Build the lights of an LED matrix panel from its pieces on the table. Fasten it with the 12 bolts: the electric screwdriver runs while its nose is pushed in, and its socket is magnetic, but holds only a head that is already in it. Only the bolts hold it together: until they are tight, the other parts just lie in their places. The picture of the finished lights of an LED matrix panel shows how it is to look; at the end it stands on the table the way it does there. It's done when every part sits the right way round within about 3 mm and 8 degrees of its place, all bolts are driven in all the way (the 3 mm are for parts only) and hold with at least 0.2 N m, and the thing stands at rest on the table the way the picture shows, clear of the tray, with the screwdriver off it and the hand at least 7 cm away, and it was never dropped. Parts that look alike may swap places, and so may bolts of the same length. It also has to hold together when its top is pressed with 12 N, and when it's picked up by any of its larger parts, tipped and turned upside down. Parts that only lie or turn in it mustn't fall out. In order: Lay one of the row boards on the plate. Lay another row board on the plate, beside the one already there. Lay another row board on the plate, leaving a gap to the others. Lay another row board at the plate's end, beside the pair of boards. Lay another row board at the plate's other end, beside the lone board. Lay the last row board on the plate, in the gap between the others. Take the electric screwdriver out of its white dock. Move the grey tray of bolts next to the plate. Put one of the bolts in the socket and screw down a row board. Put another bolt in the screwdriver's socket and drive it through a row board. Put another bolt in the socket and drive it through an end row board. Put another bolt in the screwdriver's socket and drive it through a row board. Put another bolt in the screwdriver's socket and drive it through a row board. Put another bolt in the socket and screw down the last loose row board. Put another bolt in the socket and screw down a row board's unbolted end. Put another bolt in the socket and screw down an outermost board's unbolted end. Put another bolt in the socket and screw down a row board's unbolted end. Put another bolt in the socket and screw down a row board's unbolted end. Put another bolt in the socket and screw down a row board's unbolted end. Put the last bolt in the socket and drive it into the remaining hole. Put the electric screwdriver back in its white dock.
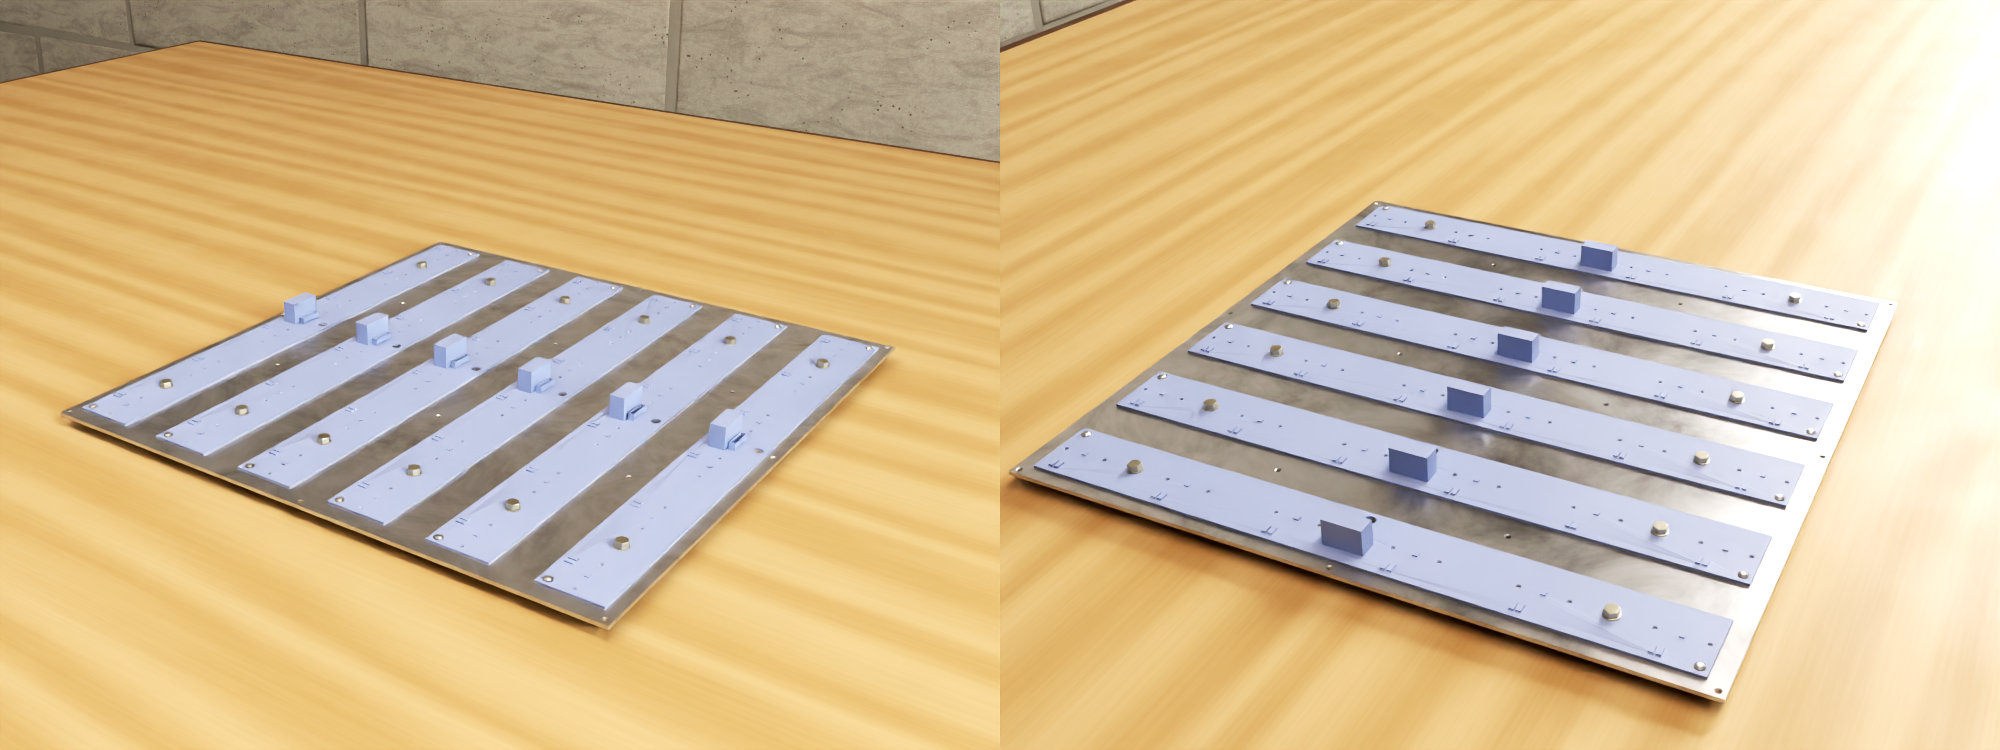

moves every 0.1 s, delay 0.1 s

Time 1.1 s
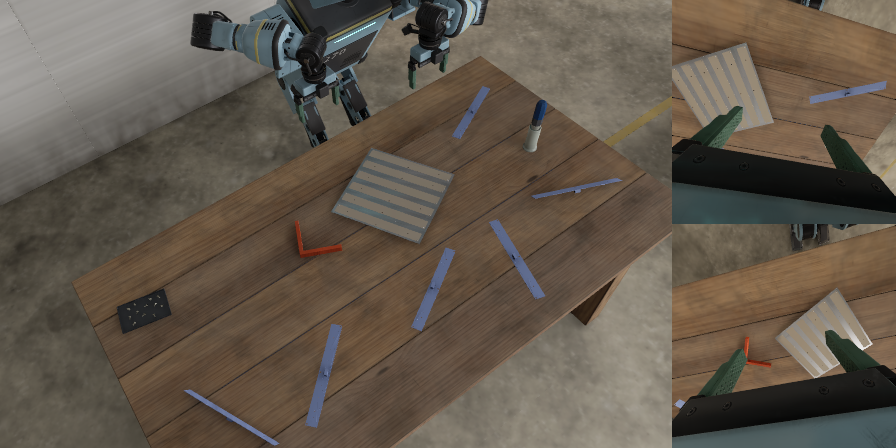C554 R467800564500600500582500557110e394743589 L551803599500600500582499558110e589782656

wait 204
L502503502500502500493
L511515510500508500500e515499517
L521527519500514500486e526495531
Re500500500 L528533524500518500500e529495539
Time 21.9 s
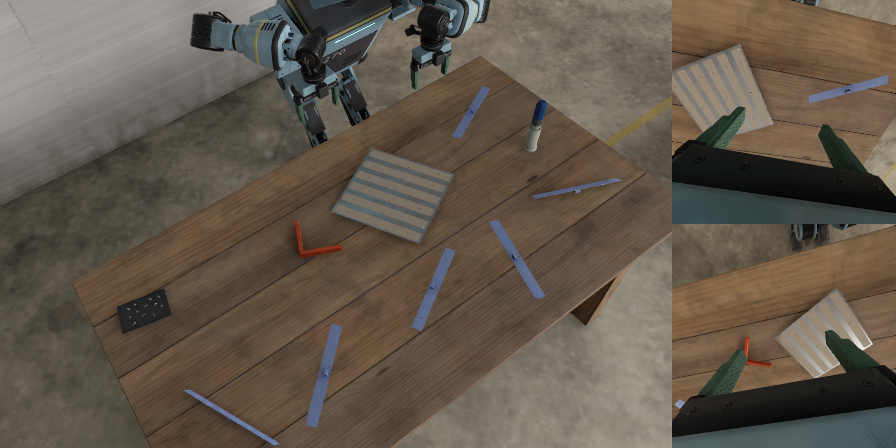C554 R467800564500600500582500557110e394744589 L554808601501600500586499551097e592782659

L530536525500521500492e527499540
Re500504500 L530538526501521500500
L529533526500520500492e522517536
L530539527501520500500
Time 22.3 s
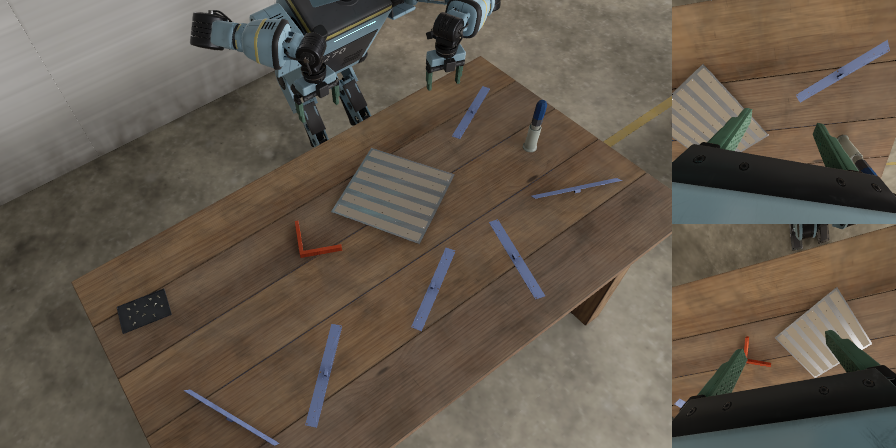C554 R467800564500600500582500557110e394743589 L567824612501600500598499522080e604783675

L530533526500520500492
L530536527500520500500
L530536527500520500492e511518538
L530537526500520500500
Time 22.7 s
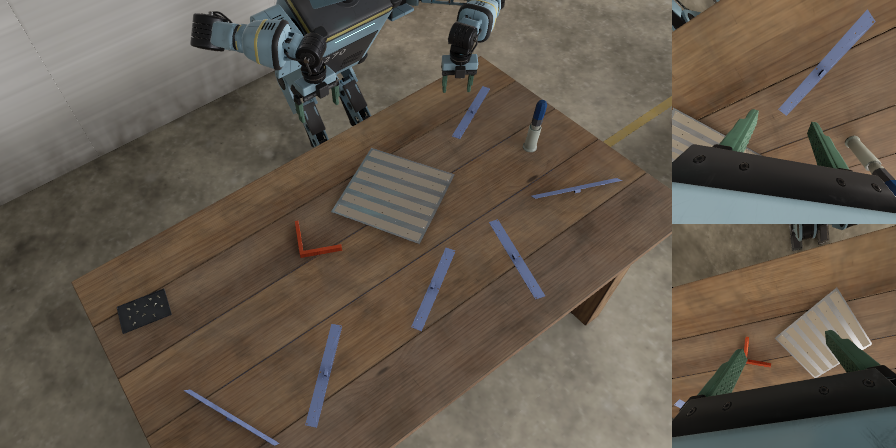C554 R467800564500600500582500557110e394744589 L580839623501600500600499492064e612793691

L530538525500521500492
L531539525501521500500
L531536522500519500496
L525531518500514500500
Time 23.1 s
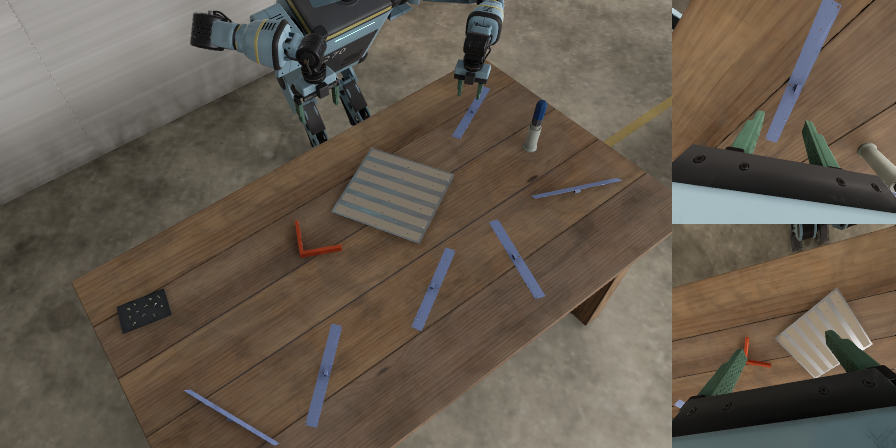C554 R467800564500600500582500557110e394743589 L594856634500600501592500462050e615800706

L517525513500510500500
L508514506
hold
hold
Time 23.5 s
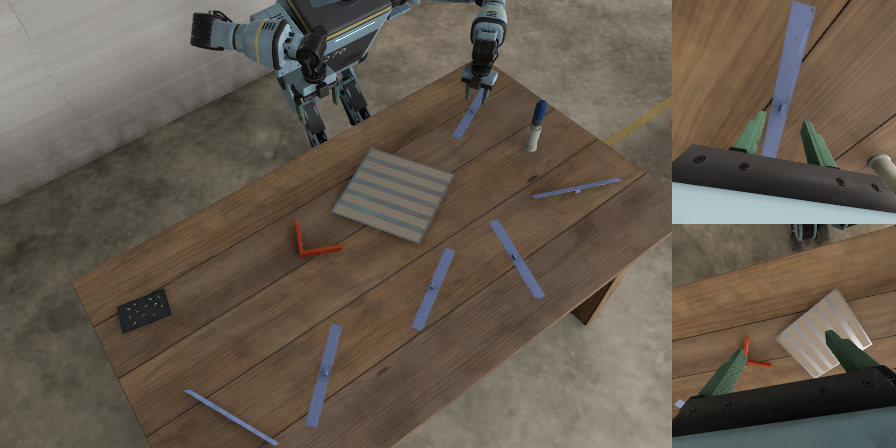C554 R467800564500600500582500557110e394743589 L600865638500600500587500450050e615804714

hold
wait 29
L500500500500500500482
L500506499
L499516499500500499477e500502497
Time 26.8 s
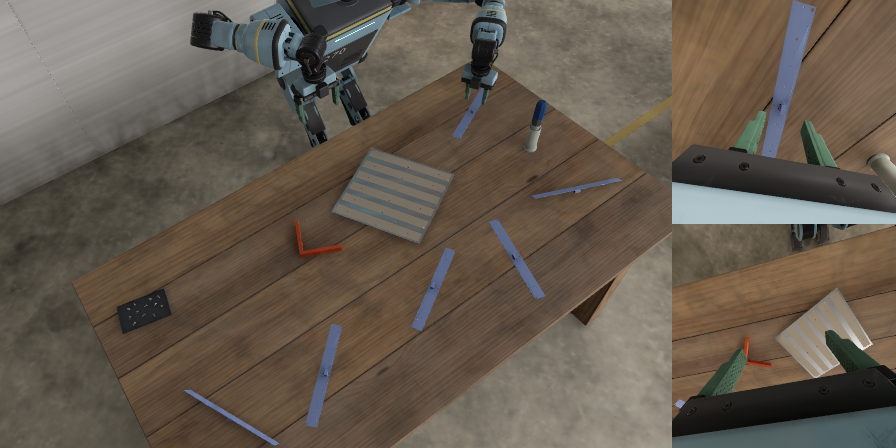C554 R467800564500600500582500557110e394743589 L600865638500600500587500451049e615804714

L498521499
L498518499
L499516500
L500516500
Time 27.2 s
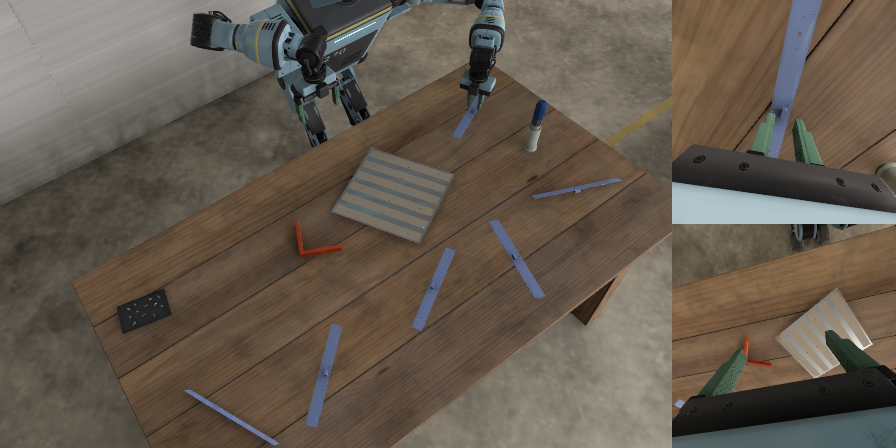C554 R467800564500600500582500557110e394743589 L600872638501600500587499451026e615806713

L500512500
L500505500
hold
L500500501500500500474
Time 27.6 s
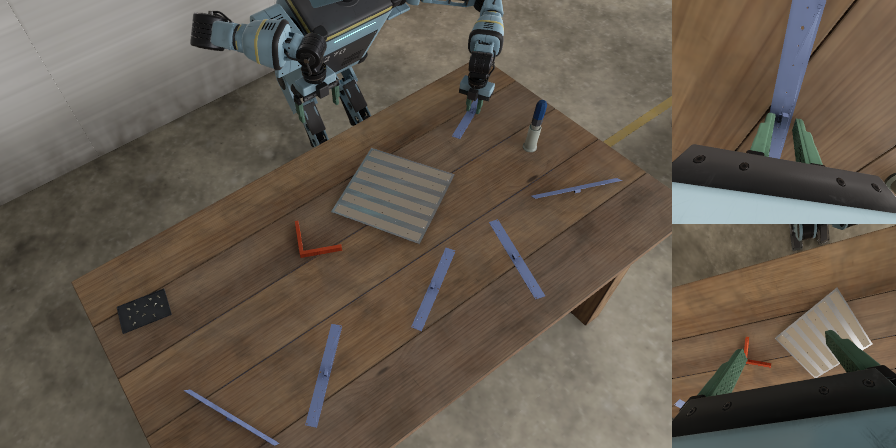C554 R467800564500600500582500557110e394743589 L600877638501600500587499451026e615808712

hold
L500500500
hold
hold
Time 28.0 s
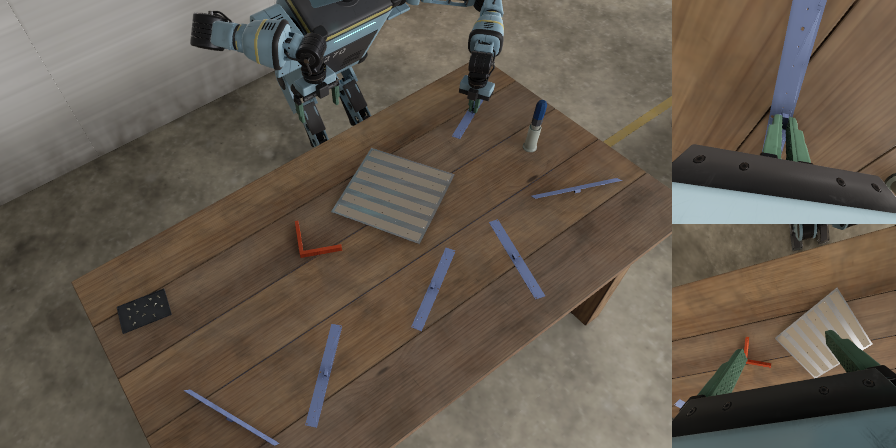C554 R467800564500600500582500557110e394743589 L600877638501600500587499451007e615808712

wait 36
L500499500
L499488500
L498475500500498501500
L485473499500487501500
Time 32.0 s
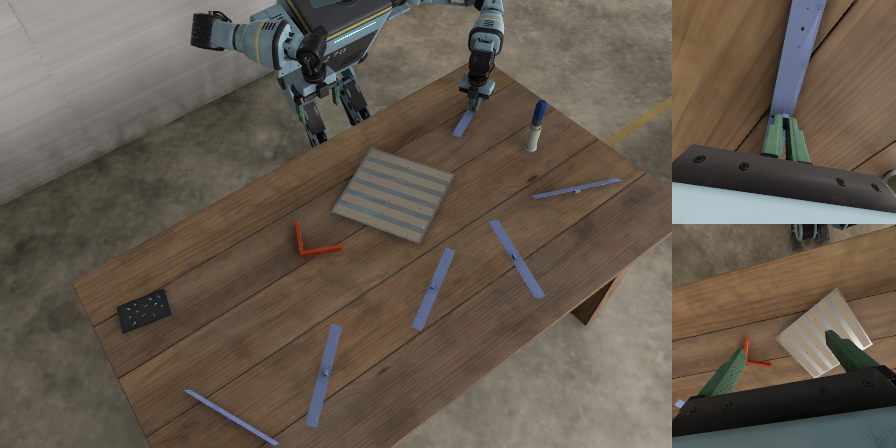C554 R467800564500600500582500557110e394743589 L599873638501600500587499451007e615807712

L469480497500473500500e501493491
L461489496500464500500
L459496497500461500500
L458501497501460500500
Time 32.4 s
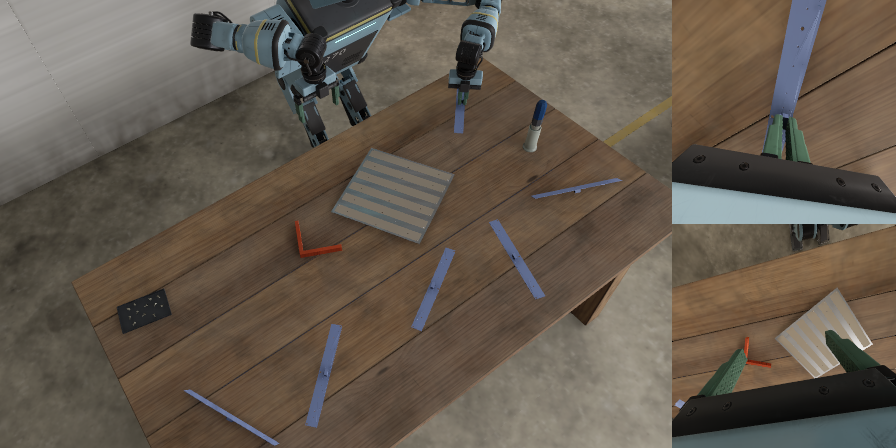C554 R467800564500600500582500557110e394744589 L586866637501600500600499491007e615805710

L458502495500459501500
L458502494500459501500e496506474
L459503496500458500500
L459503496500457500500
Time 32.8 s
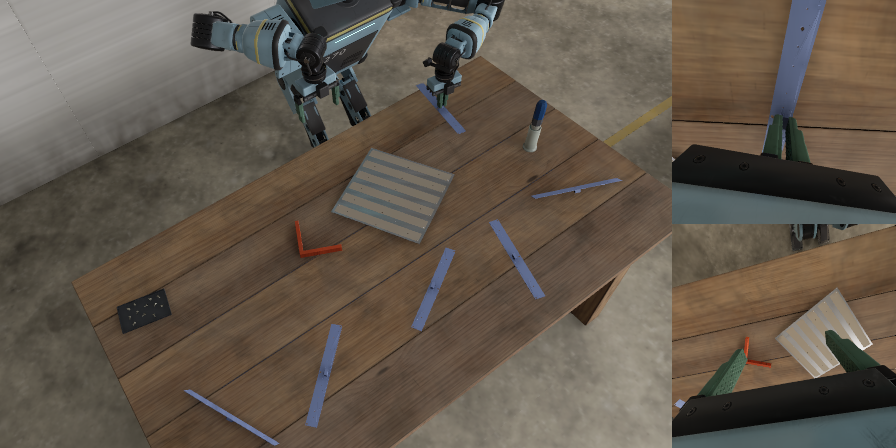C554 R467800564500600500582500557110e394744589 L568867636501600501587499550007e614808699

L458504495500457500500
L458503495500458501500e488511468
L457501497500458501500
L459500496500460500500
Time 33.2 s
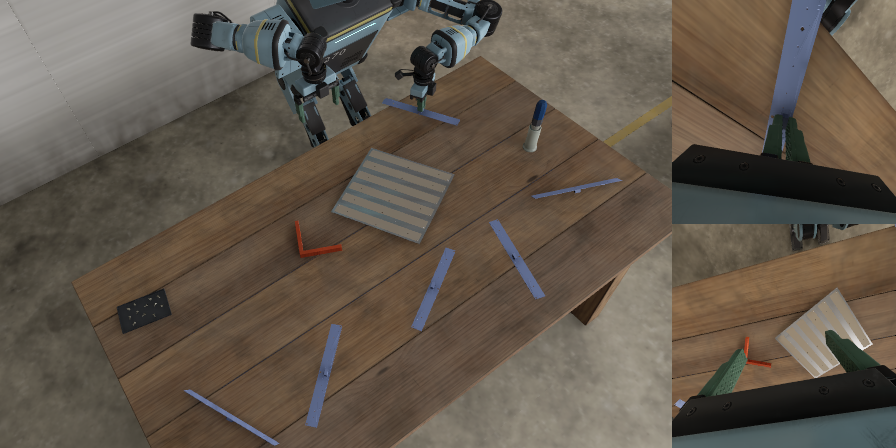C554 R467799564500600500582500557110e394744589 L550868635500600501540499592007e609813686

L462500495500463500500
L473500496499474500500
L489500498499489500500
hold
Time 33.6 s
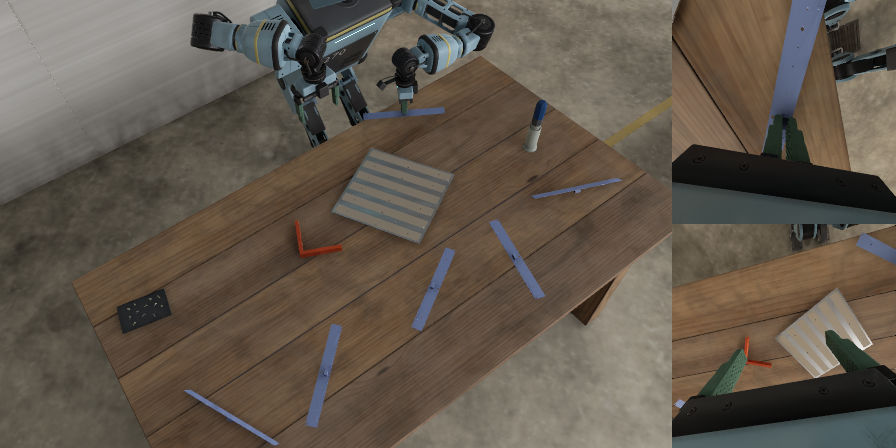C554 R467800564500600500582500557110e394744589 L536868633500600500495500600007e602818673

hold
L500500500
hold
R500501500 L500501500e500496500
hold
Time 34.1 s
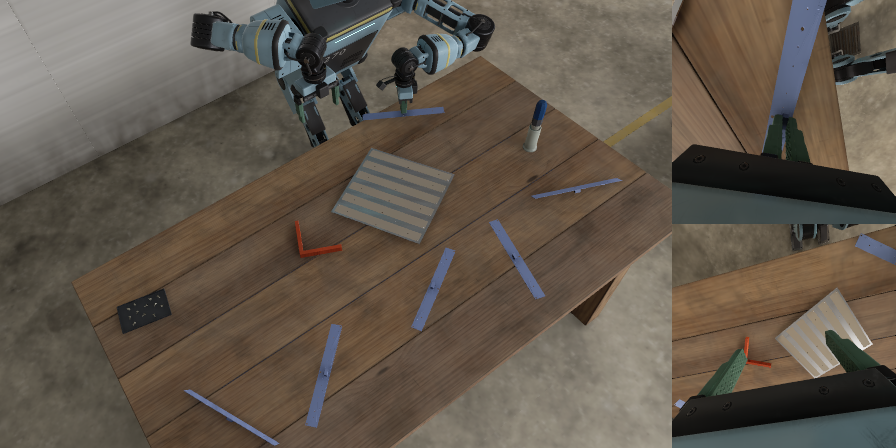C554 R467800564500600500582500557110e394744589 L536868633500600500495500600007e601818673

Re500491499 Le498493502
Re500488498 Le497491504
Re500487498 L500499499
R500501500
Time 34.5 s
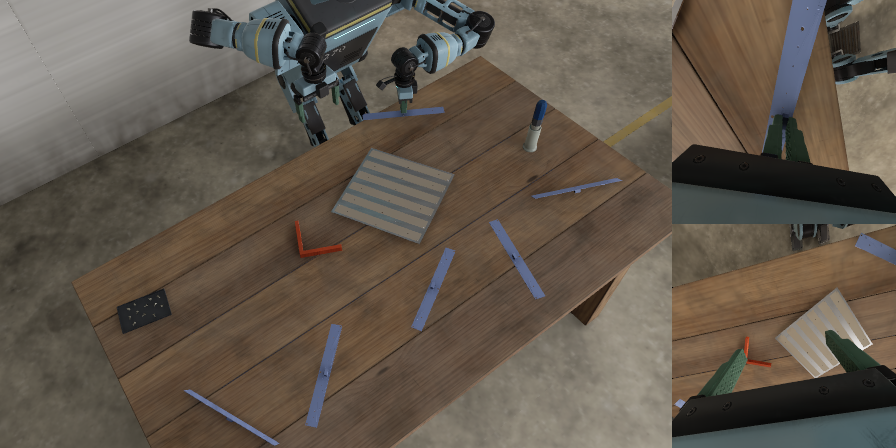C554 R467799564500600500582500558110e394740589 L536868633500600500495500600007e601815674

hold
hold
hold
hold
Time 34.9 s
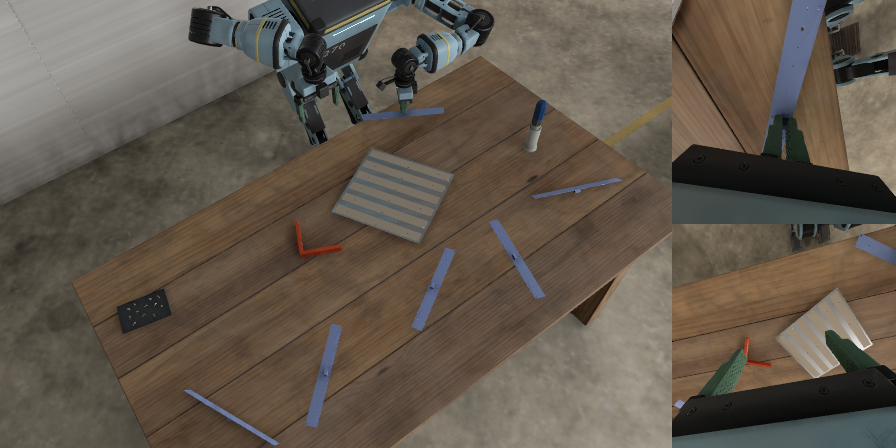C554 R467800564500600500582500557110e394739589 L536868633500600500495500600007e601814675

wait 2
B501500499
B507502491
B517506478
B528509463
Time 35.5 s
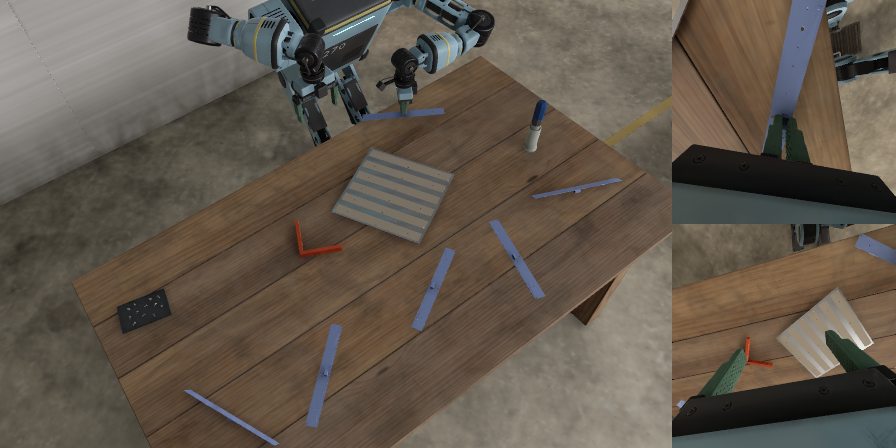C554 R466799563500600500583500556110e394739589 L536868631500600500497500600007e601814673

B538511451
B546513441
B552515433
B555515429
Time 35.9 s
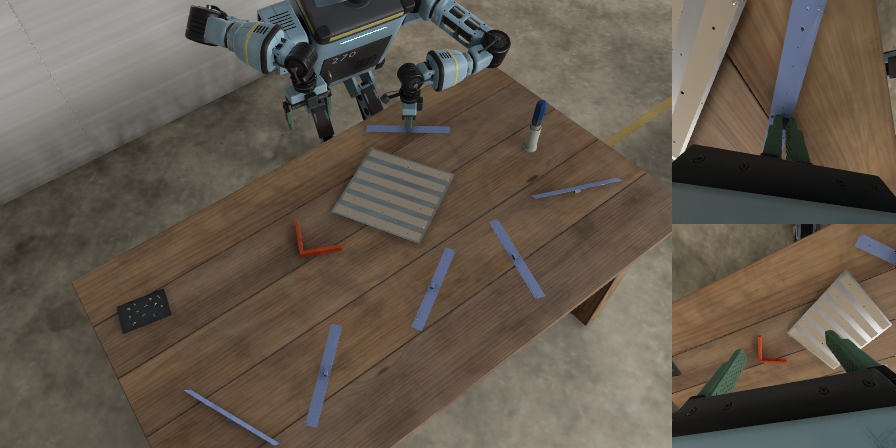C554 R459800553500600500591500542110e392739590 L539868610500600500513500599007e609814644

B556515427
B554515430
B550514435
B543512444
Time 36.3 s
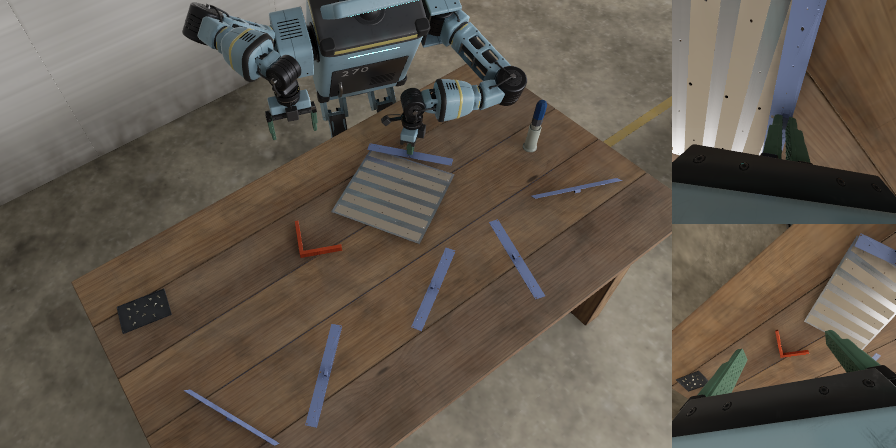C554 R448800542500600500598500522110e390739593 L538868580500600500534500594007e614814598

B535510455
B525507468
B513504482
hold
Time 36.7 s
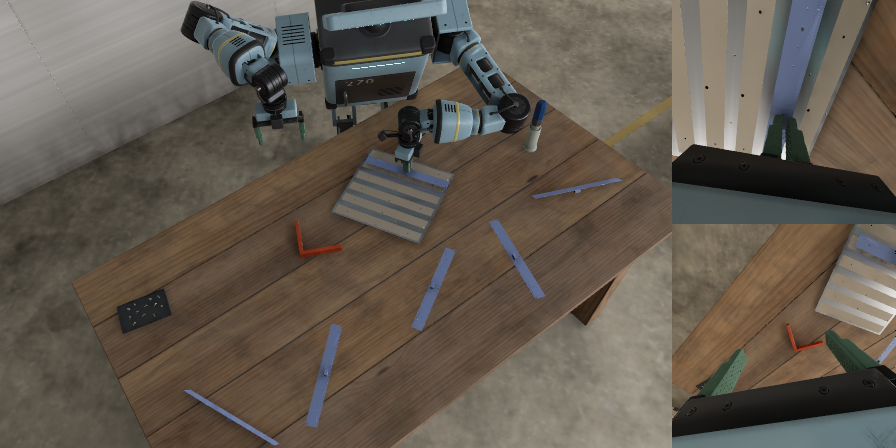C554 R440800536500600500600500509110e389739594 L534868562500600500545500589007e611814568

hold
hold
hold
hold
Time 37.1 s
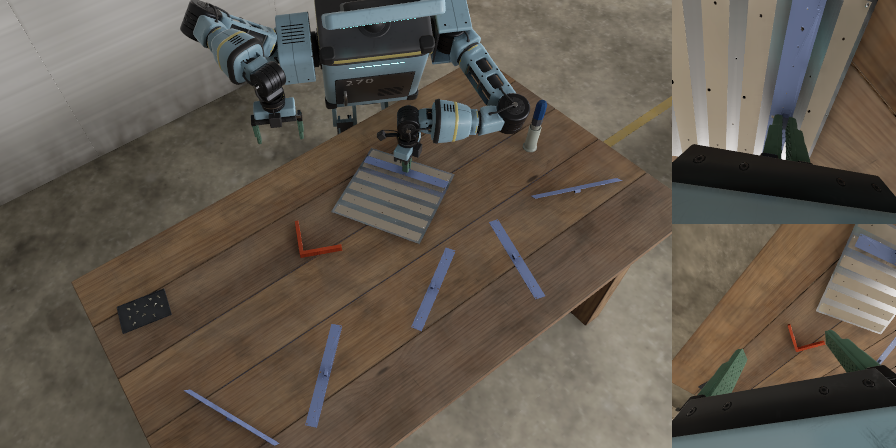C554 R440800537500600500600500509110e389739595 L534868563500600500546500589007e611814566

hold
hold
hold
hold
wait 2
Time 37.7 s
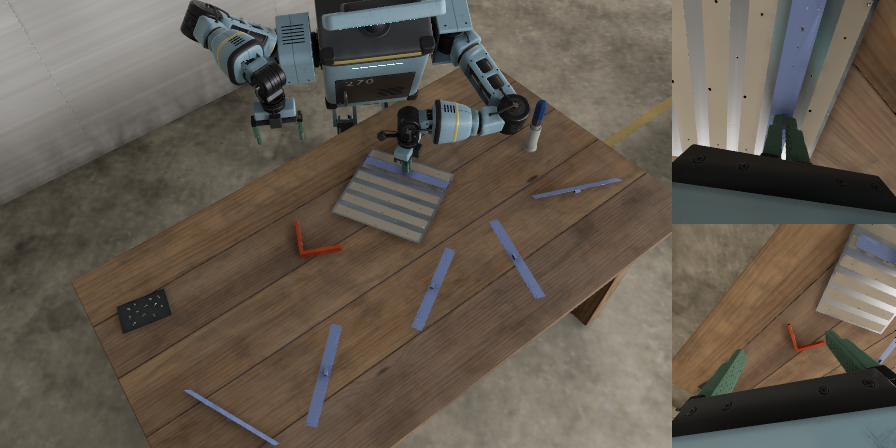C554 R440800537500600500600500509110e389739595 L534868563500600500546500589007e611814566

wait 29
L499501501
L496506504
L494511507
L495513506
L497511503
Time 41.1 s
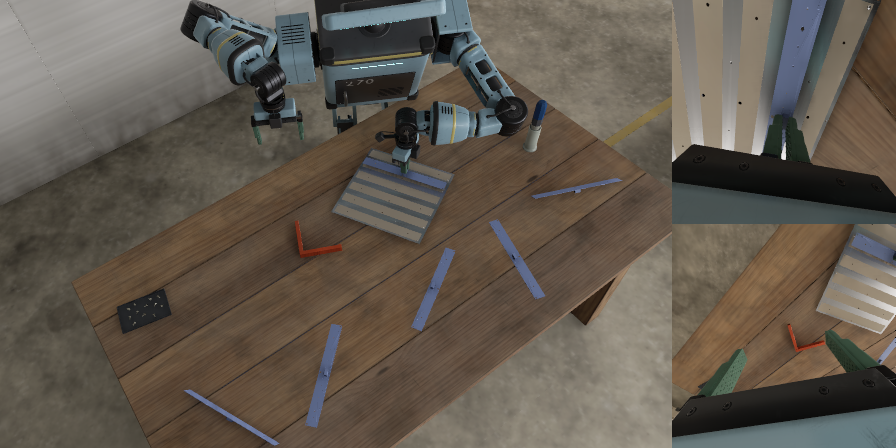C554 R440800537500600500600500509110e389739595 L532871565500600500546500589007e610816566

L499506501
hold
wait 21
L500501500
L501502500
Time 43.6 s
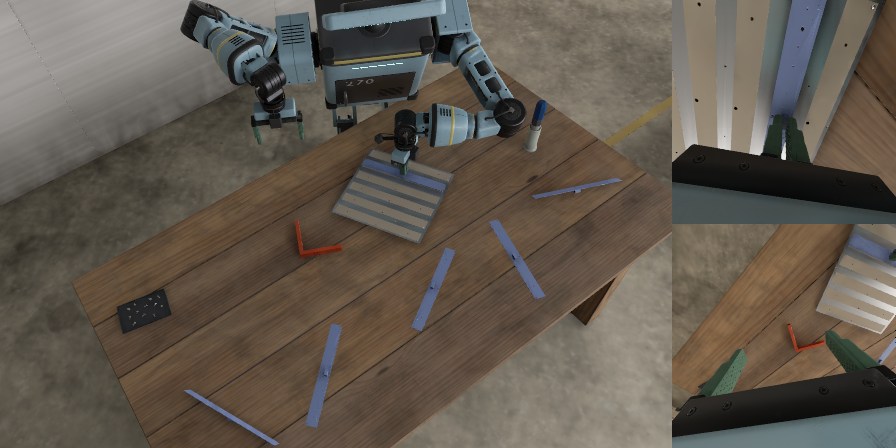C554 R440800537500600500600500509110e389739595 L532873565500600500546500589007e609818566

L501504499
L501504499500499500500
L501504500
hold
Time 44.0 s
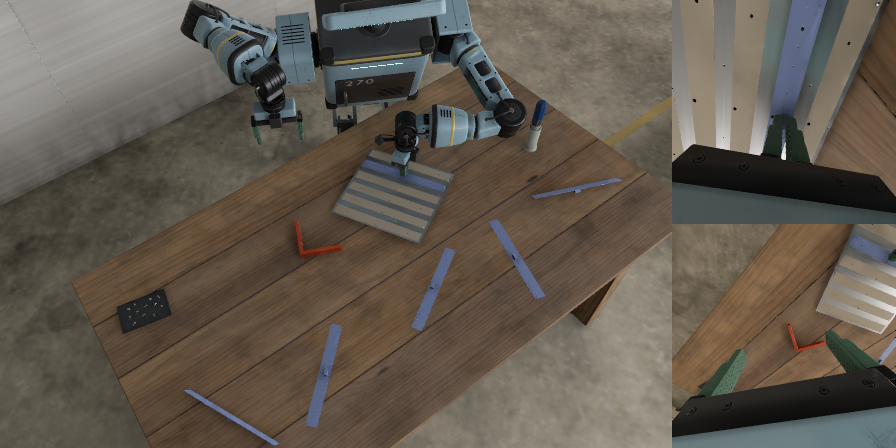C554 R440800537500600500600500509110e389739595 L532875565500600500545500589007e609818567

hold
hold
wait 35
L500501500500500500517
hold
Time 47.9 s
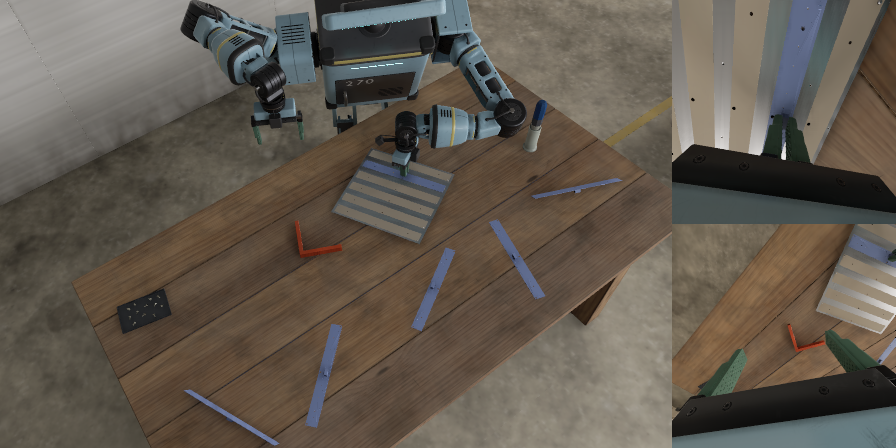C554 R440800537500600500600500509110e389739595 L532875565500600500545500589007e609819567

L500501500
hold
hold
L500491501
L501477501500501500500
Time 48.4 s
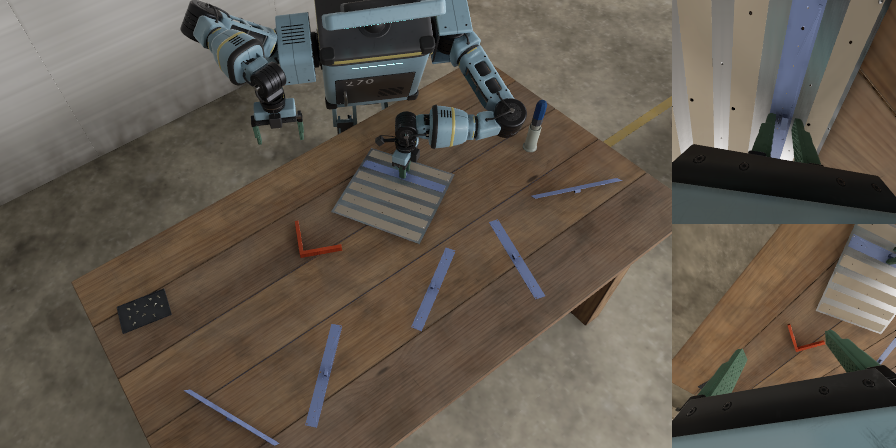C554 R440800537500600500600500509110e389739595 L532875565500600500545500589024e610819567

L513474499500508500505
L531482497500517500500e530479512
L545492494500523500500
L551499492500526500500
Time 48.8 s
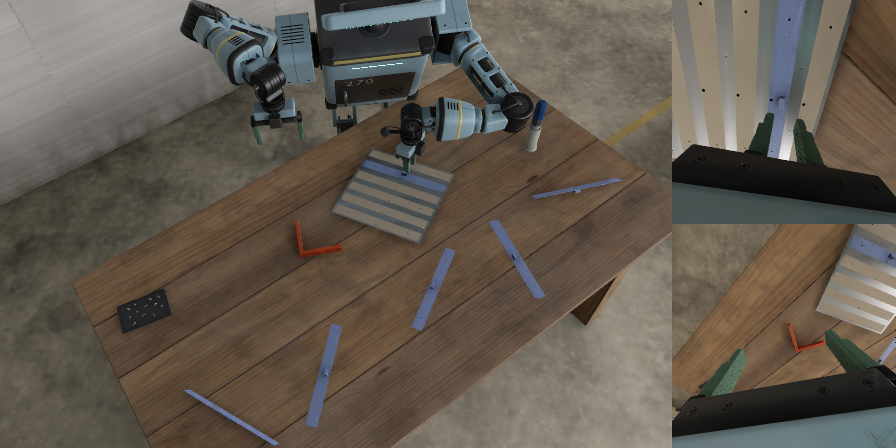C554 R440800537500600500600500509110e389739595 L539866564500600500556500583029e616812569

L553501491500526499500
L553498491500526499503
L551497492500526500500e534483538
L549497493500526500500
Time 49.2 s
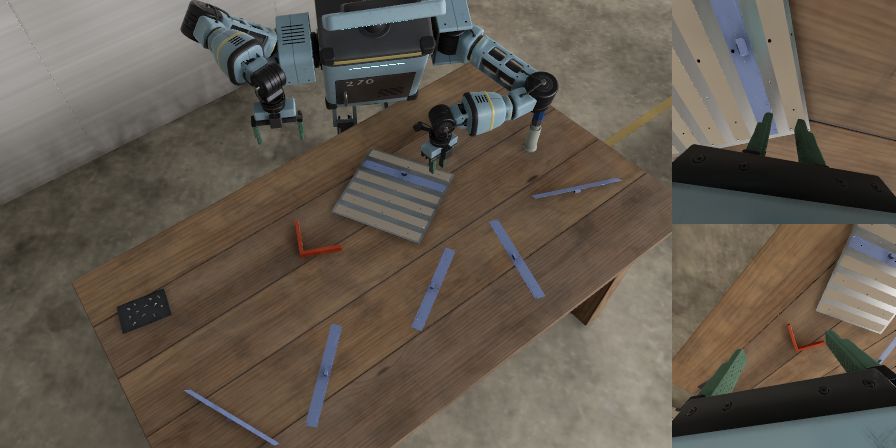C554 R440800537500600500600500509110e389739595 L561866560500600500583500555032e635806583

L549497493500527500500
L549498493500527499505
L550499492500526499500
L551499491500526500500
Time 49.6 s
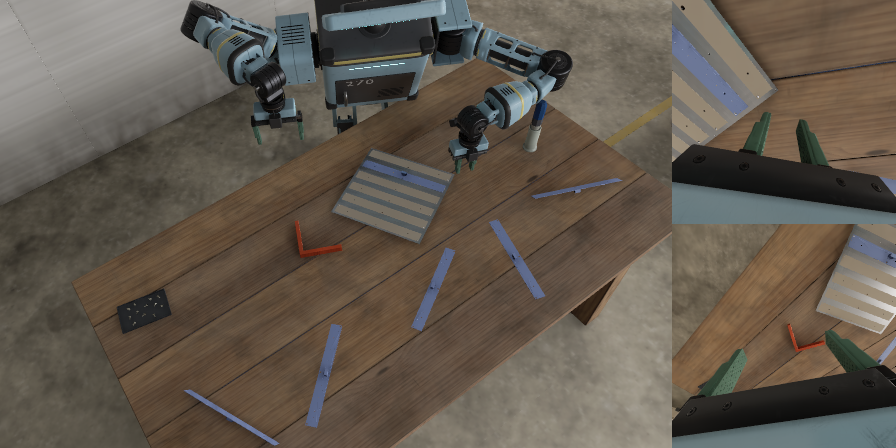C554 R440800537500600500600500509110e389739595 L583865556500600500598500519037e646801600

L551499491500526500500
L551499493500527499504e508491525
L550499494500527499500
L550498493500526500500
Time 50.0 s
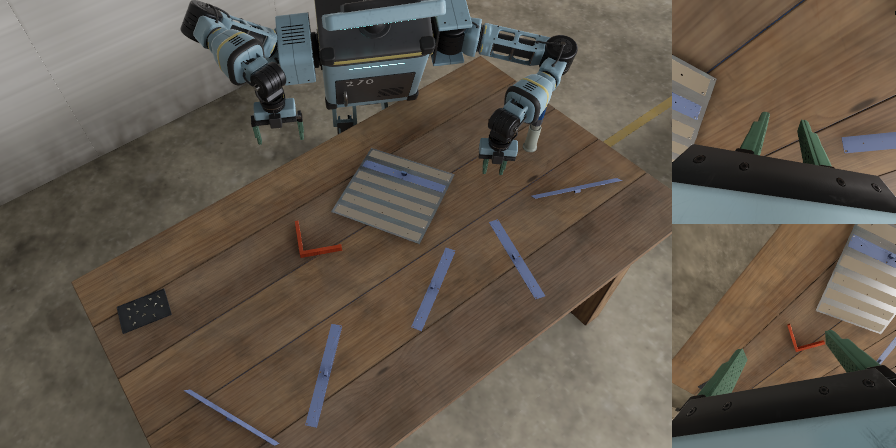C554 R440800537500600500600500509110e389739595 L605864552500600500598500480041e652797613

L550498494500526500500
L550497494500527499504
L551498494500527499500
L551499494500526500500
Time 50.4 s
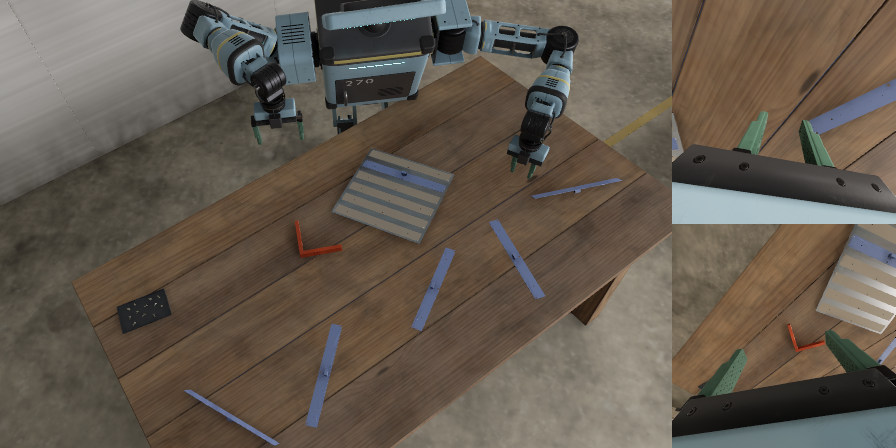C554 R440800537500600500600500509110e389739595 L627863549500600501582500443045e654796620

L553499493499526500500
L553497493499526499504
L551497492500527499500
L548499491500527499500e498498487
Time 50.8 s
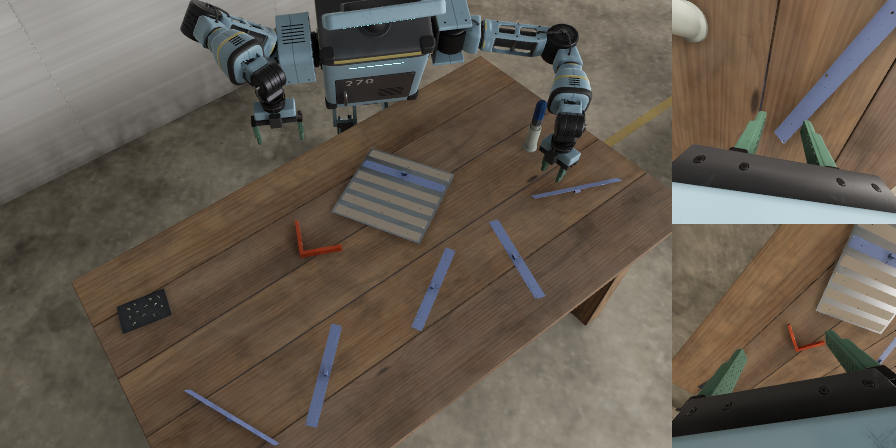C554 R440800537500600500600500509110e389739595 L650862545500600500554500416049e654795622

L540504492500523499500
L530509494499517499500
L518509498500510499500
L507504499500504499504
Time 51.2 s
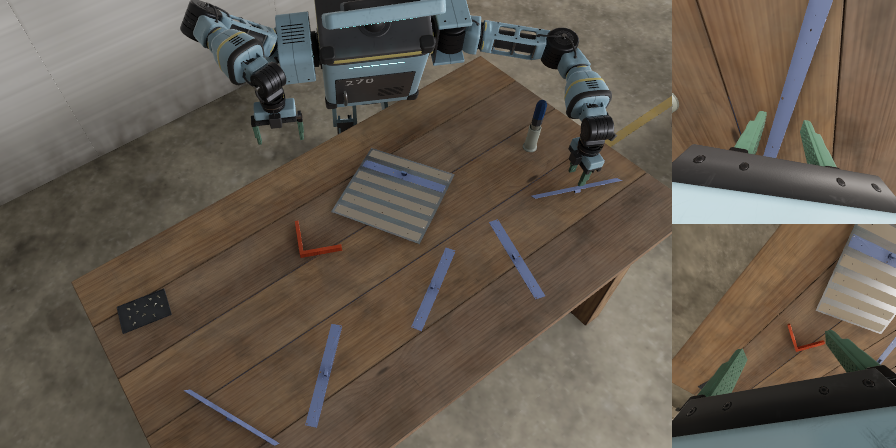C554 R440800537500600500600500509110e389738595 L667864542500600500524500403049e653796616

hold
L499500500500500500497
hold
hold
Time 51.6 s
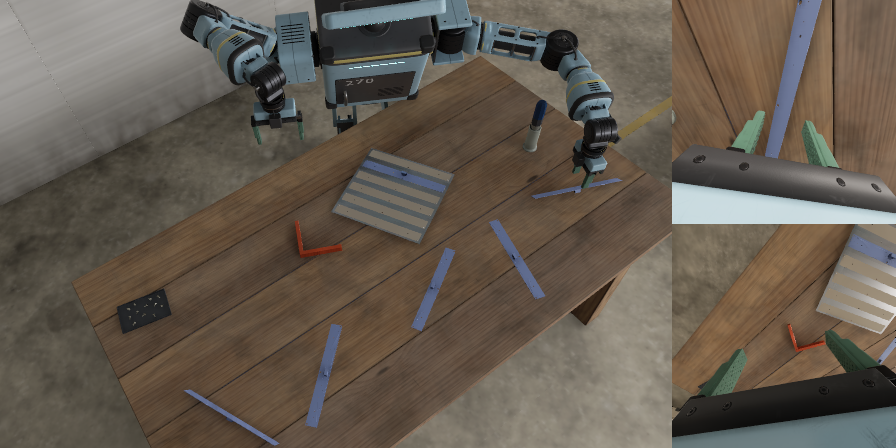C554 R440800537500600500600500509110e389738595 L669865542500600501520500402051e653796616

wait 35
L496504498500500500486
L488511495
L484517494500499500484
L486519496
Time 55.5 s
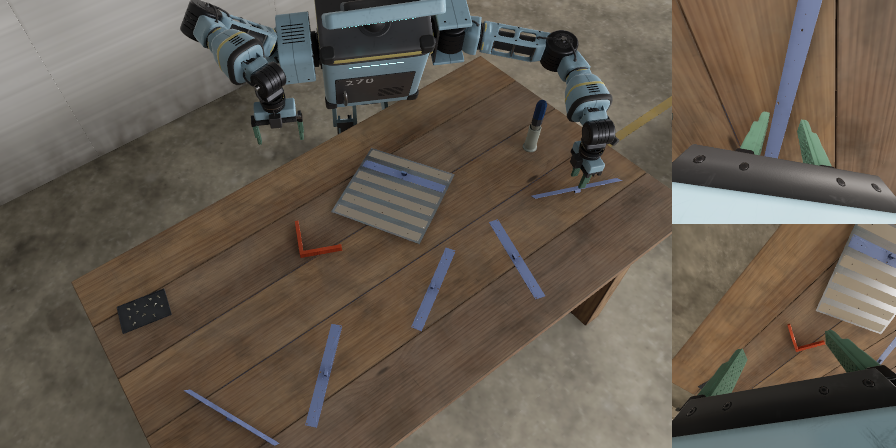C554 R440800537500600500600500509110e389738595 L667867541500600501520501402036e652797615

L492519498
L497518499
L500515500
L500508500
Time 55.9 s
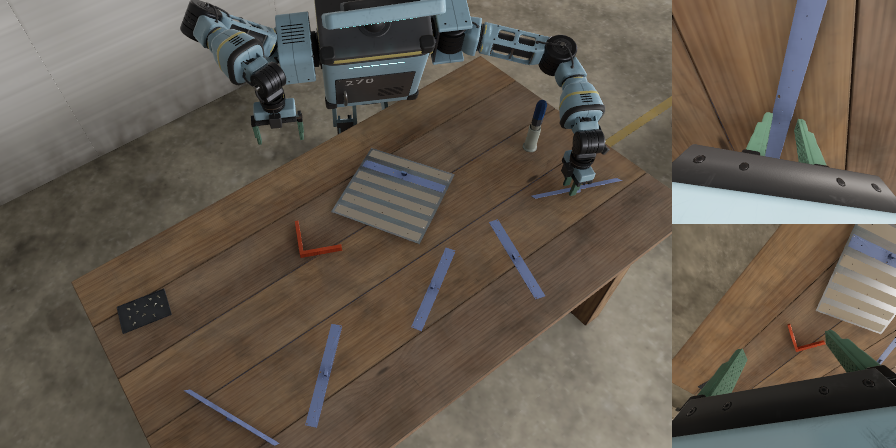C554 R440800537500600500600500509110e389738595 L663875540500600501521501402032e652799613

hold
hold
L500499500499501500468
hold
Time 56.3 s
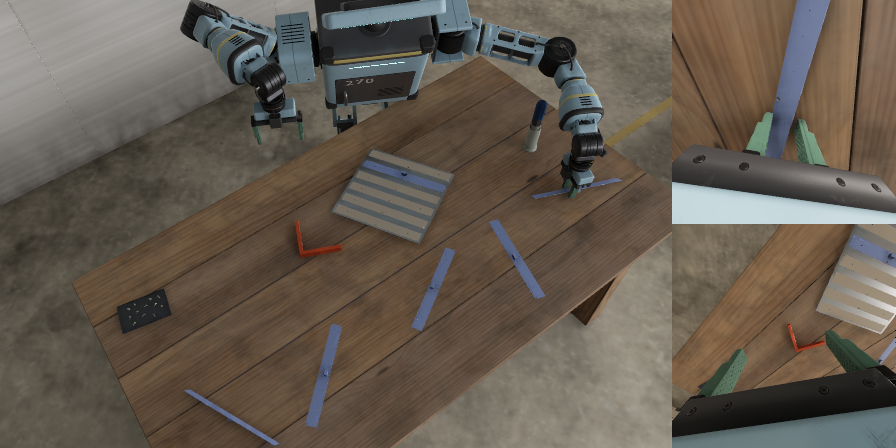C554 R440800537500600500600500509110e389738595 L662877540500600500521500402032e651800612

L500500500500500500500
hold
hold
hold
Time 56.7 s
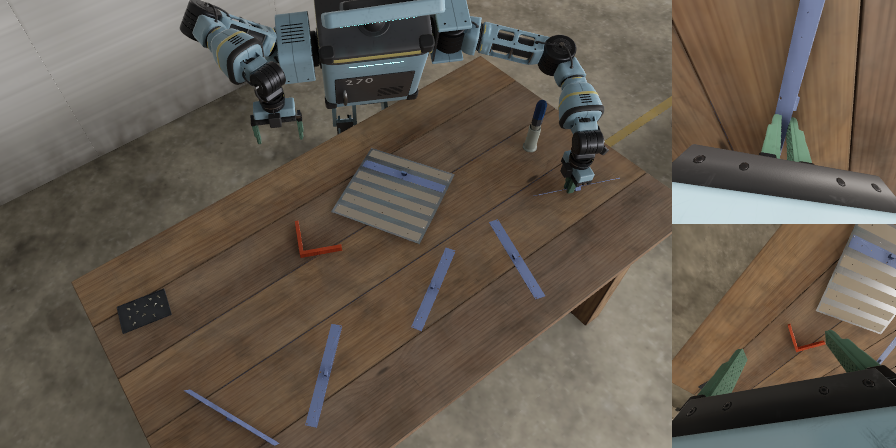C554 R440800537500600500600500509110e389738595 L662876540500600501520501402009e652800613

L501505498
L500503499
L500502500
L500501501
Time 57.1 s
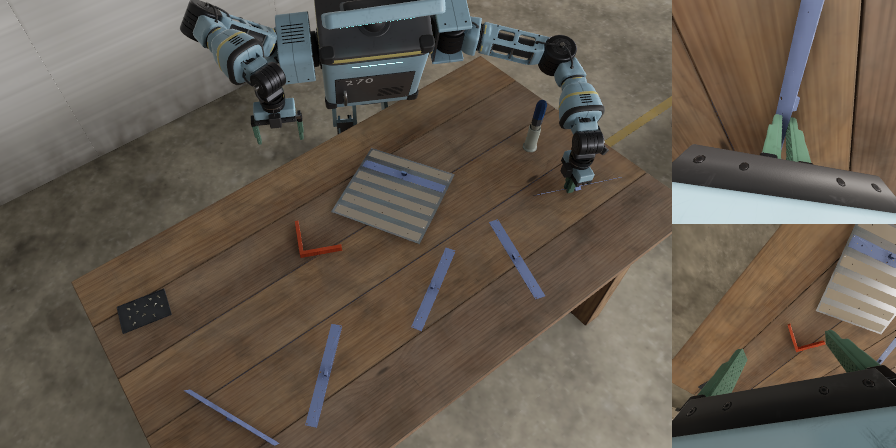C554 R440800537500600500600500509110e389738595 L662875541500600501520501402007e652800613

L500501501
L500501503
L500500504
hold
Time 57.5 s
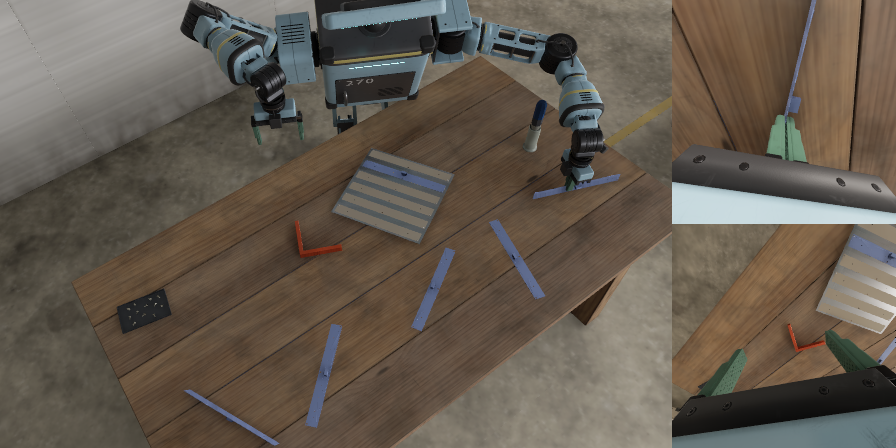C554 R440800537500600500600500509110e389738595 L662875541500600500520500402001e652799615

hold
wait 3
L500500500500500500514
L500500500500500500510
hold
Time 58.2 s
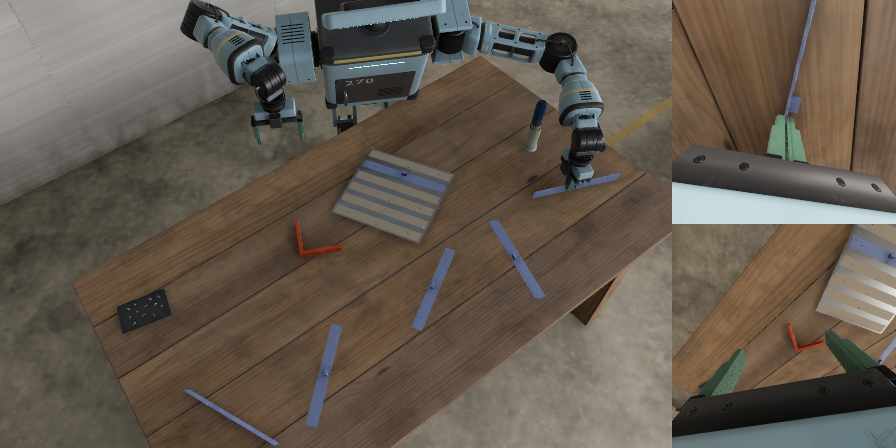C554 R440800537500600500600500509110e389738595 L662875542500600500521500402001e652799616

hold
L500501502
L499502506
L498502509500500500505
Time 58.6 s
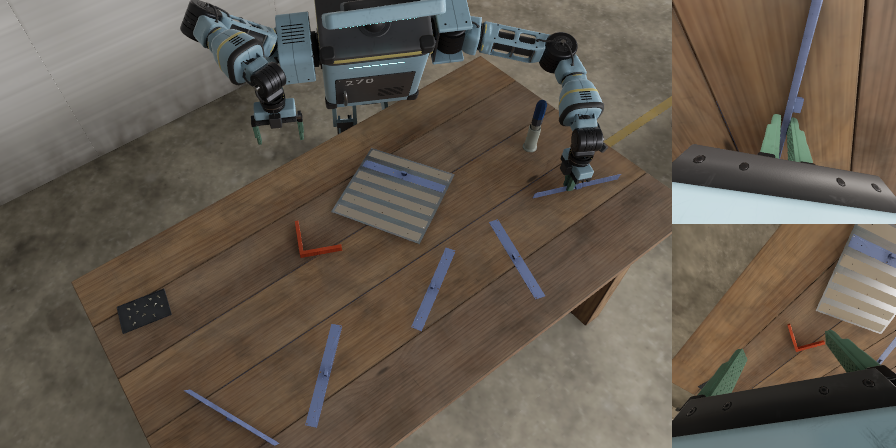C554 R440800537500600500600500509110e389738595 L662875542500600500521500402011e653799616

L497502509
L497503508500500500513
L498504508
L499498507500500500505
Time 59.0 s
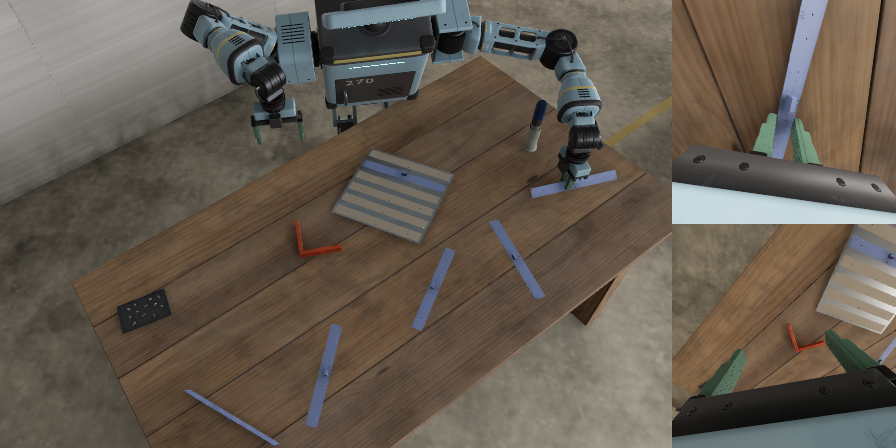C554 R440800537500600500600500509110e389738595 L661876546500600500521500402026e653798620

L501486505
L508478505500500500519
L519478507
L520484507
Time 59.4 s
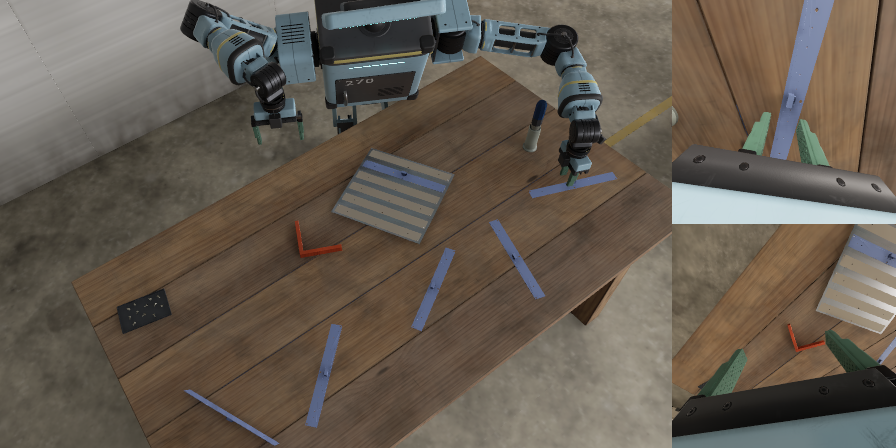C554 R440800537500600500600500509110e389738595 L662871549501600500521500402044e654797623

L511493503
hold
hold
hold
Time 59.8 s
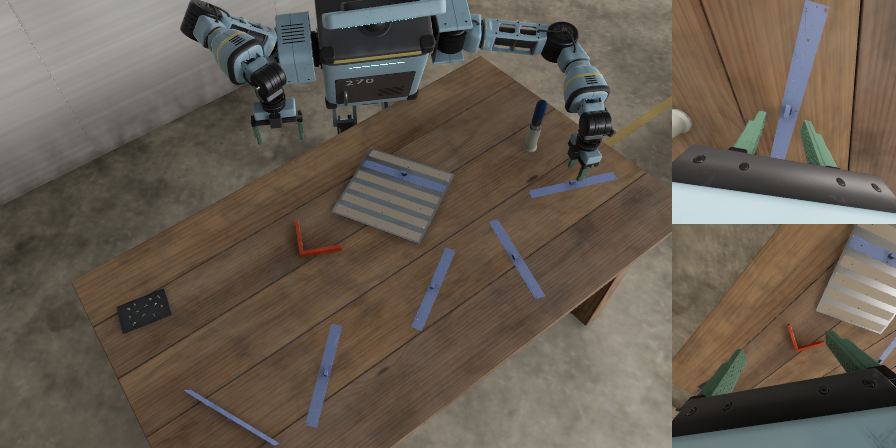C554 R440800537500600500600500509110e389738595 L668867550500600500521500402050e655796625

hold
hold
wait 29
L500501500500500500481
L500508499500499500500
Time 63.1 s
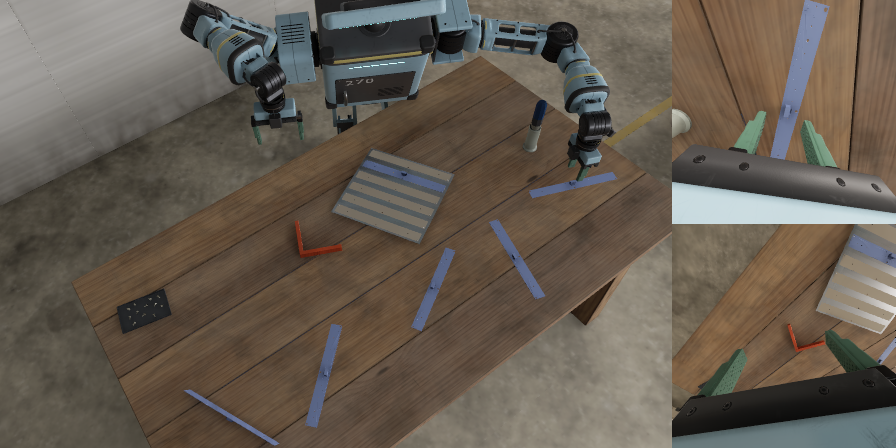C554 R440800537500600500600500509110e389738595 L668867550500600500521500402050e654796625

L501516497500499500483
L501518496500499500500
L500515497
L499513499
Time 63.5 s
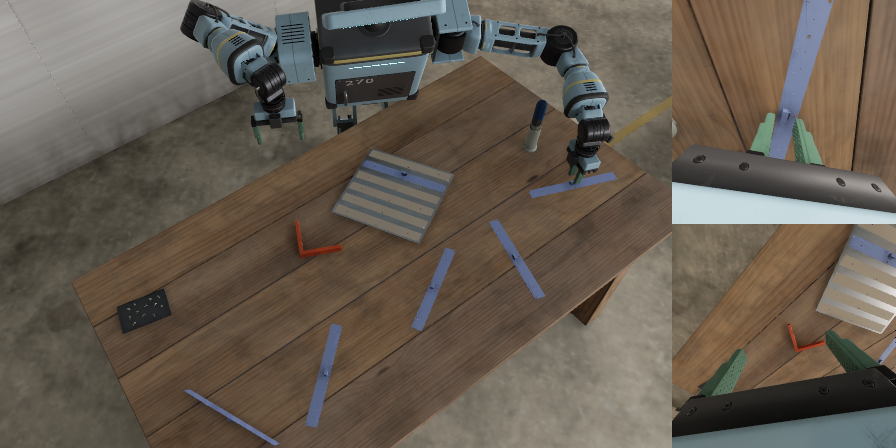C554 R440800537500600500600500509110e389738595 L668873549500600500522500402026e654797622

L500512500
L500508500
L500503500
hold
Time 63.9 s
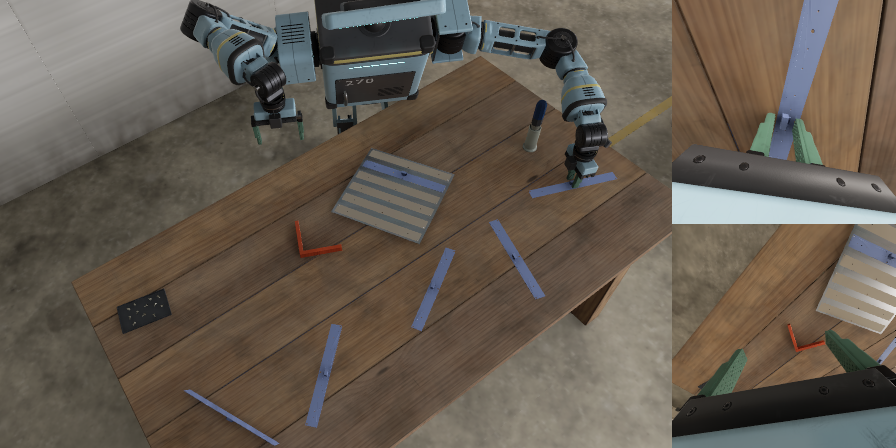C554 R440800537500600500600500509110e389738595 L668877549500600500522500402026e654799621

L500500500500500500474
hold
hold
hold
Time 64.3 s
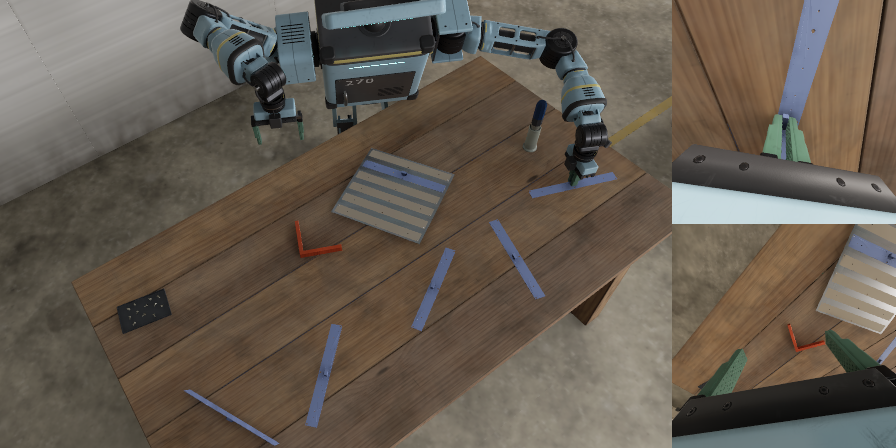C554 R440800537500600500600500509110e389738595 L668877549500600500522500402007e654799621

hold
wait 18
L500493501
L499478502
L489469502500501500500
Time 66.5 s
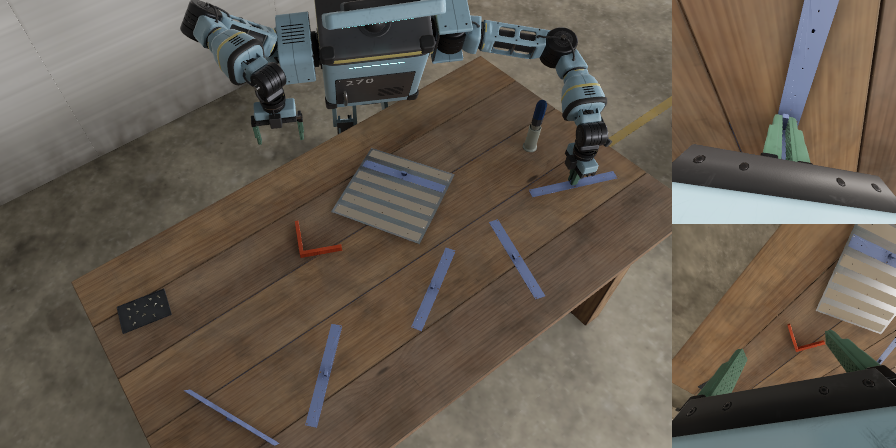C554 R440800537500600500600500509110e389738595 L668875549500600500522500402007e654799621

L471473500500504500500
L456483500501507500500
L448493500501508501500
L445497501500507501500e500496499
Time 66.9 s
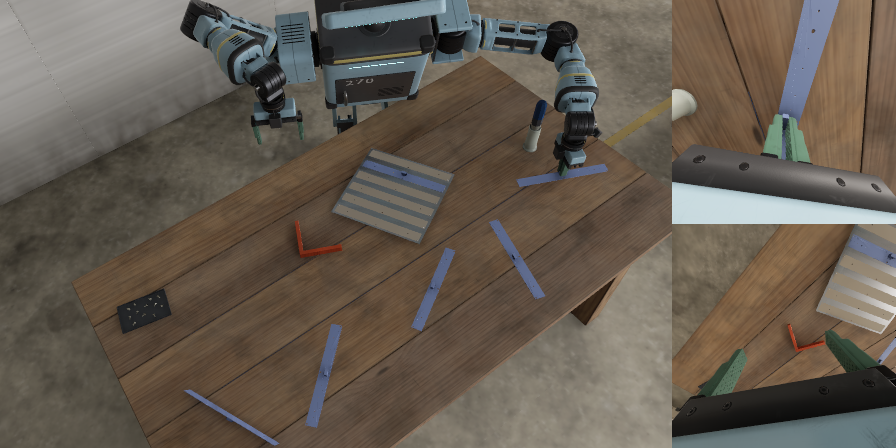C554 R440800537500600500600500509110e389738595 L654865550501600500515500401007e655796625

Re500502500 L444498502500507501500
L444498501500508500500e499500490
L444501500501508500500
L445499497500507501500
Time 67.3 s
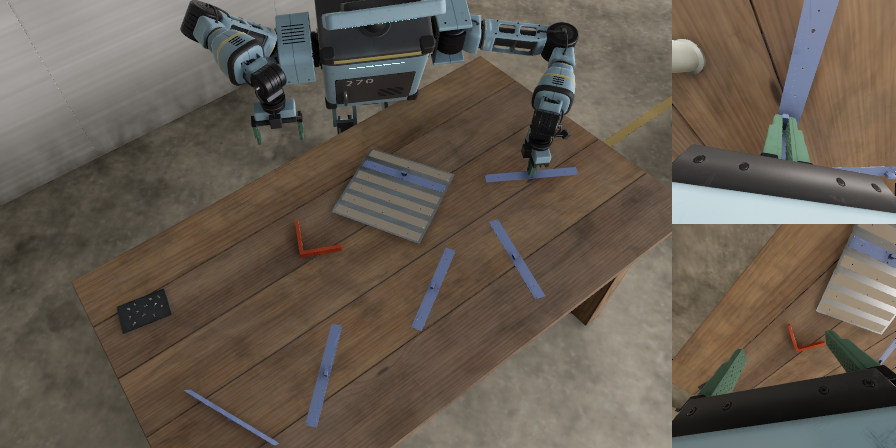C554 R440799537500600500600500509110e389739594 L629864551501600500503500400007e654796624

L446500498500507501500
L447497498500508501500e494502473
L448498500500508500500
L448499500500507500500
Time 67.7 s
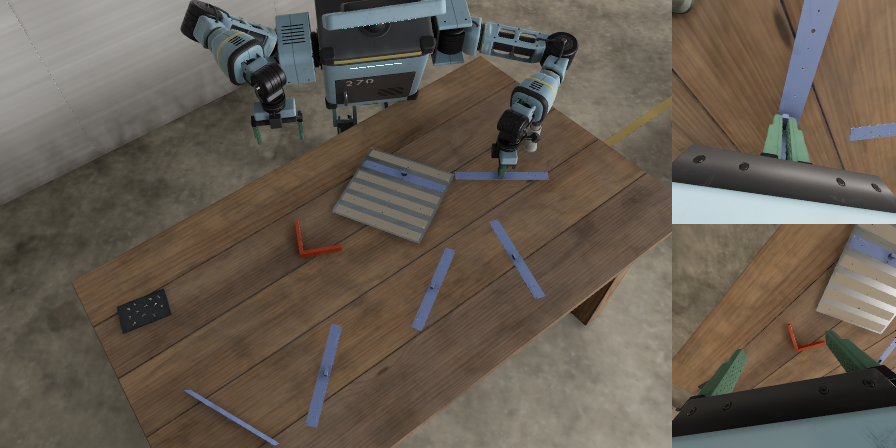C554 R440800537500600500600500509110e389739595 L606864551501600500492500400007e652797613

L446499499500507500500
L445500500501508501500
L445501501500508501500e479505460
L446501502500508500500
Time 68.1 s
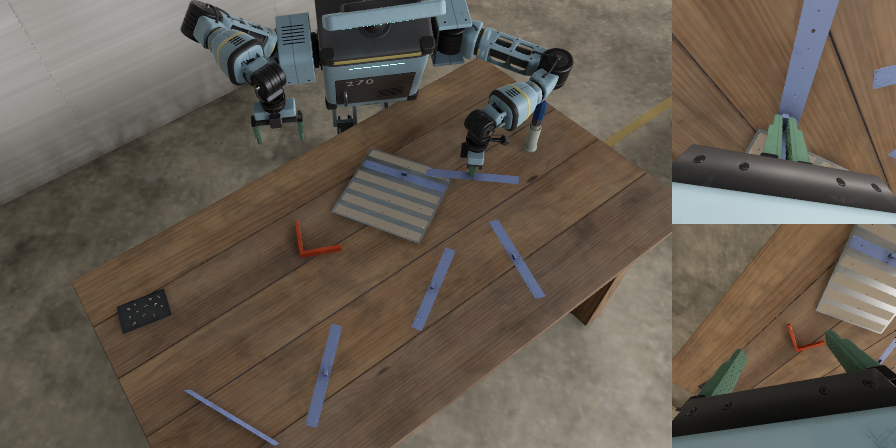C554 R440800537500600500600500509110e389739595 L582864551501600500481500402007e646800598

L447499503500507500500
L447499503500507501500
L447499502500508501500
L446499500500508500500e460503462
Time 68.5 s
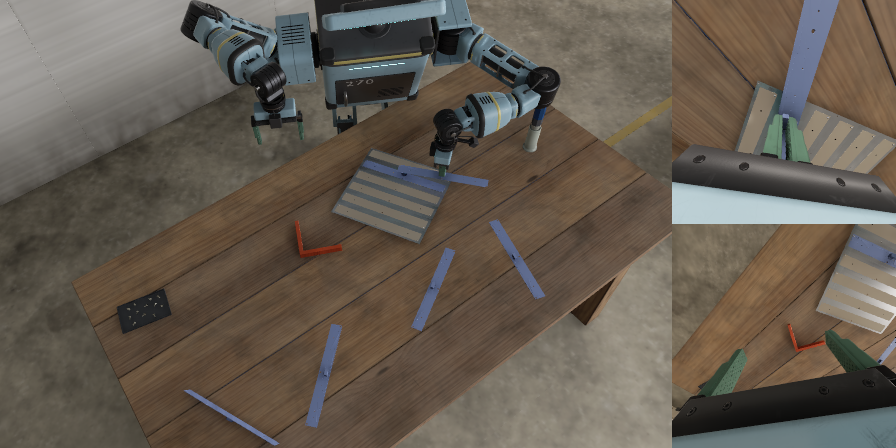C554 R440800537500600500600500509110e389739595 L559863553500600500470500405007e633802581

L445498498500507500500
L445500497500507500500
L447506498500507501500
L457513499500506501500
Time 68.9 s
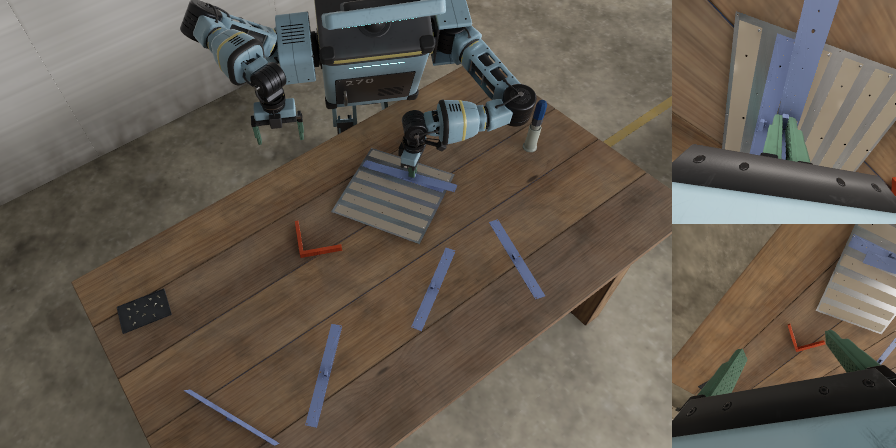C554 R440800537500600500600500509110e389738595 L535863553501600500459500409007e614804565

L475523500500504500500e476511490
L491524499
L499513499
hold
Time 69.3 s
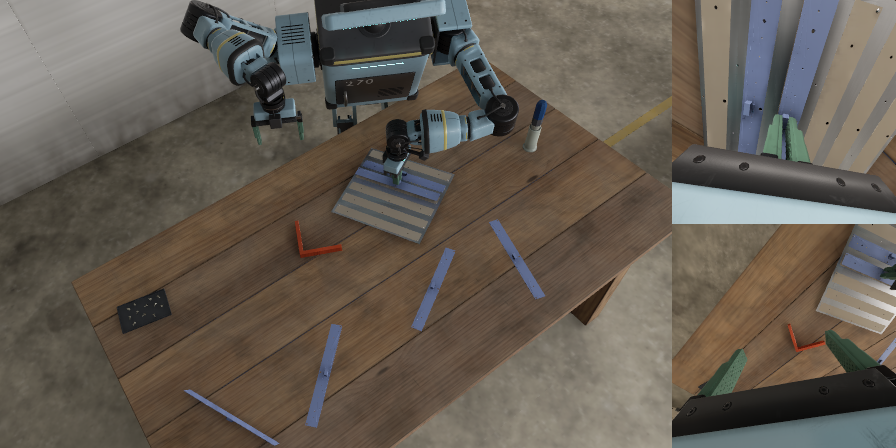C554 R440800537500600500600500509110e389739595 L525872553501600500455501411007e601809560

hold
hold
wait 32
L500501500
L500505501
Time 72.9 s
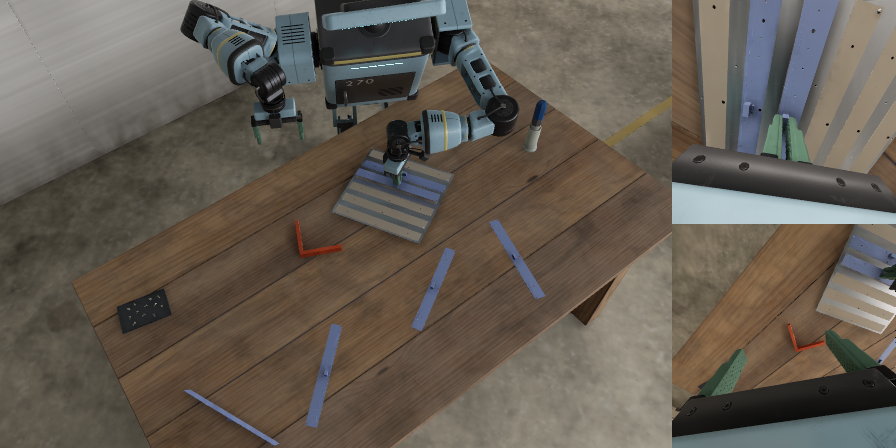C554 R440800537500600500600500509110e389739595 L525872553501600500455500411007e602810561

L500508501
L499508501
L499505500
L499503500
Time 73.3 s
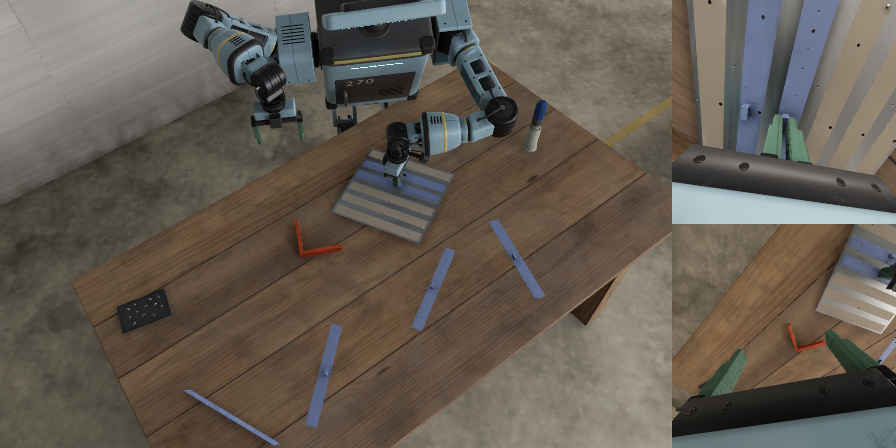C554 R440800537500600500600500509110e389739595 L525875553501600500455500411007e601811561

L499504499
hold
hold
hold
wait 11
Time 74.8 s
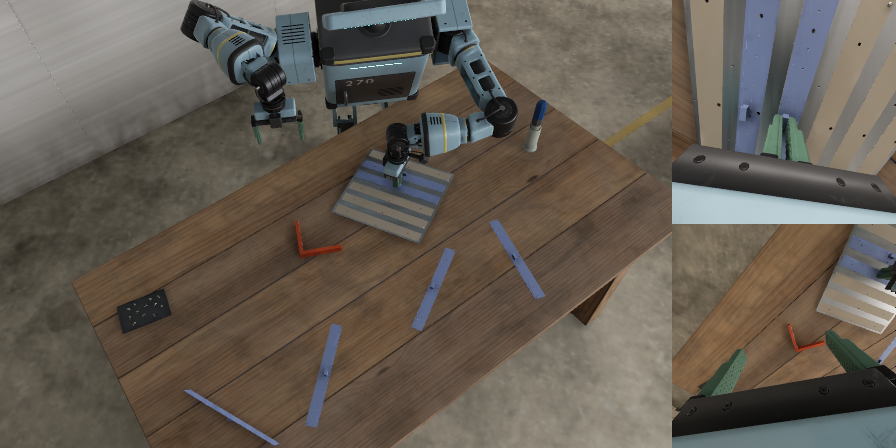C554 R440800537500600500600500509110e389739595 L525875553501600500455501411007e601811561

hold
hold
hold
hold
L499503500
hold
hold
hold
hold
hold
hold
hold
hold
L499502500
L500503500
L501503500
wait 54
L501503500500500500517
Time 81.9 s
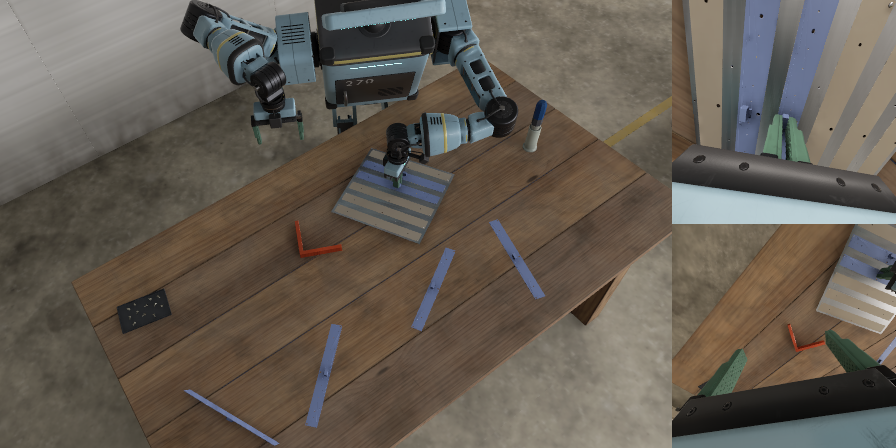C554 R440800537500600500600500509110e389739595 L525875553501600500455500411007e602812561

hold
hold
hold
L500499500
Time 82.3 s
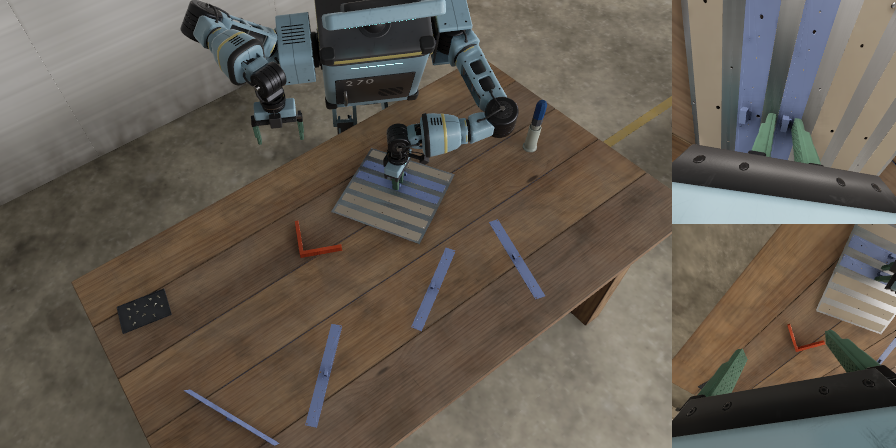C554 R440800537500600500600500509110e389739595 L526876553501600500455500411024e602812561

L501489500
L503476499500499500503
L513474491500492500500
L525481479500484500504
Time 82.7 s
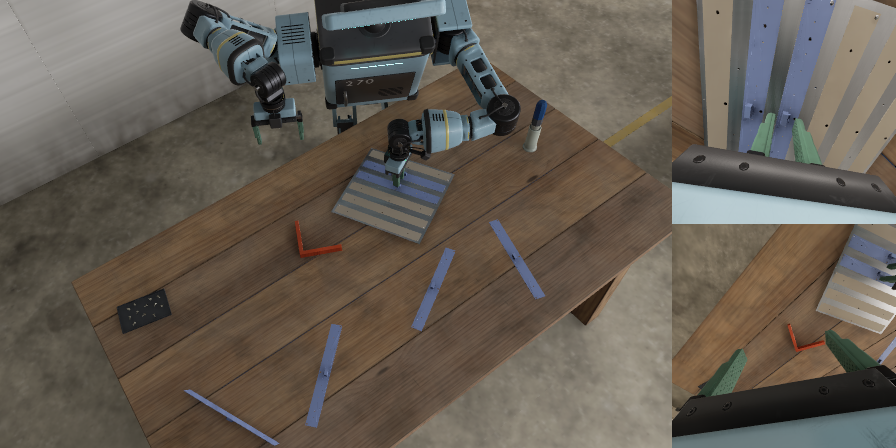C554 R440800537500600500600500509110e389739595 L527870552501600500457500410027e603809561

L534490471500479500500
L537497469500477500503
L538502469500476500500e521495512
L536503469500476500503
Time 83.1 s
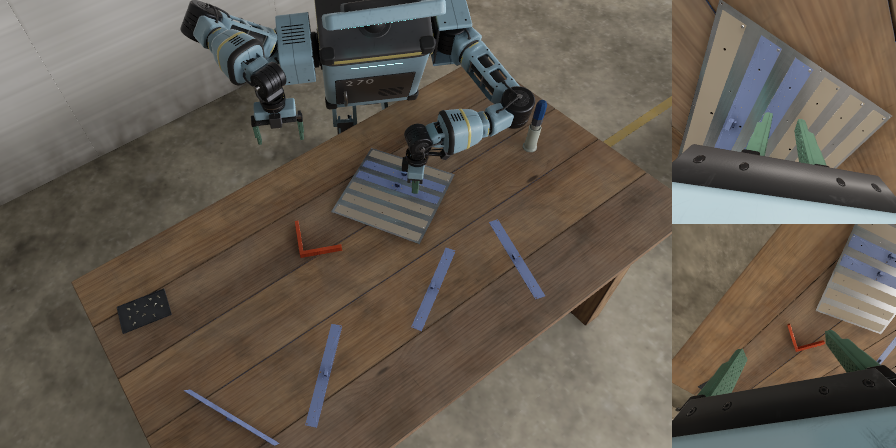C554 R440800537500600500600500509110e389739595 L541866540501600500488500401033e613806565

L536501469500477500500
L538500470500477500503
L539499469500476500500
L538498468500476500503
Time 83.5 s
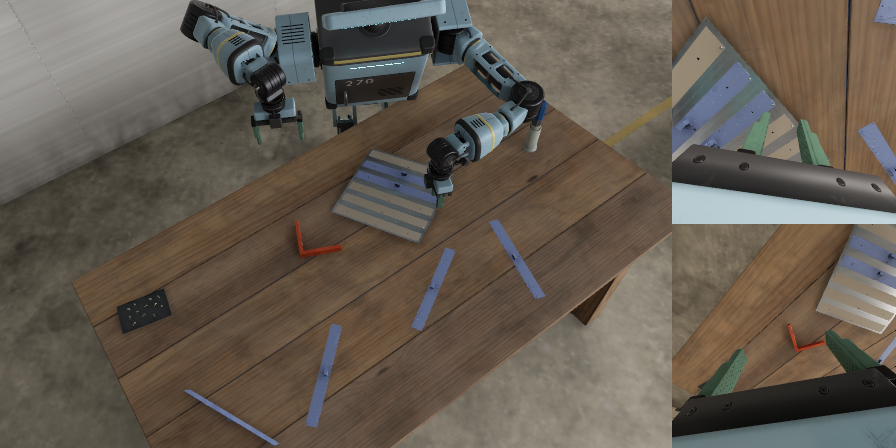C554 R440800537500600500600500509110e389739595 L557866526500600501523500403039e620805569

L538498468499476499500
L538499469499477499503
L539499469500477500500e502495500
L540499470500476500503
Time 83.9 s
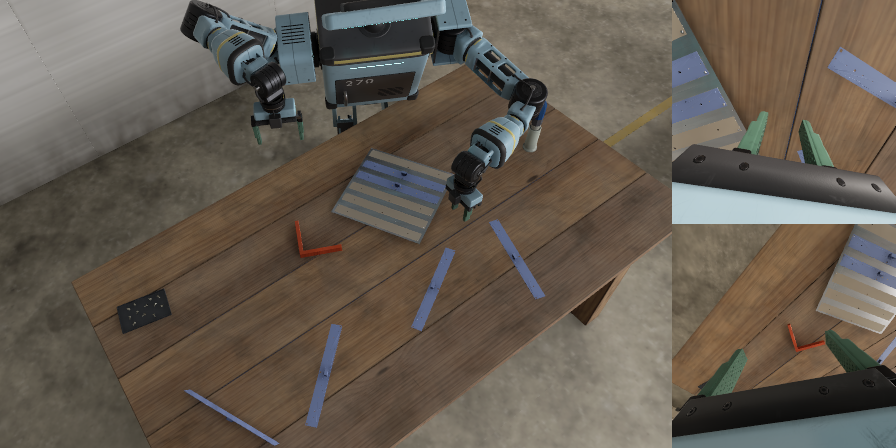C554 R440800537500600500600500509110e389739595 L574866511500600501556500417045e622804571

L540498470499476499500
L539497469499477500500
L536498470500478500500
L534499472500479499500
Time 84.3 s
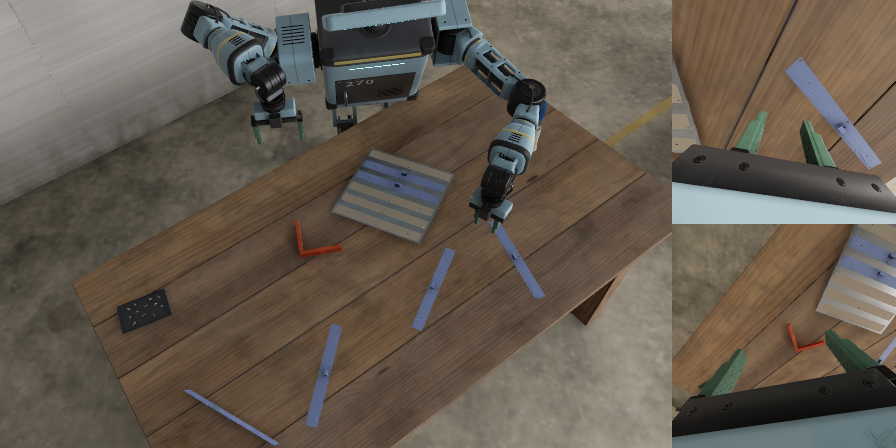C554 R440800537500600500600500509110e389739595 L591865498500600501582501443048e621803569

L523499480499486499500
L509500492499495499505
hold
L499500500500500500497
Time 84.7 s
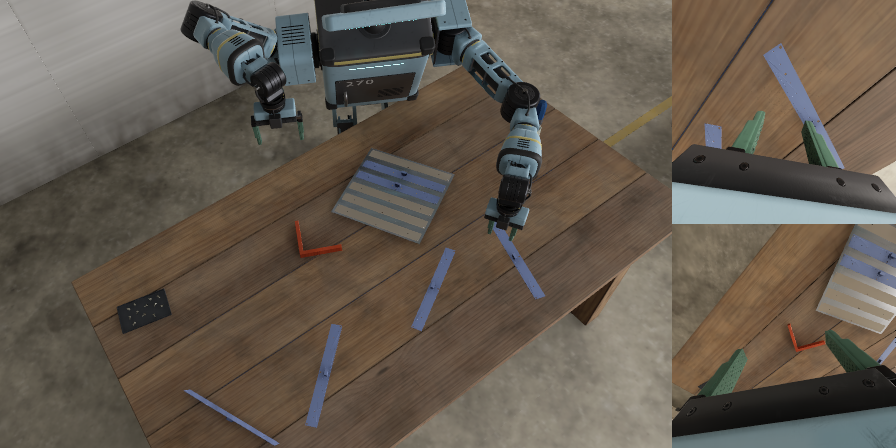C554 R440800537500600500600500509110e389739595 L599865491500600501590500457053e615803566

hold
hold
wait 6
B500499500
B502496500
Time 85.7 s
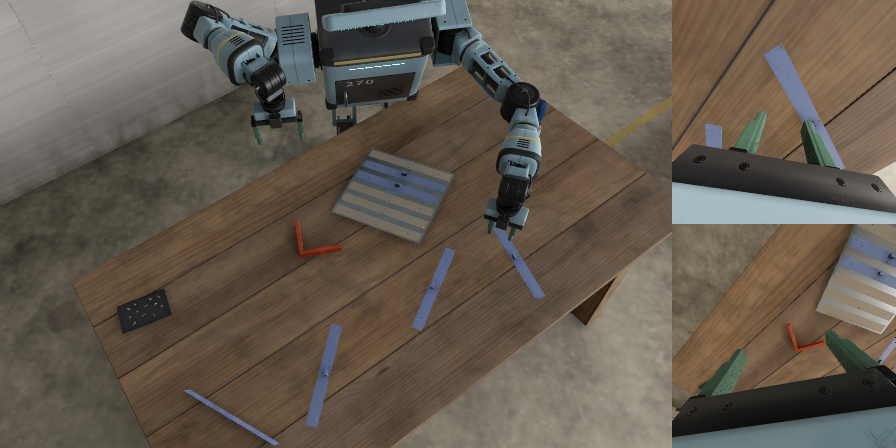C554 R440800537500600500600500509110e389739595 L599865491500600501590500457050e615803566

L500500500 B505491500
B508486501
B510481501
B512476501
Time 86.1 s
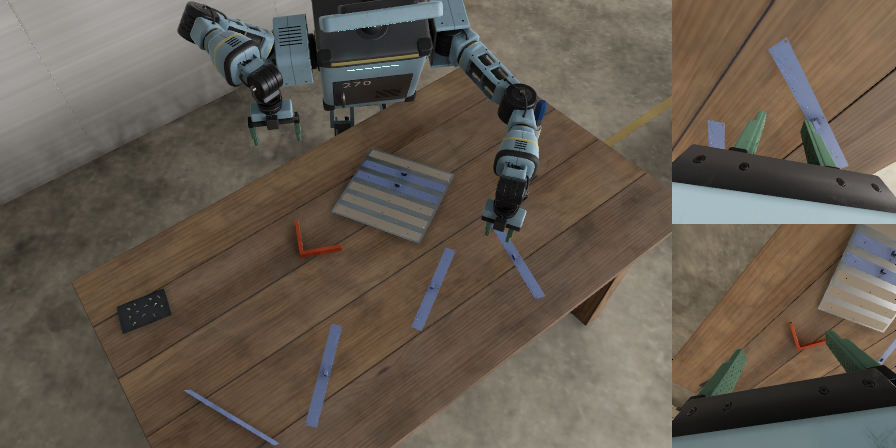C554 R437799535500600500600500509110e386739592 L596865489500600501590500457050e612803564

B515473501
B517470501
B518467501
B518465501
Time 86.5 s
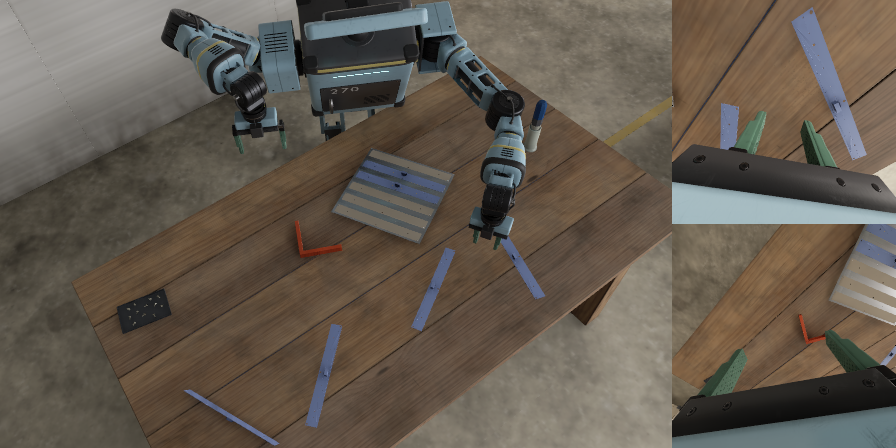C554 R426799527500600500600500509110e375739585 L585864482500600501591500458050e601803557

B519464502
B519464502
B520464502
B519465501
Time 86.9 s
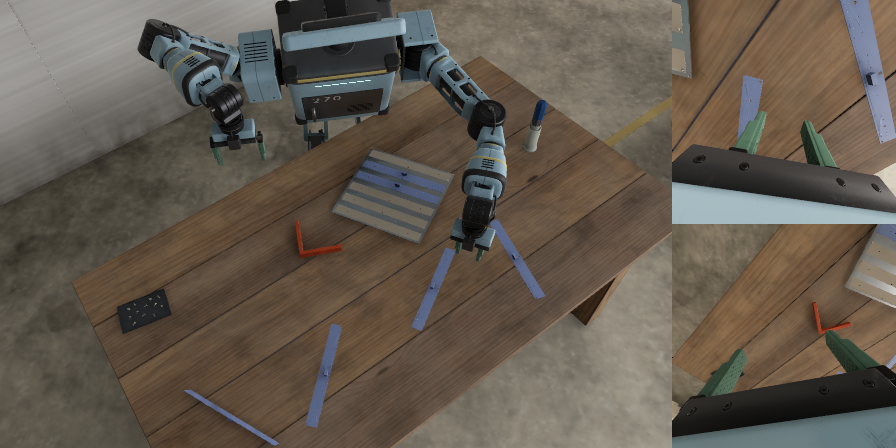C554 R412800517500600500600500510110e361739574 L571864473500600501591500458050e587803548

B518466501
B517468501
B515471501
B514475501
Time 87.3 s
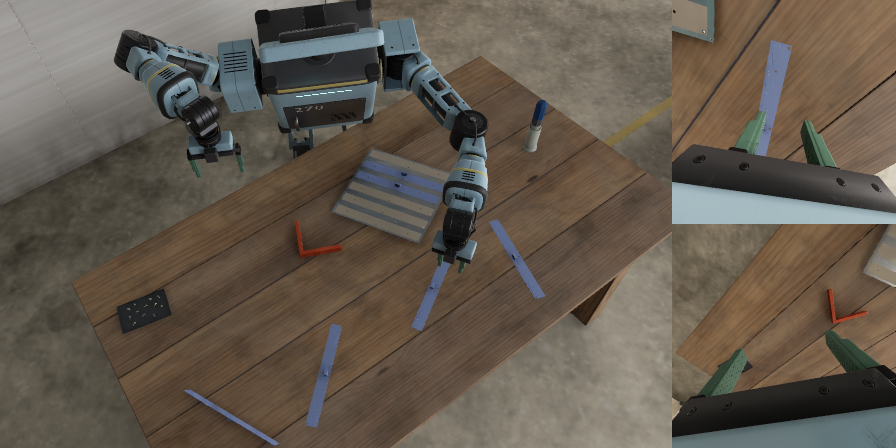C554 R398800507500600500599500510110e347739564 L557864463500600501591500458050e573803538

B512479501
B509484501
B506488501
B503493500
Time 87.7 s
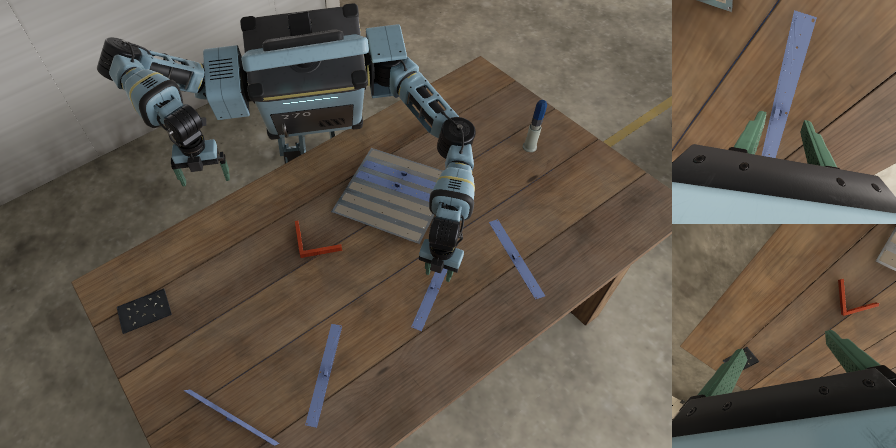C554 R389800500500600500599500511110e338739558 L549865457500600501591500459050e564803533

hold
hold
hold
hold
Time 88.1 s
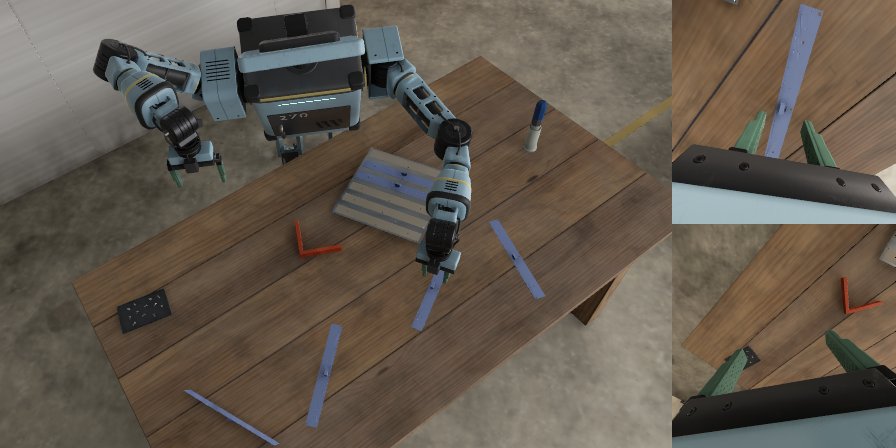C554 R388800500500600500599500511110e336739557 L547865457500600501591500459050e563803532

hold
hold
hold
hold
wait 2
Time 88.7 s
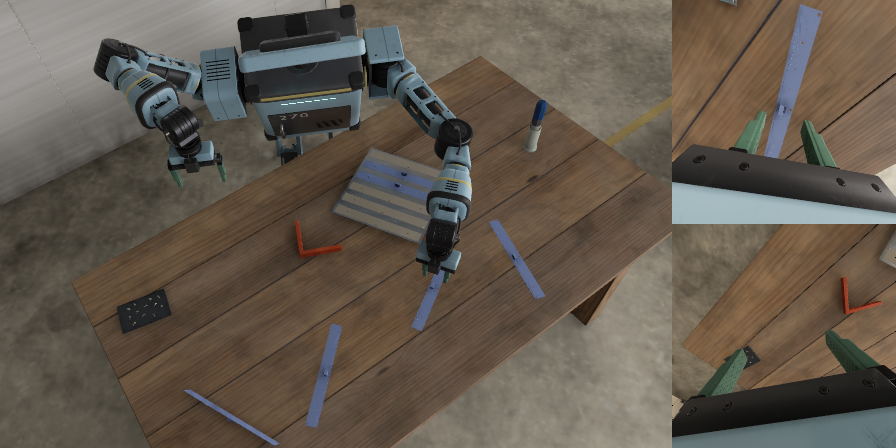C554 R388800500500600500599500511110e336739557 L547865456500600501591500459050e563803532

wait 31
L500501500500500500483
L499510500
L497519500500501500484
L496522500
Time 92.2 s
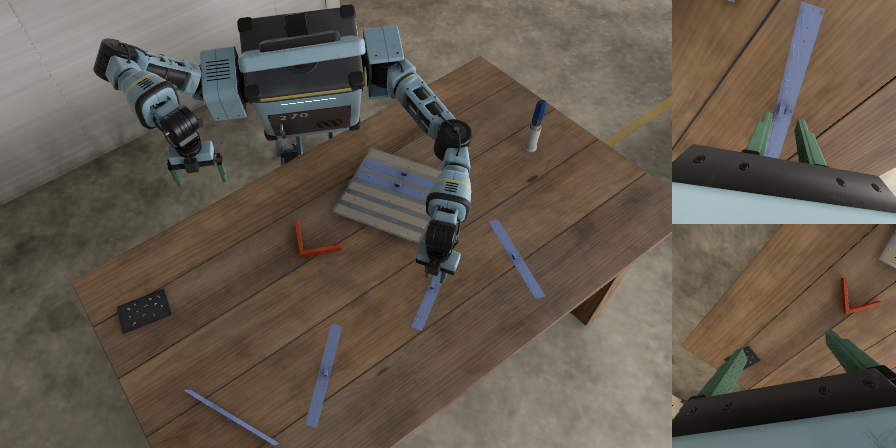C554 R388800500500600500599500511110e336739557 L547868457500600501591500459027e562804532

L497519499500501500500
L499516499
L500513500
L500509500
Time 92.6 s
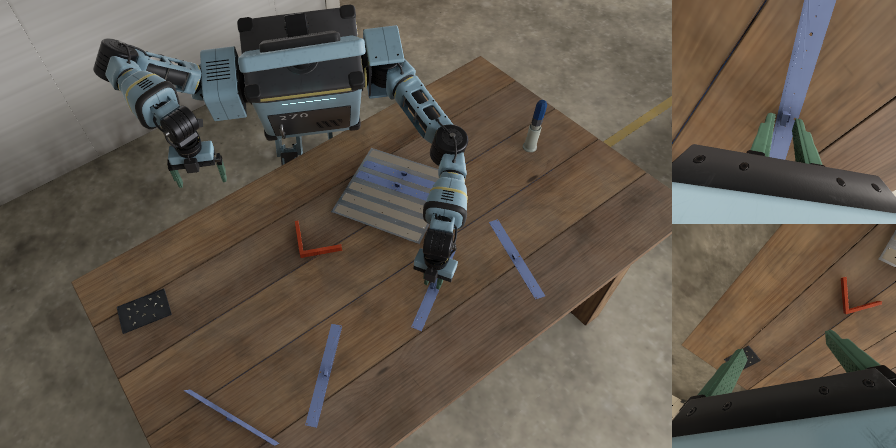C554 R388800500500600500599500511110e336739557 L546875456500600501590500457026e560808531

hold
hold
L500499500500500500474
hold
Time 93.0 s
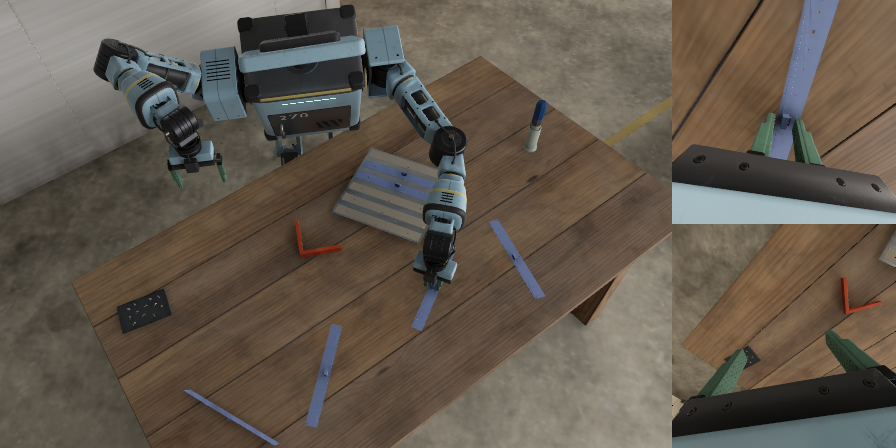C554 R388800500500600500599500511110e336739557 L546877456500600501590500457026e559809531

L500500500
hold
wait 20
L500495500
L500480501500501500500
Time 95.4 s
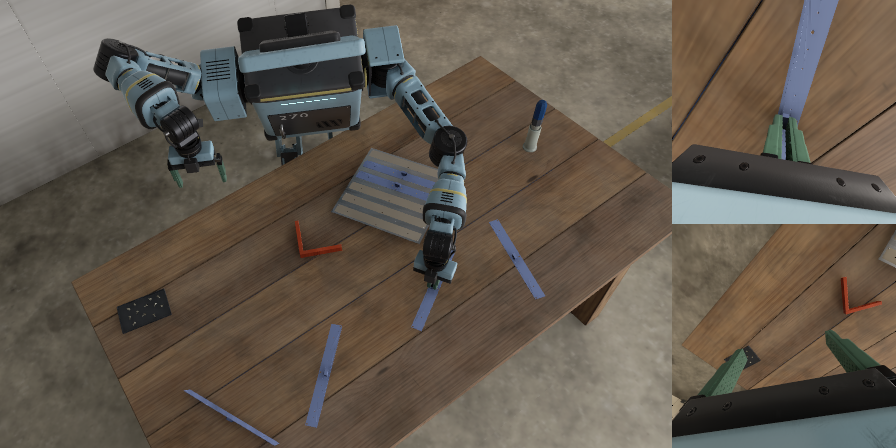C554 R388800500500600500599500511110e336739557 L546877456500600501590500457007e559809531

L497470507499505500500
L490475522500514500500e526487515
L485484536500523500500
L482491545501528500500
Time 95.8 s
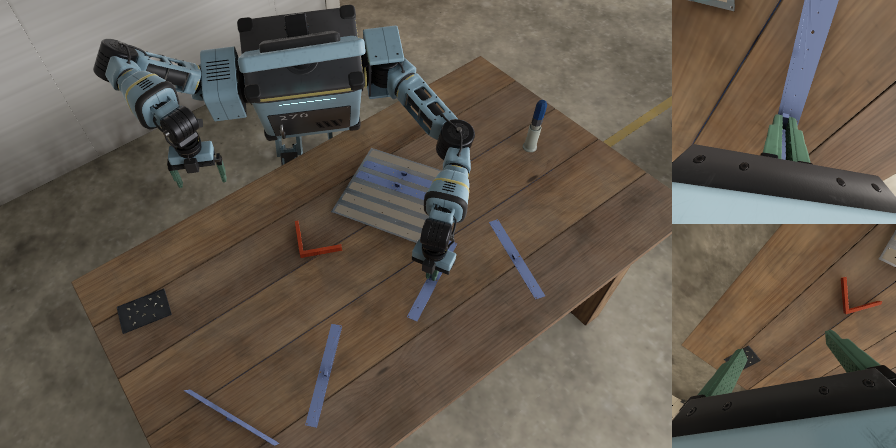C554 R388800500500600500599500511110e336740557 L544867461501600500586499448007e566805534

L480494548501529501500
L479497548501530501500e522497523
L479497547501530500500
L478498545501530500500
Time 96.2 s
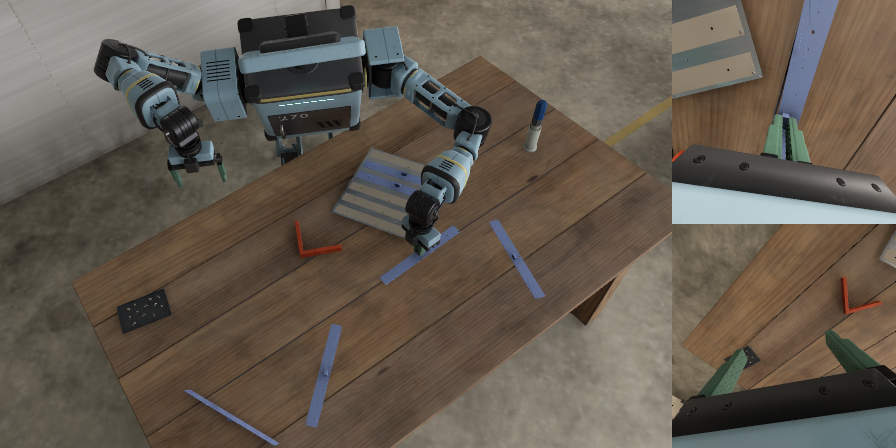C554 R388800500500600500599500511110e336740557 L536864481501600500556499417007e579803545

L477500546501531500500
L477499545501531500500
L478498546501530500500e509497511
L478497547501530501500
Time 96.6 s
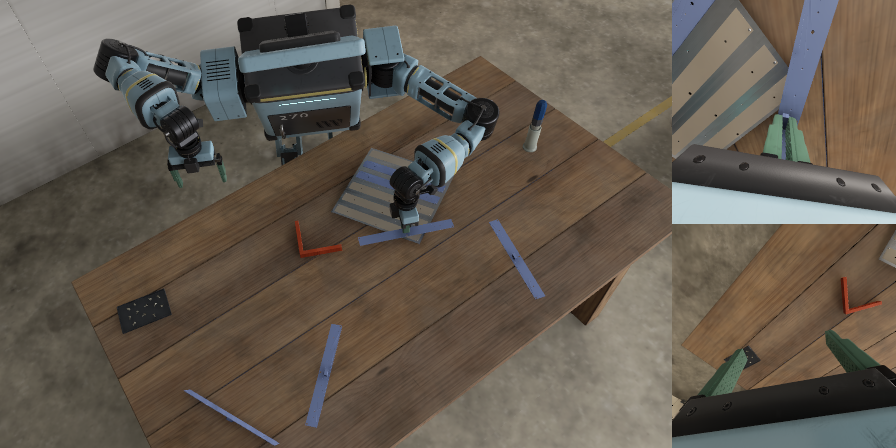C554 R388800500500600500599500511110e336739557 L527863501501600499514499401007e585803552

L478498548501531501500
L478504547501530500500
L480512541501526500500
L487521525501516500500e498508500
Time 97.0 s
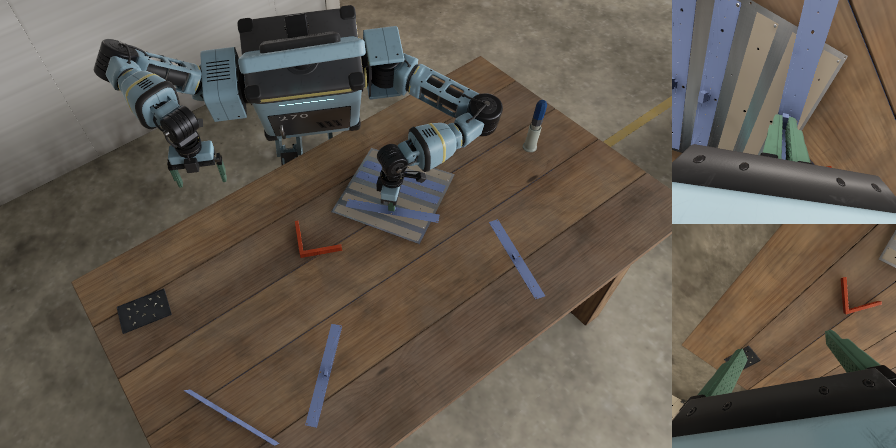C554 R388800500500600500599500511110e336740557 L518863522501600499469500405007e587803555

L494524510500507500500
L497515503
hold
hold
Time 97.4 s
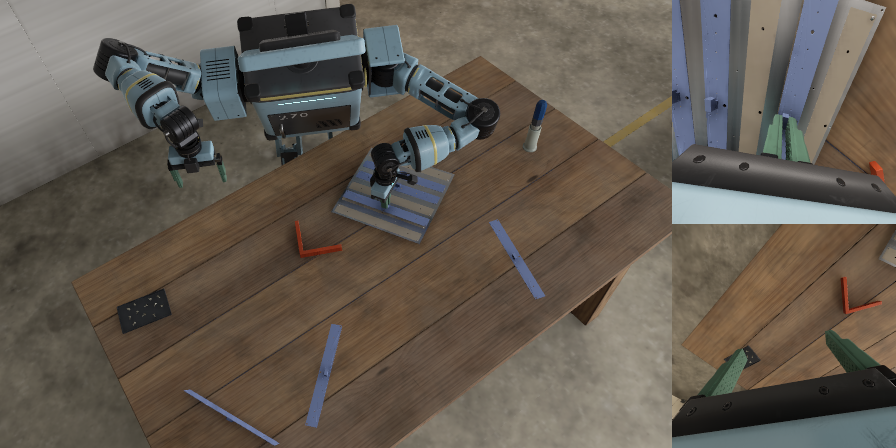C554 R388800500500600500599500511110e336739557 L515871529501600500454500411007e586807555

hold
hold
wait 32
L499504501
L497509502
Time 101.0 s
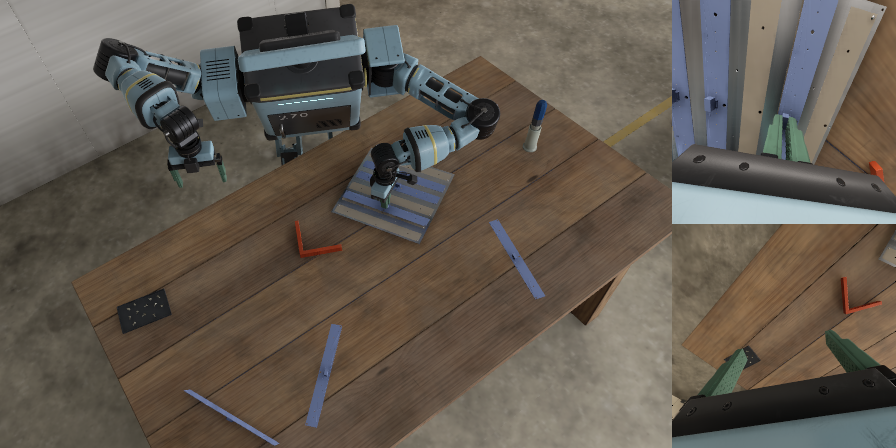C554 R388800500500600500599500511110e336739557 L514871529501600500454500411007e586807555

L496509501
L497507500
L499505499
L501503499
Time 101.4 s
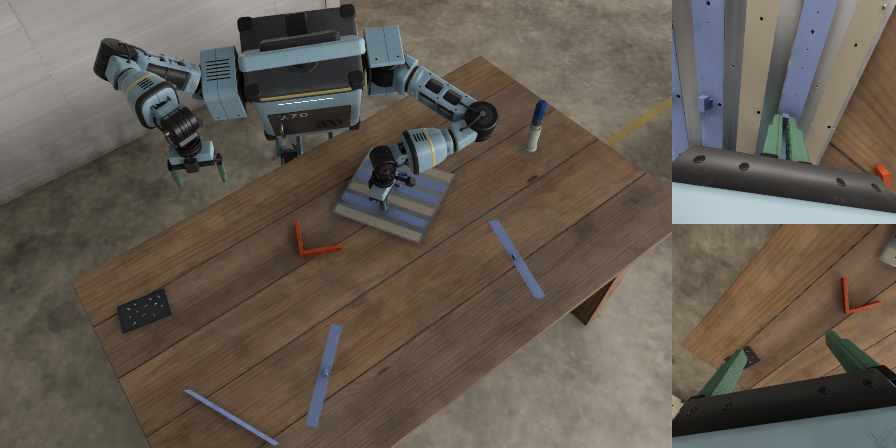C554 R388800500500600500599500511110e336739557 L513874529501600500454500411007e585809555

L501503499
L500503499
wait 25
L500503500500499500500
hold
L501503501
L501503502
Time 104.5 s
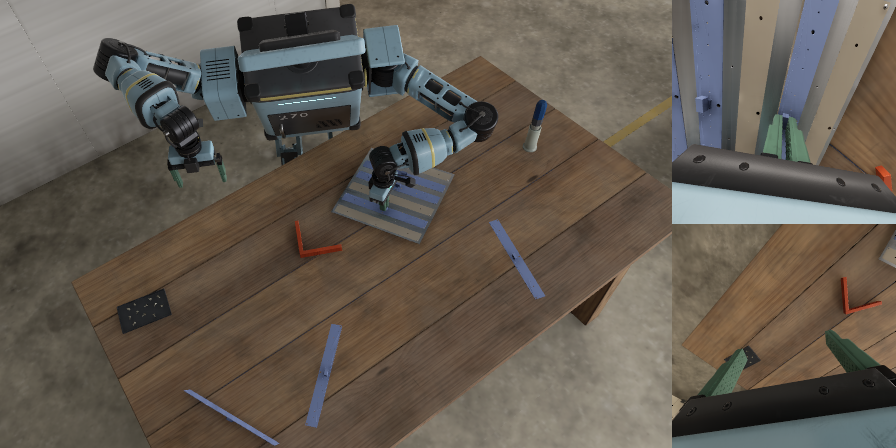C554 R388800500500600500599500511110e336739557 L513875529501600499455500411007e585809555

hold
L501503501501499500500
hold
hold
hold
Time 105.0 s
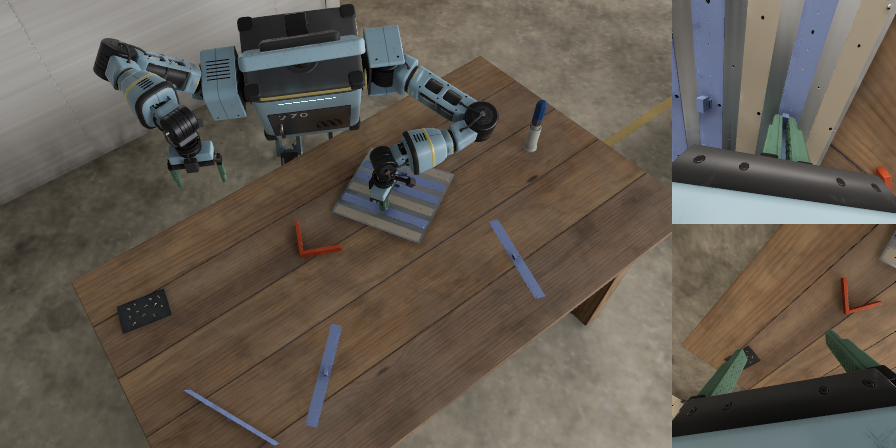C554 R388800500500600500599500511110e336739557 L513875529501600500455500411007e585809555

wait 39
L501502500500500500517
hold
hold
hold
L500497500
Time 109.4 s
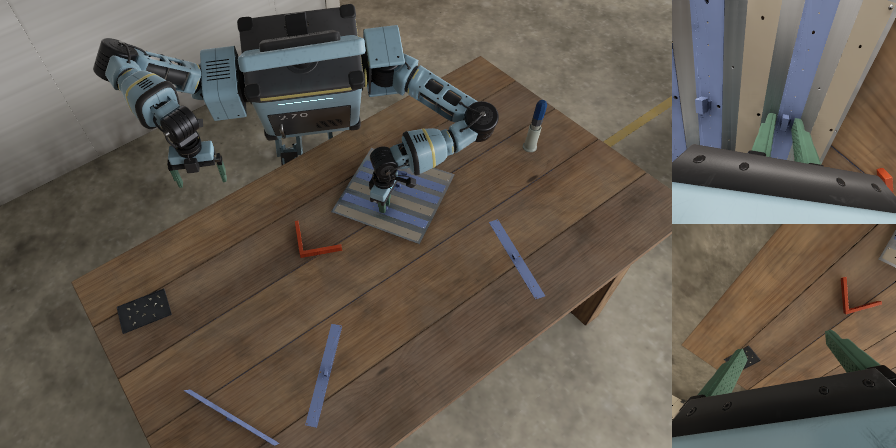C554 R388800500500600500599500511110e336739557 L514875529501600500455500411024e585809555

L501483498500499500500
L506472495500495500503
L521476488500485500500
L536486481500474500500
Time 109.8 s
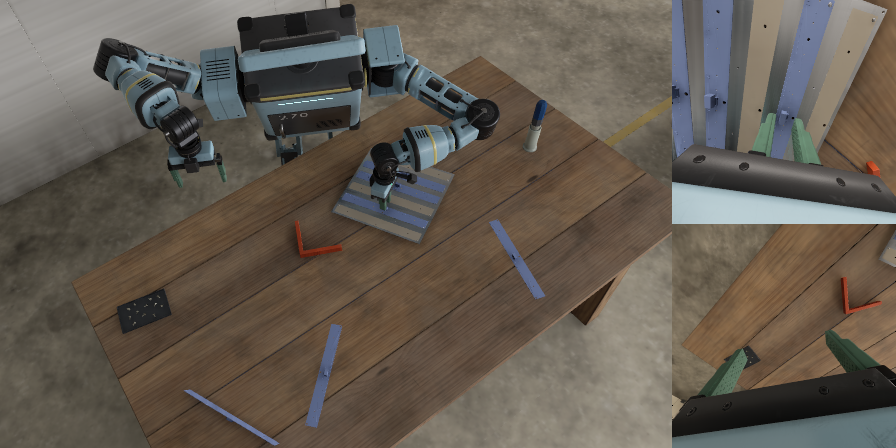C554 R388800500500600500599500511110e336739557 L515869528501600500458500409027e587806556

L545493479500469500503
L547497479500468500505
L547497479500468500500e511491521
L546496478500467500503
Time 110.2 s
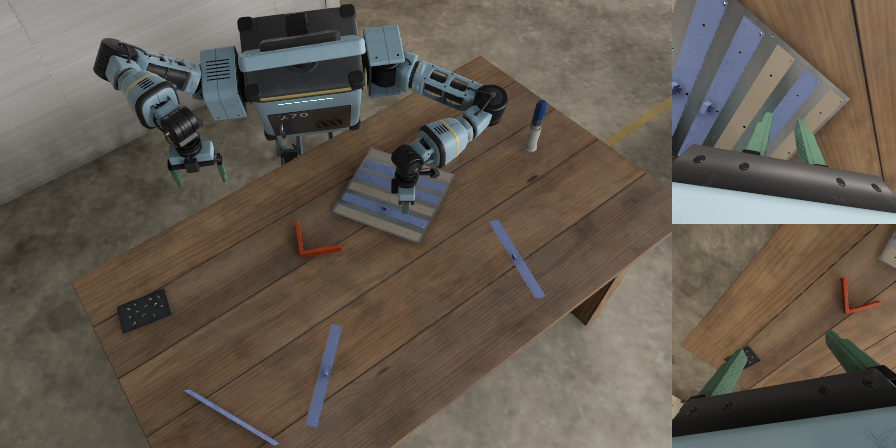C554 R388800500500600500599500511110e336739557 L532865519501600500500500400032e593802566

L546495479500467500500
L547496479500468500503
L547497478500468500500
L546498477500468499503
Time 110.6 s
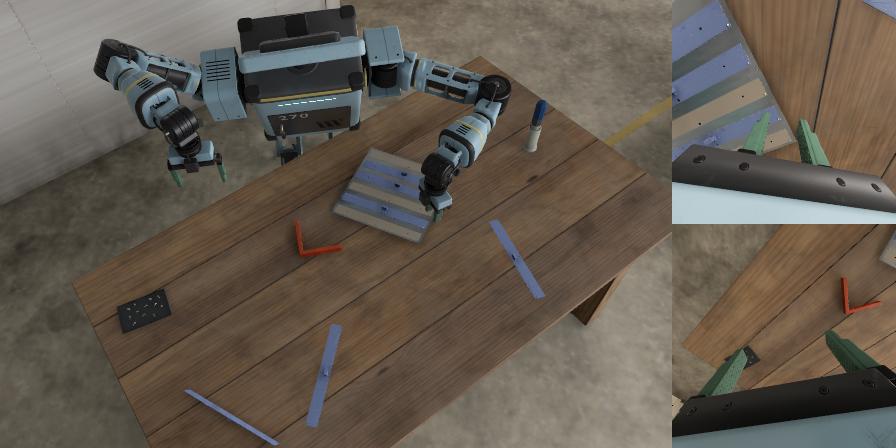C554 R388800500500600500599500511110e336740557 L553863509500600501548500412038e596800572

L544499478500468499500
L544499478499468500500e499497496
L547498477499467500500
L548497476500467499505
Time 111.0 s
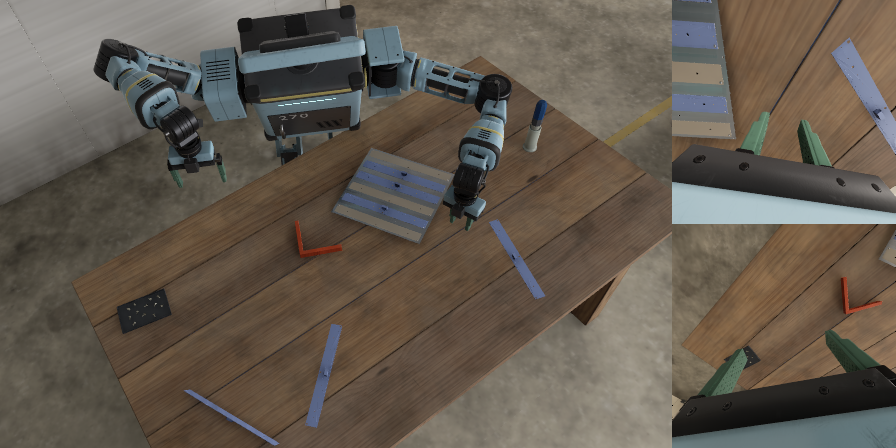C554 R388800500500600500599500511110e336740557 L572862499500600501584501445041e596799572

L546498476500468499500
L544498476500469499503
L544499477500470499500
L544501477499471500500
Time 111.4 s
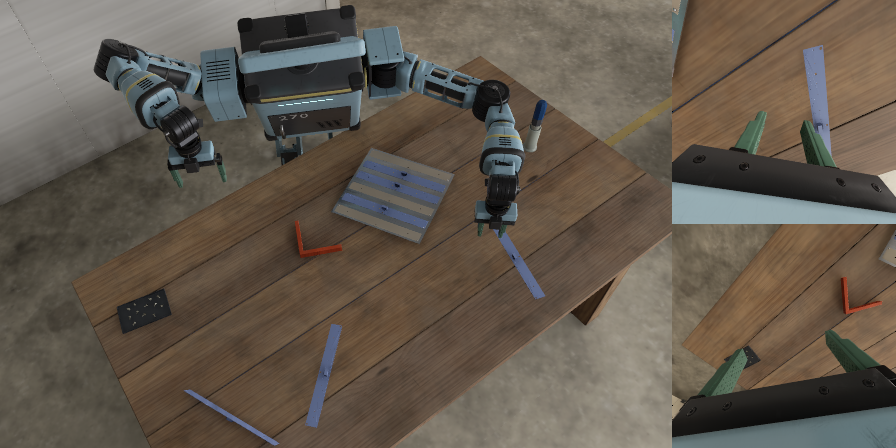C554 R388800500500600500599500511110e336740557 L593861488500600501600500492049e593800565

L536506481499476500500
L526511485500483499500
L513509491500491499500
L504503497500497499504
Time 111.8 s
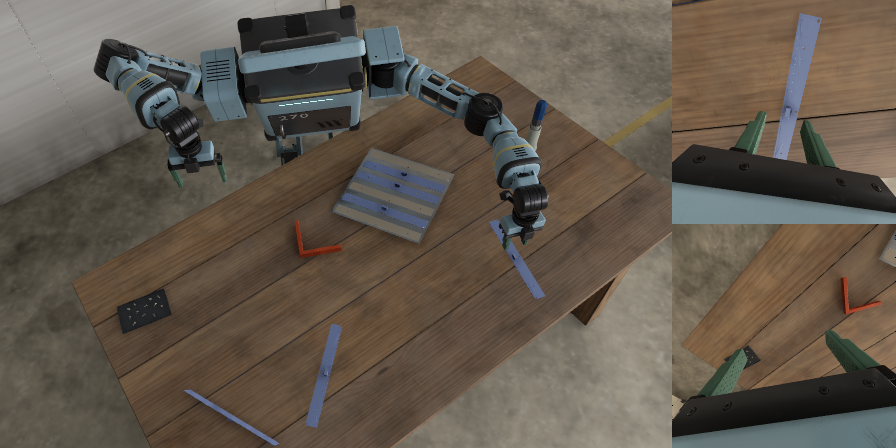C554 R388800500500600500599500511110e336740557 L608863480499600501596501528049e586802553

hold
hold
L500501500500500499497
hold
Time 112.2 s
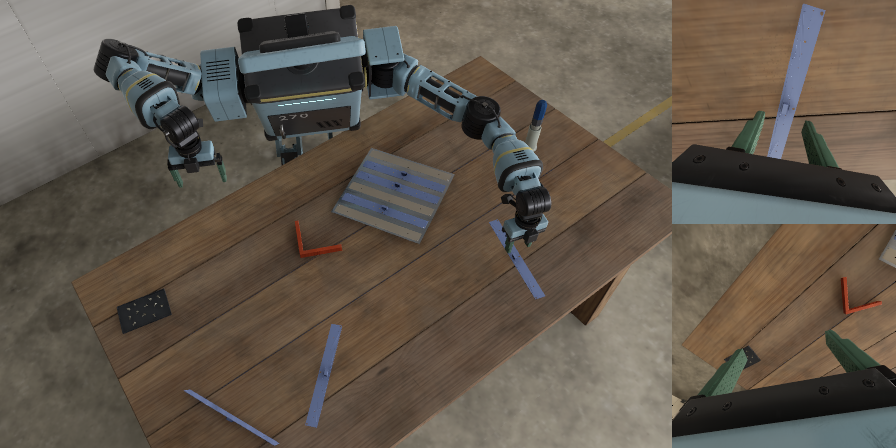C554 R388800500500600500599500511110e336740557 L609864479500600501595500531053e585802552

hold
hold
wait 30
L500500500500500500483
L500507500
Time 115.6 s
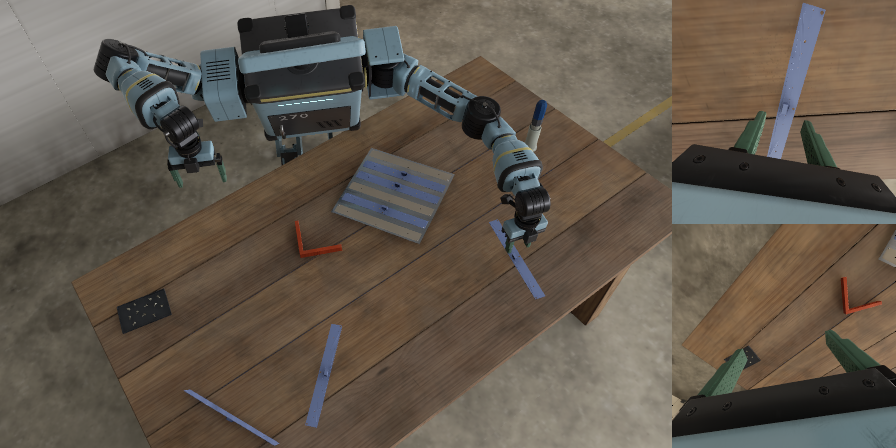C554 R388800500500600500599500511110e336740557 L609864479500600501595499531050e585802552

L500517500500500501486e498504498
L500522500
L500520500
L500518500
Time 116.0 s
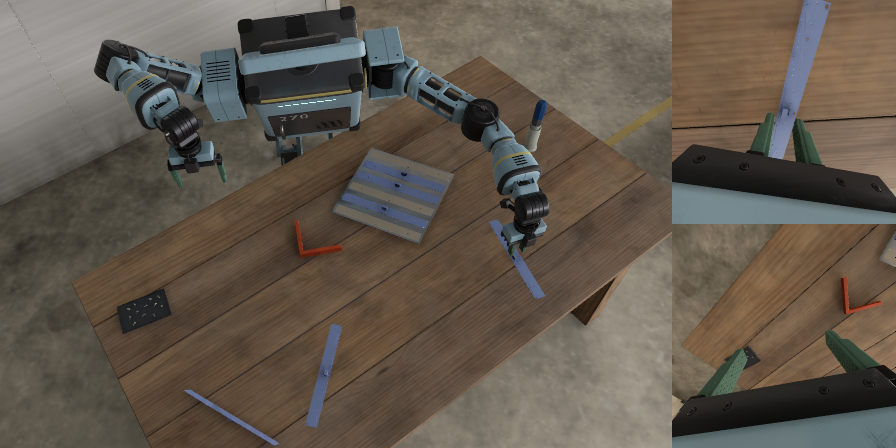C554 R388800500500600500599500511110e336740557 L609870479500600501595500531026e584804551

L500516500
L500511500
hold
hold
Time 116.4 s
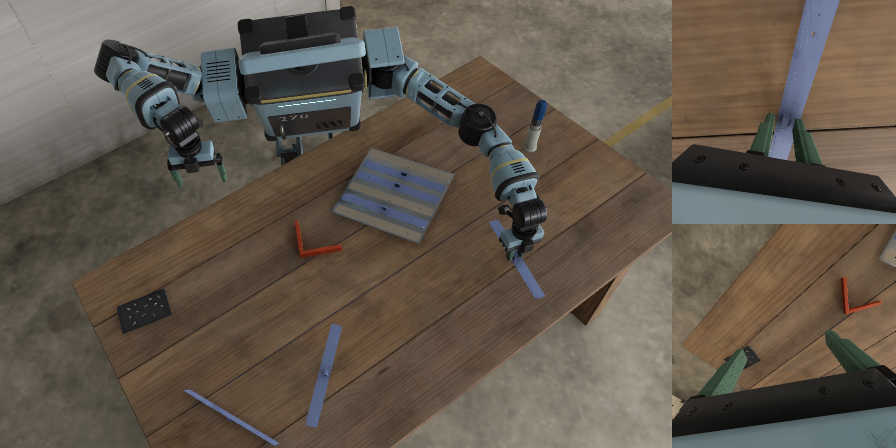C554 R388800500500600500599500511110e336740557 L609877479499600501595500531026e582807550

L500500500500500499474
hold
hold
hold
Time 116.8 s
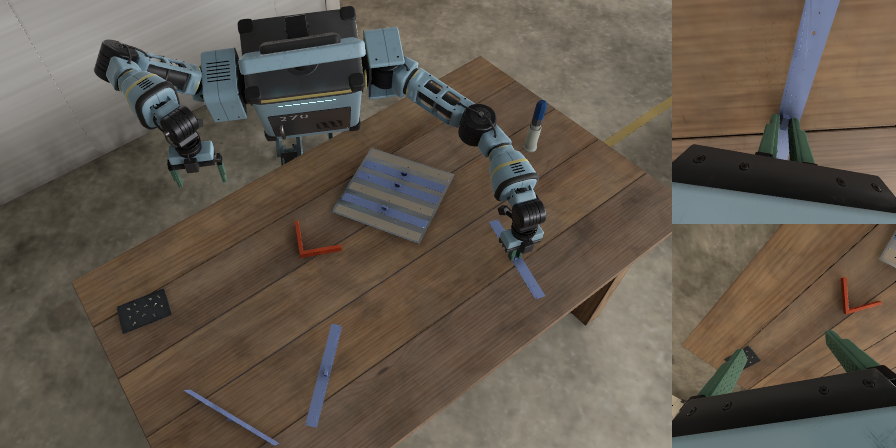C554 R388800500500600500599500511110e336740557 L609877479500600501595499531007e583807550

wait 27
R499500500
R496499498499501500500
R491498496499502500500
R486497494498502499500e495501507
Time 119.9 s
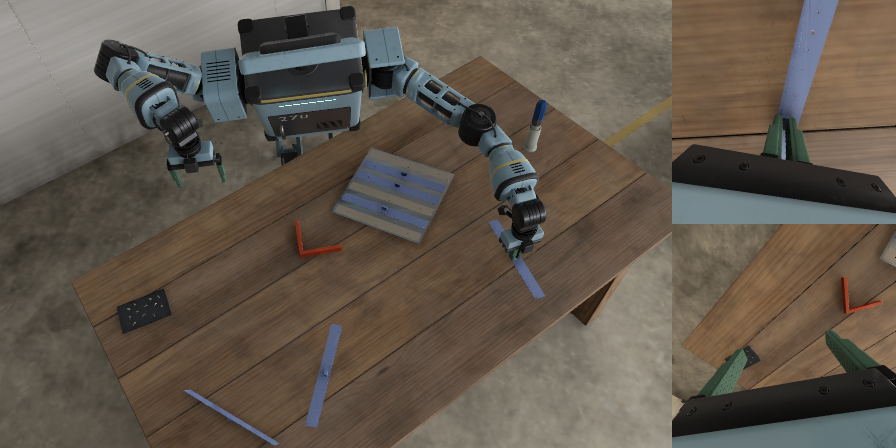C554 R387799500500600499599500510110e336740557 L609877479500600501595499531007e583807550

R481496493497503499500
R476494492496504499500e492503512
R471494491496505499500
R466494490496506499500e489505515
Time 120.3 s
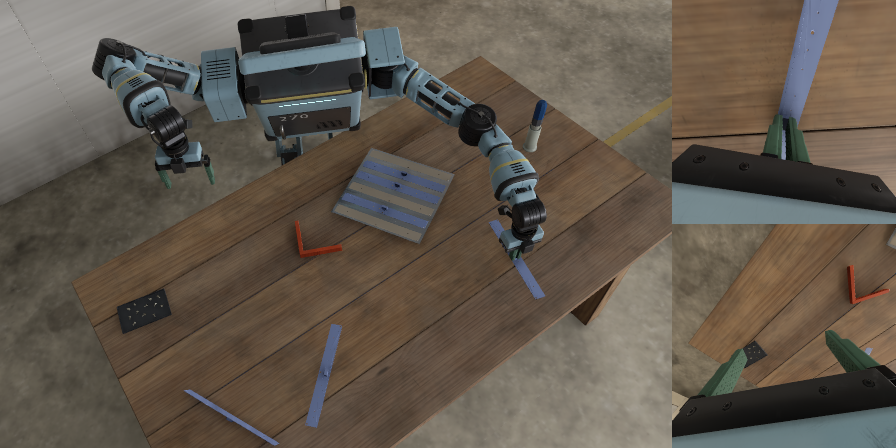C554 R379798497501600495600499505110e333742562 L609877479500600501595499531007e582807550

R461496491496507499500e489506517
R457496492495507499500e487508518
R454498494495507499500e485512519
R451500495496507499500e485514519
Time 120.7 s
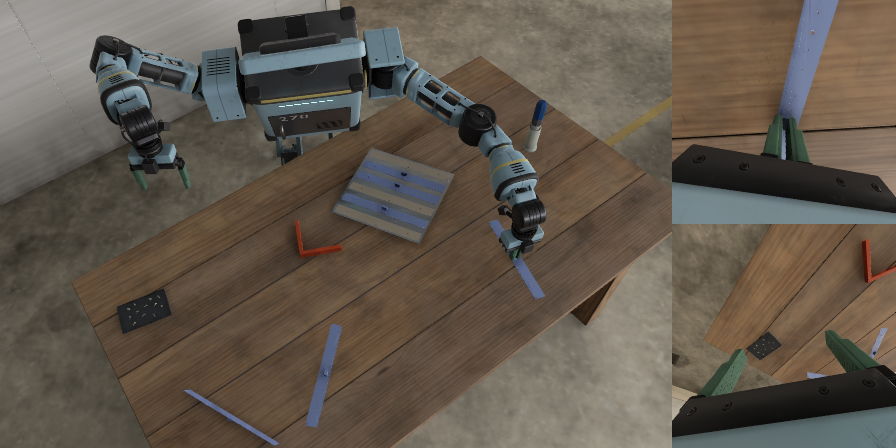C554 R362796493502599488600497496110e327745569 L609877479500600501595499531007e583807550

R449504498496507499500e485517518
R447508500496507498500e485519518
R447512501497506498500
R448517503498506498500e486523514
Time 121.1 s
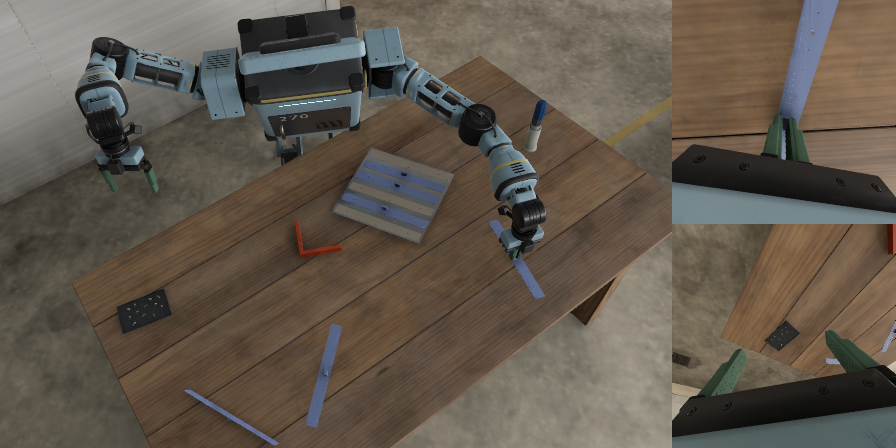C554 R340797493504598482599493486110e321753577 L609877479500600501595500531007e582807550

R451522504499505498500
R454526505500504499500 L500500500
R457531506500503499500e490527507
R462534505501502499500e490530504
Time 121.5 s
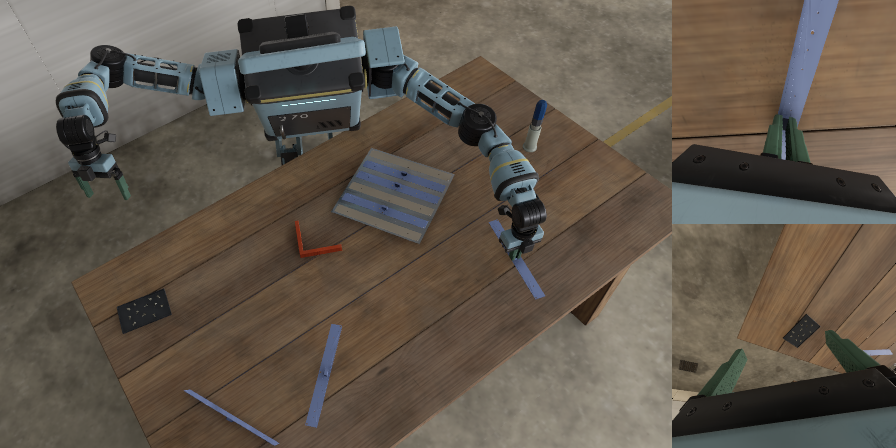C554 R318806495506598479597490479110e315764583 L609877479500600501595499531007e582807550

R467536504502501498500e492530500
R472538503502500499500e494527497
R478539501503499500500e495527494
R482537500503498500500e496525491
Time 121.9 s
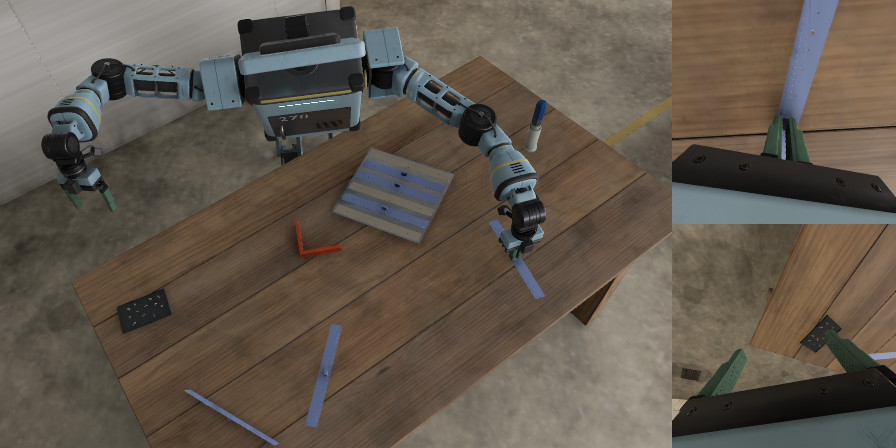C554 R304822497508598481596487477110e311776583 L609877479500600501595499531007e583807550

R486537498504496500500
R489536497504495501500e500521487
R492532496504495502500
R495528495504495502500
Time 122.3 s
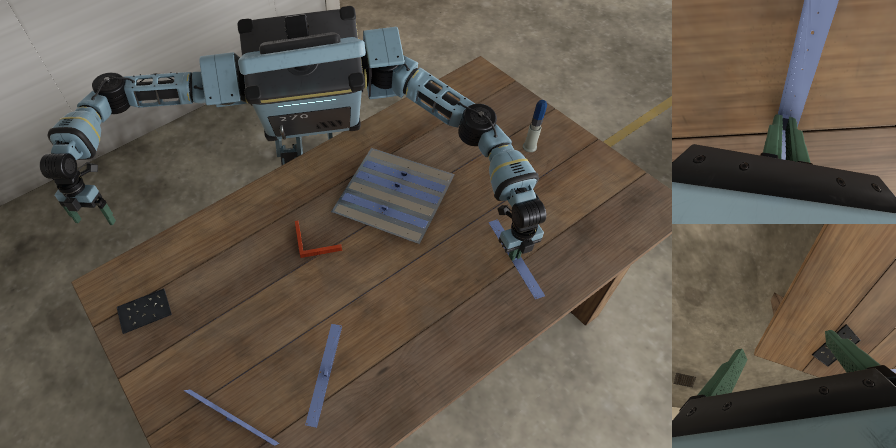C554 R297838497509599487598488482110e310786579 L609877479500600501595499531007e583807550

R496524493503494503500
R497522493503494503500
R497518493503494503500e503508486
R498515493503494503500
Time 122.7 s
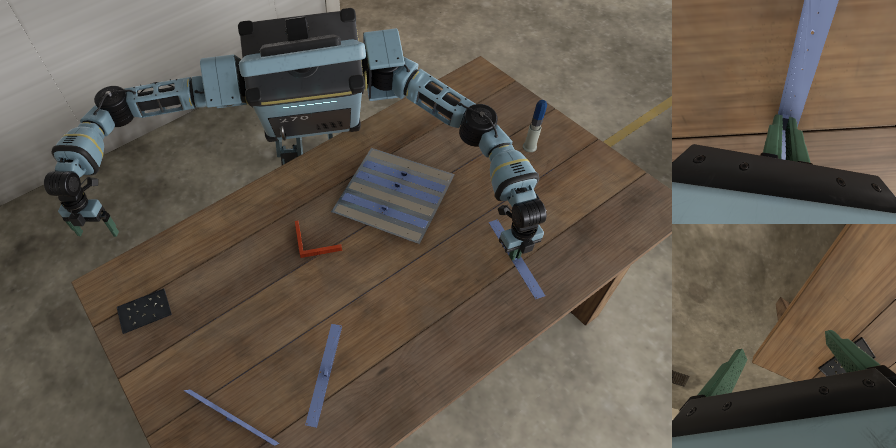C554 R295849494507599493599492490110e311793572 L609877479500600501595499531007e583808550

R498513494503495504500e503503488
R500512495503495503500 Le503504502
R499505494502496503500e502501491
R500506496502497502500 Le502503502
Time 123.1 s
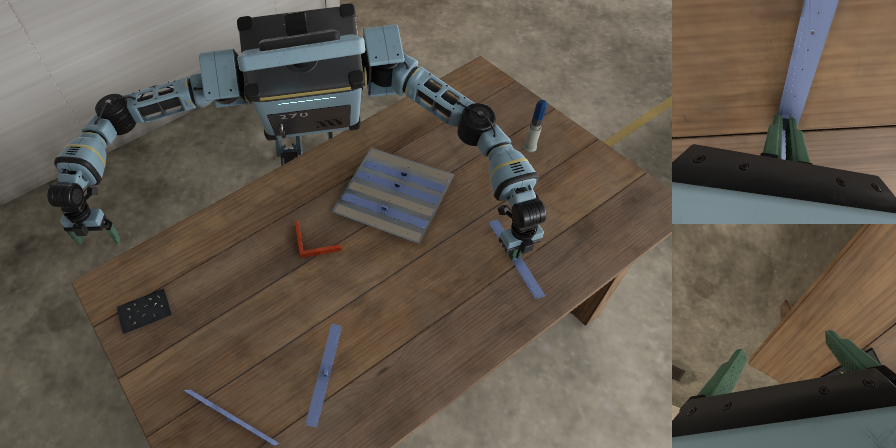C554 R294855491503600498600497498110e312796567 L609877479500600501595500531007e582806549

R498501495500498502500e501495495
R500506498501498502500
R499499498500499501500
hold
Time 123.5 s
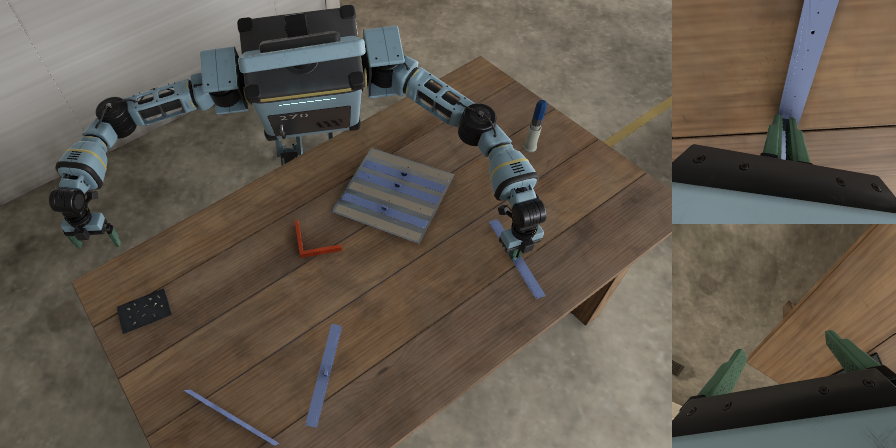C554 R294856490500600499600500501110e313796564 L610877479500600501595499531007e582806550

hold
hold
hold
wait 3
R500504501500500500460 L499491500500501500500
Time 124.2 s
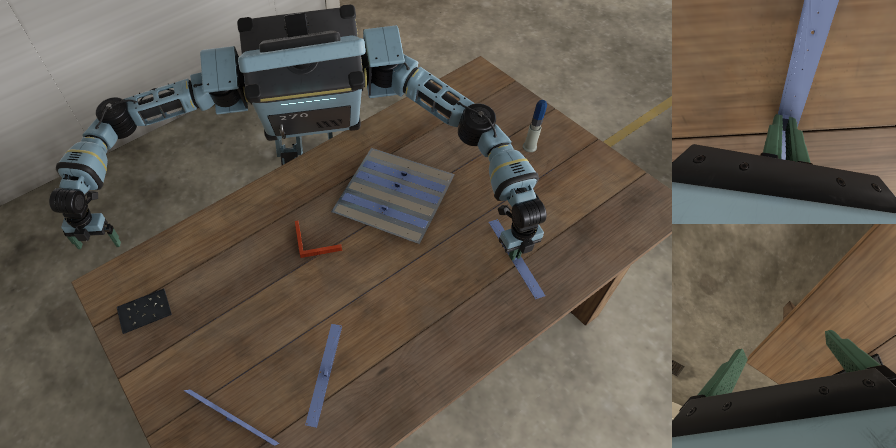C554 R294857490500600500600500502110e313796564 L609877479500600501595499531007e582807549

R500512501500500500460 L499476501
R500517501500500500460 L493471501500511501500
R500517500500500500460 L483479502500528501500
R500513499500500500471 L474490503500540500500
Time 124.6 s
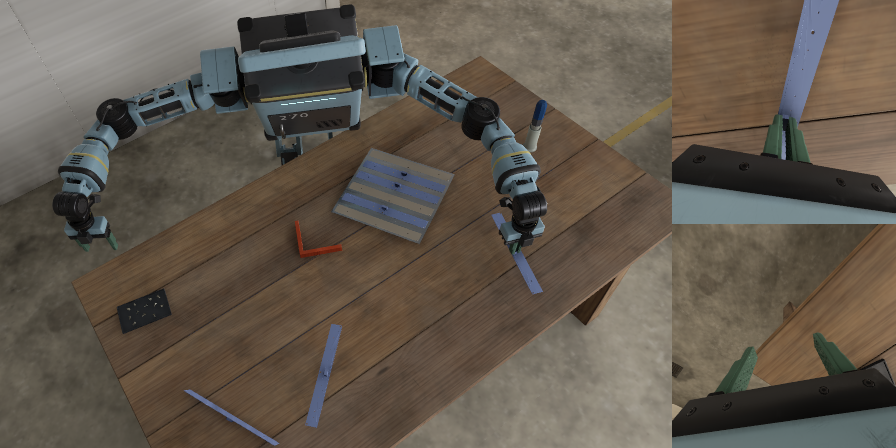C554 R294862490500600500600500502072e313797564 L607868480500600501598500519007e585803552

L469497503500544500500
L468500503500545500500e506497509
L469501503500545500500
L470501503500545501500
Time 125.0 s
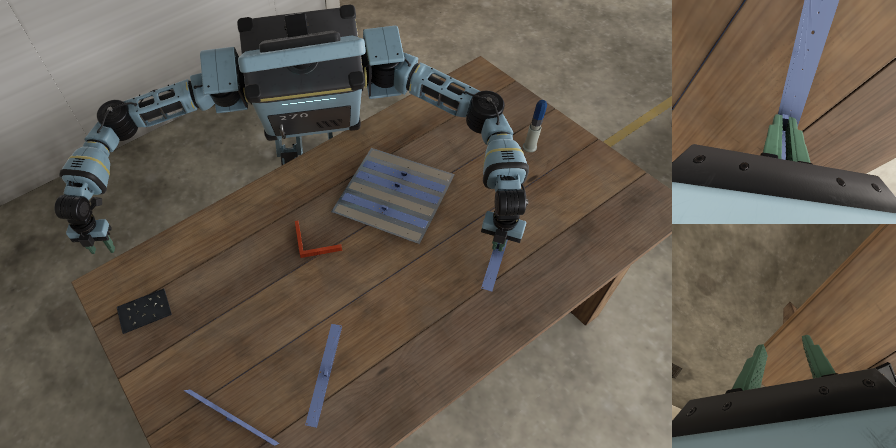C554 R294864490500600500600500502050e314798563 L594867481501600500589499454007e588802557

L470502503501544501500
L470501502500544500500e500498500
L470501502500545500500
L471500502500545500500
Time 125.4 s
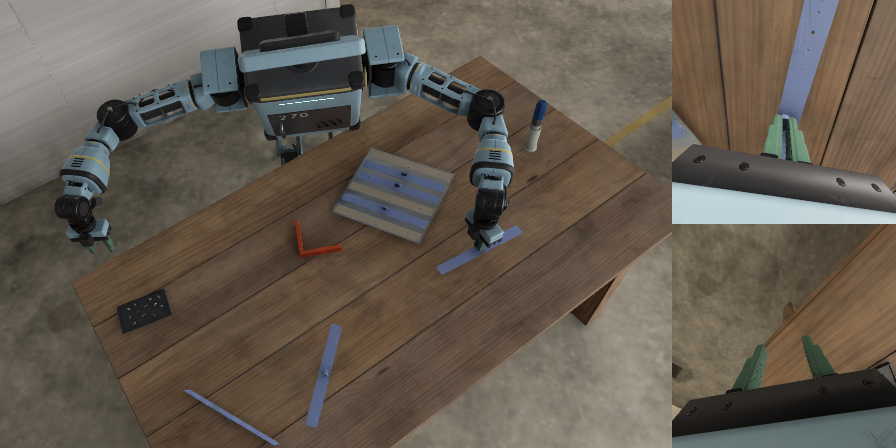C554 R294864490500600500600500502050e314797563 L581867482501600500540500408007e589802558

R500501500 L471501503500545500500
L471500502500545501500e499499497
L471501502500545501500
L471501502500545500500
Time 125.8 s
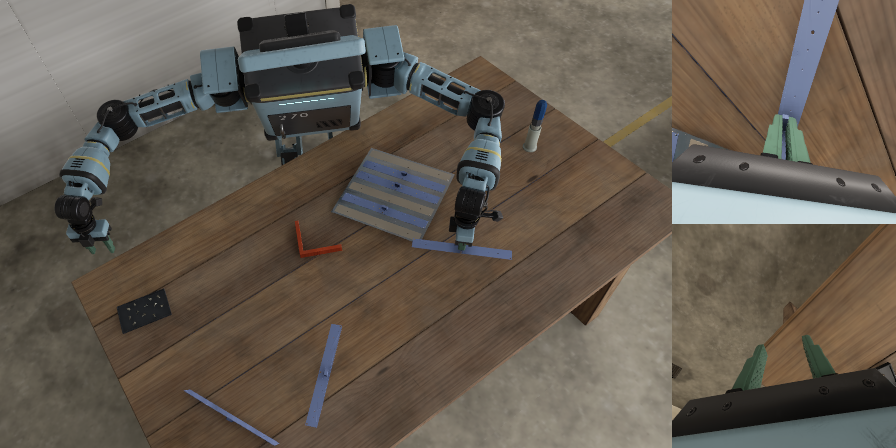C554 R294865490500600500600500502050e314798563 L568868484500600500472500404007e589802558

L470501502500545500500
L469502502500545500500e495499492
L470501502500544500500
L471499503500543500500
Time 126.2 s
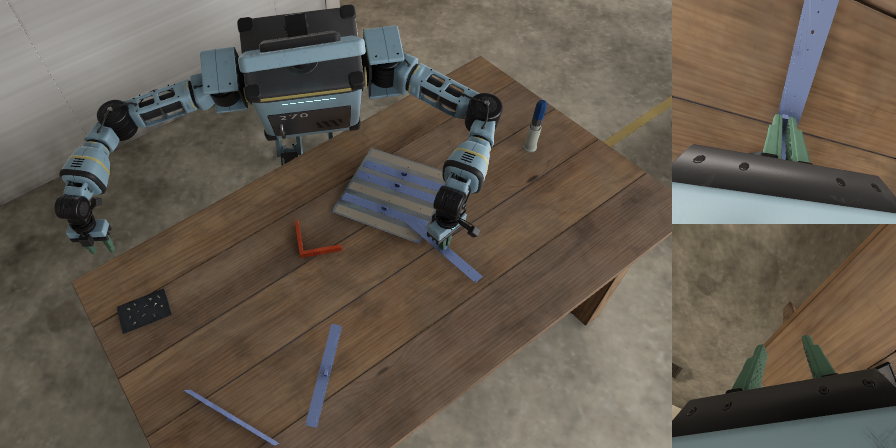C554 R294864490500600500600500502050e314798563 L554868485500600500418500443007e587802555

L472499504500541500500
L478499502500531500500
L489500501500515500500
hold
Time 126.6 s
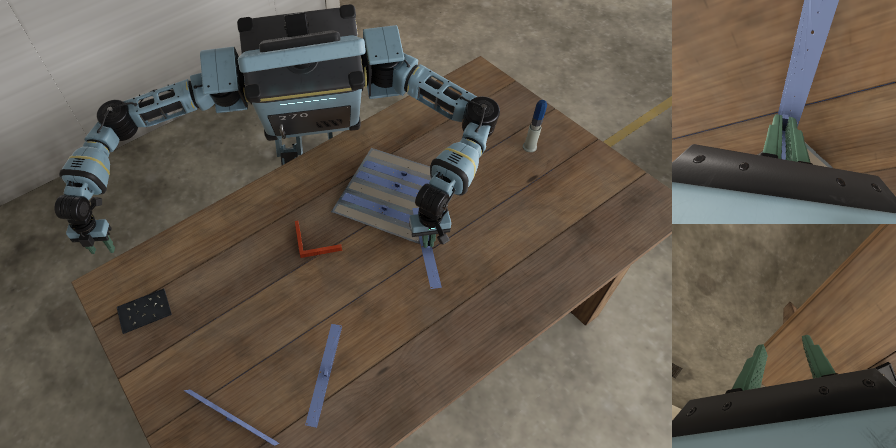C554 R294864490500600500600500502050e314798563 L544868487501600500400501492007e585802552

hold
hold
hold
B500499502
B500496506
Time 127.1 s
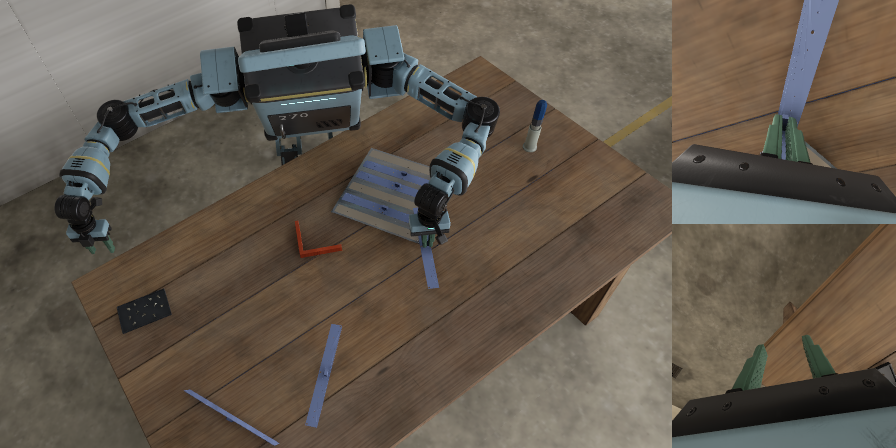C554 R294864490500600500600500502050e314798563 L544868487500600500400500493007e585802552

B500492512
B500489519
B500485525
B500482530
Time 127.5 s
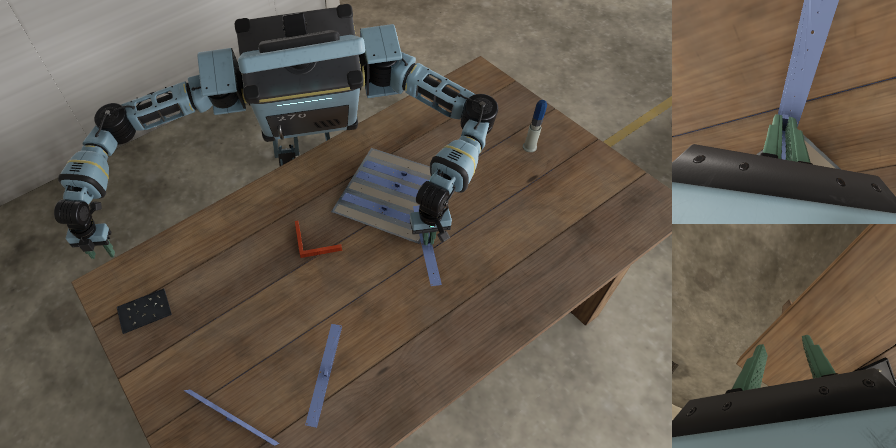C554 R295864484500600500600500505050e312798558 L545868490500600500401500489007e584802556

B500479535
B501476539
B501473544
B501470548
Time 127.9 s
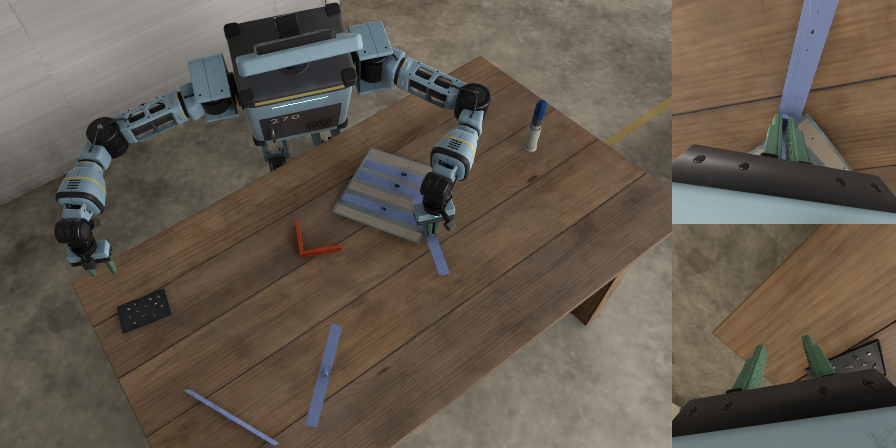C554 R300864467500600500599500516050e310798542 L549868499500600500402500479007e580802569

B501468552
B501466555
B501465558
B502464560
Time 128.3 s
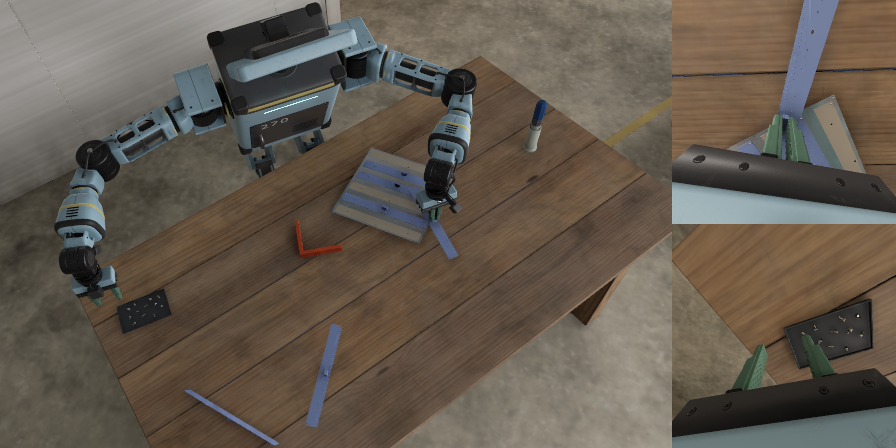C554 R311864442500600500595500531050e309798518 L552868513501600500407500464007e571802586

B502463562
B502462563
B502461563
B501461563
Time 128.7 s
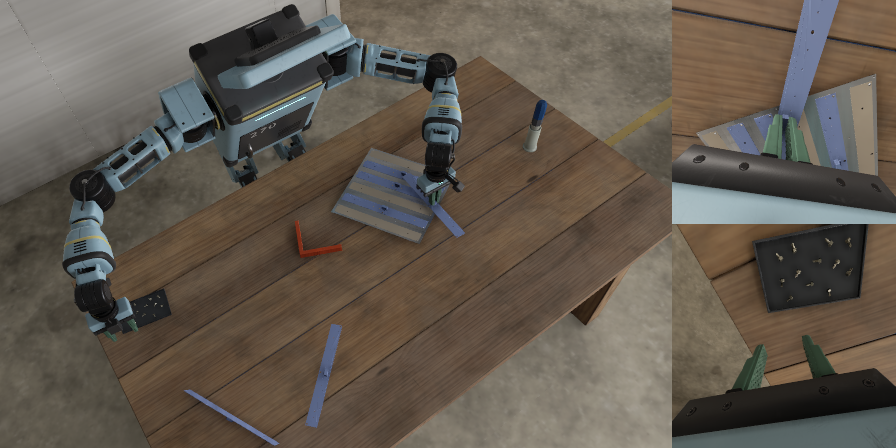C554 R330864415500600500588500548050e313798490 L553868530501600500415500447007e558802606

B501462563
B502463562
B502464560
B501465557
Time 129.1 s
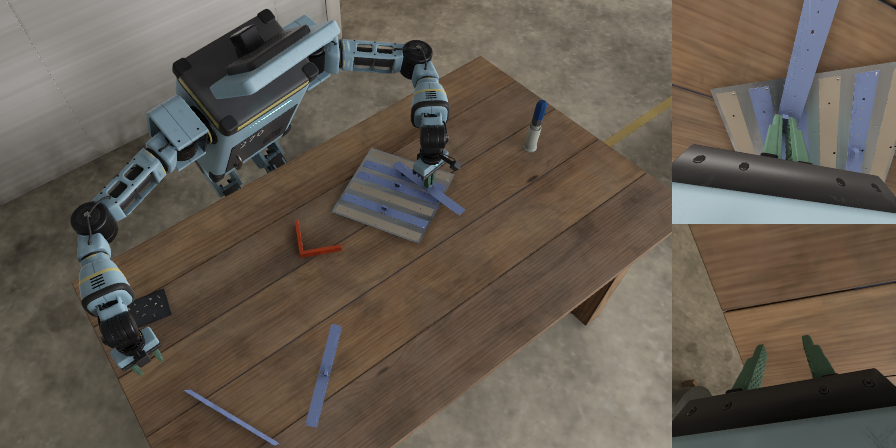C554 R353864392500600500577500564050e323798462 L550867547501600500427500432007e541802623

B501467554
B501469551
B501471548
B501474544
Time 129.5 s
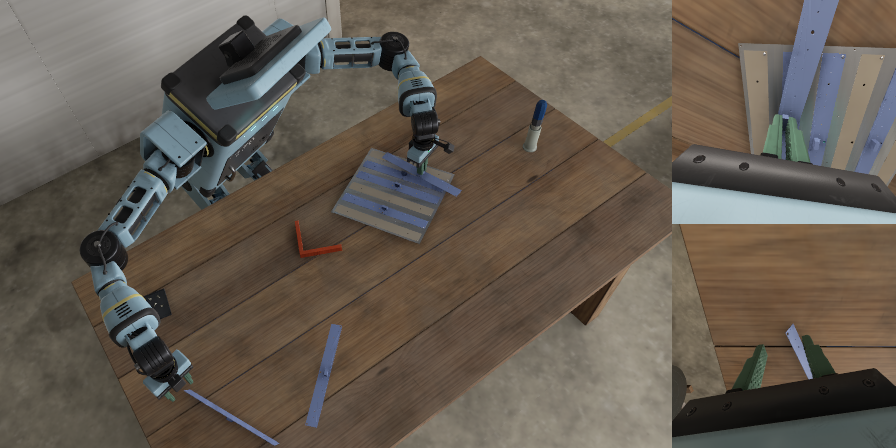C554 R377864376500600500565500576050e335798440 L545868561501600500440500420007e524802635

B501476539
B500479534
B500483528
B500486523
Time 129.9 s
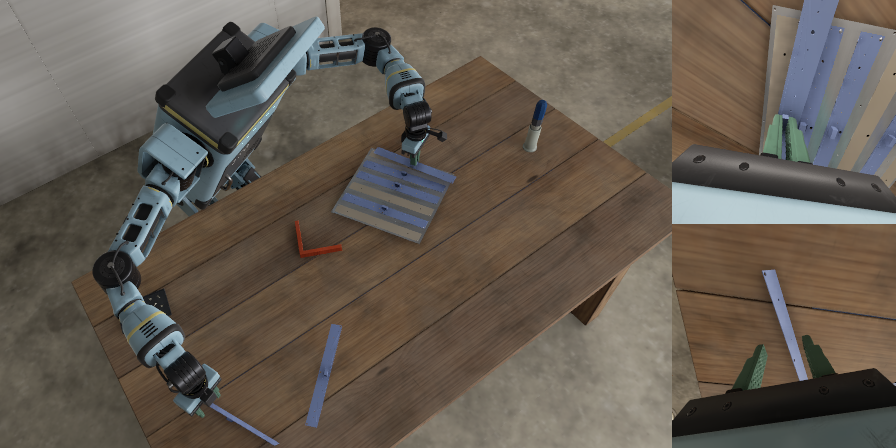C554 R396864366500600500555500583050e347798425 L540868571501600500450500414007e510802641

B500490517
B500493511
B500497505
hold
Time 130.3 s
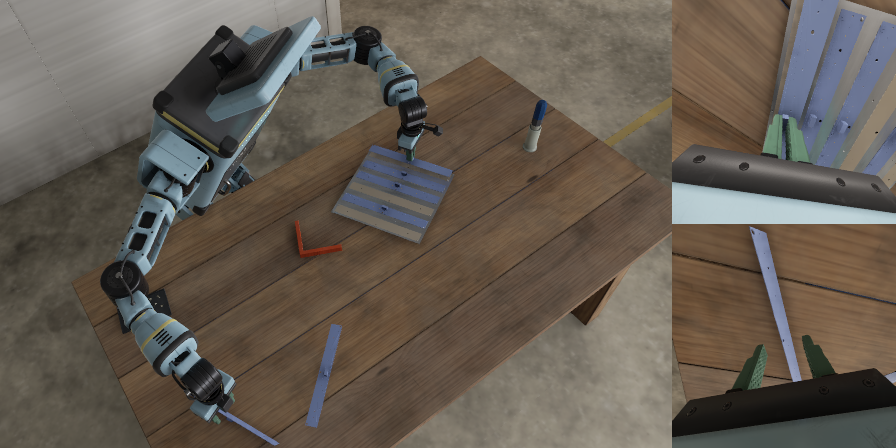C554 R405864363500600500550500586050e352798418 L538868575501600500454500411007e503802644

hold
hold
hold
hold
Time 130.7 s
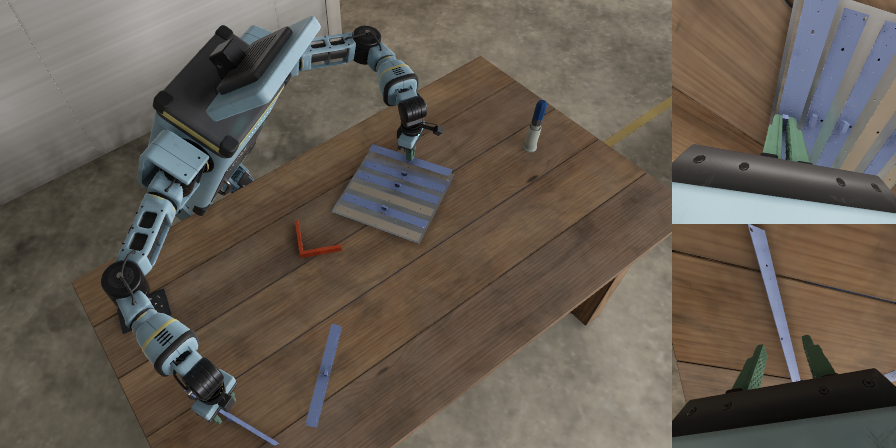C554 R405864363500600500550500586050e353798418 L538868576500600500455500411007e503802644

hold
hold
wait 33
L501503501
L502509503
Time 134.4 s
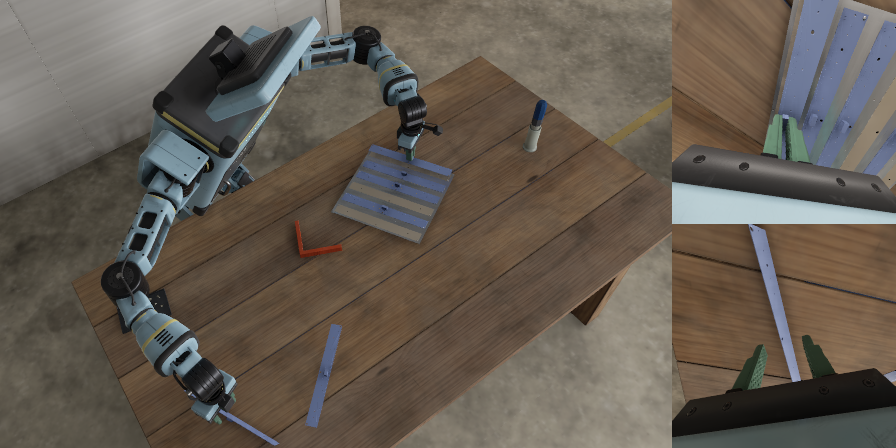C554 R405864363500600500550500586050e353798418 L538868576500600500455500411007e503802644

L502513504
L501513502
L500510501
hold
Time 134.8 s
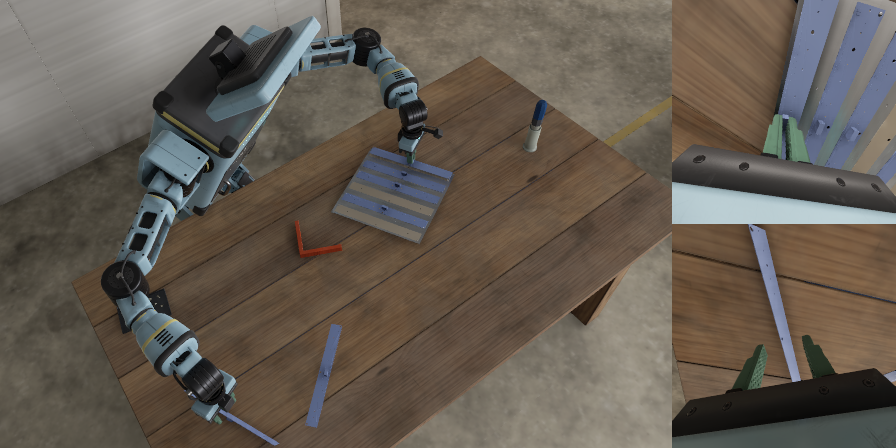C554 R405864363500600500550500586050e353798418 L538873577500600500455500411007e503804644

L500501500
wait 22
L499502500
L498504501
L499505501
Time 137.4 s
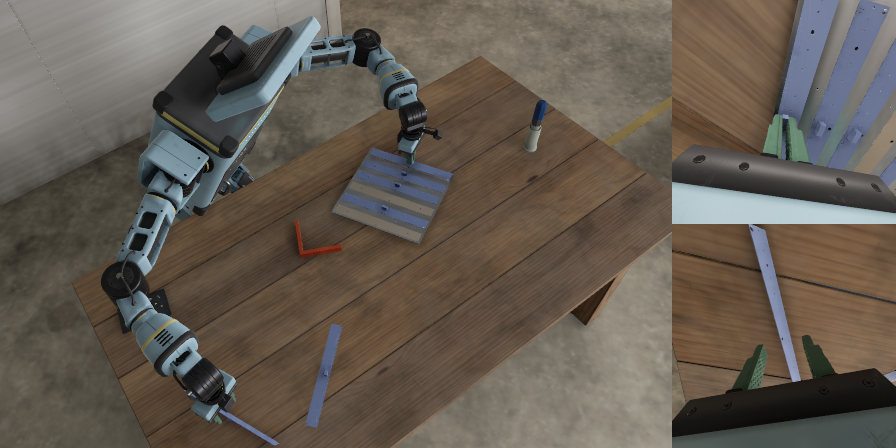C554 R405864363500600500550500586050e353798418 L538874577500600500455500411007e503805644

L500504501
hold
hold
hold
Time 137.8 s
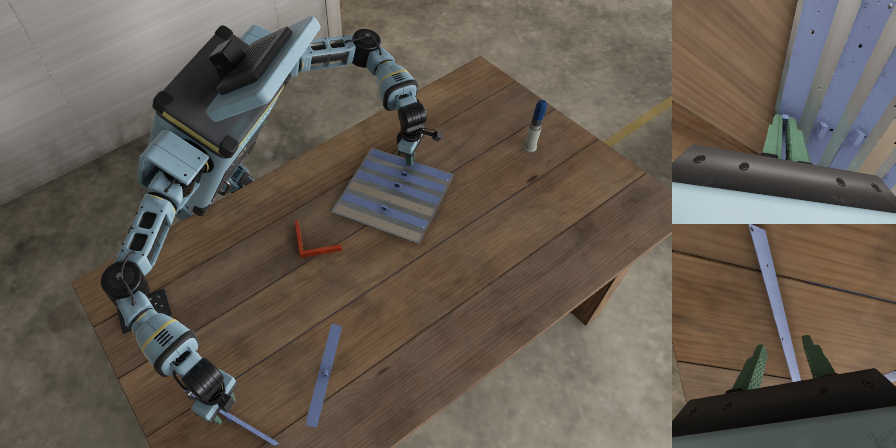C554 R405864363500600500550500586050e353798418 L538875577500600500455500411007e503806644

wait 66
R502501500500500500494
R512505497
R522510495500500500494
R521513496
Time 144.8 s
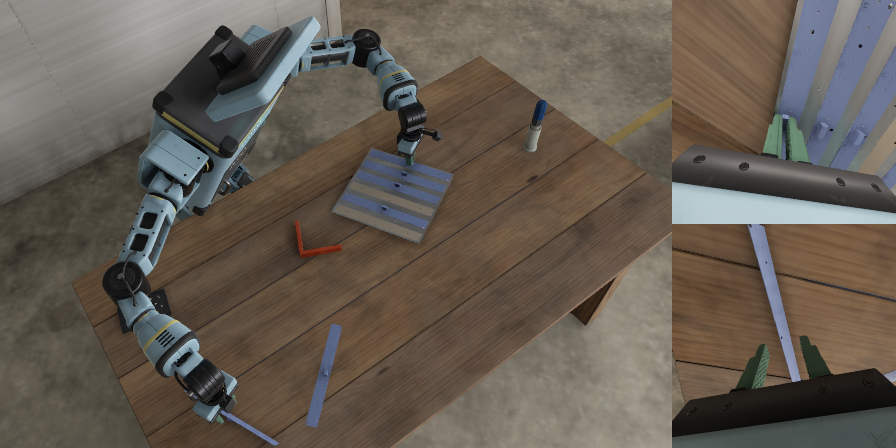C554 R407865362500600500550500586044e355799418 L538875577500600500455500411007e503806644

R514515497
R506517499
R502516500
R500510500
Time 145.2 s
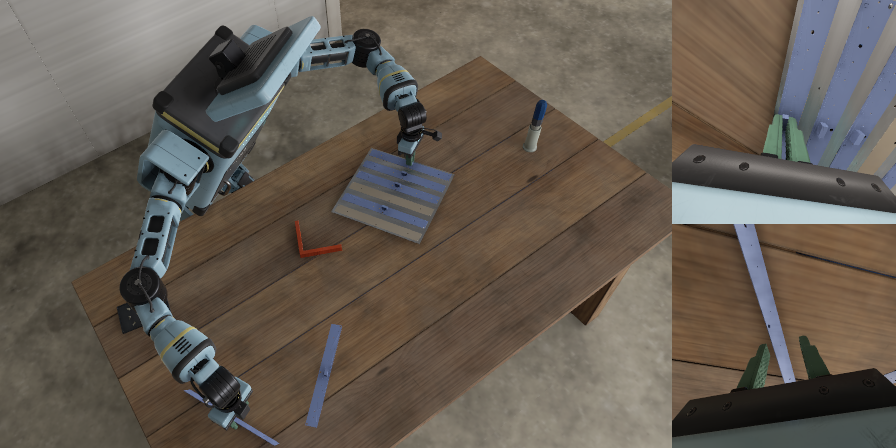C554 R413872361500600500550500586042e363803417 L538875577500600500455500411007e503806644

hold
R500500500
R500499500500499500460
R500500500500499500460
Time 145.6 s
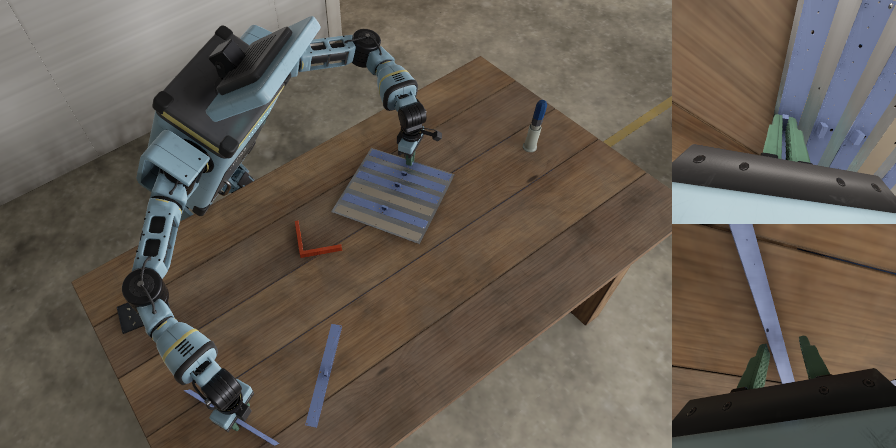C554 R413875361500600500550500586042e363804417 L538875577500600500455500411007e503806644

R500500500500500500463
hold
hold
hold
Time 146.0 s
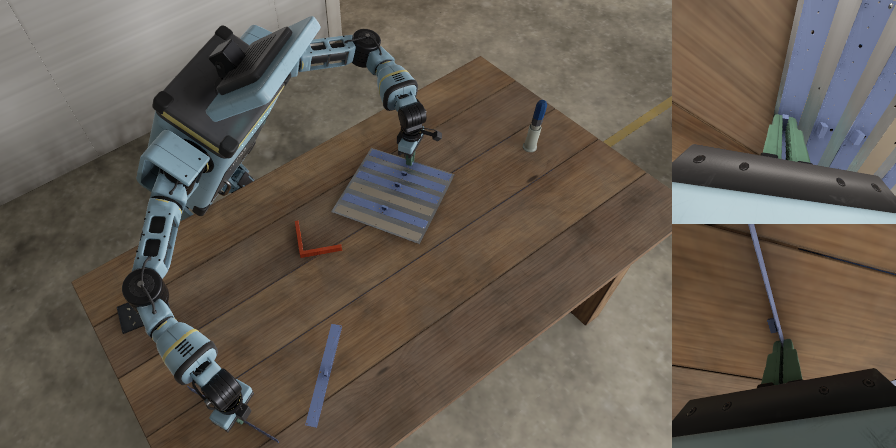C554 R413875361500600500550500587001e363804417 L538875577500600500455500411007e503806644

hold
hold
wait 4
R500500500500500500514
R500500500500500500510
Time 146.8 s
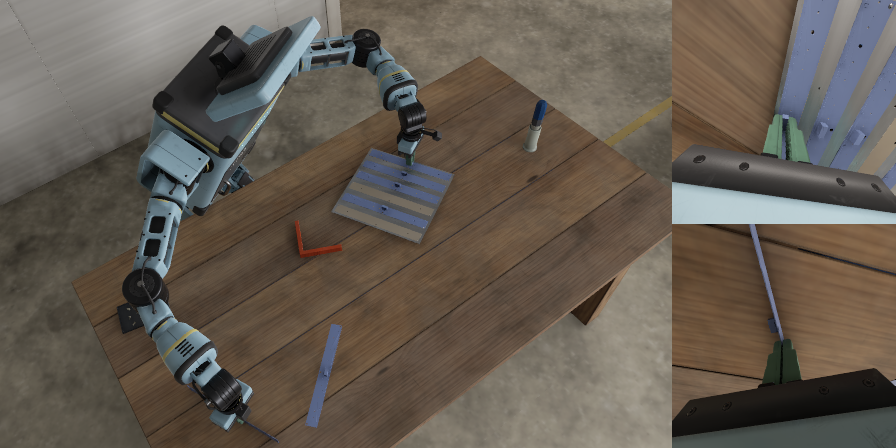C554 R413875361500600500550500587001e363804417 L538875577500600500455500411007e503806644

hold
hold
R501500501
R502500504
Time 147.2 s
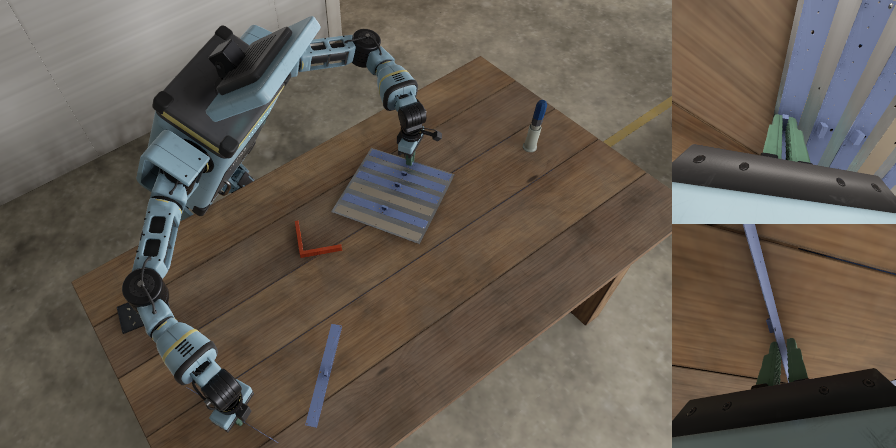C554 R413875361500600500550500587011e363804417 L538875577500600500455500411007e503806644

R503501508500500500506
R504503509
R505504509500500500514
R505504508
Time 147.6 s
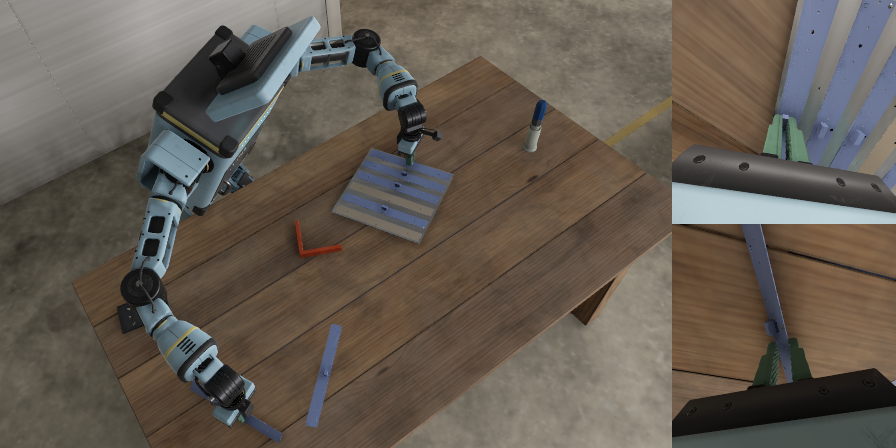C554 R415875364500600500550500587023e362804417 L538875577500600500455500411007e503806644

R503501507500500500505
R499490505
R494479504500500500519
R485478504
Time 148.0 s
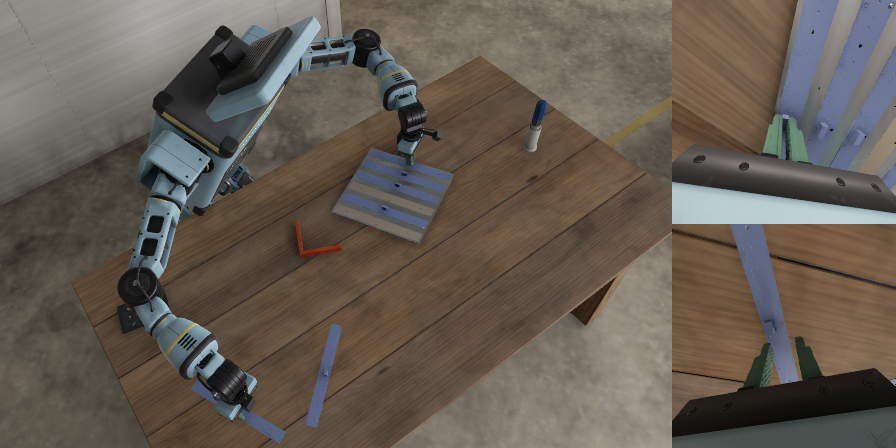C554 R416873366500600500550500587038e361803417 L538875577500600500455500411007e503806644

R477483504
R483491502
hold
hold
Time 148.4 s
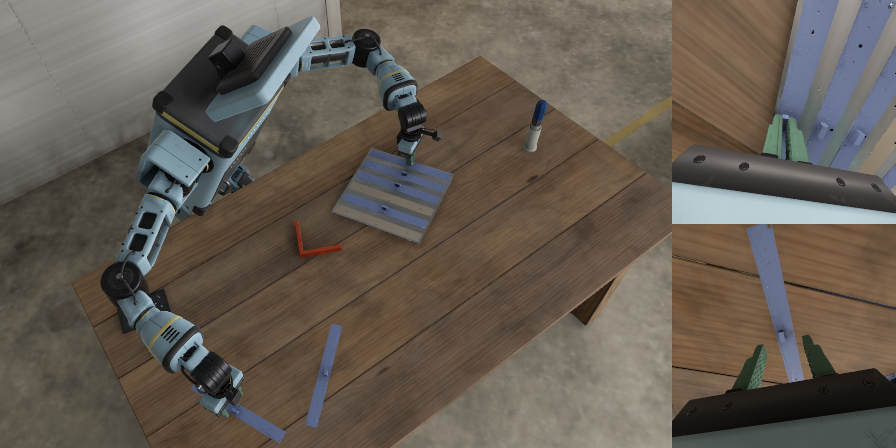C554 R408867368500600500550500587051e352798418 L538875577500600500455500411007e503806644

hold
hold
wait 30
R500501500500500500480
R498507498
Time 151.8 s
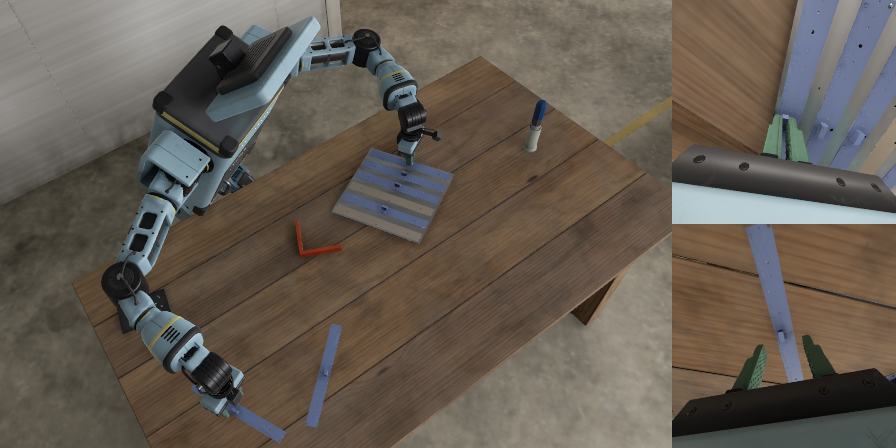C554 R409867368500600500550500587050e352798418 L538875577500600500455500411007e503806644

R497515497500500500482
R498517498
R499514499
R500512500
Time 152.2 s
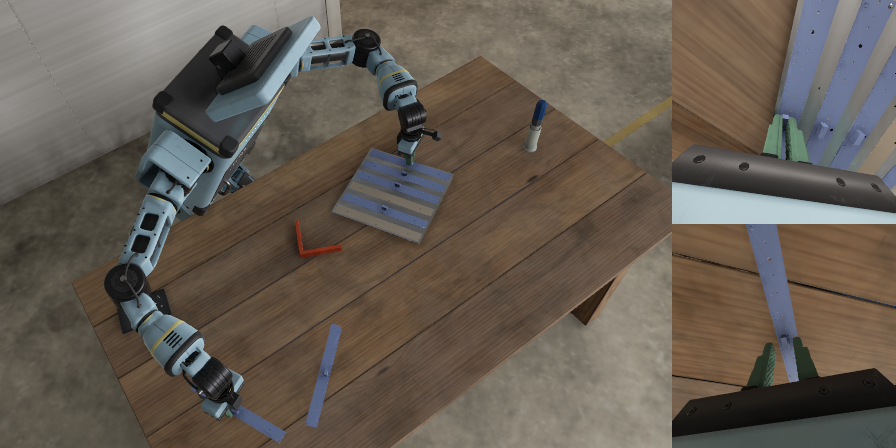C554 R408873367500600500550500587026e353800418 L538875577500600500455500411007e503806644

R501511500
R500507500
hold
R500500500
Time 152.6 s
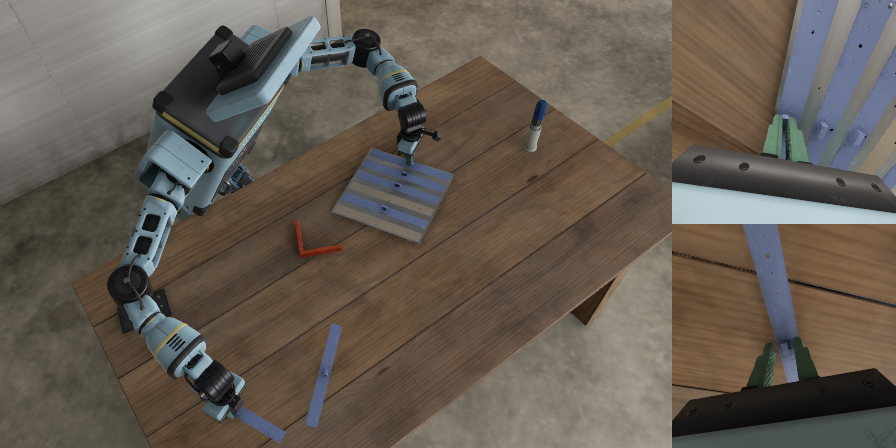C554 R408877367500600500550500587026e354801418 L538875577500600500455500411007e503806644

R501500500499500500474
hold
hold
hold
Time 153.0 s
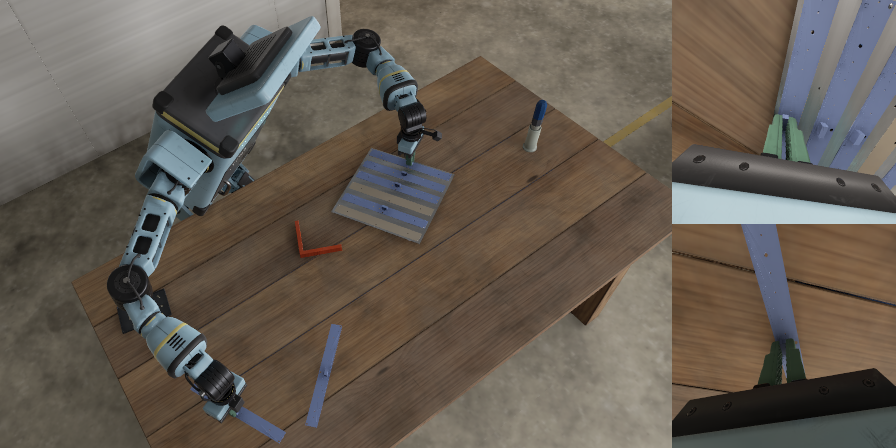C554 R408877367500600499550501587008e354801418 L538875577500600500455500411007e503806644

hold
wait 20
L500501500500500500517
hold
hold
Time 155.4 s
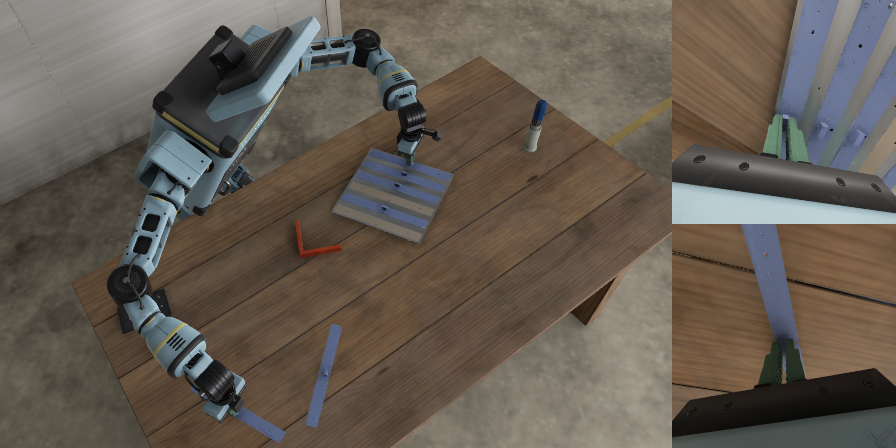C554 R408877367500600499550501587007e354801418 L538875577500600500455500411013e503806644

hold
R500496500 L500497500
R501483501 L500489499
R505471506500497500500 L500480499
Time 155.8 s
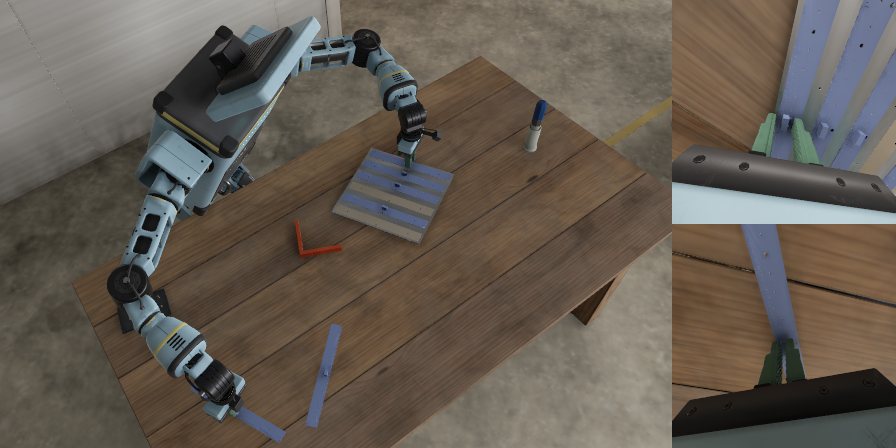C554 R408877367500600499550501587007e354801418 L538875577500600500455500411024e503806644

R514475522501487500500 L501477500
R522486536501478500500 L501480500
R527494543500474501500 L501489500
R528497545500473500500 L501496500
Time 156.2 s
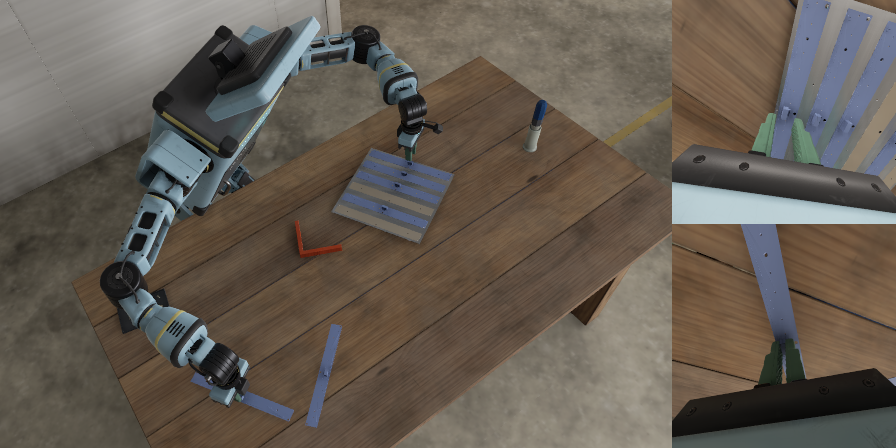C554 R414867375500600500533500594007e351798419 L538867577501600500455500411024e503803645

R529499547501472500500
R529500547501472500500e512502498
R529500546500472500500
R529498544500472500500
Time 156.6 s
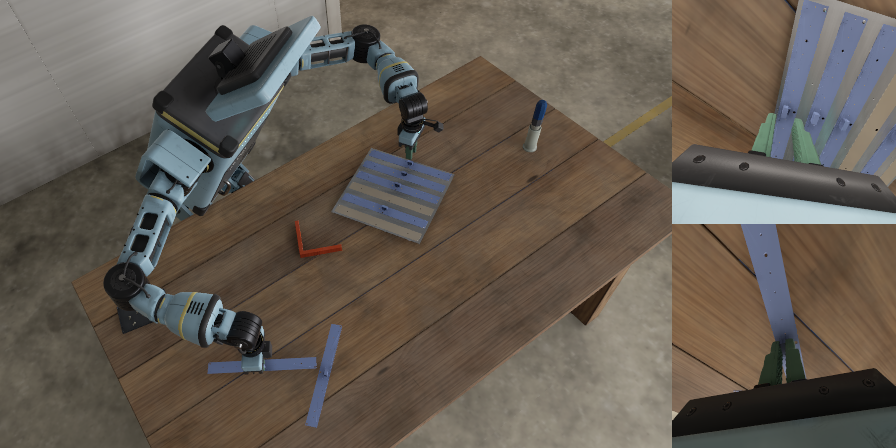C554 R427866395500600500492500600007e354799418 L538865577500600500455500411024e503802645

R530497546501472500500
R532494546501473500500
R531495547500473500500e531508498
R530496547500473500500 Le501499500
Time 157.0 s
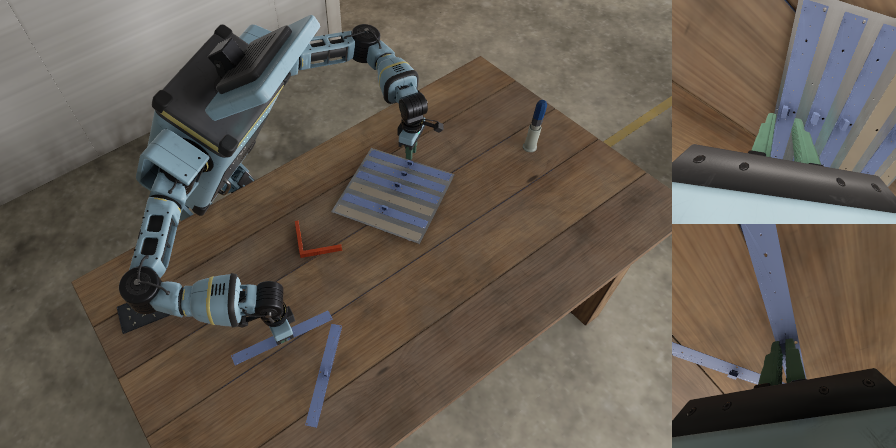C554 R441865415500600500451500587007e364803417 L538866577500600500455500411024e503802645

R528498547500472500500
R528500547500472500500
R528501547501473500500
R529498546501473500500
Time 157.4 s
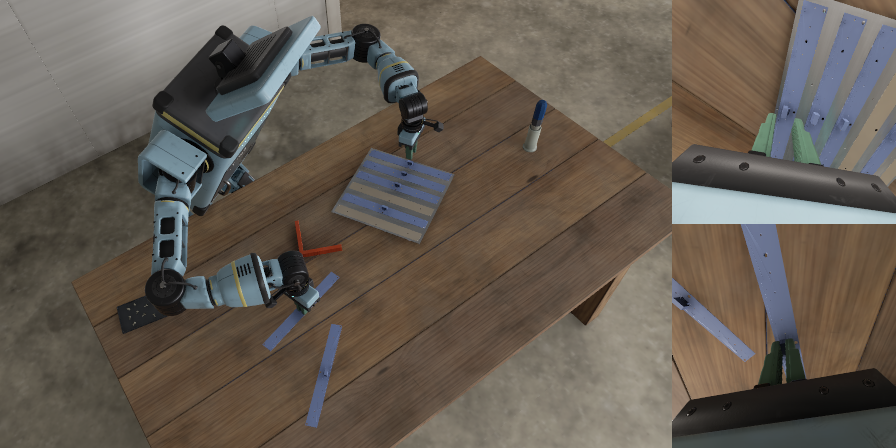C554 R454864435500600499420500560007e379807417 L538865577500600500455500411024e503801645

R529497544500472499500
R528497544500472499500
R528498547500473500500
R528498548500473500500e545502520
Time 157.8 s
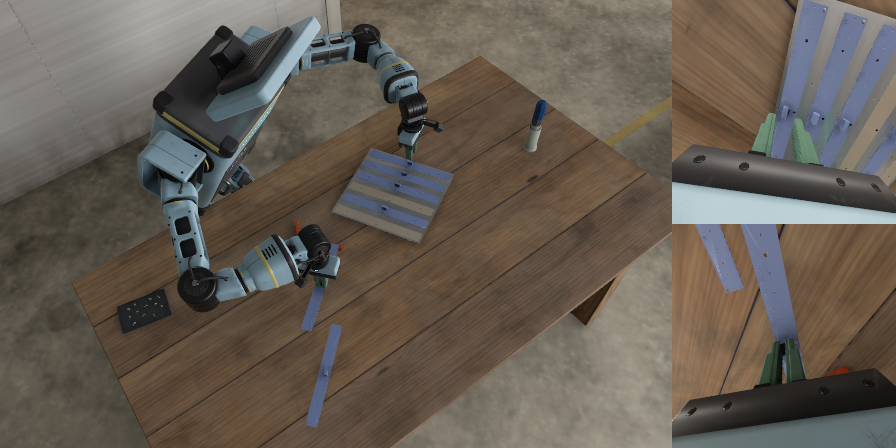C554 R467863455501600500402501521007e397811422 L538865577500600500455500411024e503801645

R528499548500472500500
R528499547500472500500
R529500547500473499500
R529499547500473499500
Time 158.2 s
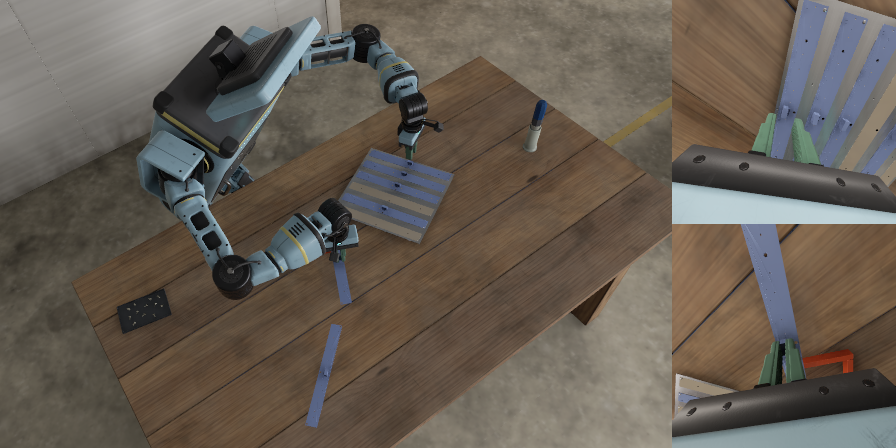C554 R480862475500600500402500479007e417812431 L538866577500600500455500411024e503802645

R528499547500473500500
R527499547500472500500
R528500545500472499500e532493538
R530500544501472499500
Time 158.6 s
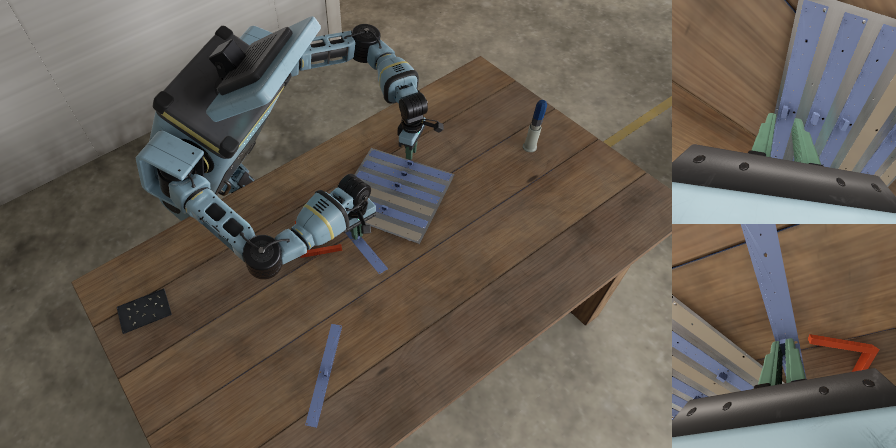C554 R493862496500600500419500441007e434812447 L538866577500600500455500411024e503802645

R529503544501473499500
R525509541500476499500
R516519527500484499500
R508525512500493499500
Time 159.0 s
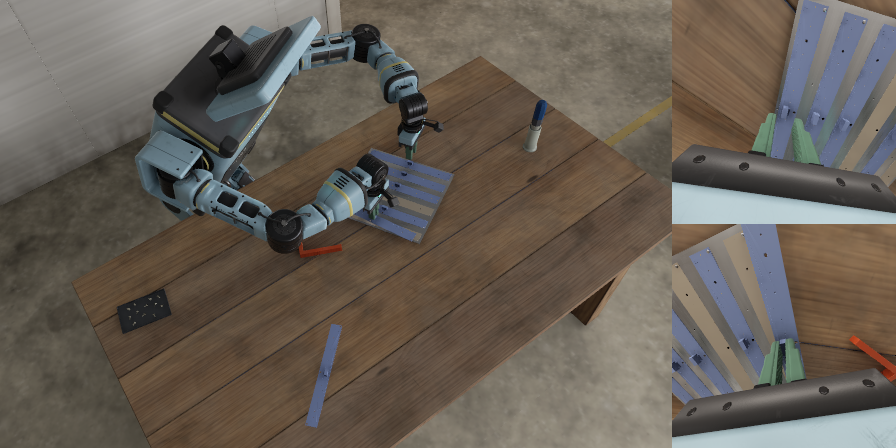C554 R506864514500600500449500414007e447810465 L538866577500600500455500411024e503801645

R503517502
R501506500500500500500
hold
R499500500
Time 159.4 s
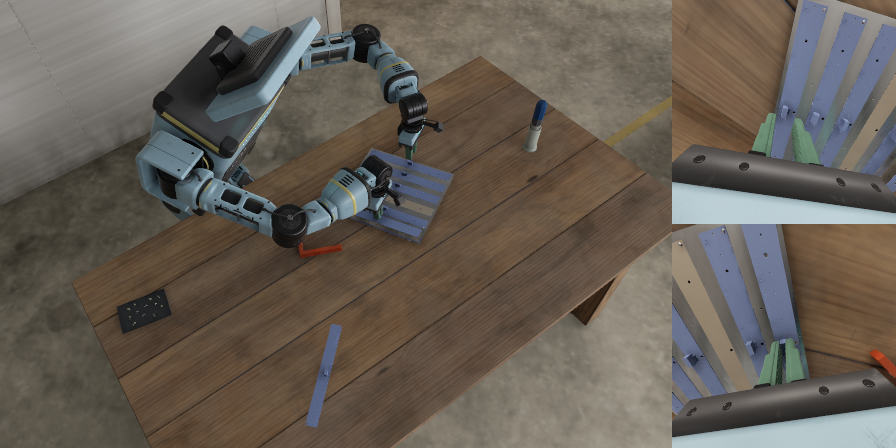C554 R508871517501600500455500411007e448813469 L538865577500600500455500411024e503801645

hold
hold
hold
hold
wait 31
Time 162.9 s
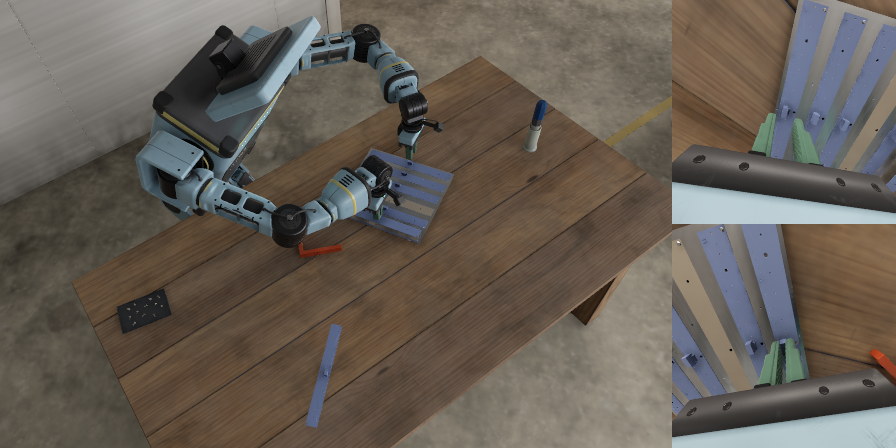C554 R508871517501600500455500411007e448813469 L538866577500600500455500411024e503801645

R500503500
R501509500500499500500
R501512500
R500509500
R500506500
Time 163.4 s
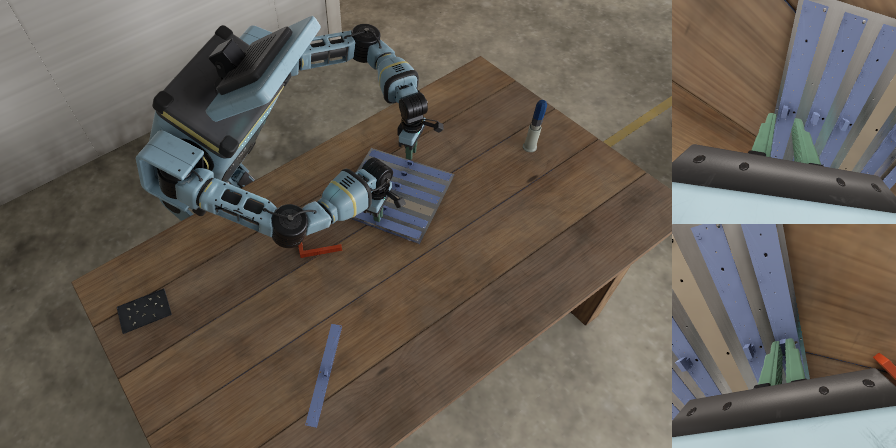C554 R508874517500600500455500410007e447814470 L538866577500600500455500411024e503801645

R500505499
R500504500
hold
hold
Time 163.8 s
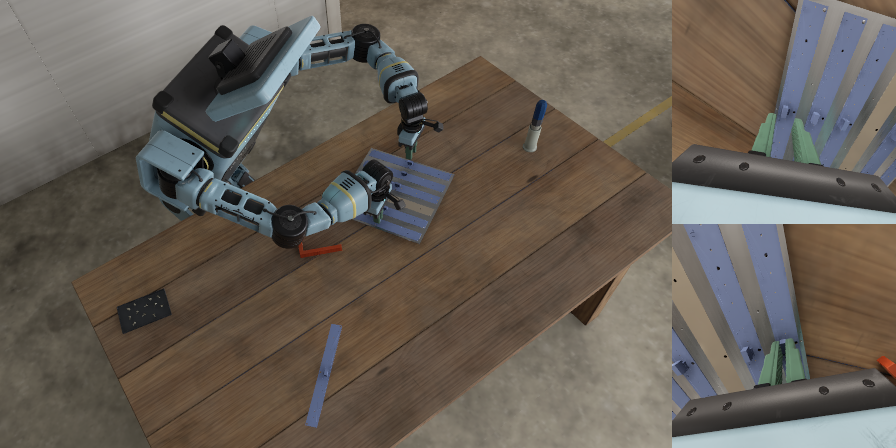C554 R508875517500600500455500411007e447815470 L538865577500600500455500411024e503801645

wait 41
R500503500500500500517
hold
hold
hold
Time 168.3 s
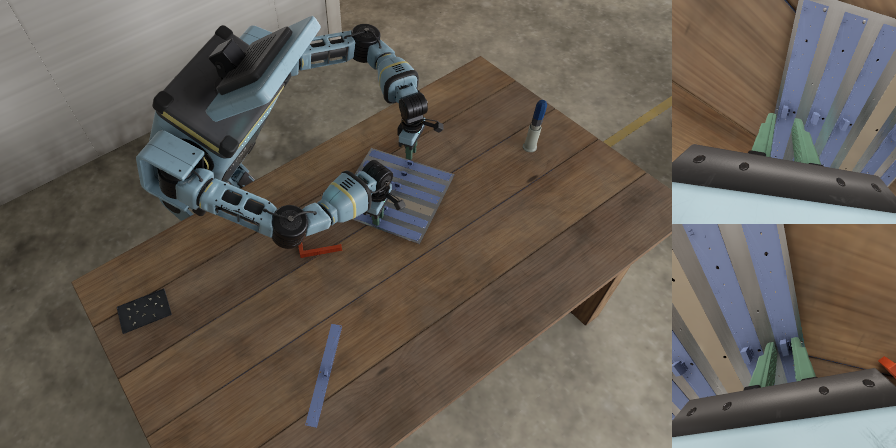C554 R508876517500600500455500411024e447815470 L538866577500600500455500411024e503801645

R500493499
R500478498500501500500
R497472489500504500500e499484485
R491480471500509500500
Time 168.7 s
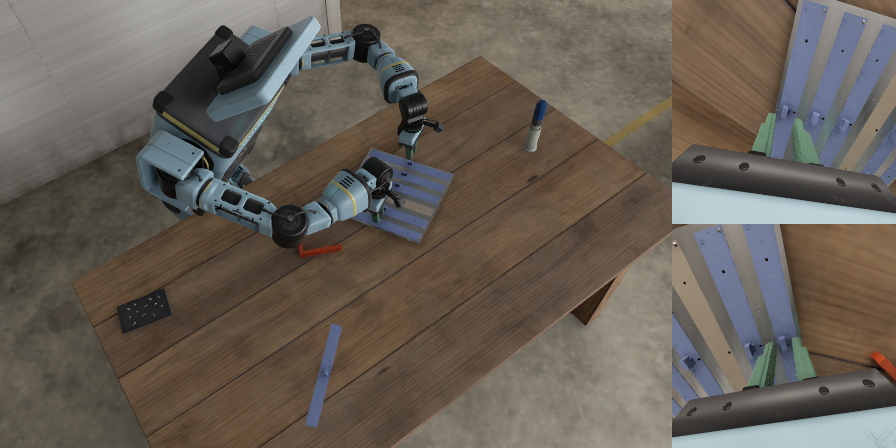C554 R508870517501600500454500411024e447814469 L538865577500600500455500411024e503801645

R488489456500513500505
R487493450500515500500
R486495449500515500506
R485495449500515501500
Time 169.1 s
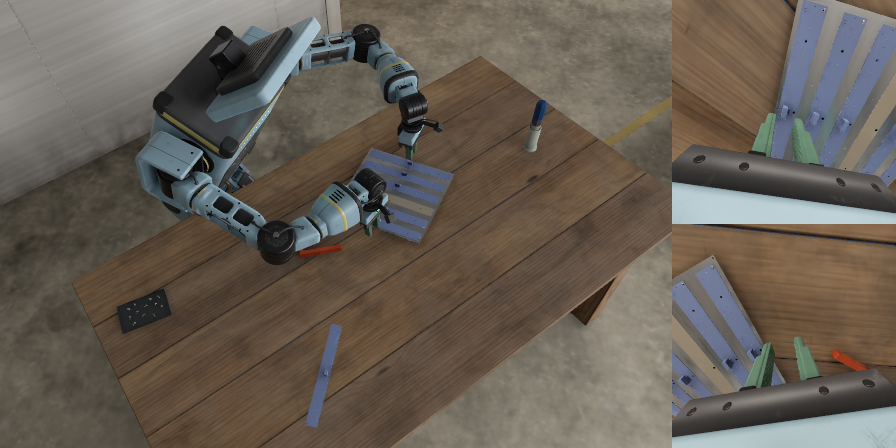C554 R502865498501600500437500422031e441811455 L538865577500600500455500411024e503802645

R485496449500515501503e474496466
R484499450500515500500
R483500451500515500500
R484499451500515500500
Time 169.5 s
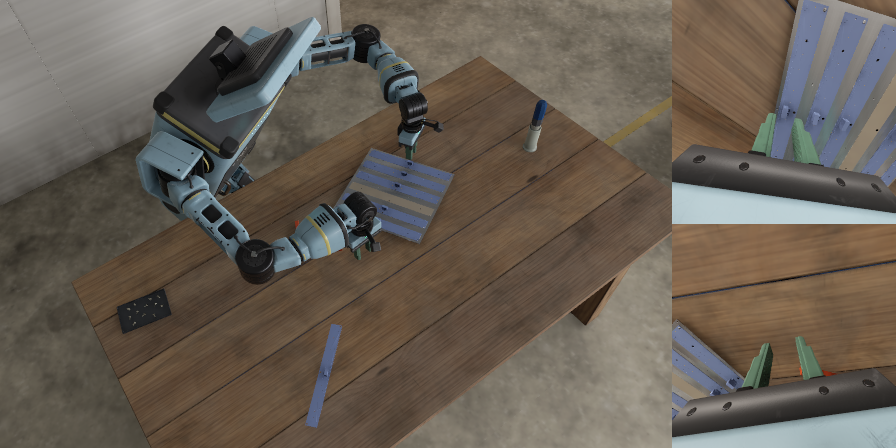C554 R495864476501600500421501438034e429810440 L538866577500600500455500411024e503802645

R485499451500515501504
R485498450500515501500e473494480
R485498450500515500500
R485498452500515500500
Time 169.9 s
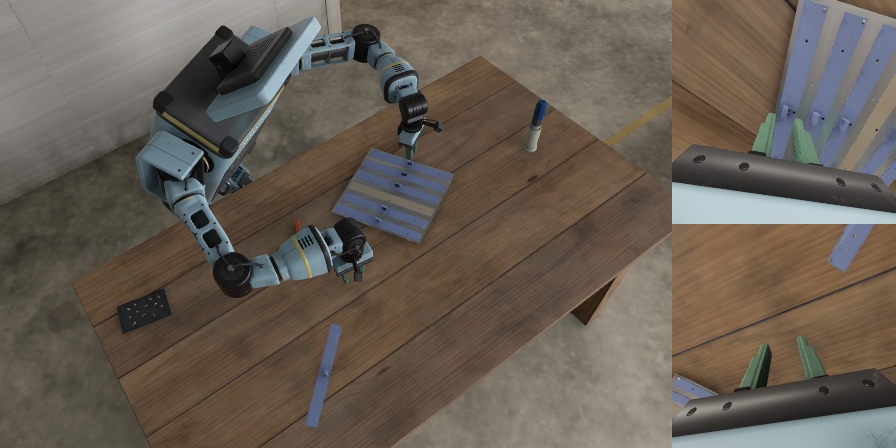C554 R488863454500600500409500458038e416809430 L538865577500600500455500411024e503802645

R484500452500515500505
R484500450500515500500
R483500449500515500500
R483500449500515500500e480494490
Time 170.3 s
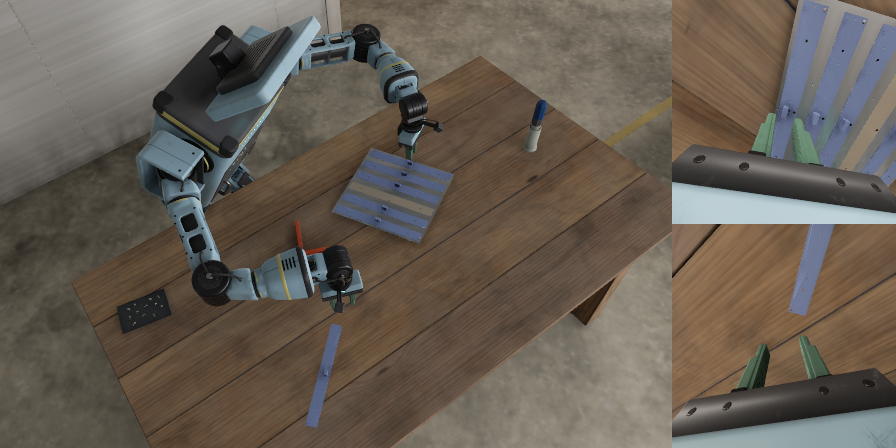C554 R480863432501600500402501480043e404808424 L538866577500600500455500411024e503801645

R485500450499515500504
R486499451499515500500
R486499450500515500500
R486498447500516500500
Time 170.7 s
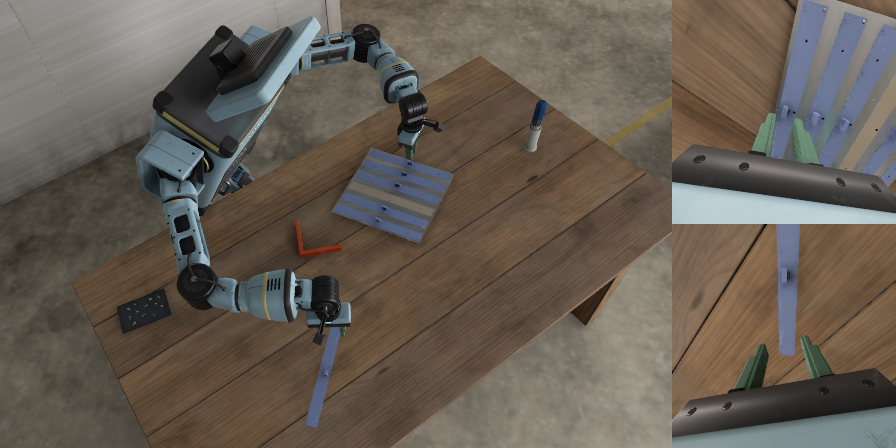C554 R473862411501600500400501503047e396806420 L538865577500600500455500411024e503801645

R488501452500514500504
R490505464499510500500
R493507479499506500500
R497504491 L500500500
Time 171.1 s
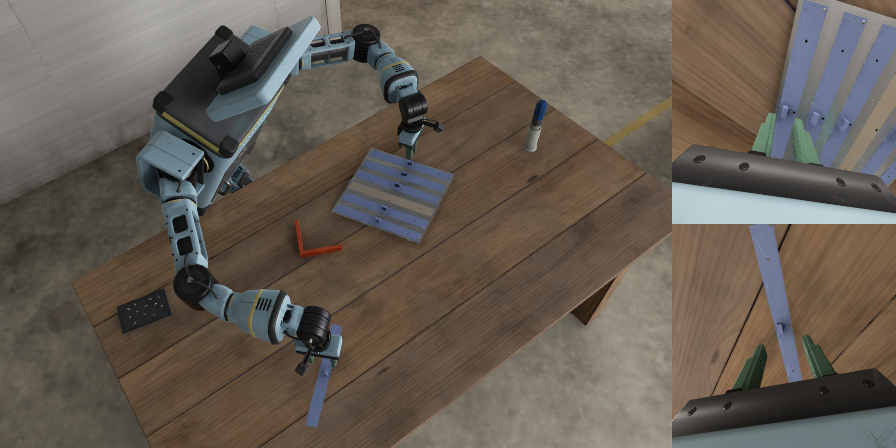C554 R467863393500600500402500521051e395806420 L538865577500600500455500411024e503801645

R500501498500501500500
hold
hold
hold
hold
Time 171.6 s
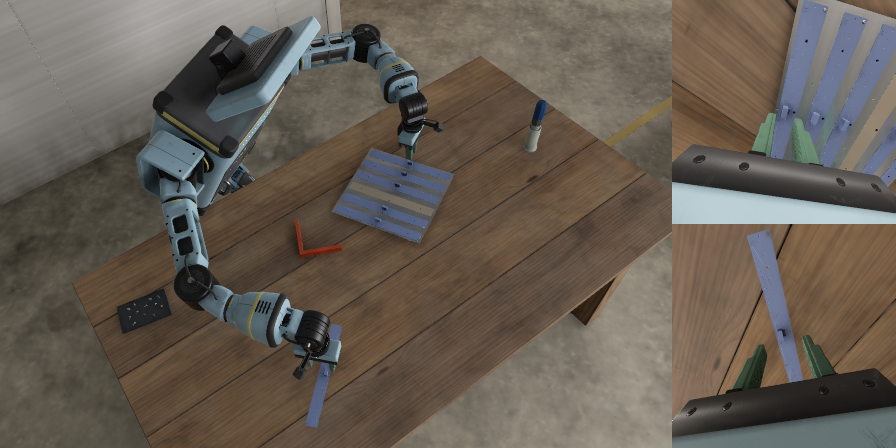C554 R467864391500600500403500523051e395806420 L538865577500600500455500411024e503801645

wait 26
R500500500500500500482
R502509500e503500501
R505521501500500500476
R506524501
R504520501
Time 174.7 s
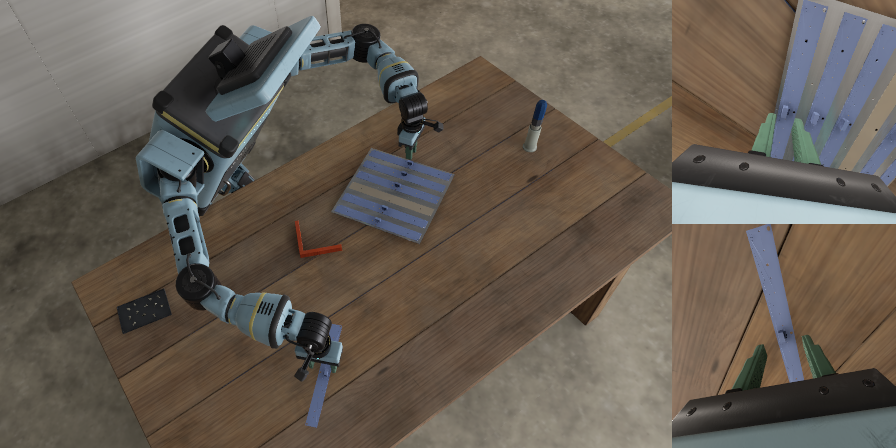C554 R468868391501600500403501523051e396807421 L538865577501600500455500411024e503801645

R502516500499500500500
R500514500
R499510500
hold
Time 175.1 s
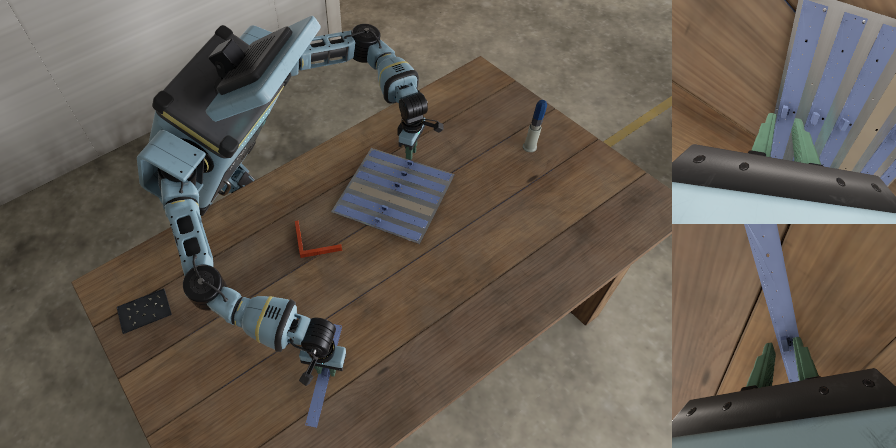C554 R469876392500600499403500523027e398810422 L538865577500600500455500411024e503801645

hold
R500499500500500500474
hold
R500500500
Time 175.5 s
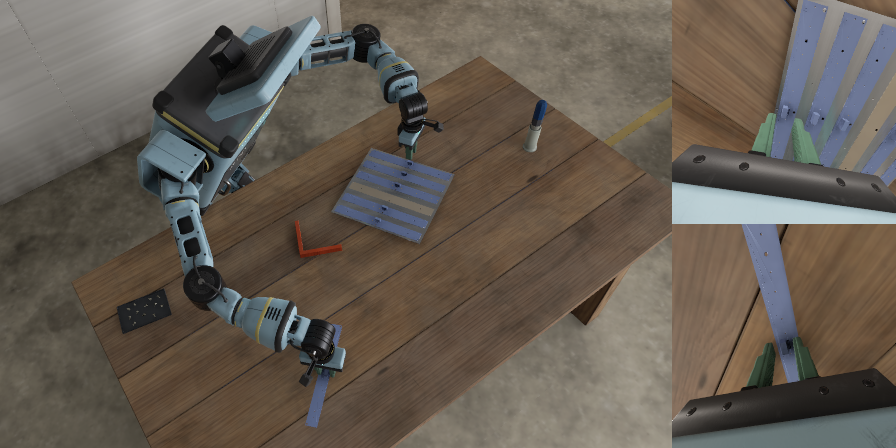C554 R468877392500600499403500523022e398811422 L538865577500600500455500411024e503801645

hold
hold
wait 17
R501492501 L502497504500490500506
R502477501500499500500 L506491512500473500500
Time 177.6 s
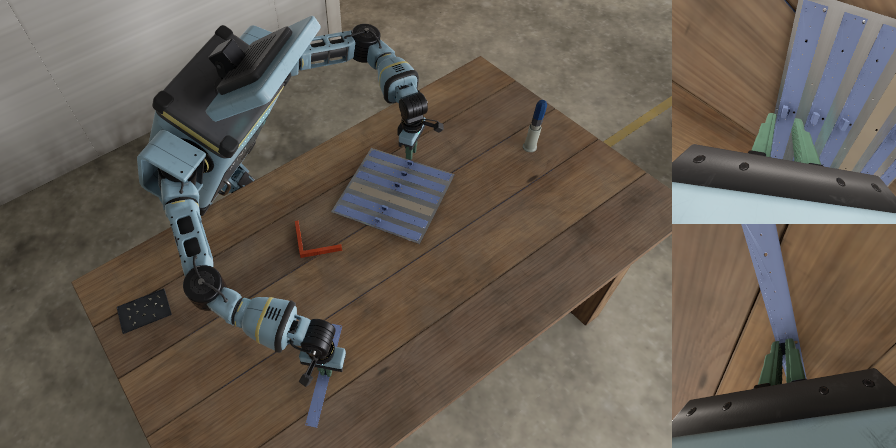C554 R468877392500600499403500523007e398811422 L538865577500600500455500411024e503801645

R503470512500495500500 L509487518500461500500
R504476533500489500500 L510485519500456500500
R505487547500484501500e493495497 L509485519500455500500
R507497551501482501500 L509486519500456500500
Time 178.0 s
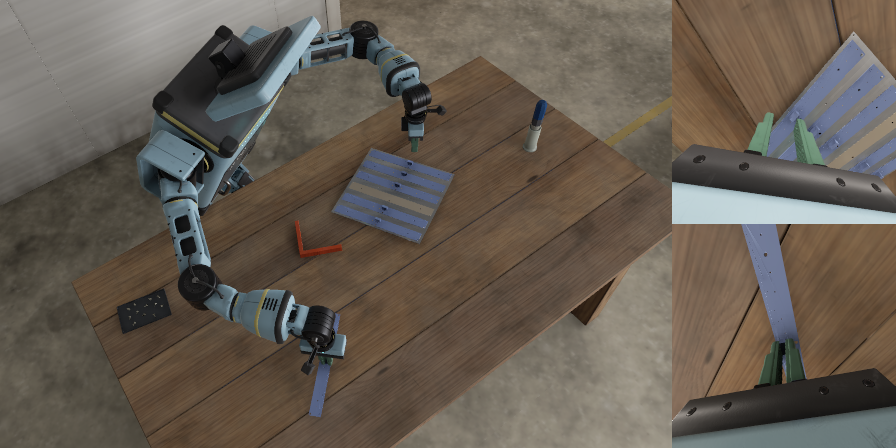C554 R470867398501600499401501514007e396807421 L542861583500600500505500400030e501800649

R507501552501481500500 L508486520500456500504e495492510
R506502552501481500500 L508485520500456500500
R505501552501481500500 L508484520500456500500
R506501554500481500500 L508485520500456500500
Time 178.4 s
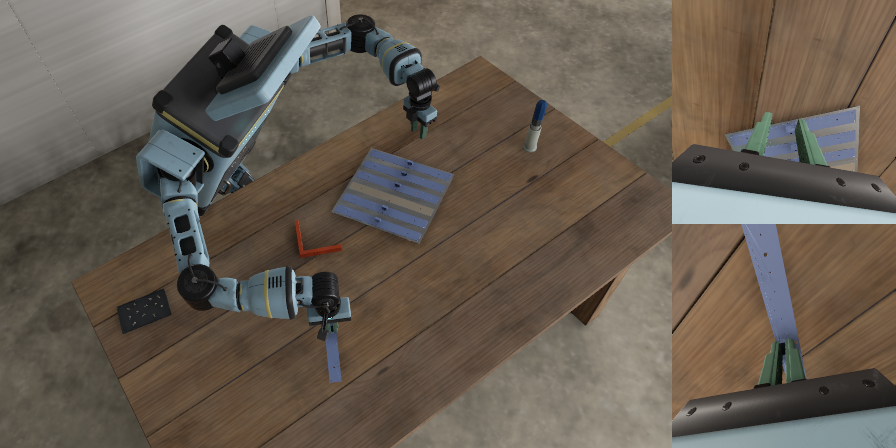C554 R474866421501600499401500486007e396807421 L546854592501600500566500425034e499797653

R506499554500481500500 L509485519500456500505
R505500553501481501500e518501507 L510485520500455500500e497493506
R505501552501482501500 L510486519500456500500
R506500552500482500500 L508486518500456500500
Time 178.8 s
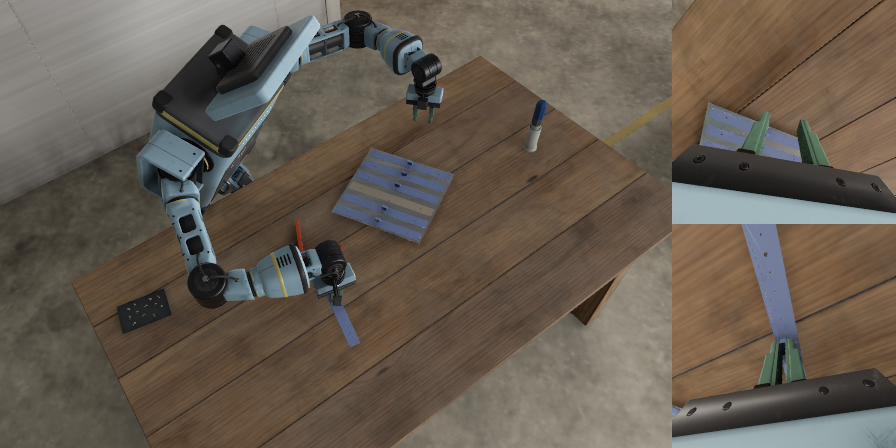C554 R476866444500600499409500458007e402809423 L550847600501600500599500483039e497795657

R506501552500481500500 L507487518500456500504
R507503551500481500500 L507487518500456500500
R507504549501481500500 L508486518500456501503e498493503
R507503549501481500500 L509485519500456500500
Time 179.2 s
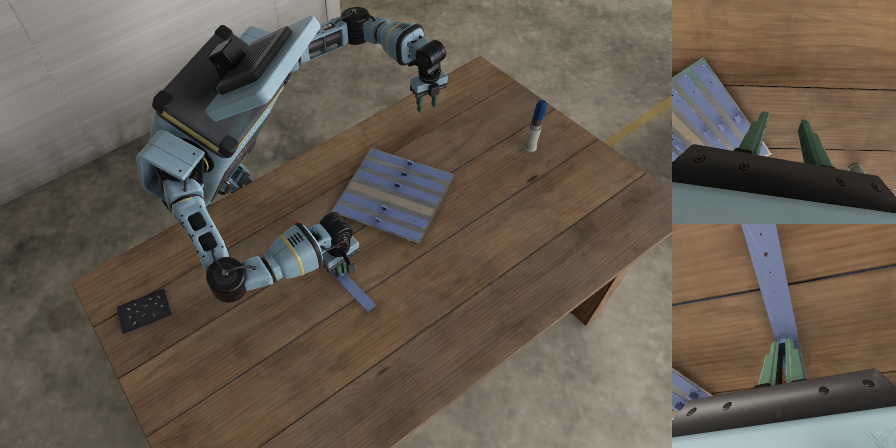C554 R480867467500600499424500435007e413812429 L554841608500600501588500548043e496794659

R507501551500481500500e529501521 L509485520500456500500
R506498553500482500500 L509485519500456500500
R506497553500482500500 L510485519500456500505e500493500
R505499552500481500500 L510485518500455500500
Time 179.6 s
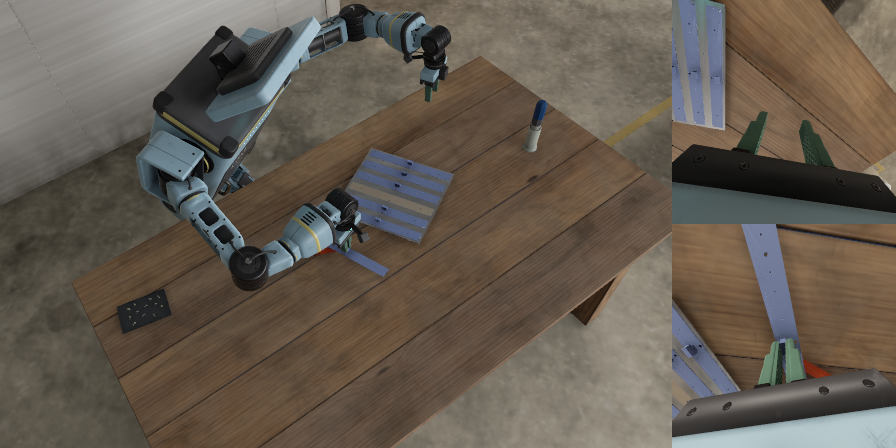C554 R483867489500600500446500416007e425813438 L558835617500600500539500592046e495792660

R505501551501481499500 L509485518500456500500
R505503551501481500500 L509486518500456500500
R505501552500481500500 L509484518500456500505
R504500553500482499500 L509485519500456500500e501492498
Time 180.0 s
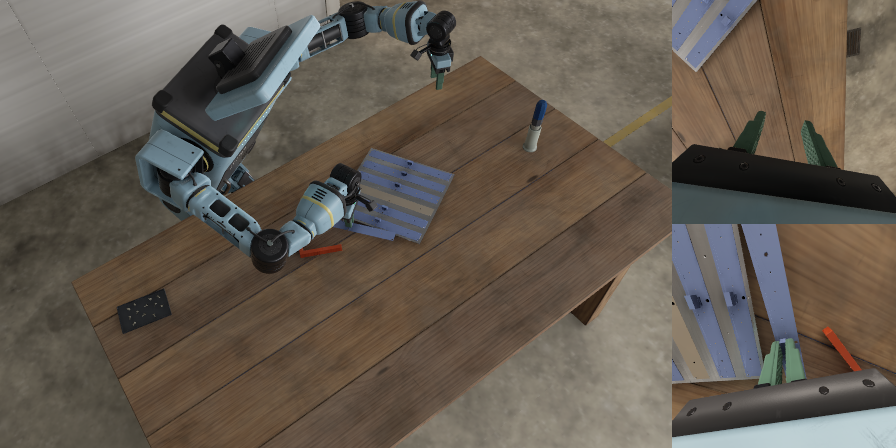C554 R486868512500600500472500404007e437813452 L562828625500600500473500596051e495789660

R504499553500482499500 L509484519500456500500
R505500552500482500500 L509484519500456500500
R504501539501487500500 L509486519501456500505
R502499518501494500500 L509486519501456500500
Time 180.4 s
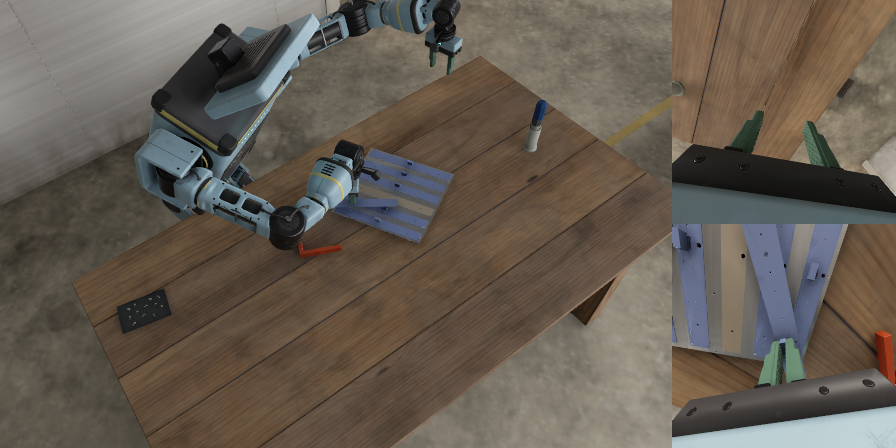C554 R489868535500600500500500400007e447813470 L566821633499600499419500559056e496786658

L508486518500456500500
R500500499 L509486518500456500500e504490492
L509491517500461500503
L507498513501471500500
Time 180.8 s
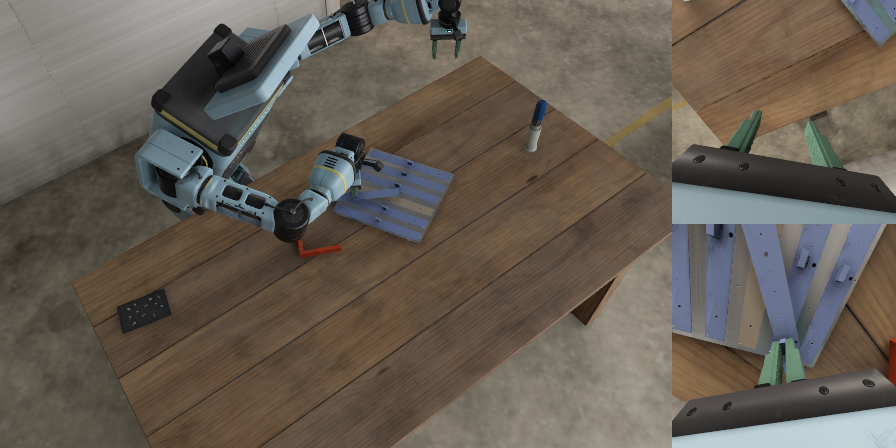C554 R489867539500600500505500400007e448813474 L570815641499600499400499496061e498783655

L504503507501483500500
L502502503500492499500
L500500501500498499500
hold
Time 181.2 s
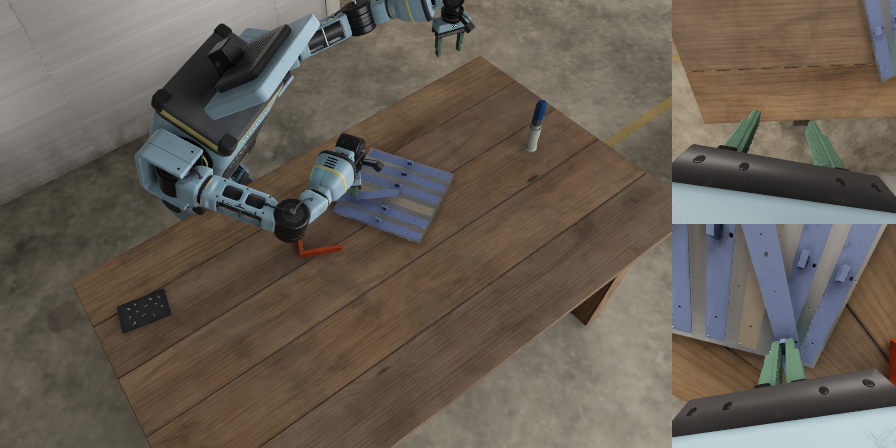C554 R489868540500600500505500400007e448813474 L572815644500600500406499466064e499782653

hold
hold
B500501499
B501504496
B501509492
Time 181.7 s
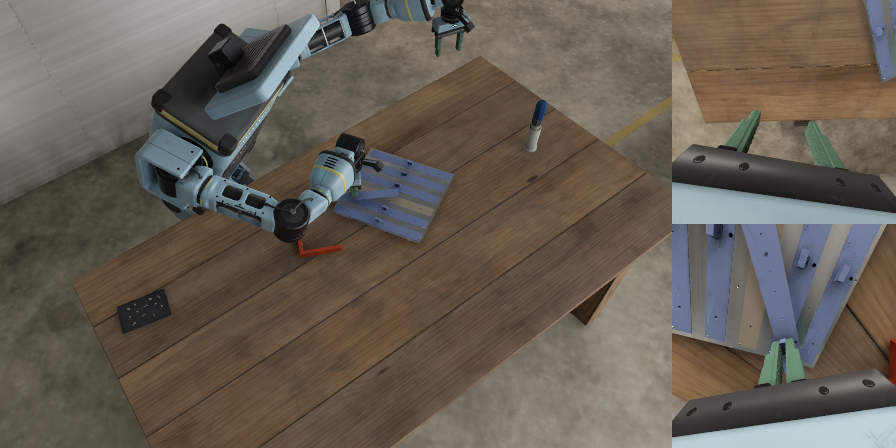C554 R489868539500600500505500400007e448813474 L572815644500600500406500466064e499782654

B502513488
B502517484
B503520480
B504523477
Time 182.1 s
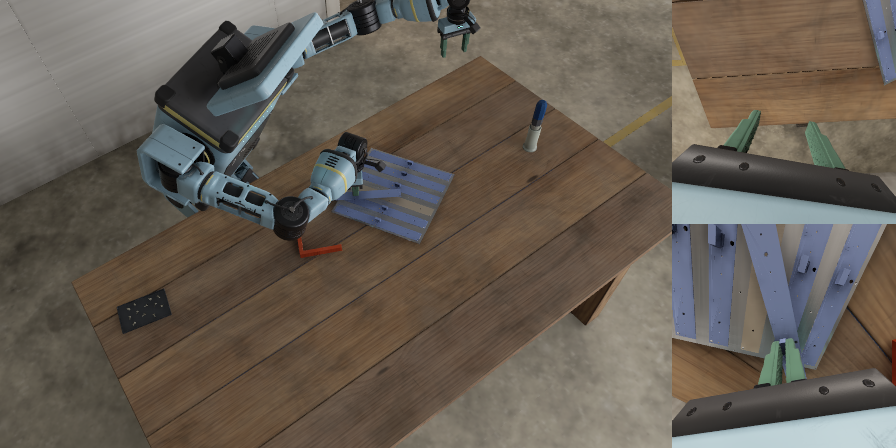C554 R491868540500600500502500400007e448813476 L577815642500600500405500469064e505782654

B504526475
B504529472
B505532469
B506534467
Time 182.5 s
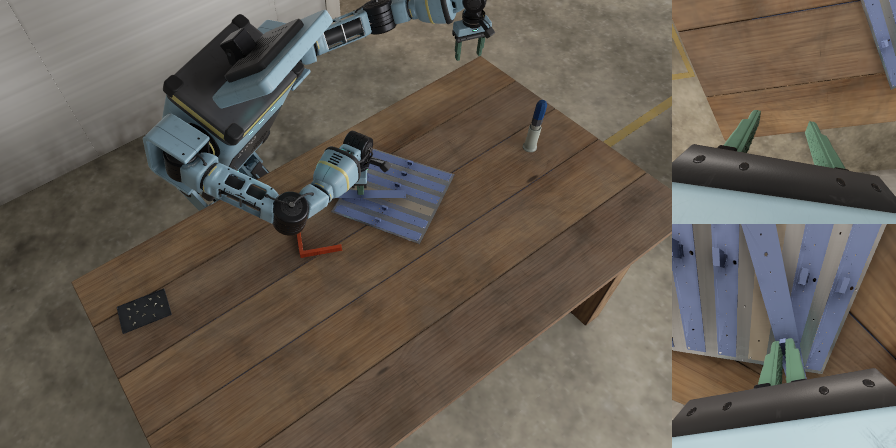C554 R496868541500600501494501400007e448813481 L589815636500600500403500477064e518782654

L501501500 B506535466
B506536465
B506537464
B506538464
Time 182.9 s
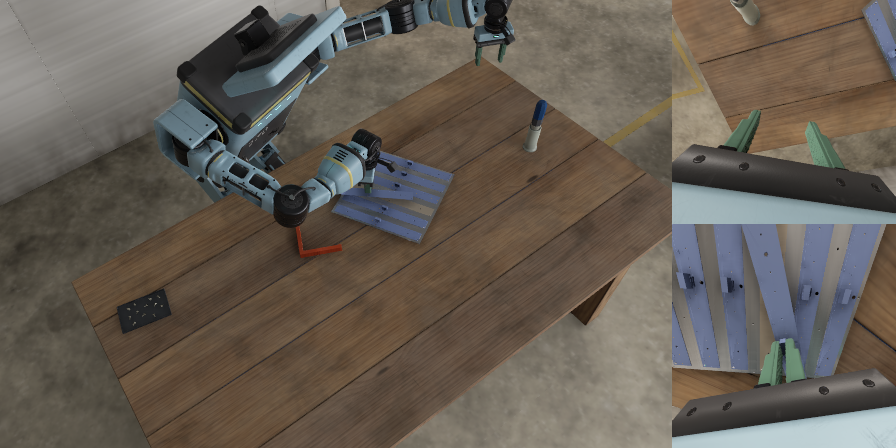C554 R502868542500600500484500401007e448813487 L605815627500600500401500487064e536782652

B506538464
B506537464
B506536464
B506535466
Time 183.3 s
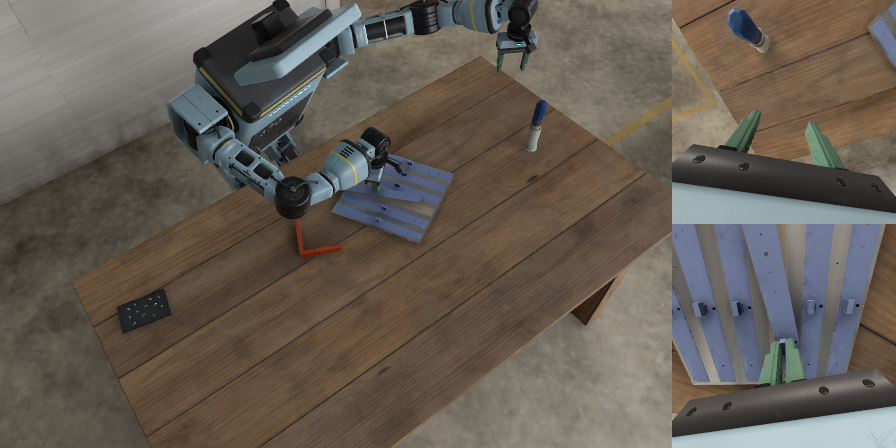C554 R509868543500600500473500404007e449813494 L621815616500600500400500498064e554782648

B505533468
B505531470
B505529472
B504526475
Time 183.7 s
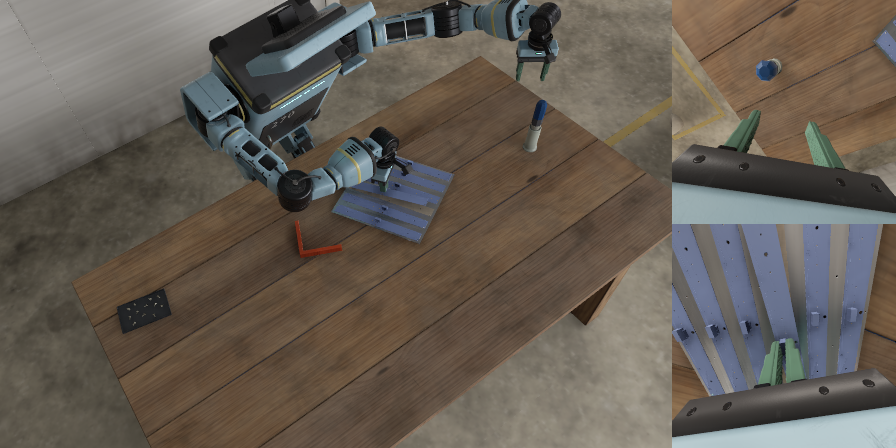C554 R515868543500600500463500407007e450813500 L633815605500600500400500508064e570782643

B503522478
B503519482
B502515485
B501512489
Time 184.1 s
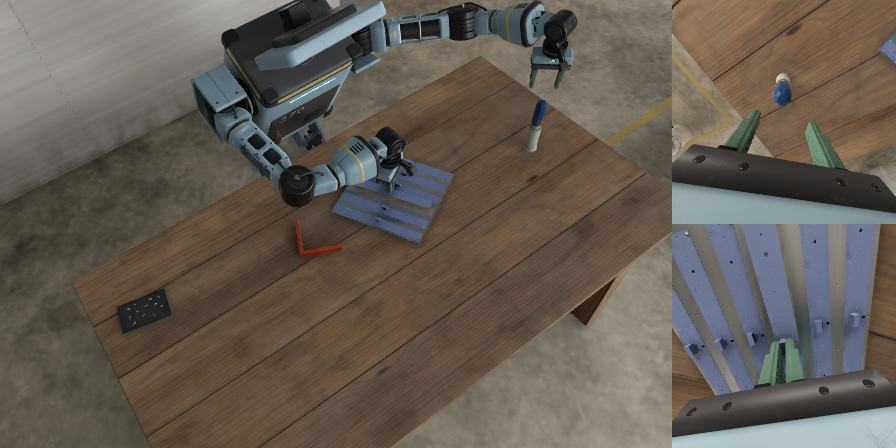C554 R519868542500600500457500410007e452813504 L642815596500600500401500515064e581782638

B501508493
B501504497
hold
hold
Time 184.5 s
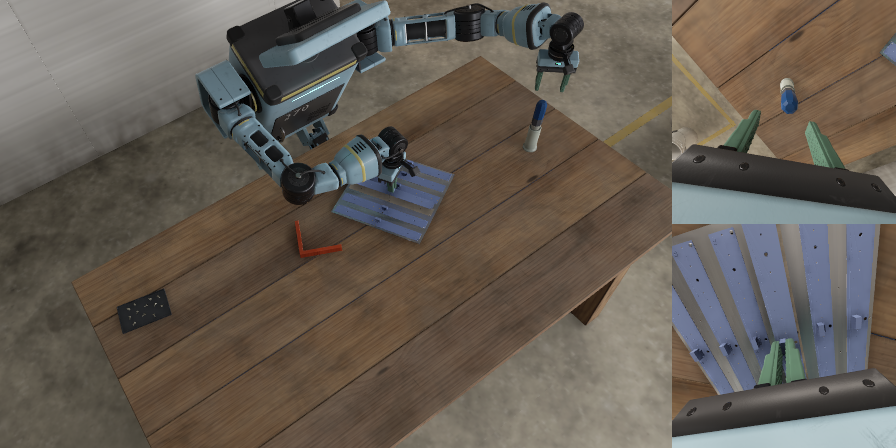C554 R521868542500600500455500411007e452813505 L644815593500600500401500517064e585782637

hold
hold
hold
hold
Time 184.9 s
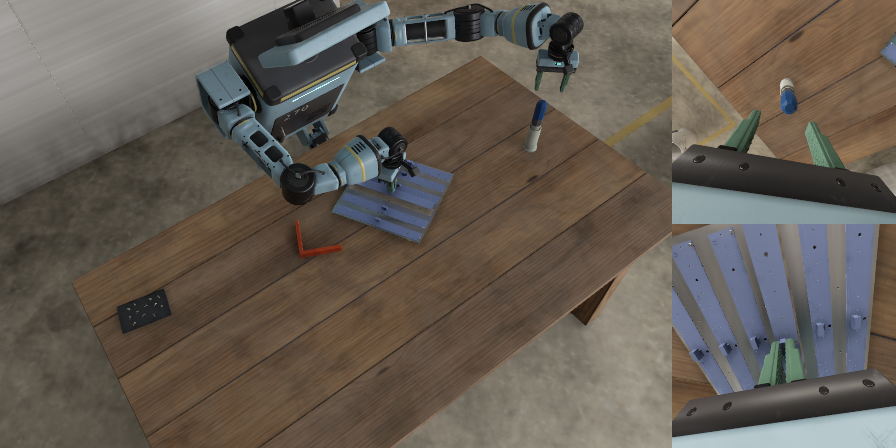C554 R520868542500600500455500411007e452813505 L644815593500600500401500517064e585782637

hold
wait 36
R499504499
R499510498
R499513498
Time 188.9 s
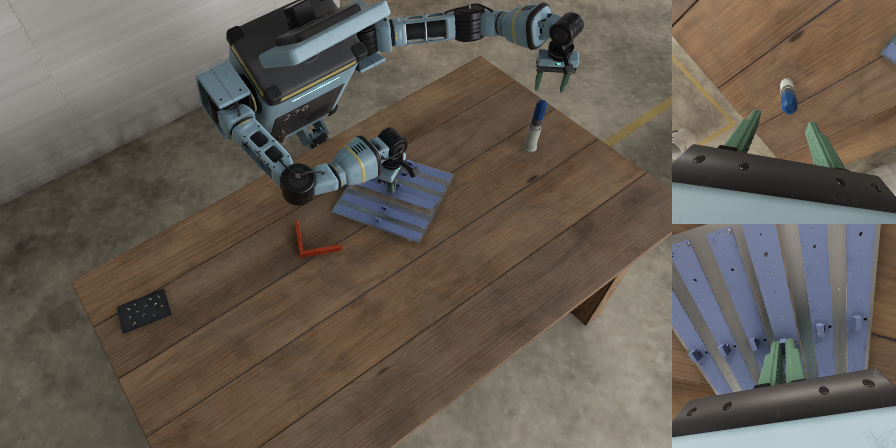C554 R520869542500600500455500411007e452813505 L644815593500600500401500517064e585782637

R499513499
R499509499
hold
hold
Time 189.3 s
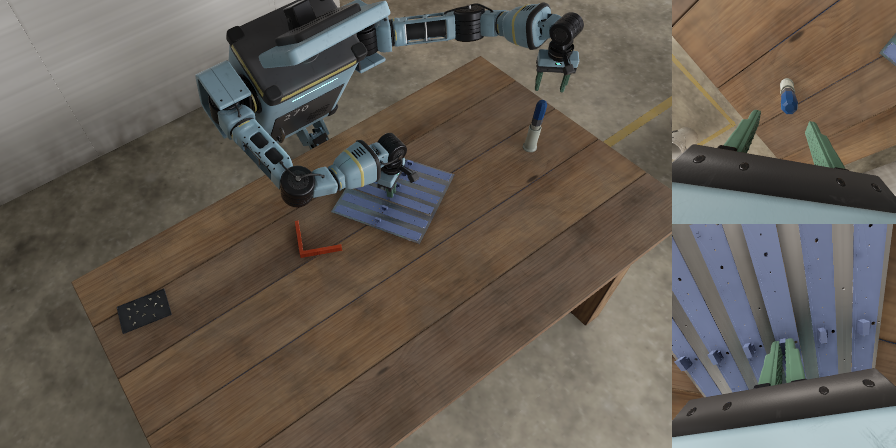C554 R520873541500600500455500411007e451816506 L644815593500600500401500517064e585782637

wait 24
R500501500
R500504500
R500506500
R500505500
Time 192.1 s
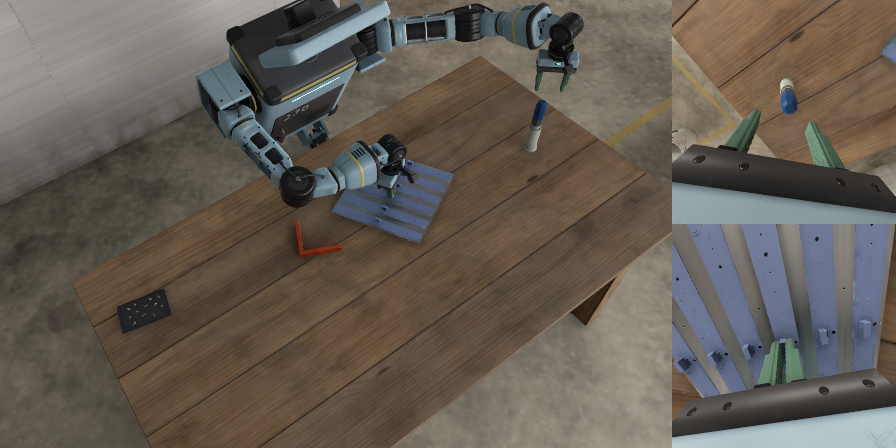C554 R520874541500600500455500411007e451816506 L644815593500600500401500517064e585782637

R500503500
hold
hold
hold
hold
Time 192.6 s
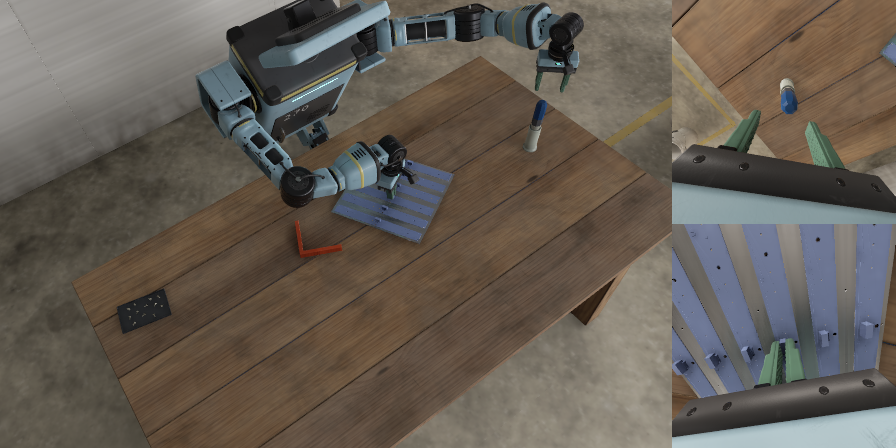C554 R520875541501600500455500411007e451817506 L644815593500600500401500517064e585782637

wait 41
L498508500500495500500
L496521499500486500500
L494534499500483500493
L494542500500487500500
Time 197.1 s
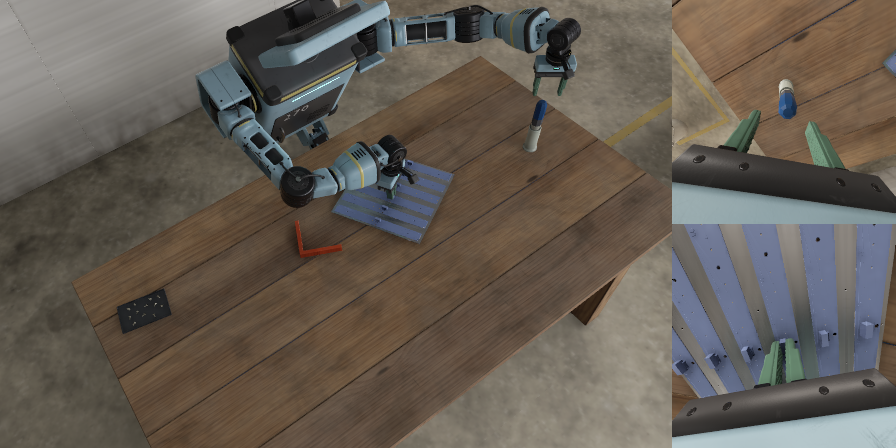C554 R520875541501600500455500411007e451817506 L643821592500600500400500504064e585785639

L495544500500493500489
L498542499
L500535498
L500527499
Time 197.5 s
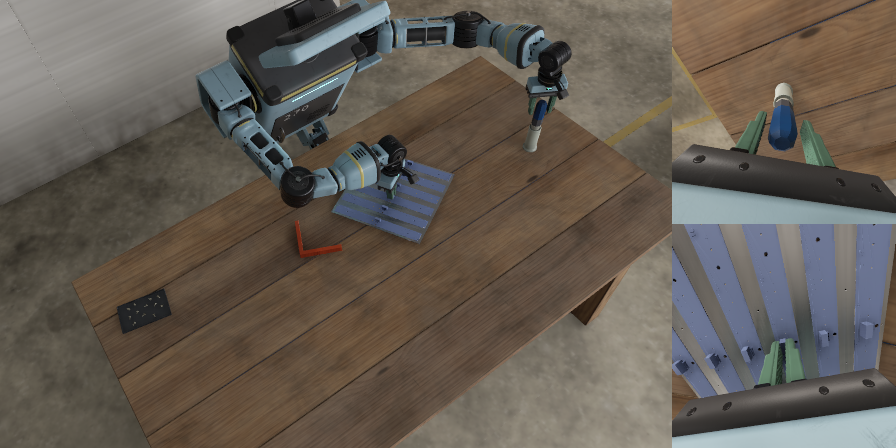C554 R520875541501600500455500411007e451817506 L641840592500600500400500495048e585793644

L500519500
L501513501
L501507501499500500460
L501503500499500500460
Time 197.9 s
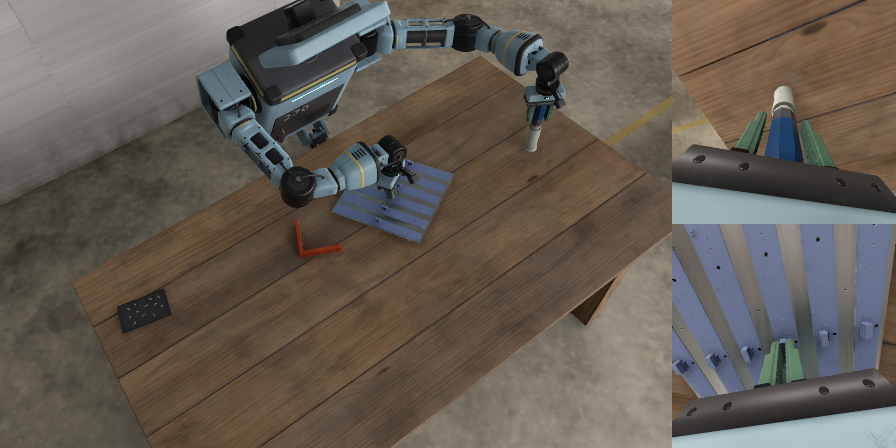C554 R520875541501600500455500411007e451817506 L642847592500600500400500495048e585796644

L500500500500500500460
Le500496499
hold
hold
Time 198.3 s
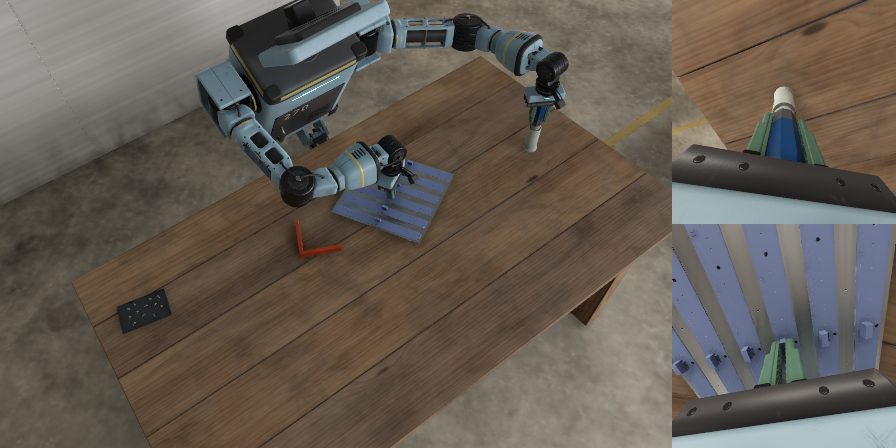C554 R520875541501600500455500411007e451816506 L642848592500600500400500495031e585796644

hold
hold
L500500500
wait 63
R499502500500500500517
hold
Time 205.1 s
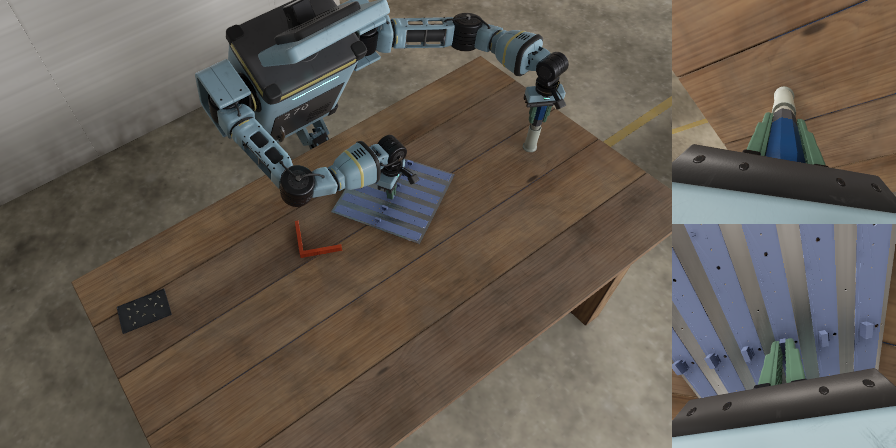C554 R520875541501600500455500411007e451816506 L642848592500600500400500495031e585796644

R500501500
hold
R500497500 L500498500
R498485499 L500487501
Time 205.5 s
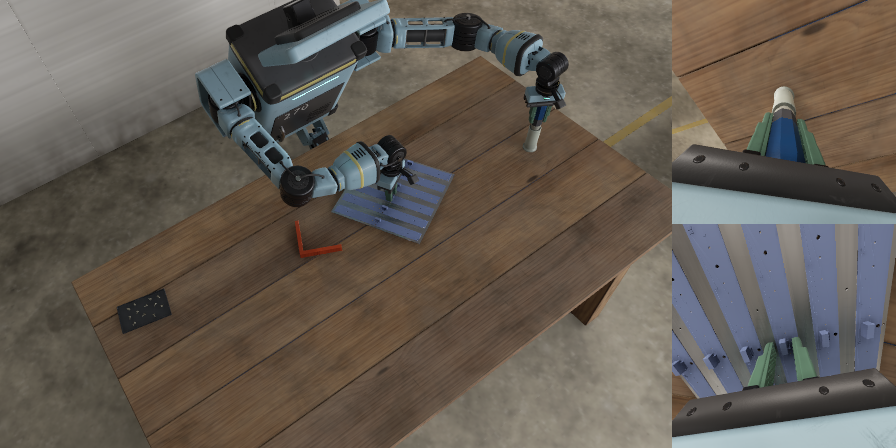C554 R520876541501600500455500411024e451816506 L642848592500600500400500495031e585796644

R493473496500502500505 L500474501
R478476488500507500500 L500462500
R462487479501513500506 L499459499
R454494473501516500500 L499458497
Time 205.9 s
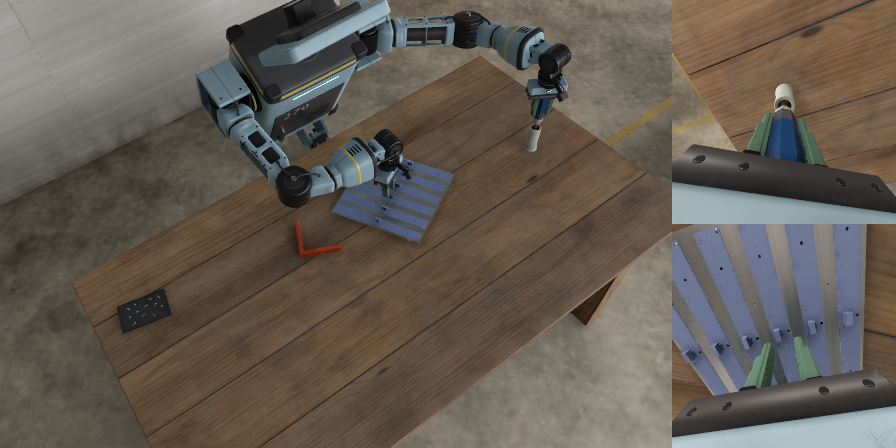C554 R516867539501600500451500413029e447813502 L642838592500600500400500495031e585792644

R451496472500516501505 L499460497
R451497474500516501500 L500464499
R453497475500516501505 L502470501
R453499476500516501500 L501482500
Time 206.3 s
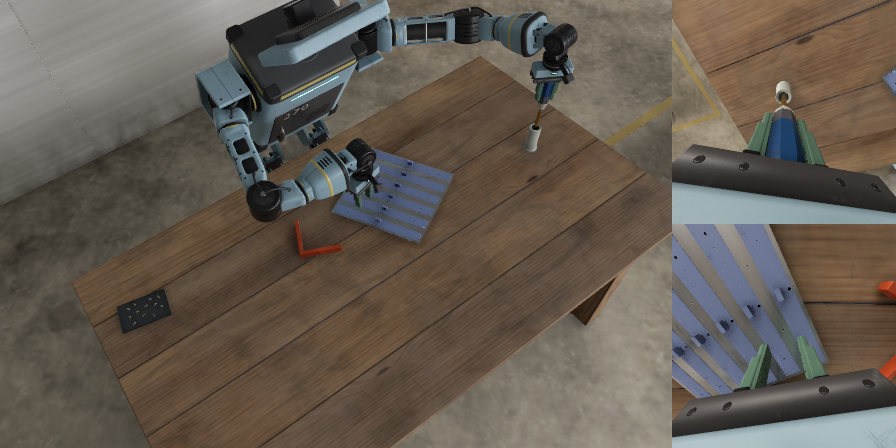C554 R495865528501600500431501427038e426814491 L642821592500600500400500495031e585787640

R453500476500516501505 L500494500
R453500476500517501500e447496489
R453499476500516500505 Le500497501
R453497474500516500500
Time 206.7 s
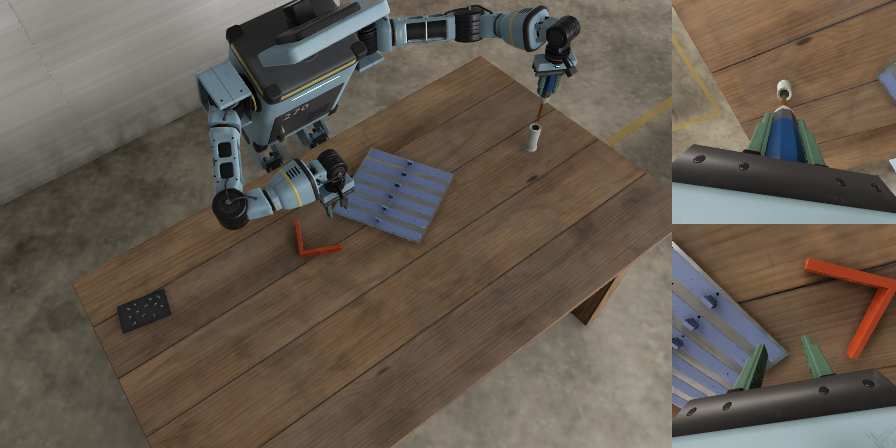C554 R474864518501600500415501447048e404813486 L642817592500600500400500495031e585785639

R454496471500516501504
R453499473501516501500 L500500500
R454499475500516500505
R454498474500516500500
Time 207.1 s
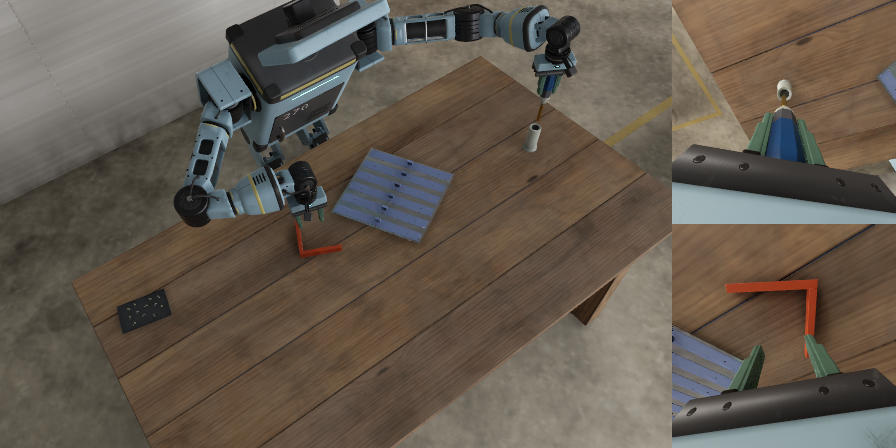C554 R453863507501600500405501468057e378809487 L642817592500600500400500495031e585784639

R454497473500516501505
R453496473500516501500
R453496472500516500505
R452497472500516500500
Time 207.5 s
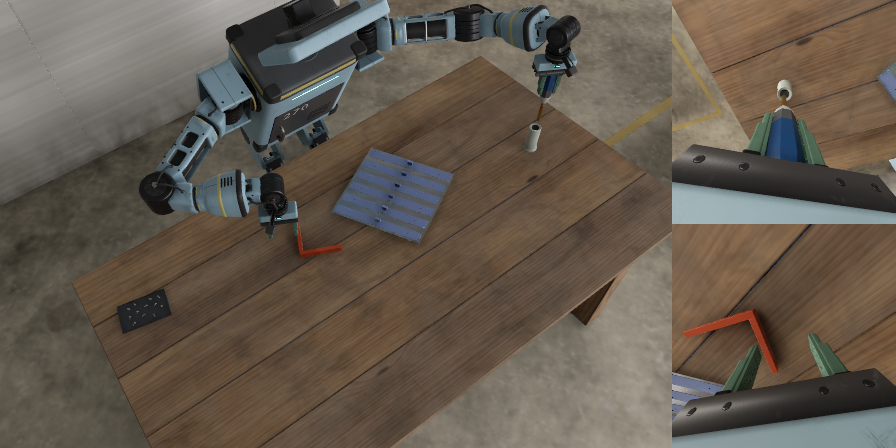C554 R433862496500600500400500493067e355802496 L642817592500600500400500495031e585784639

R453499472500516500505
R454500474500516500500
R454500474500516501504
R453502474500516501500e477488524
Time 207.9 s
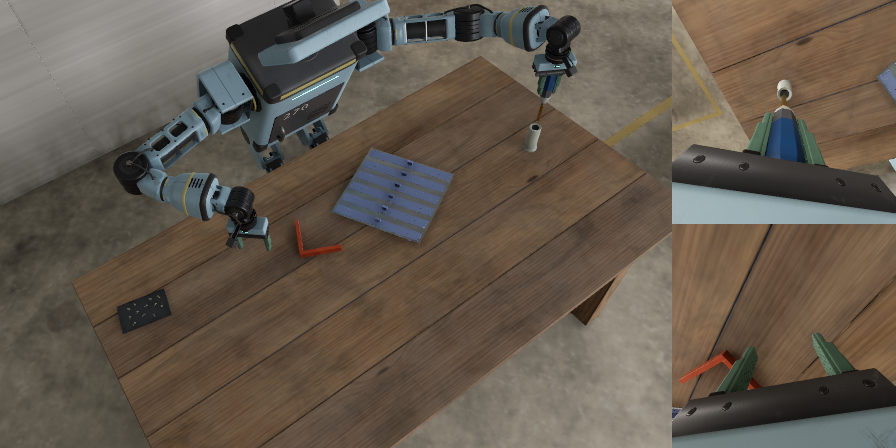C554 R412861484501600500401501517077e339794508 L642817592500600500400500495031e585784639

R451503474499516500505 Le500500500
R451501474499516500500e483490522
R452499473500516500505 Le500497501
R454500475500516500500
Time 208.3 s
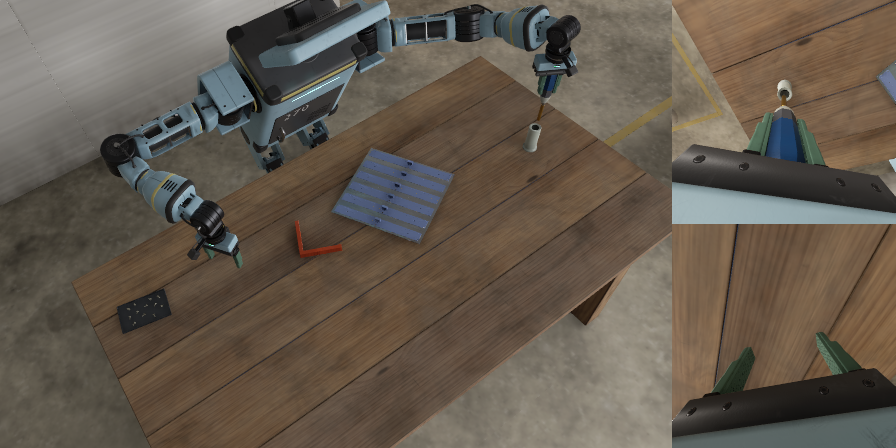C554 R390862473500600499409501541086e330788518 L642816592500600499400500495031e585784639

R454498476500516500505
R453499476500516501500
R453498474500516501504e496500505
R453499474500516500500
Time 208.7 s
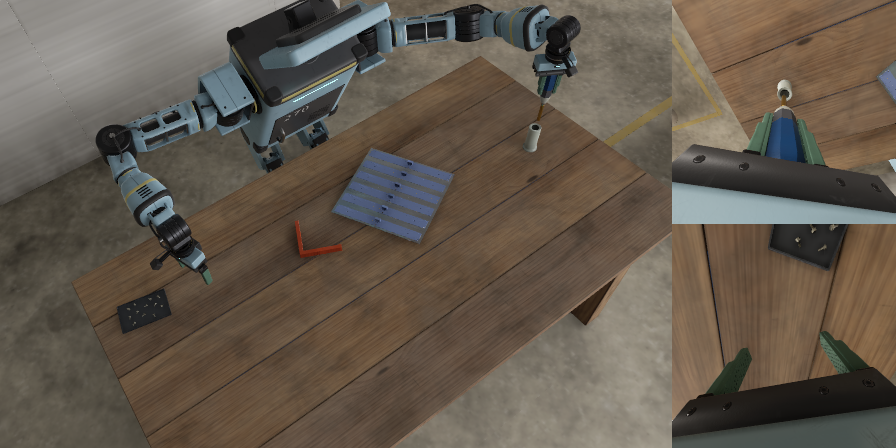C554 R369861463500600500421500562096e327785524 L642817592500600500400500495031e585784639

R453500474499516500505
R452500476500516501500
R454496474499516500505
R454497474499516500500
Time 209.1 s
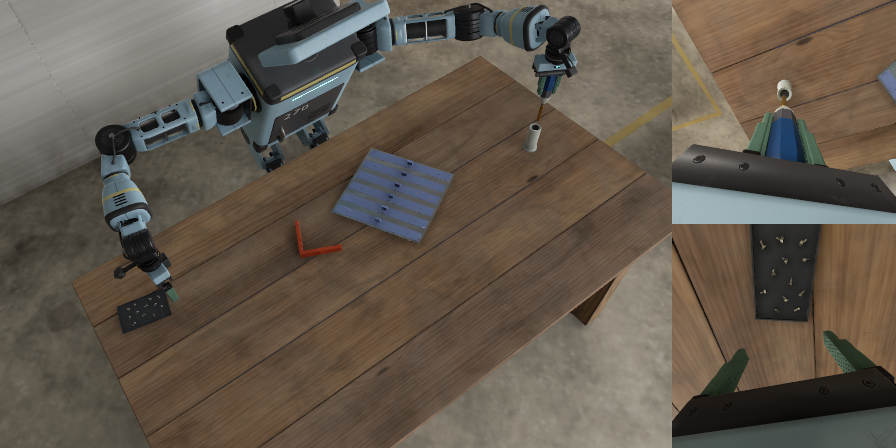C554 R348861452500600500439500579105e327785523 L642817592500600500400500495031e585783639

R457498476500515501500
R474499486500509501500
R491500495
hold
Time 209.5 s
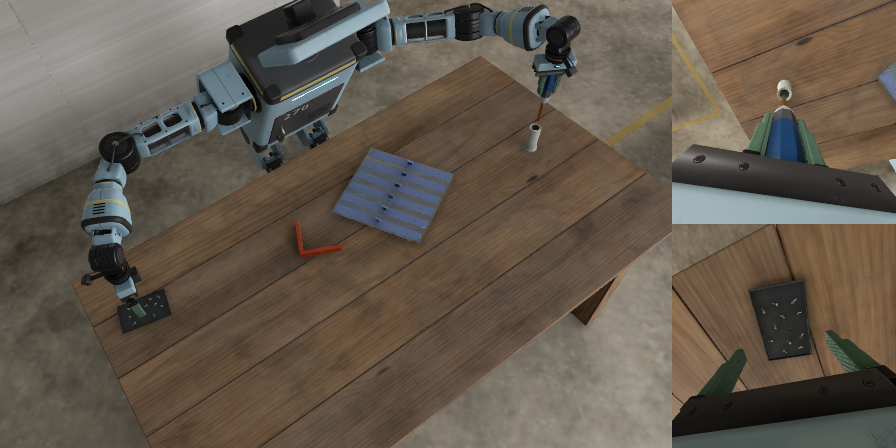C554 R331860443500600500456500590110e330788519 L642817592500600500400500495031e585783639

hold
hold
R500500500
hold
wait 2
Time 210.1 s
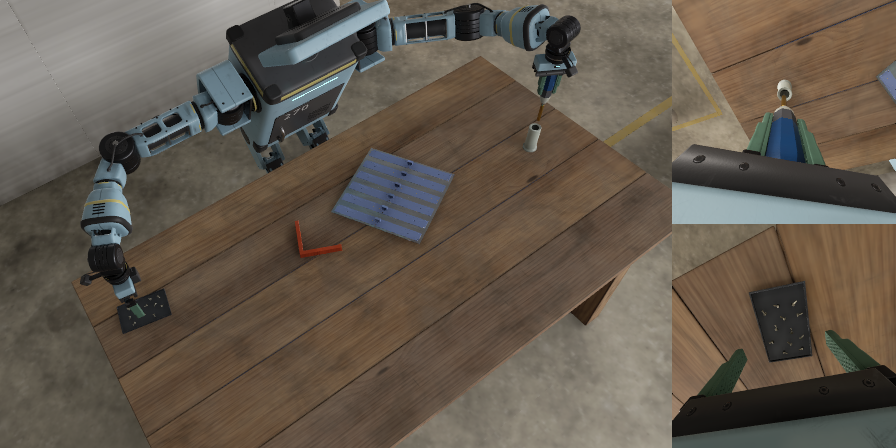C554 R331860443500600499456500590110e330788519 L642817592500600500400500495031e585783639

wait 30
R500504500500501500500
R500514500
R500524500500502500500
R499530501500503500500
R498529501
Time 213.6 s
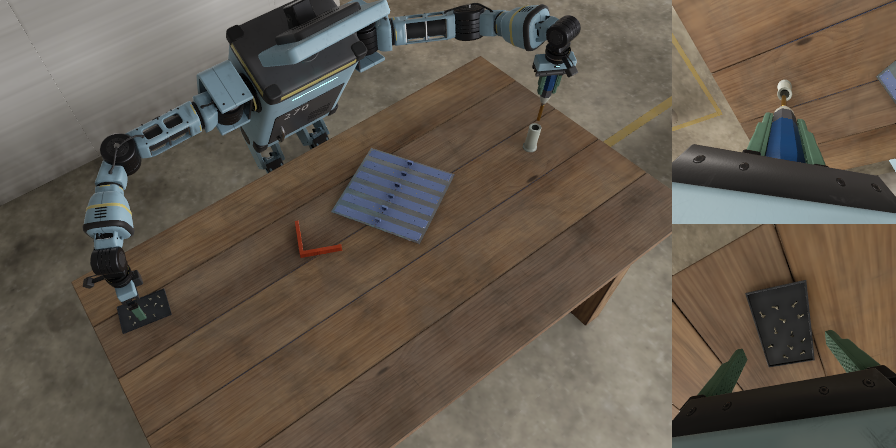C554 R331865443500600499458500591110e331789518 L642817592500600500400500495031e585783639

R497523502500501500500
R498517502500501500500
R499513501
R500510500
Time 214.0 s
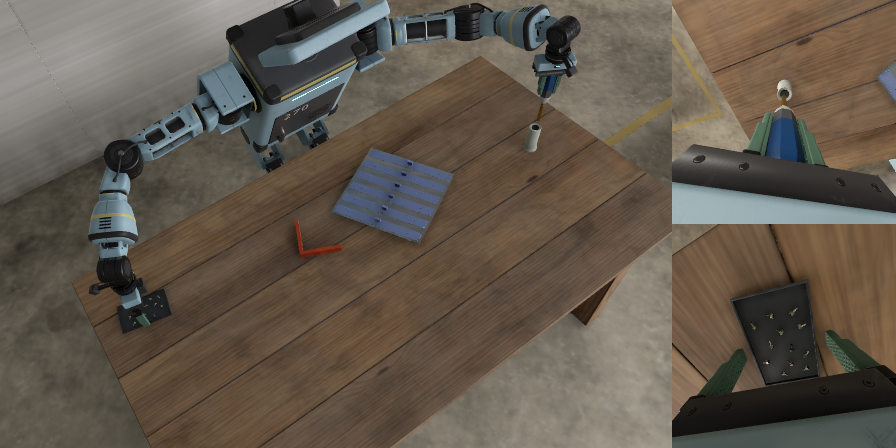C554 R330876444500600500460500592110e332791515 L642817592500600500400500495031e585783639

hold
R500502500
R500500500500500500460
R500500500500500500460
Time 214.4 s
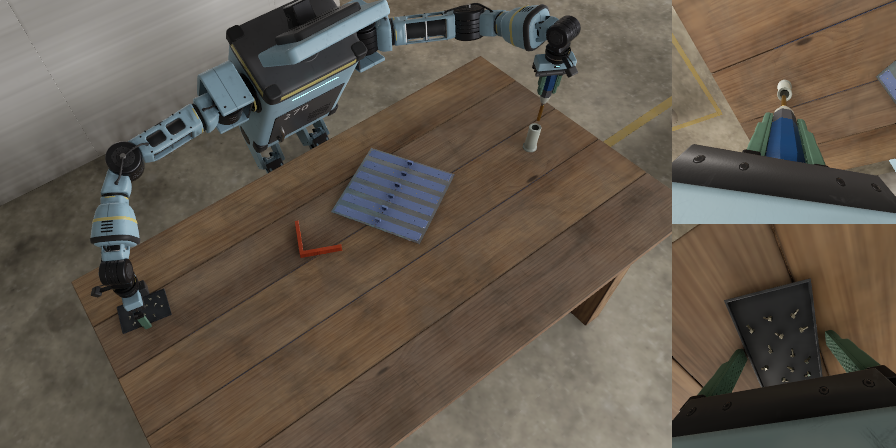C554 R330878444500600500460500592110e333792514 L642817592500600500400500495031e585783639

R500500500500500500460
R499500501500500500490
R499500501500500500490
R499500501500500500490
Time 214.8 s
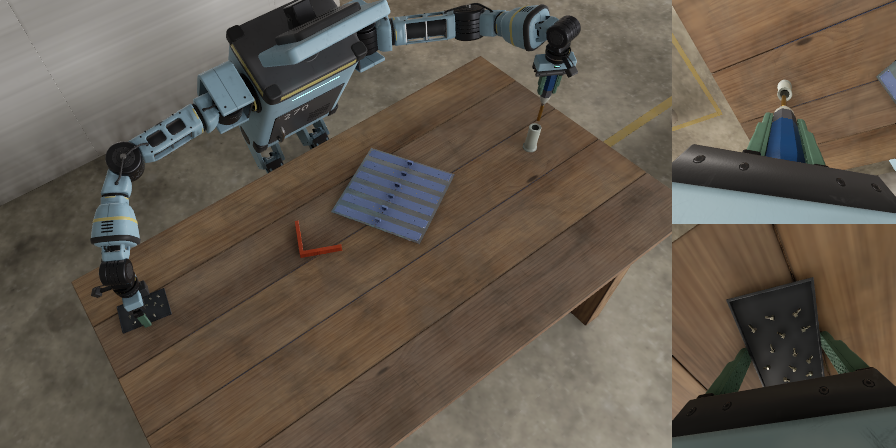C554 R331878444500600499460500592096e333792514 L642817592500600500400500495031e585783639

hold
hold
hold
hold
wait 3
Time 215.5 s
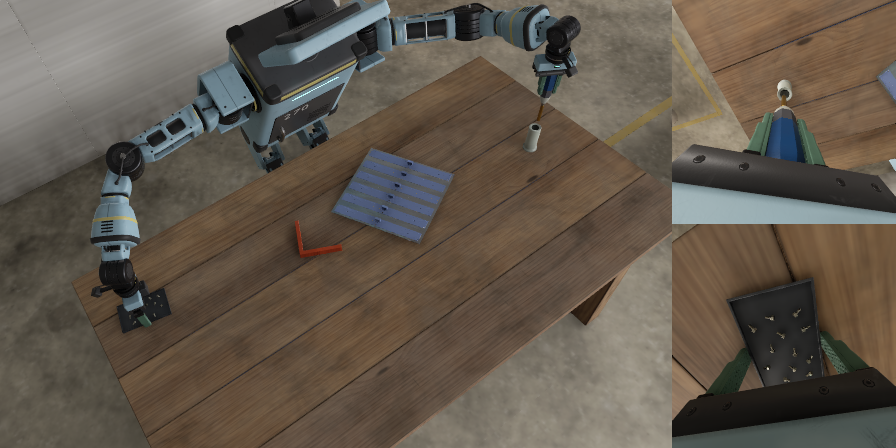C554 R331878444500600499460501592096e333792514 L642817592500600500400500495031e585783639

hold
hold
hold
hold
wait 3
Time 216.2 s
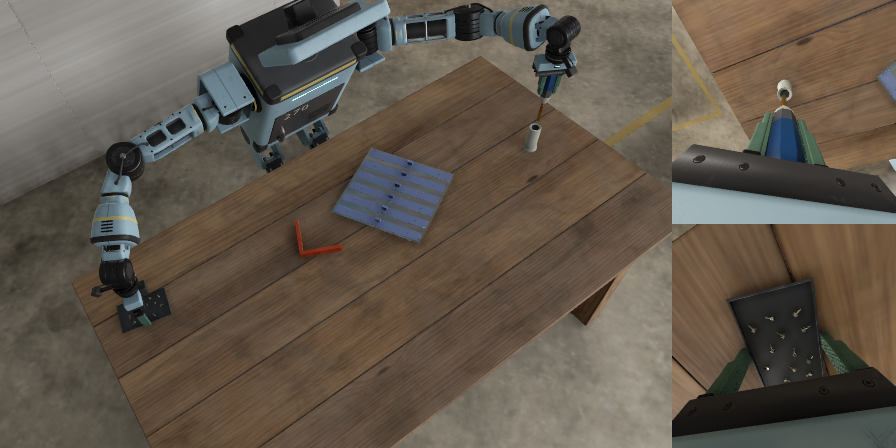C554 R330878444500600499460501592096e333792515 L642817592500600500400500495031e585783639

hold
hold
hold
hold
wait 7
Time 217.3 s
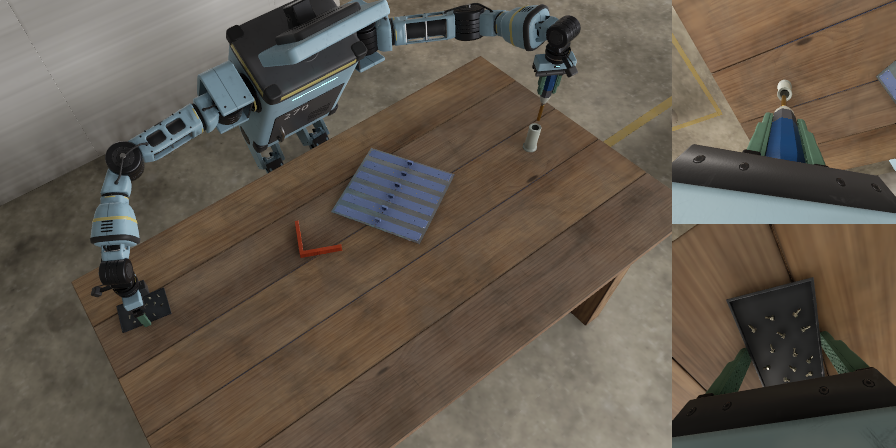C554 R330878444500600499460501592096e333792515 L642817592500600500400500495031e585783639

hold
hold
hold
hold
hold
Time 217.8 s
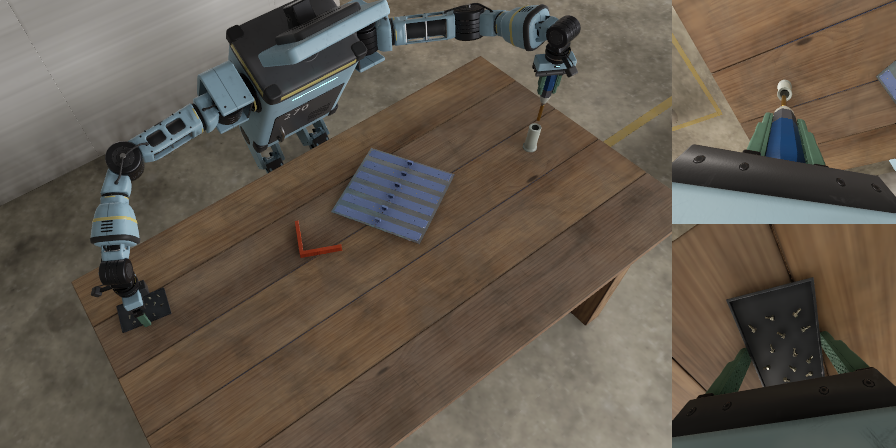C554 R330878444500600499460501592096e333792515 L642817592500600500400500495031e585783639

hold
hold
hold
R500499500 L498499499
R500489500 L485499492500508500500
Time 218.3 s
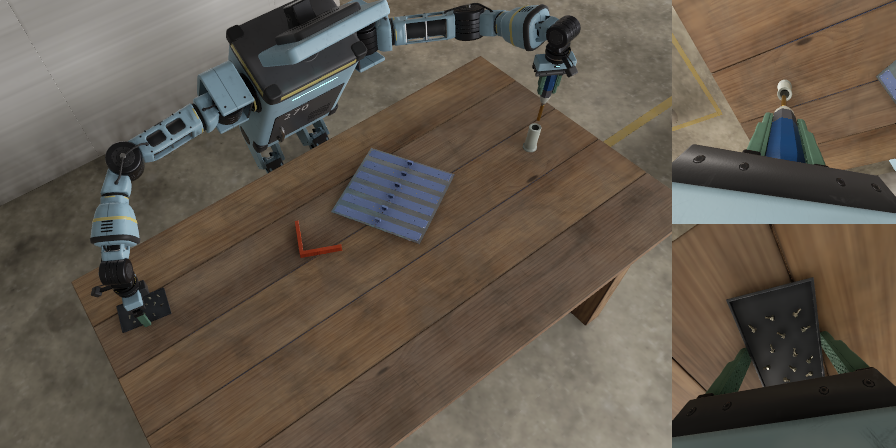C554 R330878444500600499460500592096e333792515 L642817592500600500400500495031e585783639

R501476500 L468499483500518500500
R502463501 L457498477500523500500
R504462504 L453498475500525501500
R517472509e491494513 L451499472500526501500
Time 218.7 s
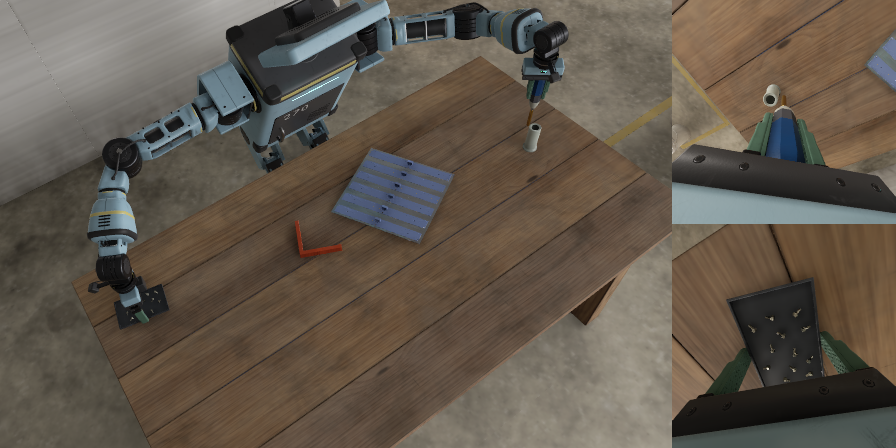C554 R331870444500600500460500592096e331789517 L630816585501600500401501517031e585785644

R533485515 L451501471500526501500e501504497
R544492518 L452501471500526500500
R548493518 L453499473500525500500
R549497519 L452502474500526501500
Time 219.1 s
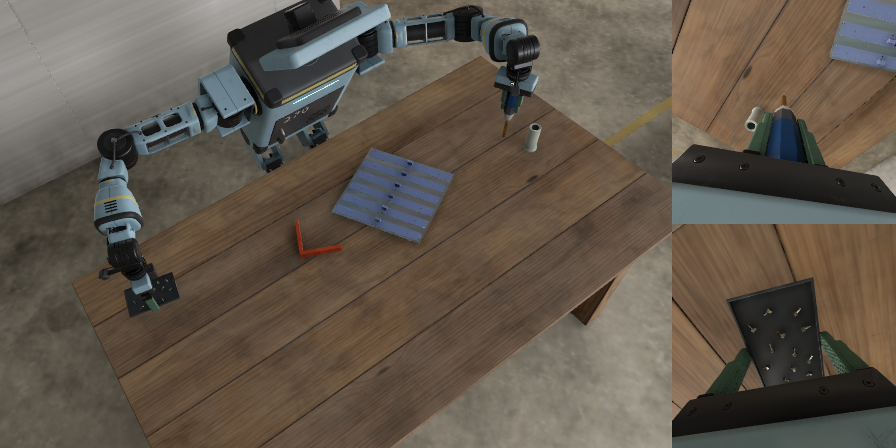C554 R343863449499600499460501592096e328787522 L609817574501600500415501553031e585787643

R548498519 L452502474500526501500
R548497519 L453502475500525500500e500497482
R550497520e504505492 L452502476500526500500e499491481
R550497520 L452501476500526501500
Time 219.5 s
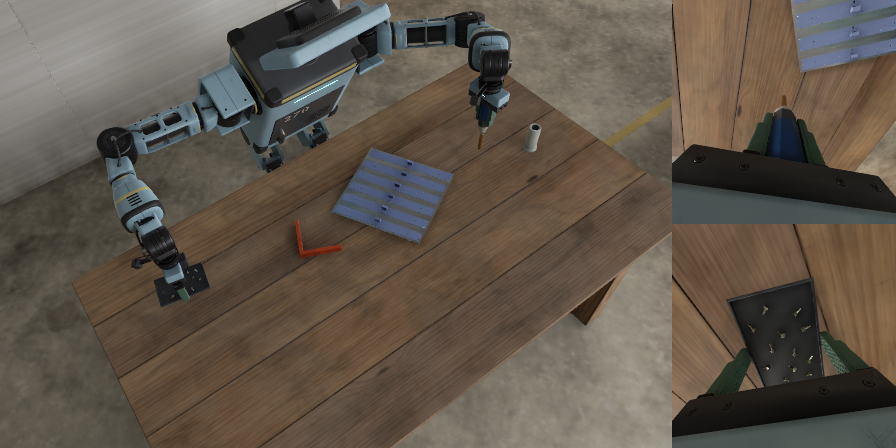C554 R365863457499600499460500592096e328786522 L588818563501600500441500581031e586788636

R549498520 L451501475500525501500
R548498520 L451500474500525500500e497494469
R549498520 L452499475500525500500e495486469
R549498520e517510480 L453500474500525501500
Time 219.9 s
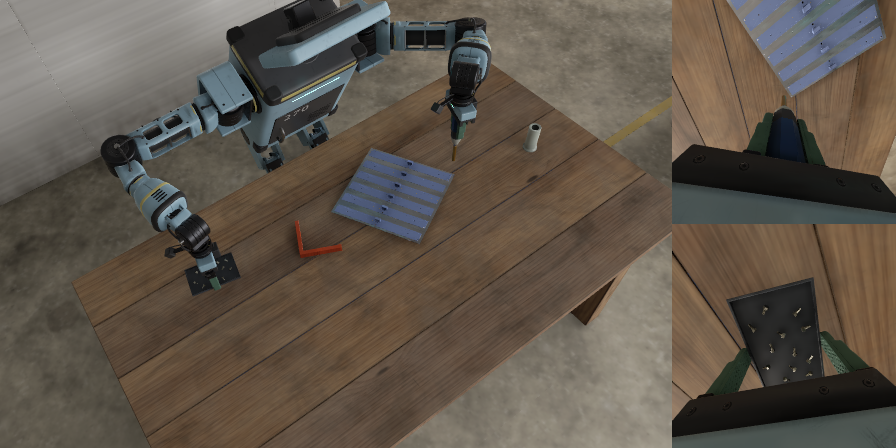C554 R386863465499600499460500592096e331790516 L567819552500600500477500597031e584785624

R548497519 L452501472499526501500
R548498521 L453504473500526500500
R549499522 L454503475500525500500
R550496520 L453499475500525500500
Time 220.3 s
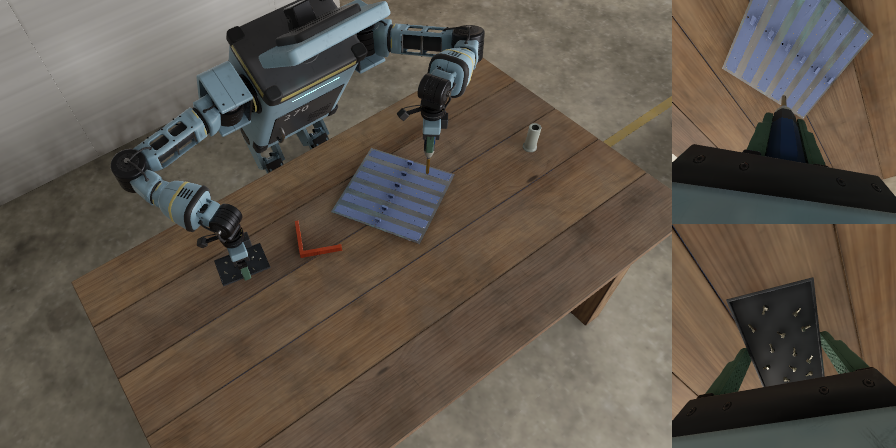C554 R408864473500600499460500592096e340795507 L546820541500600500516499599031e580782608

R550496518e535514475 L452498474500525500500
R549496518 L451498474500525500500
R548496518 L451499476499525501500e474496462
R549497519e544513480 L460504480499521501500
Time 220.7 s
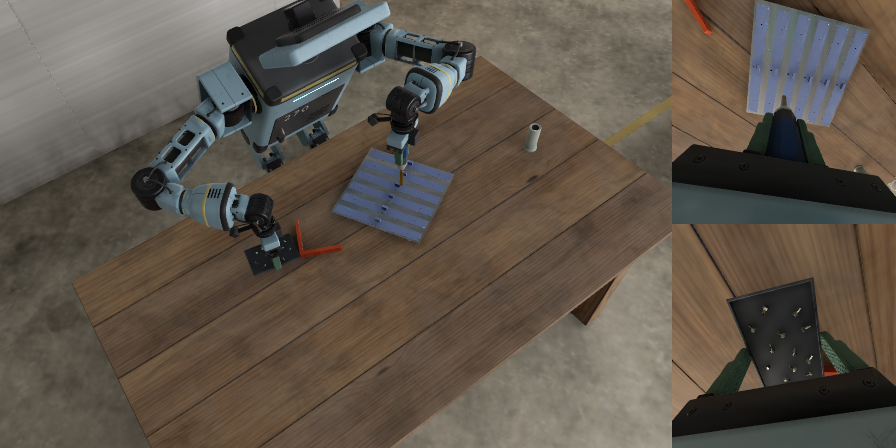C554 R430863481500600499460500592096e354802496 L524820530501600501551499586031e570782590

R550498519 L473508485500515500500
R550497519 L486506491499508500500
R546497520 L495504498500503500500
R531495514
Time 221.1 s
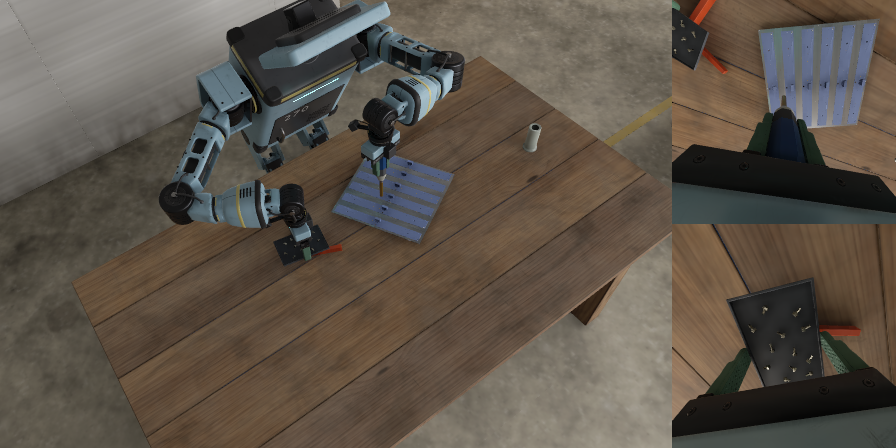C554 R452864488500600500460500592096e375808487 L511823523500600501570499571031e562782580

R511496506e511498498
R500497501
hold
hold
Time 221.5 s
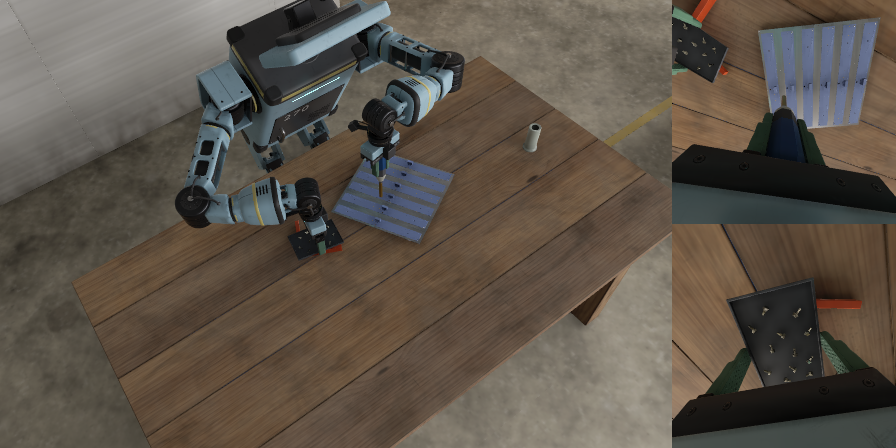C554 R460863492500600500460500592096e383809486 L511823523500600501571499571031e561781580

hold
hold
B499502497
B496506492
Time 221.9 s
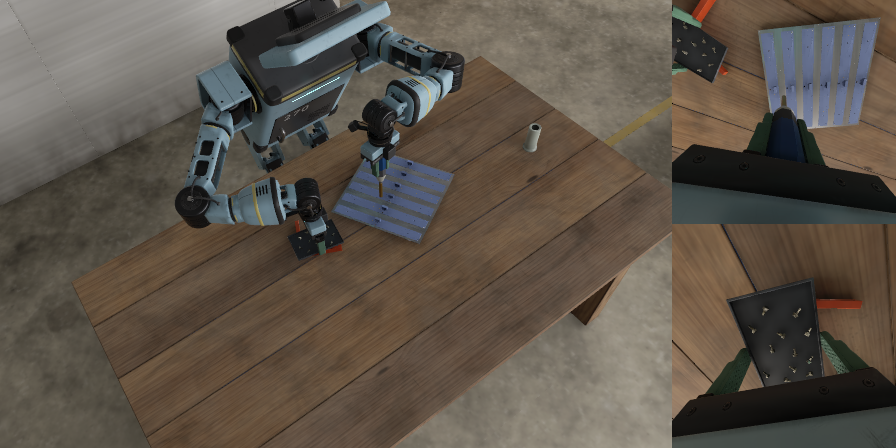C554 R460863492500600500460500592096e383809486 L511823523500600501571499571031e561781580

B493511485
B490517478
R500496501 B488522471
B485526465
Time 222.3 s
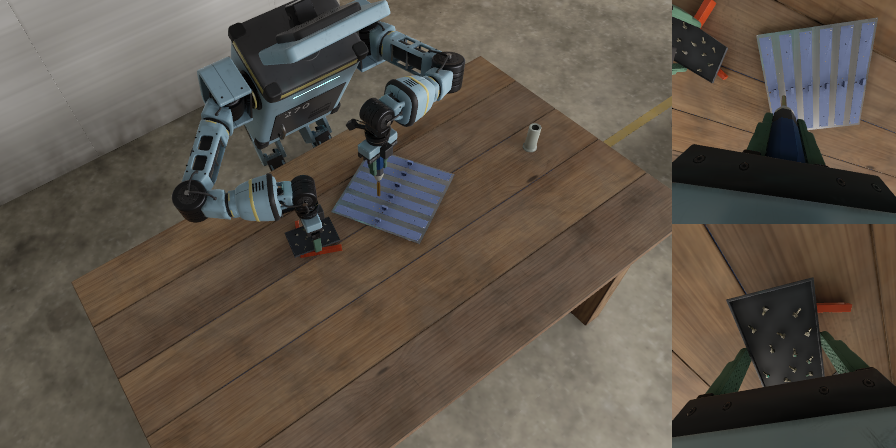C554 R456863495500600500464500593096e379809493 L509823525500600501574499568031e562781579

B483529460
B482532457
B481534454
B480536451
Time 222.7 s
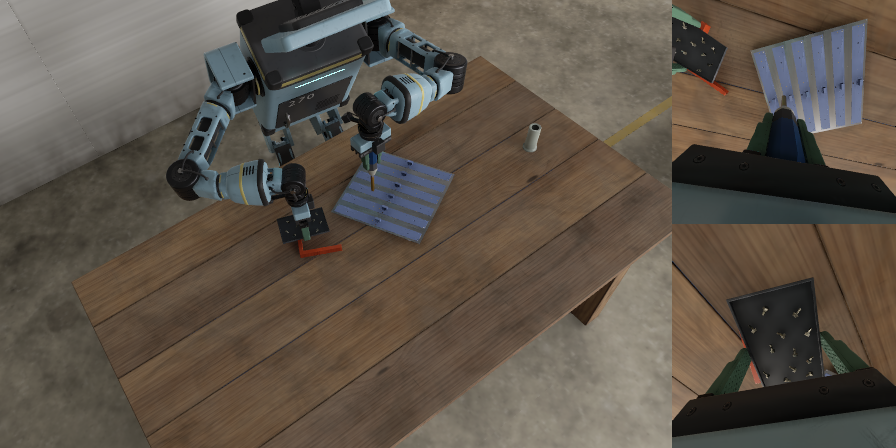C554 R448863507500600500475500597096e372809514 L504823531501600501581499558031e563781578

B479537450
B479538450
B480537451
B481535452
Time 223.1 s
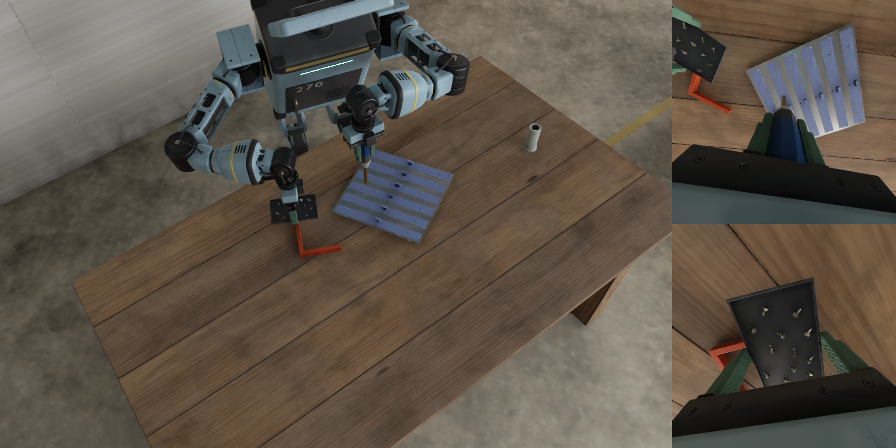C554 R441863524500600500490500599096e366809542 L499823538501600501589499546031e565781577

B482533455
B483530459
L500499500 B485527464
B487523469
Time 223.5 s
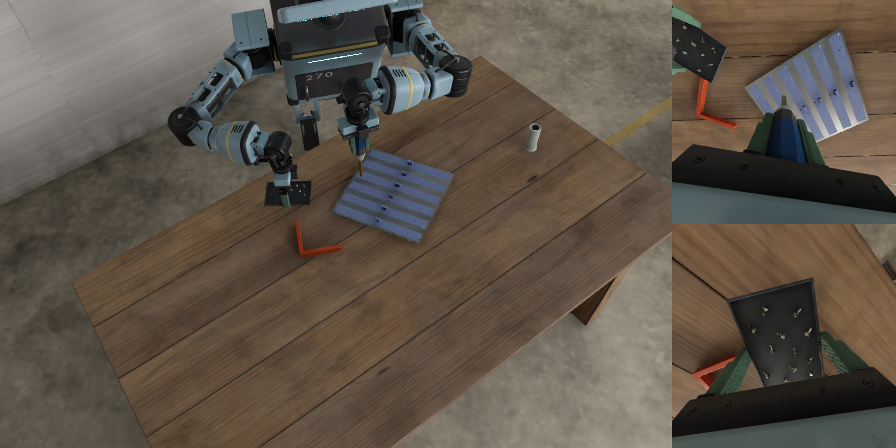C554 R436863540500600500504500600096e364809568 L496823546501600500594499533031e566781575

B489518475
B492513482
B495508489
hold
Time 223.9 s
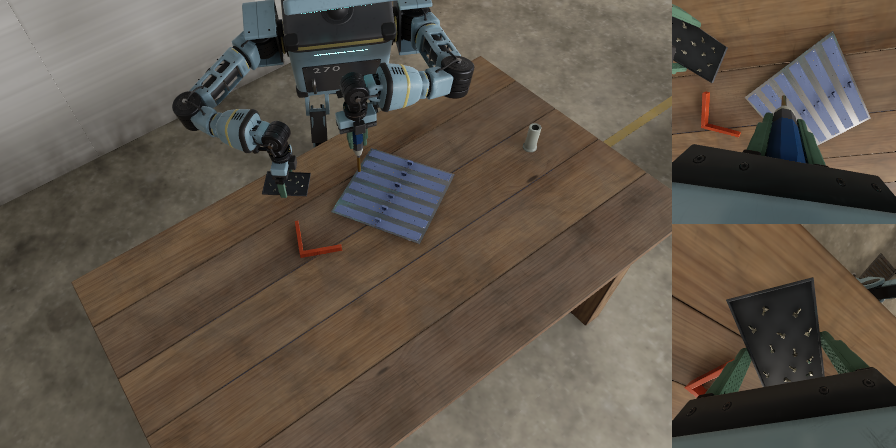C554 R434863549500600500512500599096e365809583 L495823550501600500597499525031e567781574

hold
hold
hold
hold
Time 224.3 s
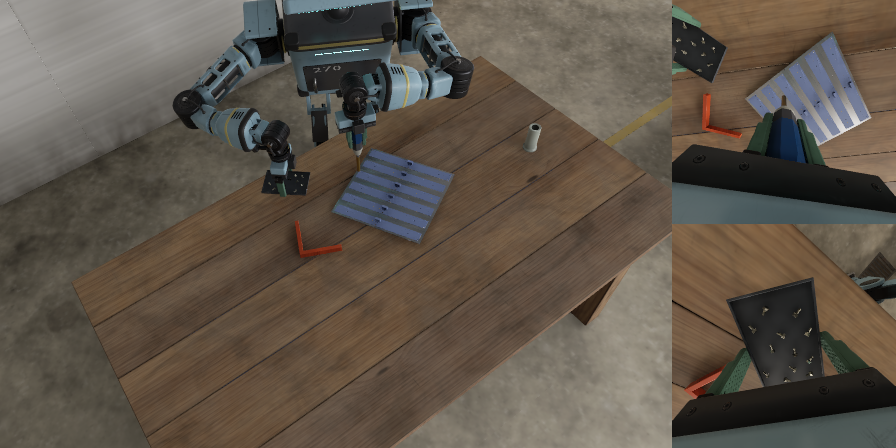C554 R434863549500600500512500599096e365809584 L494823550501600500597499525031e567781573

hold
hold
hold
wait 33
R500501500
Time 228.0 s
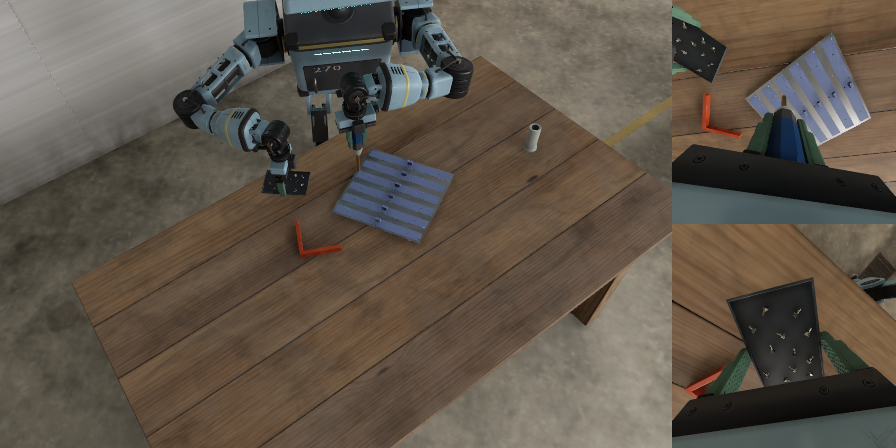C554 R434863550500600500512500599096e365809584 L494823551501600500597499525031e567781574

R500511500
R501520500
R501522500
R500520499
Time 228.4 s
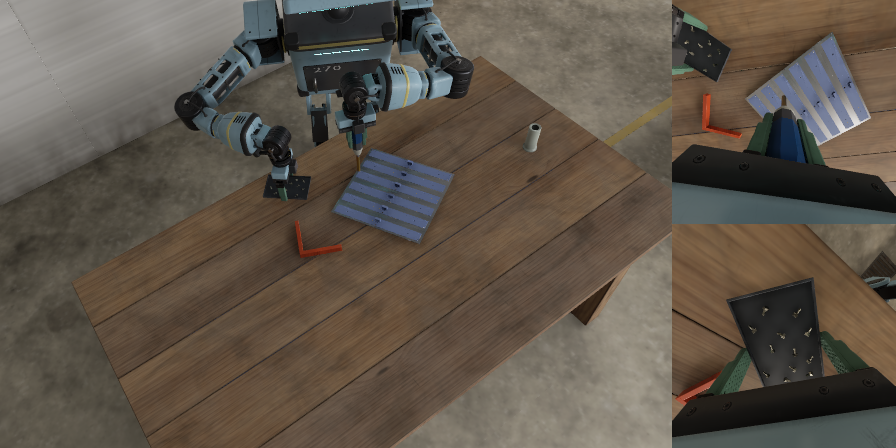C554 R434870549500600500512500599096e365811585 L494823551501600500597499525031e567781574

R500516499
R501511500
R500506501
R500504501
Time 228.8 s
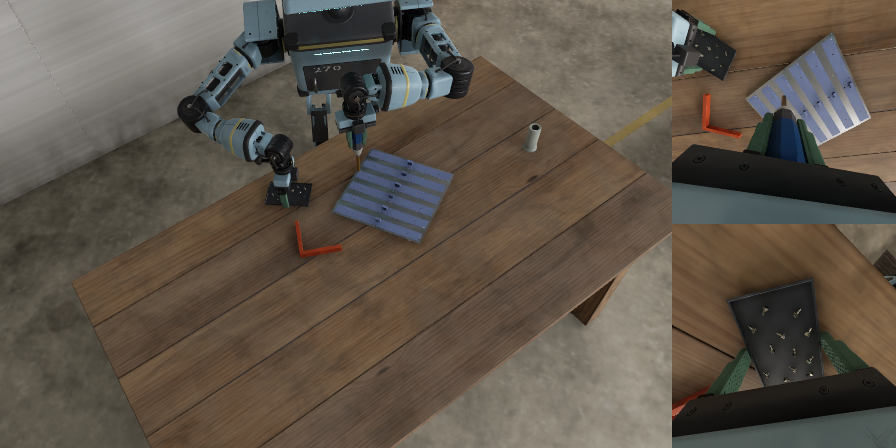C554 R434878549500600500512500599096e366815585 L494823551501600500597499525031e567781574

R499503501
R499502501
R499503501
hold
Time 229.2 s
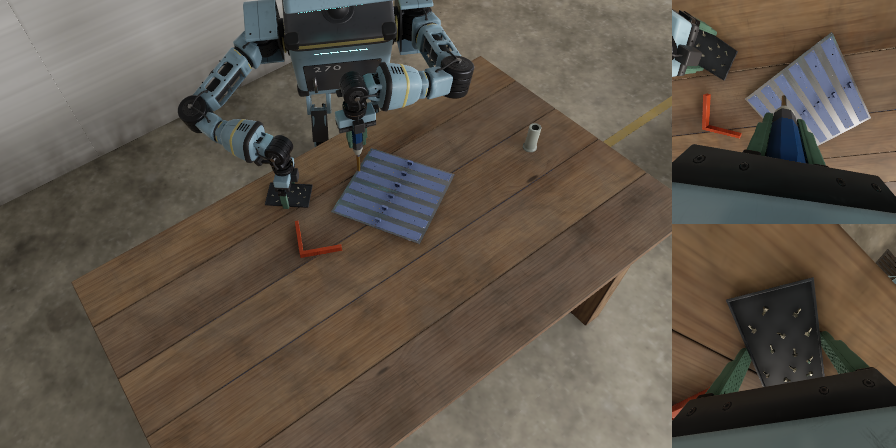C554 R434879549500600499512501599096e366816585 L494823551501600500597499525031e567781574

hold
hold
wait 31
R499505501500500500514
hold
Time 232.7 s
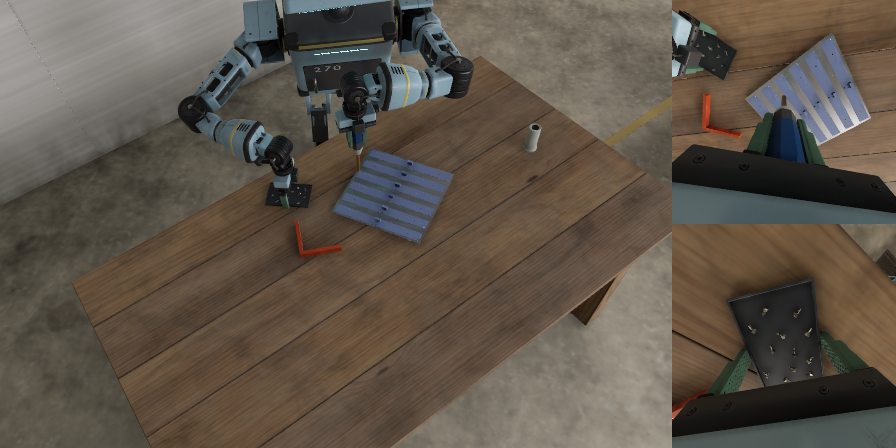C554 R434879549500600500512500599096e366816585 L494823551501600500597499525031e567781574

hold
hold
R500502504500502501496
R501492503500508501500
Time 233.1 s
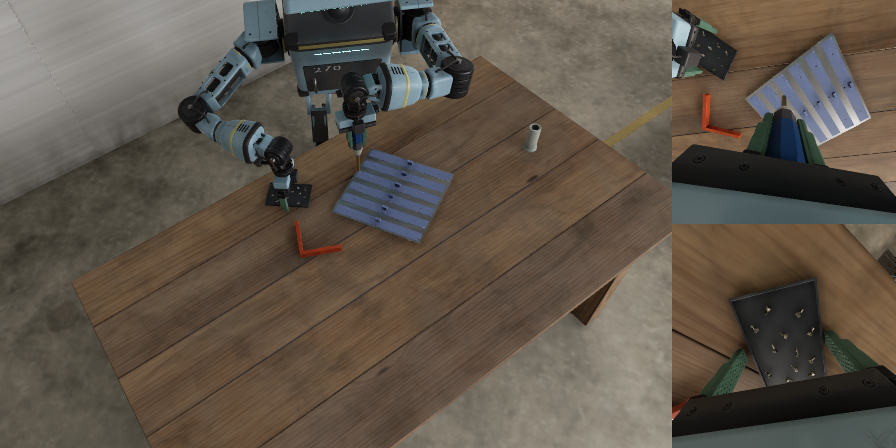C554 R434879548500600500513500599109e366816585 L494823551501600500597499525031e567781573

R502483501499517500480
R503486500499531500500e500496498
R504495500500542500484
R505498500500545500500
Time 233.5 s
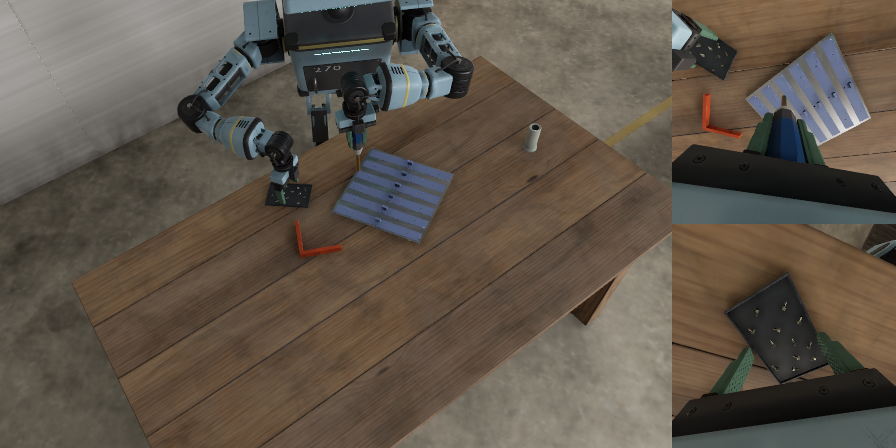C554 R435874549500600500546501589083e366815585 L494823551501600500597499525031e567782574

R505498499499546500484
R505497499499546500500
R505497500500546500483e505504498
R505497499500546500500
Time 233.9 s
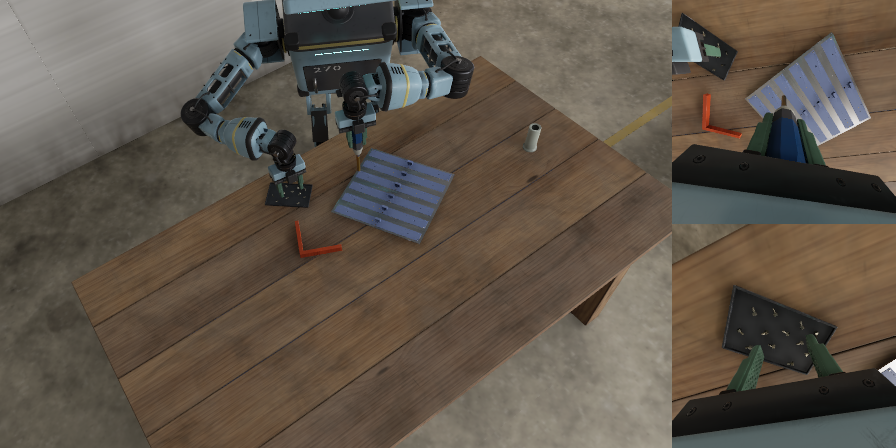C554 R437873549499600499592501538054e369818584 L494823551501600500597499525031e567782574

R504497499500546500484
R504498499499546500500
R504498499499546500484
R504498499499546500500e505505499
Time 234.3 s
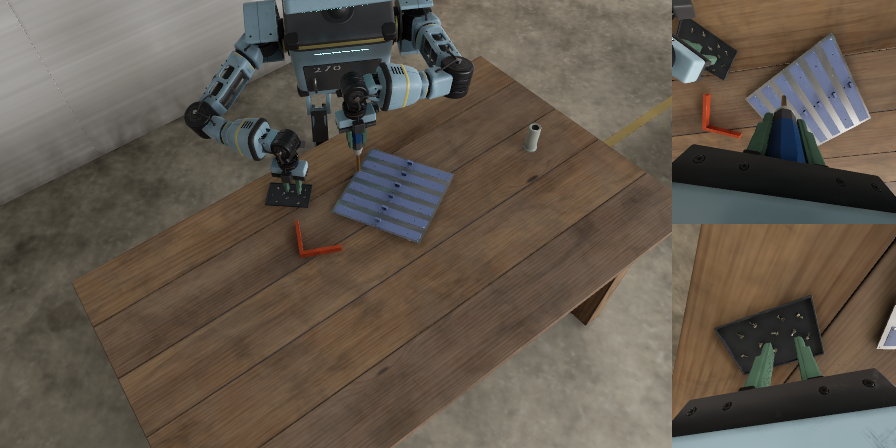C554 R439871548499600499595501470024e371821584 L494823551501600500597499525031e567781574

R504501499499543500493
R504507498499533500500
R503512499500522500500
R502508500500511500500
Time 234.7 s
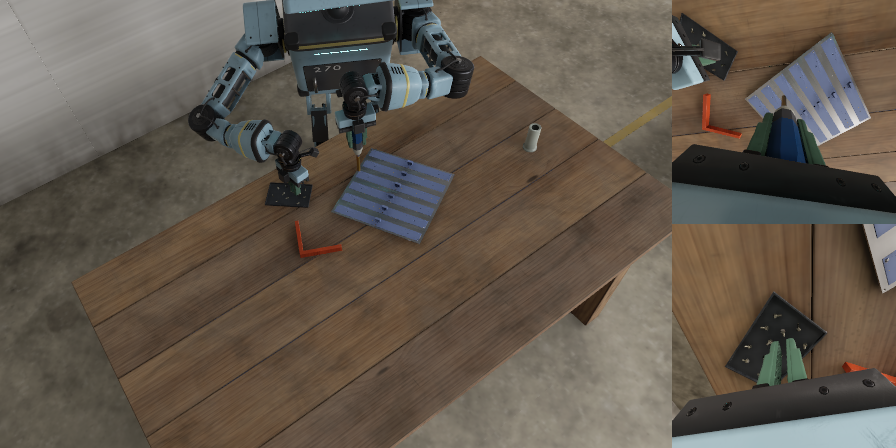C554 R441873548498600499565500424009e373824583 L494823551501600500597499525031e567781574

hold
R500500500
hold
hold
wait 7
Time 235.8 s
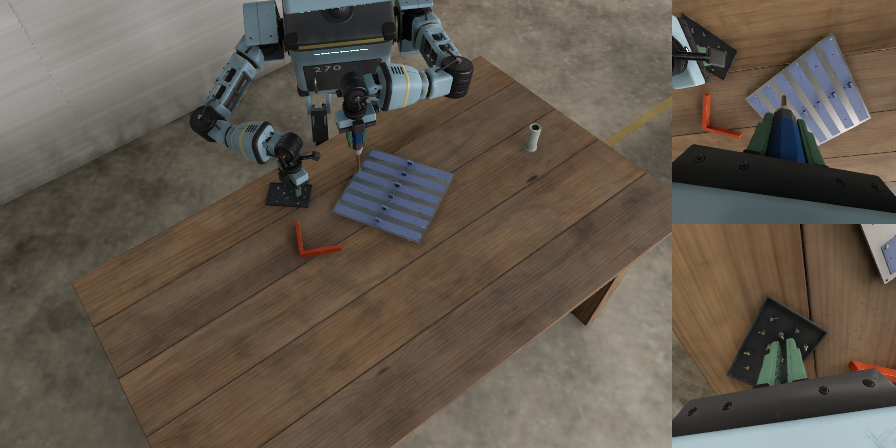C554 R441875548498600499560500420009e374825584 L494823551501600500597499525031e567781574

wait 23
R500501500500499499500
R500505500500496499500
R499508499500493500500
R499507499
R500505500
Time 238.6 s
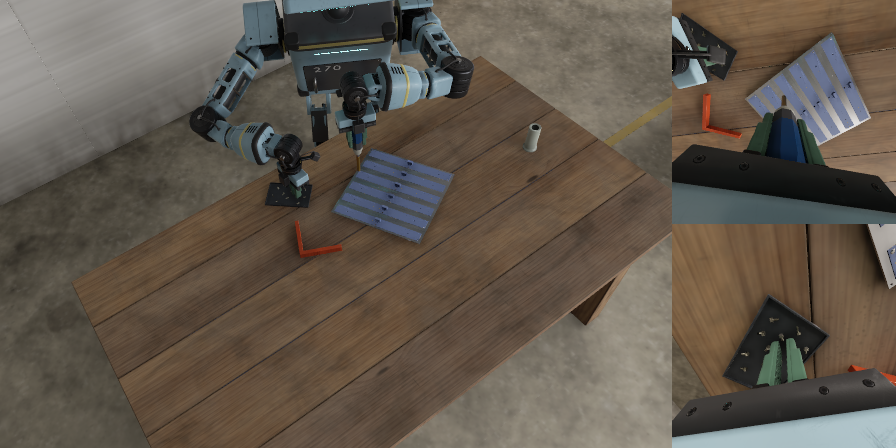C554 R441876547499600499564500424009e374826584 L494823551501600500597499525031e567781574

R500505501
R500504500
R500503500500500500491
hold
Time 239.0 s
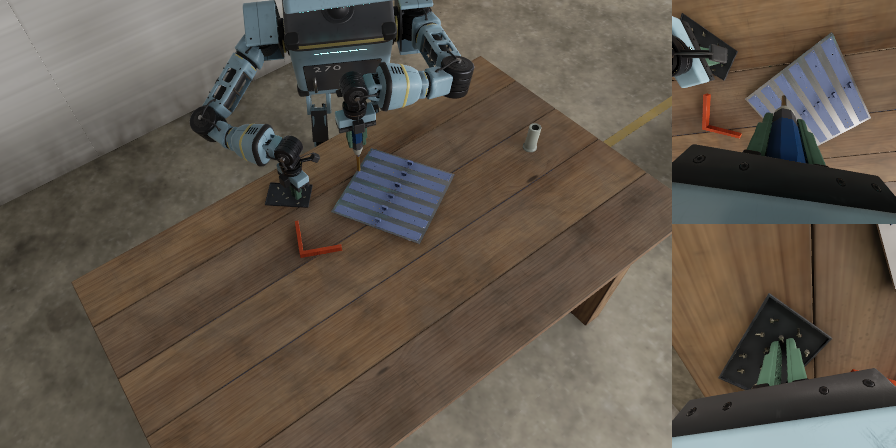C554 R441878547499600499565500424009e374826585 L494823551501600500597499525031e567781574

hold
hold
hold
hold
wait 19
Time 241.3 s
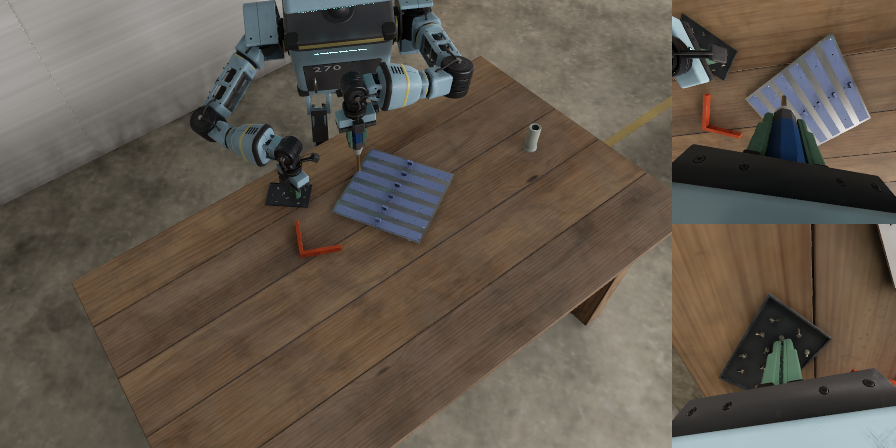C554 R441878547499600499565500424002e374826585 L494823551501600500597499525031e567781574

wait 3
R503494500501500496500 L500500502
R509483501502501490500 L499500504
R523481504505503479500
R537487508509505467500e488508514 L500499502
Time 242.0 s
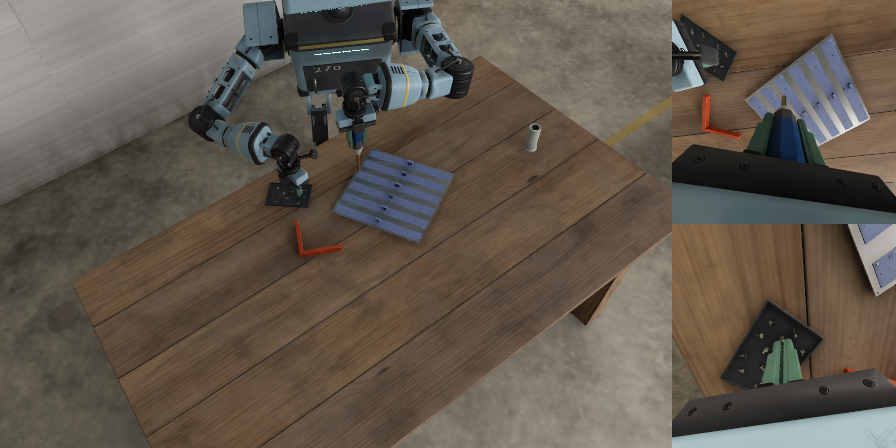C554 R444873548510599501564494424002e373826585 L494823552501600500597499525031e567782574

R544491508511506461500
R546490507512506459500
R550488506513506460500
R553485505514506462500
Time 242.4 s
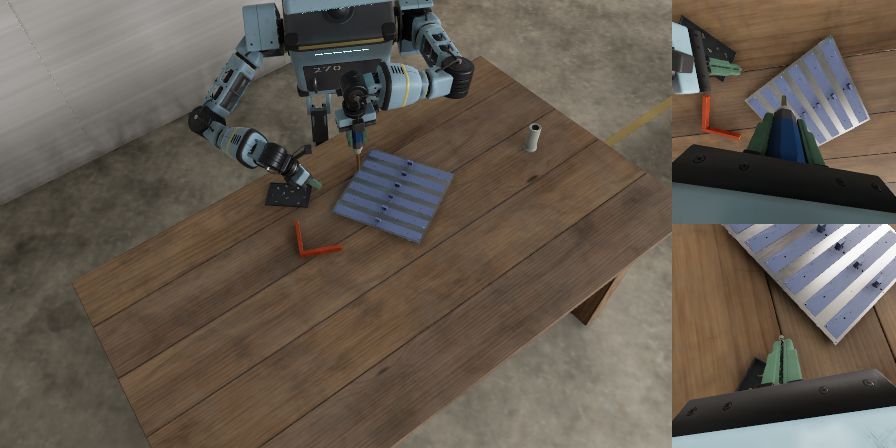C554 R463869550563577512548474416002e370832592 L494823552501600500597499525031e567782574

R553485505514506467500
R551486506514506474500
R545488507512504481500
R537490506509503486500
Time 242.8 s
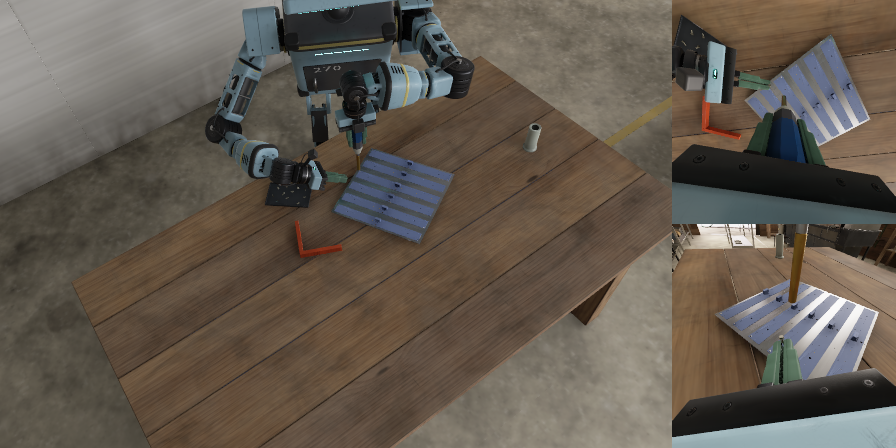C554 R486862552591538517528474408002e380846597 L494823552501600500597499525031e567782574

R523494504506502491500
R509498502
hold
hold
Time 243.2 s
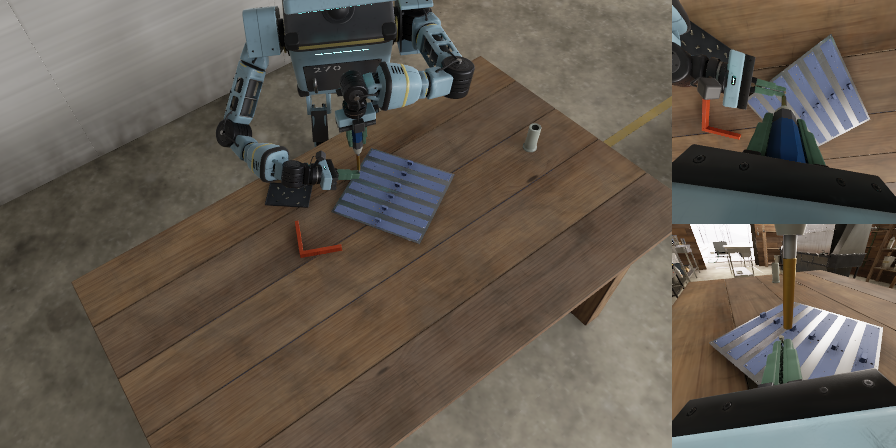C554 R494860553595527517523478405002e387852598 L494823552501600500597499525031e567782574

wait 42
L499503502
L499507504
L499508504
L499506501
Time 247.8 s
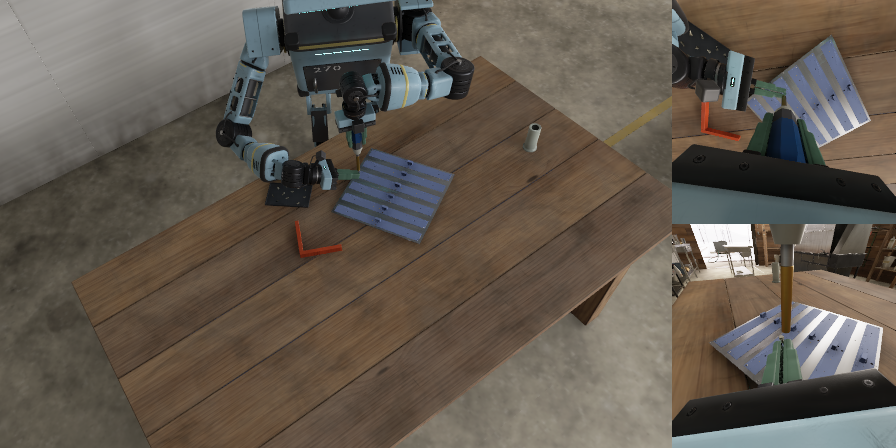C554 R494860553595527517523478405002e387852598 L494825553501600500597499525031e567783574

L499503500
L500501501
L500500502
L499499502
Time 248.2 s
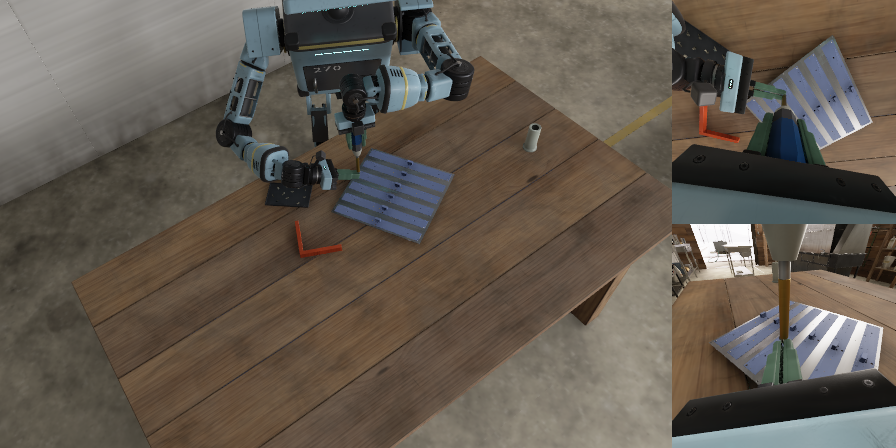C554 R494860553595527517523478405002e387852598 L494827553501600500597499525031e567784573

L499499502500506500500
L500500501500515500500
R500499500503500501500 L500500500500527500500
R500499500507500502500 L500500500500538500500
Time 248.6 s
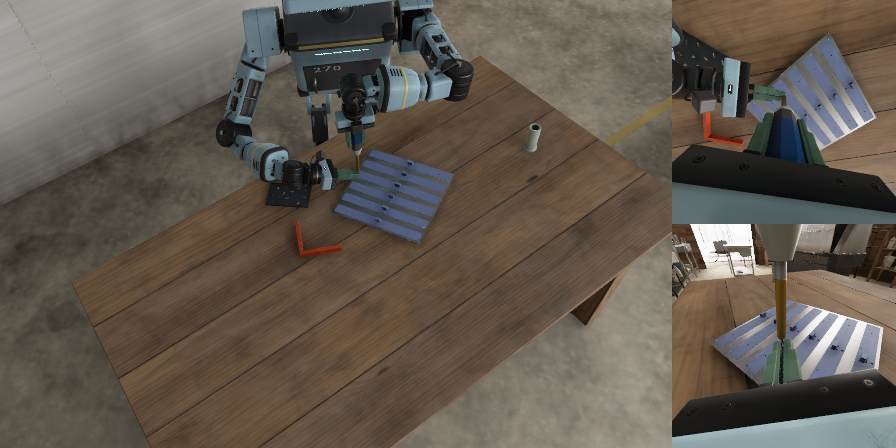C554 R494860553595527517523478405002e387852598 L494827554501600500599499514031e567784573

R500499501509499502500 L500500500500544500500e500501500
R501500501509500502500 L500500500500545500500
R501500501509500502500 L500500499500545501500
R500499502510500502500 L500500499500545501500
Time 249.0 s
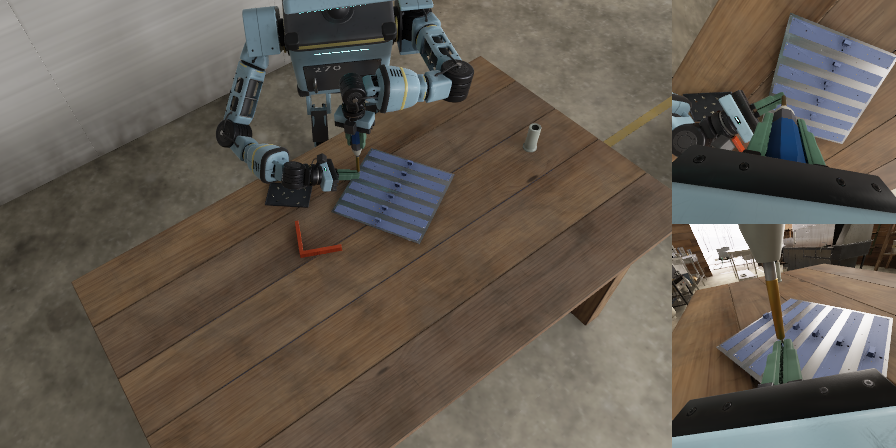C554 R494860553594528521524490404002e388851596 L494827554501600500589499454031e567785573

R499499502507500502500 L501500499500541500500e500500500
L500500499500535499500
R500499500 L500500500500516500500
L500501500500493500500
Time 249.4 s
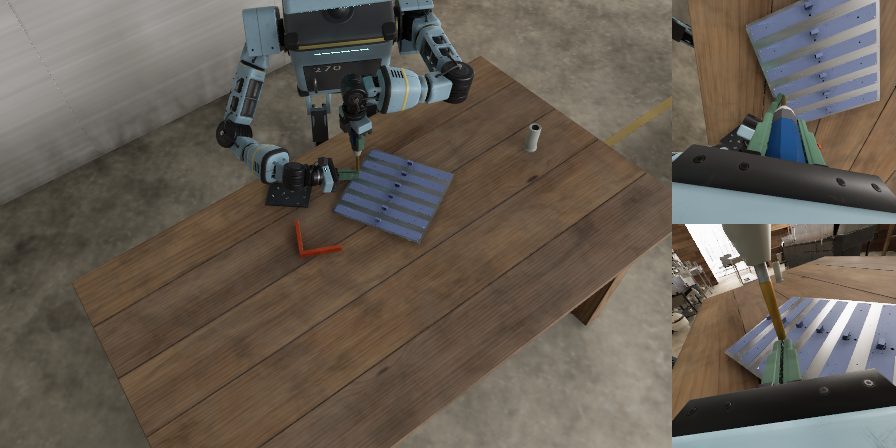C554 R494860554593528523524500403002e388850595 L494827553501600500546500411031e567786573

L500500501500486500500
L500499501
L500498501
hold
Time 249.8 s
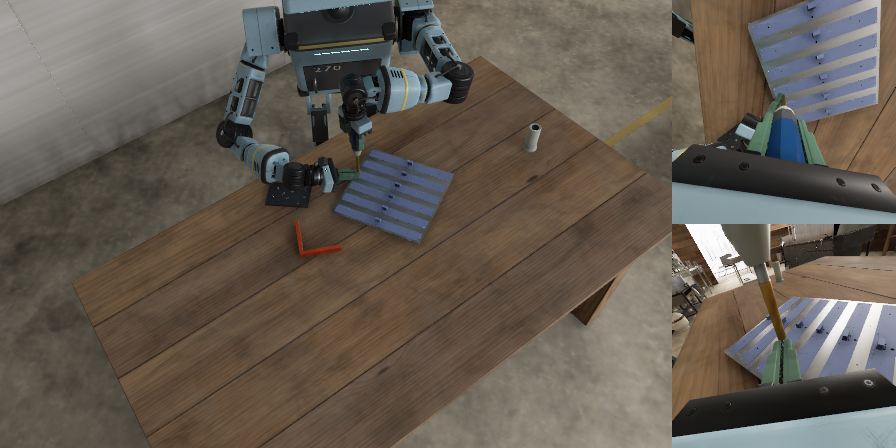C554 R494860554593528523524500403002e388850595 L494827553501600500554500416031e567786573

hold
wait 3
L500500500500497500500
L501501500500492500500
L500501500500480500500
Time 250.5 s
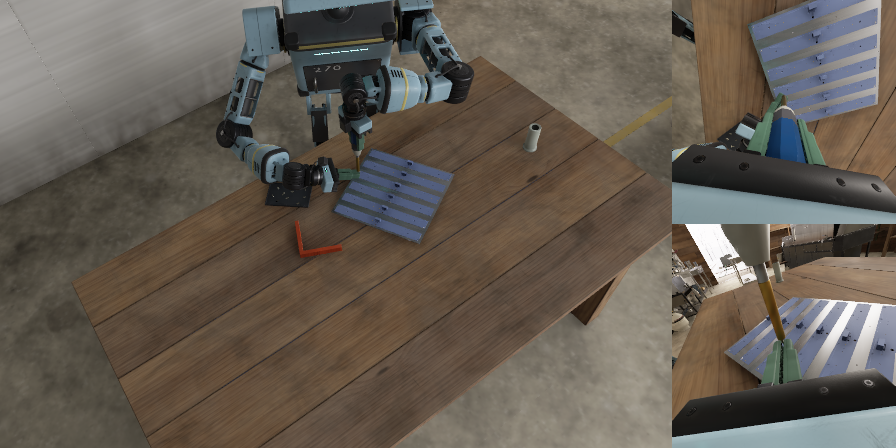C554 R494860554593528523524500403002e388850595 L494826553501600500556500417031e567786573

L500501500500467500500e500497500
L499501500500459500500
L500500500500456500500
L500500500500455500500
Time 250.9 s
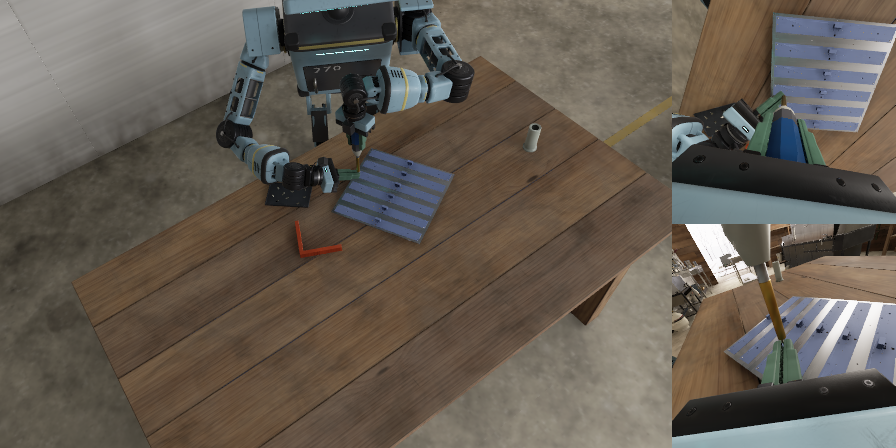C554 R494861554593529523524500403002e388851595 L494827553501600500586500449031e567785573

L500500500500454500500e500496501
Re499498499 L499500500500456500500
L499500500500461500500e500496500
L499502501500482500500
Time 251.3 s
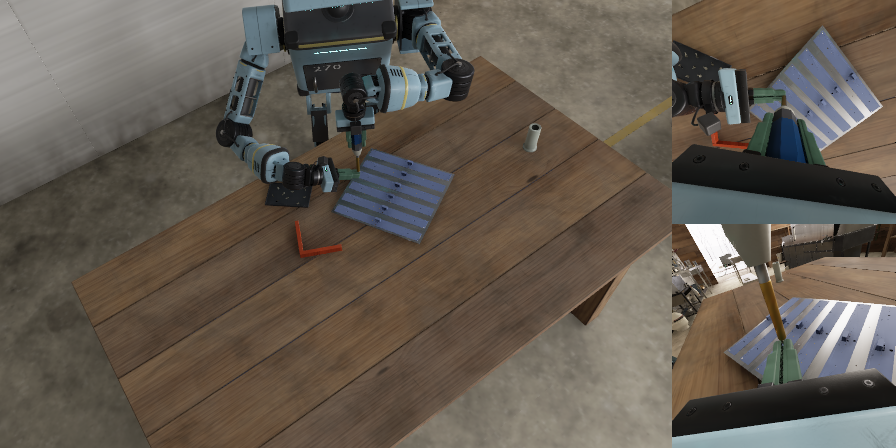C554 R494860554593528523524499403002e388849595 L494826553501600500599499514031e567784573

R500497499500500499500 L499498500500507500500
L500500501500514500500
L501499500
L501498500
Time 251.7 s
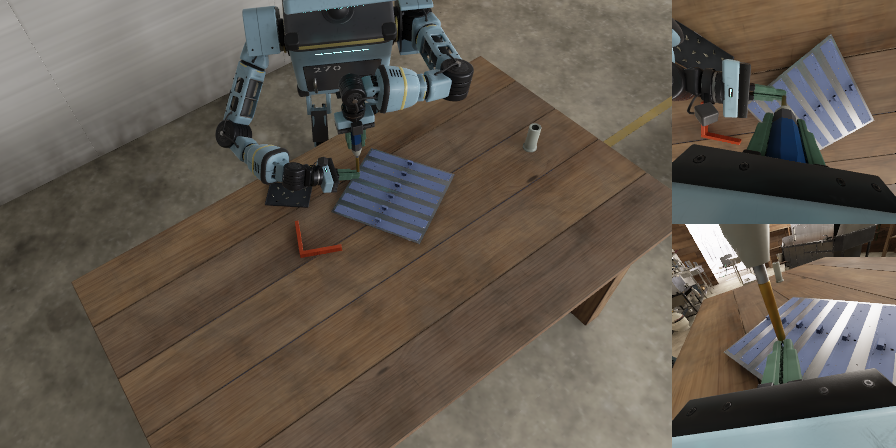C554 R494860554593528523524500403002e388850595 L494827554501600500598499520031e567784573

hold
hold
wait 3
L500496500
L500493499
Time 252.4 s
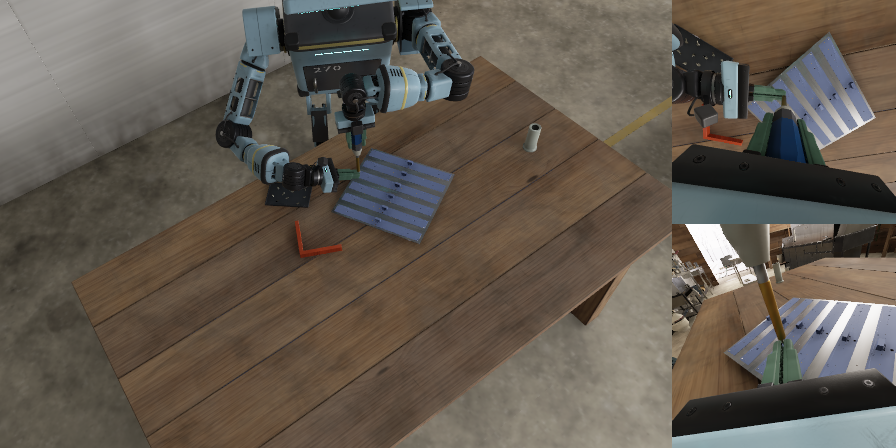C554 R494860554593528523524500403002e388850595 L494826554501600500598499519031e567784573

L500491496500497500500
L500491493500494500500
R499501500495500499500 L500493494
R499501499489500497500 L500496497500498500500
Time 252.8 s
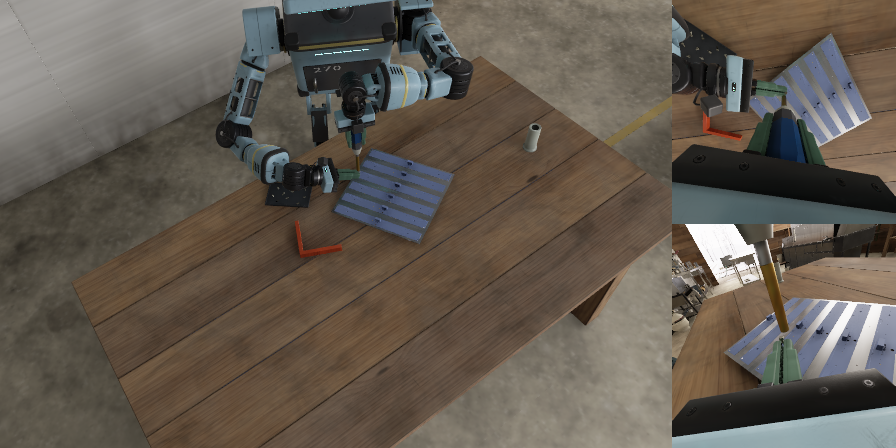C554 R494860554593528523525499403002e388850595 L494823551501600500597499524031e566782573

R499501499486500496500
R499500499486500496500
R499500499491500497500
hold
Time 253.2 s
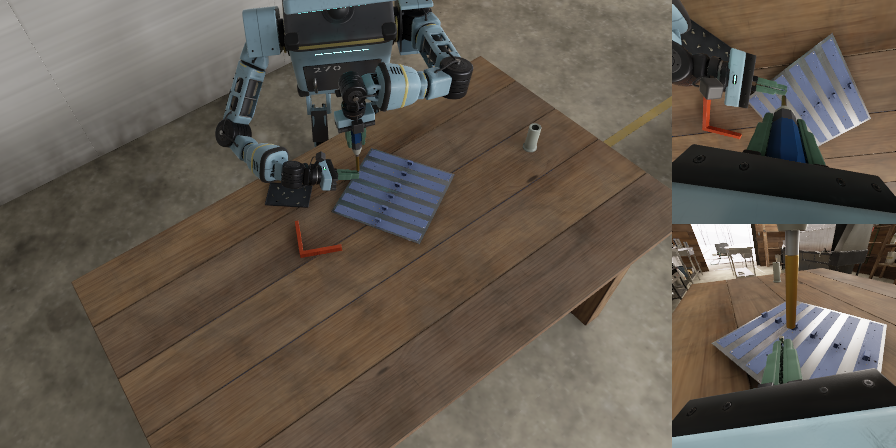C554 R494861554595527518524479405002e387852597 L494823551501600500597499525031e566782573

R500500500499500500500
hold
hold
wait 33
L499502503
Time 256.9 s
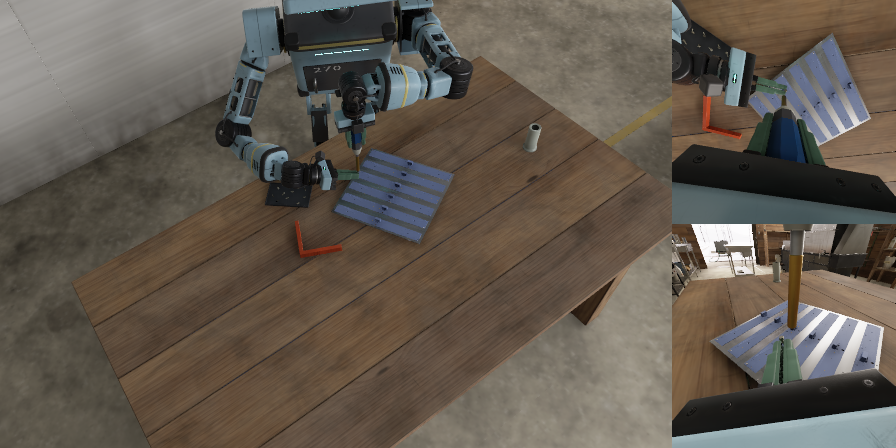C554 R494861553595527517524477406002e387852598 L494823551501600500597499525031e566782573

L498508508
L498510508
L499507504
L500504501
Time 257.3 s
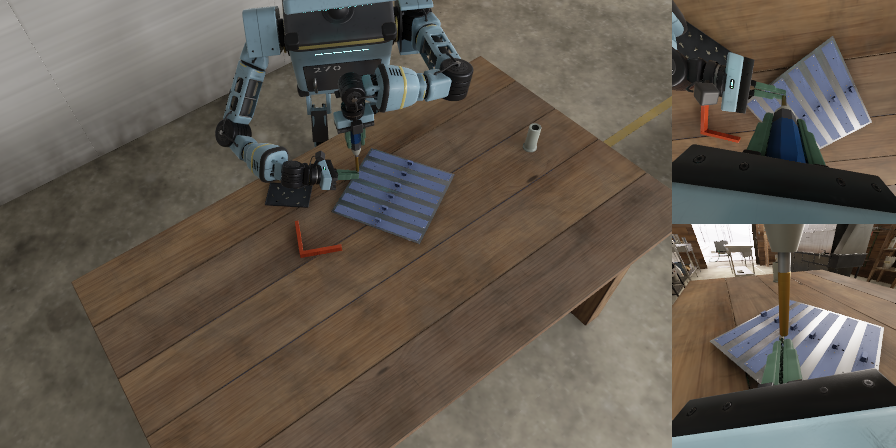C554 R494861553595527517524477406002e387852598 L493826554501600500597499525031e566784573

L500503500
hold
R500499500 L500500502
L500500502500504500500
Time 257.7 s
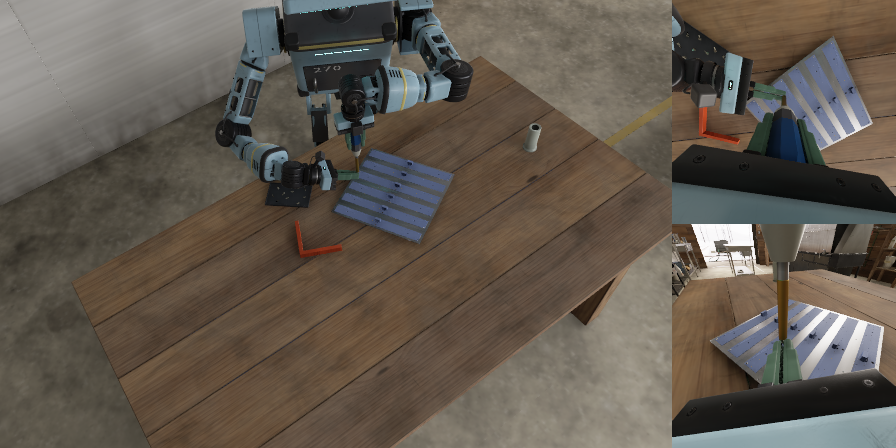C554 R494861553595527517524477406002e387852598 L493827554501600500597499525031e566784573

L499500501500511501500
L499500501500522501500
L499500501500535501500e500500500
R500499500503500500500 L499500500500543501500
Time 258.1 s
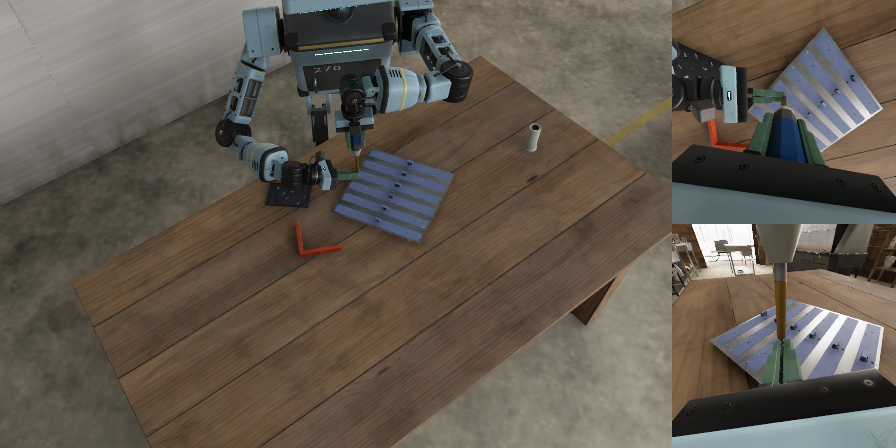C554 R493861553595528517524477406002e387852598 L493827554501600500600499500031e566785573

R500499501507500501500 L499500500501546501500
R500499501509500502500 L499500500501547500500
R500500501509500503500 L500500500500547500500e500501500
R500500502510500503500 L500500500500544501500
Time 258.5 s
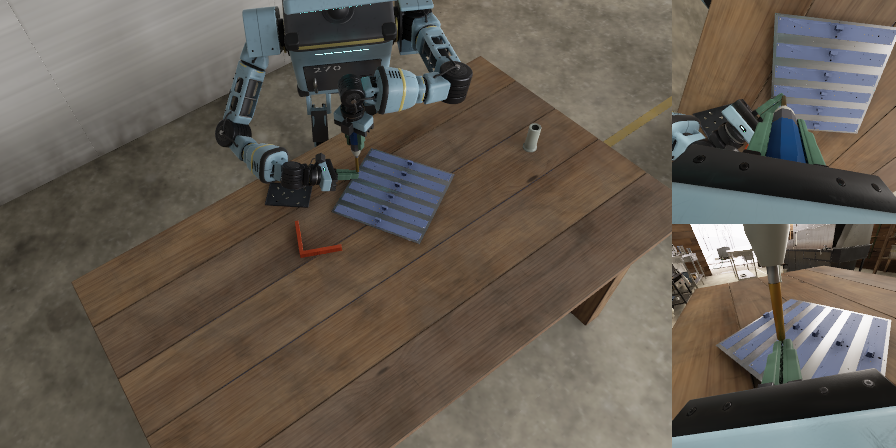C554 R493861554594527520524488404002e387851597 L493827554502600500577499436031e566786573

R500500502510500503500 L500499500501539501500
R501500501507500502500
L500499499500495500500
L500499500500486501500
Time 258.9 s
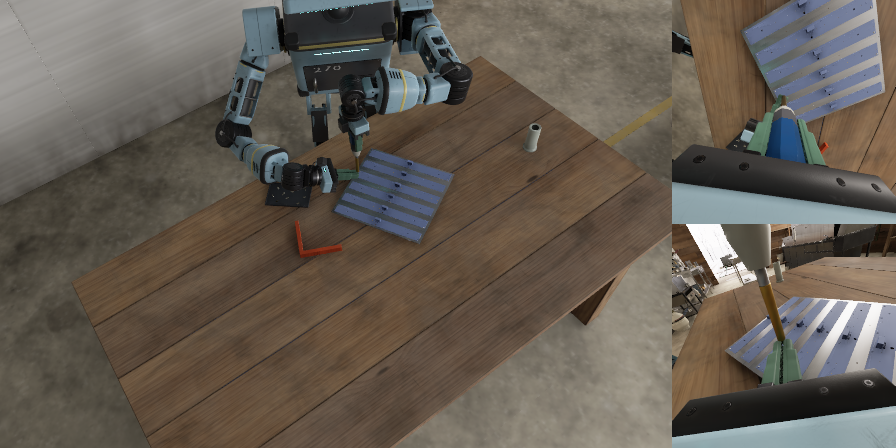C554 R493861554593528524525500403002e388850596 L493828554501600500544500410031e566787573

L499497499500491501500
hold
hold
hold
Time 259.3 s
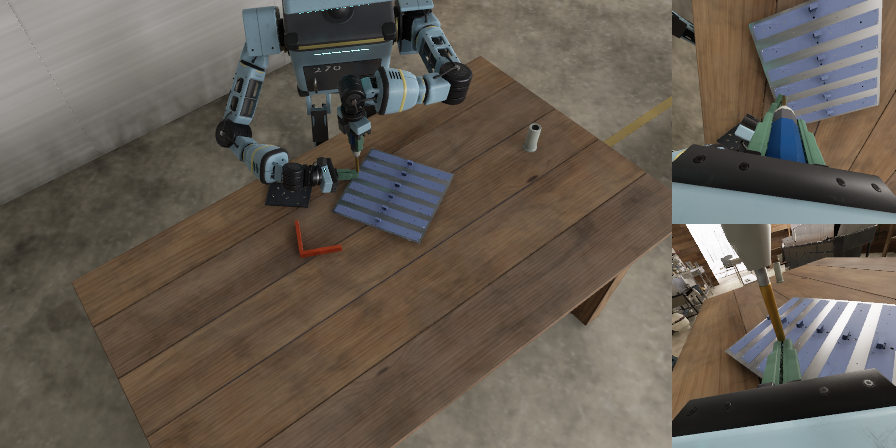C554 R493860554593528524525500403002e388850596 L493827554502600501555500416031e566787573

hold
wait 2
L500498500
L501498501
L502498501
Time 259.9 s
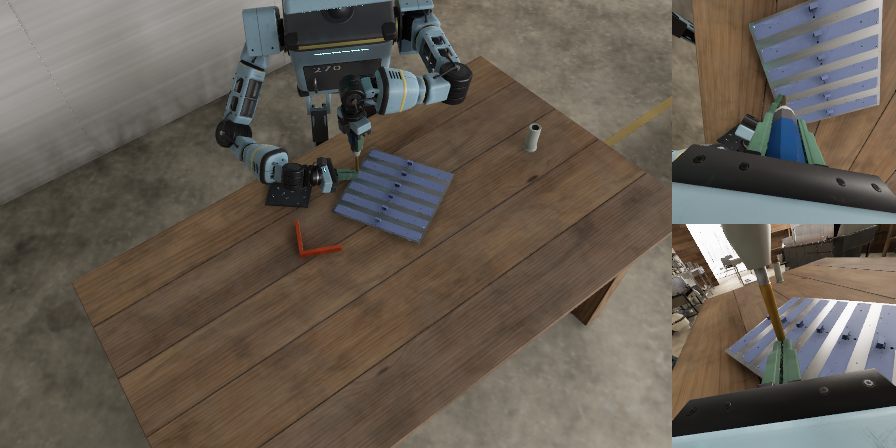C554 R493860554593528524525500403002e388850596 L493827554501600501555500416031e566787573

L501498501
hold
hold
hold
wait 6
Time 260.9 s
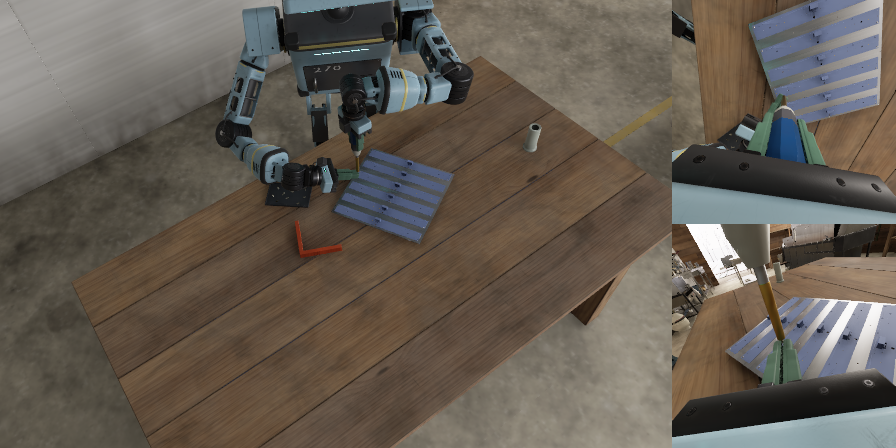C554 R493861554593528524525500403002e388850596 L493827554501600500555500416031e567787573

hold
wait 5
R500501500500500500515
R500501500500500500508
hold
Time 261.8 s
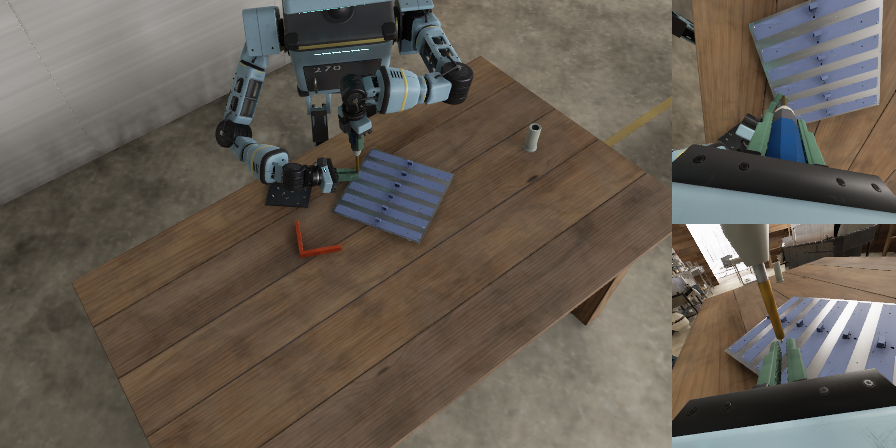C554 R493861554593528524525500403016e388850596 L493827554501600500555500416031e567787573

R494497499500500501500 L500498499500495500500
R485494497 L501497499500486500500e500494500
R476498496499501509500 L501501498499475500500
R471504497497501520500 L502509497499464500500
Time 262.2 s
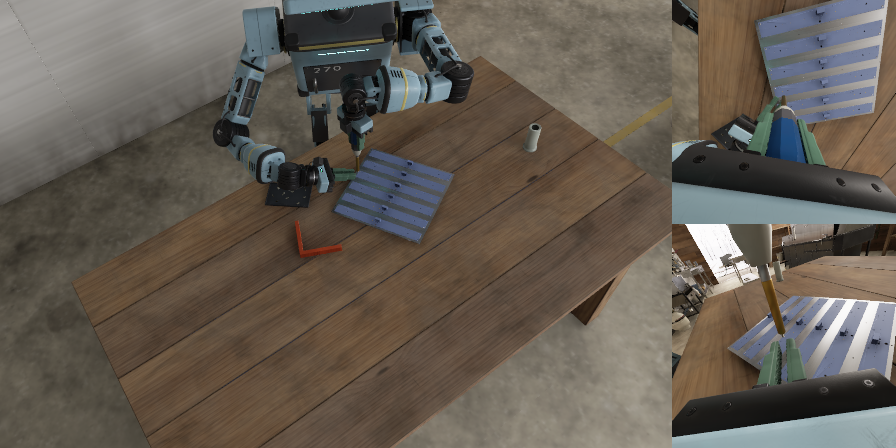C554 R489860554592530523524501403009e386850596 L494827553501600500566500425031e567786573

R466508497495502530500 L502514496500459500500
R461512498494503537500 L503517495501458500500
R458513498493504540500 L503518495500458500500
R456512498493505541500e494464481 L503518495499458500500e503506501
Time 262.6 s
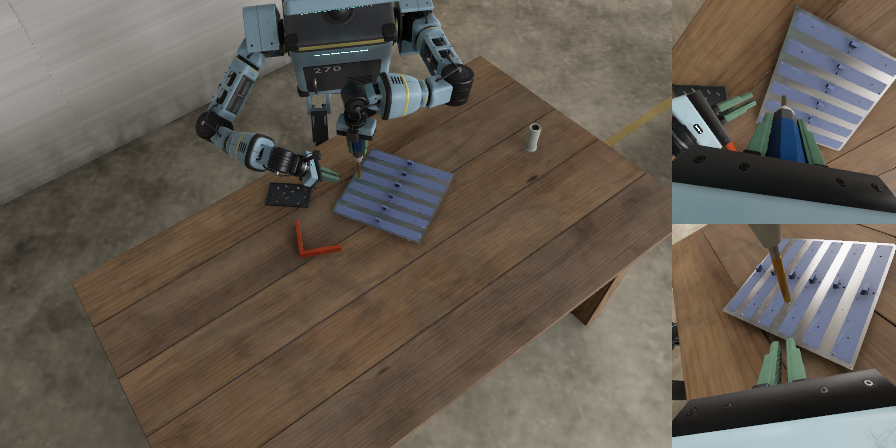C554 R474864553569571517519505402009e375837590 L495833552501600501597499477031e568788573

R451510497494506539500 L503519497500465500500
R446509497494507536500 L502520497500476500500
R444509499494508530500 L501515498500487500500
R446508501495508524500 L500504499500495500500
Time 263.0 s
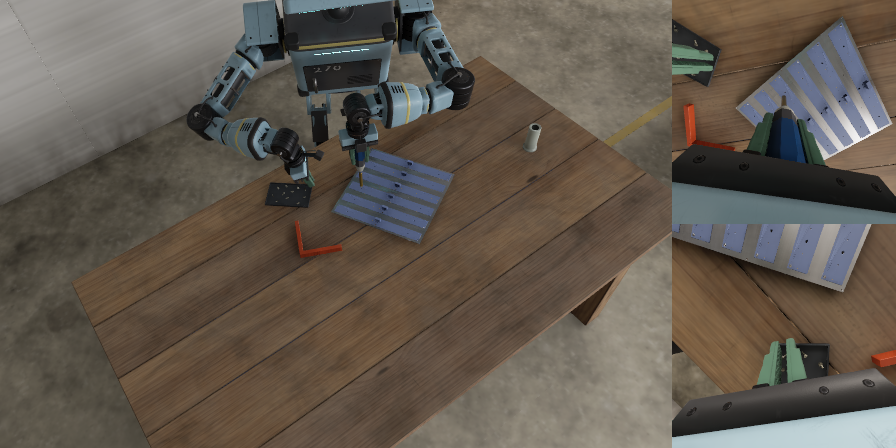C554 R452868552522597505506504400009e372824584 L496842550501600500598499522031e569792574

R456511501497506517500
R470516500498504511500
R484514500499502506500e495499504
hold
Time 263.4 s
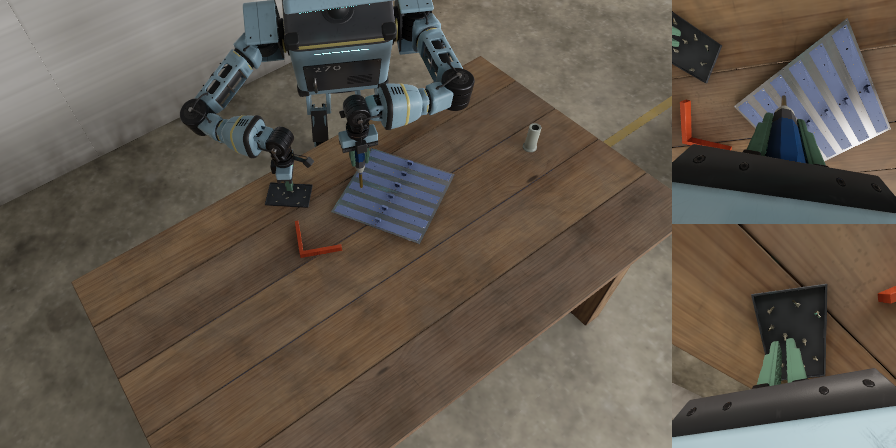C554 R435874553500600500497500400009e367821587 L496843550501600500597499524031e569793574

hold
hold
hold
hold
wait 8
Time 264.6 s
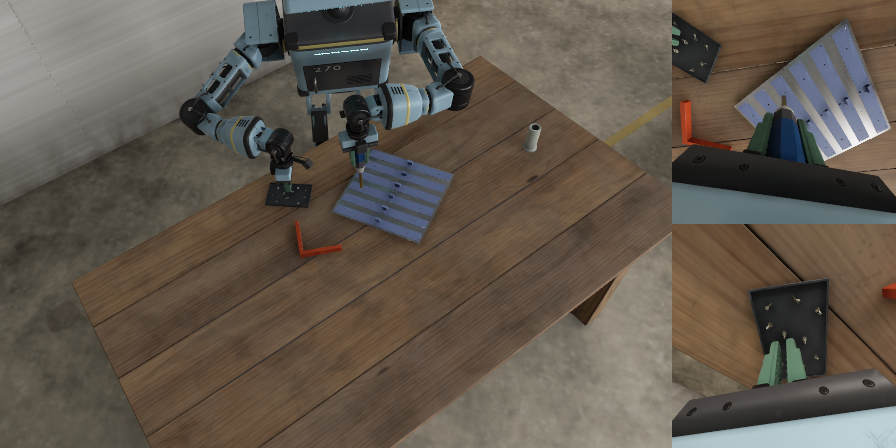C554 R434874553499600500497500400009e366821588 L496843550501600500597499524031e569793574

hold
hold
hold
hold
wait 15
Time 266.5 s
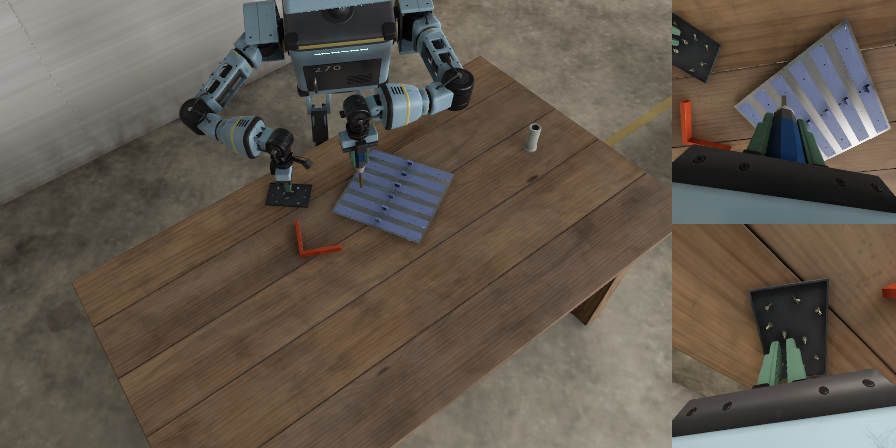C554 R434874553499600500497500400009e366821588 L496843550501600500597499524031e569793574

hold
hold
hold
hold
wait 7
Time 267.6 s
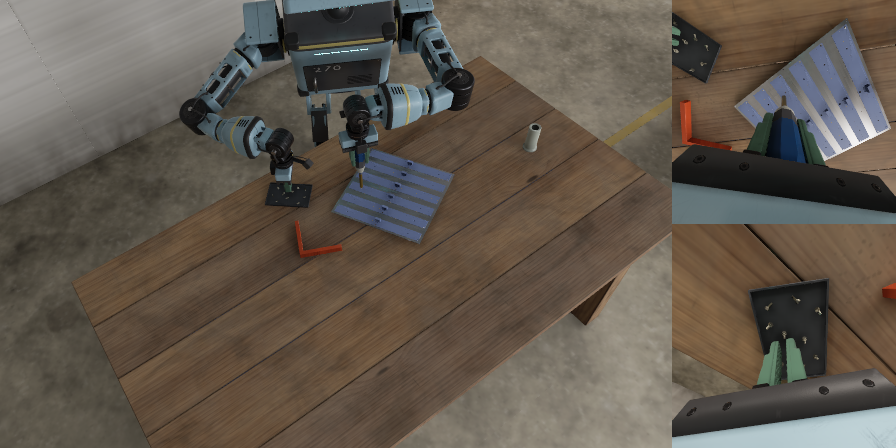C554 R434874553499600500497500400009e366821588 L496843550501600500597499524031e569793574

hold
hold
hold
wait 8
R500501500500501500500 L500500501
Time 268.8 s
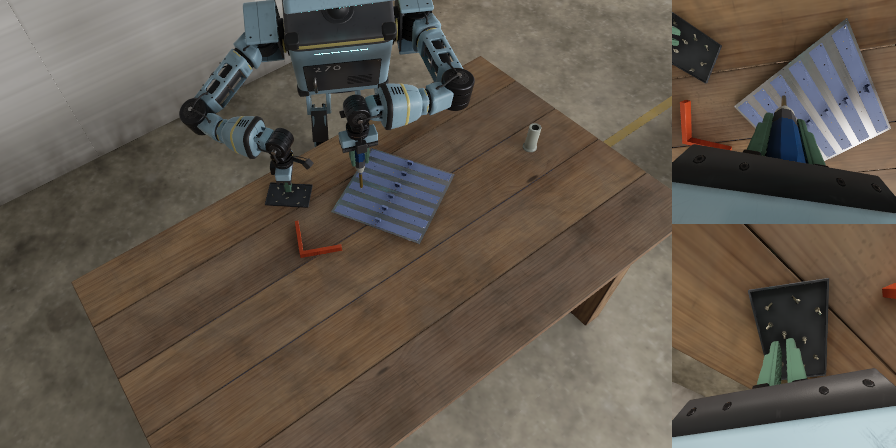C554 R434874553499600500497500400009e366821588 L496843550501600500597499524031e569793574

R500504499500505500500 L500501503
R501507499500509500500 L501502506
R501507499500507500500 L501503506
R500505500 L500505503
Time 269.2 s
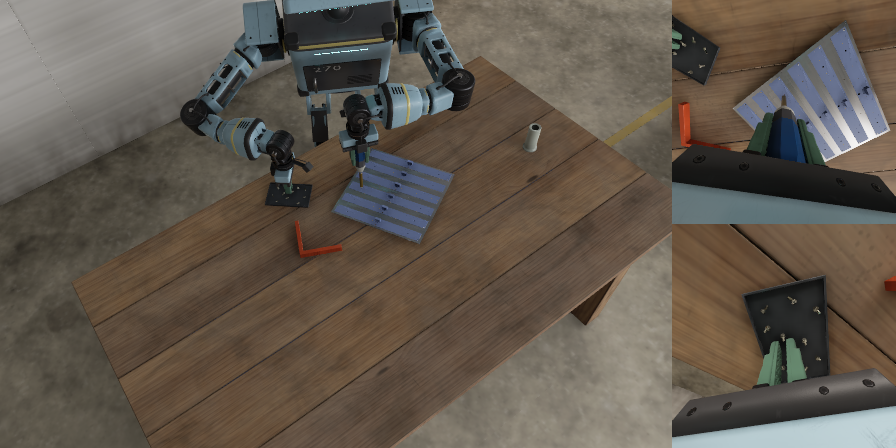C554 R435876552499600500489500401009e367822588 L496844552501600500597499524031e569794574

R500504500 L499505500
R500504500 L499505499
R500503500 L500505499
hold
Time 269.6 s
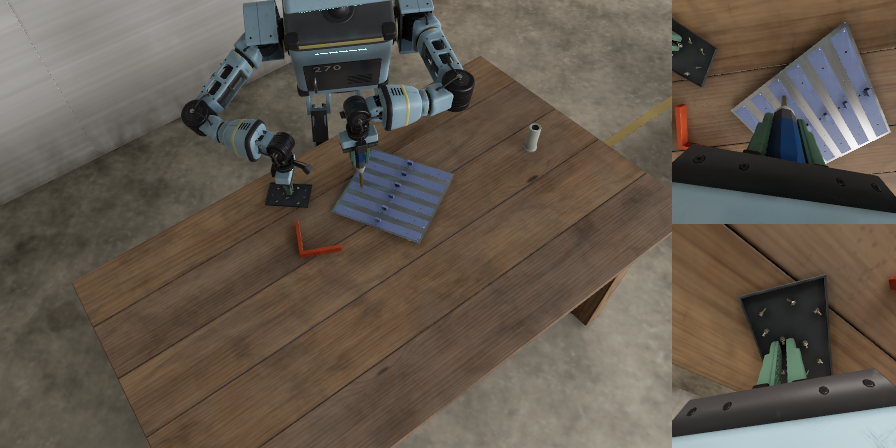C554 R435878552499600500488500401009e367823588 L496845552501600501597499524031e569795574

R499501500500500500491
hold
L500501500
hold
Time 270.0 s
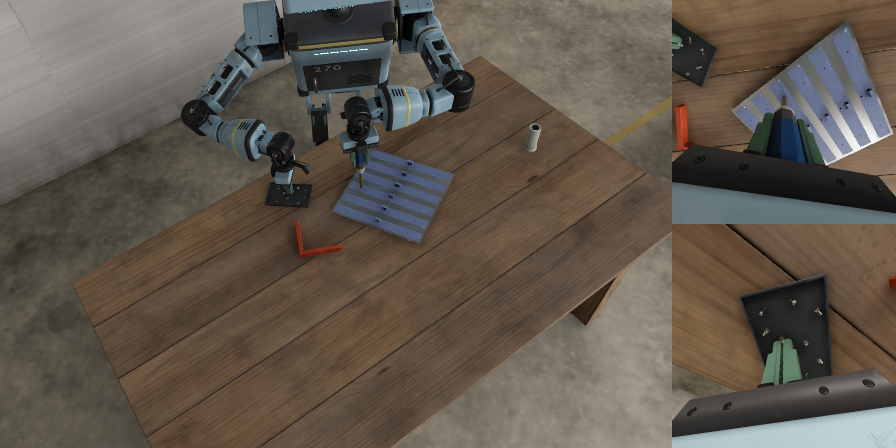C554 R435878552499600500488500401002e367823588 L496846552500600501597500524031e569795574

hold
hold
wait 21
R504496499501500497500 L500502500
R512485498502498492500 L500505500
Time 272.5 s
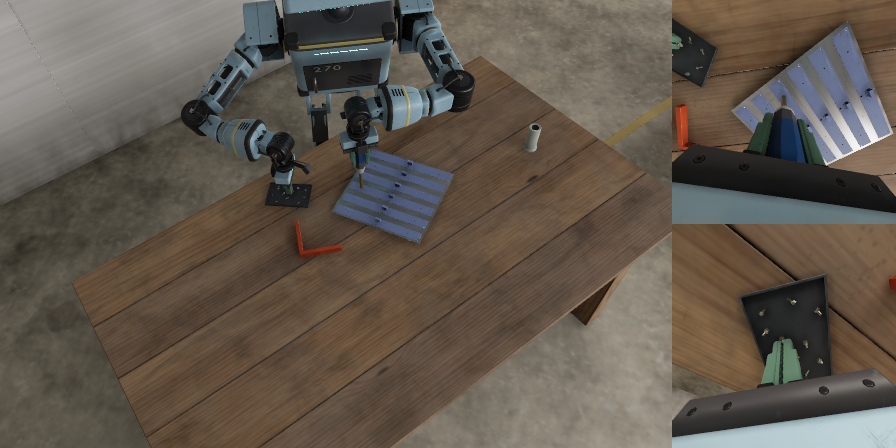C554 R435878552499600500488500401002e367823588 L496846552500600500597500524031e569795574

R527482496505495481500 L500506500
R545487494508491468500 L500506499
R557491492507490460500
R562490491505490459500e514522502
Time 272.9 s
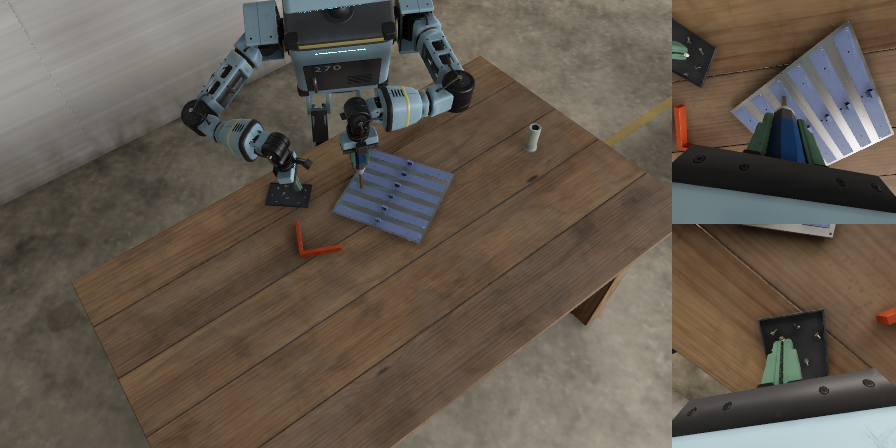C554 R446872551526596507497509400002e367824589 L496847552500600500597500524031e569796574

R562490491502490464500
R560490491499491471500
R555496492498492477500
R549505492497493482500
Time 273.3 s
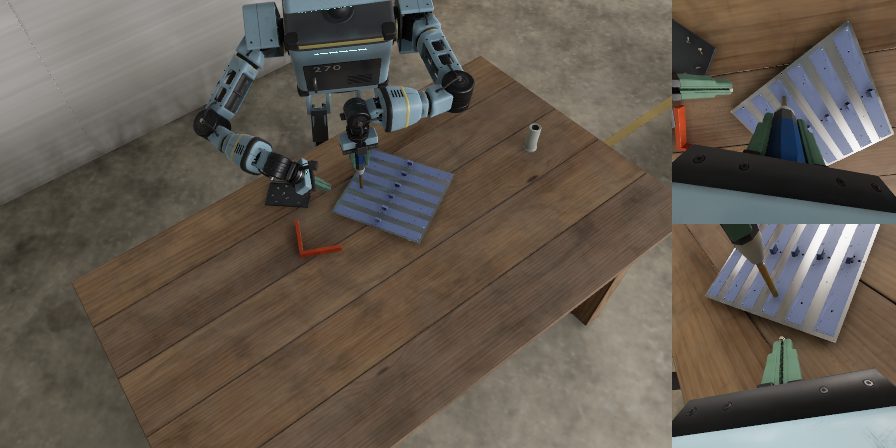C554 R472868546569570517517508402002e377834588 L496847552501600501597499524031e569796574

R534512493497496488500
R516515496
R503514499499500499500 L500504499
R499512500
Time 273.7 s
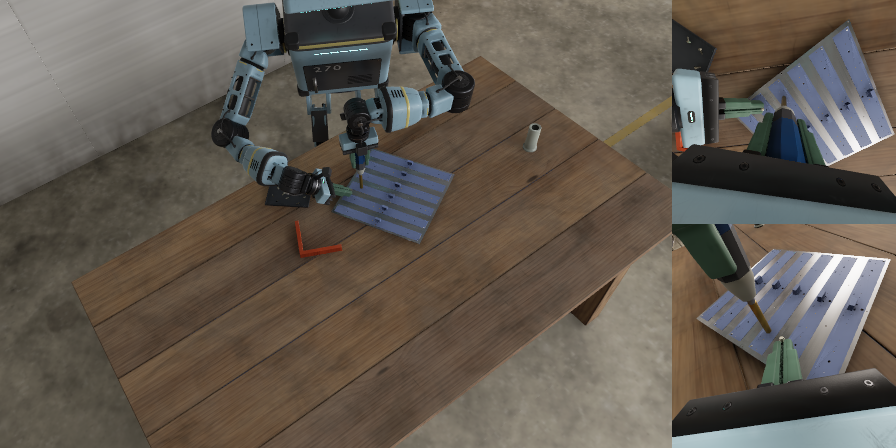C554 R487872543580557520524500403002e388842586 L496847552500600501597499524031e569796574

R499509500
hold
hold
hold
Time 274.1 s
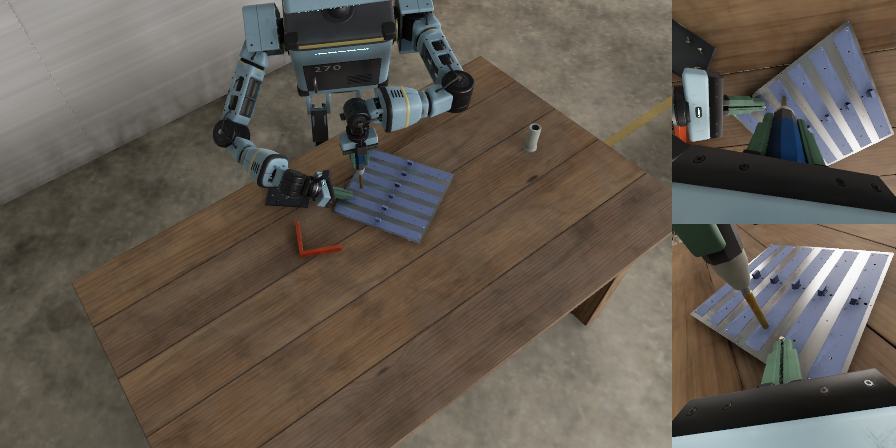C554 R486874543580557520524500403002e389843587 L496847552501600501597499524031e569796574

L500504499
hold
hold
hold
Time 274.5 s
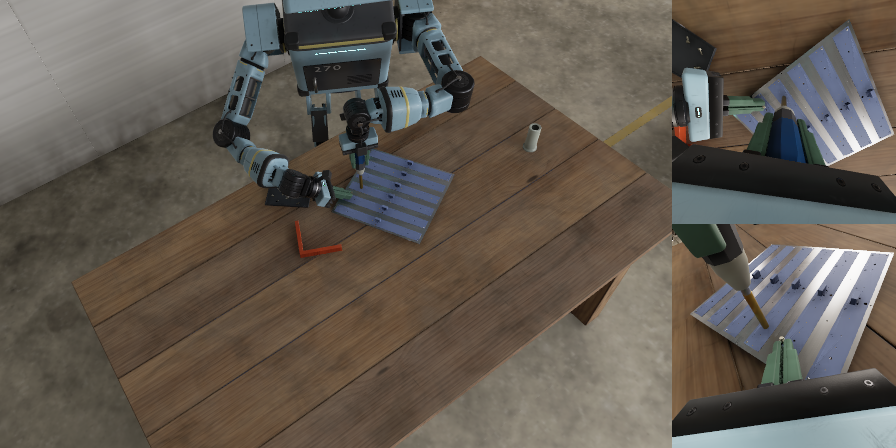C554 R486874543580557520524500403002e389843587 L496847552501600501597499524031e569796574

L500504499
hold
hold
L501504499
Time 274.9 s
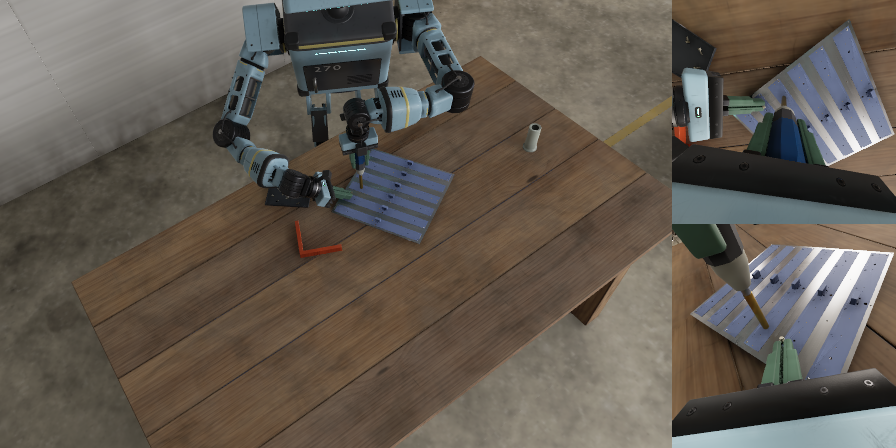C554 R486874543580557520524500403002e389843587 L496847552501600501597499524031e569796574

hold
hold
L500504500
hold
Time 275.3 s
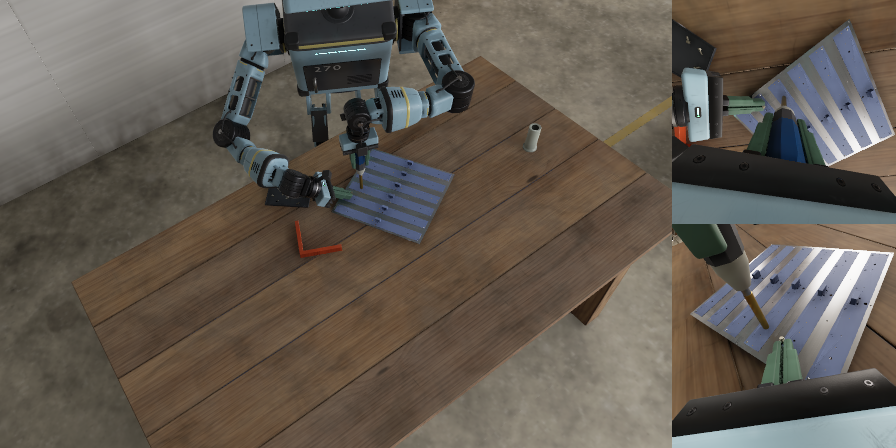C554 R486874543580557520524500403002e389843587 L496847552500600501597499524031e569796574

hold
hold
hold
L501504500
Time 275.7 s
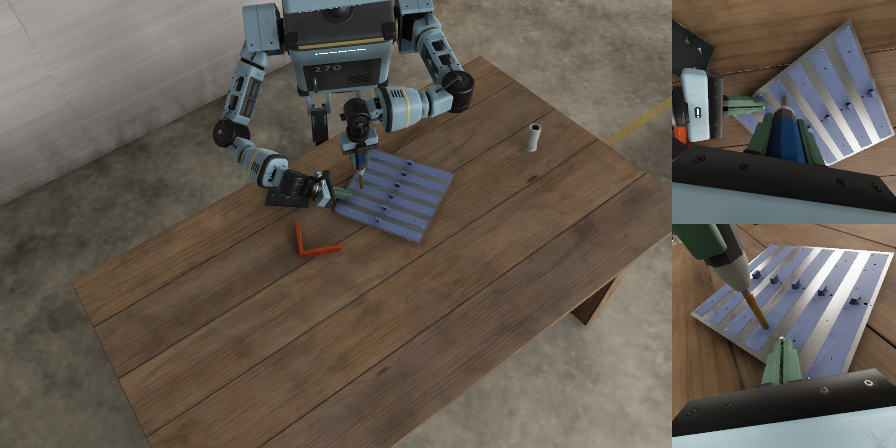C554 R486874543580557520524500403002e389843587 L496847552501600500597499524031e569796574

hold
L500504500
hold
hold
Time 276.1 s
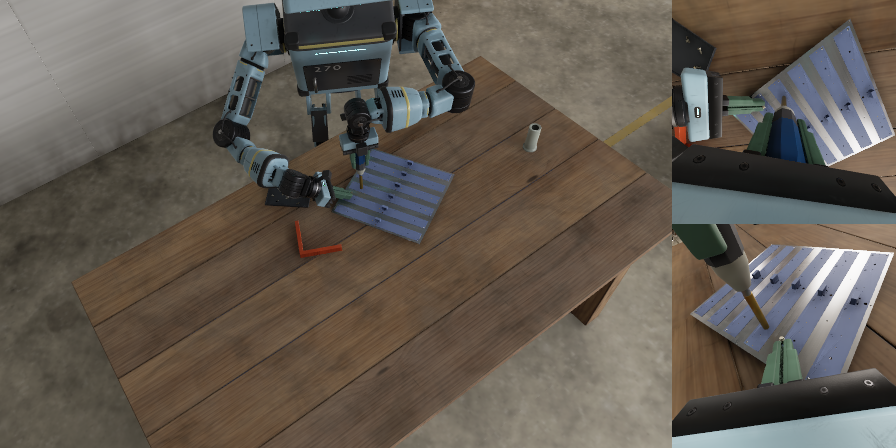C554 R486874543580557520524500403002e389843587 L496847552500600500597500524031e569796574

hold
hold
hold
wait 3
L500495500
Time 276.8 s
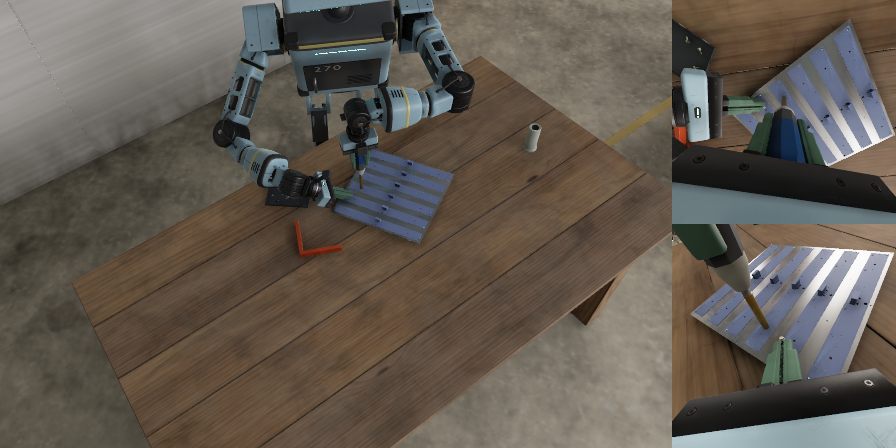C554 R486874543580557520524500403002e389843587 L496847552501600500597499524031e569796574

L500483499
L498470496e497481498
L496458492
R499496501500500500500 L491459485
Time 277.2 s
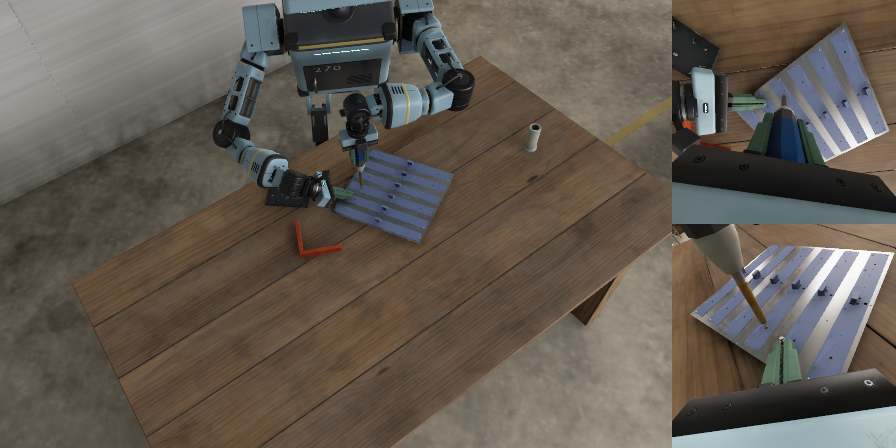C554 R486874543580557520524500403002e388843587 L495841551501600500597499524031e569792574

R499485501500500499500e495493498 L486465476
R501476498497499490500 L484474475
R502473497493497478500 L485480479
R503477497492497475500 L491488488
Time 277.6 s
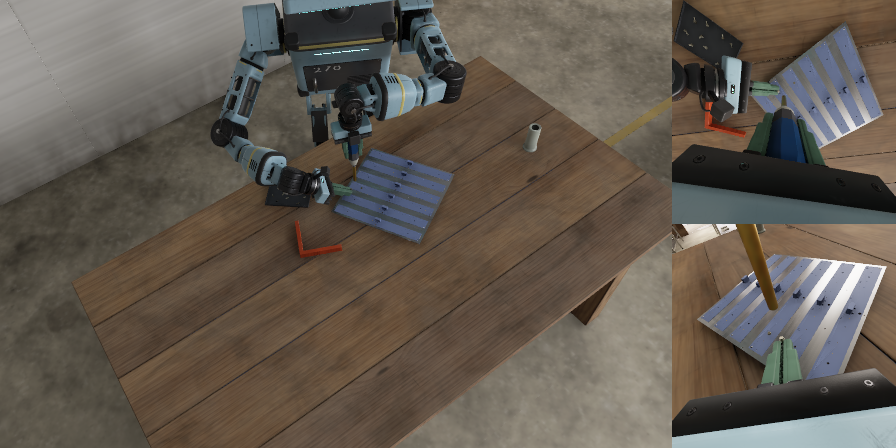C554 R487868543583553519525496403002e387842587 L490826543501600501597499524031e560784572

R503482496492498479500 L497495495
R503490498495499487500 L500499499
hold
hold
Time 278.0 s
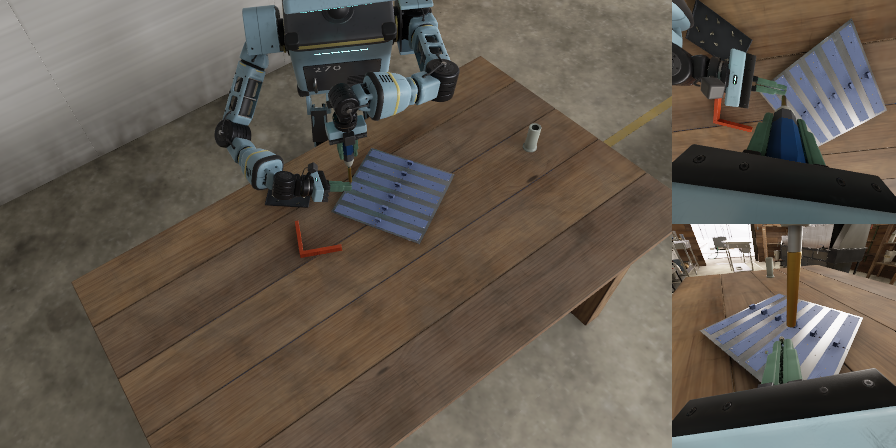C554 R488861542594528518524478406002e388848593 L488823539501600500597499524031e556782571

hold
hold
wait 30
L500503502
L499509506
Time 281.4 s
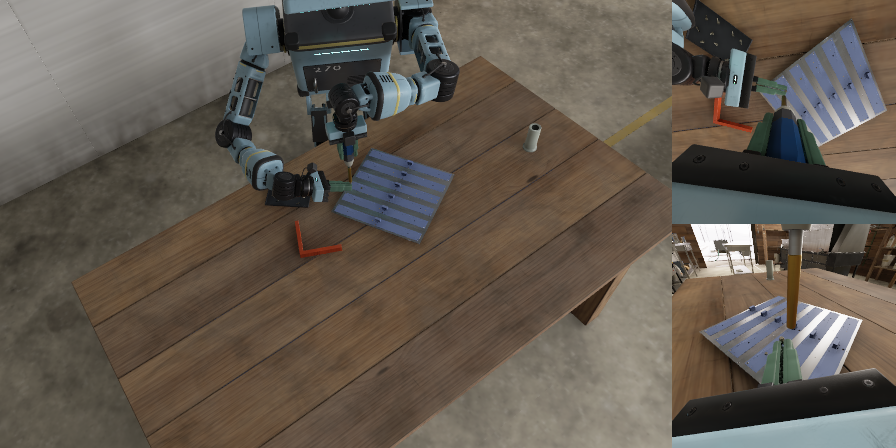C554 R488861542594528517524478406002e388848593 L488823540501600500597499524031e556782571

L499511506
L500508503
L500504501
L499502501
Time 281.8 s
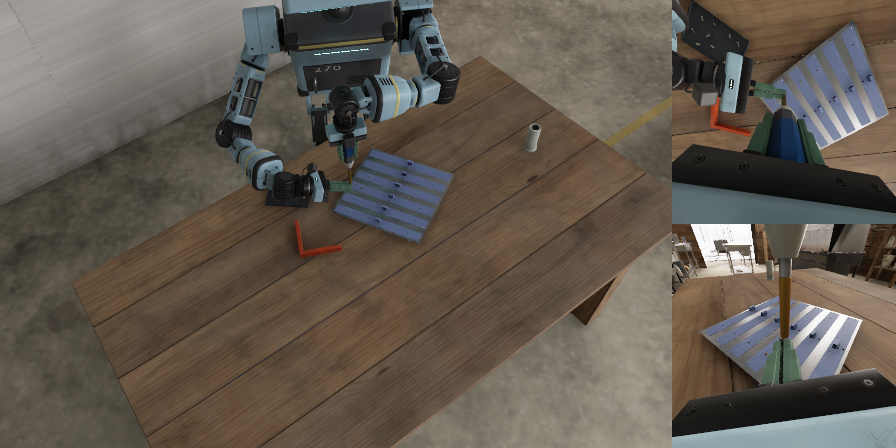C554 R488861542594528517524478406002e388848593 L487827541501600500597499524031e557784571

L499501502
R500499500500500499500 L499500503
L500500502500504500500
R500499500 L500499501500510500500
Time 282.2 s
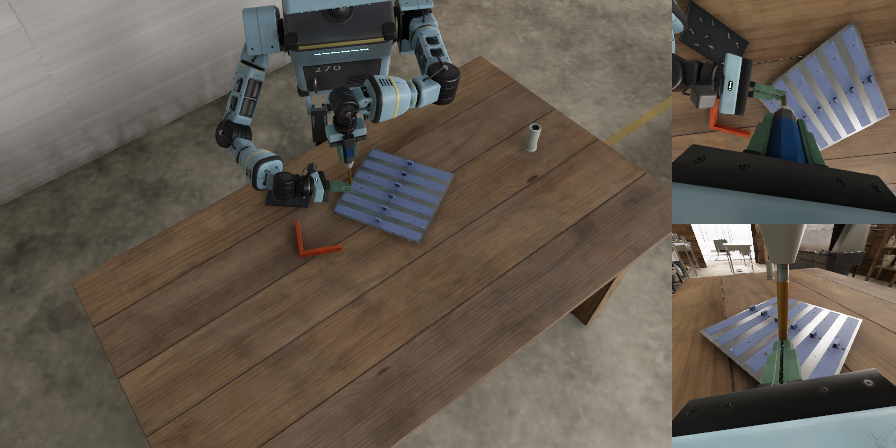C554 R488861542594528517524478406002e388848593 L487828542501600500597499524031e557785571

L500499501500521501500
L500499501500535501500e501499500
R500500500502500501500 L500500500500543500500
R500500501506500502500 L499500500500546500500
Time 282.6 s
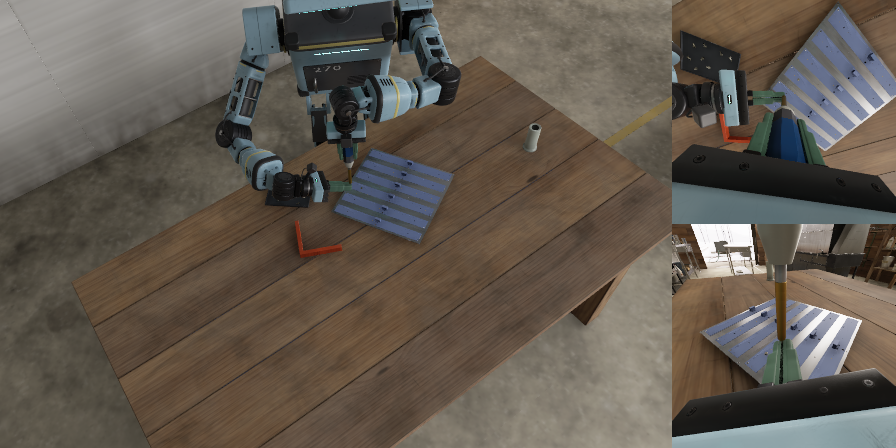C554 R487861542595527518524478406002e388848593 L487828542500600500600500492031e558785571

R500500501509500502500 L500500500500547500500
R500500501510500502500 L500500500500547500500e501500500
R500499501510500503500 L500500500500544500500
R500499501510500503500 L500500500500539500500
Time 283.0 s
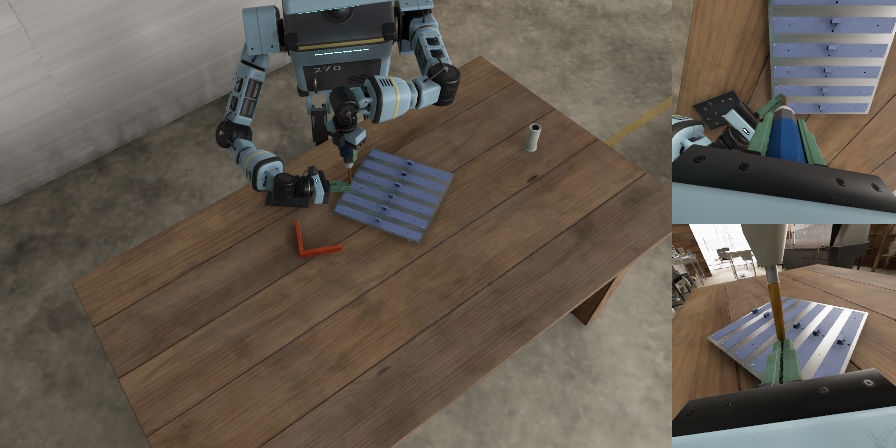C554 R487861542594528521524490404002e389848592 L487828542501600500571499429031e557786571

R500499500507501502500e501494497 L500499500
L500499500501495501500
R500500500500500500500 L500498500501486501500
L499498501
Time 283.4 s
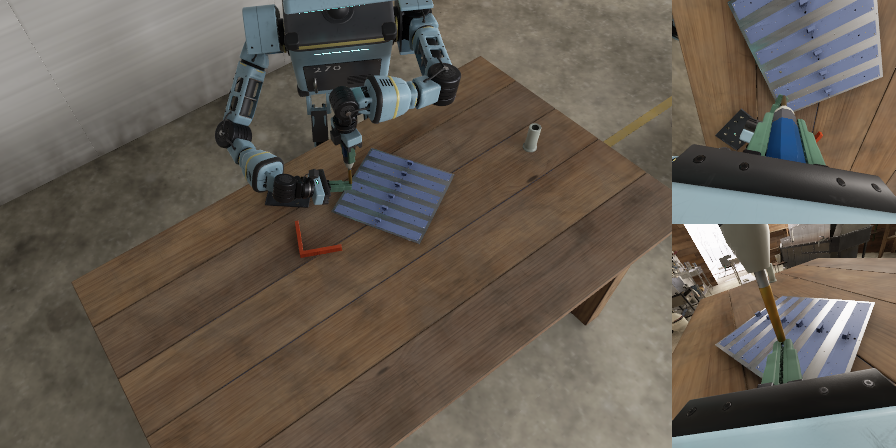C554 R487861542593528523524500403002e389846590 L487828542501600500548499412031e557786571

L499496500500498500500
hold
hold
hold
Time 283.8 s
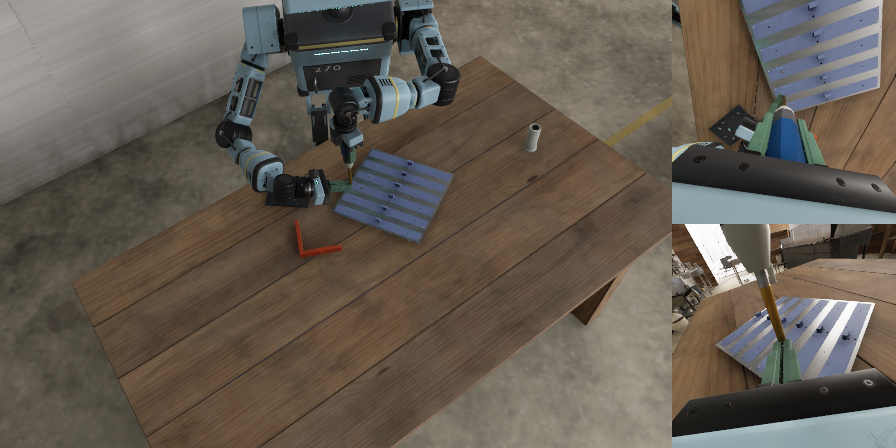C554 R487860542593527523524500403002e389846590 L487828542501600500554499416031e557786571

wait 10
R500502500500500501515
R500502500500500501508
hold
hold
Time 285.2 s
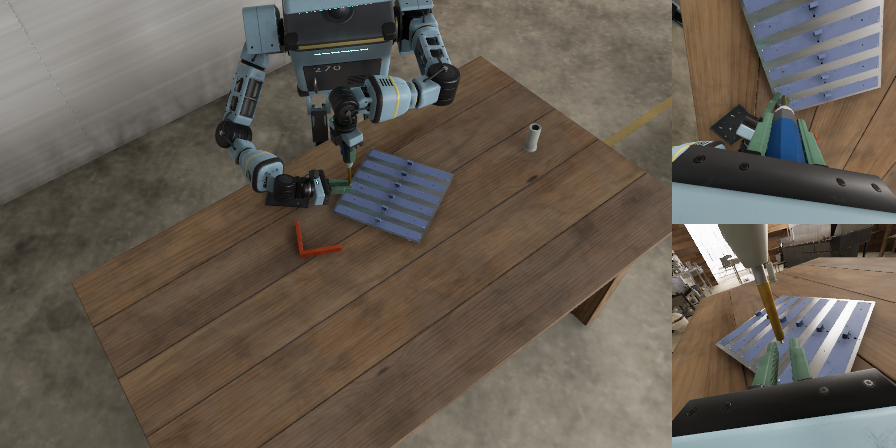C554 R487861542593528523524500403017e389846590 L487827542501600500554500416031e557786571

hold
hold
hold
hold
R495499498 L500498500500496500500
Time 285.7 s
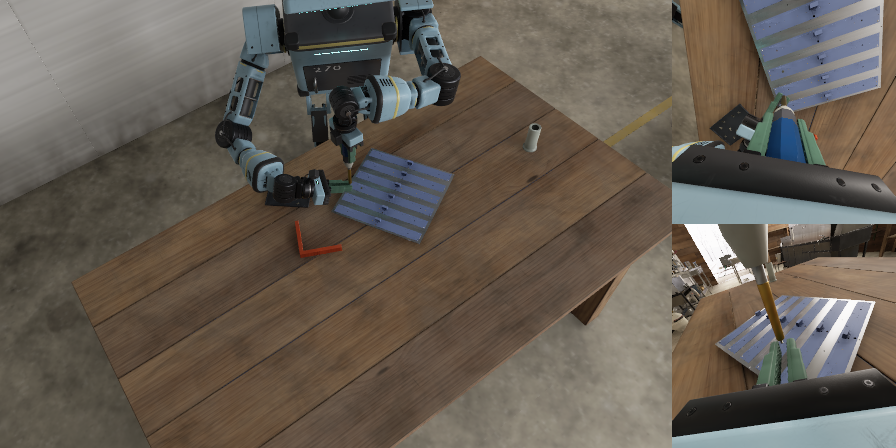C554 R487861542593528523524500403010e389846590 L487827542501600500554500416031e557786571

R486497495 L500497499500488500500
R478497495498500507500 L501500498500477500500
R473501498496500517500 L502508497500466500500e502501500
R469506502493500527500 L503514496500460500500
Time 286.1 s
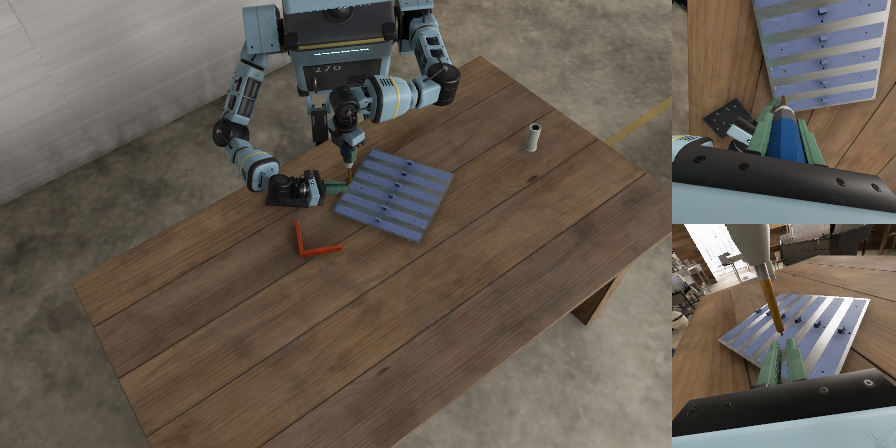C554 R482860541592532523524500403010e386844590 L487827541501600500569500427031e557786571

R465511503491501535500 L503516496500458500500
R461512502491501538500 L504516496500458500500
R456512501491501539500 L505517495500457500500e504508501
R451510501490501538503 L504518496500463500500
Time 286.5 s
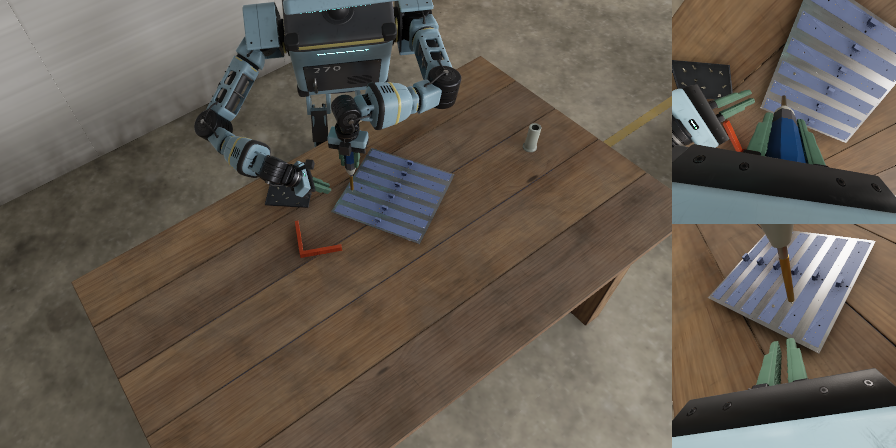C554 R467864542566573516523501403010e375831586 L489834540501600500598499481031e558789571

R447509502490502536503 L502519497499474500500
R445510504492502532496 L501515499499484500500
R447510504494502525500e486485504 L500506500
R456513503496502518500
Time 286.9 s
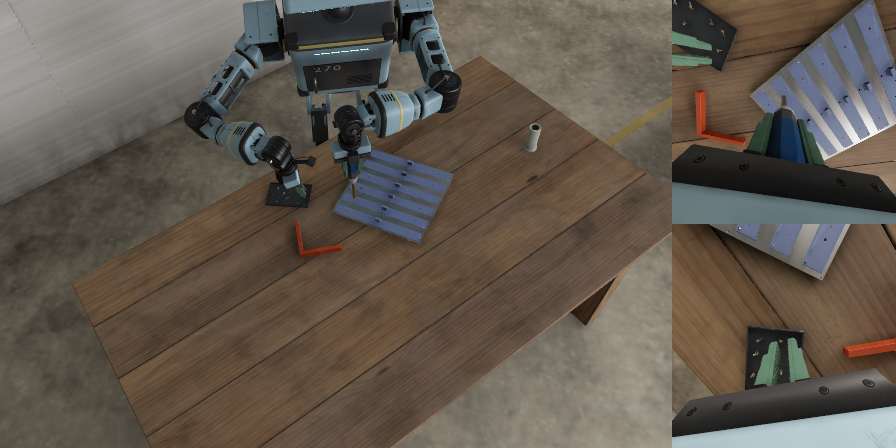C554 R445869543519598504519500402008e370820584 L490842538500600500597500523031e559793572

R470516503498501512500
R484513502499500507500 L500500500501500500500
R494506501
L500499500500500500500
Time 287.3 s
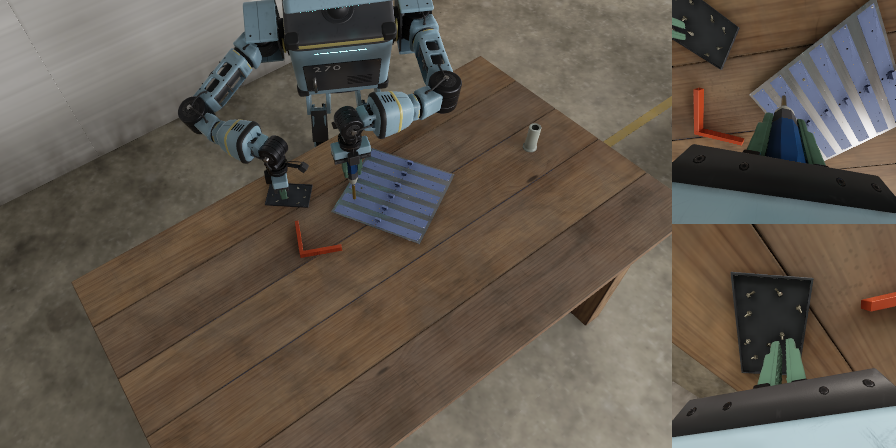C554 R430874545500600500517500401008e366818587 L490843538500600500597500524031e559793572

hold
hold
hold
hold
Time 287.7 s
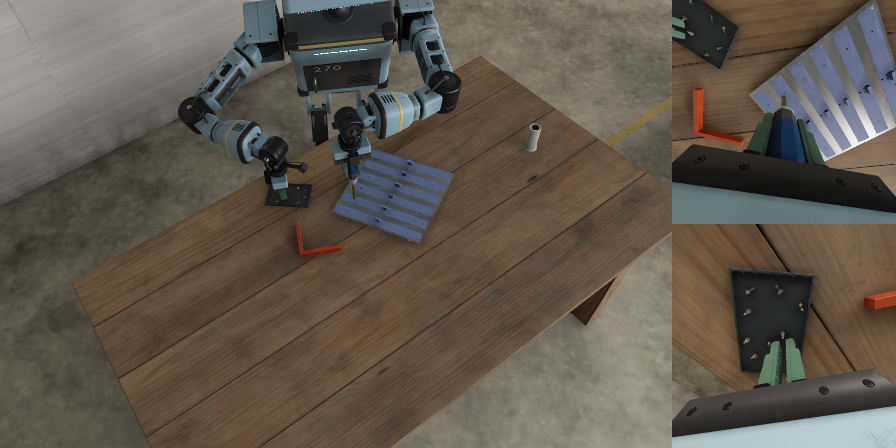C554 R430875545499600500517500402008e366818587 L490843538500600500597500524031e559793572

hold
hold
hold
hold
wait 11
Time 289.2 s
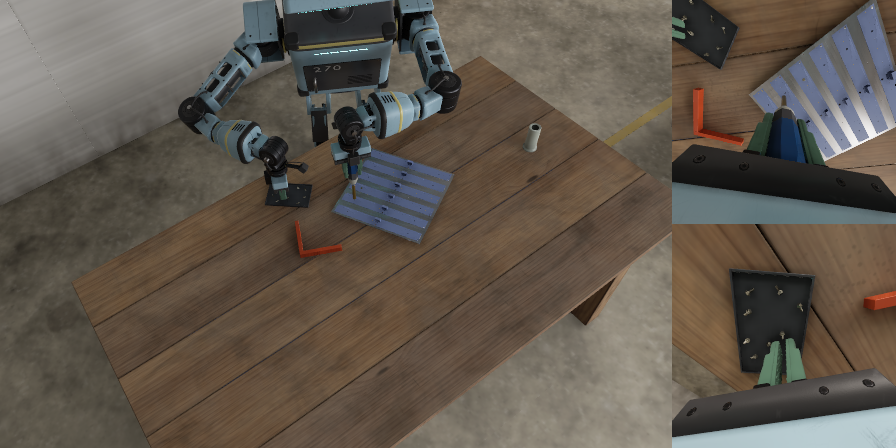C554 R430875545499600500517500402008e366818587 L490843538500600500597499524031e559793572

hold
hold
hold
hold
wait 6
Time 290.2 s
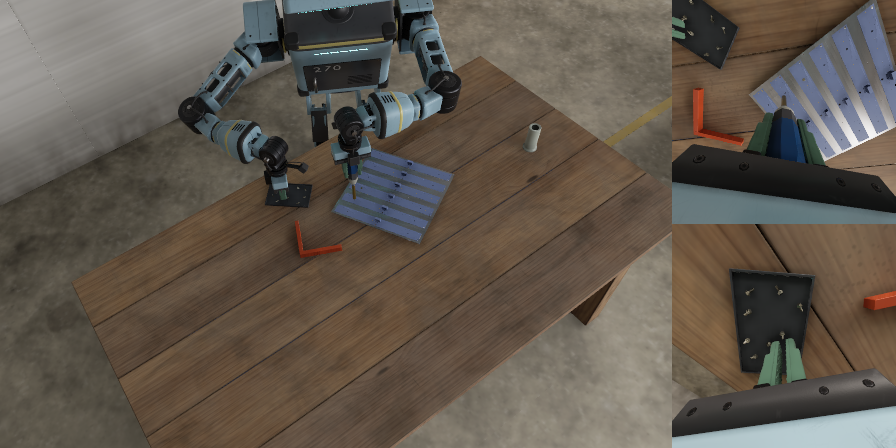C554 R430875545499600500517500402008e366818587 L490843538500600500597499524031e559793572

hold
hold
hold
hold
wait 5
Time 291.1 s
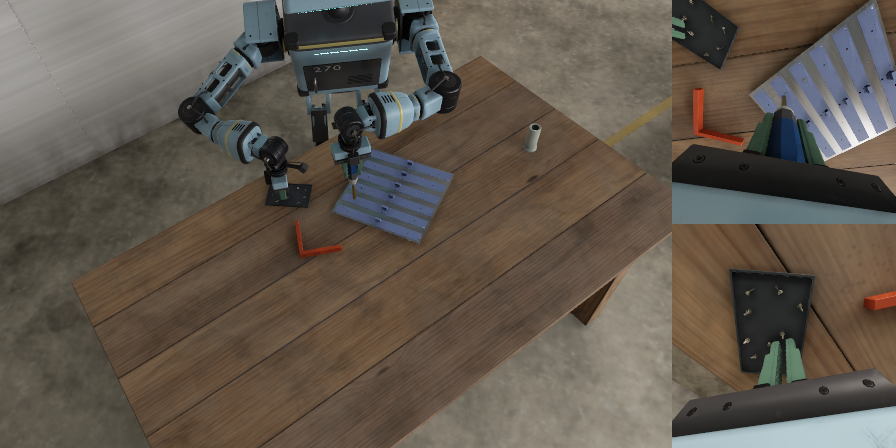C554 R430875545499600500517500402008e366818587 L490843538500600500597500524031e559793572

hold
hold
hold
hold
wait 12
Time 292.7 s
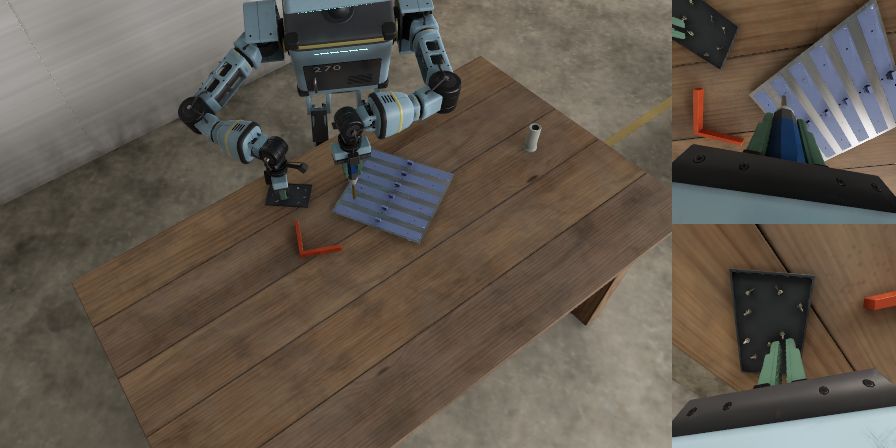C554 R430875545499600500517500402008e366818587 L490843538500600500597499524031e559793572

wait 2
R501503500 L500500503
R501507501500499501500 L501501506
R501509501500498501500 L501503506
R500508500500499500492 L500504503
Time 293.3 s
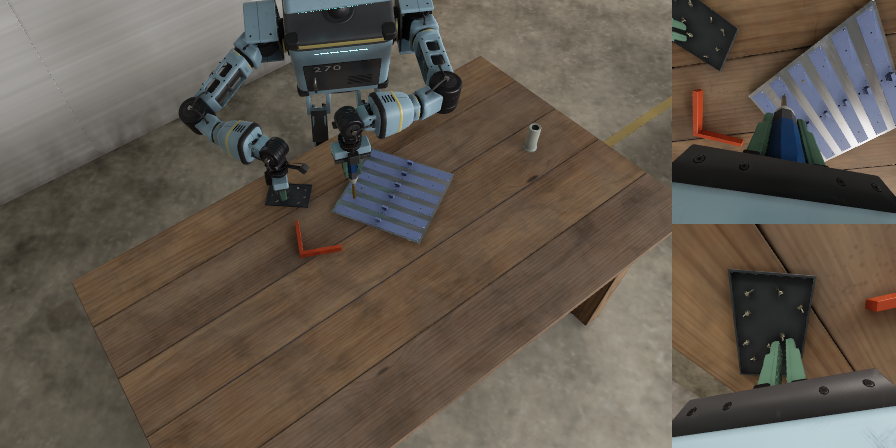C554 R431876545499600500518500402008e366819587 L490843540500600500597500524031e560794572

R500506500 L499505501
L499505500
L499504500
hold
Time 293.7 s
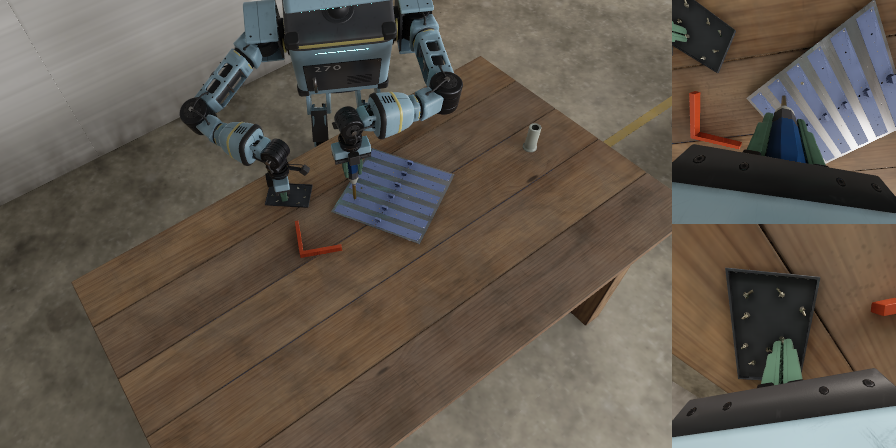C554 R431878545499600499519500402002e367820587 L490845540501600500597499524031e560795572

hold
hold
L500503500
hold
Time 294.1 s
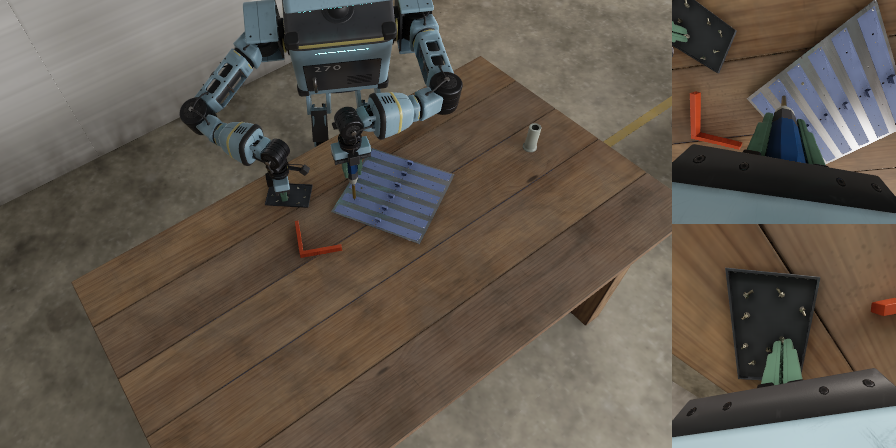C554 R431878545499600499519500402002e367820587 L490845540500600500597500524031e560795572

hold
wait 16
R502499499500500499500 L500501500
R508489497501500495500 L500504500
R520480494503499489500 L500506499
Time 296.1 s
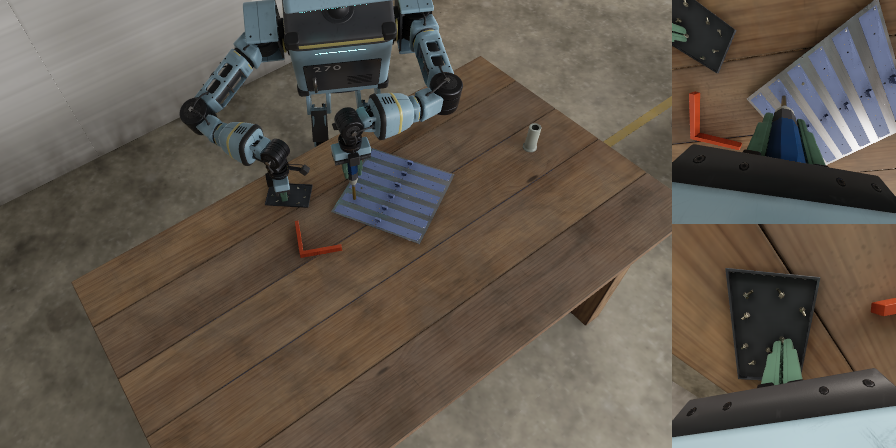C554 R431878545499600500519500402002e367820587 L490846540500600500597500524031e560795572

R538483489506499480500
R552491485508499472500e515510493
R558495485508498469500 L500505500
R559494485507498468500
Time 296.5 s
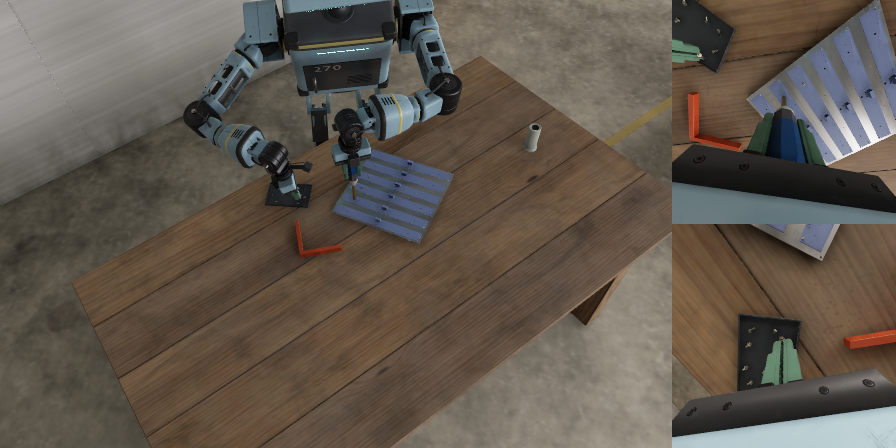C554 R446871540527596507521502402002e371821584 L490846540500600500597500524031e560796572

R559493486507499468500 L501504500
R555494486507499469500 L501504499
R548501488506499473500
R537509491505500479500
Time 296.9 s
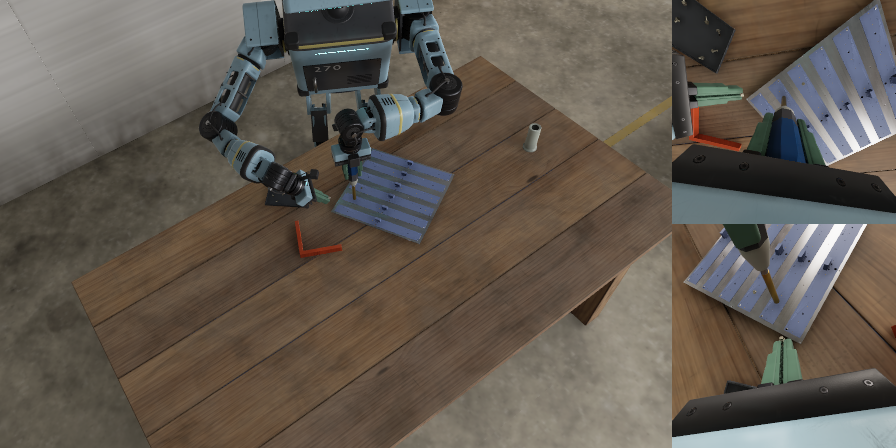C554 R471868534567572517524501403002e383831582 L490847540500600500597500524031e560796572

R519513496503500489500
R505514499 L501505500
R499512500
R500510501
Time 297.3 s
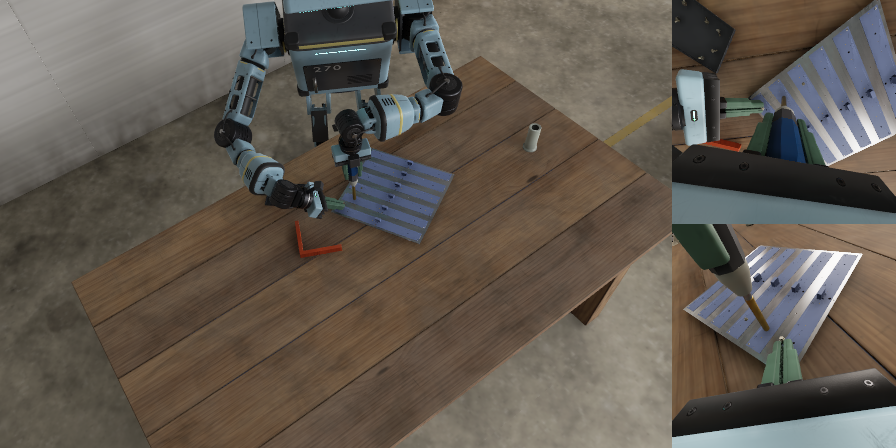C554 R480873531579557520524500403002e392838582 L490847540500600500597500524031e560796572

R500506500500500500500
hold
hold
hold
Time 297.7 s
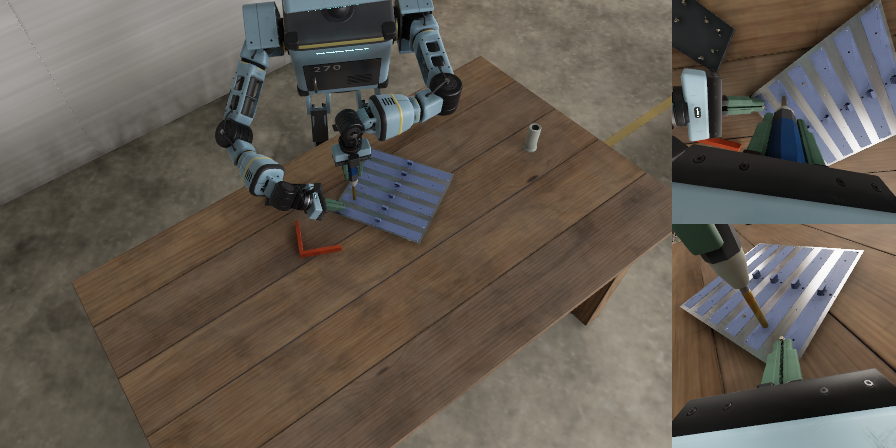C554 R480874531580557520524500403002e392839583 L490847540500600500597500524031e560796572

hold
hold
hold
L500505500
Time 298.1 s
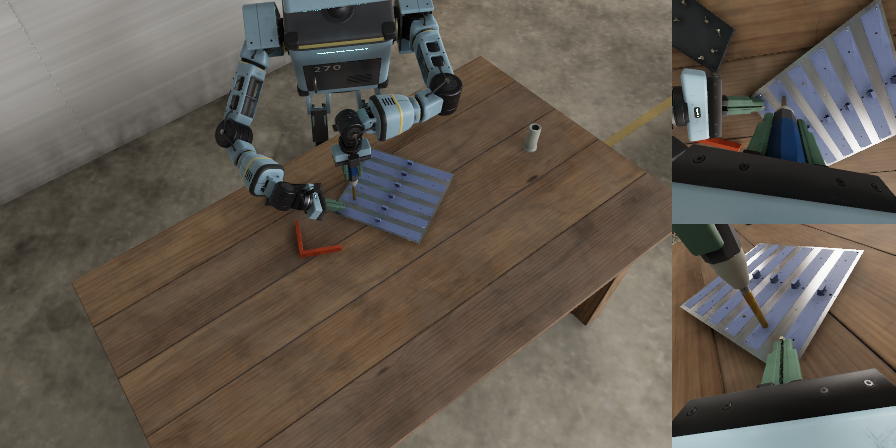C554 R480874531580557520524500403002e392839583 L490847540500600500597500524031e560796572

hold
hold
hold
L501505499
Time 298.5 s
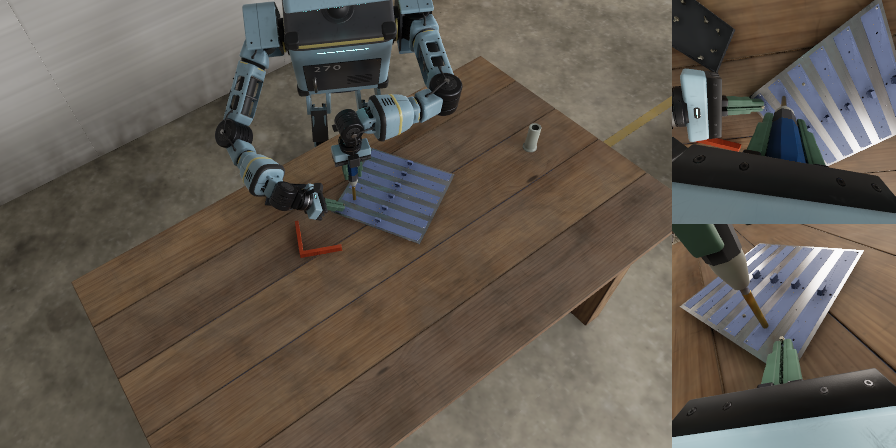C554 R480874531580557520524500403002e392839583 L490847540500600500597500524031e560796572

hold
hold
hold
hold
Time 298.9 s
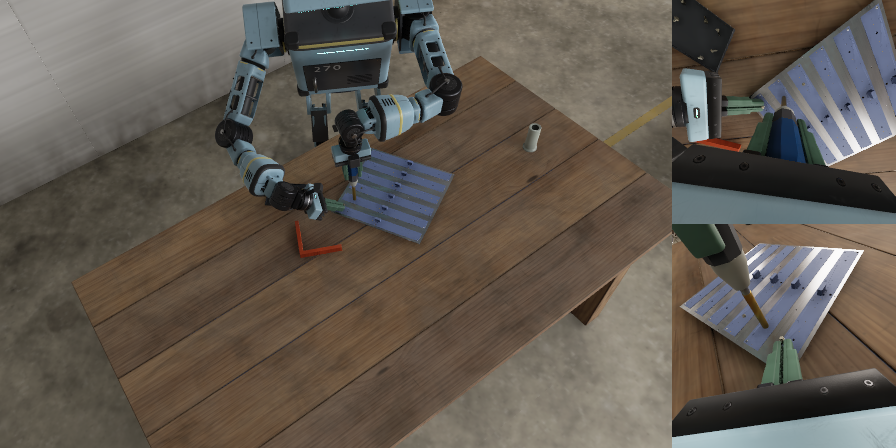C554 R480874531580557520524500403002e392839583 L490847540500600500597500524031e560796572

hold
hold
hold
hold
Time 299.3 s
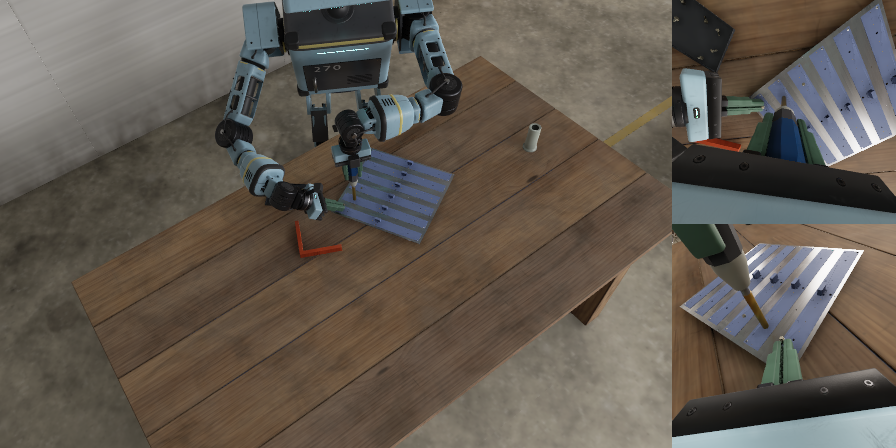C554 R480874531580557520524500403002e392839583 L490847540500600500597500524031e560796572

L501504499
hold
hold
hold
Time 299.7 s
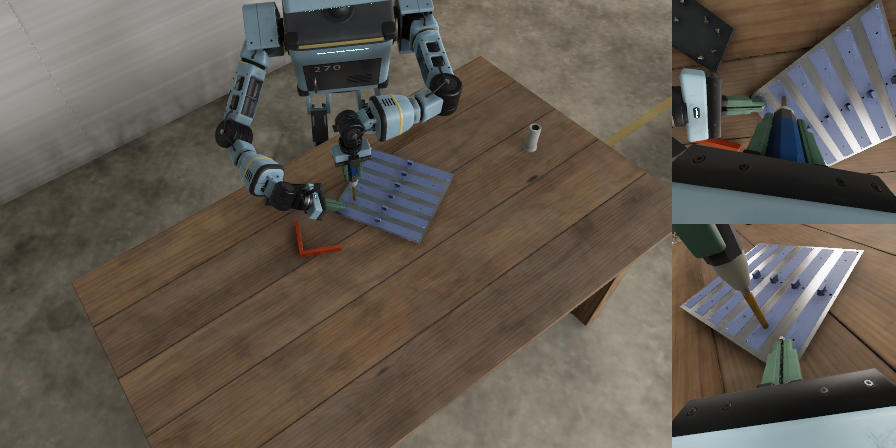C554 R480874531580557520524500403002e392839583 L490847540500600500597500524031e560796572

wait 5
L501501499
L501489499e500490499
Re498499499 L501476498
L498463495
R500501500 L493459491
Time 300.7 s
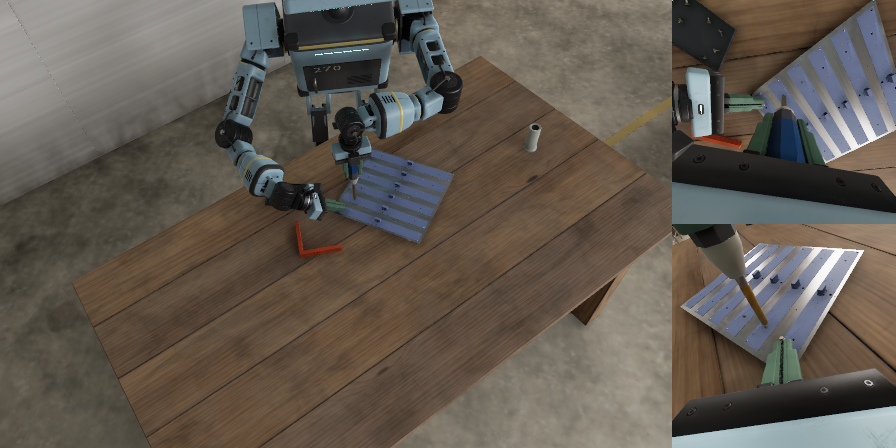C554 R480874531580557520525500403002e391839582 L490843540500600500597499525031e560793572

R500491500499500500500 L488465481
R501480499498500495500 L485471474
R503473497495498484500 L485476476
R503475497492497476500 L488482482
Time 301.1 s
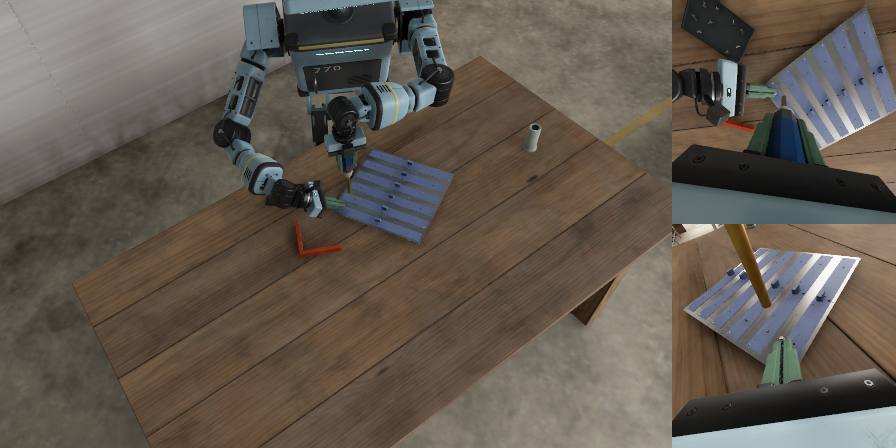C554 R481870531581555519524498403002e390838582 L486827532501600501597499524031e551785571

R503481497492498476500 L494491490
R502487498494499482500
R502493499497499491500
R500498500
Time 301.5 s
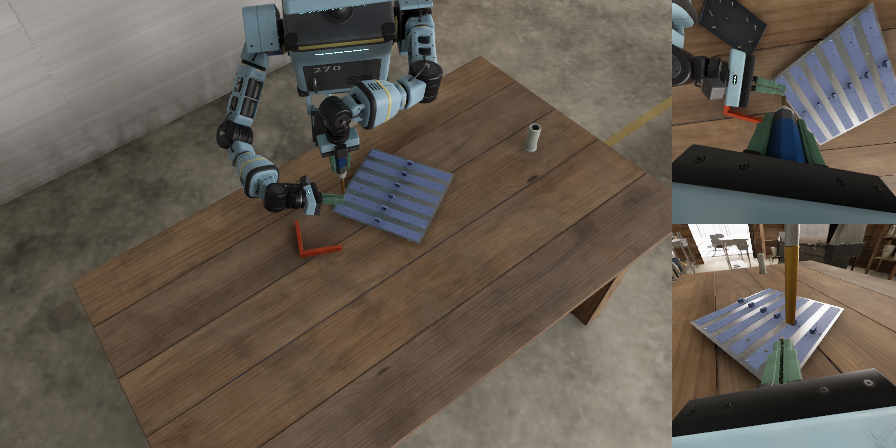C554 R481861530594529517524479405002e391844587 L482823528501600500597499524031e544782571

hold
hold
hold
hold
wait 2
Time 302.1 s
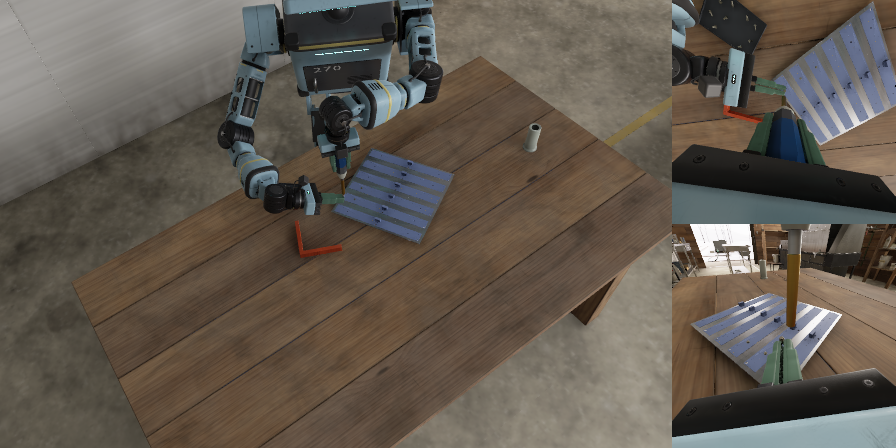C554 R481861529595528517524478406002e392845587 L482823528500600500597499524031e544782571

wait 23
L499503503
L498509506
L499511506
L499508503
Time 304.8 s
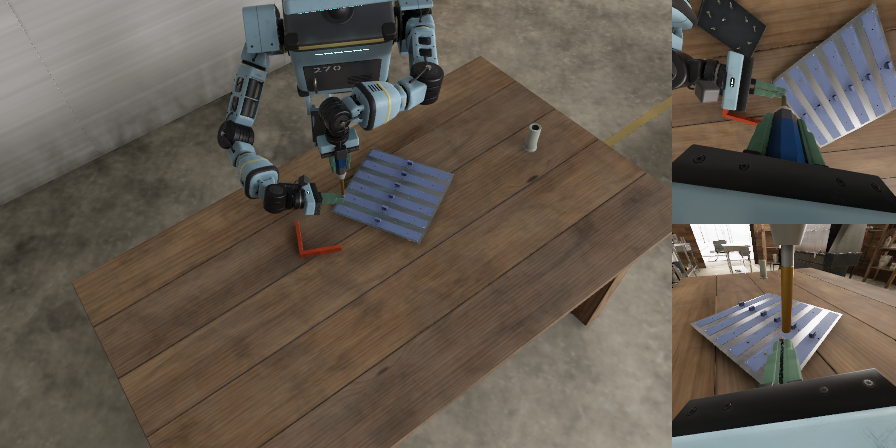C554 R481861529595528517524478406002e392845587 L482826529501600500597499524031e545783571

L499504501
L499502500
R500499500 L499501501
L499500502
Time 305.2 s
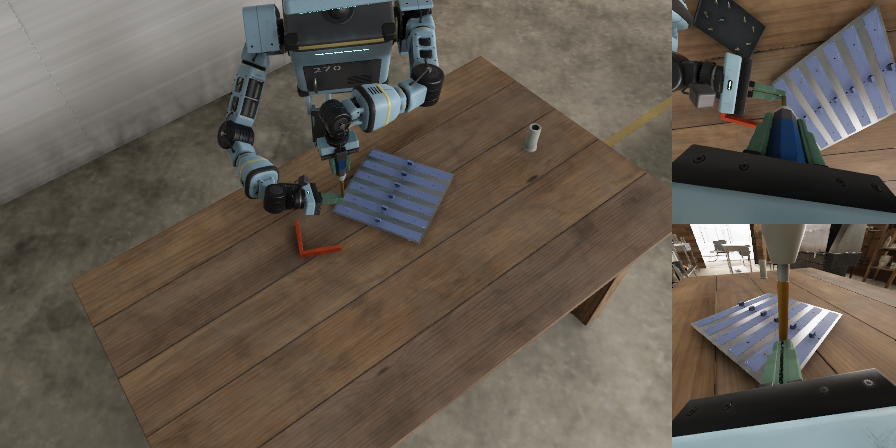C554 R481861529595528517524478406002e392845587 L481828530501600500597499524031e546785570

L499500502500504500500
L500500501500510500500e502497500
Re499499500 L500499501500521501500
L500499501500534501500
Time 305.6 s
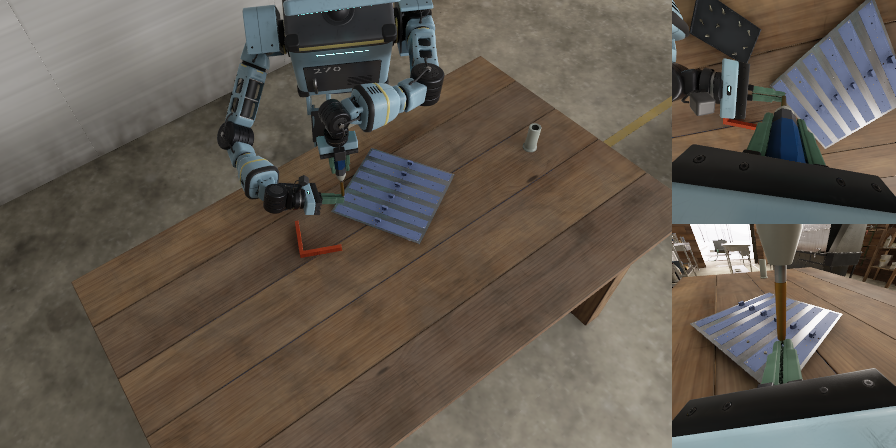C554 R481861530594528517524478405002e391845587 L481828530501600500599499513031e546784570

R501498500502500500500 L500498500500543500500
R501503502507500502500 L500503500501546500500
R500500501509500502500 L500499499500547501500
R500500501510500502500 L500498500500547501500
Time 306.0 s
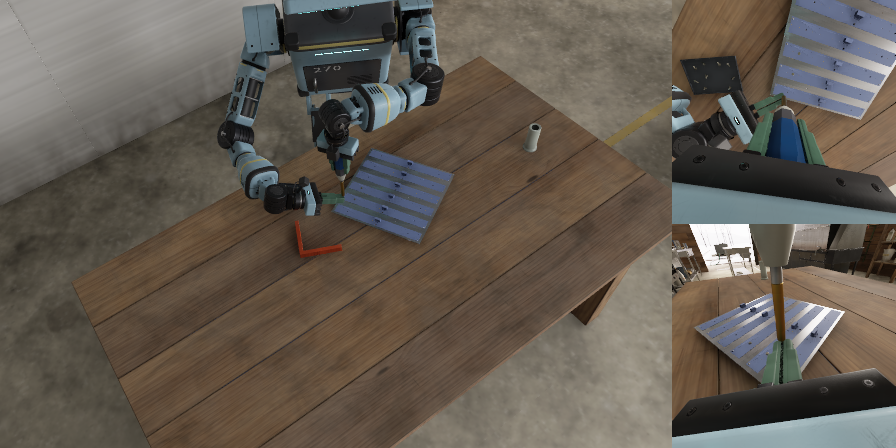C554 R481861530594528519524484404002e392844587 L481828530501600500587499451031e546784570

R500501501510500503500 L500498500500544500500e500498500
R499501501509500503500e501496497 L499499500500540500500
R499501501506500502500
R500500500503500501500 L499498500500495500500
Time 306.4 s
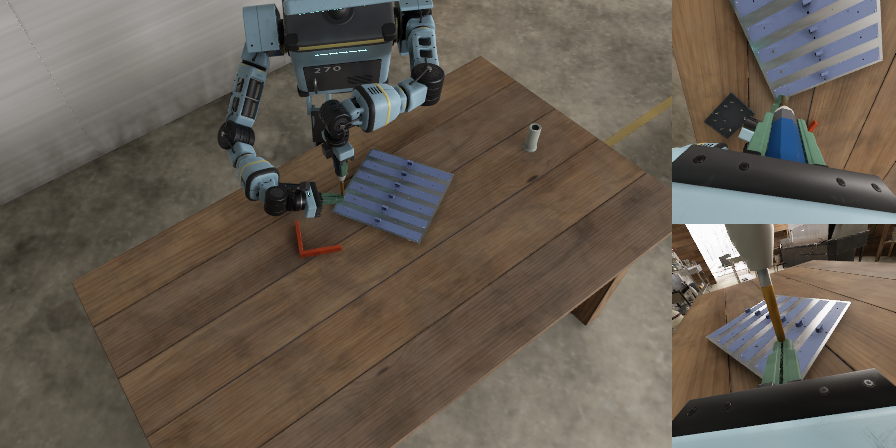C554 R481861530593528523524498403002e393843585 L481828530501600500543500410031e546784570

L500499500500486500500
L500496500500492501500
hold
L500497501
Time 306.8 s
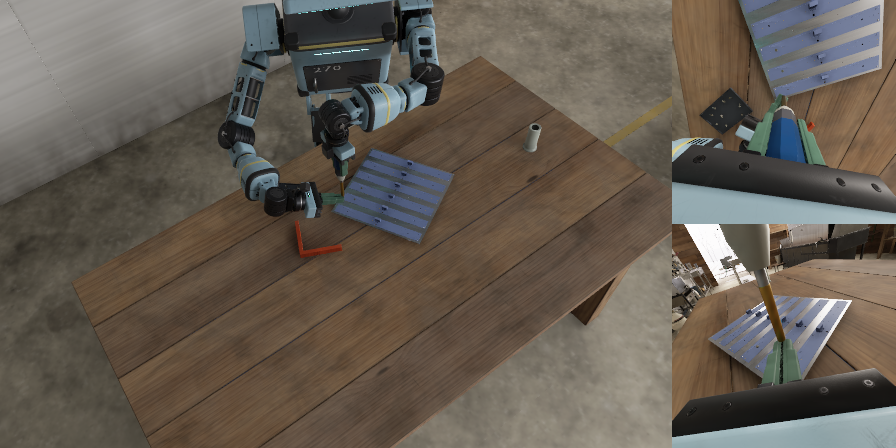C554 R481861530593527524525500403002e393842585 L481828530501600500554500416031e546784570

hold
hold
hold
hold
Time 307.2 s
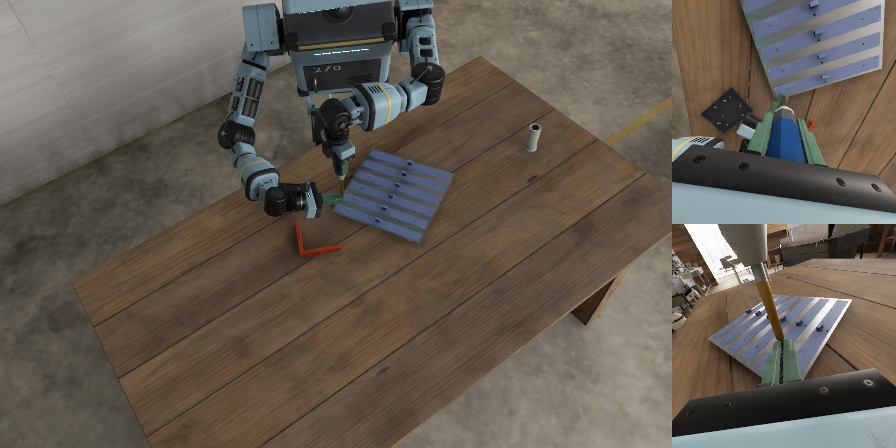C554 R481861530593528524525500403002e393842585 L481827530500600500554500416031e546784571

L500500500500497500500
L501501499500492499500
L500501500500480499500
L499500500500467500500
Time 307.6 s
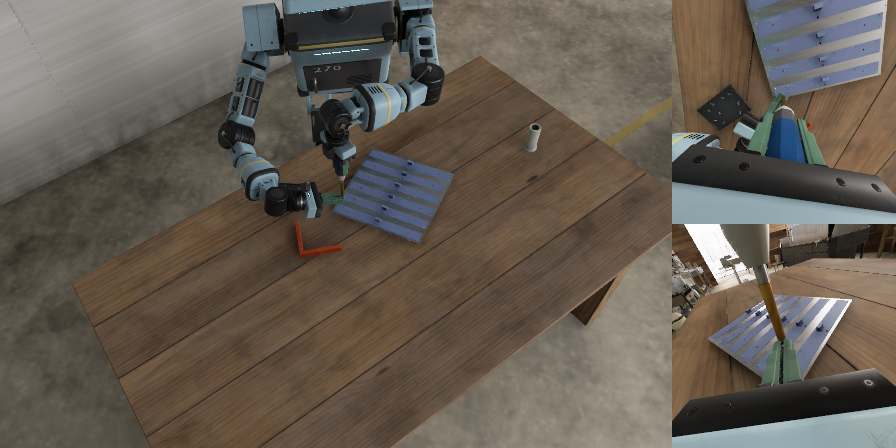C554 R481861530593528524525500403002e393842585 L481828530501600500562500421031e546784571

L500500500500459500500
L500499500500456501500
L500499500500455500500e502498500
Re499500500 L500500500500454500500
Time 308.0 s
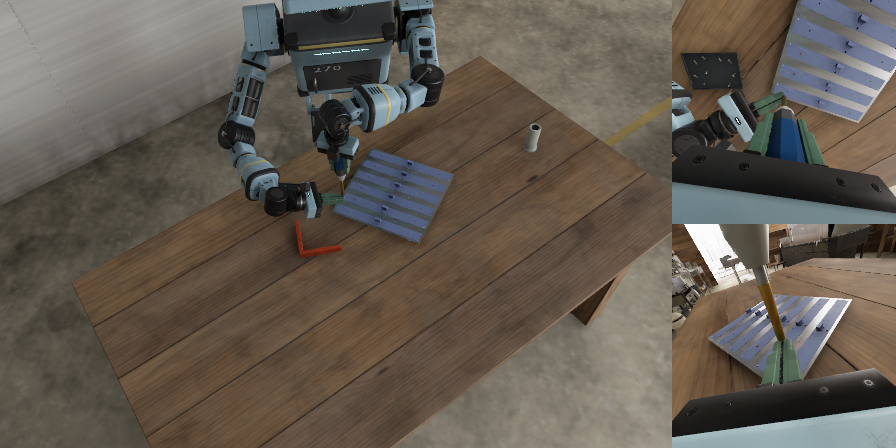C554 R481861530593528524525500403002e393842585 L481828530500600500596500472031e546785570

L500500500499457500500
L500497499499462500500
L501502500500481500500
L500498500499506500500
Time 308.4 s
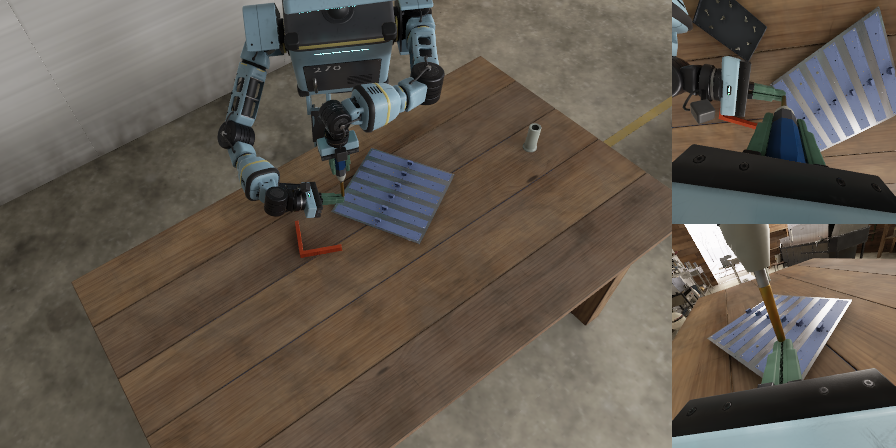C554 R481861530593528524525500403002e393842584 L481828530500600501595499530031e546784571

L500497500499514500500
L500497500
L500497500
hold
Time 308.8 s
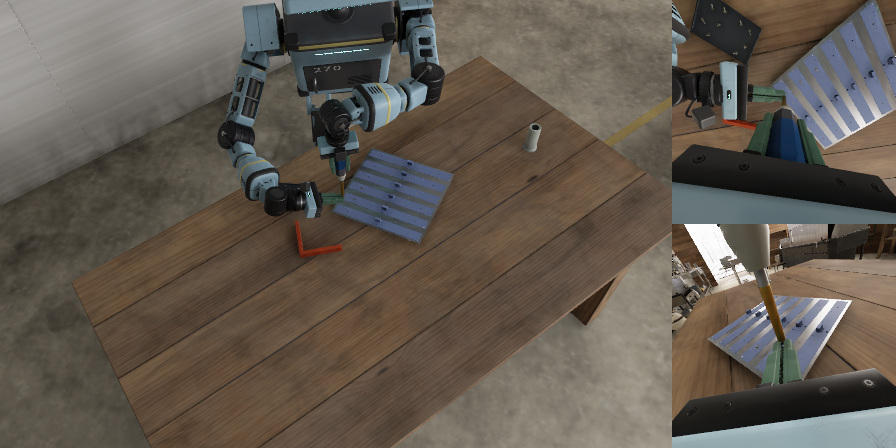C554 R481861530593527524524500403002e393842584 L481828530500600500598500519031e546784571

hold
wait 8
R500502501500500501514
R500502501500500501508
R499500500
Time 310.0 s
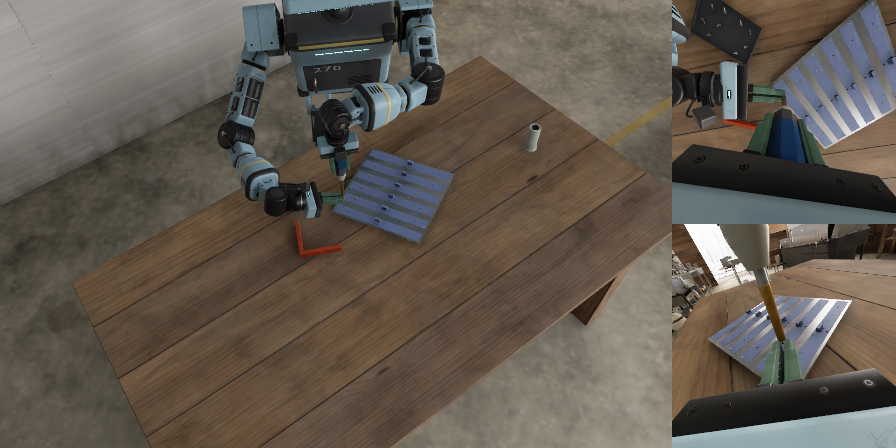C554 R481861530593528524524500403011e393842585 L481828530500600500598500519031e546784571

R492498498 L502502499
R483496497498500501500 L504506497501498500500
R476499501492498507500 L505518494501496500500
R471504508486496514500 L506530492500496500500
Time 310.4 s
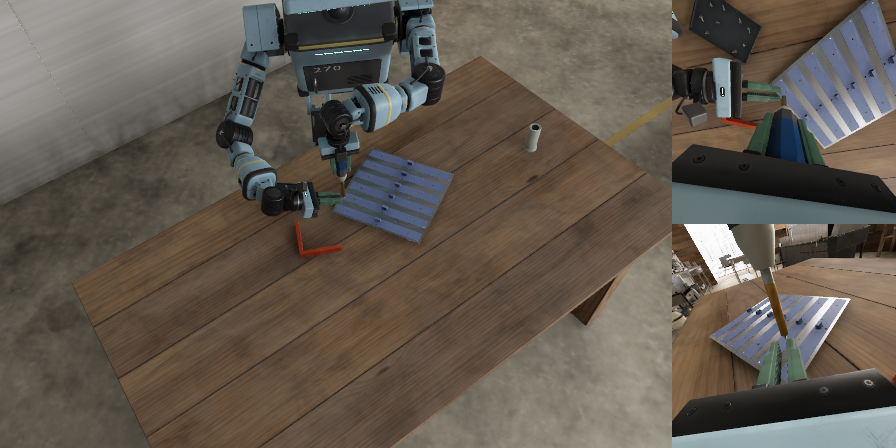C554 R478861530593529523524499403010e391842585 L482829529500600500598500520031e546784570

R465509512480493521500 L505532493500497500500
R460512514476490526500 L503525495500498500500
R456512515476488528500 L501514498
R455511516477486529500
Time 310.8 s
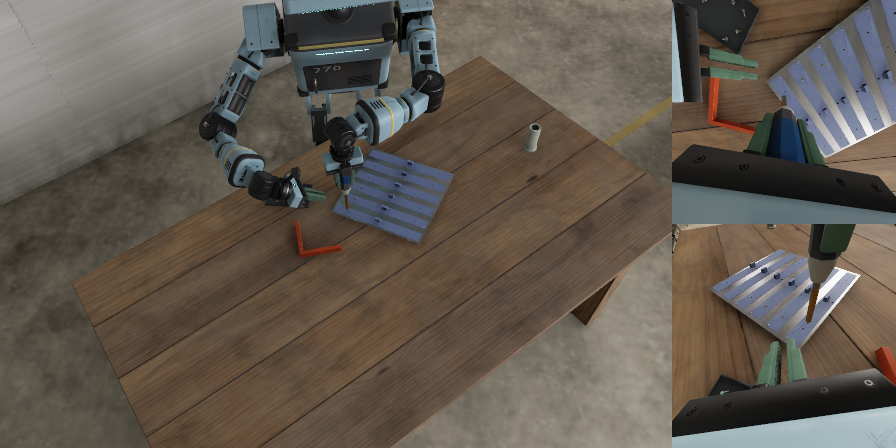C554 R463864535577561519537482409010e377834587 L484842526500600501597499524031e547791570

R454510516479483530500
R454508516482482530500
R454507515484482531500e486478501
R455507513486481531500
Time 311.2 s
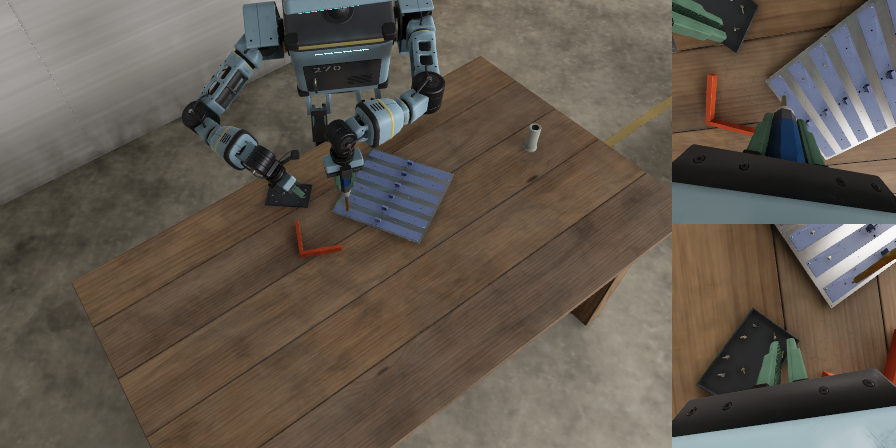C554 R443868542538592509566479428010e366824590 L484843526501600500597499524031e547792570

R465510511491485524500
R479514508495491516500
R490511504498495508500
R497504502500498503500
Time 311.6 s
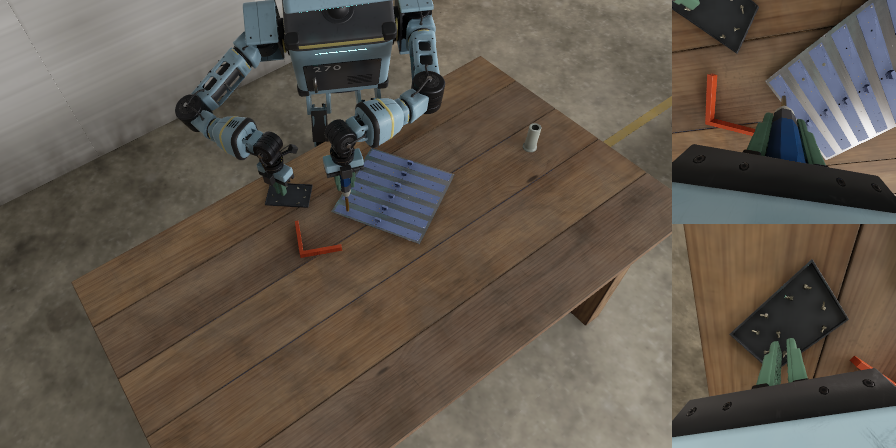C554 R428873547502600499584498446010e363819590 L484843526501600501597499524031e547792570

hold
hold
hold
hold
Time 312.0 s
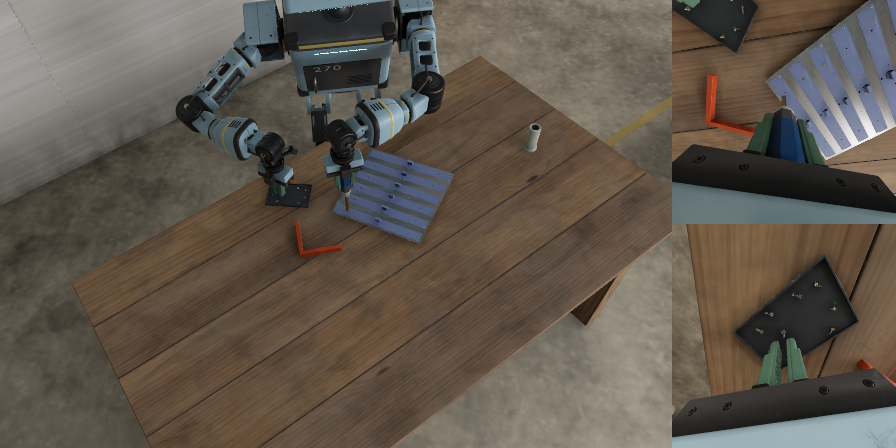C554 R428874548499600499585500447010e363820590 L484843526501600500597499524031e547792570

hold
hold
hold
hold
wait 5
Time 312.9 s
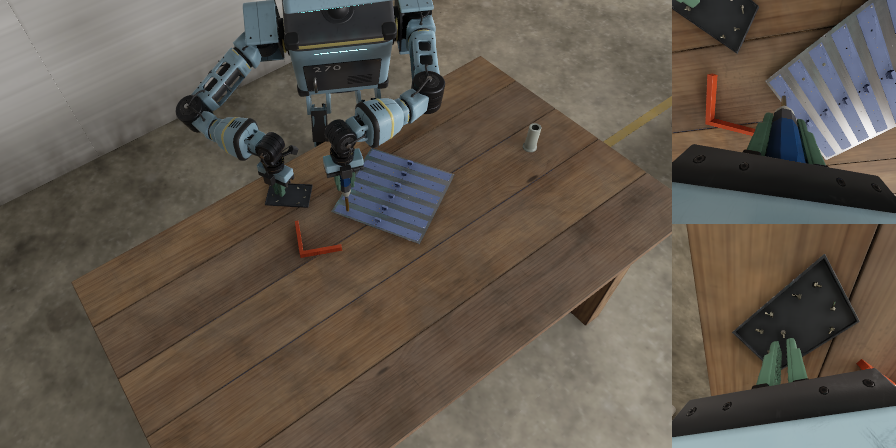C554 R428874548499600499585500447010e363820590 L484843526501600500597499524031e547792570

hold
hold
hold
hold
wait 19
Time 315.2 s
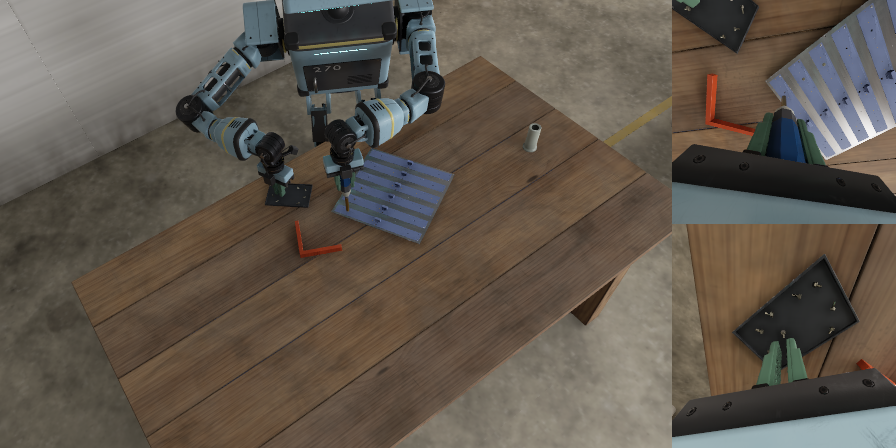C554 R428874548499600499585500447010e363820590 L484843526501600500597499524031e547792570

hold
hold
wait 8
R500502500 L500500502
R501507500500499500500 L499501505
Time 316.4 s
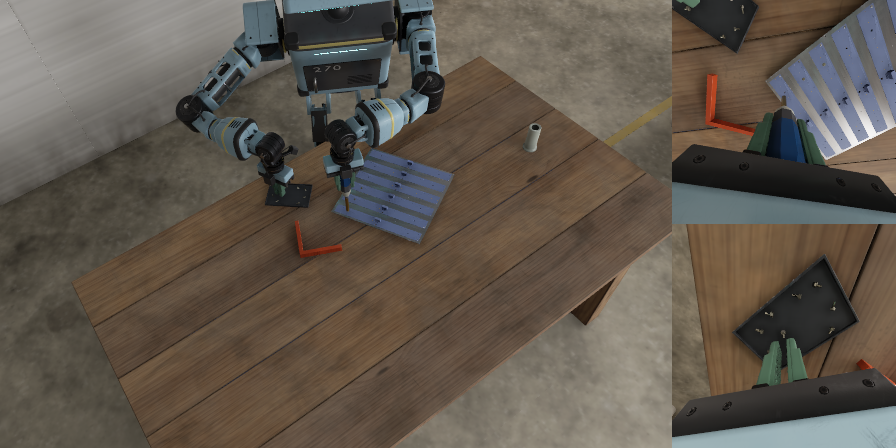C554 R428874548499600499585500447010e363820590 L484843526501600500597499524031e547792570

R502509501 L499502506
R501507501500499500500 L499504504
R500506500 L499505502
R500505500 L500506500
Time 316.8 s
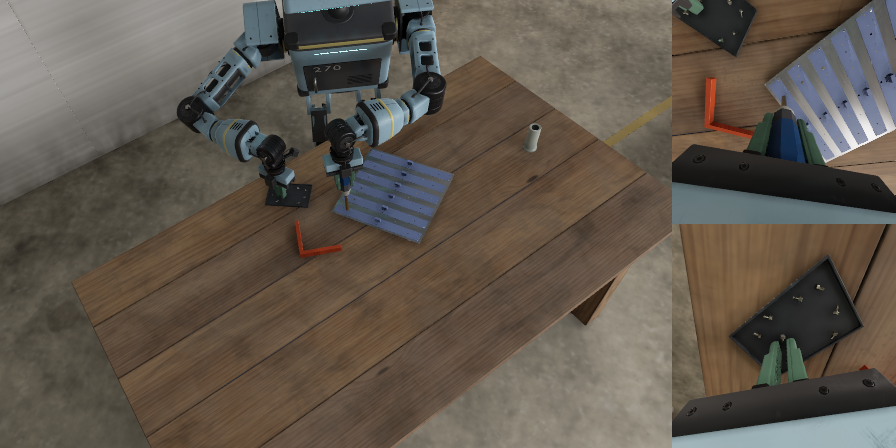C554 R428877548499600499586500448010e364821590 L484844528500600500597499524031e548793570

R500504500 L500505500
hold
L500502500
hold
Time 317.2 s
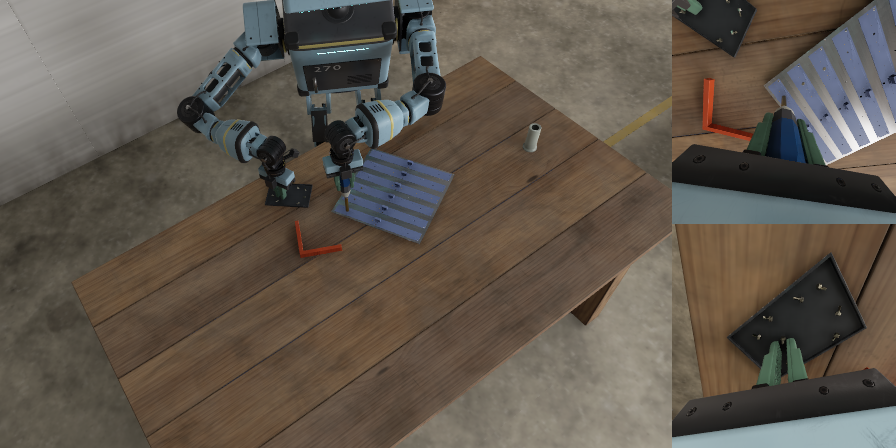C554 R428878548499600499586500448010e364821591 L484846528501600500597499524031e548794570

R500502500500500500490
hold
hold
hold
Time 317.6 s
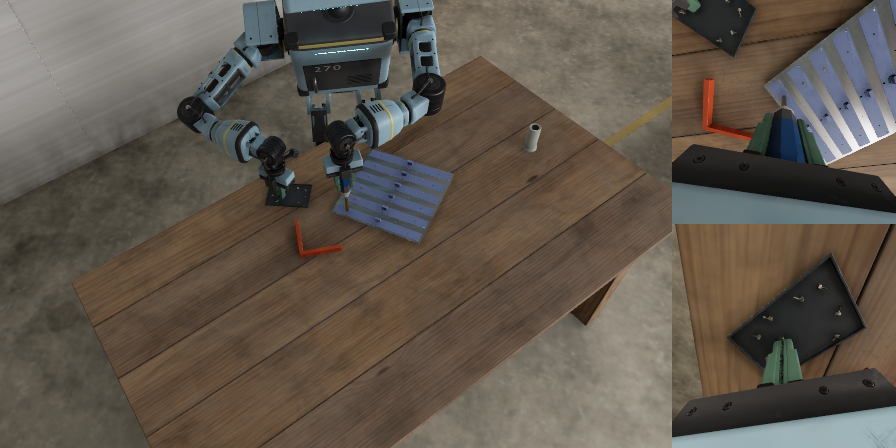C554 R428878548499600499586500448002e364821591 L484846528501600500597499524031e548794570

hold
hold
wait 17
R502499500500501499500 L500503500
R508489500500504495500 L500506500
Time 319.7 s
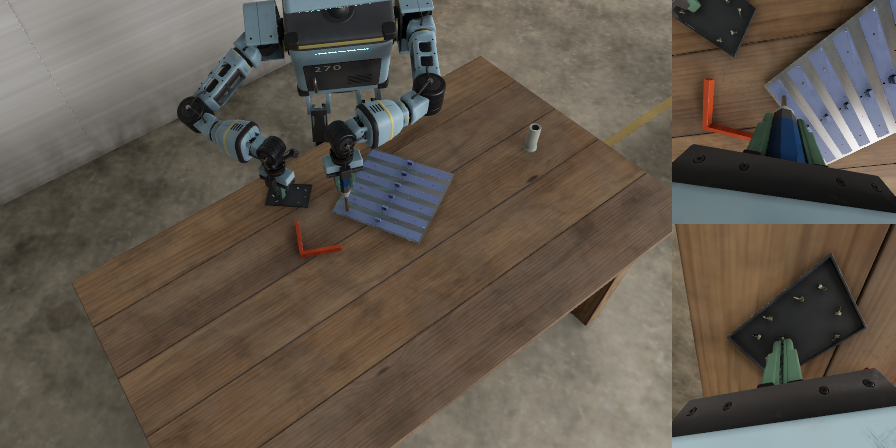C554 R428878548499600499586500448002e364821591 L484846528501600500597499524031e548794570

R518481499500509488500 L500508501
R533486498501517477500
R546493497503523469500e495511511 L500506500
R551496497507526466500
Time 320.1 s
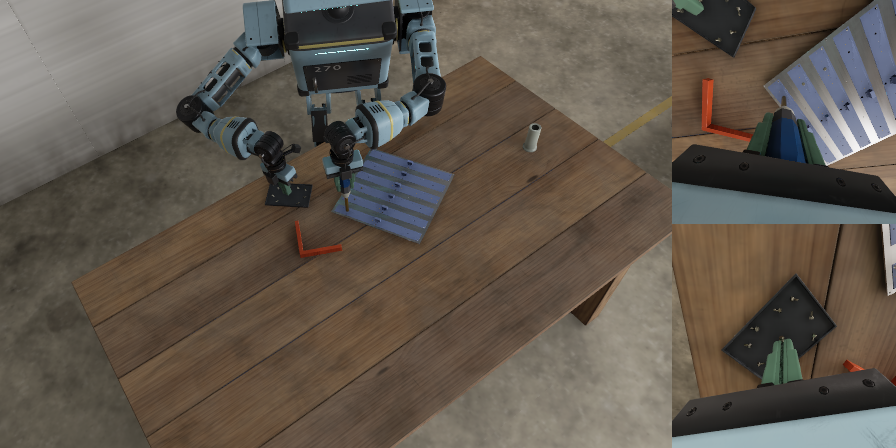C554 R436872548518598497576484437002e363822592 L484847528501600500597499524031e548794570

R553495496511526466500
R557493495514526469500 L500505500
R559492495517525473500
R558493496520524477500e526525497
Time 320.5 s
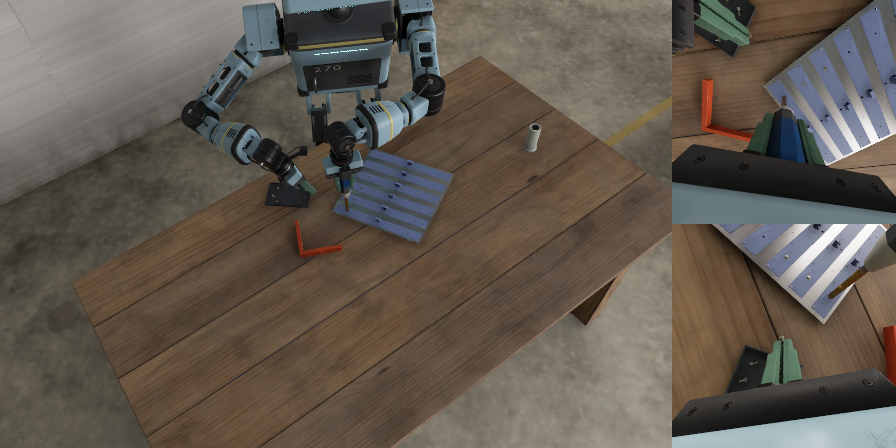C554 R459870545561579494533468411002e365831596 L484847528501600500597499524031e548795570

R553497497521522481500 L501504500
R545504498520518486500
R535511499516513490500
R519514498508507494500
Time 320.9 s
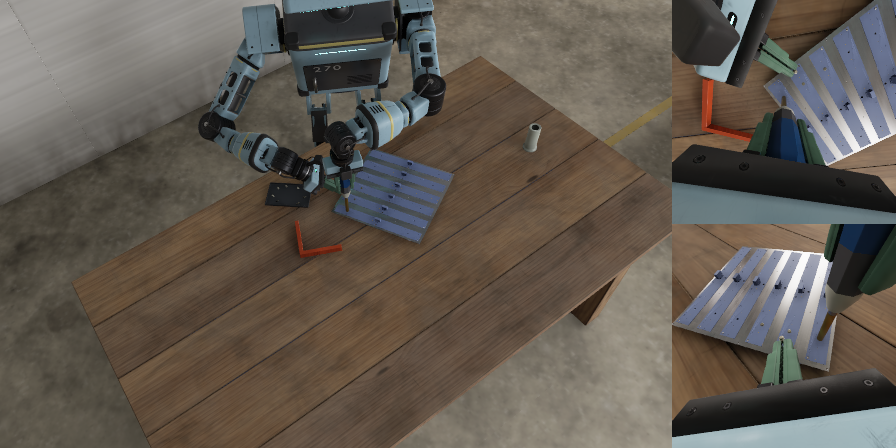C554 R482869543579561492496493400002e377842594 L484847528500600500597500524031e548795570

R505514499502502498500
R500511499 L501504500
R500509500
hold
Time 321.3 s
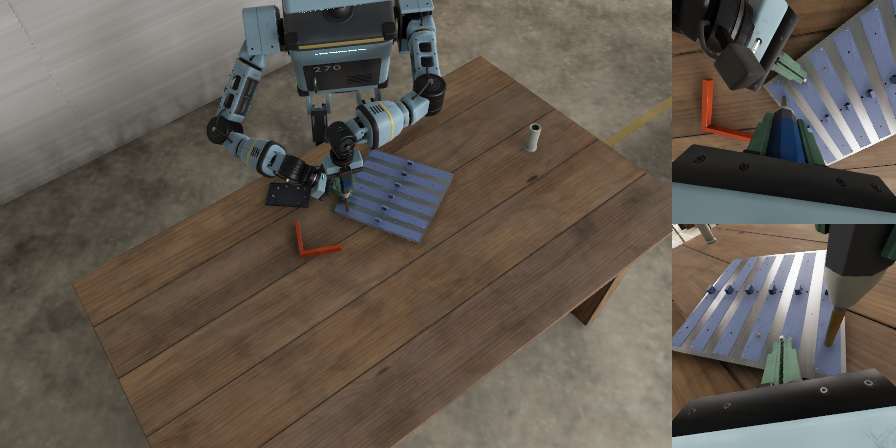C554 R487874543582557491490500401002e381846595 L484847528500600500597500524031e548795570

hold
hold
hold
L500505500
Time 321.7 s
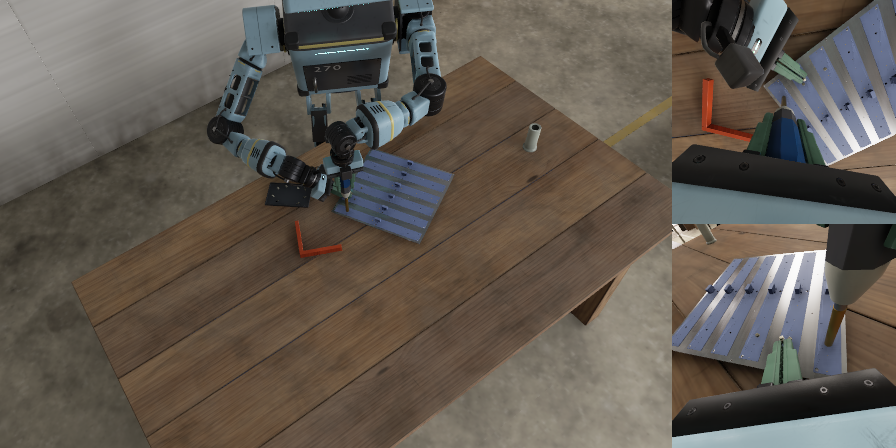C554 R487874543582556491489500401002e381846596 L484847528500600500597500524031e548795570

hold
hold
hold
hold
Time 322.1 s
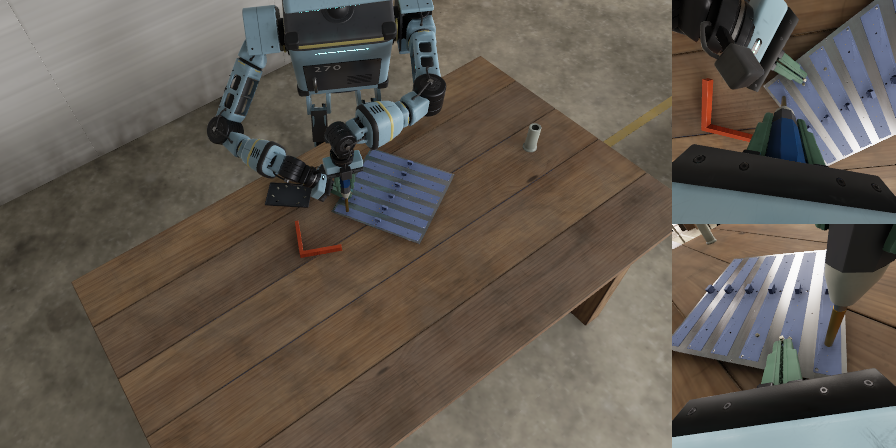C554 R487874543582556491489500401002e381846596 L484847528500600500597500524031e548795570

hold
hold
hold
hold
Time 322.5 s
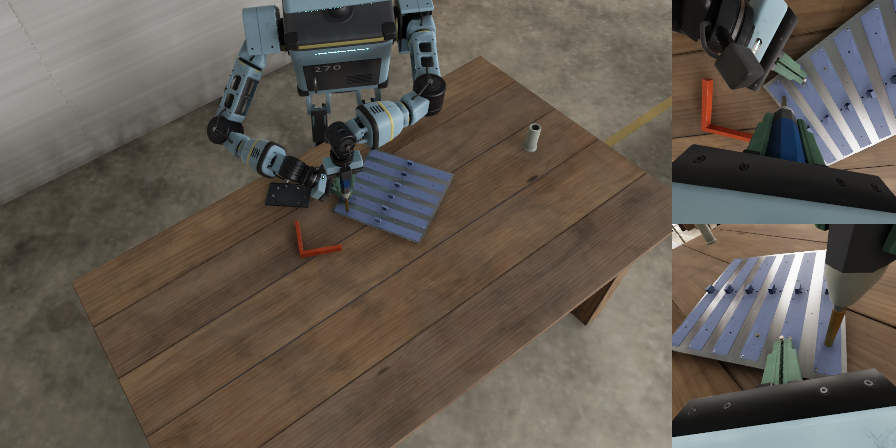C554 R487874543582556491489500401002e381846596 L484847528500600500597500524031e548795570

L500505500
hold
hold
hold
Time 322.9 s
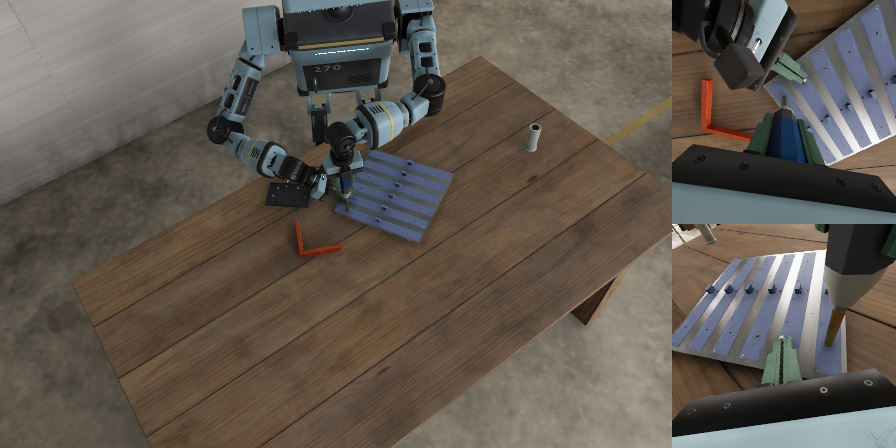C554 R487874543582556491489500401002e381846596 L484847528501600500597499524031e548795570

hold
hold
hold
hold
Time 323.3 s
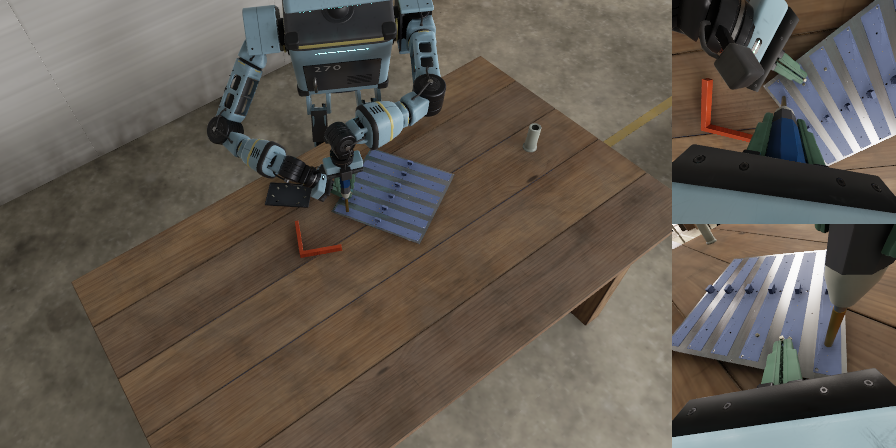C554 R487874543582556491489500401002e381846596 L484847528501600500597499525031e548795570

hold
hold
hold
hold
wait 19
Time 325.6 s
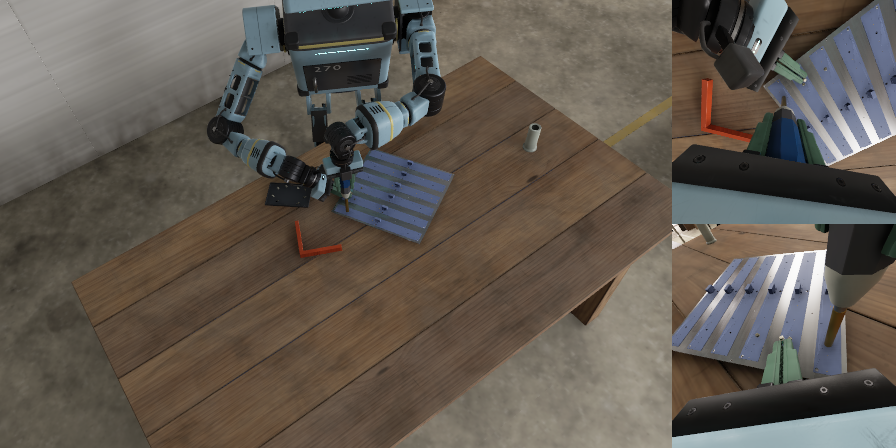C554 R487874543582556491489500401002e381846596 L484847528501600500597499524031e548795570

hold
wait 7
L501504500
L501493501
L501477501
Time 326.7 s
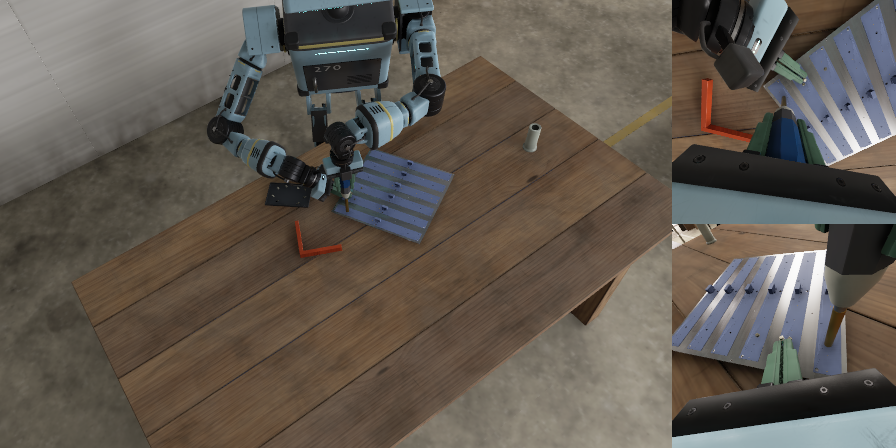C554 R487874543582556491489500401002e381846596 L484847528501600500597500524031e548795570

L500462504500506500500e501478500
L498452508500514500500
R499497500 L495456513500520500500
R499487500499500499500 L492465516500524500500
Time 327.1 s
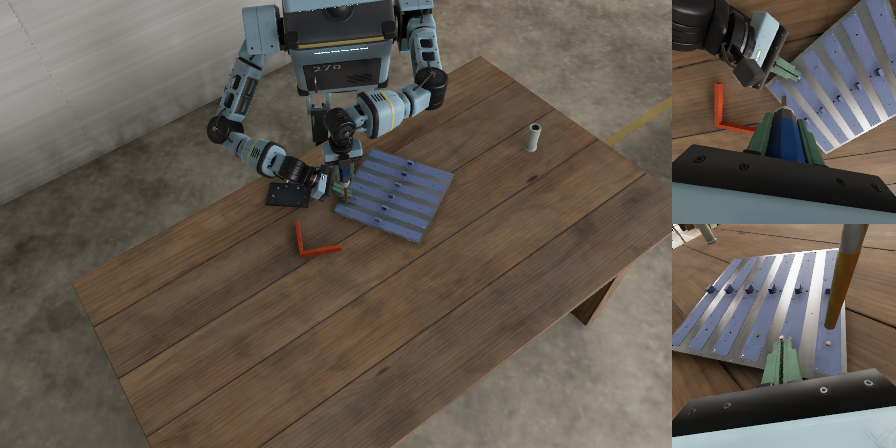C554 R487874543582556491490500401002e382846596 L484833530500600500599500515031e549787571

R497477494493498491500 L494477512500518500500
R492474487486497482500 L497490505500508500500
R489478485484498480500
R490483488486499483500
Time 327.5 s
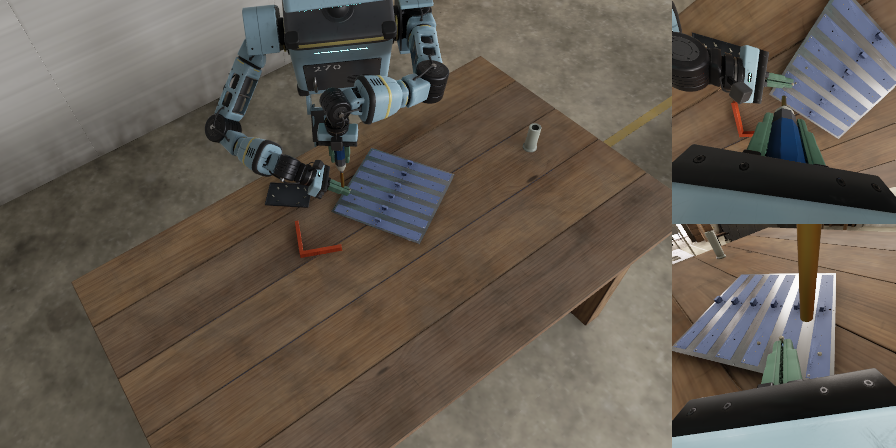C554 R485866540589544488491490401002e379846598 L482823535500600500599500490031e549782571

R494489493491499489500
hold
hold
hold
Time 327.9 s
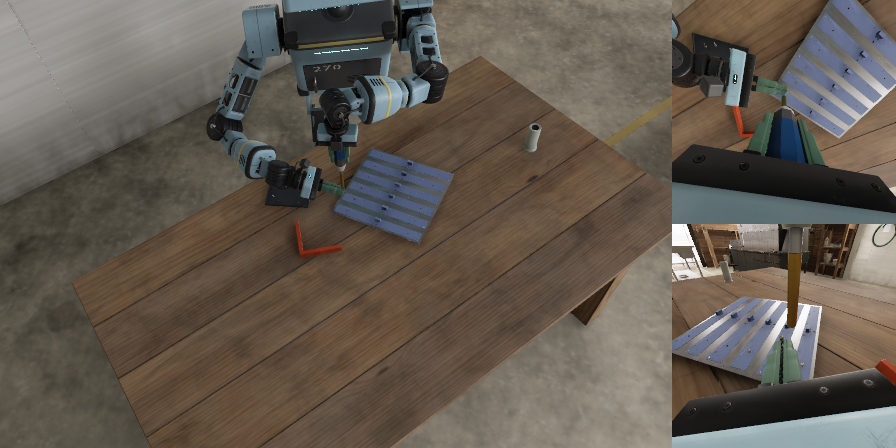C554 R482861537595527484490478403002e379850603 L481823535500600500599500490031e548782571

hold
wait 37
L500501502
L501507505
L501510506
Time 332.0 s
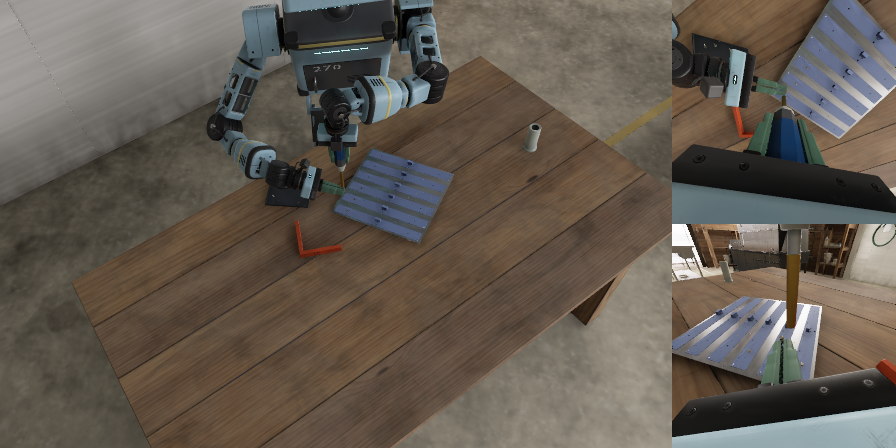C554 R482861537595527484490478403002e379850604 L481824535500600500599500490031e549783571

L501508505
L500505503
R500500500 L500503502
L500502502
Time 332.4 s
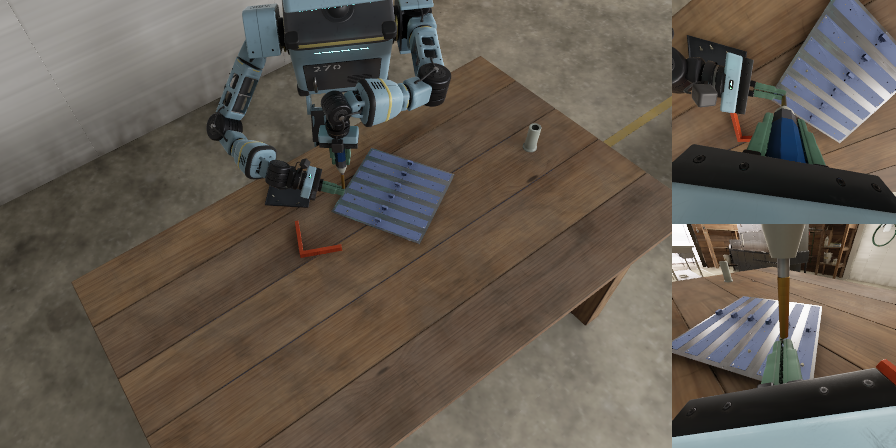C554 R482861537595527484490478403002e379850604 L482827537500600500599500490031e550785571

L501500502
R500499500 L501499503500502500500e502496500
L500499502500507500500
L500499501500517500500
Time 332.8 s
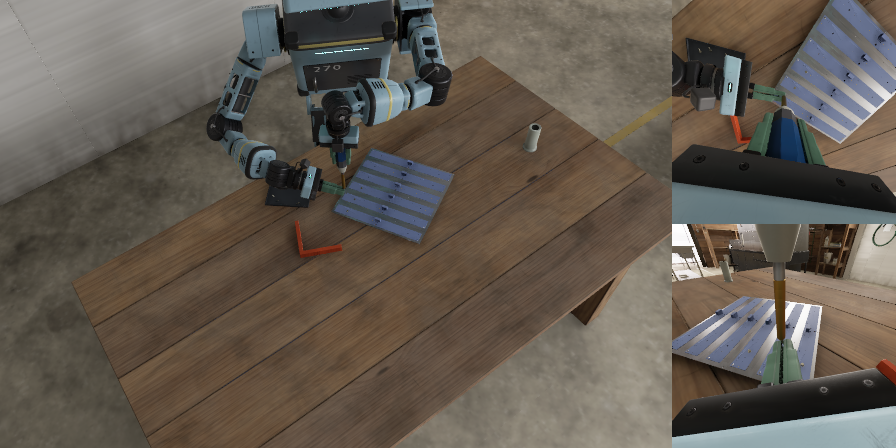C554 R482861537595528484490478403002e379850603 L482828538500600499599500487031e551785571

L500499501501531500500
R500500500501500500500 L500500500501541500500
R500500501505501499500 L500500500500546500500e500500500
R500500501509501499500 L500500501500547500500
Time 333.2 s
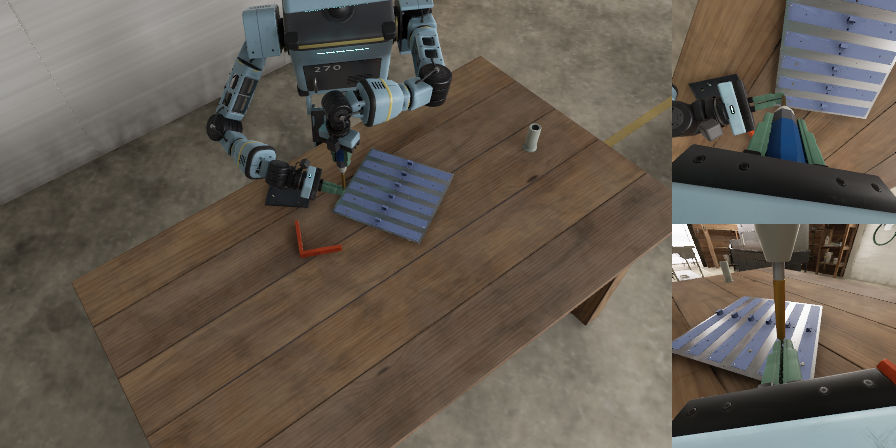C554 R482861537595528485490479403002e379850603 L482828538500600499581499441031e551785571

R500500502510500499500 L499500501500547500500
R500500502510500499500 L499500500501546500500
R500499501509500499500 L500500500501541500500e499498500
R500499501508500499500 L500500500500528500500
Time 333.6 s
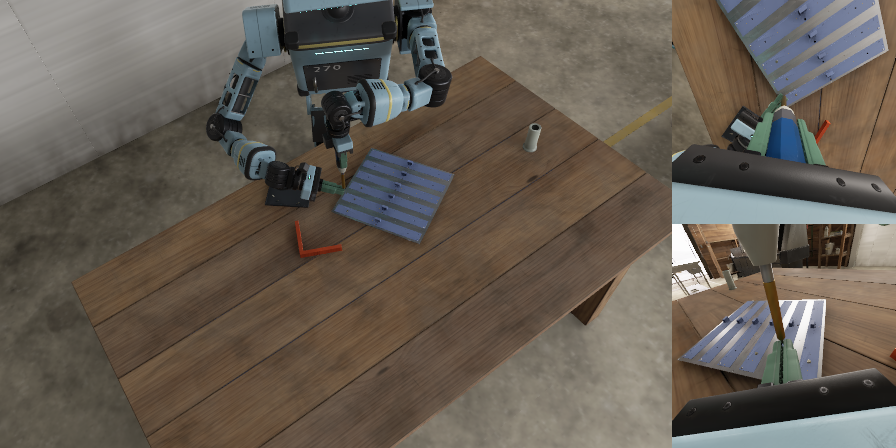C554 R482862538595528488489494401002e379850603 L482828538500600500525499403031e551786571

L500499500500503500500
L500499500501486500500
L500498500
L500498500500497501500
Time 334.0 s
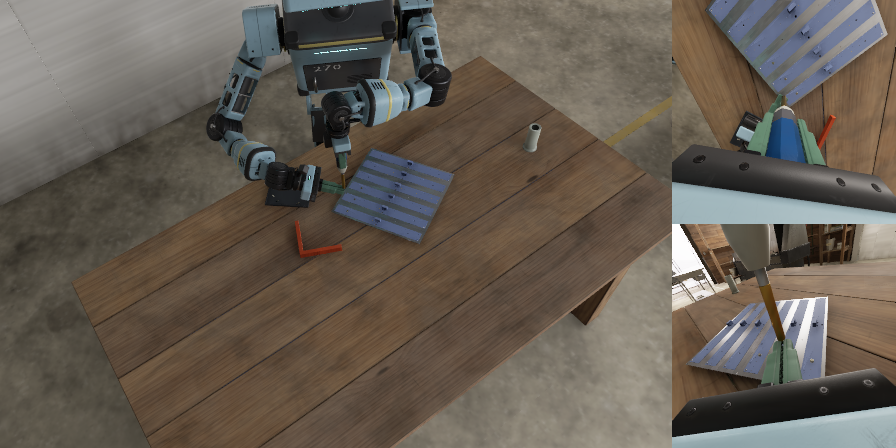C554 R482861538596528490489500401002e379849602 L482828538501600500521499402031e551785571

hold
L500498500
hold
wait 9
R501502500500500501514
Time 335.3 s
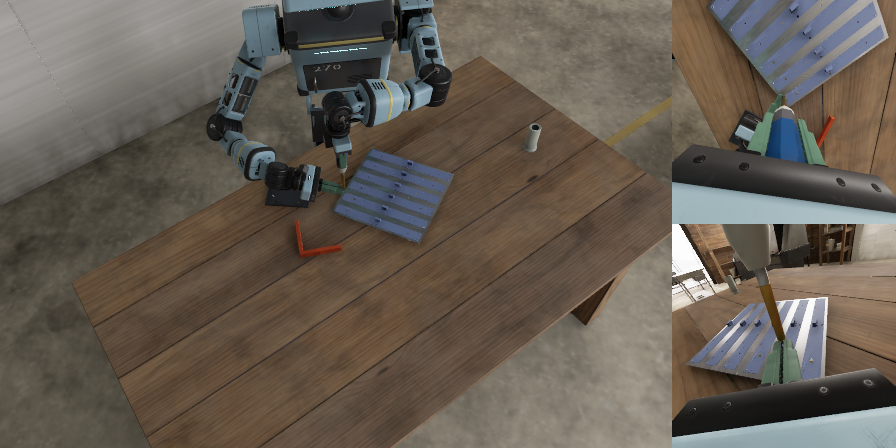C554 R482861538596527490489500401002e379849602 L482828538500600500522500402031e551786571

R501502500500500501508
hold
R500499500
R497499501 L501499501500498499500
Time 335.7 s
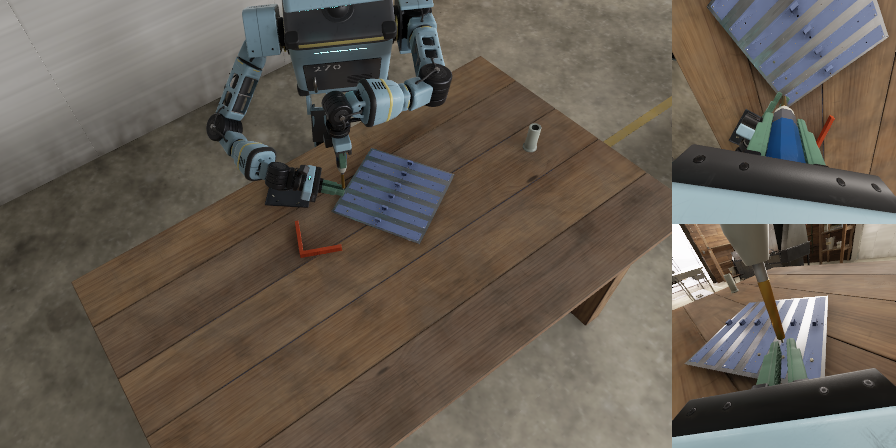C554 R482862538595528490489500401010e379849602 L482828538500600500522500402031e551785571

R488497501 L504496505500490499500
R479496501498499504500 L508495511500481500500
R473501502493496516500 L514501517500470500500e521501502
R468507503488493527500e472467484 L517508522501462500500
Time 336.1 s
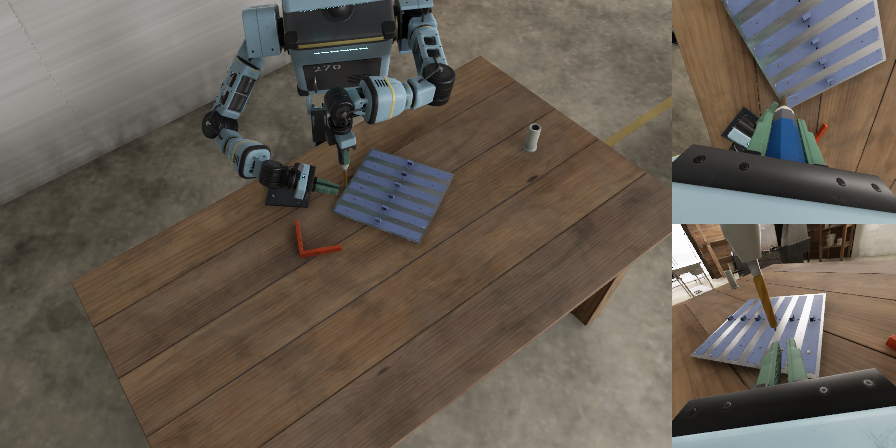C554 R476861539594533490491497400010e376847603 L484827541500600499542499409031e554785571

R464510505486490534500 L519511524501458500500
R461507504485487538500 L518510523500457500500
R458512506487483539500 L518514523501456500500
R455510505488480538503 L517513522500456500500
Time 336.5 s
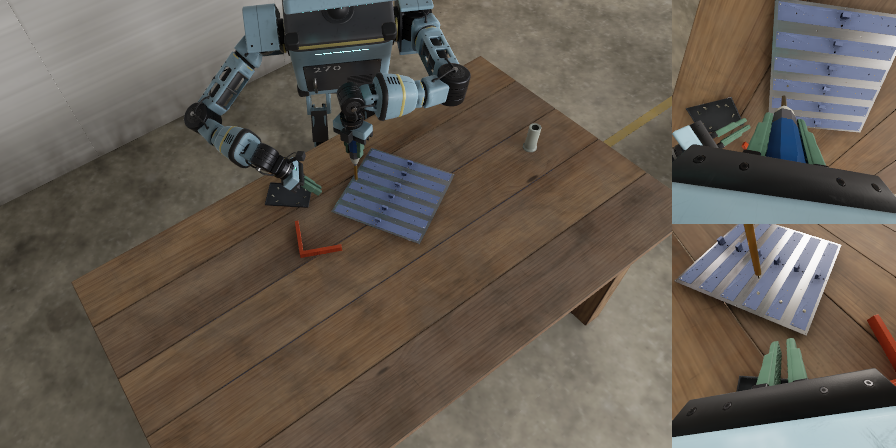C554 R460865541566575493515477404010e366832596 L493832551501600499587499451031e565788573

R452509505489476536503 L517513522500457500500e522507508
R449508505491472534496 L517514521501460500500
R445509507494468529500 L513516517501468500500
R446512508497467524500 L509518512501479500500
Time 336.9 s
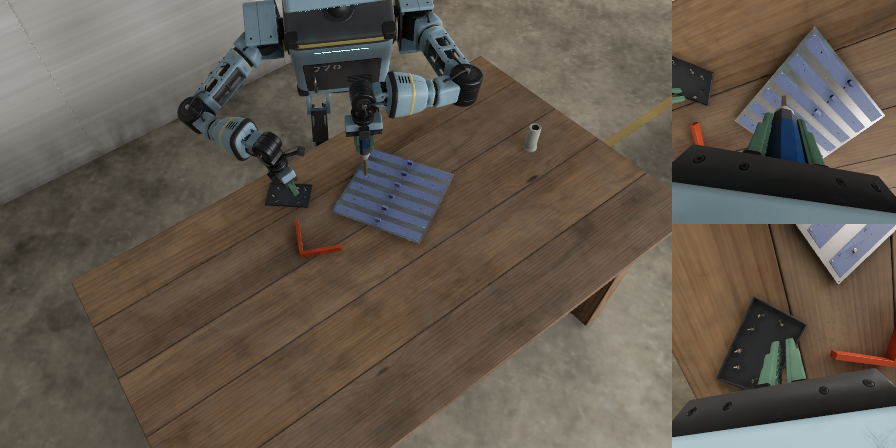C554 R438869544521598496559484421008e364821591 L501839560501600500599499511031e574791576

R457514505499473517500 L504510506500490500500
R472515503500482511500
R487510502500491505500
hold
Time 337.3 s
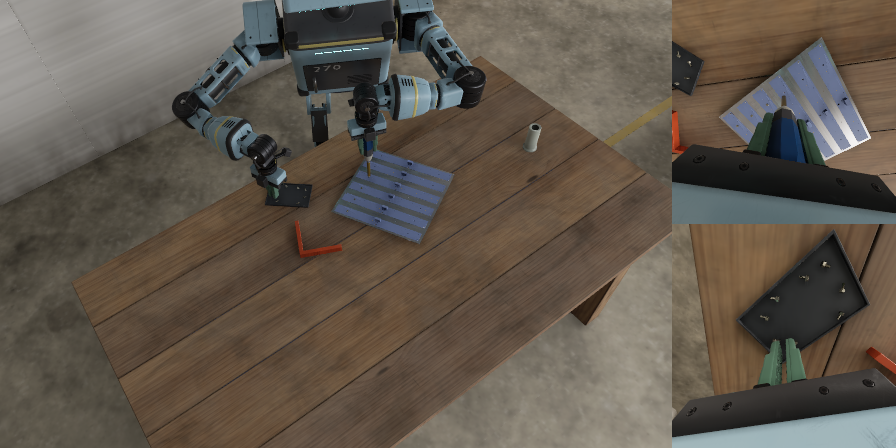C554 R422874546500600498585499447008e360818593 L502843562501600500597499525031e578795577

R500500500
hold
hold
hold
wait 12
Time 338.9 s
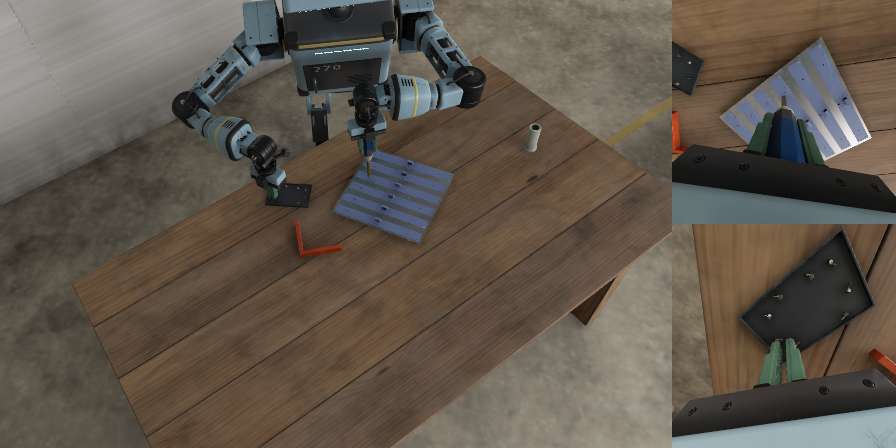C554 R422875546500600498585499447008e360818593 L502843562501600500597499524031e577795577

hold
hold
hold
hold
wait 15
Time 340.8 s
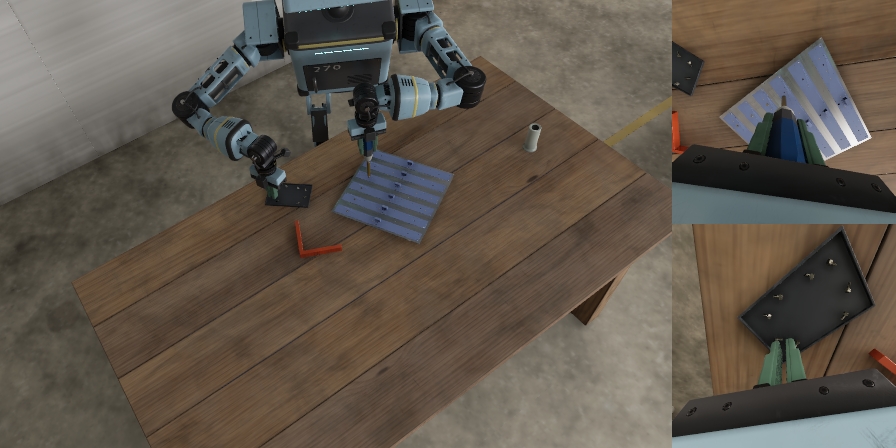C554 R422875546500600498585499447008e360818593 L502843562501600500597499524031e577795577

hold
hold
hold
hold
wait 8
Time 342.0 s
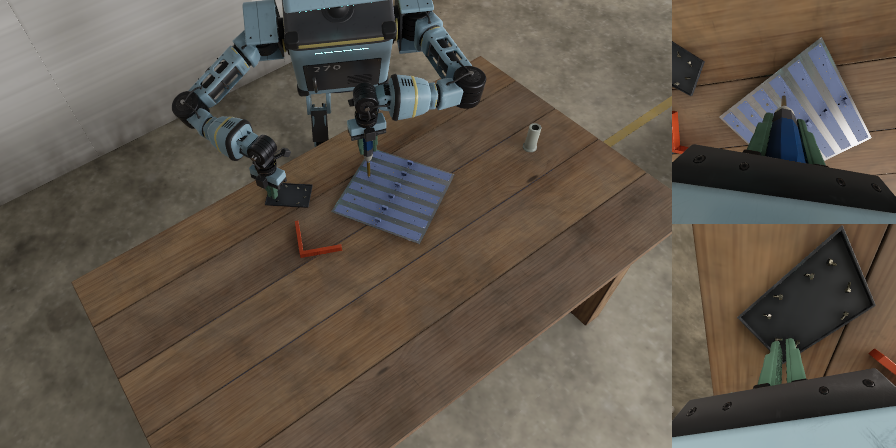C554 R422875546500600498585499447008e360818593 L502843562501600500597499524031e577795577

hold
hold
hold
hold
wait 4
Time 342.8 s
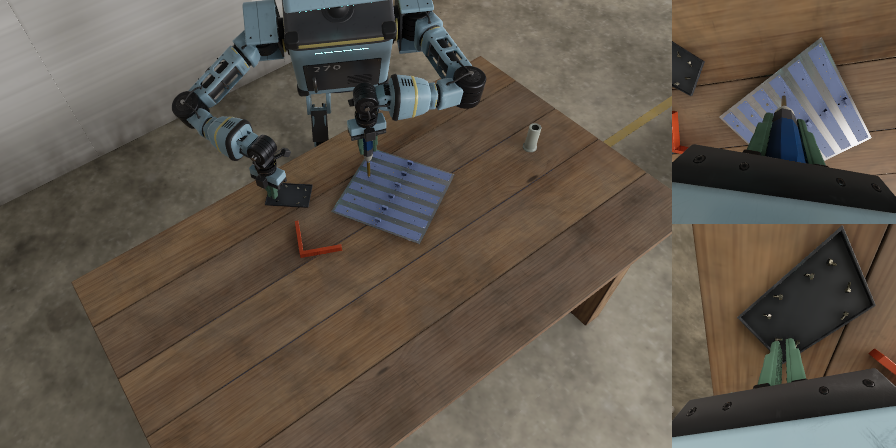C554 R422875546500600498585499447008e360818593 L502843562501600500597499524031e577795577

hold
hold
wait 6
R500499499500502500505
R501495493501512500500 L499501503
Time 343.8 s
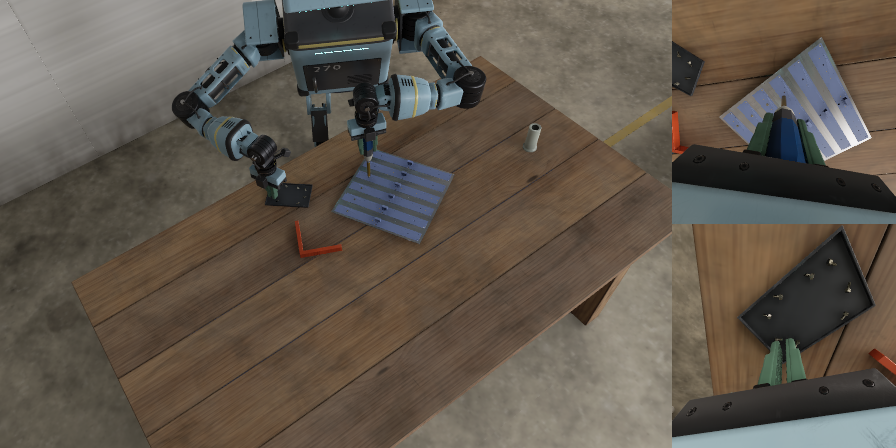C554 R422875546500600498585499447008e360818593 L502843562501600500597499524031e577795577

R501492487501522500503 L498503506
R501497487501522500500e506500492 L499504505
R500505490501517499500 L499504502e500500500
R500505494500510499500 L500505500
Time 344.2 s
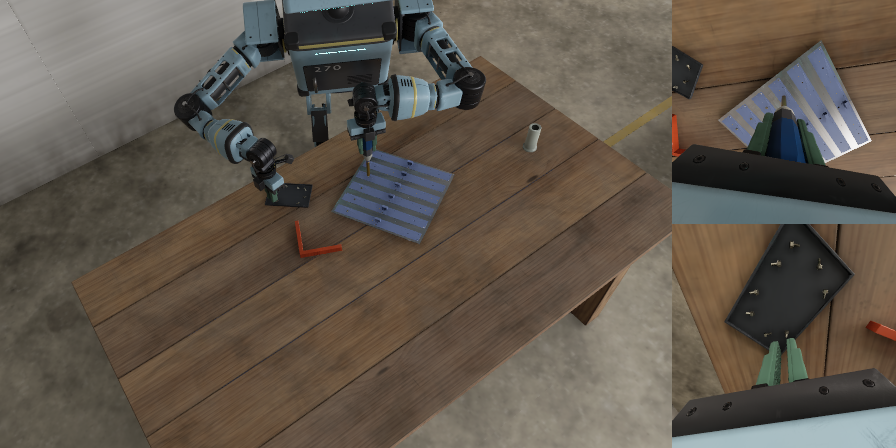C554 R422873541500600500567500426011e362818591 L502844564501600500597499524031e577796577

L500504500
L500504501
hold
hold
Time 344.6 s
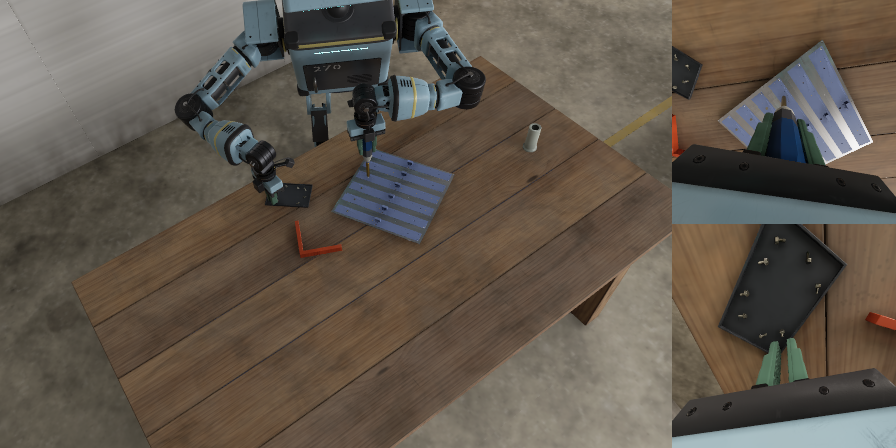C554 R422874540501600500563499422011e363818590 L502845564501600500597500524031e577796577

hold
hold
hold
hold
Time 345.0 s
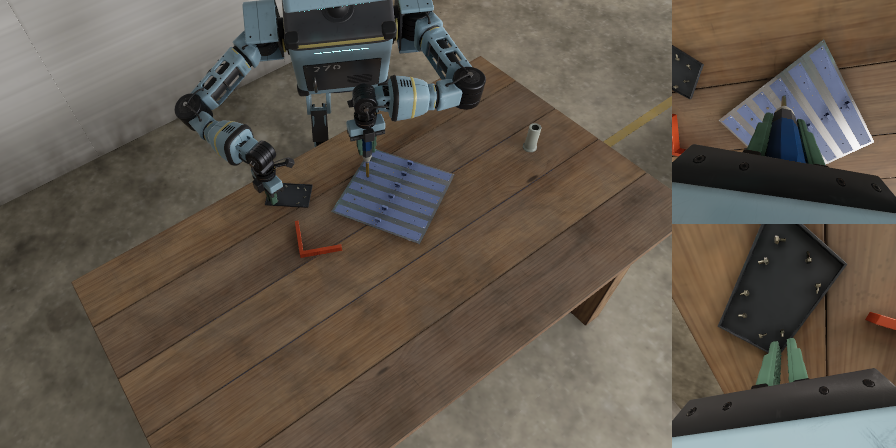C554 R422874540501600500563499422011e363818590 L501845564500600499597500524031e577796577

hold
hold
L502500501
L502497501
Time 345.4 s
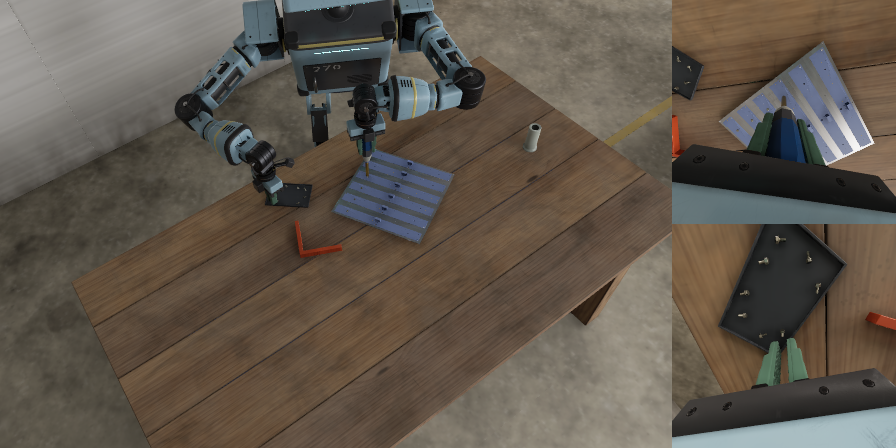C554 R422874540501600500563499422011e363818590 L501845564499600500597500524031e577796577

hold
L501500501
L500502501
L500505500
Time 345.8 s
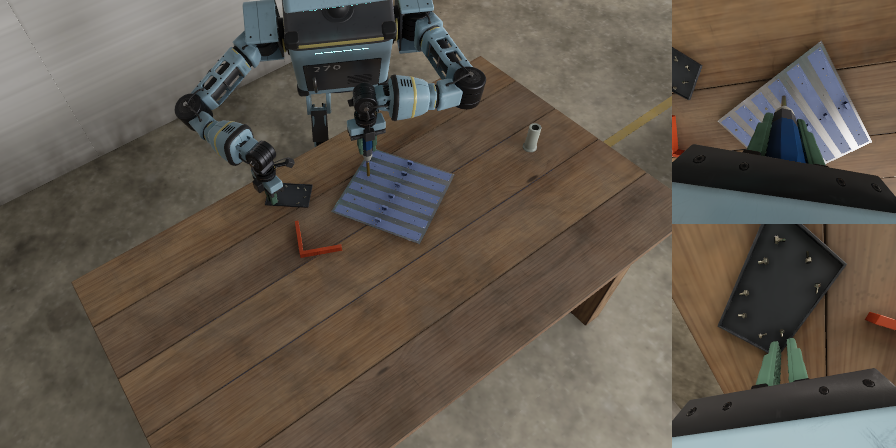C554 R422874540501600500563499422011e363818590 L502845564500600500597500524031e577795577

hold
L500504500
hold
hold
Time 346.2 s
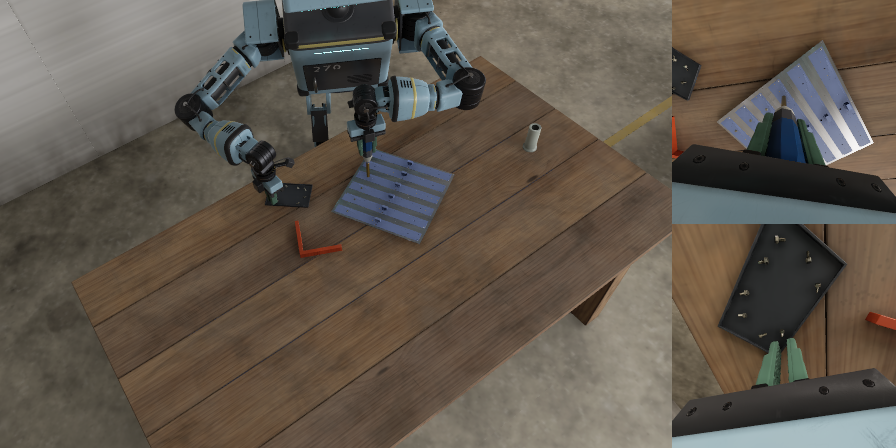C554 R422874540501600500563499422011e363818590 L502846564500600500597500524031e577796577

hold
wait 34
R502501501 L500502500
R506503505500499500500 L500505500
R510504508 L500507500
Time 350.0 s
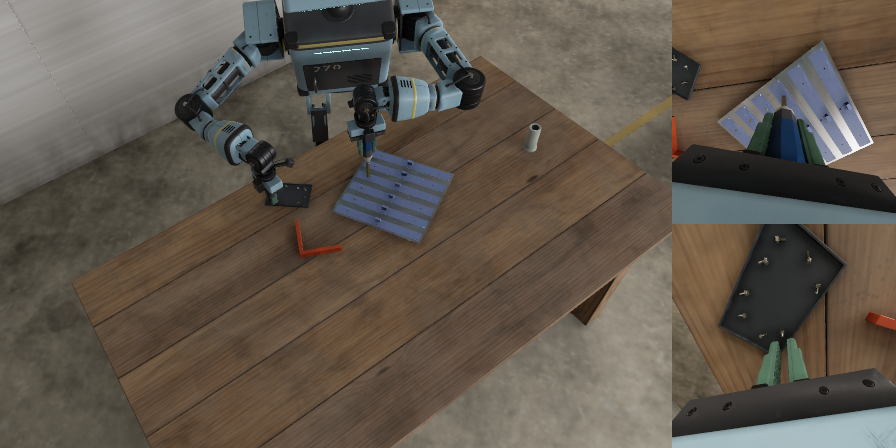C554 R422874540501600500563499422011e363818590 L502846564500600500597500524031e577796577

R511504508500499500500
R508505506
R504506503 L500504501
R502506500
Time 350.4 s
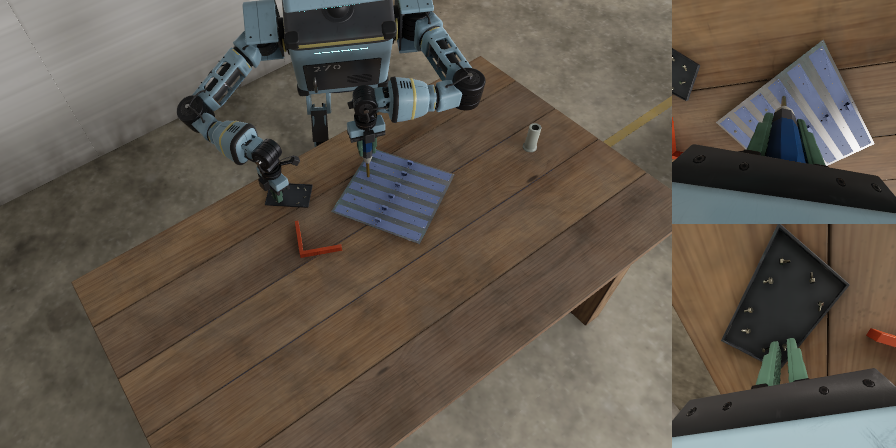C554 R426876544501600499564499423011e364820590 L502847564501600500597500524031e577797577

R500505499 L501504501
R500504499500499500489
hold
R500502499500500500500
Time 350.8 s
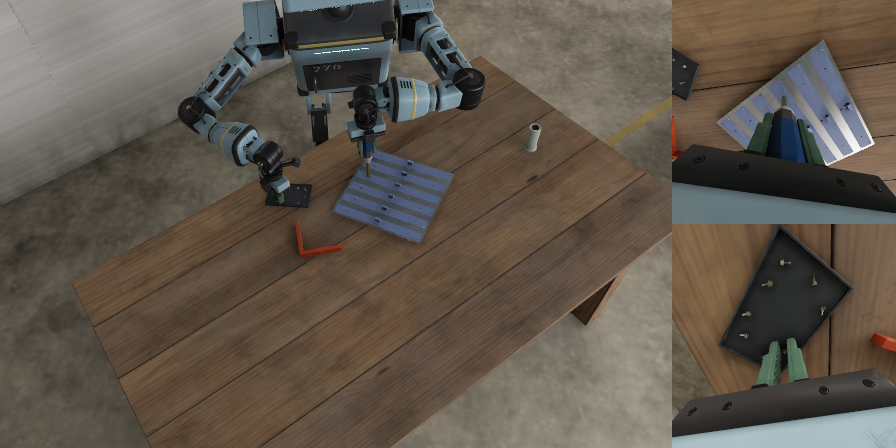C554 R426878544500600500564500423008e365821590 L502847564500600499597500524031e578797577

hold
hold
hold
R502501500
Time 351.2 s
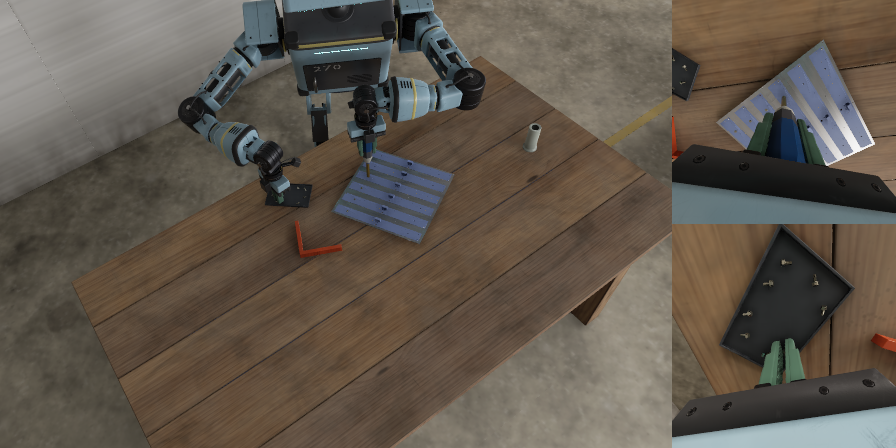C554 R426878544500600500564500423006e365821590 L502847564500600499597500524031e578797577

R506500502
R510500505
R509500507 L500504500
R508500507
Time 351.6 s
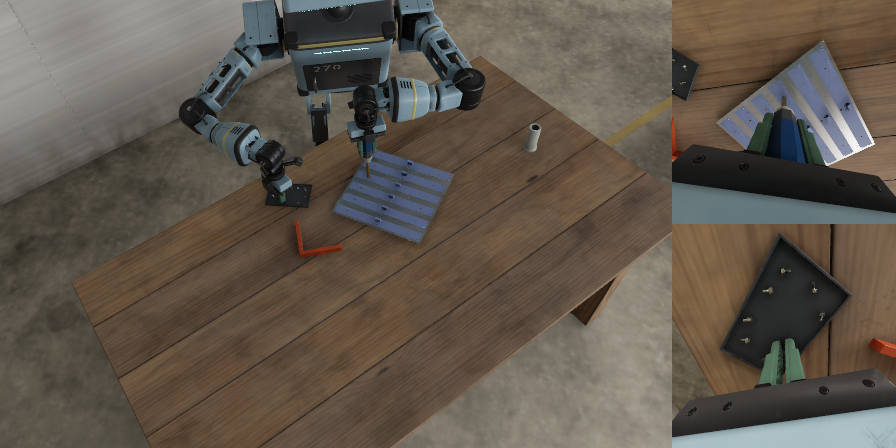C554 R429878545500600500564500423006e366822589 L502847564500600499597500524031e578797577

R507501506
R506501505500500500515
R503501503500500500508
hold
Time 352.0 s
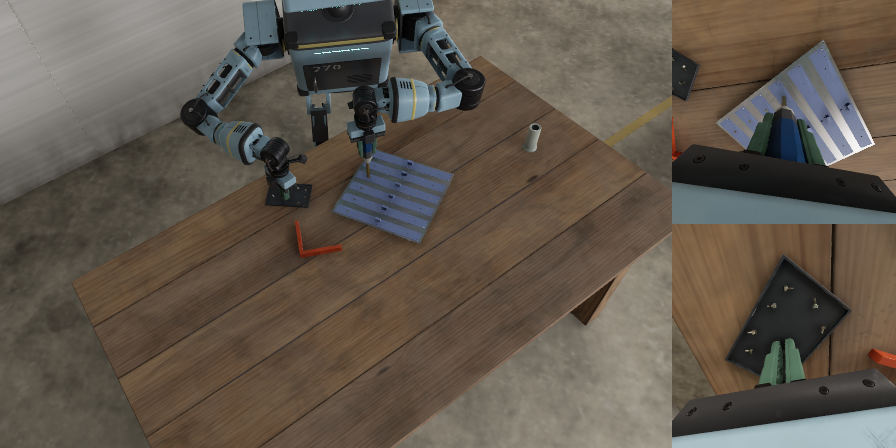C554 R432878547500600500564500423011e367823589 L502847564501600500597500524031e577797577

L499504501
hold
L500503501
R499499499500502500500
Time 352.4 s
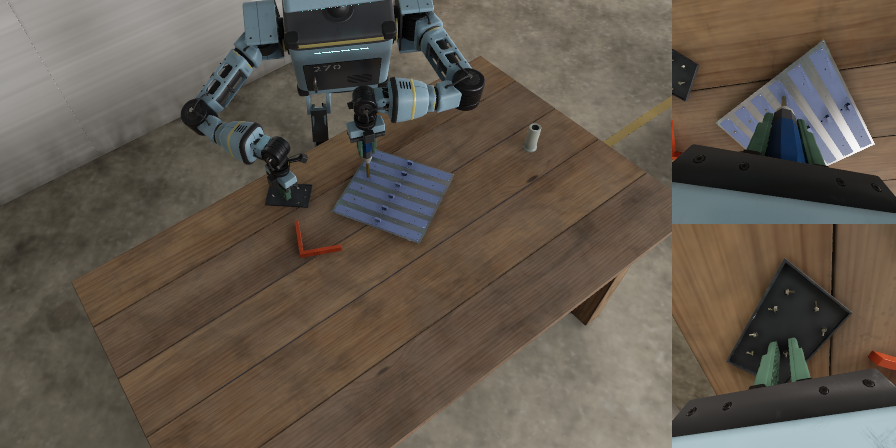C554 R432878548500600500564500423014e367823589 L502847564501600499597499524031e577797577

R497494498500505500503 L501503500
R493490495500511500494
R489491491499517501500
R490494491499517501500
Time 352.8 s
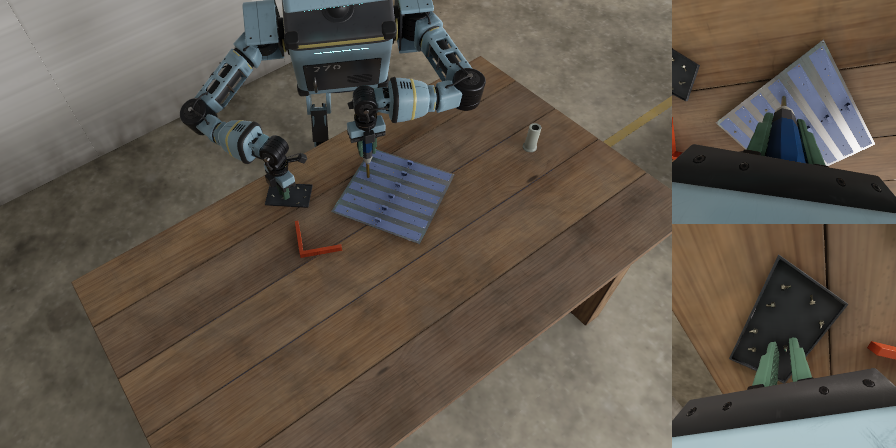C554 R430876547500600500557500418009e366822589 L502847564500600500597500524031e578797577

R495497495500509501500
hold
hold
L500504501
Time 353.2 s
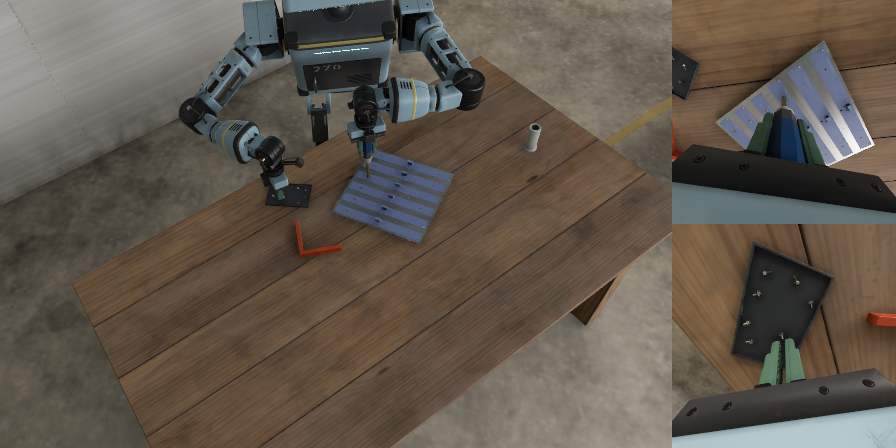C554 R428874544499600500544500410006e365821589 L502847564500600500597500525031e578797577

hold
hold
hold
hold
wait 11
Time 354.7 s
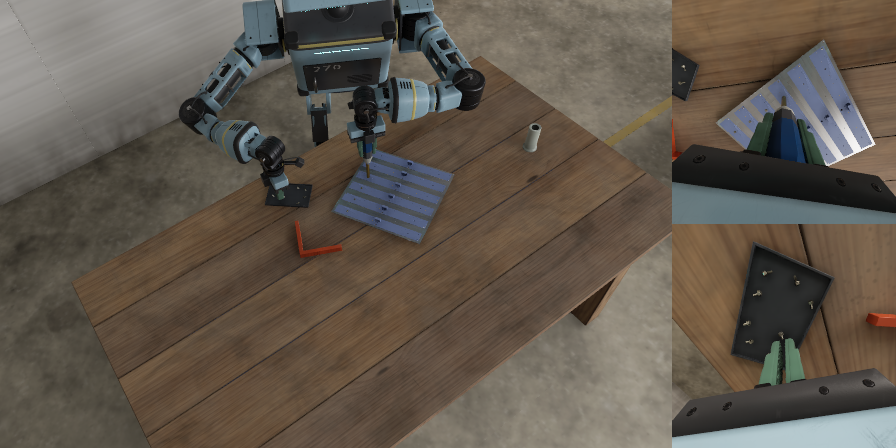C554 R428874545499600499544500410006e365821589 L502848564500600499597500524031e577797577

hold
hold
hold
hold
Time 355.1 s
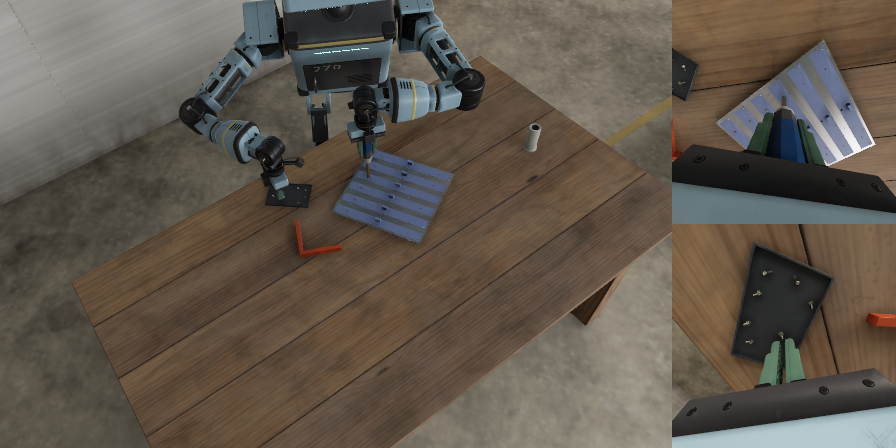C554 R428874545499600499544500410006e365821589 L502848564500600499597500524031e577797577

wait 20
R500501500500500500503
R500505500499498500500
R499508500499496500500
R500508500500496500500
R500506499
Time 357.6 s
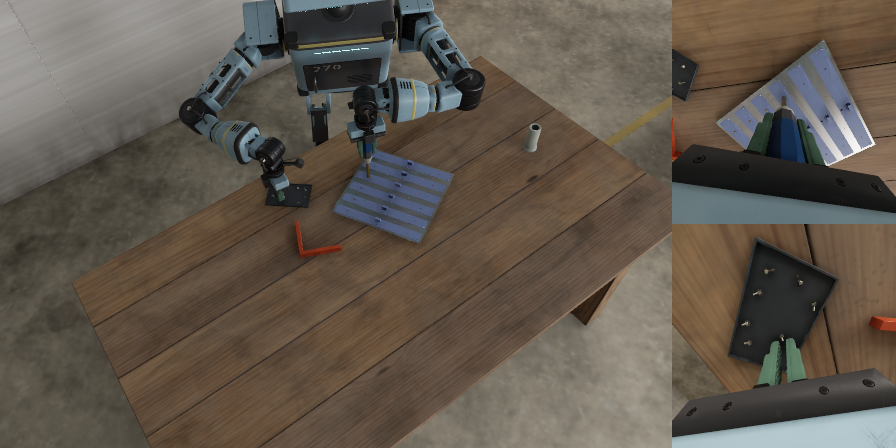C554 R427876545499600498547499412009e365822590 L502848564500600499597500524031e577797577

R500505499
R500504500
hold
R500501500500500500492
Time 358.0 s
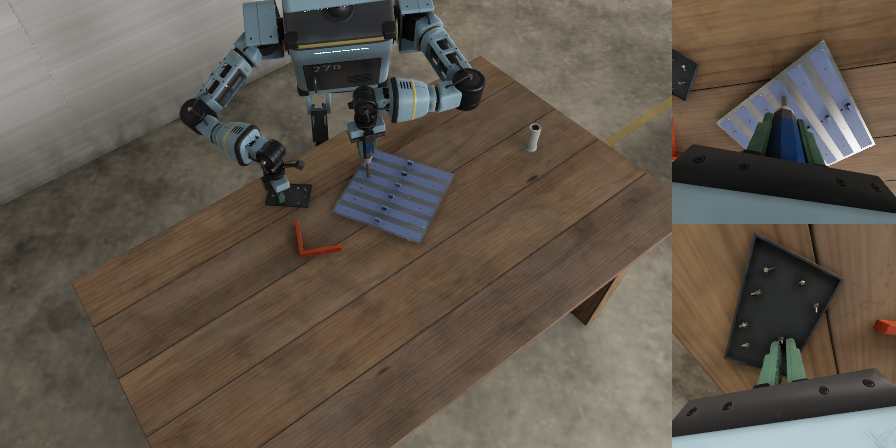C554 R427878544499600499548499412008e366823590 L502847564500600499597500524031e577797577

hold
hold
hold
hold
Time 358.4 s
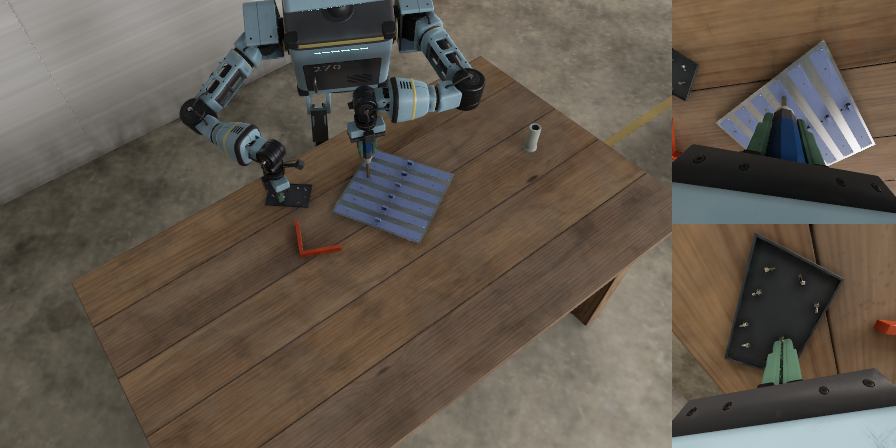C554 R427878545499600499548500412002e366823590 L502847564500600499597500524031e577797577

hold
hold
hold
hold
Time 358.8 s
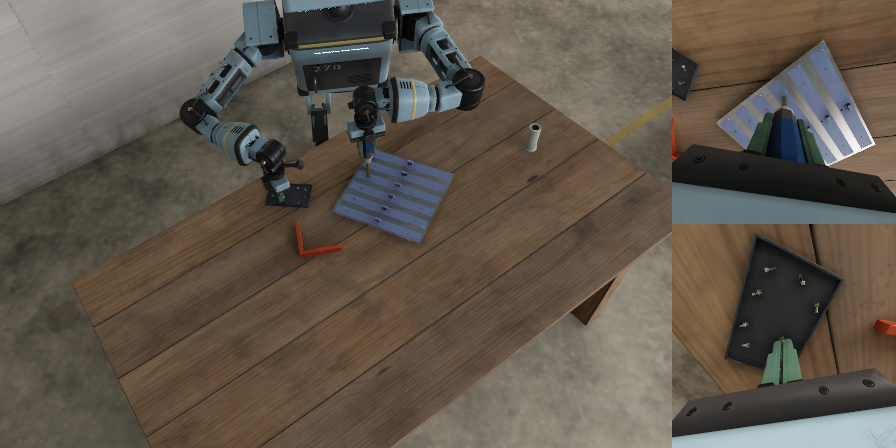C554 R427878544499600499548500412002e366823590 L502847564500600499597500524031e577797577

hold
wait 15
R501501500
R507492501501501496500
R517482502503502490500e498495497
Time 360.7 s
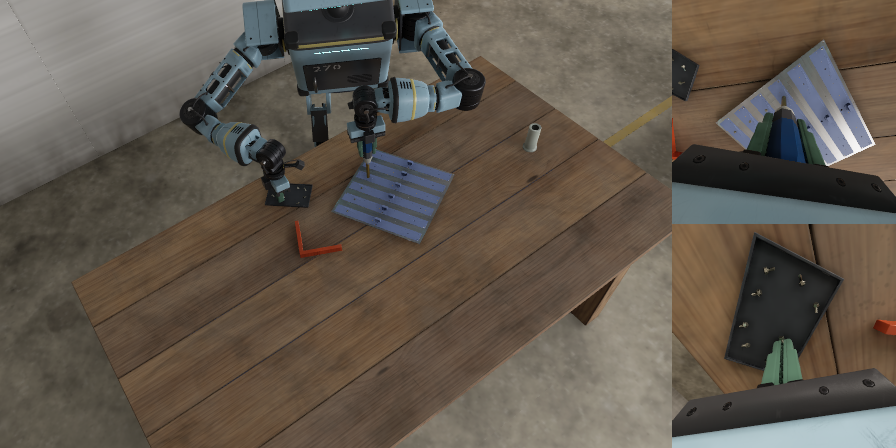C554 R428878545499600499548499412002e366823590 L502848564501600499597500524031e577797577

R534482506506504480500
R552489510510505470500
R561493511512506466500 L500503500
R562494510512506468500
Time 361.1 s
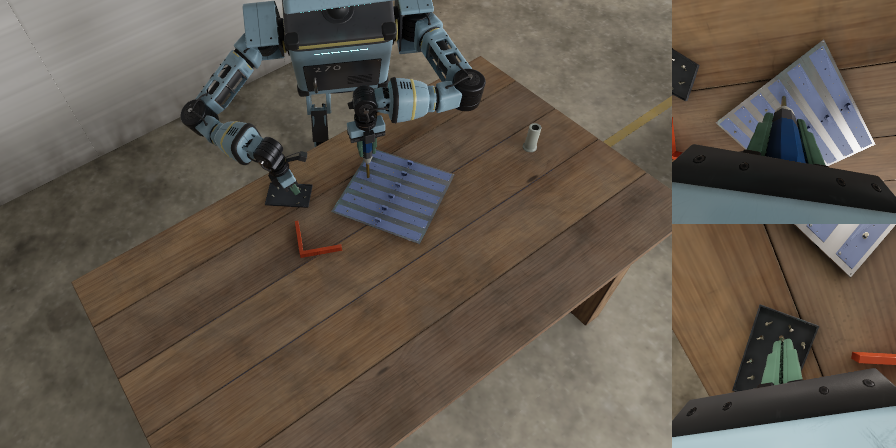C554 R445871547533594508541493409002e366824590 L502847564500600499597500524031e577798577

R561494510511506472500
R561494510511505476500e522524500
R559495511510505481500
R557496512509505486500
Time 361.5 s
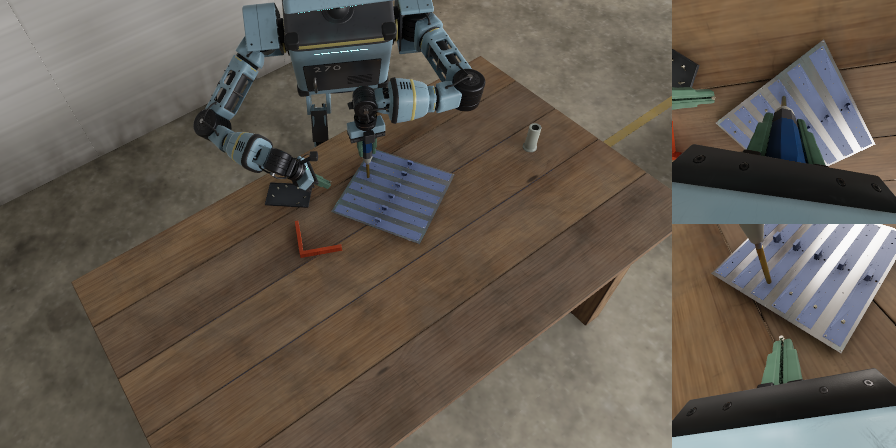C554 R472868551568572517531494405002e374835591 L502847564501600500597499524031e577798577

R550502511508504489500
R541509508507504491500
R525514504504503494500
R509515501
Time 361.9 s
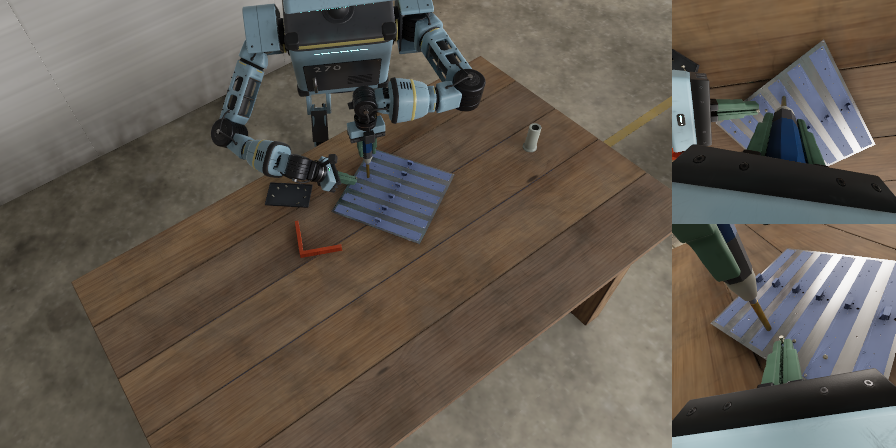C554 R492870555579558520524500403002e386844590 L502848564500600500597500524031e577798577

R500513500
R499510500
R500506500
hold
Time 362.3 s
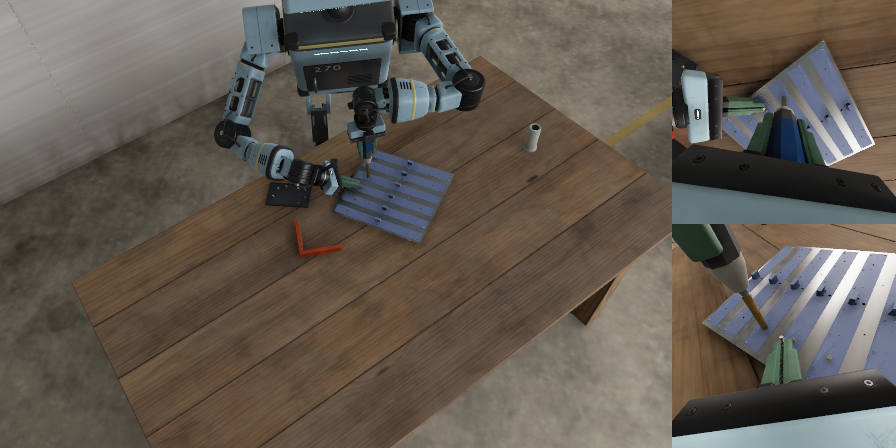C554 R493874555580557519524499403002e388847591 L502847564501600500597499524031e577798577

hold
hold
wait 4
L501498500e501495500
L500486500
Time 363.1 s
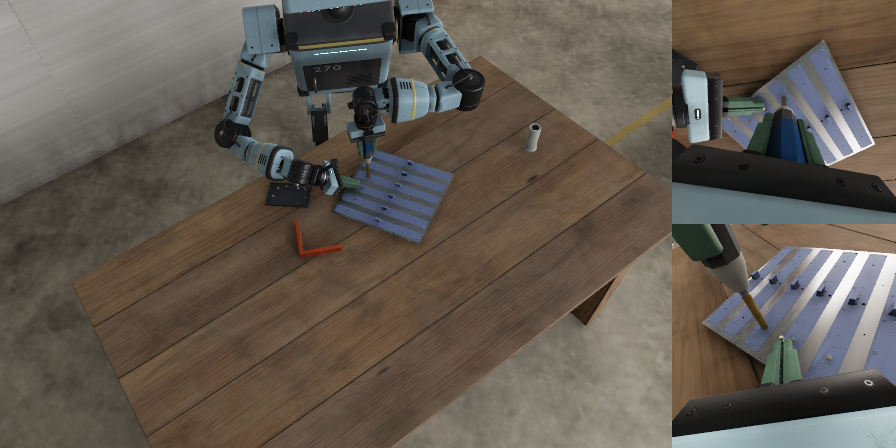C554 R493874555580557519524499403002e388847592 L502848564501600500597499524031e577798577

L498473498
L496460494
R500500501 L492459488
R500490501500500500500 L487465480
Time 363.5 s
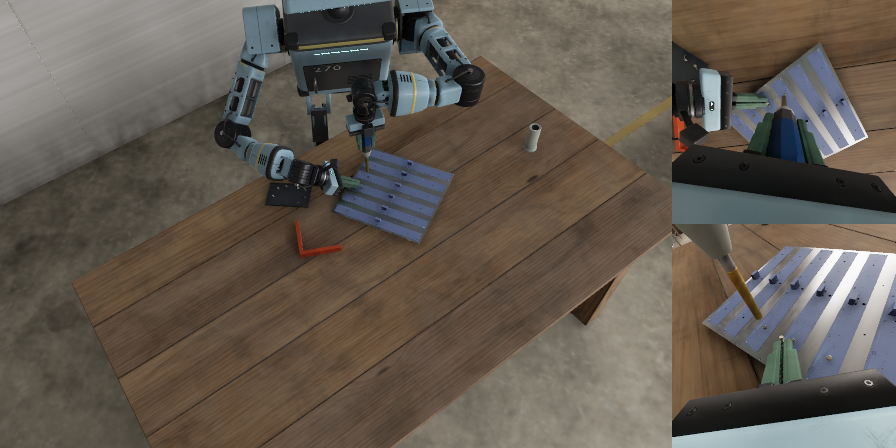C554 R493874555580557519524499403002e388847592 L501837563501600500597499524031e576791576

R500479499498499493500 L484473476
R501473497494497481500 L485478478
R502476497492497475500 L490484484
R502481498492498478500 L495492492
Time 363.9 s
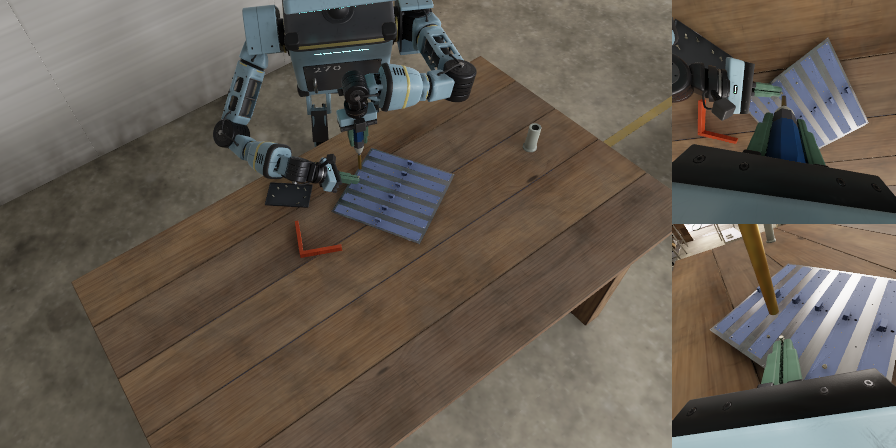C554 R493867554586547519525492404002e387848593 L495824554501600501597499524031e567784573

R502488498494499485500
R502495499498500492500e501504505
hold
R500500500500500500500
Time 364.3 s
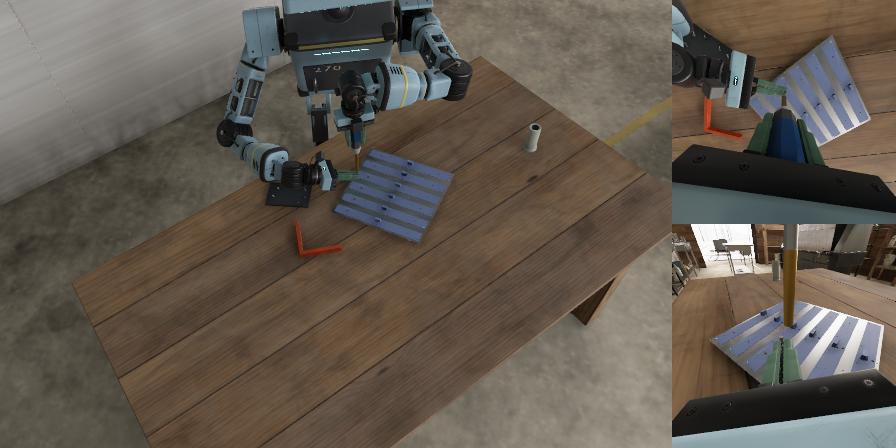C554 R494861553595527517523478405002e388852599 L493823552501600500597499524031e566783573

hold
R500500501
hold
hold
hold
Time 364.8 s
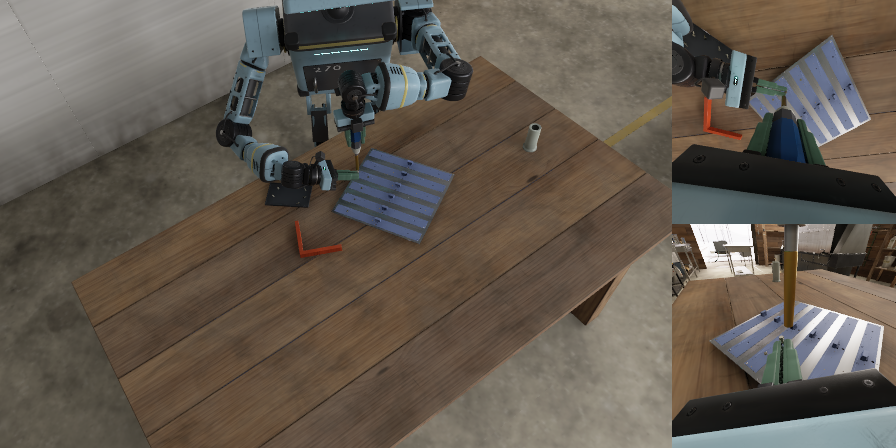C554 R494861554595527517523478405002e387852599 L493823552501600500597499524031e566783573

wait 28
L500500500
L500505502
L500511505
L501511504
L501507502e503501501
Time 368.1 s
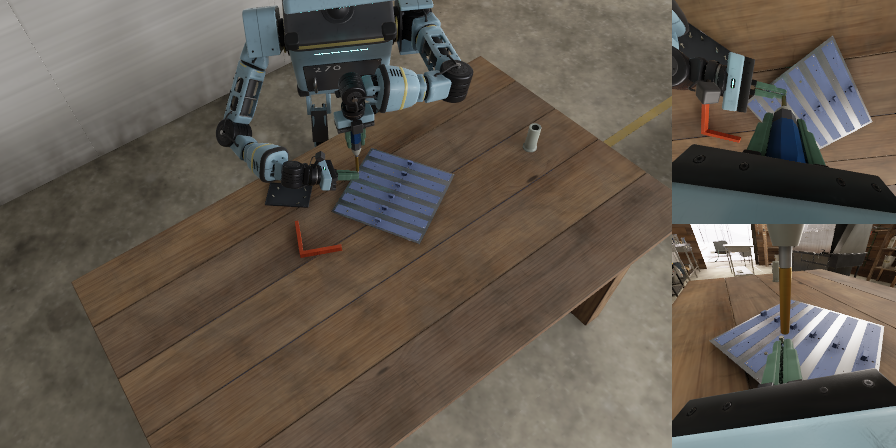C554 R494861554595527517523478405002e387852599 L493826553501600500597499524031e566785573

L500504501
L499501501
L499501502
R500499500
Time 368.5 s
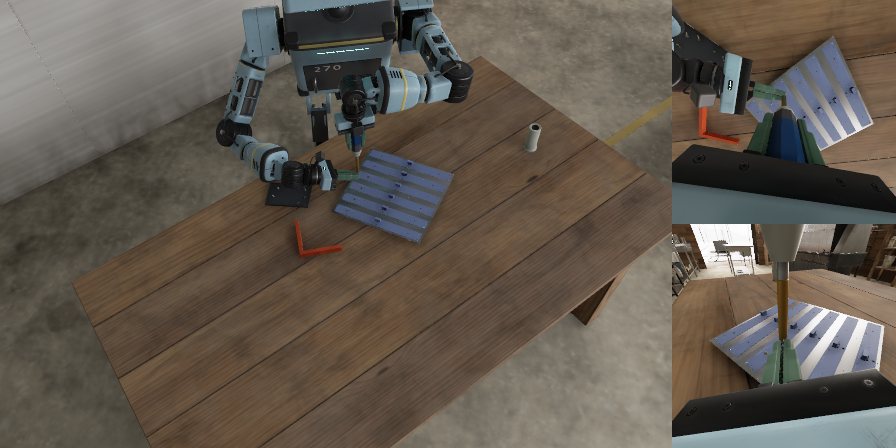C554 R494861554595527517524478405002e387852599 L493828554501600500597499524031e567785573

L499499502500505500500
L499500501500513500500
L500500501500526501500
R500499500 L500499500500538501500
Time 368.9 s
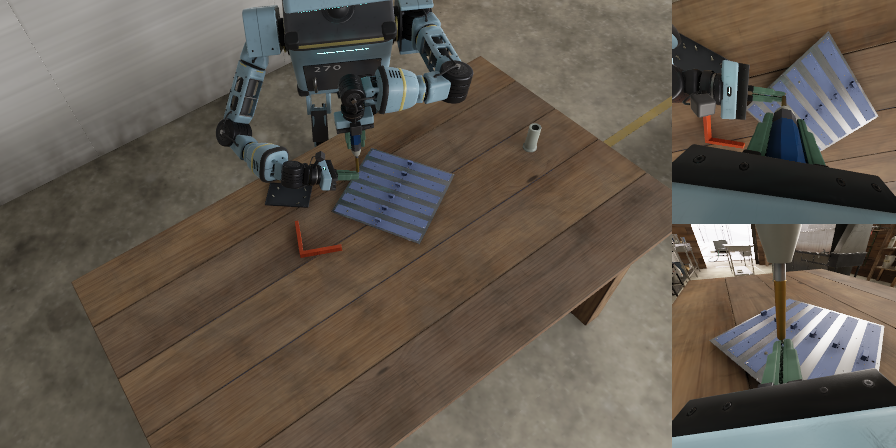C554 R494861554595528517524478405002e387852599 L493828554501600500599499510031e566786573

R500499500504500501500 L500499500500545501500
R500500501508500502500 L500499500500547500500e501500500
R500500501509500502500 L500500500500547500500
R500500501509500503500 L500499500500546500500
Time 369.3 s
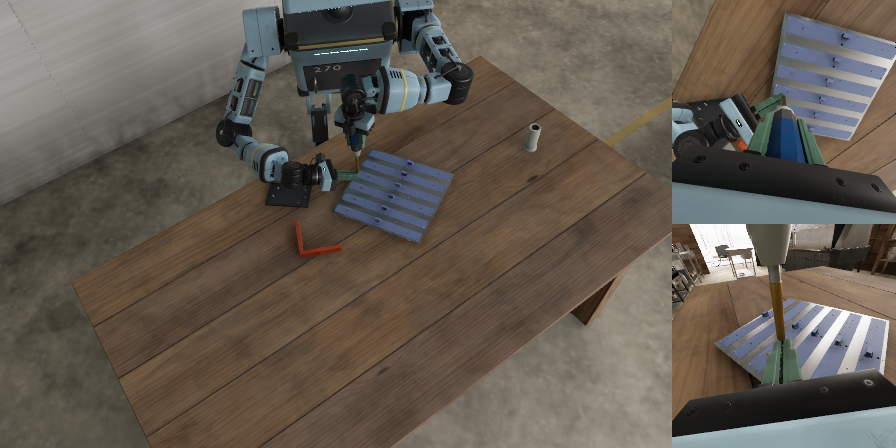C554 R493861554594527519524486404002e387852598 L493828554501600500584499446031e567787573

R500500501509500503500 L500499500500543500500
R500500502509500502500 L500500500501536500500e500500500
R500500501506500502500 L500499500501513500500
L501498500500490500500
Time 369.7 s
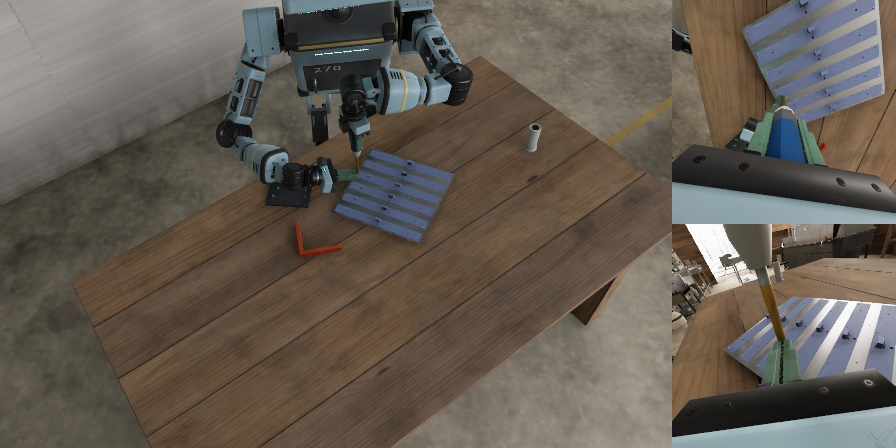C554 R493861554593528523524499403002e388851596 L493828554501600500542500409031e567788573

R500500500500500500500 L500498500500486500500
L500497500
hold
hold
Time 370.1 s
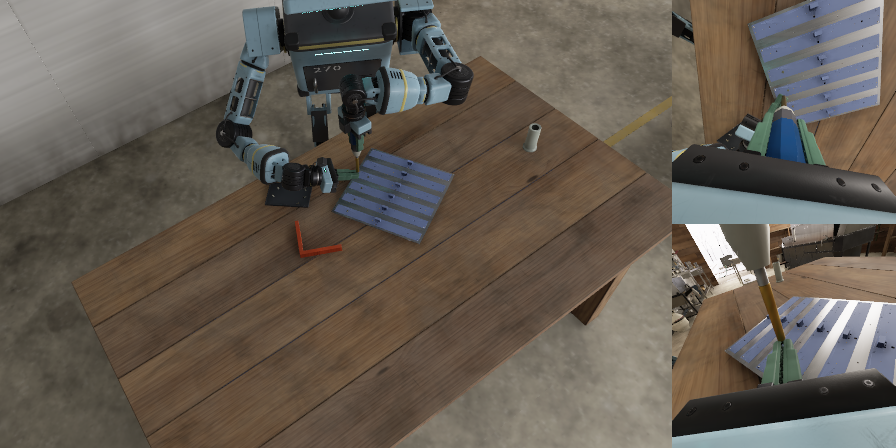C554 R493861554593528523524500403002e388851596 L493828554501600500554499416031e567787573

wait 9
R500501500500500500514
R500502500500500500508
hold
R494498499499500501500 L502498503500495500500
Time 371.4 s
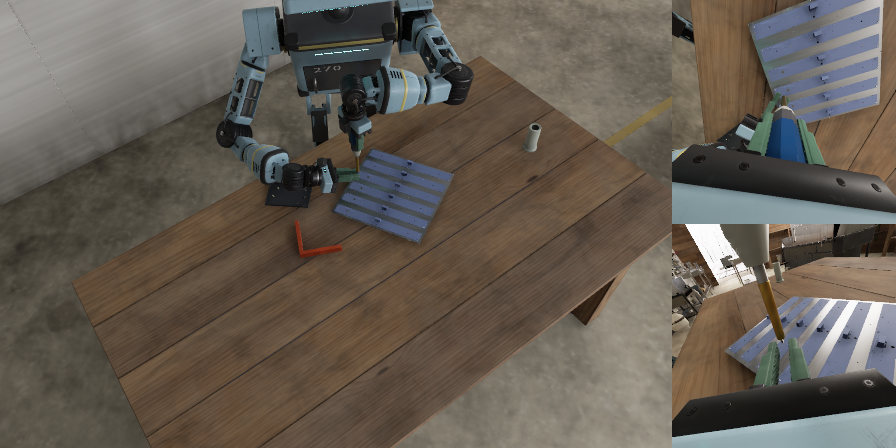C554 R493861554593528523524500403010e388851596 L493827554501600500554499416031e567787573

R483495497 L506497507500487500500
R474497495491497505500 L510501513500476500500
R470504495480493511500 L514510519500466500500
R468507495471489517500 L517516522500460500500e522506508
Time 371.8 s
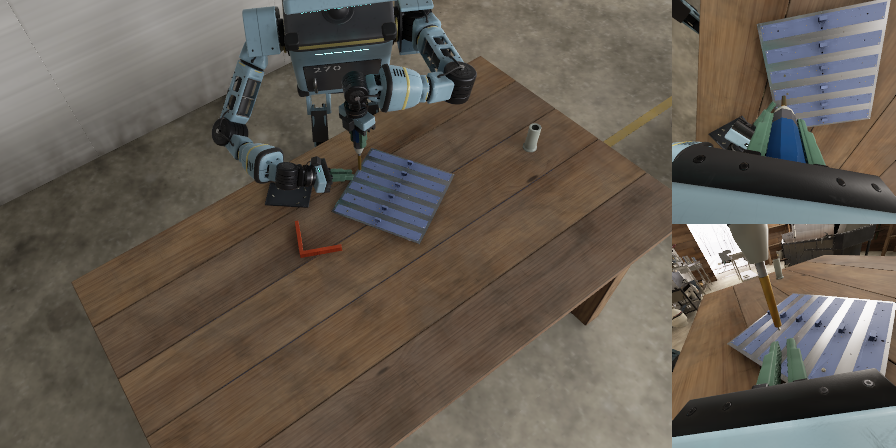C554 R487860553592532523526495404010e384849596 L496827557501600500570499429031e570787574

R466509496467485520500 L518517524500457500500
R465508494467481521500 L517516525501457500500
R464508492469478522500 L516516524501457500500
R462507492471475522500 L514517520500464500500
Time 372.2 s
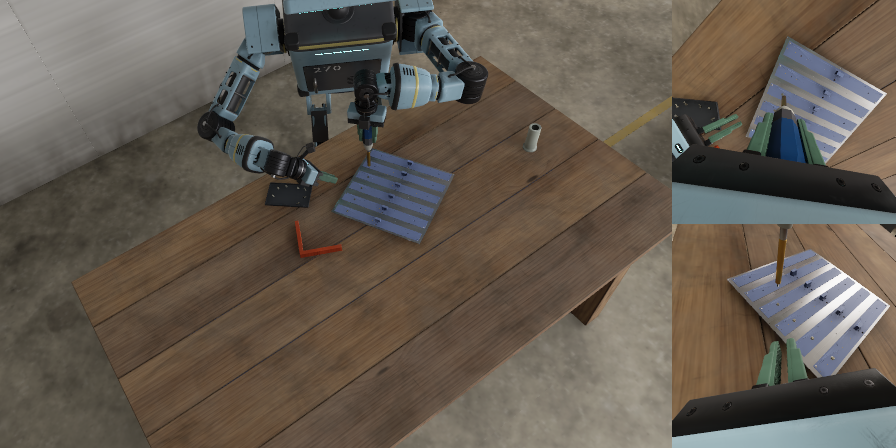C554 R472864551572567518552465422010e375838592 L504835567501600500599499483031e579791577

R460507494473472521500 L511519516500475500500
R460507495476468520500 L506515510500486500500e508506505
R459507495479466519500 L502506504501494500500
R458506494482463517500
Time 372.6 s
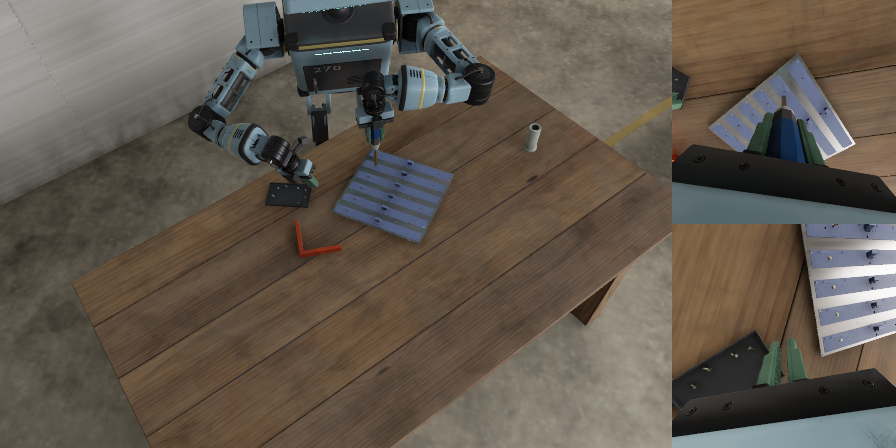C554 R455867549540591509588464468010e371828588 L509843574501600500597499523031e585795580

R456505495486461515500 L500499500500500500500
R454504494489460513500e483481504 L500499500
R454505492491459512500
R462508493493464510500
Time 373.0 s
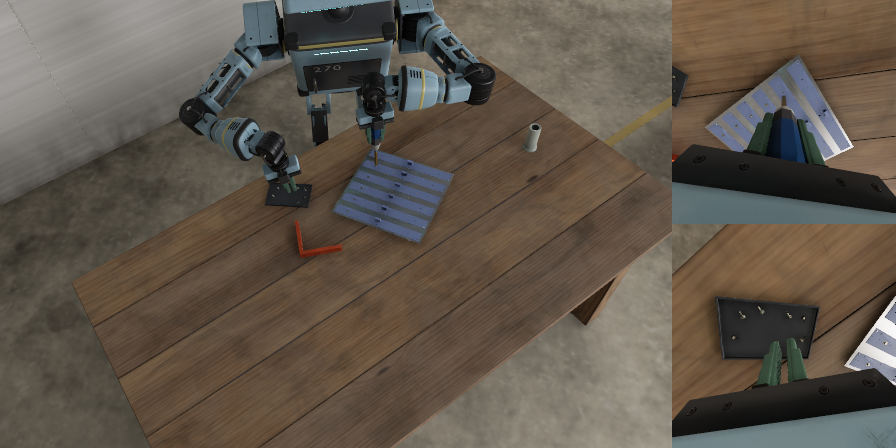C554 R436869547514599503595486529010e365820589 L509843574501600500597499525031e585795581

R473512496496474508500
R485511499498485505500
R494505499
hold
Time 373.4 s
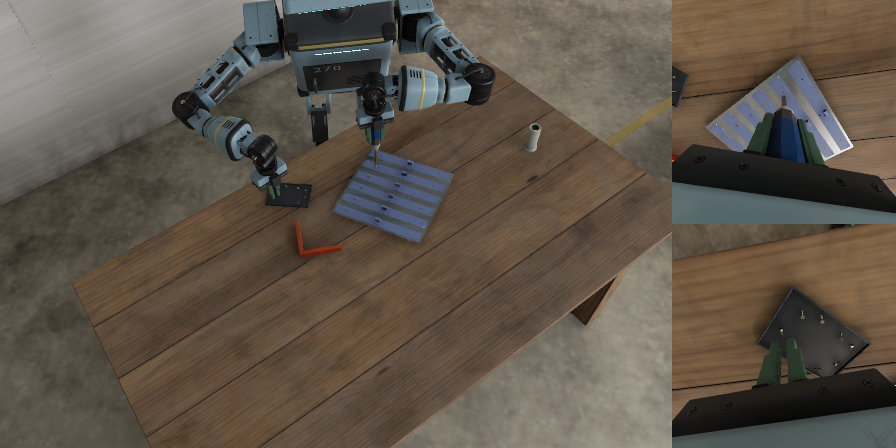C554 R423874545501600499576500565010e360818592 L509843574501600500597499525031e585795580

R501500500500500500500
hold
hold
hold
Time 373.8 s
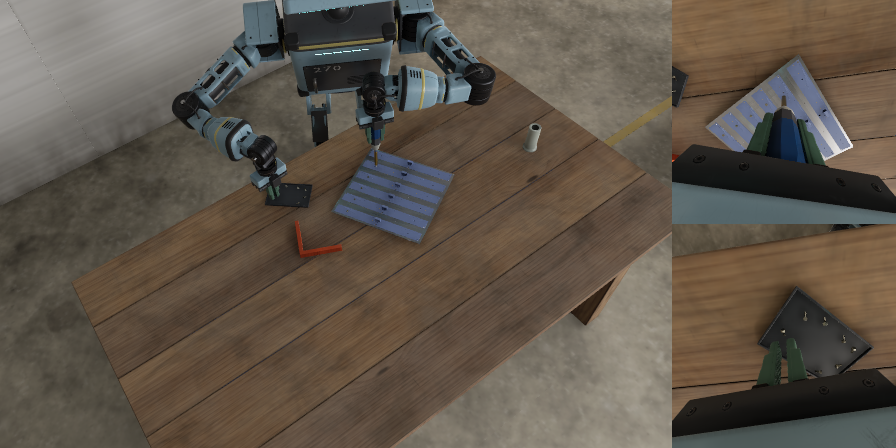C554 R423874545501600499576500565010e360818592 L509843574501600500597499525031e585795580

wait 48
R499502501500501500500 L499499501
R499506503500504500500 L497500504
R499508504500505500500 L496502506
R499507502 L498504505
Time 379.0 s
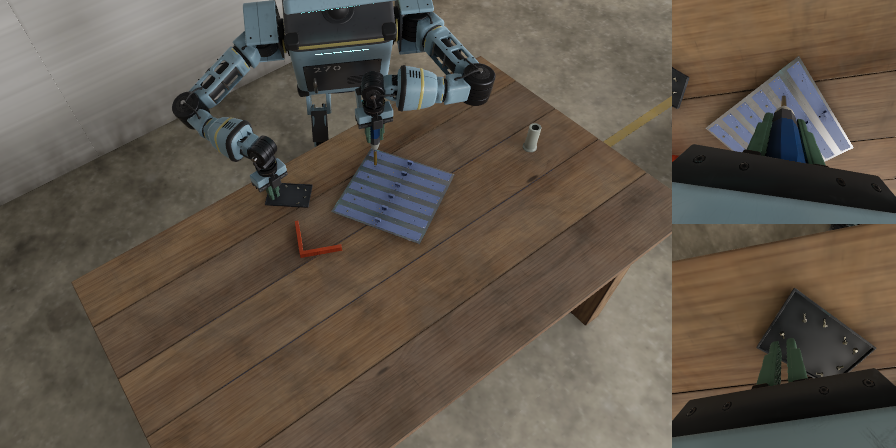C554 R423876546501600499578500563010e360818593 L508843575501600500597499525031e585795580

R499506501 L500505502
R500505500 L501505500
R500504500 L500504499
hold
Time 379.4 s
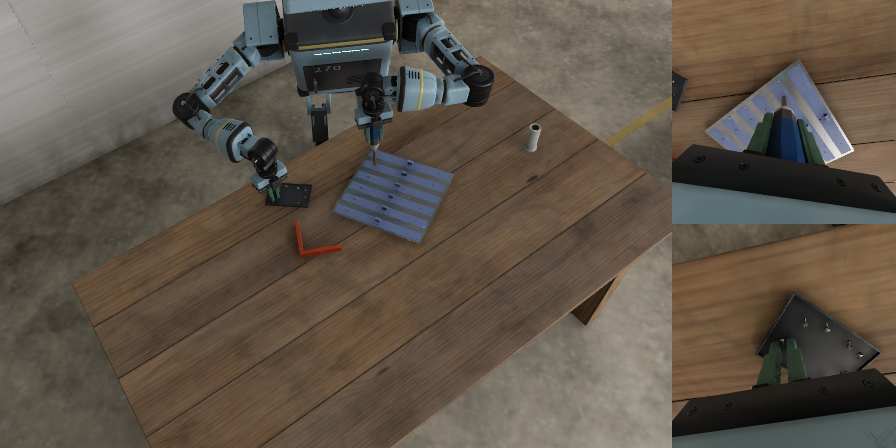C554 R422878546501600499579500562010e360819593 L508845576500600500597500525031e584796580

hold
R500502500500500500490
hold
hold
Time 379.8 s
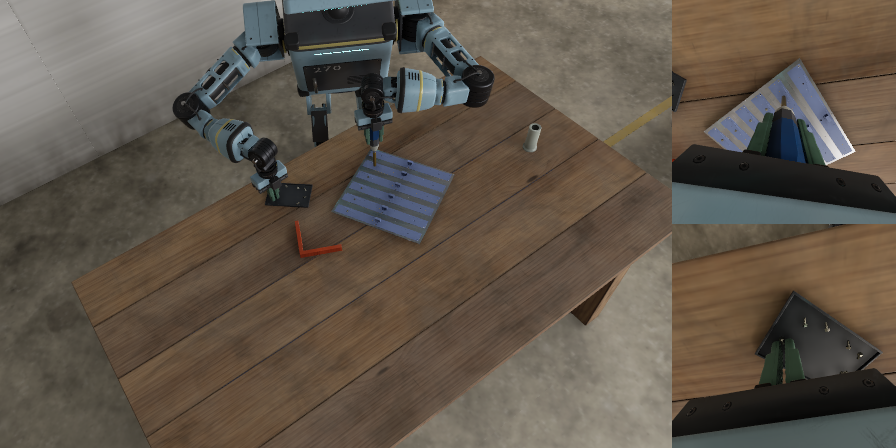C554 R422878546501600498579500562002e360819593 L508846576500600500597500525031e584797580

hold
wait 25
R503497501501502499500 L500501500
R508486503502506496500 L500504500
R520481506504514490500 L500506500
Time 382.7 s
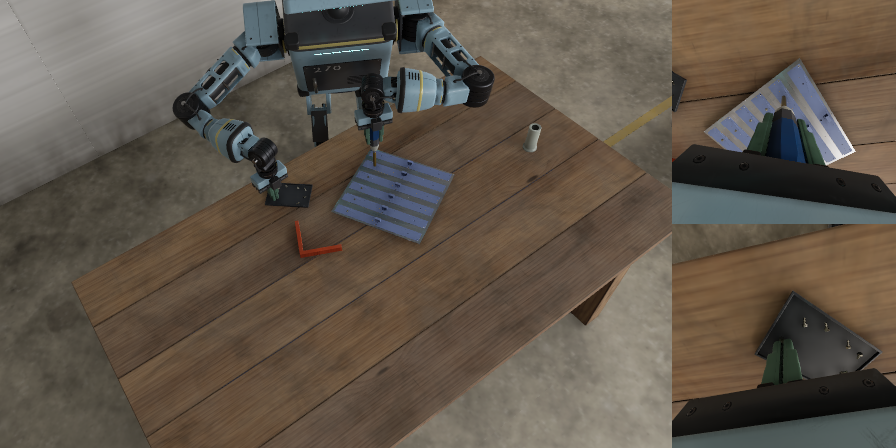C554 R423878546502600499579499561002e360819593 L508846576500600500597500525031e584797580

R534487511508524484500 L500506501
R544494515513531480500e504510502 L500506501
R548496515516533479500
R549496514519533479500 L500506500
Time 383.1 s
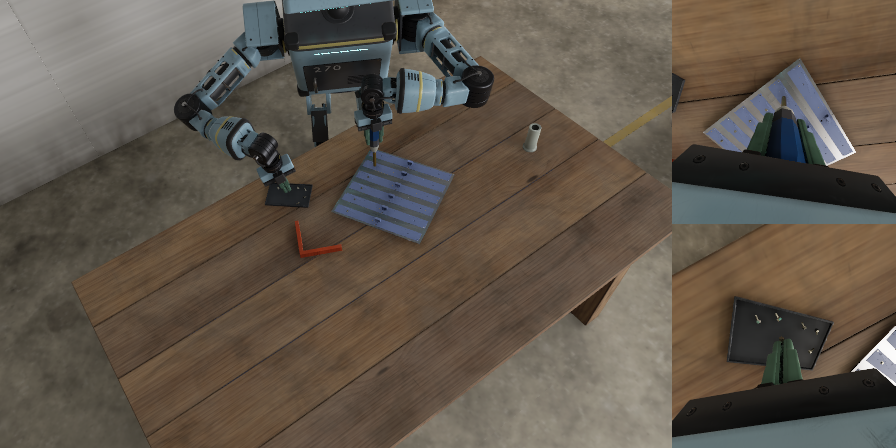C554 R436872551524597506592475531002e361821593 L508847576501600500597499525031e584798580

R550496514522533481500
R549495513524532484500
R550495513526531487500 L500506500
R550496513528530490500e519519497
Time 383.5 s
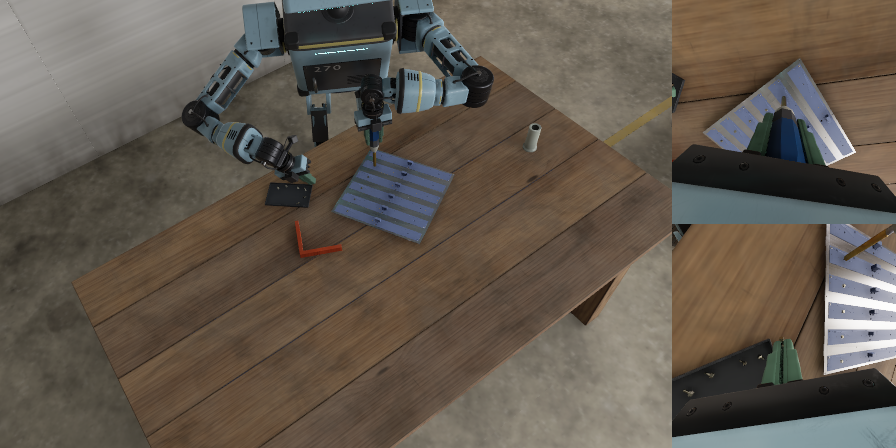C554 R458870556555582514582449473002e366830594 L508847576501600500597499525031e584798580

R550496514530529493500
R549496514531529496500 L500506500
R550497515532527498500
R547501515530524499500 L501506499
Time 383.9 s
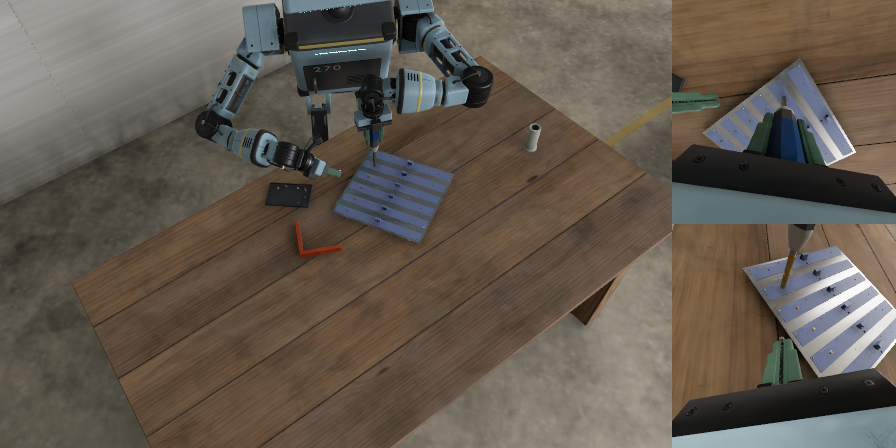C554 R480868562572567518552465422002e376839592 L508847576501600500597499525031e584798580

R539509513526520499500
R527514509518514500500
R513515504509506500500 L500506500
R504514501
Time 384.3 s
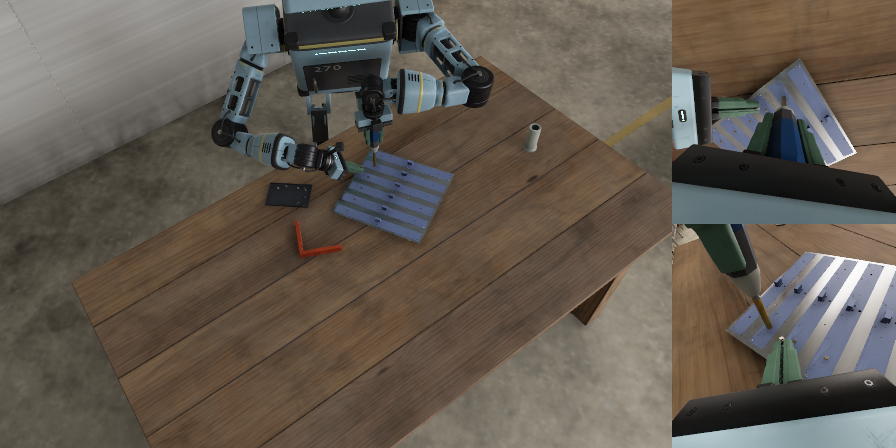C554 R497871567579558520526498403002e386847593 L508847576500600501597499525031e584798580

R500511500
R499508499
hold
hold
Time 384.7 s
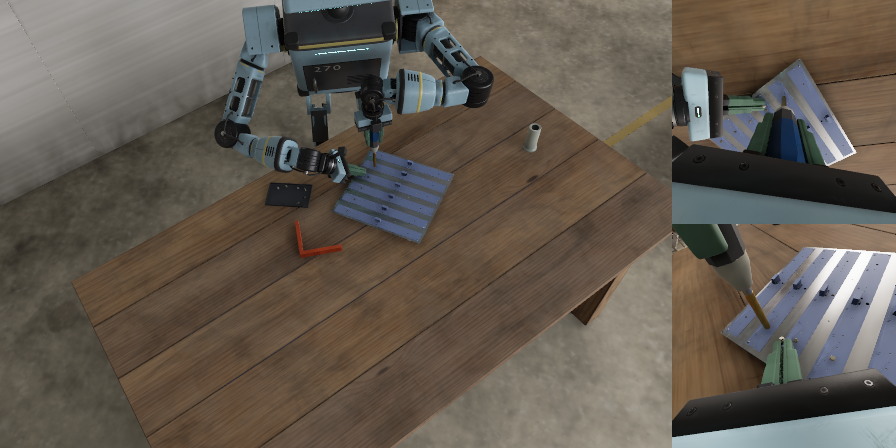C554 R498874567580556520525500403002e388849594 L508847576501600500597499525031e584798580

hold
hold
L500506500
hold
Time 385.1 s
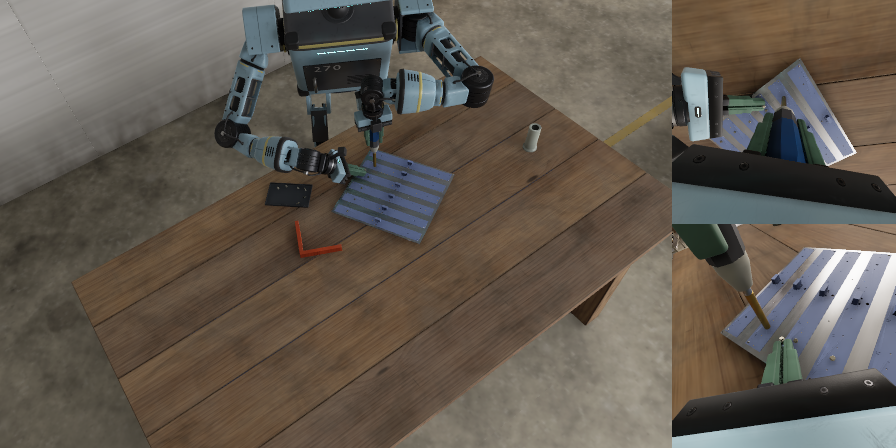C554 R498874567580556520525500403002e388849594 L508847576501600500597499525031e584798580

hold
hold
L500506499
L500506500
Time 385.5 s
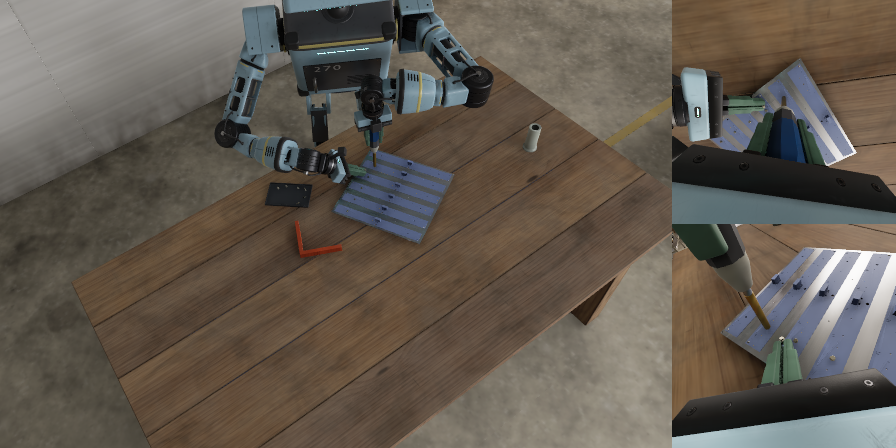C554 R498874567580556520525500403002e388849594 L508848576501600500597499525031e584798580

hold
L501505500
L501505500
hold
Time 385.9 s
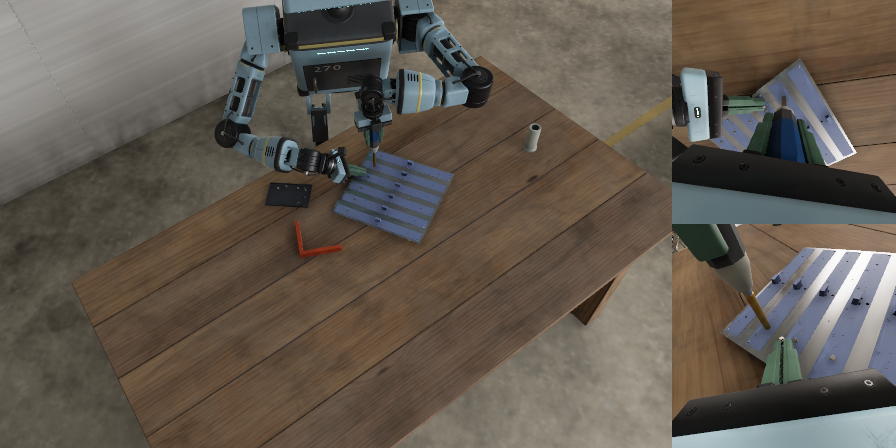C554 R498874567580556520525500403002e388849594 L508848576501600500597499525031e584798580

L500506501
hold
hold
hold
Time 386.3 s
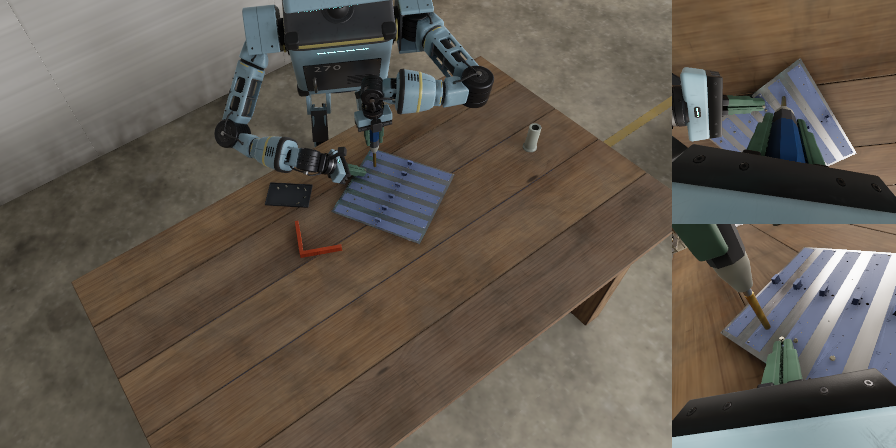C554 R498874567580556520525500403002e388849594 L508848576501600499597499525031e584798580

hold
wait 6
L500501501
L501489501
L500475499
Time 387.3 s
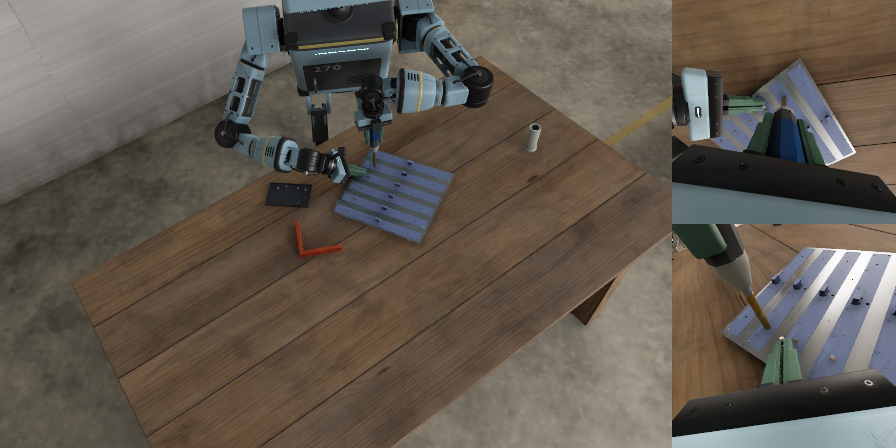C554 R498874567580556521525500403002e388849594 L508847576501600499597499525031e584798580

L497463495e495476496
R499502499499501501500 L492458488
R499492499499500500500e496494496 L487462480
R499480498498499495500 L484468477
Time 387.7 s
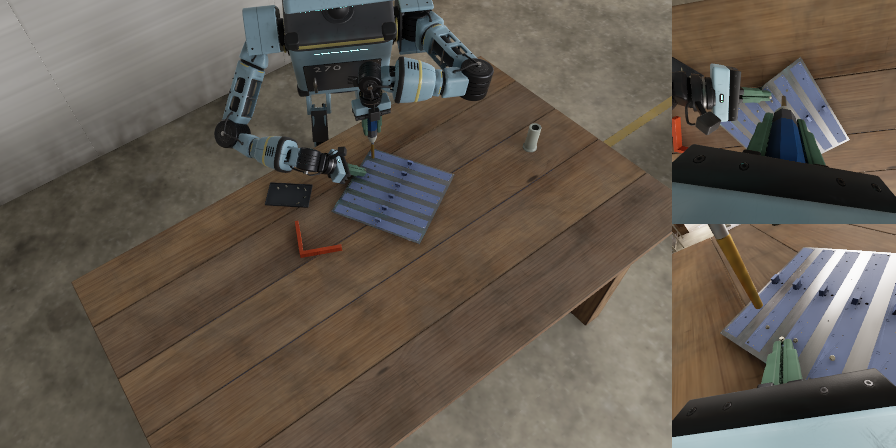C554 R498874567580556520524500403002e387849594 L505831573501600500597499525031e582790579

R501473496494498483500 L485476478
R502474497492497475500 L490485484
R502480497492498477500 L495492492
R502487497494499484500
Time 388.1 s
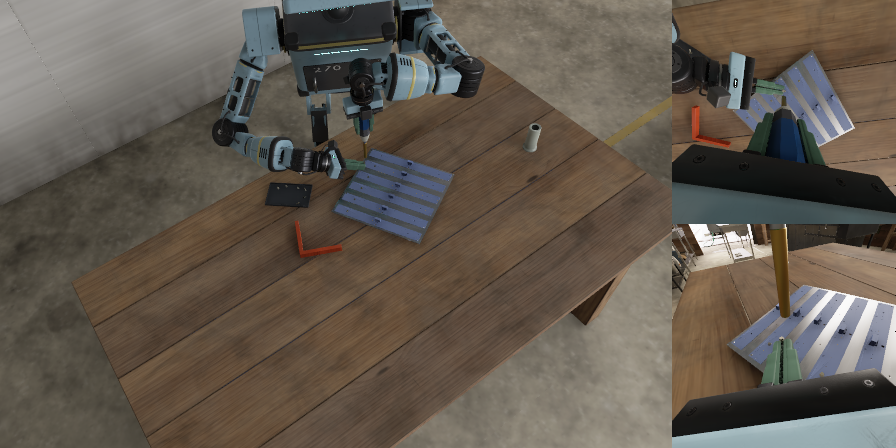C554 R499863566591537518525484405002e385850597 L500823565501600501597499525031e575784576

R502494499497500491500
hold
L500500500
hold
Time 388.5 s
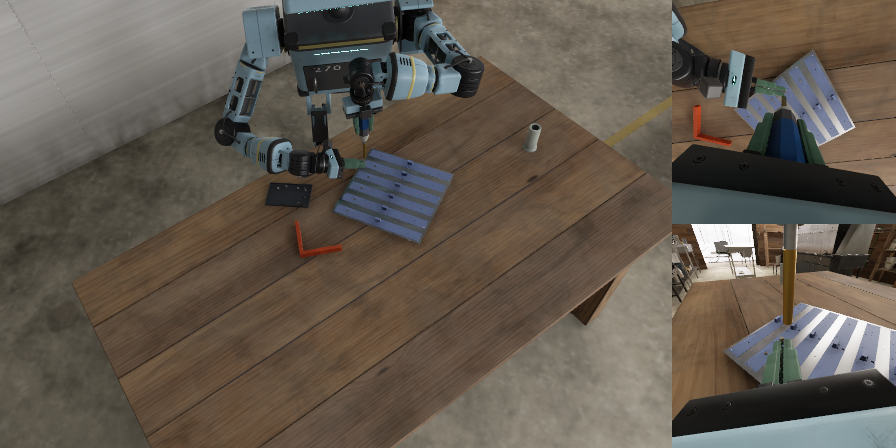C554 R499861565595527517523477405002e385853602 L500822565501600500597499525031e574783576

R500500500
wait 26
L500502501
L499508502
L498512502
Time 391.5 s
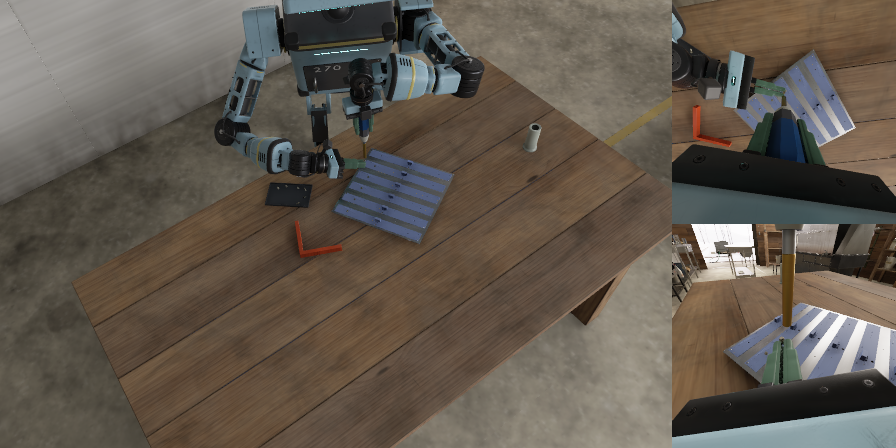C554 R499861565595527517523477405002e385853602 L500823565501600500597499525031e574784576

L498509502
L499505501
L500503501
L500502501
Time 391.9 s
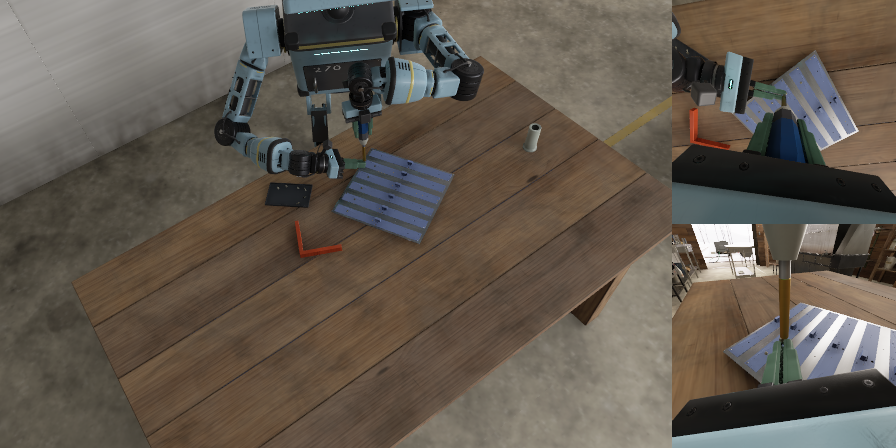C554 R499861565595527517523477405002e385853602 L499827565501600500597499525031e574786576

L500501502
L500500503500502500500
L500500503500508500500
L500499501500517500500
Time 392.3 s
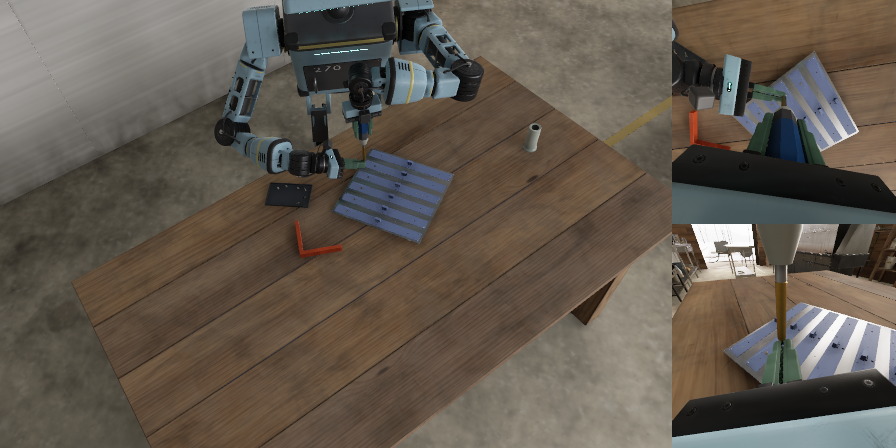C554 R499861565595527517523477405002e385853602 L499828566501600500598499522031e574786576

R500499500 L500499501500530500500
R500499500502500501500 L500499501500541500500e500501500
R500499500505500502500 L500500500500546500500
R500500500508500502500 L500500499501547500500
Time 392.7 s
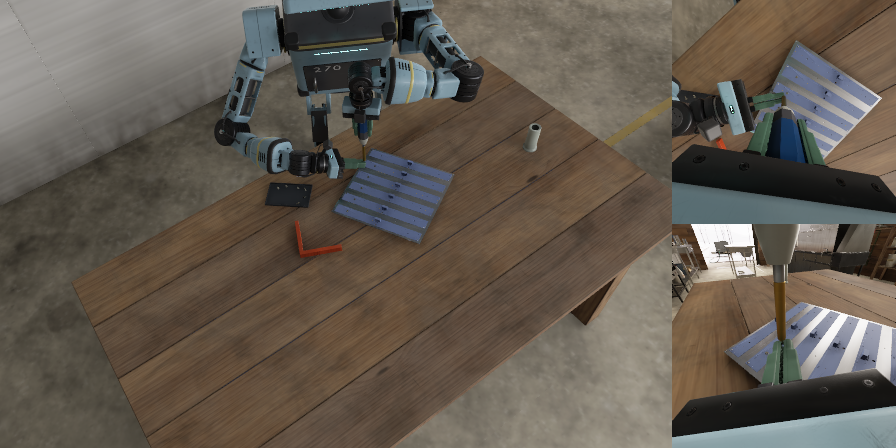C554 R499861566594528518524480405002e385853601 L499828566501600499596499473031e574787576

R500500501510500502500 L500500499501547500500e501492501
R500499501510500502500 L499500499500545500500e502487501
R500499501509500503500 L500499500500541500500
R500500502508500503500 L500500501500529500500
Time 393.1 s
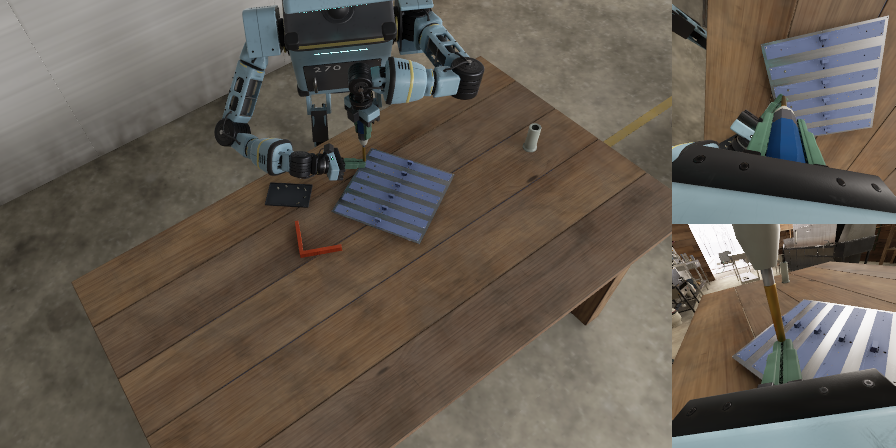C554 R499861566594528522524495403002e386852600 L499828566501600500557499418031e574785576

R500499500 L500499500500503501500
L500500500501487501500
L499498499501489500500
L499497500500496500500
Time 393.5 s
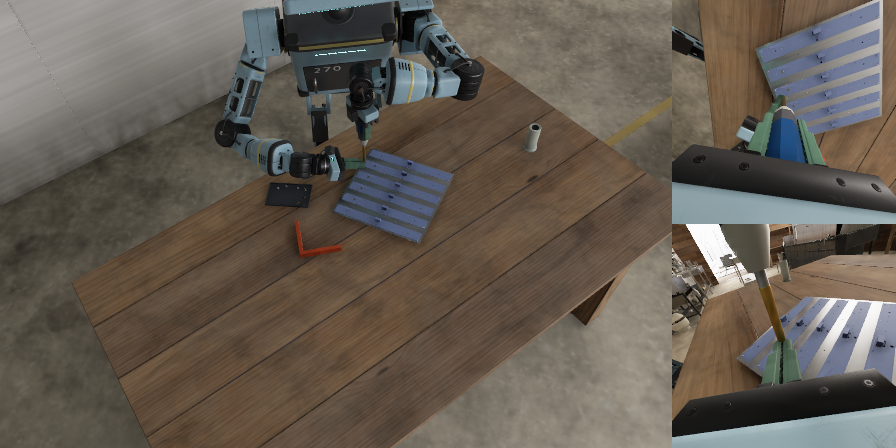C554 R499861566593528523524500403002e386852599 L499828566501600500553500415031e575786576

hold
hold
hold
hold
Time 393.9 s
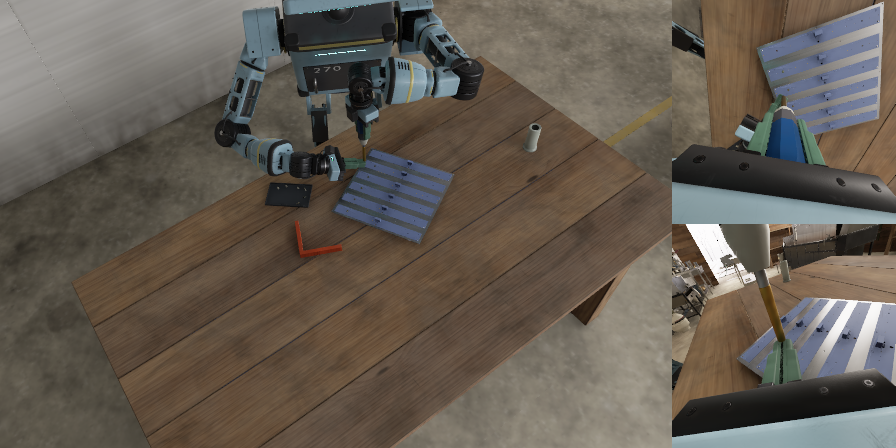C554 R499861566593528523524500403002e386852599 L499828566501600500554499416031e574785576

hold
hold
hold
hold
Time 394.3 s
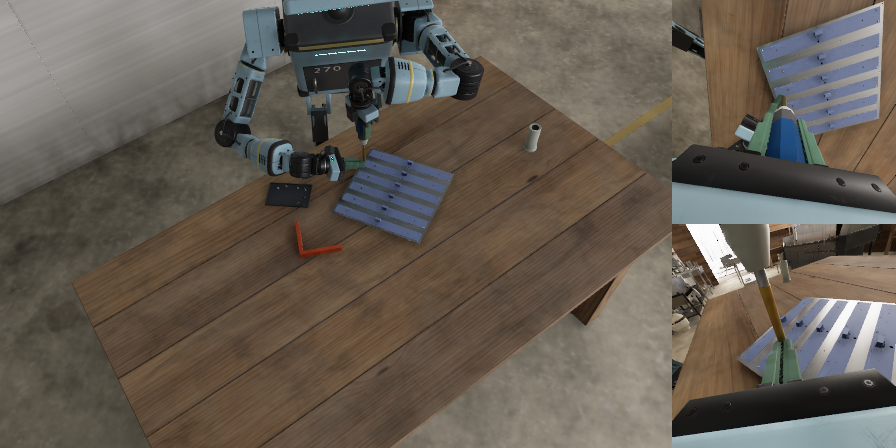C554 R499861566593528523524500403002e386852599 L499828566501600500554499416031e574785576

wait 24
R500501500500500500514
R500501500500500500508
hold
hold
R496498499 L502498502500496500500
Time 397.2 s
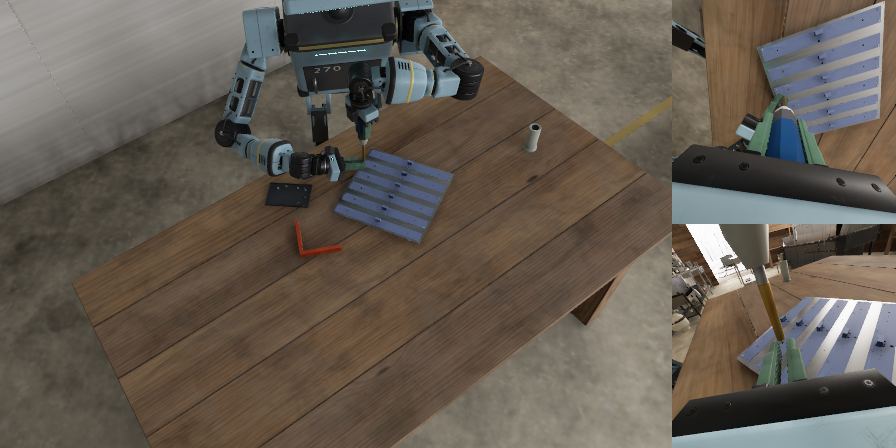C554 R499861566593528523524500403010e386853599 L499828566501600500554499416031e574785576

R488495496499500500500 L505496506500489500500
R482495495492497501500 L508499513500479500500e510495505
R481499496479493503500 L512507520500468500500
R483503497469489504500 L516514524500460500500
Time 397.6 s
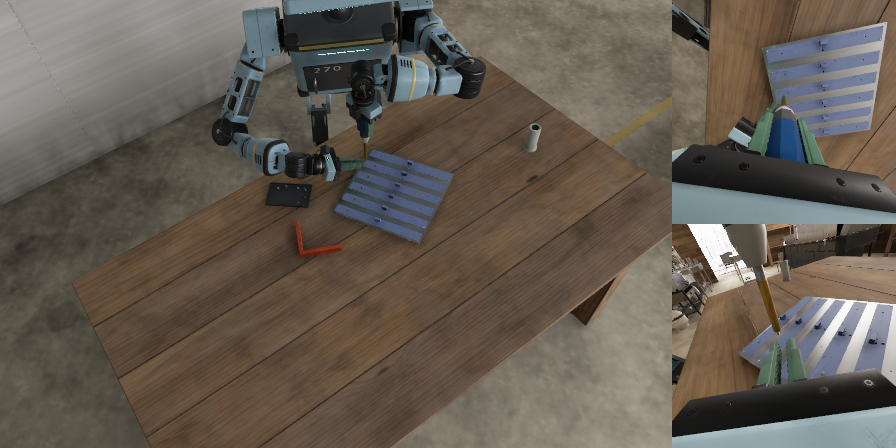C554 R495860565593530523526495404010e383850599 L501827569500600500568499427031e577784577

R484506499464485505500 L519516526501457500500
R485505499462482505500 L518514524501458500500
R485505498462480506500 L517515523500458500500e518503511
R485505498464478506500 L515517520500462500500
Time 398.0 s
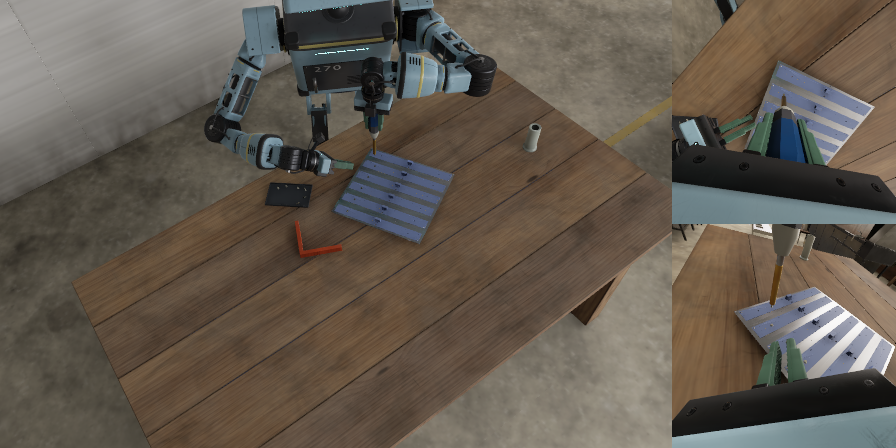C554 R487862564584549522547452425010e379845597 L509834579500600500598500480031e585787581

R484505498465476506500 L512519515500472500500
R483506497467474507500 L507517509501483500500
R484505497468472508500 L503508503
R484505497470470508500e497484485
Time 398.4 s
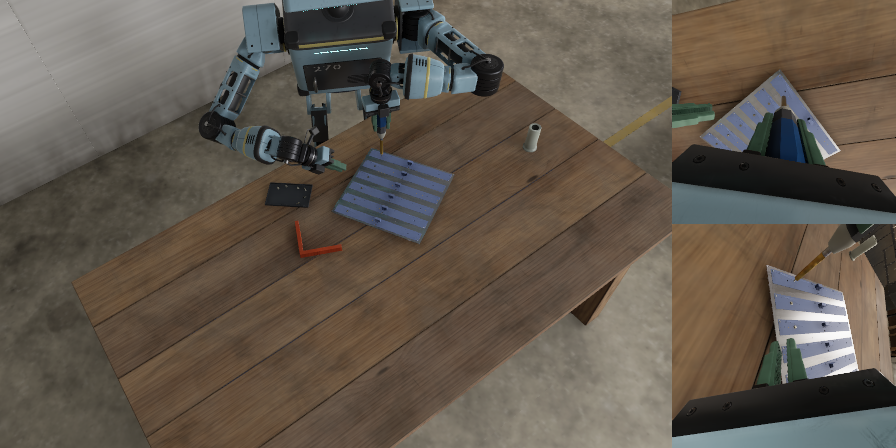C554 R480864564571569518571433479010e376839593 L514842586500600500597500523031e591790584

R484505498472468508500 L500499500500500500500
R483504497473467508500
R484502497475466508500
R484502497477465508504
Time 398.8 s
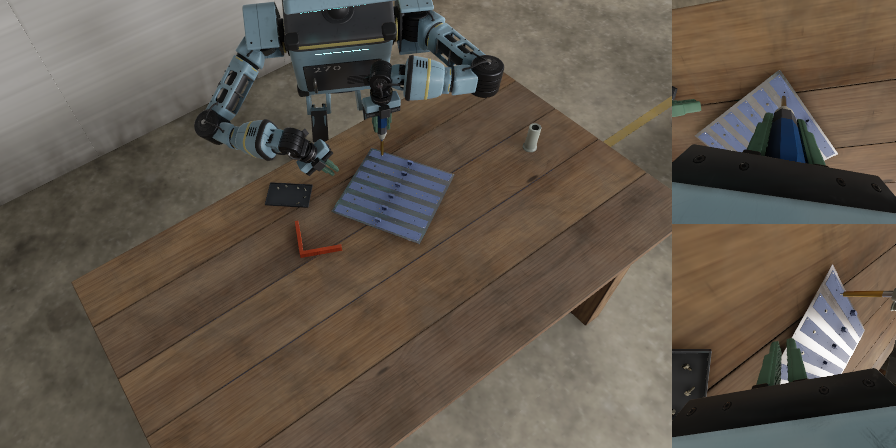C554 R473866562553584514573447543010e375832587 L514842586500600500597500524031e591791584

R484502497479463507500
R483503497481462507500
R483503498483461506497
R484502498484460506500
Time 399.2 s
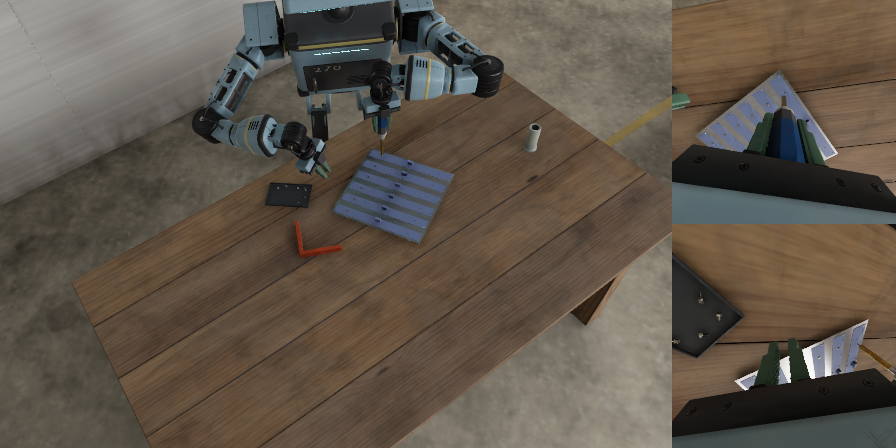C554 R466867561536593509540476588014e375827584 L514842586500600500597500524031e591791584

R485502498485459505500
R486502498487459505500e497487496
R485502498489459504500
R484502497490458503500
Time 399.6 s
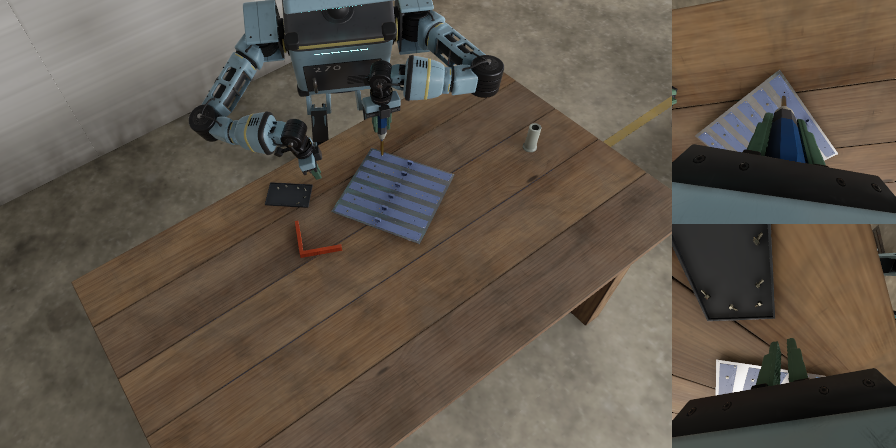C554 R459868560523597505482499598011e374822582 L514842586500600500597500524031e591791584

R484503498491458503500
R484502498491458504500
R484502499492457504500
R484501499494457504500
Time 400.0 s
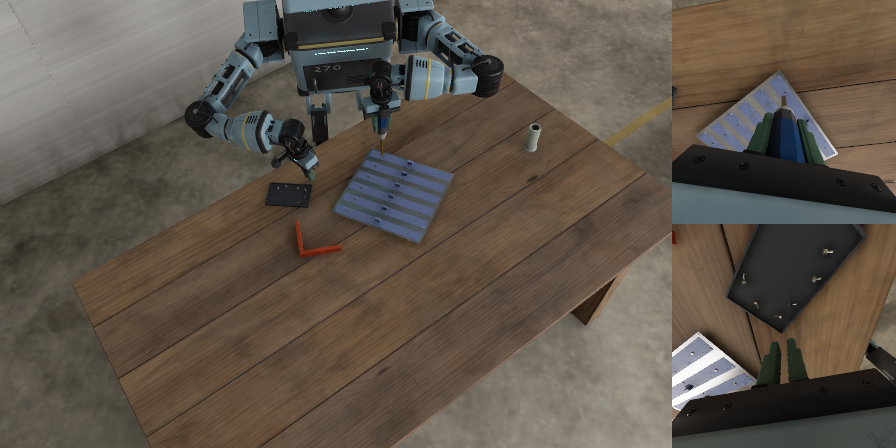C554 R452869559514599503427508568011e371818582 L514842586500600500597500524031e591791584

R484501499495458504500e494489499
R485501499495457505500 Le499497499
R485501498496457505500
R487504497497462504500
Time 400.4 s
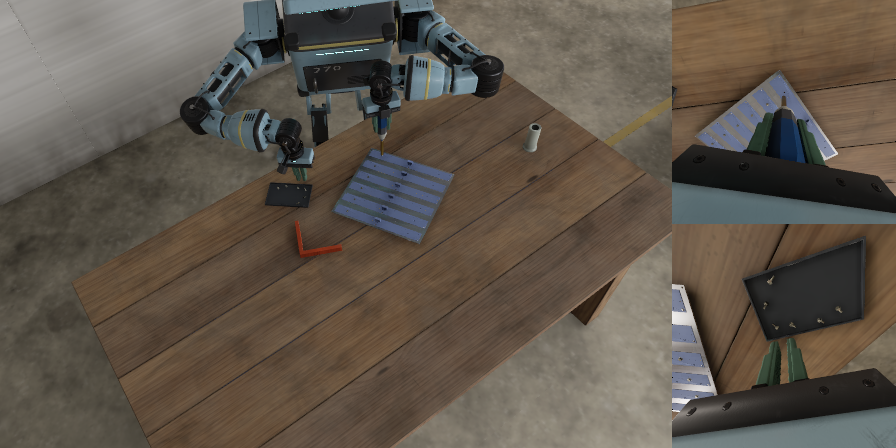C554 R445870559506600501401506509011e369814582 L514843586500600500597500524031e591791584

R491511497498472503500
R494512499499483502500
R498507500500493501500
hold
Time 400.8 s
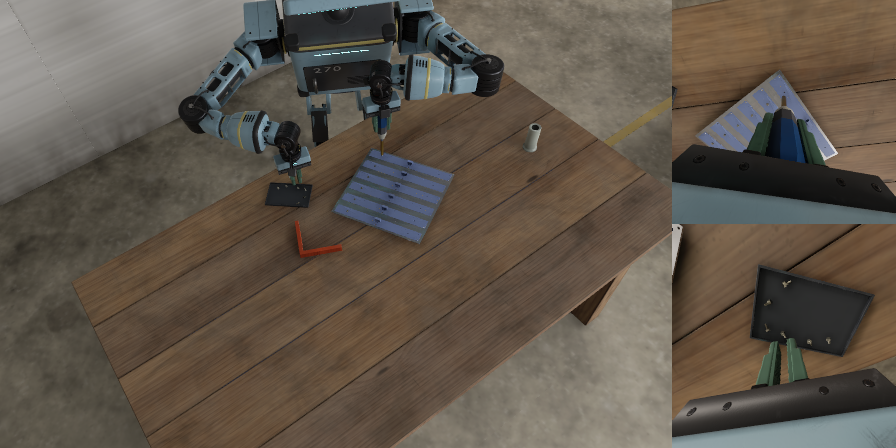C554 R441873558501600499406500466011e368814583 L514842586500600500597500524031e591791584

R500500500500500500500
hold
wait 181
R500501499500502500500 L499499501
R501503495500509500500 L498501504
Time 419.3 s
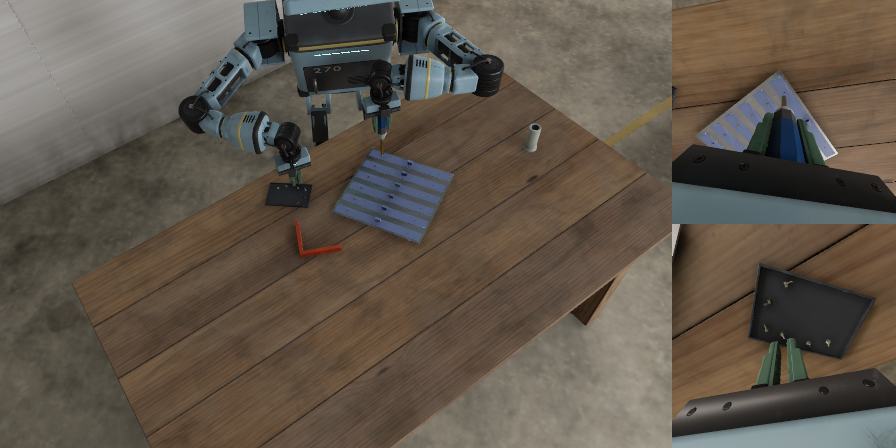C554 R441874558500600500406500465011e368814583 L514842586500600500597500524031e591791584

R502504491500515500500 L498503506
R503505490500515500500e506500497 L498504505
R503505492500513500500 L499504502
R501504496 L499505500
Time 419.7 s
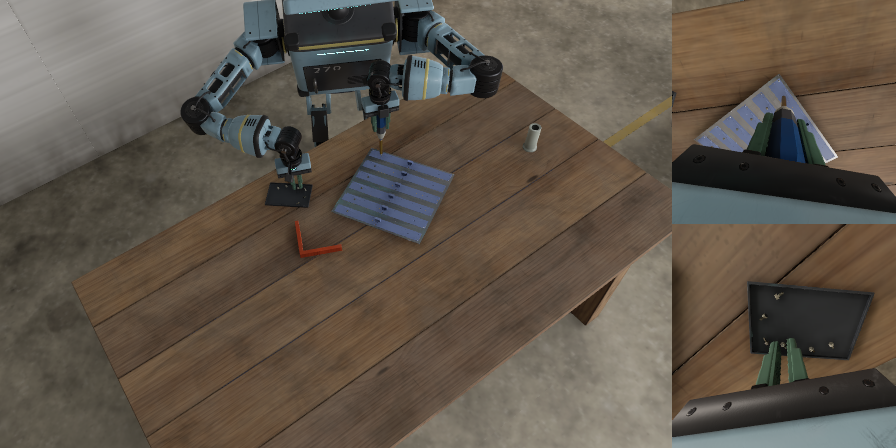C554 R442876555500600500401500484011e369815582 L513844588500600500597500524031e590791583

R500505500500502500500 L500506500
R500505500
R500505500500500500489
hold
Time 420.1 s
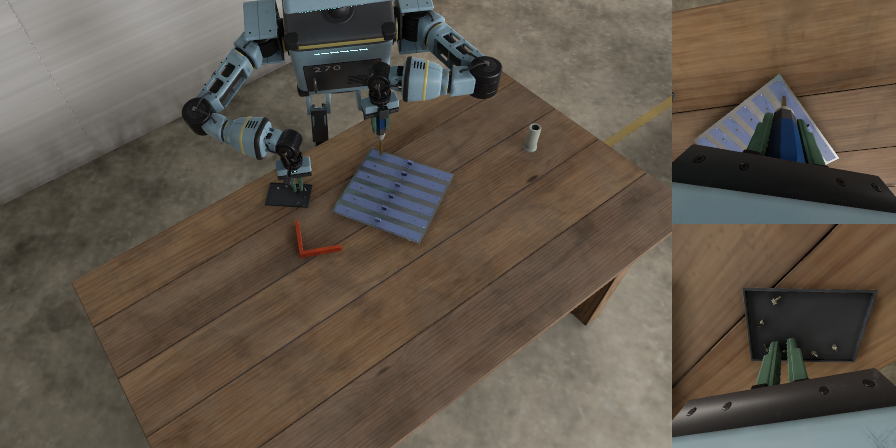C554 R442878554500600500401500488011e370815582 L513845588501600500597500524031e590792583

hold
hold
hold
hold
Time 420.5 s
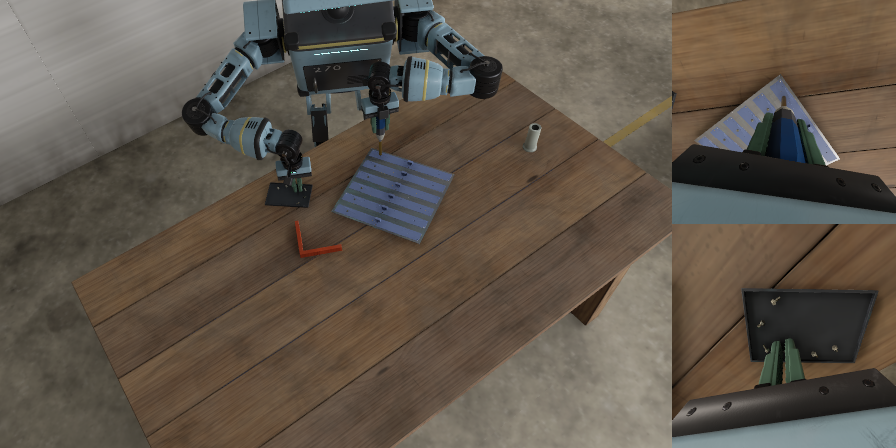C554 R442878554500600500401500488006e370816582 L513845588500600500597500524031e590792584

R500501499
R498501495
R497500491
R496500488
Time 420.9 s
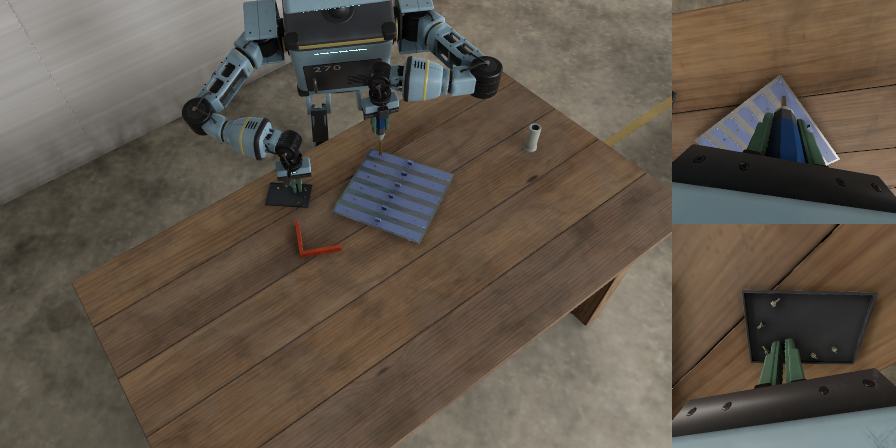C554 R441878553500600500401500488006e370816582 L513845588500600500597500524031e590792584

R497500490500500500515
R498500494500500500508
hold
hold
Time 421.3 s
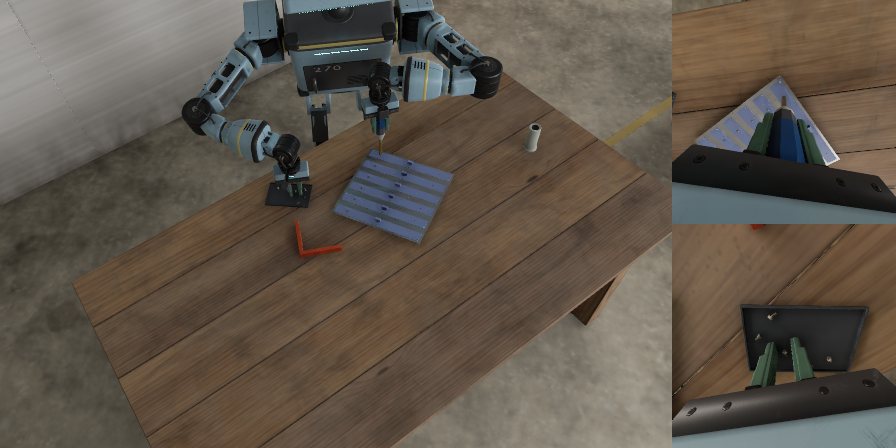C554 R440878550500600500401500488015e370815582 L513845588500600500597500524031e590792584

hold
hold
R500499501500499500500
R499494504500496500500
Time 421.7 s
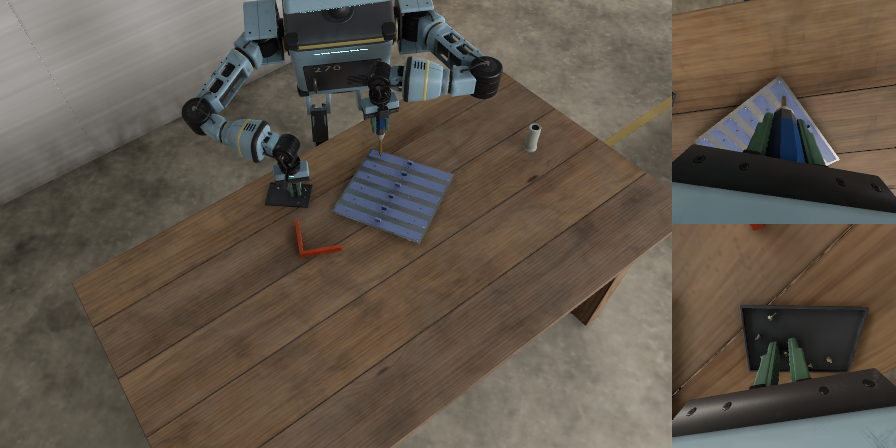C554 R440878550500600500401500488014e370815582 L513845588500600501597500524031e590792584

R498490507500491500495
R496490511501484500500
R495494512502481501500
R497497508501488501500
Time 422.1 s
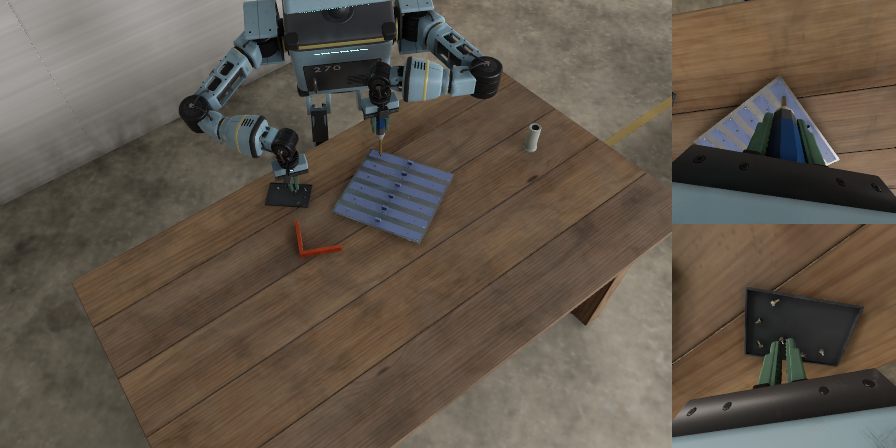C554 R439874554500600500405500470008e368813583 L513845588500600501597500524031e590792584

hold
hold
hold
hold
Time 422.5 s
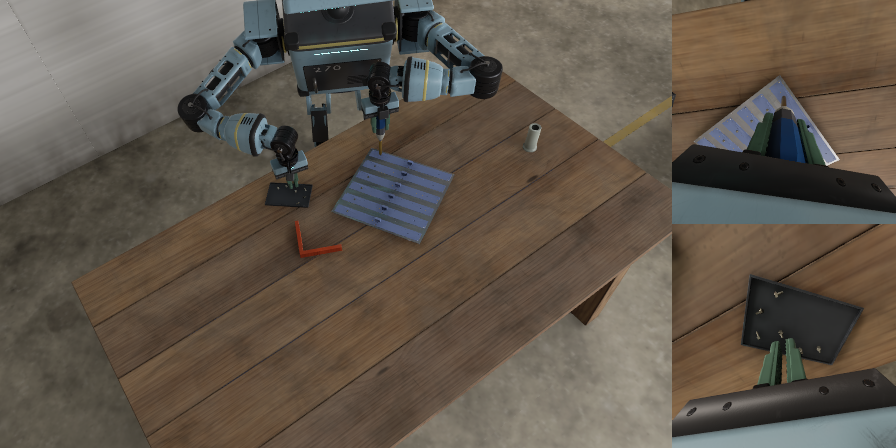C554 R438874555499600501407500464008e367813583 L513845588500600501597500524031e590792584

hold
hold
hold
hold
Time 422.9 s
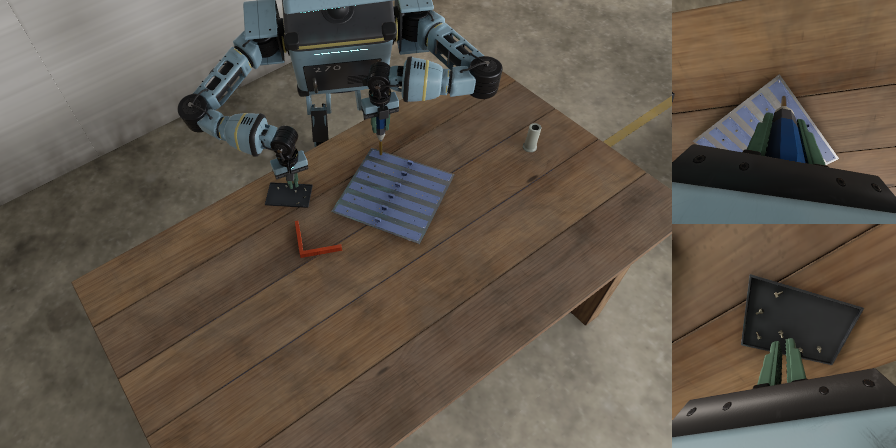C554 R438874555499600501407500464008e367813583 L513845588500600500597500524031e590792583

hold
hold
L502498499
L503496499
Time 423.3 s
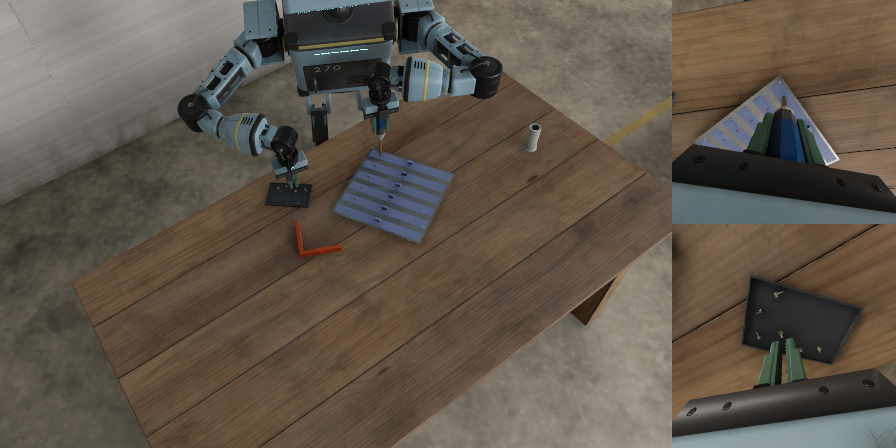C554 R438874555499600501407500464008e367813583 L513845588500600501597500524031e590792584

hold
L501501500
L500503500
L500504500
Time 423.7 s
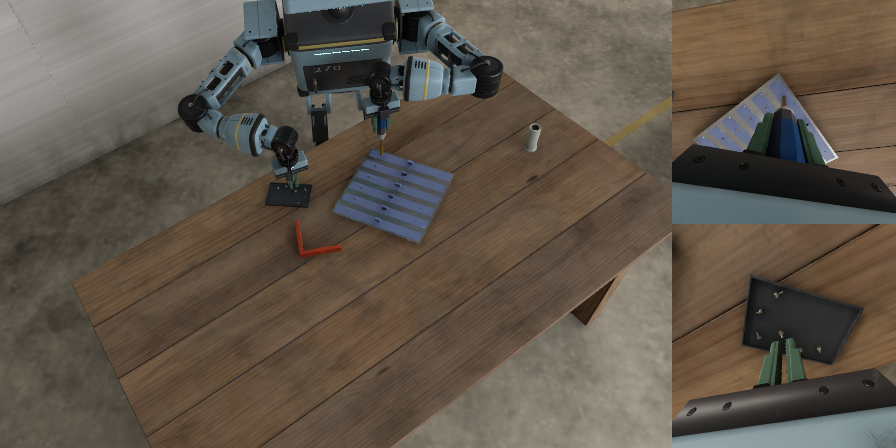C554 R439874555499600501407500464008e367813583 L514845588500600500597500524031e591792584

L500504500
hold
hold
hold
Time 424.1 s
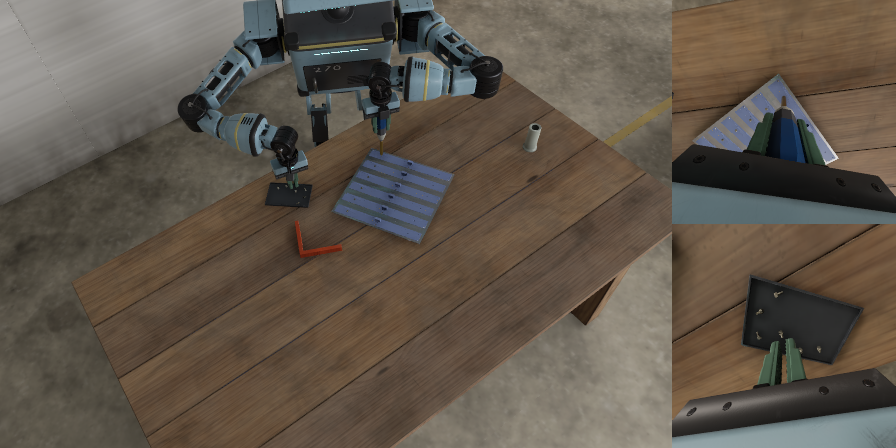C554 R438874555499600501407500464008e367813583 L514845588500600500597500524031e591792584

hold
hold
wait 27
R500501500
R501506499500501500500
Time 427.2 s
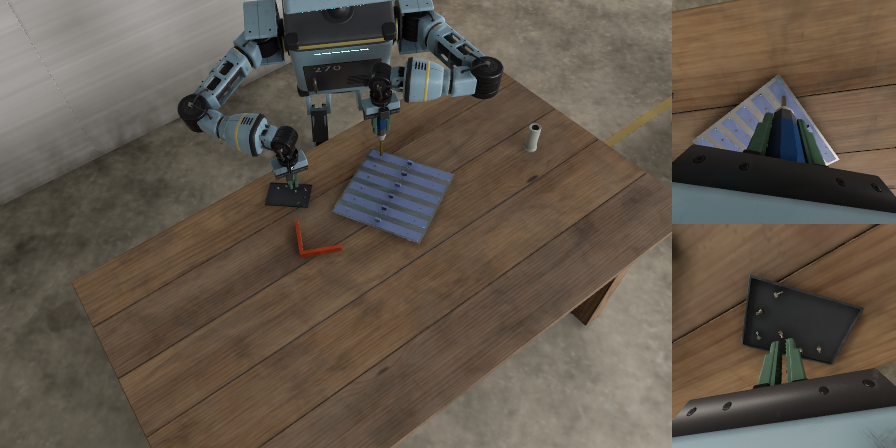C554 R438874555499600501407500464008e367813583 L514846588500600501597500524031e591793584

R502509499500502500500
R502508499
R501506499
R500505500
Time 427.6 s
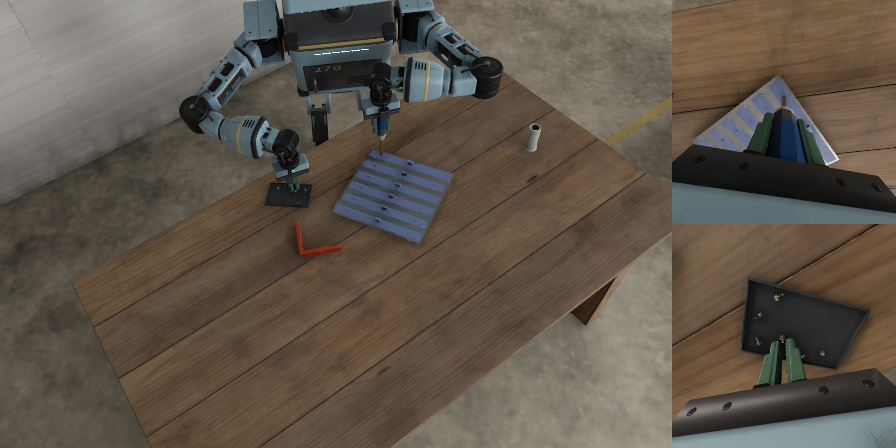C554 R439877554499600501406500466008e368814583 L514846588500600501597500524031e591793584

R500504501
R500503501
hold
hold
R500502501501500500492
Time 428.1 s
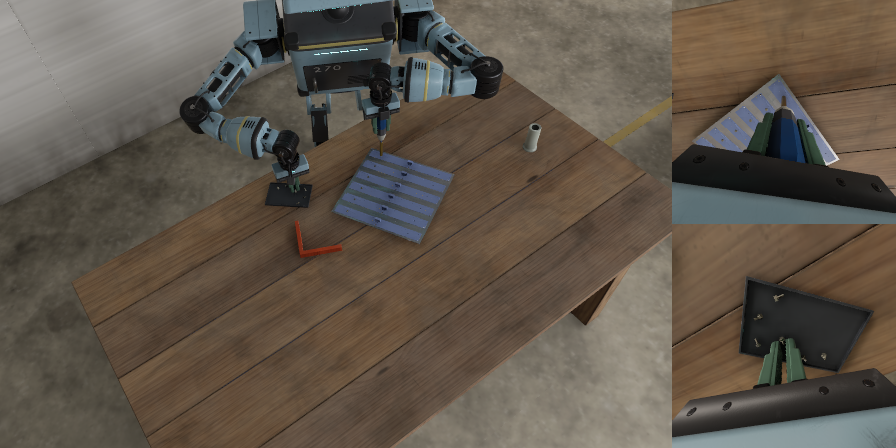C554 R439878555499600501406500466008e368815583 L514846588500600500597500524031e591793584

hold
hold
hold
hold
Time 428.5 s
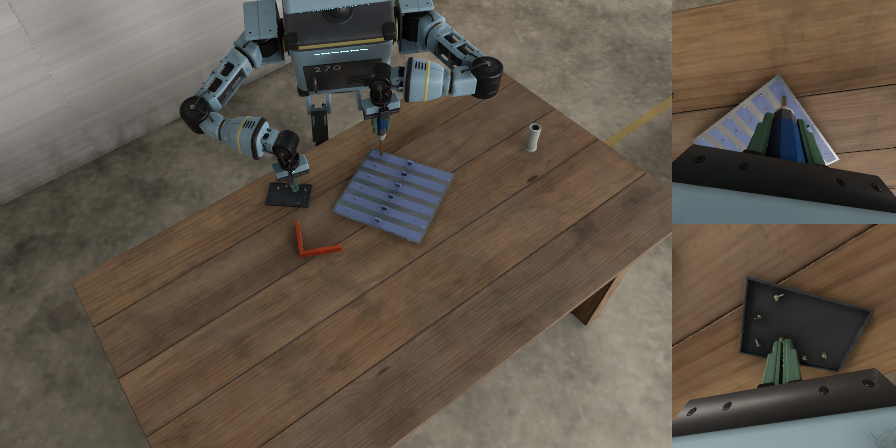C554 R439878555500600501406500466002e368815583 L514846588500600500597500524031e591793584

hold
hold
hold
hold
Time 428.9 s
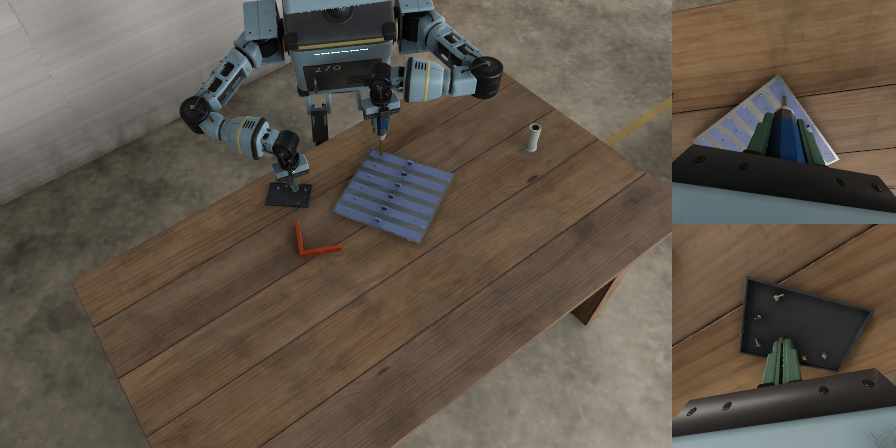C554 R439878555500600501406500466002e368815583 L514846588500600500597500524031e591793584

hold
hold
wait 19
R502494501500505499500 L501503500
R506484503501512498500 L501507499
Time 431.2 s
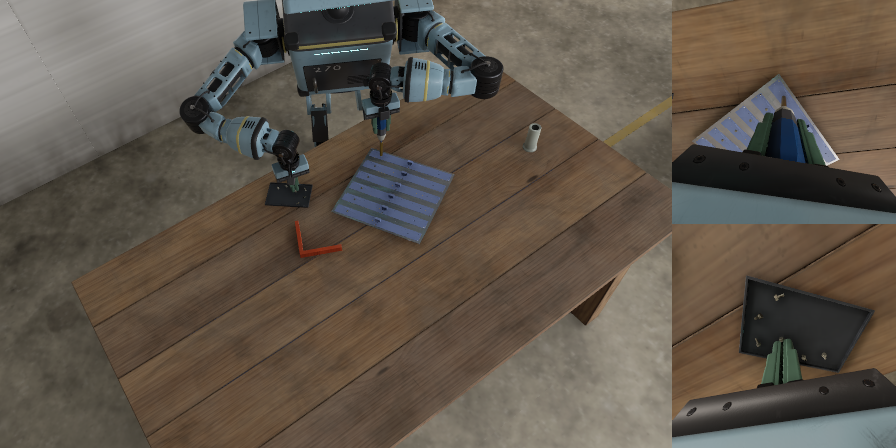C554 R439878555500600501406500466002e368815583 L514846588500600500597500524031e591793584

R512484504502524496500 L501508499
R518492506504536494500 L501506500
R520498508505543493500e503507501
R521499508507544494500
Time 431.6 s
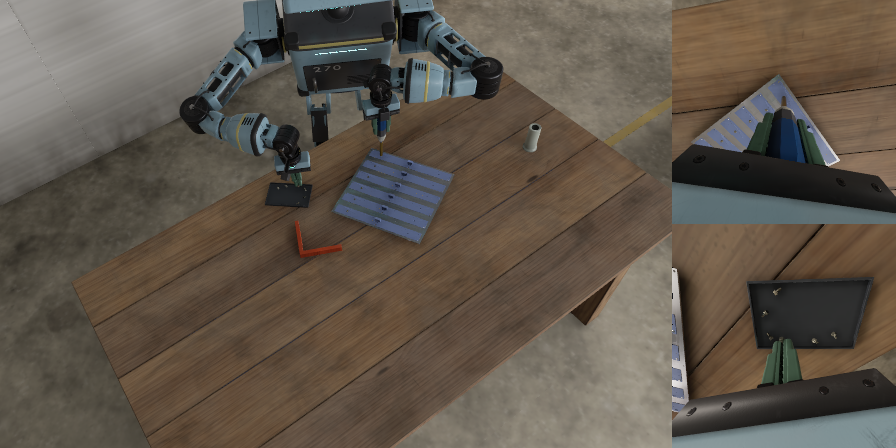C554 R444873557506600503400506501002e369815583 L514847588500600500597500524031e591793584

R521498508508544494500 L500506501
R521498507509544494500
R521498508511544494500
R521499509513544495500 L501506500
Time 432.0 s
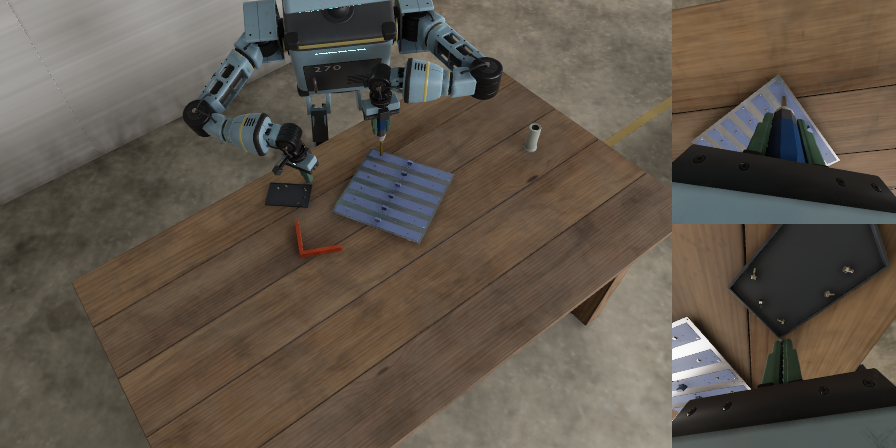C554 R453872560519598506423511563002e370819584 L514847588500600500597500524031e591793584

R522499509514544495500e505510502
R521499509515543496500
R522498509517542496500
R523498508519541496500 L500506501
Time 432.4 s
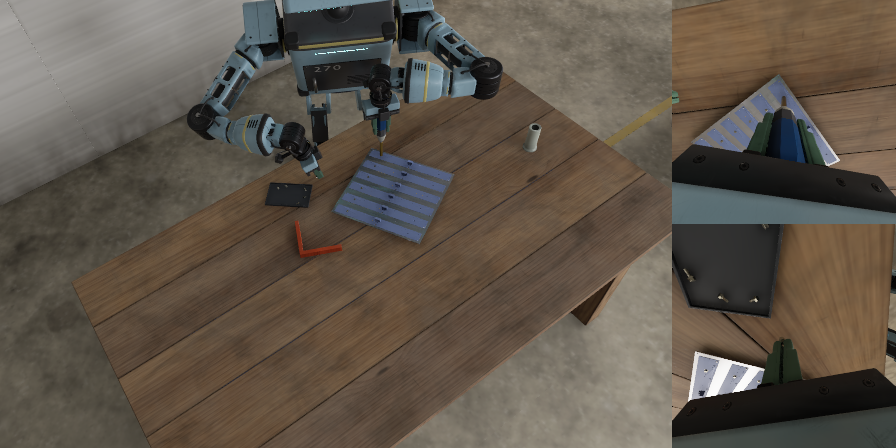C554 R462871564532594509479498598002e372825585 L514847588500600500597500524031e591793584

R522498507520541497500
R521499508521541497500
R521499509522540498500
R521498509523539498500e506513504
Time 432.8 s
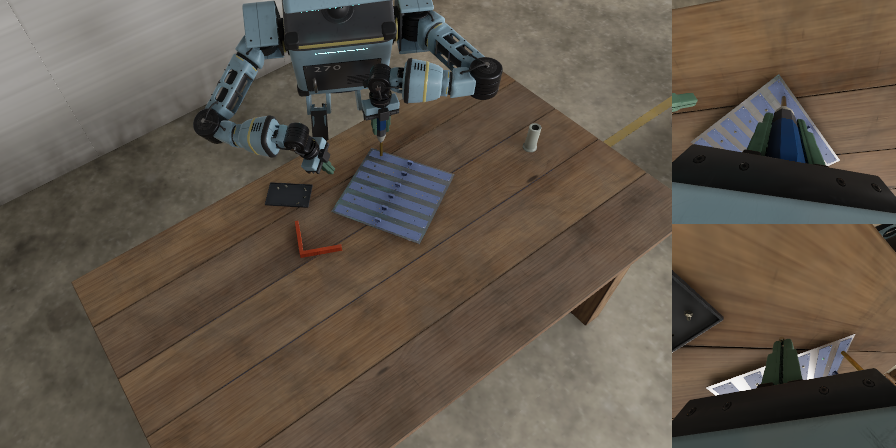C554 R472871567544589513538469587002e376831586 L514847588500600500597500524031e591793584

R521497508525539498500
R520497507526538498500
R520498507527536499500
R521498507528535499500 L501506500
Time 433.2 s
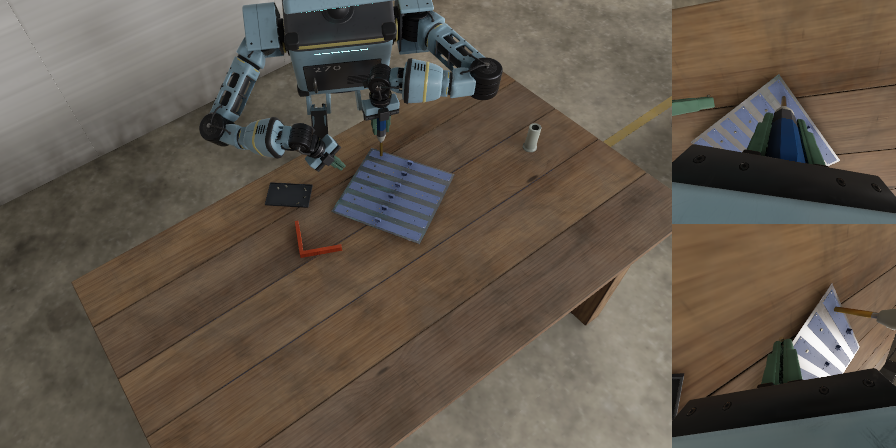C554 R481869571556582515574443536002e379838588 L514847588500600500597500524031e591794584

R522498508530535499500
R522497508531534500500
R521497508531533500500
R521498508533532501500 L500505501
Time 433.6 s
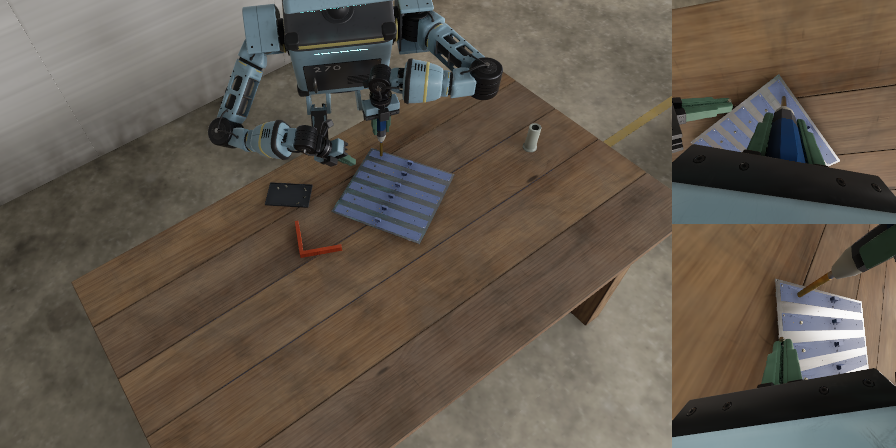C554 R491868574566573518574441468002e384845592 L514847588500600500597500524031e591794584

R520498508534531501500e512515510
R519498508534530501500 L501505501
R518502507533527501500 L501506500
R516508507531523501500
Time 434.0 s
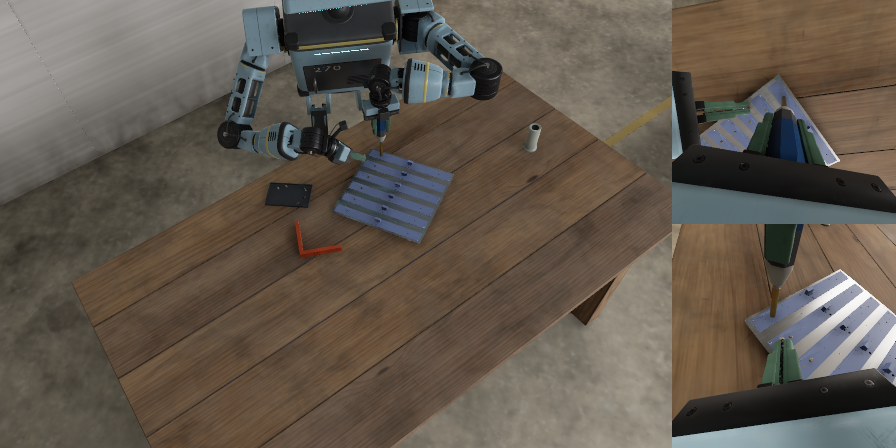C554 R499867577575563519546471416002e390852597 L514848588500600500597500524031e591794584

R511513504520515500500
R504515501508506500500
R501514500
R500512500
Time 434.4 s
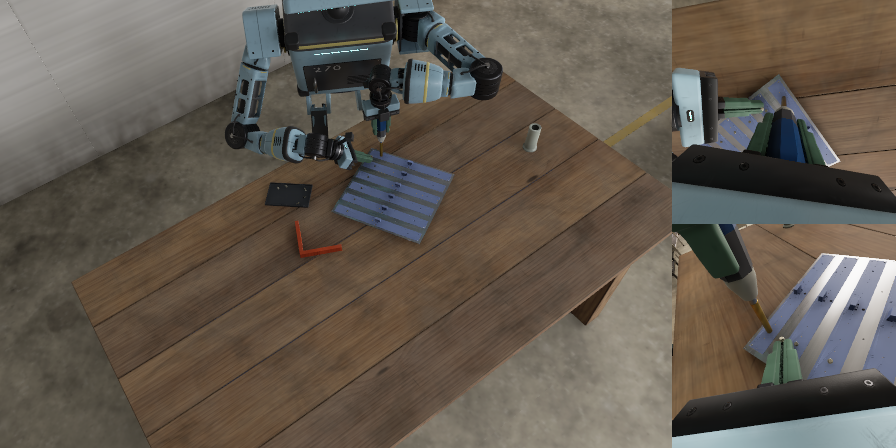C554 R504872579580557520524500403002e394858602 L514848588500600500597500524031e591794584

R500508500
hold
hold
hold
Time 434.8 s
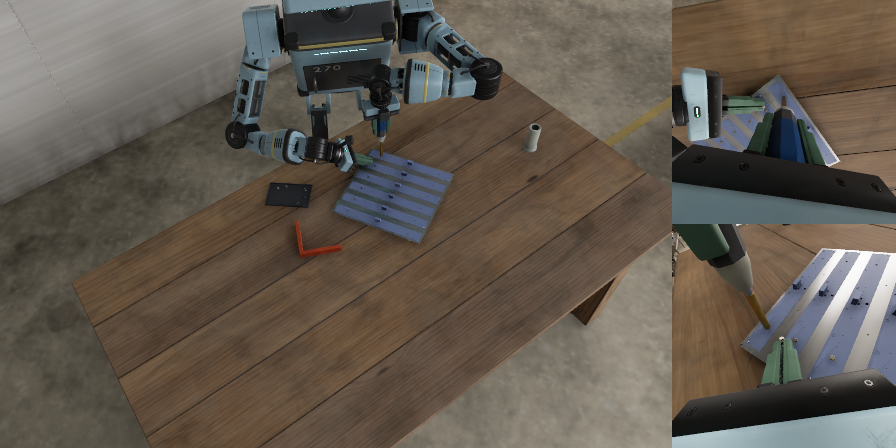C554 R504874579580556520524500403002e394858603 L514848588500600500597500525031e591794584

hold
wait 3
Re496494494
Re491486485
Re489482480
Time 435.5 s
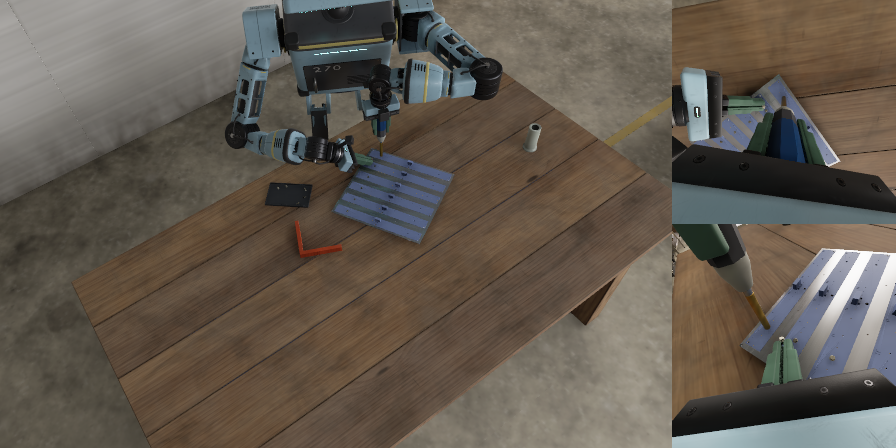C554 R504874579580556520524500403002e393857603 L514848588500600500597500524031e591794584

Re489480479
Re490478479
Re492477479
Re494477480
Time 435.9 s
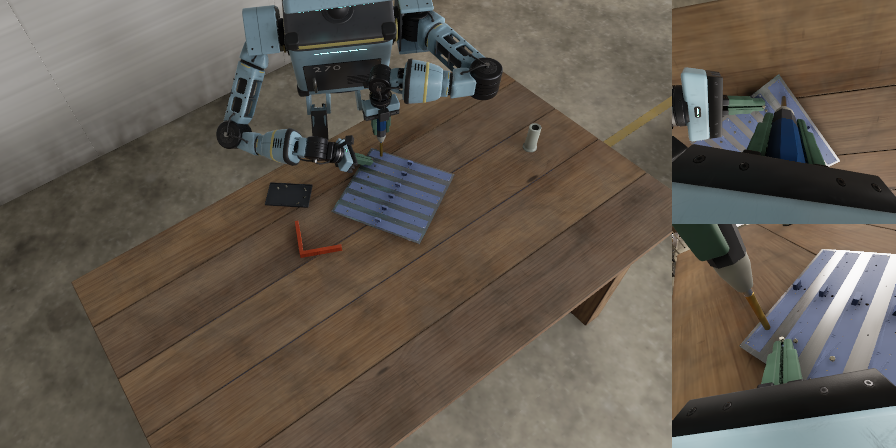C554 R505874579580556520524500403002e388849594 L514848588500600500597500524031e591794584

Re496481484
hold
hold
hold
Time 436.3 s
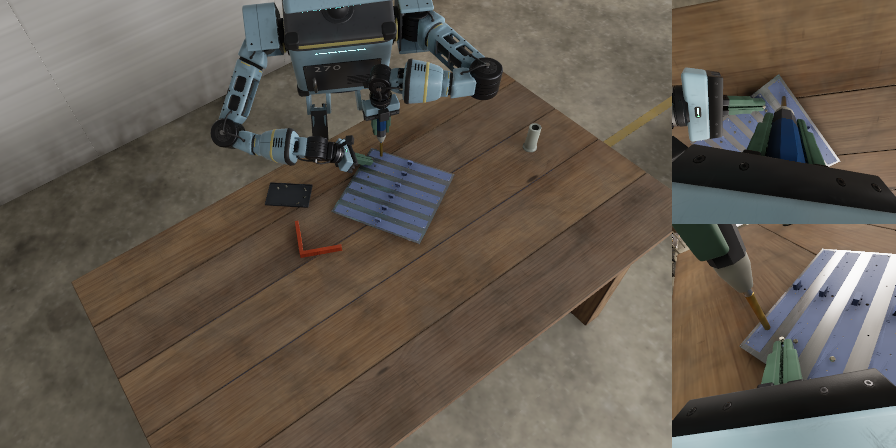C554 R505874579580556520524500403002e386842588 L514848588500600500597500524031e591794584

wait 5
L500504500
L500493500
L500479499
L497467496
R499502499 L493459491
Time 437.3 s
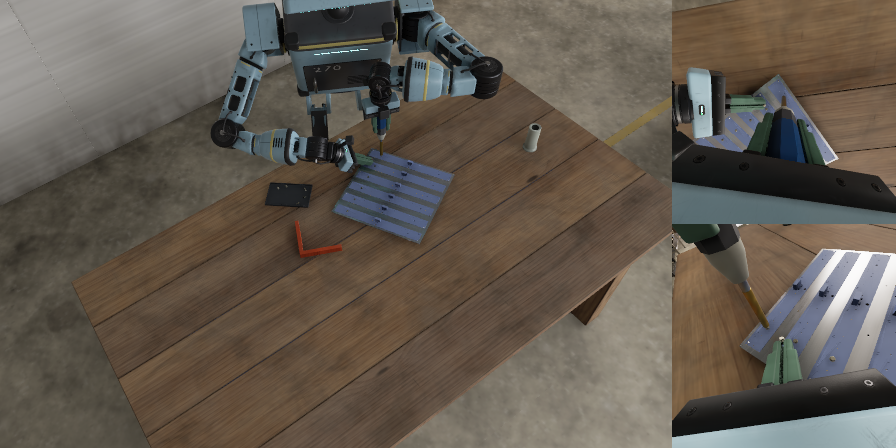C554 R505874579580556520524500403002e386842588 L514844588500600500597499524031e591792584

R498494499499500500500 L489462483
R499483499499500498500 L486468476
R501475498496498488500 L487475476
R503474498493497477500 L489481481
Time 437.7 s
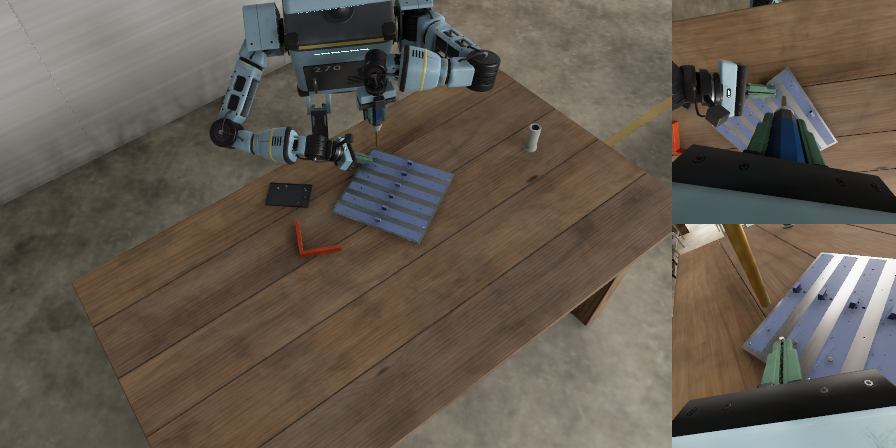C554 R504871579581555519524499403002e385841588 L509828581500600500597499524031e586783581

R504478496492498475500 L493489490e492490497
R503484496493499480500e496514517 L497496497
R502491498496499489500 Le499499500
R501496498498500496500 L500498499
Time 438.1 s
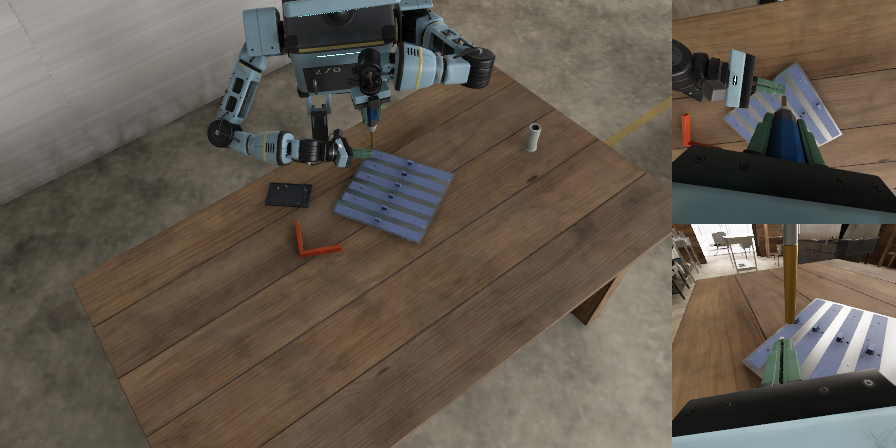C554 R506862578594530518525480405002e382847594 L506823576501600501597499524031e582779580

R501503501500500499500
hold
hold
hold
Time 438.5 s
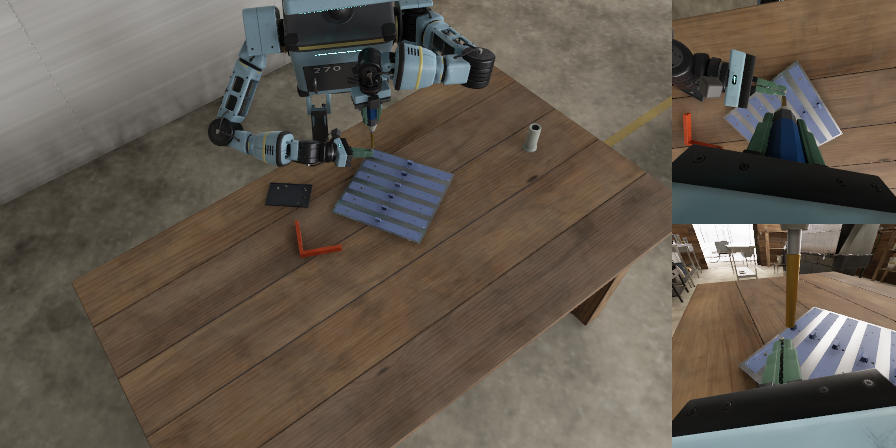C554 R506861577595527517524477406002e382847596 L506823576500600500597499524031e582779580

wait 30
L500501501
L500507504
L500511506
L499510504
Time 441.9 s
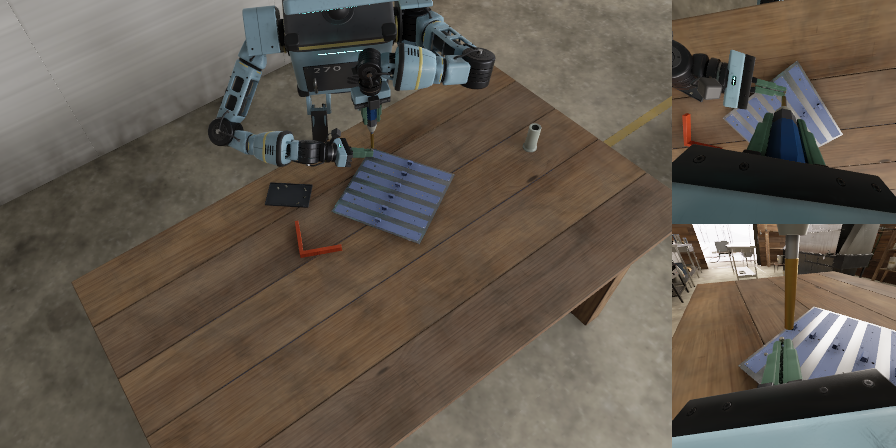C554 R506861577595527517524477406002e382847596 L506824576500600500597500524031e582780580

L499506501
L499503501
L499502501
L499501502
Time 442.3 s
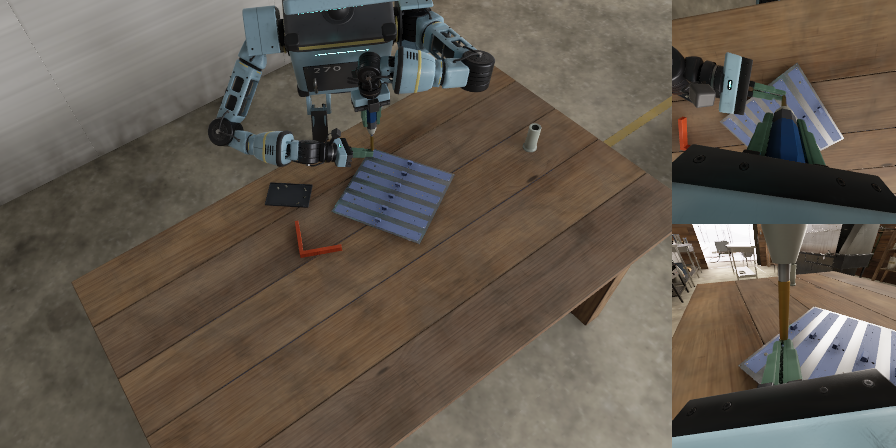C554 R506861577595527517524477406002e382847596 L506828577500600500597500524031e582782579

L499500502500502500500
L499500501500507500500
L500500501500516500500
R500499500 L500500501500529501500
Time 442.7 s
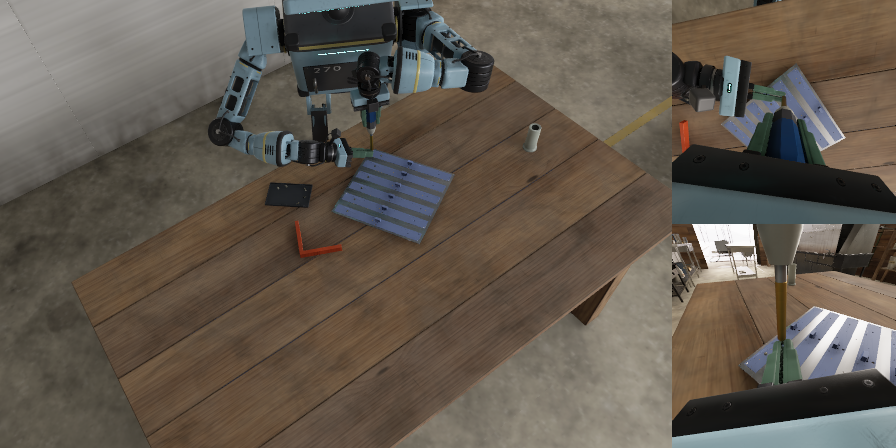C554 R506861577595527517524477406002e382847596 L506828578501600500598499520031e582782579

R500499500501500500500 L500500500500540501500
R500499500505500501500 L500500500500545500500e500504500
R500499501509500502500 L500500500500547500500
R500500501510500502500 L500500500500548500500
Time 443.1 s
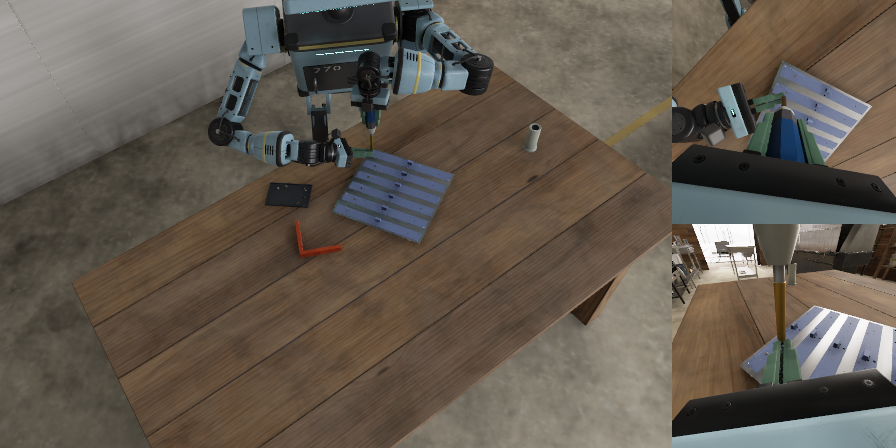C554 R506861577594528518524481405002e382846595 L506828578501600500594499466031e582784579

R500501502510500503500 L500501500501546500500
R500500501509500503500 L500499500501541501500
R500500501508500502500 L500499500500530501500
L500499500500505501500
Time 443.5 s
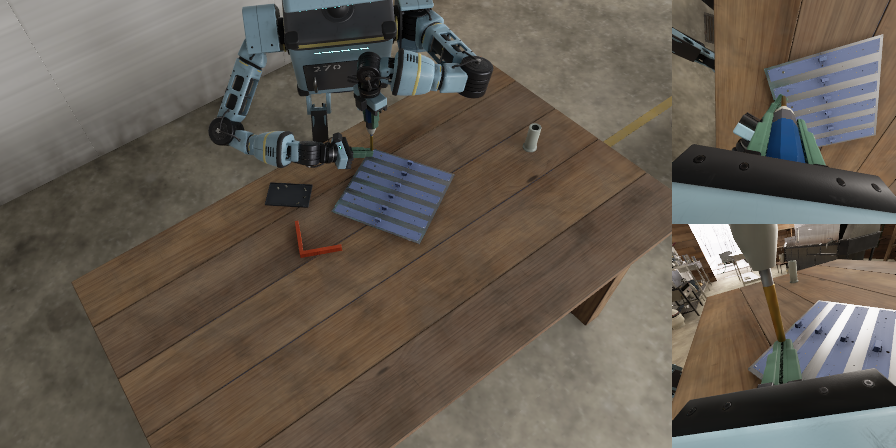C554 R506861578593528522524496403002e383846595 L506828578501600500552499414031e581787579

L500498500500487500500e501495500
L500497500500488500500
L499497500
hold
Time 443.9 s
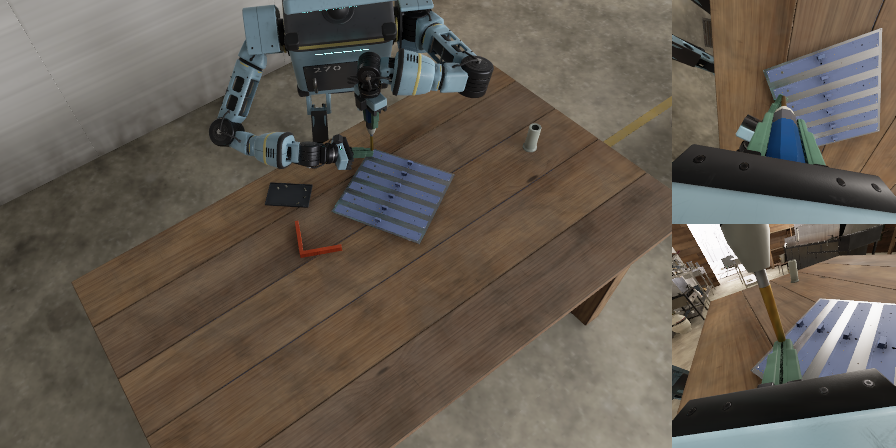C554 R506861578593527523524500403002e383846594 L506828578501600500554499416031e582786579

hold
L500498500
R500501500500500501500
hold
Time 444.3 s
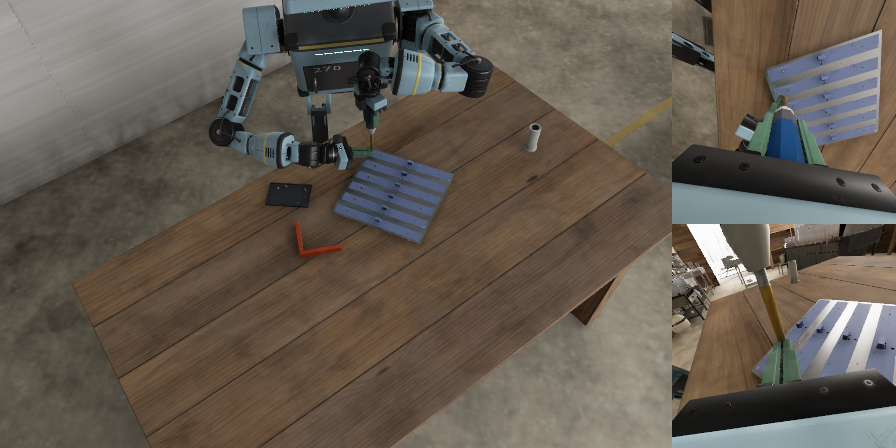C554 R506861578593527523524500403002e383846594 L506828578501600500554499416031e581786579

hold
hold
hold
hold
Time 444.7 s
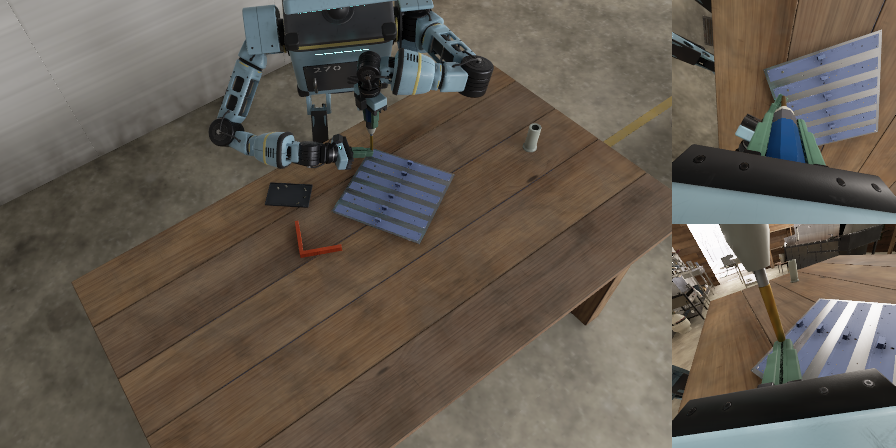C554 R506861578593528523524500403002e383846594 L506828578501600499554499416031e581786579

hold
hold
hold
hold
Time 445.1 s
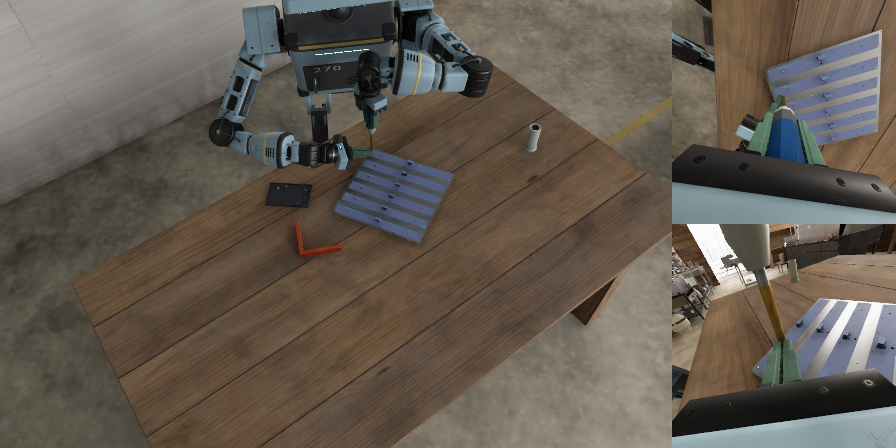C554 R506861578593528523524500403002e383846594 L506828578501600499554499416031e581786579

hold
hold
hold
hold
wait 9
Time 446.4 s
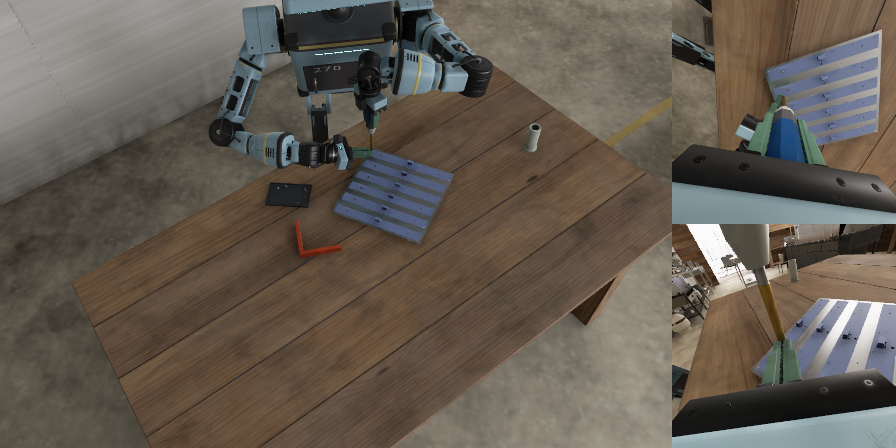C554 R506861578593528523524500403002e383846594 L506828578501600500554499416031e581786579

hold
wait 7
R500501500500500500515
R500501500500500500508
hold
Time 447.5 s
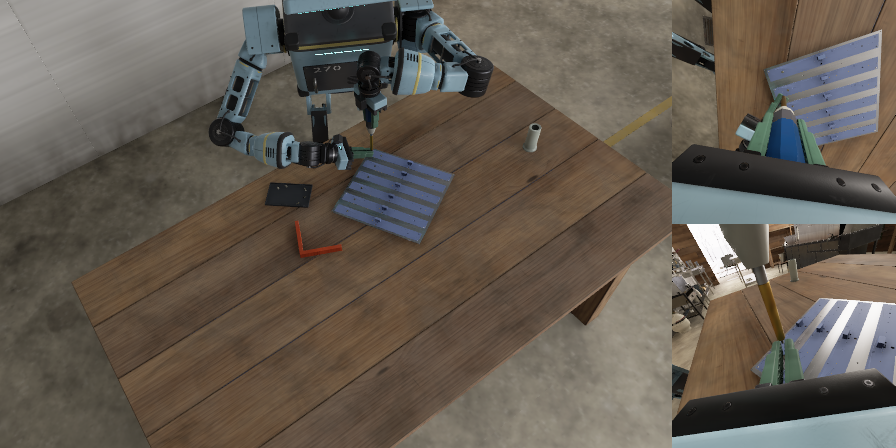C554 R506861578593528523524500403010e383846594 L506828578501600500554499416031e581786579

hold
R496498499 L504498498500497500500
R486495498499500500500 L514496494500491500500
R480496495492498502500 L526498487500482500500
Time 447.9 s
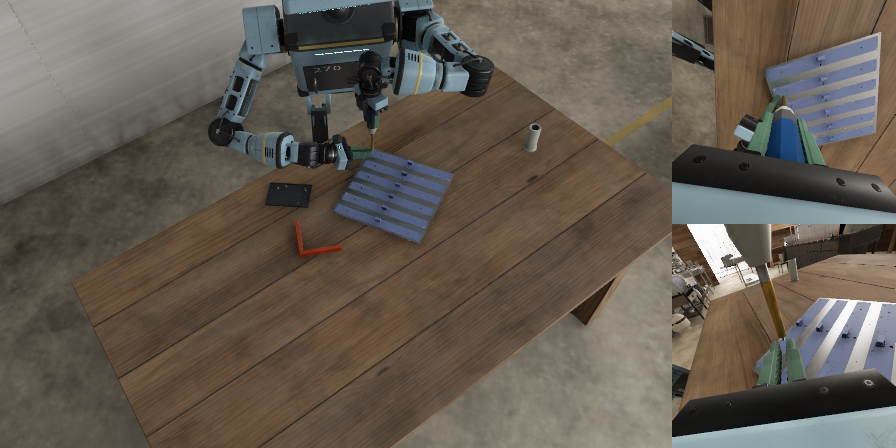C554 R504861578593528523524500403009e383846594 L507827577501600500557499418031e582786579

R480500491480493505500 L537506479500473500500
R481503488470488508500 L545512474500468500500
R482506489464484510500e494475483 L547514474500467500500
R482507490463481511505 L546513475500467500500
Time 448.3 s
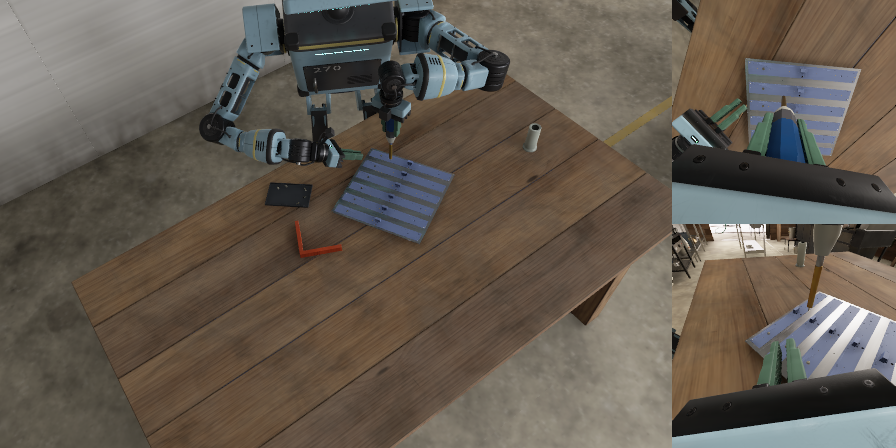C554 R495861574587545522538471412009e377840592 L524831567500600500585500448031e595788587

R481507489464478511500 L545513475500467500500
R481507488466476512496 L546512475500467499500e521503522
R480506487467474513500 L546512476500467499500
R480505487470471513500 L541513479499471500500
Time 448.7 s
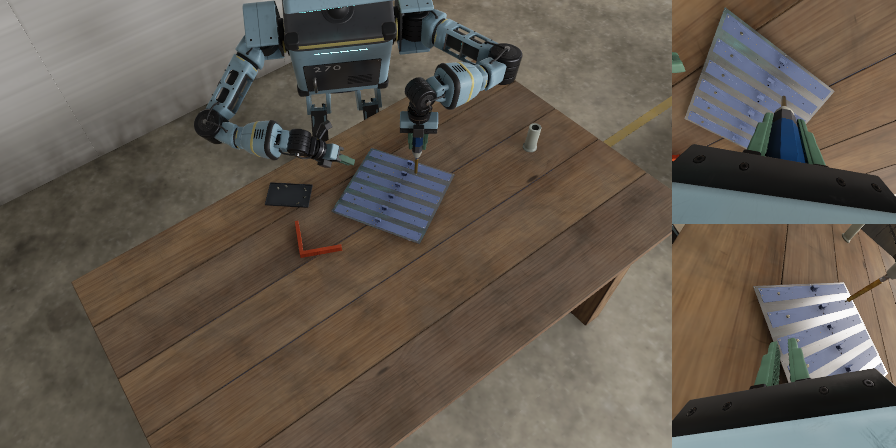C554 R487864569569571518569444455010e376830585 L544837556501600501600499496031e606791597

R479506488472469512500 L531517486500479500500
R479506488474467511500e504480487 L520514492500487499500
R479504488476465511500 L508506497
R479503487479464511500 L501500499499499500500
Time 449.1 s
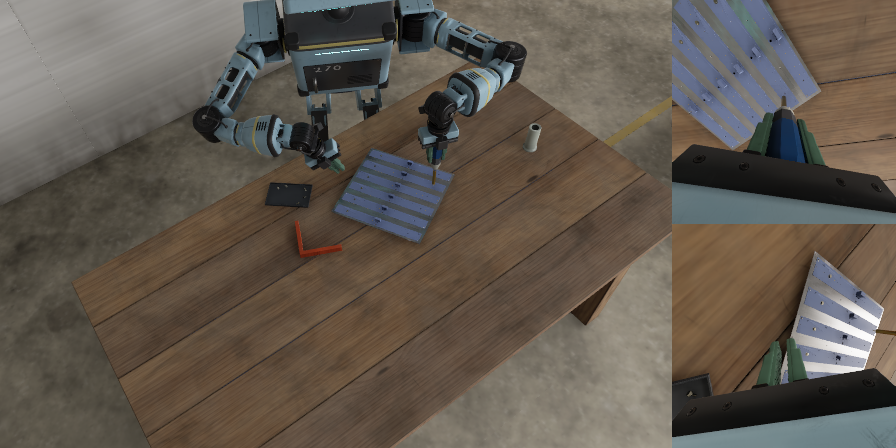C554 R478867564546588512586452516010e378821579 L556843550501600501597499524031e611794603

R480504487481462510505 L499499500
R480504486483461509500
R480503487485459508500e502484493
R480502487487459508497
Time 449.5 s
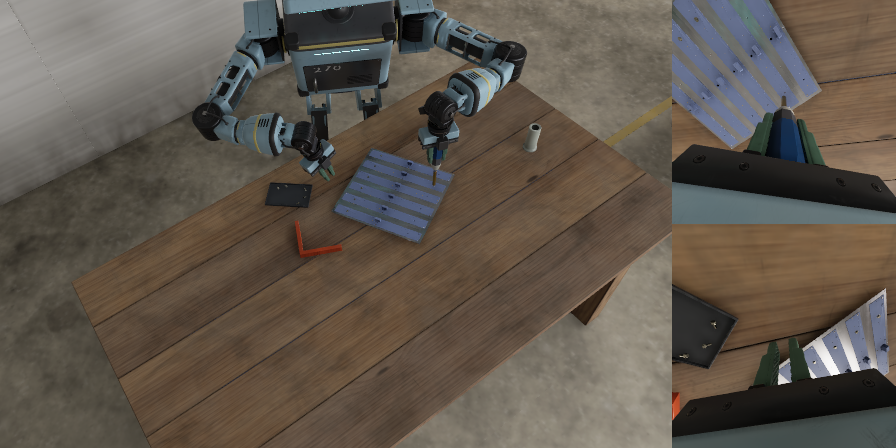C554 R469868558527596507565477572015e380815575 L555843550501600500597499524031e611794603

R480502486489458507500
R481502487490457506500
R481503488492457506500
R481502488493457506500e499488498
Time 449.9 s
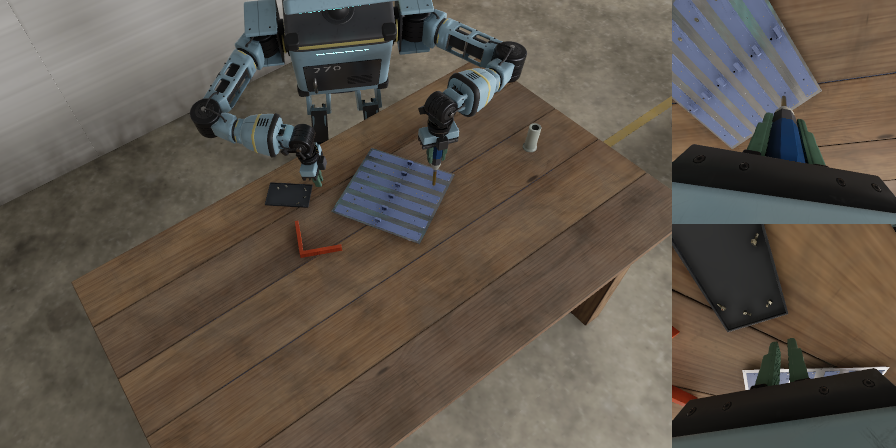C554 R460869553513599503509496599012e379810574 L555843550501600500597499524031e611794603

R480502488494457507500
R482505488496462506500
R486511491498472505500
R491513495499483503500
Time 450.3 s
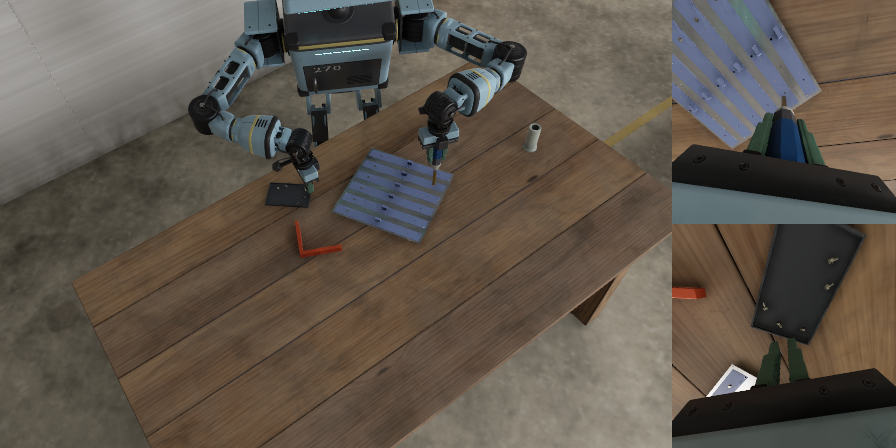C554 R452871548502600501452500588012e379806573 L555843550501600500597499524031e611794603

R496507498499492501500
hold
hold
hold
hold
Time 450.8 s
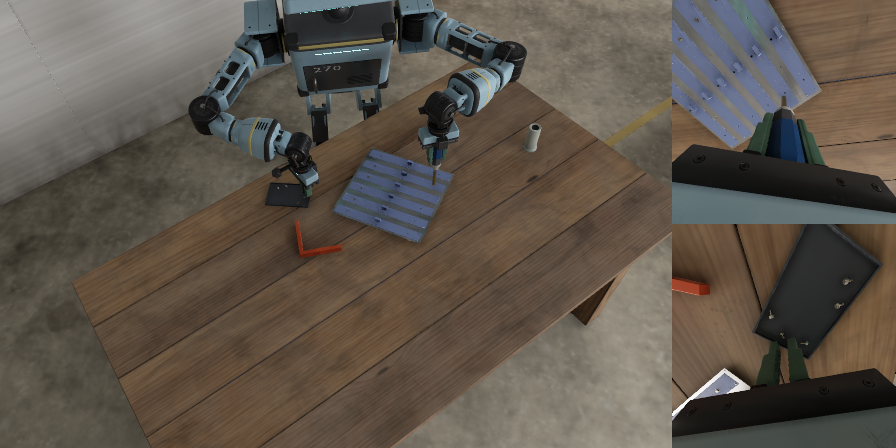C554 R450874547500600500443500582012e378806573 L555843550501600500597499524031e611794603

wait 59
R497502499 L500499502
R492505495 L499501506
R490507493 L499502507
R492506494 L500503504
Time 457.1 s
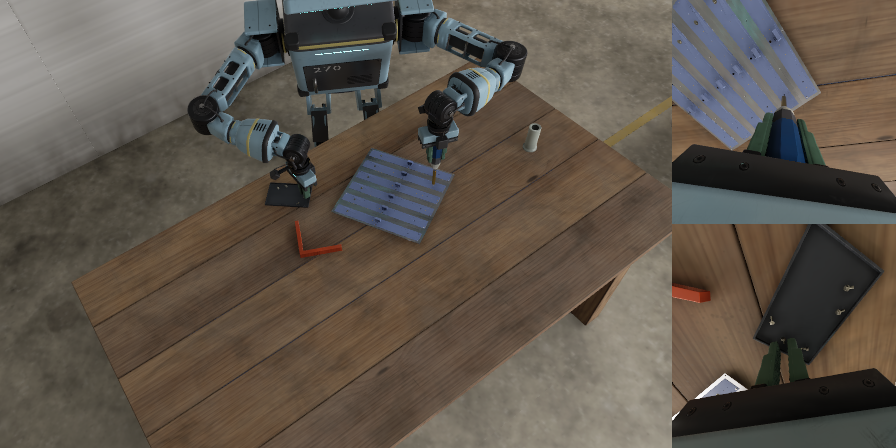C554 R448875545500600500443500582012e378807574 L555844552501600500597499524031e612794603

R496506497 L500504501
R498506499 L500505499
R499505500 L499505499
R500503500
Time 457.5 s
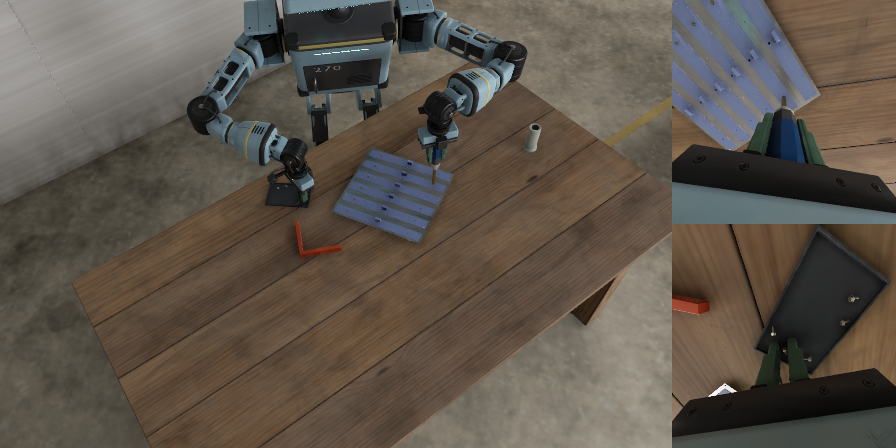C554 R446878544500600500443500582012e377808575 L555845552501600500597499524031e612795604

hold
hold
R500501500500500500488
hold
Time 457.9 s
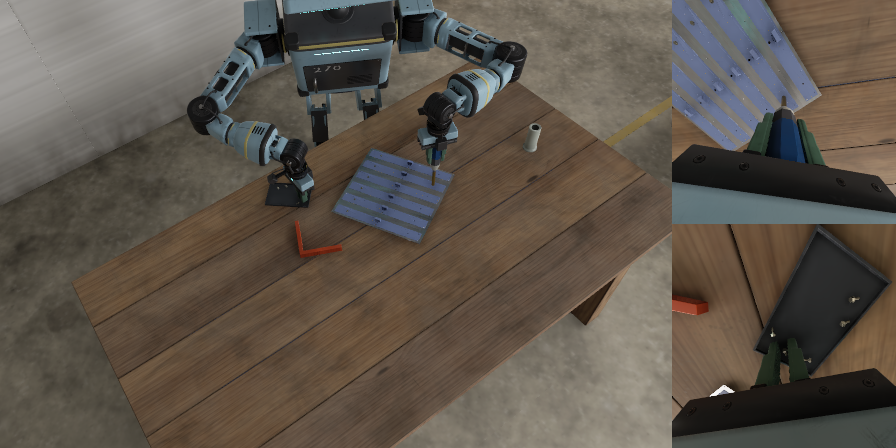C554 R446878544500600500443500582012e377808575 L555846552501600500597499524031e612796604

hold
hold
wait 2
R498501501
R494500503
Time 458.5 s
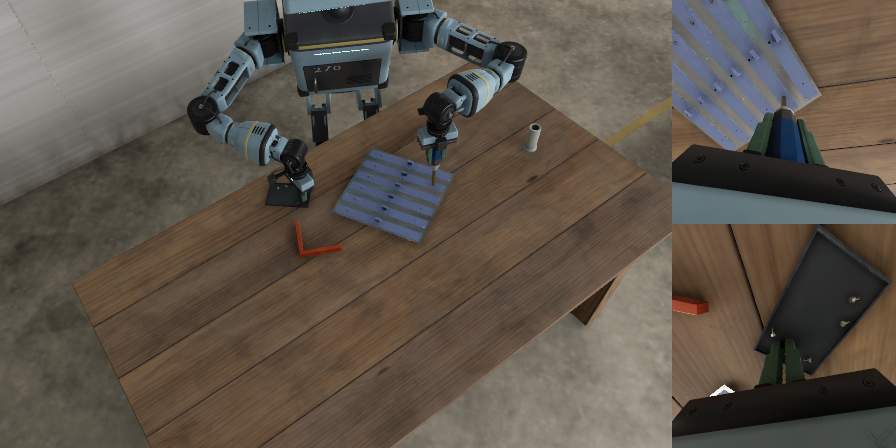C554 R446878544500600500443500582006e377808575 L555846552501600500597499524031e612796604

R490500504
R490501505
R492501504500500500514
R495501502500500501508
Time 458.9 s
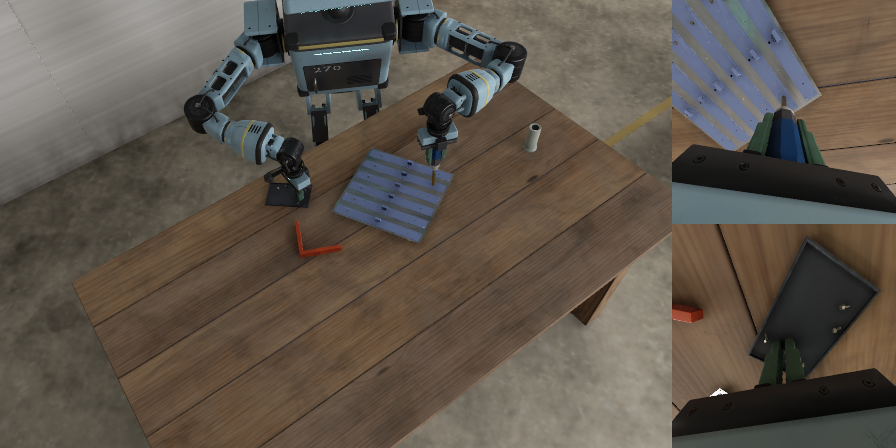C554 R443878546500600499443501582006e374808577 L555846552501600500597499524031e612796604

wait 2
R500501500
hold
R501499501
R503494502501500500503
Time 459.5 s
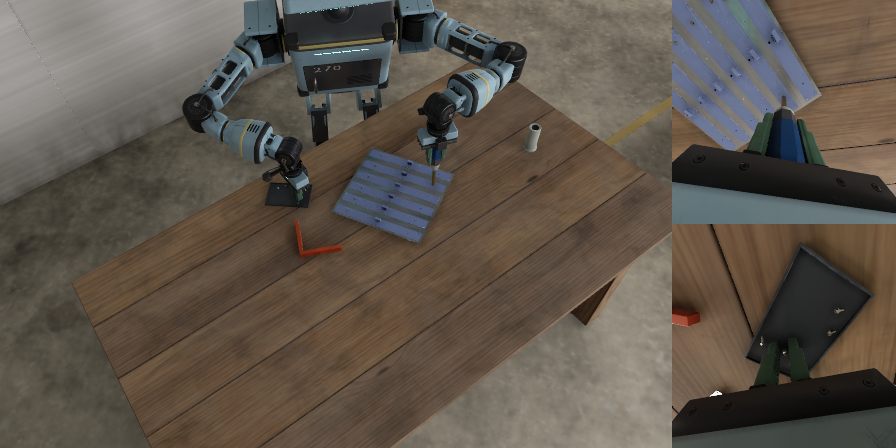C554 R442878546500600499443500582014e373808577 L555846552501600500597499524031e612796604

R507490504501500499494e502493497
R511490508
R511493508500500499500
R506497504
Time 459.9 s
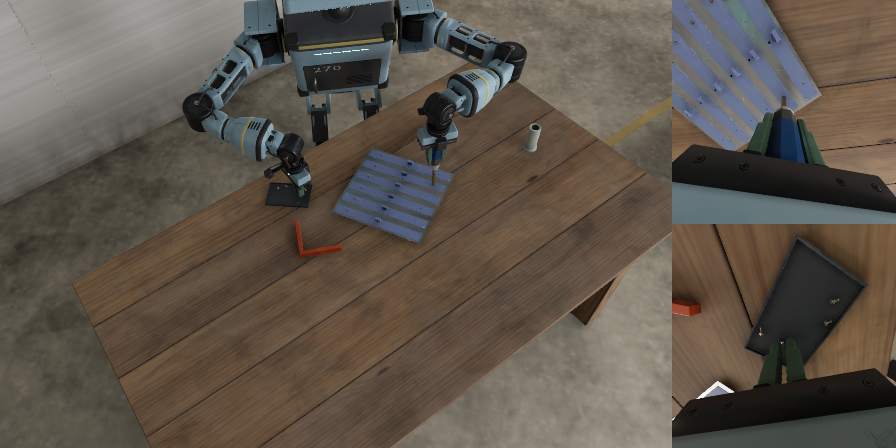C554 R445875548500600500443500582007e374806576 L555846552501600500597499524031e612795604

hold
hold
hold
hold
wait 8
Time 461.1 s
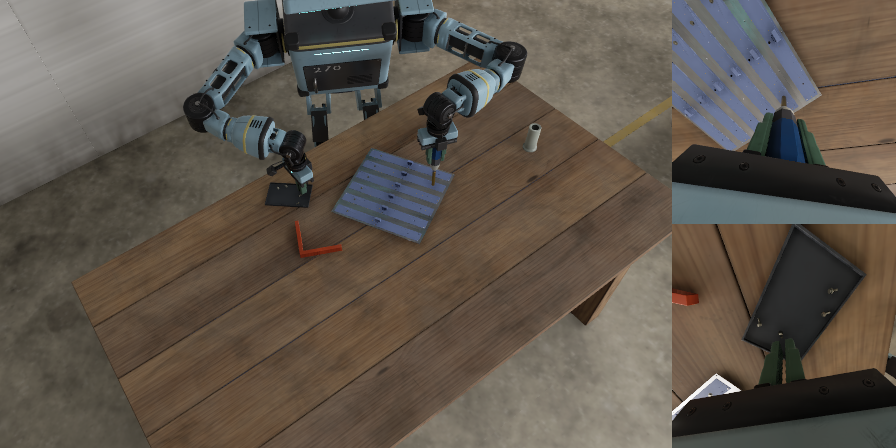C554 R446874549501600500443500582007e374806576 L555846552501600500597499524031e612795604

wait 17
R500502499
R500506498501500500500
R500508498
R500507499
R501505501
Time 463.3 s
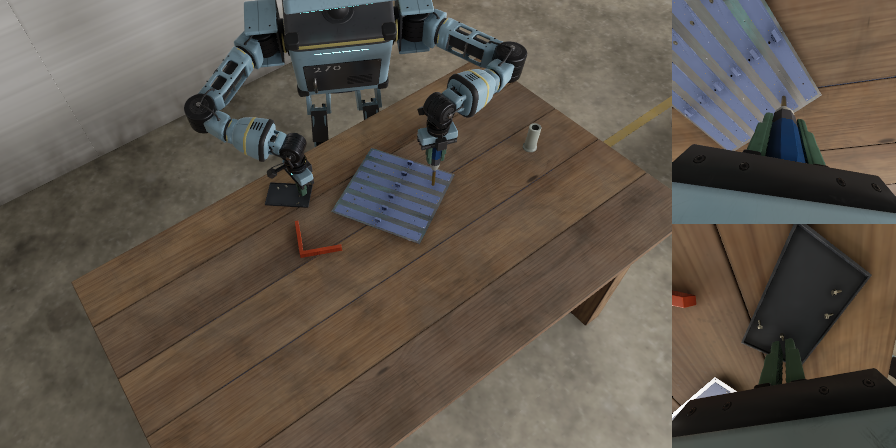C554 R446876549501600501443500582007e375807576 L555846552501600500597499524031e612795604

R501505501
R500504501
hold
hold
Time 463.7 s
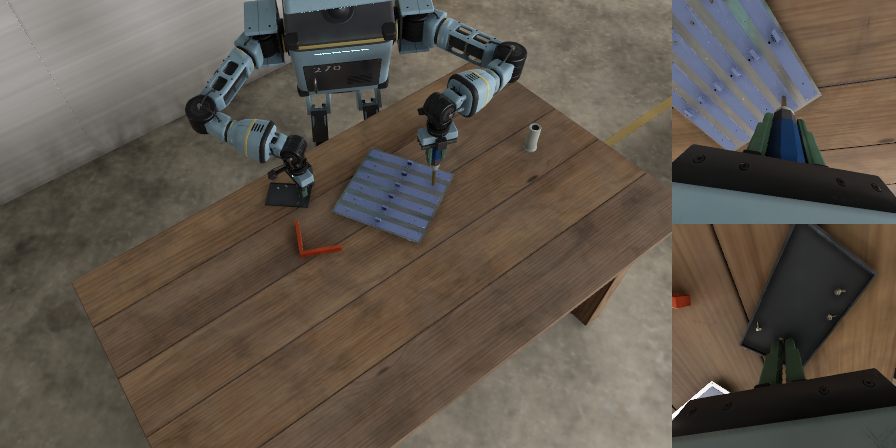C554 R446878549501600501443500582007e375808576 L555846552501600500597499524031e612795604

R500502501500500500494
hold
hold
hold
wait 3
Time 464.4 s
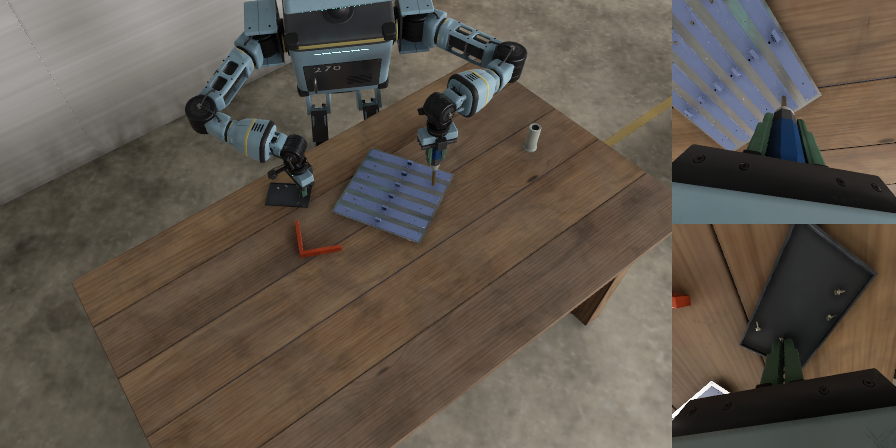C554 R446878549501600501443500582003e375808576 L555846552501600500597499524031e612796604

hold
hold
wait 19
R501500500500501499500 L500501500
R505491500501506498500 L501504500
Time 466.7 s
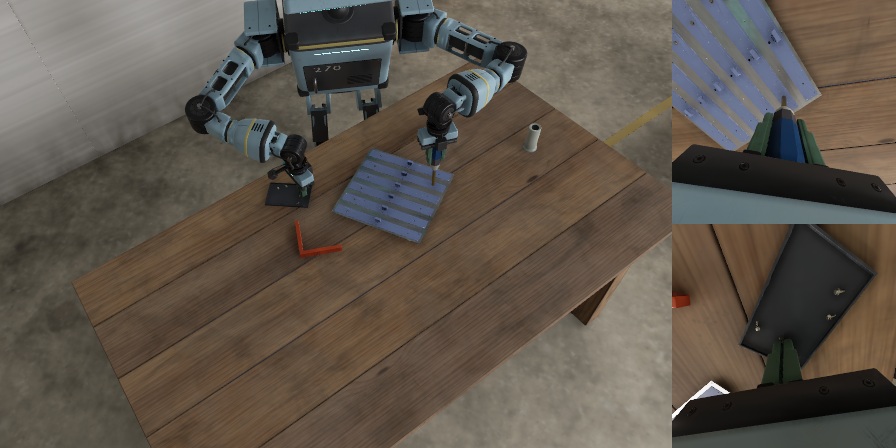C554 R446878549501600501443500582002e375808576 L555846552501600500597499524031e612796604

R512482501502513497500 L501507500
R526484502503525494500 L501507500
R538493504506535492500 L501506500
R541498504508540491500e518510493
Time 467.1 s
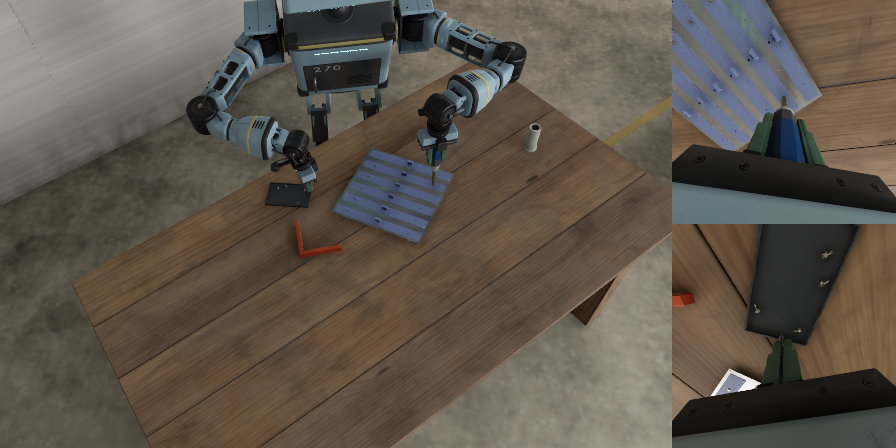C554 R454872550509600503468500595002e377808575 L555847552501600500597500524031e612796604

R541499504509542491500 L500505500
R542498505511542492500
R543498505513541492500
R543498505515540493500e520513496
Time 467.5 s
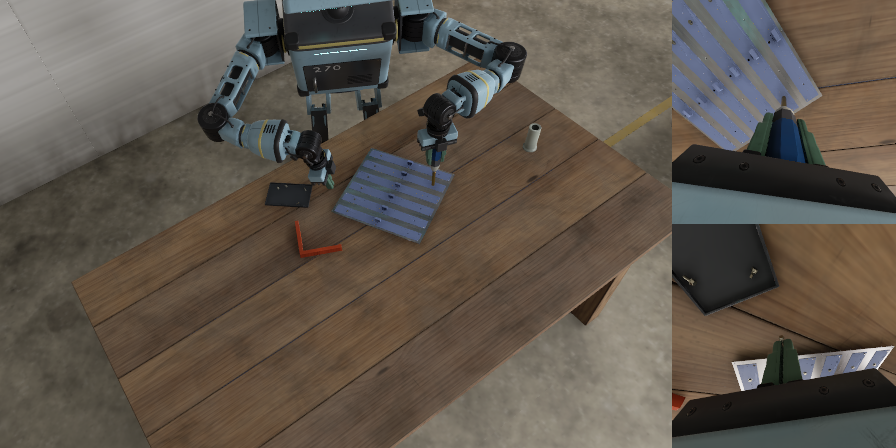C554 R473871552525597507529486595002e385813572 L555847552501600500597499524031e612796604

R542498505516540493500
R544498504517539493500
R545499504519539494500
R543498504521538495500
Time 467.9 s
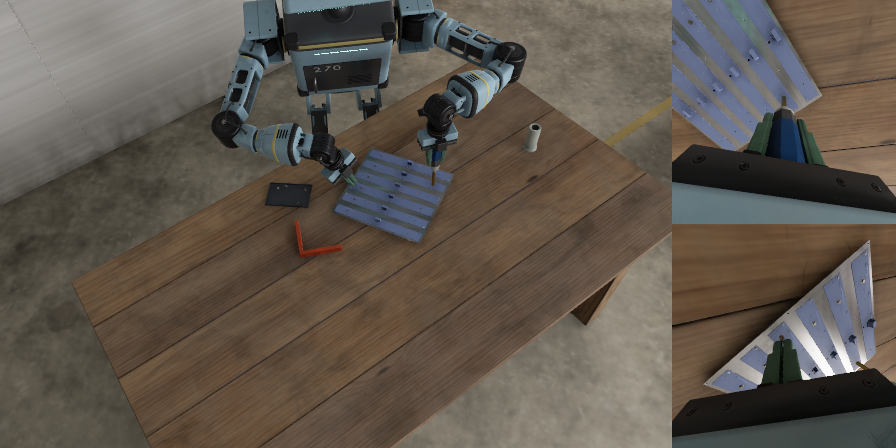C554 R492871553541591511573460556002e394820570 L555847552501600500597499524031e612796604

R541497503522537495500e523513501
R542497503524536495500
R543497503525535495500
R542497504527534496500
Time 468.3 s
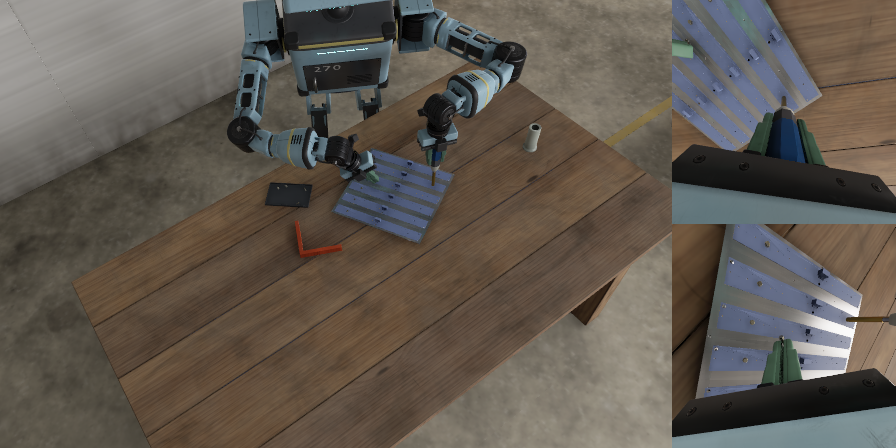C554 R510869554555582515583445494002e406826570 L555847552501600500597499524031e612796604

R540496504528533496500
R541496505529532497500e525513506
R541496505530531497500
R541496504532529497500
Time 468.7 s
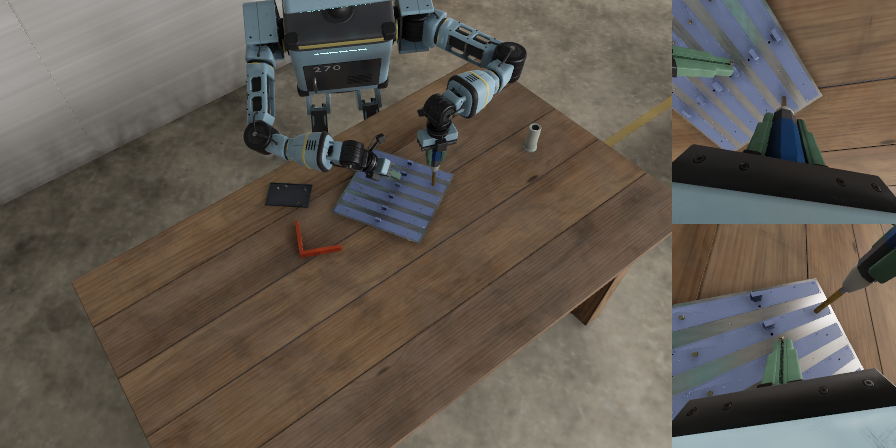C554 R529868556568571518562457435002e418833573 L555847552501600500597499524031e612796604

R539498503532527498500 L500504500
R534505503529523499500
R528512503524518499500
R516515501514510499500 L501504501
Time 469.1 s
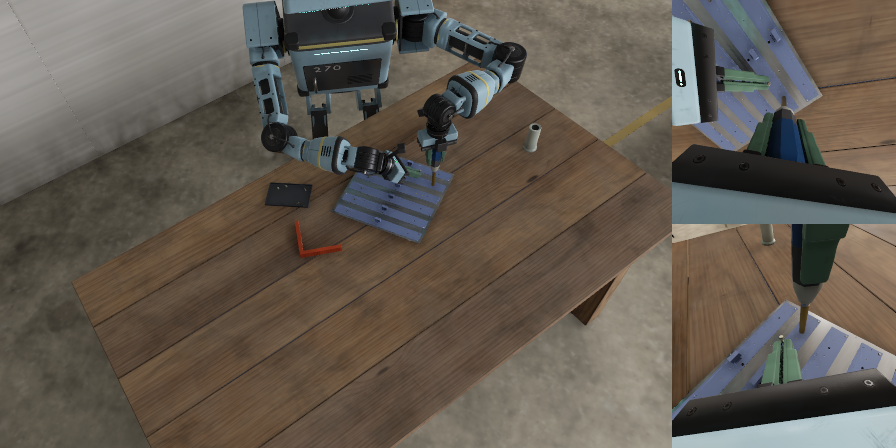C554 R545868557578559520530493405002e431839577 L555847552501600500597499524031e612796604

R504514499e503504504
R500512498 L500505501e500498500
R501510499 L500505500501500500500
R501506501
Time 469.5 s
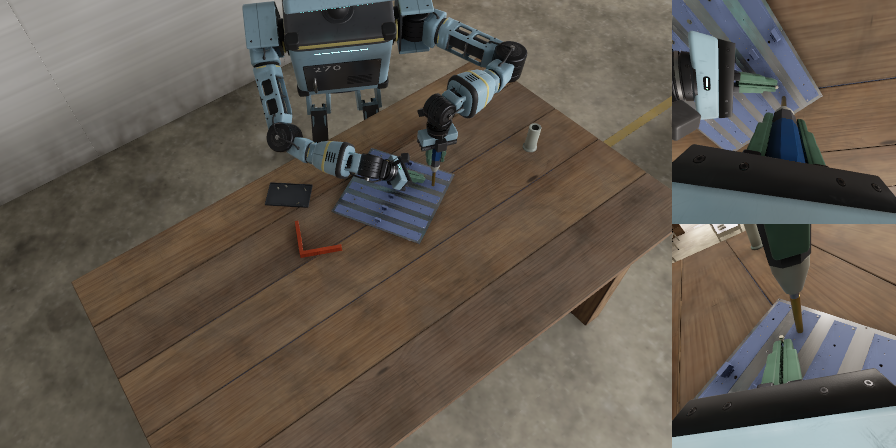C554 R547874557580557520525500403002e434841580 L555848552501600499597499524031e612796604

hold
hold
R500503499500501501500
hold
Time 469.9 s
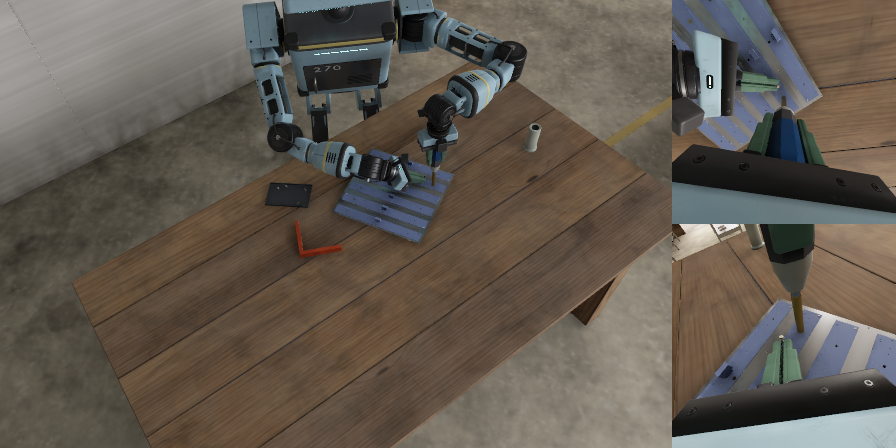C554 R548874557580557520525500403002e435842580 L555848552500600500597500525031e612795604

L500505501
hold
L499505500
hold
hold
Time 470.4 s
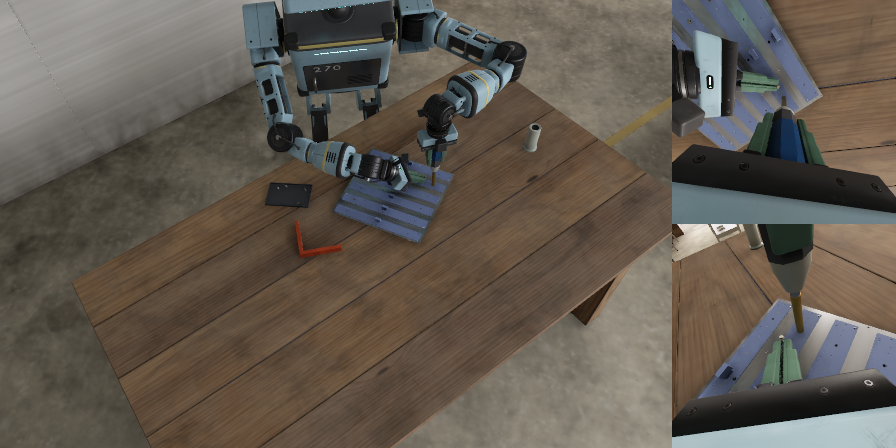C554 R548874557580557520524500403002e435842580 L555848552501600500597499525031e612795604

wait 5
L500504500
L500495501
L500482501
L496470503
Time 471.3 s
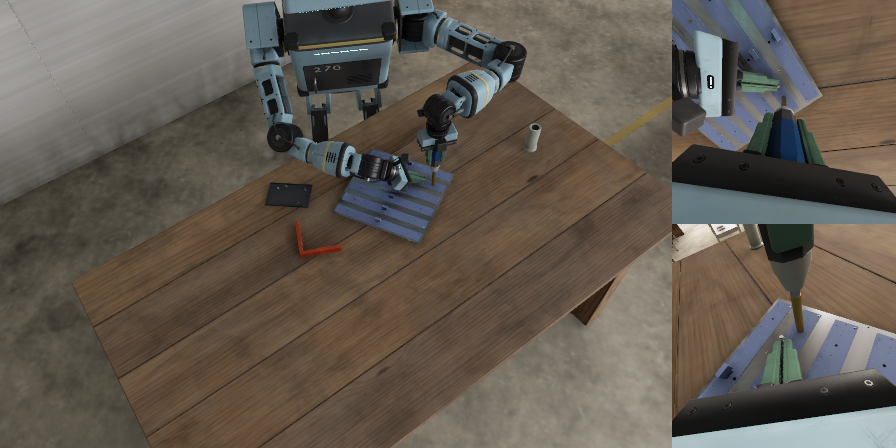C554 R548874557580557520524500403002e435842580 L555847552501600500597499524031e612795604

R499502500 L490461506
R496493501499499499500 L479465509
R491480503498499496500 L469474512
R480473508496498488500 L463479515e485487482
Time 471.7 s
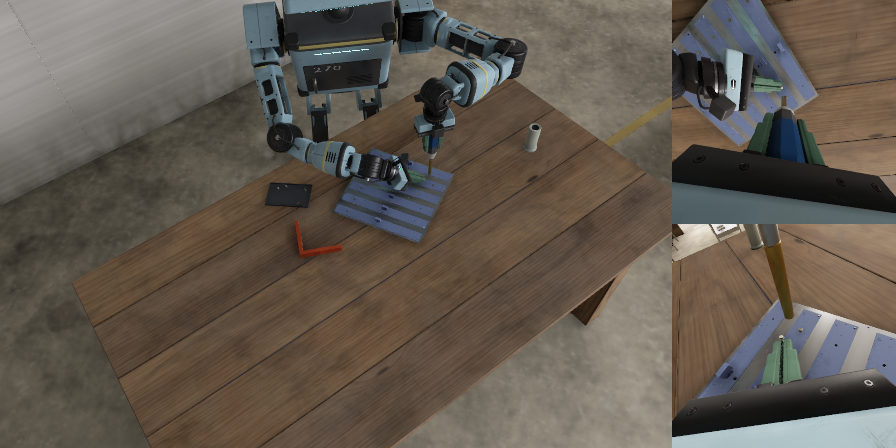C554 R547873557580556520524500403002e434842580 L550833555500600500597500524031e610790602

R466476515493497480500 L461480516
R461481517493498477500 L464482514
R465485516494498480500 L470485512
R479491510496499487500 L482491507
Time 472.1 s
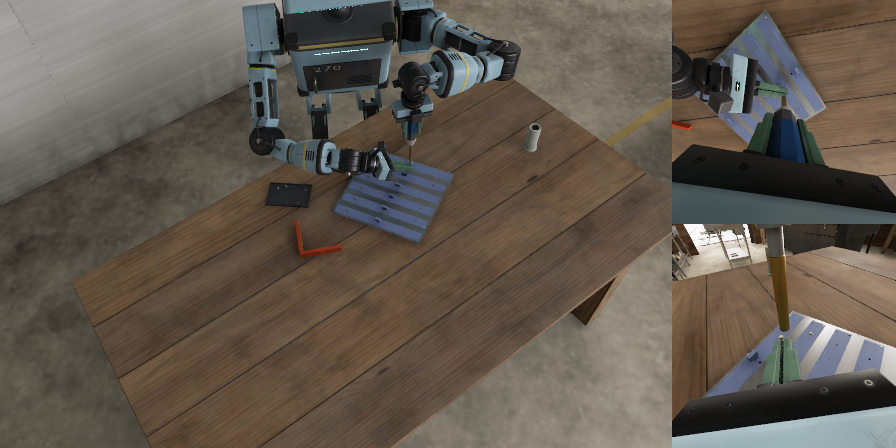C554 R535863563591537517525484404002e416850586 L534825562501600500597499524031e603785593

R492497504498500494500 L493497503
hold
hold
L500499500
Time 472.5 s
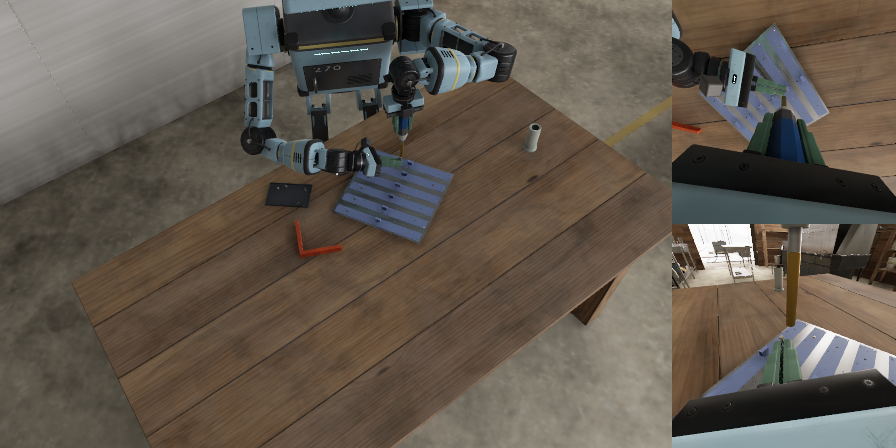C554 R529861565595527517523477405002e409854592 L530822564500600500597500524031e600784591

hold
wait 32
L499502503
L498508507
L498510507
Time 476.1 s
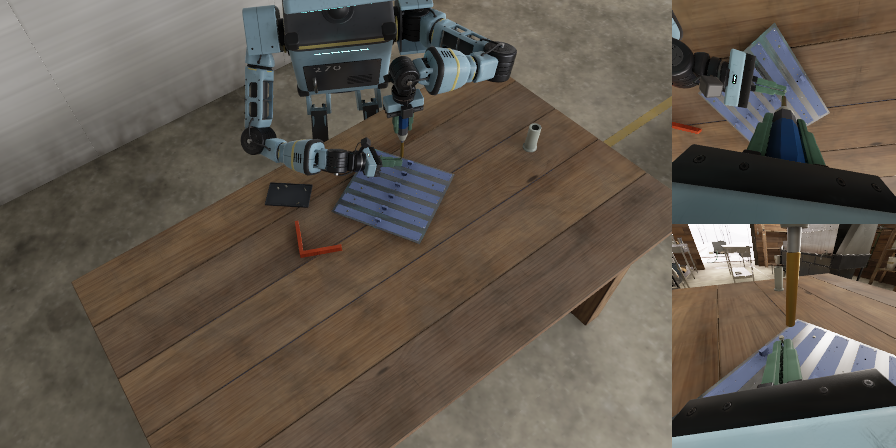C554 R529861565595527517523478405002e409854592 L530823564500600500597500524031e600784591

L499507503
L499504501
L499503501
L499502502
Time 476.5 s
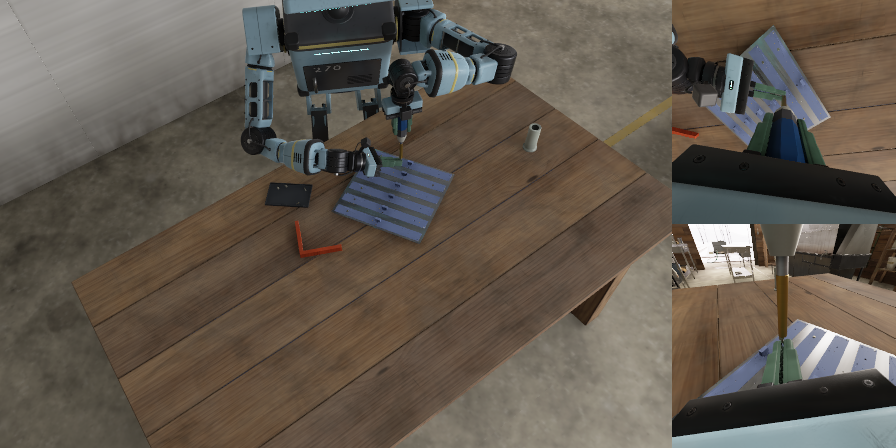C554 R529861565595527517523478405002e409854592 L529827566500600500597500524031e600786591

L500500503
R500499500 L500500503500504500500
L500500501500510500500
L500500500501522500500e500499500
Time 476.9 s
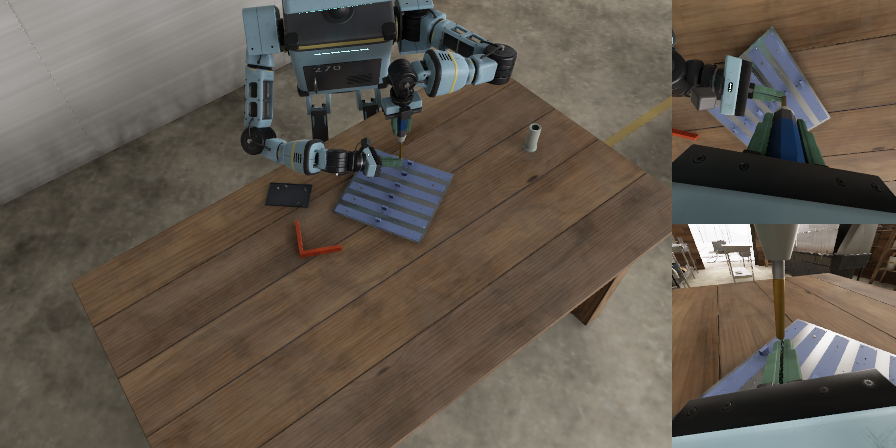C554 R529861565595527517523478405002e409854592 L529827567501600500598499522031e600786591

L500500500501535500500
R500499501503500500500 L500500500500543500500
R500500501507500502500 L500500500500546501500
R500500502509500502500e501497495 L500499499501547501500
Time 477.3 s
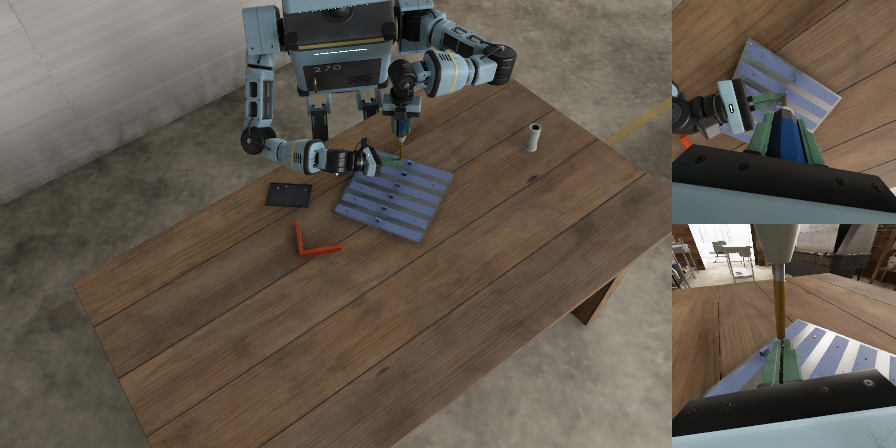C554 R529861566595527517523479405002e409854592 L529827567501600499597499475031e600787591

R500500502509500503500 L500499500501547500500e500501500
R500501501509499503500 L499499500500544500500
R500500500509499503500 L500499500500539500500
R500501500507500502500
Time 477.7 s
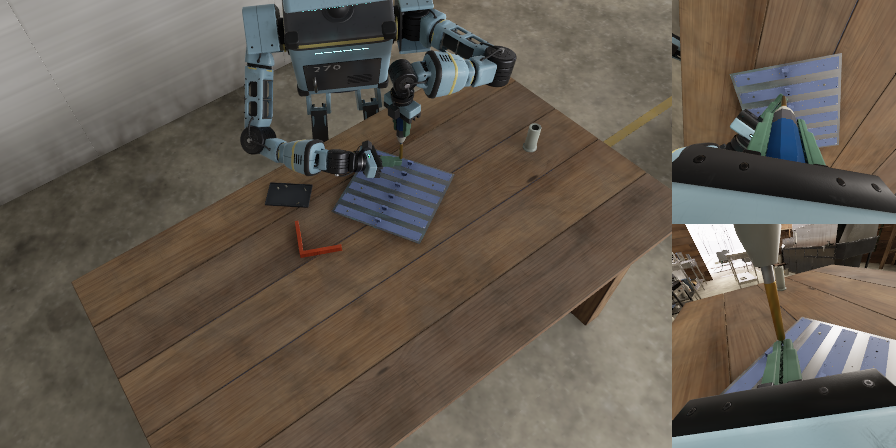C554 R529860566594528522524493403002e410852590 L529827566501600499559499419031e600788591

L500499500500495501500
L499499500501486501500
L499497500501492501500
hold
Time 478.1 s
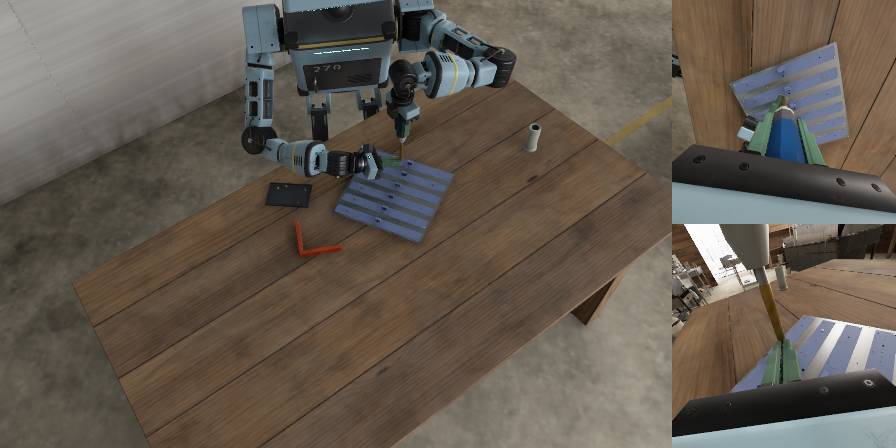C554 R529861566593528524525500403002e410852590 L529827566501600499552499415031e600789591

hold
hold
hold
hold
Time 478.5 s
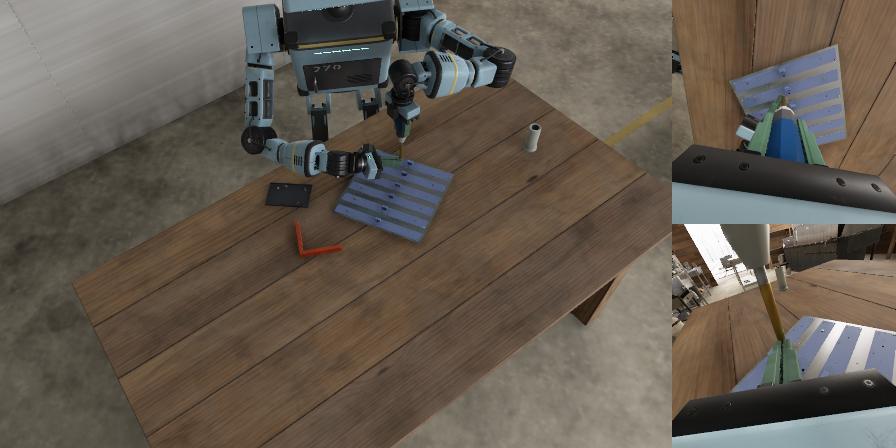C554 R529860566593528523525499403002e410852590 L529827566501600499554499416031e600789591

hold
L500498500
L501498499
hold
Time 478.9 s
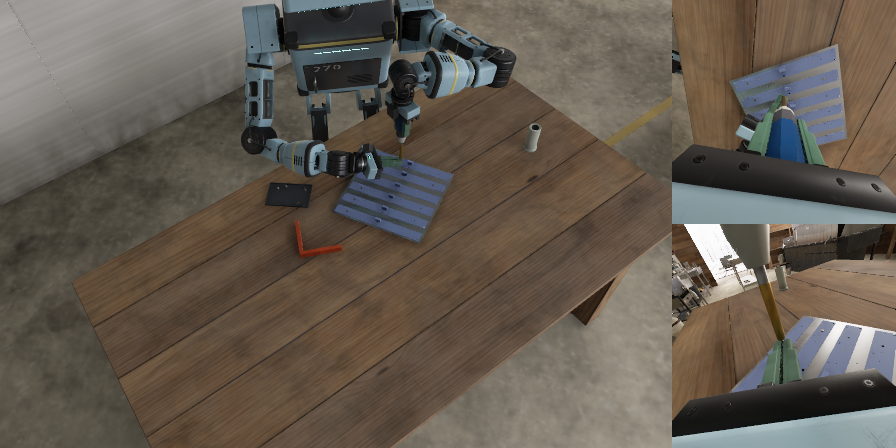C554 R529860566593528523525499403002e410852590 L529827566501600500554499416031e600789591

hold
hold
hold
hold
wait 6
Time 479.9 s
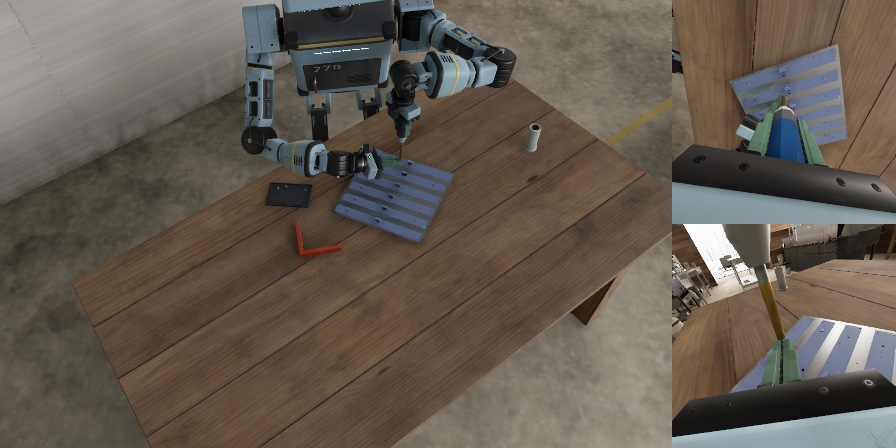C554 R529861566593528523524499403002e410852590 L529827566500600500554500416031e600789591

hold
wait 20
R500501501500500500515
R500501501500500500508
hold
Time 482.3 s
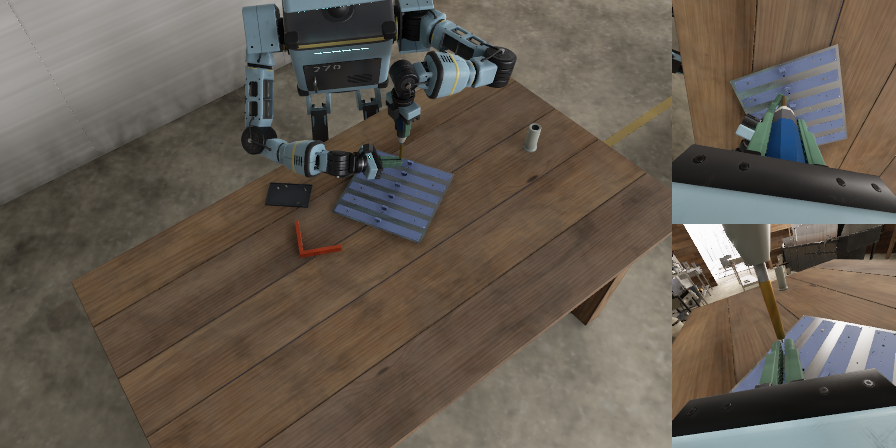C554 R529861566593528523524500403013e410852590 L529827566500600500554500416031e600789591

hold
R499499499 L501499500500499500500
R491497498 L506498499500493500500
R482494496498499501500 L514497498500485500500
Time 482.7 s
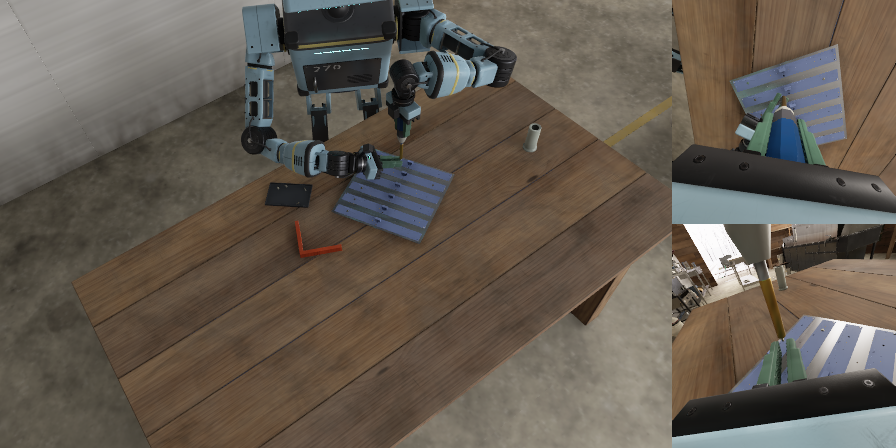C554 R529861566593528523524499403009e410852590 L530827566500600500555500417031e600789591

R476497496487496502500 L524503497500474500500
R474501496474491503500 L533511496500464500500e521502523
R473504498466487504500 L538516496500459499500
R472504498462484504500 L538517496500457499500
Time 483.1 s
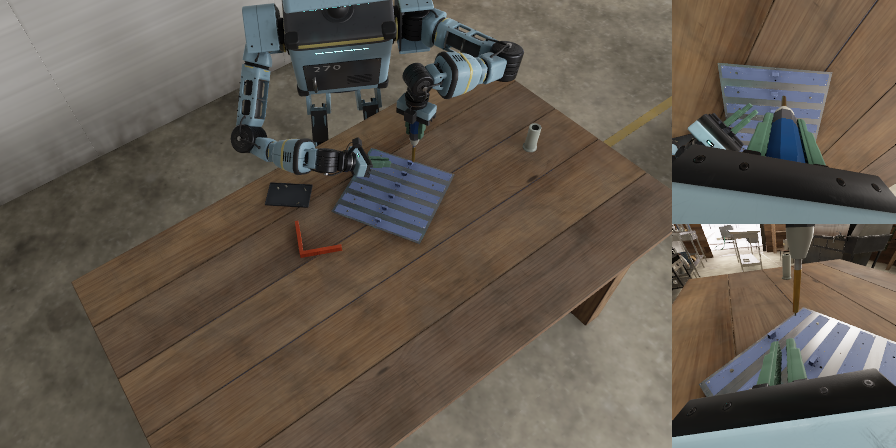C554 R518860565590538523534475409009e402849588 L541830564500600500586500449031e607790598

R471505497461480505500 L537517498500457500500
R471505497461478506500 L536518499500458500500
R472505497463476506500 L528519499500467500500
R471506497465474507500e484479488 L519519499500478500500e508503514
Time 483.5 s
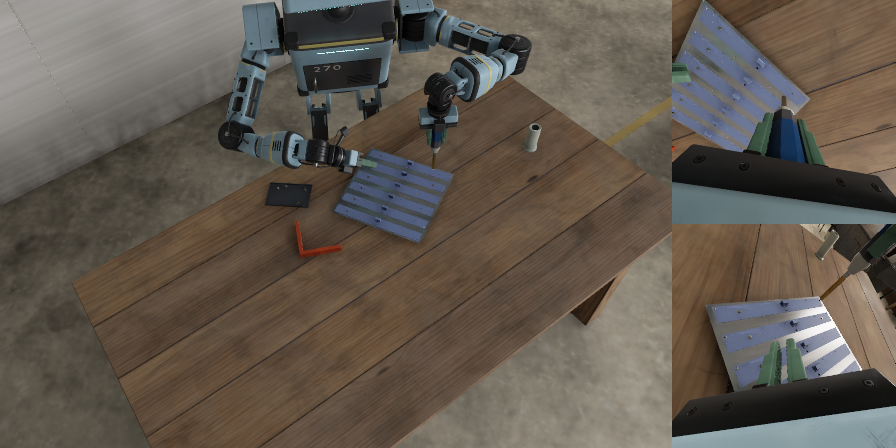C554 R505862564578559520560437451009e393842585 L557838563501600500600499509031e616793610

R470505496467472507500 L510512499500488500500
R469505496468471507505
R470504497470469508500
R470504498472467508497
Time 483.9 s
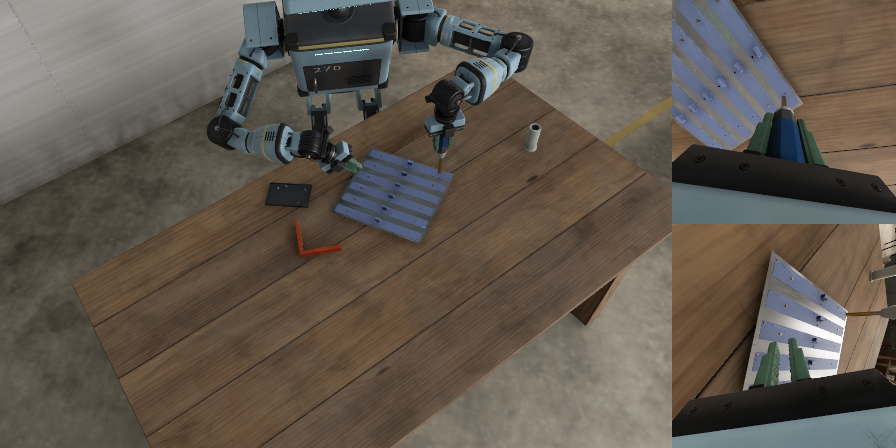C554 R492865563562576516575436514014e387833581 L561843562500600500597500525031e618794613

R471503498474465508500
R470502498475464508500e490479494
R469502498477462508500
R469503497479461507500
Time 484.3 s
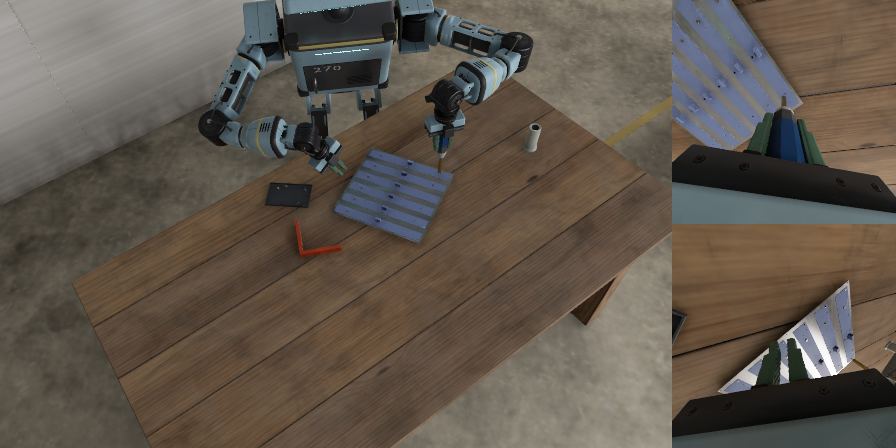C554 R479866562544589511558462572011e382825578 L561843562500600500597500524031e618794613

R470503497482461506500
R470504497483460506500
R470503497484458506500
R471502497486458505500e486484503
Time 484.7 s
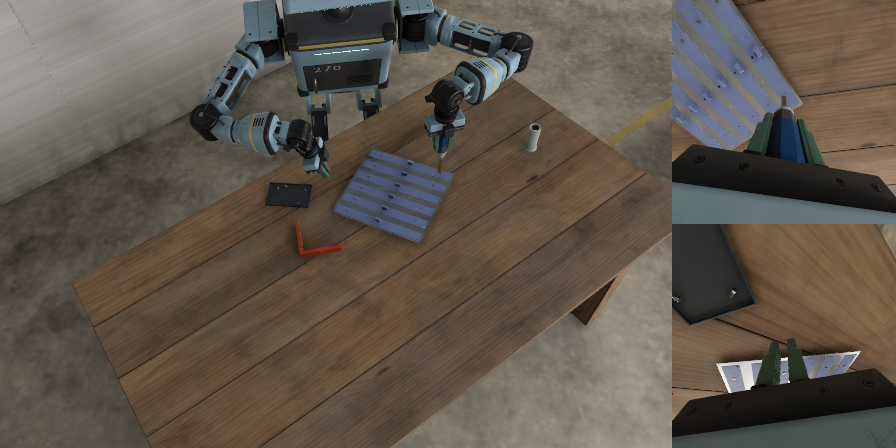C554 R466868561529595507507490599011e376819579 L561843562500600500597500524031e618794613

R470501497488458504500
R470501498489457503500
R470502499490456503500
R470502499491456504500
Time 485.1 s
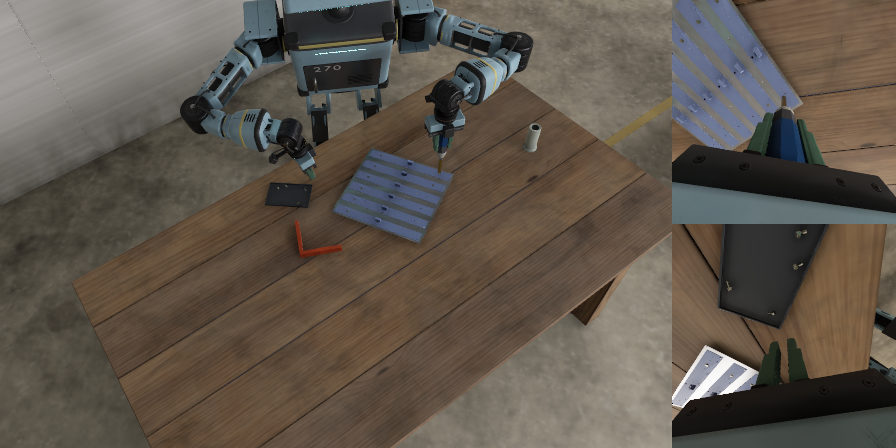C554 R452868560519598505446507584011e370813582 L561843562500600500597500524031e618794613

R471501499492457504500
R471501499492457504500
R470502498493456504500e484488510
R470502498495455504500
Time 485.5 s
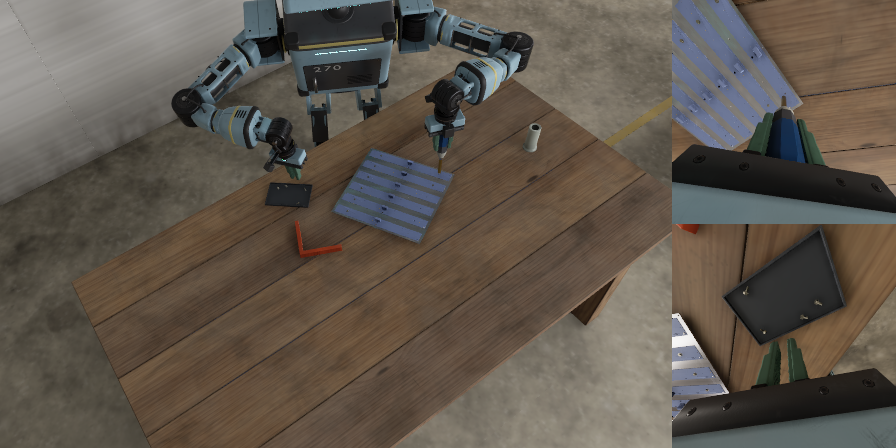C554 R440869560510599502406509532011e363809586 L561843562500600500597500524031e618794613

R470502498496456505500
R471503499496457505500
R476510499498464504500
R484516500499475503500
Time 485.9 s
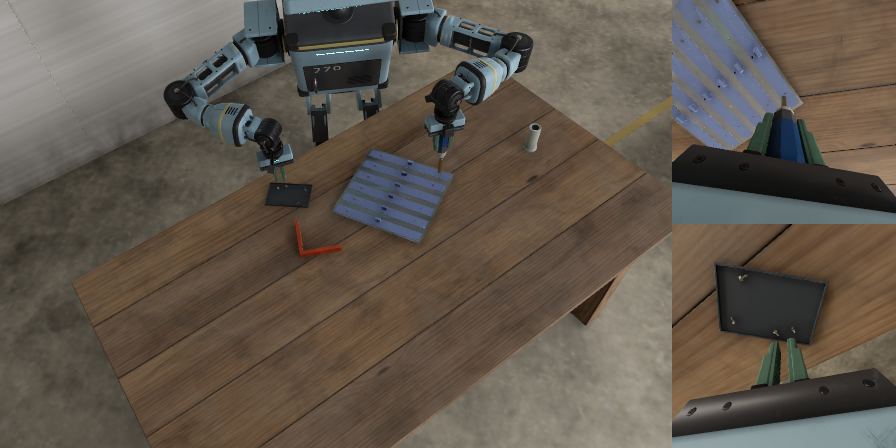C554 R427870560502600500405502468011e357805591 L561843562500600500597500524031e618794613

R491513500499487502500
hold
R500500500500499500500
hold
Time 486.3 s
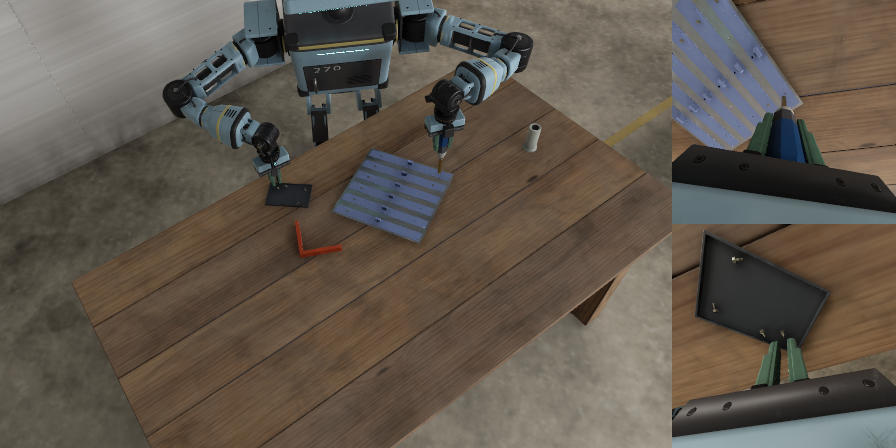C554 R424874560500600499412500452011e355806593 L561843562500600500597500524031e618794613

hold
R500500500
hold
hold
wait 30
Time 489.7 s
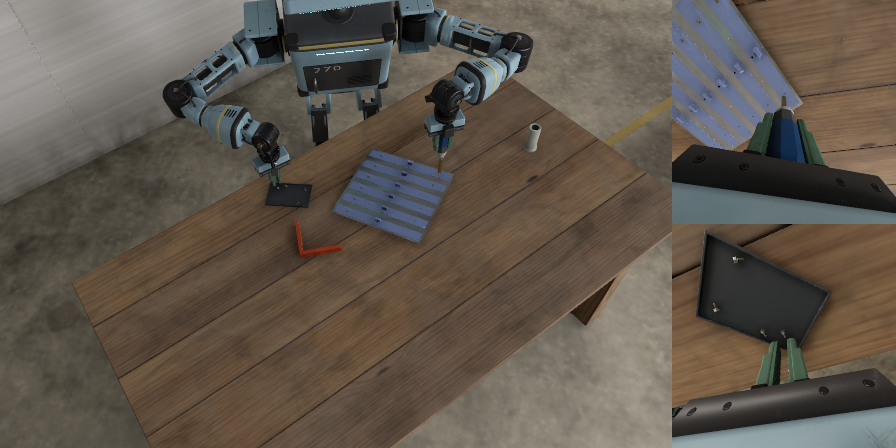C554 R424874560500600500413500452011e355806593 L561843562500600500597500524031e618794613

hold
hold
hold
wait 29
R501500499 L500500501
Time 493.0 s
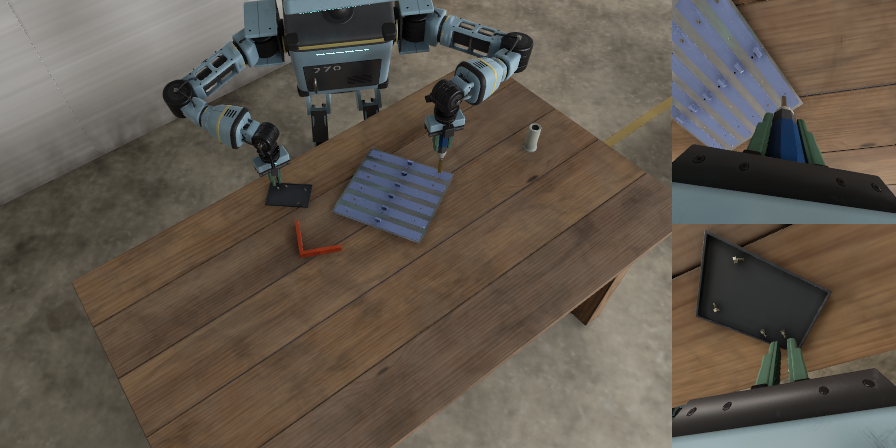C554 R424874560500600500413500452011e355806593 L561843562500600500597500524031e618794613

R503502494 L501502504
R504503490 L501504505
R505504489e507499492 L501504504
R504504491 L500504502
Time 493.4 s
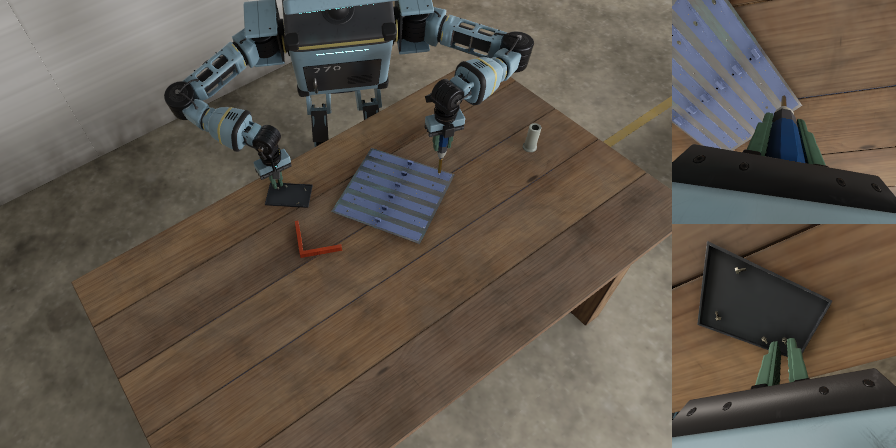C554 R425875557500600500413500452011e357807592 L561844564500600500597500524031e619795614

R503504495 L499505500
R501505499 L499505500
R500505500
R500505500
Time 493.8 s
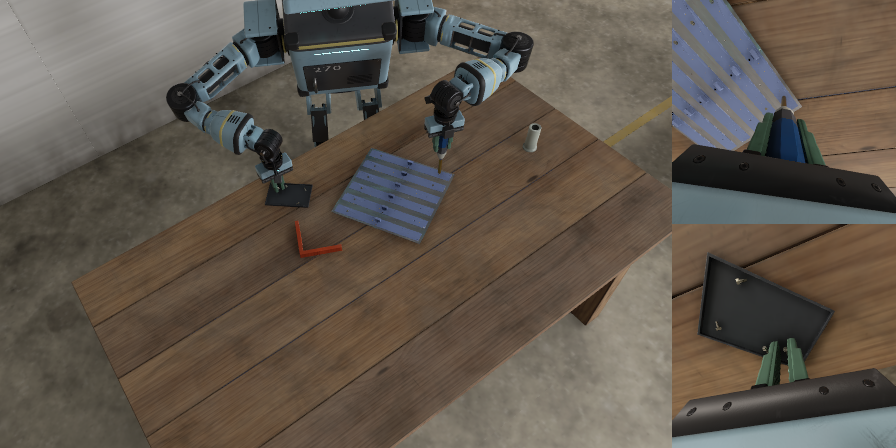C554 R426877555500600500413500451011e359807590 L561845564501600500597499524031e619795615

hold
hold
R500501500500500500489
hold
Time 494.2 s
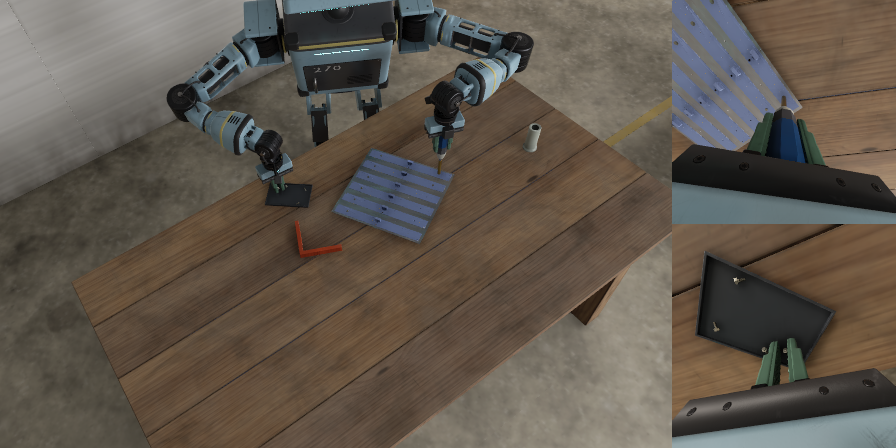C554 R426878555500600500413500451011e359807590 L561846564500600500597500524031e619795615

hold
hold
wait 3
R500501497
R501500493
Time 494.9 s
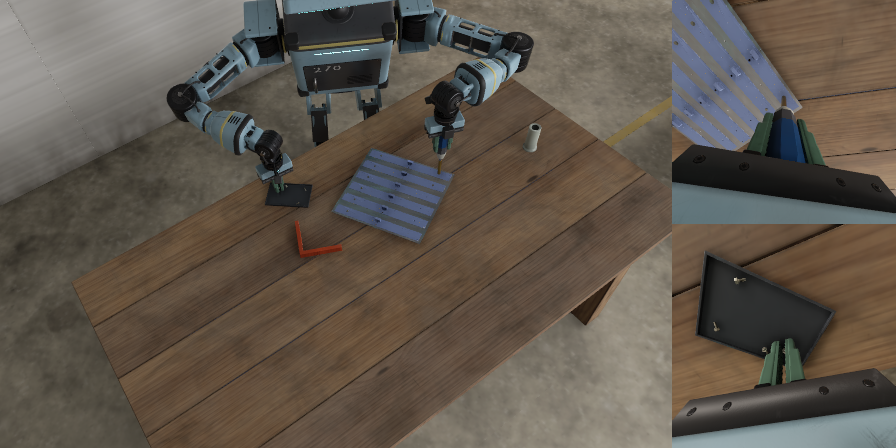C554 R426878555500600500413500451006e359807590 L561846564500600500597500524031e619795615

R501500491
R501500492500500500514
R500500494500500500508
hold
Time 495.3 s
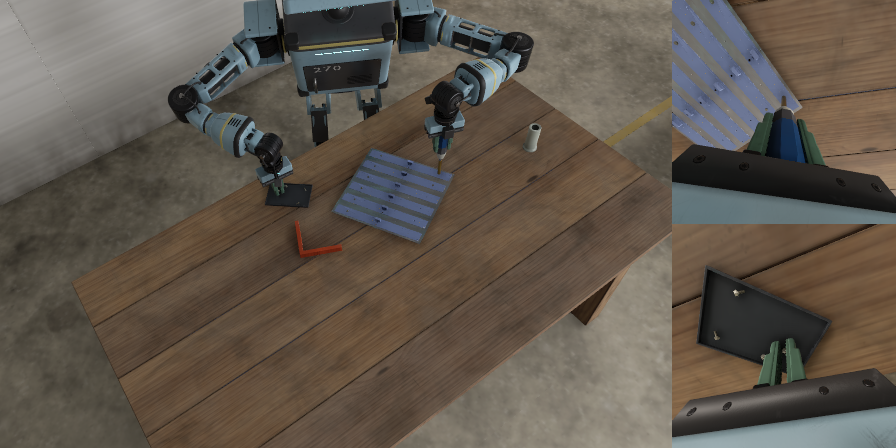C554 R426878552500600500413500452015e360807588 L561846564500600500597500524031e619795615

hold
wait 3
R499497502500500500503
R498492504500500500494
R495491508
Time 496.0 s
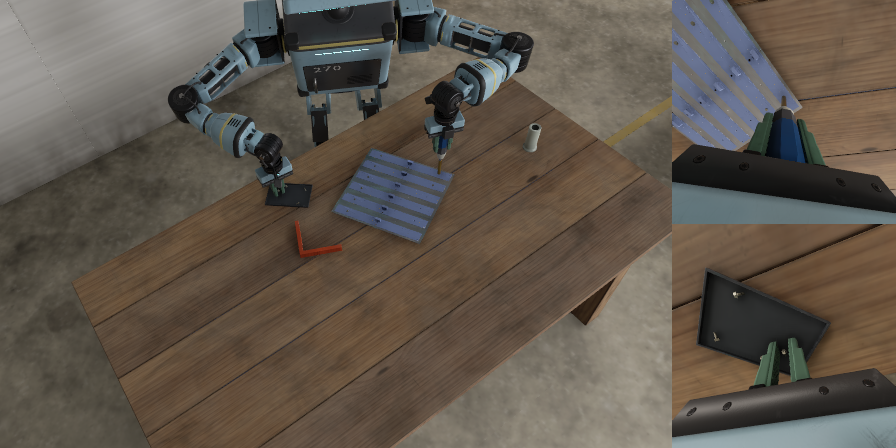C554 R426877552500600500413500451014e360807588 L561846564500600500597500524031e619795615

R493493513501500501500
R494496511
hold
hold
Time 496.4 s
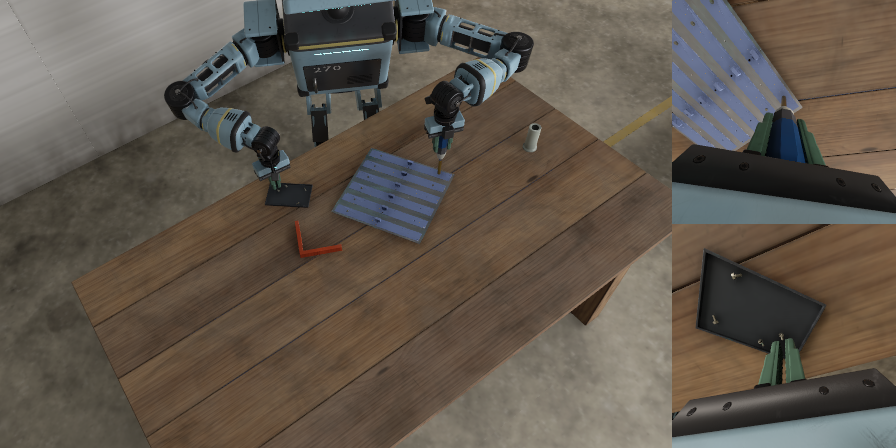C554 R424874556499600500413500452007e357806591 L561846564500600500597500524031e619795615

hold
R500500500
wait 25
R500502499500499500500
R501506499501496500500
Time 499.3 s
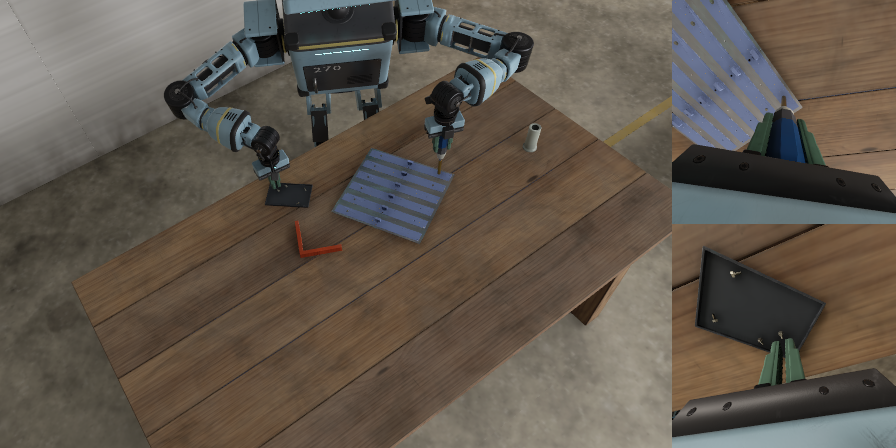C554 R423874556499600501413500451007e357806591 L561846564500600500597500524031e619795615

R501507499501495500500
R501505499
R501505500
R500505501
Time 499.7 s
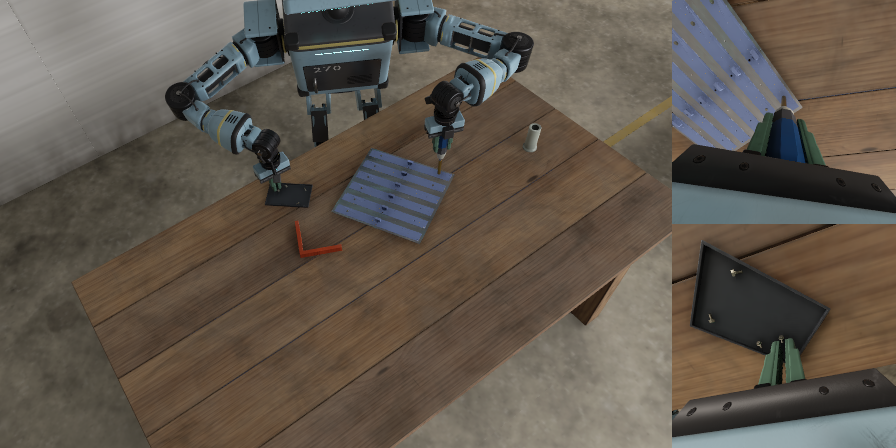C554 R424877556499600501415500447007e358807591 L561846564500600500597500524031e619795615

R500504500
R500502500
R500502500500500500494
hold
hold
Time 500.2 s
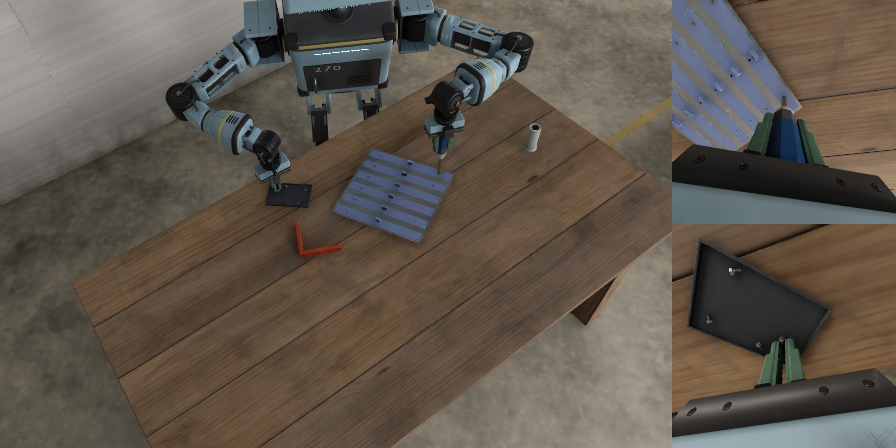C554 R424878556499600501415500447006e358807591 L561846564500600500597500524031e619795615

hold
R500502500500500500500
hold
hold
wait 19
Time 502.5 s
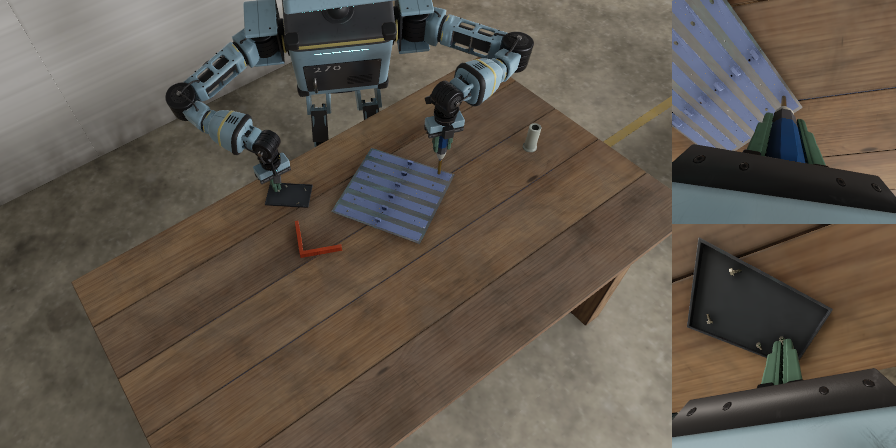C554 R424878556499600501415500447002e358807591 L561846564500600500597500524031e619795615

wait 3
R501498501500502500500 L500502500
R506489502500507499500 L500505500
R515482502501516497500 L500507500
R527486503503529495500 L500506500
R534495503504539494500e514505488
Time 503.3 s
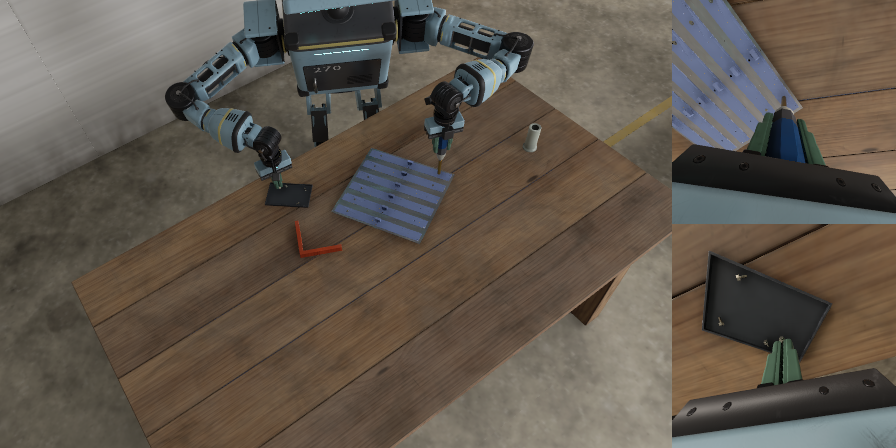C554 R427874556502600501409502458002e358806590 L561847564500600500597500524031e619796615

R538499503505543494500
R539498504507544494500
R540498506508544494500 L501505500
R540499506509544495500
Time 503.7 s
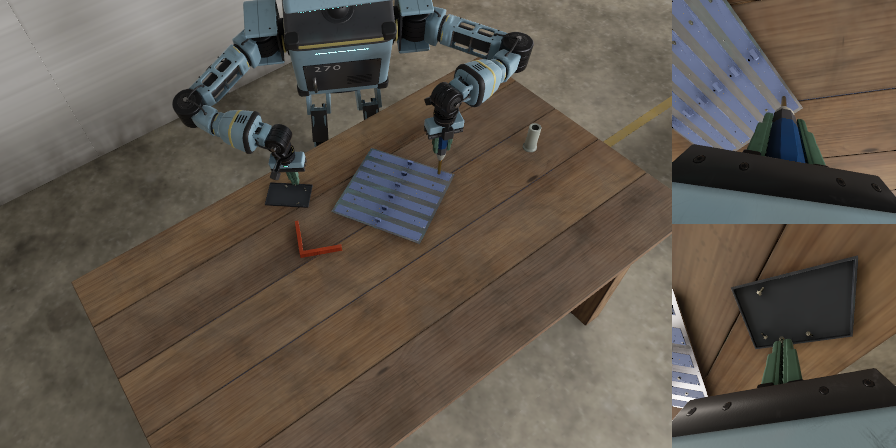C554 R443872558513599505403512519002e365810585 L561847564500600500597499524031e619795615

R539500507511543495500e518511490
R539500506512543495500 L500505500
R539499505513543495500
R540499505515542496500 L500505501
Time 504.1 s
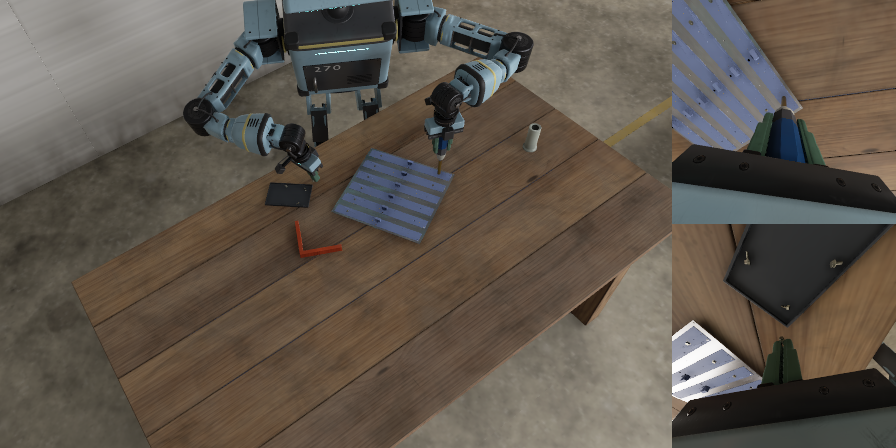C554 R460872560525597508436511576002e373816580 L561847564500600500597500524031e619796615

R542498504516542496500
R543498504517541497500 L501505500
R542498504518540497500e526513493
R541497504520540497500
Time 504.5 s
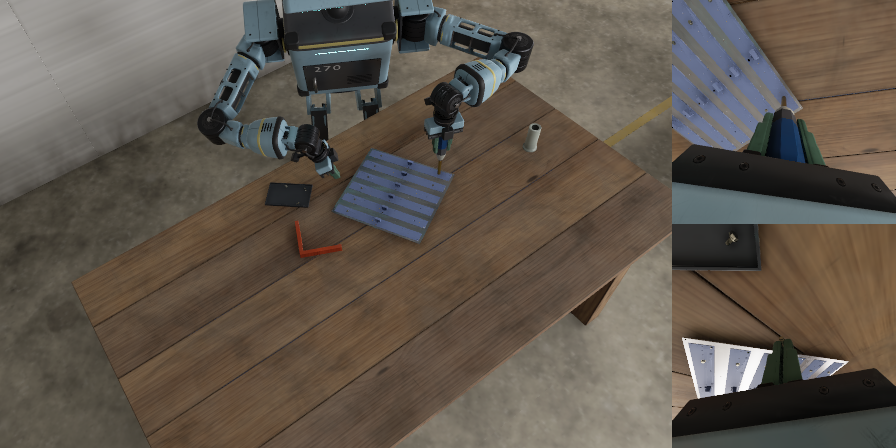C554 R478871562537592511494491599002e384823577 L561847564500600500597500524031e619796615

R541497504521540498500
R541497504522539498500
R540498505523538498500
R538498505524537498500
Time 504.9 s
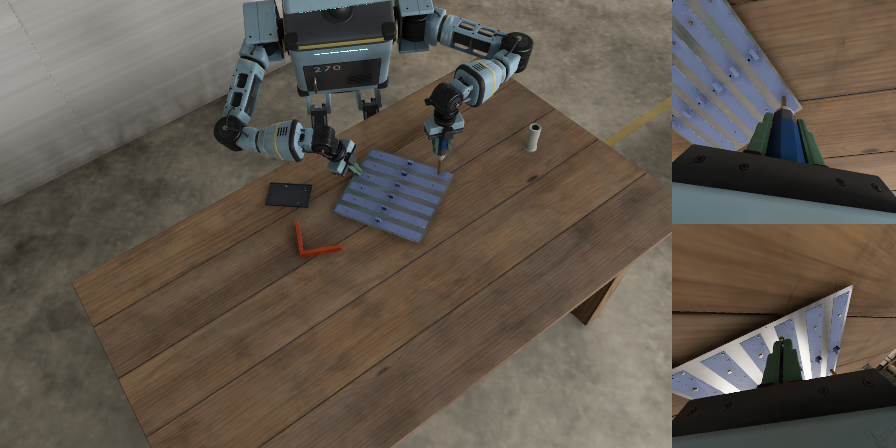C554 R496869563548587513548461578002e395830575 L561847564500600500597500524031e619796615

R538497505526537499500
R538497505527536499500e526514504 L500504500
R538497505528535500500
R538497503528534500500 L500505499
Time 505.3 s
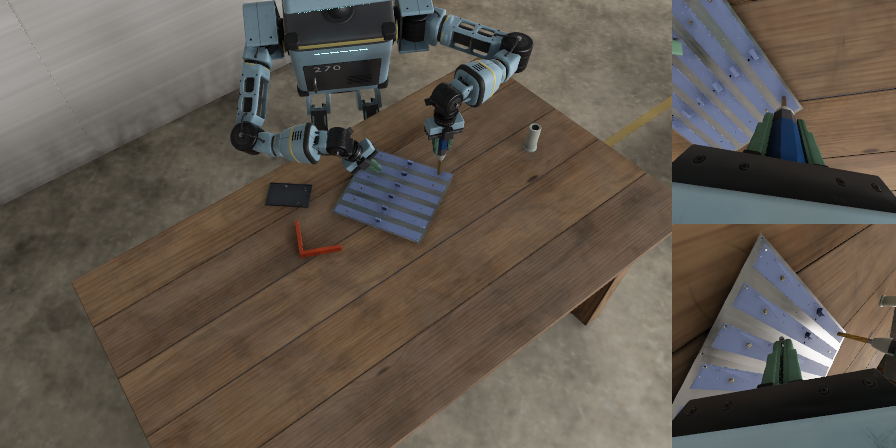C554 R513868565559579516576439522002e407837576 L561847564500600500597500524031e619796615

R539498503529534500500
R539499504531533500500
R539498504532531500500
R538498504532530501500
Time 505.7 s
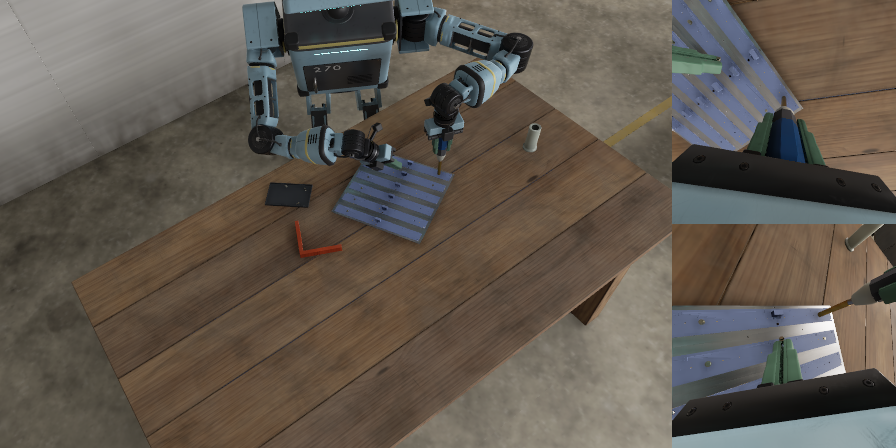C554 R530867567568571518570444456002e421844580 L561848564501600501597499524031e619796614

R538499505533529501500
R537503506533528501500e530509516 L501505500
R534510506530524502500
R526514504524518501500 L500504500
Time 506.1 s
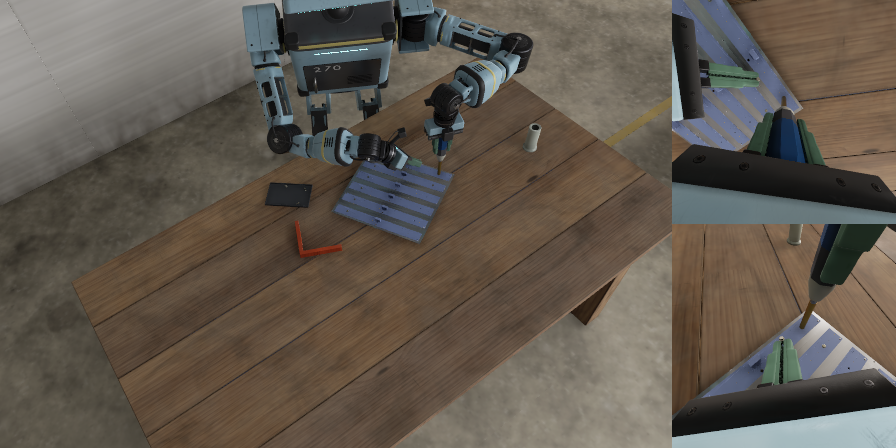C554 R547867568577561520540479411002e435848586 L561848564500600501597499524031e619796615

R513515502513510500500
R503514500
R500512499
R500510499
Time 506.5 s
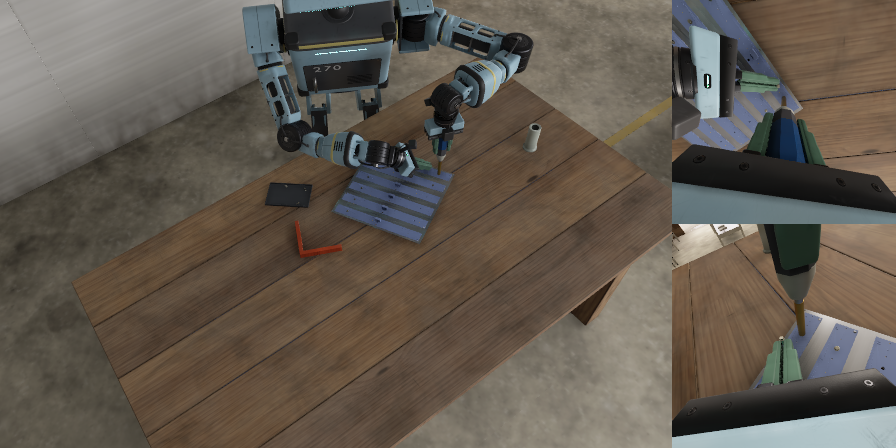C554 R554873569580557520524500403002e441851592 L561848564500600501597499525031e619796615

hold
hold
hold
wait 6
L501499500
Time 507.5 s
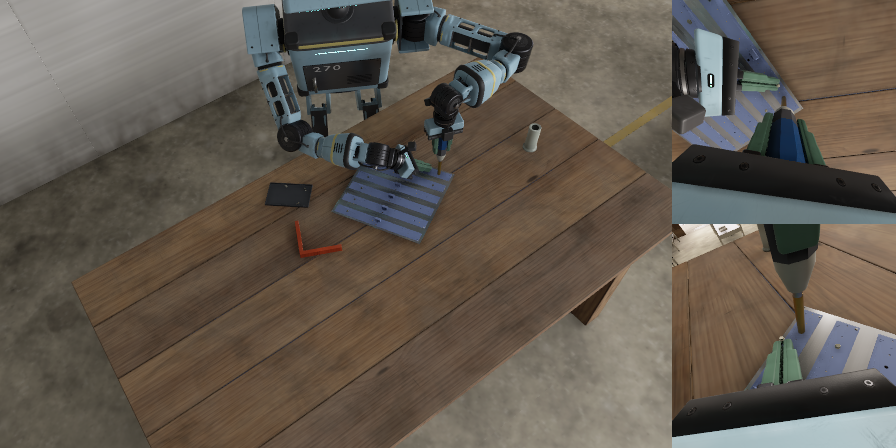C554 R554874569580556520524500403002e441852592 L561848564501600500597499524031e619796615

L500486500
L498473500
L492461500
R500501500 L484460500
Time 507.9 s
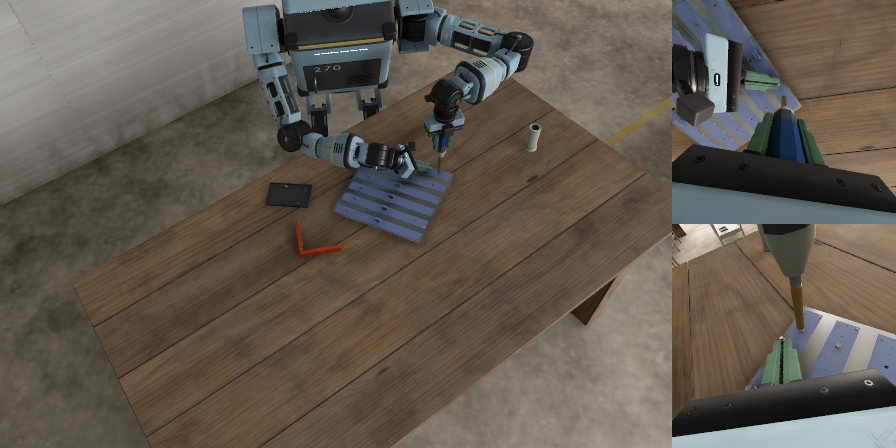C554 R554874569580556520524500403002e441852592 L561842564500600500597499524031e619794614

R498491499499500500500 L472466498e486485476
R492481498498499496500 L464472497
R478478495497498490500 L460474497
R466482494496498485500e460518505 L458477498
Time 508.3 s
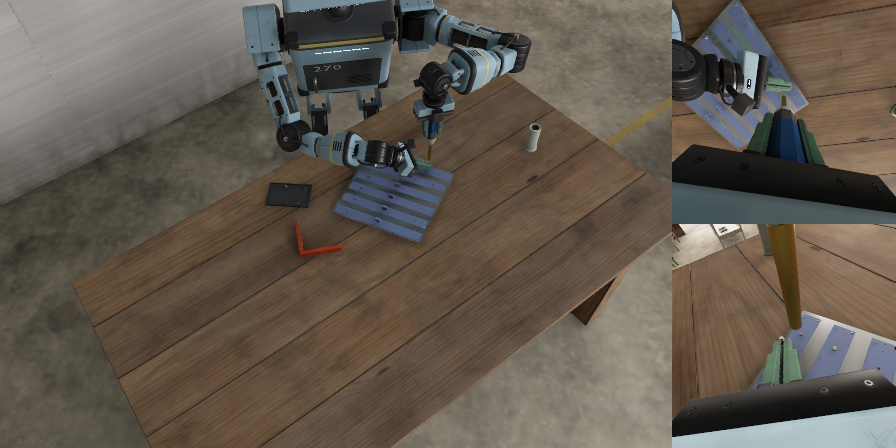C554 R553870569581555519524498403002e439851592 L550827564500600500597499524031e613788605

R461483493494498482500 L458479499e474481471
R463486494494498482500e460516514 L465486501e478476480
R468488494495498485500 L479502501
R476491494496499489500 L491514500
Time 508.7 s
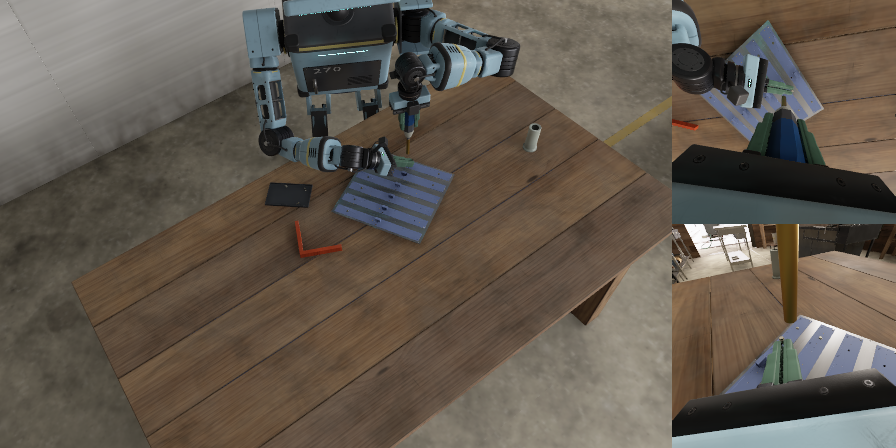C554 R537863566592536518525484405002e422859596 L533819564501600500597499524031e602781593

R488499497 L499513501
hold
hold
L500499500
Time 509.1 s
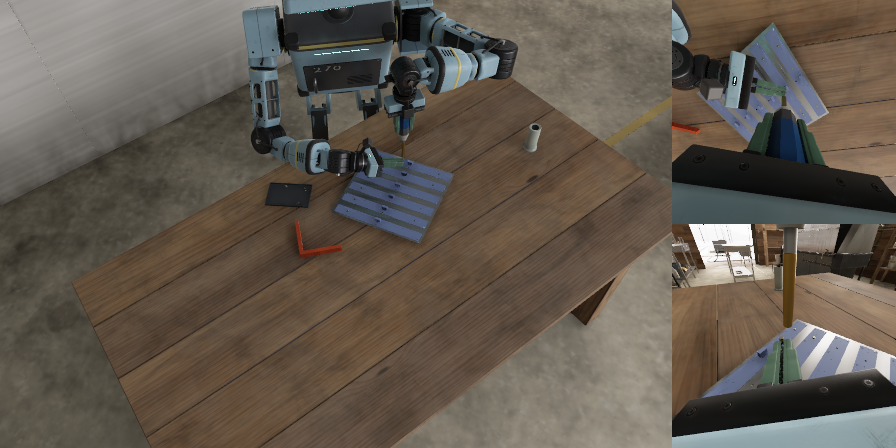C554 R530861565595528517524478405002e416860599 L530823564500600500597500524031e601782592

hold
R500500500500500499500e496497496
Re489490486
R500500500e485484479
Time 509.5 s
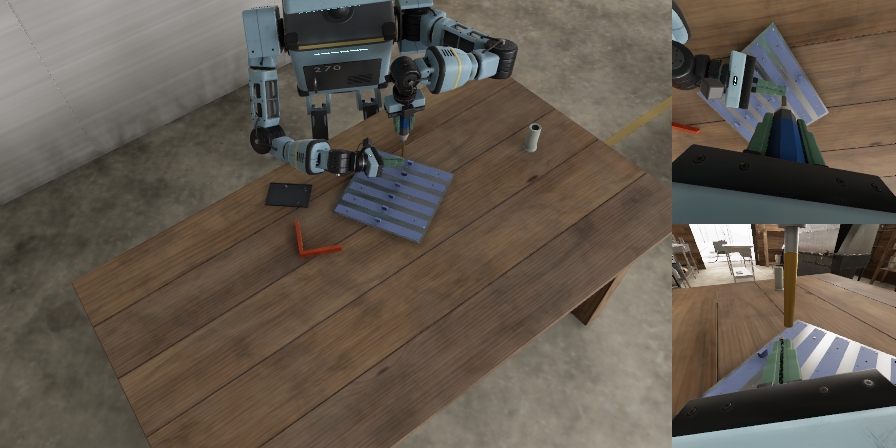C554 R531861565595527517524477405002e416860598 L530823564500600500597500524031e601782592

Re485481477
Re487480478
Re489479479
Re491479480
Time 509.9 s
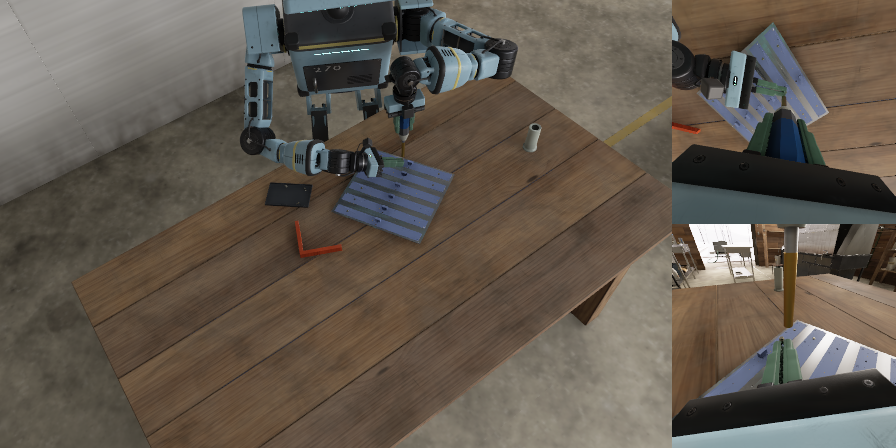C554 R531861565595527517524477405002e409852589 L530823564500600500597499524031e601782592

Re493479481
Re495483486
hold
hold
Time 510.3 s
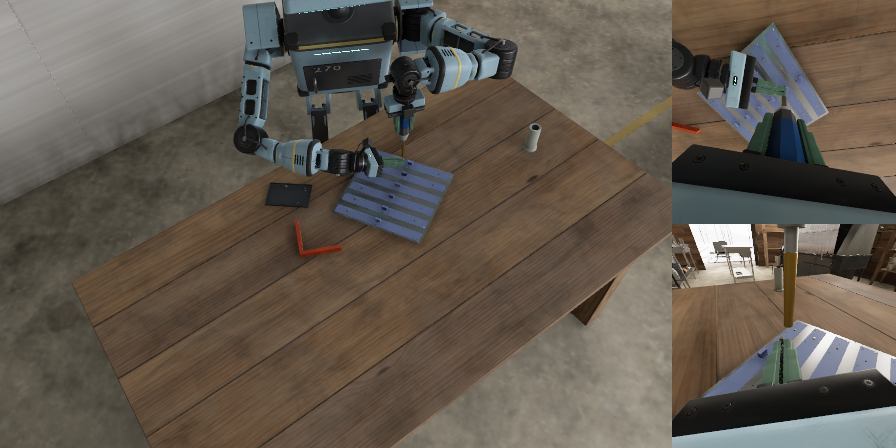C554 R531861565595527517523477405002e406843581 L530823564500600500597500524031e601782592

hold
hold
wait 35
L500503502
L499510504
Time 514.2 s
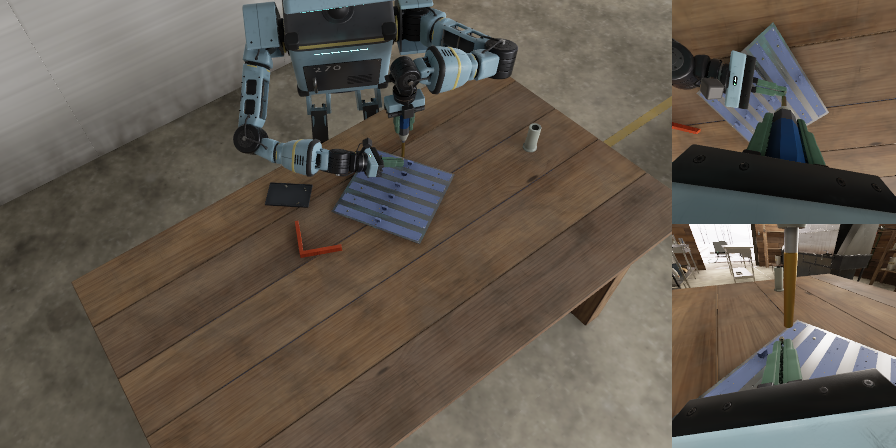C554 R531861565595527517524477405002e406843581 L530823564500600500597500524031e601782592

L500512504
L500508502
L500504501
L499503501
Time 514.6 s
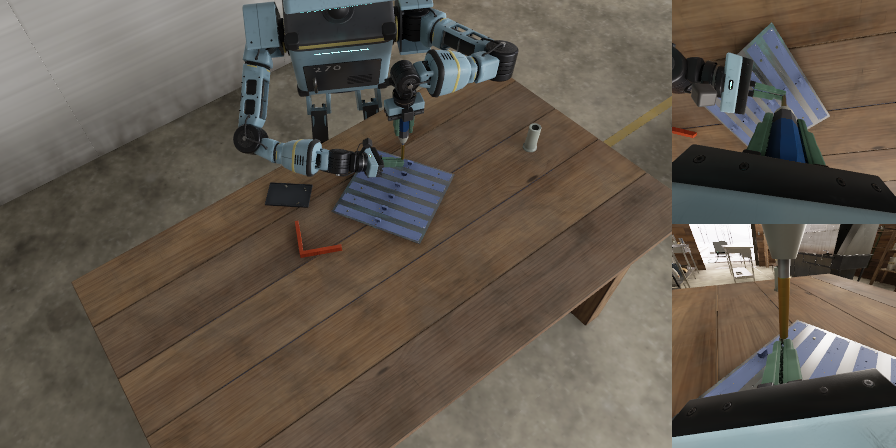C554 R531861565595527517524477405002e406843581 L530827565500600500597500524031e601784592

R500499500 L499501502
L499500503
L499500503500503500500
L499500502500510500500
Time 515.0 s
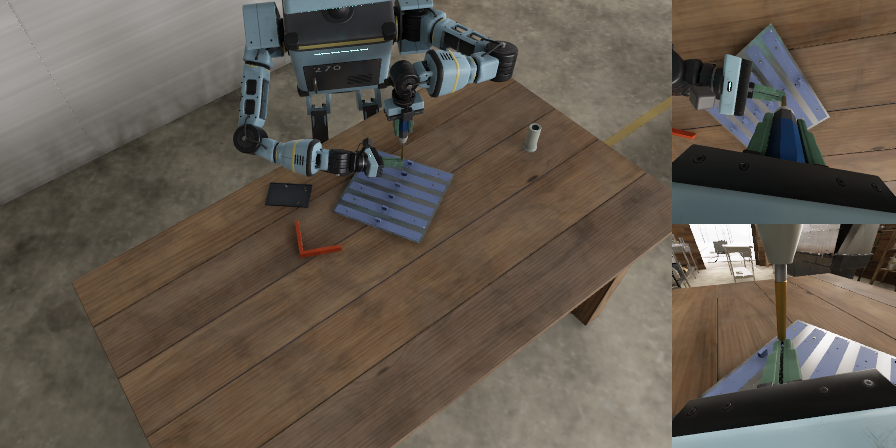C554 R531861565595527517524477406002e406843581 L530828566501600500597499524031e601785592

L499500501501522501500e501499501
L500501500501535501500
R500499500503500501500 L500501500501543501500
R500500501507500502500 L500500500501546500500
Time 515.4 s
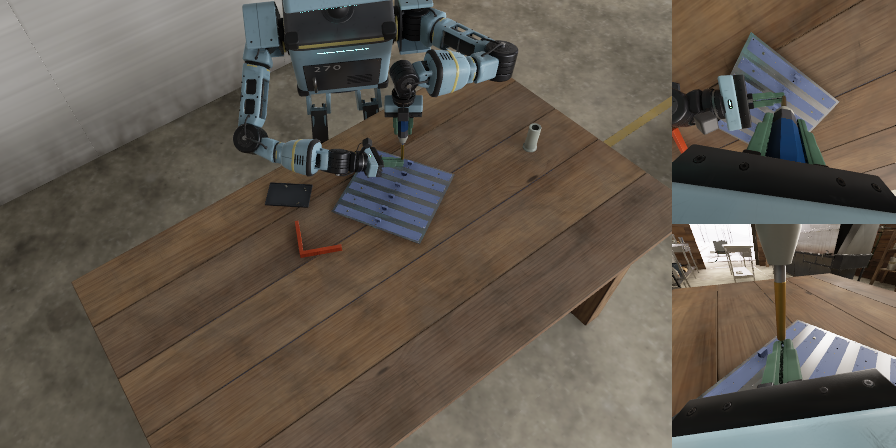C554 R530861565595527518524478405002e406843581 L530828566501600500599499484031e601785592

R500499501509500502500 L500499499500547500500
R500500501509500502500 L500500499500547501500e501502500
R500500502509500503500e501499497 L500500500500544501500
R499500502510500503500 L500499500500539501500
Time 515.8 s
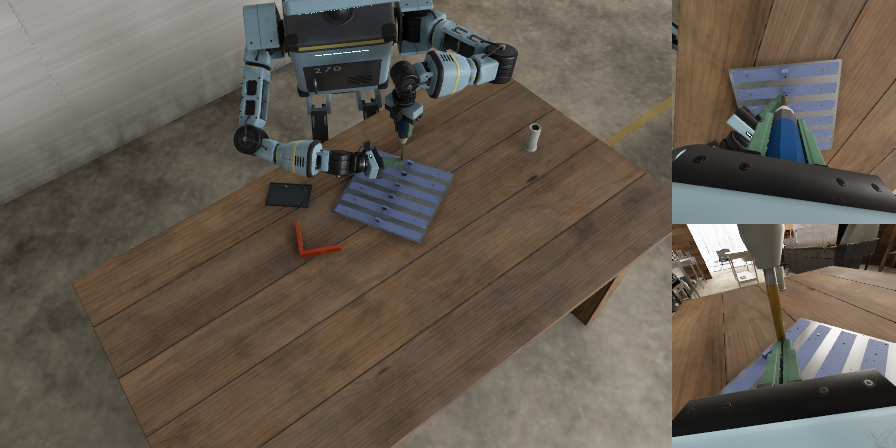C554 R530861566594528521524492403002e406843580 L530829566501600500565500424031e601786592

R499498500507500501500
L499502500501495500500
L499499499500486500500
L499498499500492500500
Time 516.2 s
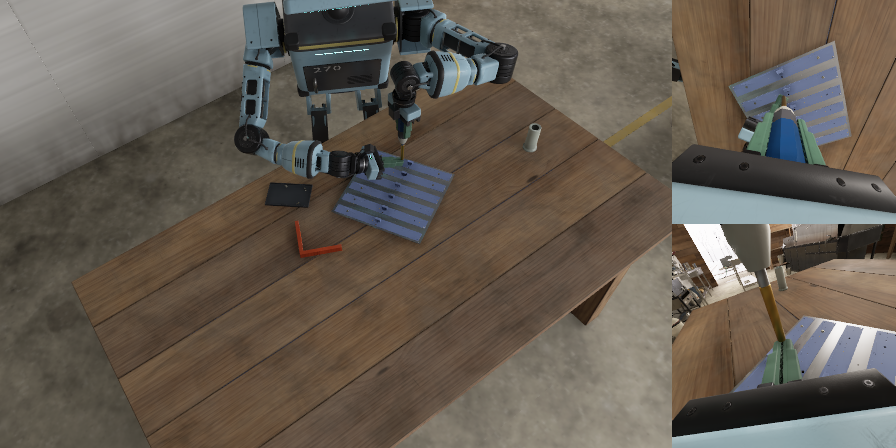C554 R530861566593528524525500403002e407842580 L530828566501600500551500414031e601786592

L500498499
L500498499
hold
hold
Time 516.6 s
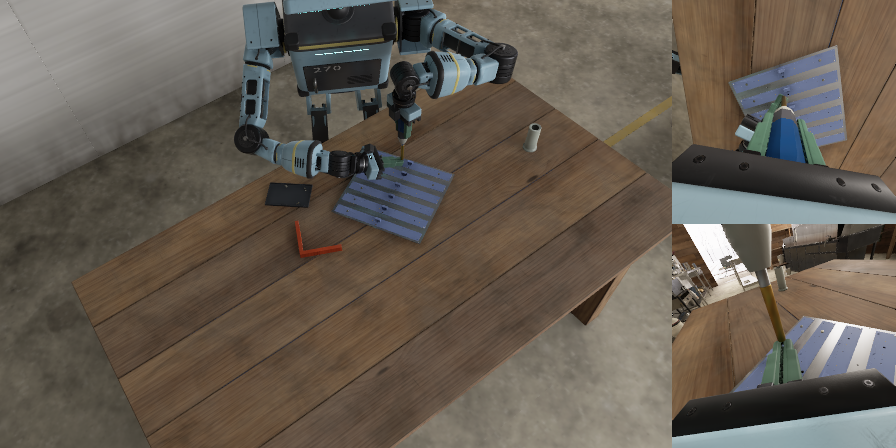C554 R530861566593527523524500403002e407842580 L530828565501600501554500416031e601786592

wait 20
R501500500500500501500
hold
hold
hold
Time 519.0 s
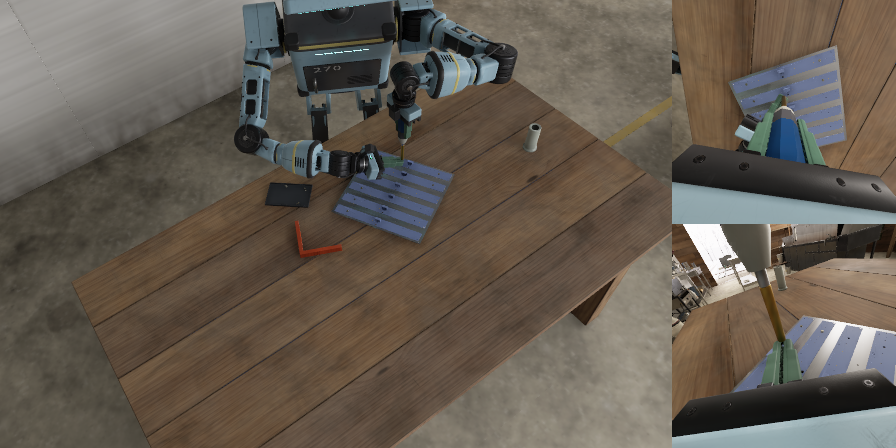C554 R530861566593528523524500403002e407842580 L530828565501600501554500416031e601786592

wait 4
R500501501500500500515
R500501501500500500508
R499500500
R492497496499500500500 L504498495500493500500
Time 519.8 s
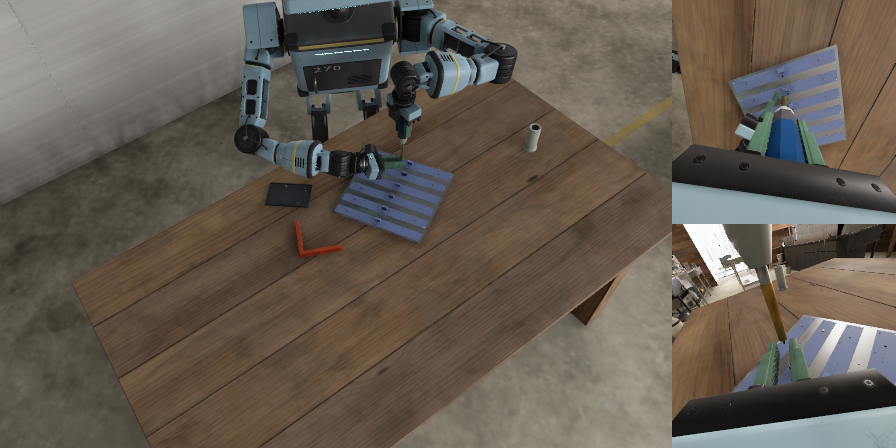C554 R530861566593528523524500403012e407842580 L530828565500600500554500416031e601786592

R482495493497500501500 L509496489500485500500
R473497493487499505500 L515501480500474500500
R468502493474498510500e469467486 L520509473500464500500
R464506492466496514500 L523515469500458500500
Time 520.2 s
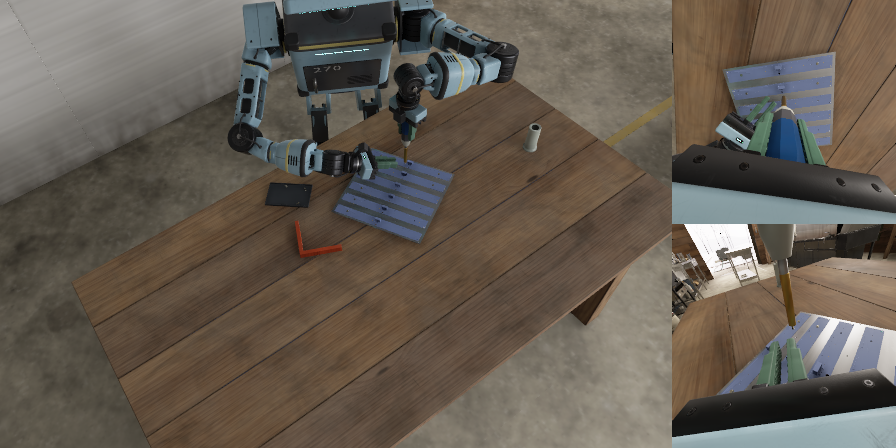C554 R523860564592533521525492403010e400839579 L534828560500600500572500430031e602786593

R461507492461494517504 L525517468500457499500
R460507491460492518500 L525517469500458499500
R459507489461490520497e480469495 L524517470499458500500
R457507488462488522500 L520518475499466500500
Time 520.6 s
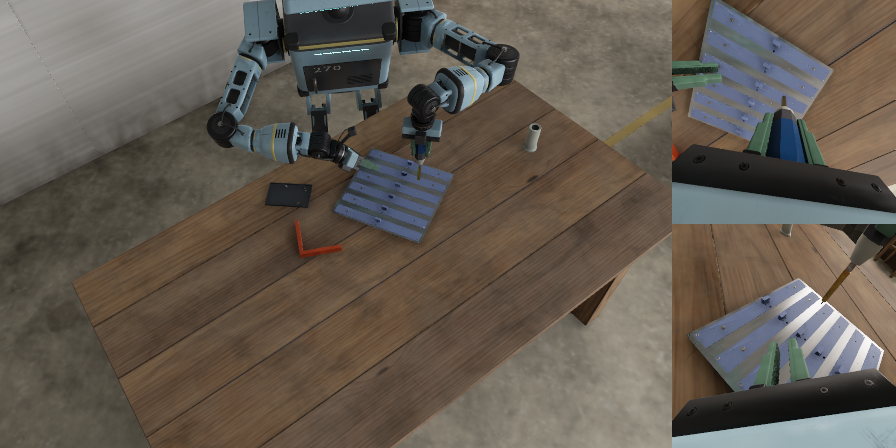C554 R507863561579561501540451423014e388822574 L544835546501600501599499487031e603790594

R456507488463485523500 L514519482500477500500
R453507489465482523500e483475500 L507513491500488500500
R450506489467480524500 Le500499500
R448505490469477525500 L500499500
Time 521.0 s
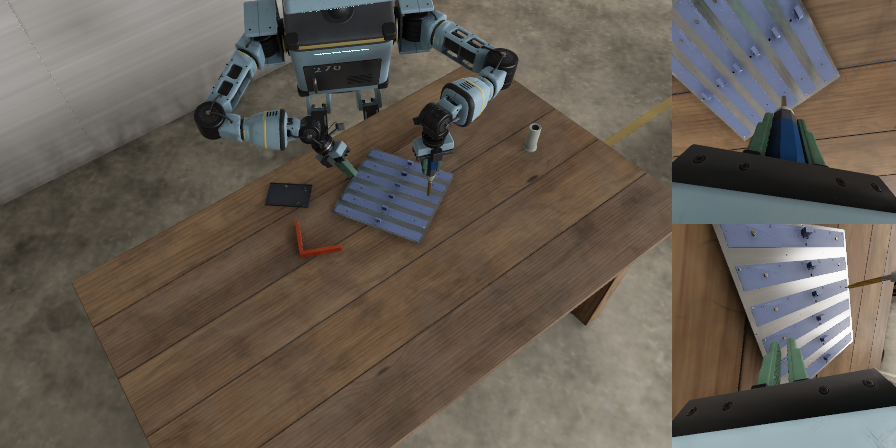C554 R487866557557579476572439468011e380811574 L550843538500600501597500524031e603793594

R448504491471474525504
R446506491474473526500e475477513
R445507490476472526497
R455510492482477522500
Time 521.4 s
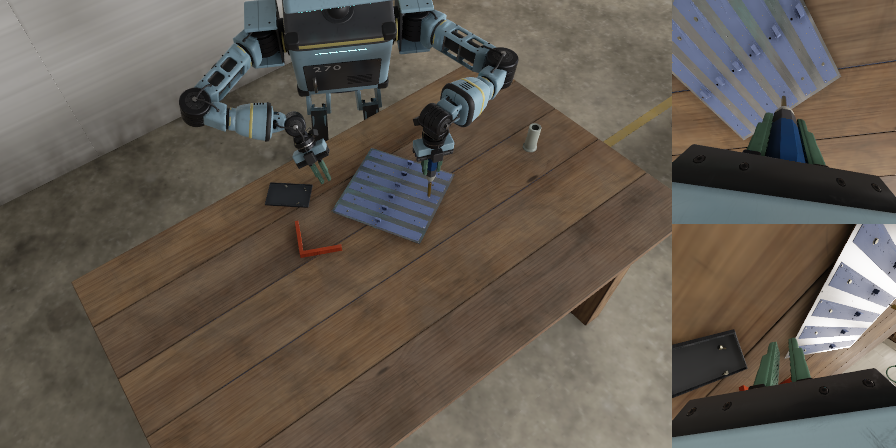C554 R464868553538582458593469521015e369800579 L550843538500600500597500524031e603792594

R470515494488485516500
R485511496494492510500
R495505499498497504500
hold
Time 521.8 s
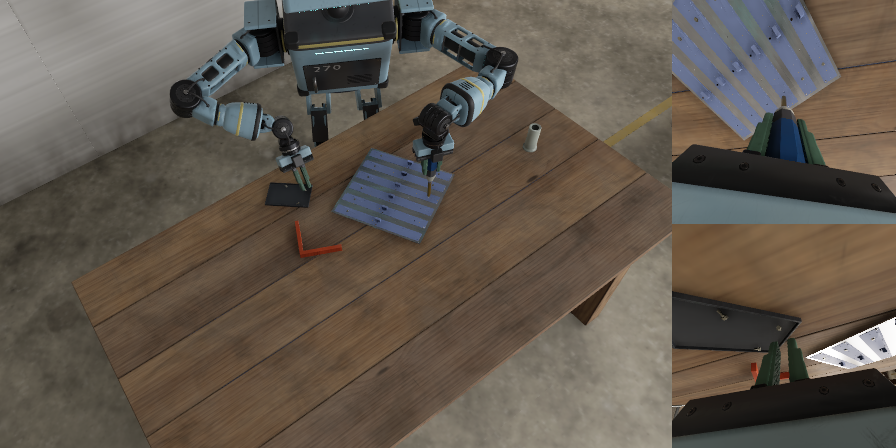C554 R449873551528582450588499548012e363798583 L550843538500600500597500524031e603792594

hold
hold
hold
hold
hold
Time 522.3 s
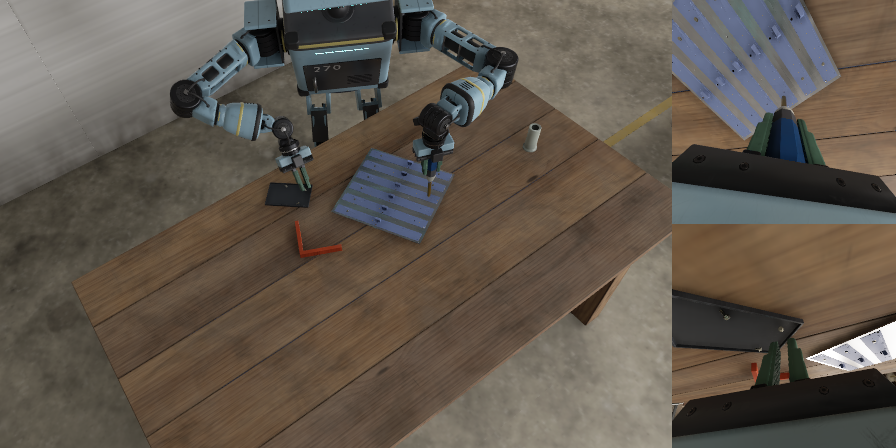C554 R449873551528582450587500549012e363798583 L550843538500600500597500524031e603792594

hold
hold
hold
hold
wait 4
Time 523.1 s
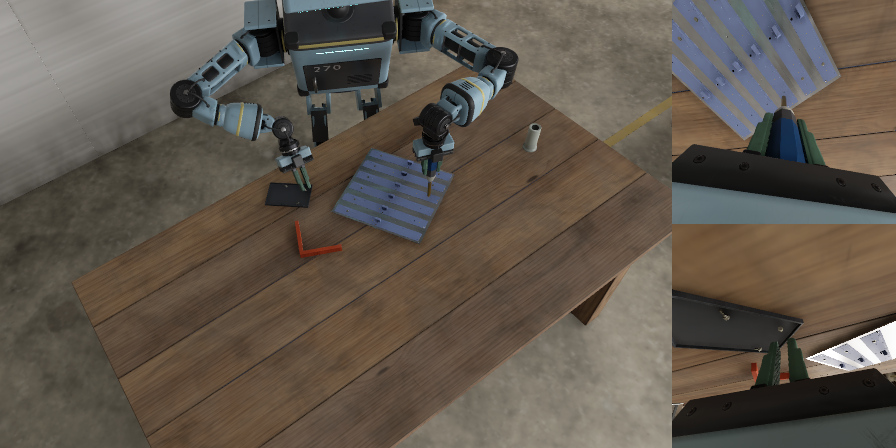C554 R449873551528582450587500549012e363798583 L550843538500600500597500524031e603792594

hold
hold
hold
hold
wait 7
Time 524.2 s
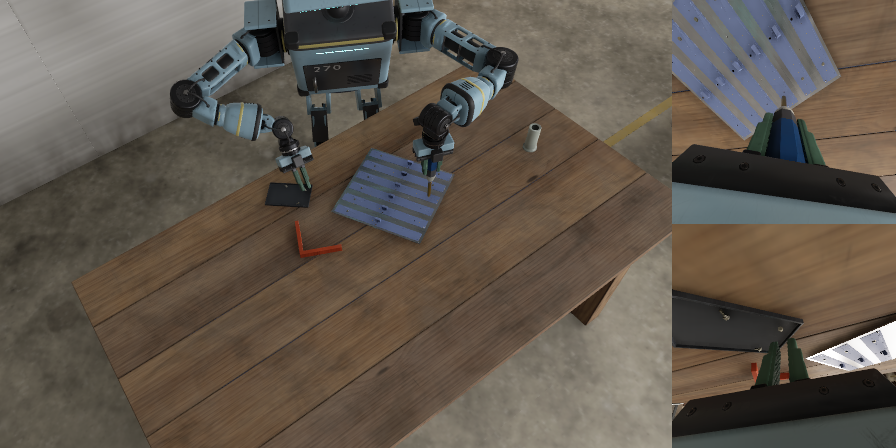C554 R449873551528582450587500549012e363798583 L550843538500600500597500524031e603792594

hold
hold
hold
hold
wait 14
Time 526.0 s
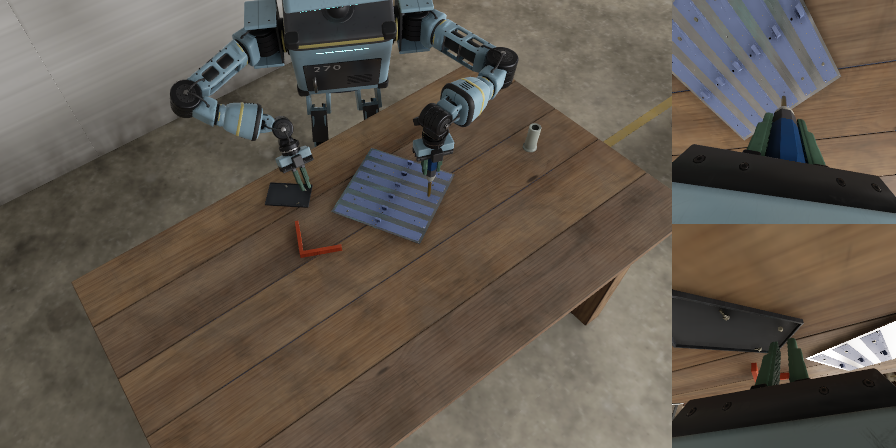C554 R449873551528582450587500549012e363798583 L550843538500600500597500524031e603792594

hold
hold
hold
hold
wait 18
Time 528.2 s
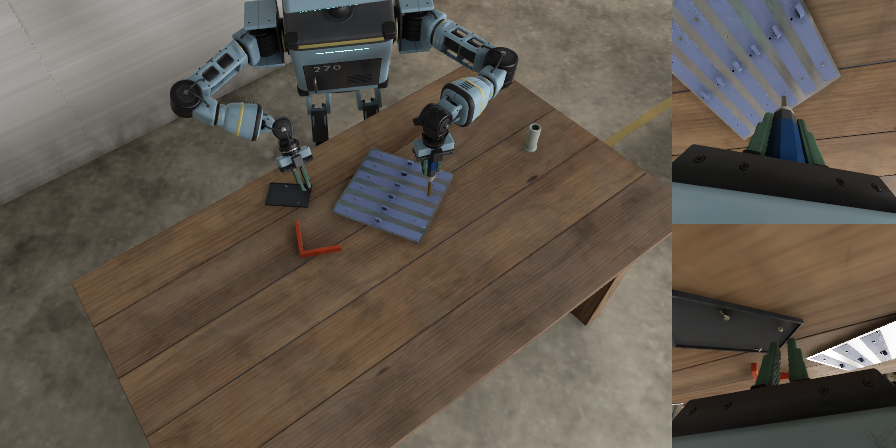C554 R449873551528582450587500549012e363798583 L550843538500600500597500524031e603792594

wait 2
L500499501
R499503504500497500500e498498501 L498500504
R497506508500495500500 L496502506
R497506506 L497504505
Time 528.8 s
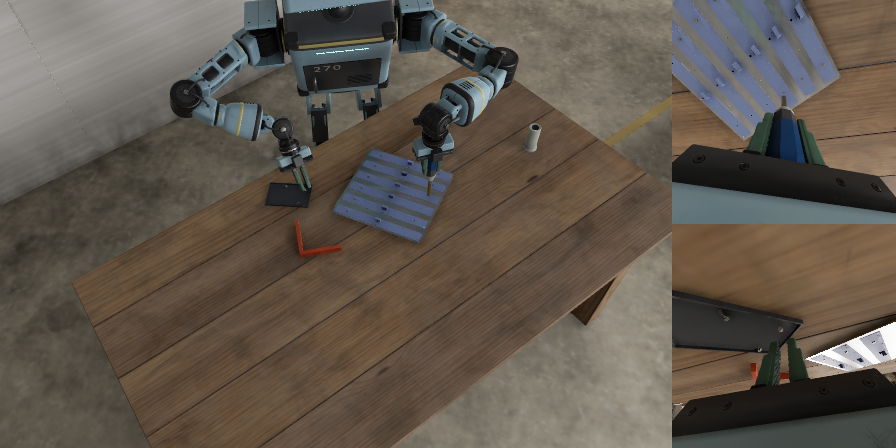C554 R449873551529582450587500550012e363797584 L550843539500600500597500524031e603793594

R499506503 L499505503
R500506500500499500500 L500506501
R500505500500499500488 L500506500
L500503500
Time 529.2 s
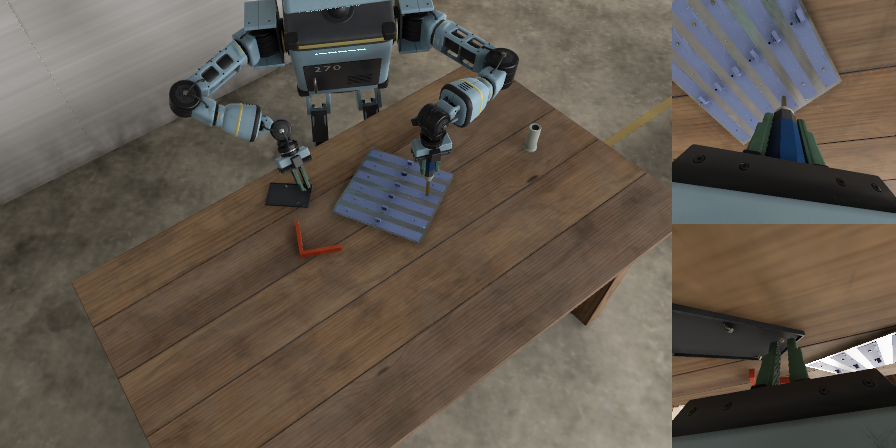C554 R449876553530582451585500553012e362799585 L549845540500600500597500524031e604794594

hold
hold
hold
hold
R499500500
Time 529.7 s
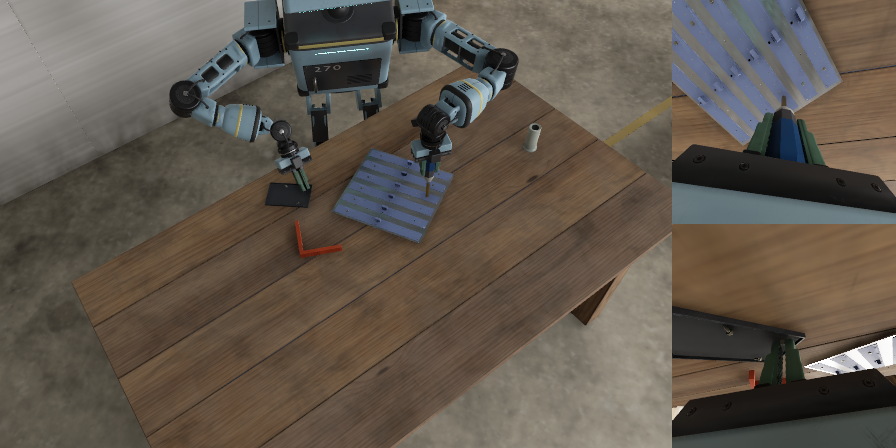C554 R448877553531582451585500553006e362799585 L549846540500600500597500524031e604794594

R496500500
R493500499500500500515
R495500499500500500508
R498500500
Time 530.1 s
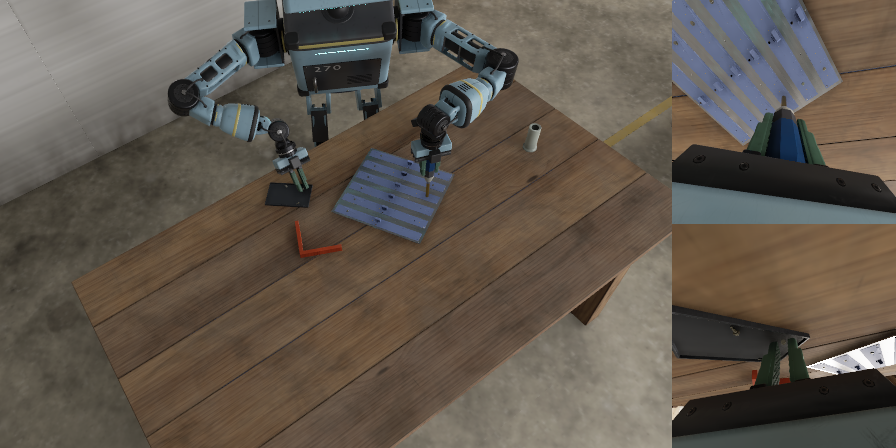C554 R446876553531582451585500553019e360799586 L549846540500600500597500524031e604794594

hold
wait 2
R500500500501500500500
R500496499503500502503
R500493498507500505496
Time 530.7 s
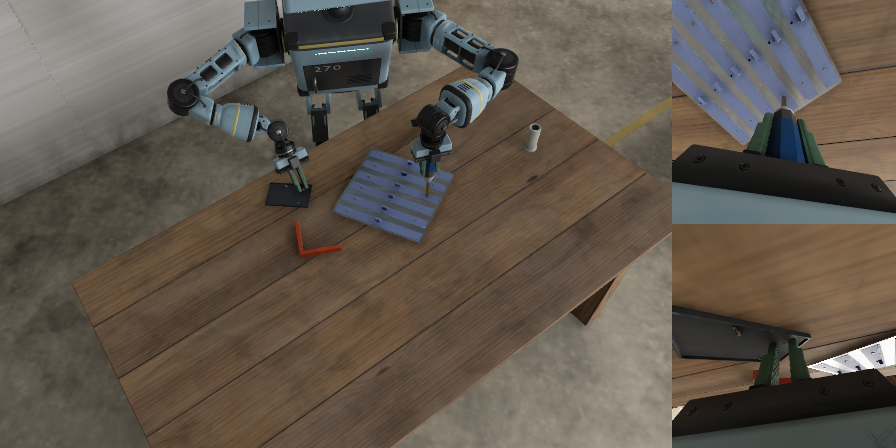C554 R446876553531582452585500553014e360798586 L549846540500600500597500524031e604794594

R501495497514500509500e519475481
R501499497519500513500
R502500497522500515500e530483478
R502498497523500516500
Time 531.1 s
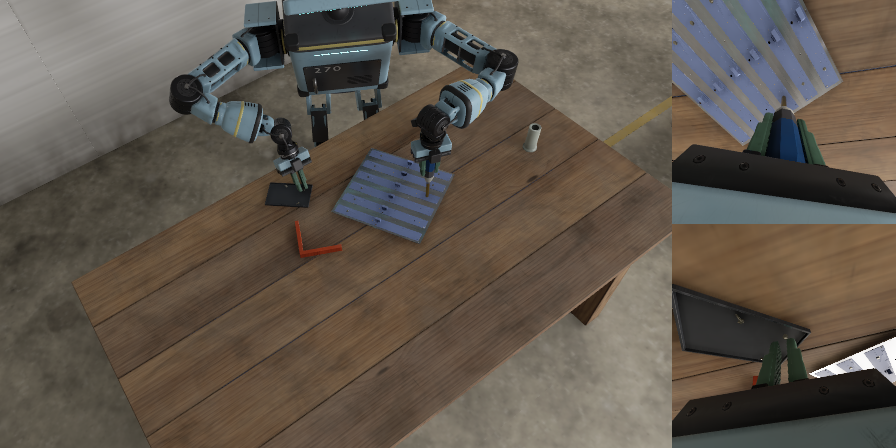C554 R446875552520593469585500553010e367790579 L549846540501600500597499524031e604795594

R502499499523500515500
R501499501515500509500
R501498501505500503503
hold
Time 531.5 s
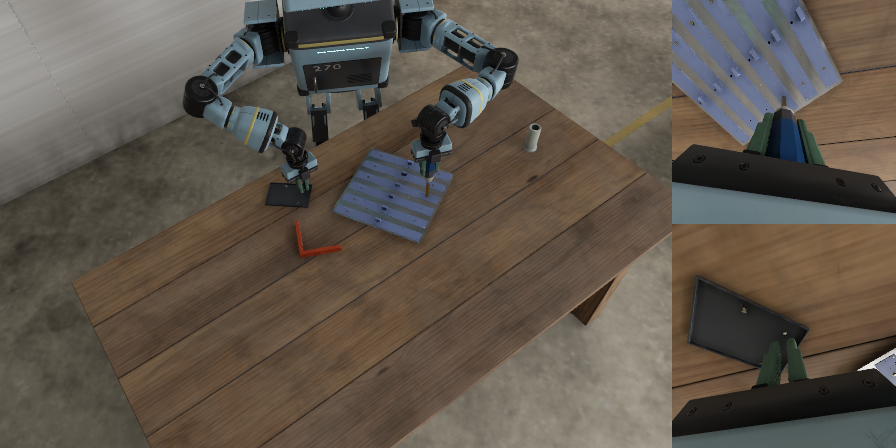C554 R447874551502600498585500553010e379786572 L549846540500600500597500524031e604794595

R500500500500500500495
hold
hold
hold
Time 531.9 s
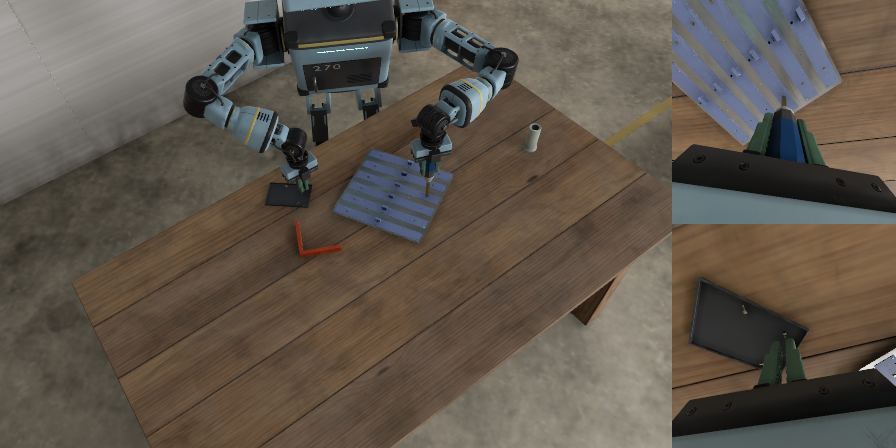C554 R447874551501600499585500553007e380786571 L549846540500600500597500524031e604794595

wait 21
R500499500500501500500
R501495500500503500500 L500504500
R502492500500505500500 L499507500
R502498500500504500500
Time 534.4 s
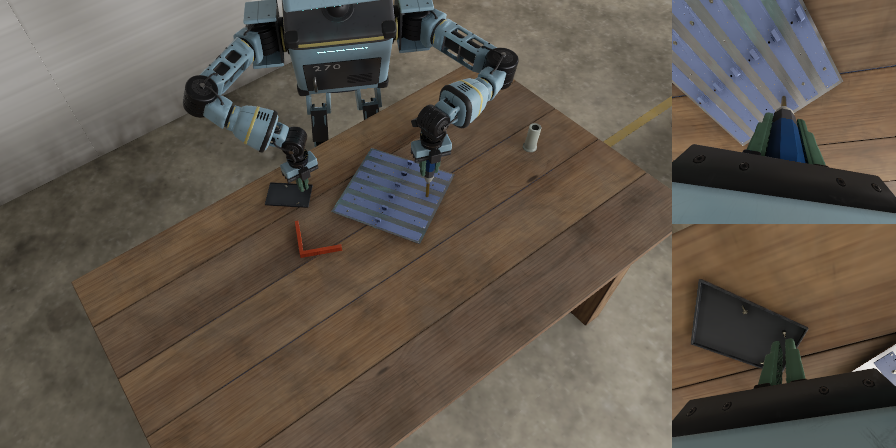C554 R447873551501600498586500551007e379786571 L549847540500600500597500524031e604794595

R502506500
R501507500 L500504501
hold
L500504500
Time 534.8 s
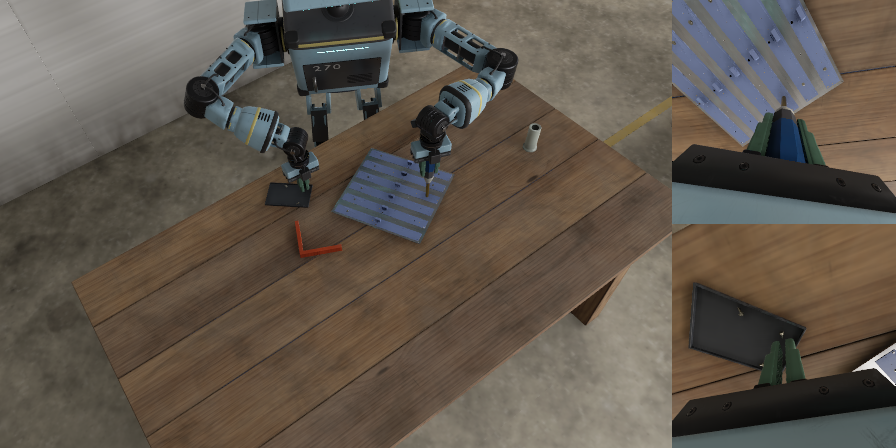C554 R448874552501600498587500548007e380786571 L549847540501600500597499524031e604794595

hold
L501504500
hold
L501504500
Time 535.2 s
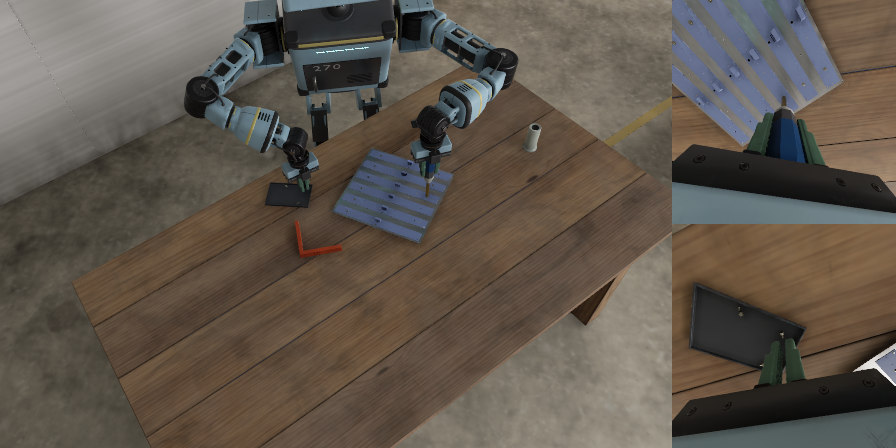C554 R448874552501600498588500548007e380786571 L549847540500600500597500524031e604794595

hold
R500500500
hold
hold
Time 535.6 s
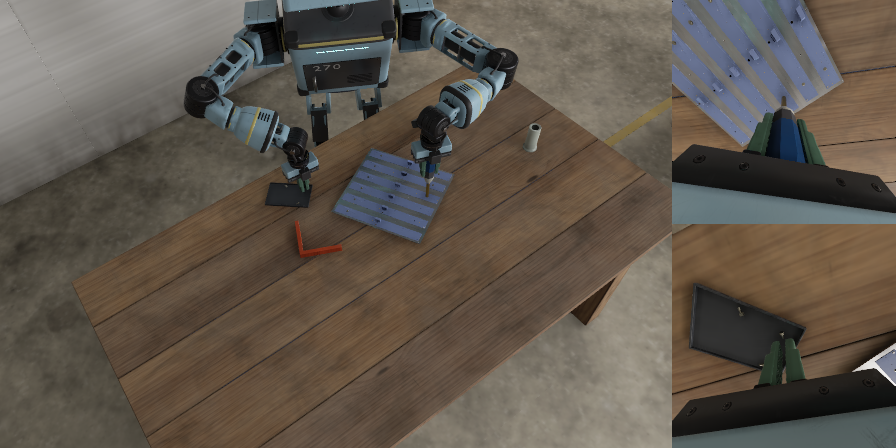C554 R448874552501600498588500548007e380786571 L549847540500600500597500524031e604794595

L501504499
hold
hold
L500504500
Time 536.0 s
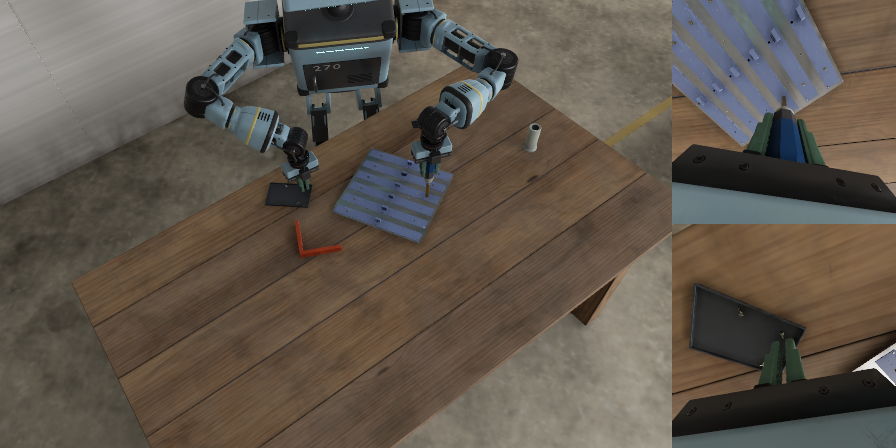C554 R448874552501600498588500548007e380786571 L549847540500600501597500524031e604794595

L500505500
hold
hold
hold
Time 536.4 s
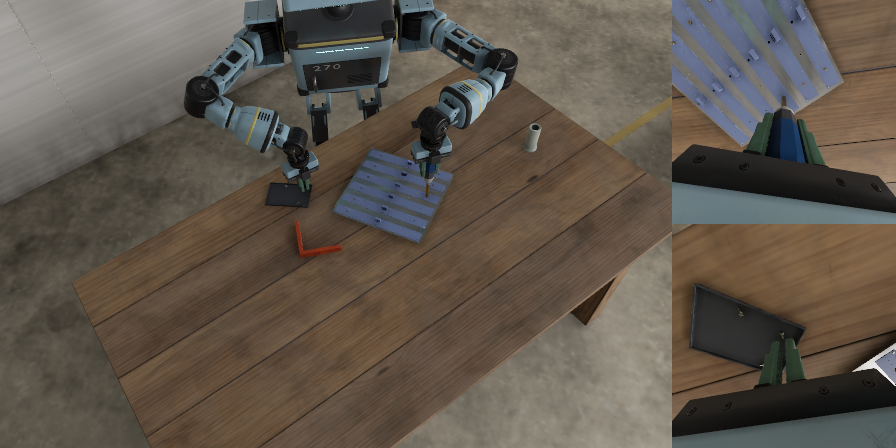C554 R448874552501600498588500548007e380786571 L549847540500600500597500524031e604794595

hold
hold
hold
hold
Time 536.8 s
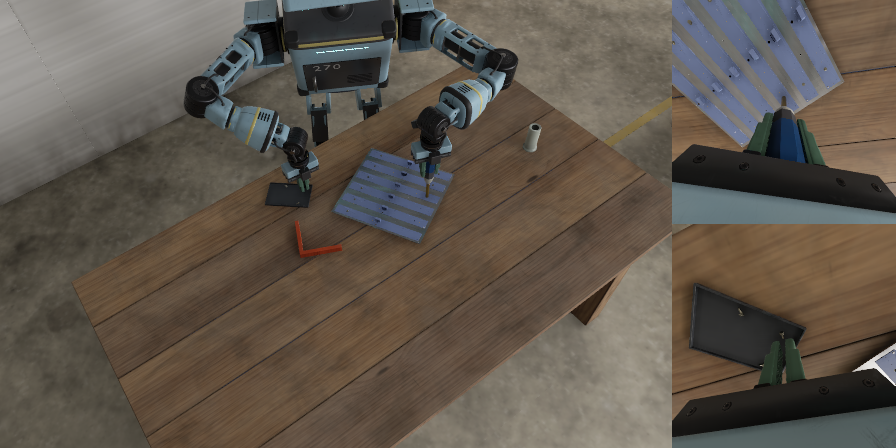C554 R448874552501600498588500548007e380786571 L549848540500600500597500524031e604794595

L500504500
hold
hold
hold
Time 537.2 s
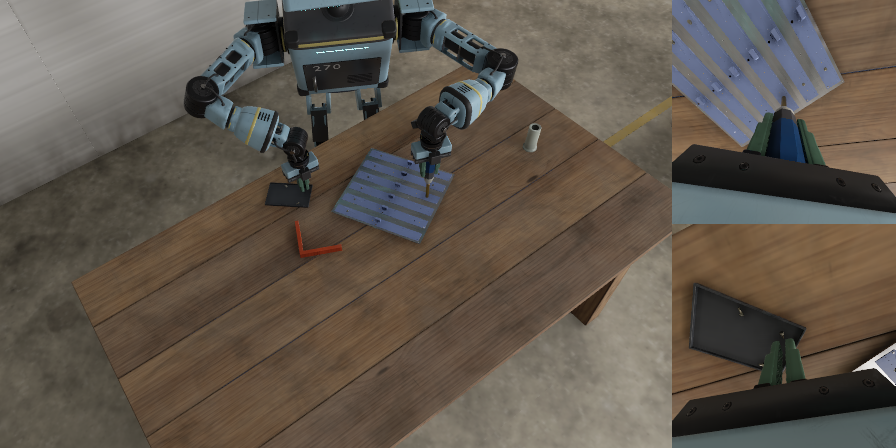C554 R448874552501600498587500548007e380786571 L549848540500600500597500525031e604795595

L500504500
hold
hold
hold
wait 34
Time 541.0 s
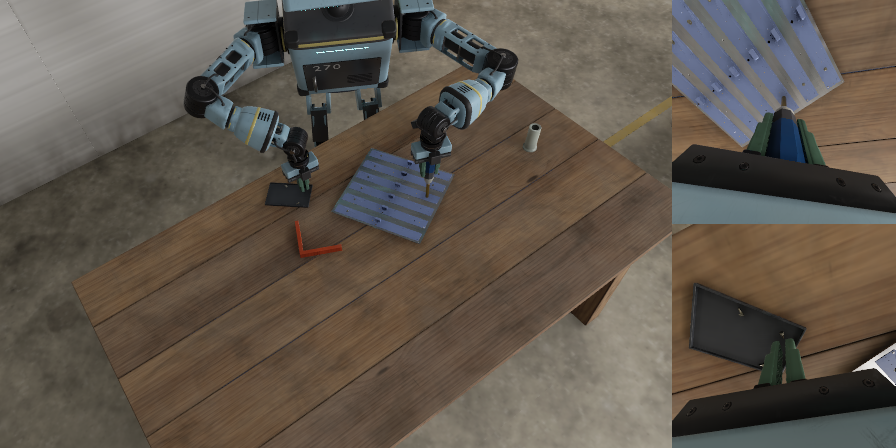C554 R448874552501600498588500548007e380786571 L549848540500600500597500524031e604795595

hold
hold
hold
hold
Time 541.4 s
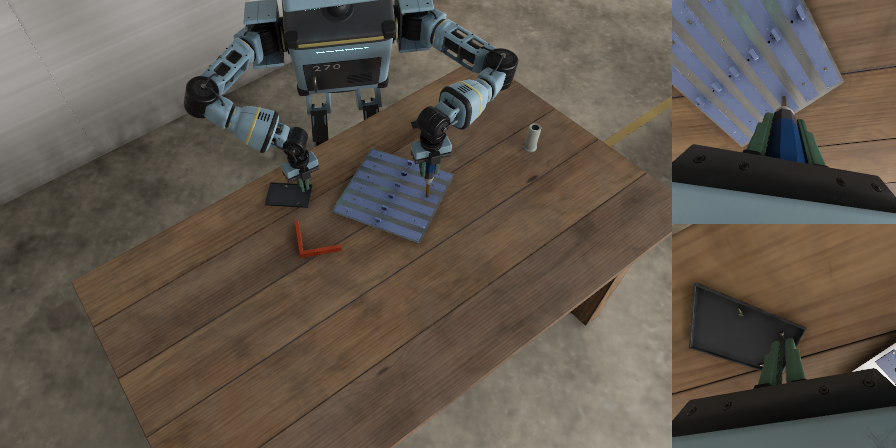C554 R448874552501600498588500548007e380786571 L549848540500600500597500524031e604795595

hold
hold
hold
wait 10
R500504500
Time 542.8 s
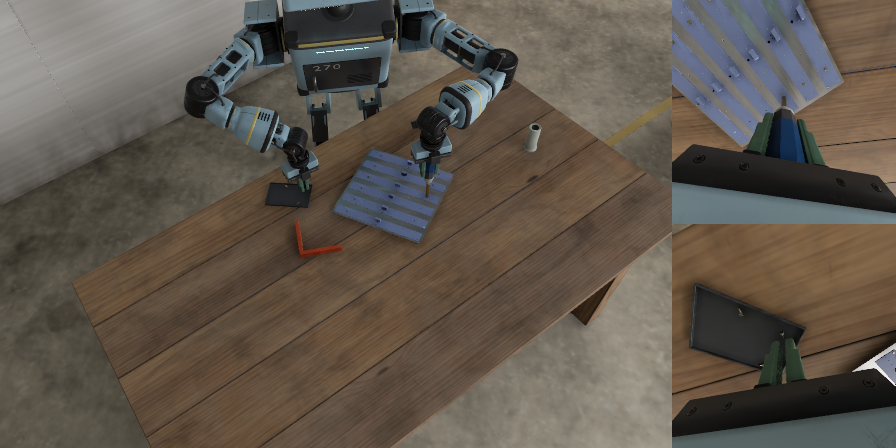C554 R448874552501600498588500548007e380786571 L549848540500600500597500524031e604795595

R499508500
R499508500
R500506500
R500505500
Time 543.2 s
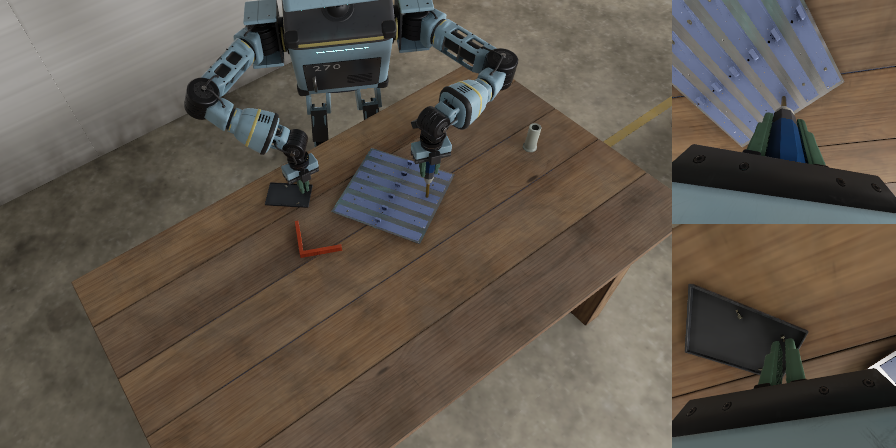C554 R447876552501600498588500548007e380788571 L549848540500600500597500524031e604795595

R500505500
hold
R500502499
R500501499500500500493
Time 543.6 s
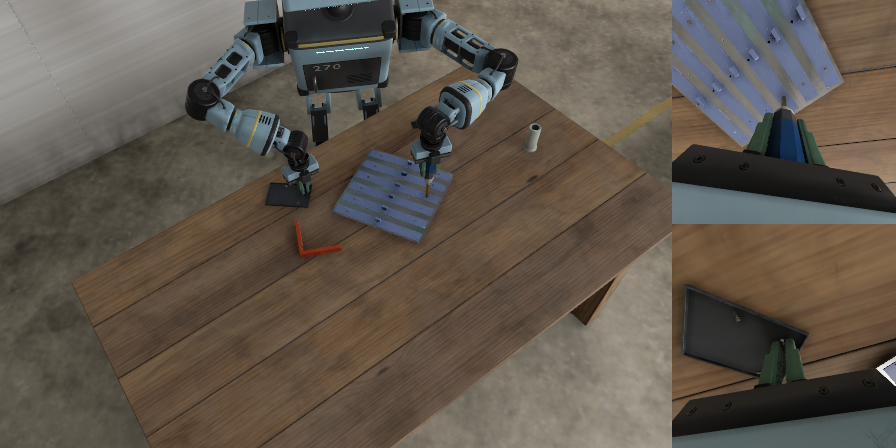C554 R447878552501600498588500548007e380789571 L549848540500600500597500524031e604795595

hold
hold
hold
hold
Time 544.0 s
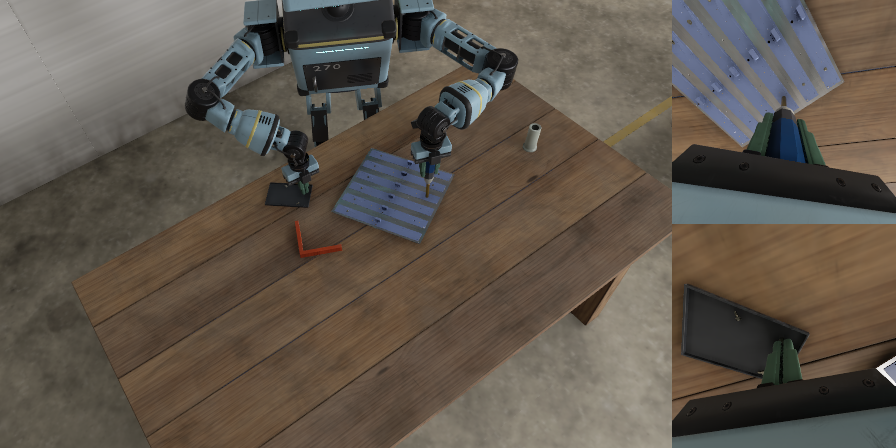C554 R447878552501600498588500548002e380789571 L549848540500600500597500524031e604795595

hold
hold
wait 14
R502498500501501499500
R508488501501505498500
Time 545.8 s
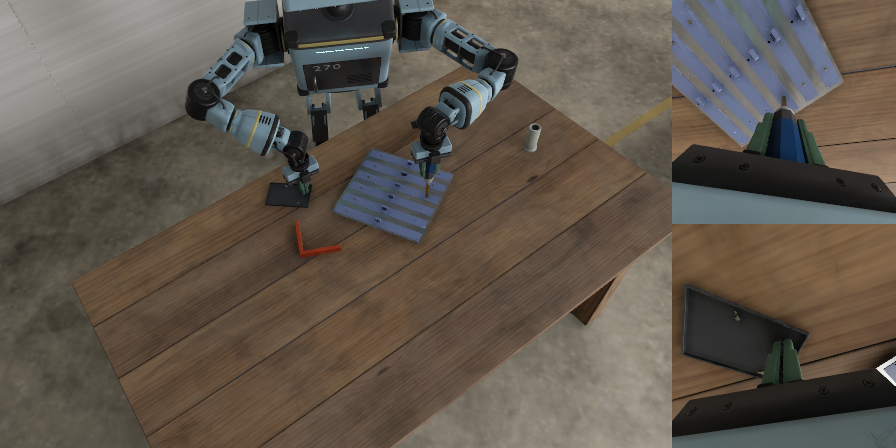C554 R447878552501600499588500548002e380789571 L549848540500600500597500524031e604795595

R519482500502510495500e504492498
R537487498505519491500
R550495497507527487500
R555498498509530486500e521515492
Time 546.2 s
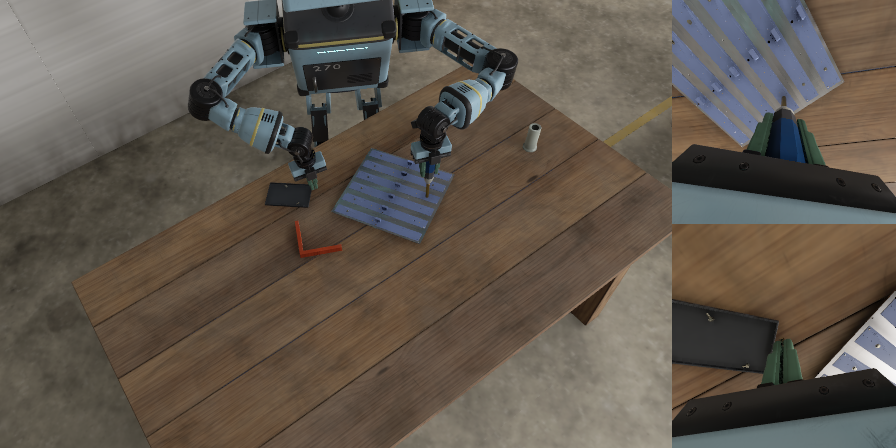C554 R459872552512599502595488528002e383788570 L549848540500600500597500524031e604795595

R554498498511530486500
R554497498512529486500
R554496497514528486500e522516494
R555495495516528487500
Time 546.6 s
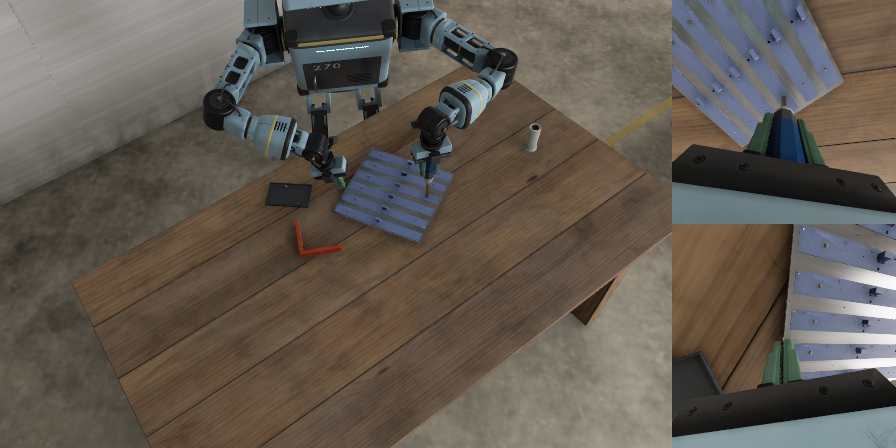C554 R483871550534594508593468481002e392795566 L549848540500600500597500524031e604794595

R555495494517528488500
R556496496519527488500
R556495497520525489500e530520498
R556495498522524490500
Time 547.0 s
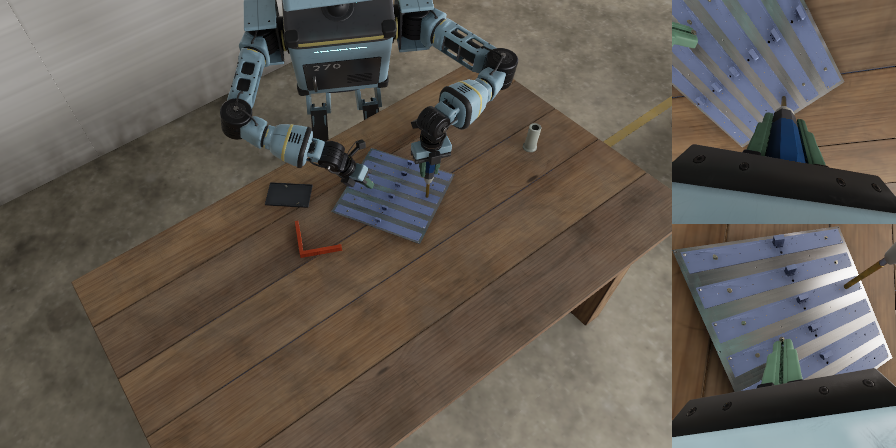C554 R507869548555582514569464437002e404803564 L549848540500600500597500524031e604794595

R556495498523524490500
R555496498524522490500e535522505
R551499498524520491500
R543508498521517492500
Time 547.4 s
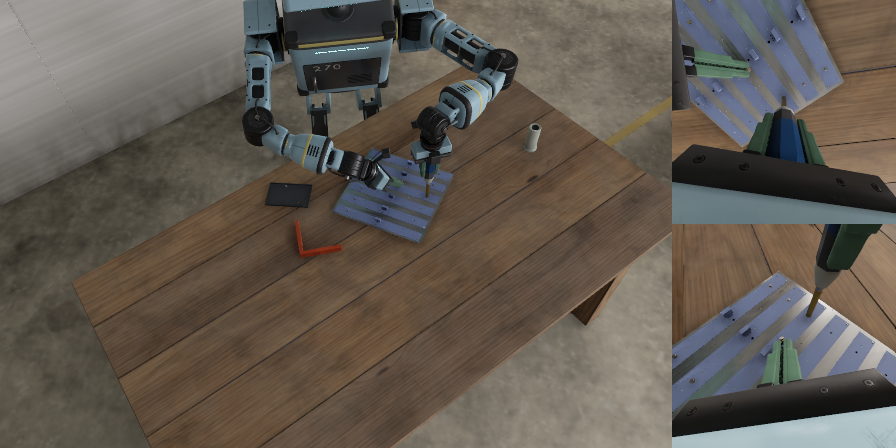C554 R530866546572567519539484409002e419812564 L549848540500600500597500524031e604795595

R532515498516512494500
R517516498509506497500
R505514499
R500512500
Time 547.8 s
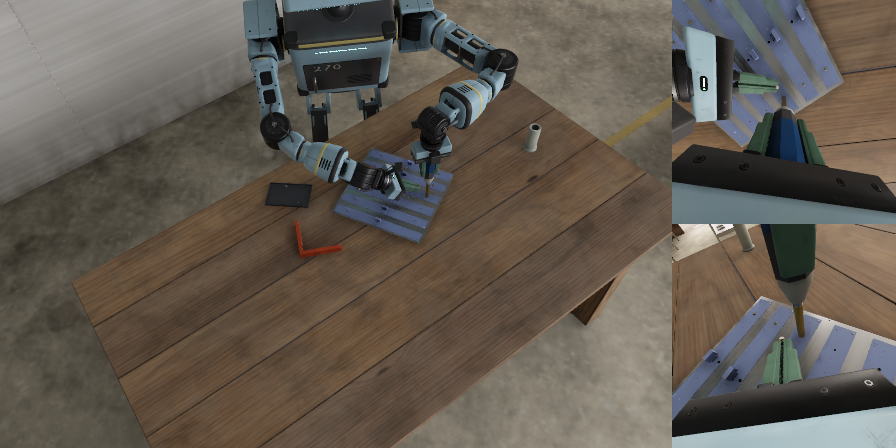C554 R542872545580557520524501403002e431822569 L549848540500600500597500524031e604795595

R500511500
hold
hold
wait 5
L500500500
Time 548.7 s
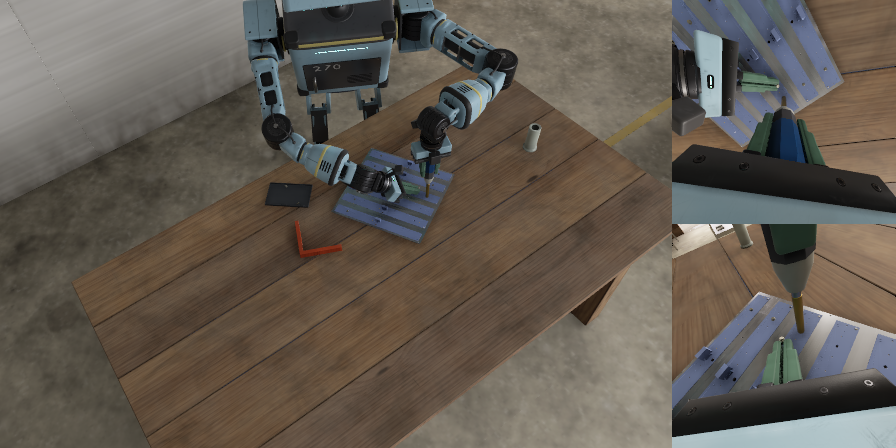C554 R542874545580557520524500403002e432825570 L549848540500600500597500524031e604795595

L500488500
L499475501
L494462503
R498499500499500500500 L485459506e494480494
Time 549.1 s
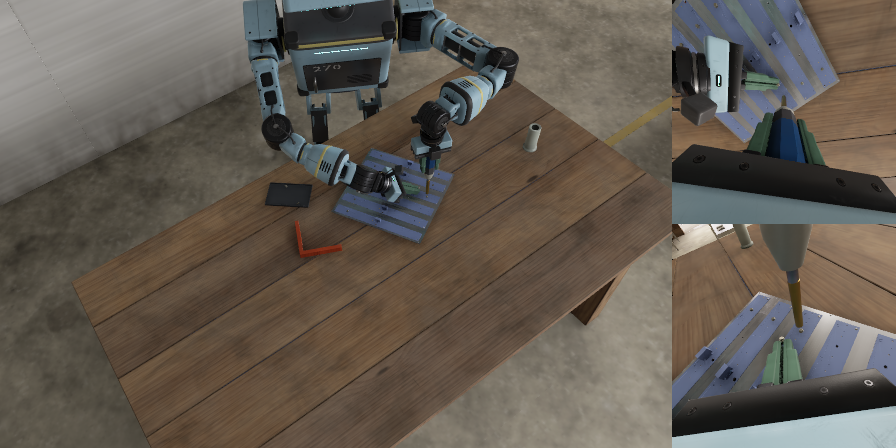C554 R542874545580557520524500403002e432825570 L549841541500600500597500524031e604793594

R495487501498500497500 L472469511
R488476504498499492500 L463478515
R473475511495498484500e452512501 L459482518
R462478515493497478500 L460481518
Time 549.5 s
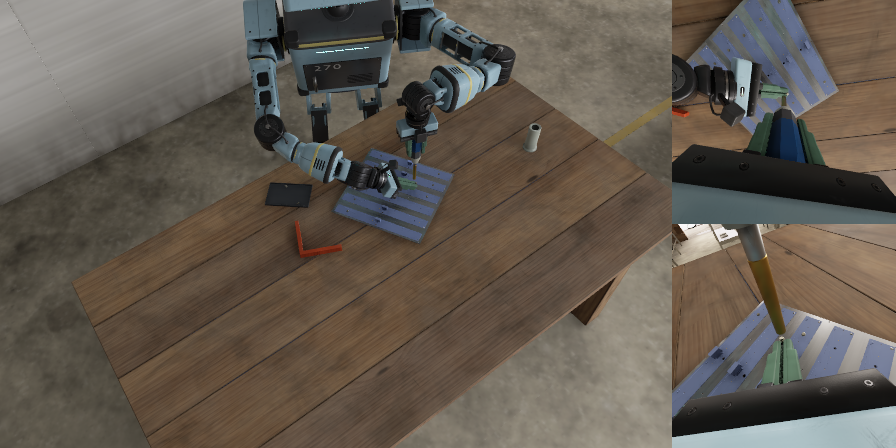C554 R538868547584551519525495403002e426824569 L536828546501600500597499524031e599786591

R462481515493498478500 L465484514
R472485512494499483500 L475488509
R486492507497499491500 L488494504
hold
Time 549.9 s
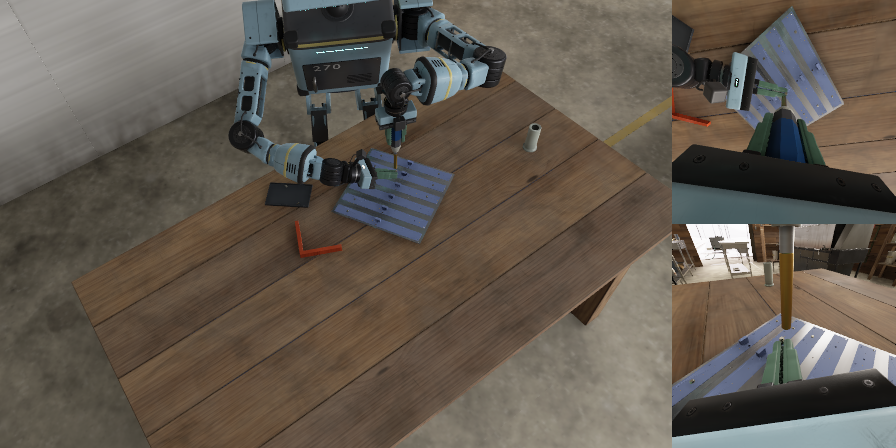C554 R524860553594528516523478405002e404835576 L523822552501600500597499524031e592783585

hold
hold
hold
hold
R500500500
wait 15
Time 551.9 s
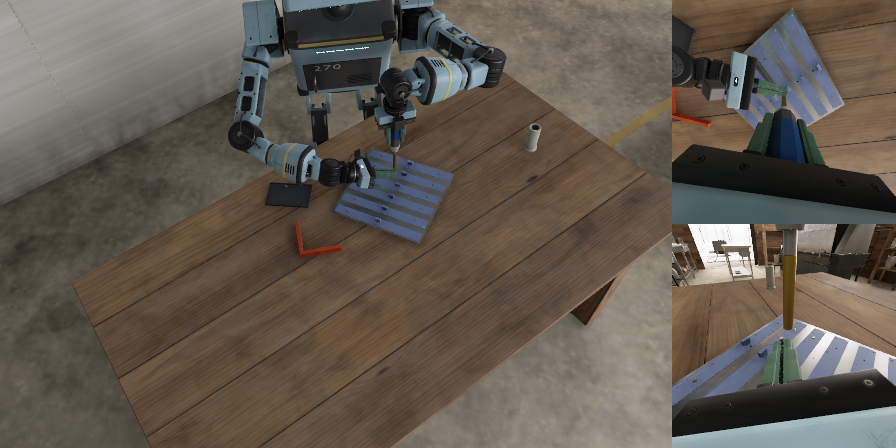C554 R524860553595528517524478405002e403836578 L523822552500600500597500524031e591783585

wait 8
L500501501
L500506503
L501511505e504502502
Re499499499 L502509504
L502504501
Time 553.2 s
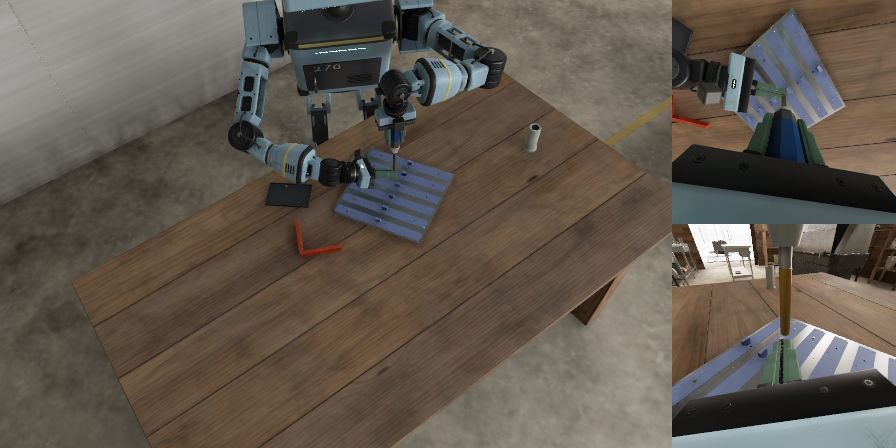C554 R524860553595527517524478405002e403837577 L523825553500600500597500524031e592784585

L500501500
R500502501500500500500 L500505501
R500499500 L500501501
L500500502500501500500
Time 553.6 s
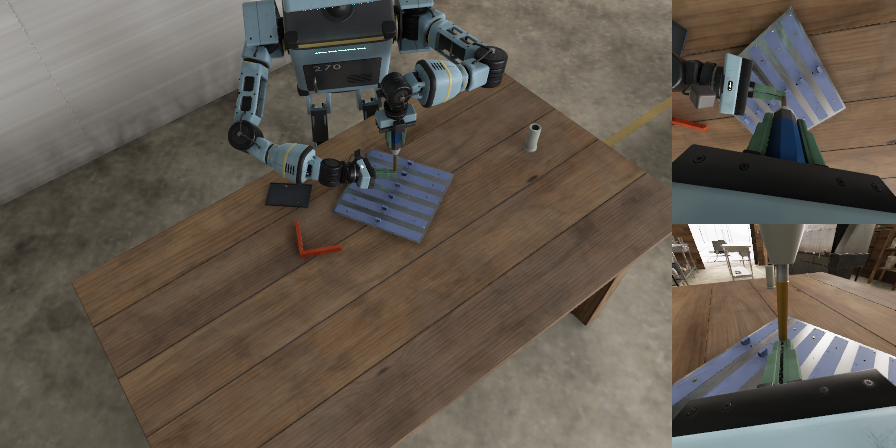C554 R524860553595528517524478405002e403836577 L524827553500600500597500524031e593784585

L499500502500507500500
L499500502500516500500
L499500501500529500500
R500499500501500500500 L500500500500540500500
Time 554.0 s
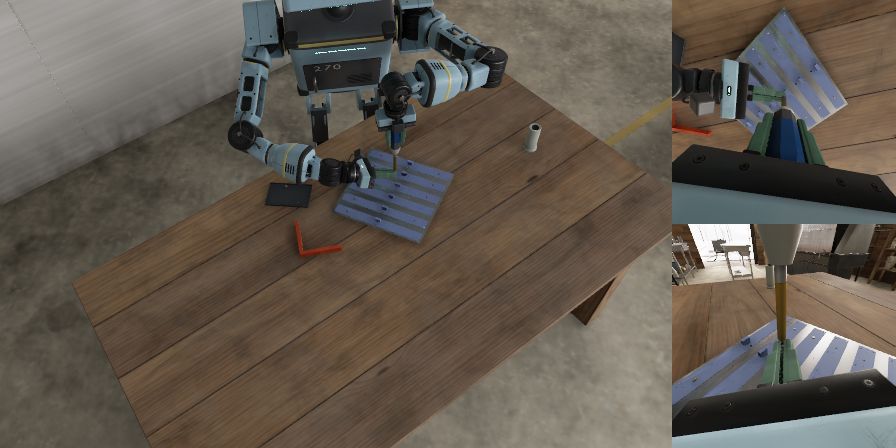C554 R524860553595528517524477406002e403836577 L524827554501600500599499513031e593784585

R500499500505500501500 L500500499500545500500
R500500501508500502500 L500501499500546500500
R500500502509500502500 L500500499500547500500
R500500502510500502500 L500500499500546500500
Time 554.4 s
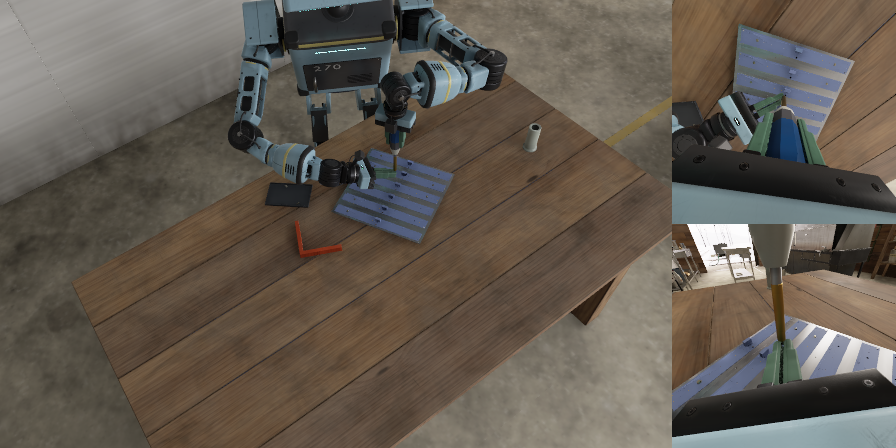C554 R524860553594528519524484404002e403836577 L523828554501600500587499450031e592786585

R500500502510500502500 L500500499500541501500e501500501
R500499501508500502500 L500500499500531501500
R500499501505500502500 L499499500499508500500
L499500501499488500500
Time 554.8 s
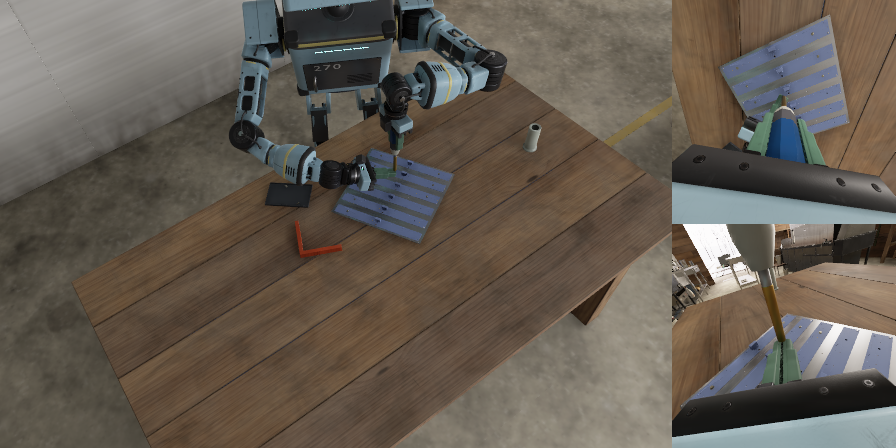C554 R524860554593528523524498403002e404835576 L523828553501600500544500410031e592787585

L500498500500488501500
L500498500500495501500
L500498500
hold
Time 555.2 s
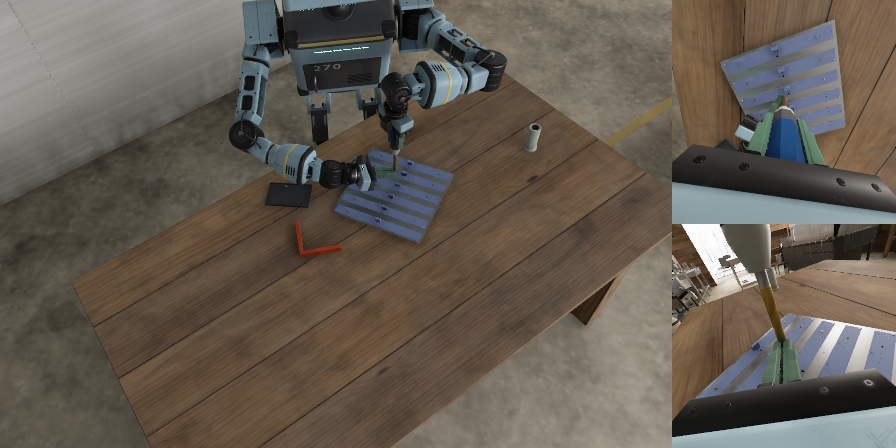C554 R524860554593528523524500403002e404834576 L524827554501600500554500416031e592787585

hold
hold
hold
hold
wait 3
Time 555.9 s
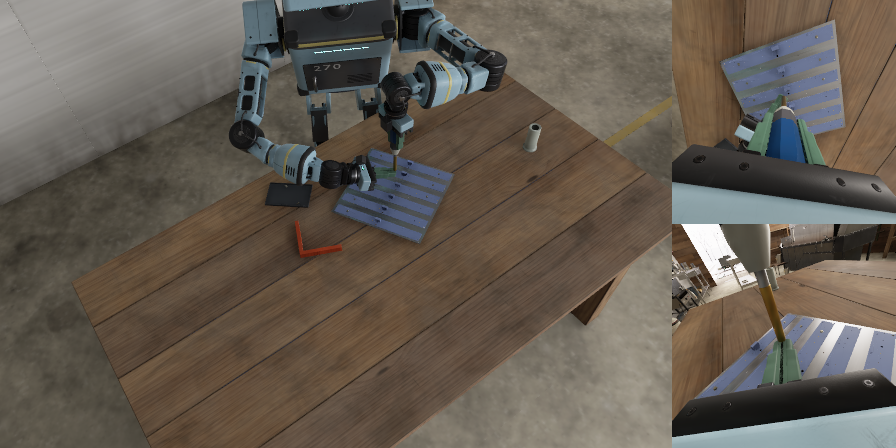C554 R524860554593528523524500403002e404834576 L523827554501600500554500416031e592787585

hold
hold
hold
hold
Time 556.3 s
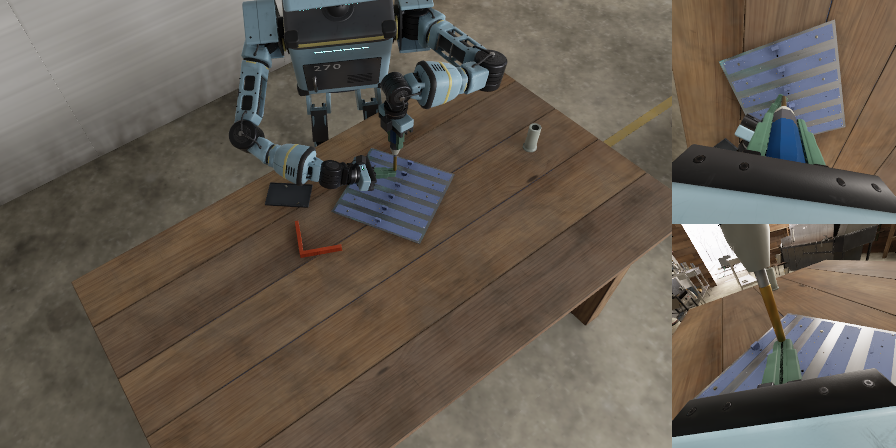C554 R524860554593528523524500403002e404834576 L523827554501600500554500416031e592787585

hold
hold
hold
R501500500500500500514
R501500500500500500508
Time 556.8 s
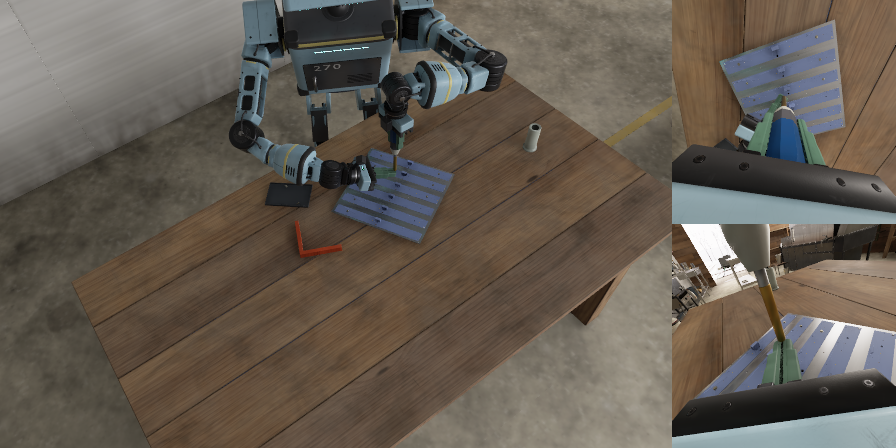C554 R524860554593528523524500403002e404834576 L524827554501600500554500416031e592787585

hold
L500499500
R497499500 L501499498500498500500
R488497497499499500500 L505497493500492500500
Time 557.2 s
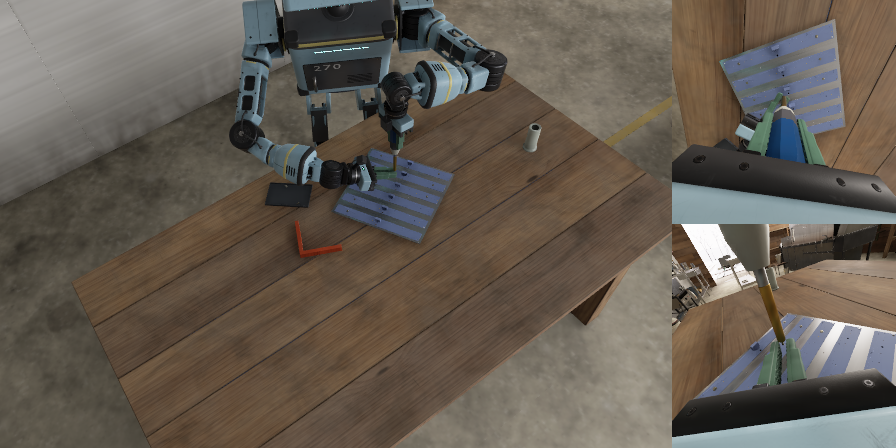C554 R524860554593528523524500403009e405834576 L523827553500600500555500416031e592787585

R480496495495498500500 L510498487500483500500
R476499497483494500500 L518506477500470499500
R475503500470490500500 L523514471500461500500e505504503
R474504502463486500500e478489499 L526517469500458500500
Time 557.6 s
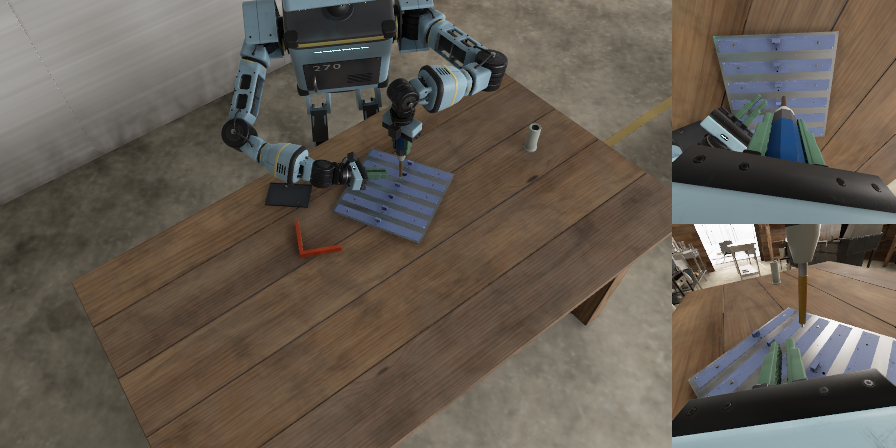C554 R515860553592533523530483406009e399833577 L529829546501600500579500439031e593787586

R473504503460483501500 L525515470499457500500
R473503502460481501500 L525515469499457500500
R473505502461480501500 L524518470500460500500
R473504501462478501500e483487501 L518519477500470500500
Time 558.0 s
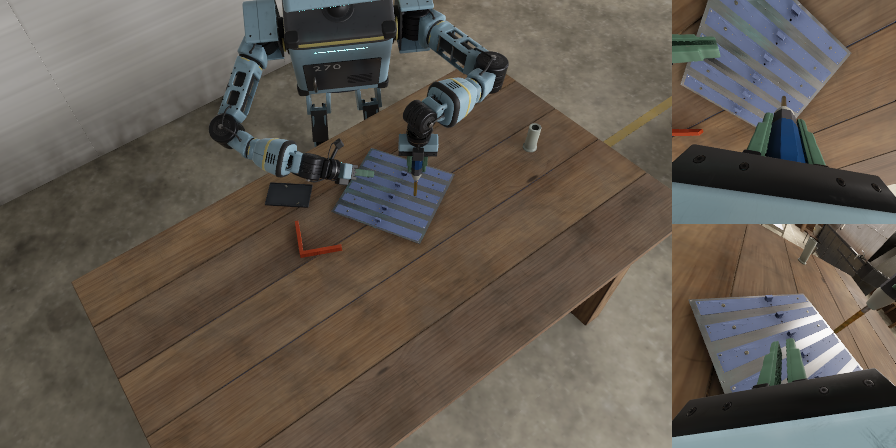C554 R503862554585549522551437442009e389828577 L540837532500600500600500500031e594790586

R473504502463476501505 L510518487500481499500
R473504502464475502500 L504510495500491499500
R473506502465473503500
R473505503467472503497
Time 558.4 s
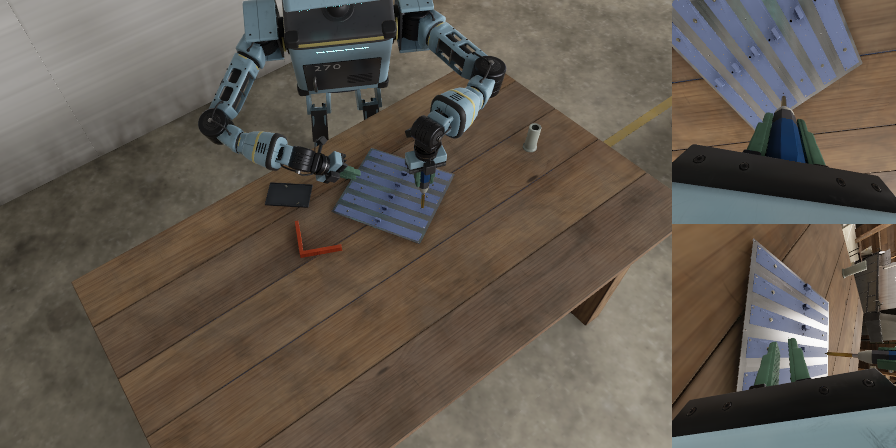C554 R491863555575564519564423505014e382824578 L544843527501600501597499525031e593793586

R473504504468470503500e485487502 L500499500
R472502503469469503500
R471502502470468504500
R471503502472467504500
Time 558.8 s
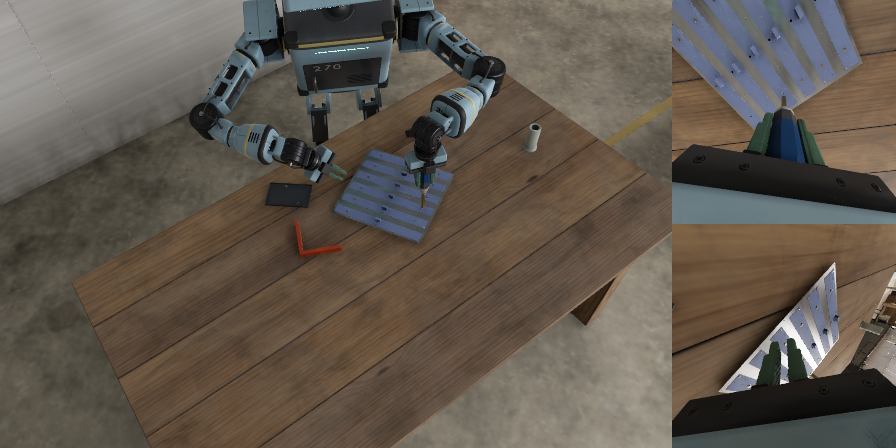C554 R479865557563576516551445566011e376819580 L544843527501600501597499524031e593793586

R472504503473465504500e489487503
R472503503474464505500
R471503503476463506504
R471504502478462506500
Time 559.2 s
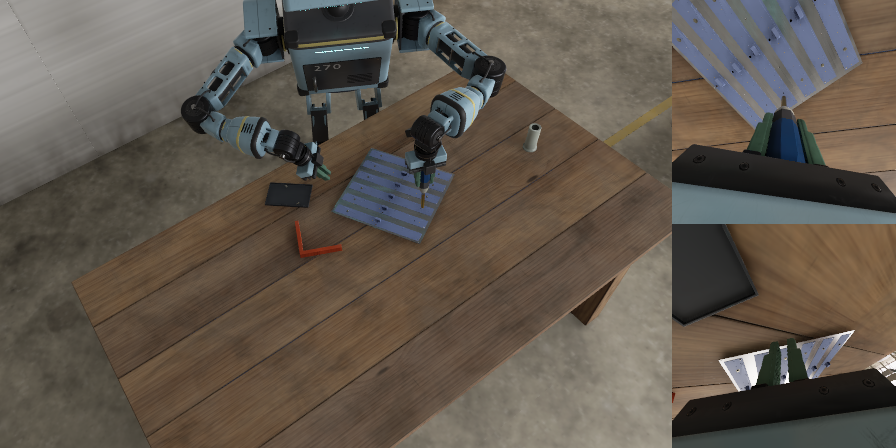C554 R467866558548587512509482598011e370813582 L544843527501600501597499524031e593793586

R471504501479462506497
R472504501481461507500
R472505502483460507500e492488502
R471504503485459508500
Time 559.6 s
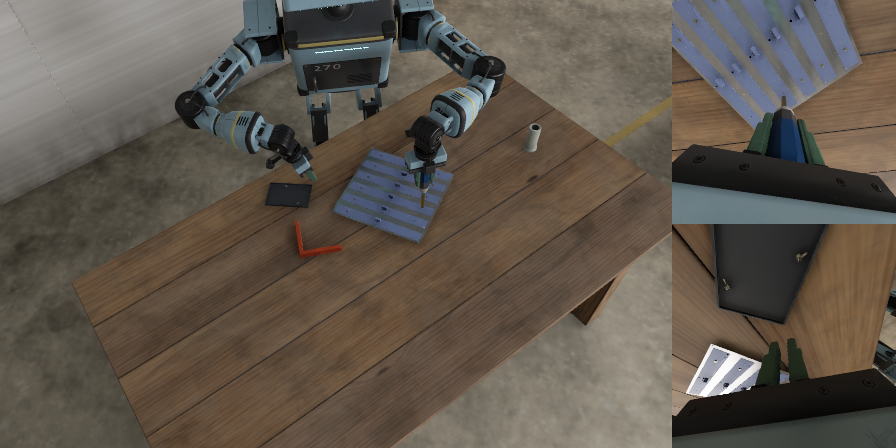C554 R454868559532594508452509587012e366810584 L544843527501600501597499524031e593793586

R470502502486459508500
R471502502488459508500
R471502501489458509504
R471501501491457510500e494489503
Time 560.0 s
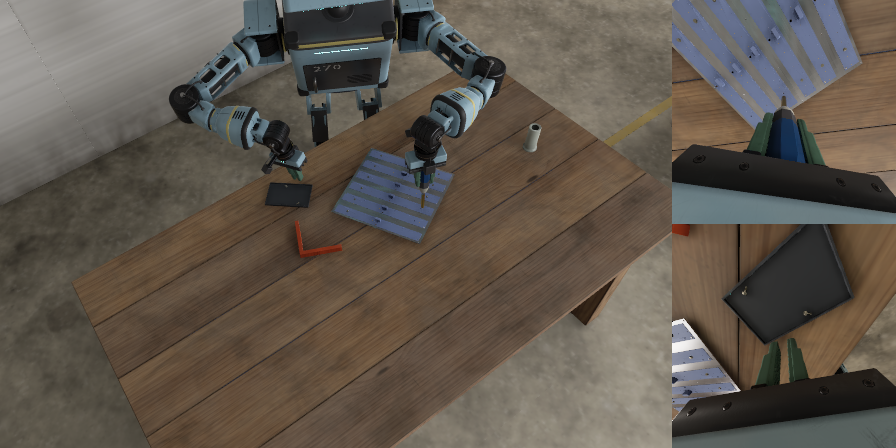C554 R441870560516599504409513540012e362805586 L544843527501600501597499524031e593793586

R473503501494460510500
R480509501496469508497
R487513500498480506500
R494509500499490503500
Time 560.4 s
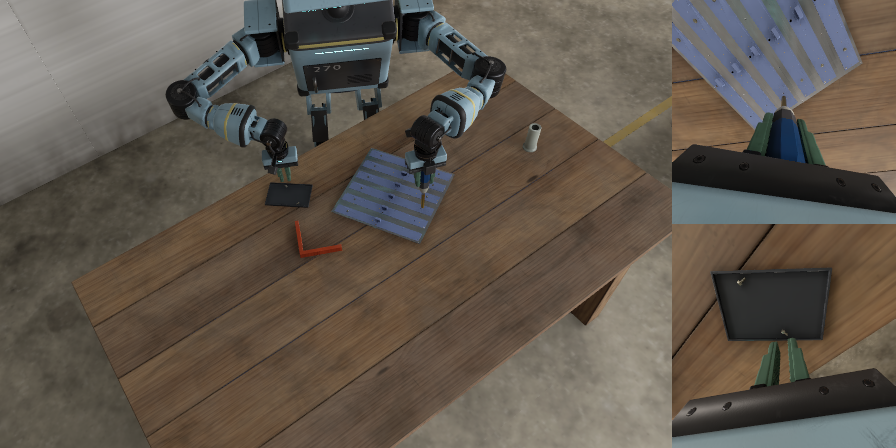C554 R431872561502600500401502488013e359802588 L544843527501600501597499524031e593794585

hold
hold
hold
R500500500
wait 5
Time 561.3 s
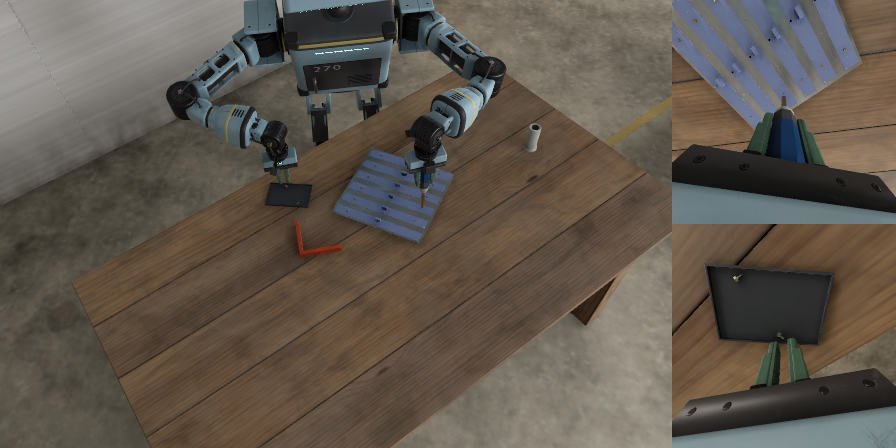C554 R430874561500600500401500483013e360803588 L544843527501600501597499524031e593794586

hold
hold
hold
hold
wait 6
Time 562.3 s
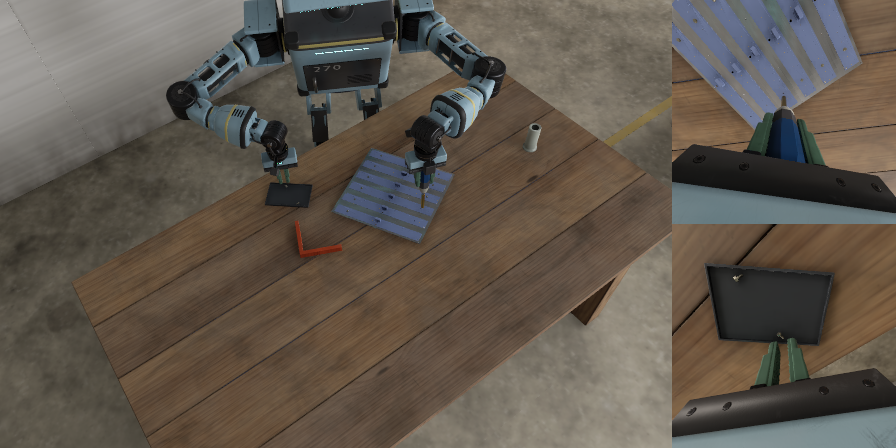C554 R430874561500600500401500483013e360803588 L544843527501600501597499524031e593794586

hold
hold
hold
hold
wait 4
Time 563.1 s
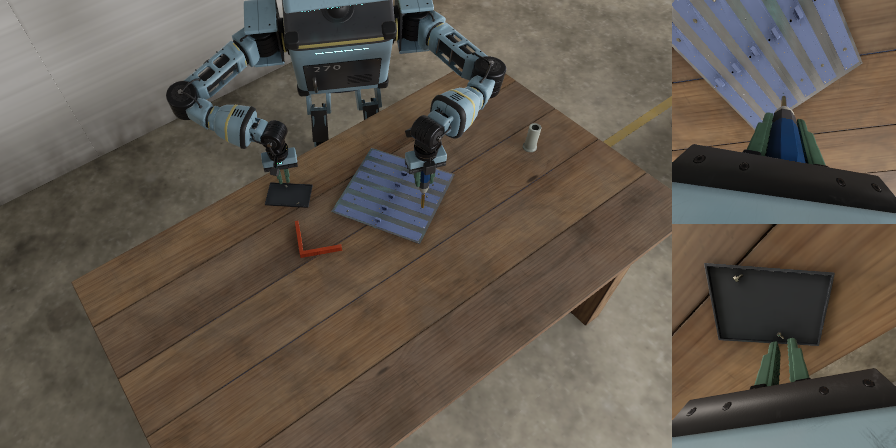C554 R430874561500600500401500483013e360803588 L544843527501600501597499524031e593794586

hold
hold
hold
hold
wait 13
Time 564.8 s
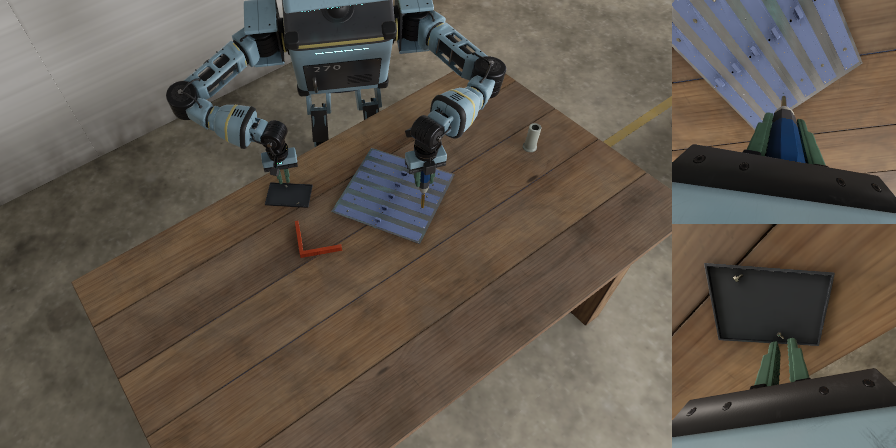C554 R430874561500600500401500483013e360803588 L544843527501600501597499524031e593794586

hold
hold
hold
hold
hold
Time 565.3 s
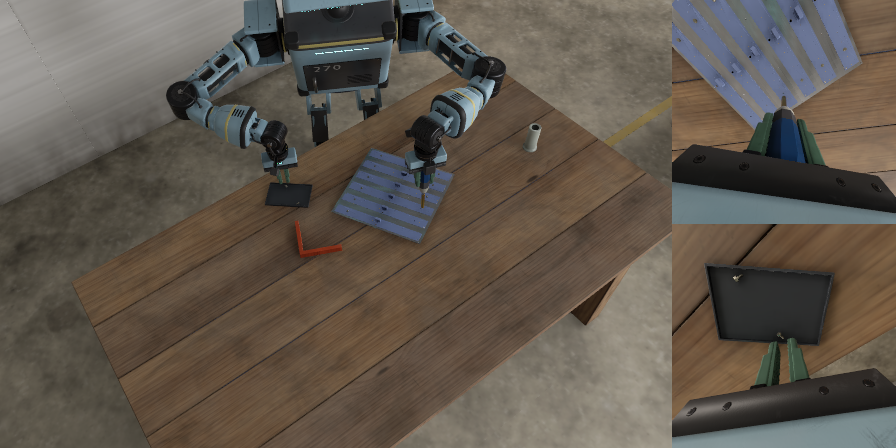C554 R430874561500600500401500483013e360803588 L544843527501600501597499524031e593794586

hold
hold
hold
hold
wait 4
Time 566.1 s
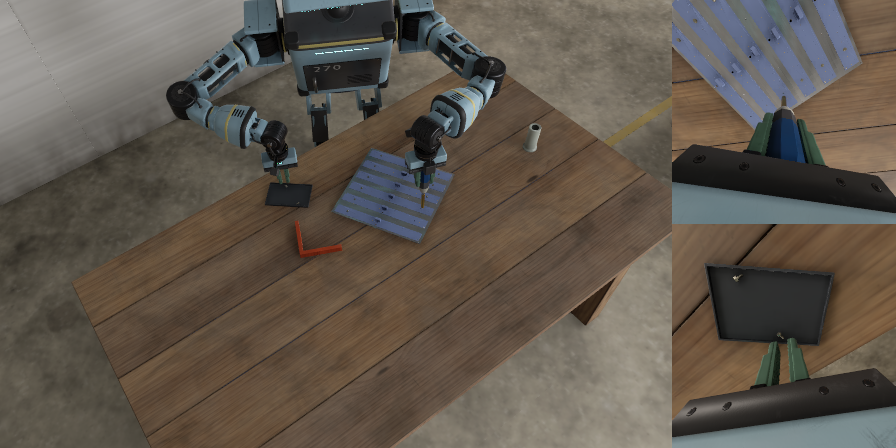C554 R430874561500600500401500483013e360803588 L544843527501600501597499524031e593794586

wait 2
R501501499 L499499501
R503504493500502500500 L498501503
R505507489500504500500 L497503504
R505507490500503500500 L498504503e502499502
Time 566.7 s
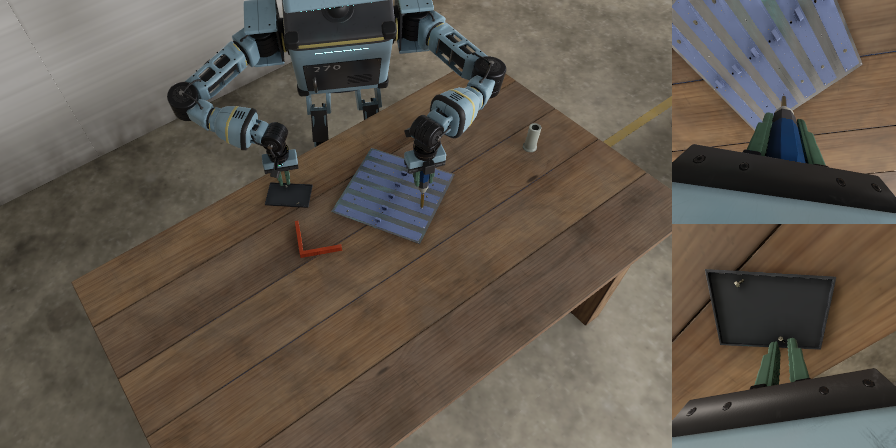C554 R431875559500600500401500485013e360803587 L543843528501600501597499524031e593794586

R503506494500502500500 L500504502
R501506497 L500504501
R501506500499500500487 L500506500
hold
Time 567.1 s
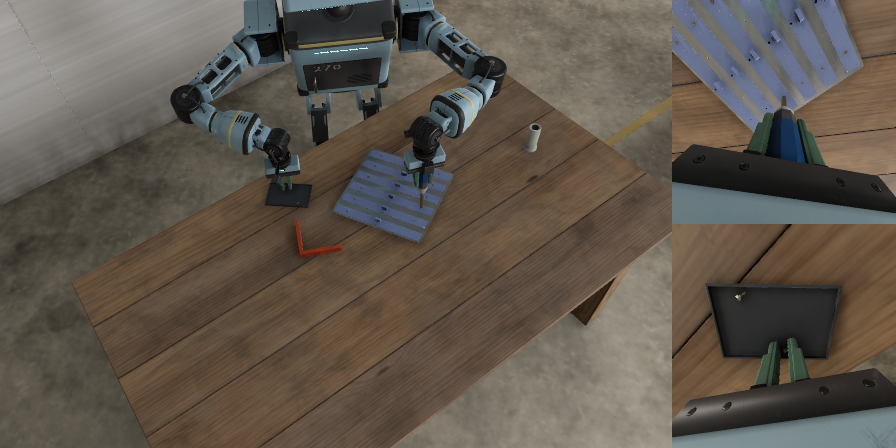C554 R432878556500600500401500488013e363805585 L543845528501600500597499524031e594794586

R500501499500500500500
hold
L500504500
hold
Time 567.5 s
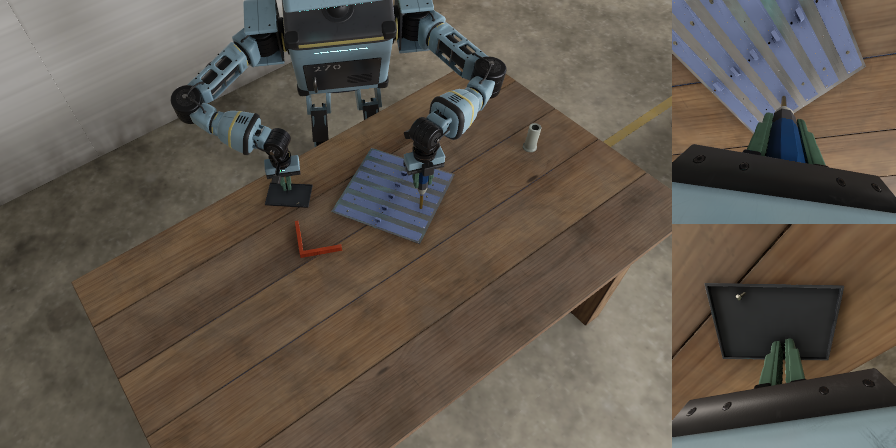C554 R432878556500600500401500488006e363805585 L543846528501600501597499524031e593795586

R500501499
R500501495
R501500490
R501500489
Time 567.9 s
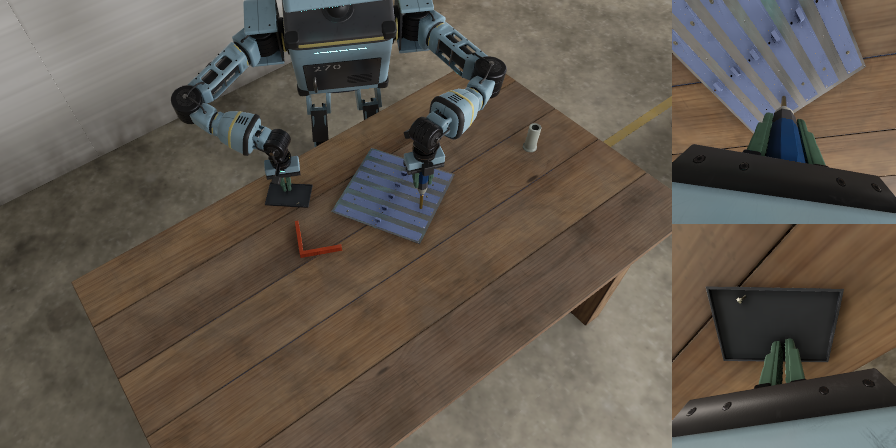C554 R432878555500600499401500488006e363805585 L543846528501600500597499524031e594795586

R501500490
R501501490
R501501491500500500514
R501501495500500500508
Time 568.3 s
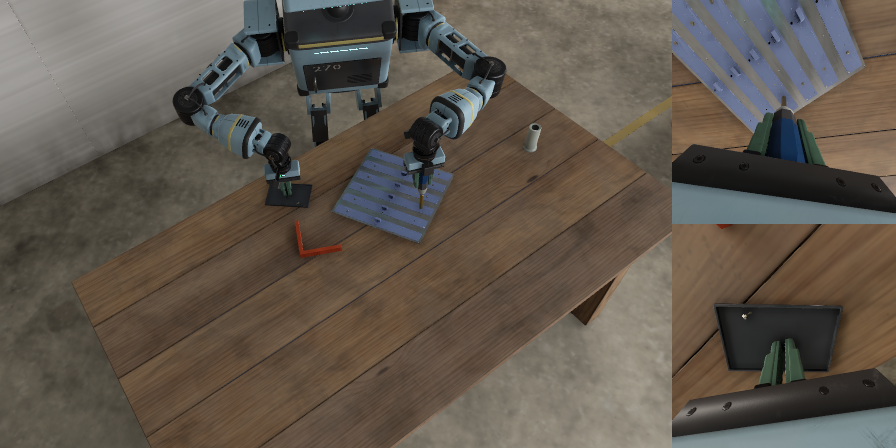C554 R433878550500600499401500488007e365805583 L543846528501600500597499524031e594795586

L500502500500500500500
hold
hold
hold
R499500501500499500500
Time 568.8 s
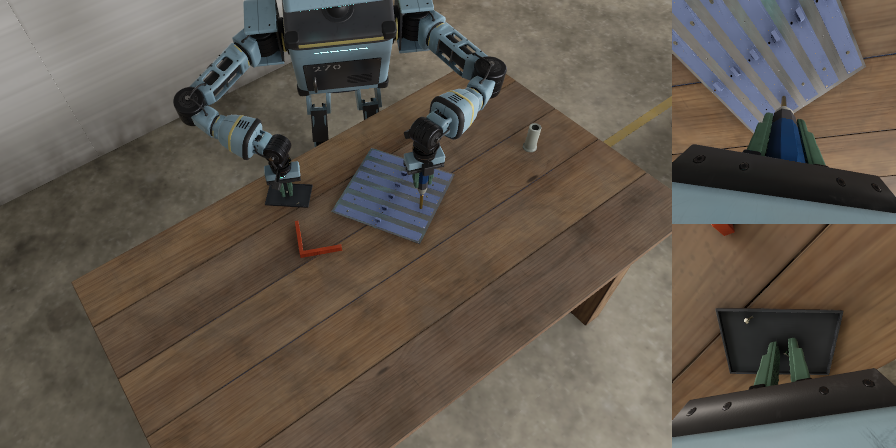C554 R433878550500600499401500488014e365805583 L543846528501600500597499524031e594795586

R499495503500496500500
R498491506501491500494
R497490511501485500500
R496492513501482500500e494492504
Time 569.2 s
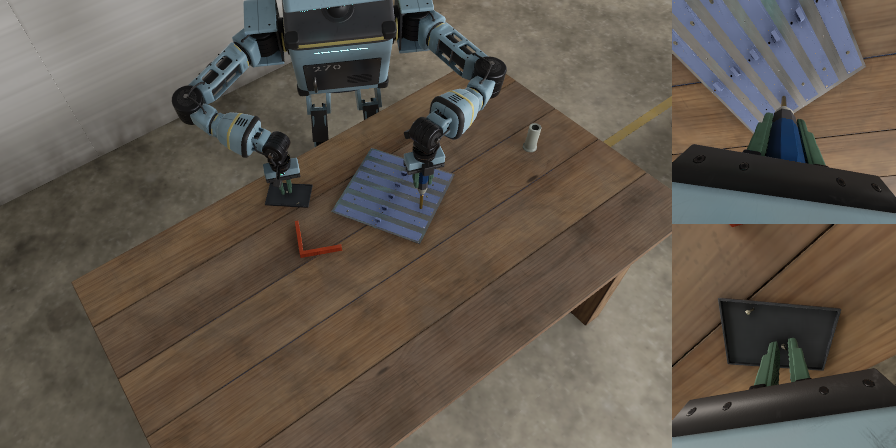C554 R432875552500600500402500478007e364804583 L543846528501600500597499524031e594795586

R497496509501488500500
hold
hold
hold
hold
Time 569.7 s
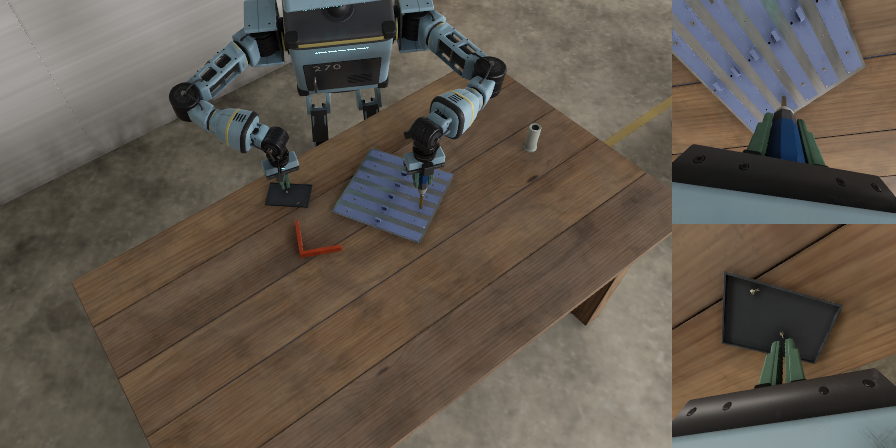C554 R431874555500600501407500464006e363802585 L543846528501600500597499524031e594794586

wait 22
R500501499500498500503
R499505498500491500500
R499508498500487501500
R499507499500491501500
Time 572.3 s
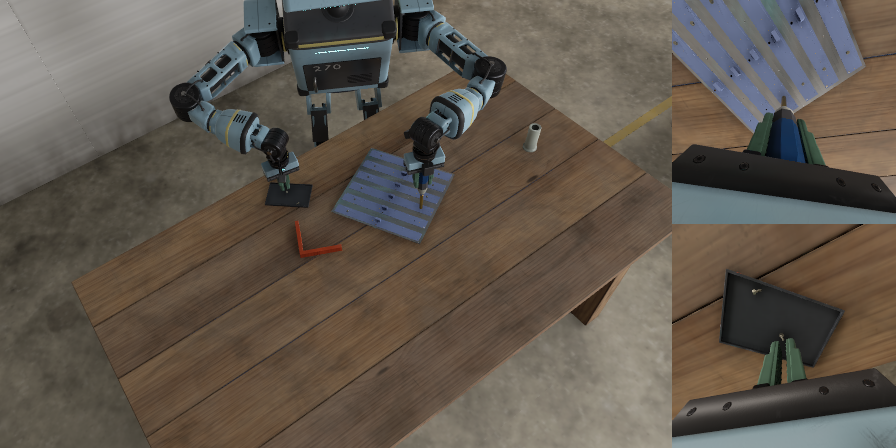C554 R431875554500600501410500457008e363803585 L543846528501600500597499524031e594794586

R500506500500496500500
R500505500
R499504500
hold
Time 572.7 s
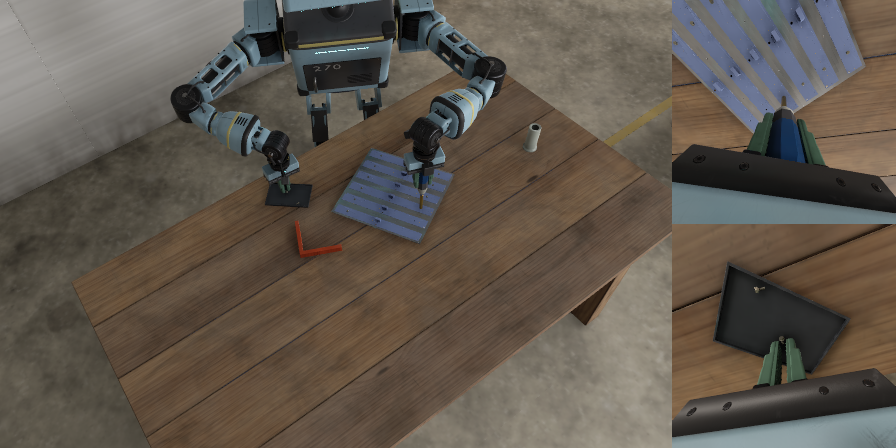C554 R431878554499600501413500451008e363804584 L543846528501600500597499524031e594794586

R500501500
R500501500500500500492
hold
hold
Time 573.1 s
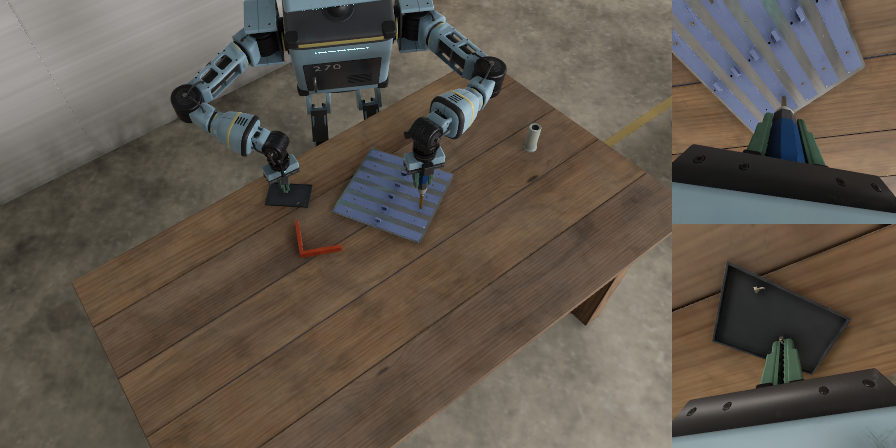C554 R431878554499600501413500451002e363804585 L543846528501600500597499524031e594794586

R500501499
hold
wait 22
R501499500500502500500
R504489499501507499500 L500505499
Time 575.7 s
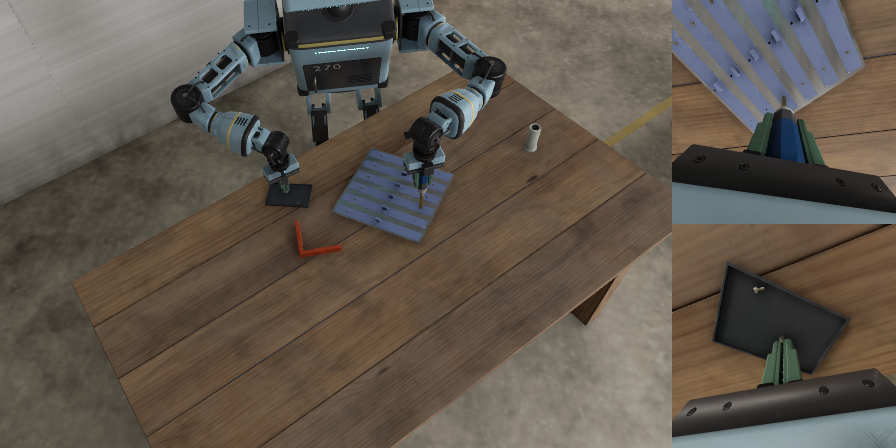C554 R431878554499600501413500452002e363804585 L543846528501600500597499524031e594794586

R510481498501515497500 L501508499
R520486496502527496500
R529495495504538494500e513503490 L500505500
R533499495505543493500
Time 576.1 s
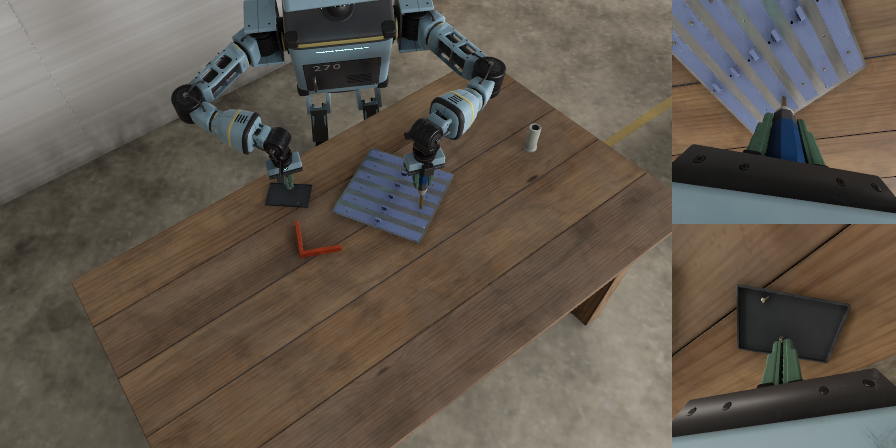C554 R437872553505600503402505481002e365803583 L543847528501600500597499524031e594795586

R532499495506543494500
R531500496508543494500
R531500496509543494500
R531500496511543495500e514508492
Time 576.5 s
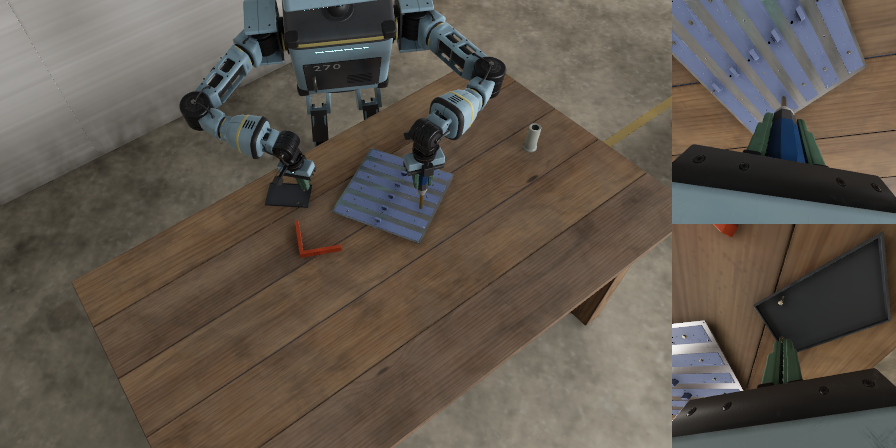C554 R451872551517598506412513545002e371807579 L543847528501600500597499524031e593795586

R531499496512543496500
R531498496513542496500
R531497495514542496500
R531497493516541496500
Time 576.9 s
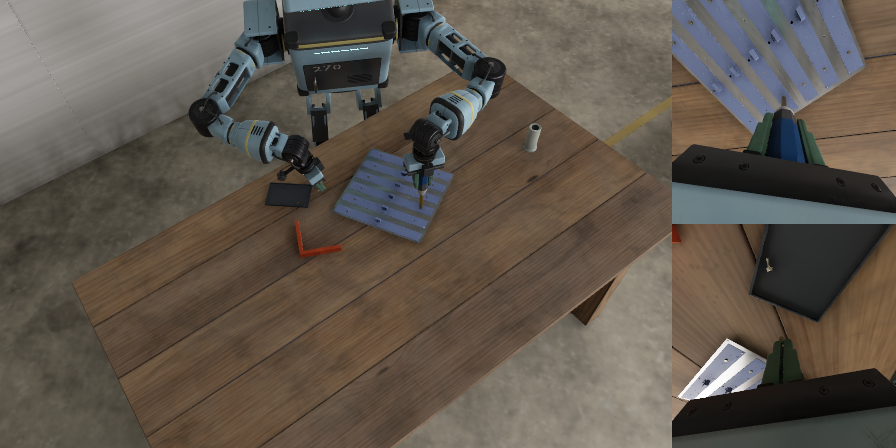C554 R464871549529595509458505591002e378811576 L543847528501600501597499524031e593795586

R531498493517541496500e517507494
R531498494518540497500
R530497495519540497500 L500505500
R530498494520539498500
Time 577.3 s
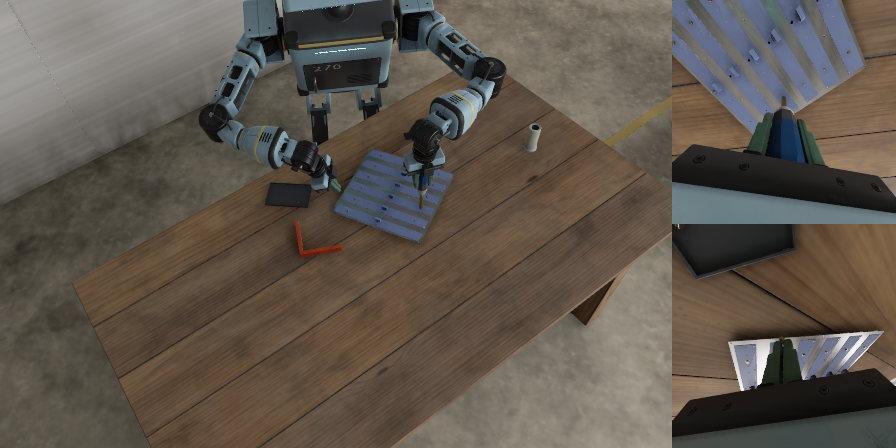C554 R478870546541590512517480596002e385815573 L543847528501600501597499524031e594795586

R530498494522538498500 L500505500
R531498495523538498500e518507497 L500505500
R531500495524538499500
R530499494525536499500
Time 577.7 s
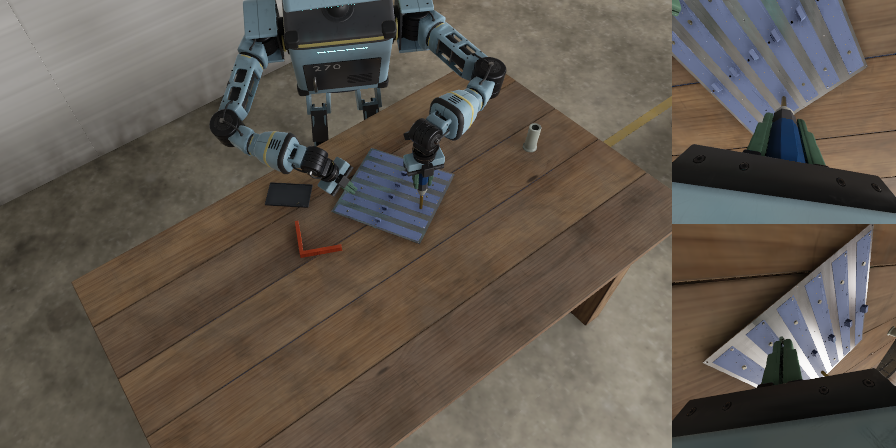C554 R491869543552584514563451560002e393819571 L543847528501600500597499524031e594795586

R529499494526535499500 L500505499
R528499495527535499500e518507499
R529499496528534499500
R530498496529533500500 L500505500
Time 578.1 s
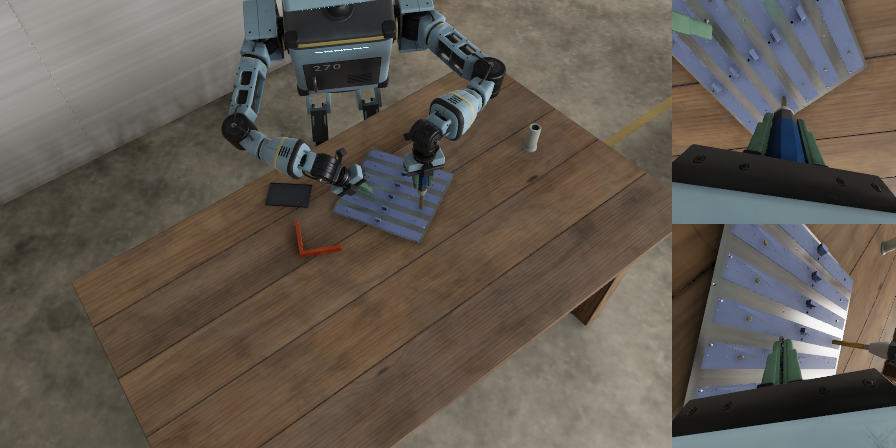C554 R504869541562577517578437497002e402823570 L543847528501600501597499524031e593795586

R531498495531532500500
R530498494532531501500
R530498493532530501500e524503499
R531498493533529501500
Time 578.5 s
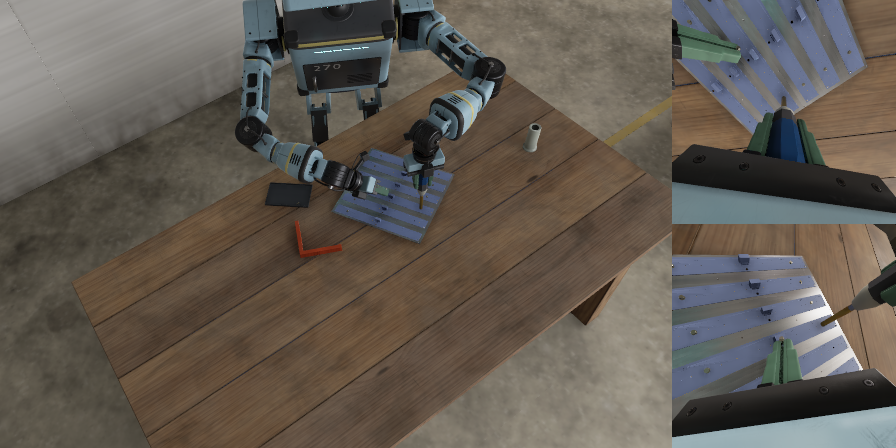C554 R517868538571568519561454436002e412826570 L543848528501600501597499524031e593795586

R530500493533528501500 L500504500
R526506495530524501500
R520513496524518501500
R511515498513510501500
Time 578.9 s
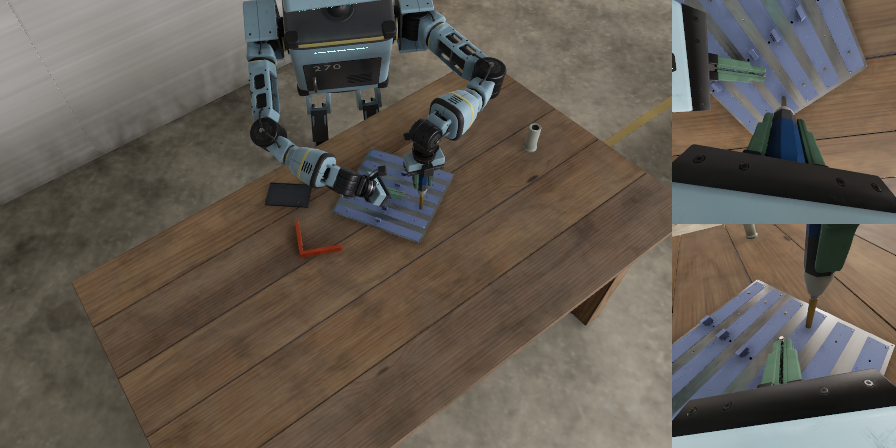C554 R529869536579558520530493405002e424828571 L543848528501600500597499525031e593795586

R503513499
R500512500
R501510500
hold
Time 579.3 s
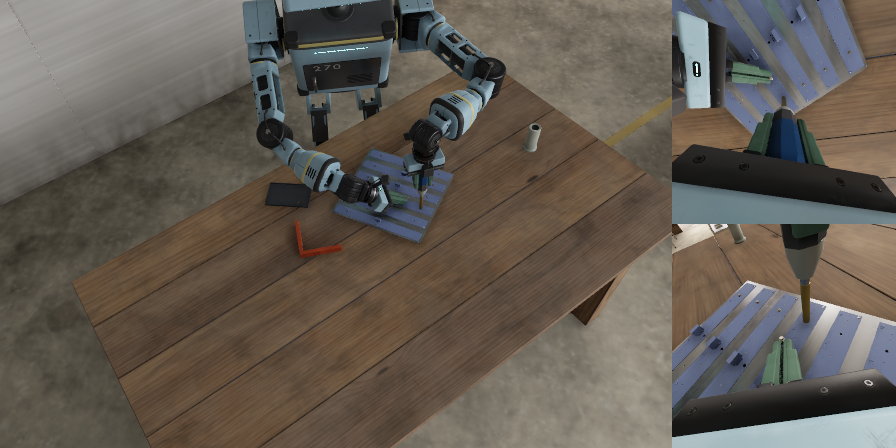C554 R531874535580557520524500403002e428831573 L543848528501600500597499525031e593795586

R500505500500500500500
hold
hold
hold
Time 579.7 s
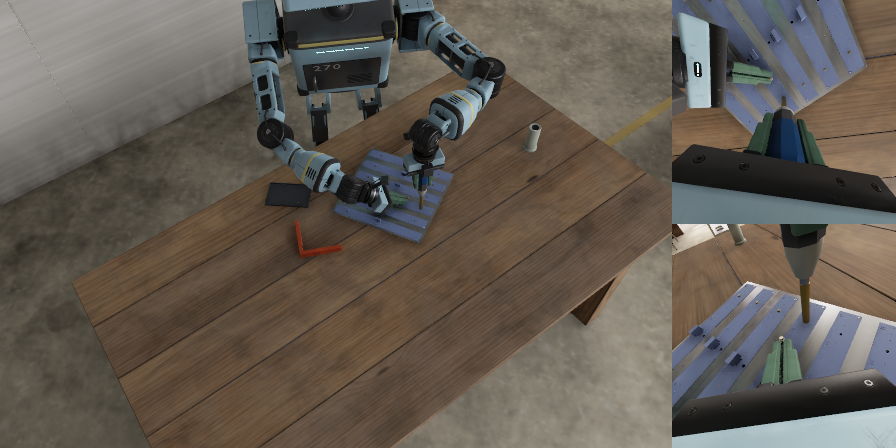C554 R531874535580556520524500403002e429831573 L543848528501600500597499524031e593795586

hold
hold
hold
L500495499
L499482499
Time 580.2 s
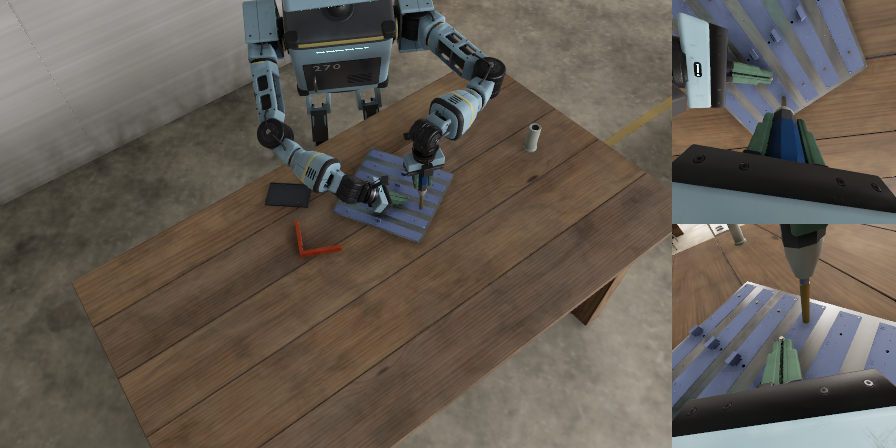C554 R531874535580556520524500403002e429831573 L543848528501600500597499524031e593795586

L495469501
R500504500 L489459503
R498496501499500500500 L479464508e492481494
R496484502499499498500 L469474514
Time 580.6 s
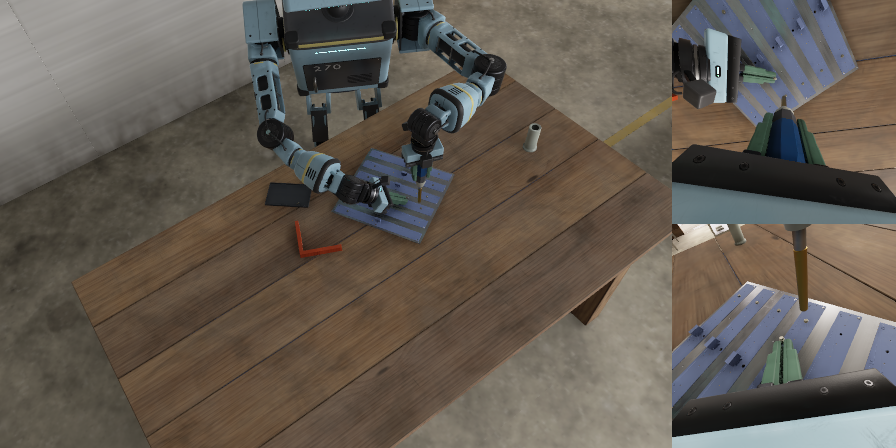C554 R531874535580556520524500403002e429831573 L541836529501600500597499524031e592791585

R486475505496498489500e469504501 L462481517
R473474511493497479500 L460483516
R467479513493498476500 L464485514
R471483511493499479500 L469488512
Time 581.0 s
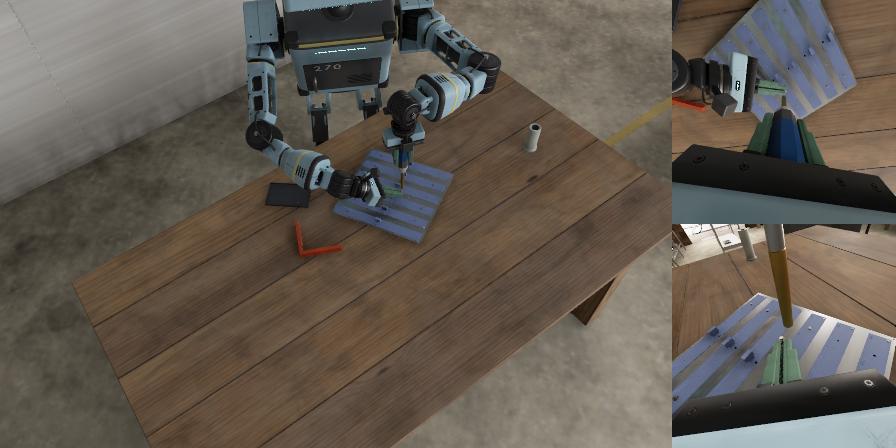C554 R525866538587545518526490404002e416834574 L526827536501600500597499524031e586785581

R483489506495499487500 L481492507
R494496503498499494500 L493496503
hold
R500501500 L501500500
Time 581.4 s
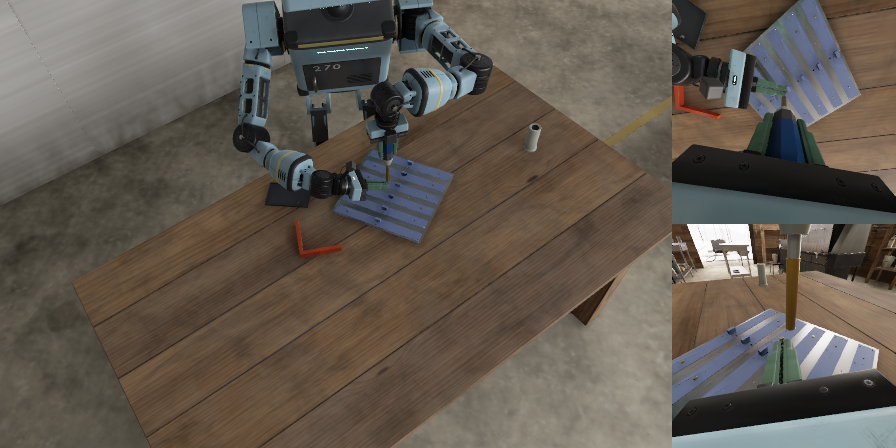C554 R517861541595527517523477405002e406842581 L517823539501600500597499524031e581784579

hold
hold
hold
hold
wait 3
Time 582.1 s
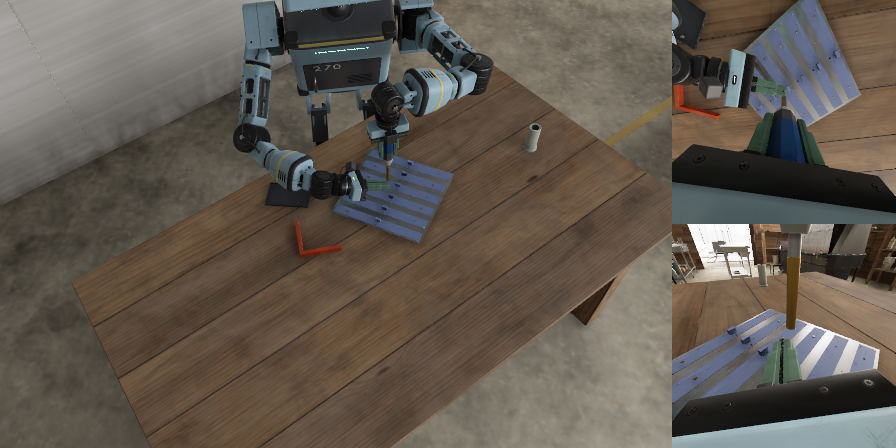C554 R517861541595527517524477405002e406843582 L517823539501600500597499524031e581784579

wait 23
L500500501
L499505504
L499510506
L499509505
L500505502
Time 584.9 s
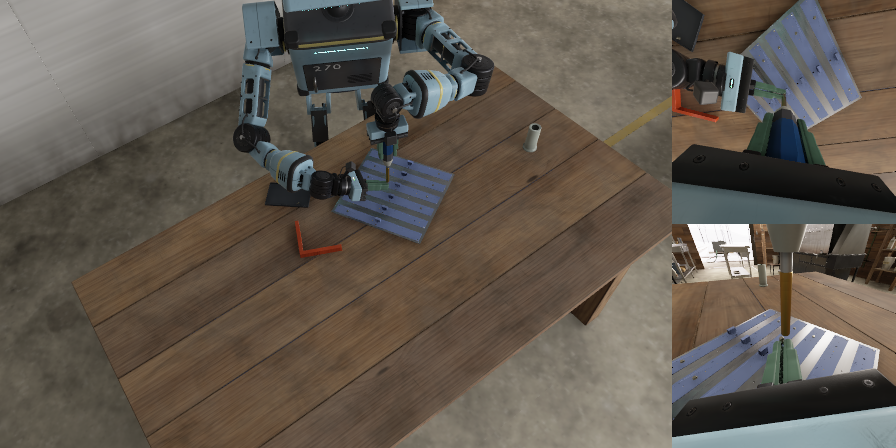C554 R517861541595527517524477405002e406843582 L517826541501600500597499524031e582785579

R500499500 L499503501
L499502501
L499501502
L500500502500502500500
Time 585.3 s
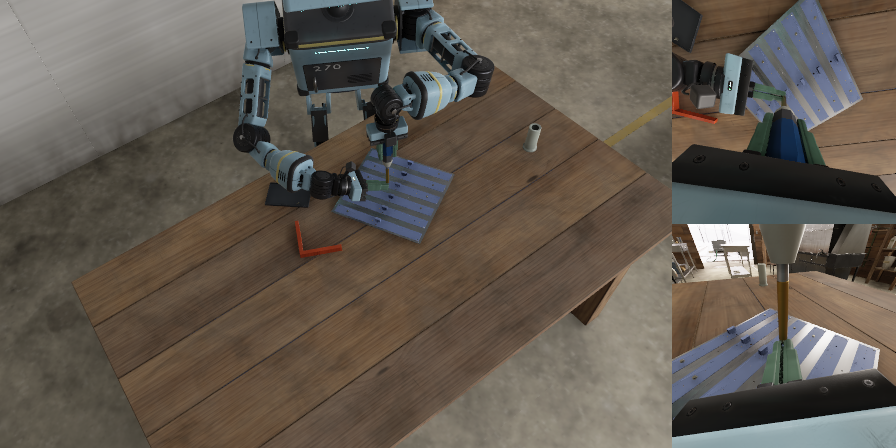C554 R517861541595527517524477405002e406843582 L517828542501600500597499524031e582786579

L500500502500508501500
L500500501500517501500
L499500500500530500500e500498500
R500499500501500500500 L499501500500541500500
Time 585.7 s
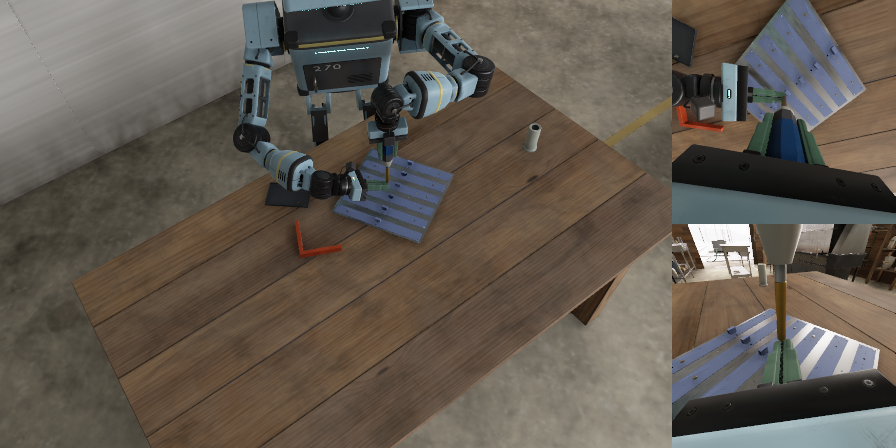C554 R517861541595527517524477405002e406842582 L517828542501600500600499506031e583787579

R500499501505500501500 L499500500500546500500
R500500502509500502500 L500500500500546501500
R500500502510500502500 L500500500500546501500e501500501
R500500501509500503500 L500500500500545501500
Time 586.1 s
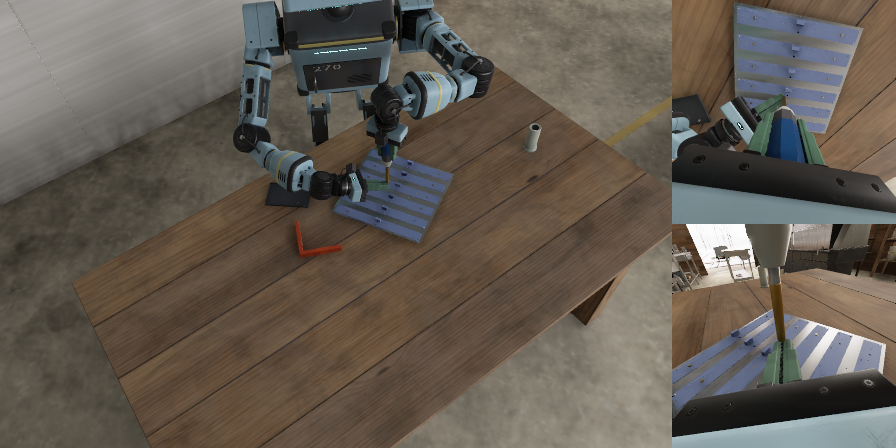C554 R517861542594527520524487404002e407842581 L517828542501600500581499441031e582787579

R500500501509500503500 L500499500500541500500
R500500502509500502500 L500500501501529500500
R500499500505500501500 L500499500500505500500
L500499500500487500500
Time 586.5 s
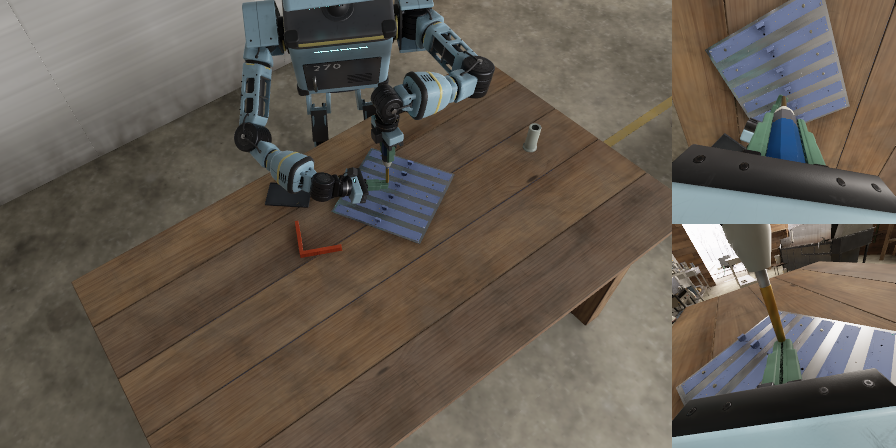C554 R517861542593528523524500403002e408841580 L517828542501600500543499410031e583787579

R500500500 L500498500500488501500
L500497499
hold
L499498500500500500500
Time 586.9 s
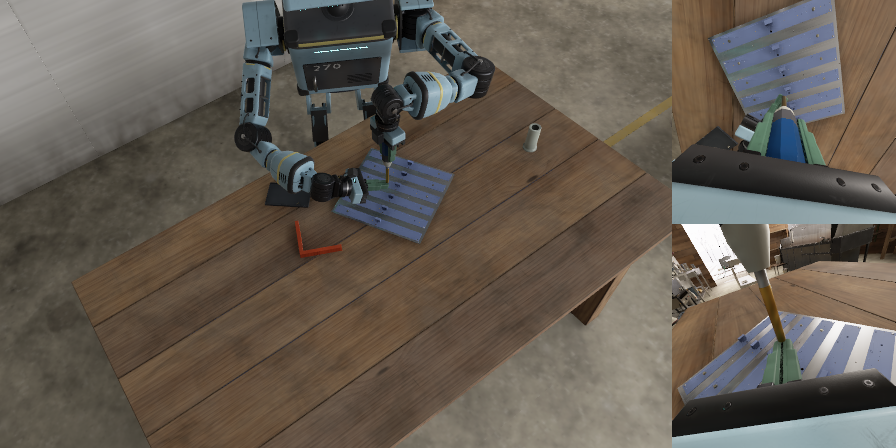C554 R517861542593527523524500403002e408840580 L517828542501600500554500416031e583788579

hold
L500498500
hold
hold
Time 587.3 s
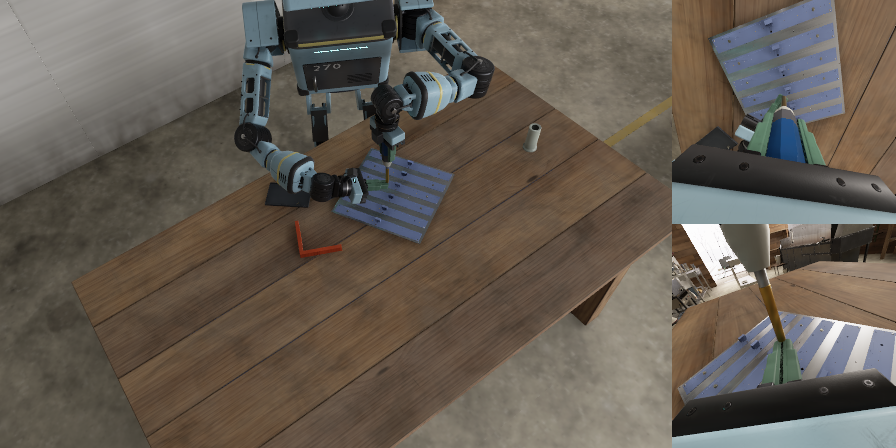C554 R517861542593527523524500403002e408840580 L517828542501600500554499416031e582787579

hold
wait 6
R500501500500500501514
R500501500500500501508
hold
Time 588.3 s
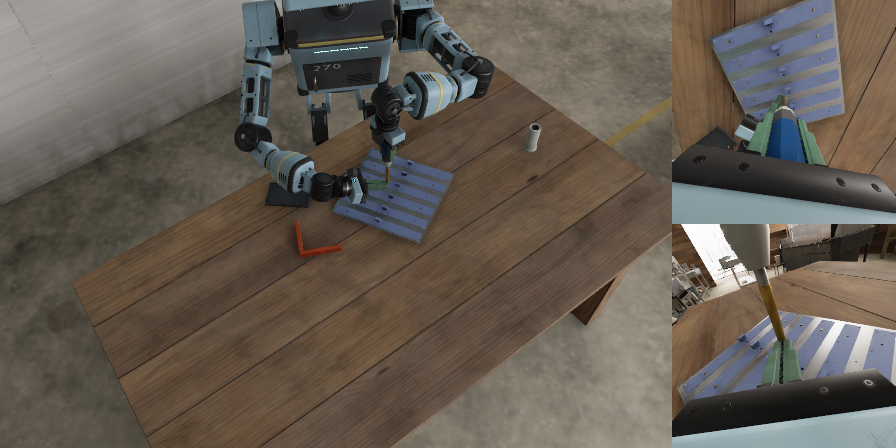C554 R517861542593528523524500403008e408840580 L517828542501600500554500416031e583787579

hold
R496498499 L502499498500497500500
R487496497499500500500 L506498492500489500500e501495501
R477497495496499503500 L513500484500478500500
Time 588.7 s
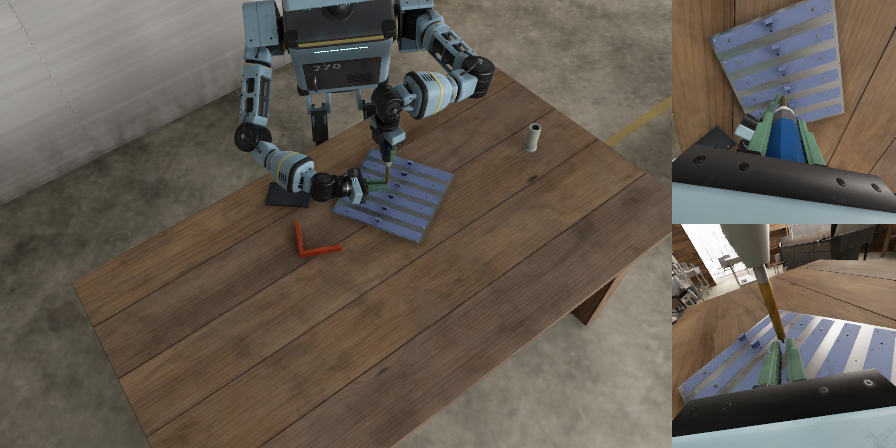C554 R516861542593528523524500403009e408840580 L517828541501600500556499417031e583787579

R468501495492498508500e472487494 L521507474500467500500
R461505495487496514500 L525514469500460500500
R454508496482493519500 L526515468500458500500e500505500
R450508496480491522500 L526513468500457500500
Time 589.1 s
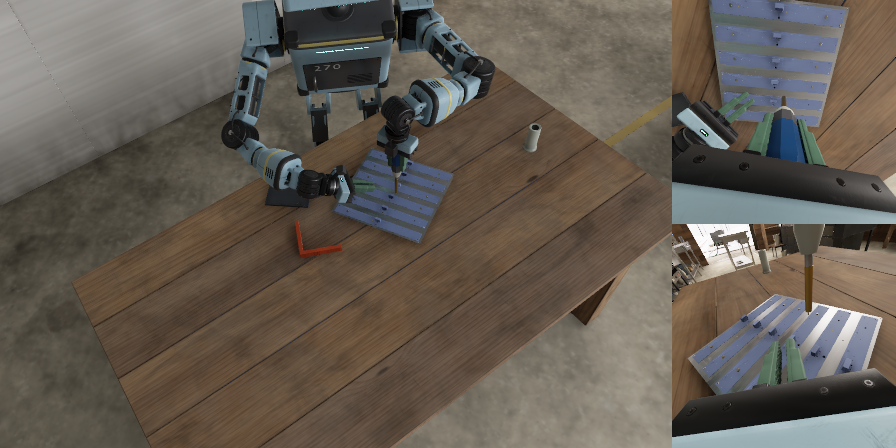C554 R503861540588542522528492404009e396835578 L525831531501600500587500450031e583789580

R449510497480490524500 L526514468500457500500
R449510496481489524505 L523517471500463500500
R447508495482487525500 L516518478499473500500
R446508495484486525497 L509516488499483499500
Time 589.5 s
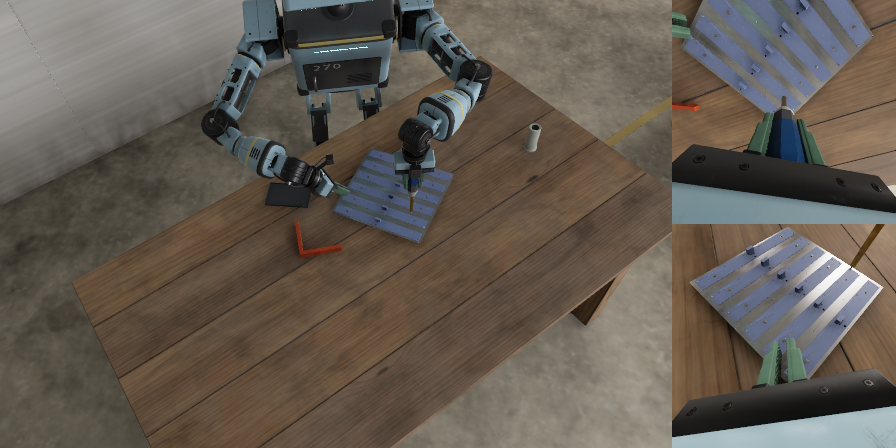C554 R481865539564575516546478414014e384821577 L536838517500600501600500510031e581791579

R446509495485485525500e486475497 L503508496e499500499
R445509495487485526500 L500501499
R446508496489484527500
R453509497491485524500
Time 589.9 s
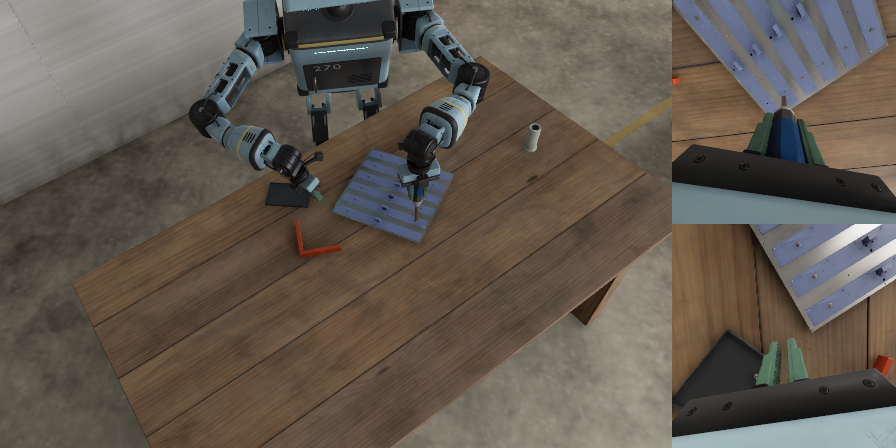C554 R457869537528596507571484431011e377811576 L538842514501600500597499525031e580792578

R465513498494489517500
R479513499497494510500
R491507500
hold
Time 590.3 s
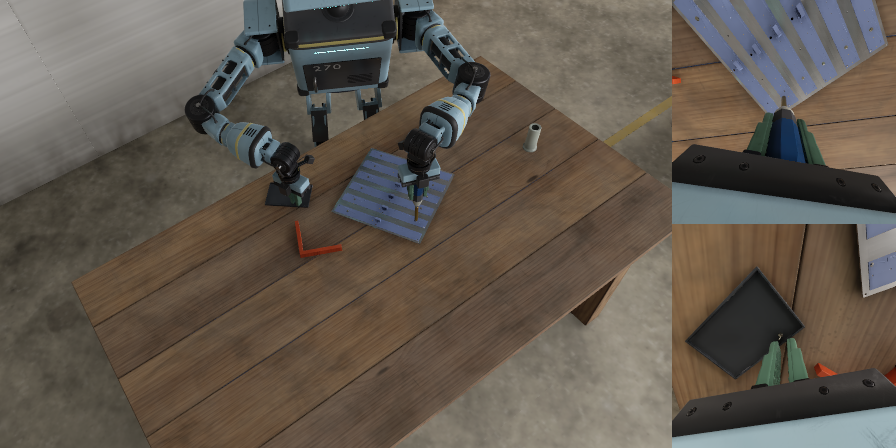C554 R441874537502600500584499445011e375808576 L538842514501600500597499525031e580792578

hold
hold
hold
hold
hold
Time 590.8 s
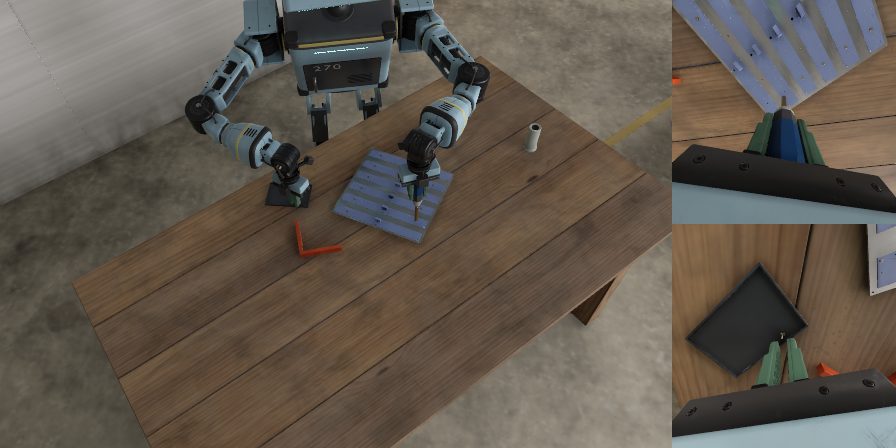C554 R441874537501600500584499445011e375808576 L538842514501600500597499524031e580792578

hold
hold
hold
hold
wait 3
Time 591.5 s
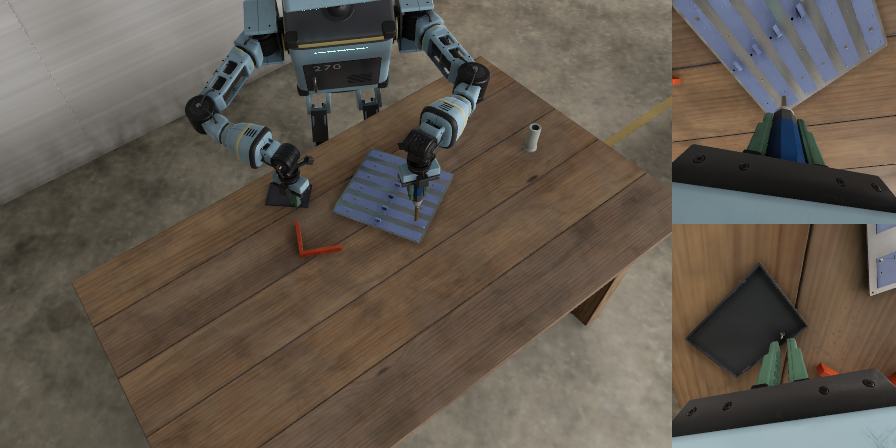C554 R441874537501600500584499445011e375808576 L538842514501600500597499524031e580792578

hold
hold
hold
hold
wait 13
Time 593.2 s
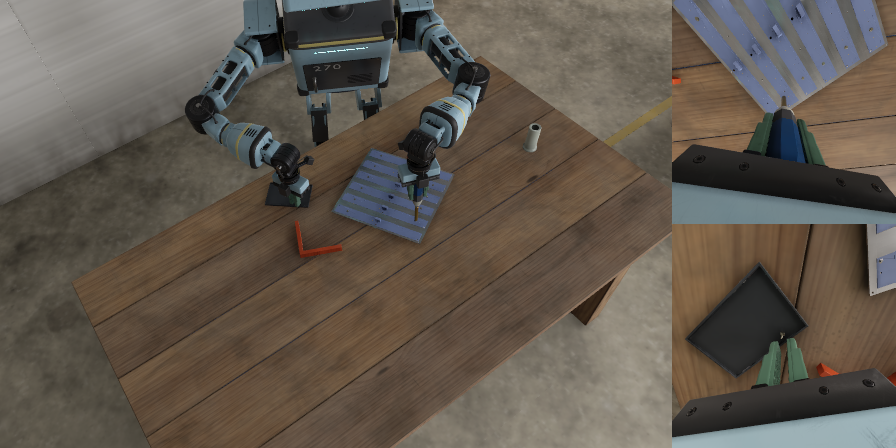C554 R441874537501600500584499445011e375808576 L538842514501600500597499524031e580792578

hold
hold
hold
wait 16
R501501502 L500499501
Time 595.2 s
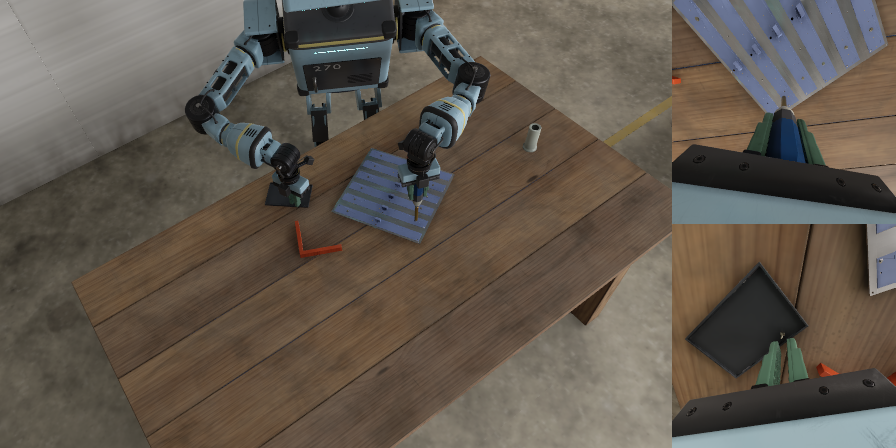C554 R441874537501600500584499445011e375808576 L538842514501600500597499524031e580792578

R504504507e501499499 L499501503
R507506511 L498503505
R507506509 L498504506
R504506505500500501500 L498503506
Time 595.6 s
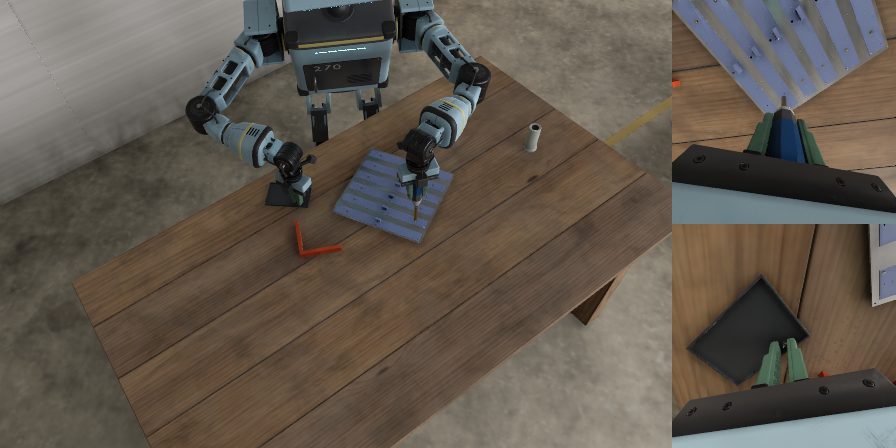C554 R443876540501600500584499445011e376808576 L537843515501600500597499524031e581793579

R502506503 L499503504
R500506501500500500489 L500503501
L500504500
L500505500
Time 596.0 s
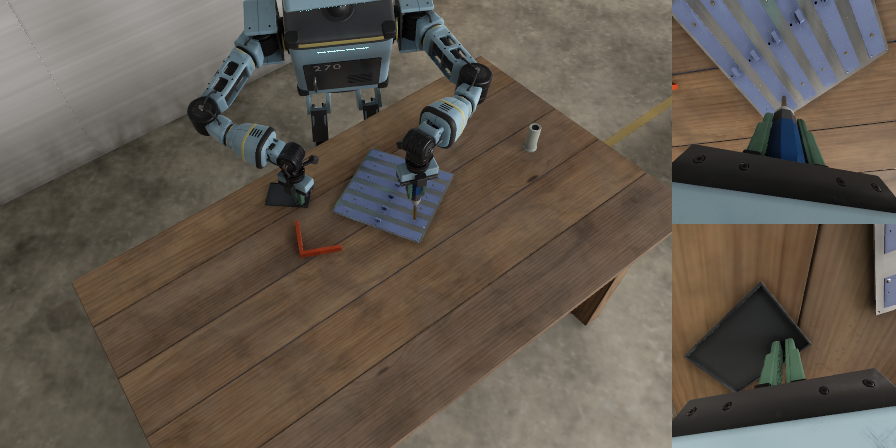C554 R444878541500600500584500445006e376810576 L537845517501600500597499524031e582794579

hold
R500503501
R502503505
R504502509
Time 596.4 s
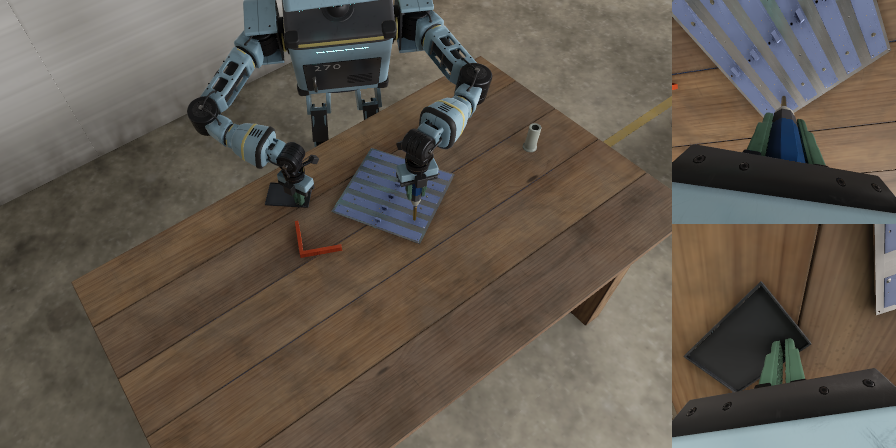C554 R444878541500600500584500445006e376810576 L537846517501600500597499524031e582794579

R505502512
R505502512
R504502510
R503502509500500500514
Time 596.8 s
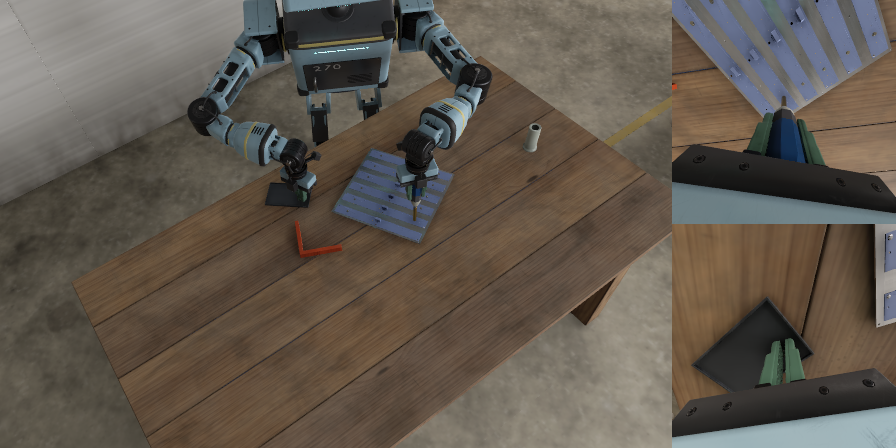C554 R446878545500600500584500445006e376810576 L537846517501600500597499524031e582795579

R502502506500500500508
R501502503501500500500
hold
hold
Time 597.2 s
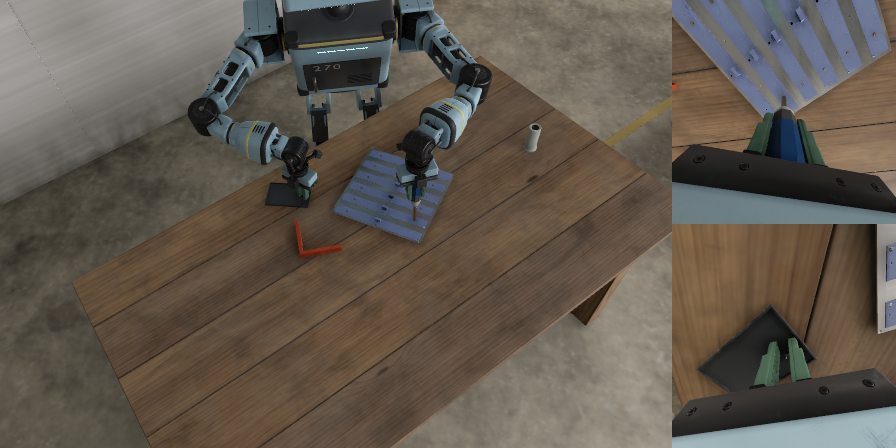C554 R447878547500600500584500445014e377811576 L537846517501600500597499524031e582795579

hold
R500500499500501500500
R498495497500504500500
R495490494499509500495
R492490491499516500500
R490494490499518501500
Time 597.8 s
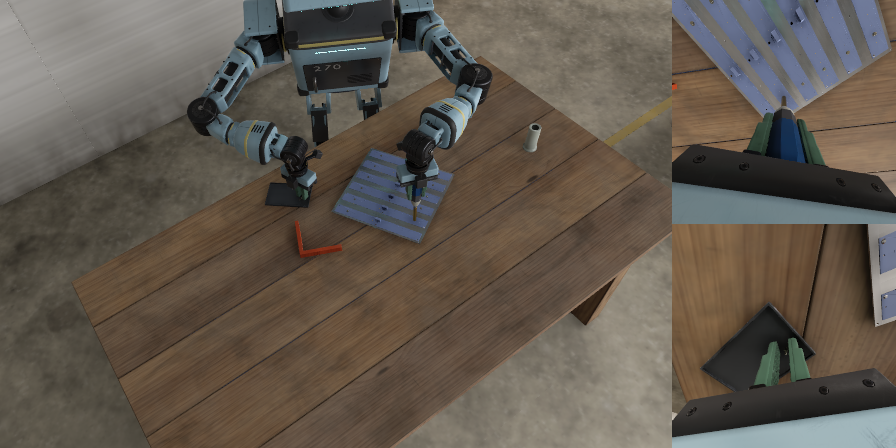C554 R446876546500600500580500440011e376810576 L537846517501600500597499524031e582795579

R493498493499512501500
hold
hold
hold
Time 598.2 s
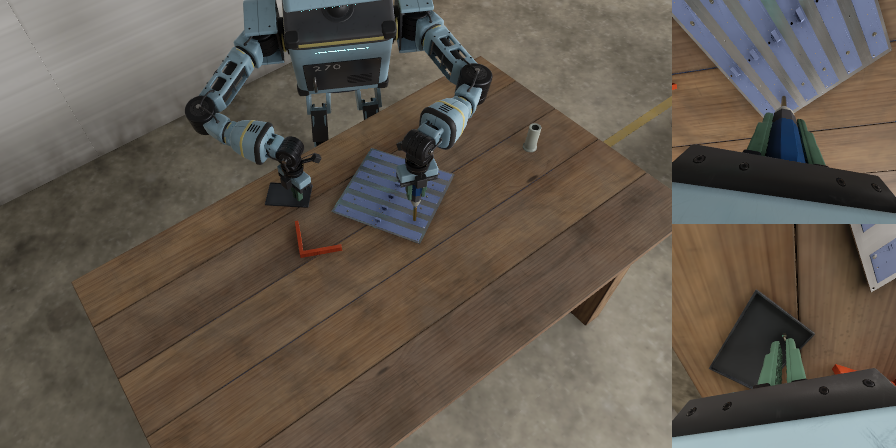C554 R443874543499600499568500427008e375810577 L537846517501600500597499524031e582795579

hold
hold
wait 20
R500500500500502500500
R500502500500509500500e500498499
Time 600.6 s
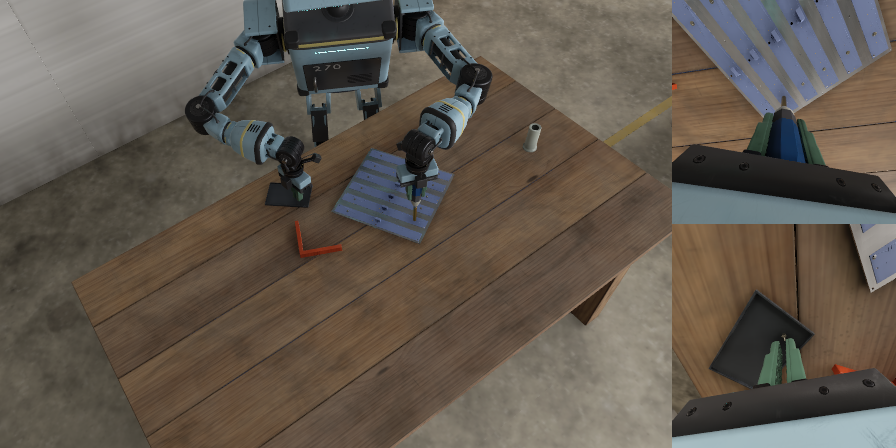C554 R443874543499600499568500427008e375810577 L537846517501600500597499524031e582795579

R499505500500515500500
R499506500500513500500
R499506500500508500500
R500505499
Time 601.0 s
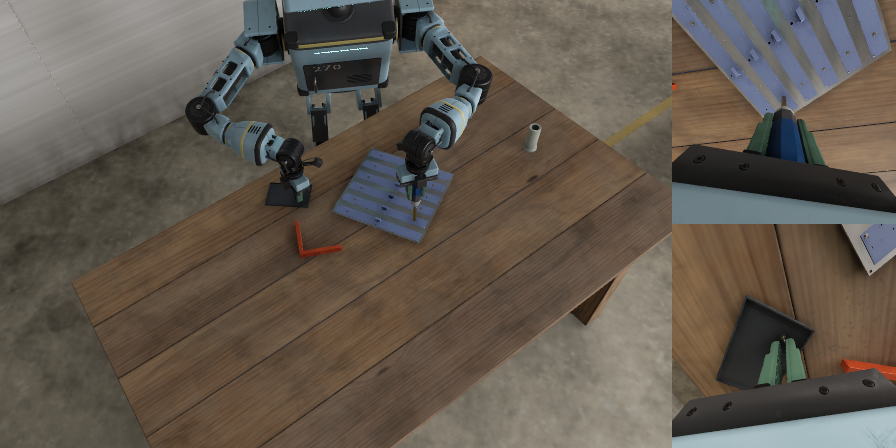C554 R443876543499600499554500416008e375810577 L537846517501600500597499524031e582795579

R500504499500501500492
R500503500
hold
hold
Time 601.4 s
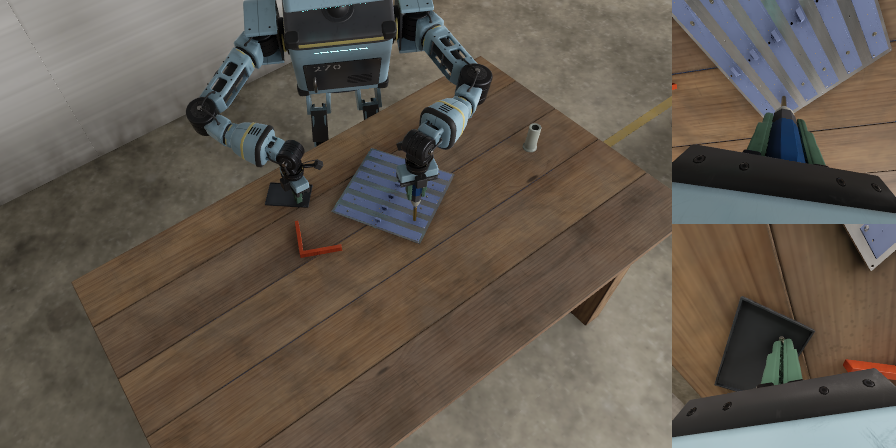C554 R443878543499600499552499415002e375811577 L537846517501600500597499524031e582795579

hold
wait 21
R501500500
R508491500501500498500 L500504500
R518482499502501495500 L500507500
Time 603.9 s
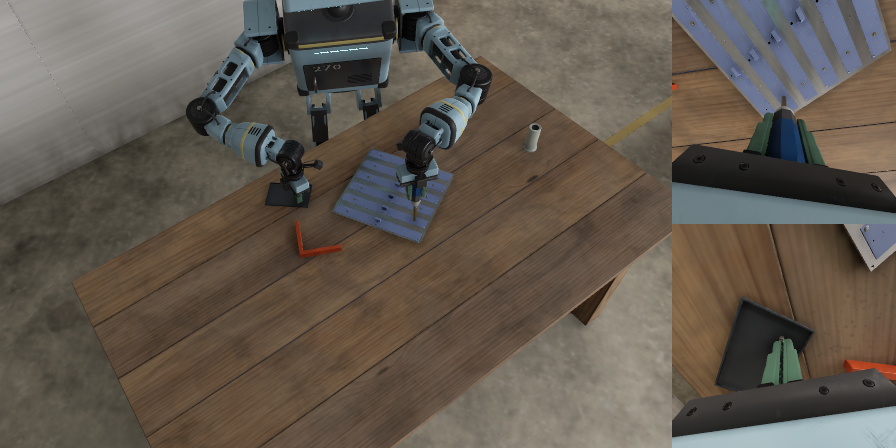C554 R443878543499600499552500415002e375811577 L537846517501600500597499524031e582795579

R534484498503503490500 L500508500
R549491498505505485500e520506492 L501507500
R558496498506506483500
R560497498506506482500 L500505500
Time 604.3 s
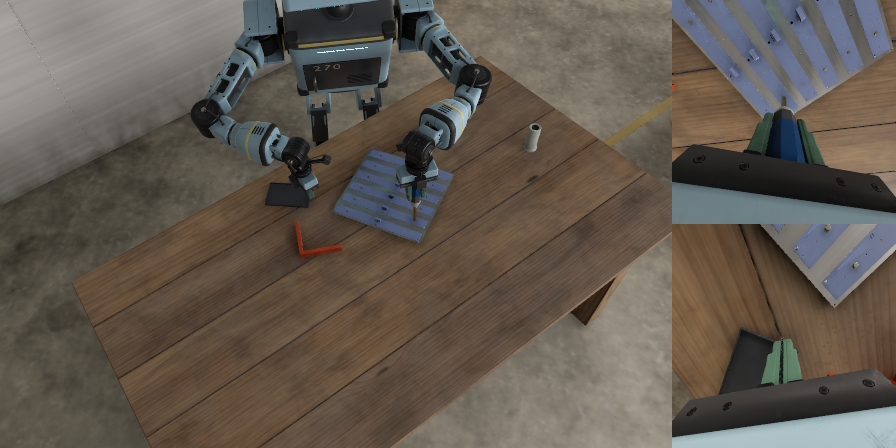C554 R457872542513599503549496413002e381812574 L537847517501600500597499524031e582795579

R559497498506505482500
R558495497506505483500e528513494
R557495496507506483500 L501505500
R556495494508506483500 L501506500
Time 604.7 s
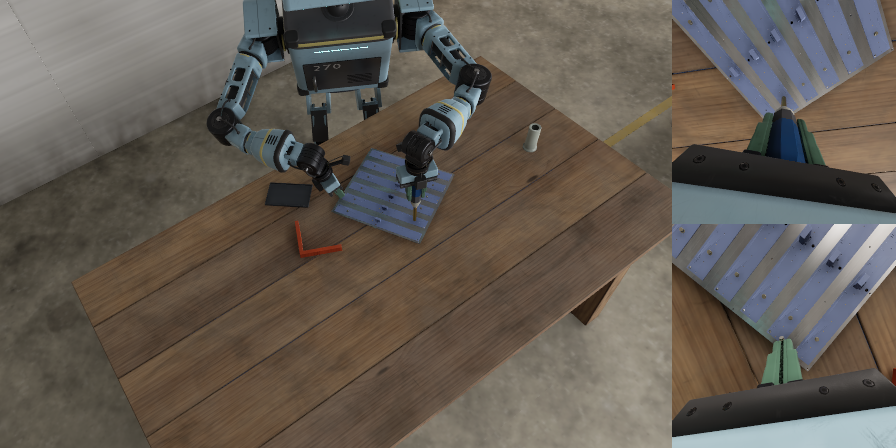C554 R482870540539592510540493409002e393818571 L537847517501600500597499524031e582795579

R556496494508505483500
R557496495507505483500
R557497495508505483500e538515503
R557498495508504483500
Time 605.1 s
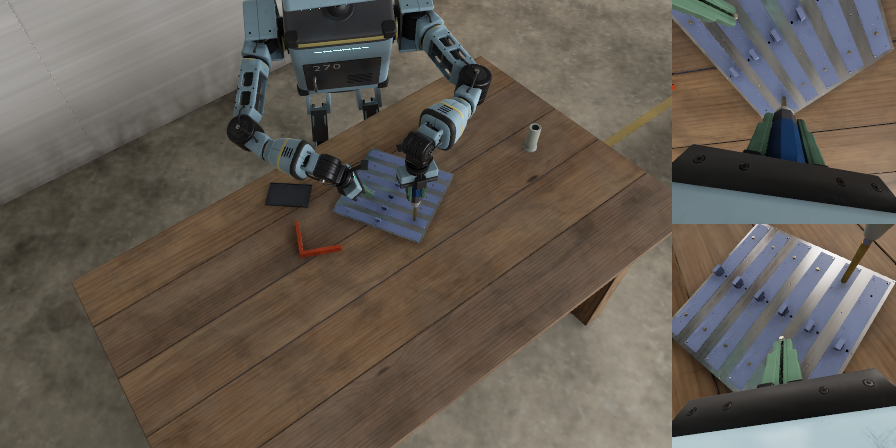C554 R507868538561577516531495405002e408825570 L537847517501600500597499524031e582795579

R551504495508504485500 L500506500
R543511495507503487500
R527514496504502492500
R510516498
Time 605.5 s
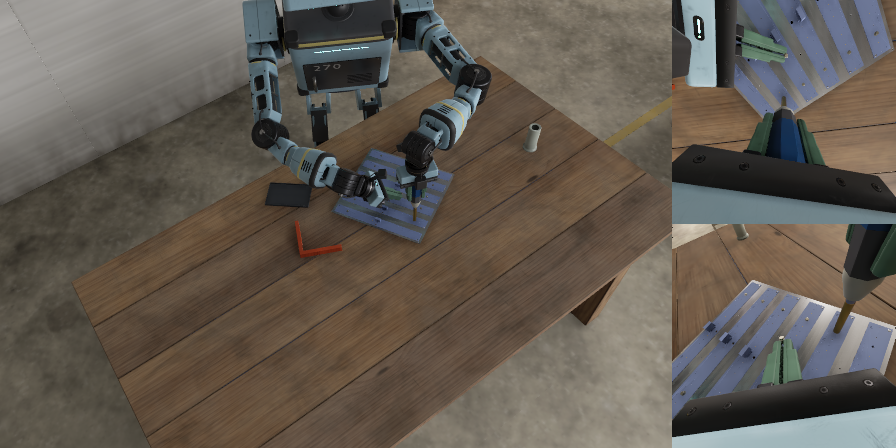C554 R529869535578559520525500403002e427831573 L537847517501600500597499524031e582795579

R501515499
R500513500 L500506500
R500507499
R500506500
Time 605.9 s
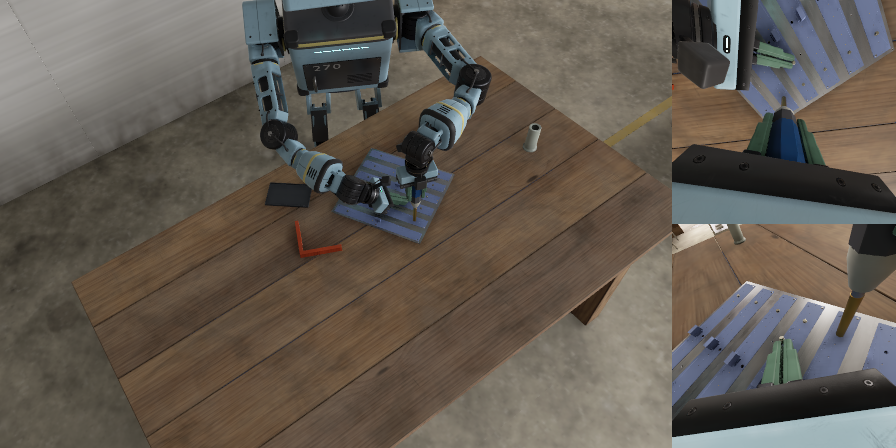C554 R531874535580557520524500403002e431834575 L537847517501600500597499525031e582795579

L501506499
hold
hold
L500506500
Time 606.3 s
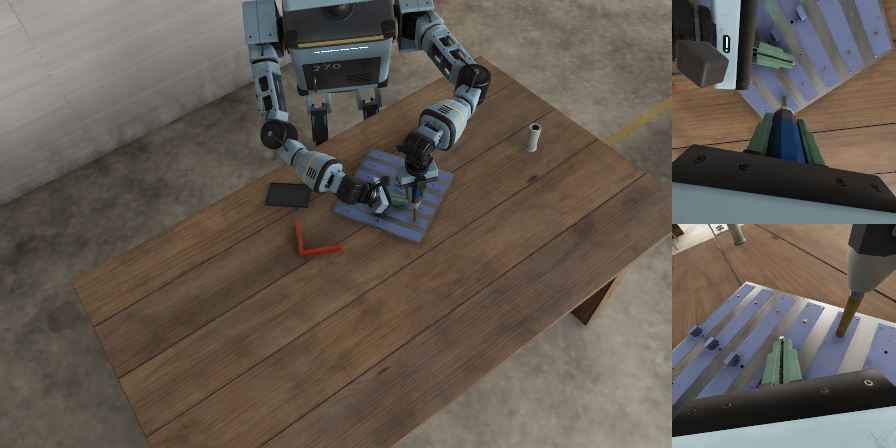C554 R531874535580556520524500403002e431834575 L537847517501600500597499524031e582795579

hold
L501506500
hold
hold
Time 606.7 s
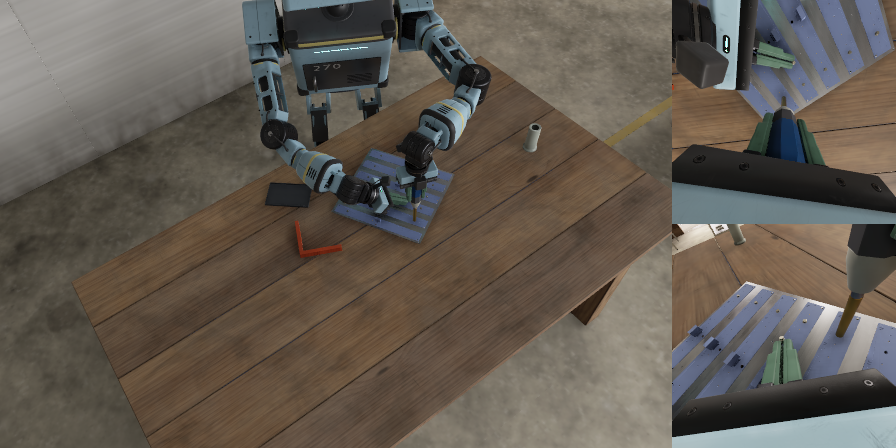C554 R531874535580556520524500403002e431834575 L537848517501600500597499524031e582795579

hold
L500505500
hold
hold
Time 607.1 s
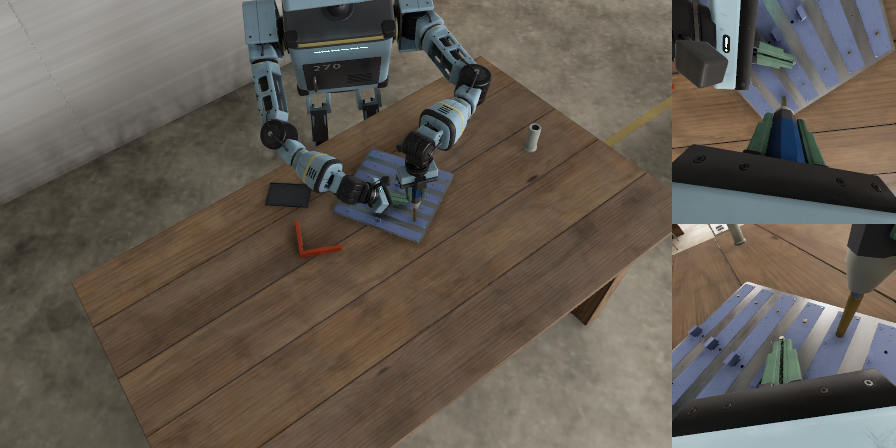C554 R531874535580556520524500403002e431834575 L537848517501600500597499526031e582795579

hold
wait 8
L501503500
L501492500
L500478501
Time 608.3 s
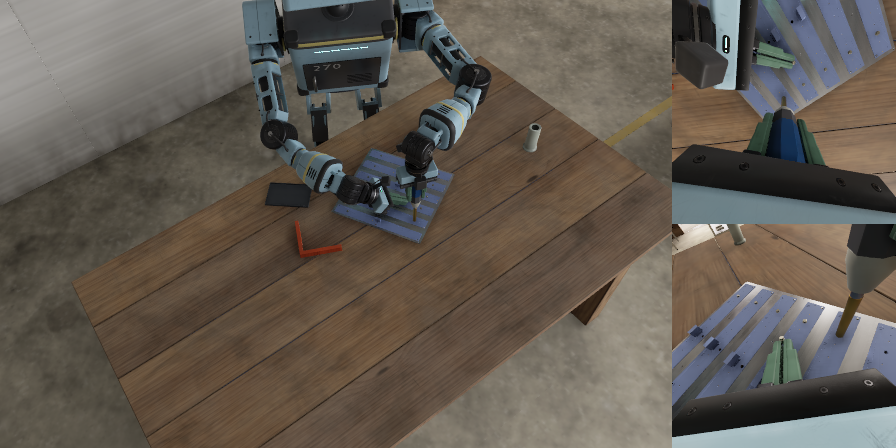C554 R531874535580556520524500403002e431834575 L537847517501600500597499525031e582795579

L494464505
R500504500 L485458511e499479499
R498494501499500499500 L479467521
R494482502498500495500 L475477530
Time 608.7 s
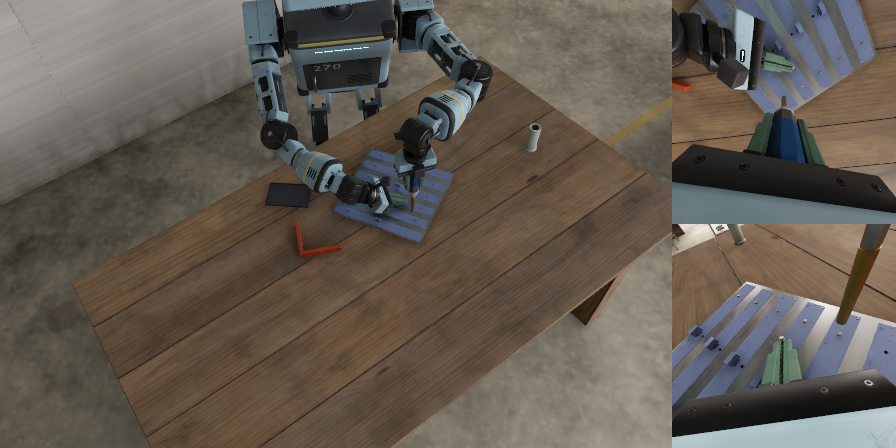C554 R531874535580557520525500403002e431834575 L534835519501600500597499524031e582789579

R482473506495498486500e463512504 L472481533
R470473512493497478500 L470482532
R467479512493498477500 L473485529e497492499
R474486510494498481500 L479487524
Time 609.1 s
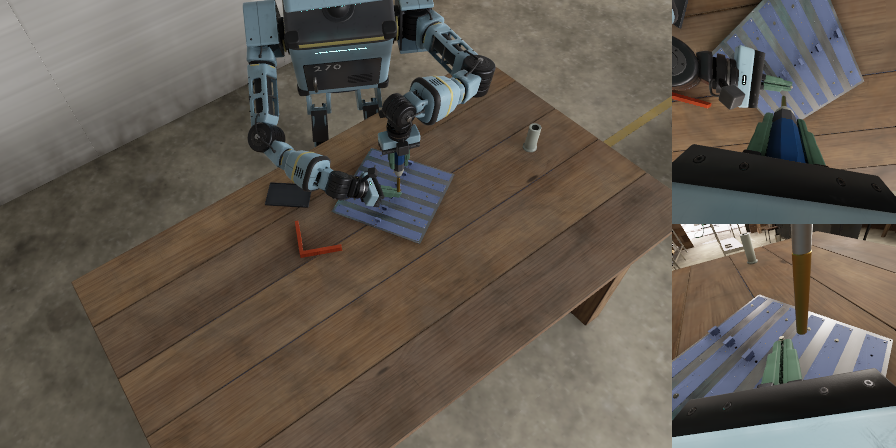C554 R524865538589543518525488404002e417839578 L523826533501600500597499524031e582786579

R486493506496499489500 L489493514
hold
hold
L500499499
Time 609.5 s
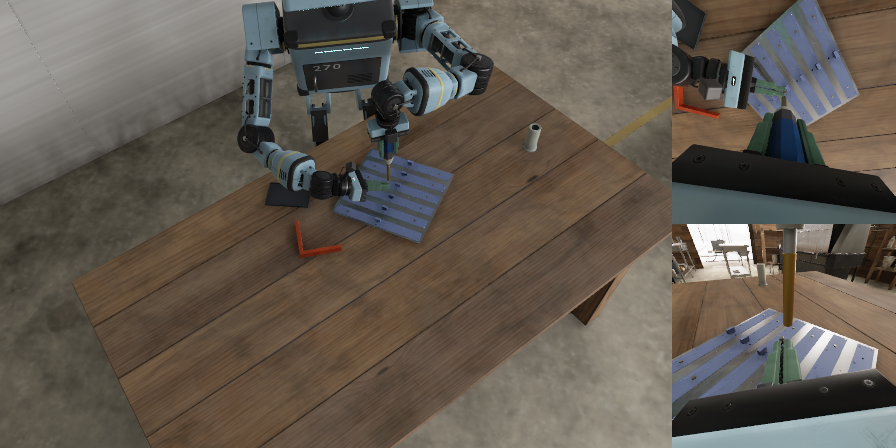C554 R517861541595528517523477405002e409846584 L517823540501600500597499524031e581784579

hold
hold
hold
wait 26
L499503501
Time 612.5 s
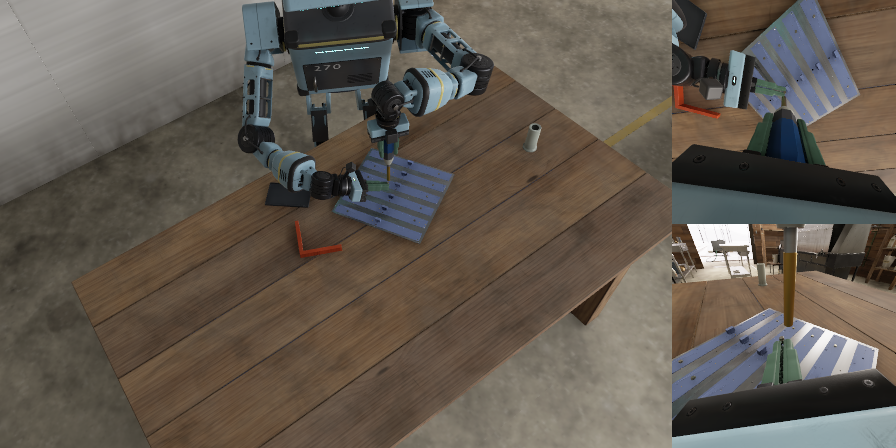C554 R517861541595528517523478405002e409846584 L517823540501600500597499524031e581784579

L498510503
L499512503
L501508502
L501504501
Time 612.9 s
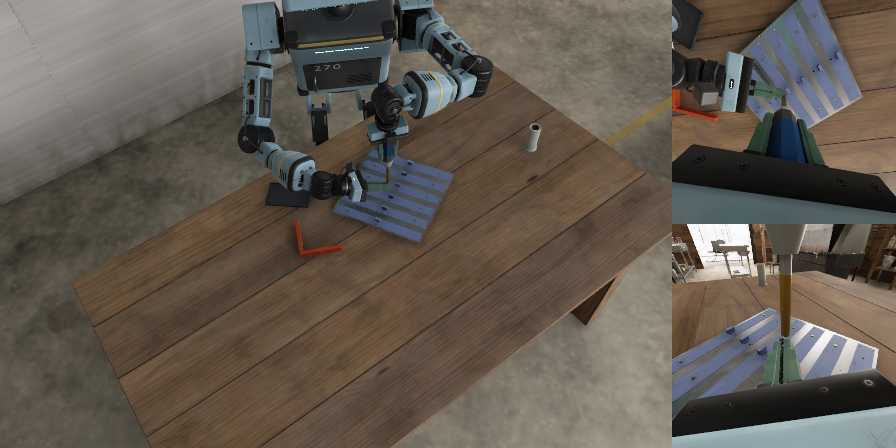C554 R517861541595528517523478405002e409846584 L517827540501600500597499525031e582786579

R500500501 L500502501
L500501502
L500500503
L500500502500504501500
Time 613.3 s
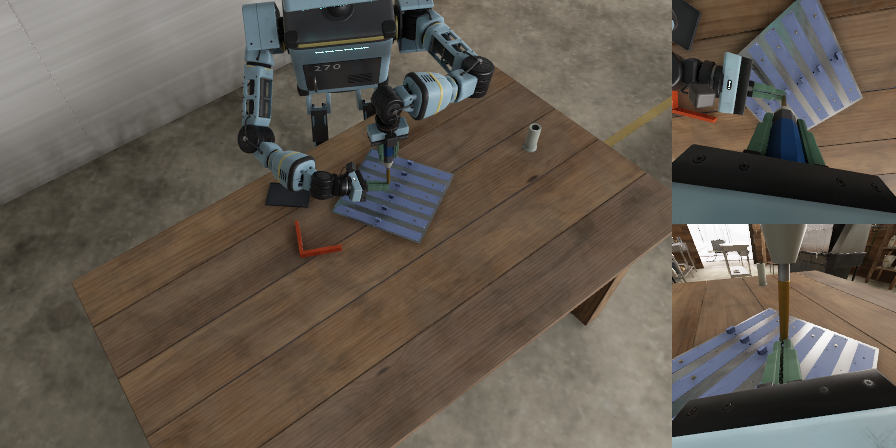C554 R517861541595528517524478405002e409846584 L517828541501600500597499524031e582787579

R500499500 L499499502500510500500
L499499501500521500500
L499499500500535500500e500498500
R500500500503500500500 L500500500500543500500
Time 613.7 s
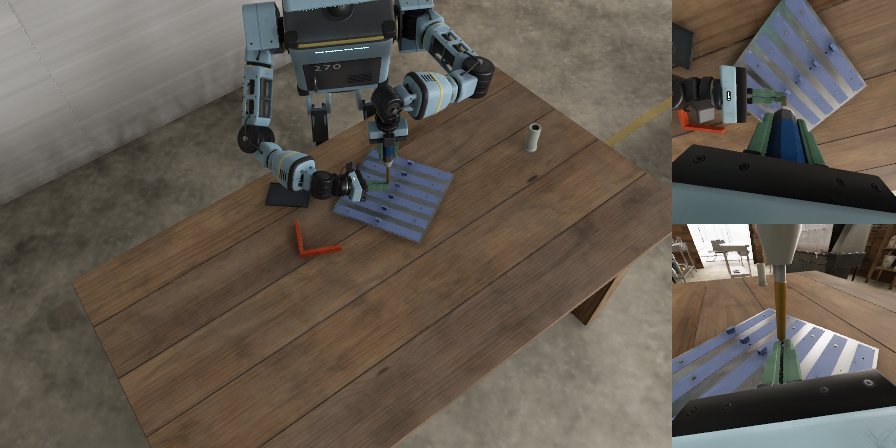C554 R517861541595528517523478405002e409846584 L517828542501600500600499501031e583788579

R500500501506500501500 L500500500500546500500
R500500501509500502500 L500500500500547500500
R500500501510500502500 L499500499500547500500e500499500
R500500502509500502500 L499500500500544500500
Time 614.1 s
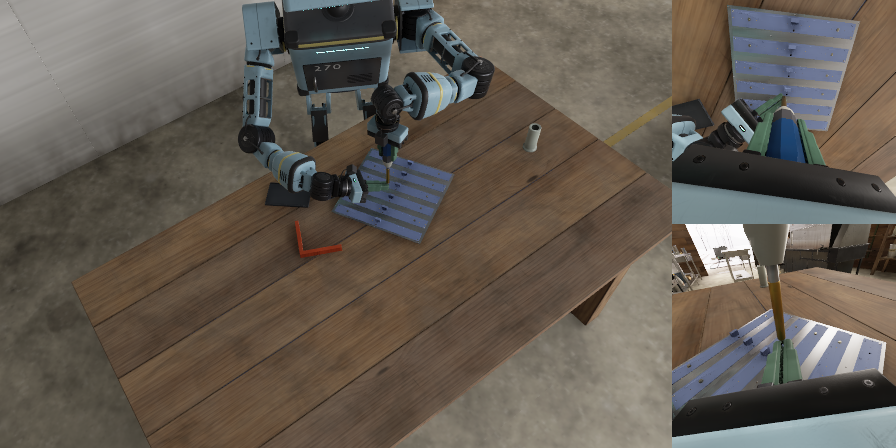C554 R517861541594528520524488404002e410845584 L517828541501600500577499436031e582788579

R500499502509500503500 L500499500500539501500
R500499501507499502500 L500499500
R501499501503499501500 L500500500500495501500
L499499500500486500500
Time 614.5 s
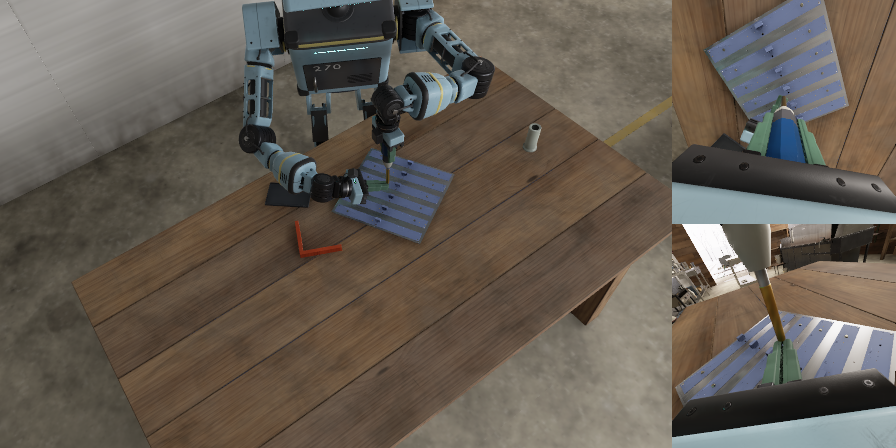C554 R517861541593528524525500403002e411844582 L517828541501600500545499411031e583788579

R500500500 L498497500500492500500
hold
hold
hold
hold
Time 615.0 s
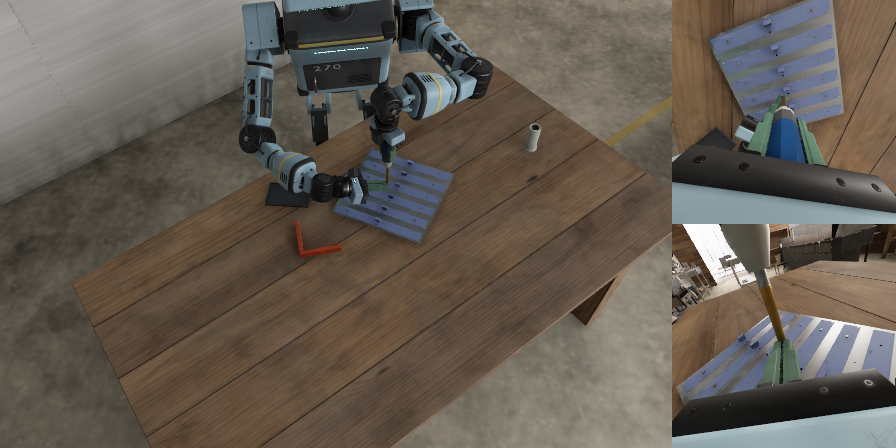C554 R517861541593528524525500403002e411844582 L517828541502600500554499416031e582788579

hold
hold
L501498500
L502498500
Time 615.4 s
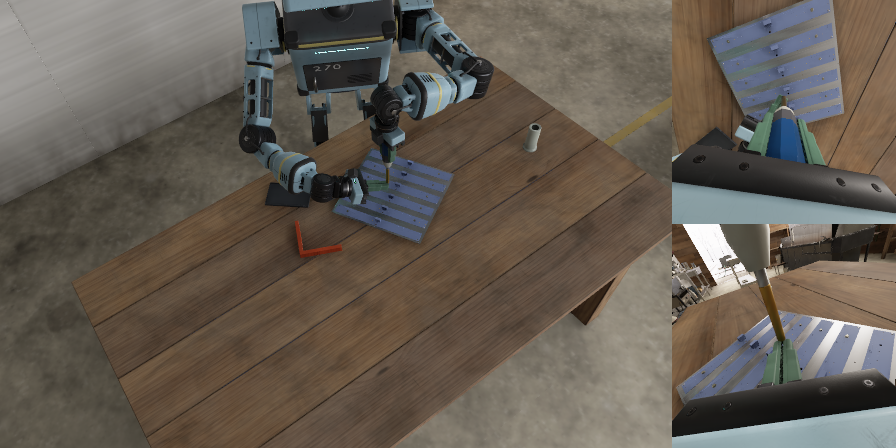C554 R517861541593528524525500403002e411844582 L517828541502600500554499416031e582788579

L502498500
hold
hold
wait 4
R500501500500500500515
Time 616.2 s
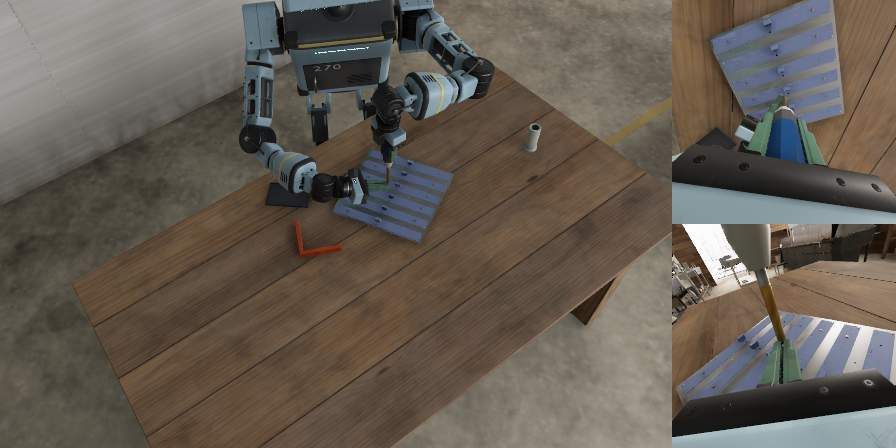C554 R517861541593528524525500403002e411844582 L517828541501600500554500416031e583788579

R500501500500500500508
hold
hold
R499499500 L501499499500499500500
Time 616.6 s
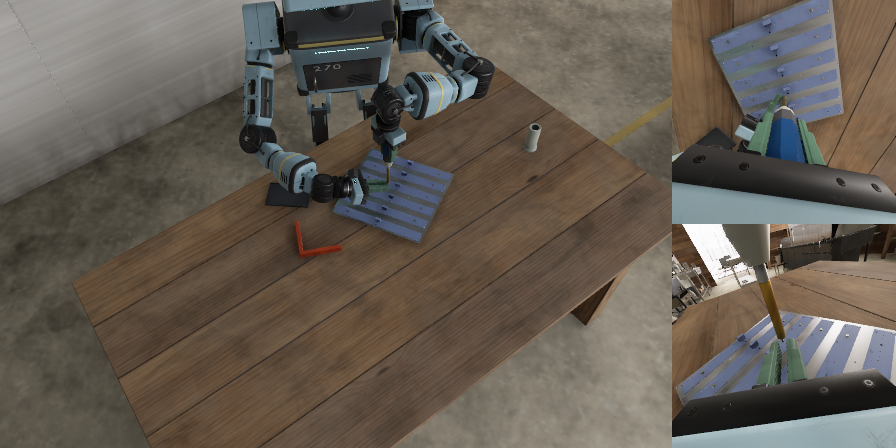C554 R517861541593528524525500403010e411844582 L518828541501600500554499416031e583788579

R495498499 L503499492500493500500
R490497498 L506498483500484500500
R488497497 L511503469500472500500e494498497
R488497497 L516510458499463500500
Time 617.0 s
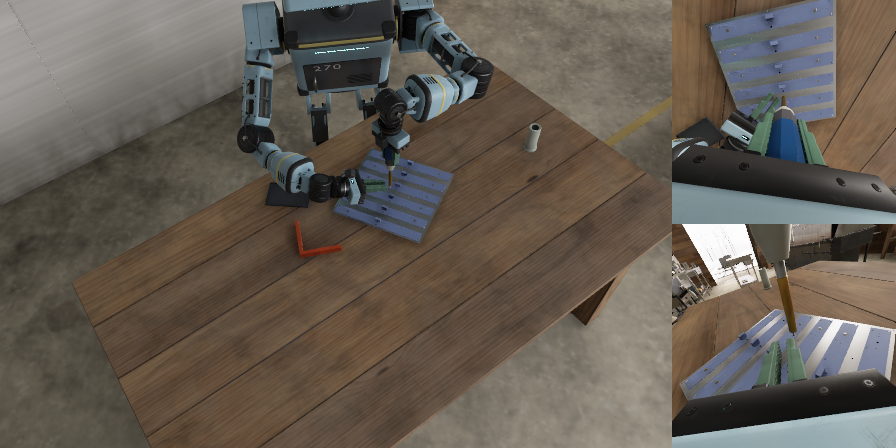C554 R514860541593528523524500403010e409844583 L519828536501600500568500427031e582788579

R492498497 L520516453499459500500
L520518453500457500500
R500499500 L519517455500457500500e478503491
Re498497499 L518515458499459500500
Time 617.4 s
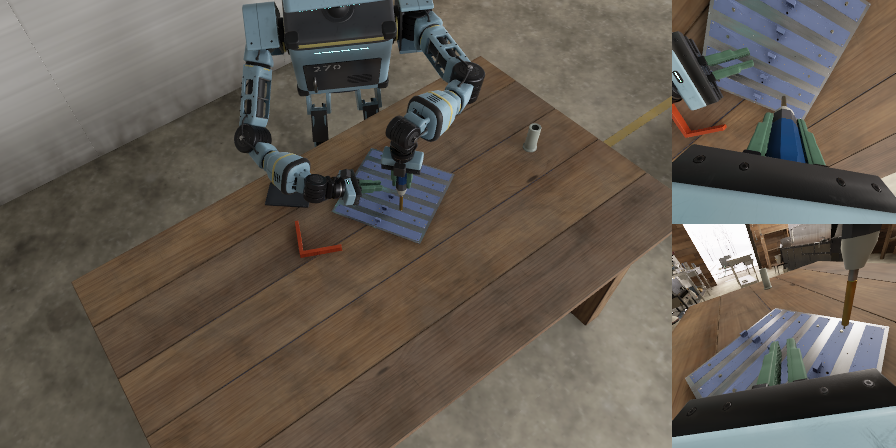C554 R512860540593528524525500403010e407844583 L527835516501600501598500481031e575790576

L514516467499467500500
L509517477499478500500
L505514488499489499500
L502504496499496500500
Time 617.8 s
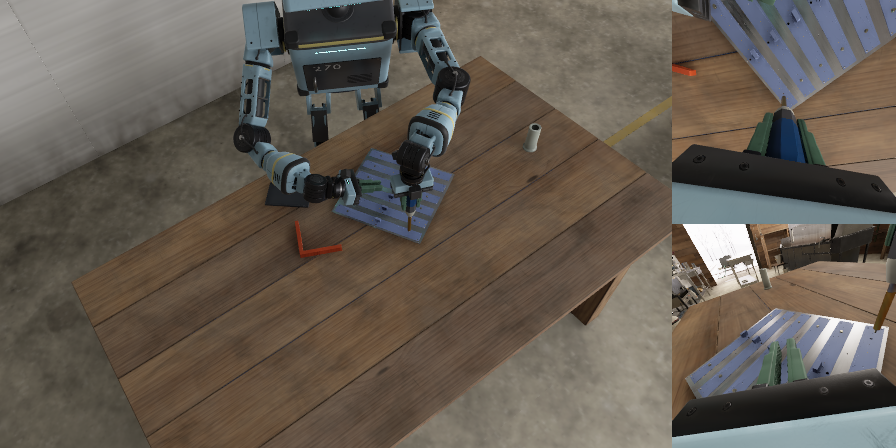C554 R512860540593528524525500403010e406843582 L532842503500600501597499523031e565791573

hold
L500499501500500500500
hold
hold
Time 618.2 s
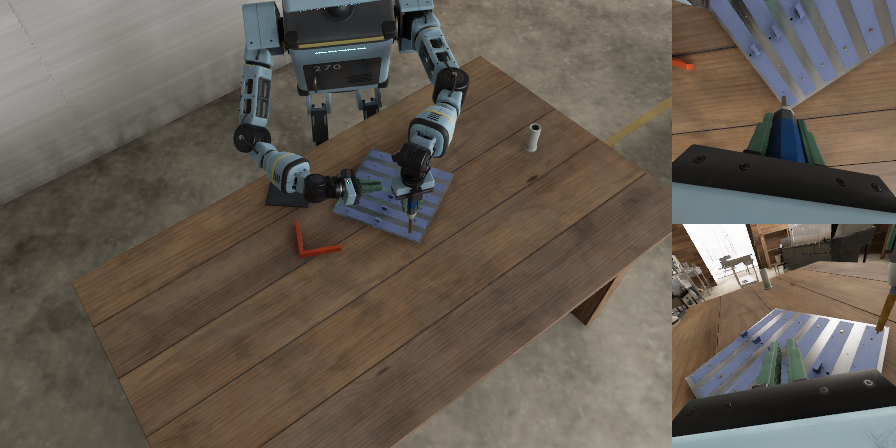C554 R512860540593528524525500403010e406843582 L533843503500600500597500525031e565792573

hold
hold
hold
hold
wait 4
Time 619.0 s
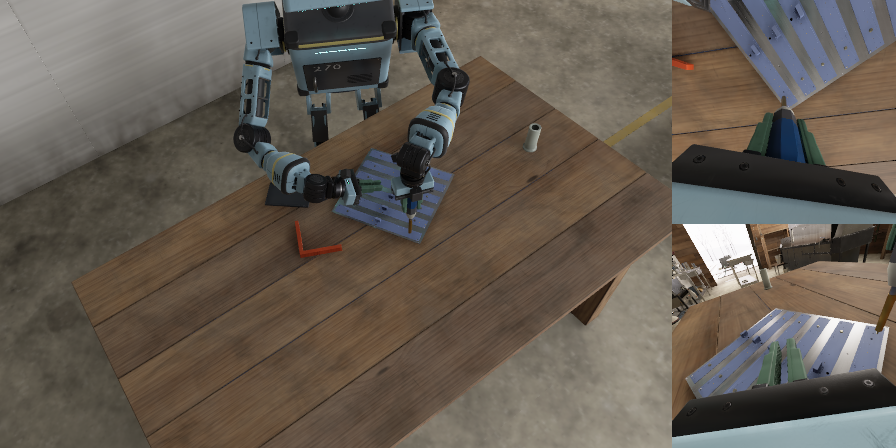C554 R512860540593528524525500403010e406843582 L532843503500600500597500525031e564792573

hold
hold
hold
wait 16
L499500502
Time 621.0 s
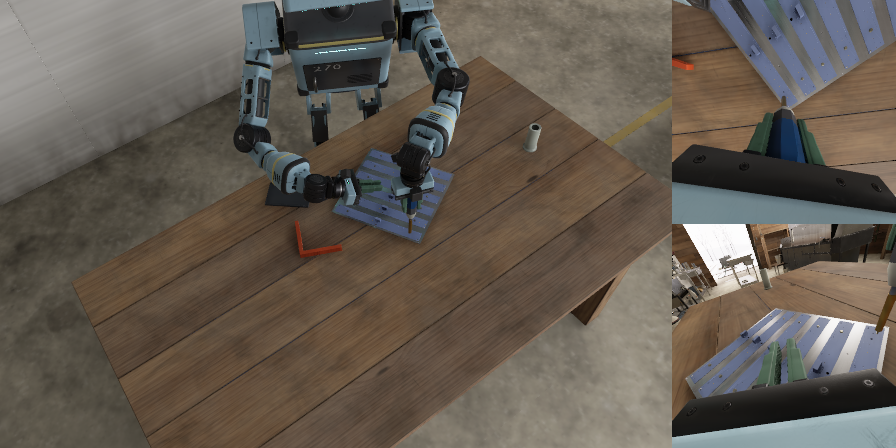C554 R512860540593528524525500403010e406843582 L532843503500600500597500525031e564792573

L497502505
L497504506
L498505503
L499506501
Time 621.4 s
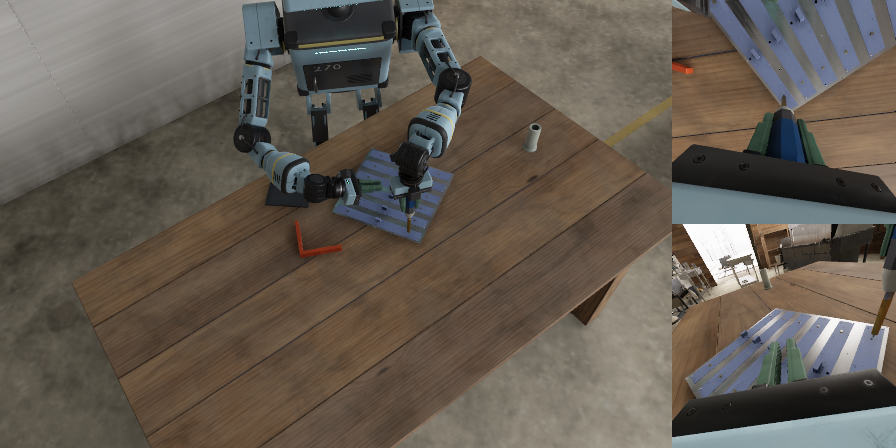C554 R512860540593528524525500403010e406843582 L532844504500600500597500525031e566793573

L500506500
L500506500
hold
hold
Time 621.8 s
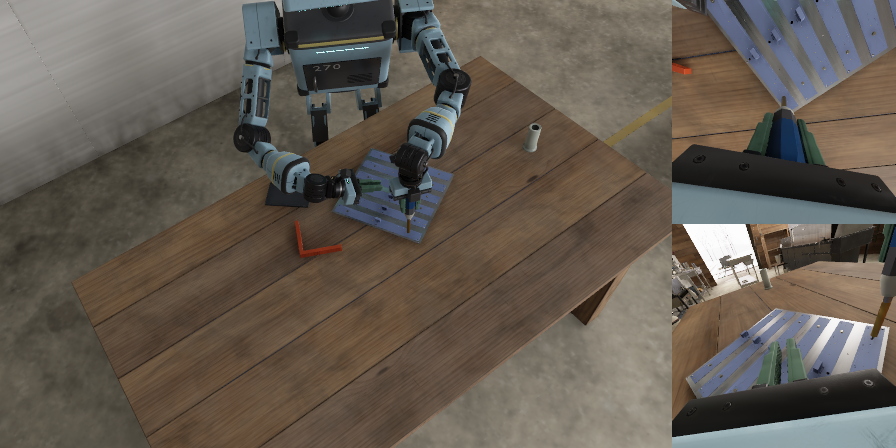C554 R512859540593528524525500403010e406843582 L531845504501600500597499525031e566793573

hold
R500500500 L501501500
hold
hold
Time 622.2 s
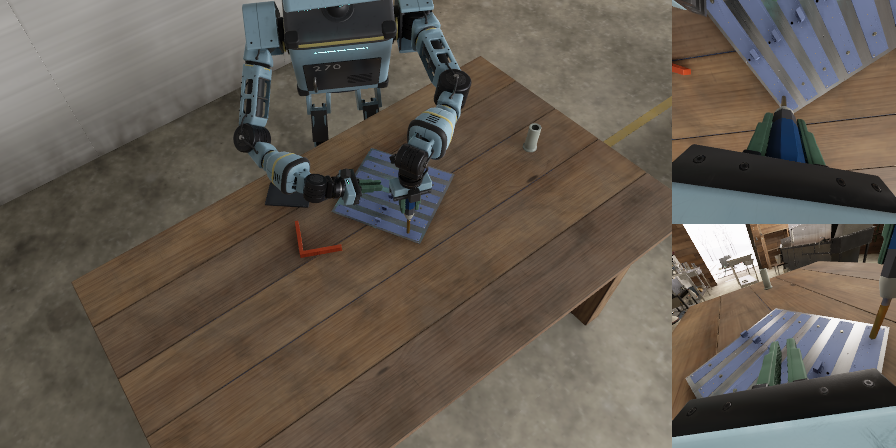C554 R512860540593528524525500403010e406843582 L531846505500600500597500525031e566794573

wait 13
R504502499500500502503 L501503500
R515506496498500507503 L501506500
R528510493496500512489 L501508500
R537513490495500516500
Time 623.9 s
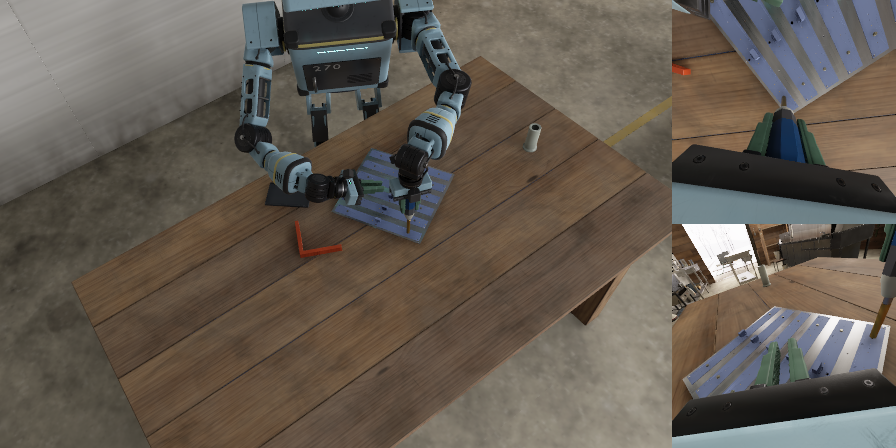C554 R514861540592532523525500403013e409842581 L531846505500600500597500525031e566794573

R537517489495501518500
R528522491496501514500 L501505500
R517524494497500509500
R508519497499500505500 L500506501
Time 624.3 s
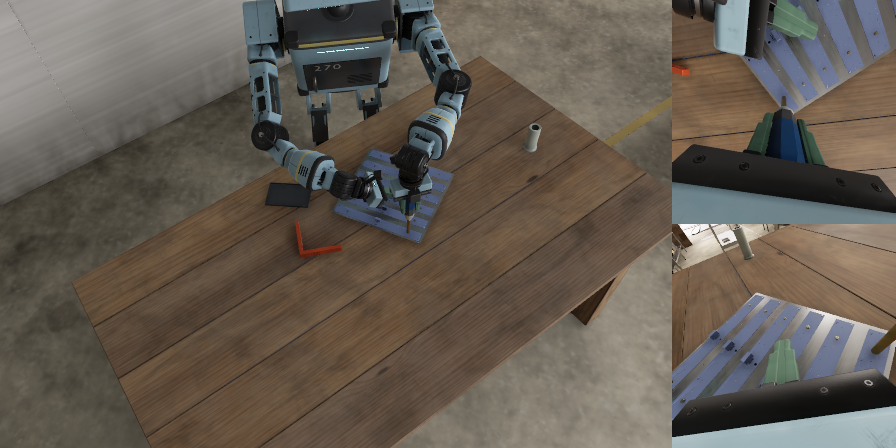C554 R529868535582553521524500403000e425834574 L531847505500600500597500525031e566794573

R503512499
R501510500
R501508500 L500505500
hold
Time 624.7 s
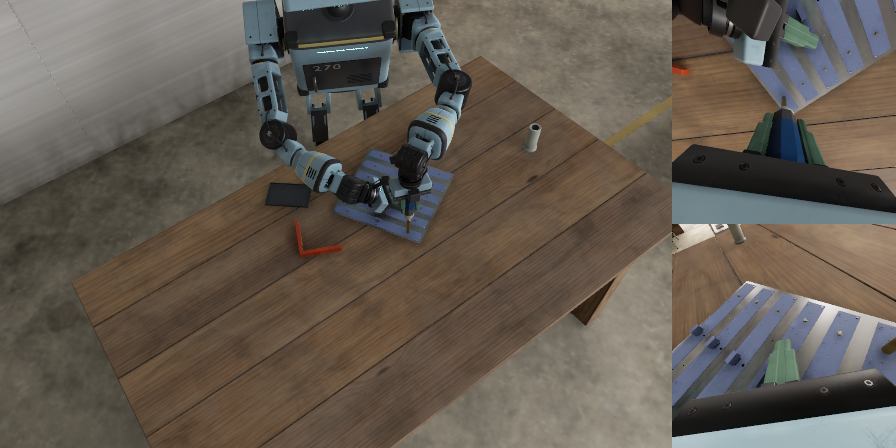C554 R531874535580557520525500403000e431834575 L531847505500600500597500525031e567794573

hold
hold
hold
hold
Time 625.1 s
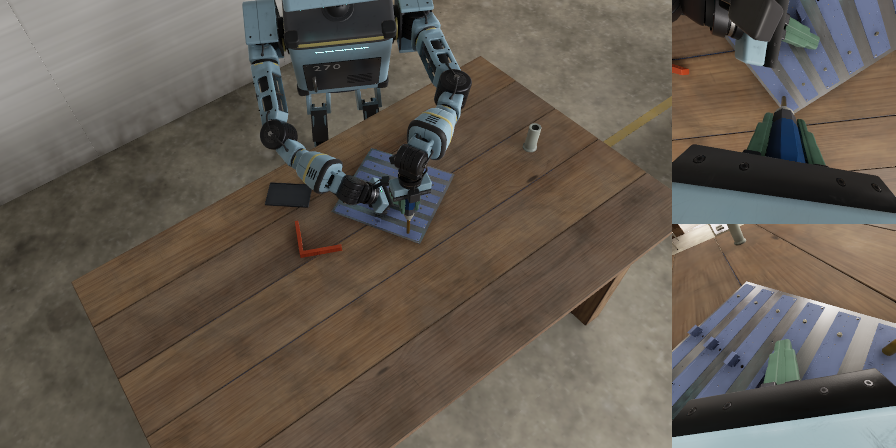C554 R532874535580556520525500403000e431834575 L531847505501600500597500525031e566794573

hold
hold
hold
hold
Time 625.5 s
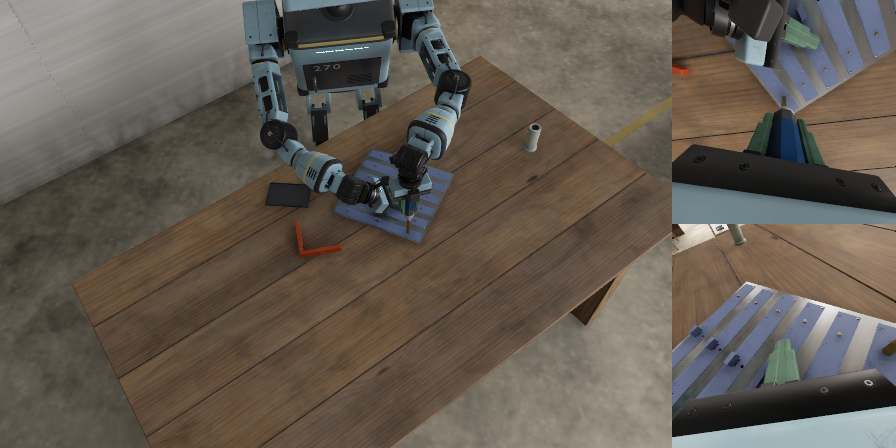C554 R532874535580556520524500403000e431834575 L531847505501600500597500525031e566795573

hold
hold
hold
hold
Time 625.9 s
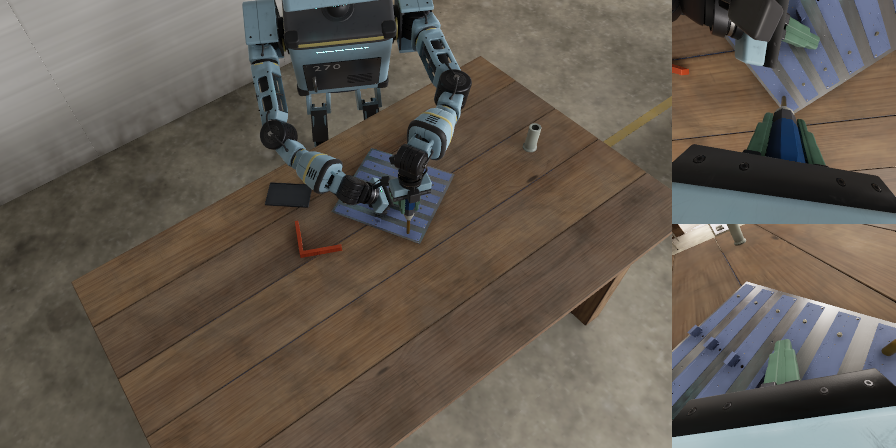C554 R532874535580556520524500403000e431834575 L531847505501600500597500525031e566795573

hold
hold
hold
hold
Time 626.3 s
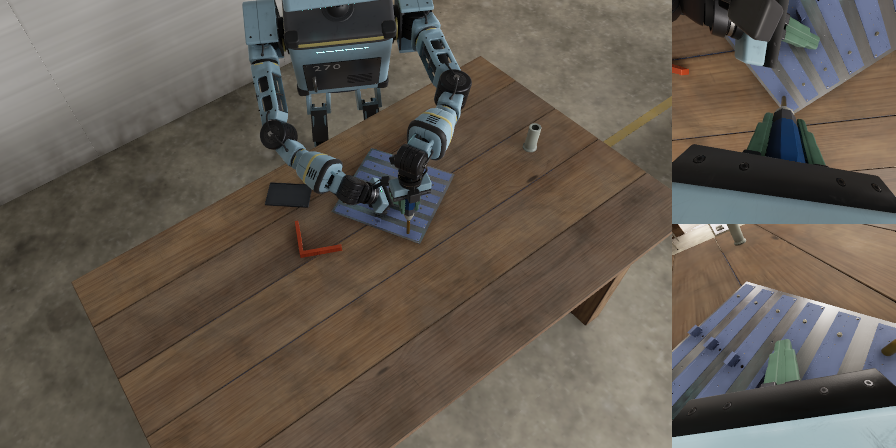C554 R532874535580556520524500403000e431834575 L531847505501600500597500525031e566795573

L500505501
L501505501
hold
L501505500
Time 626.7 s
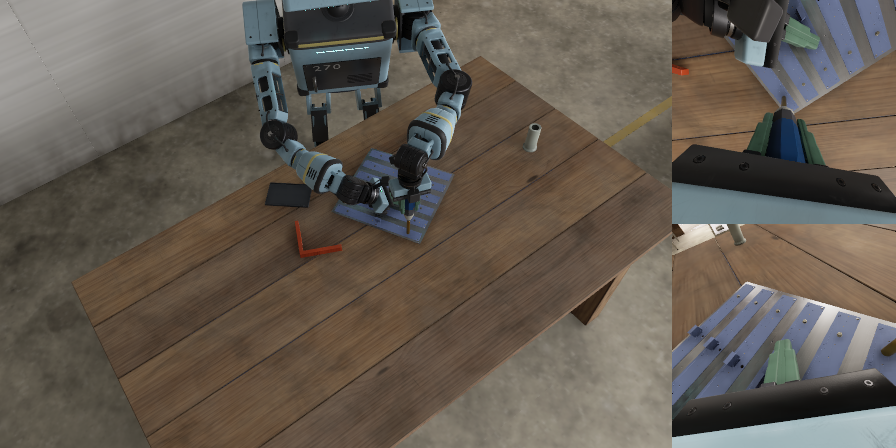C554 R532874535580556520524500403000e431834575 L531847505501600499597500525031e567795573

hold
L500505500
L500505500
hold
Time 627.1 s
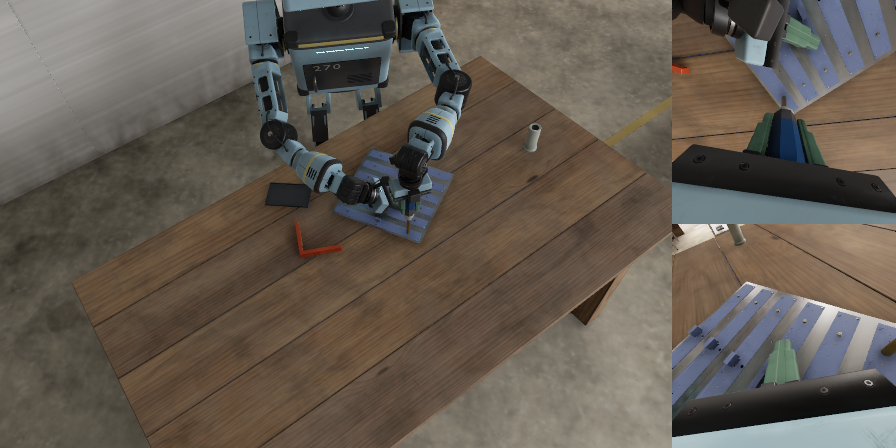C554 R531874535580556520524500403000e431834575 L531847505500600500597500526031e567795573

hold
hold
hold
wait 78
L501494500
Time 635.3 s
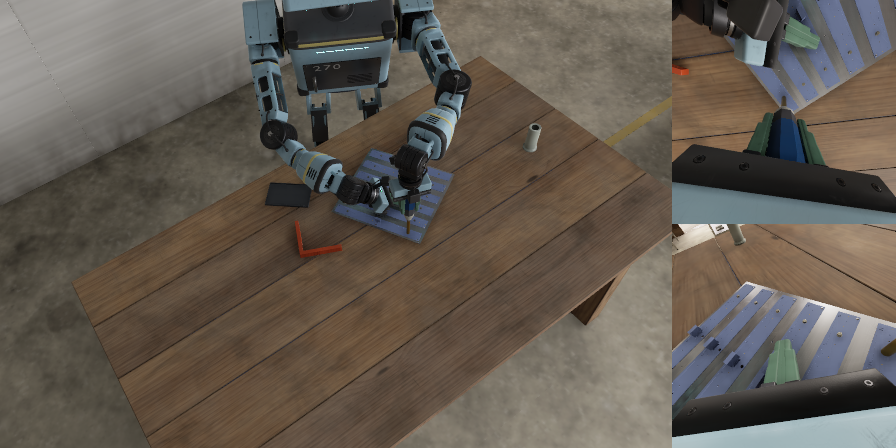C554 R532874535580556520524500403000e431834575 L531847505500600500597500525031e566795573

L501478499
L507467503
L515462510
R496497501 L527473520e536487513
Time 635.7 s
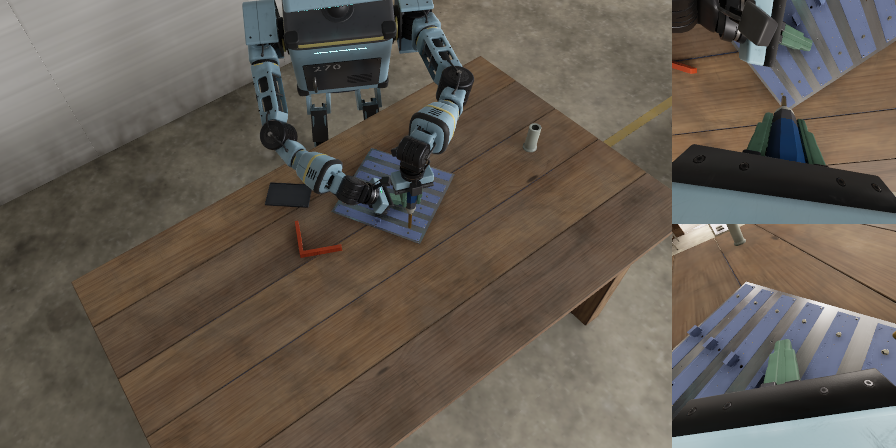C554 R531874535580556520524500403000e431834575 L533837506501600500597499525031e568791574

R491483503499500502514e482492493 L536485529
R478476504498500505508 L542494534
R461482507498500508506 L542495536
R451492509498500509500 L539496535
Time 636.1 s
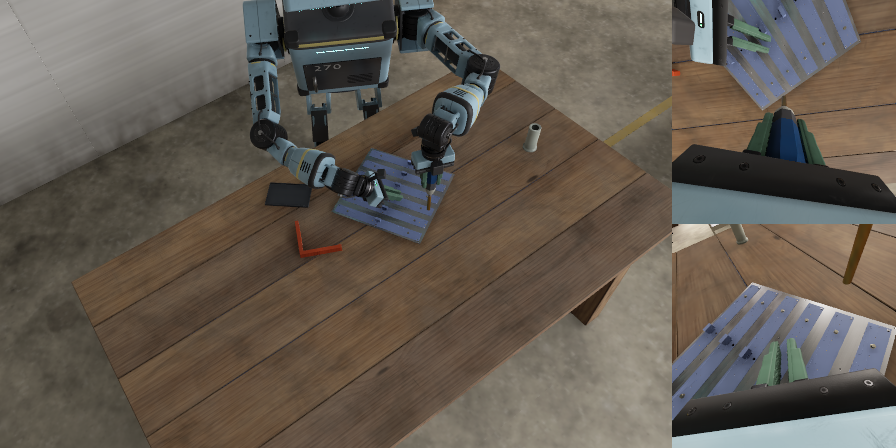C554 R525868536577561519524499403006e423831572 L550831518500600499597500525031e587788582

R450491508498500509507 L537493533
R450490509498499509500 L538493533
R449489508498499510505e456484501 L541494533
R448489508498500510500 L542493534
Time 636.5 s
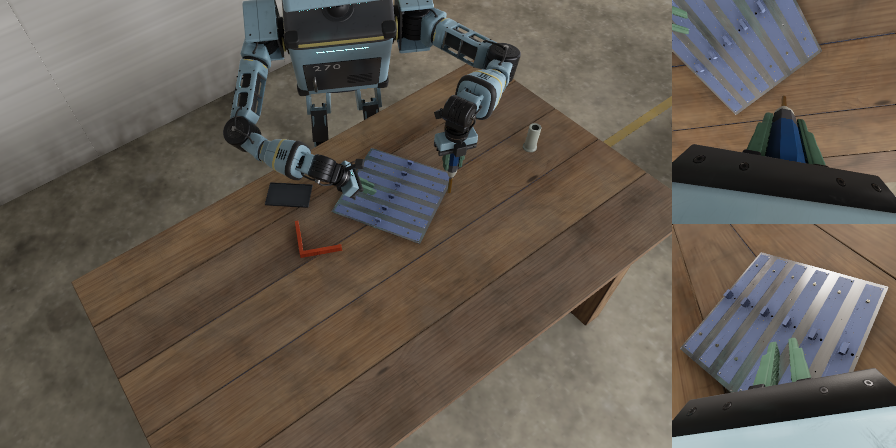C554 R503864540568572516524499403020e403827572 L567829532500600500597500525031e604789595

R447489508498500510505 L541493534e528496539
R447489507498499510500 L539492534
R448489506498499510505 L538492534
R447489507498499509500 L538494534
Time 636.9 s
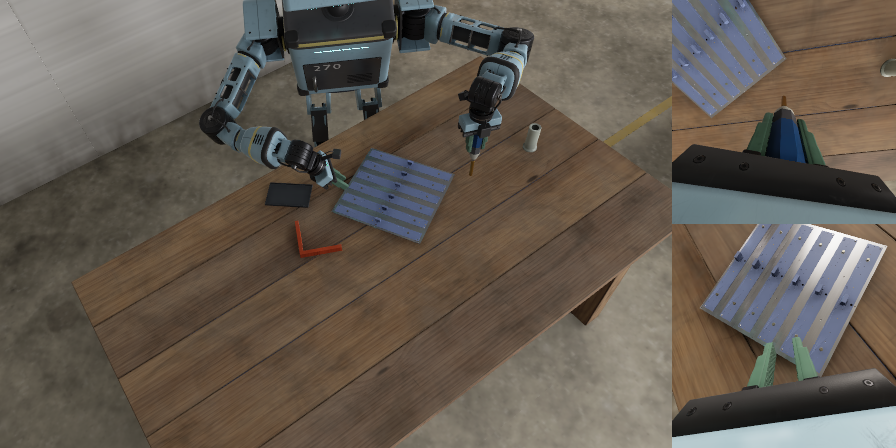C554 R480859544556582513524500403030e385819575 L585826546500600500597500525031e617788612

R446487508497499509504e463480514 L539494534
R446487509497500510500 L539494535
R448489510498500510505 L539493536
R449490511498499510500 L539493535
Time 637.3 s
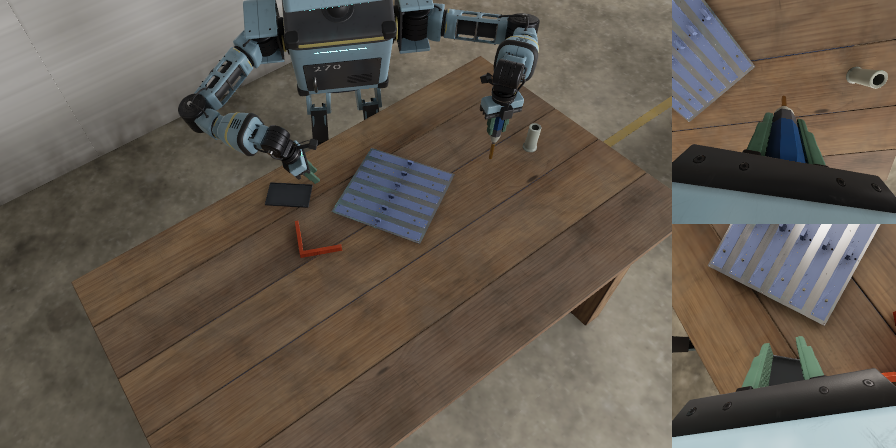C554 R457854548544589510524499403039e369812582 L602823561500600500597500525031e625788630

R448490511498499510505 L539494533
R447489509498500510500 L539494532
R447488507498500510505e474480525 L540494531
R447488506498499510500 L539493532
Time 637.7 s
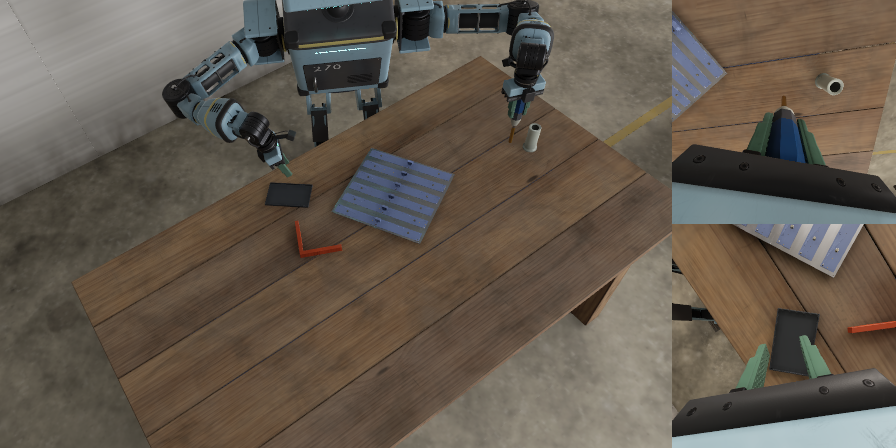C554 R434849553530595507524499403049e356805592 L620821575500600500597500525031e628787647

R448489505498500510504 L537492533
R449489506498500510500 L537493533
R451488506497500509505 L536494531e498503523
R451488507497500510500 L527496522
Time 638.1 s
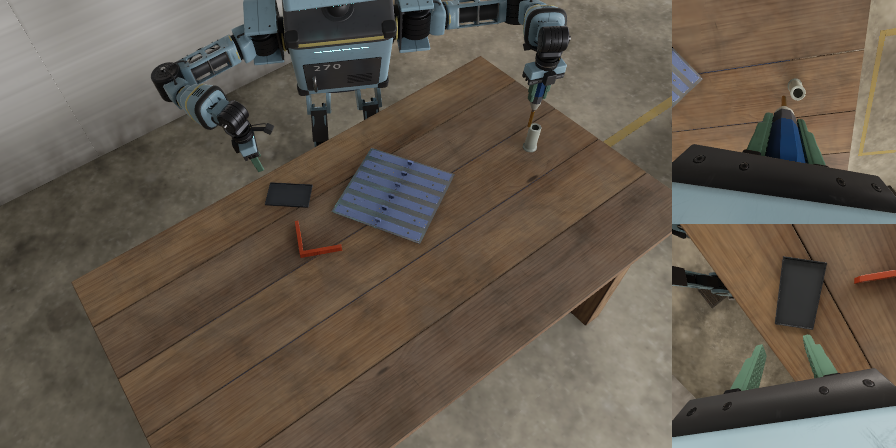C554 R412844557516599503524499403058e347798604 L637818589500600500597500525031e628786661

R448489507498500510500 L512497510
R454494506498500508500
R465502506499500506500
R480504504499499504500 L499500499
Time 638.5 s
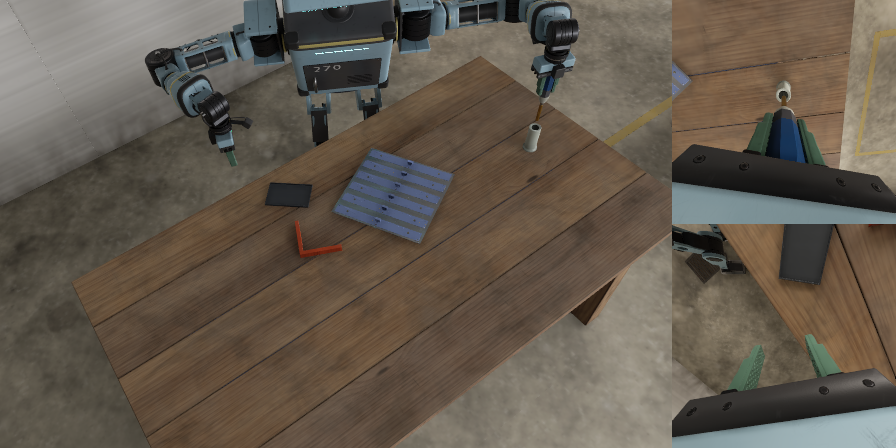C554 R392841560503600500524499403058e341793617 L642818593500600500597500525031e628787665

R492502501500500502505
hold
hold
R500500500500500500497
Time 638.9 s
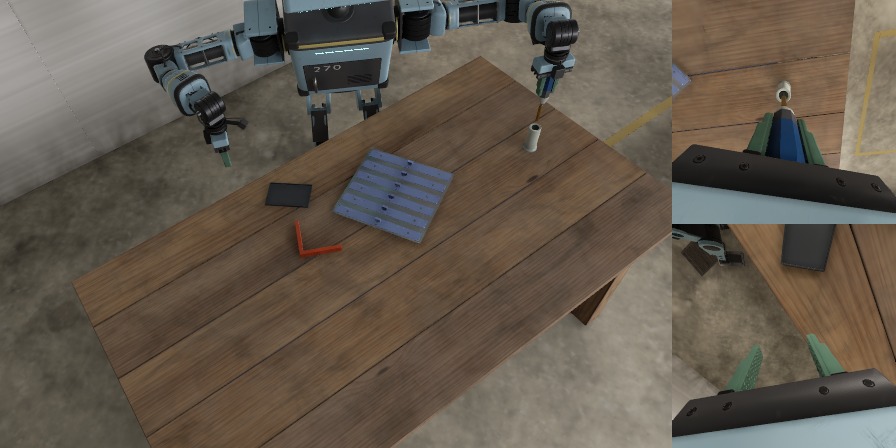C554 R388841561501600500524500403063e340793621 L642818593500600500597500525031e628787665

hold
hold
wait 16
L500501500
L500511498
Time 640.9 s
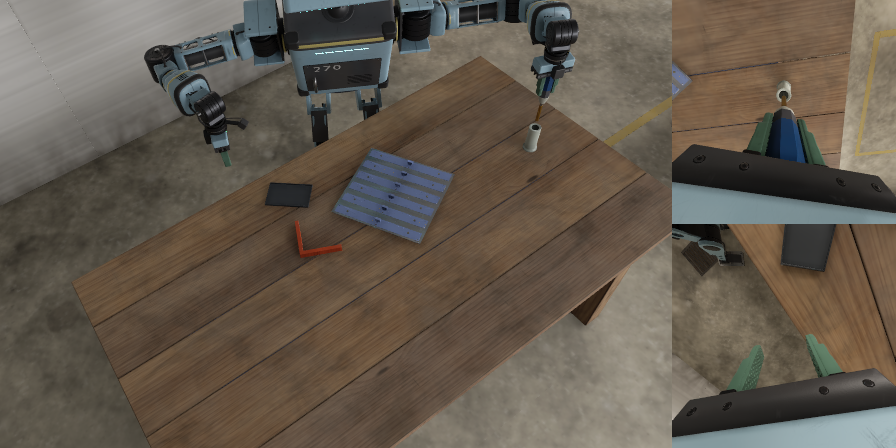C554 R388841561501600500524500403060e340793621 L642818593500600500597500525031e628787664

L501521497
L501529498
L501533499
L500535499
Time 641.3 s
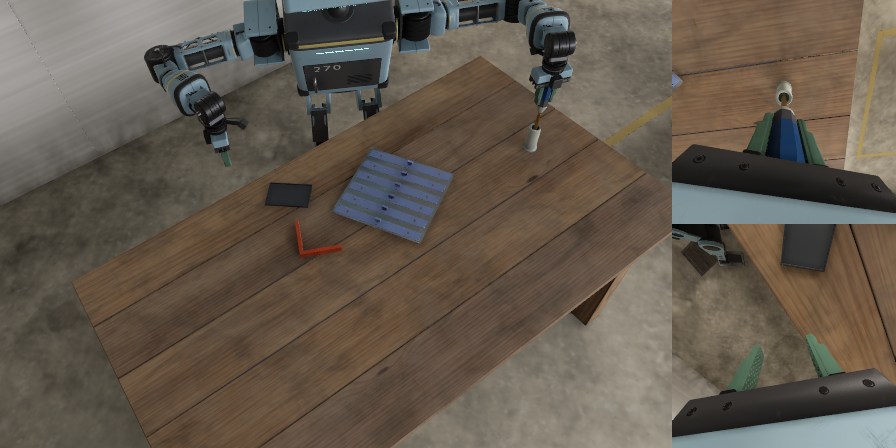C554 R388841561501600500524500403060e340793621 L642829592500600501597500525031e628787666

L499533499
L498526500
L498519500
L499515500
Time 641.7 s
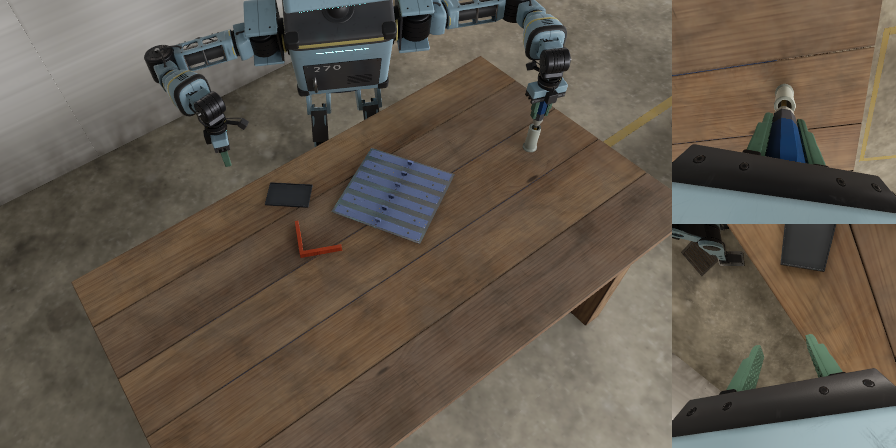C554 R388841561501600500524500403060e340793621 L642842591500600500597500525031e628787667

L500512500
L500509500
L500507500
hold
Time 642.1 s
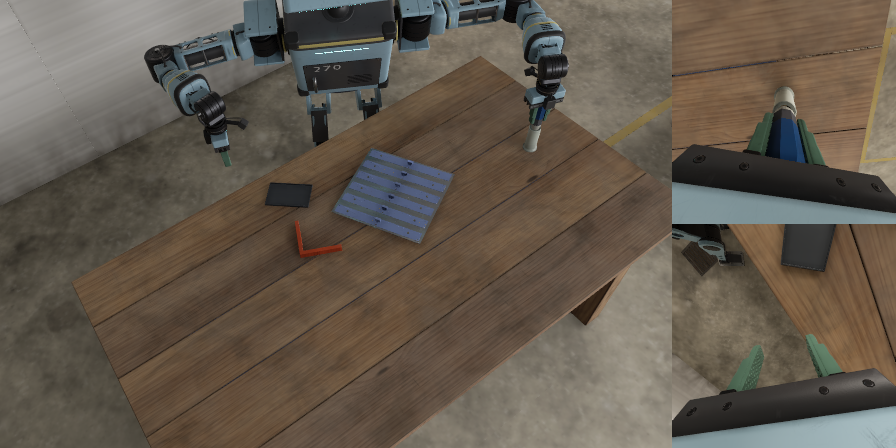C554 R388841561501600500524500403060e340793621 L642847592500600501597499525031e628787667

hold
L499501498
hold
hold
L499502498500500500531
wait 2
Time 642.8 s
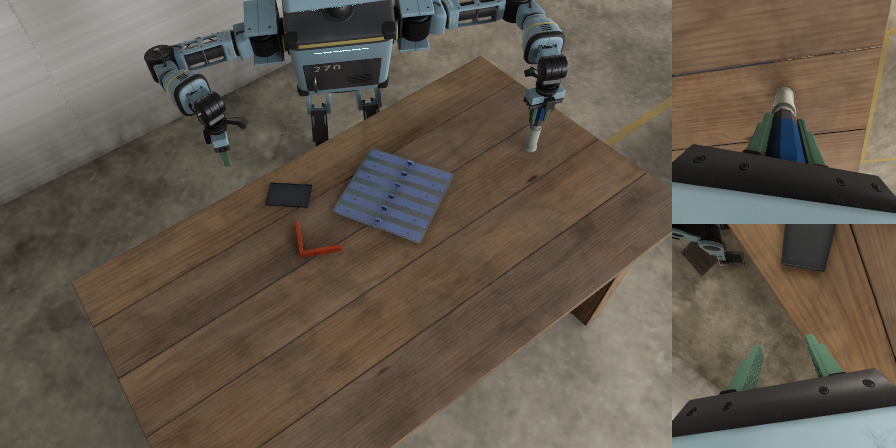C554 R388841561501600500524500403060e340793621 L642848592501600501597499525035e628787667

R501500500
hold
hold
R500500500 L500497501
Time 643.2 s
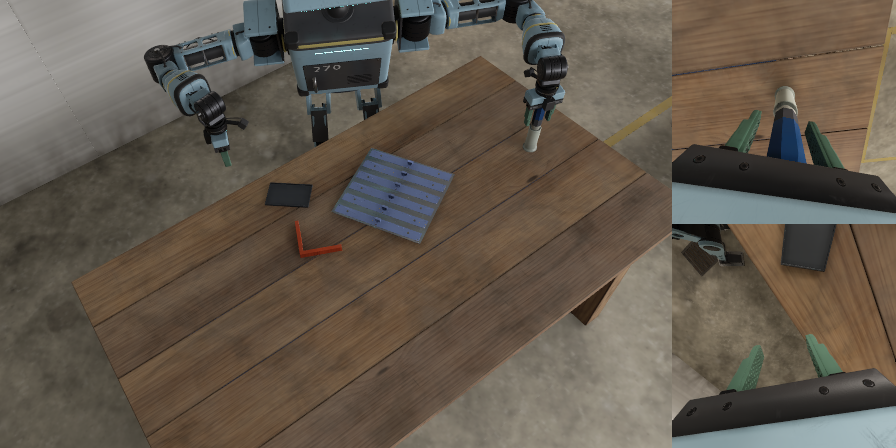C554 R388842561501600500524500403060e340793621 L642848591501600501597499525062e628787667

L500484502e500503503
Re500496501 L501469501
L500459500e500500498
Re500498500 L499457499
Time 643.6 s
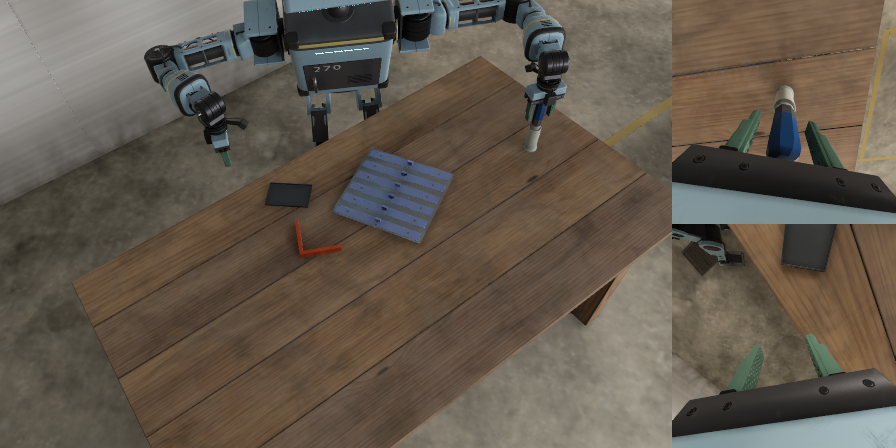C554 R388841561501600500524500403060e340792621 L642841592501600501597499525062e628787667

L499458500e501502493
L500458499
L500465499
L500472498
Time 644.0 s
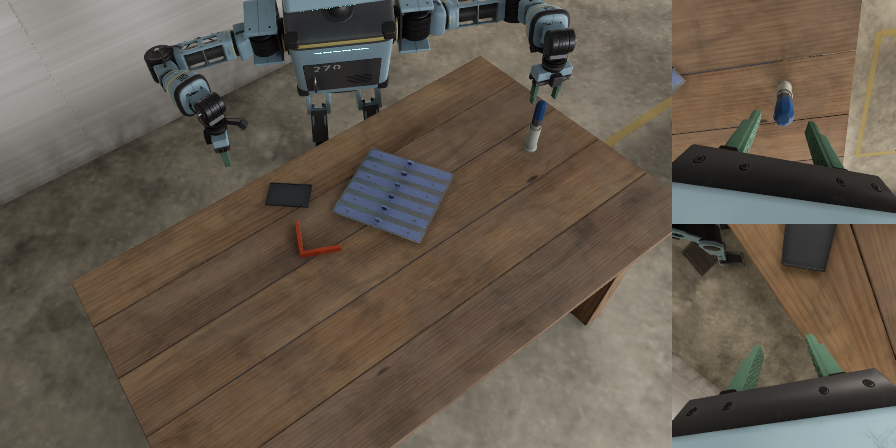C554 R388842561501600500524500403060e340793621 L642822591501600501597499525062e628787664

L500487499
L500497500
hold
hold
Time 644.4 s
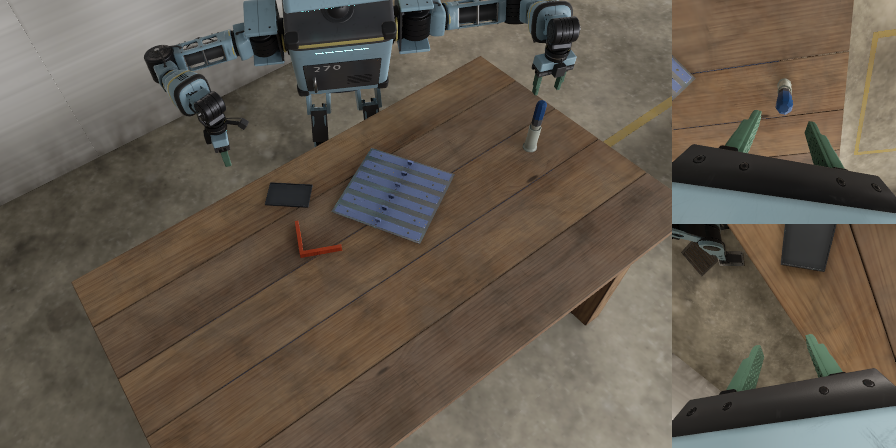C554 R388842561501600500524500403060e340793621 L642815591501600501597499525062e628787662

hold
hold
hold
hold
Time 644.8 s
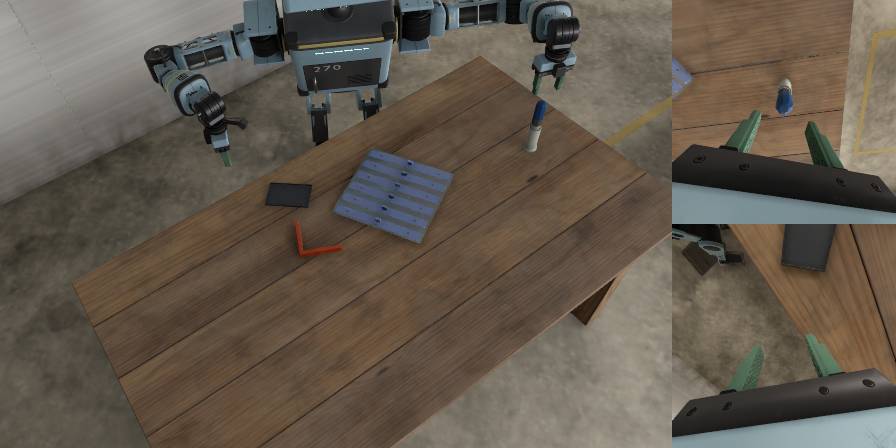C554 R388842561501600500524500403060e340793621 L642815591501600501597499525062e628787662

hold
hold
hold
hold
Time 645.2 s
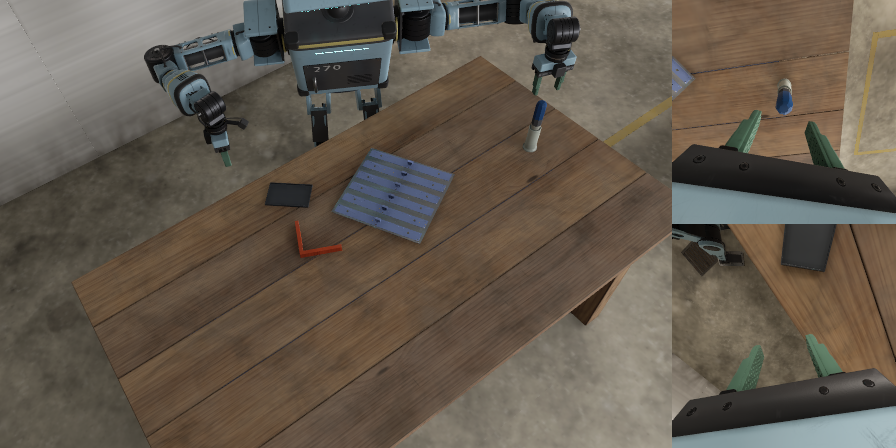C554 R388842561501600500524500403060e340793621 L642815591501600501597499525062e628787662

done
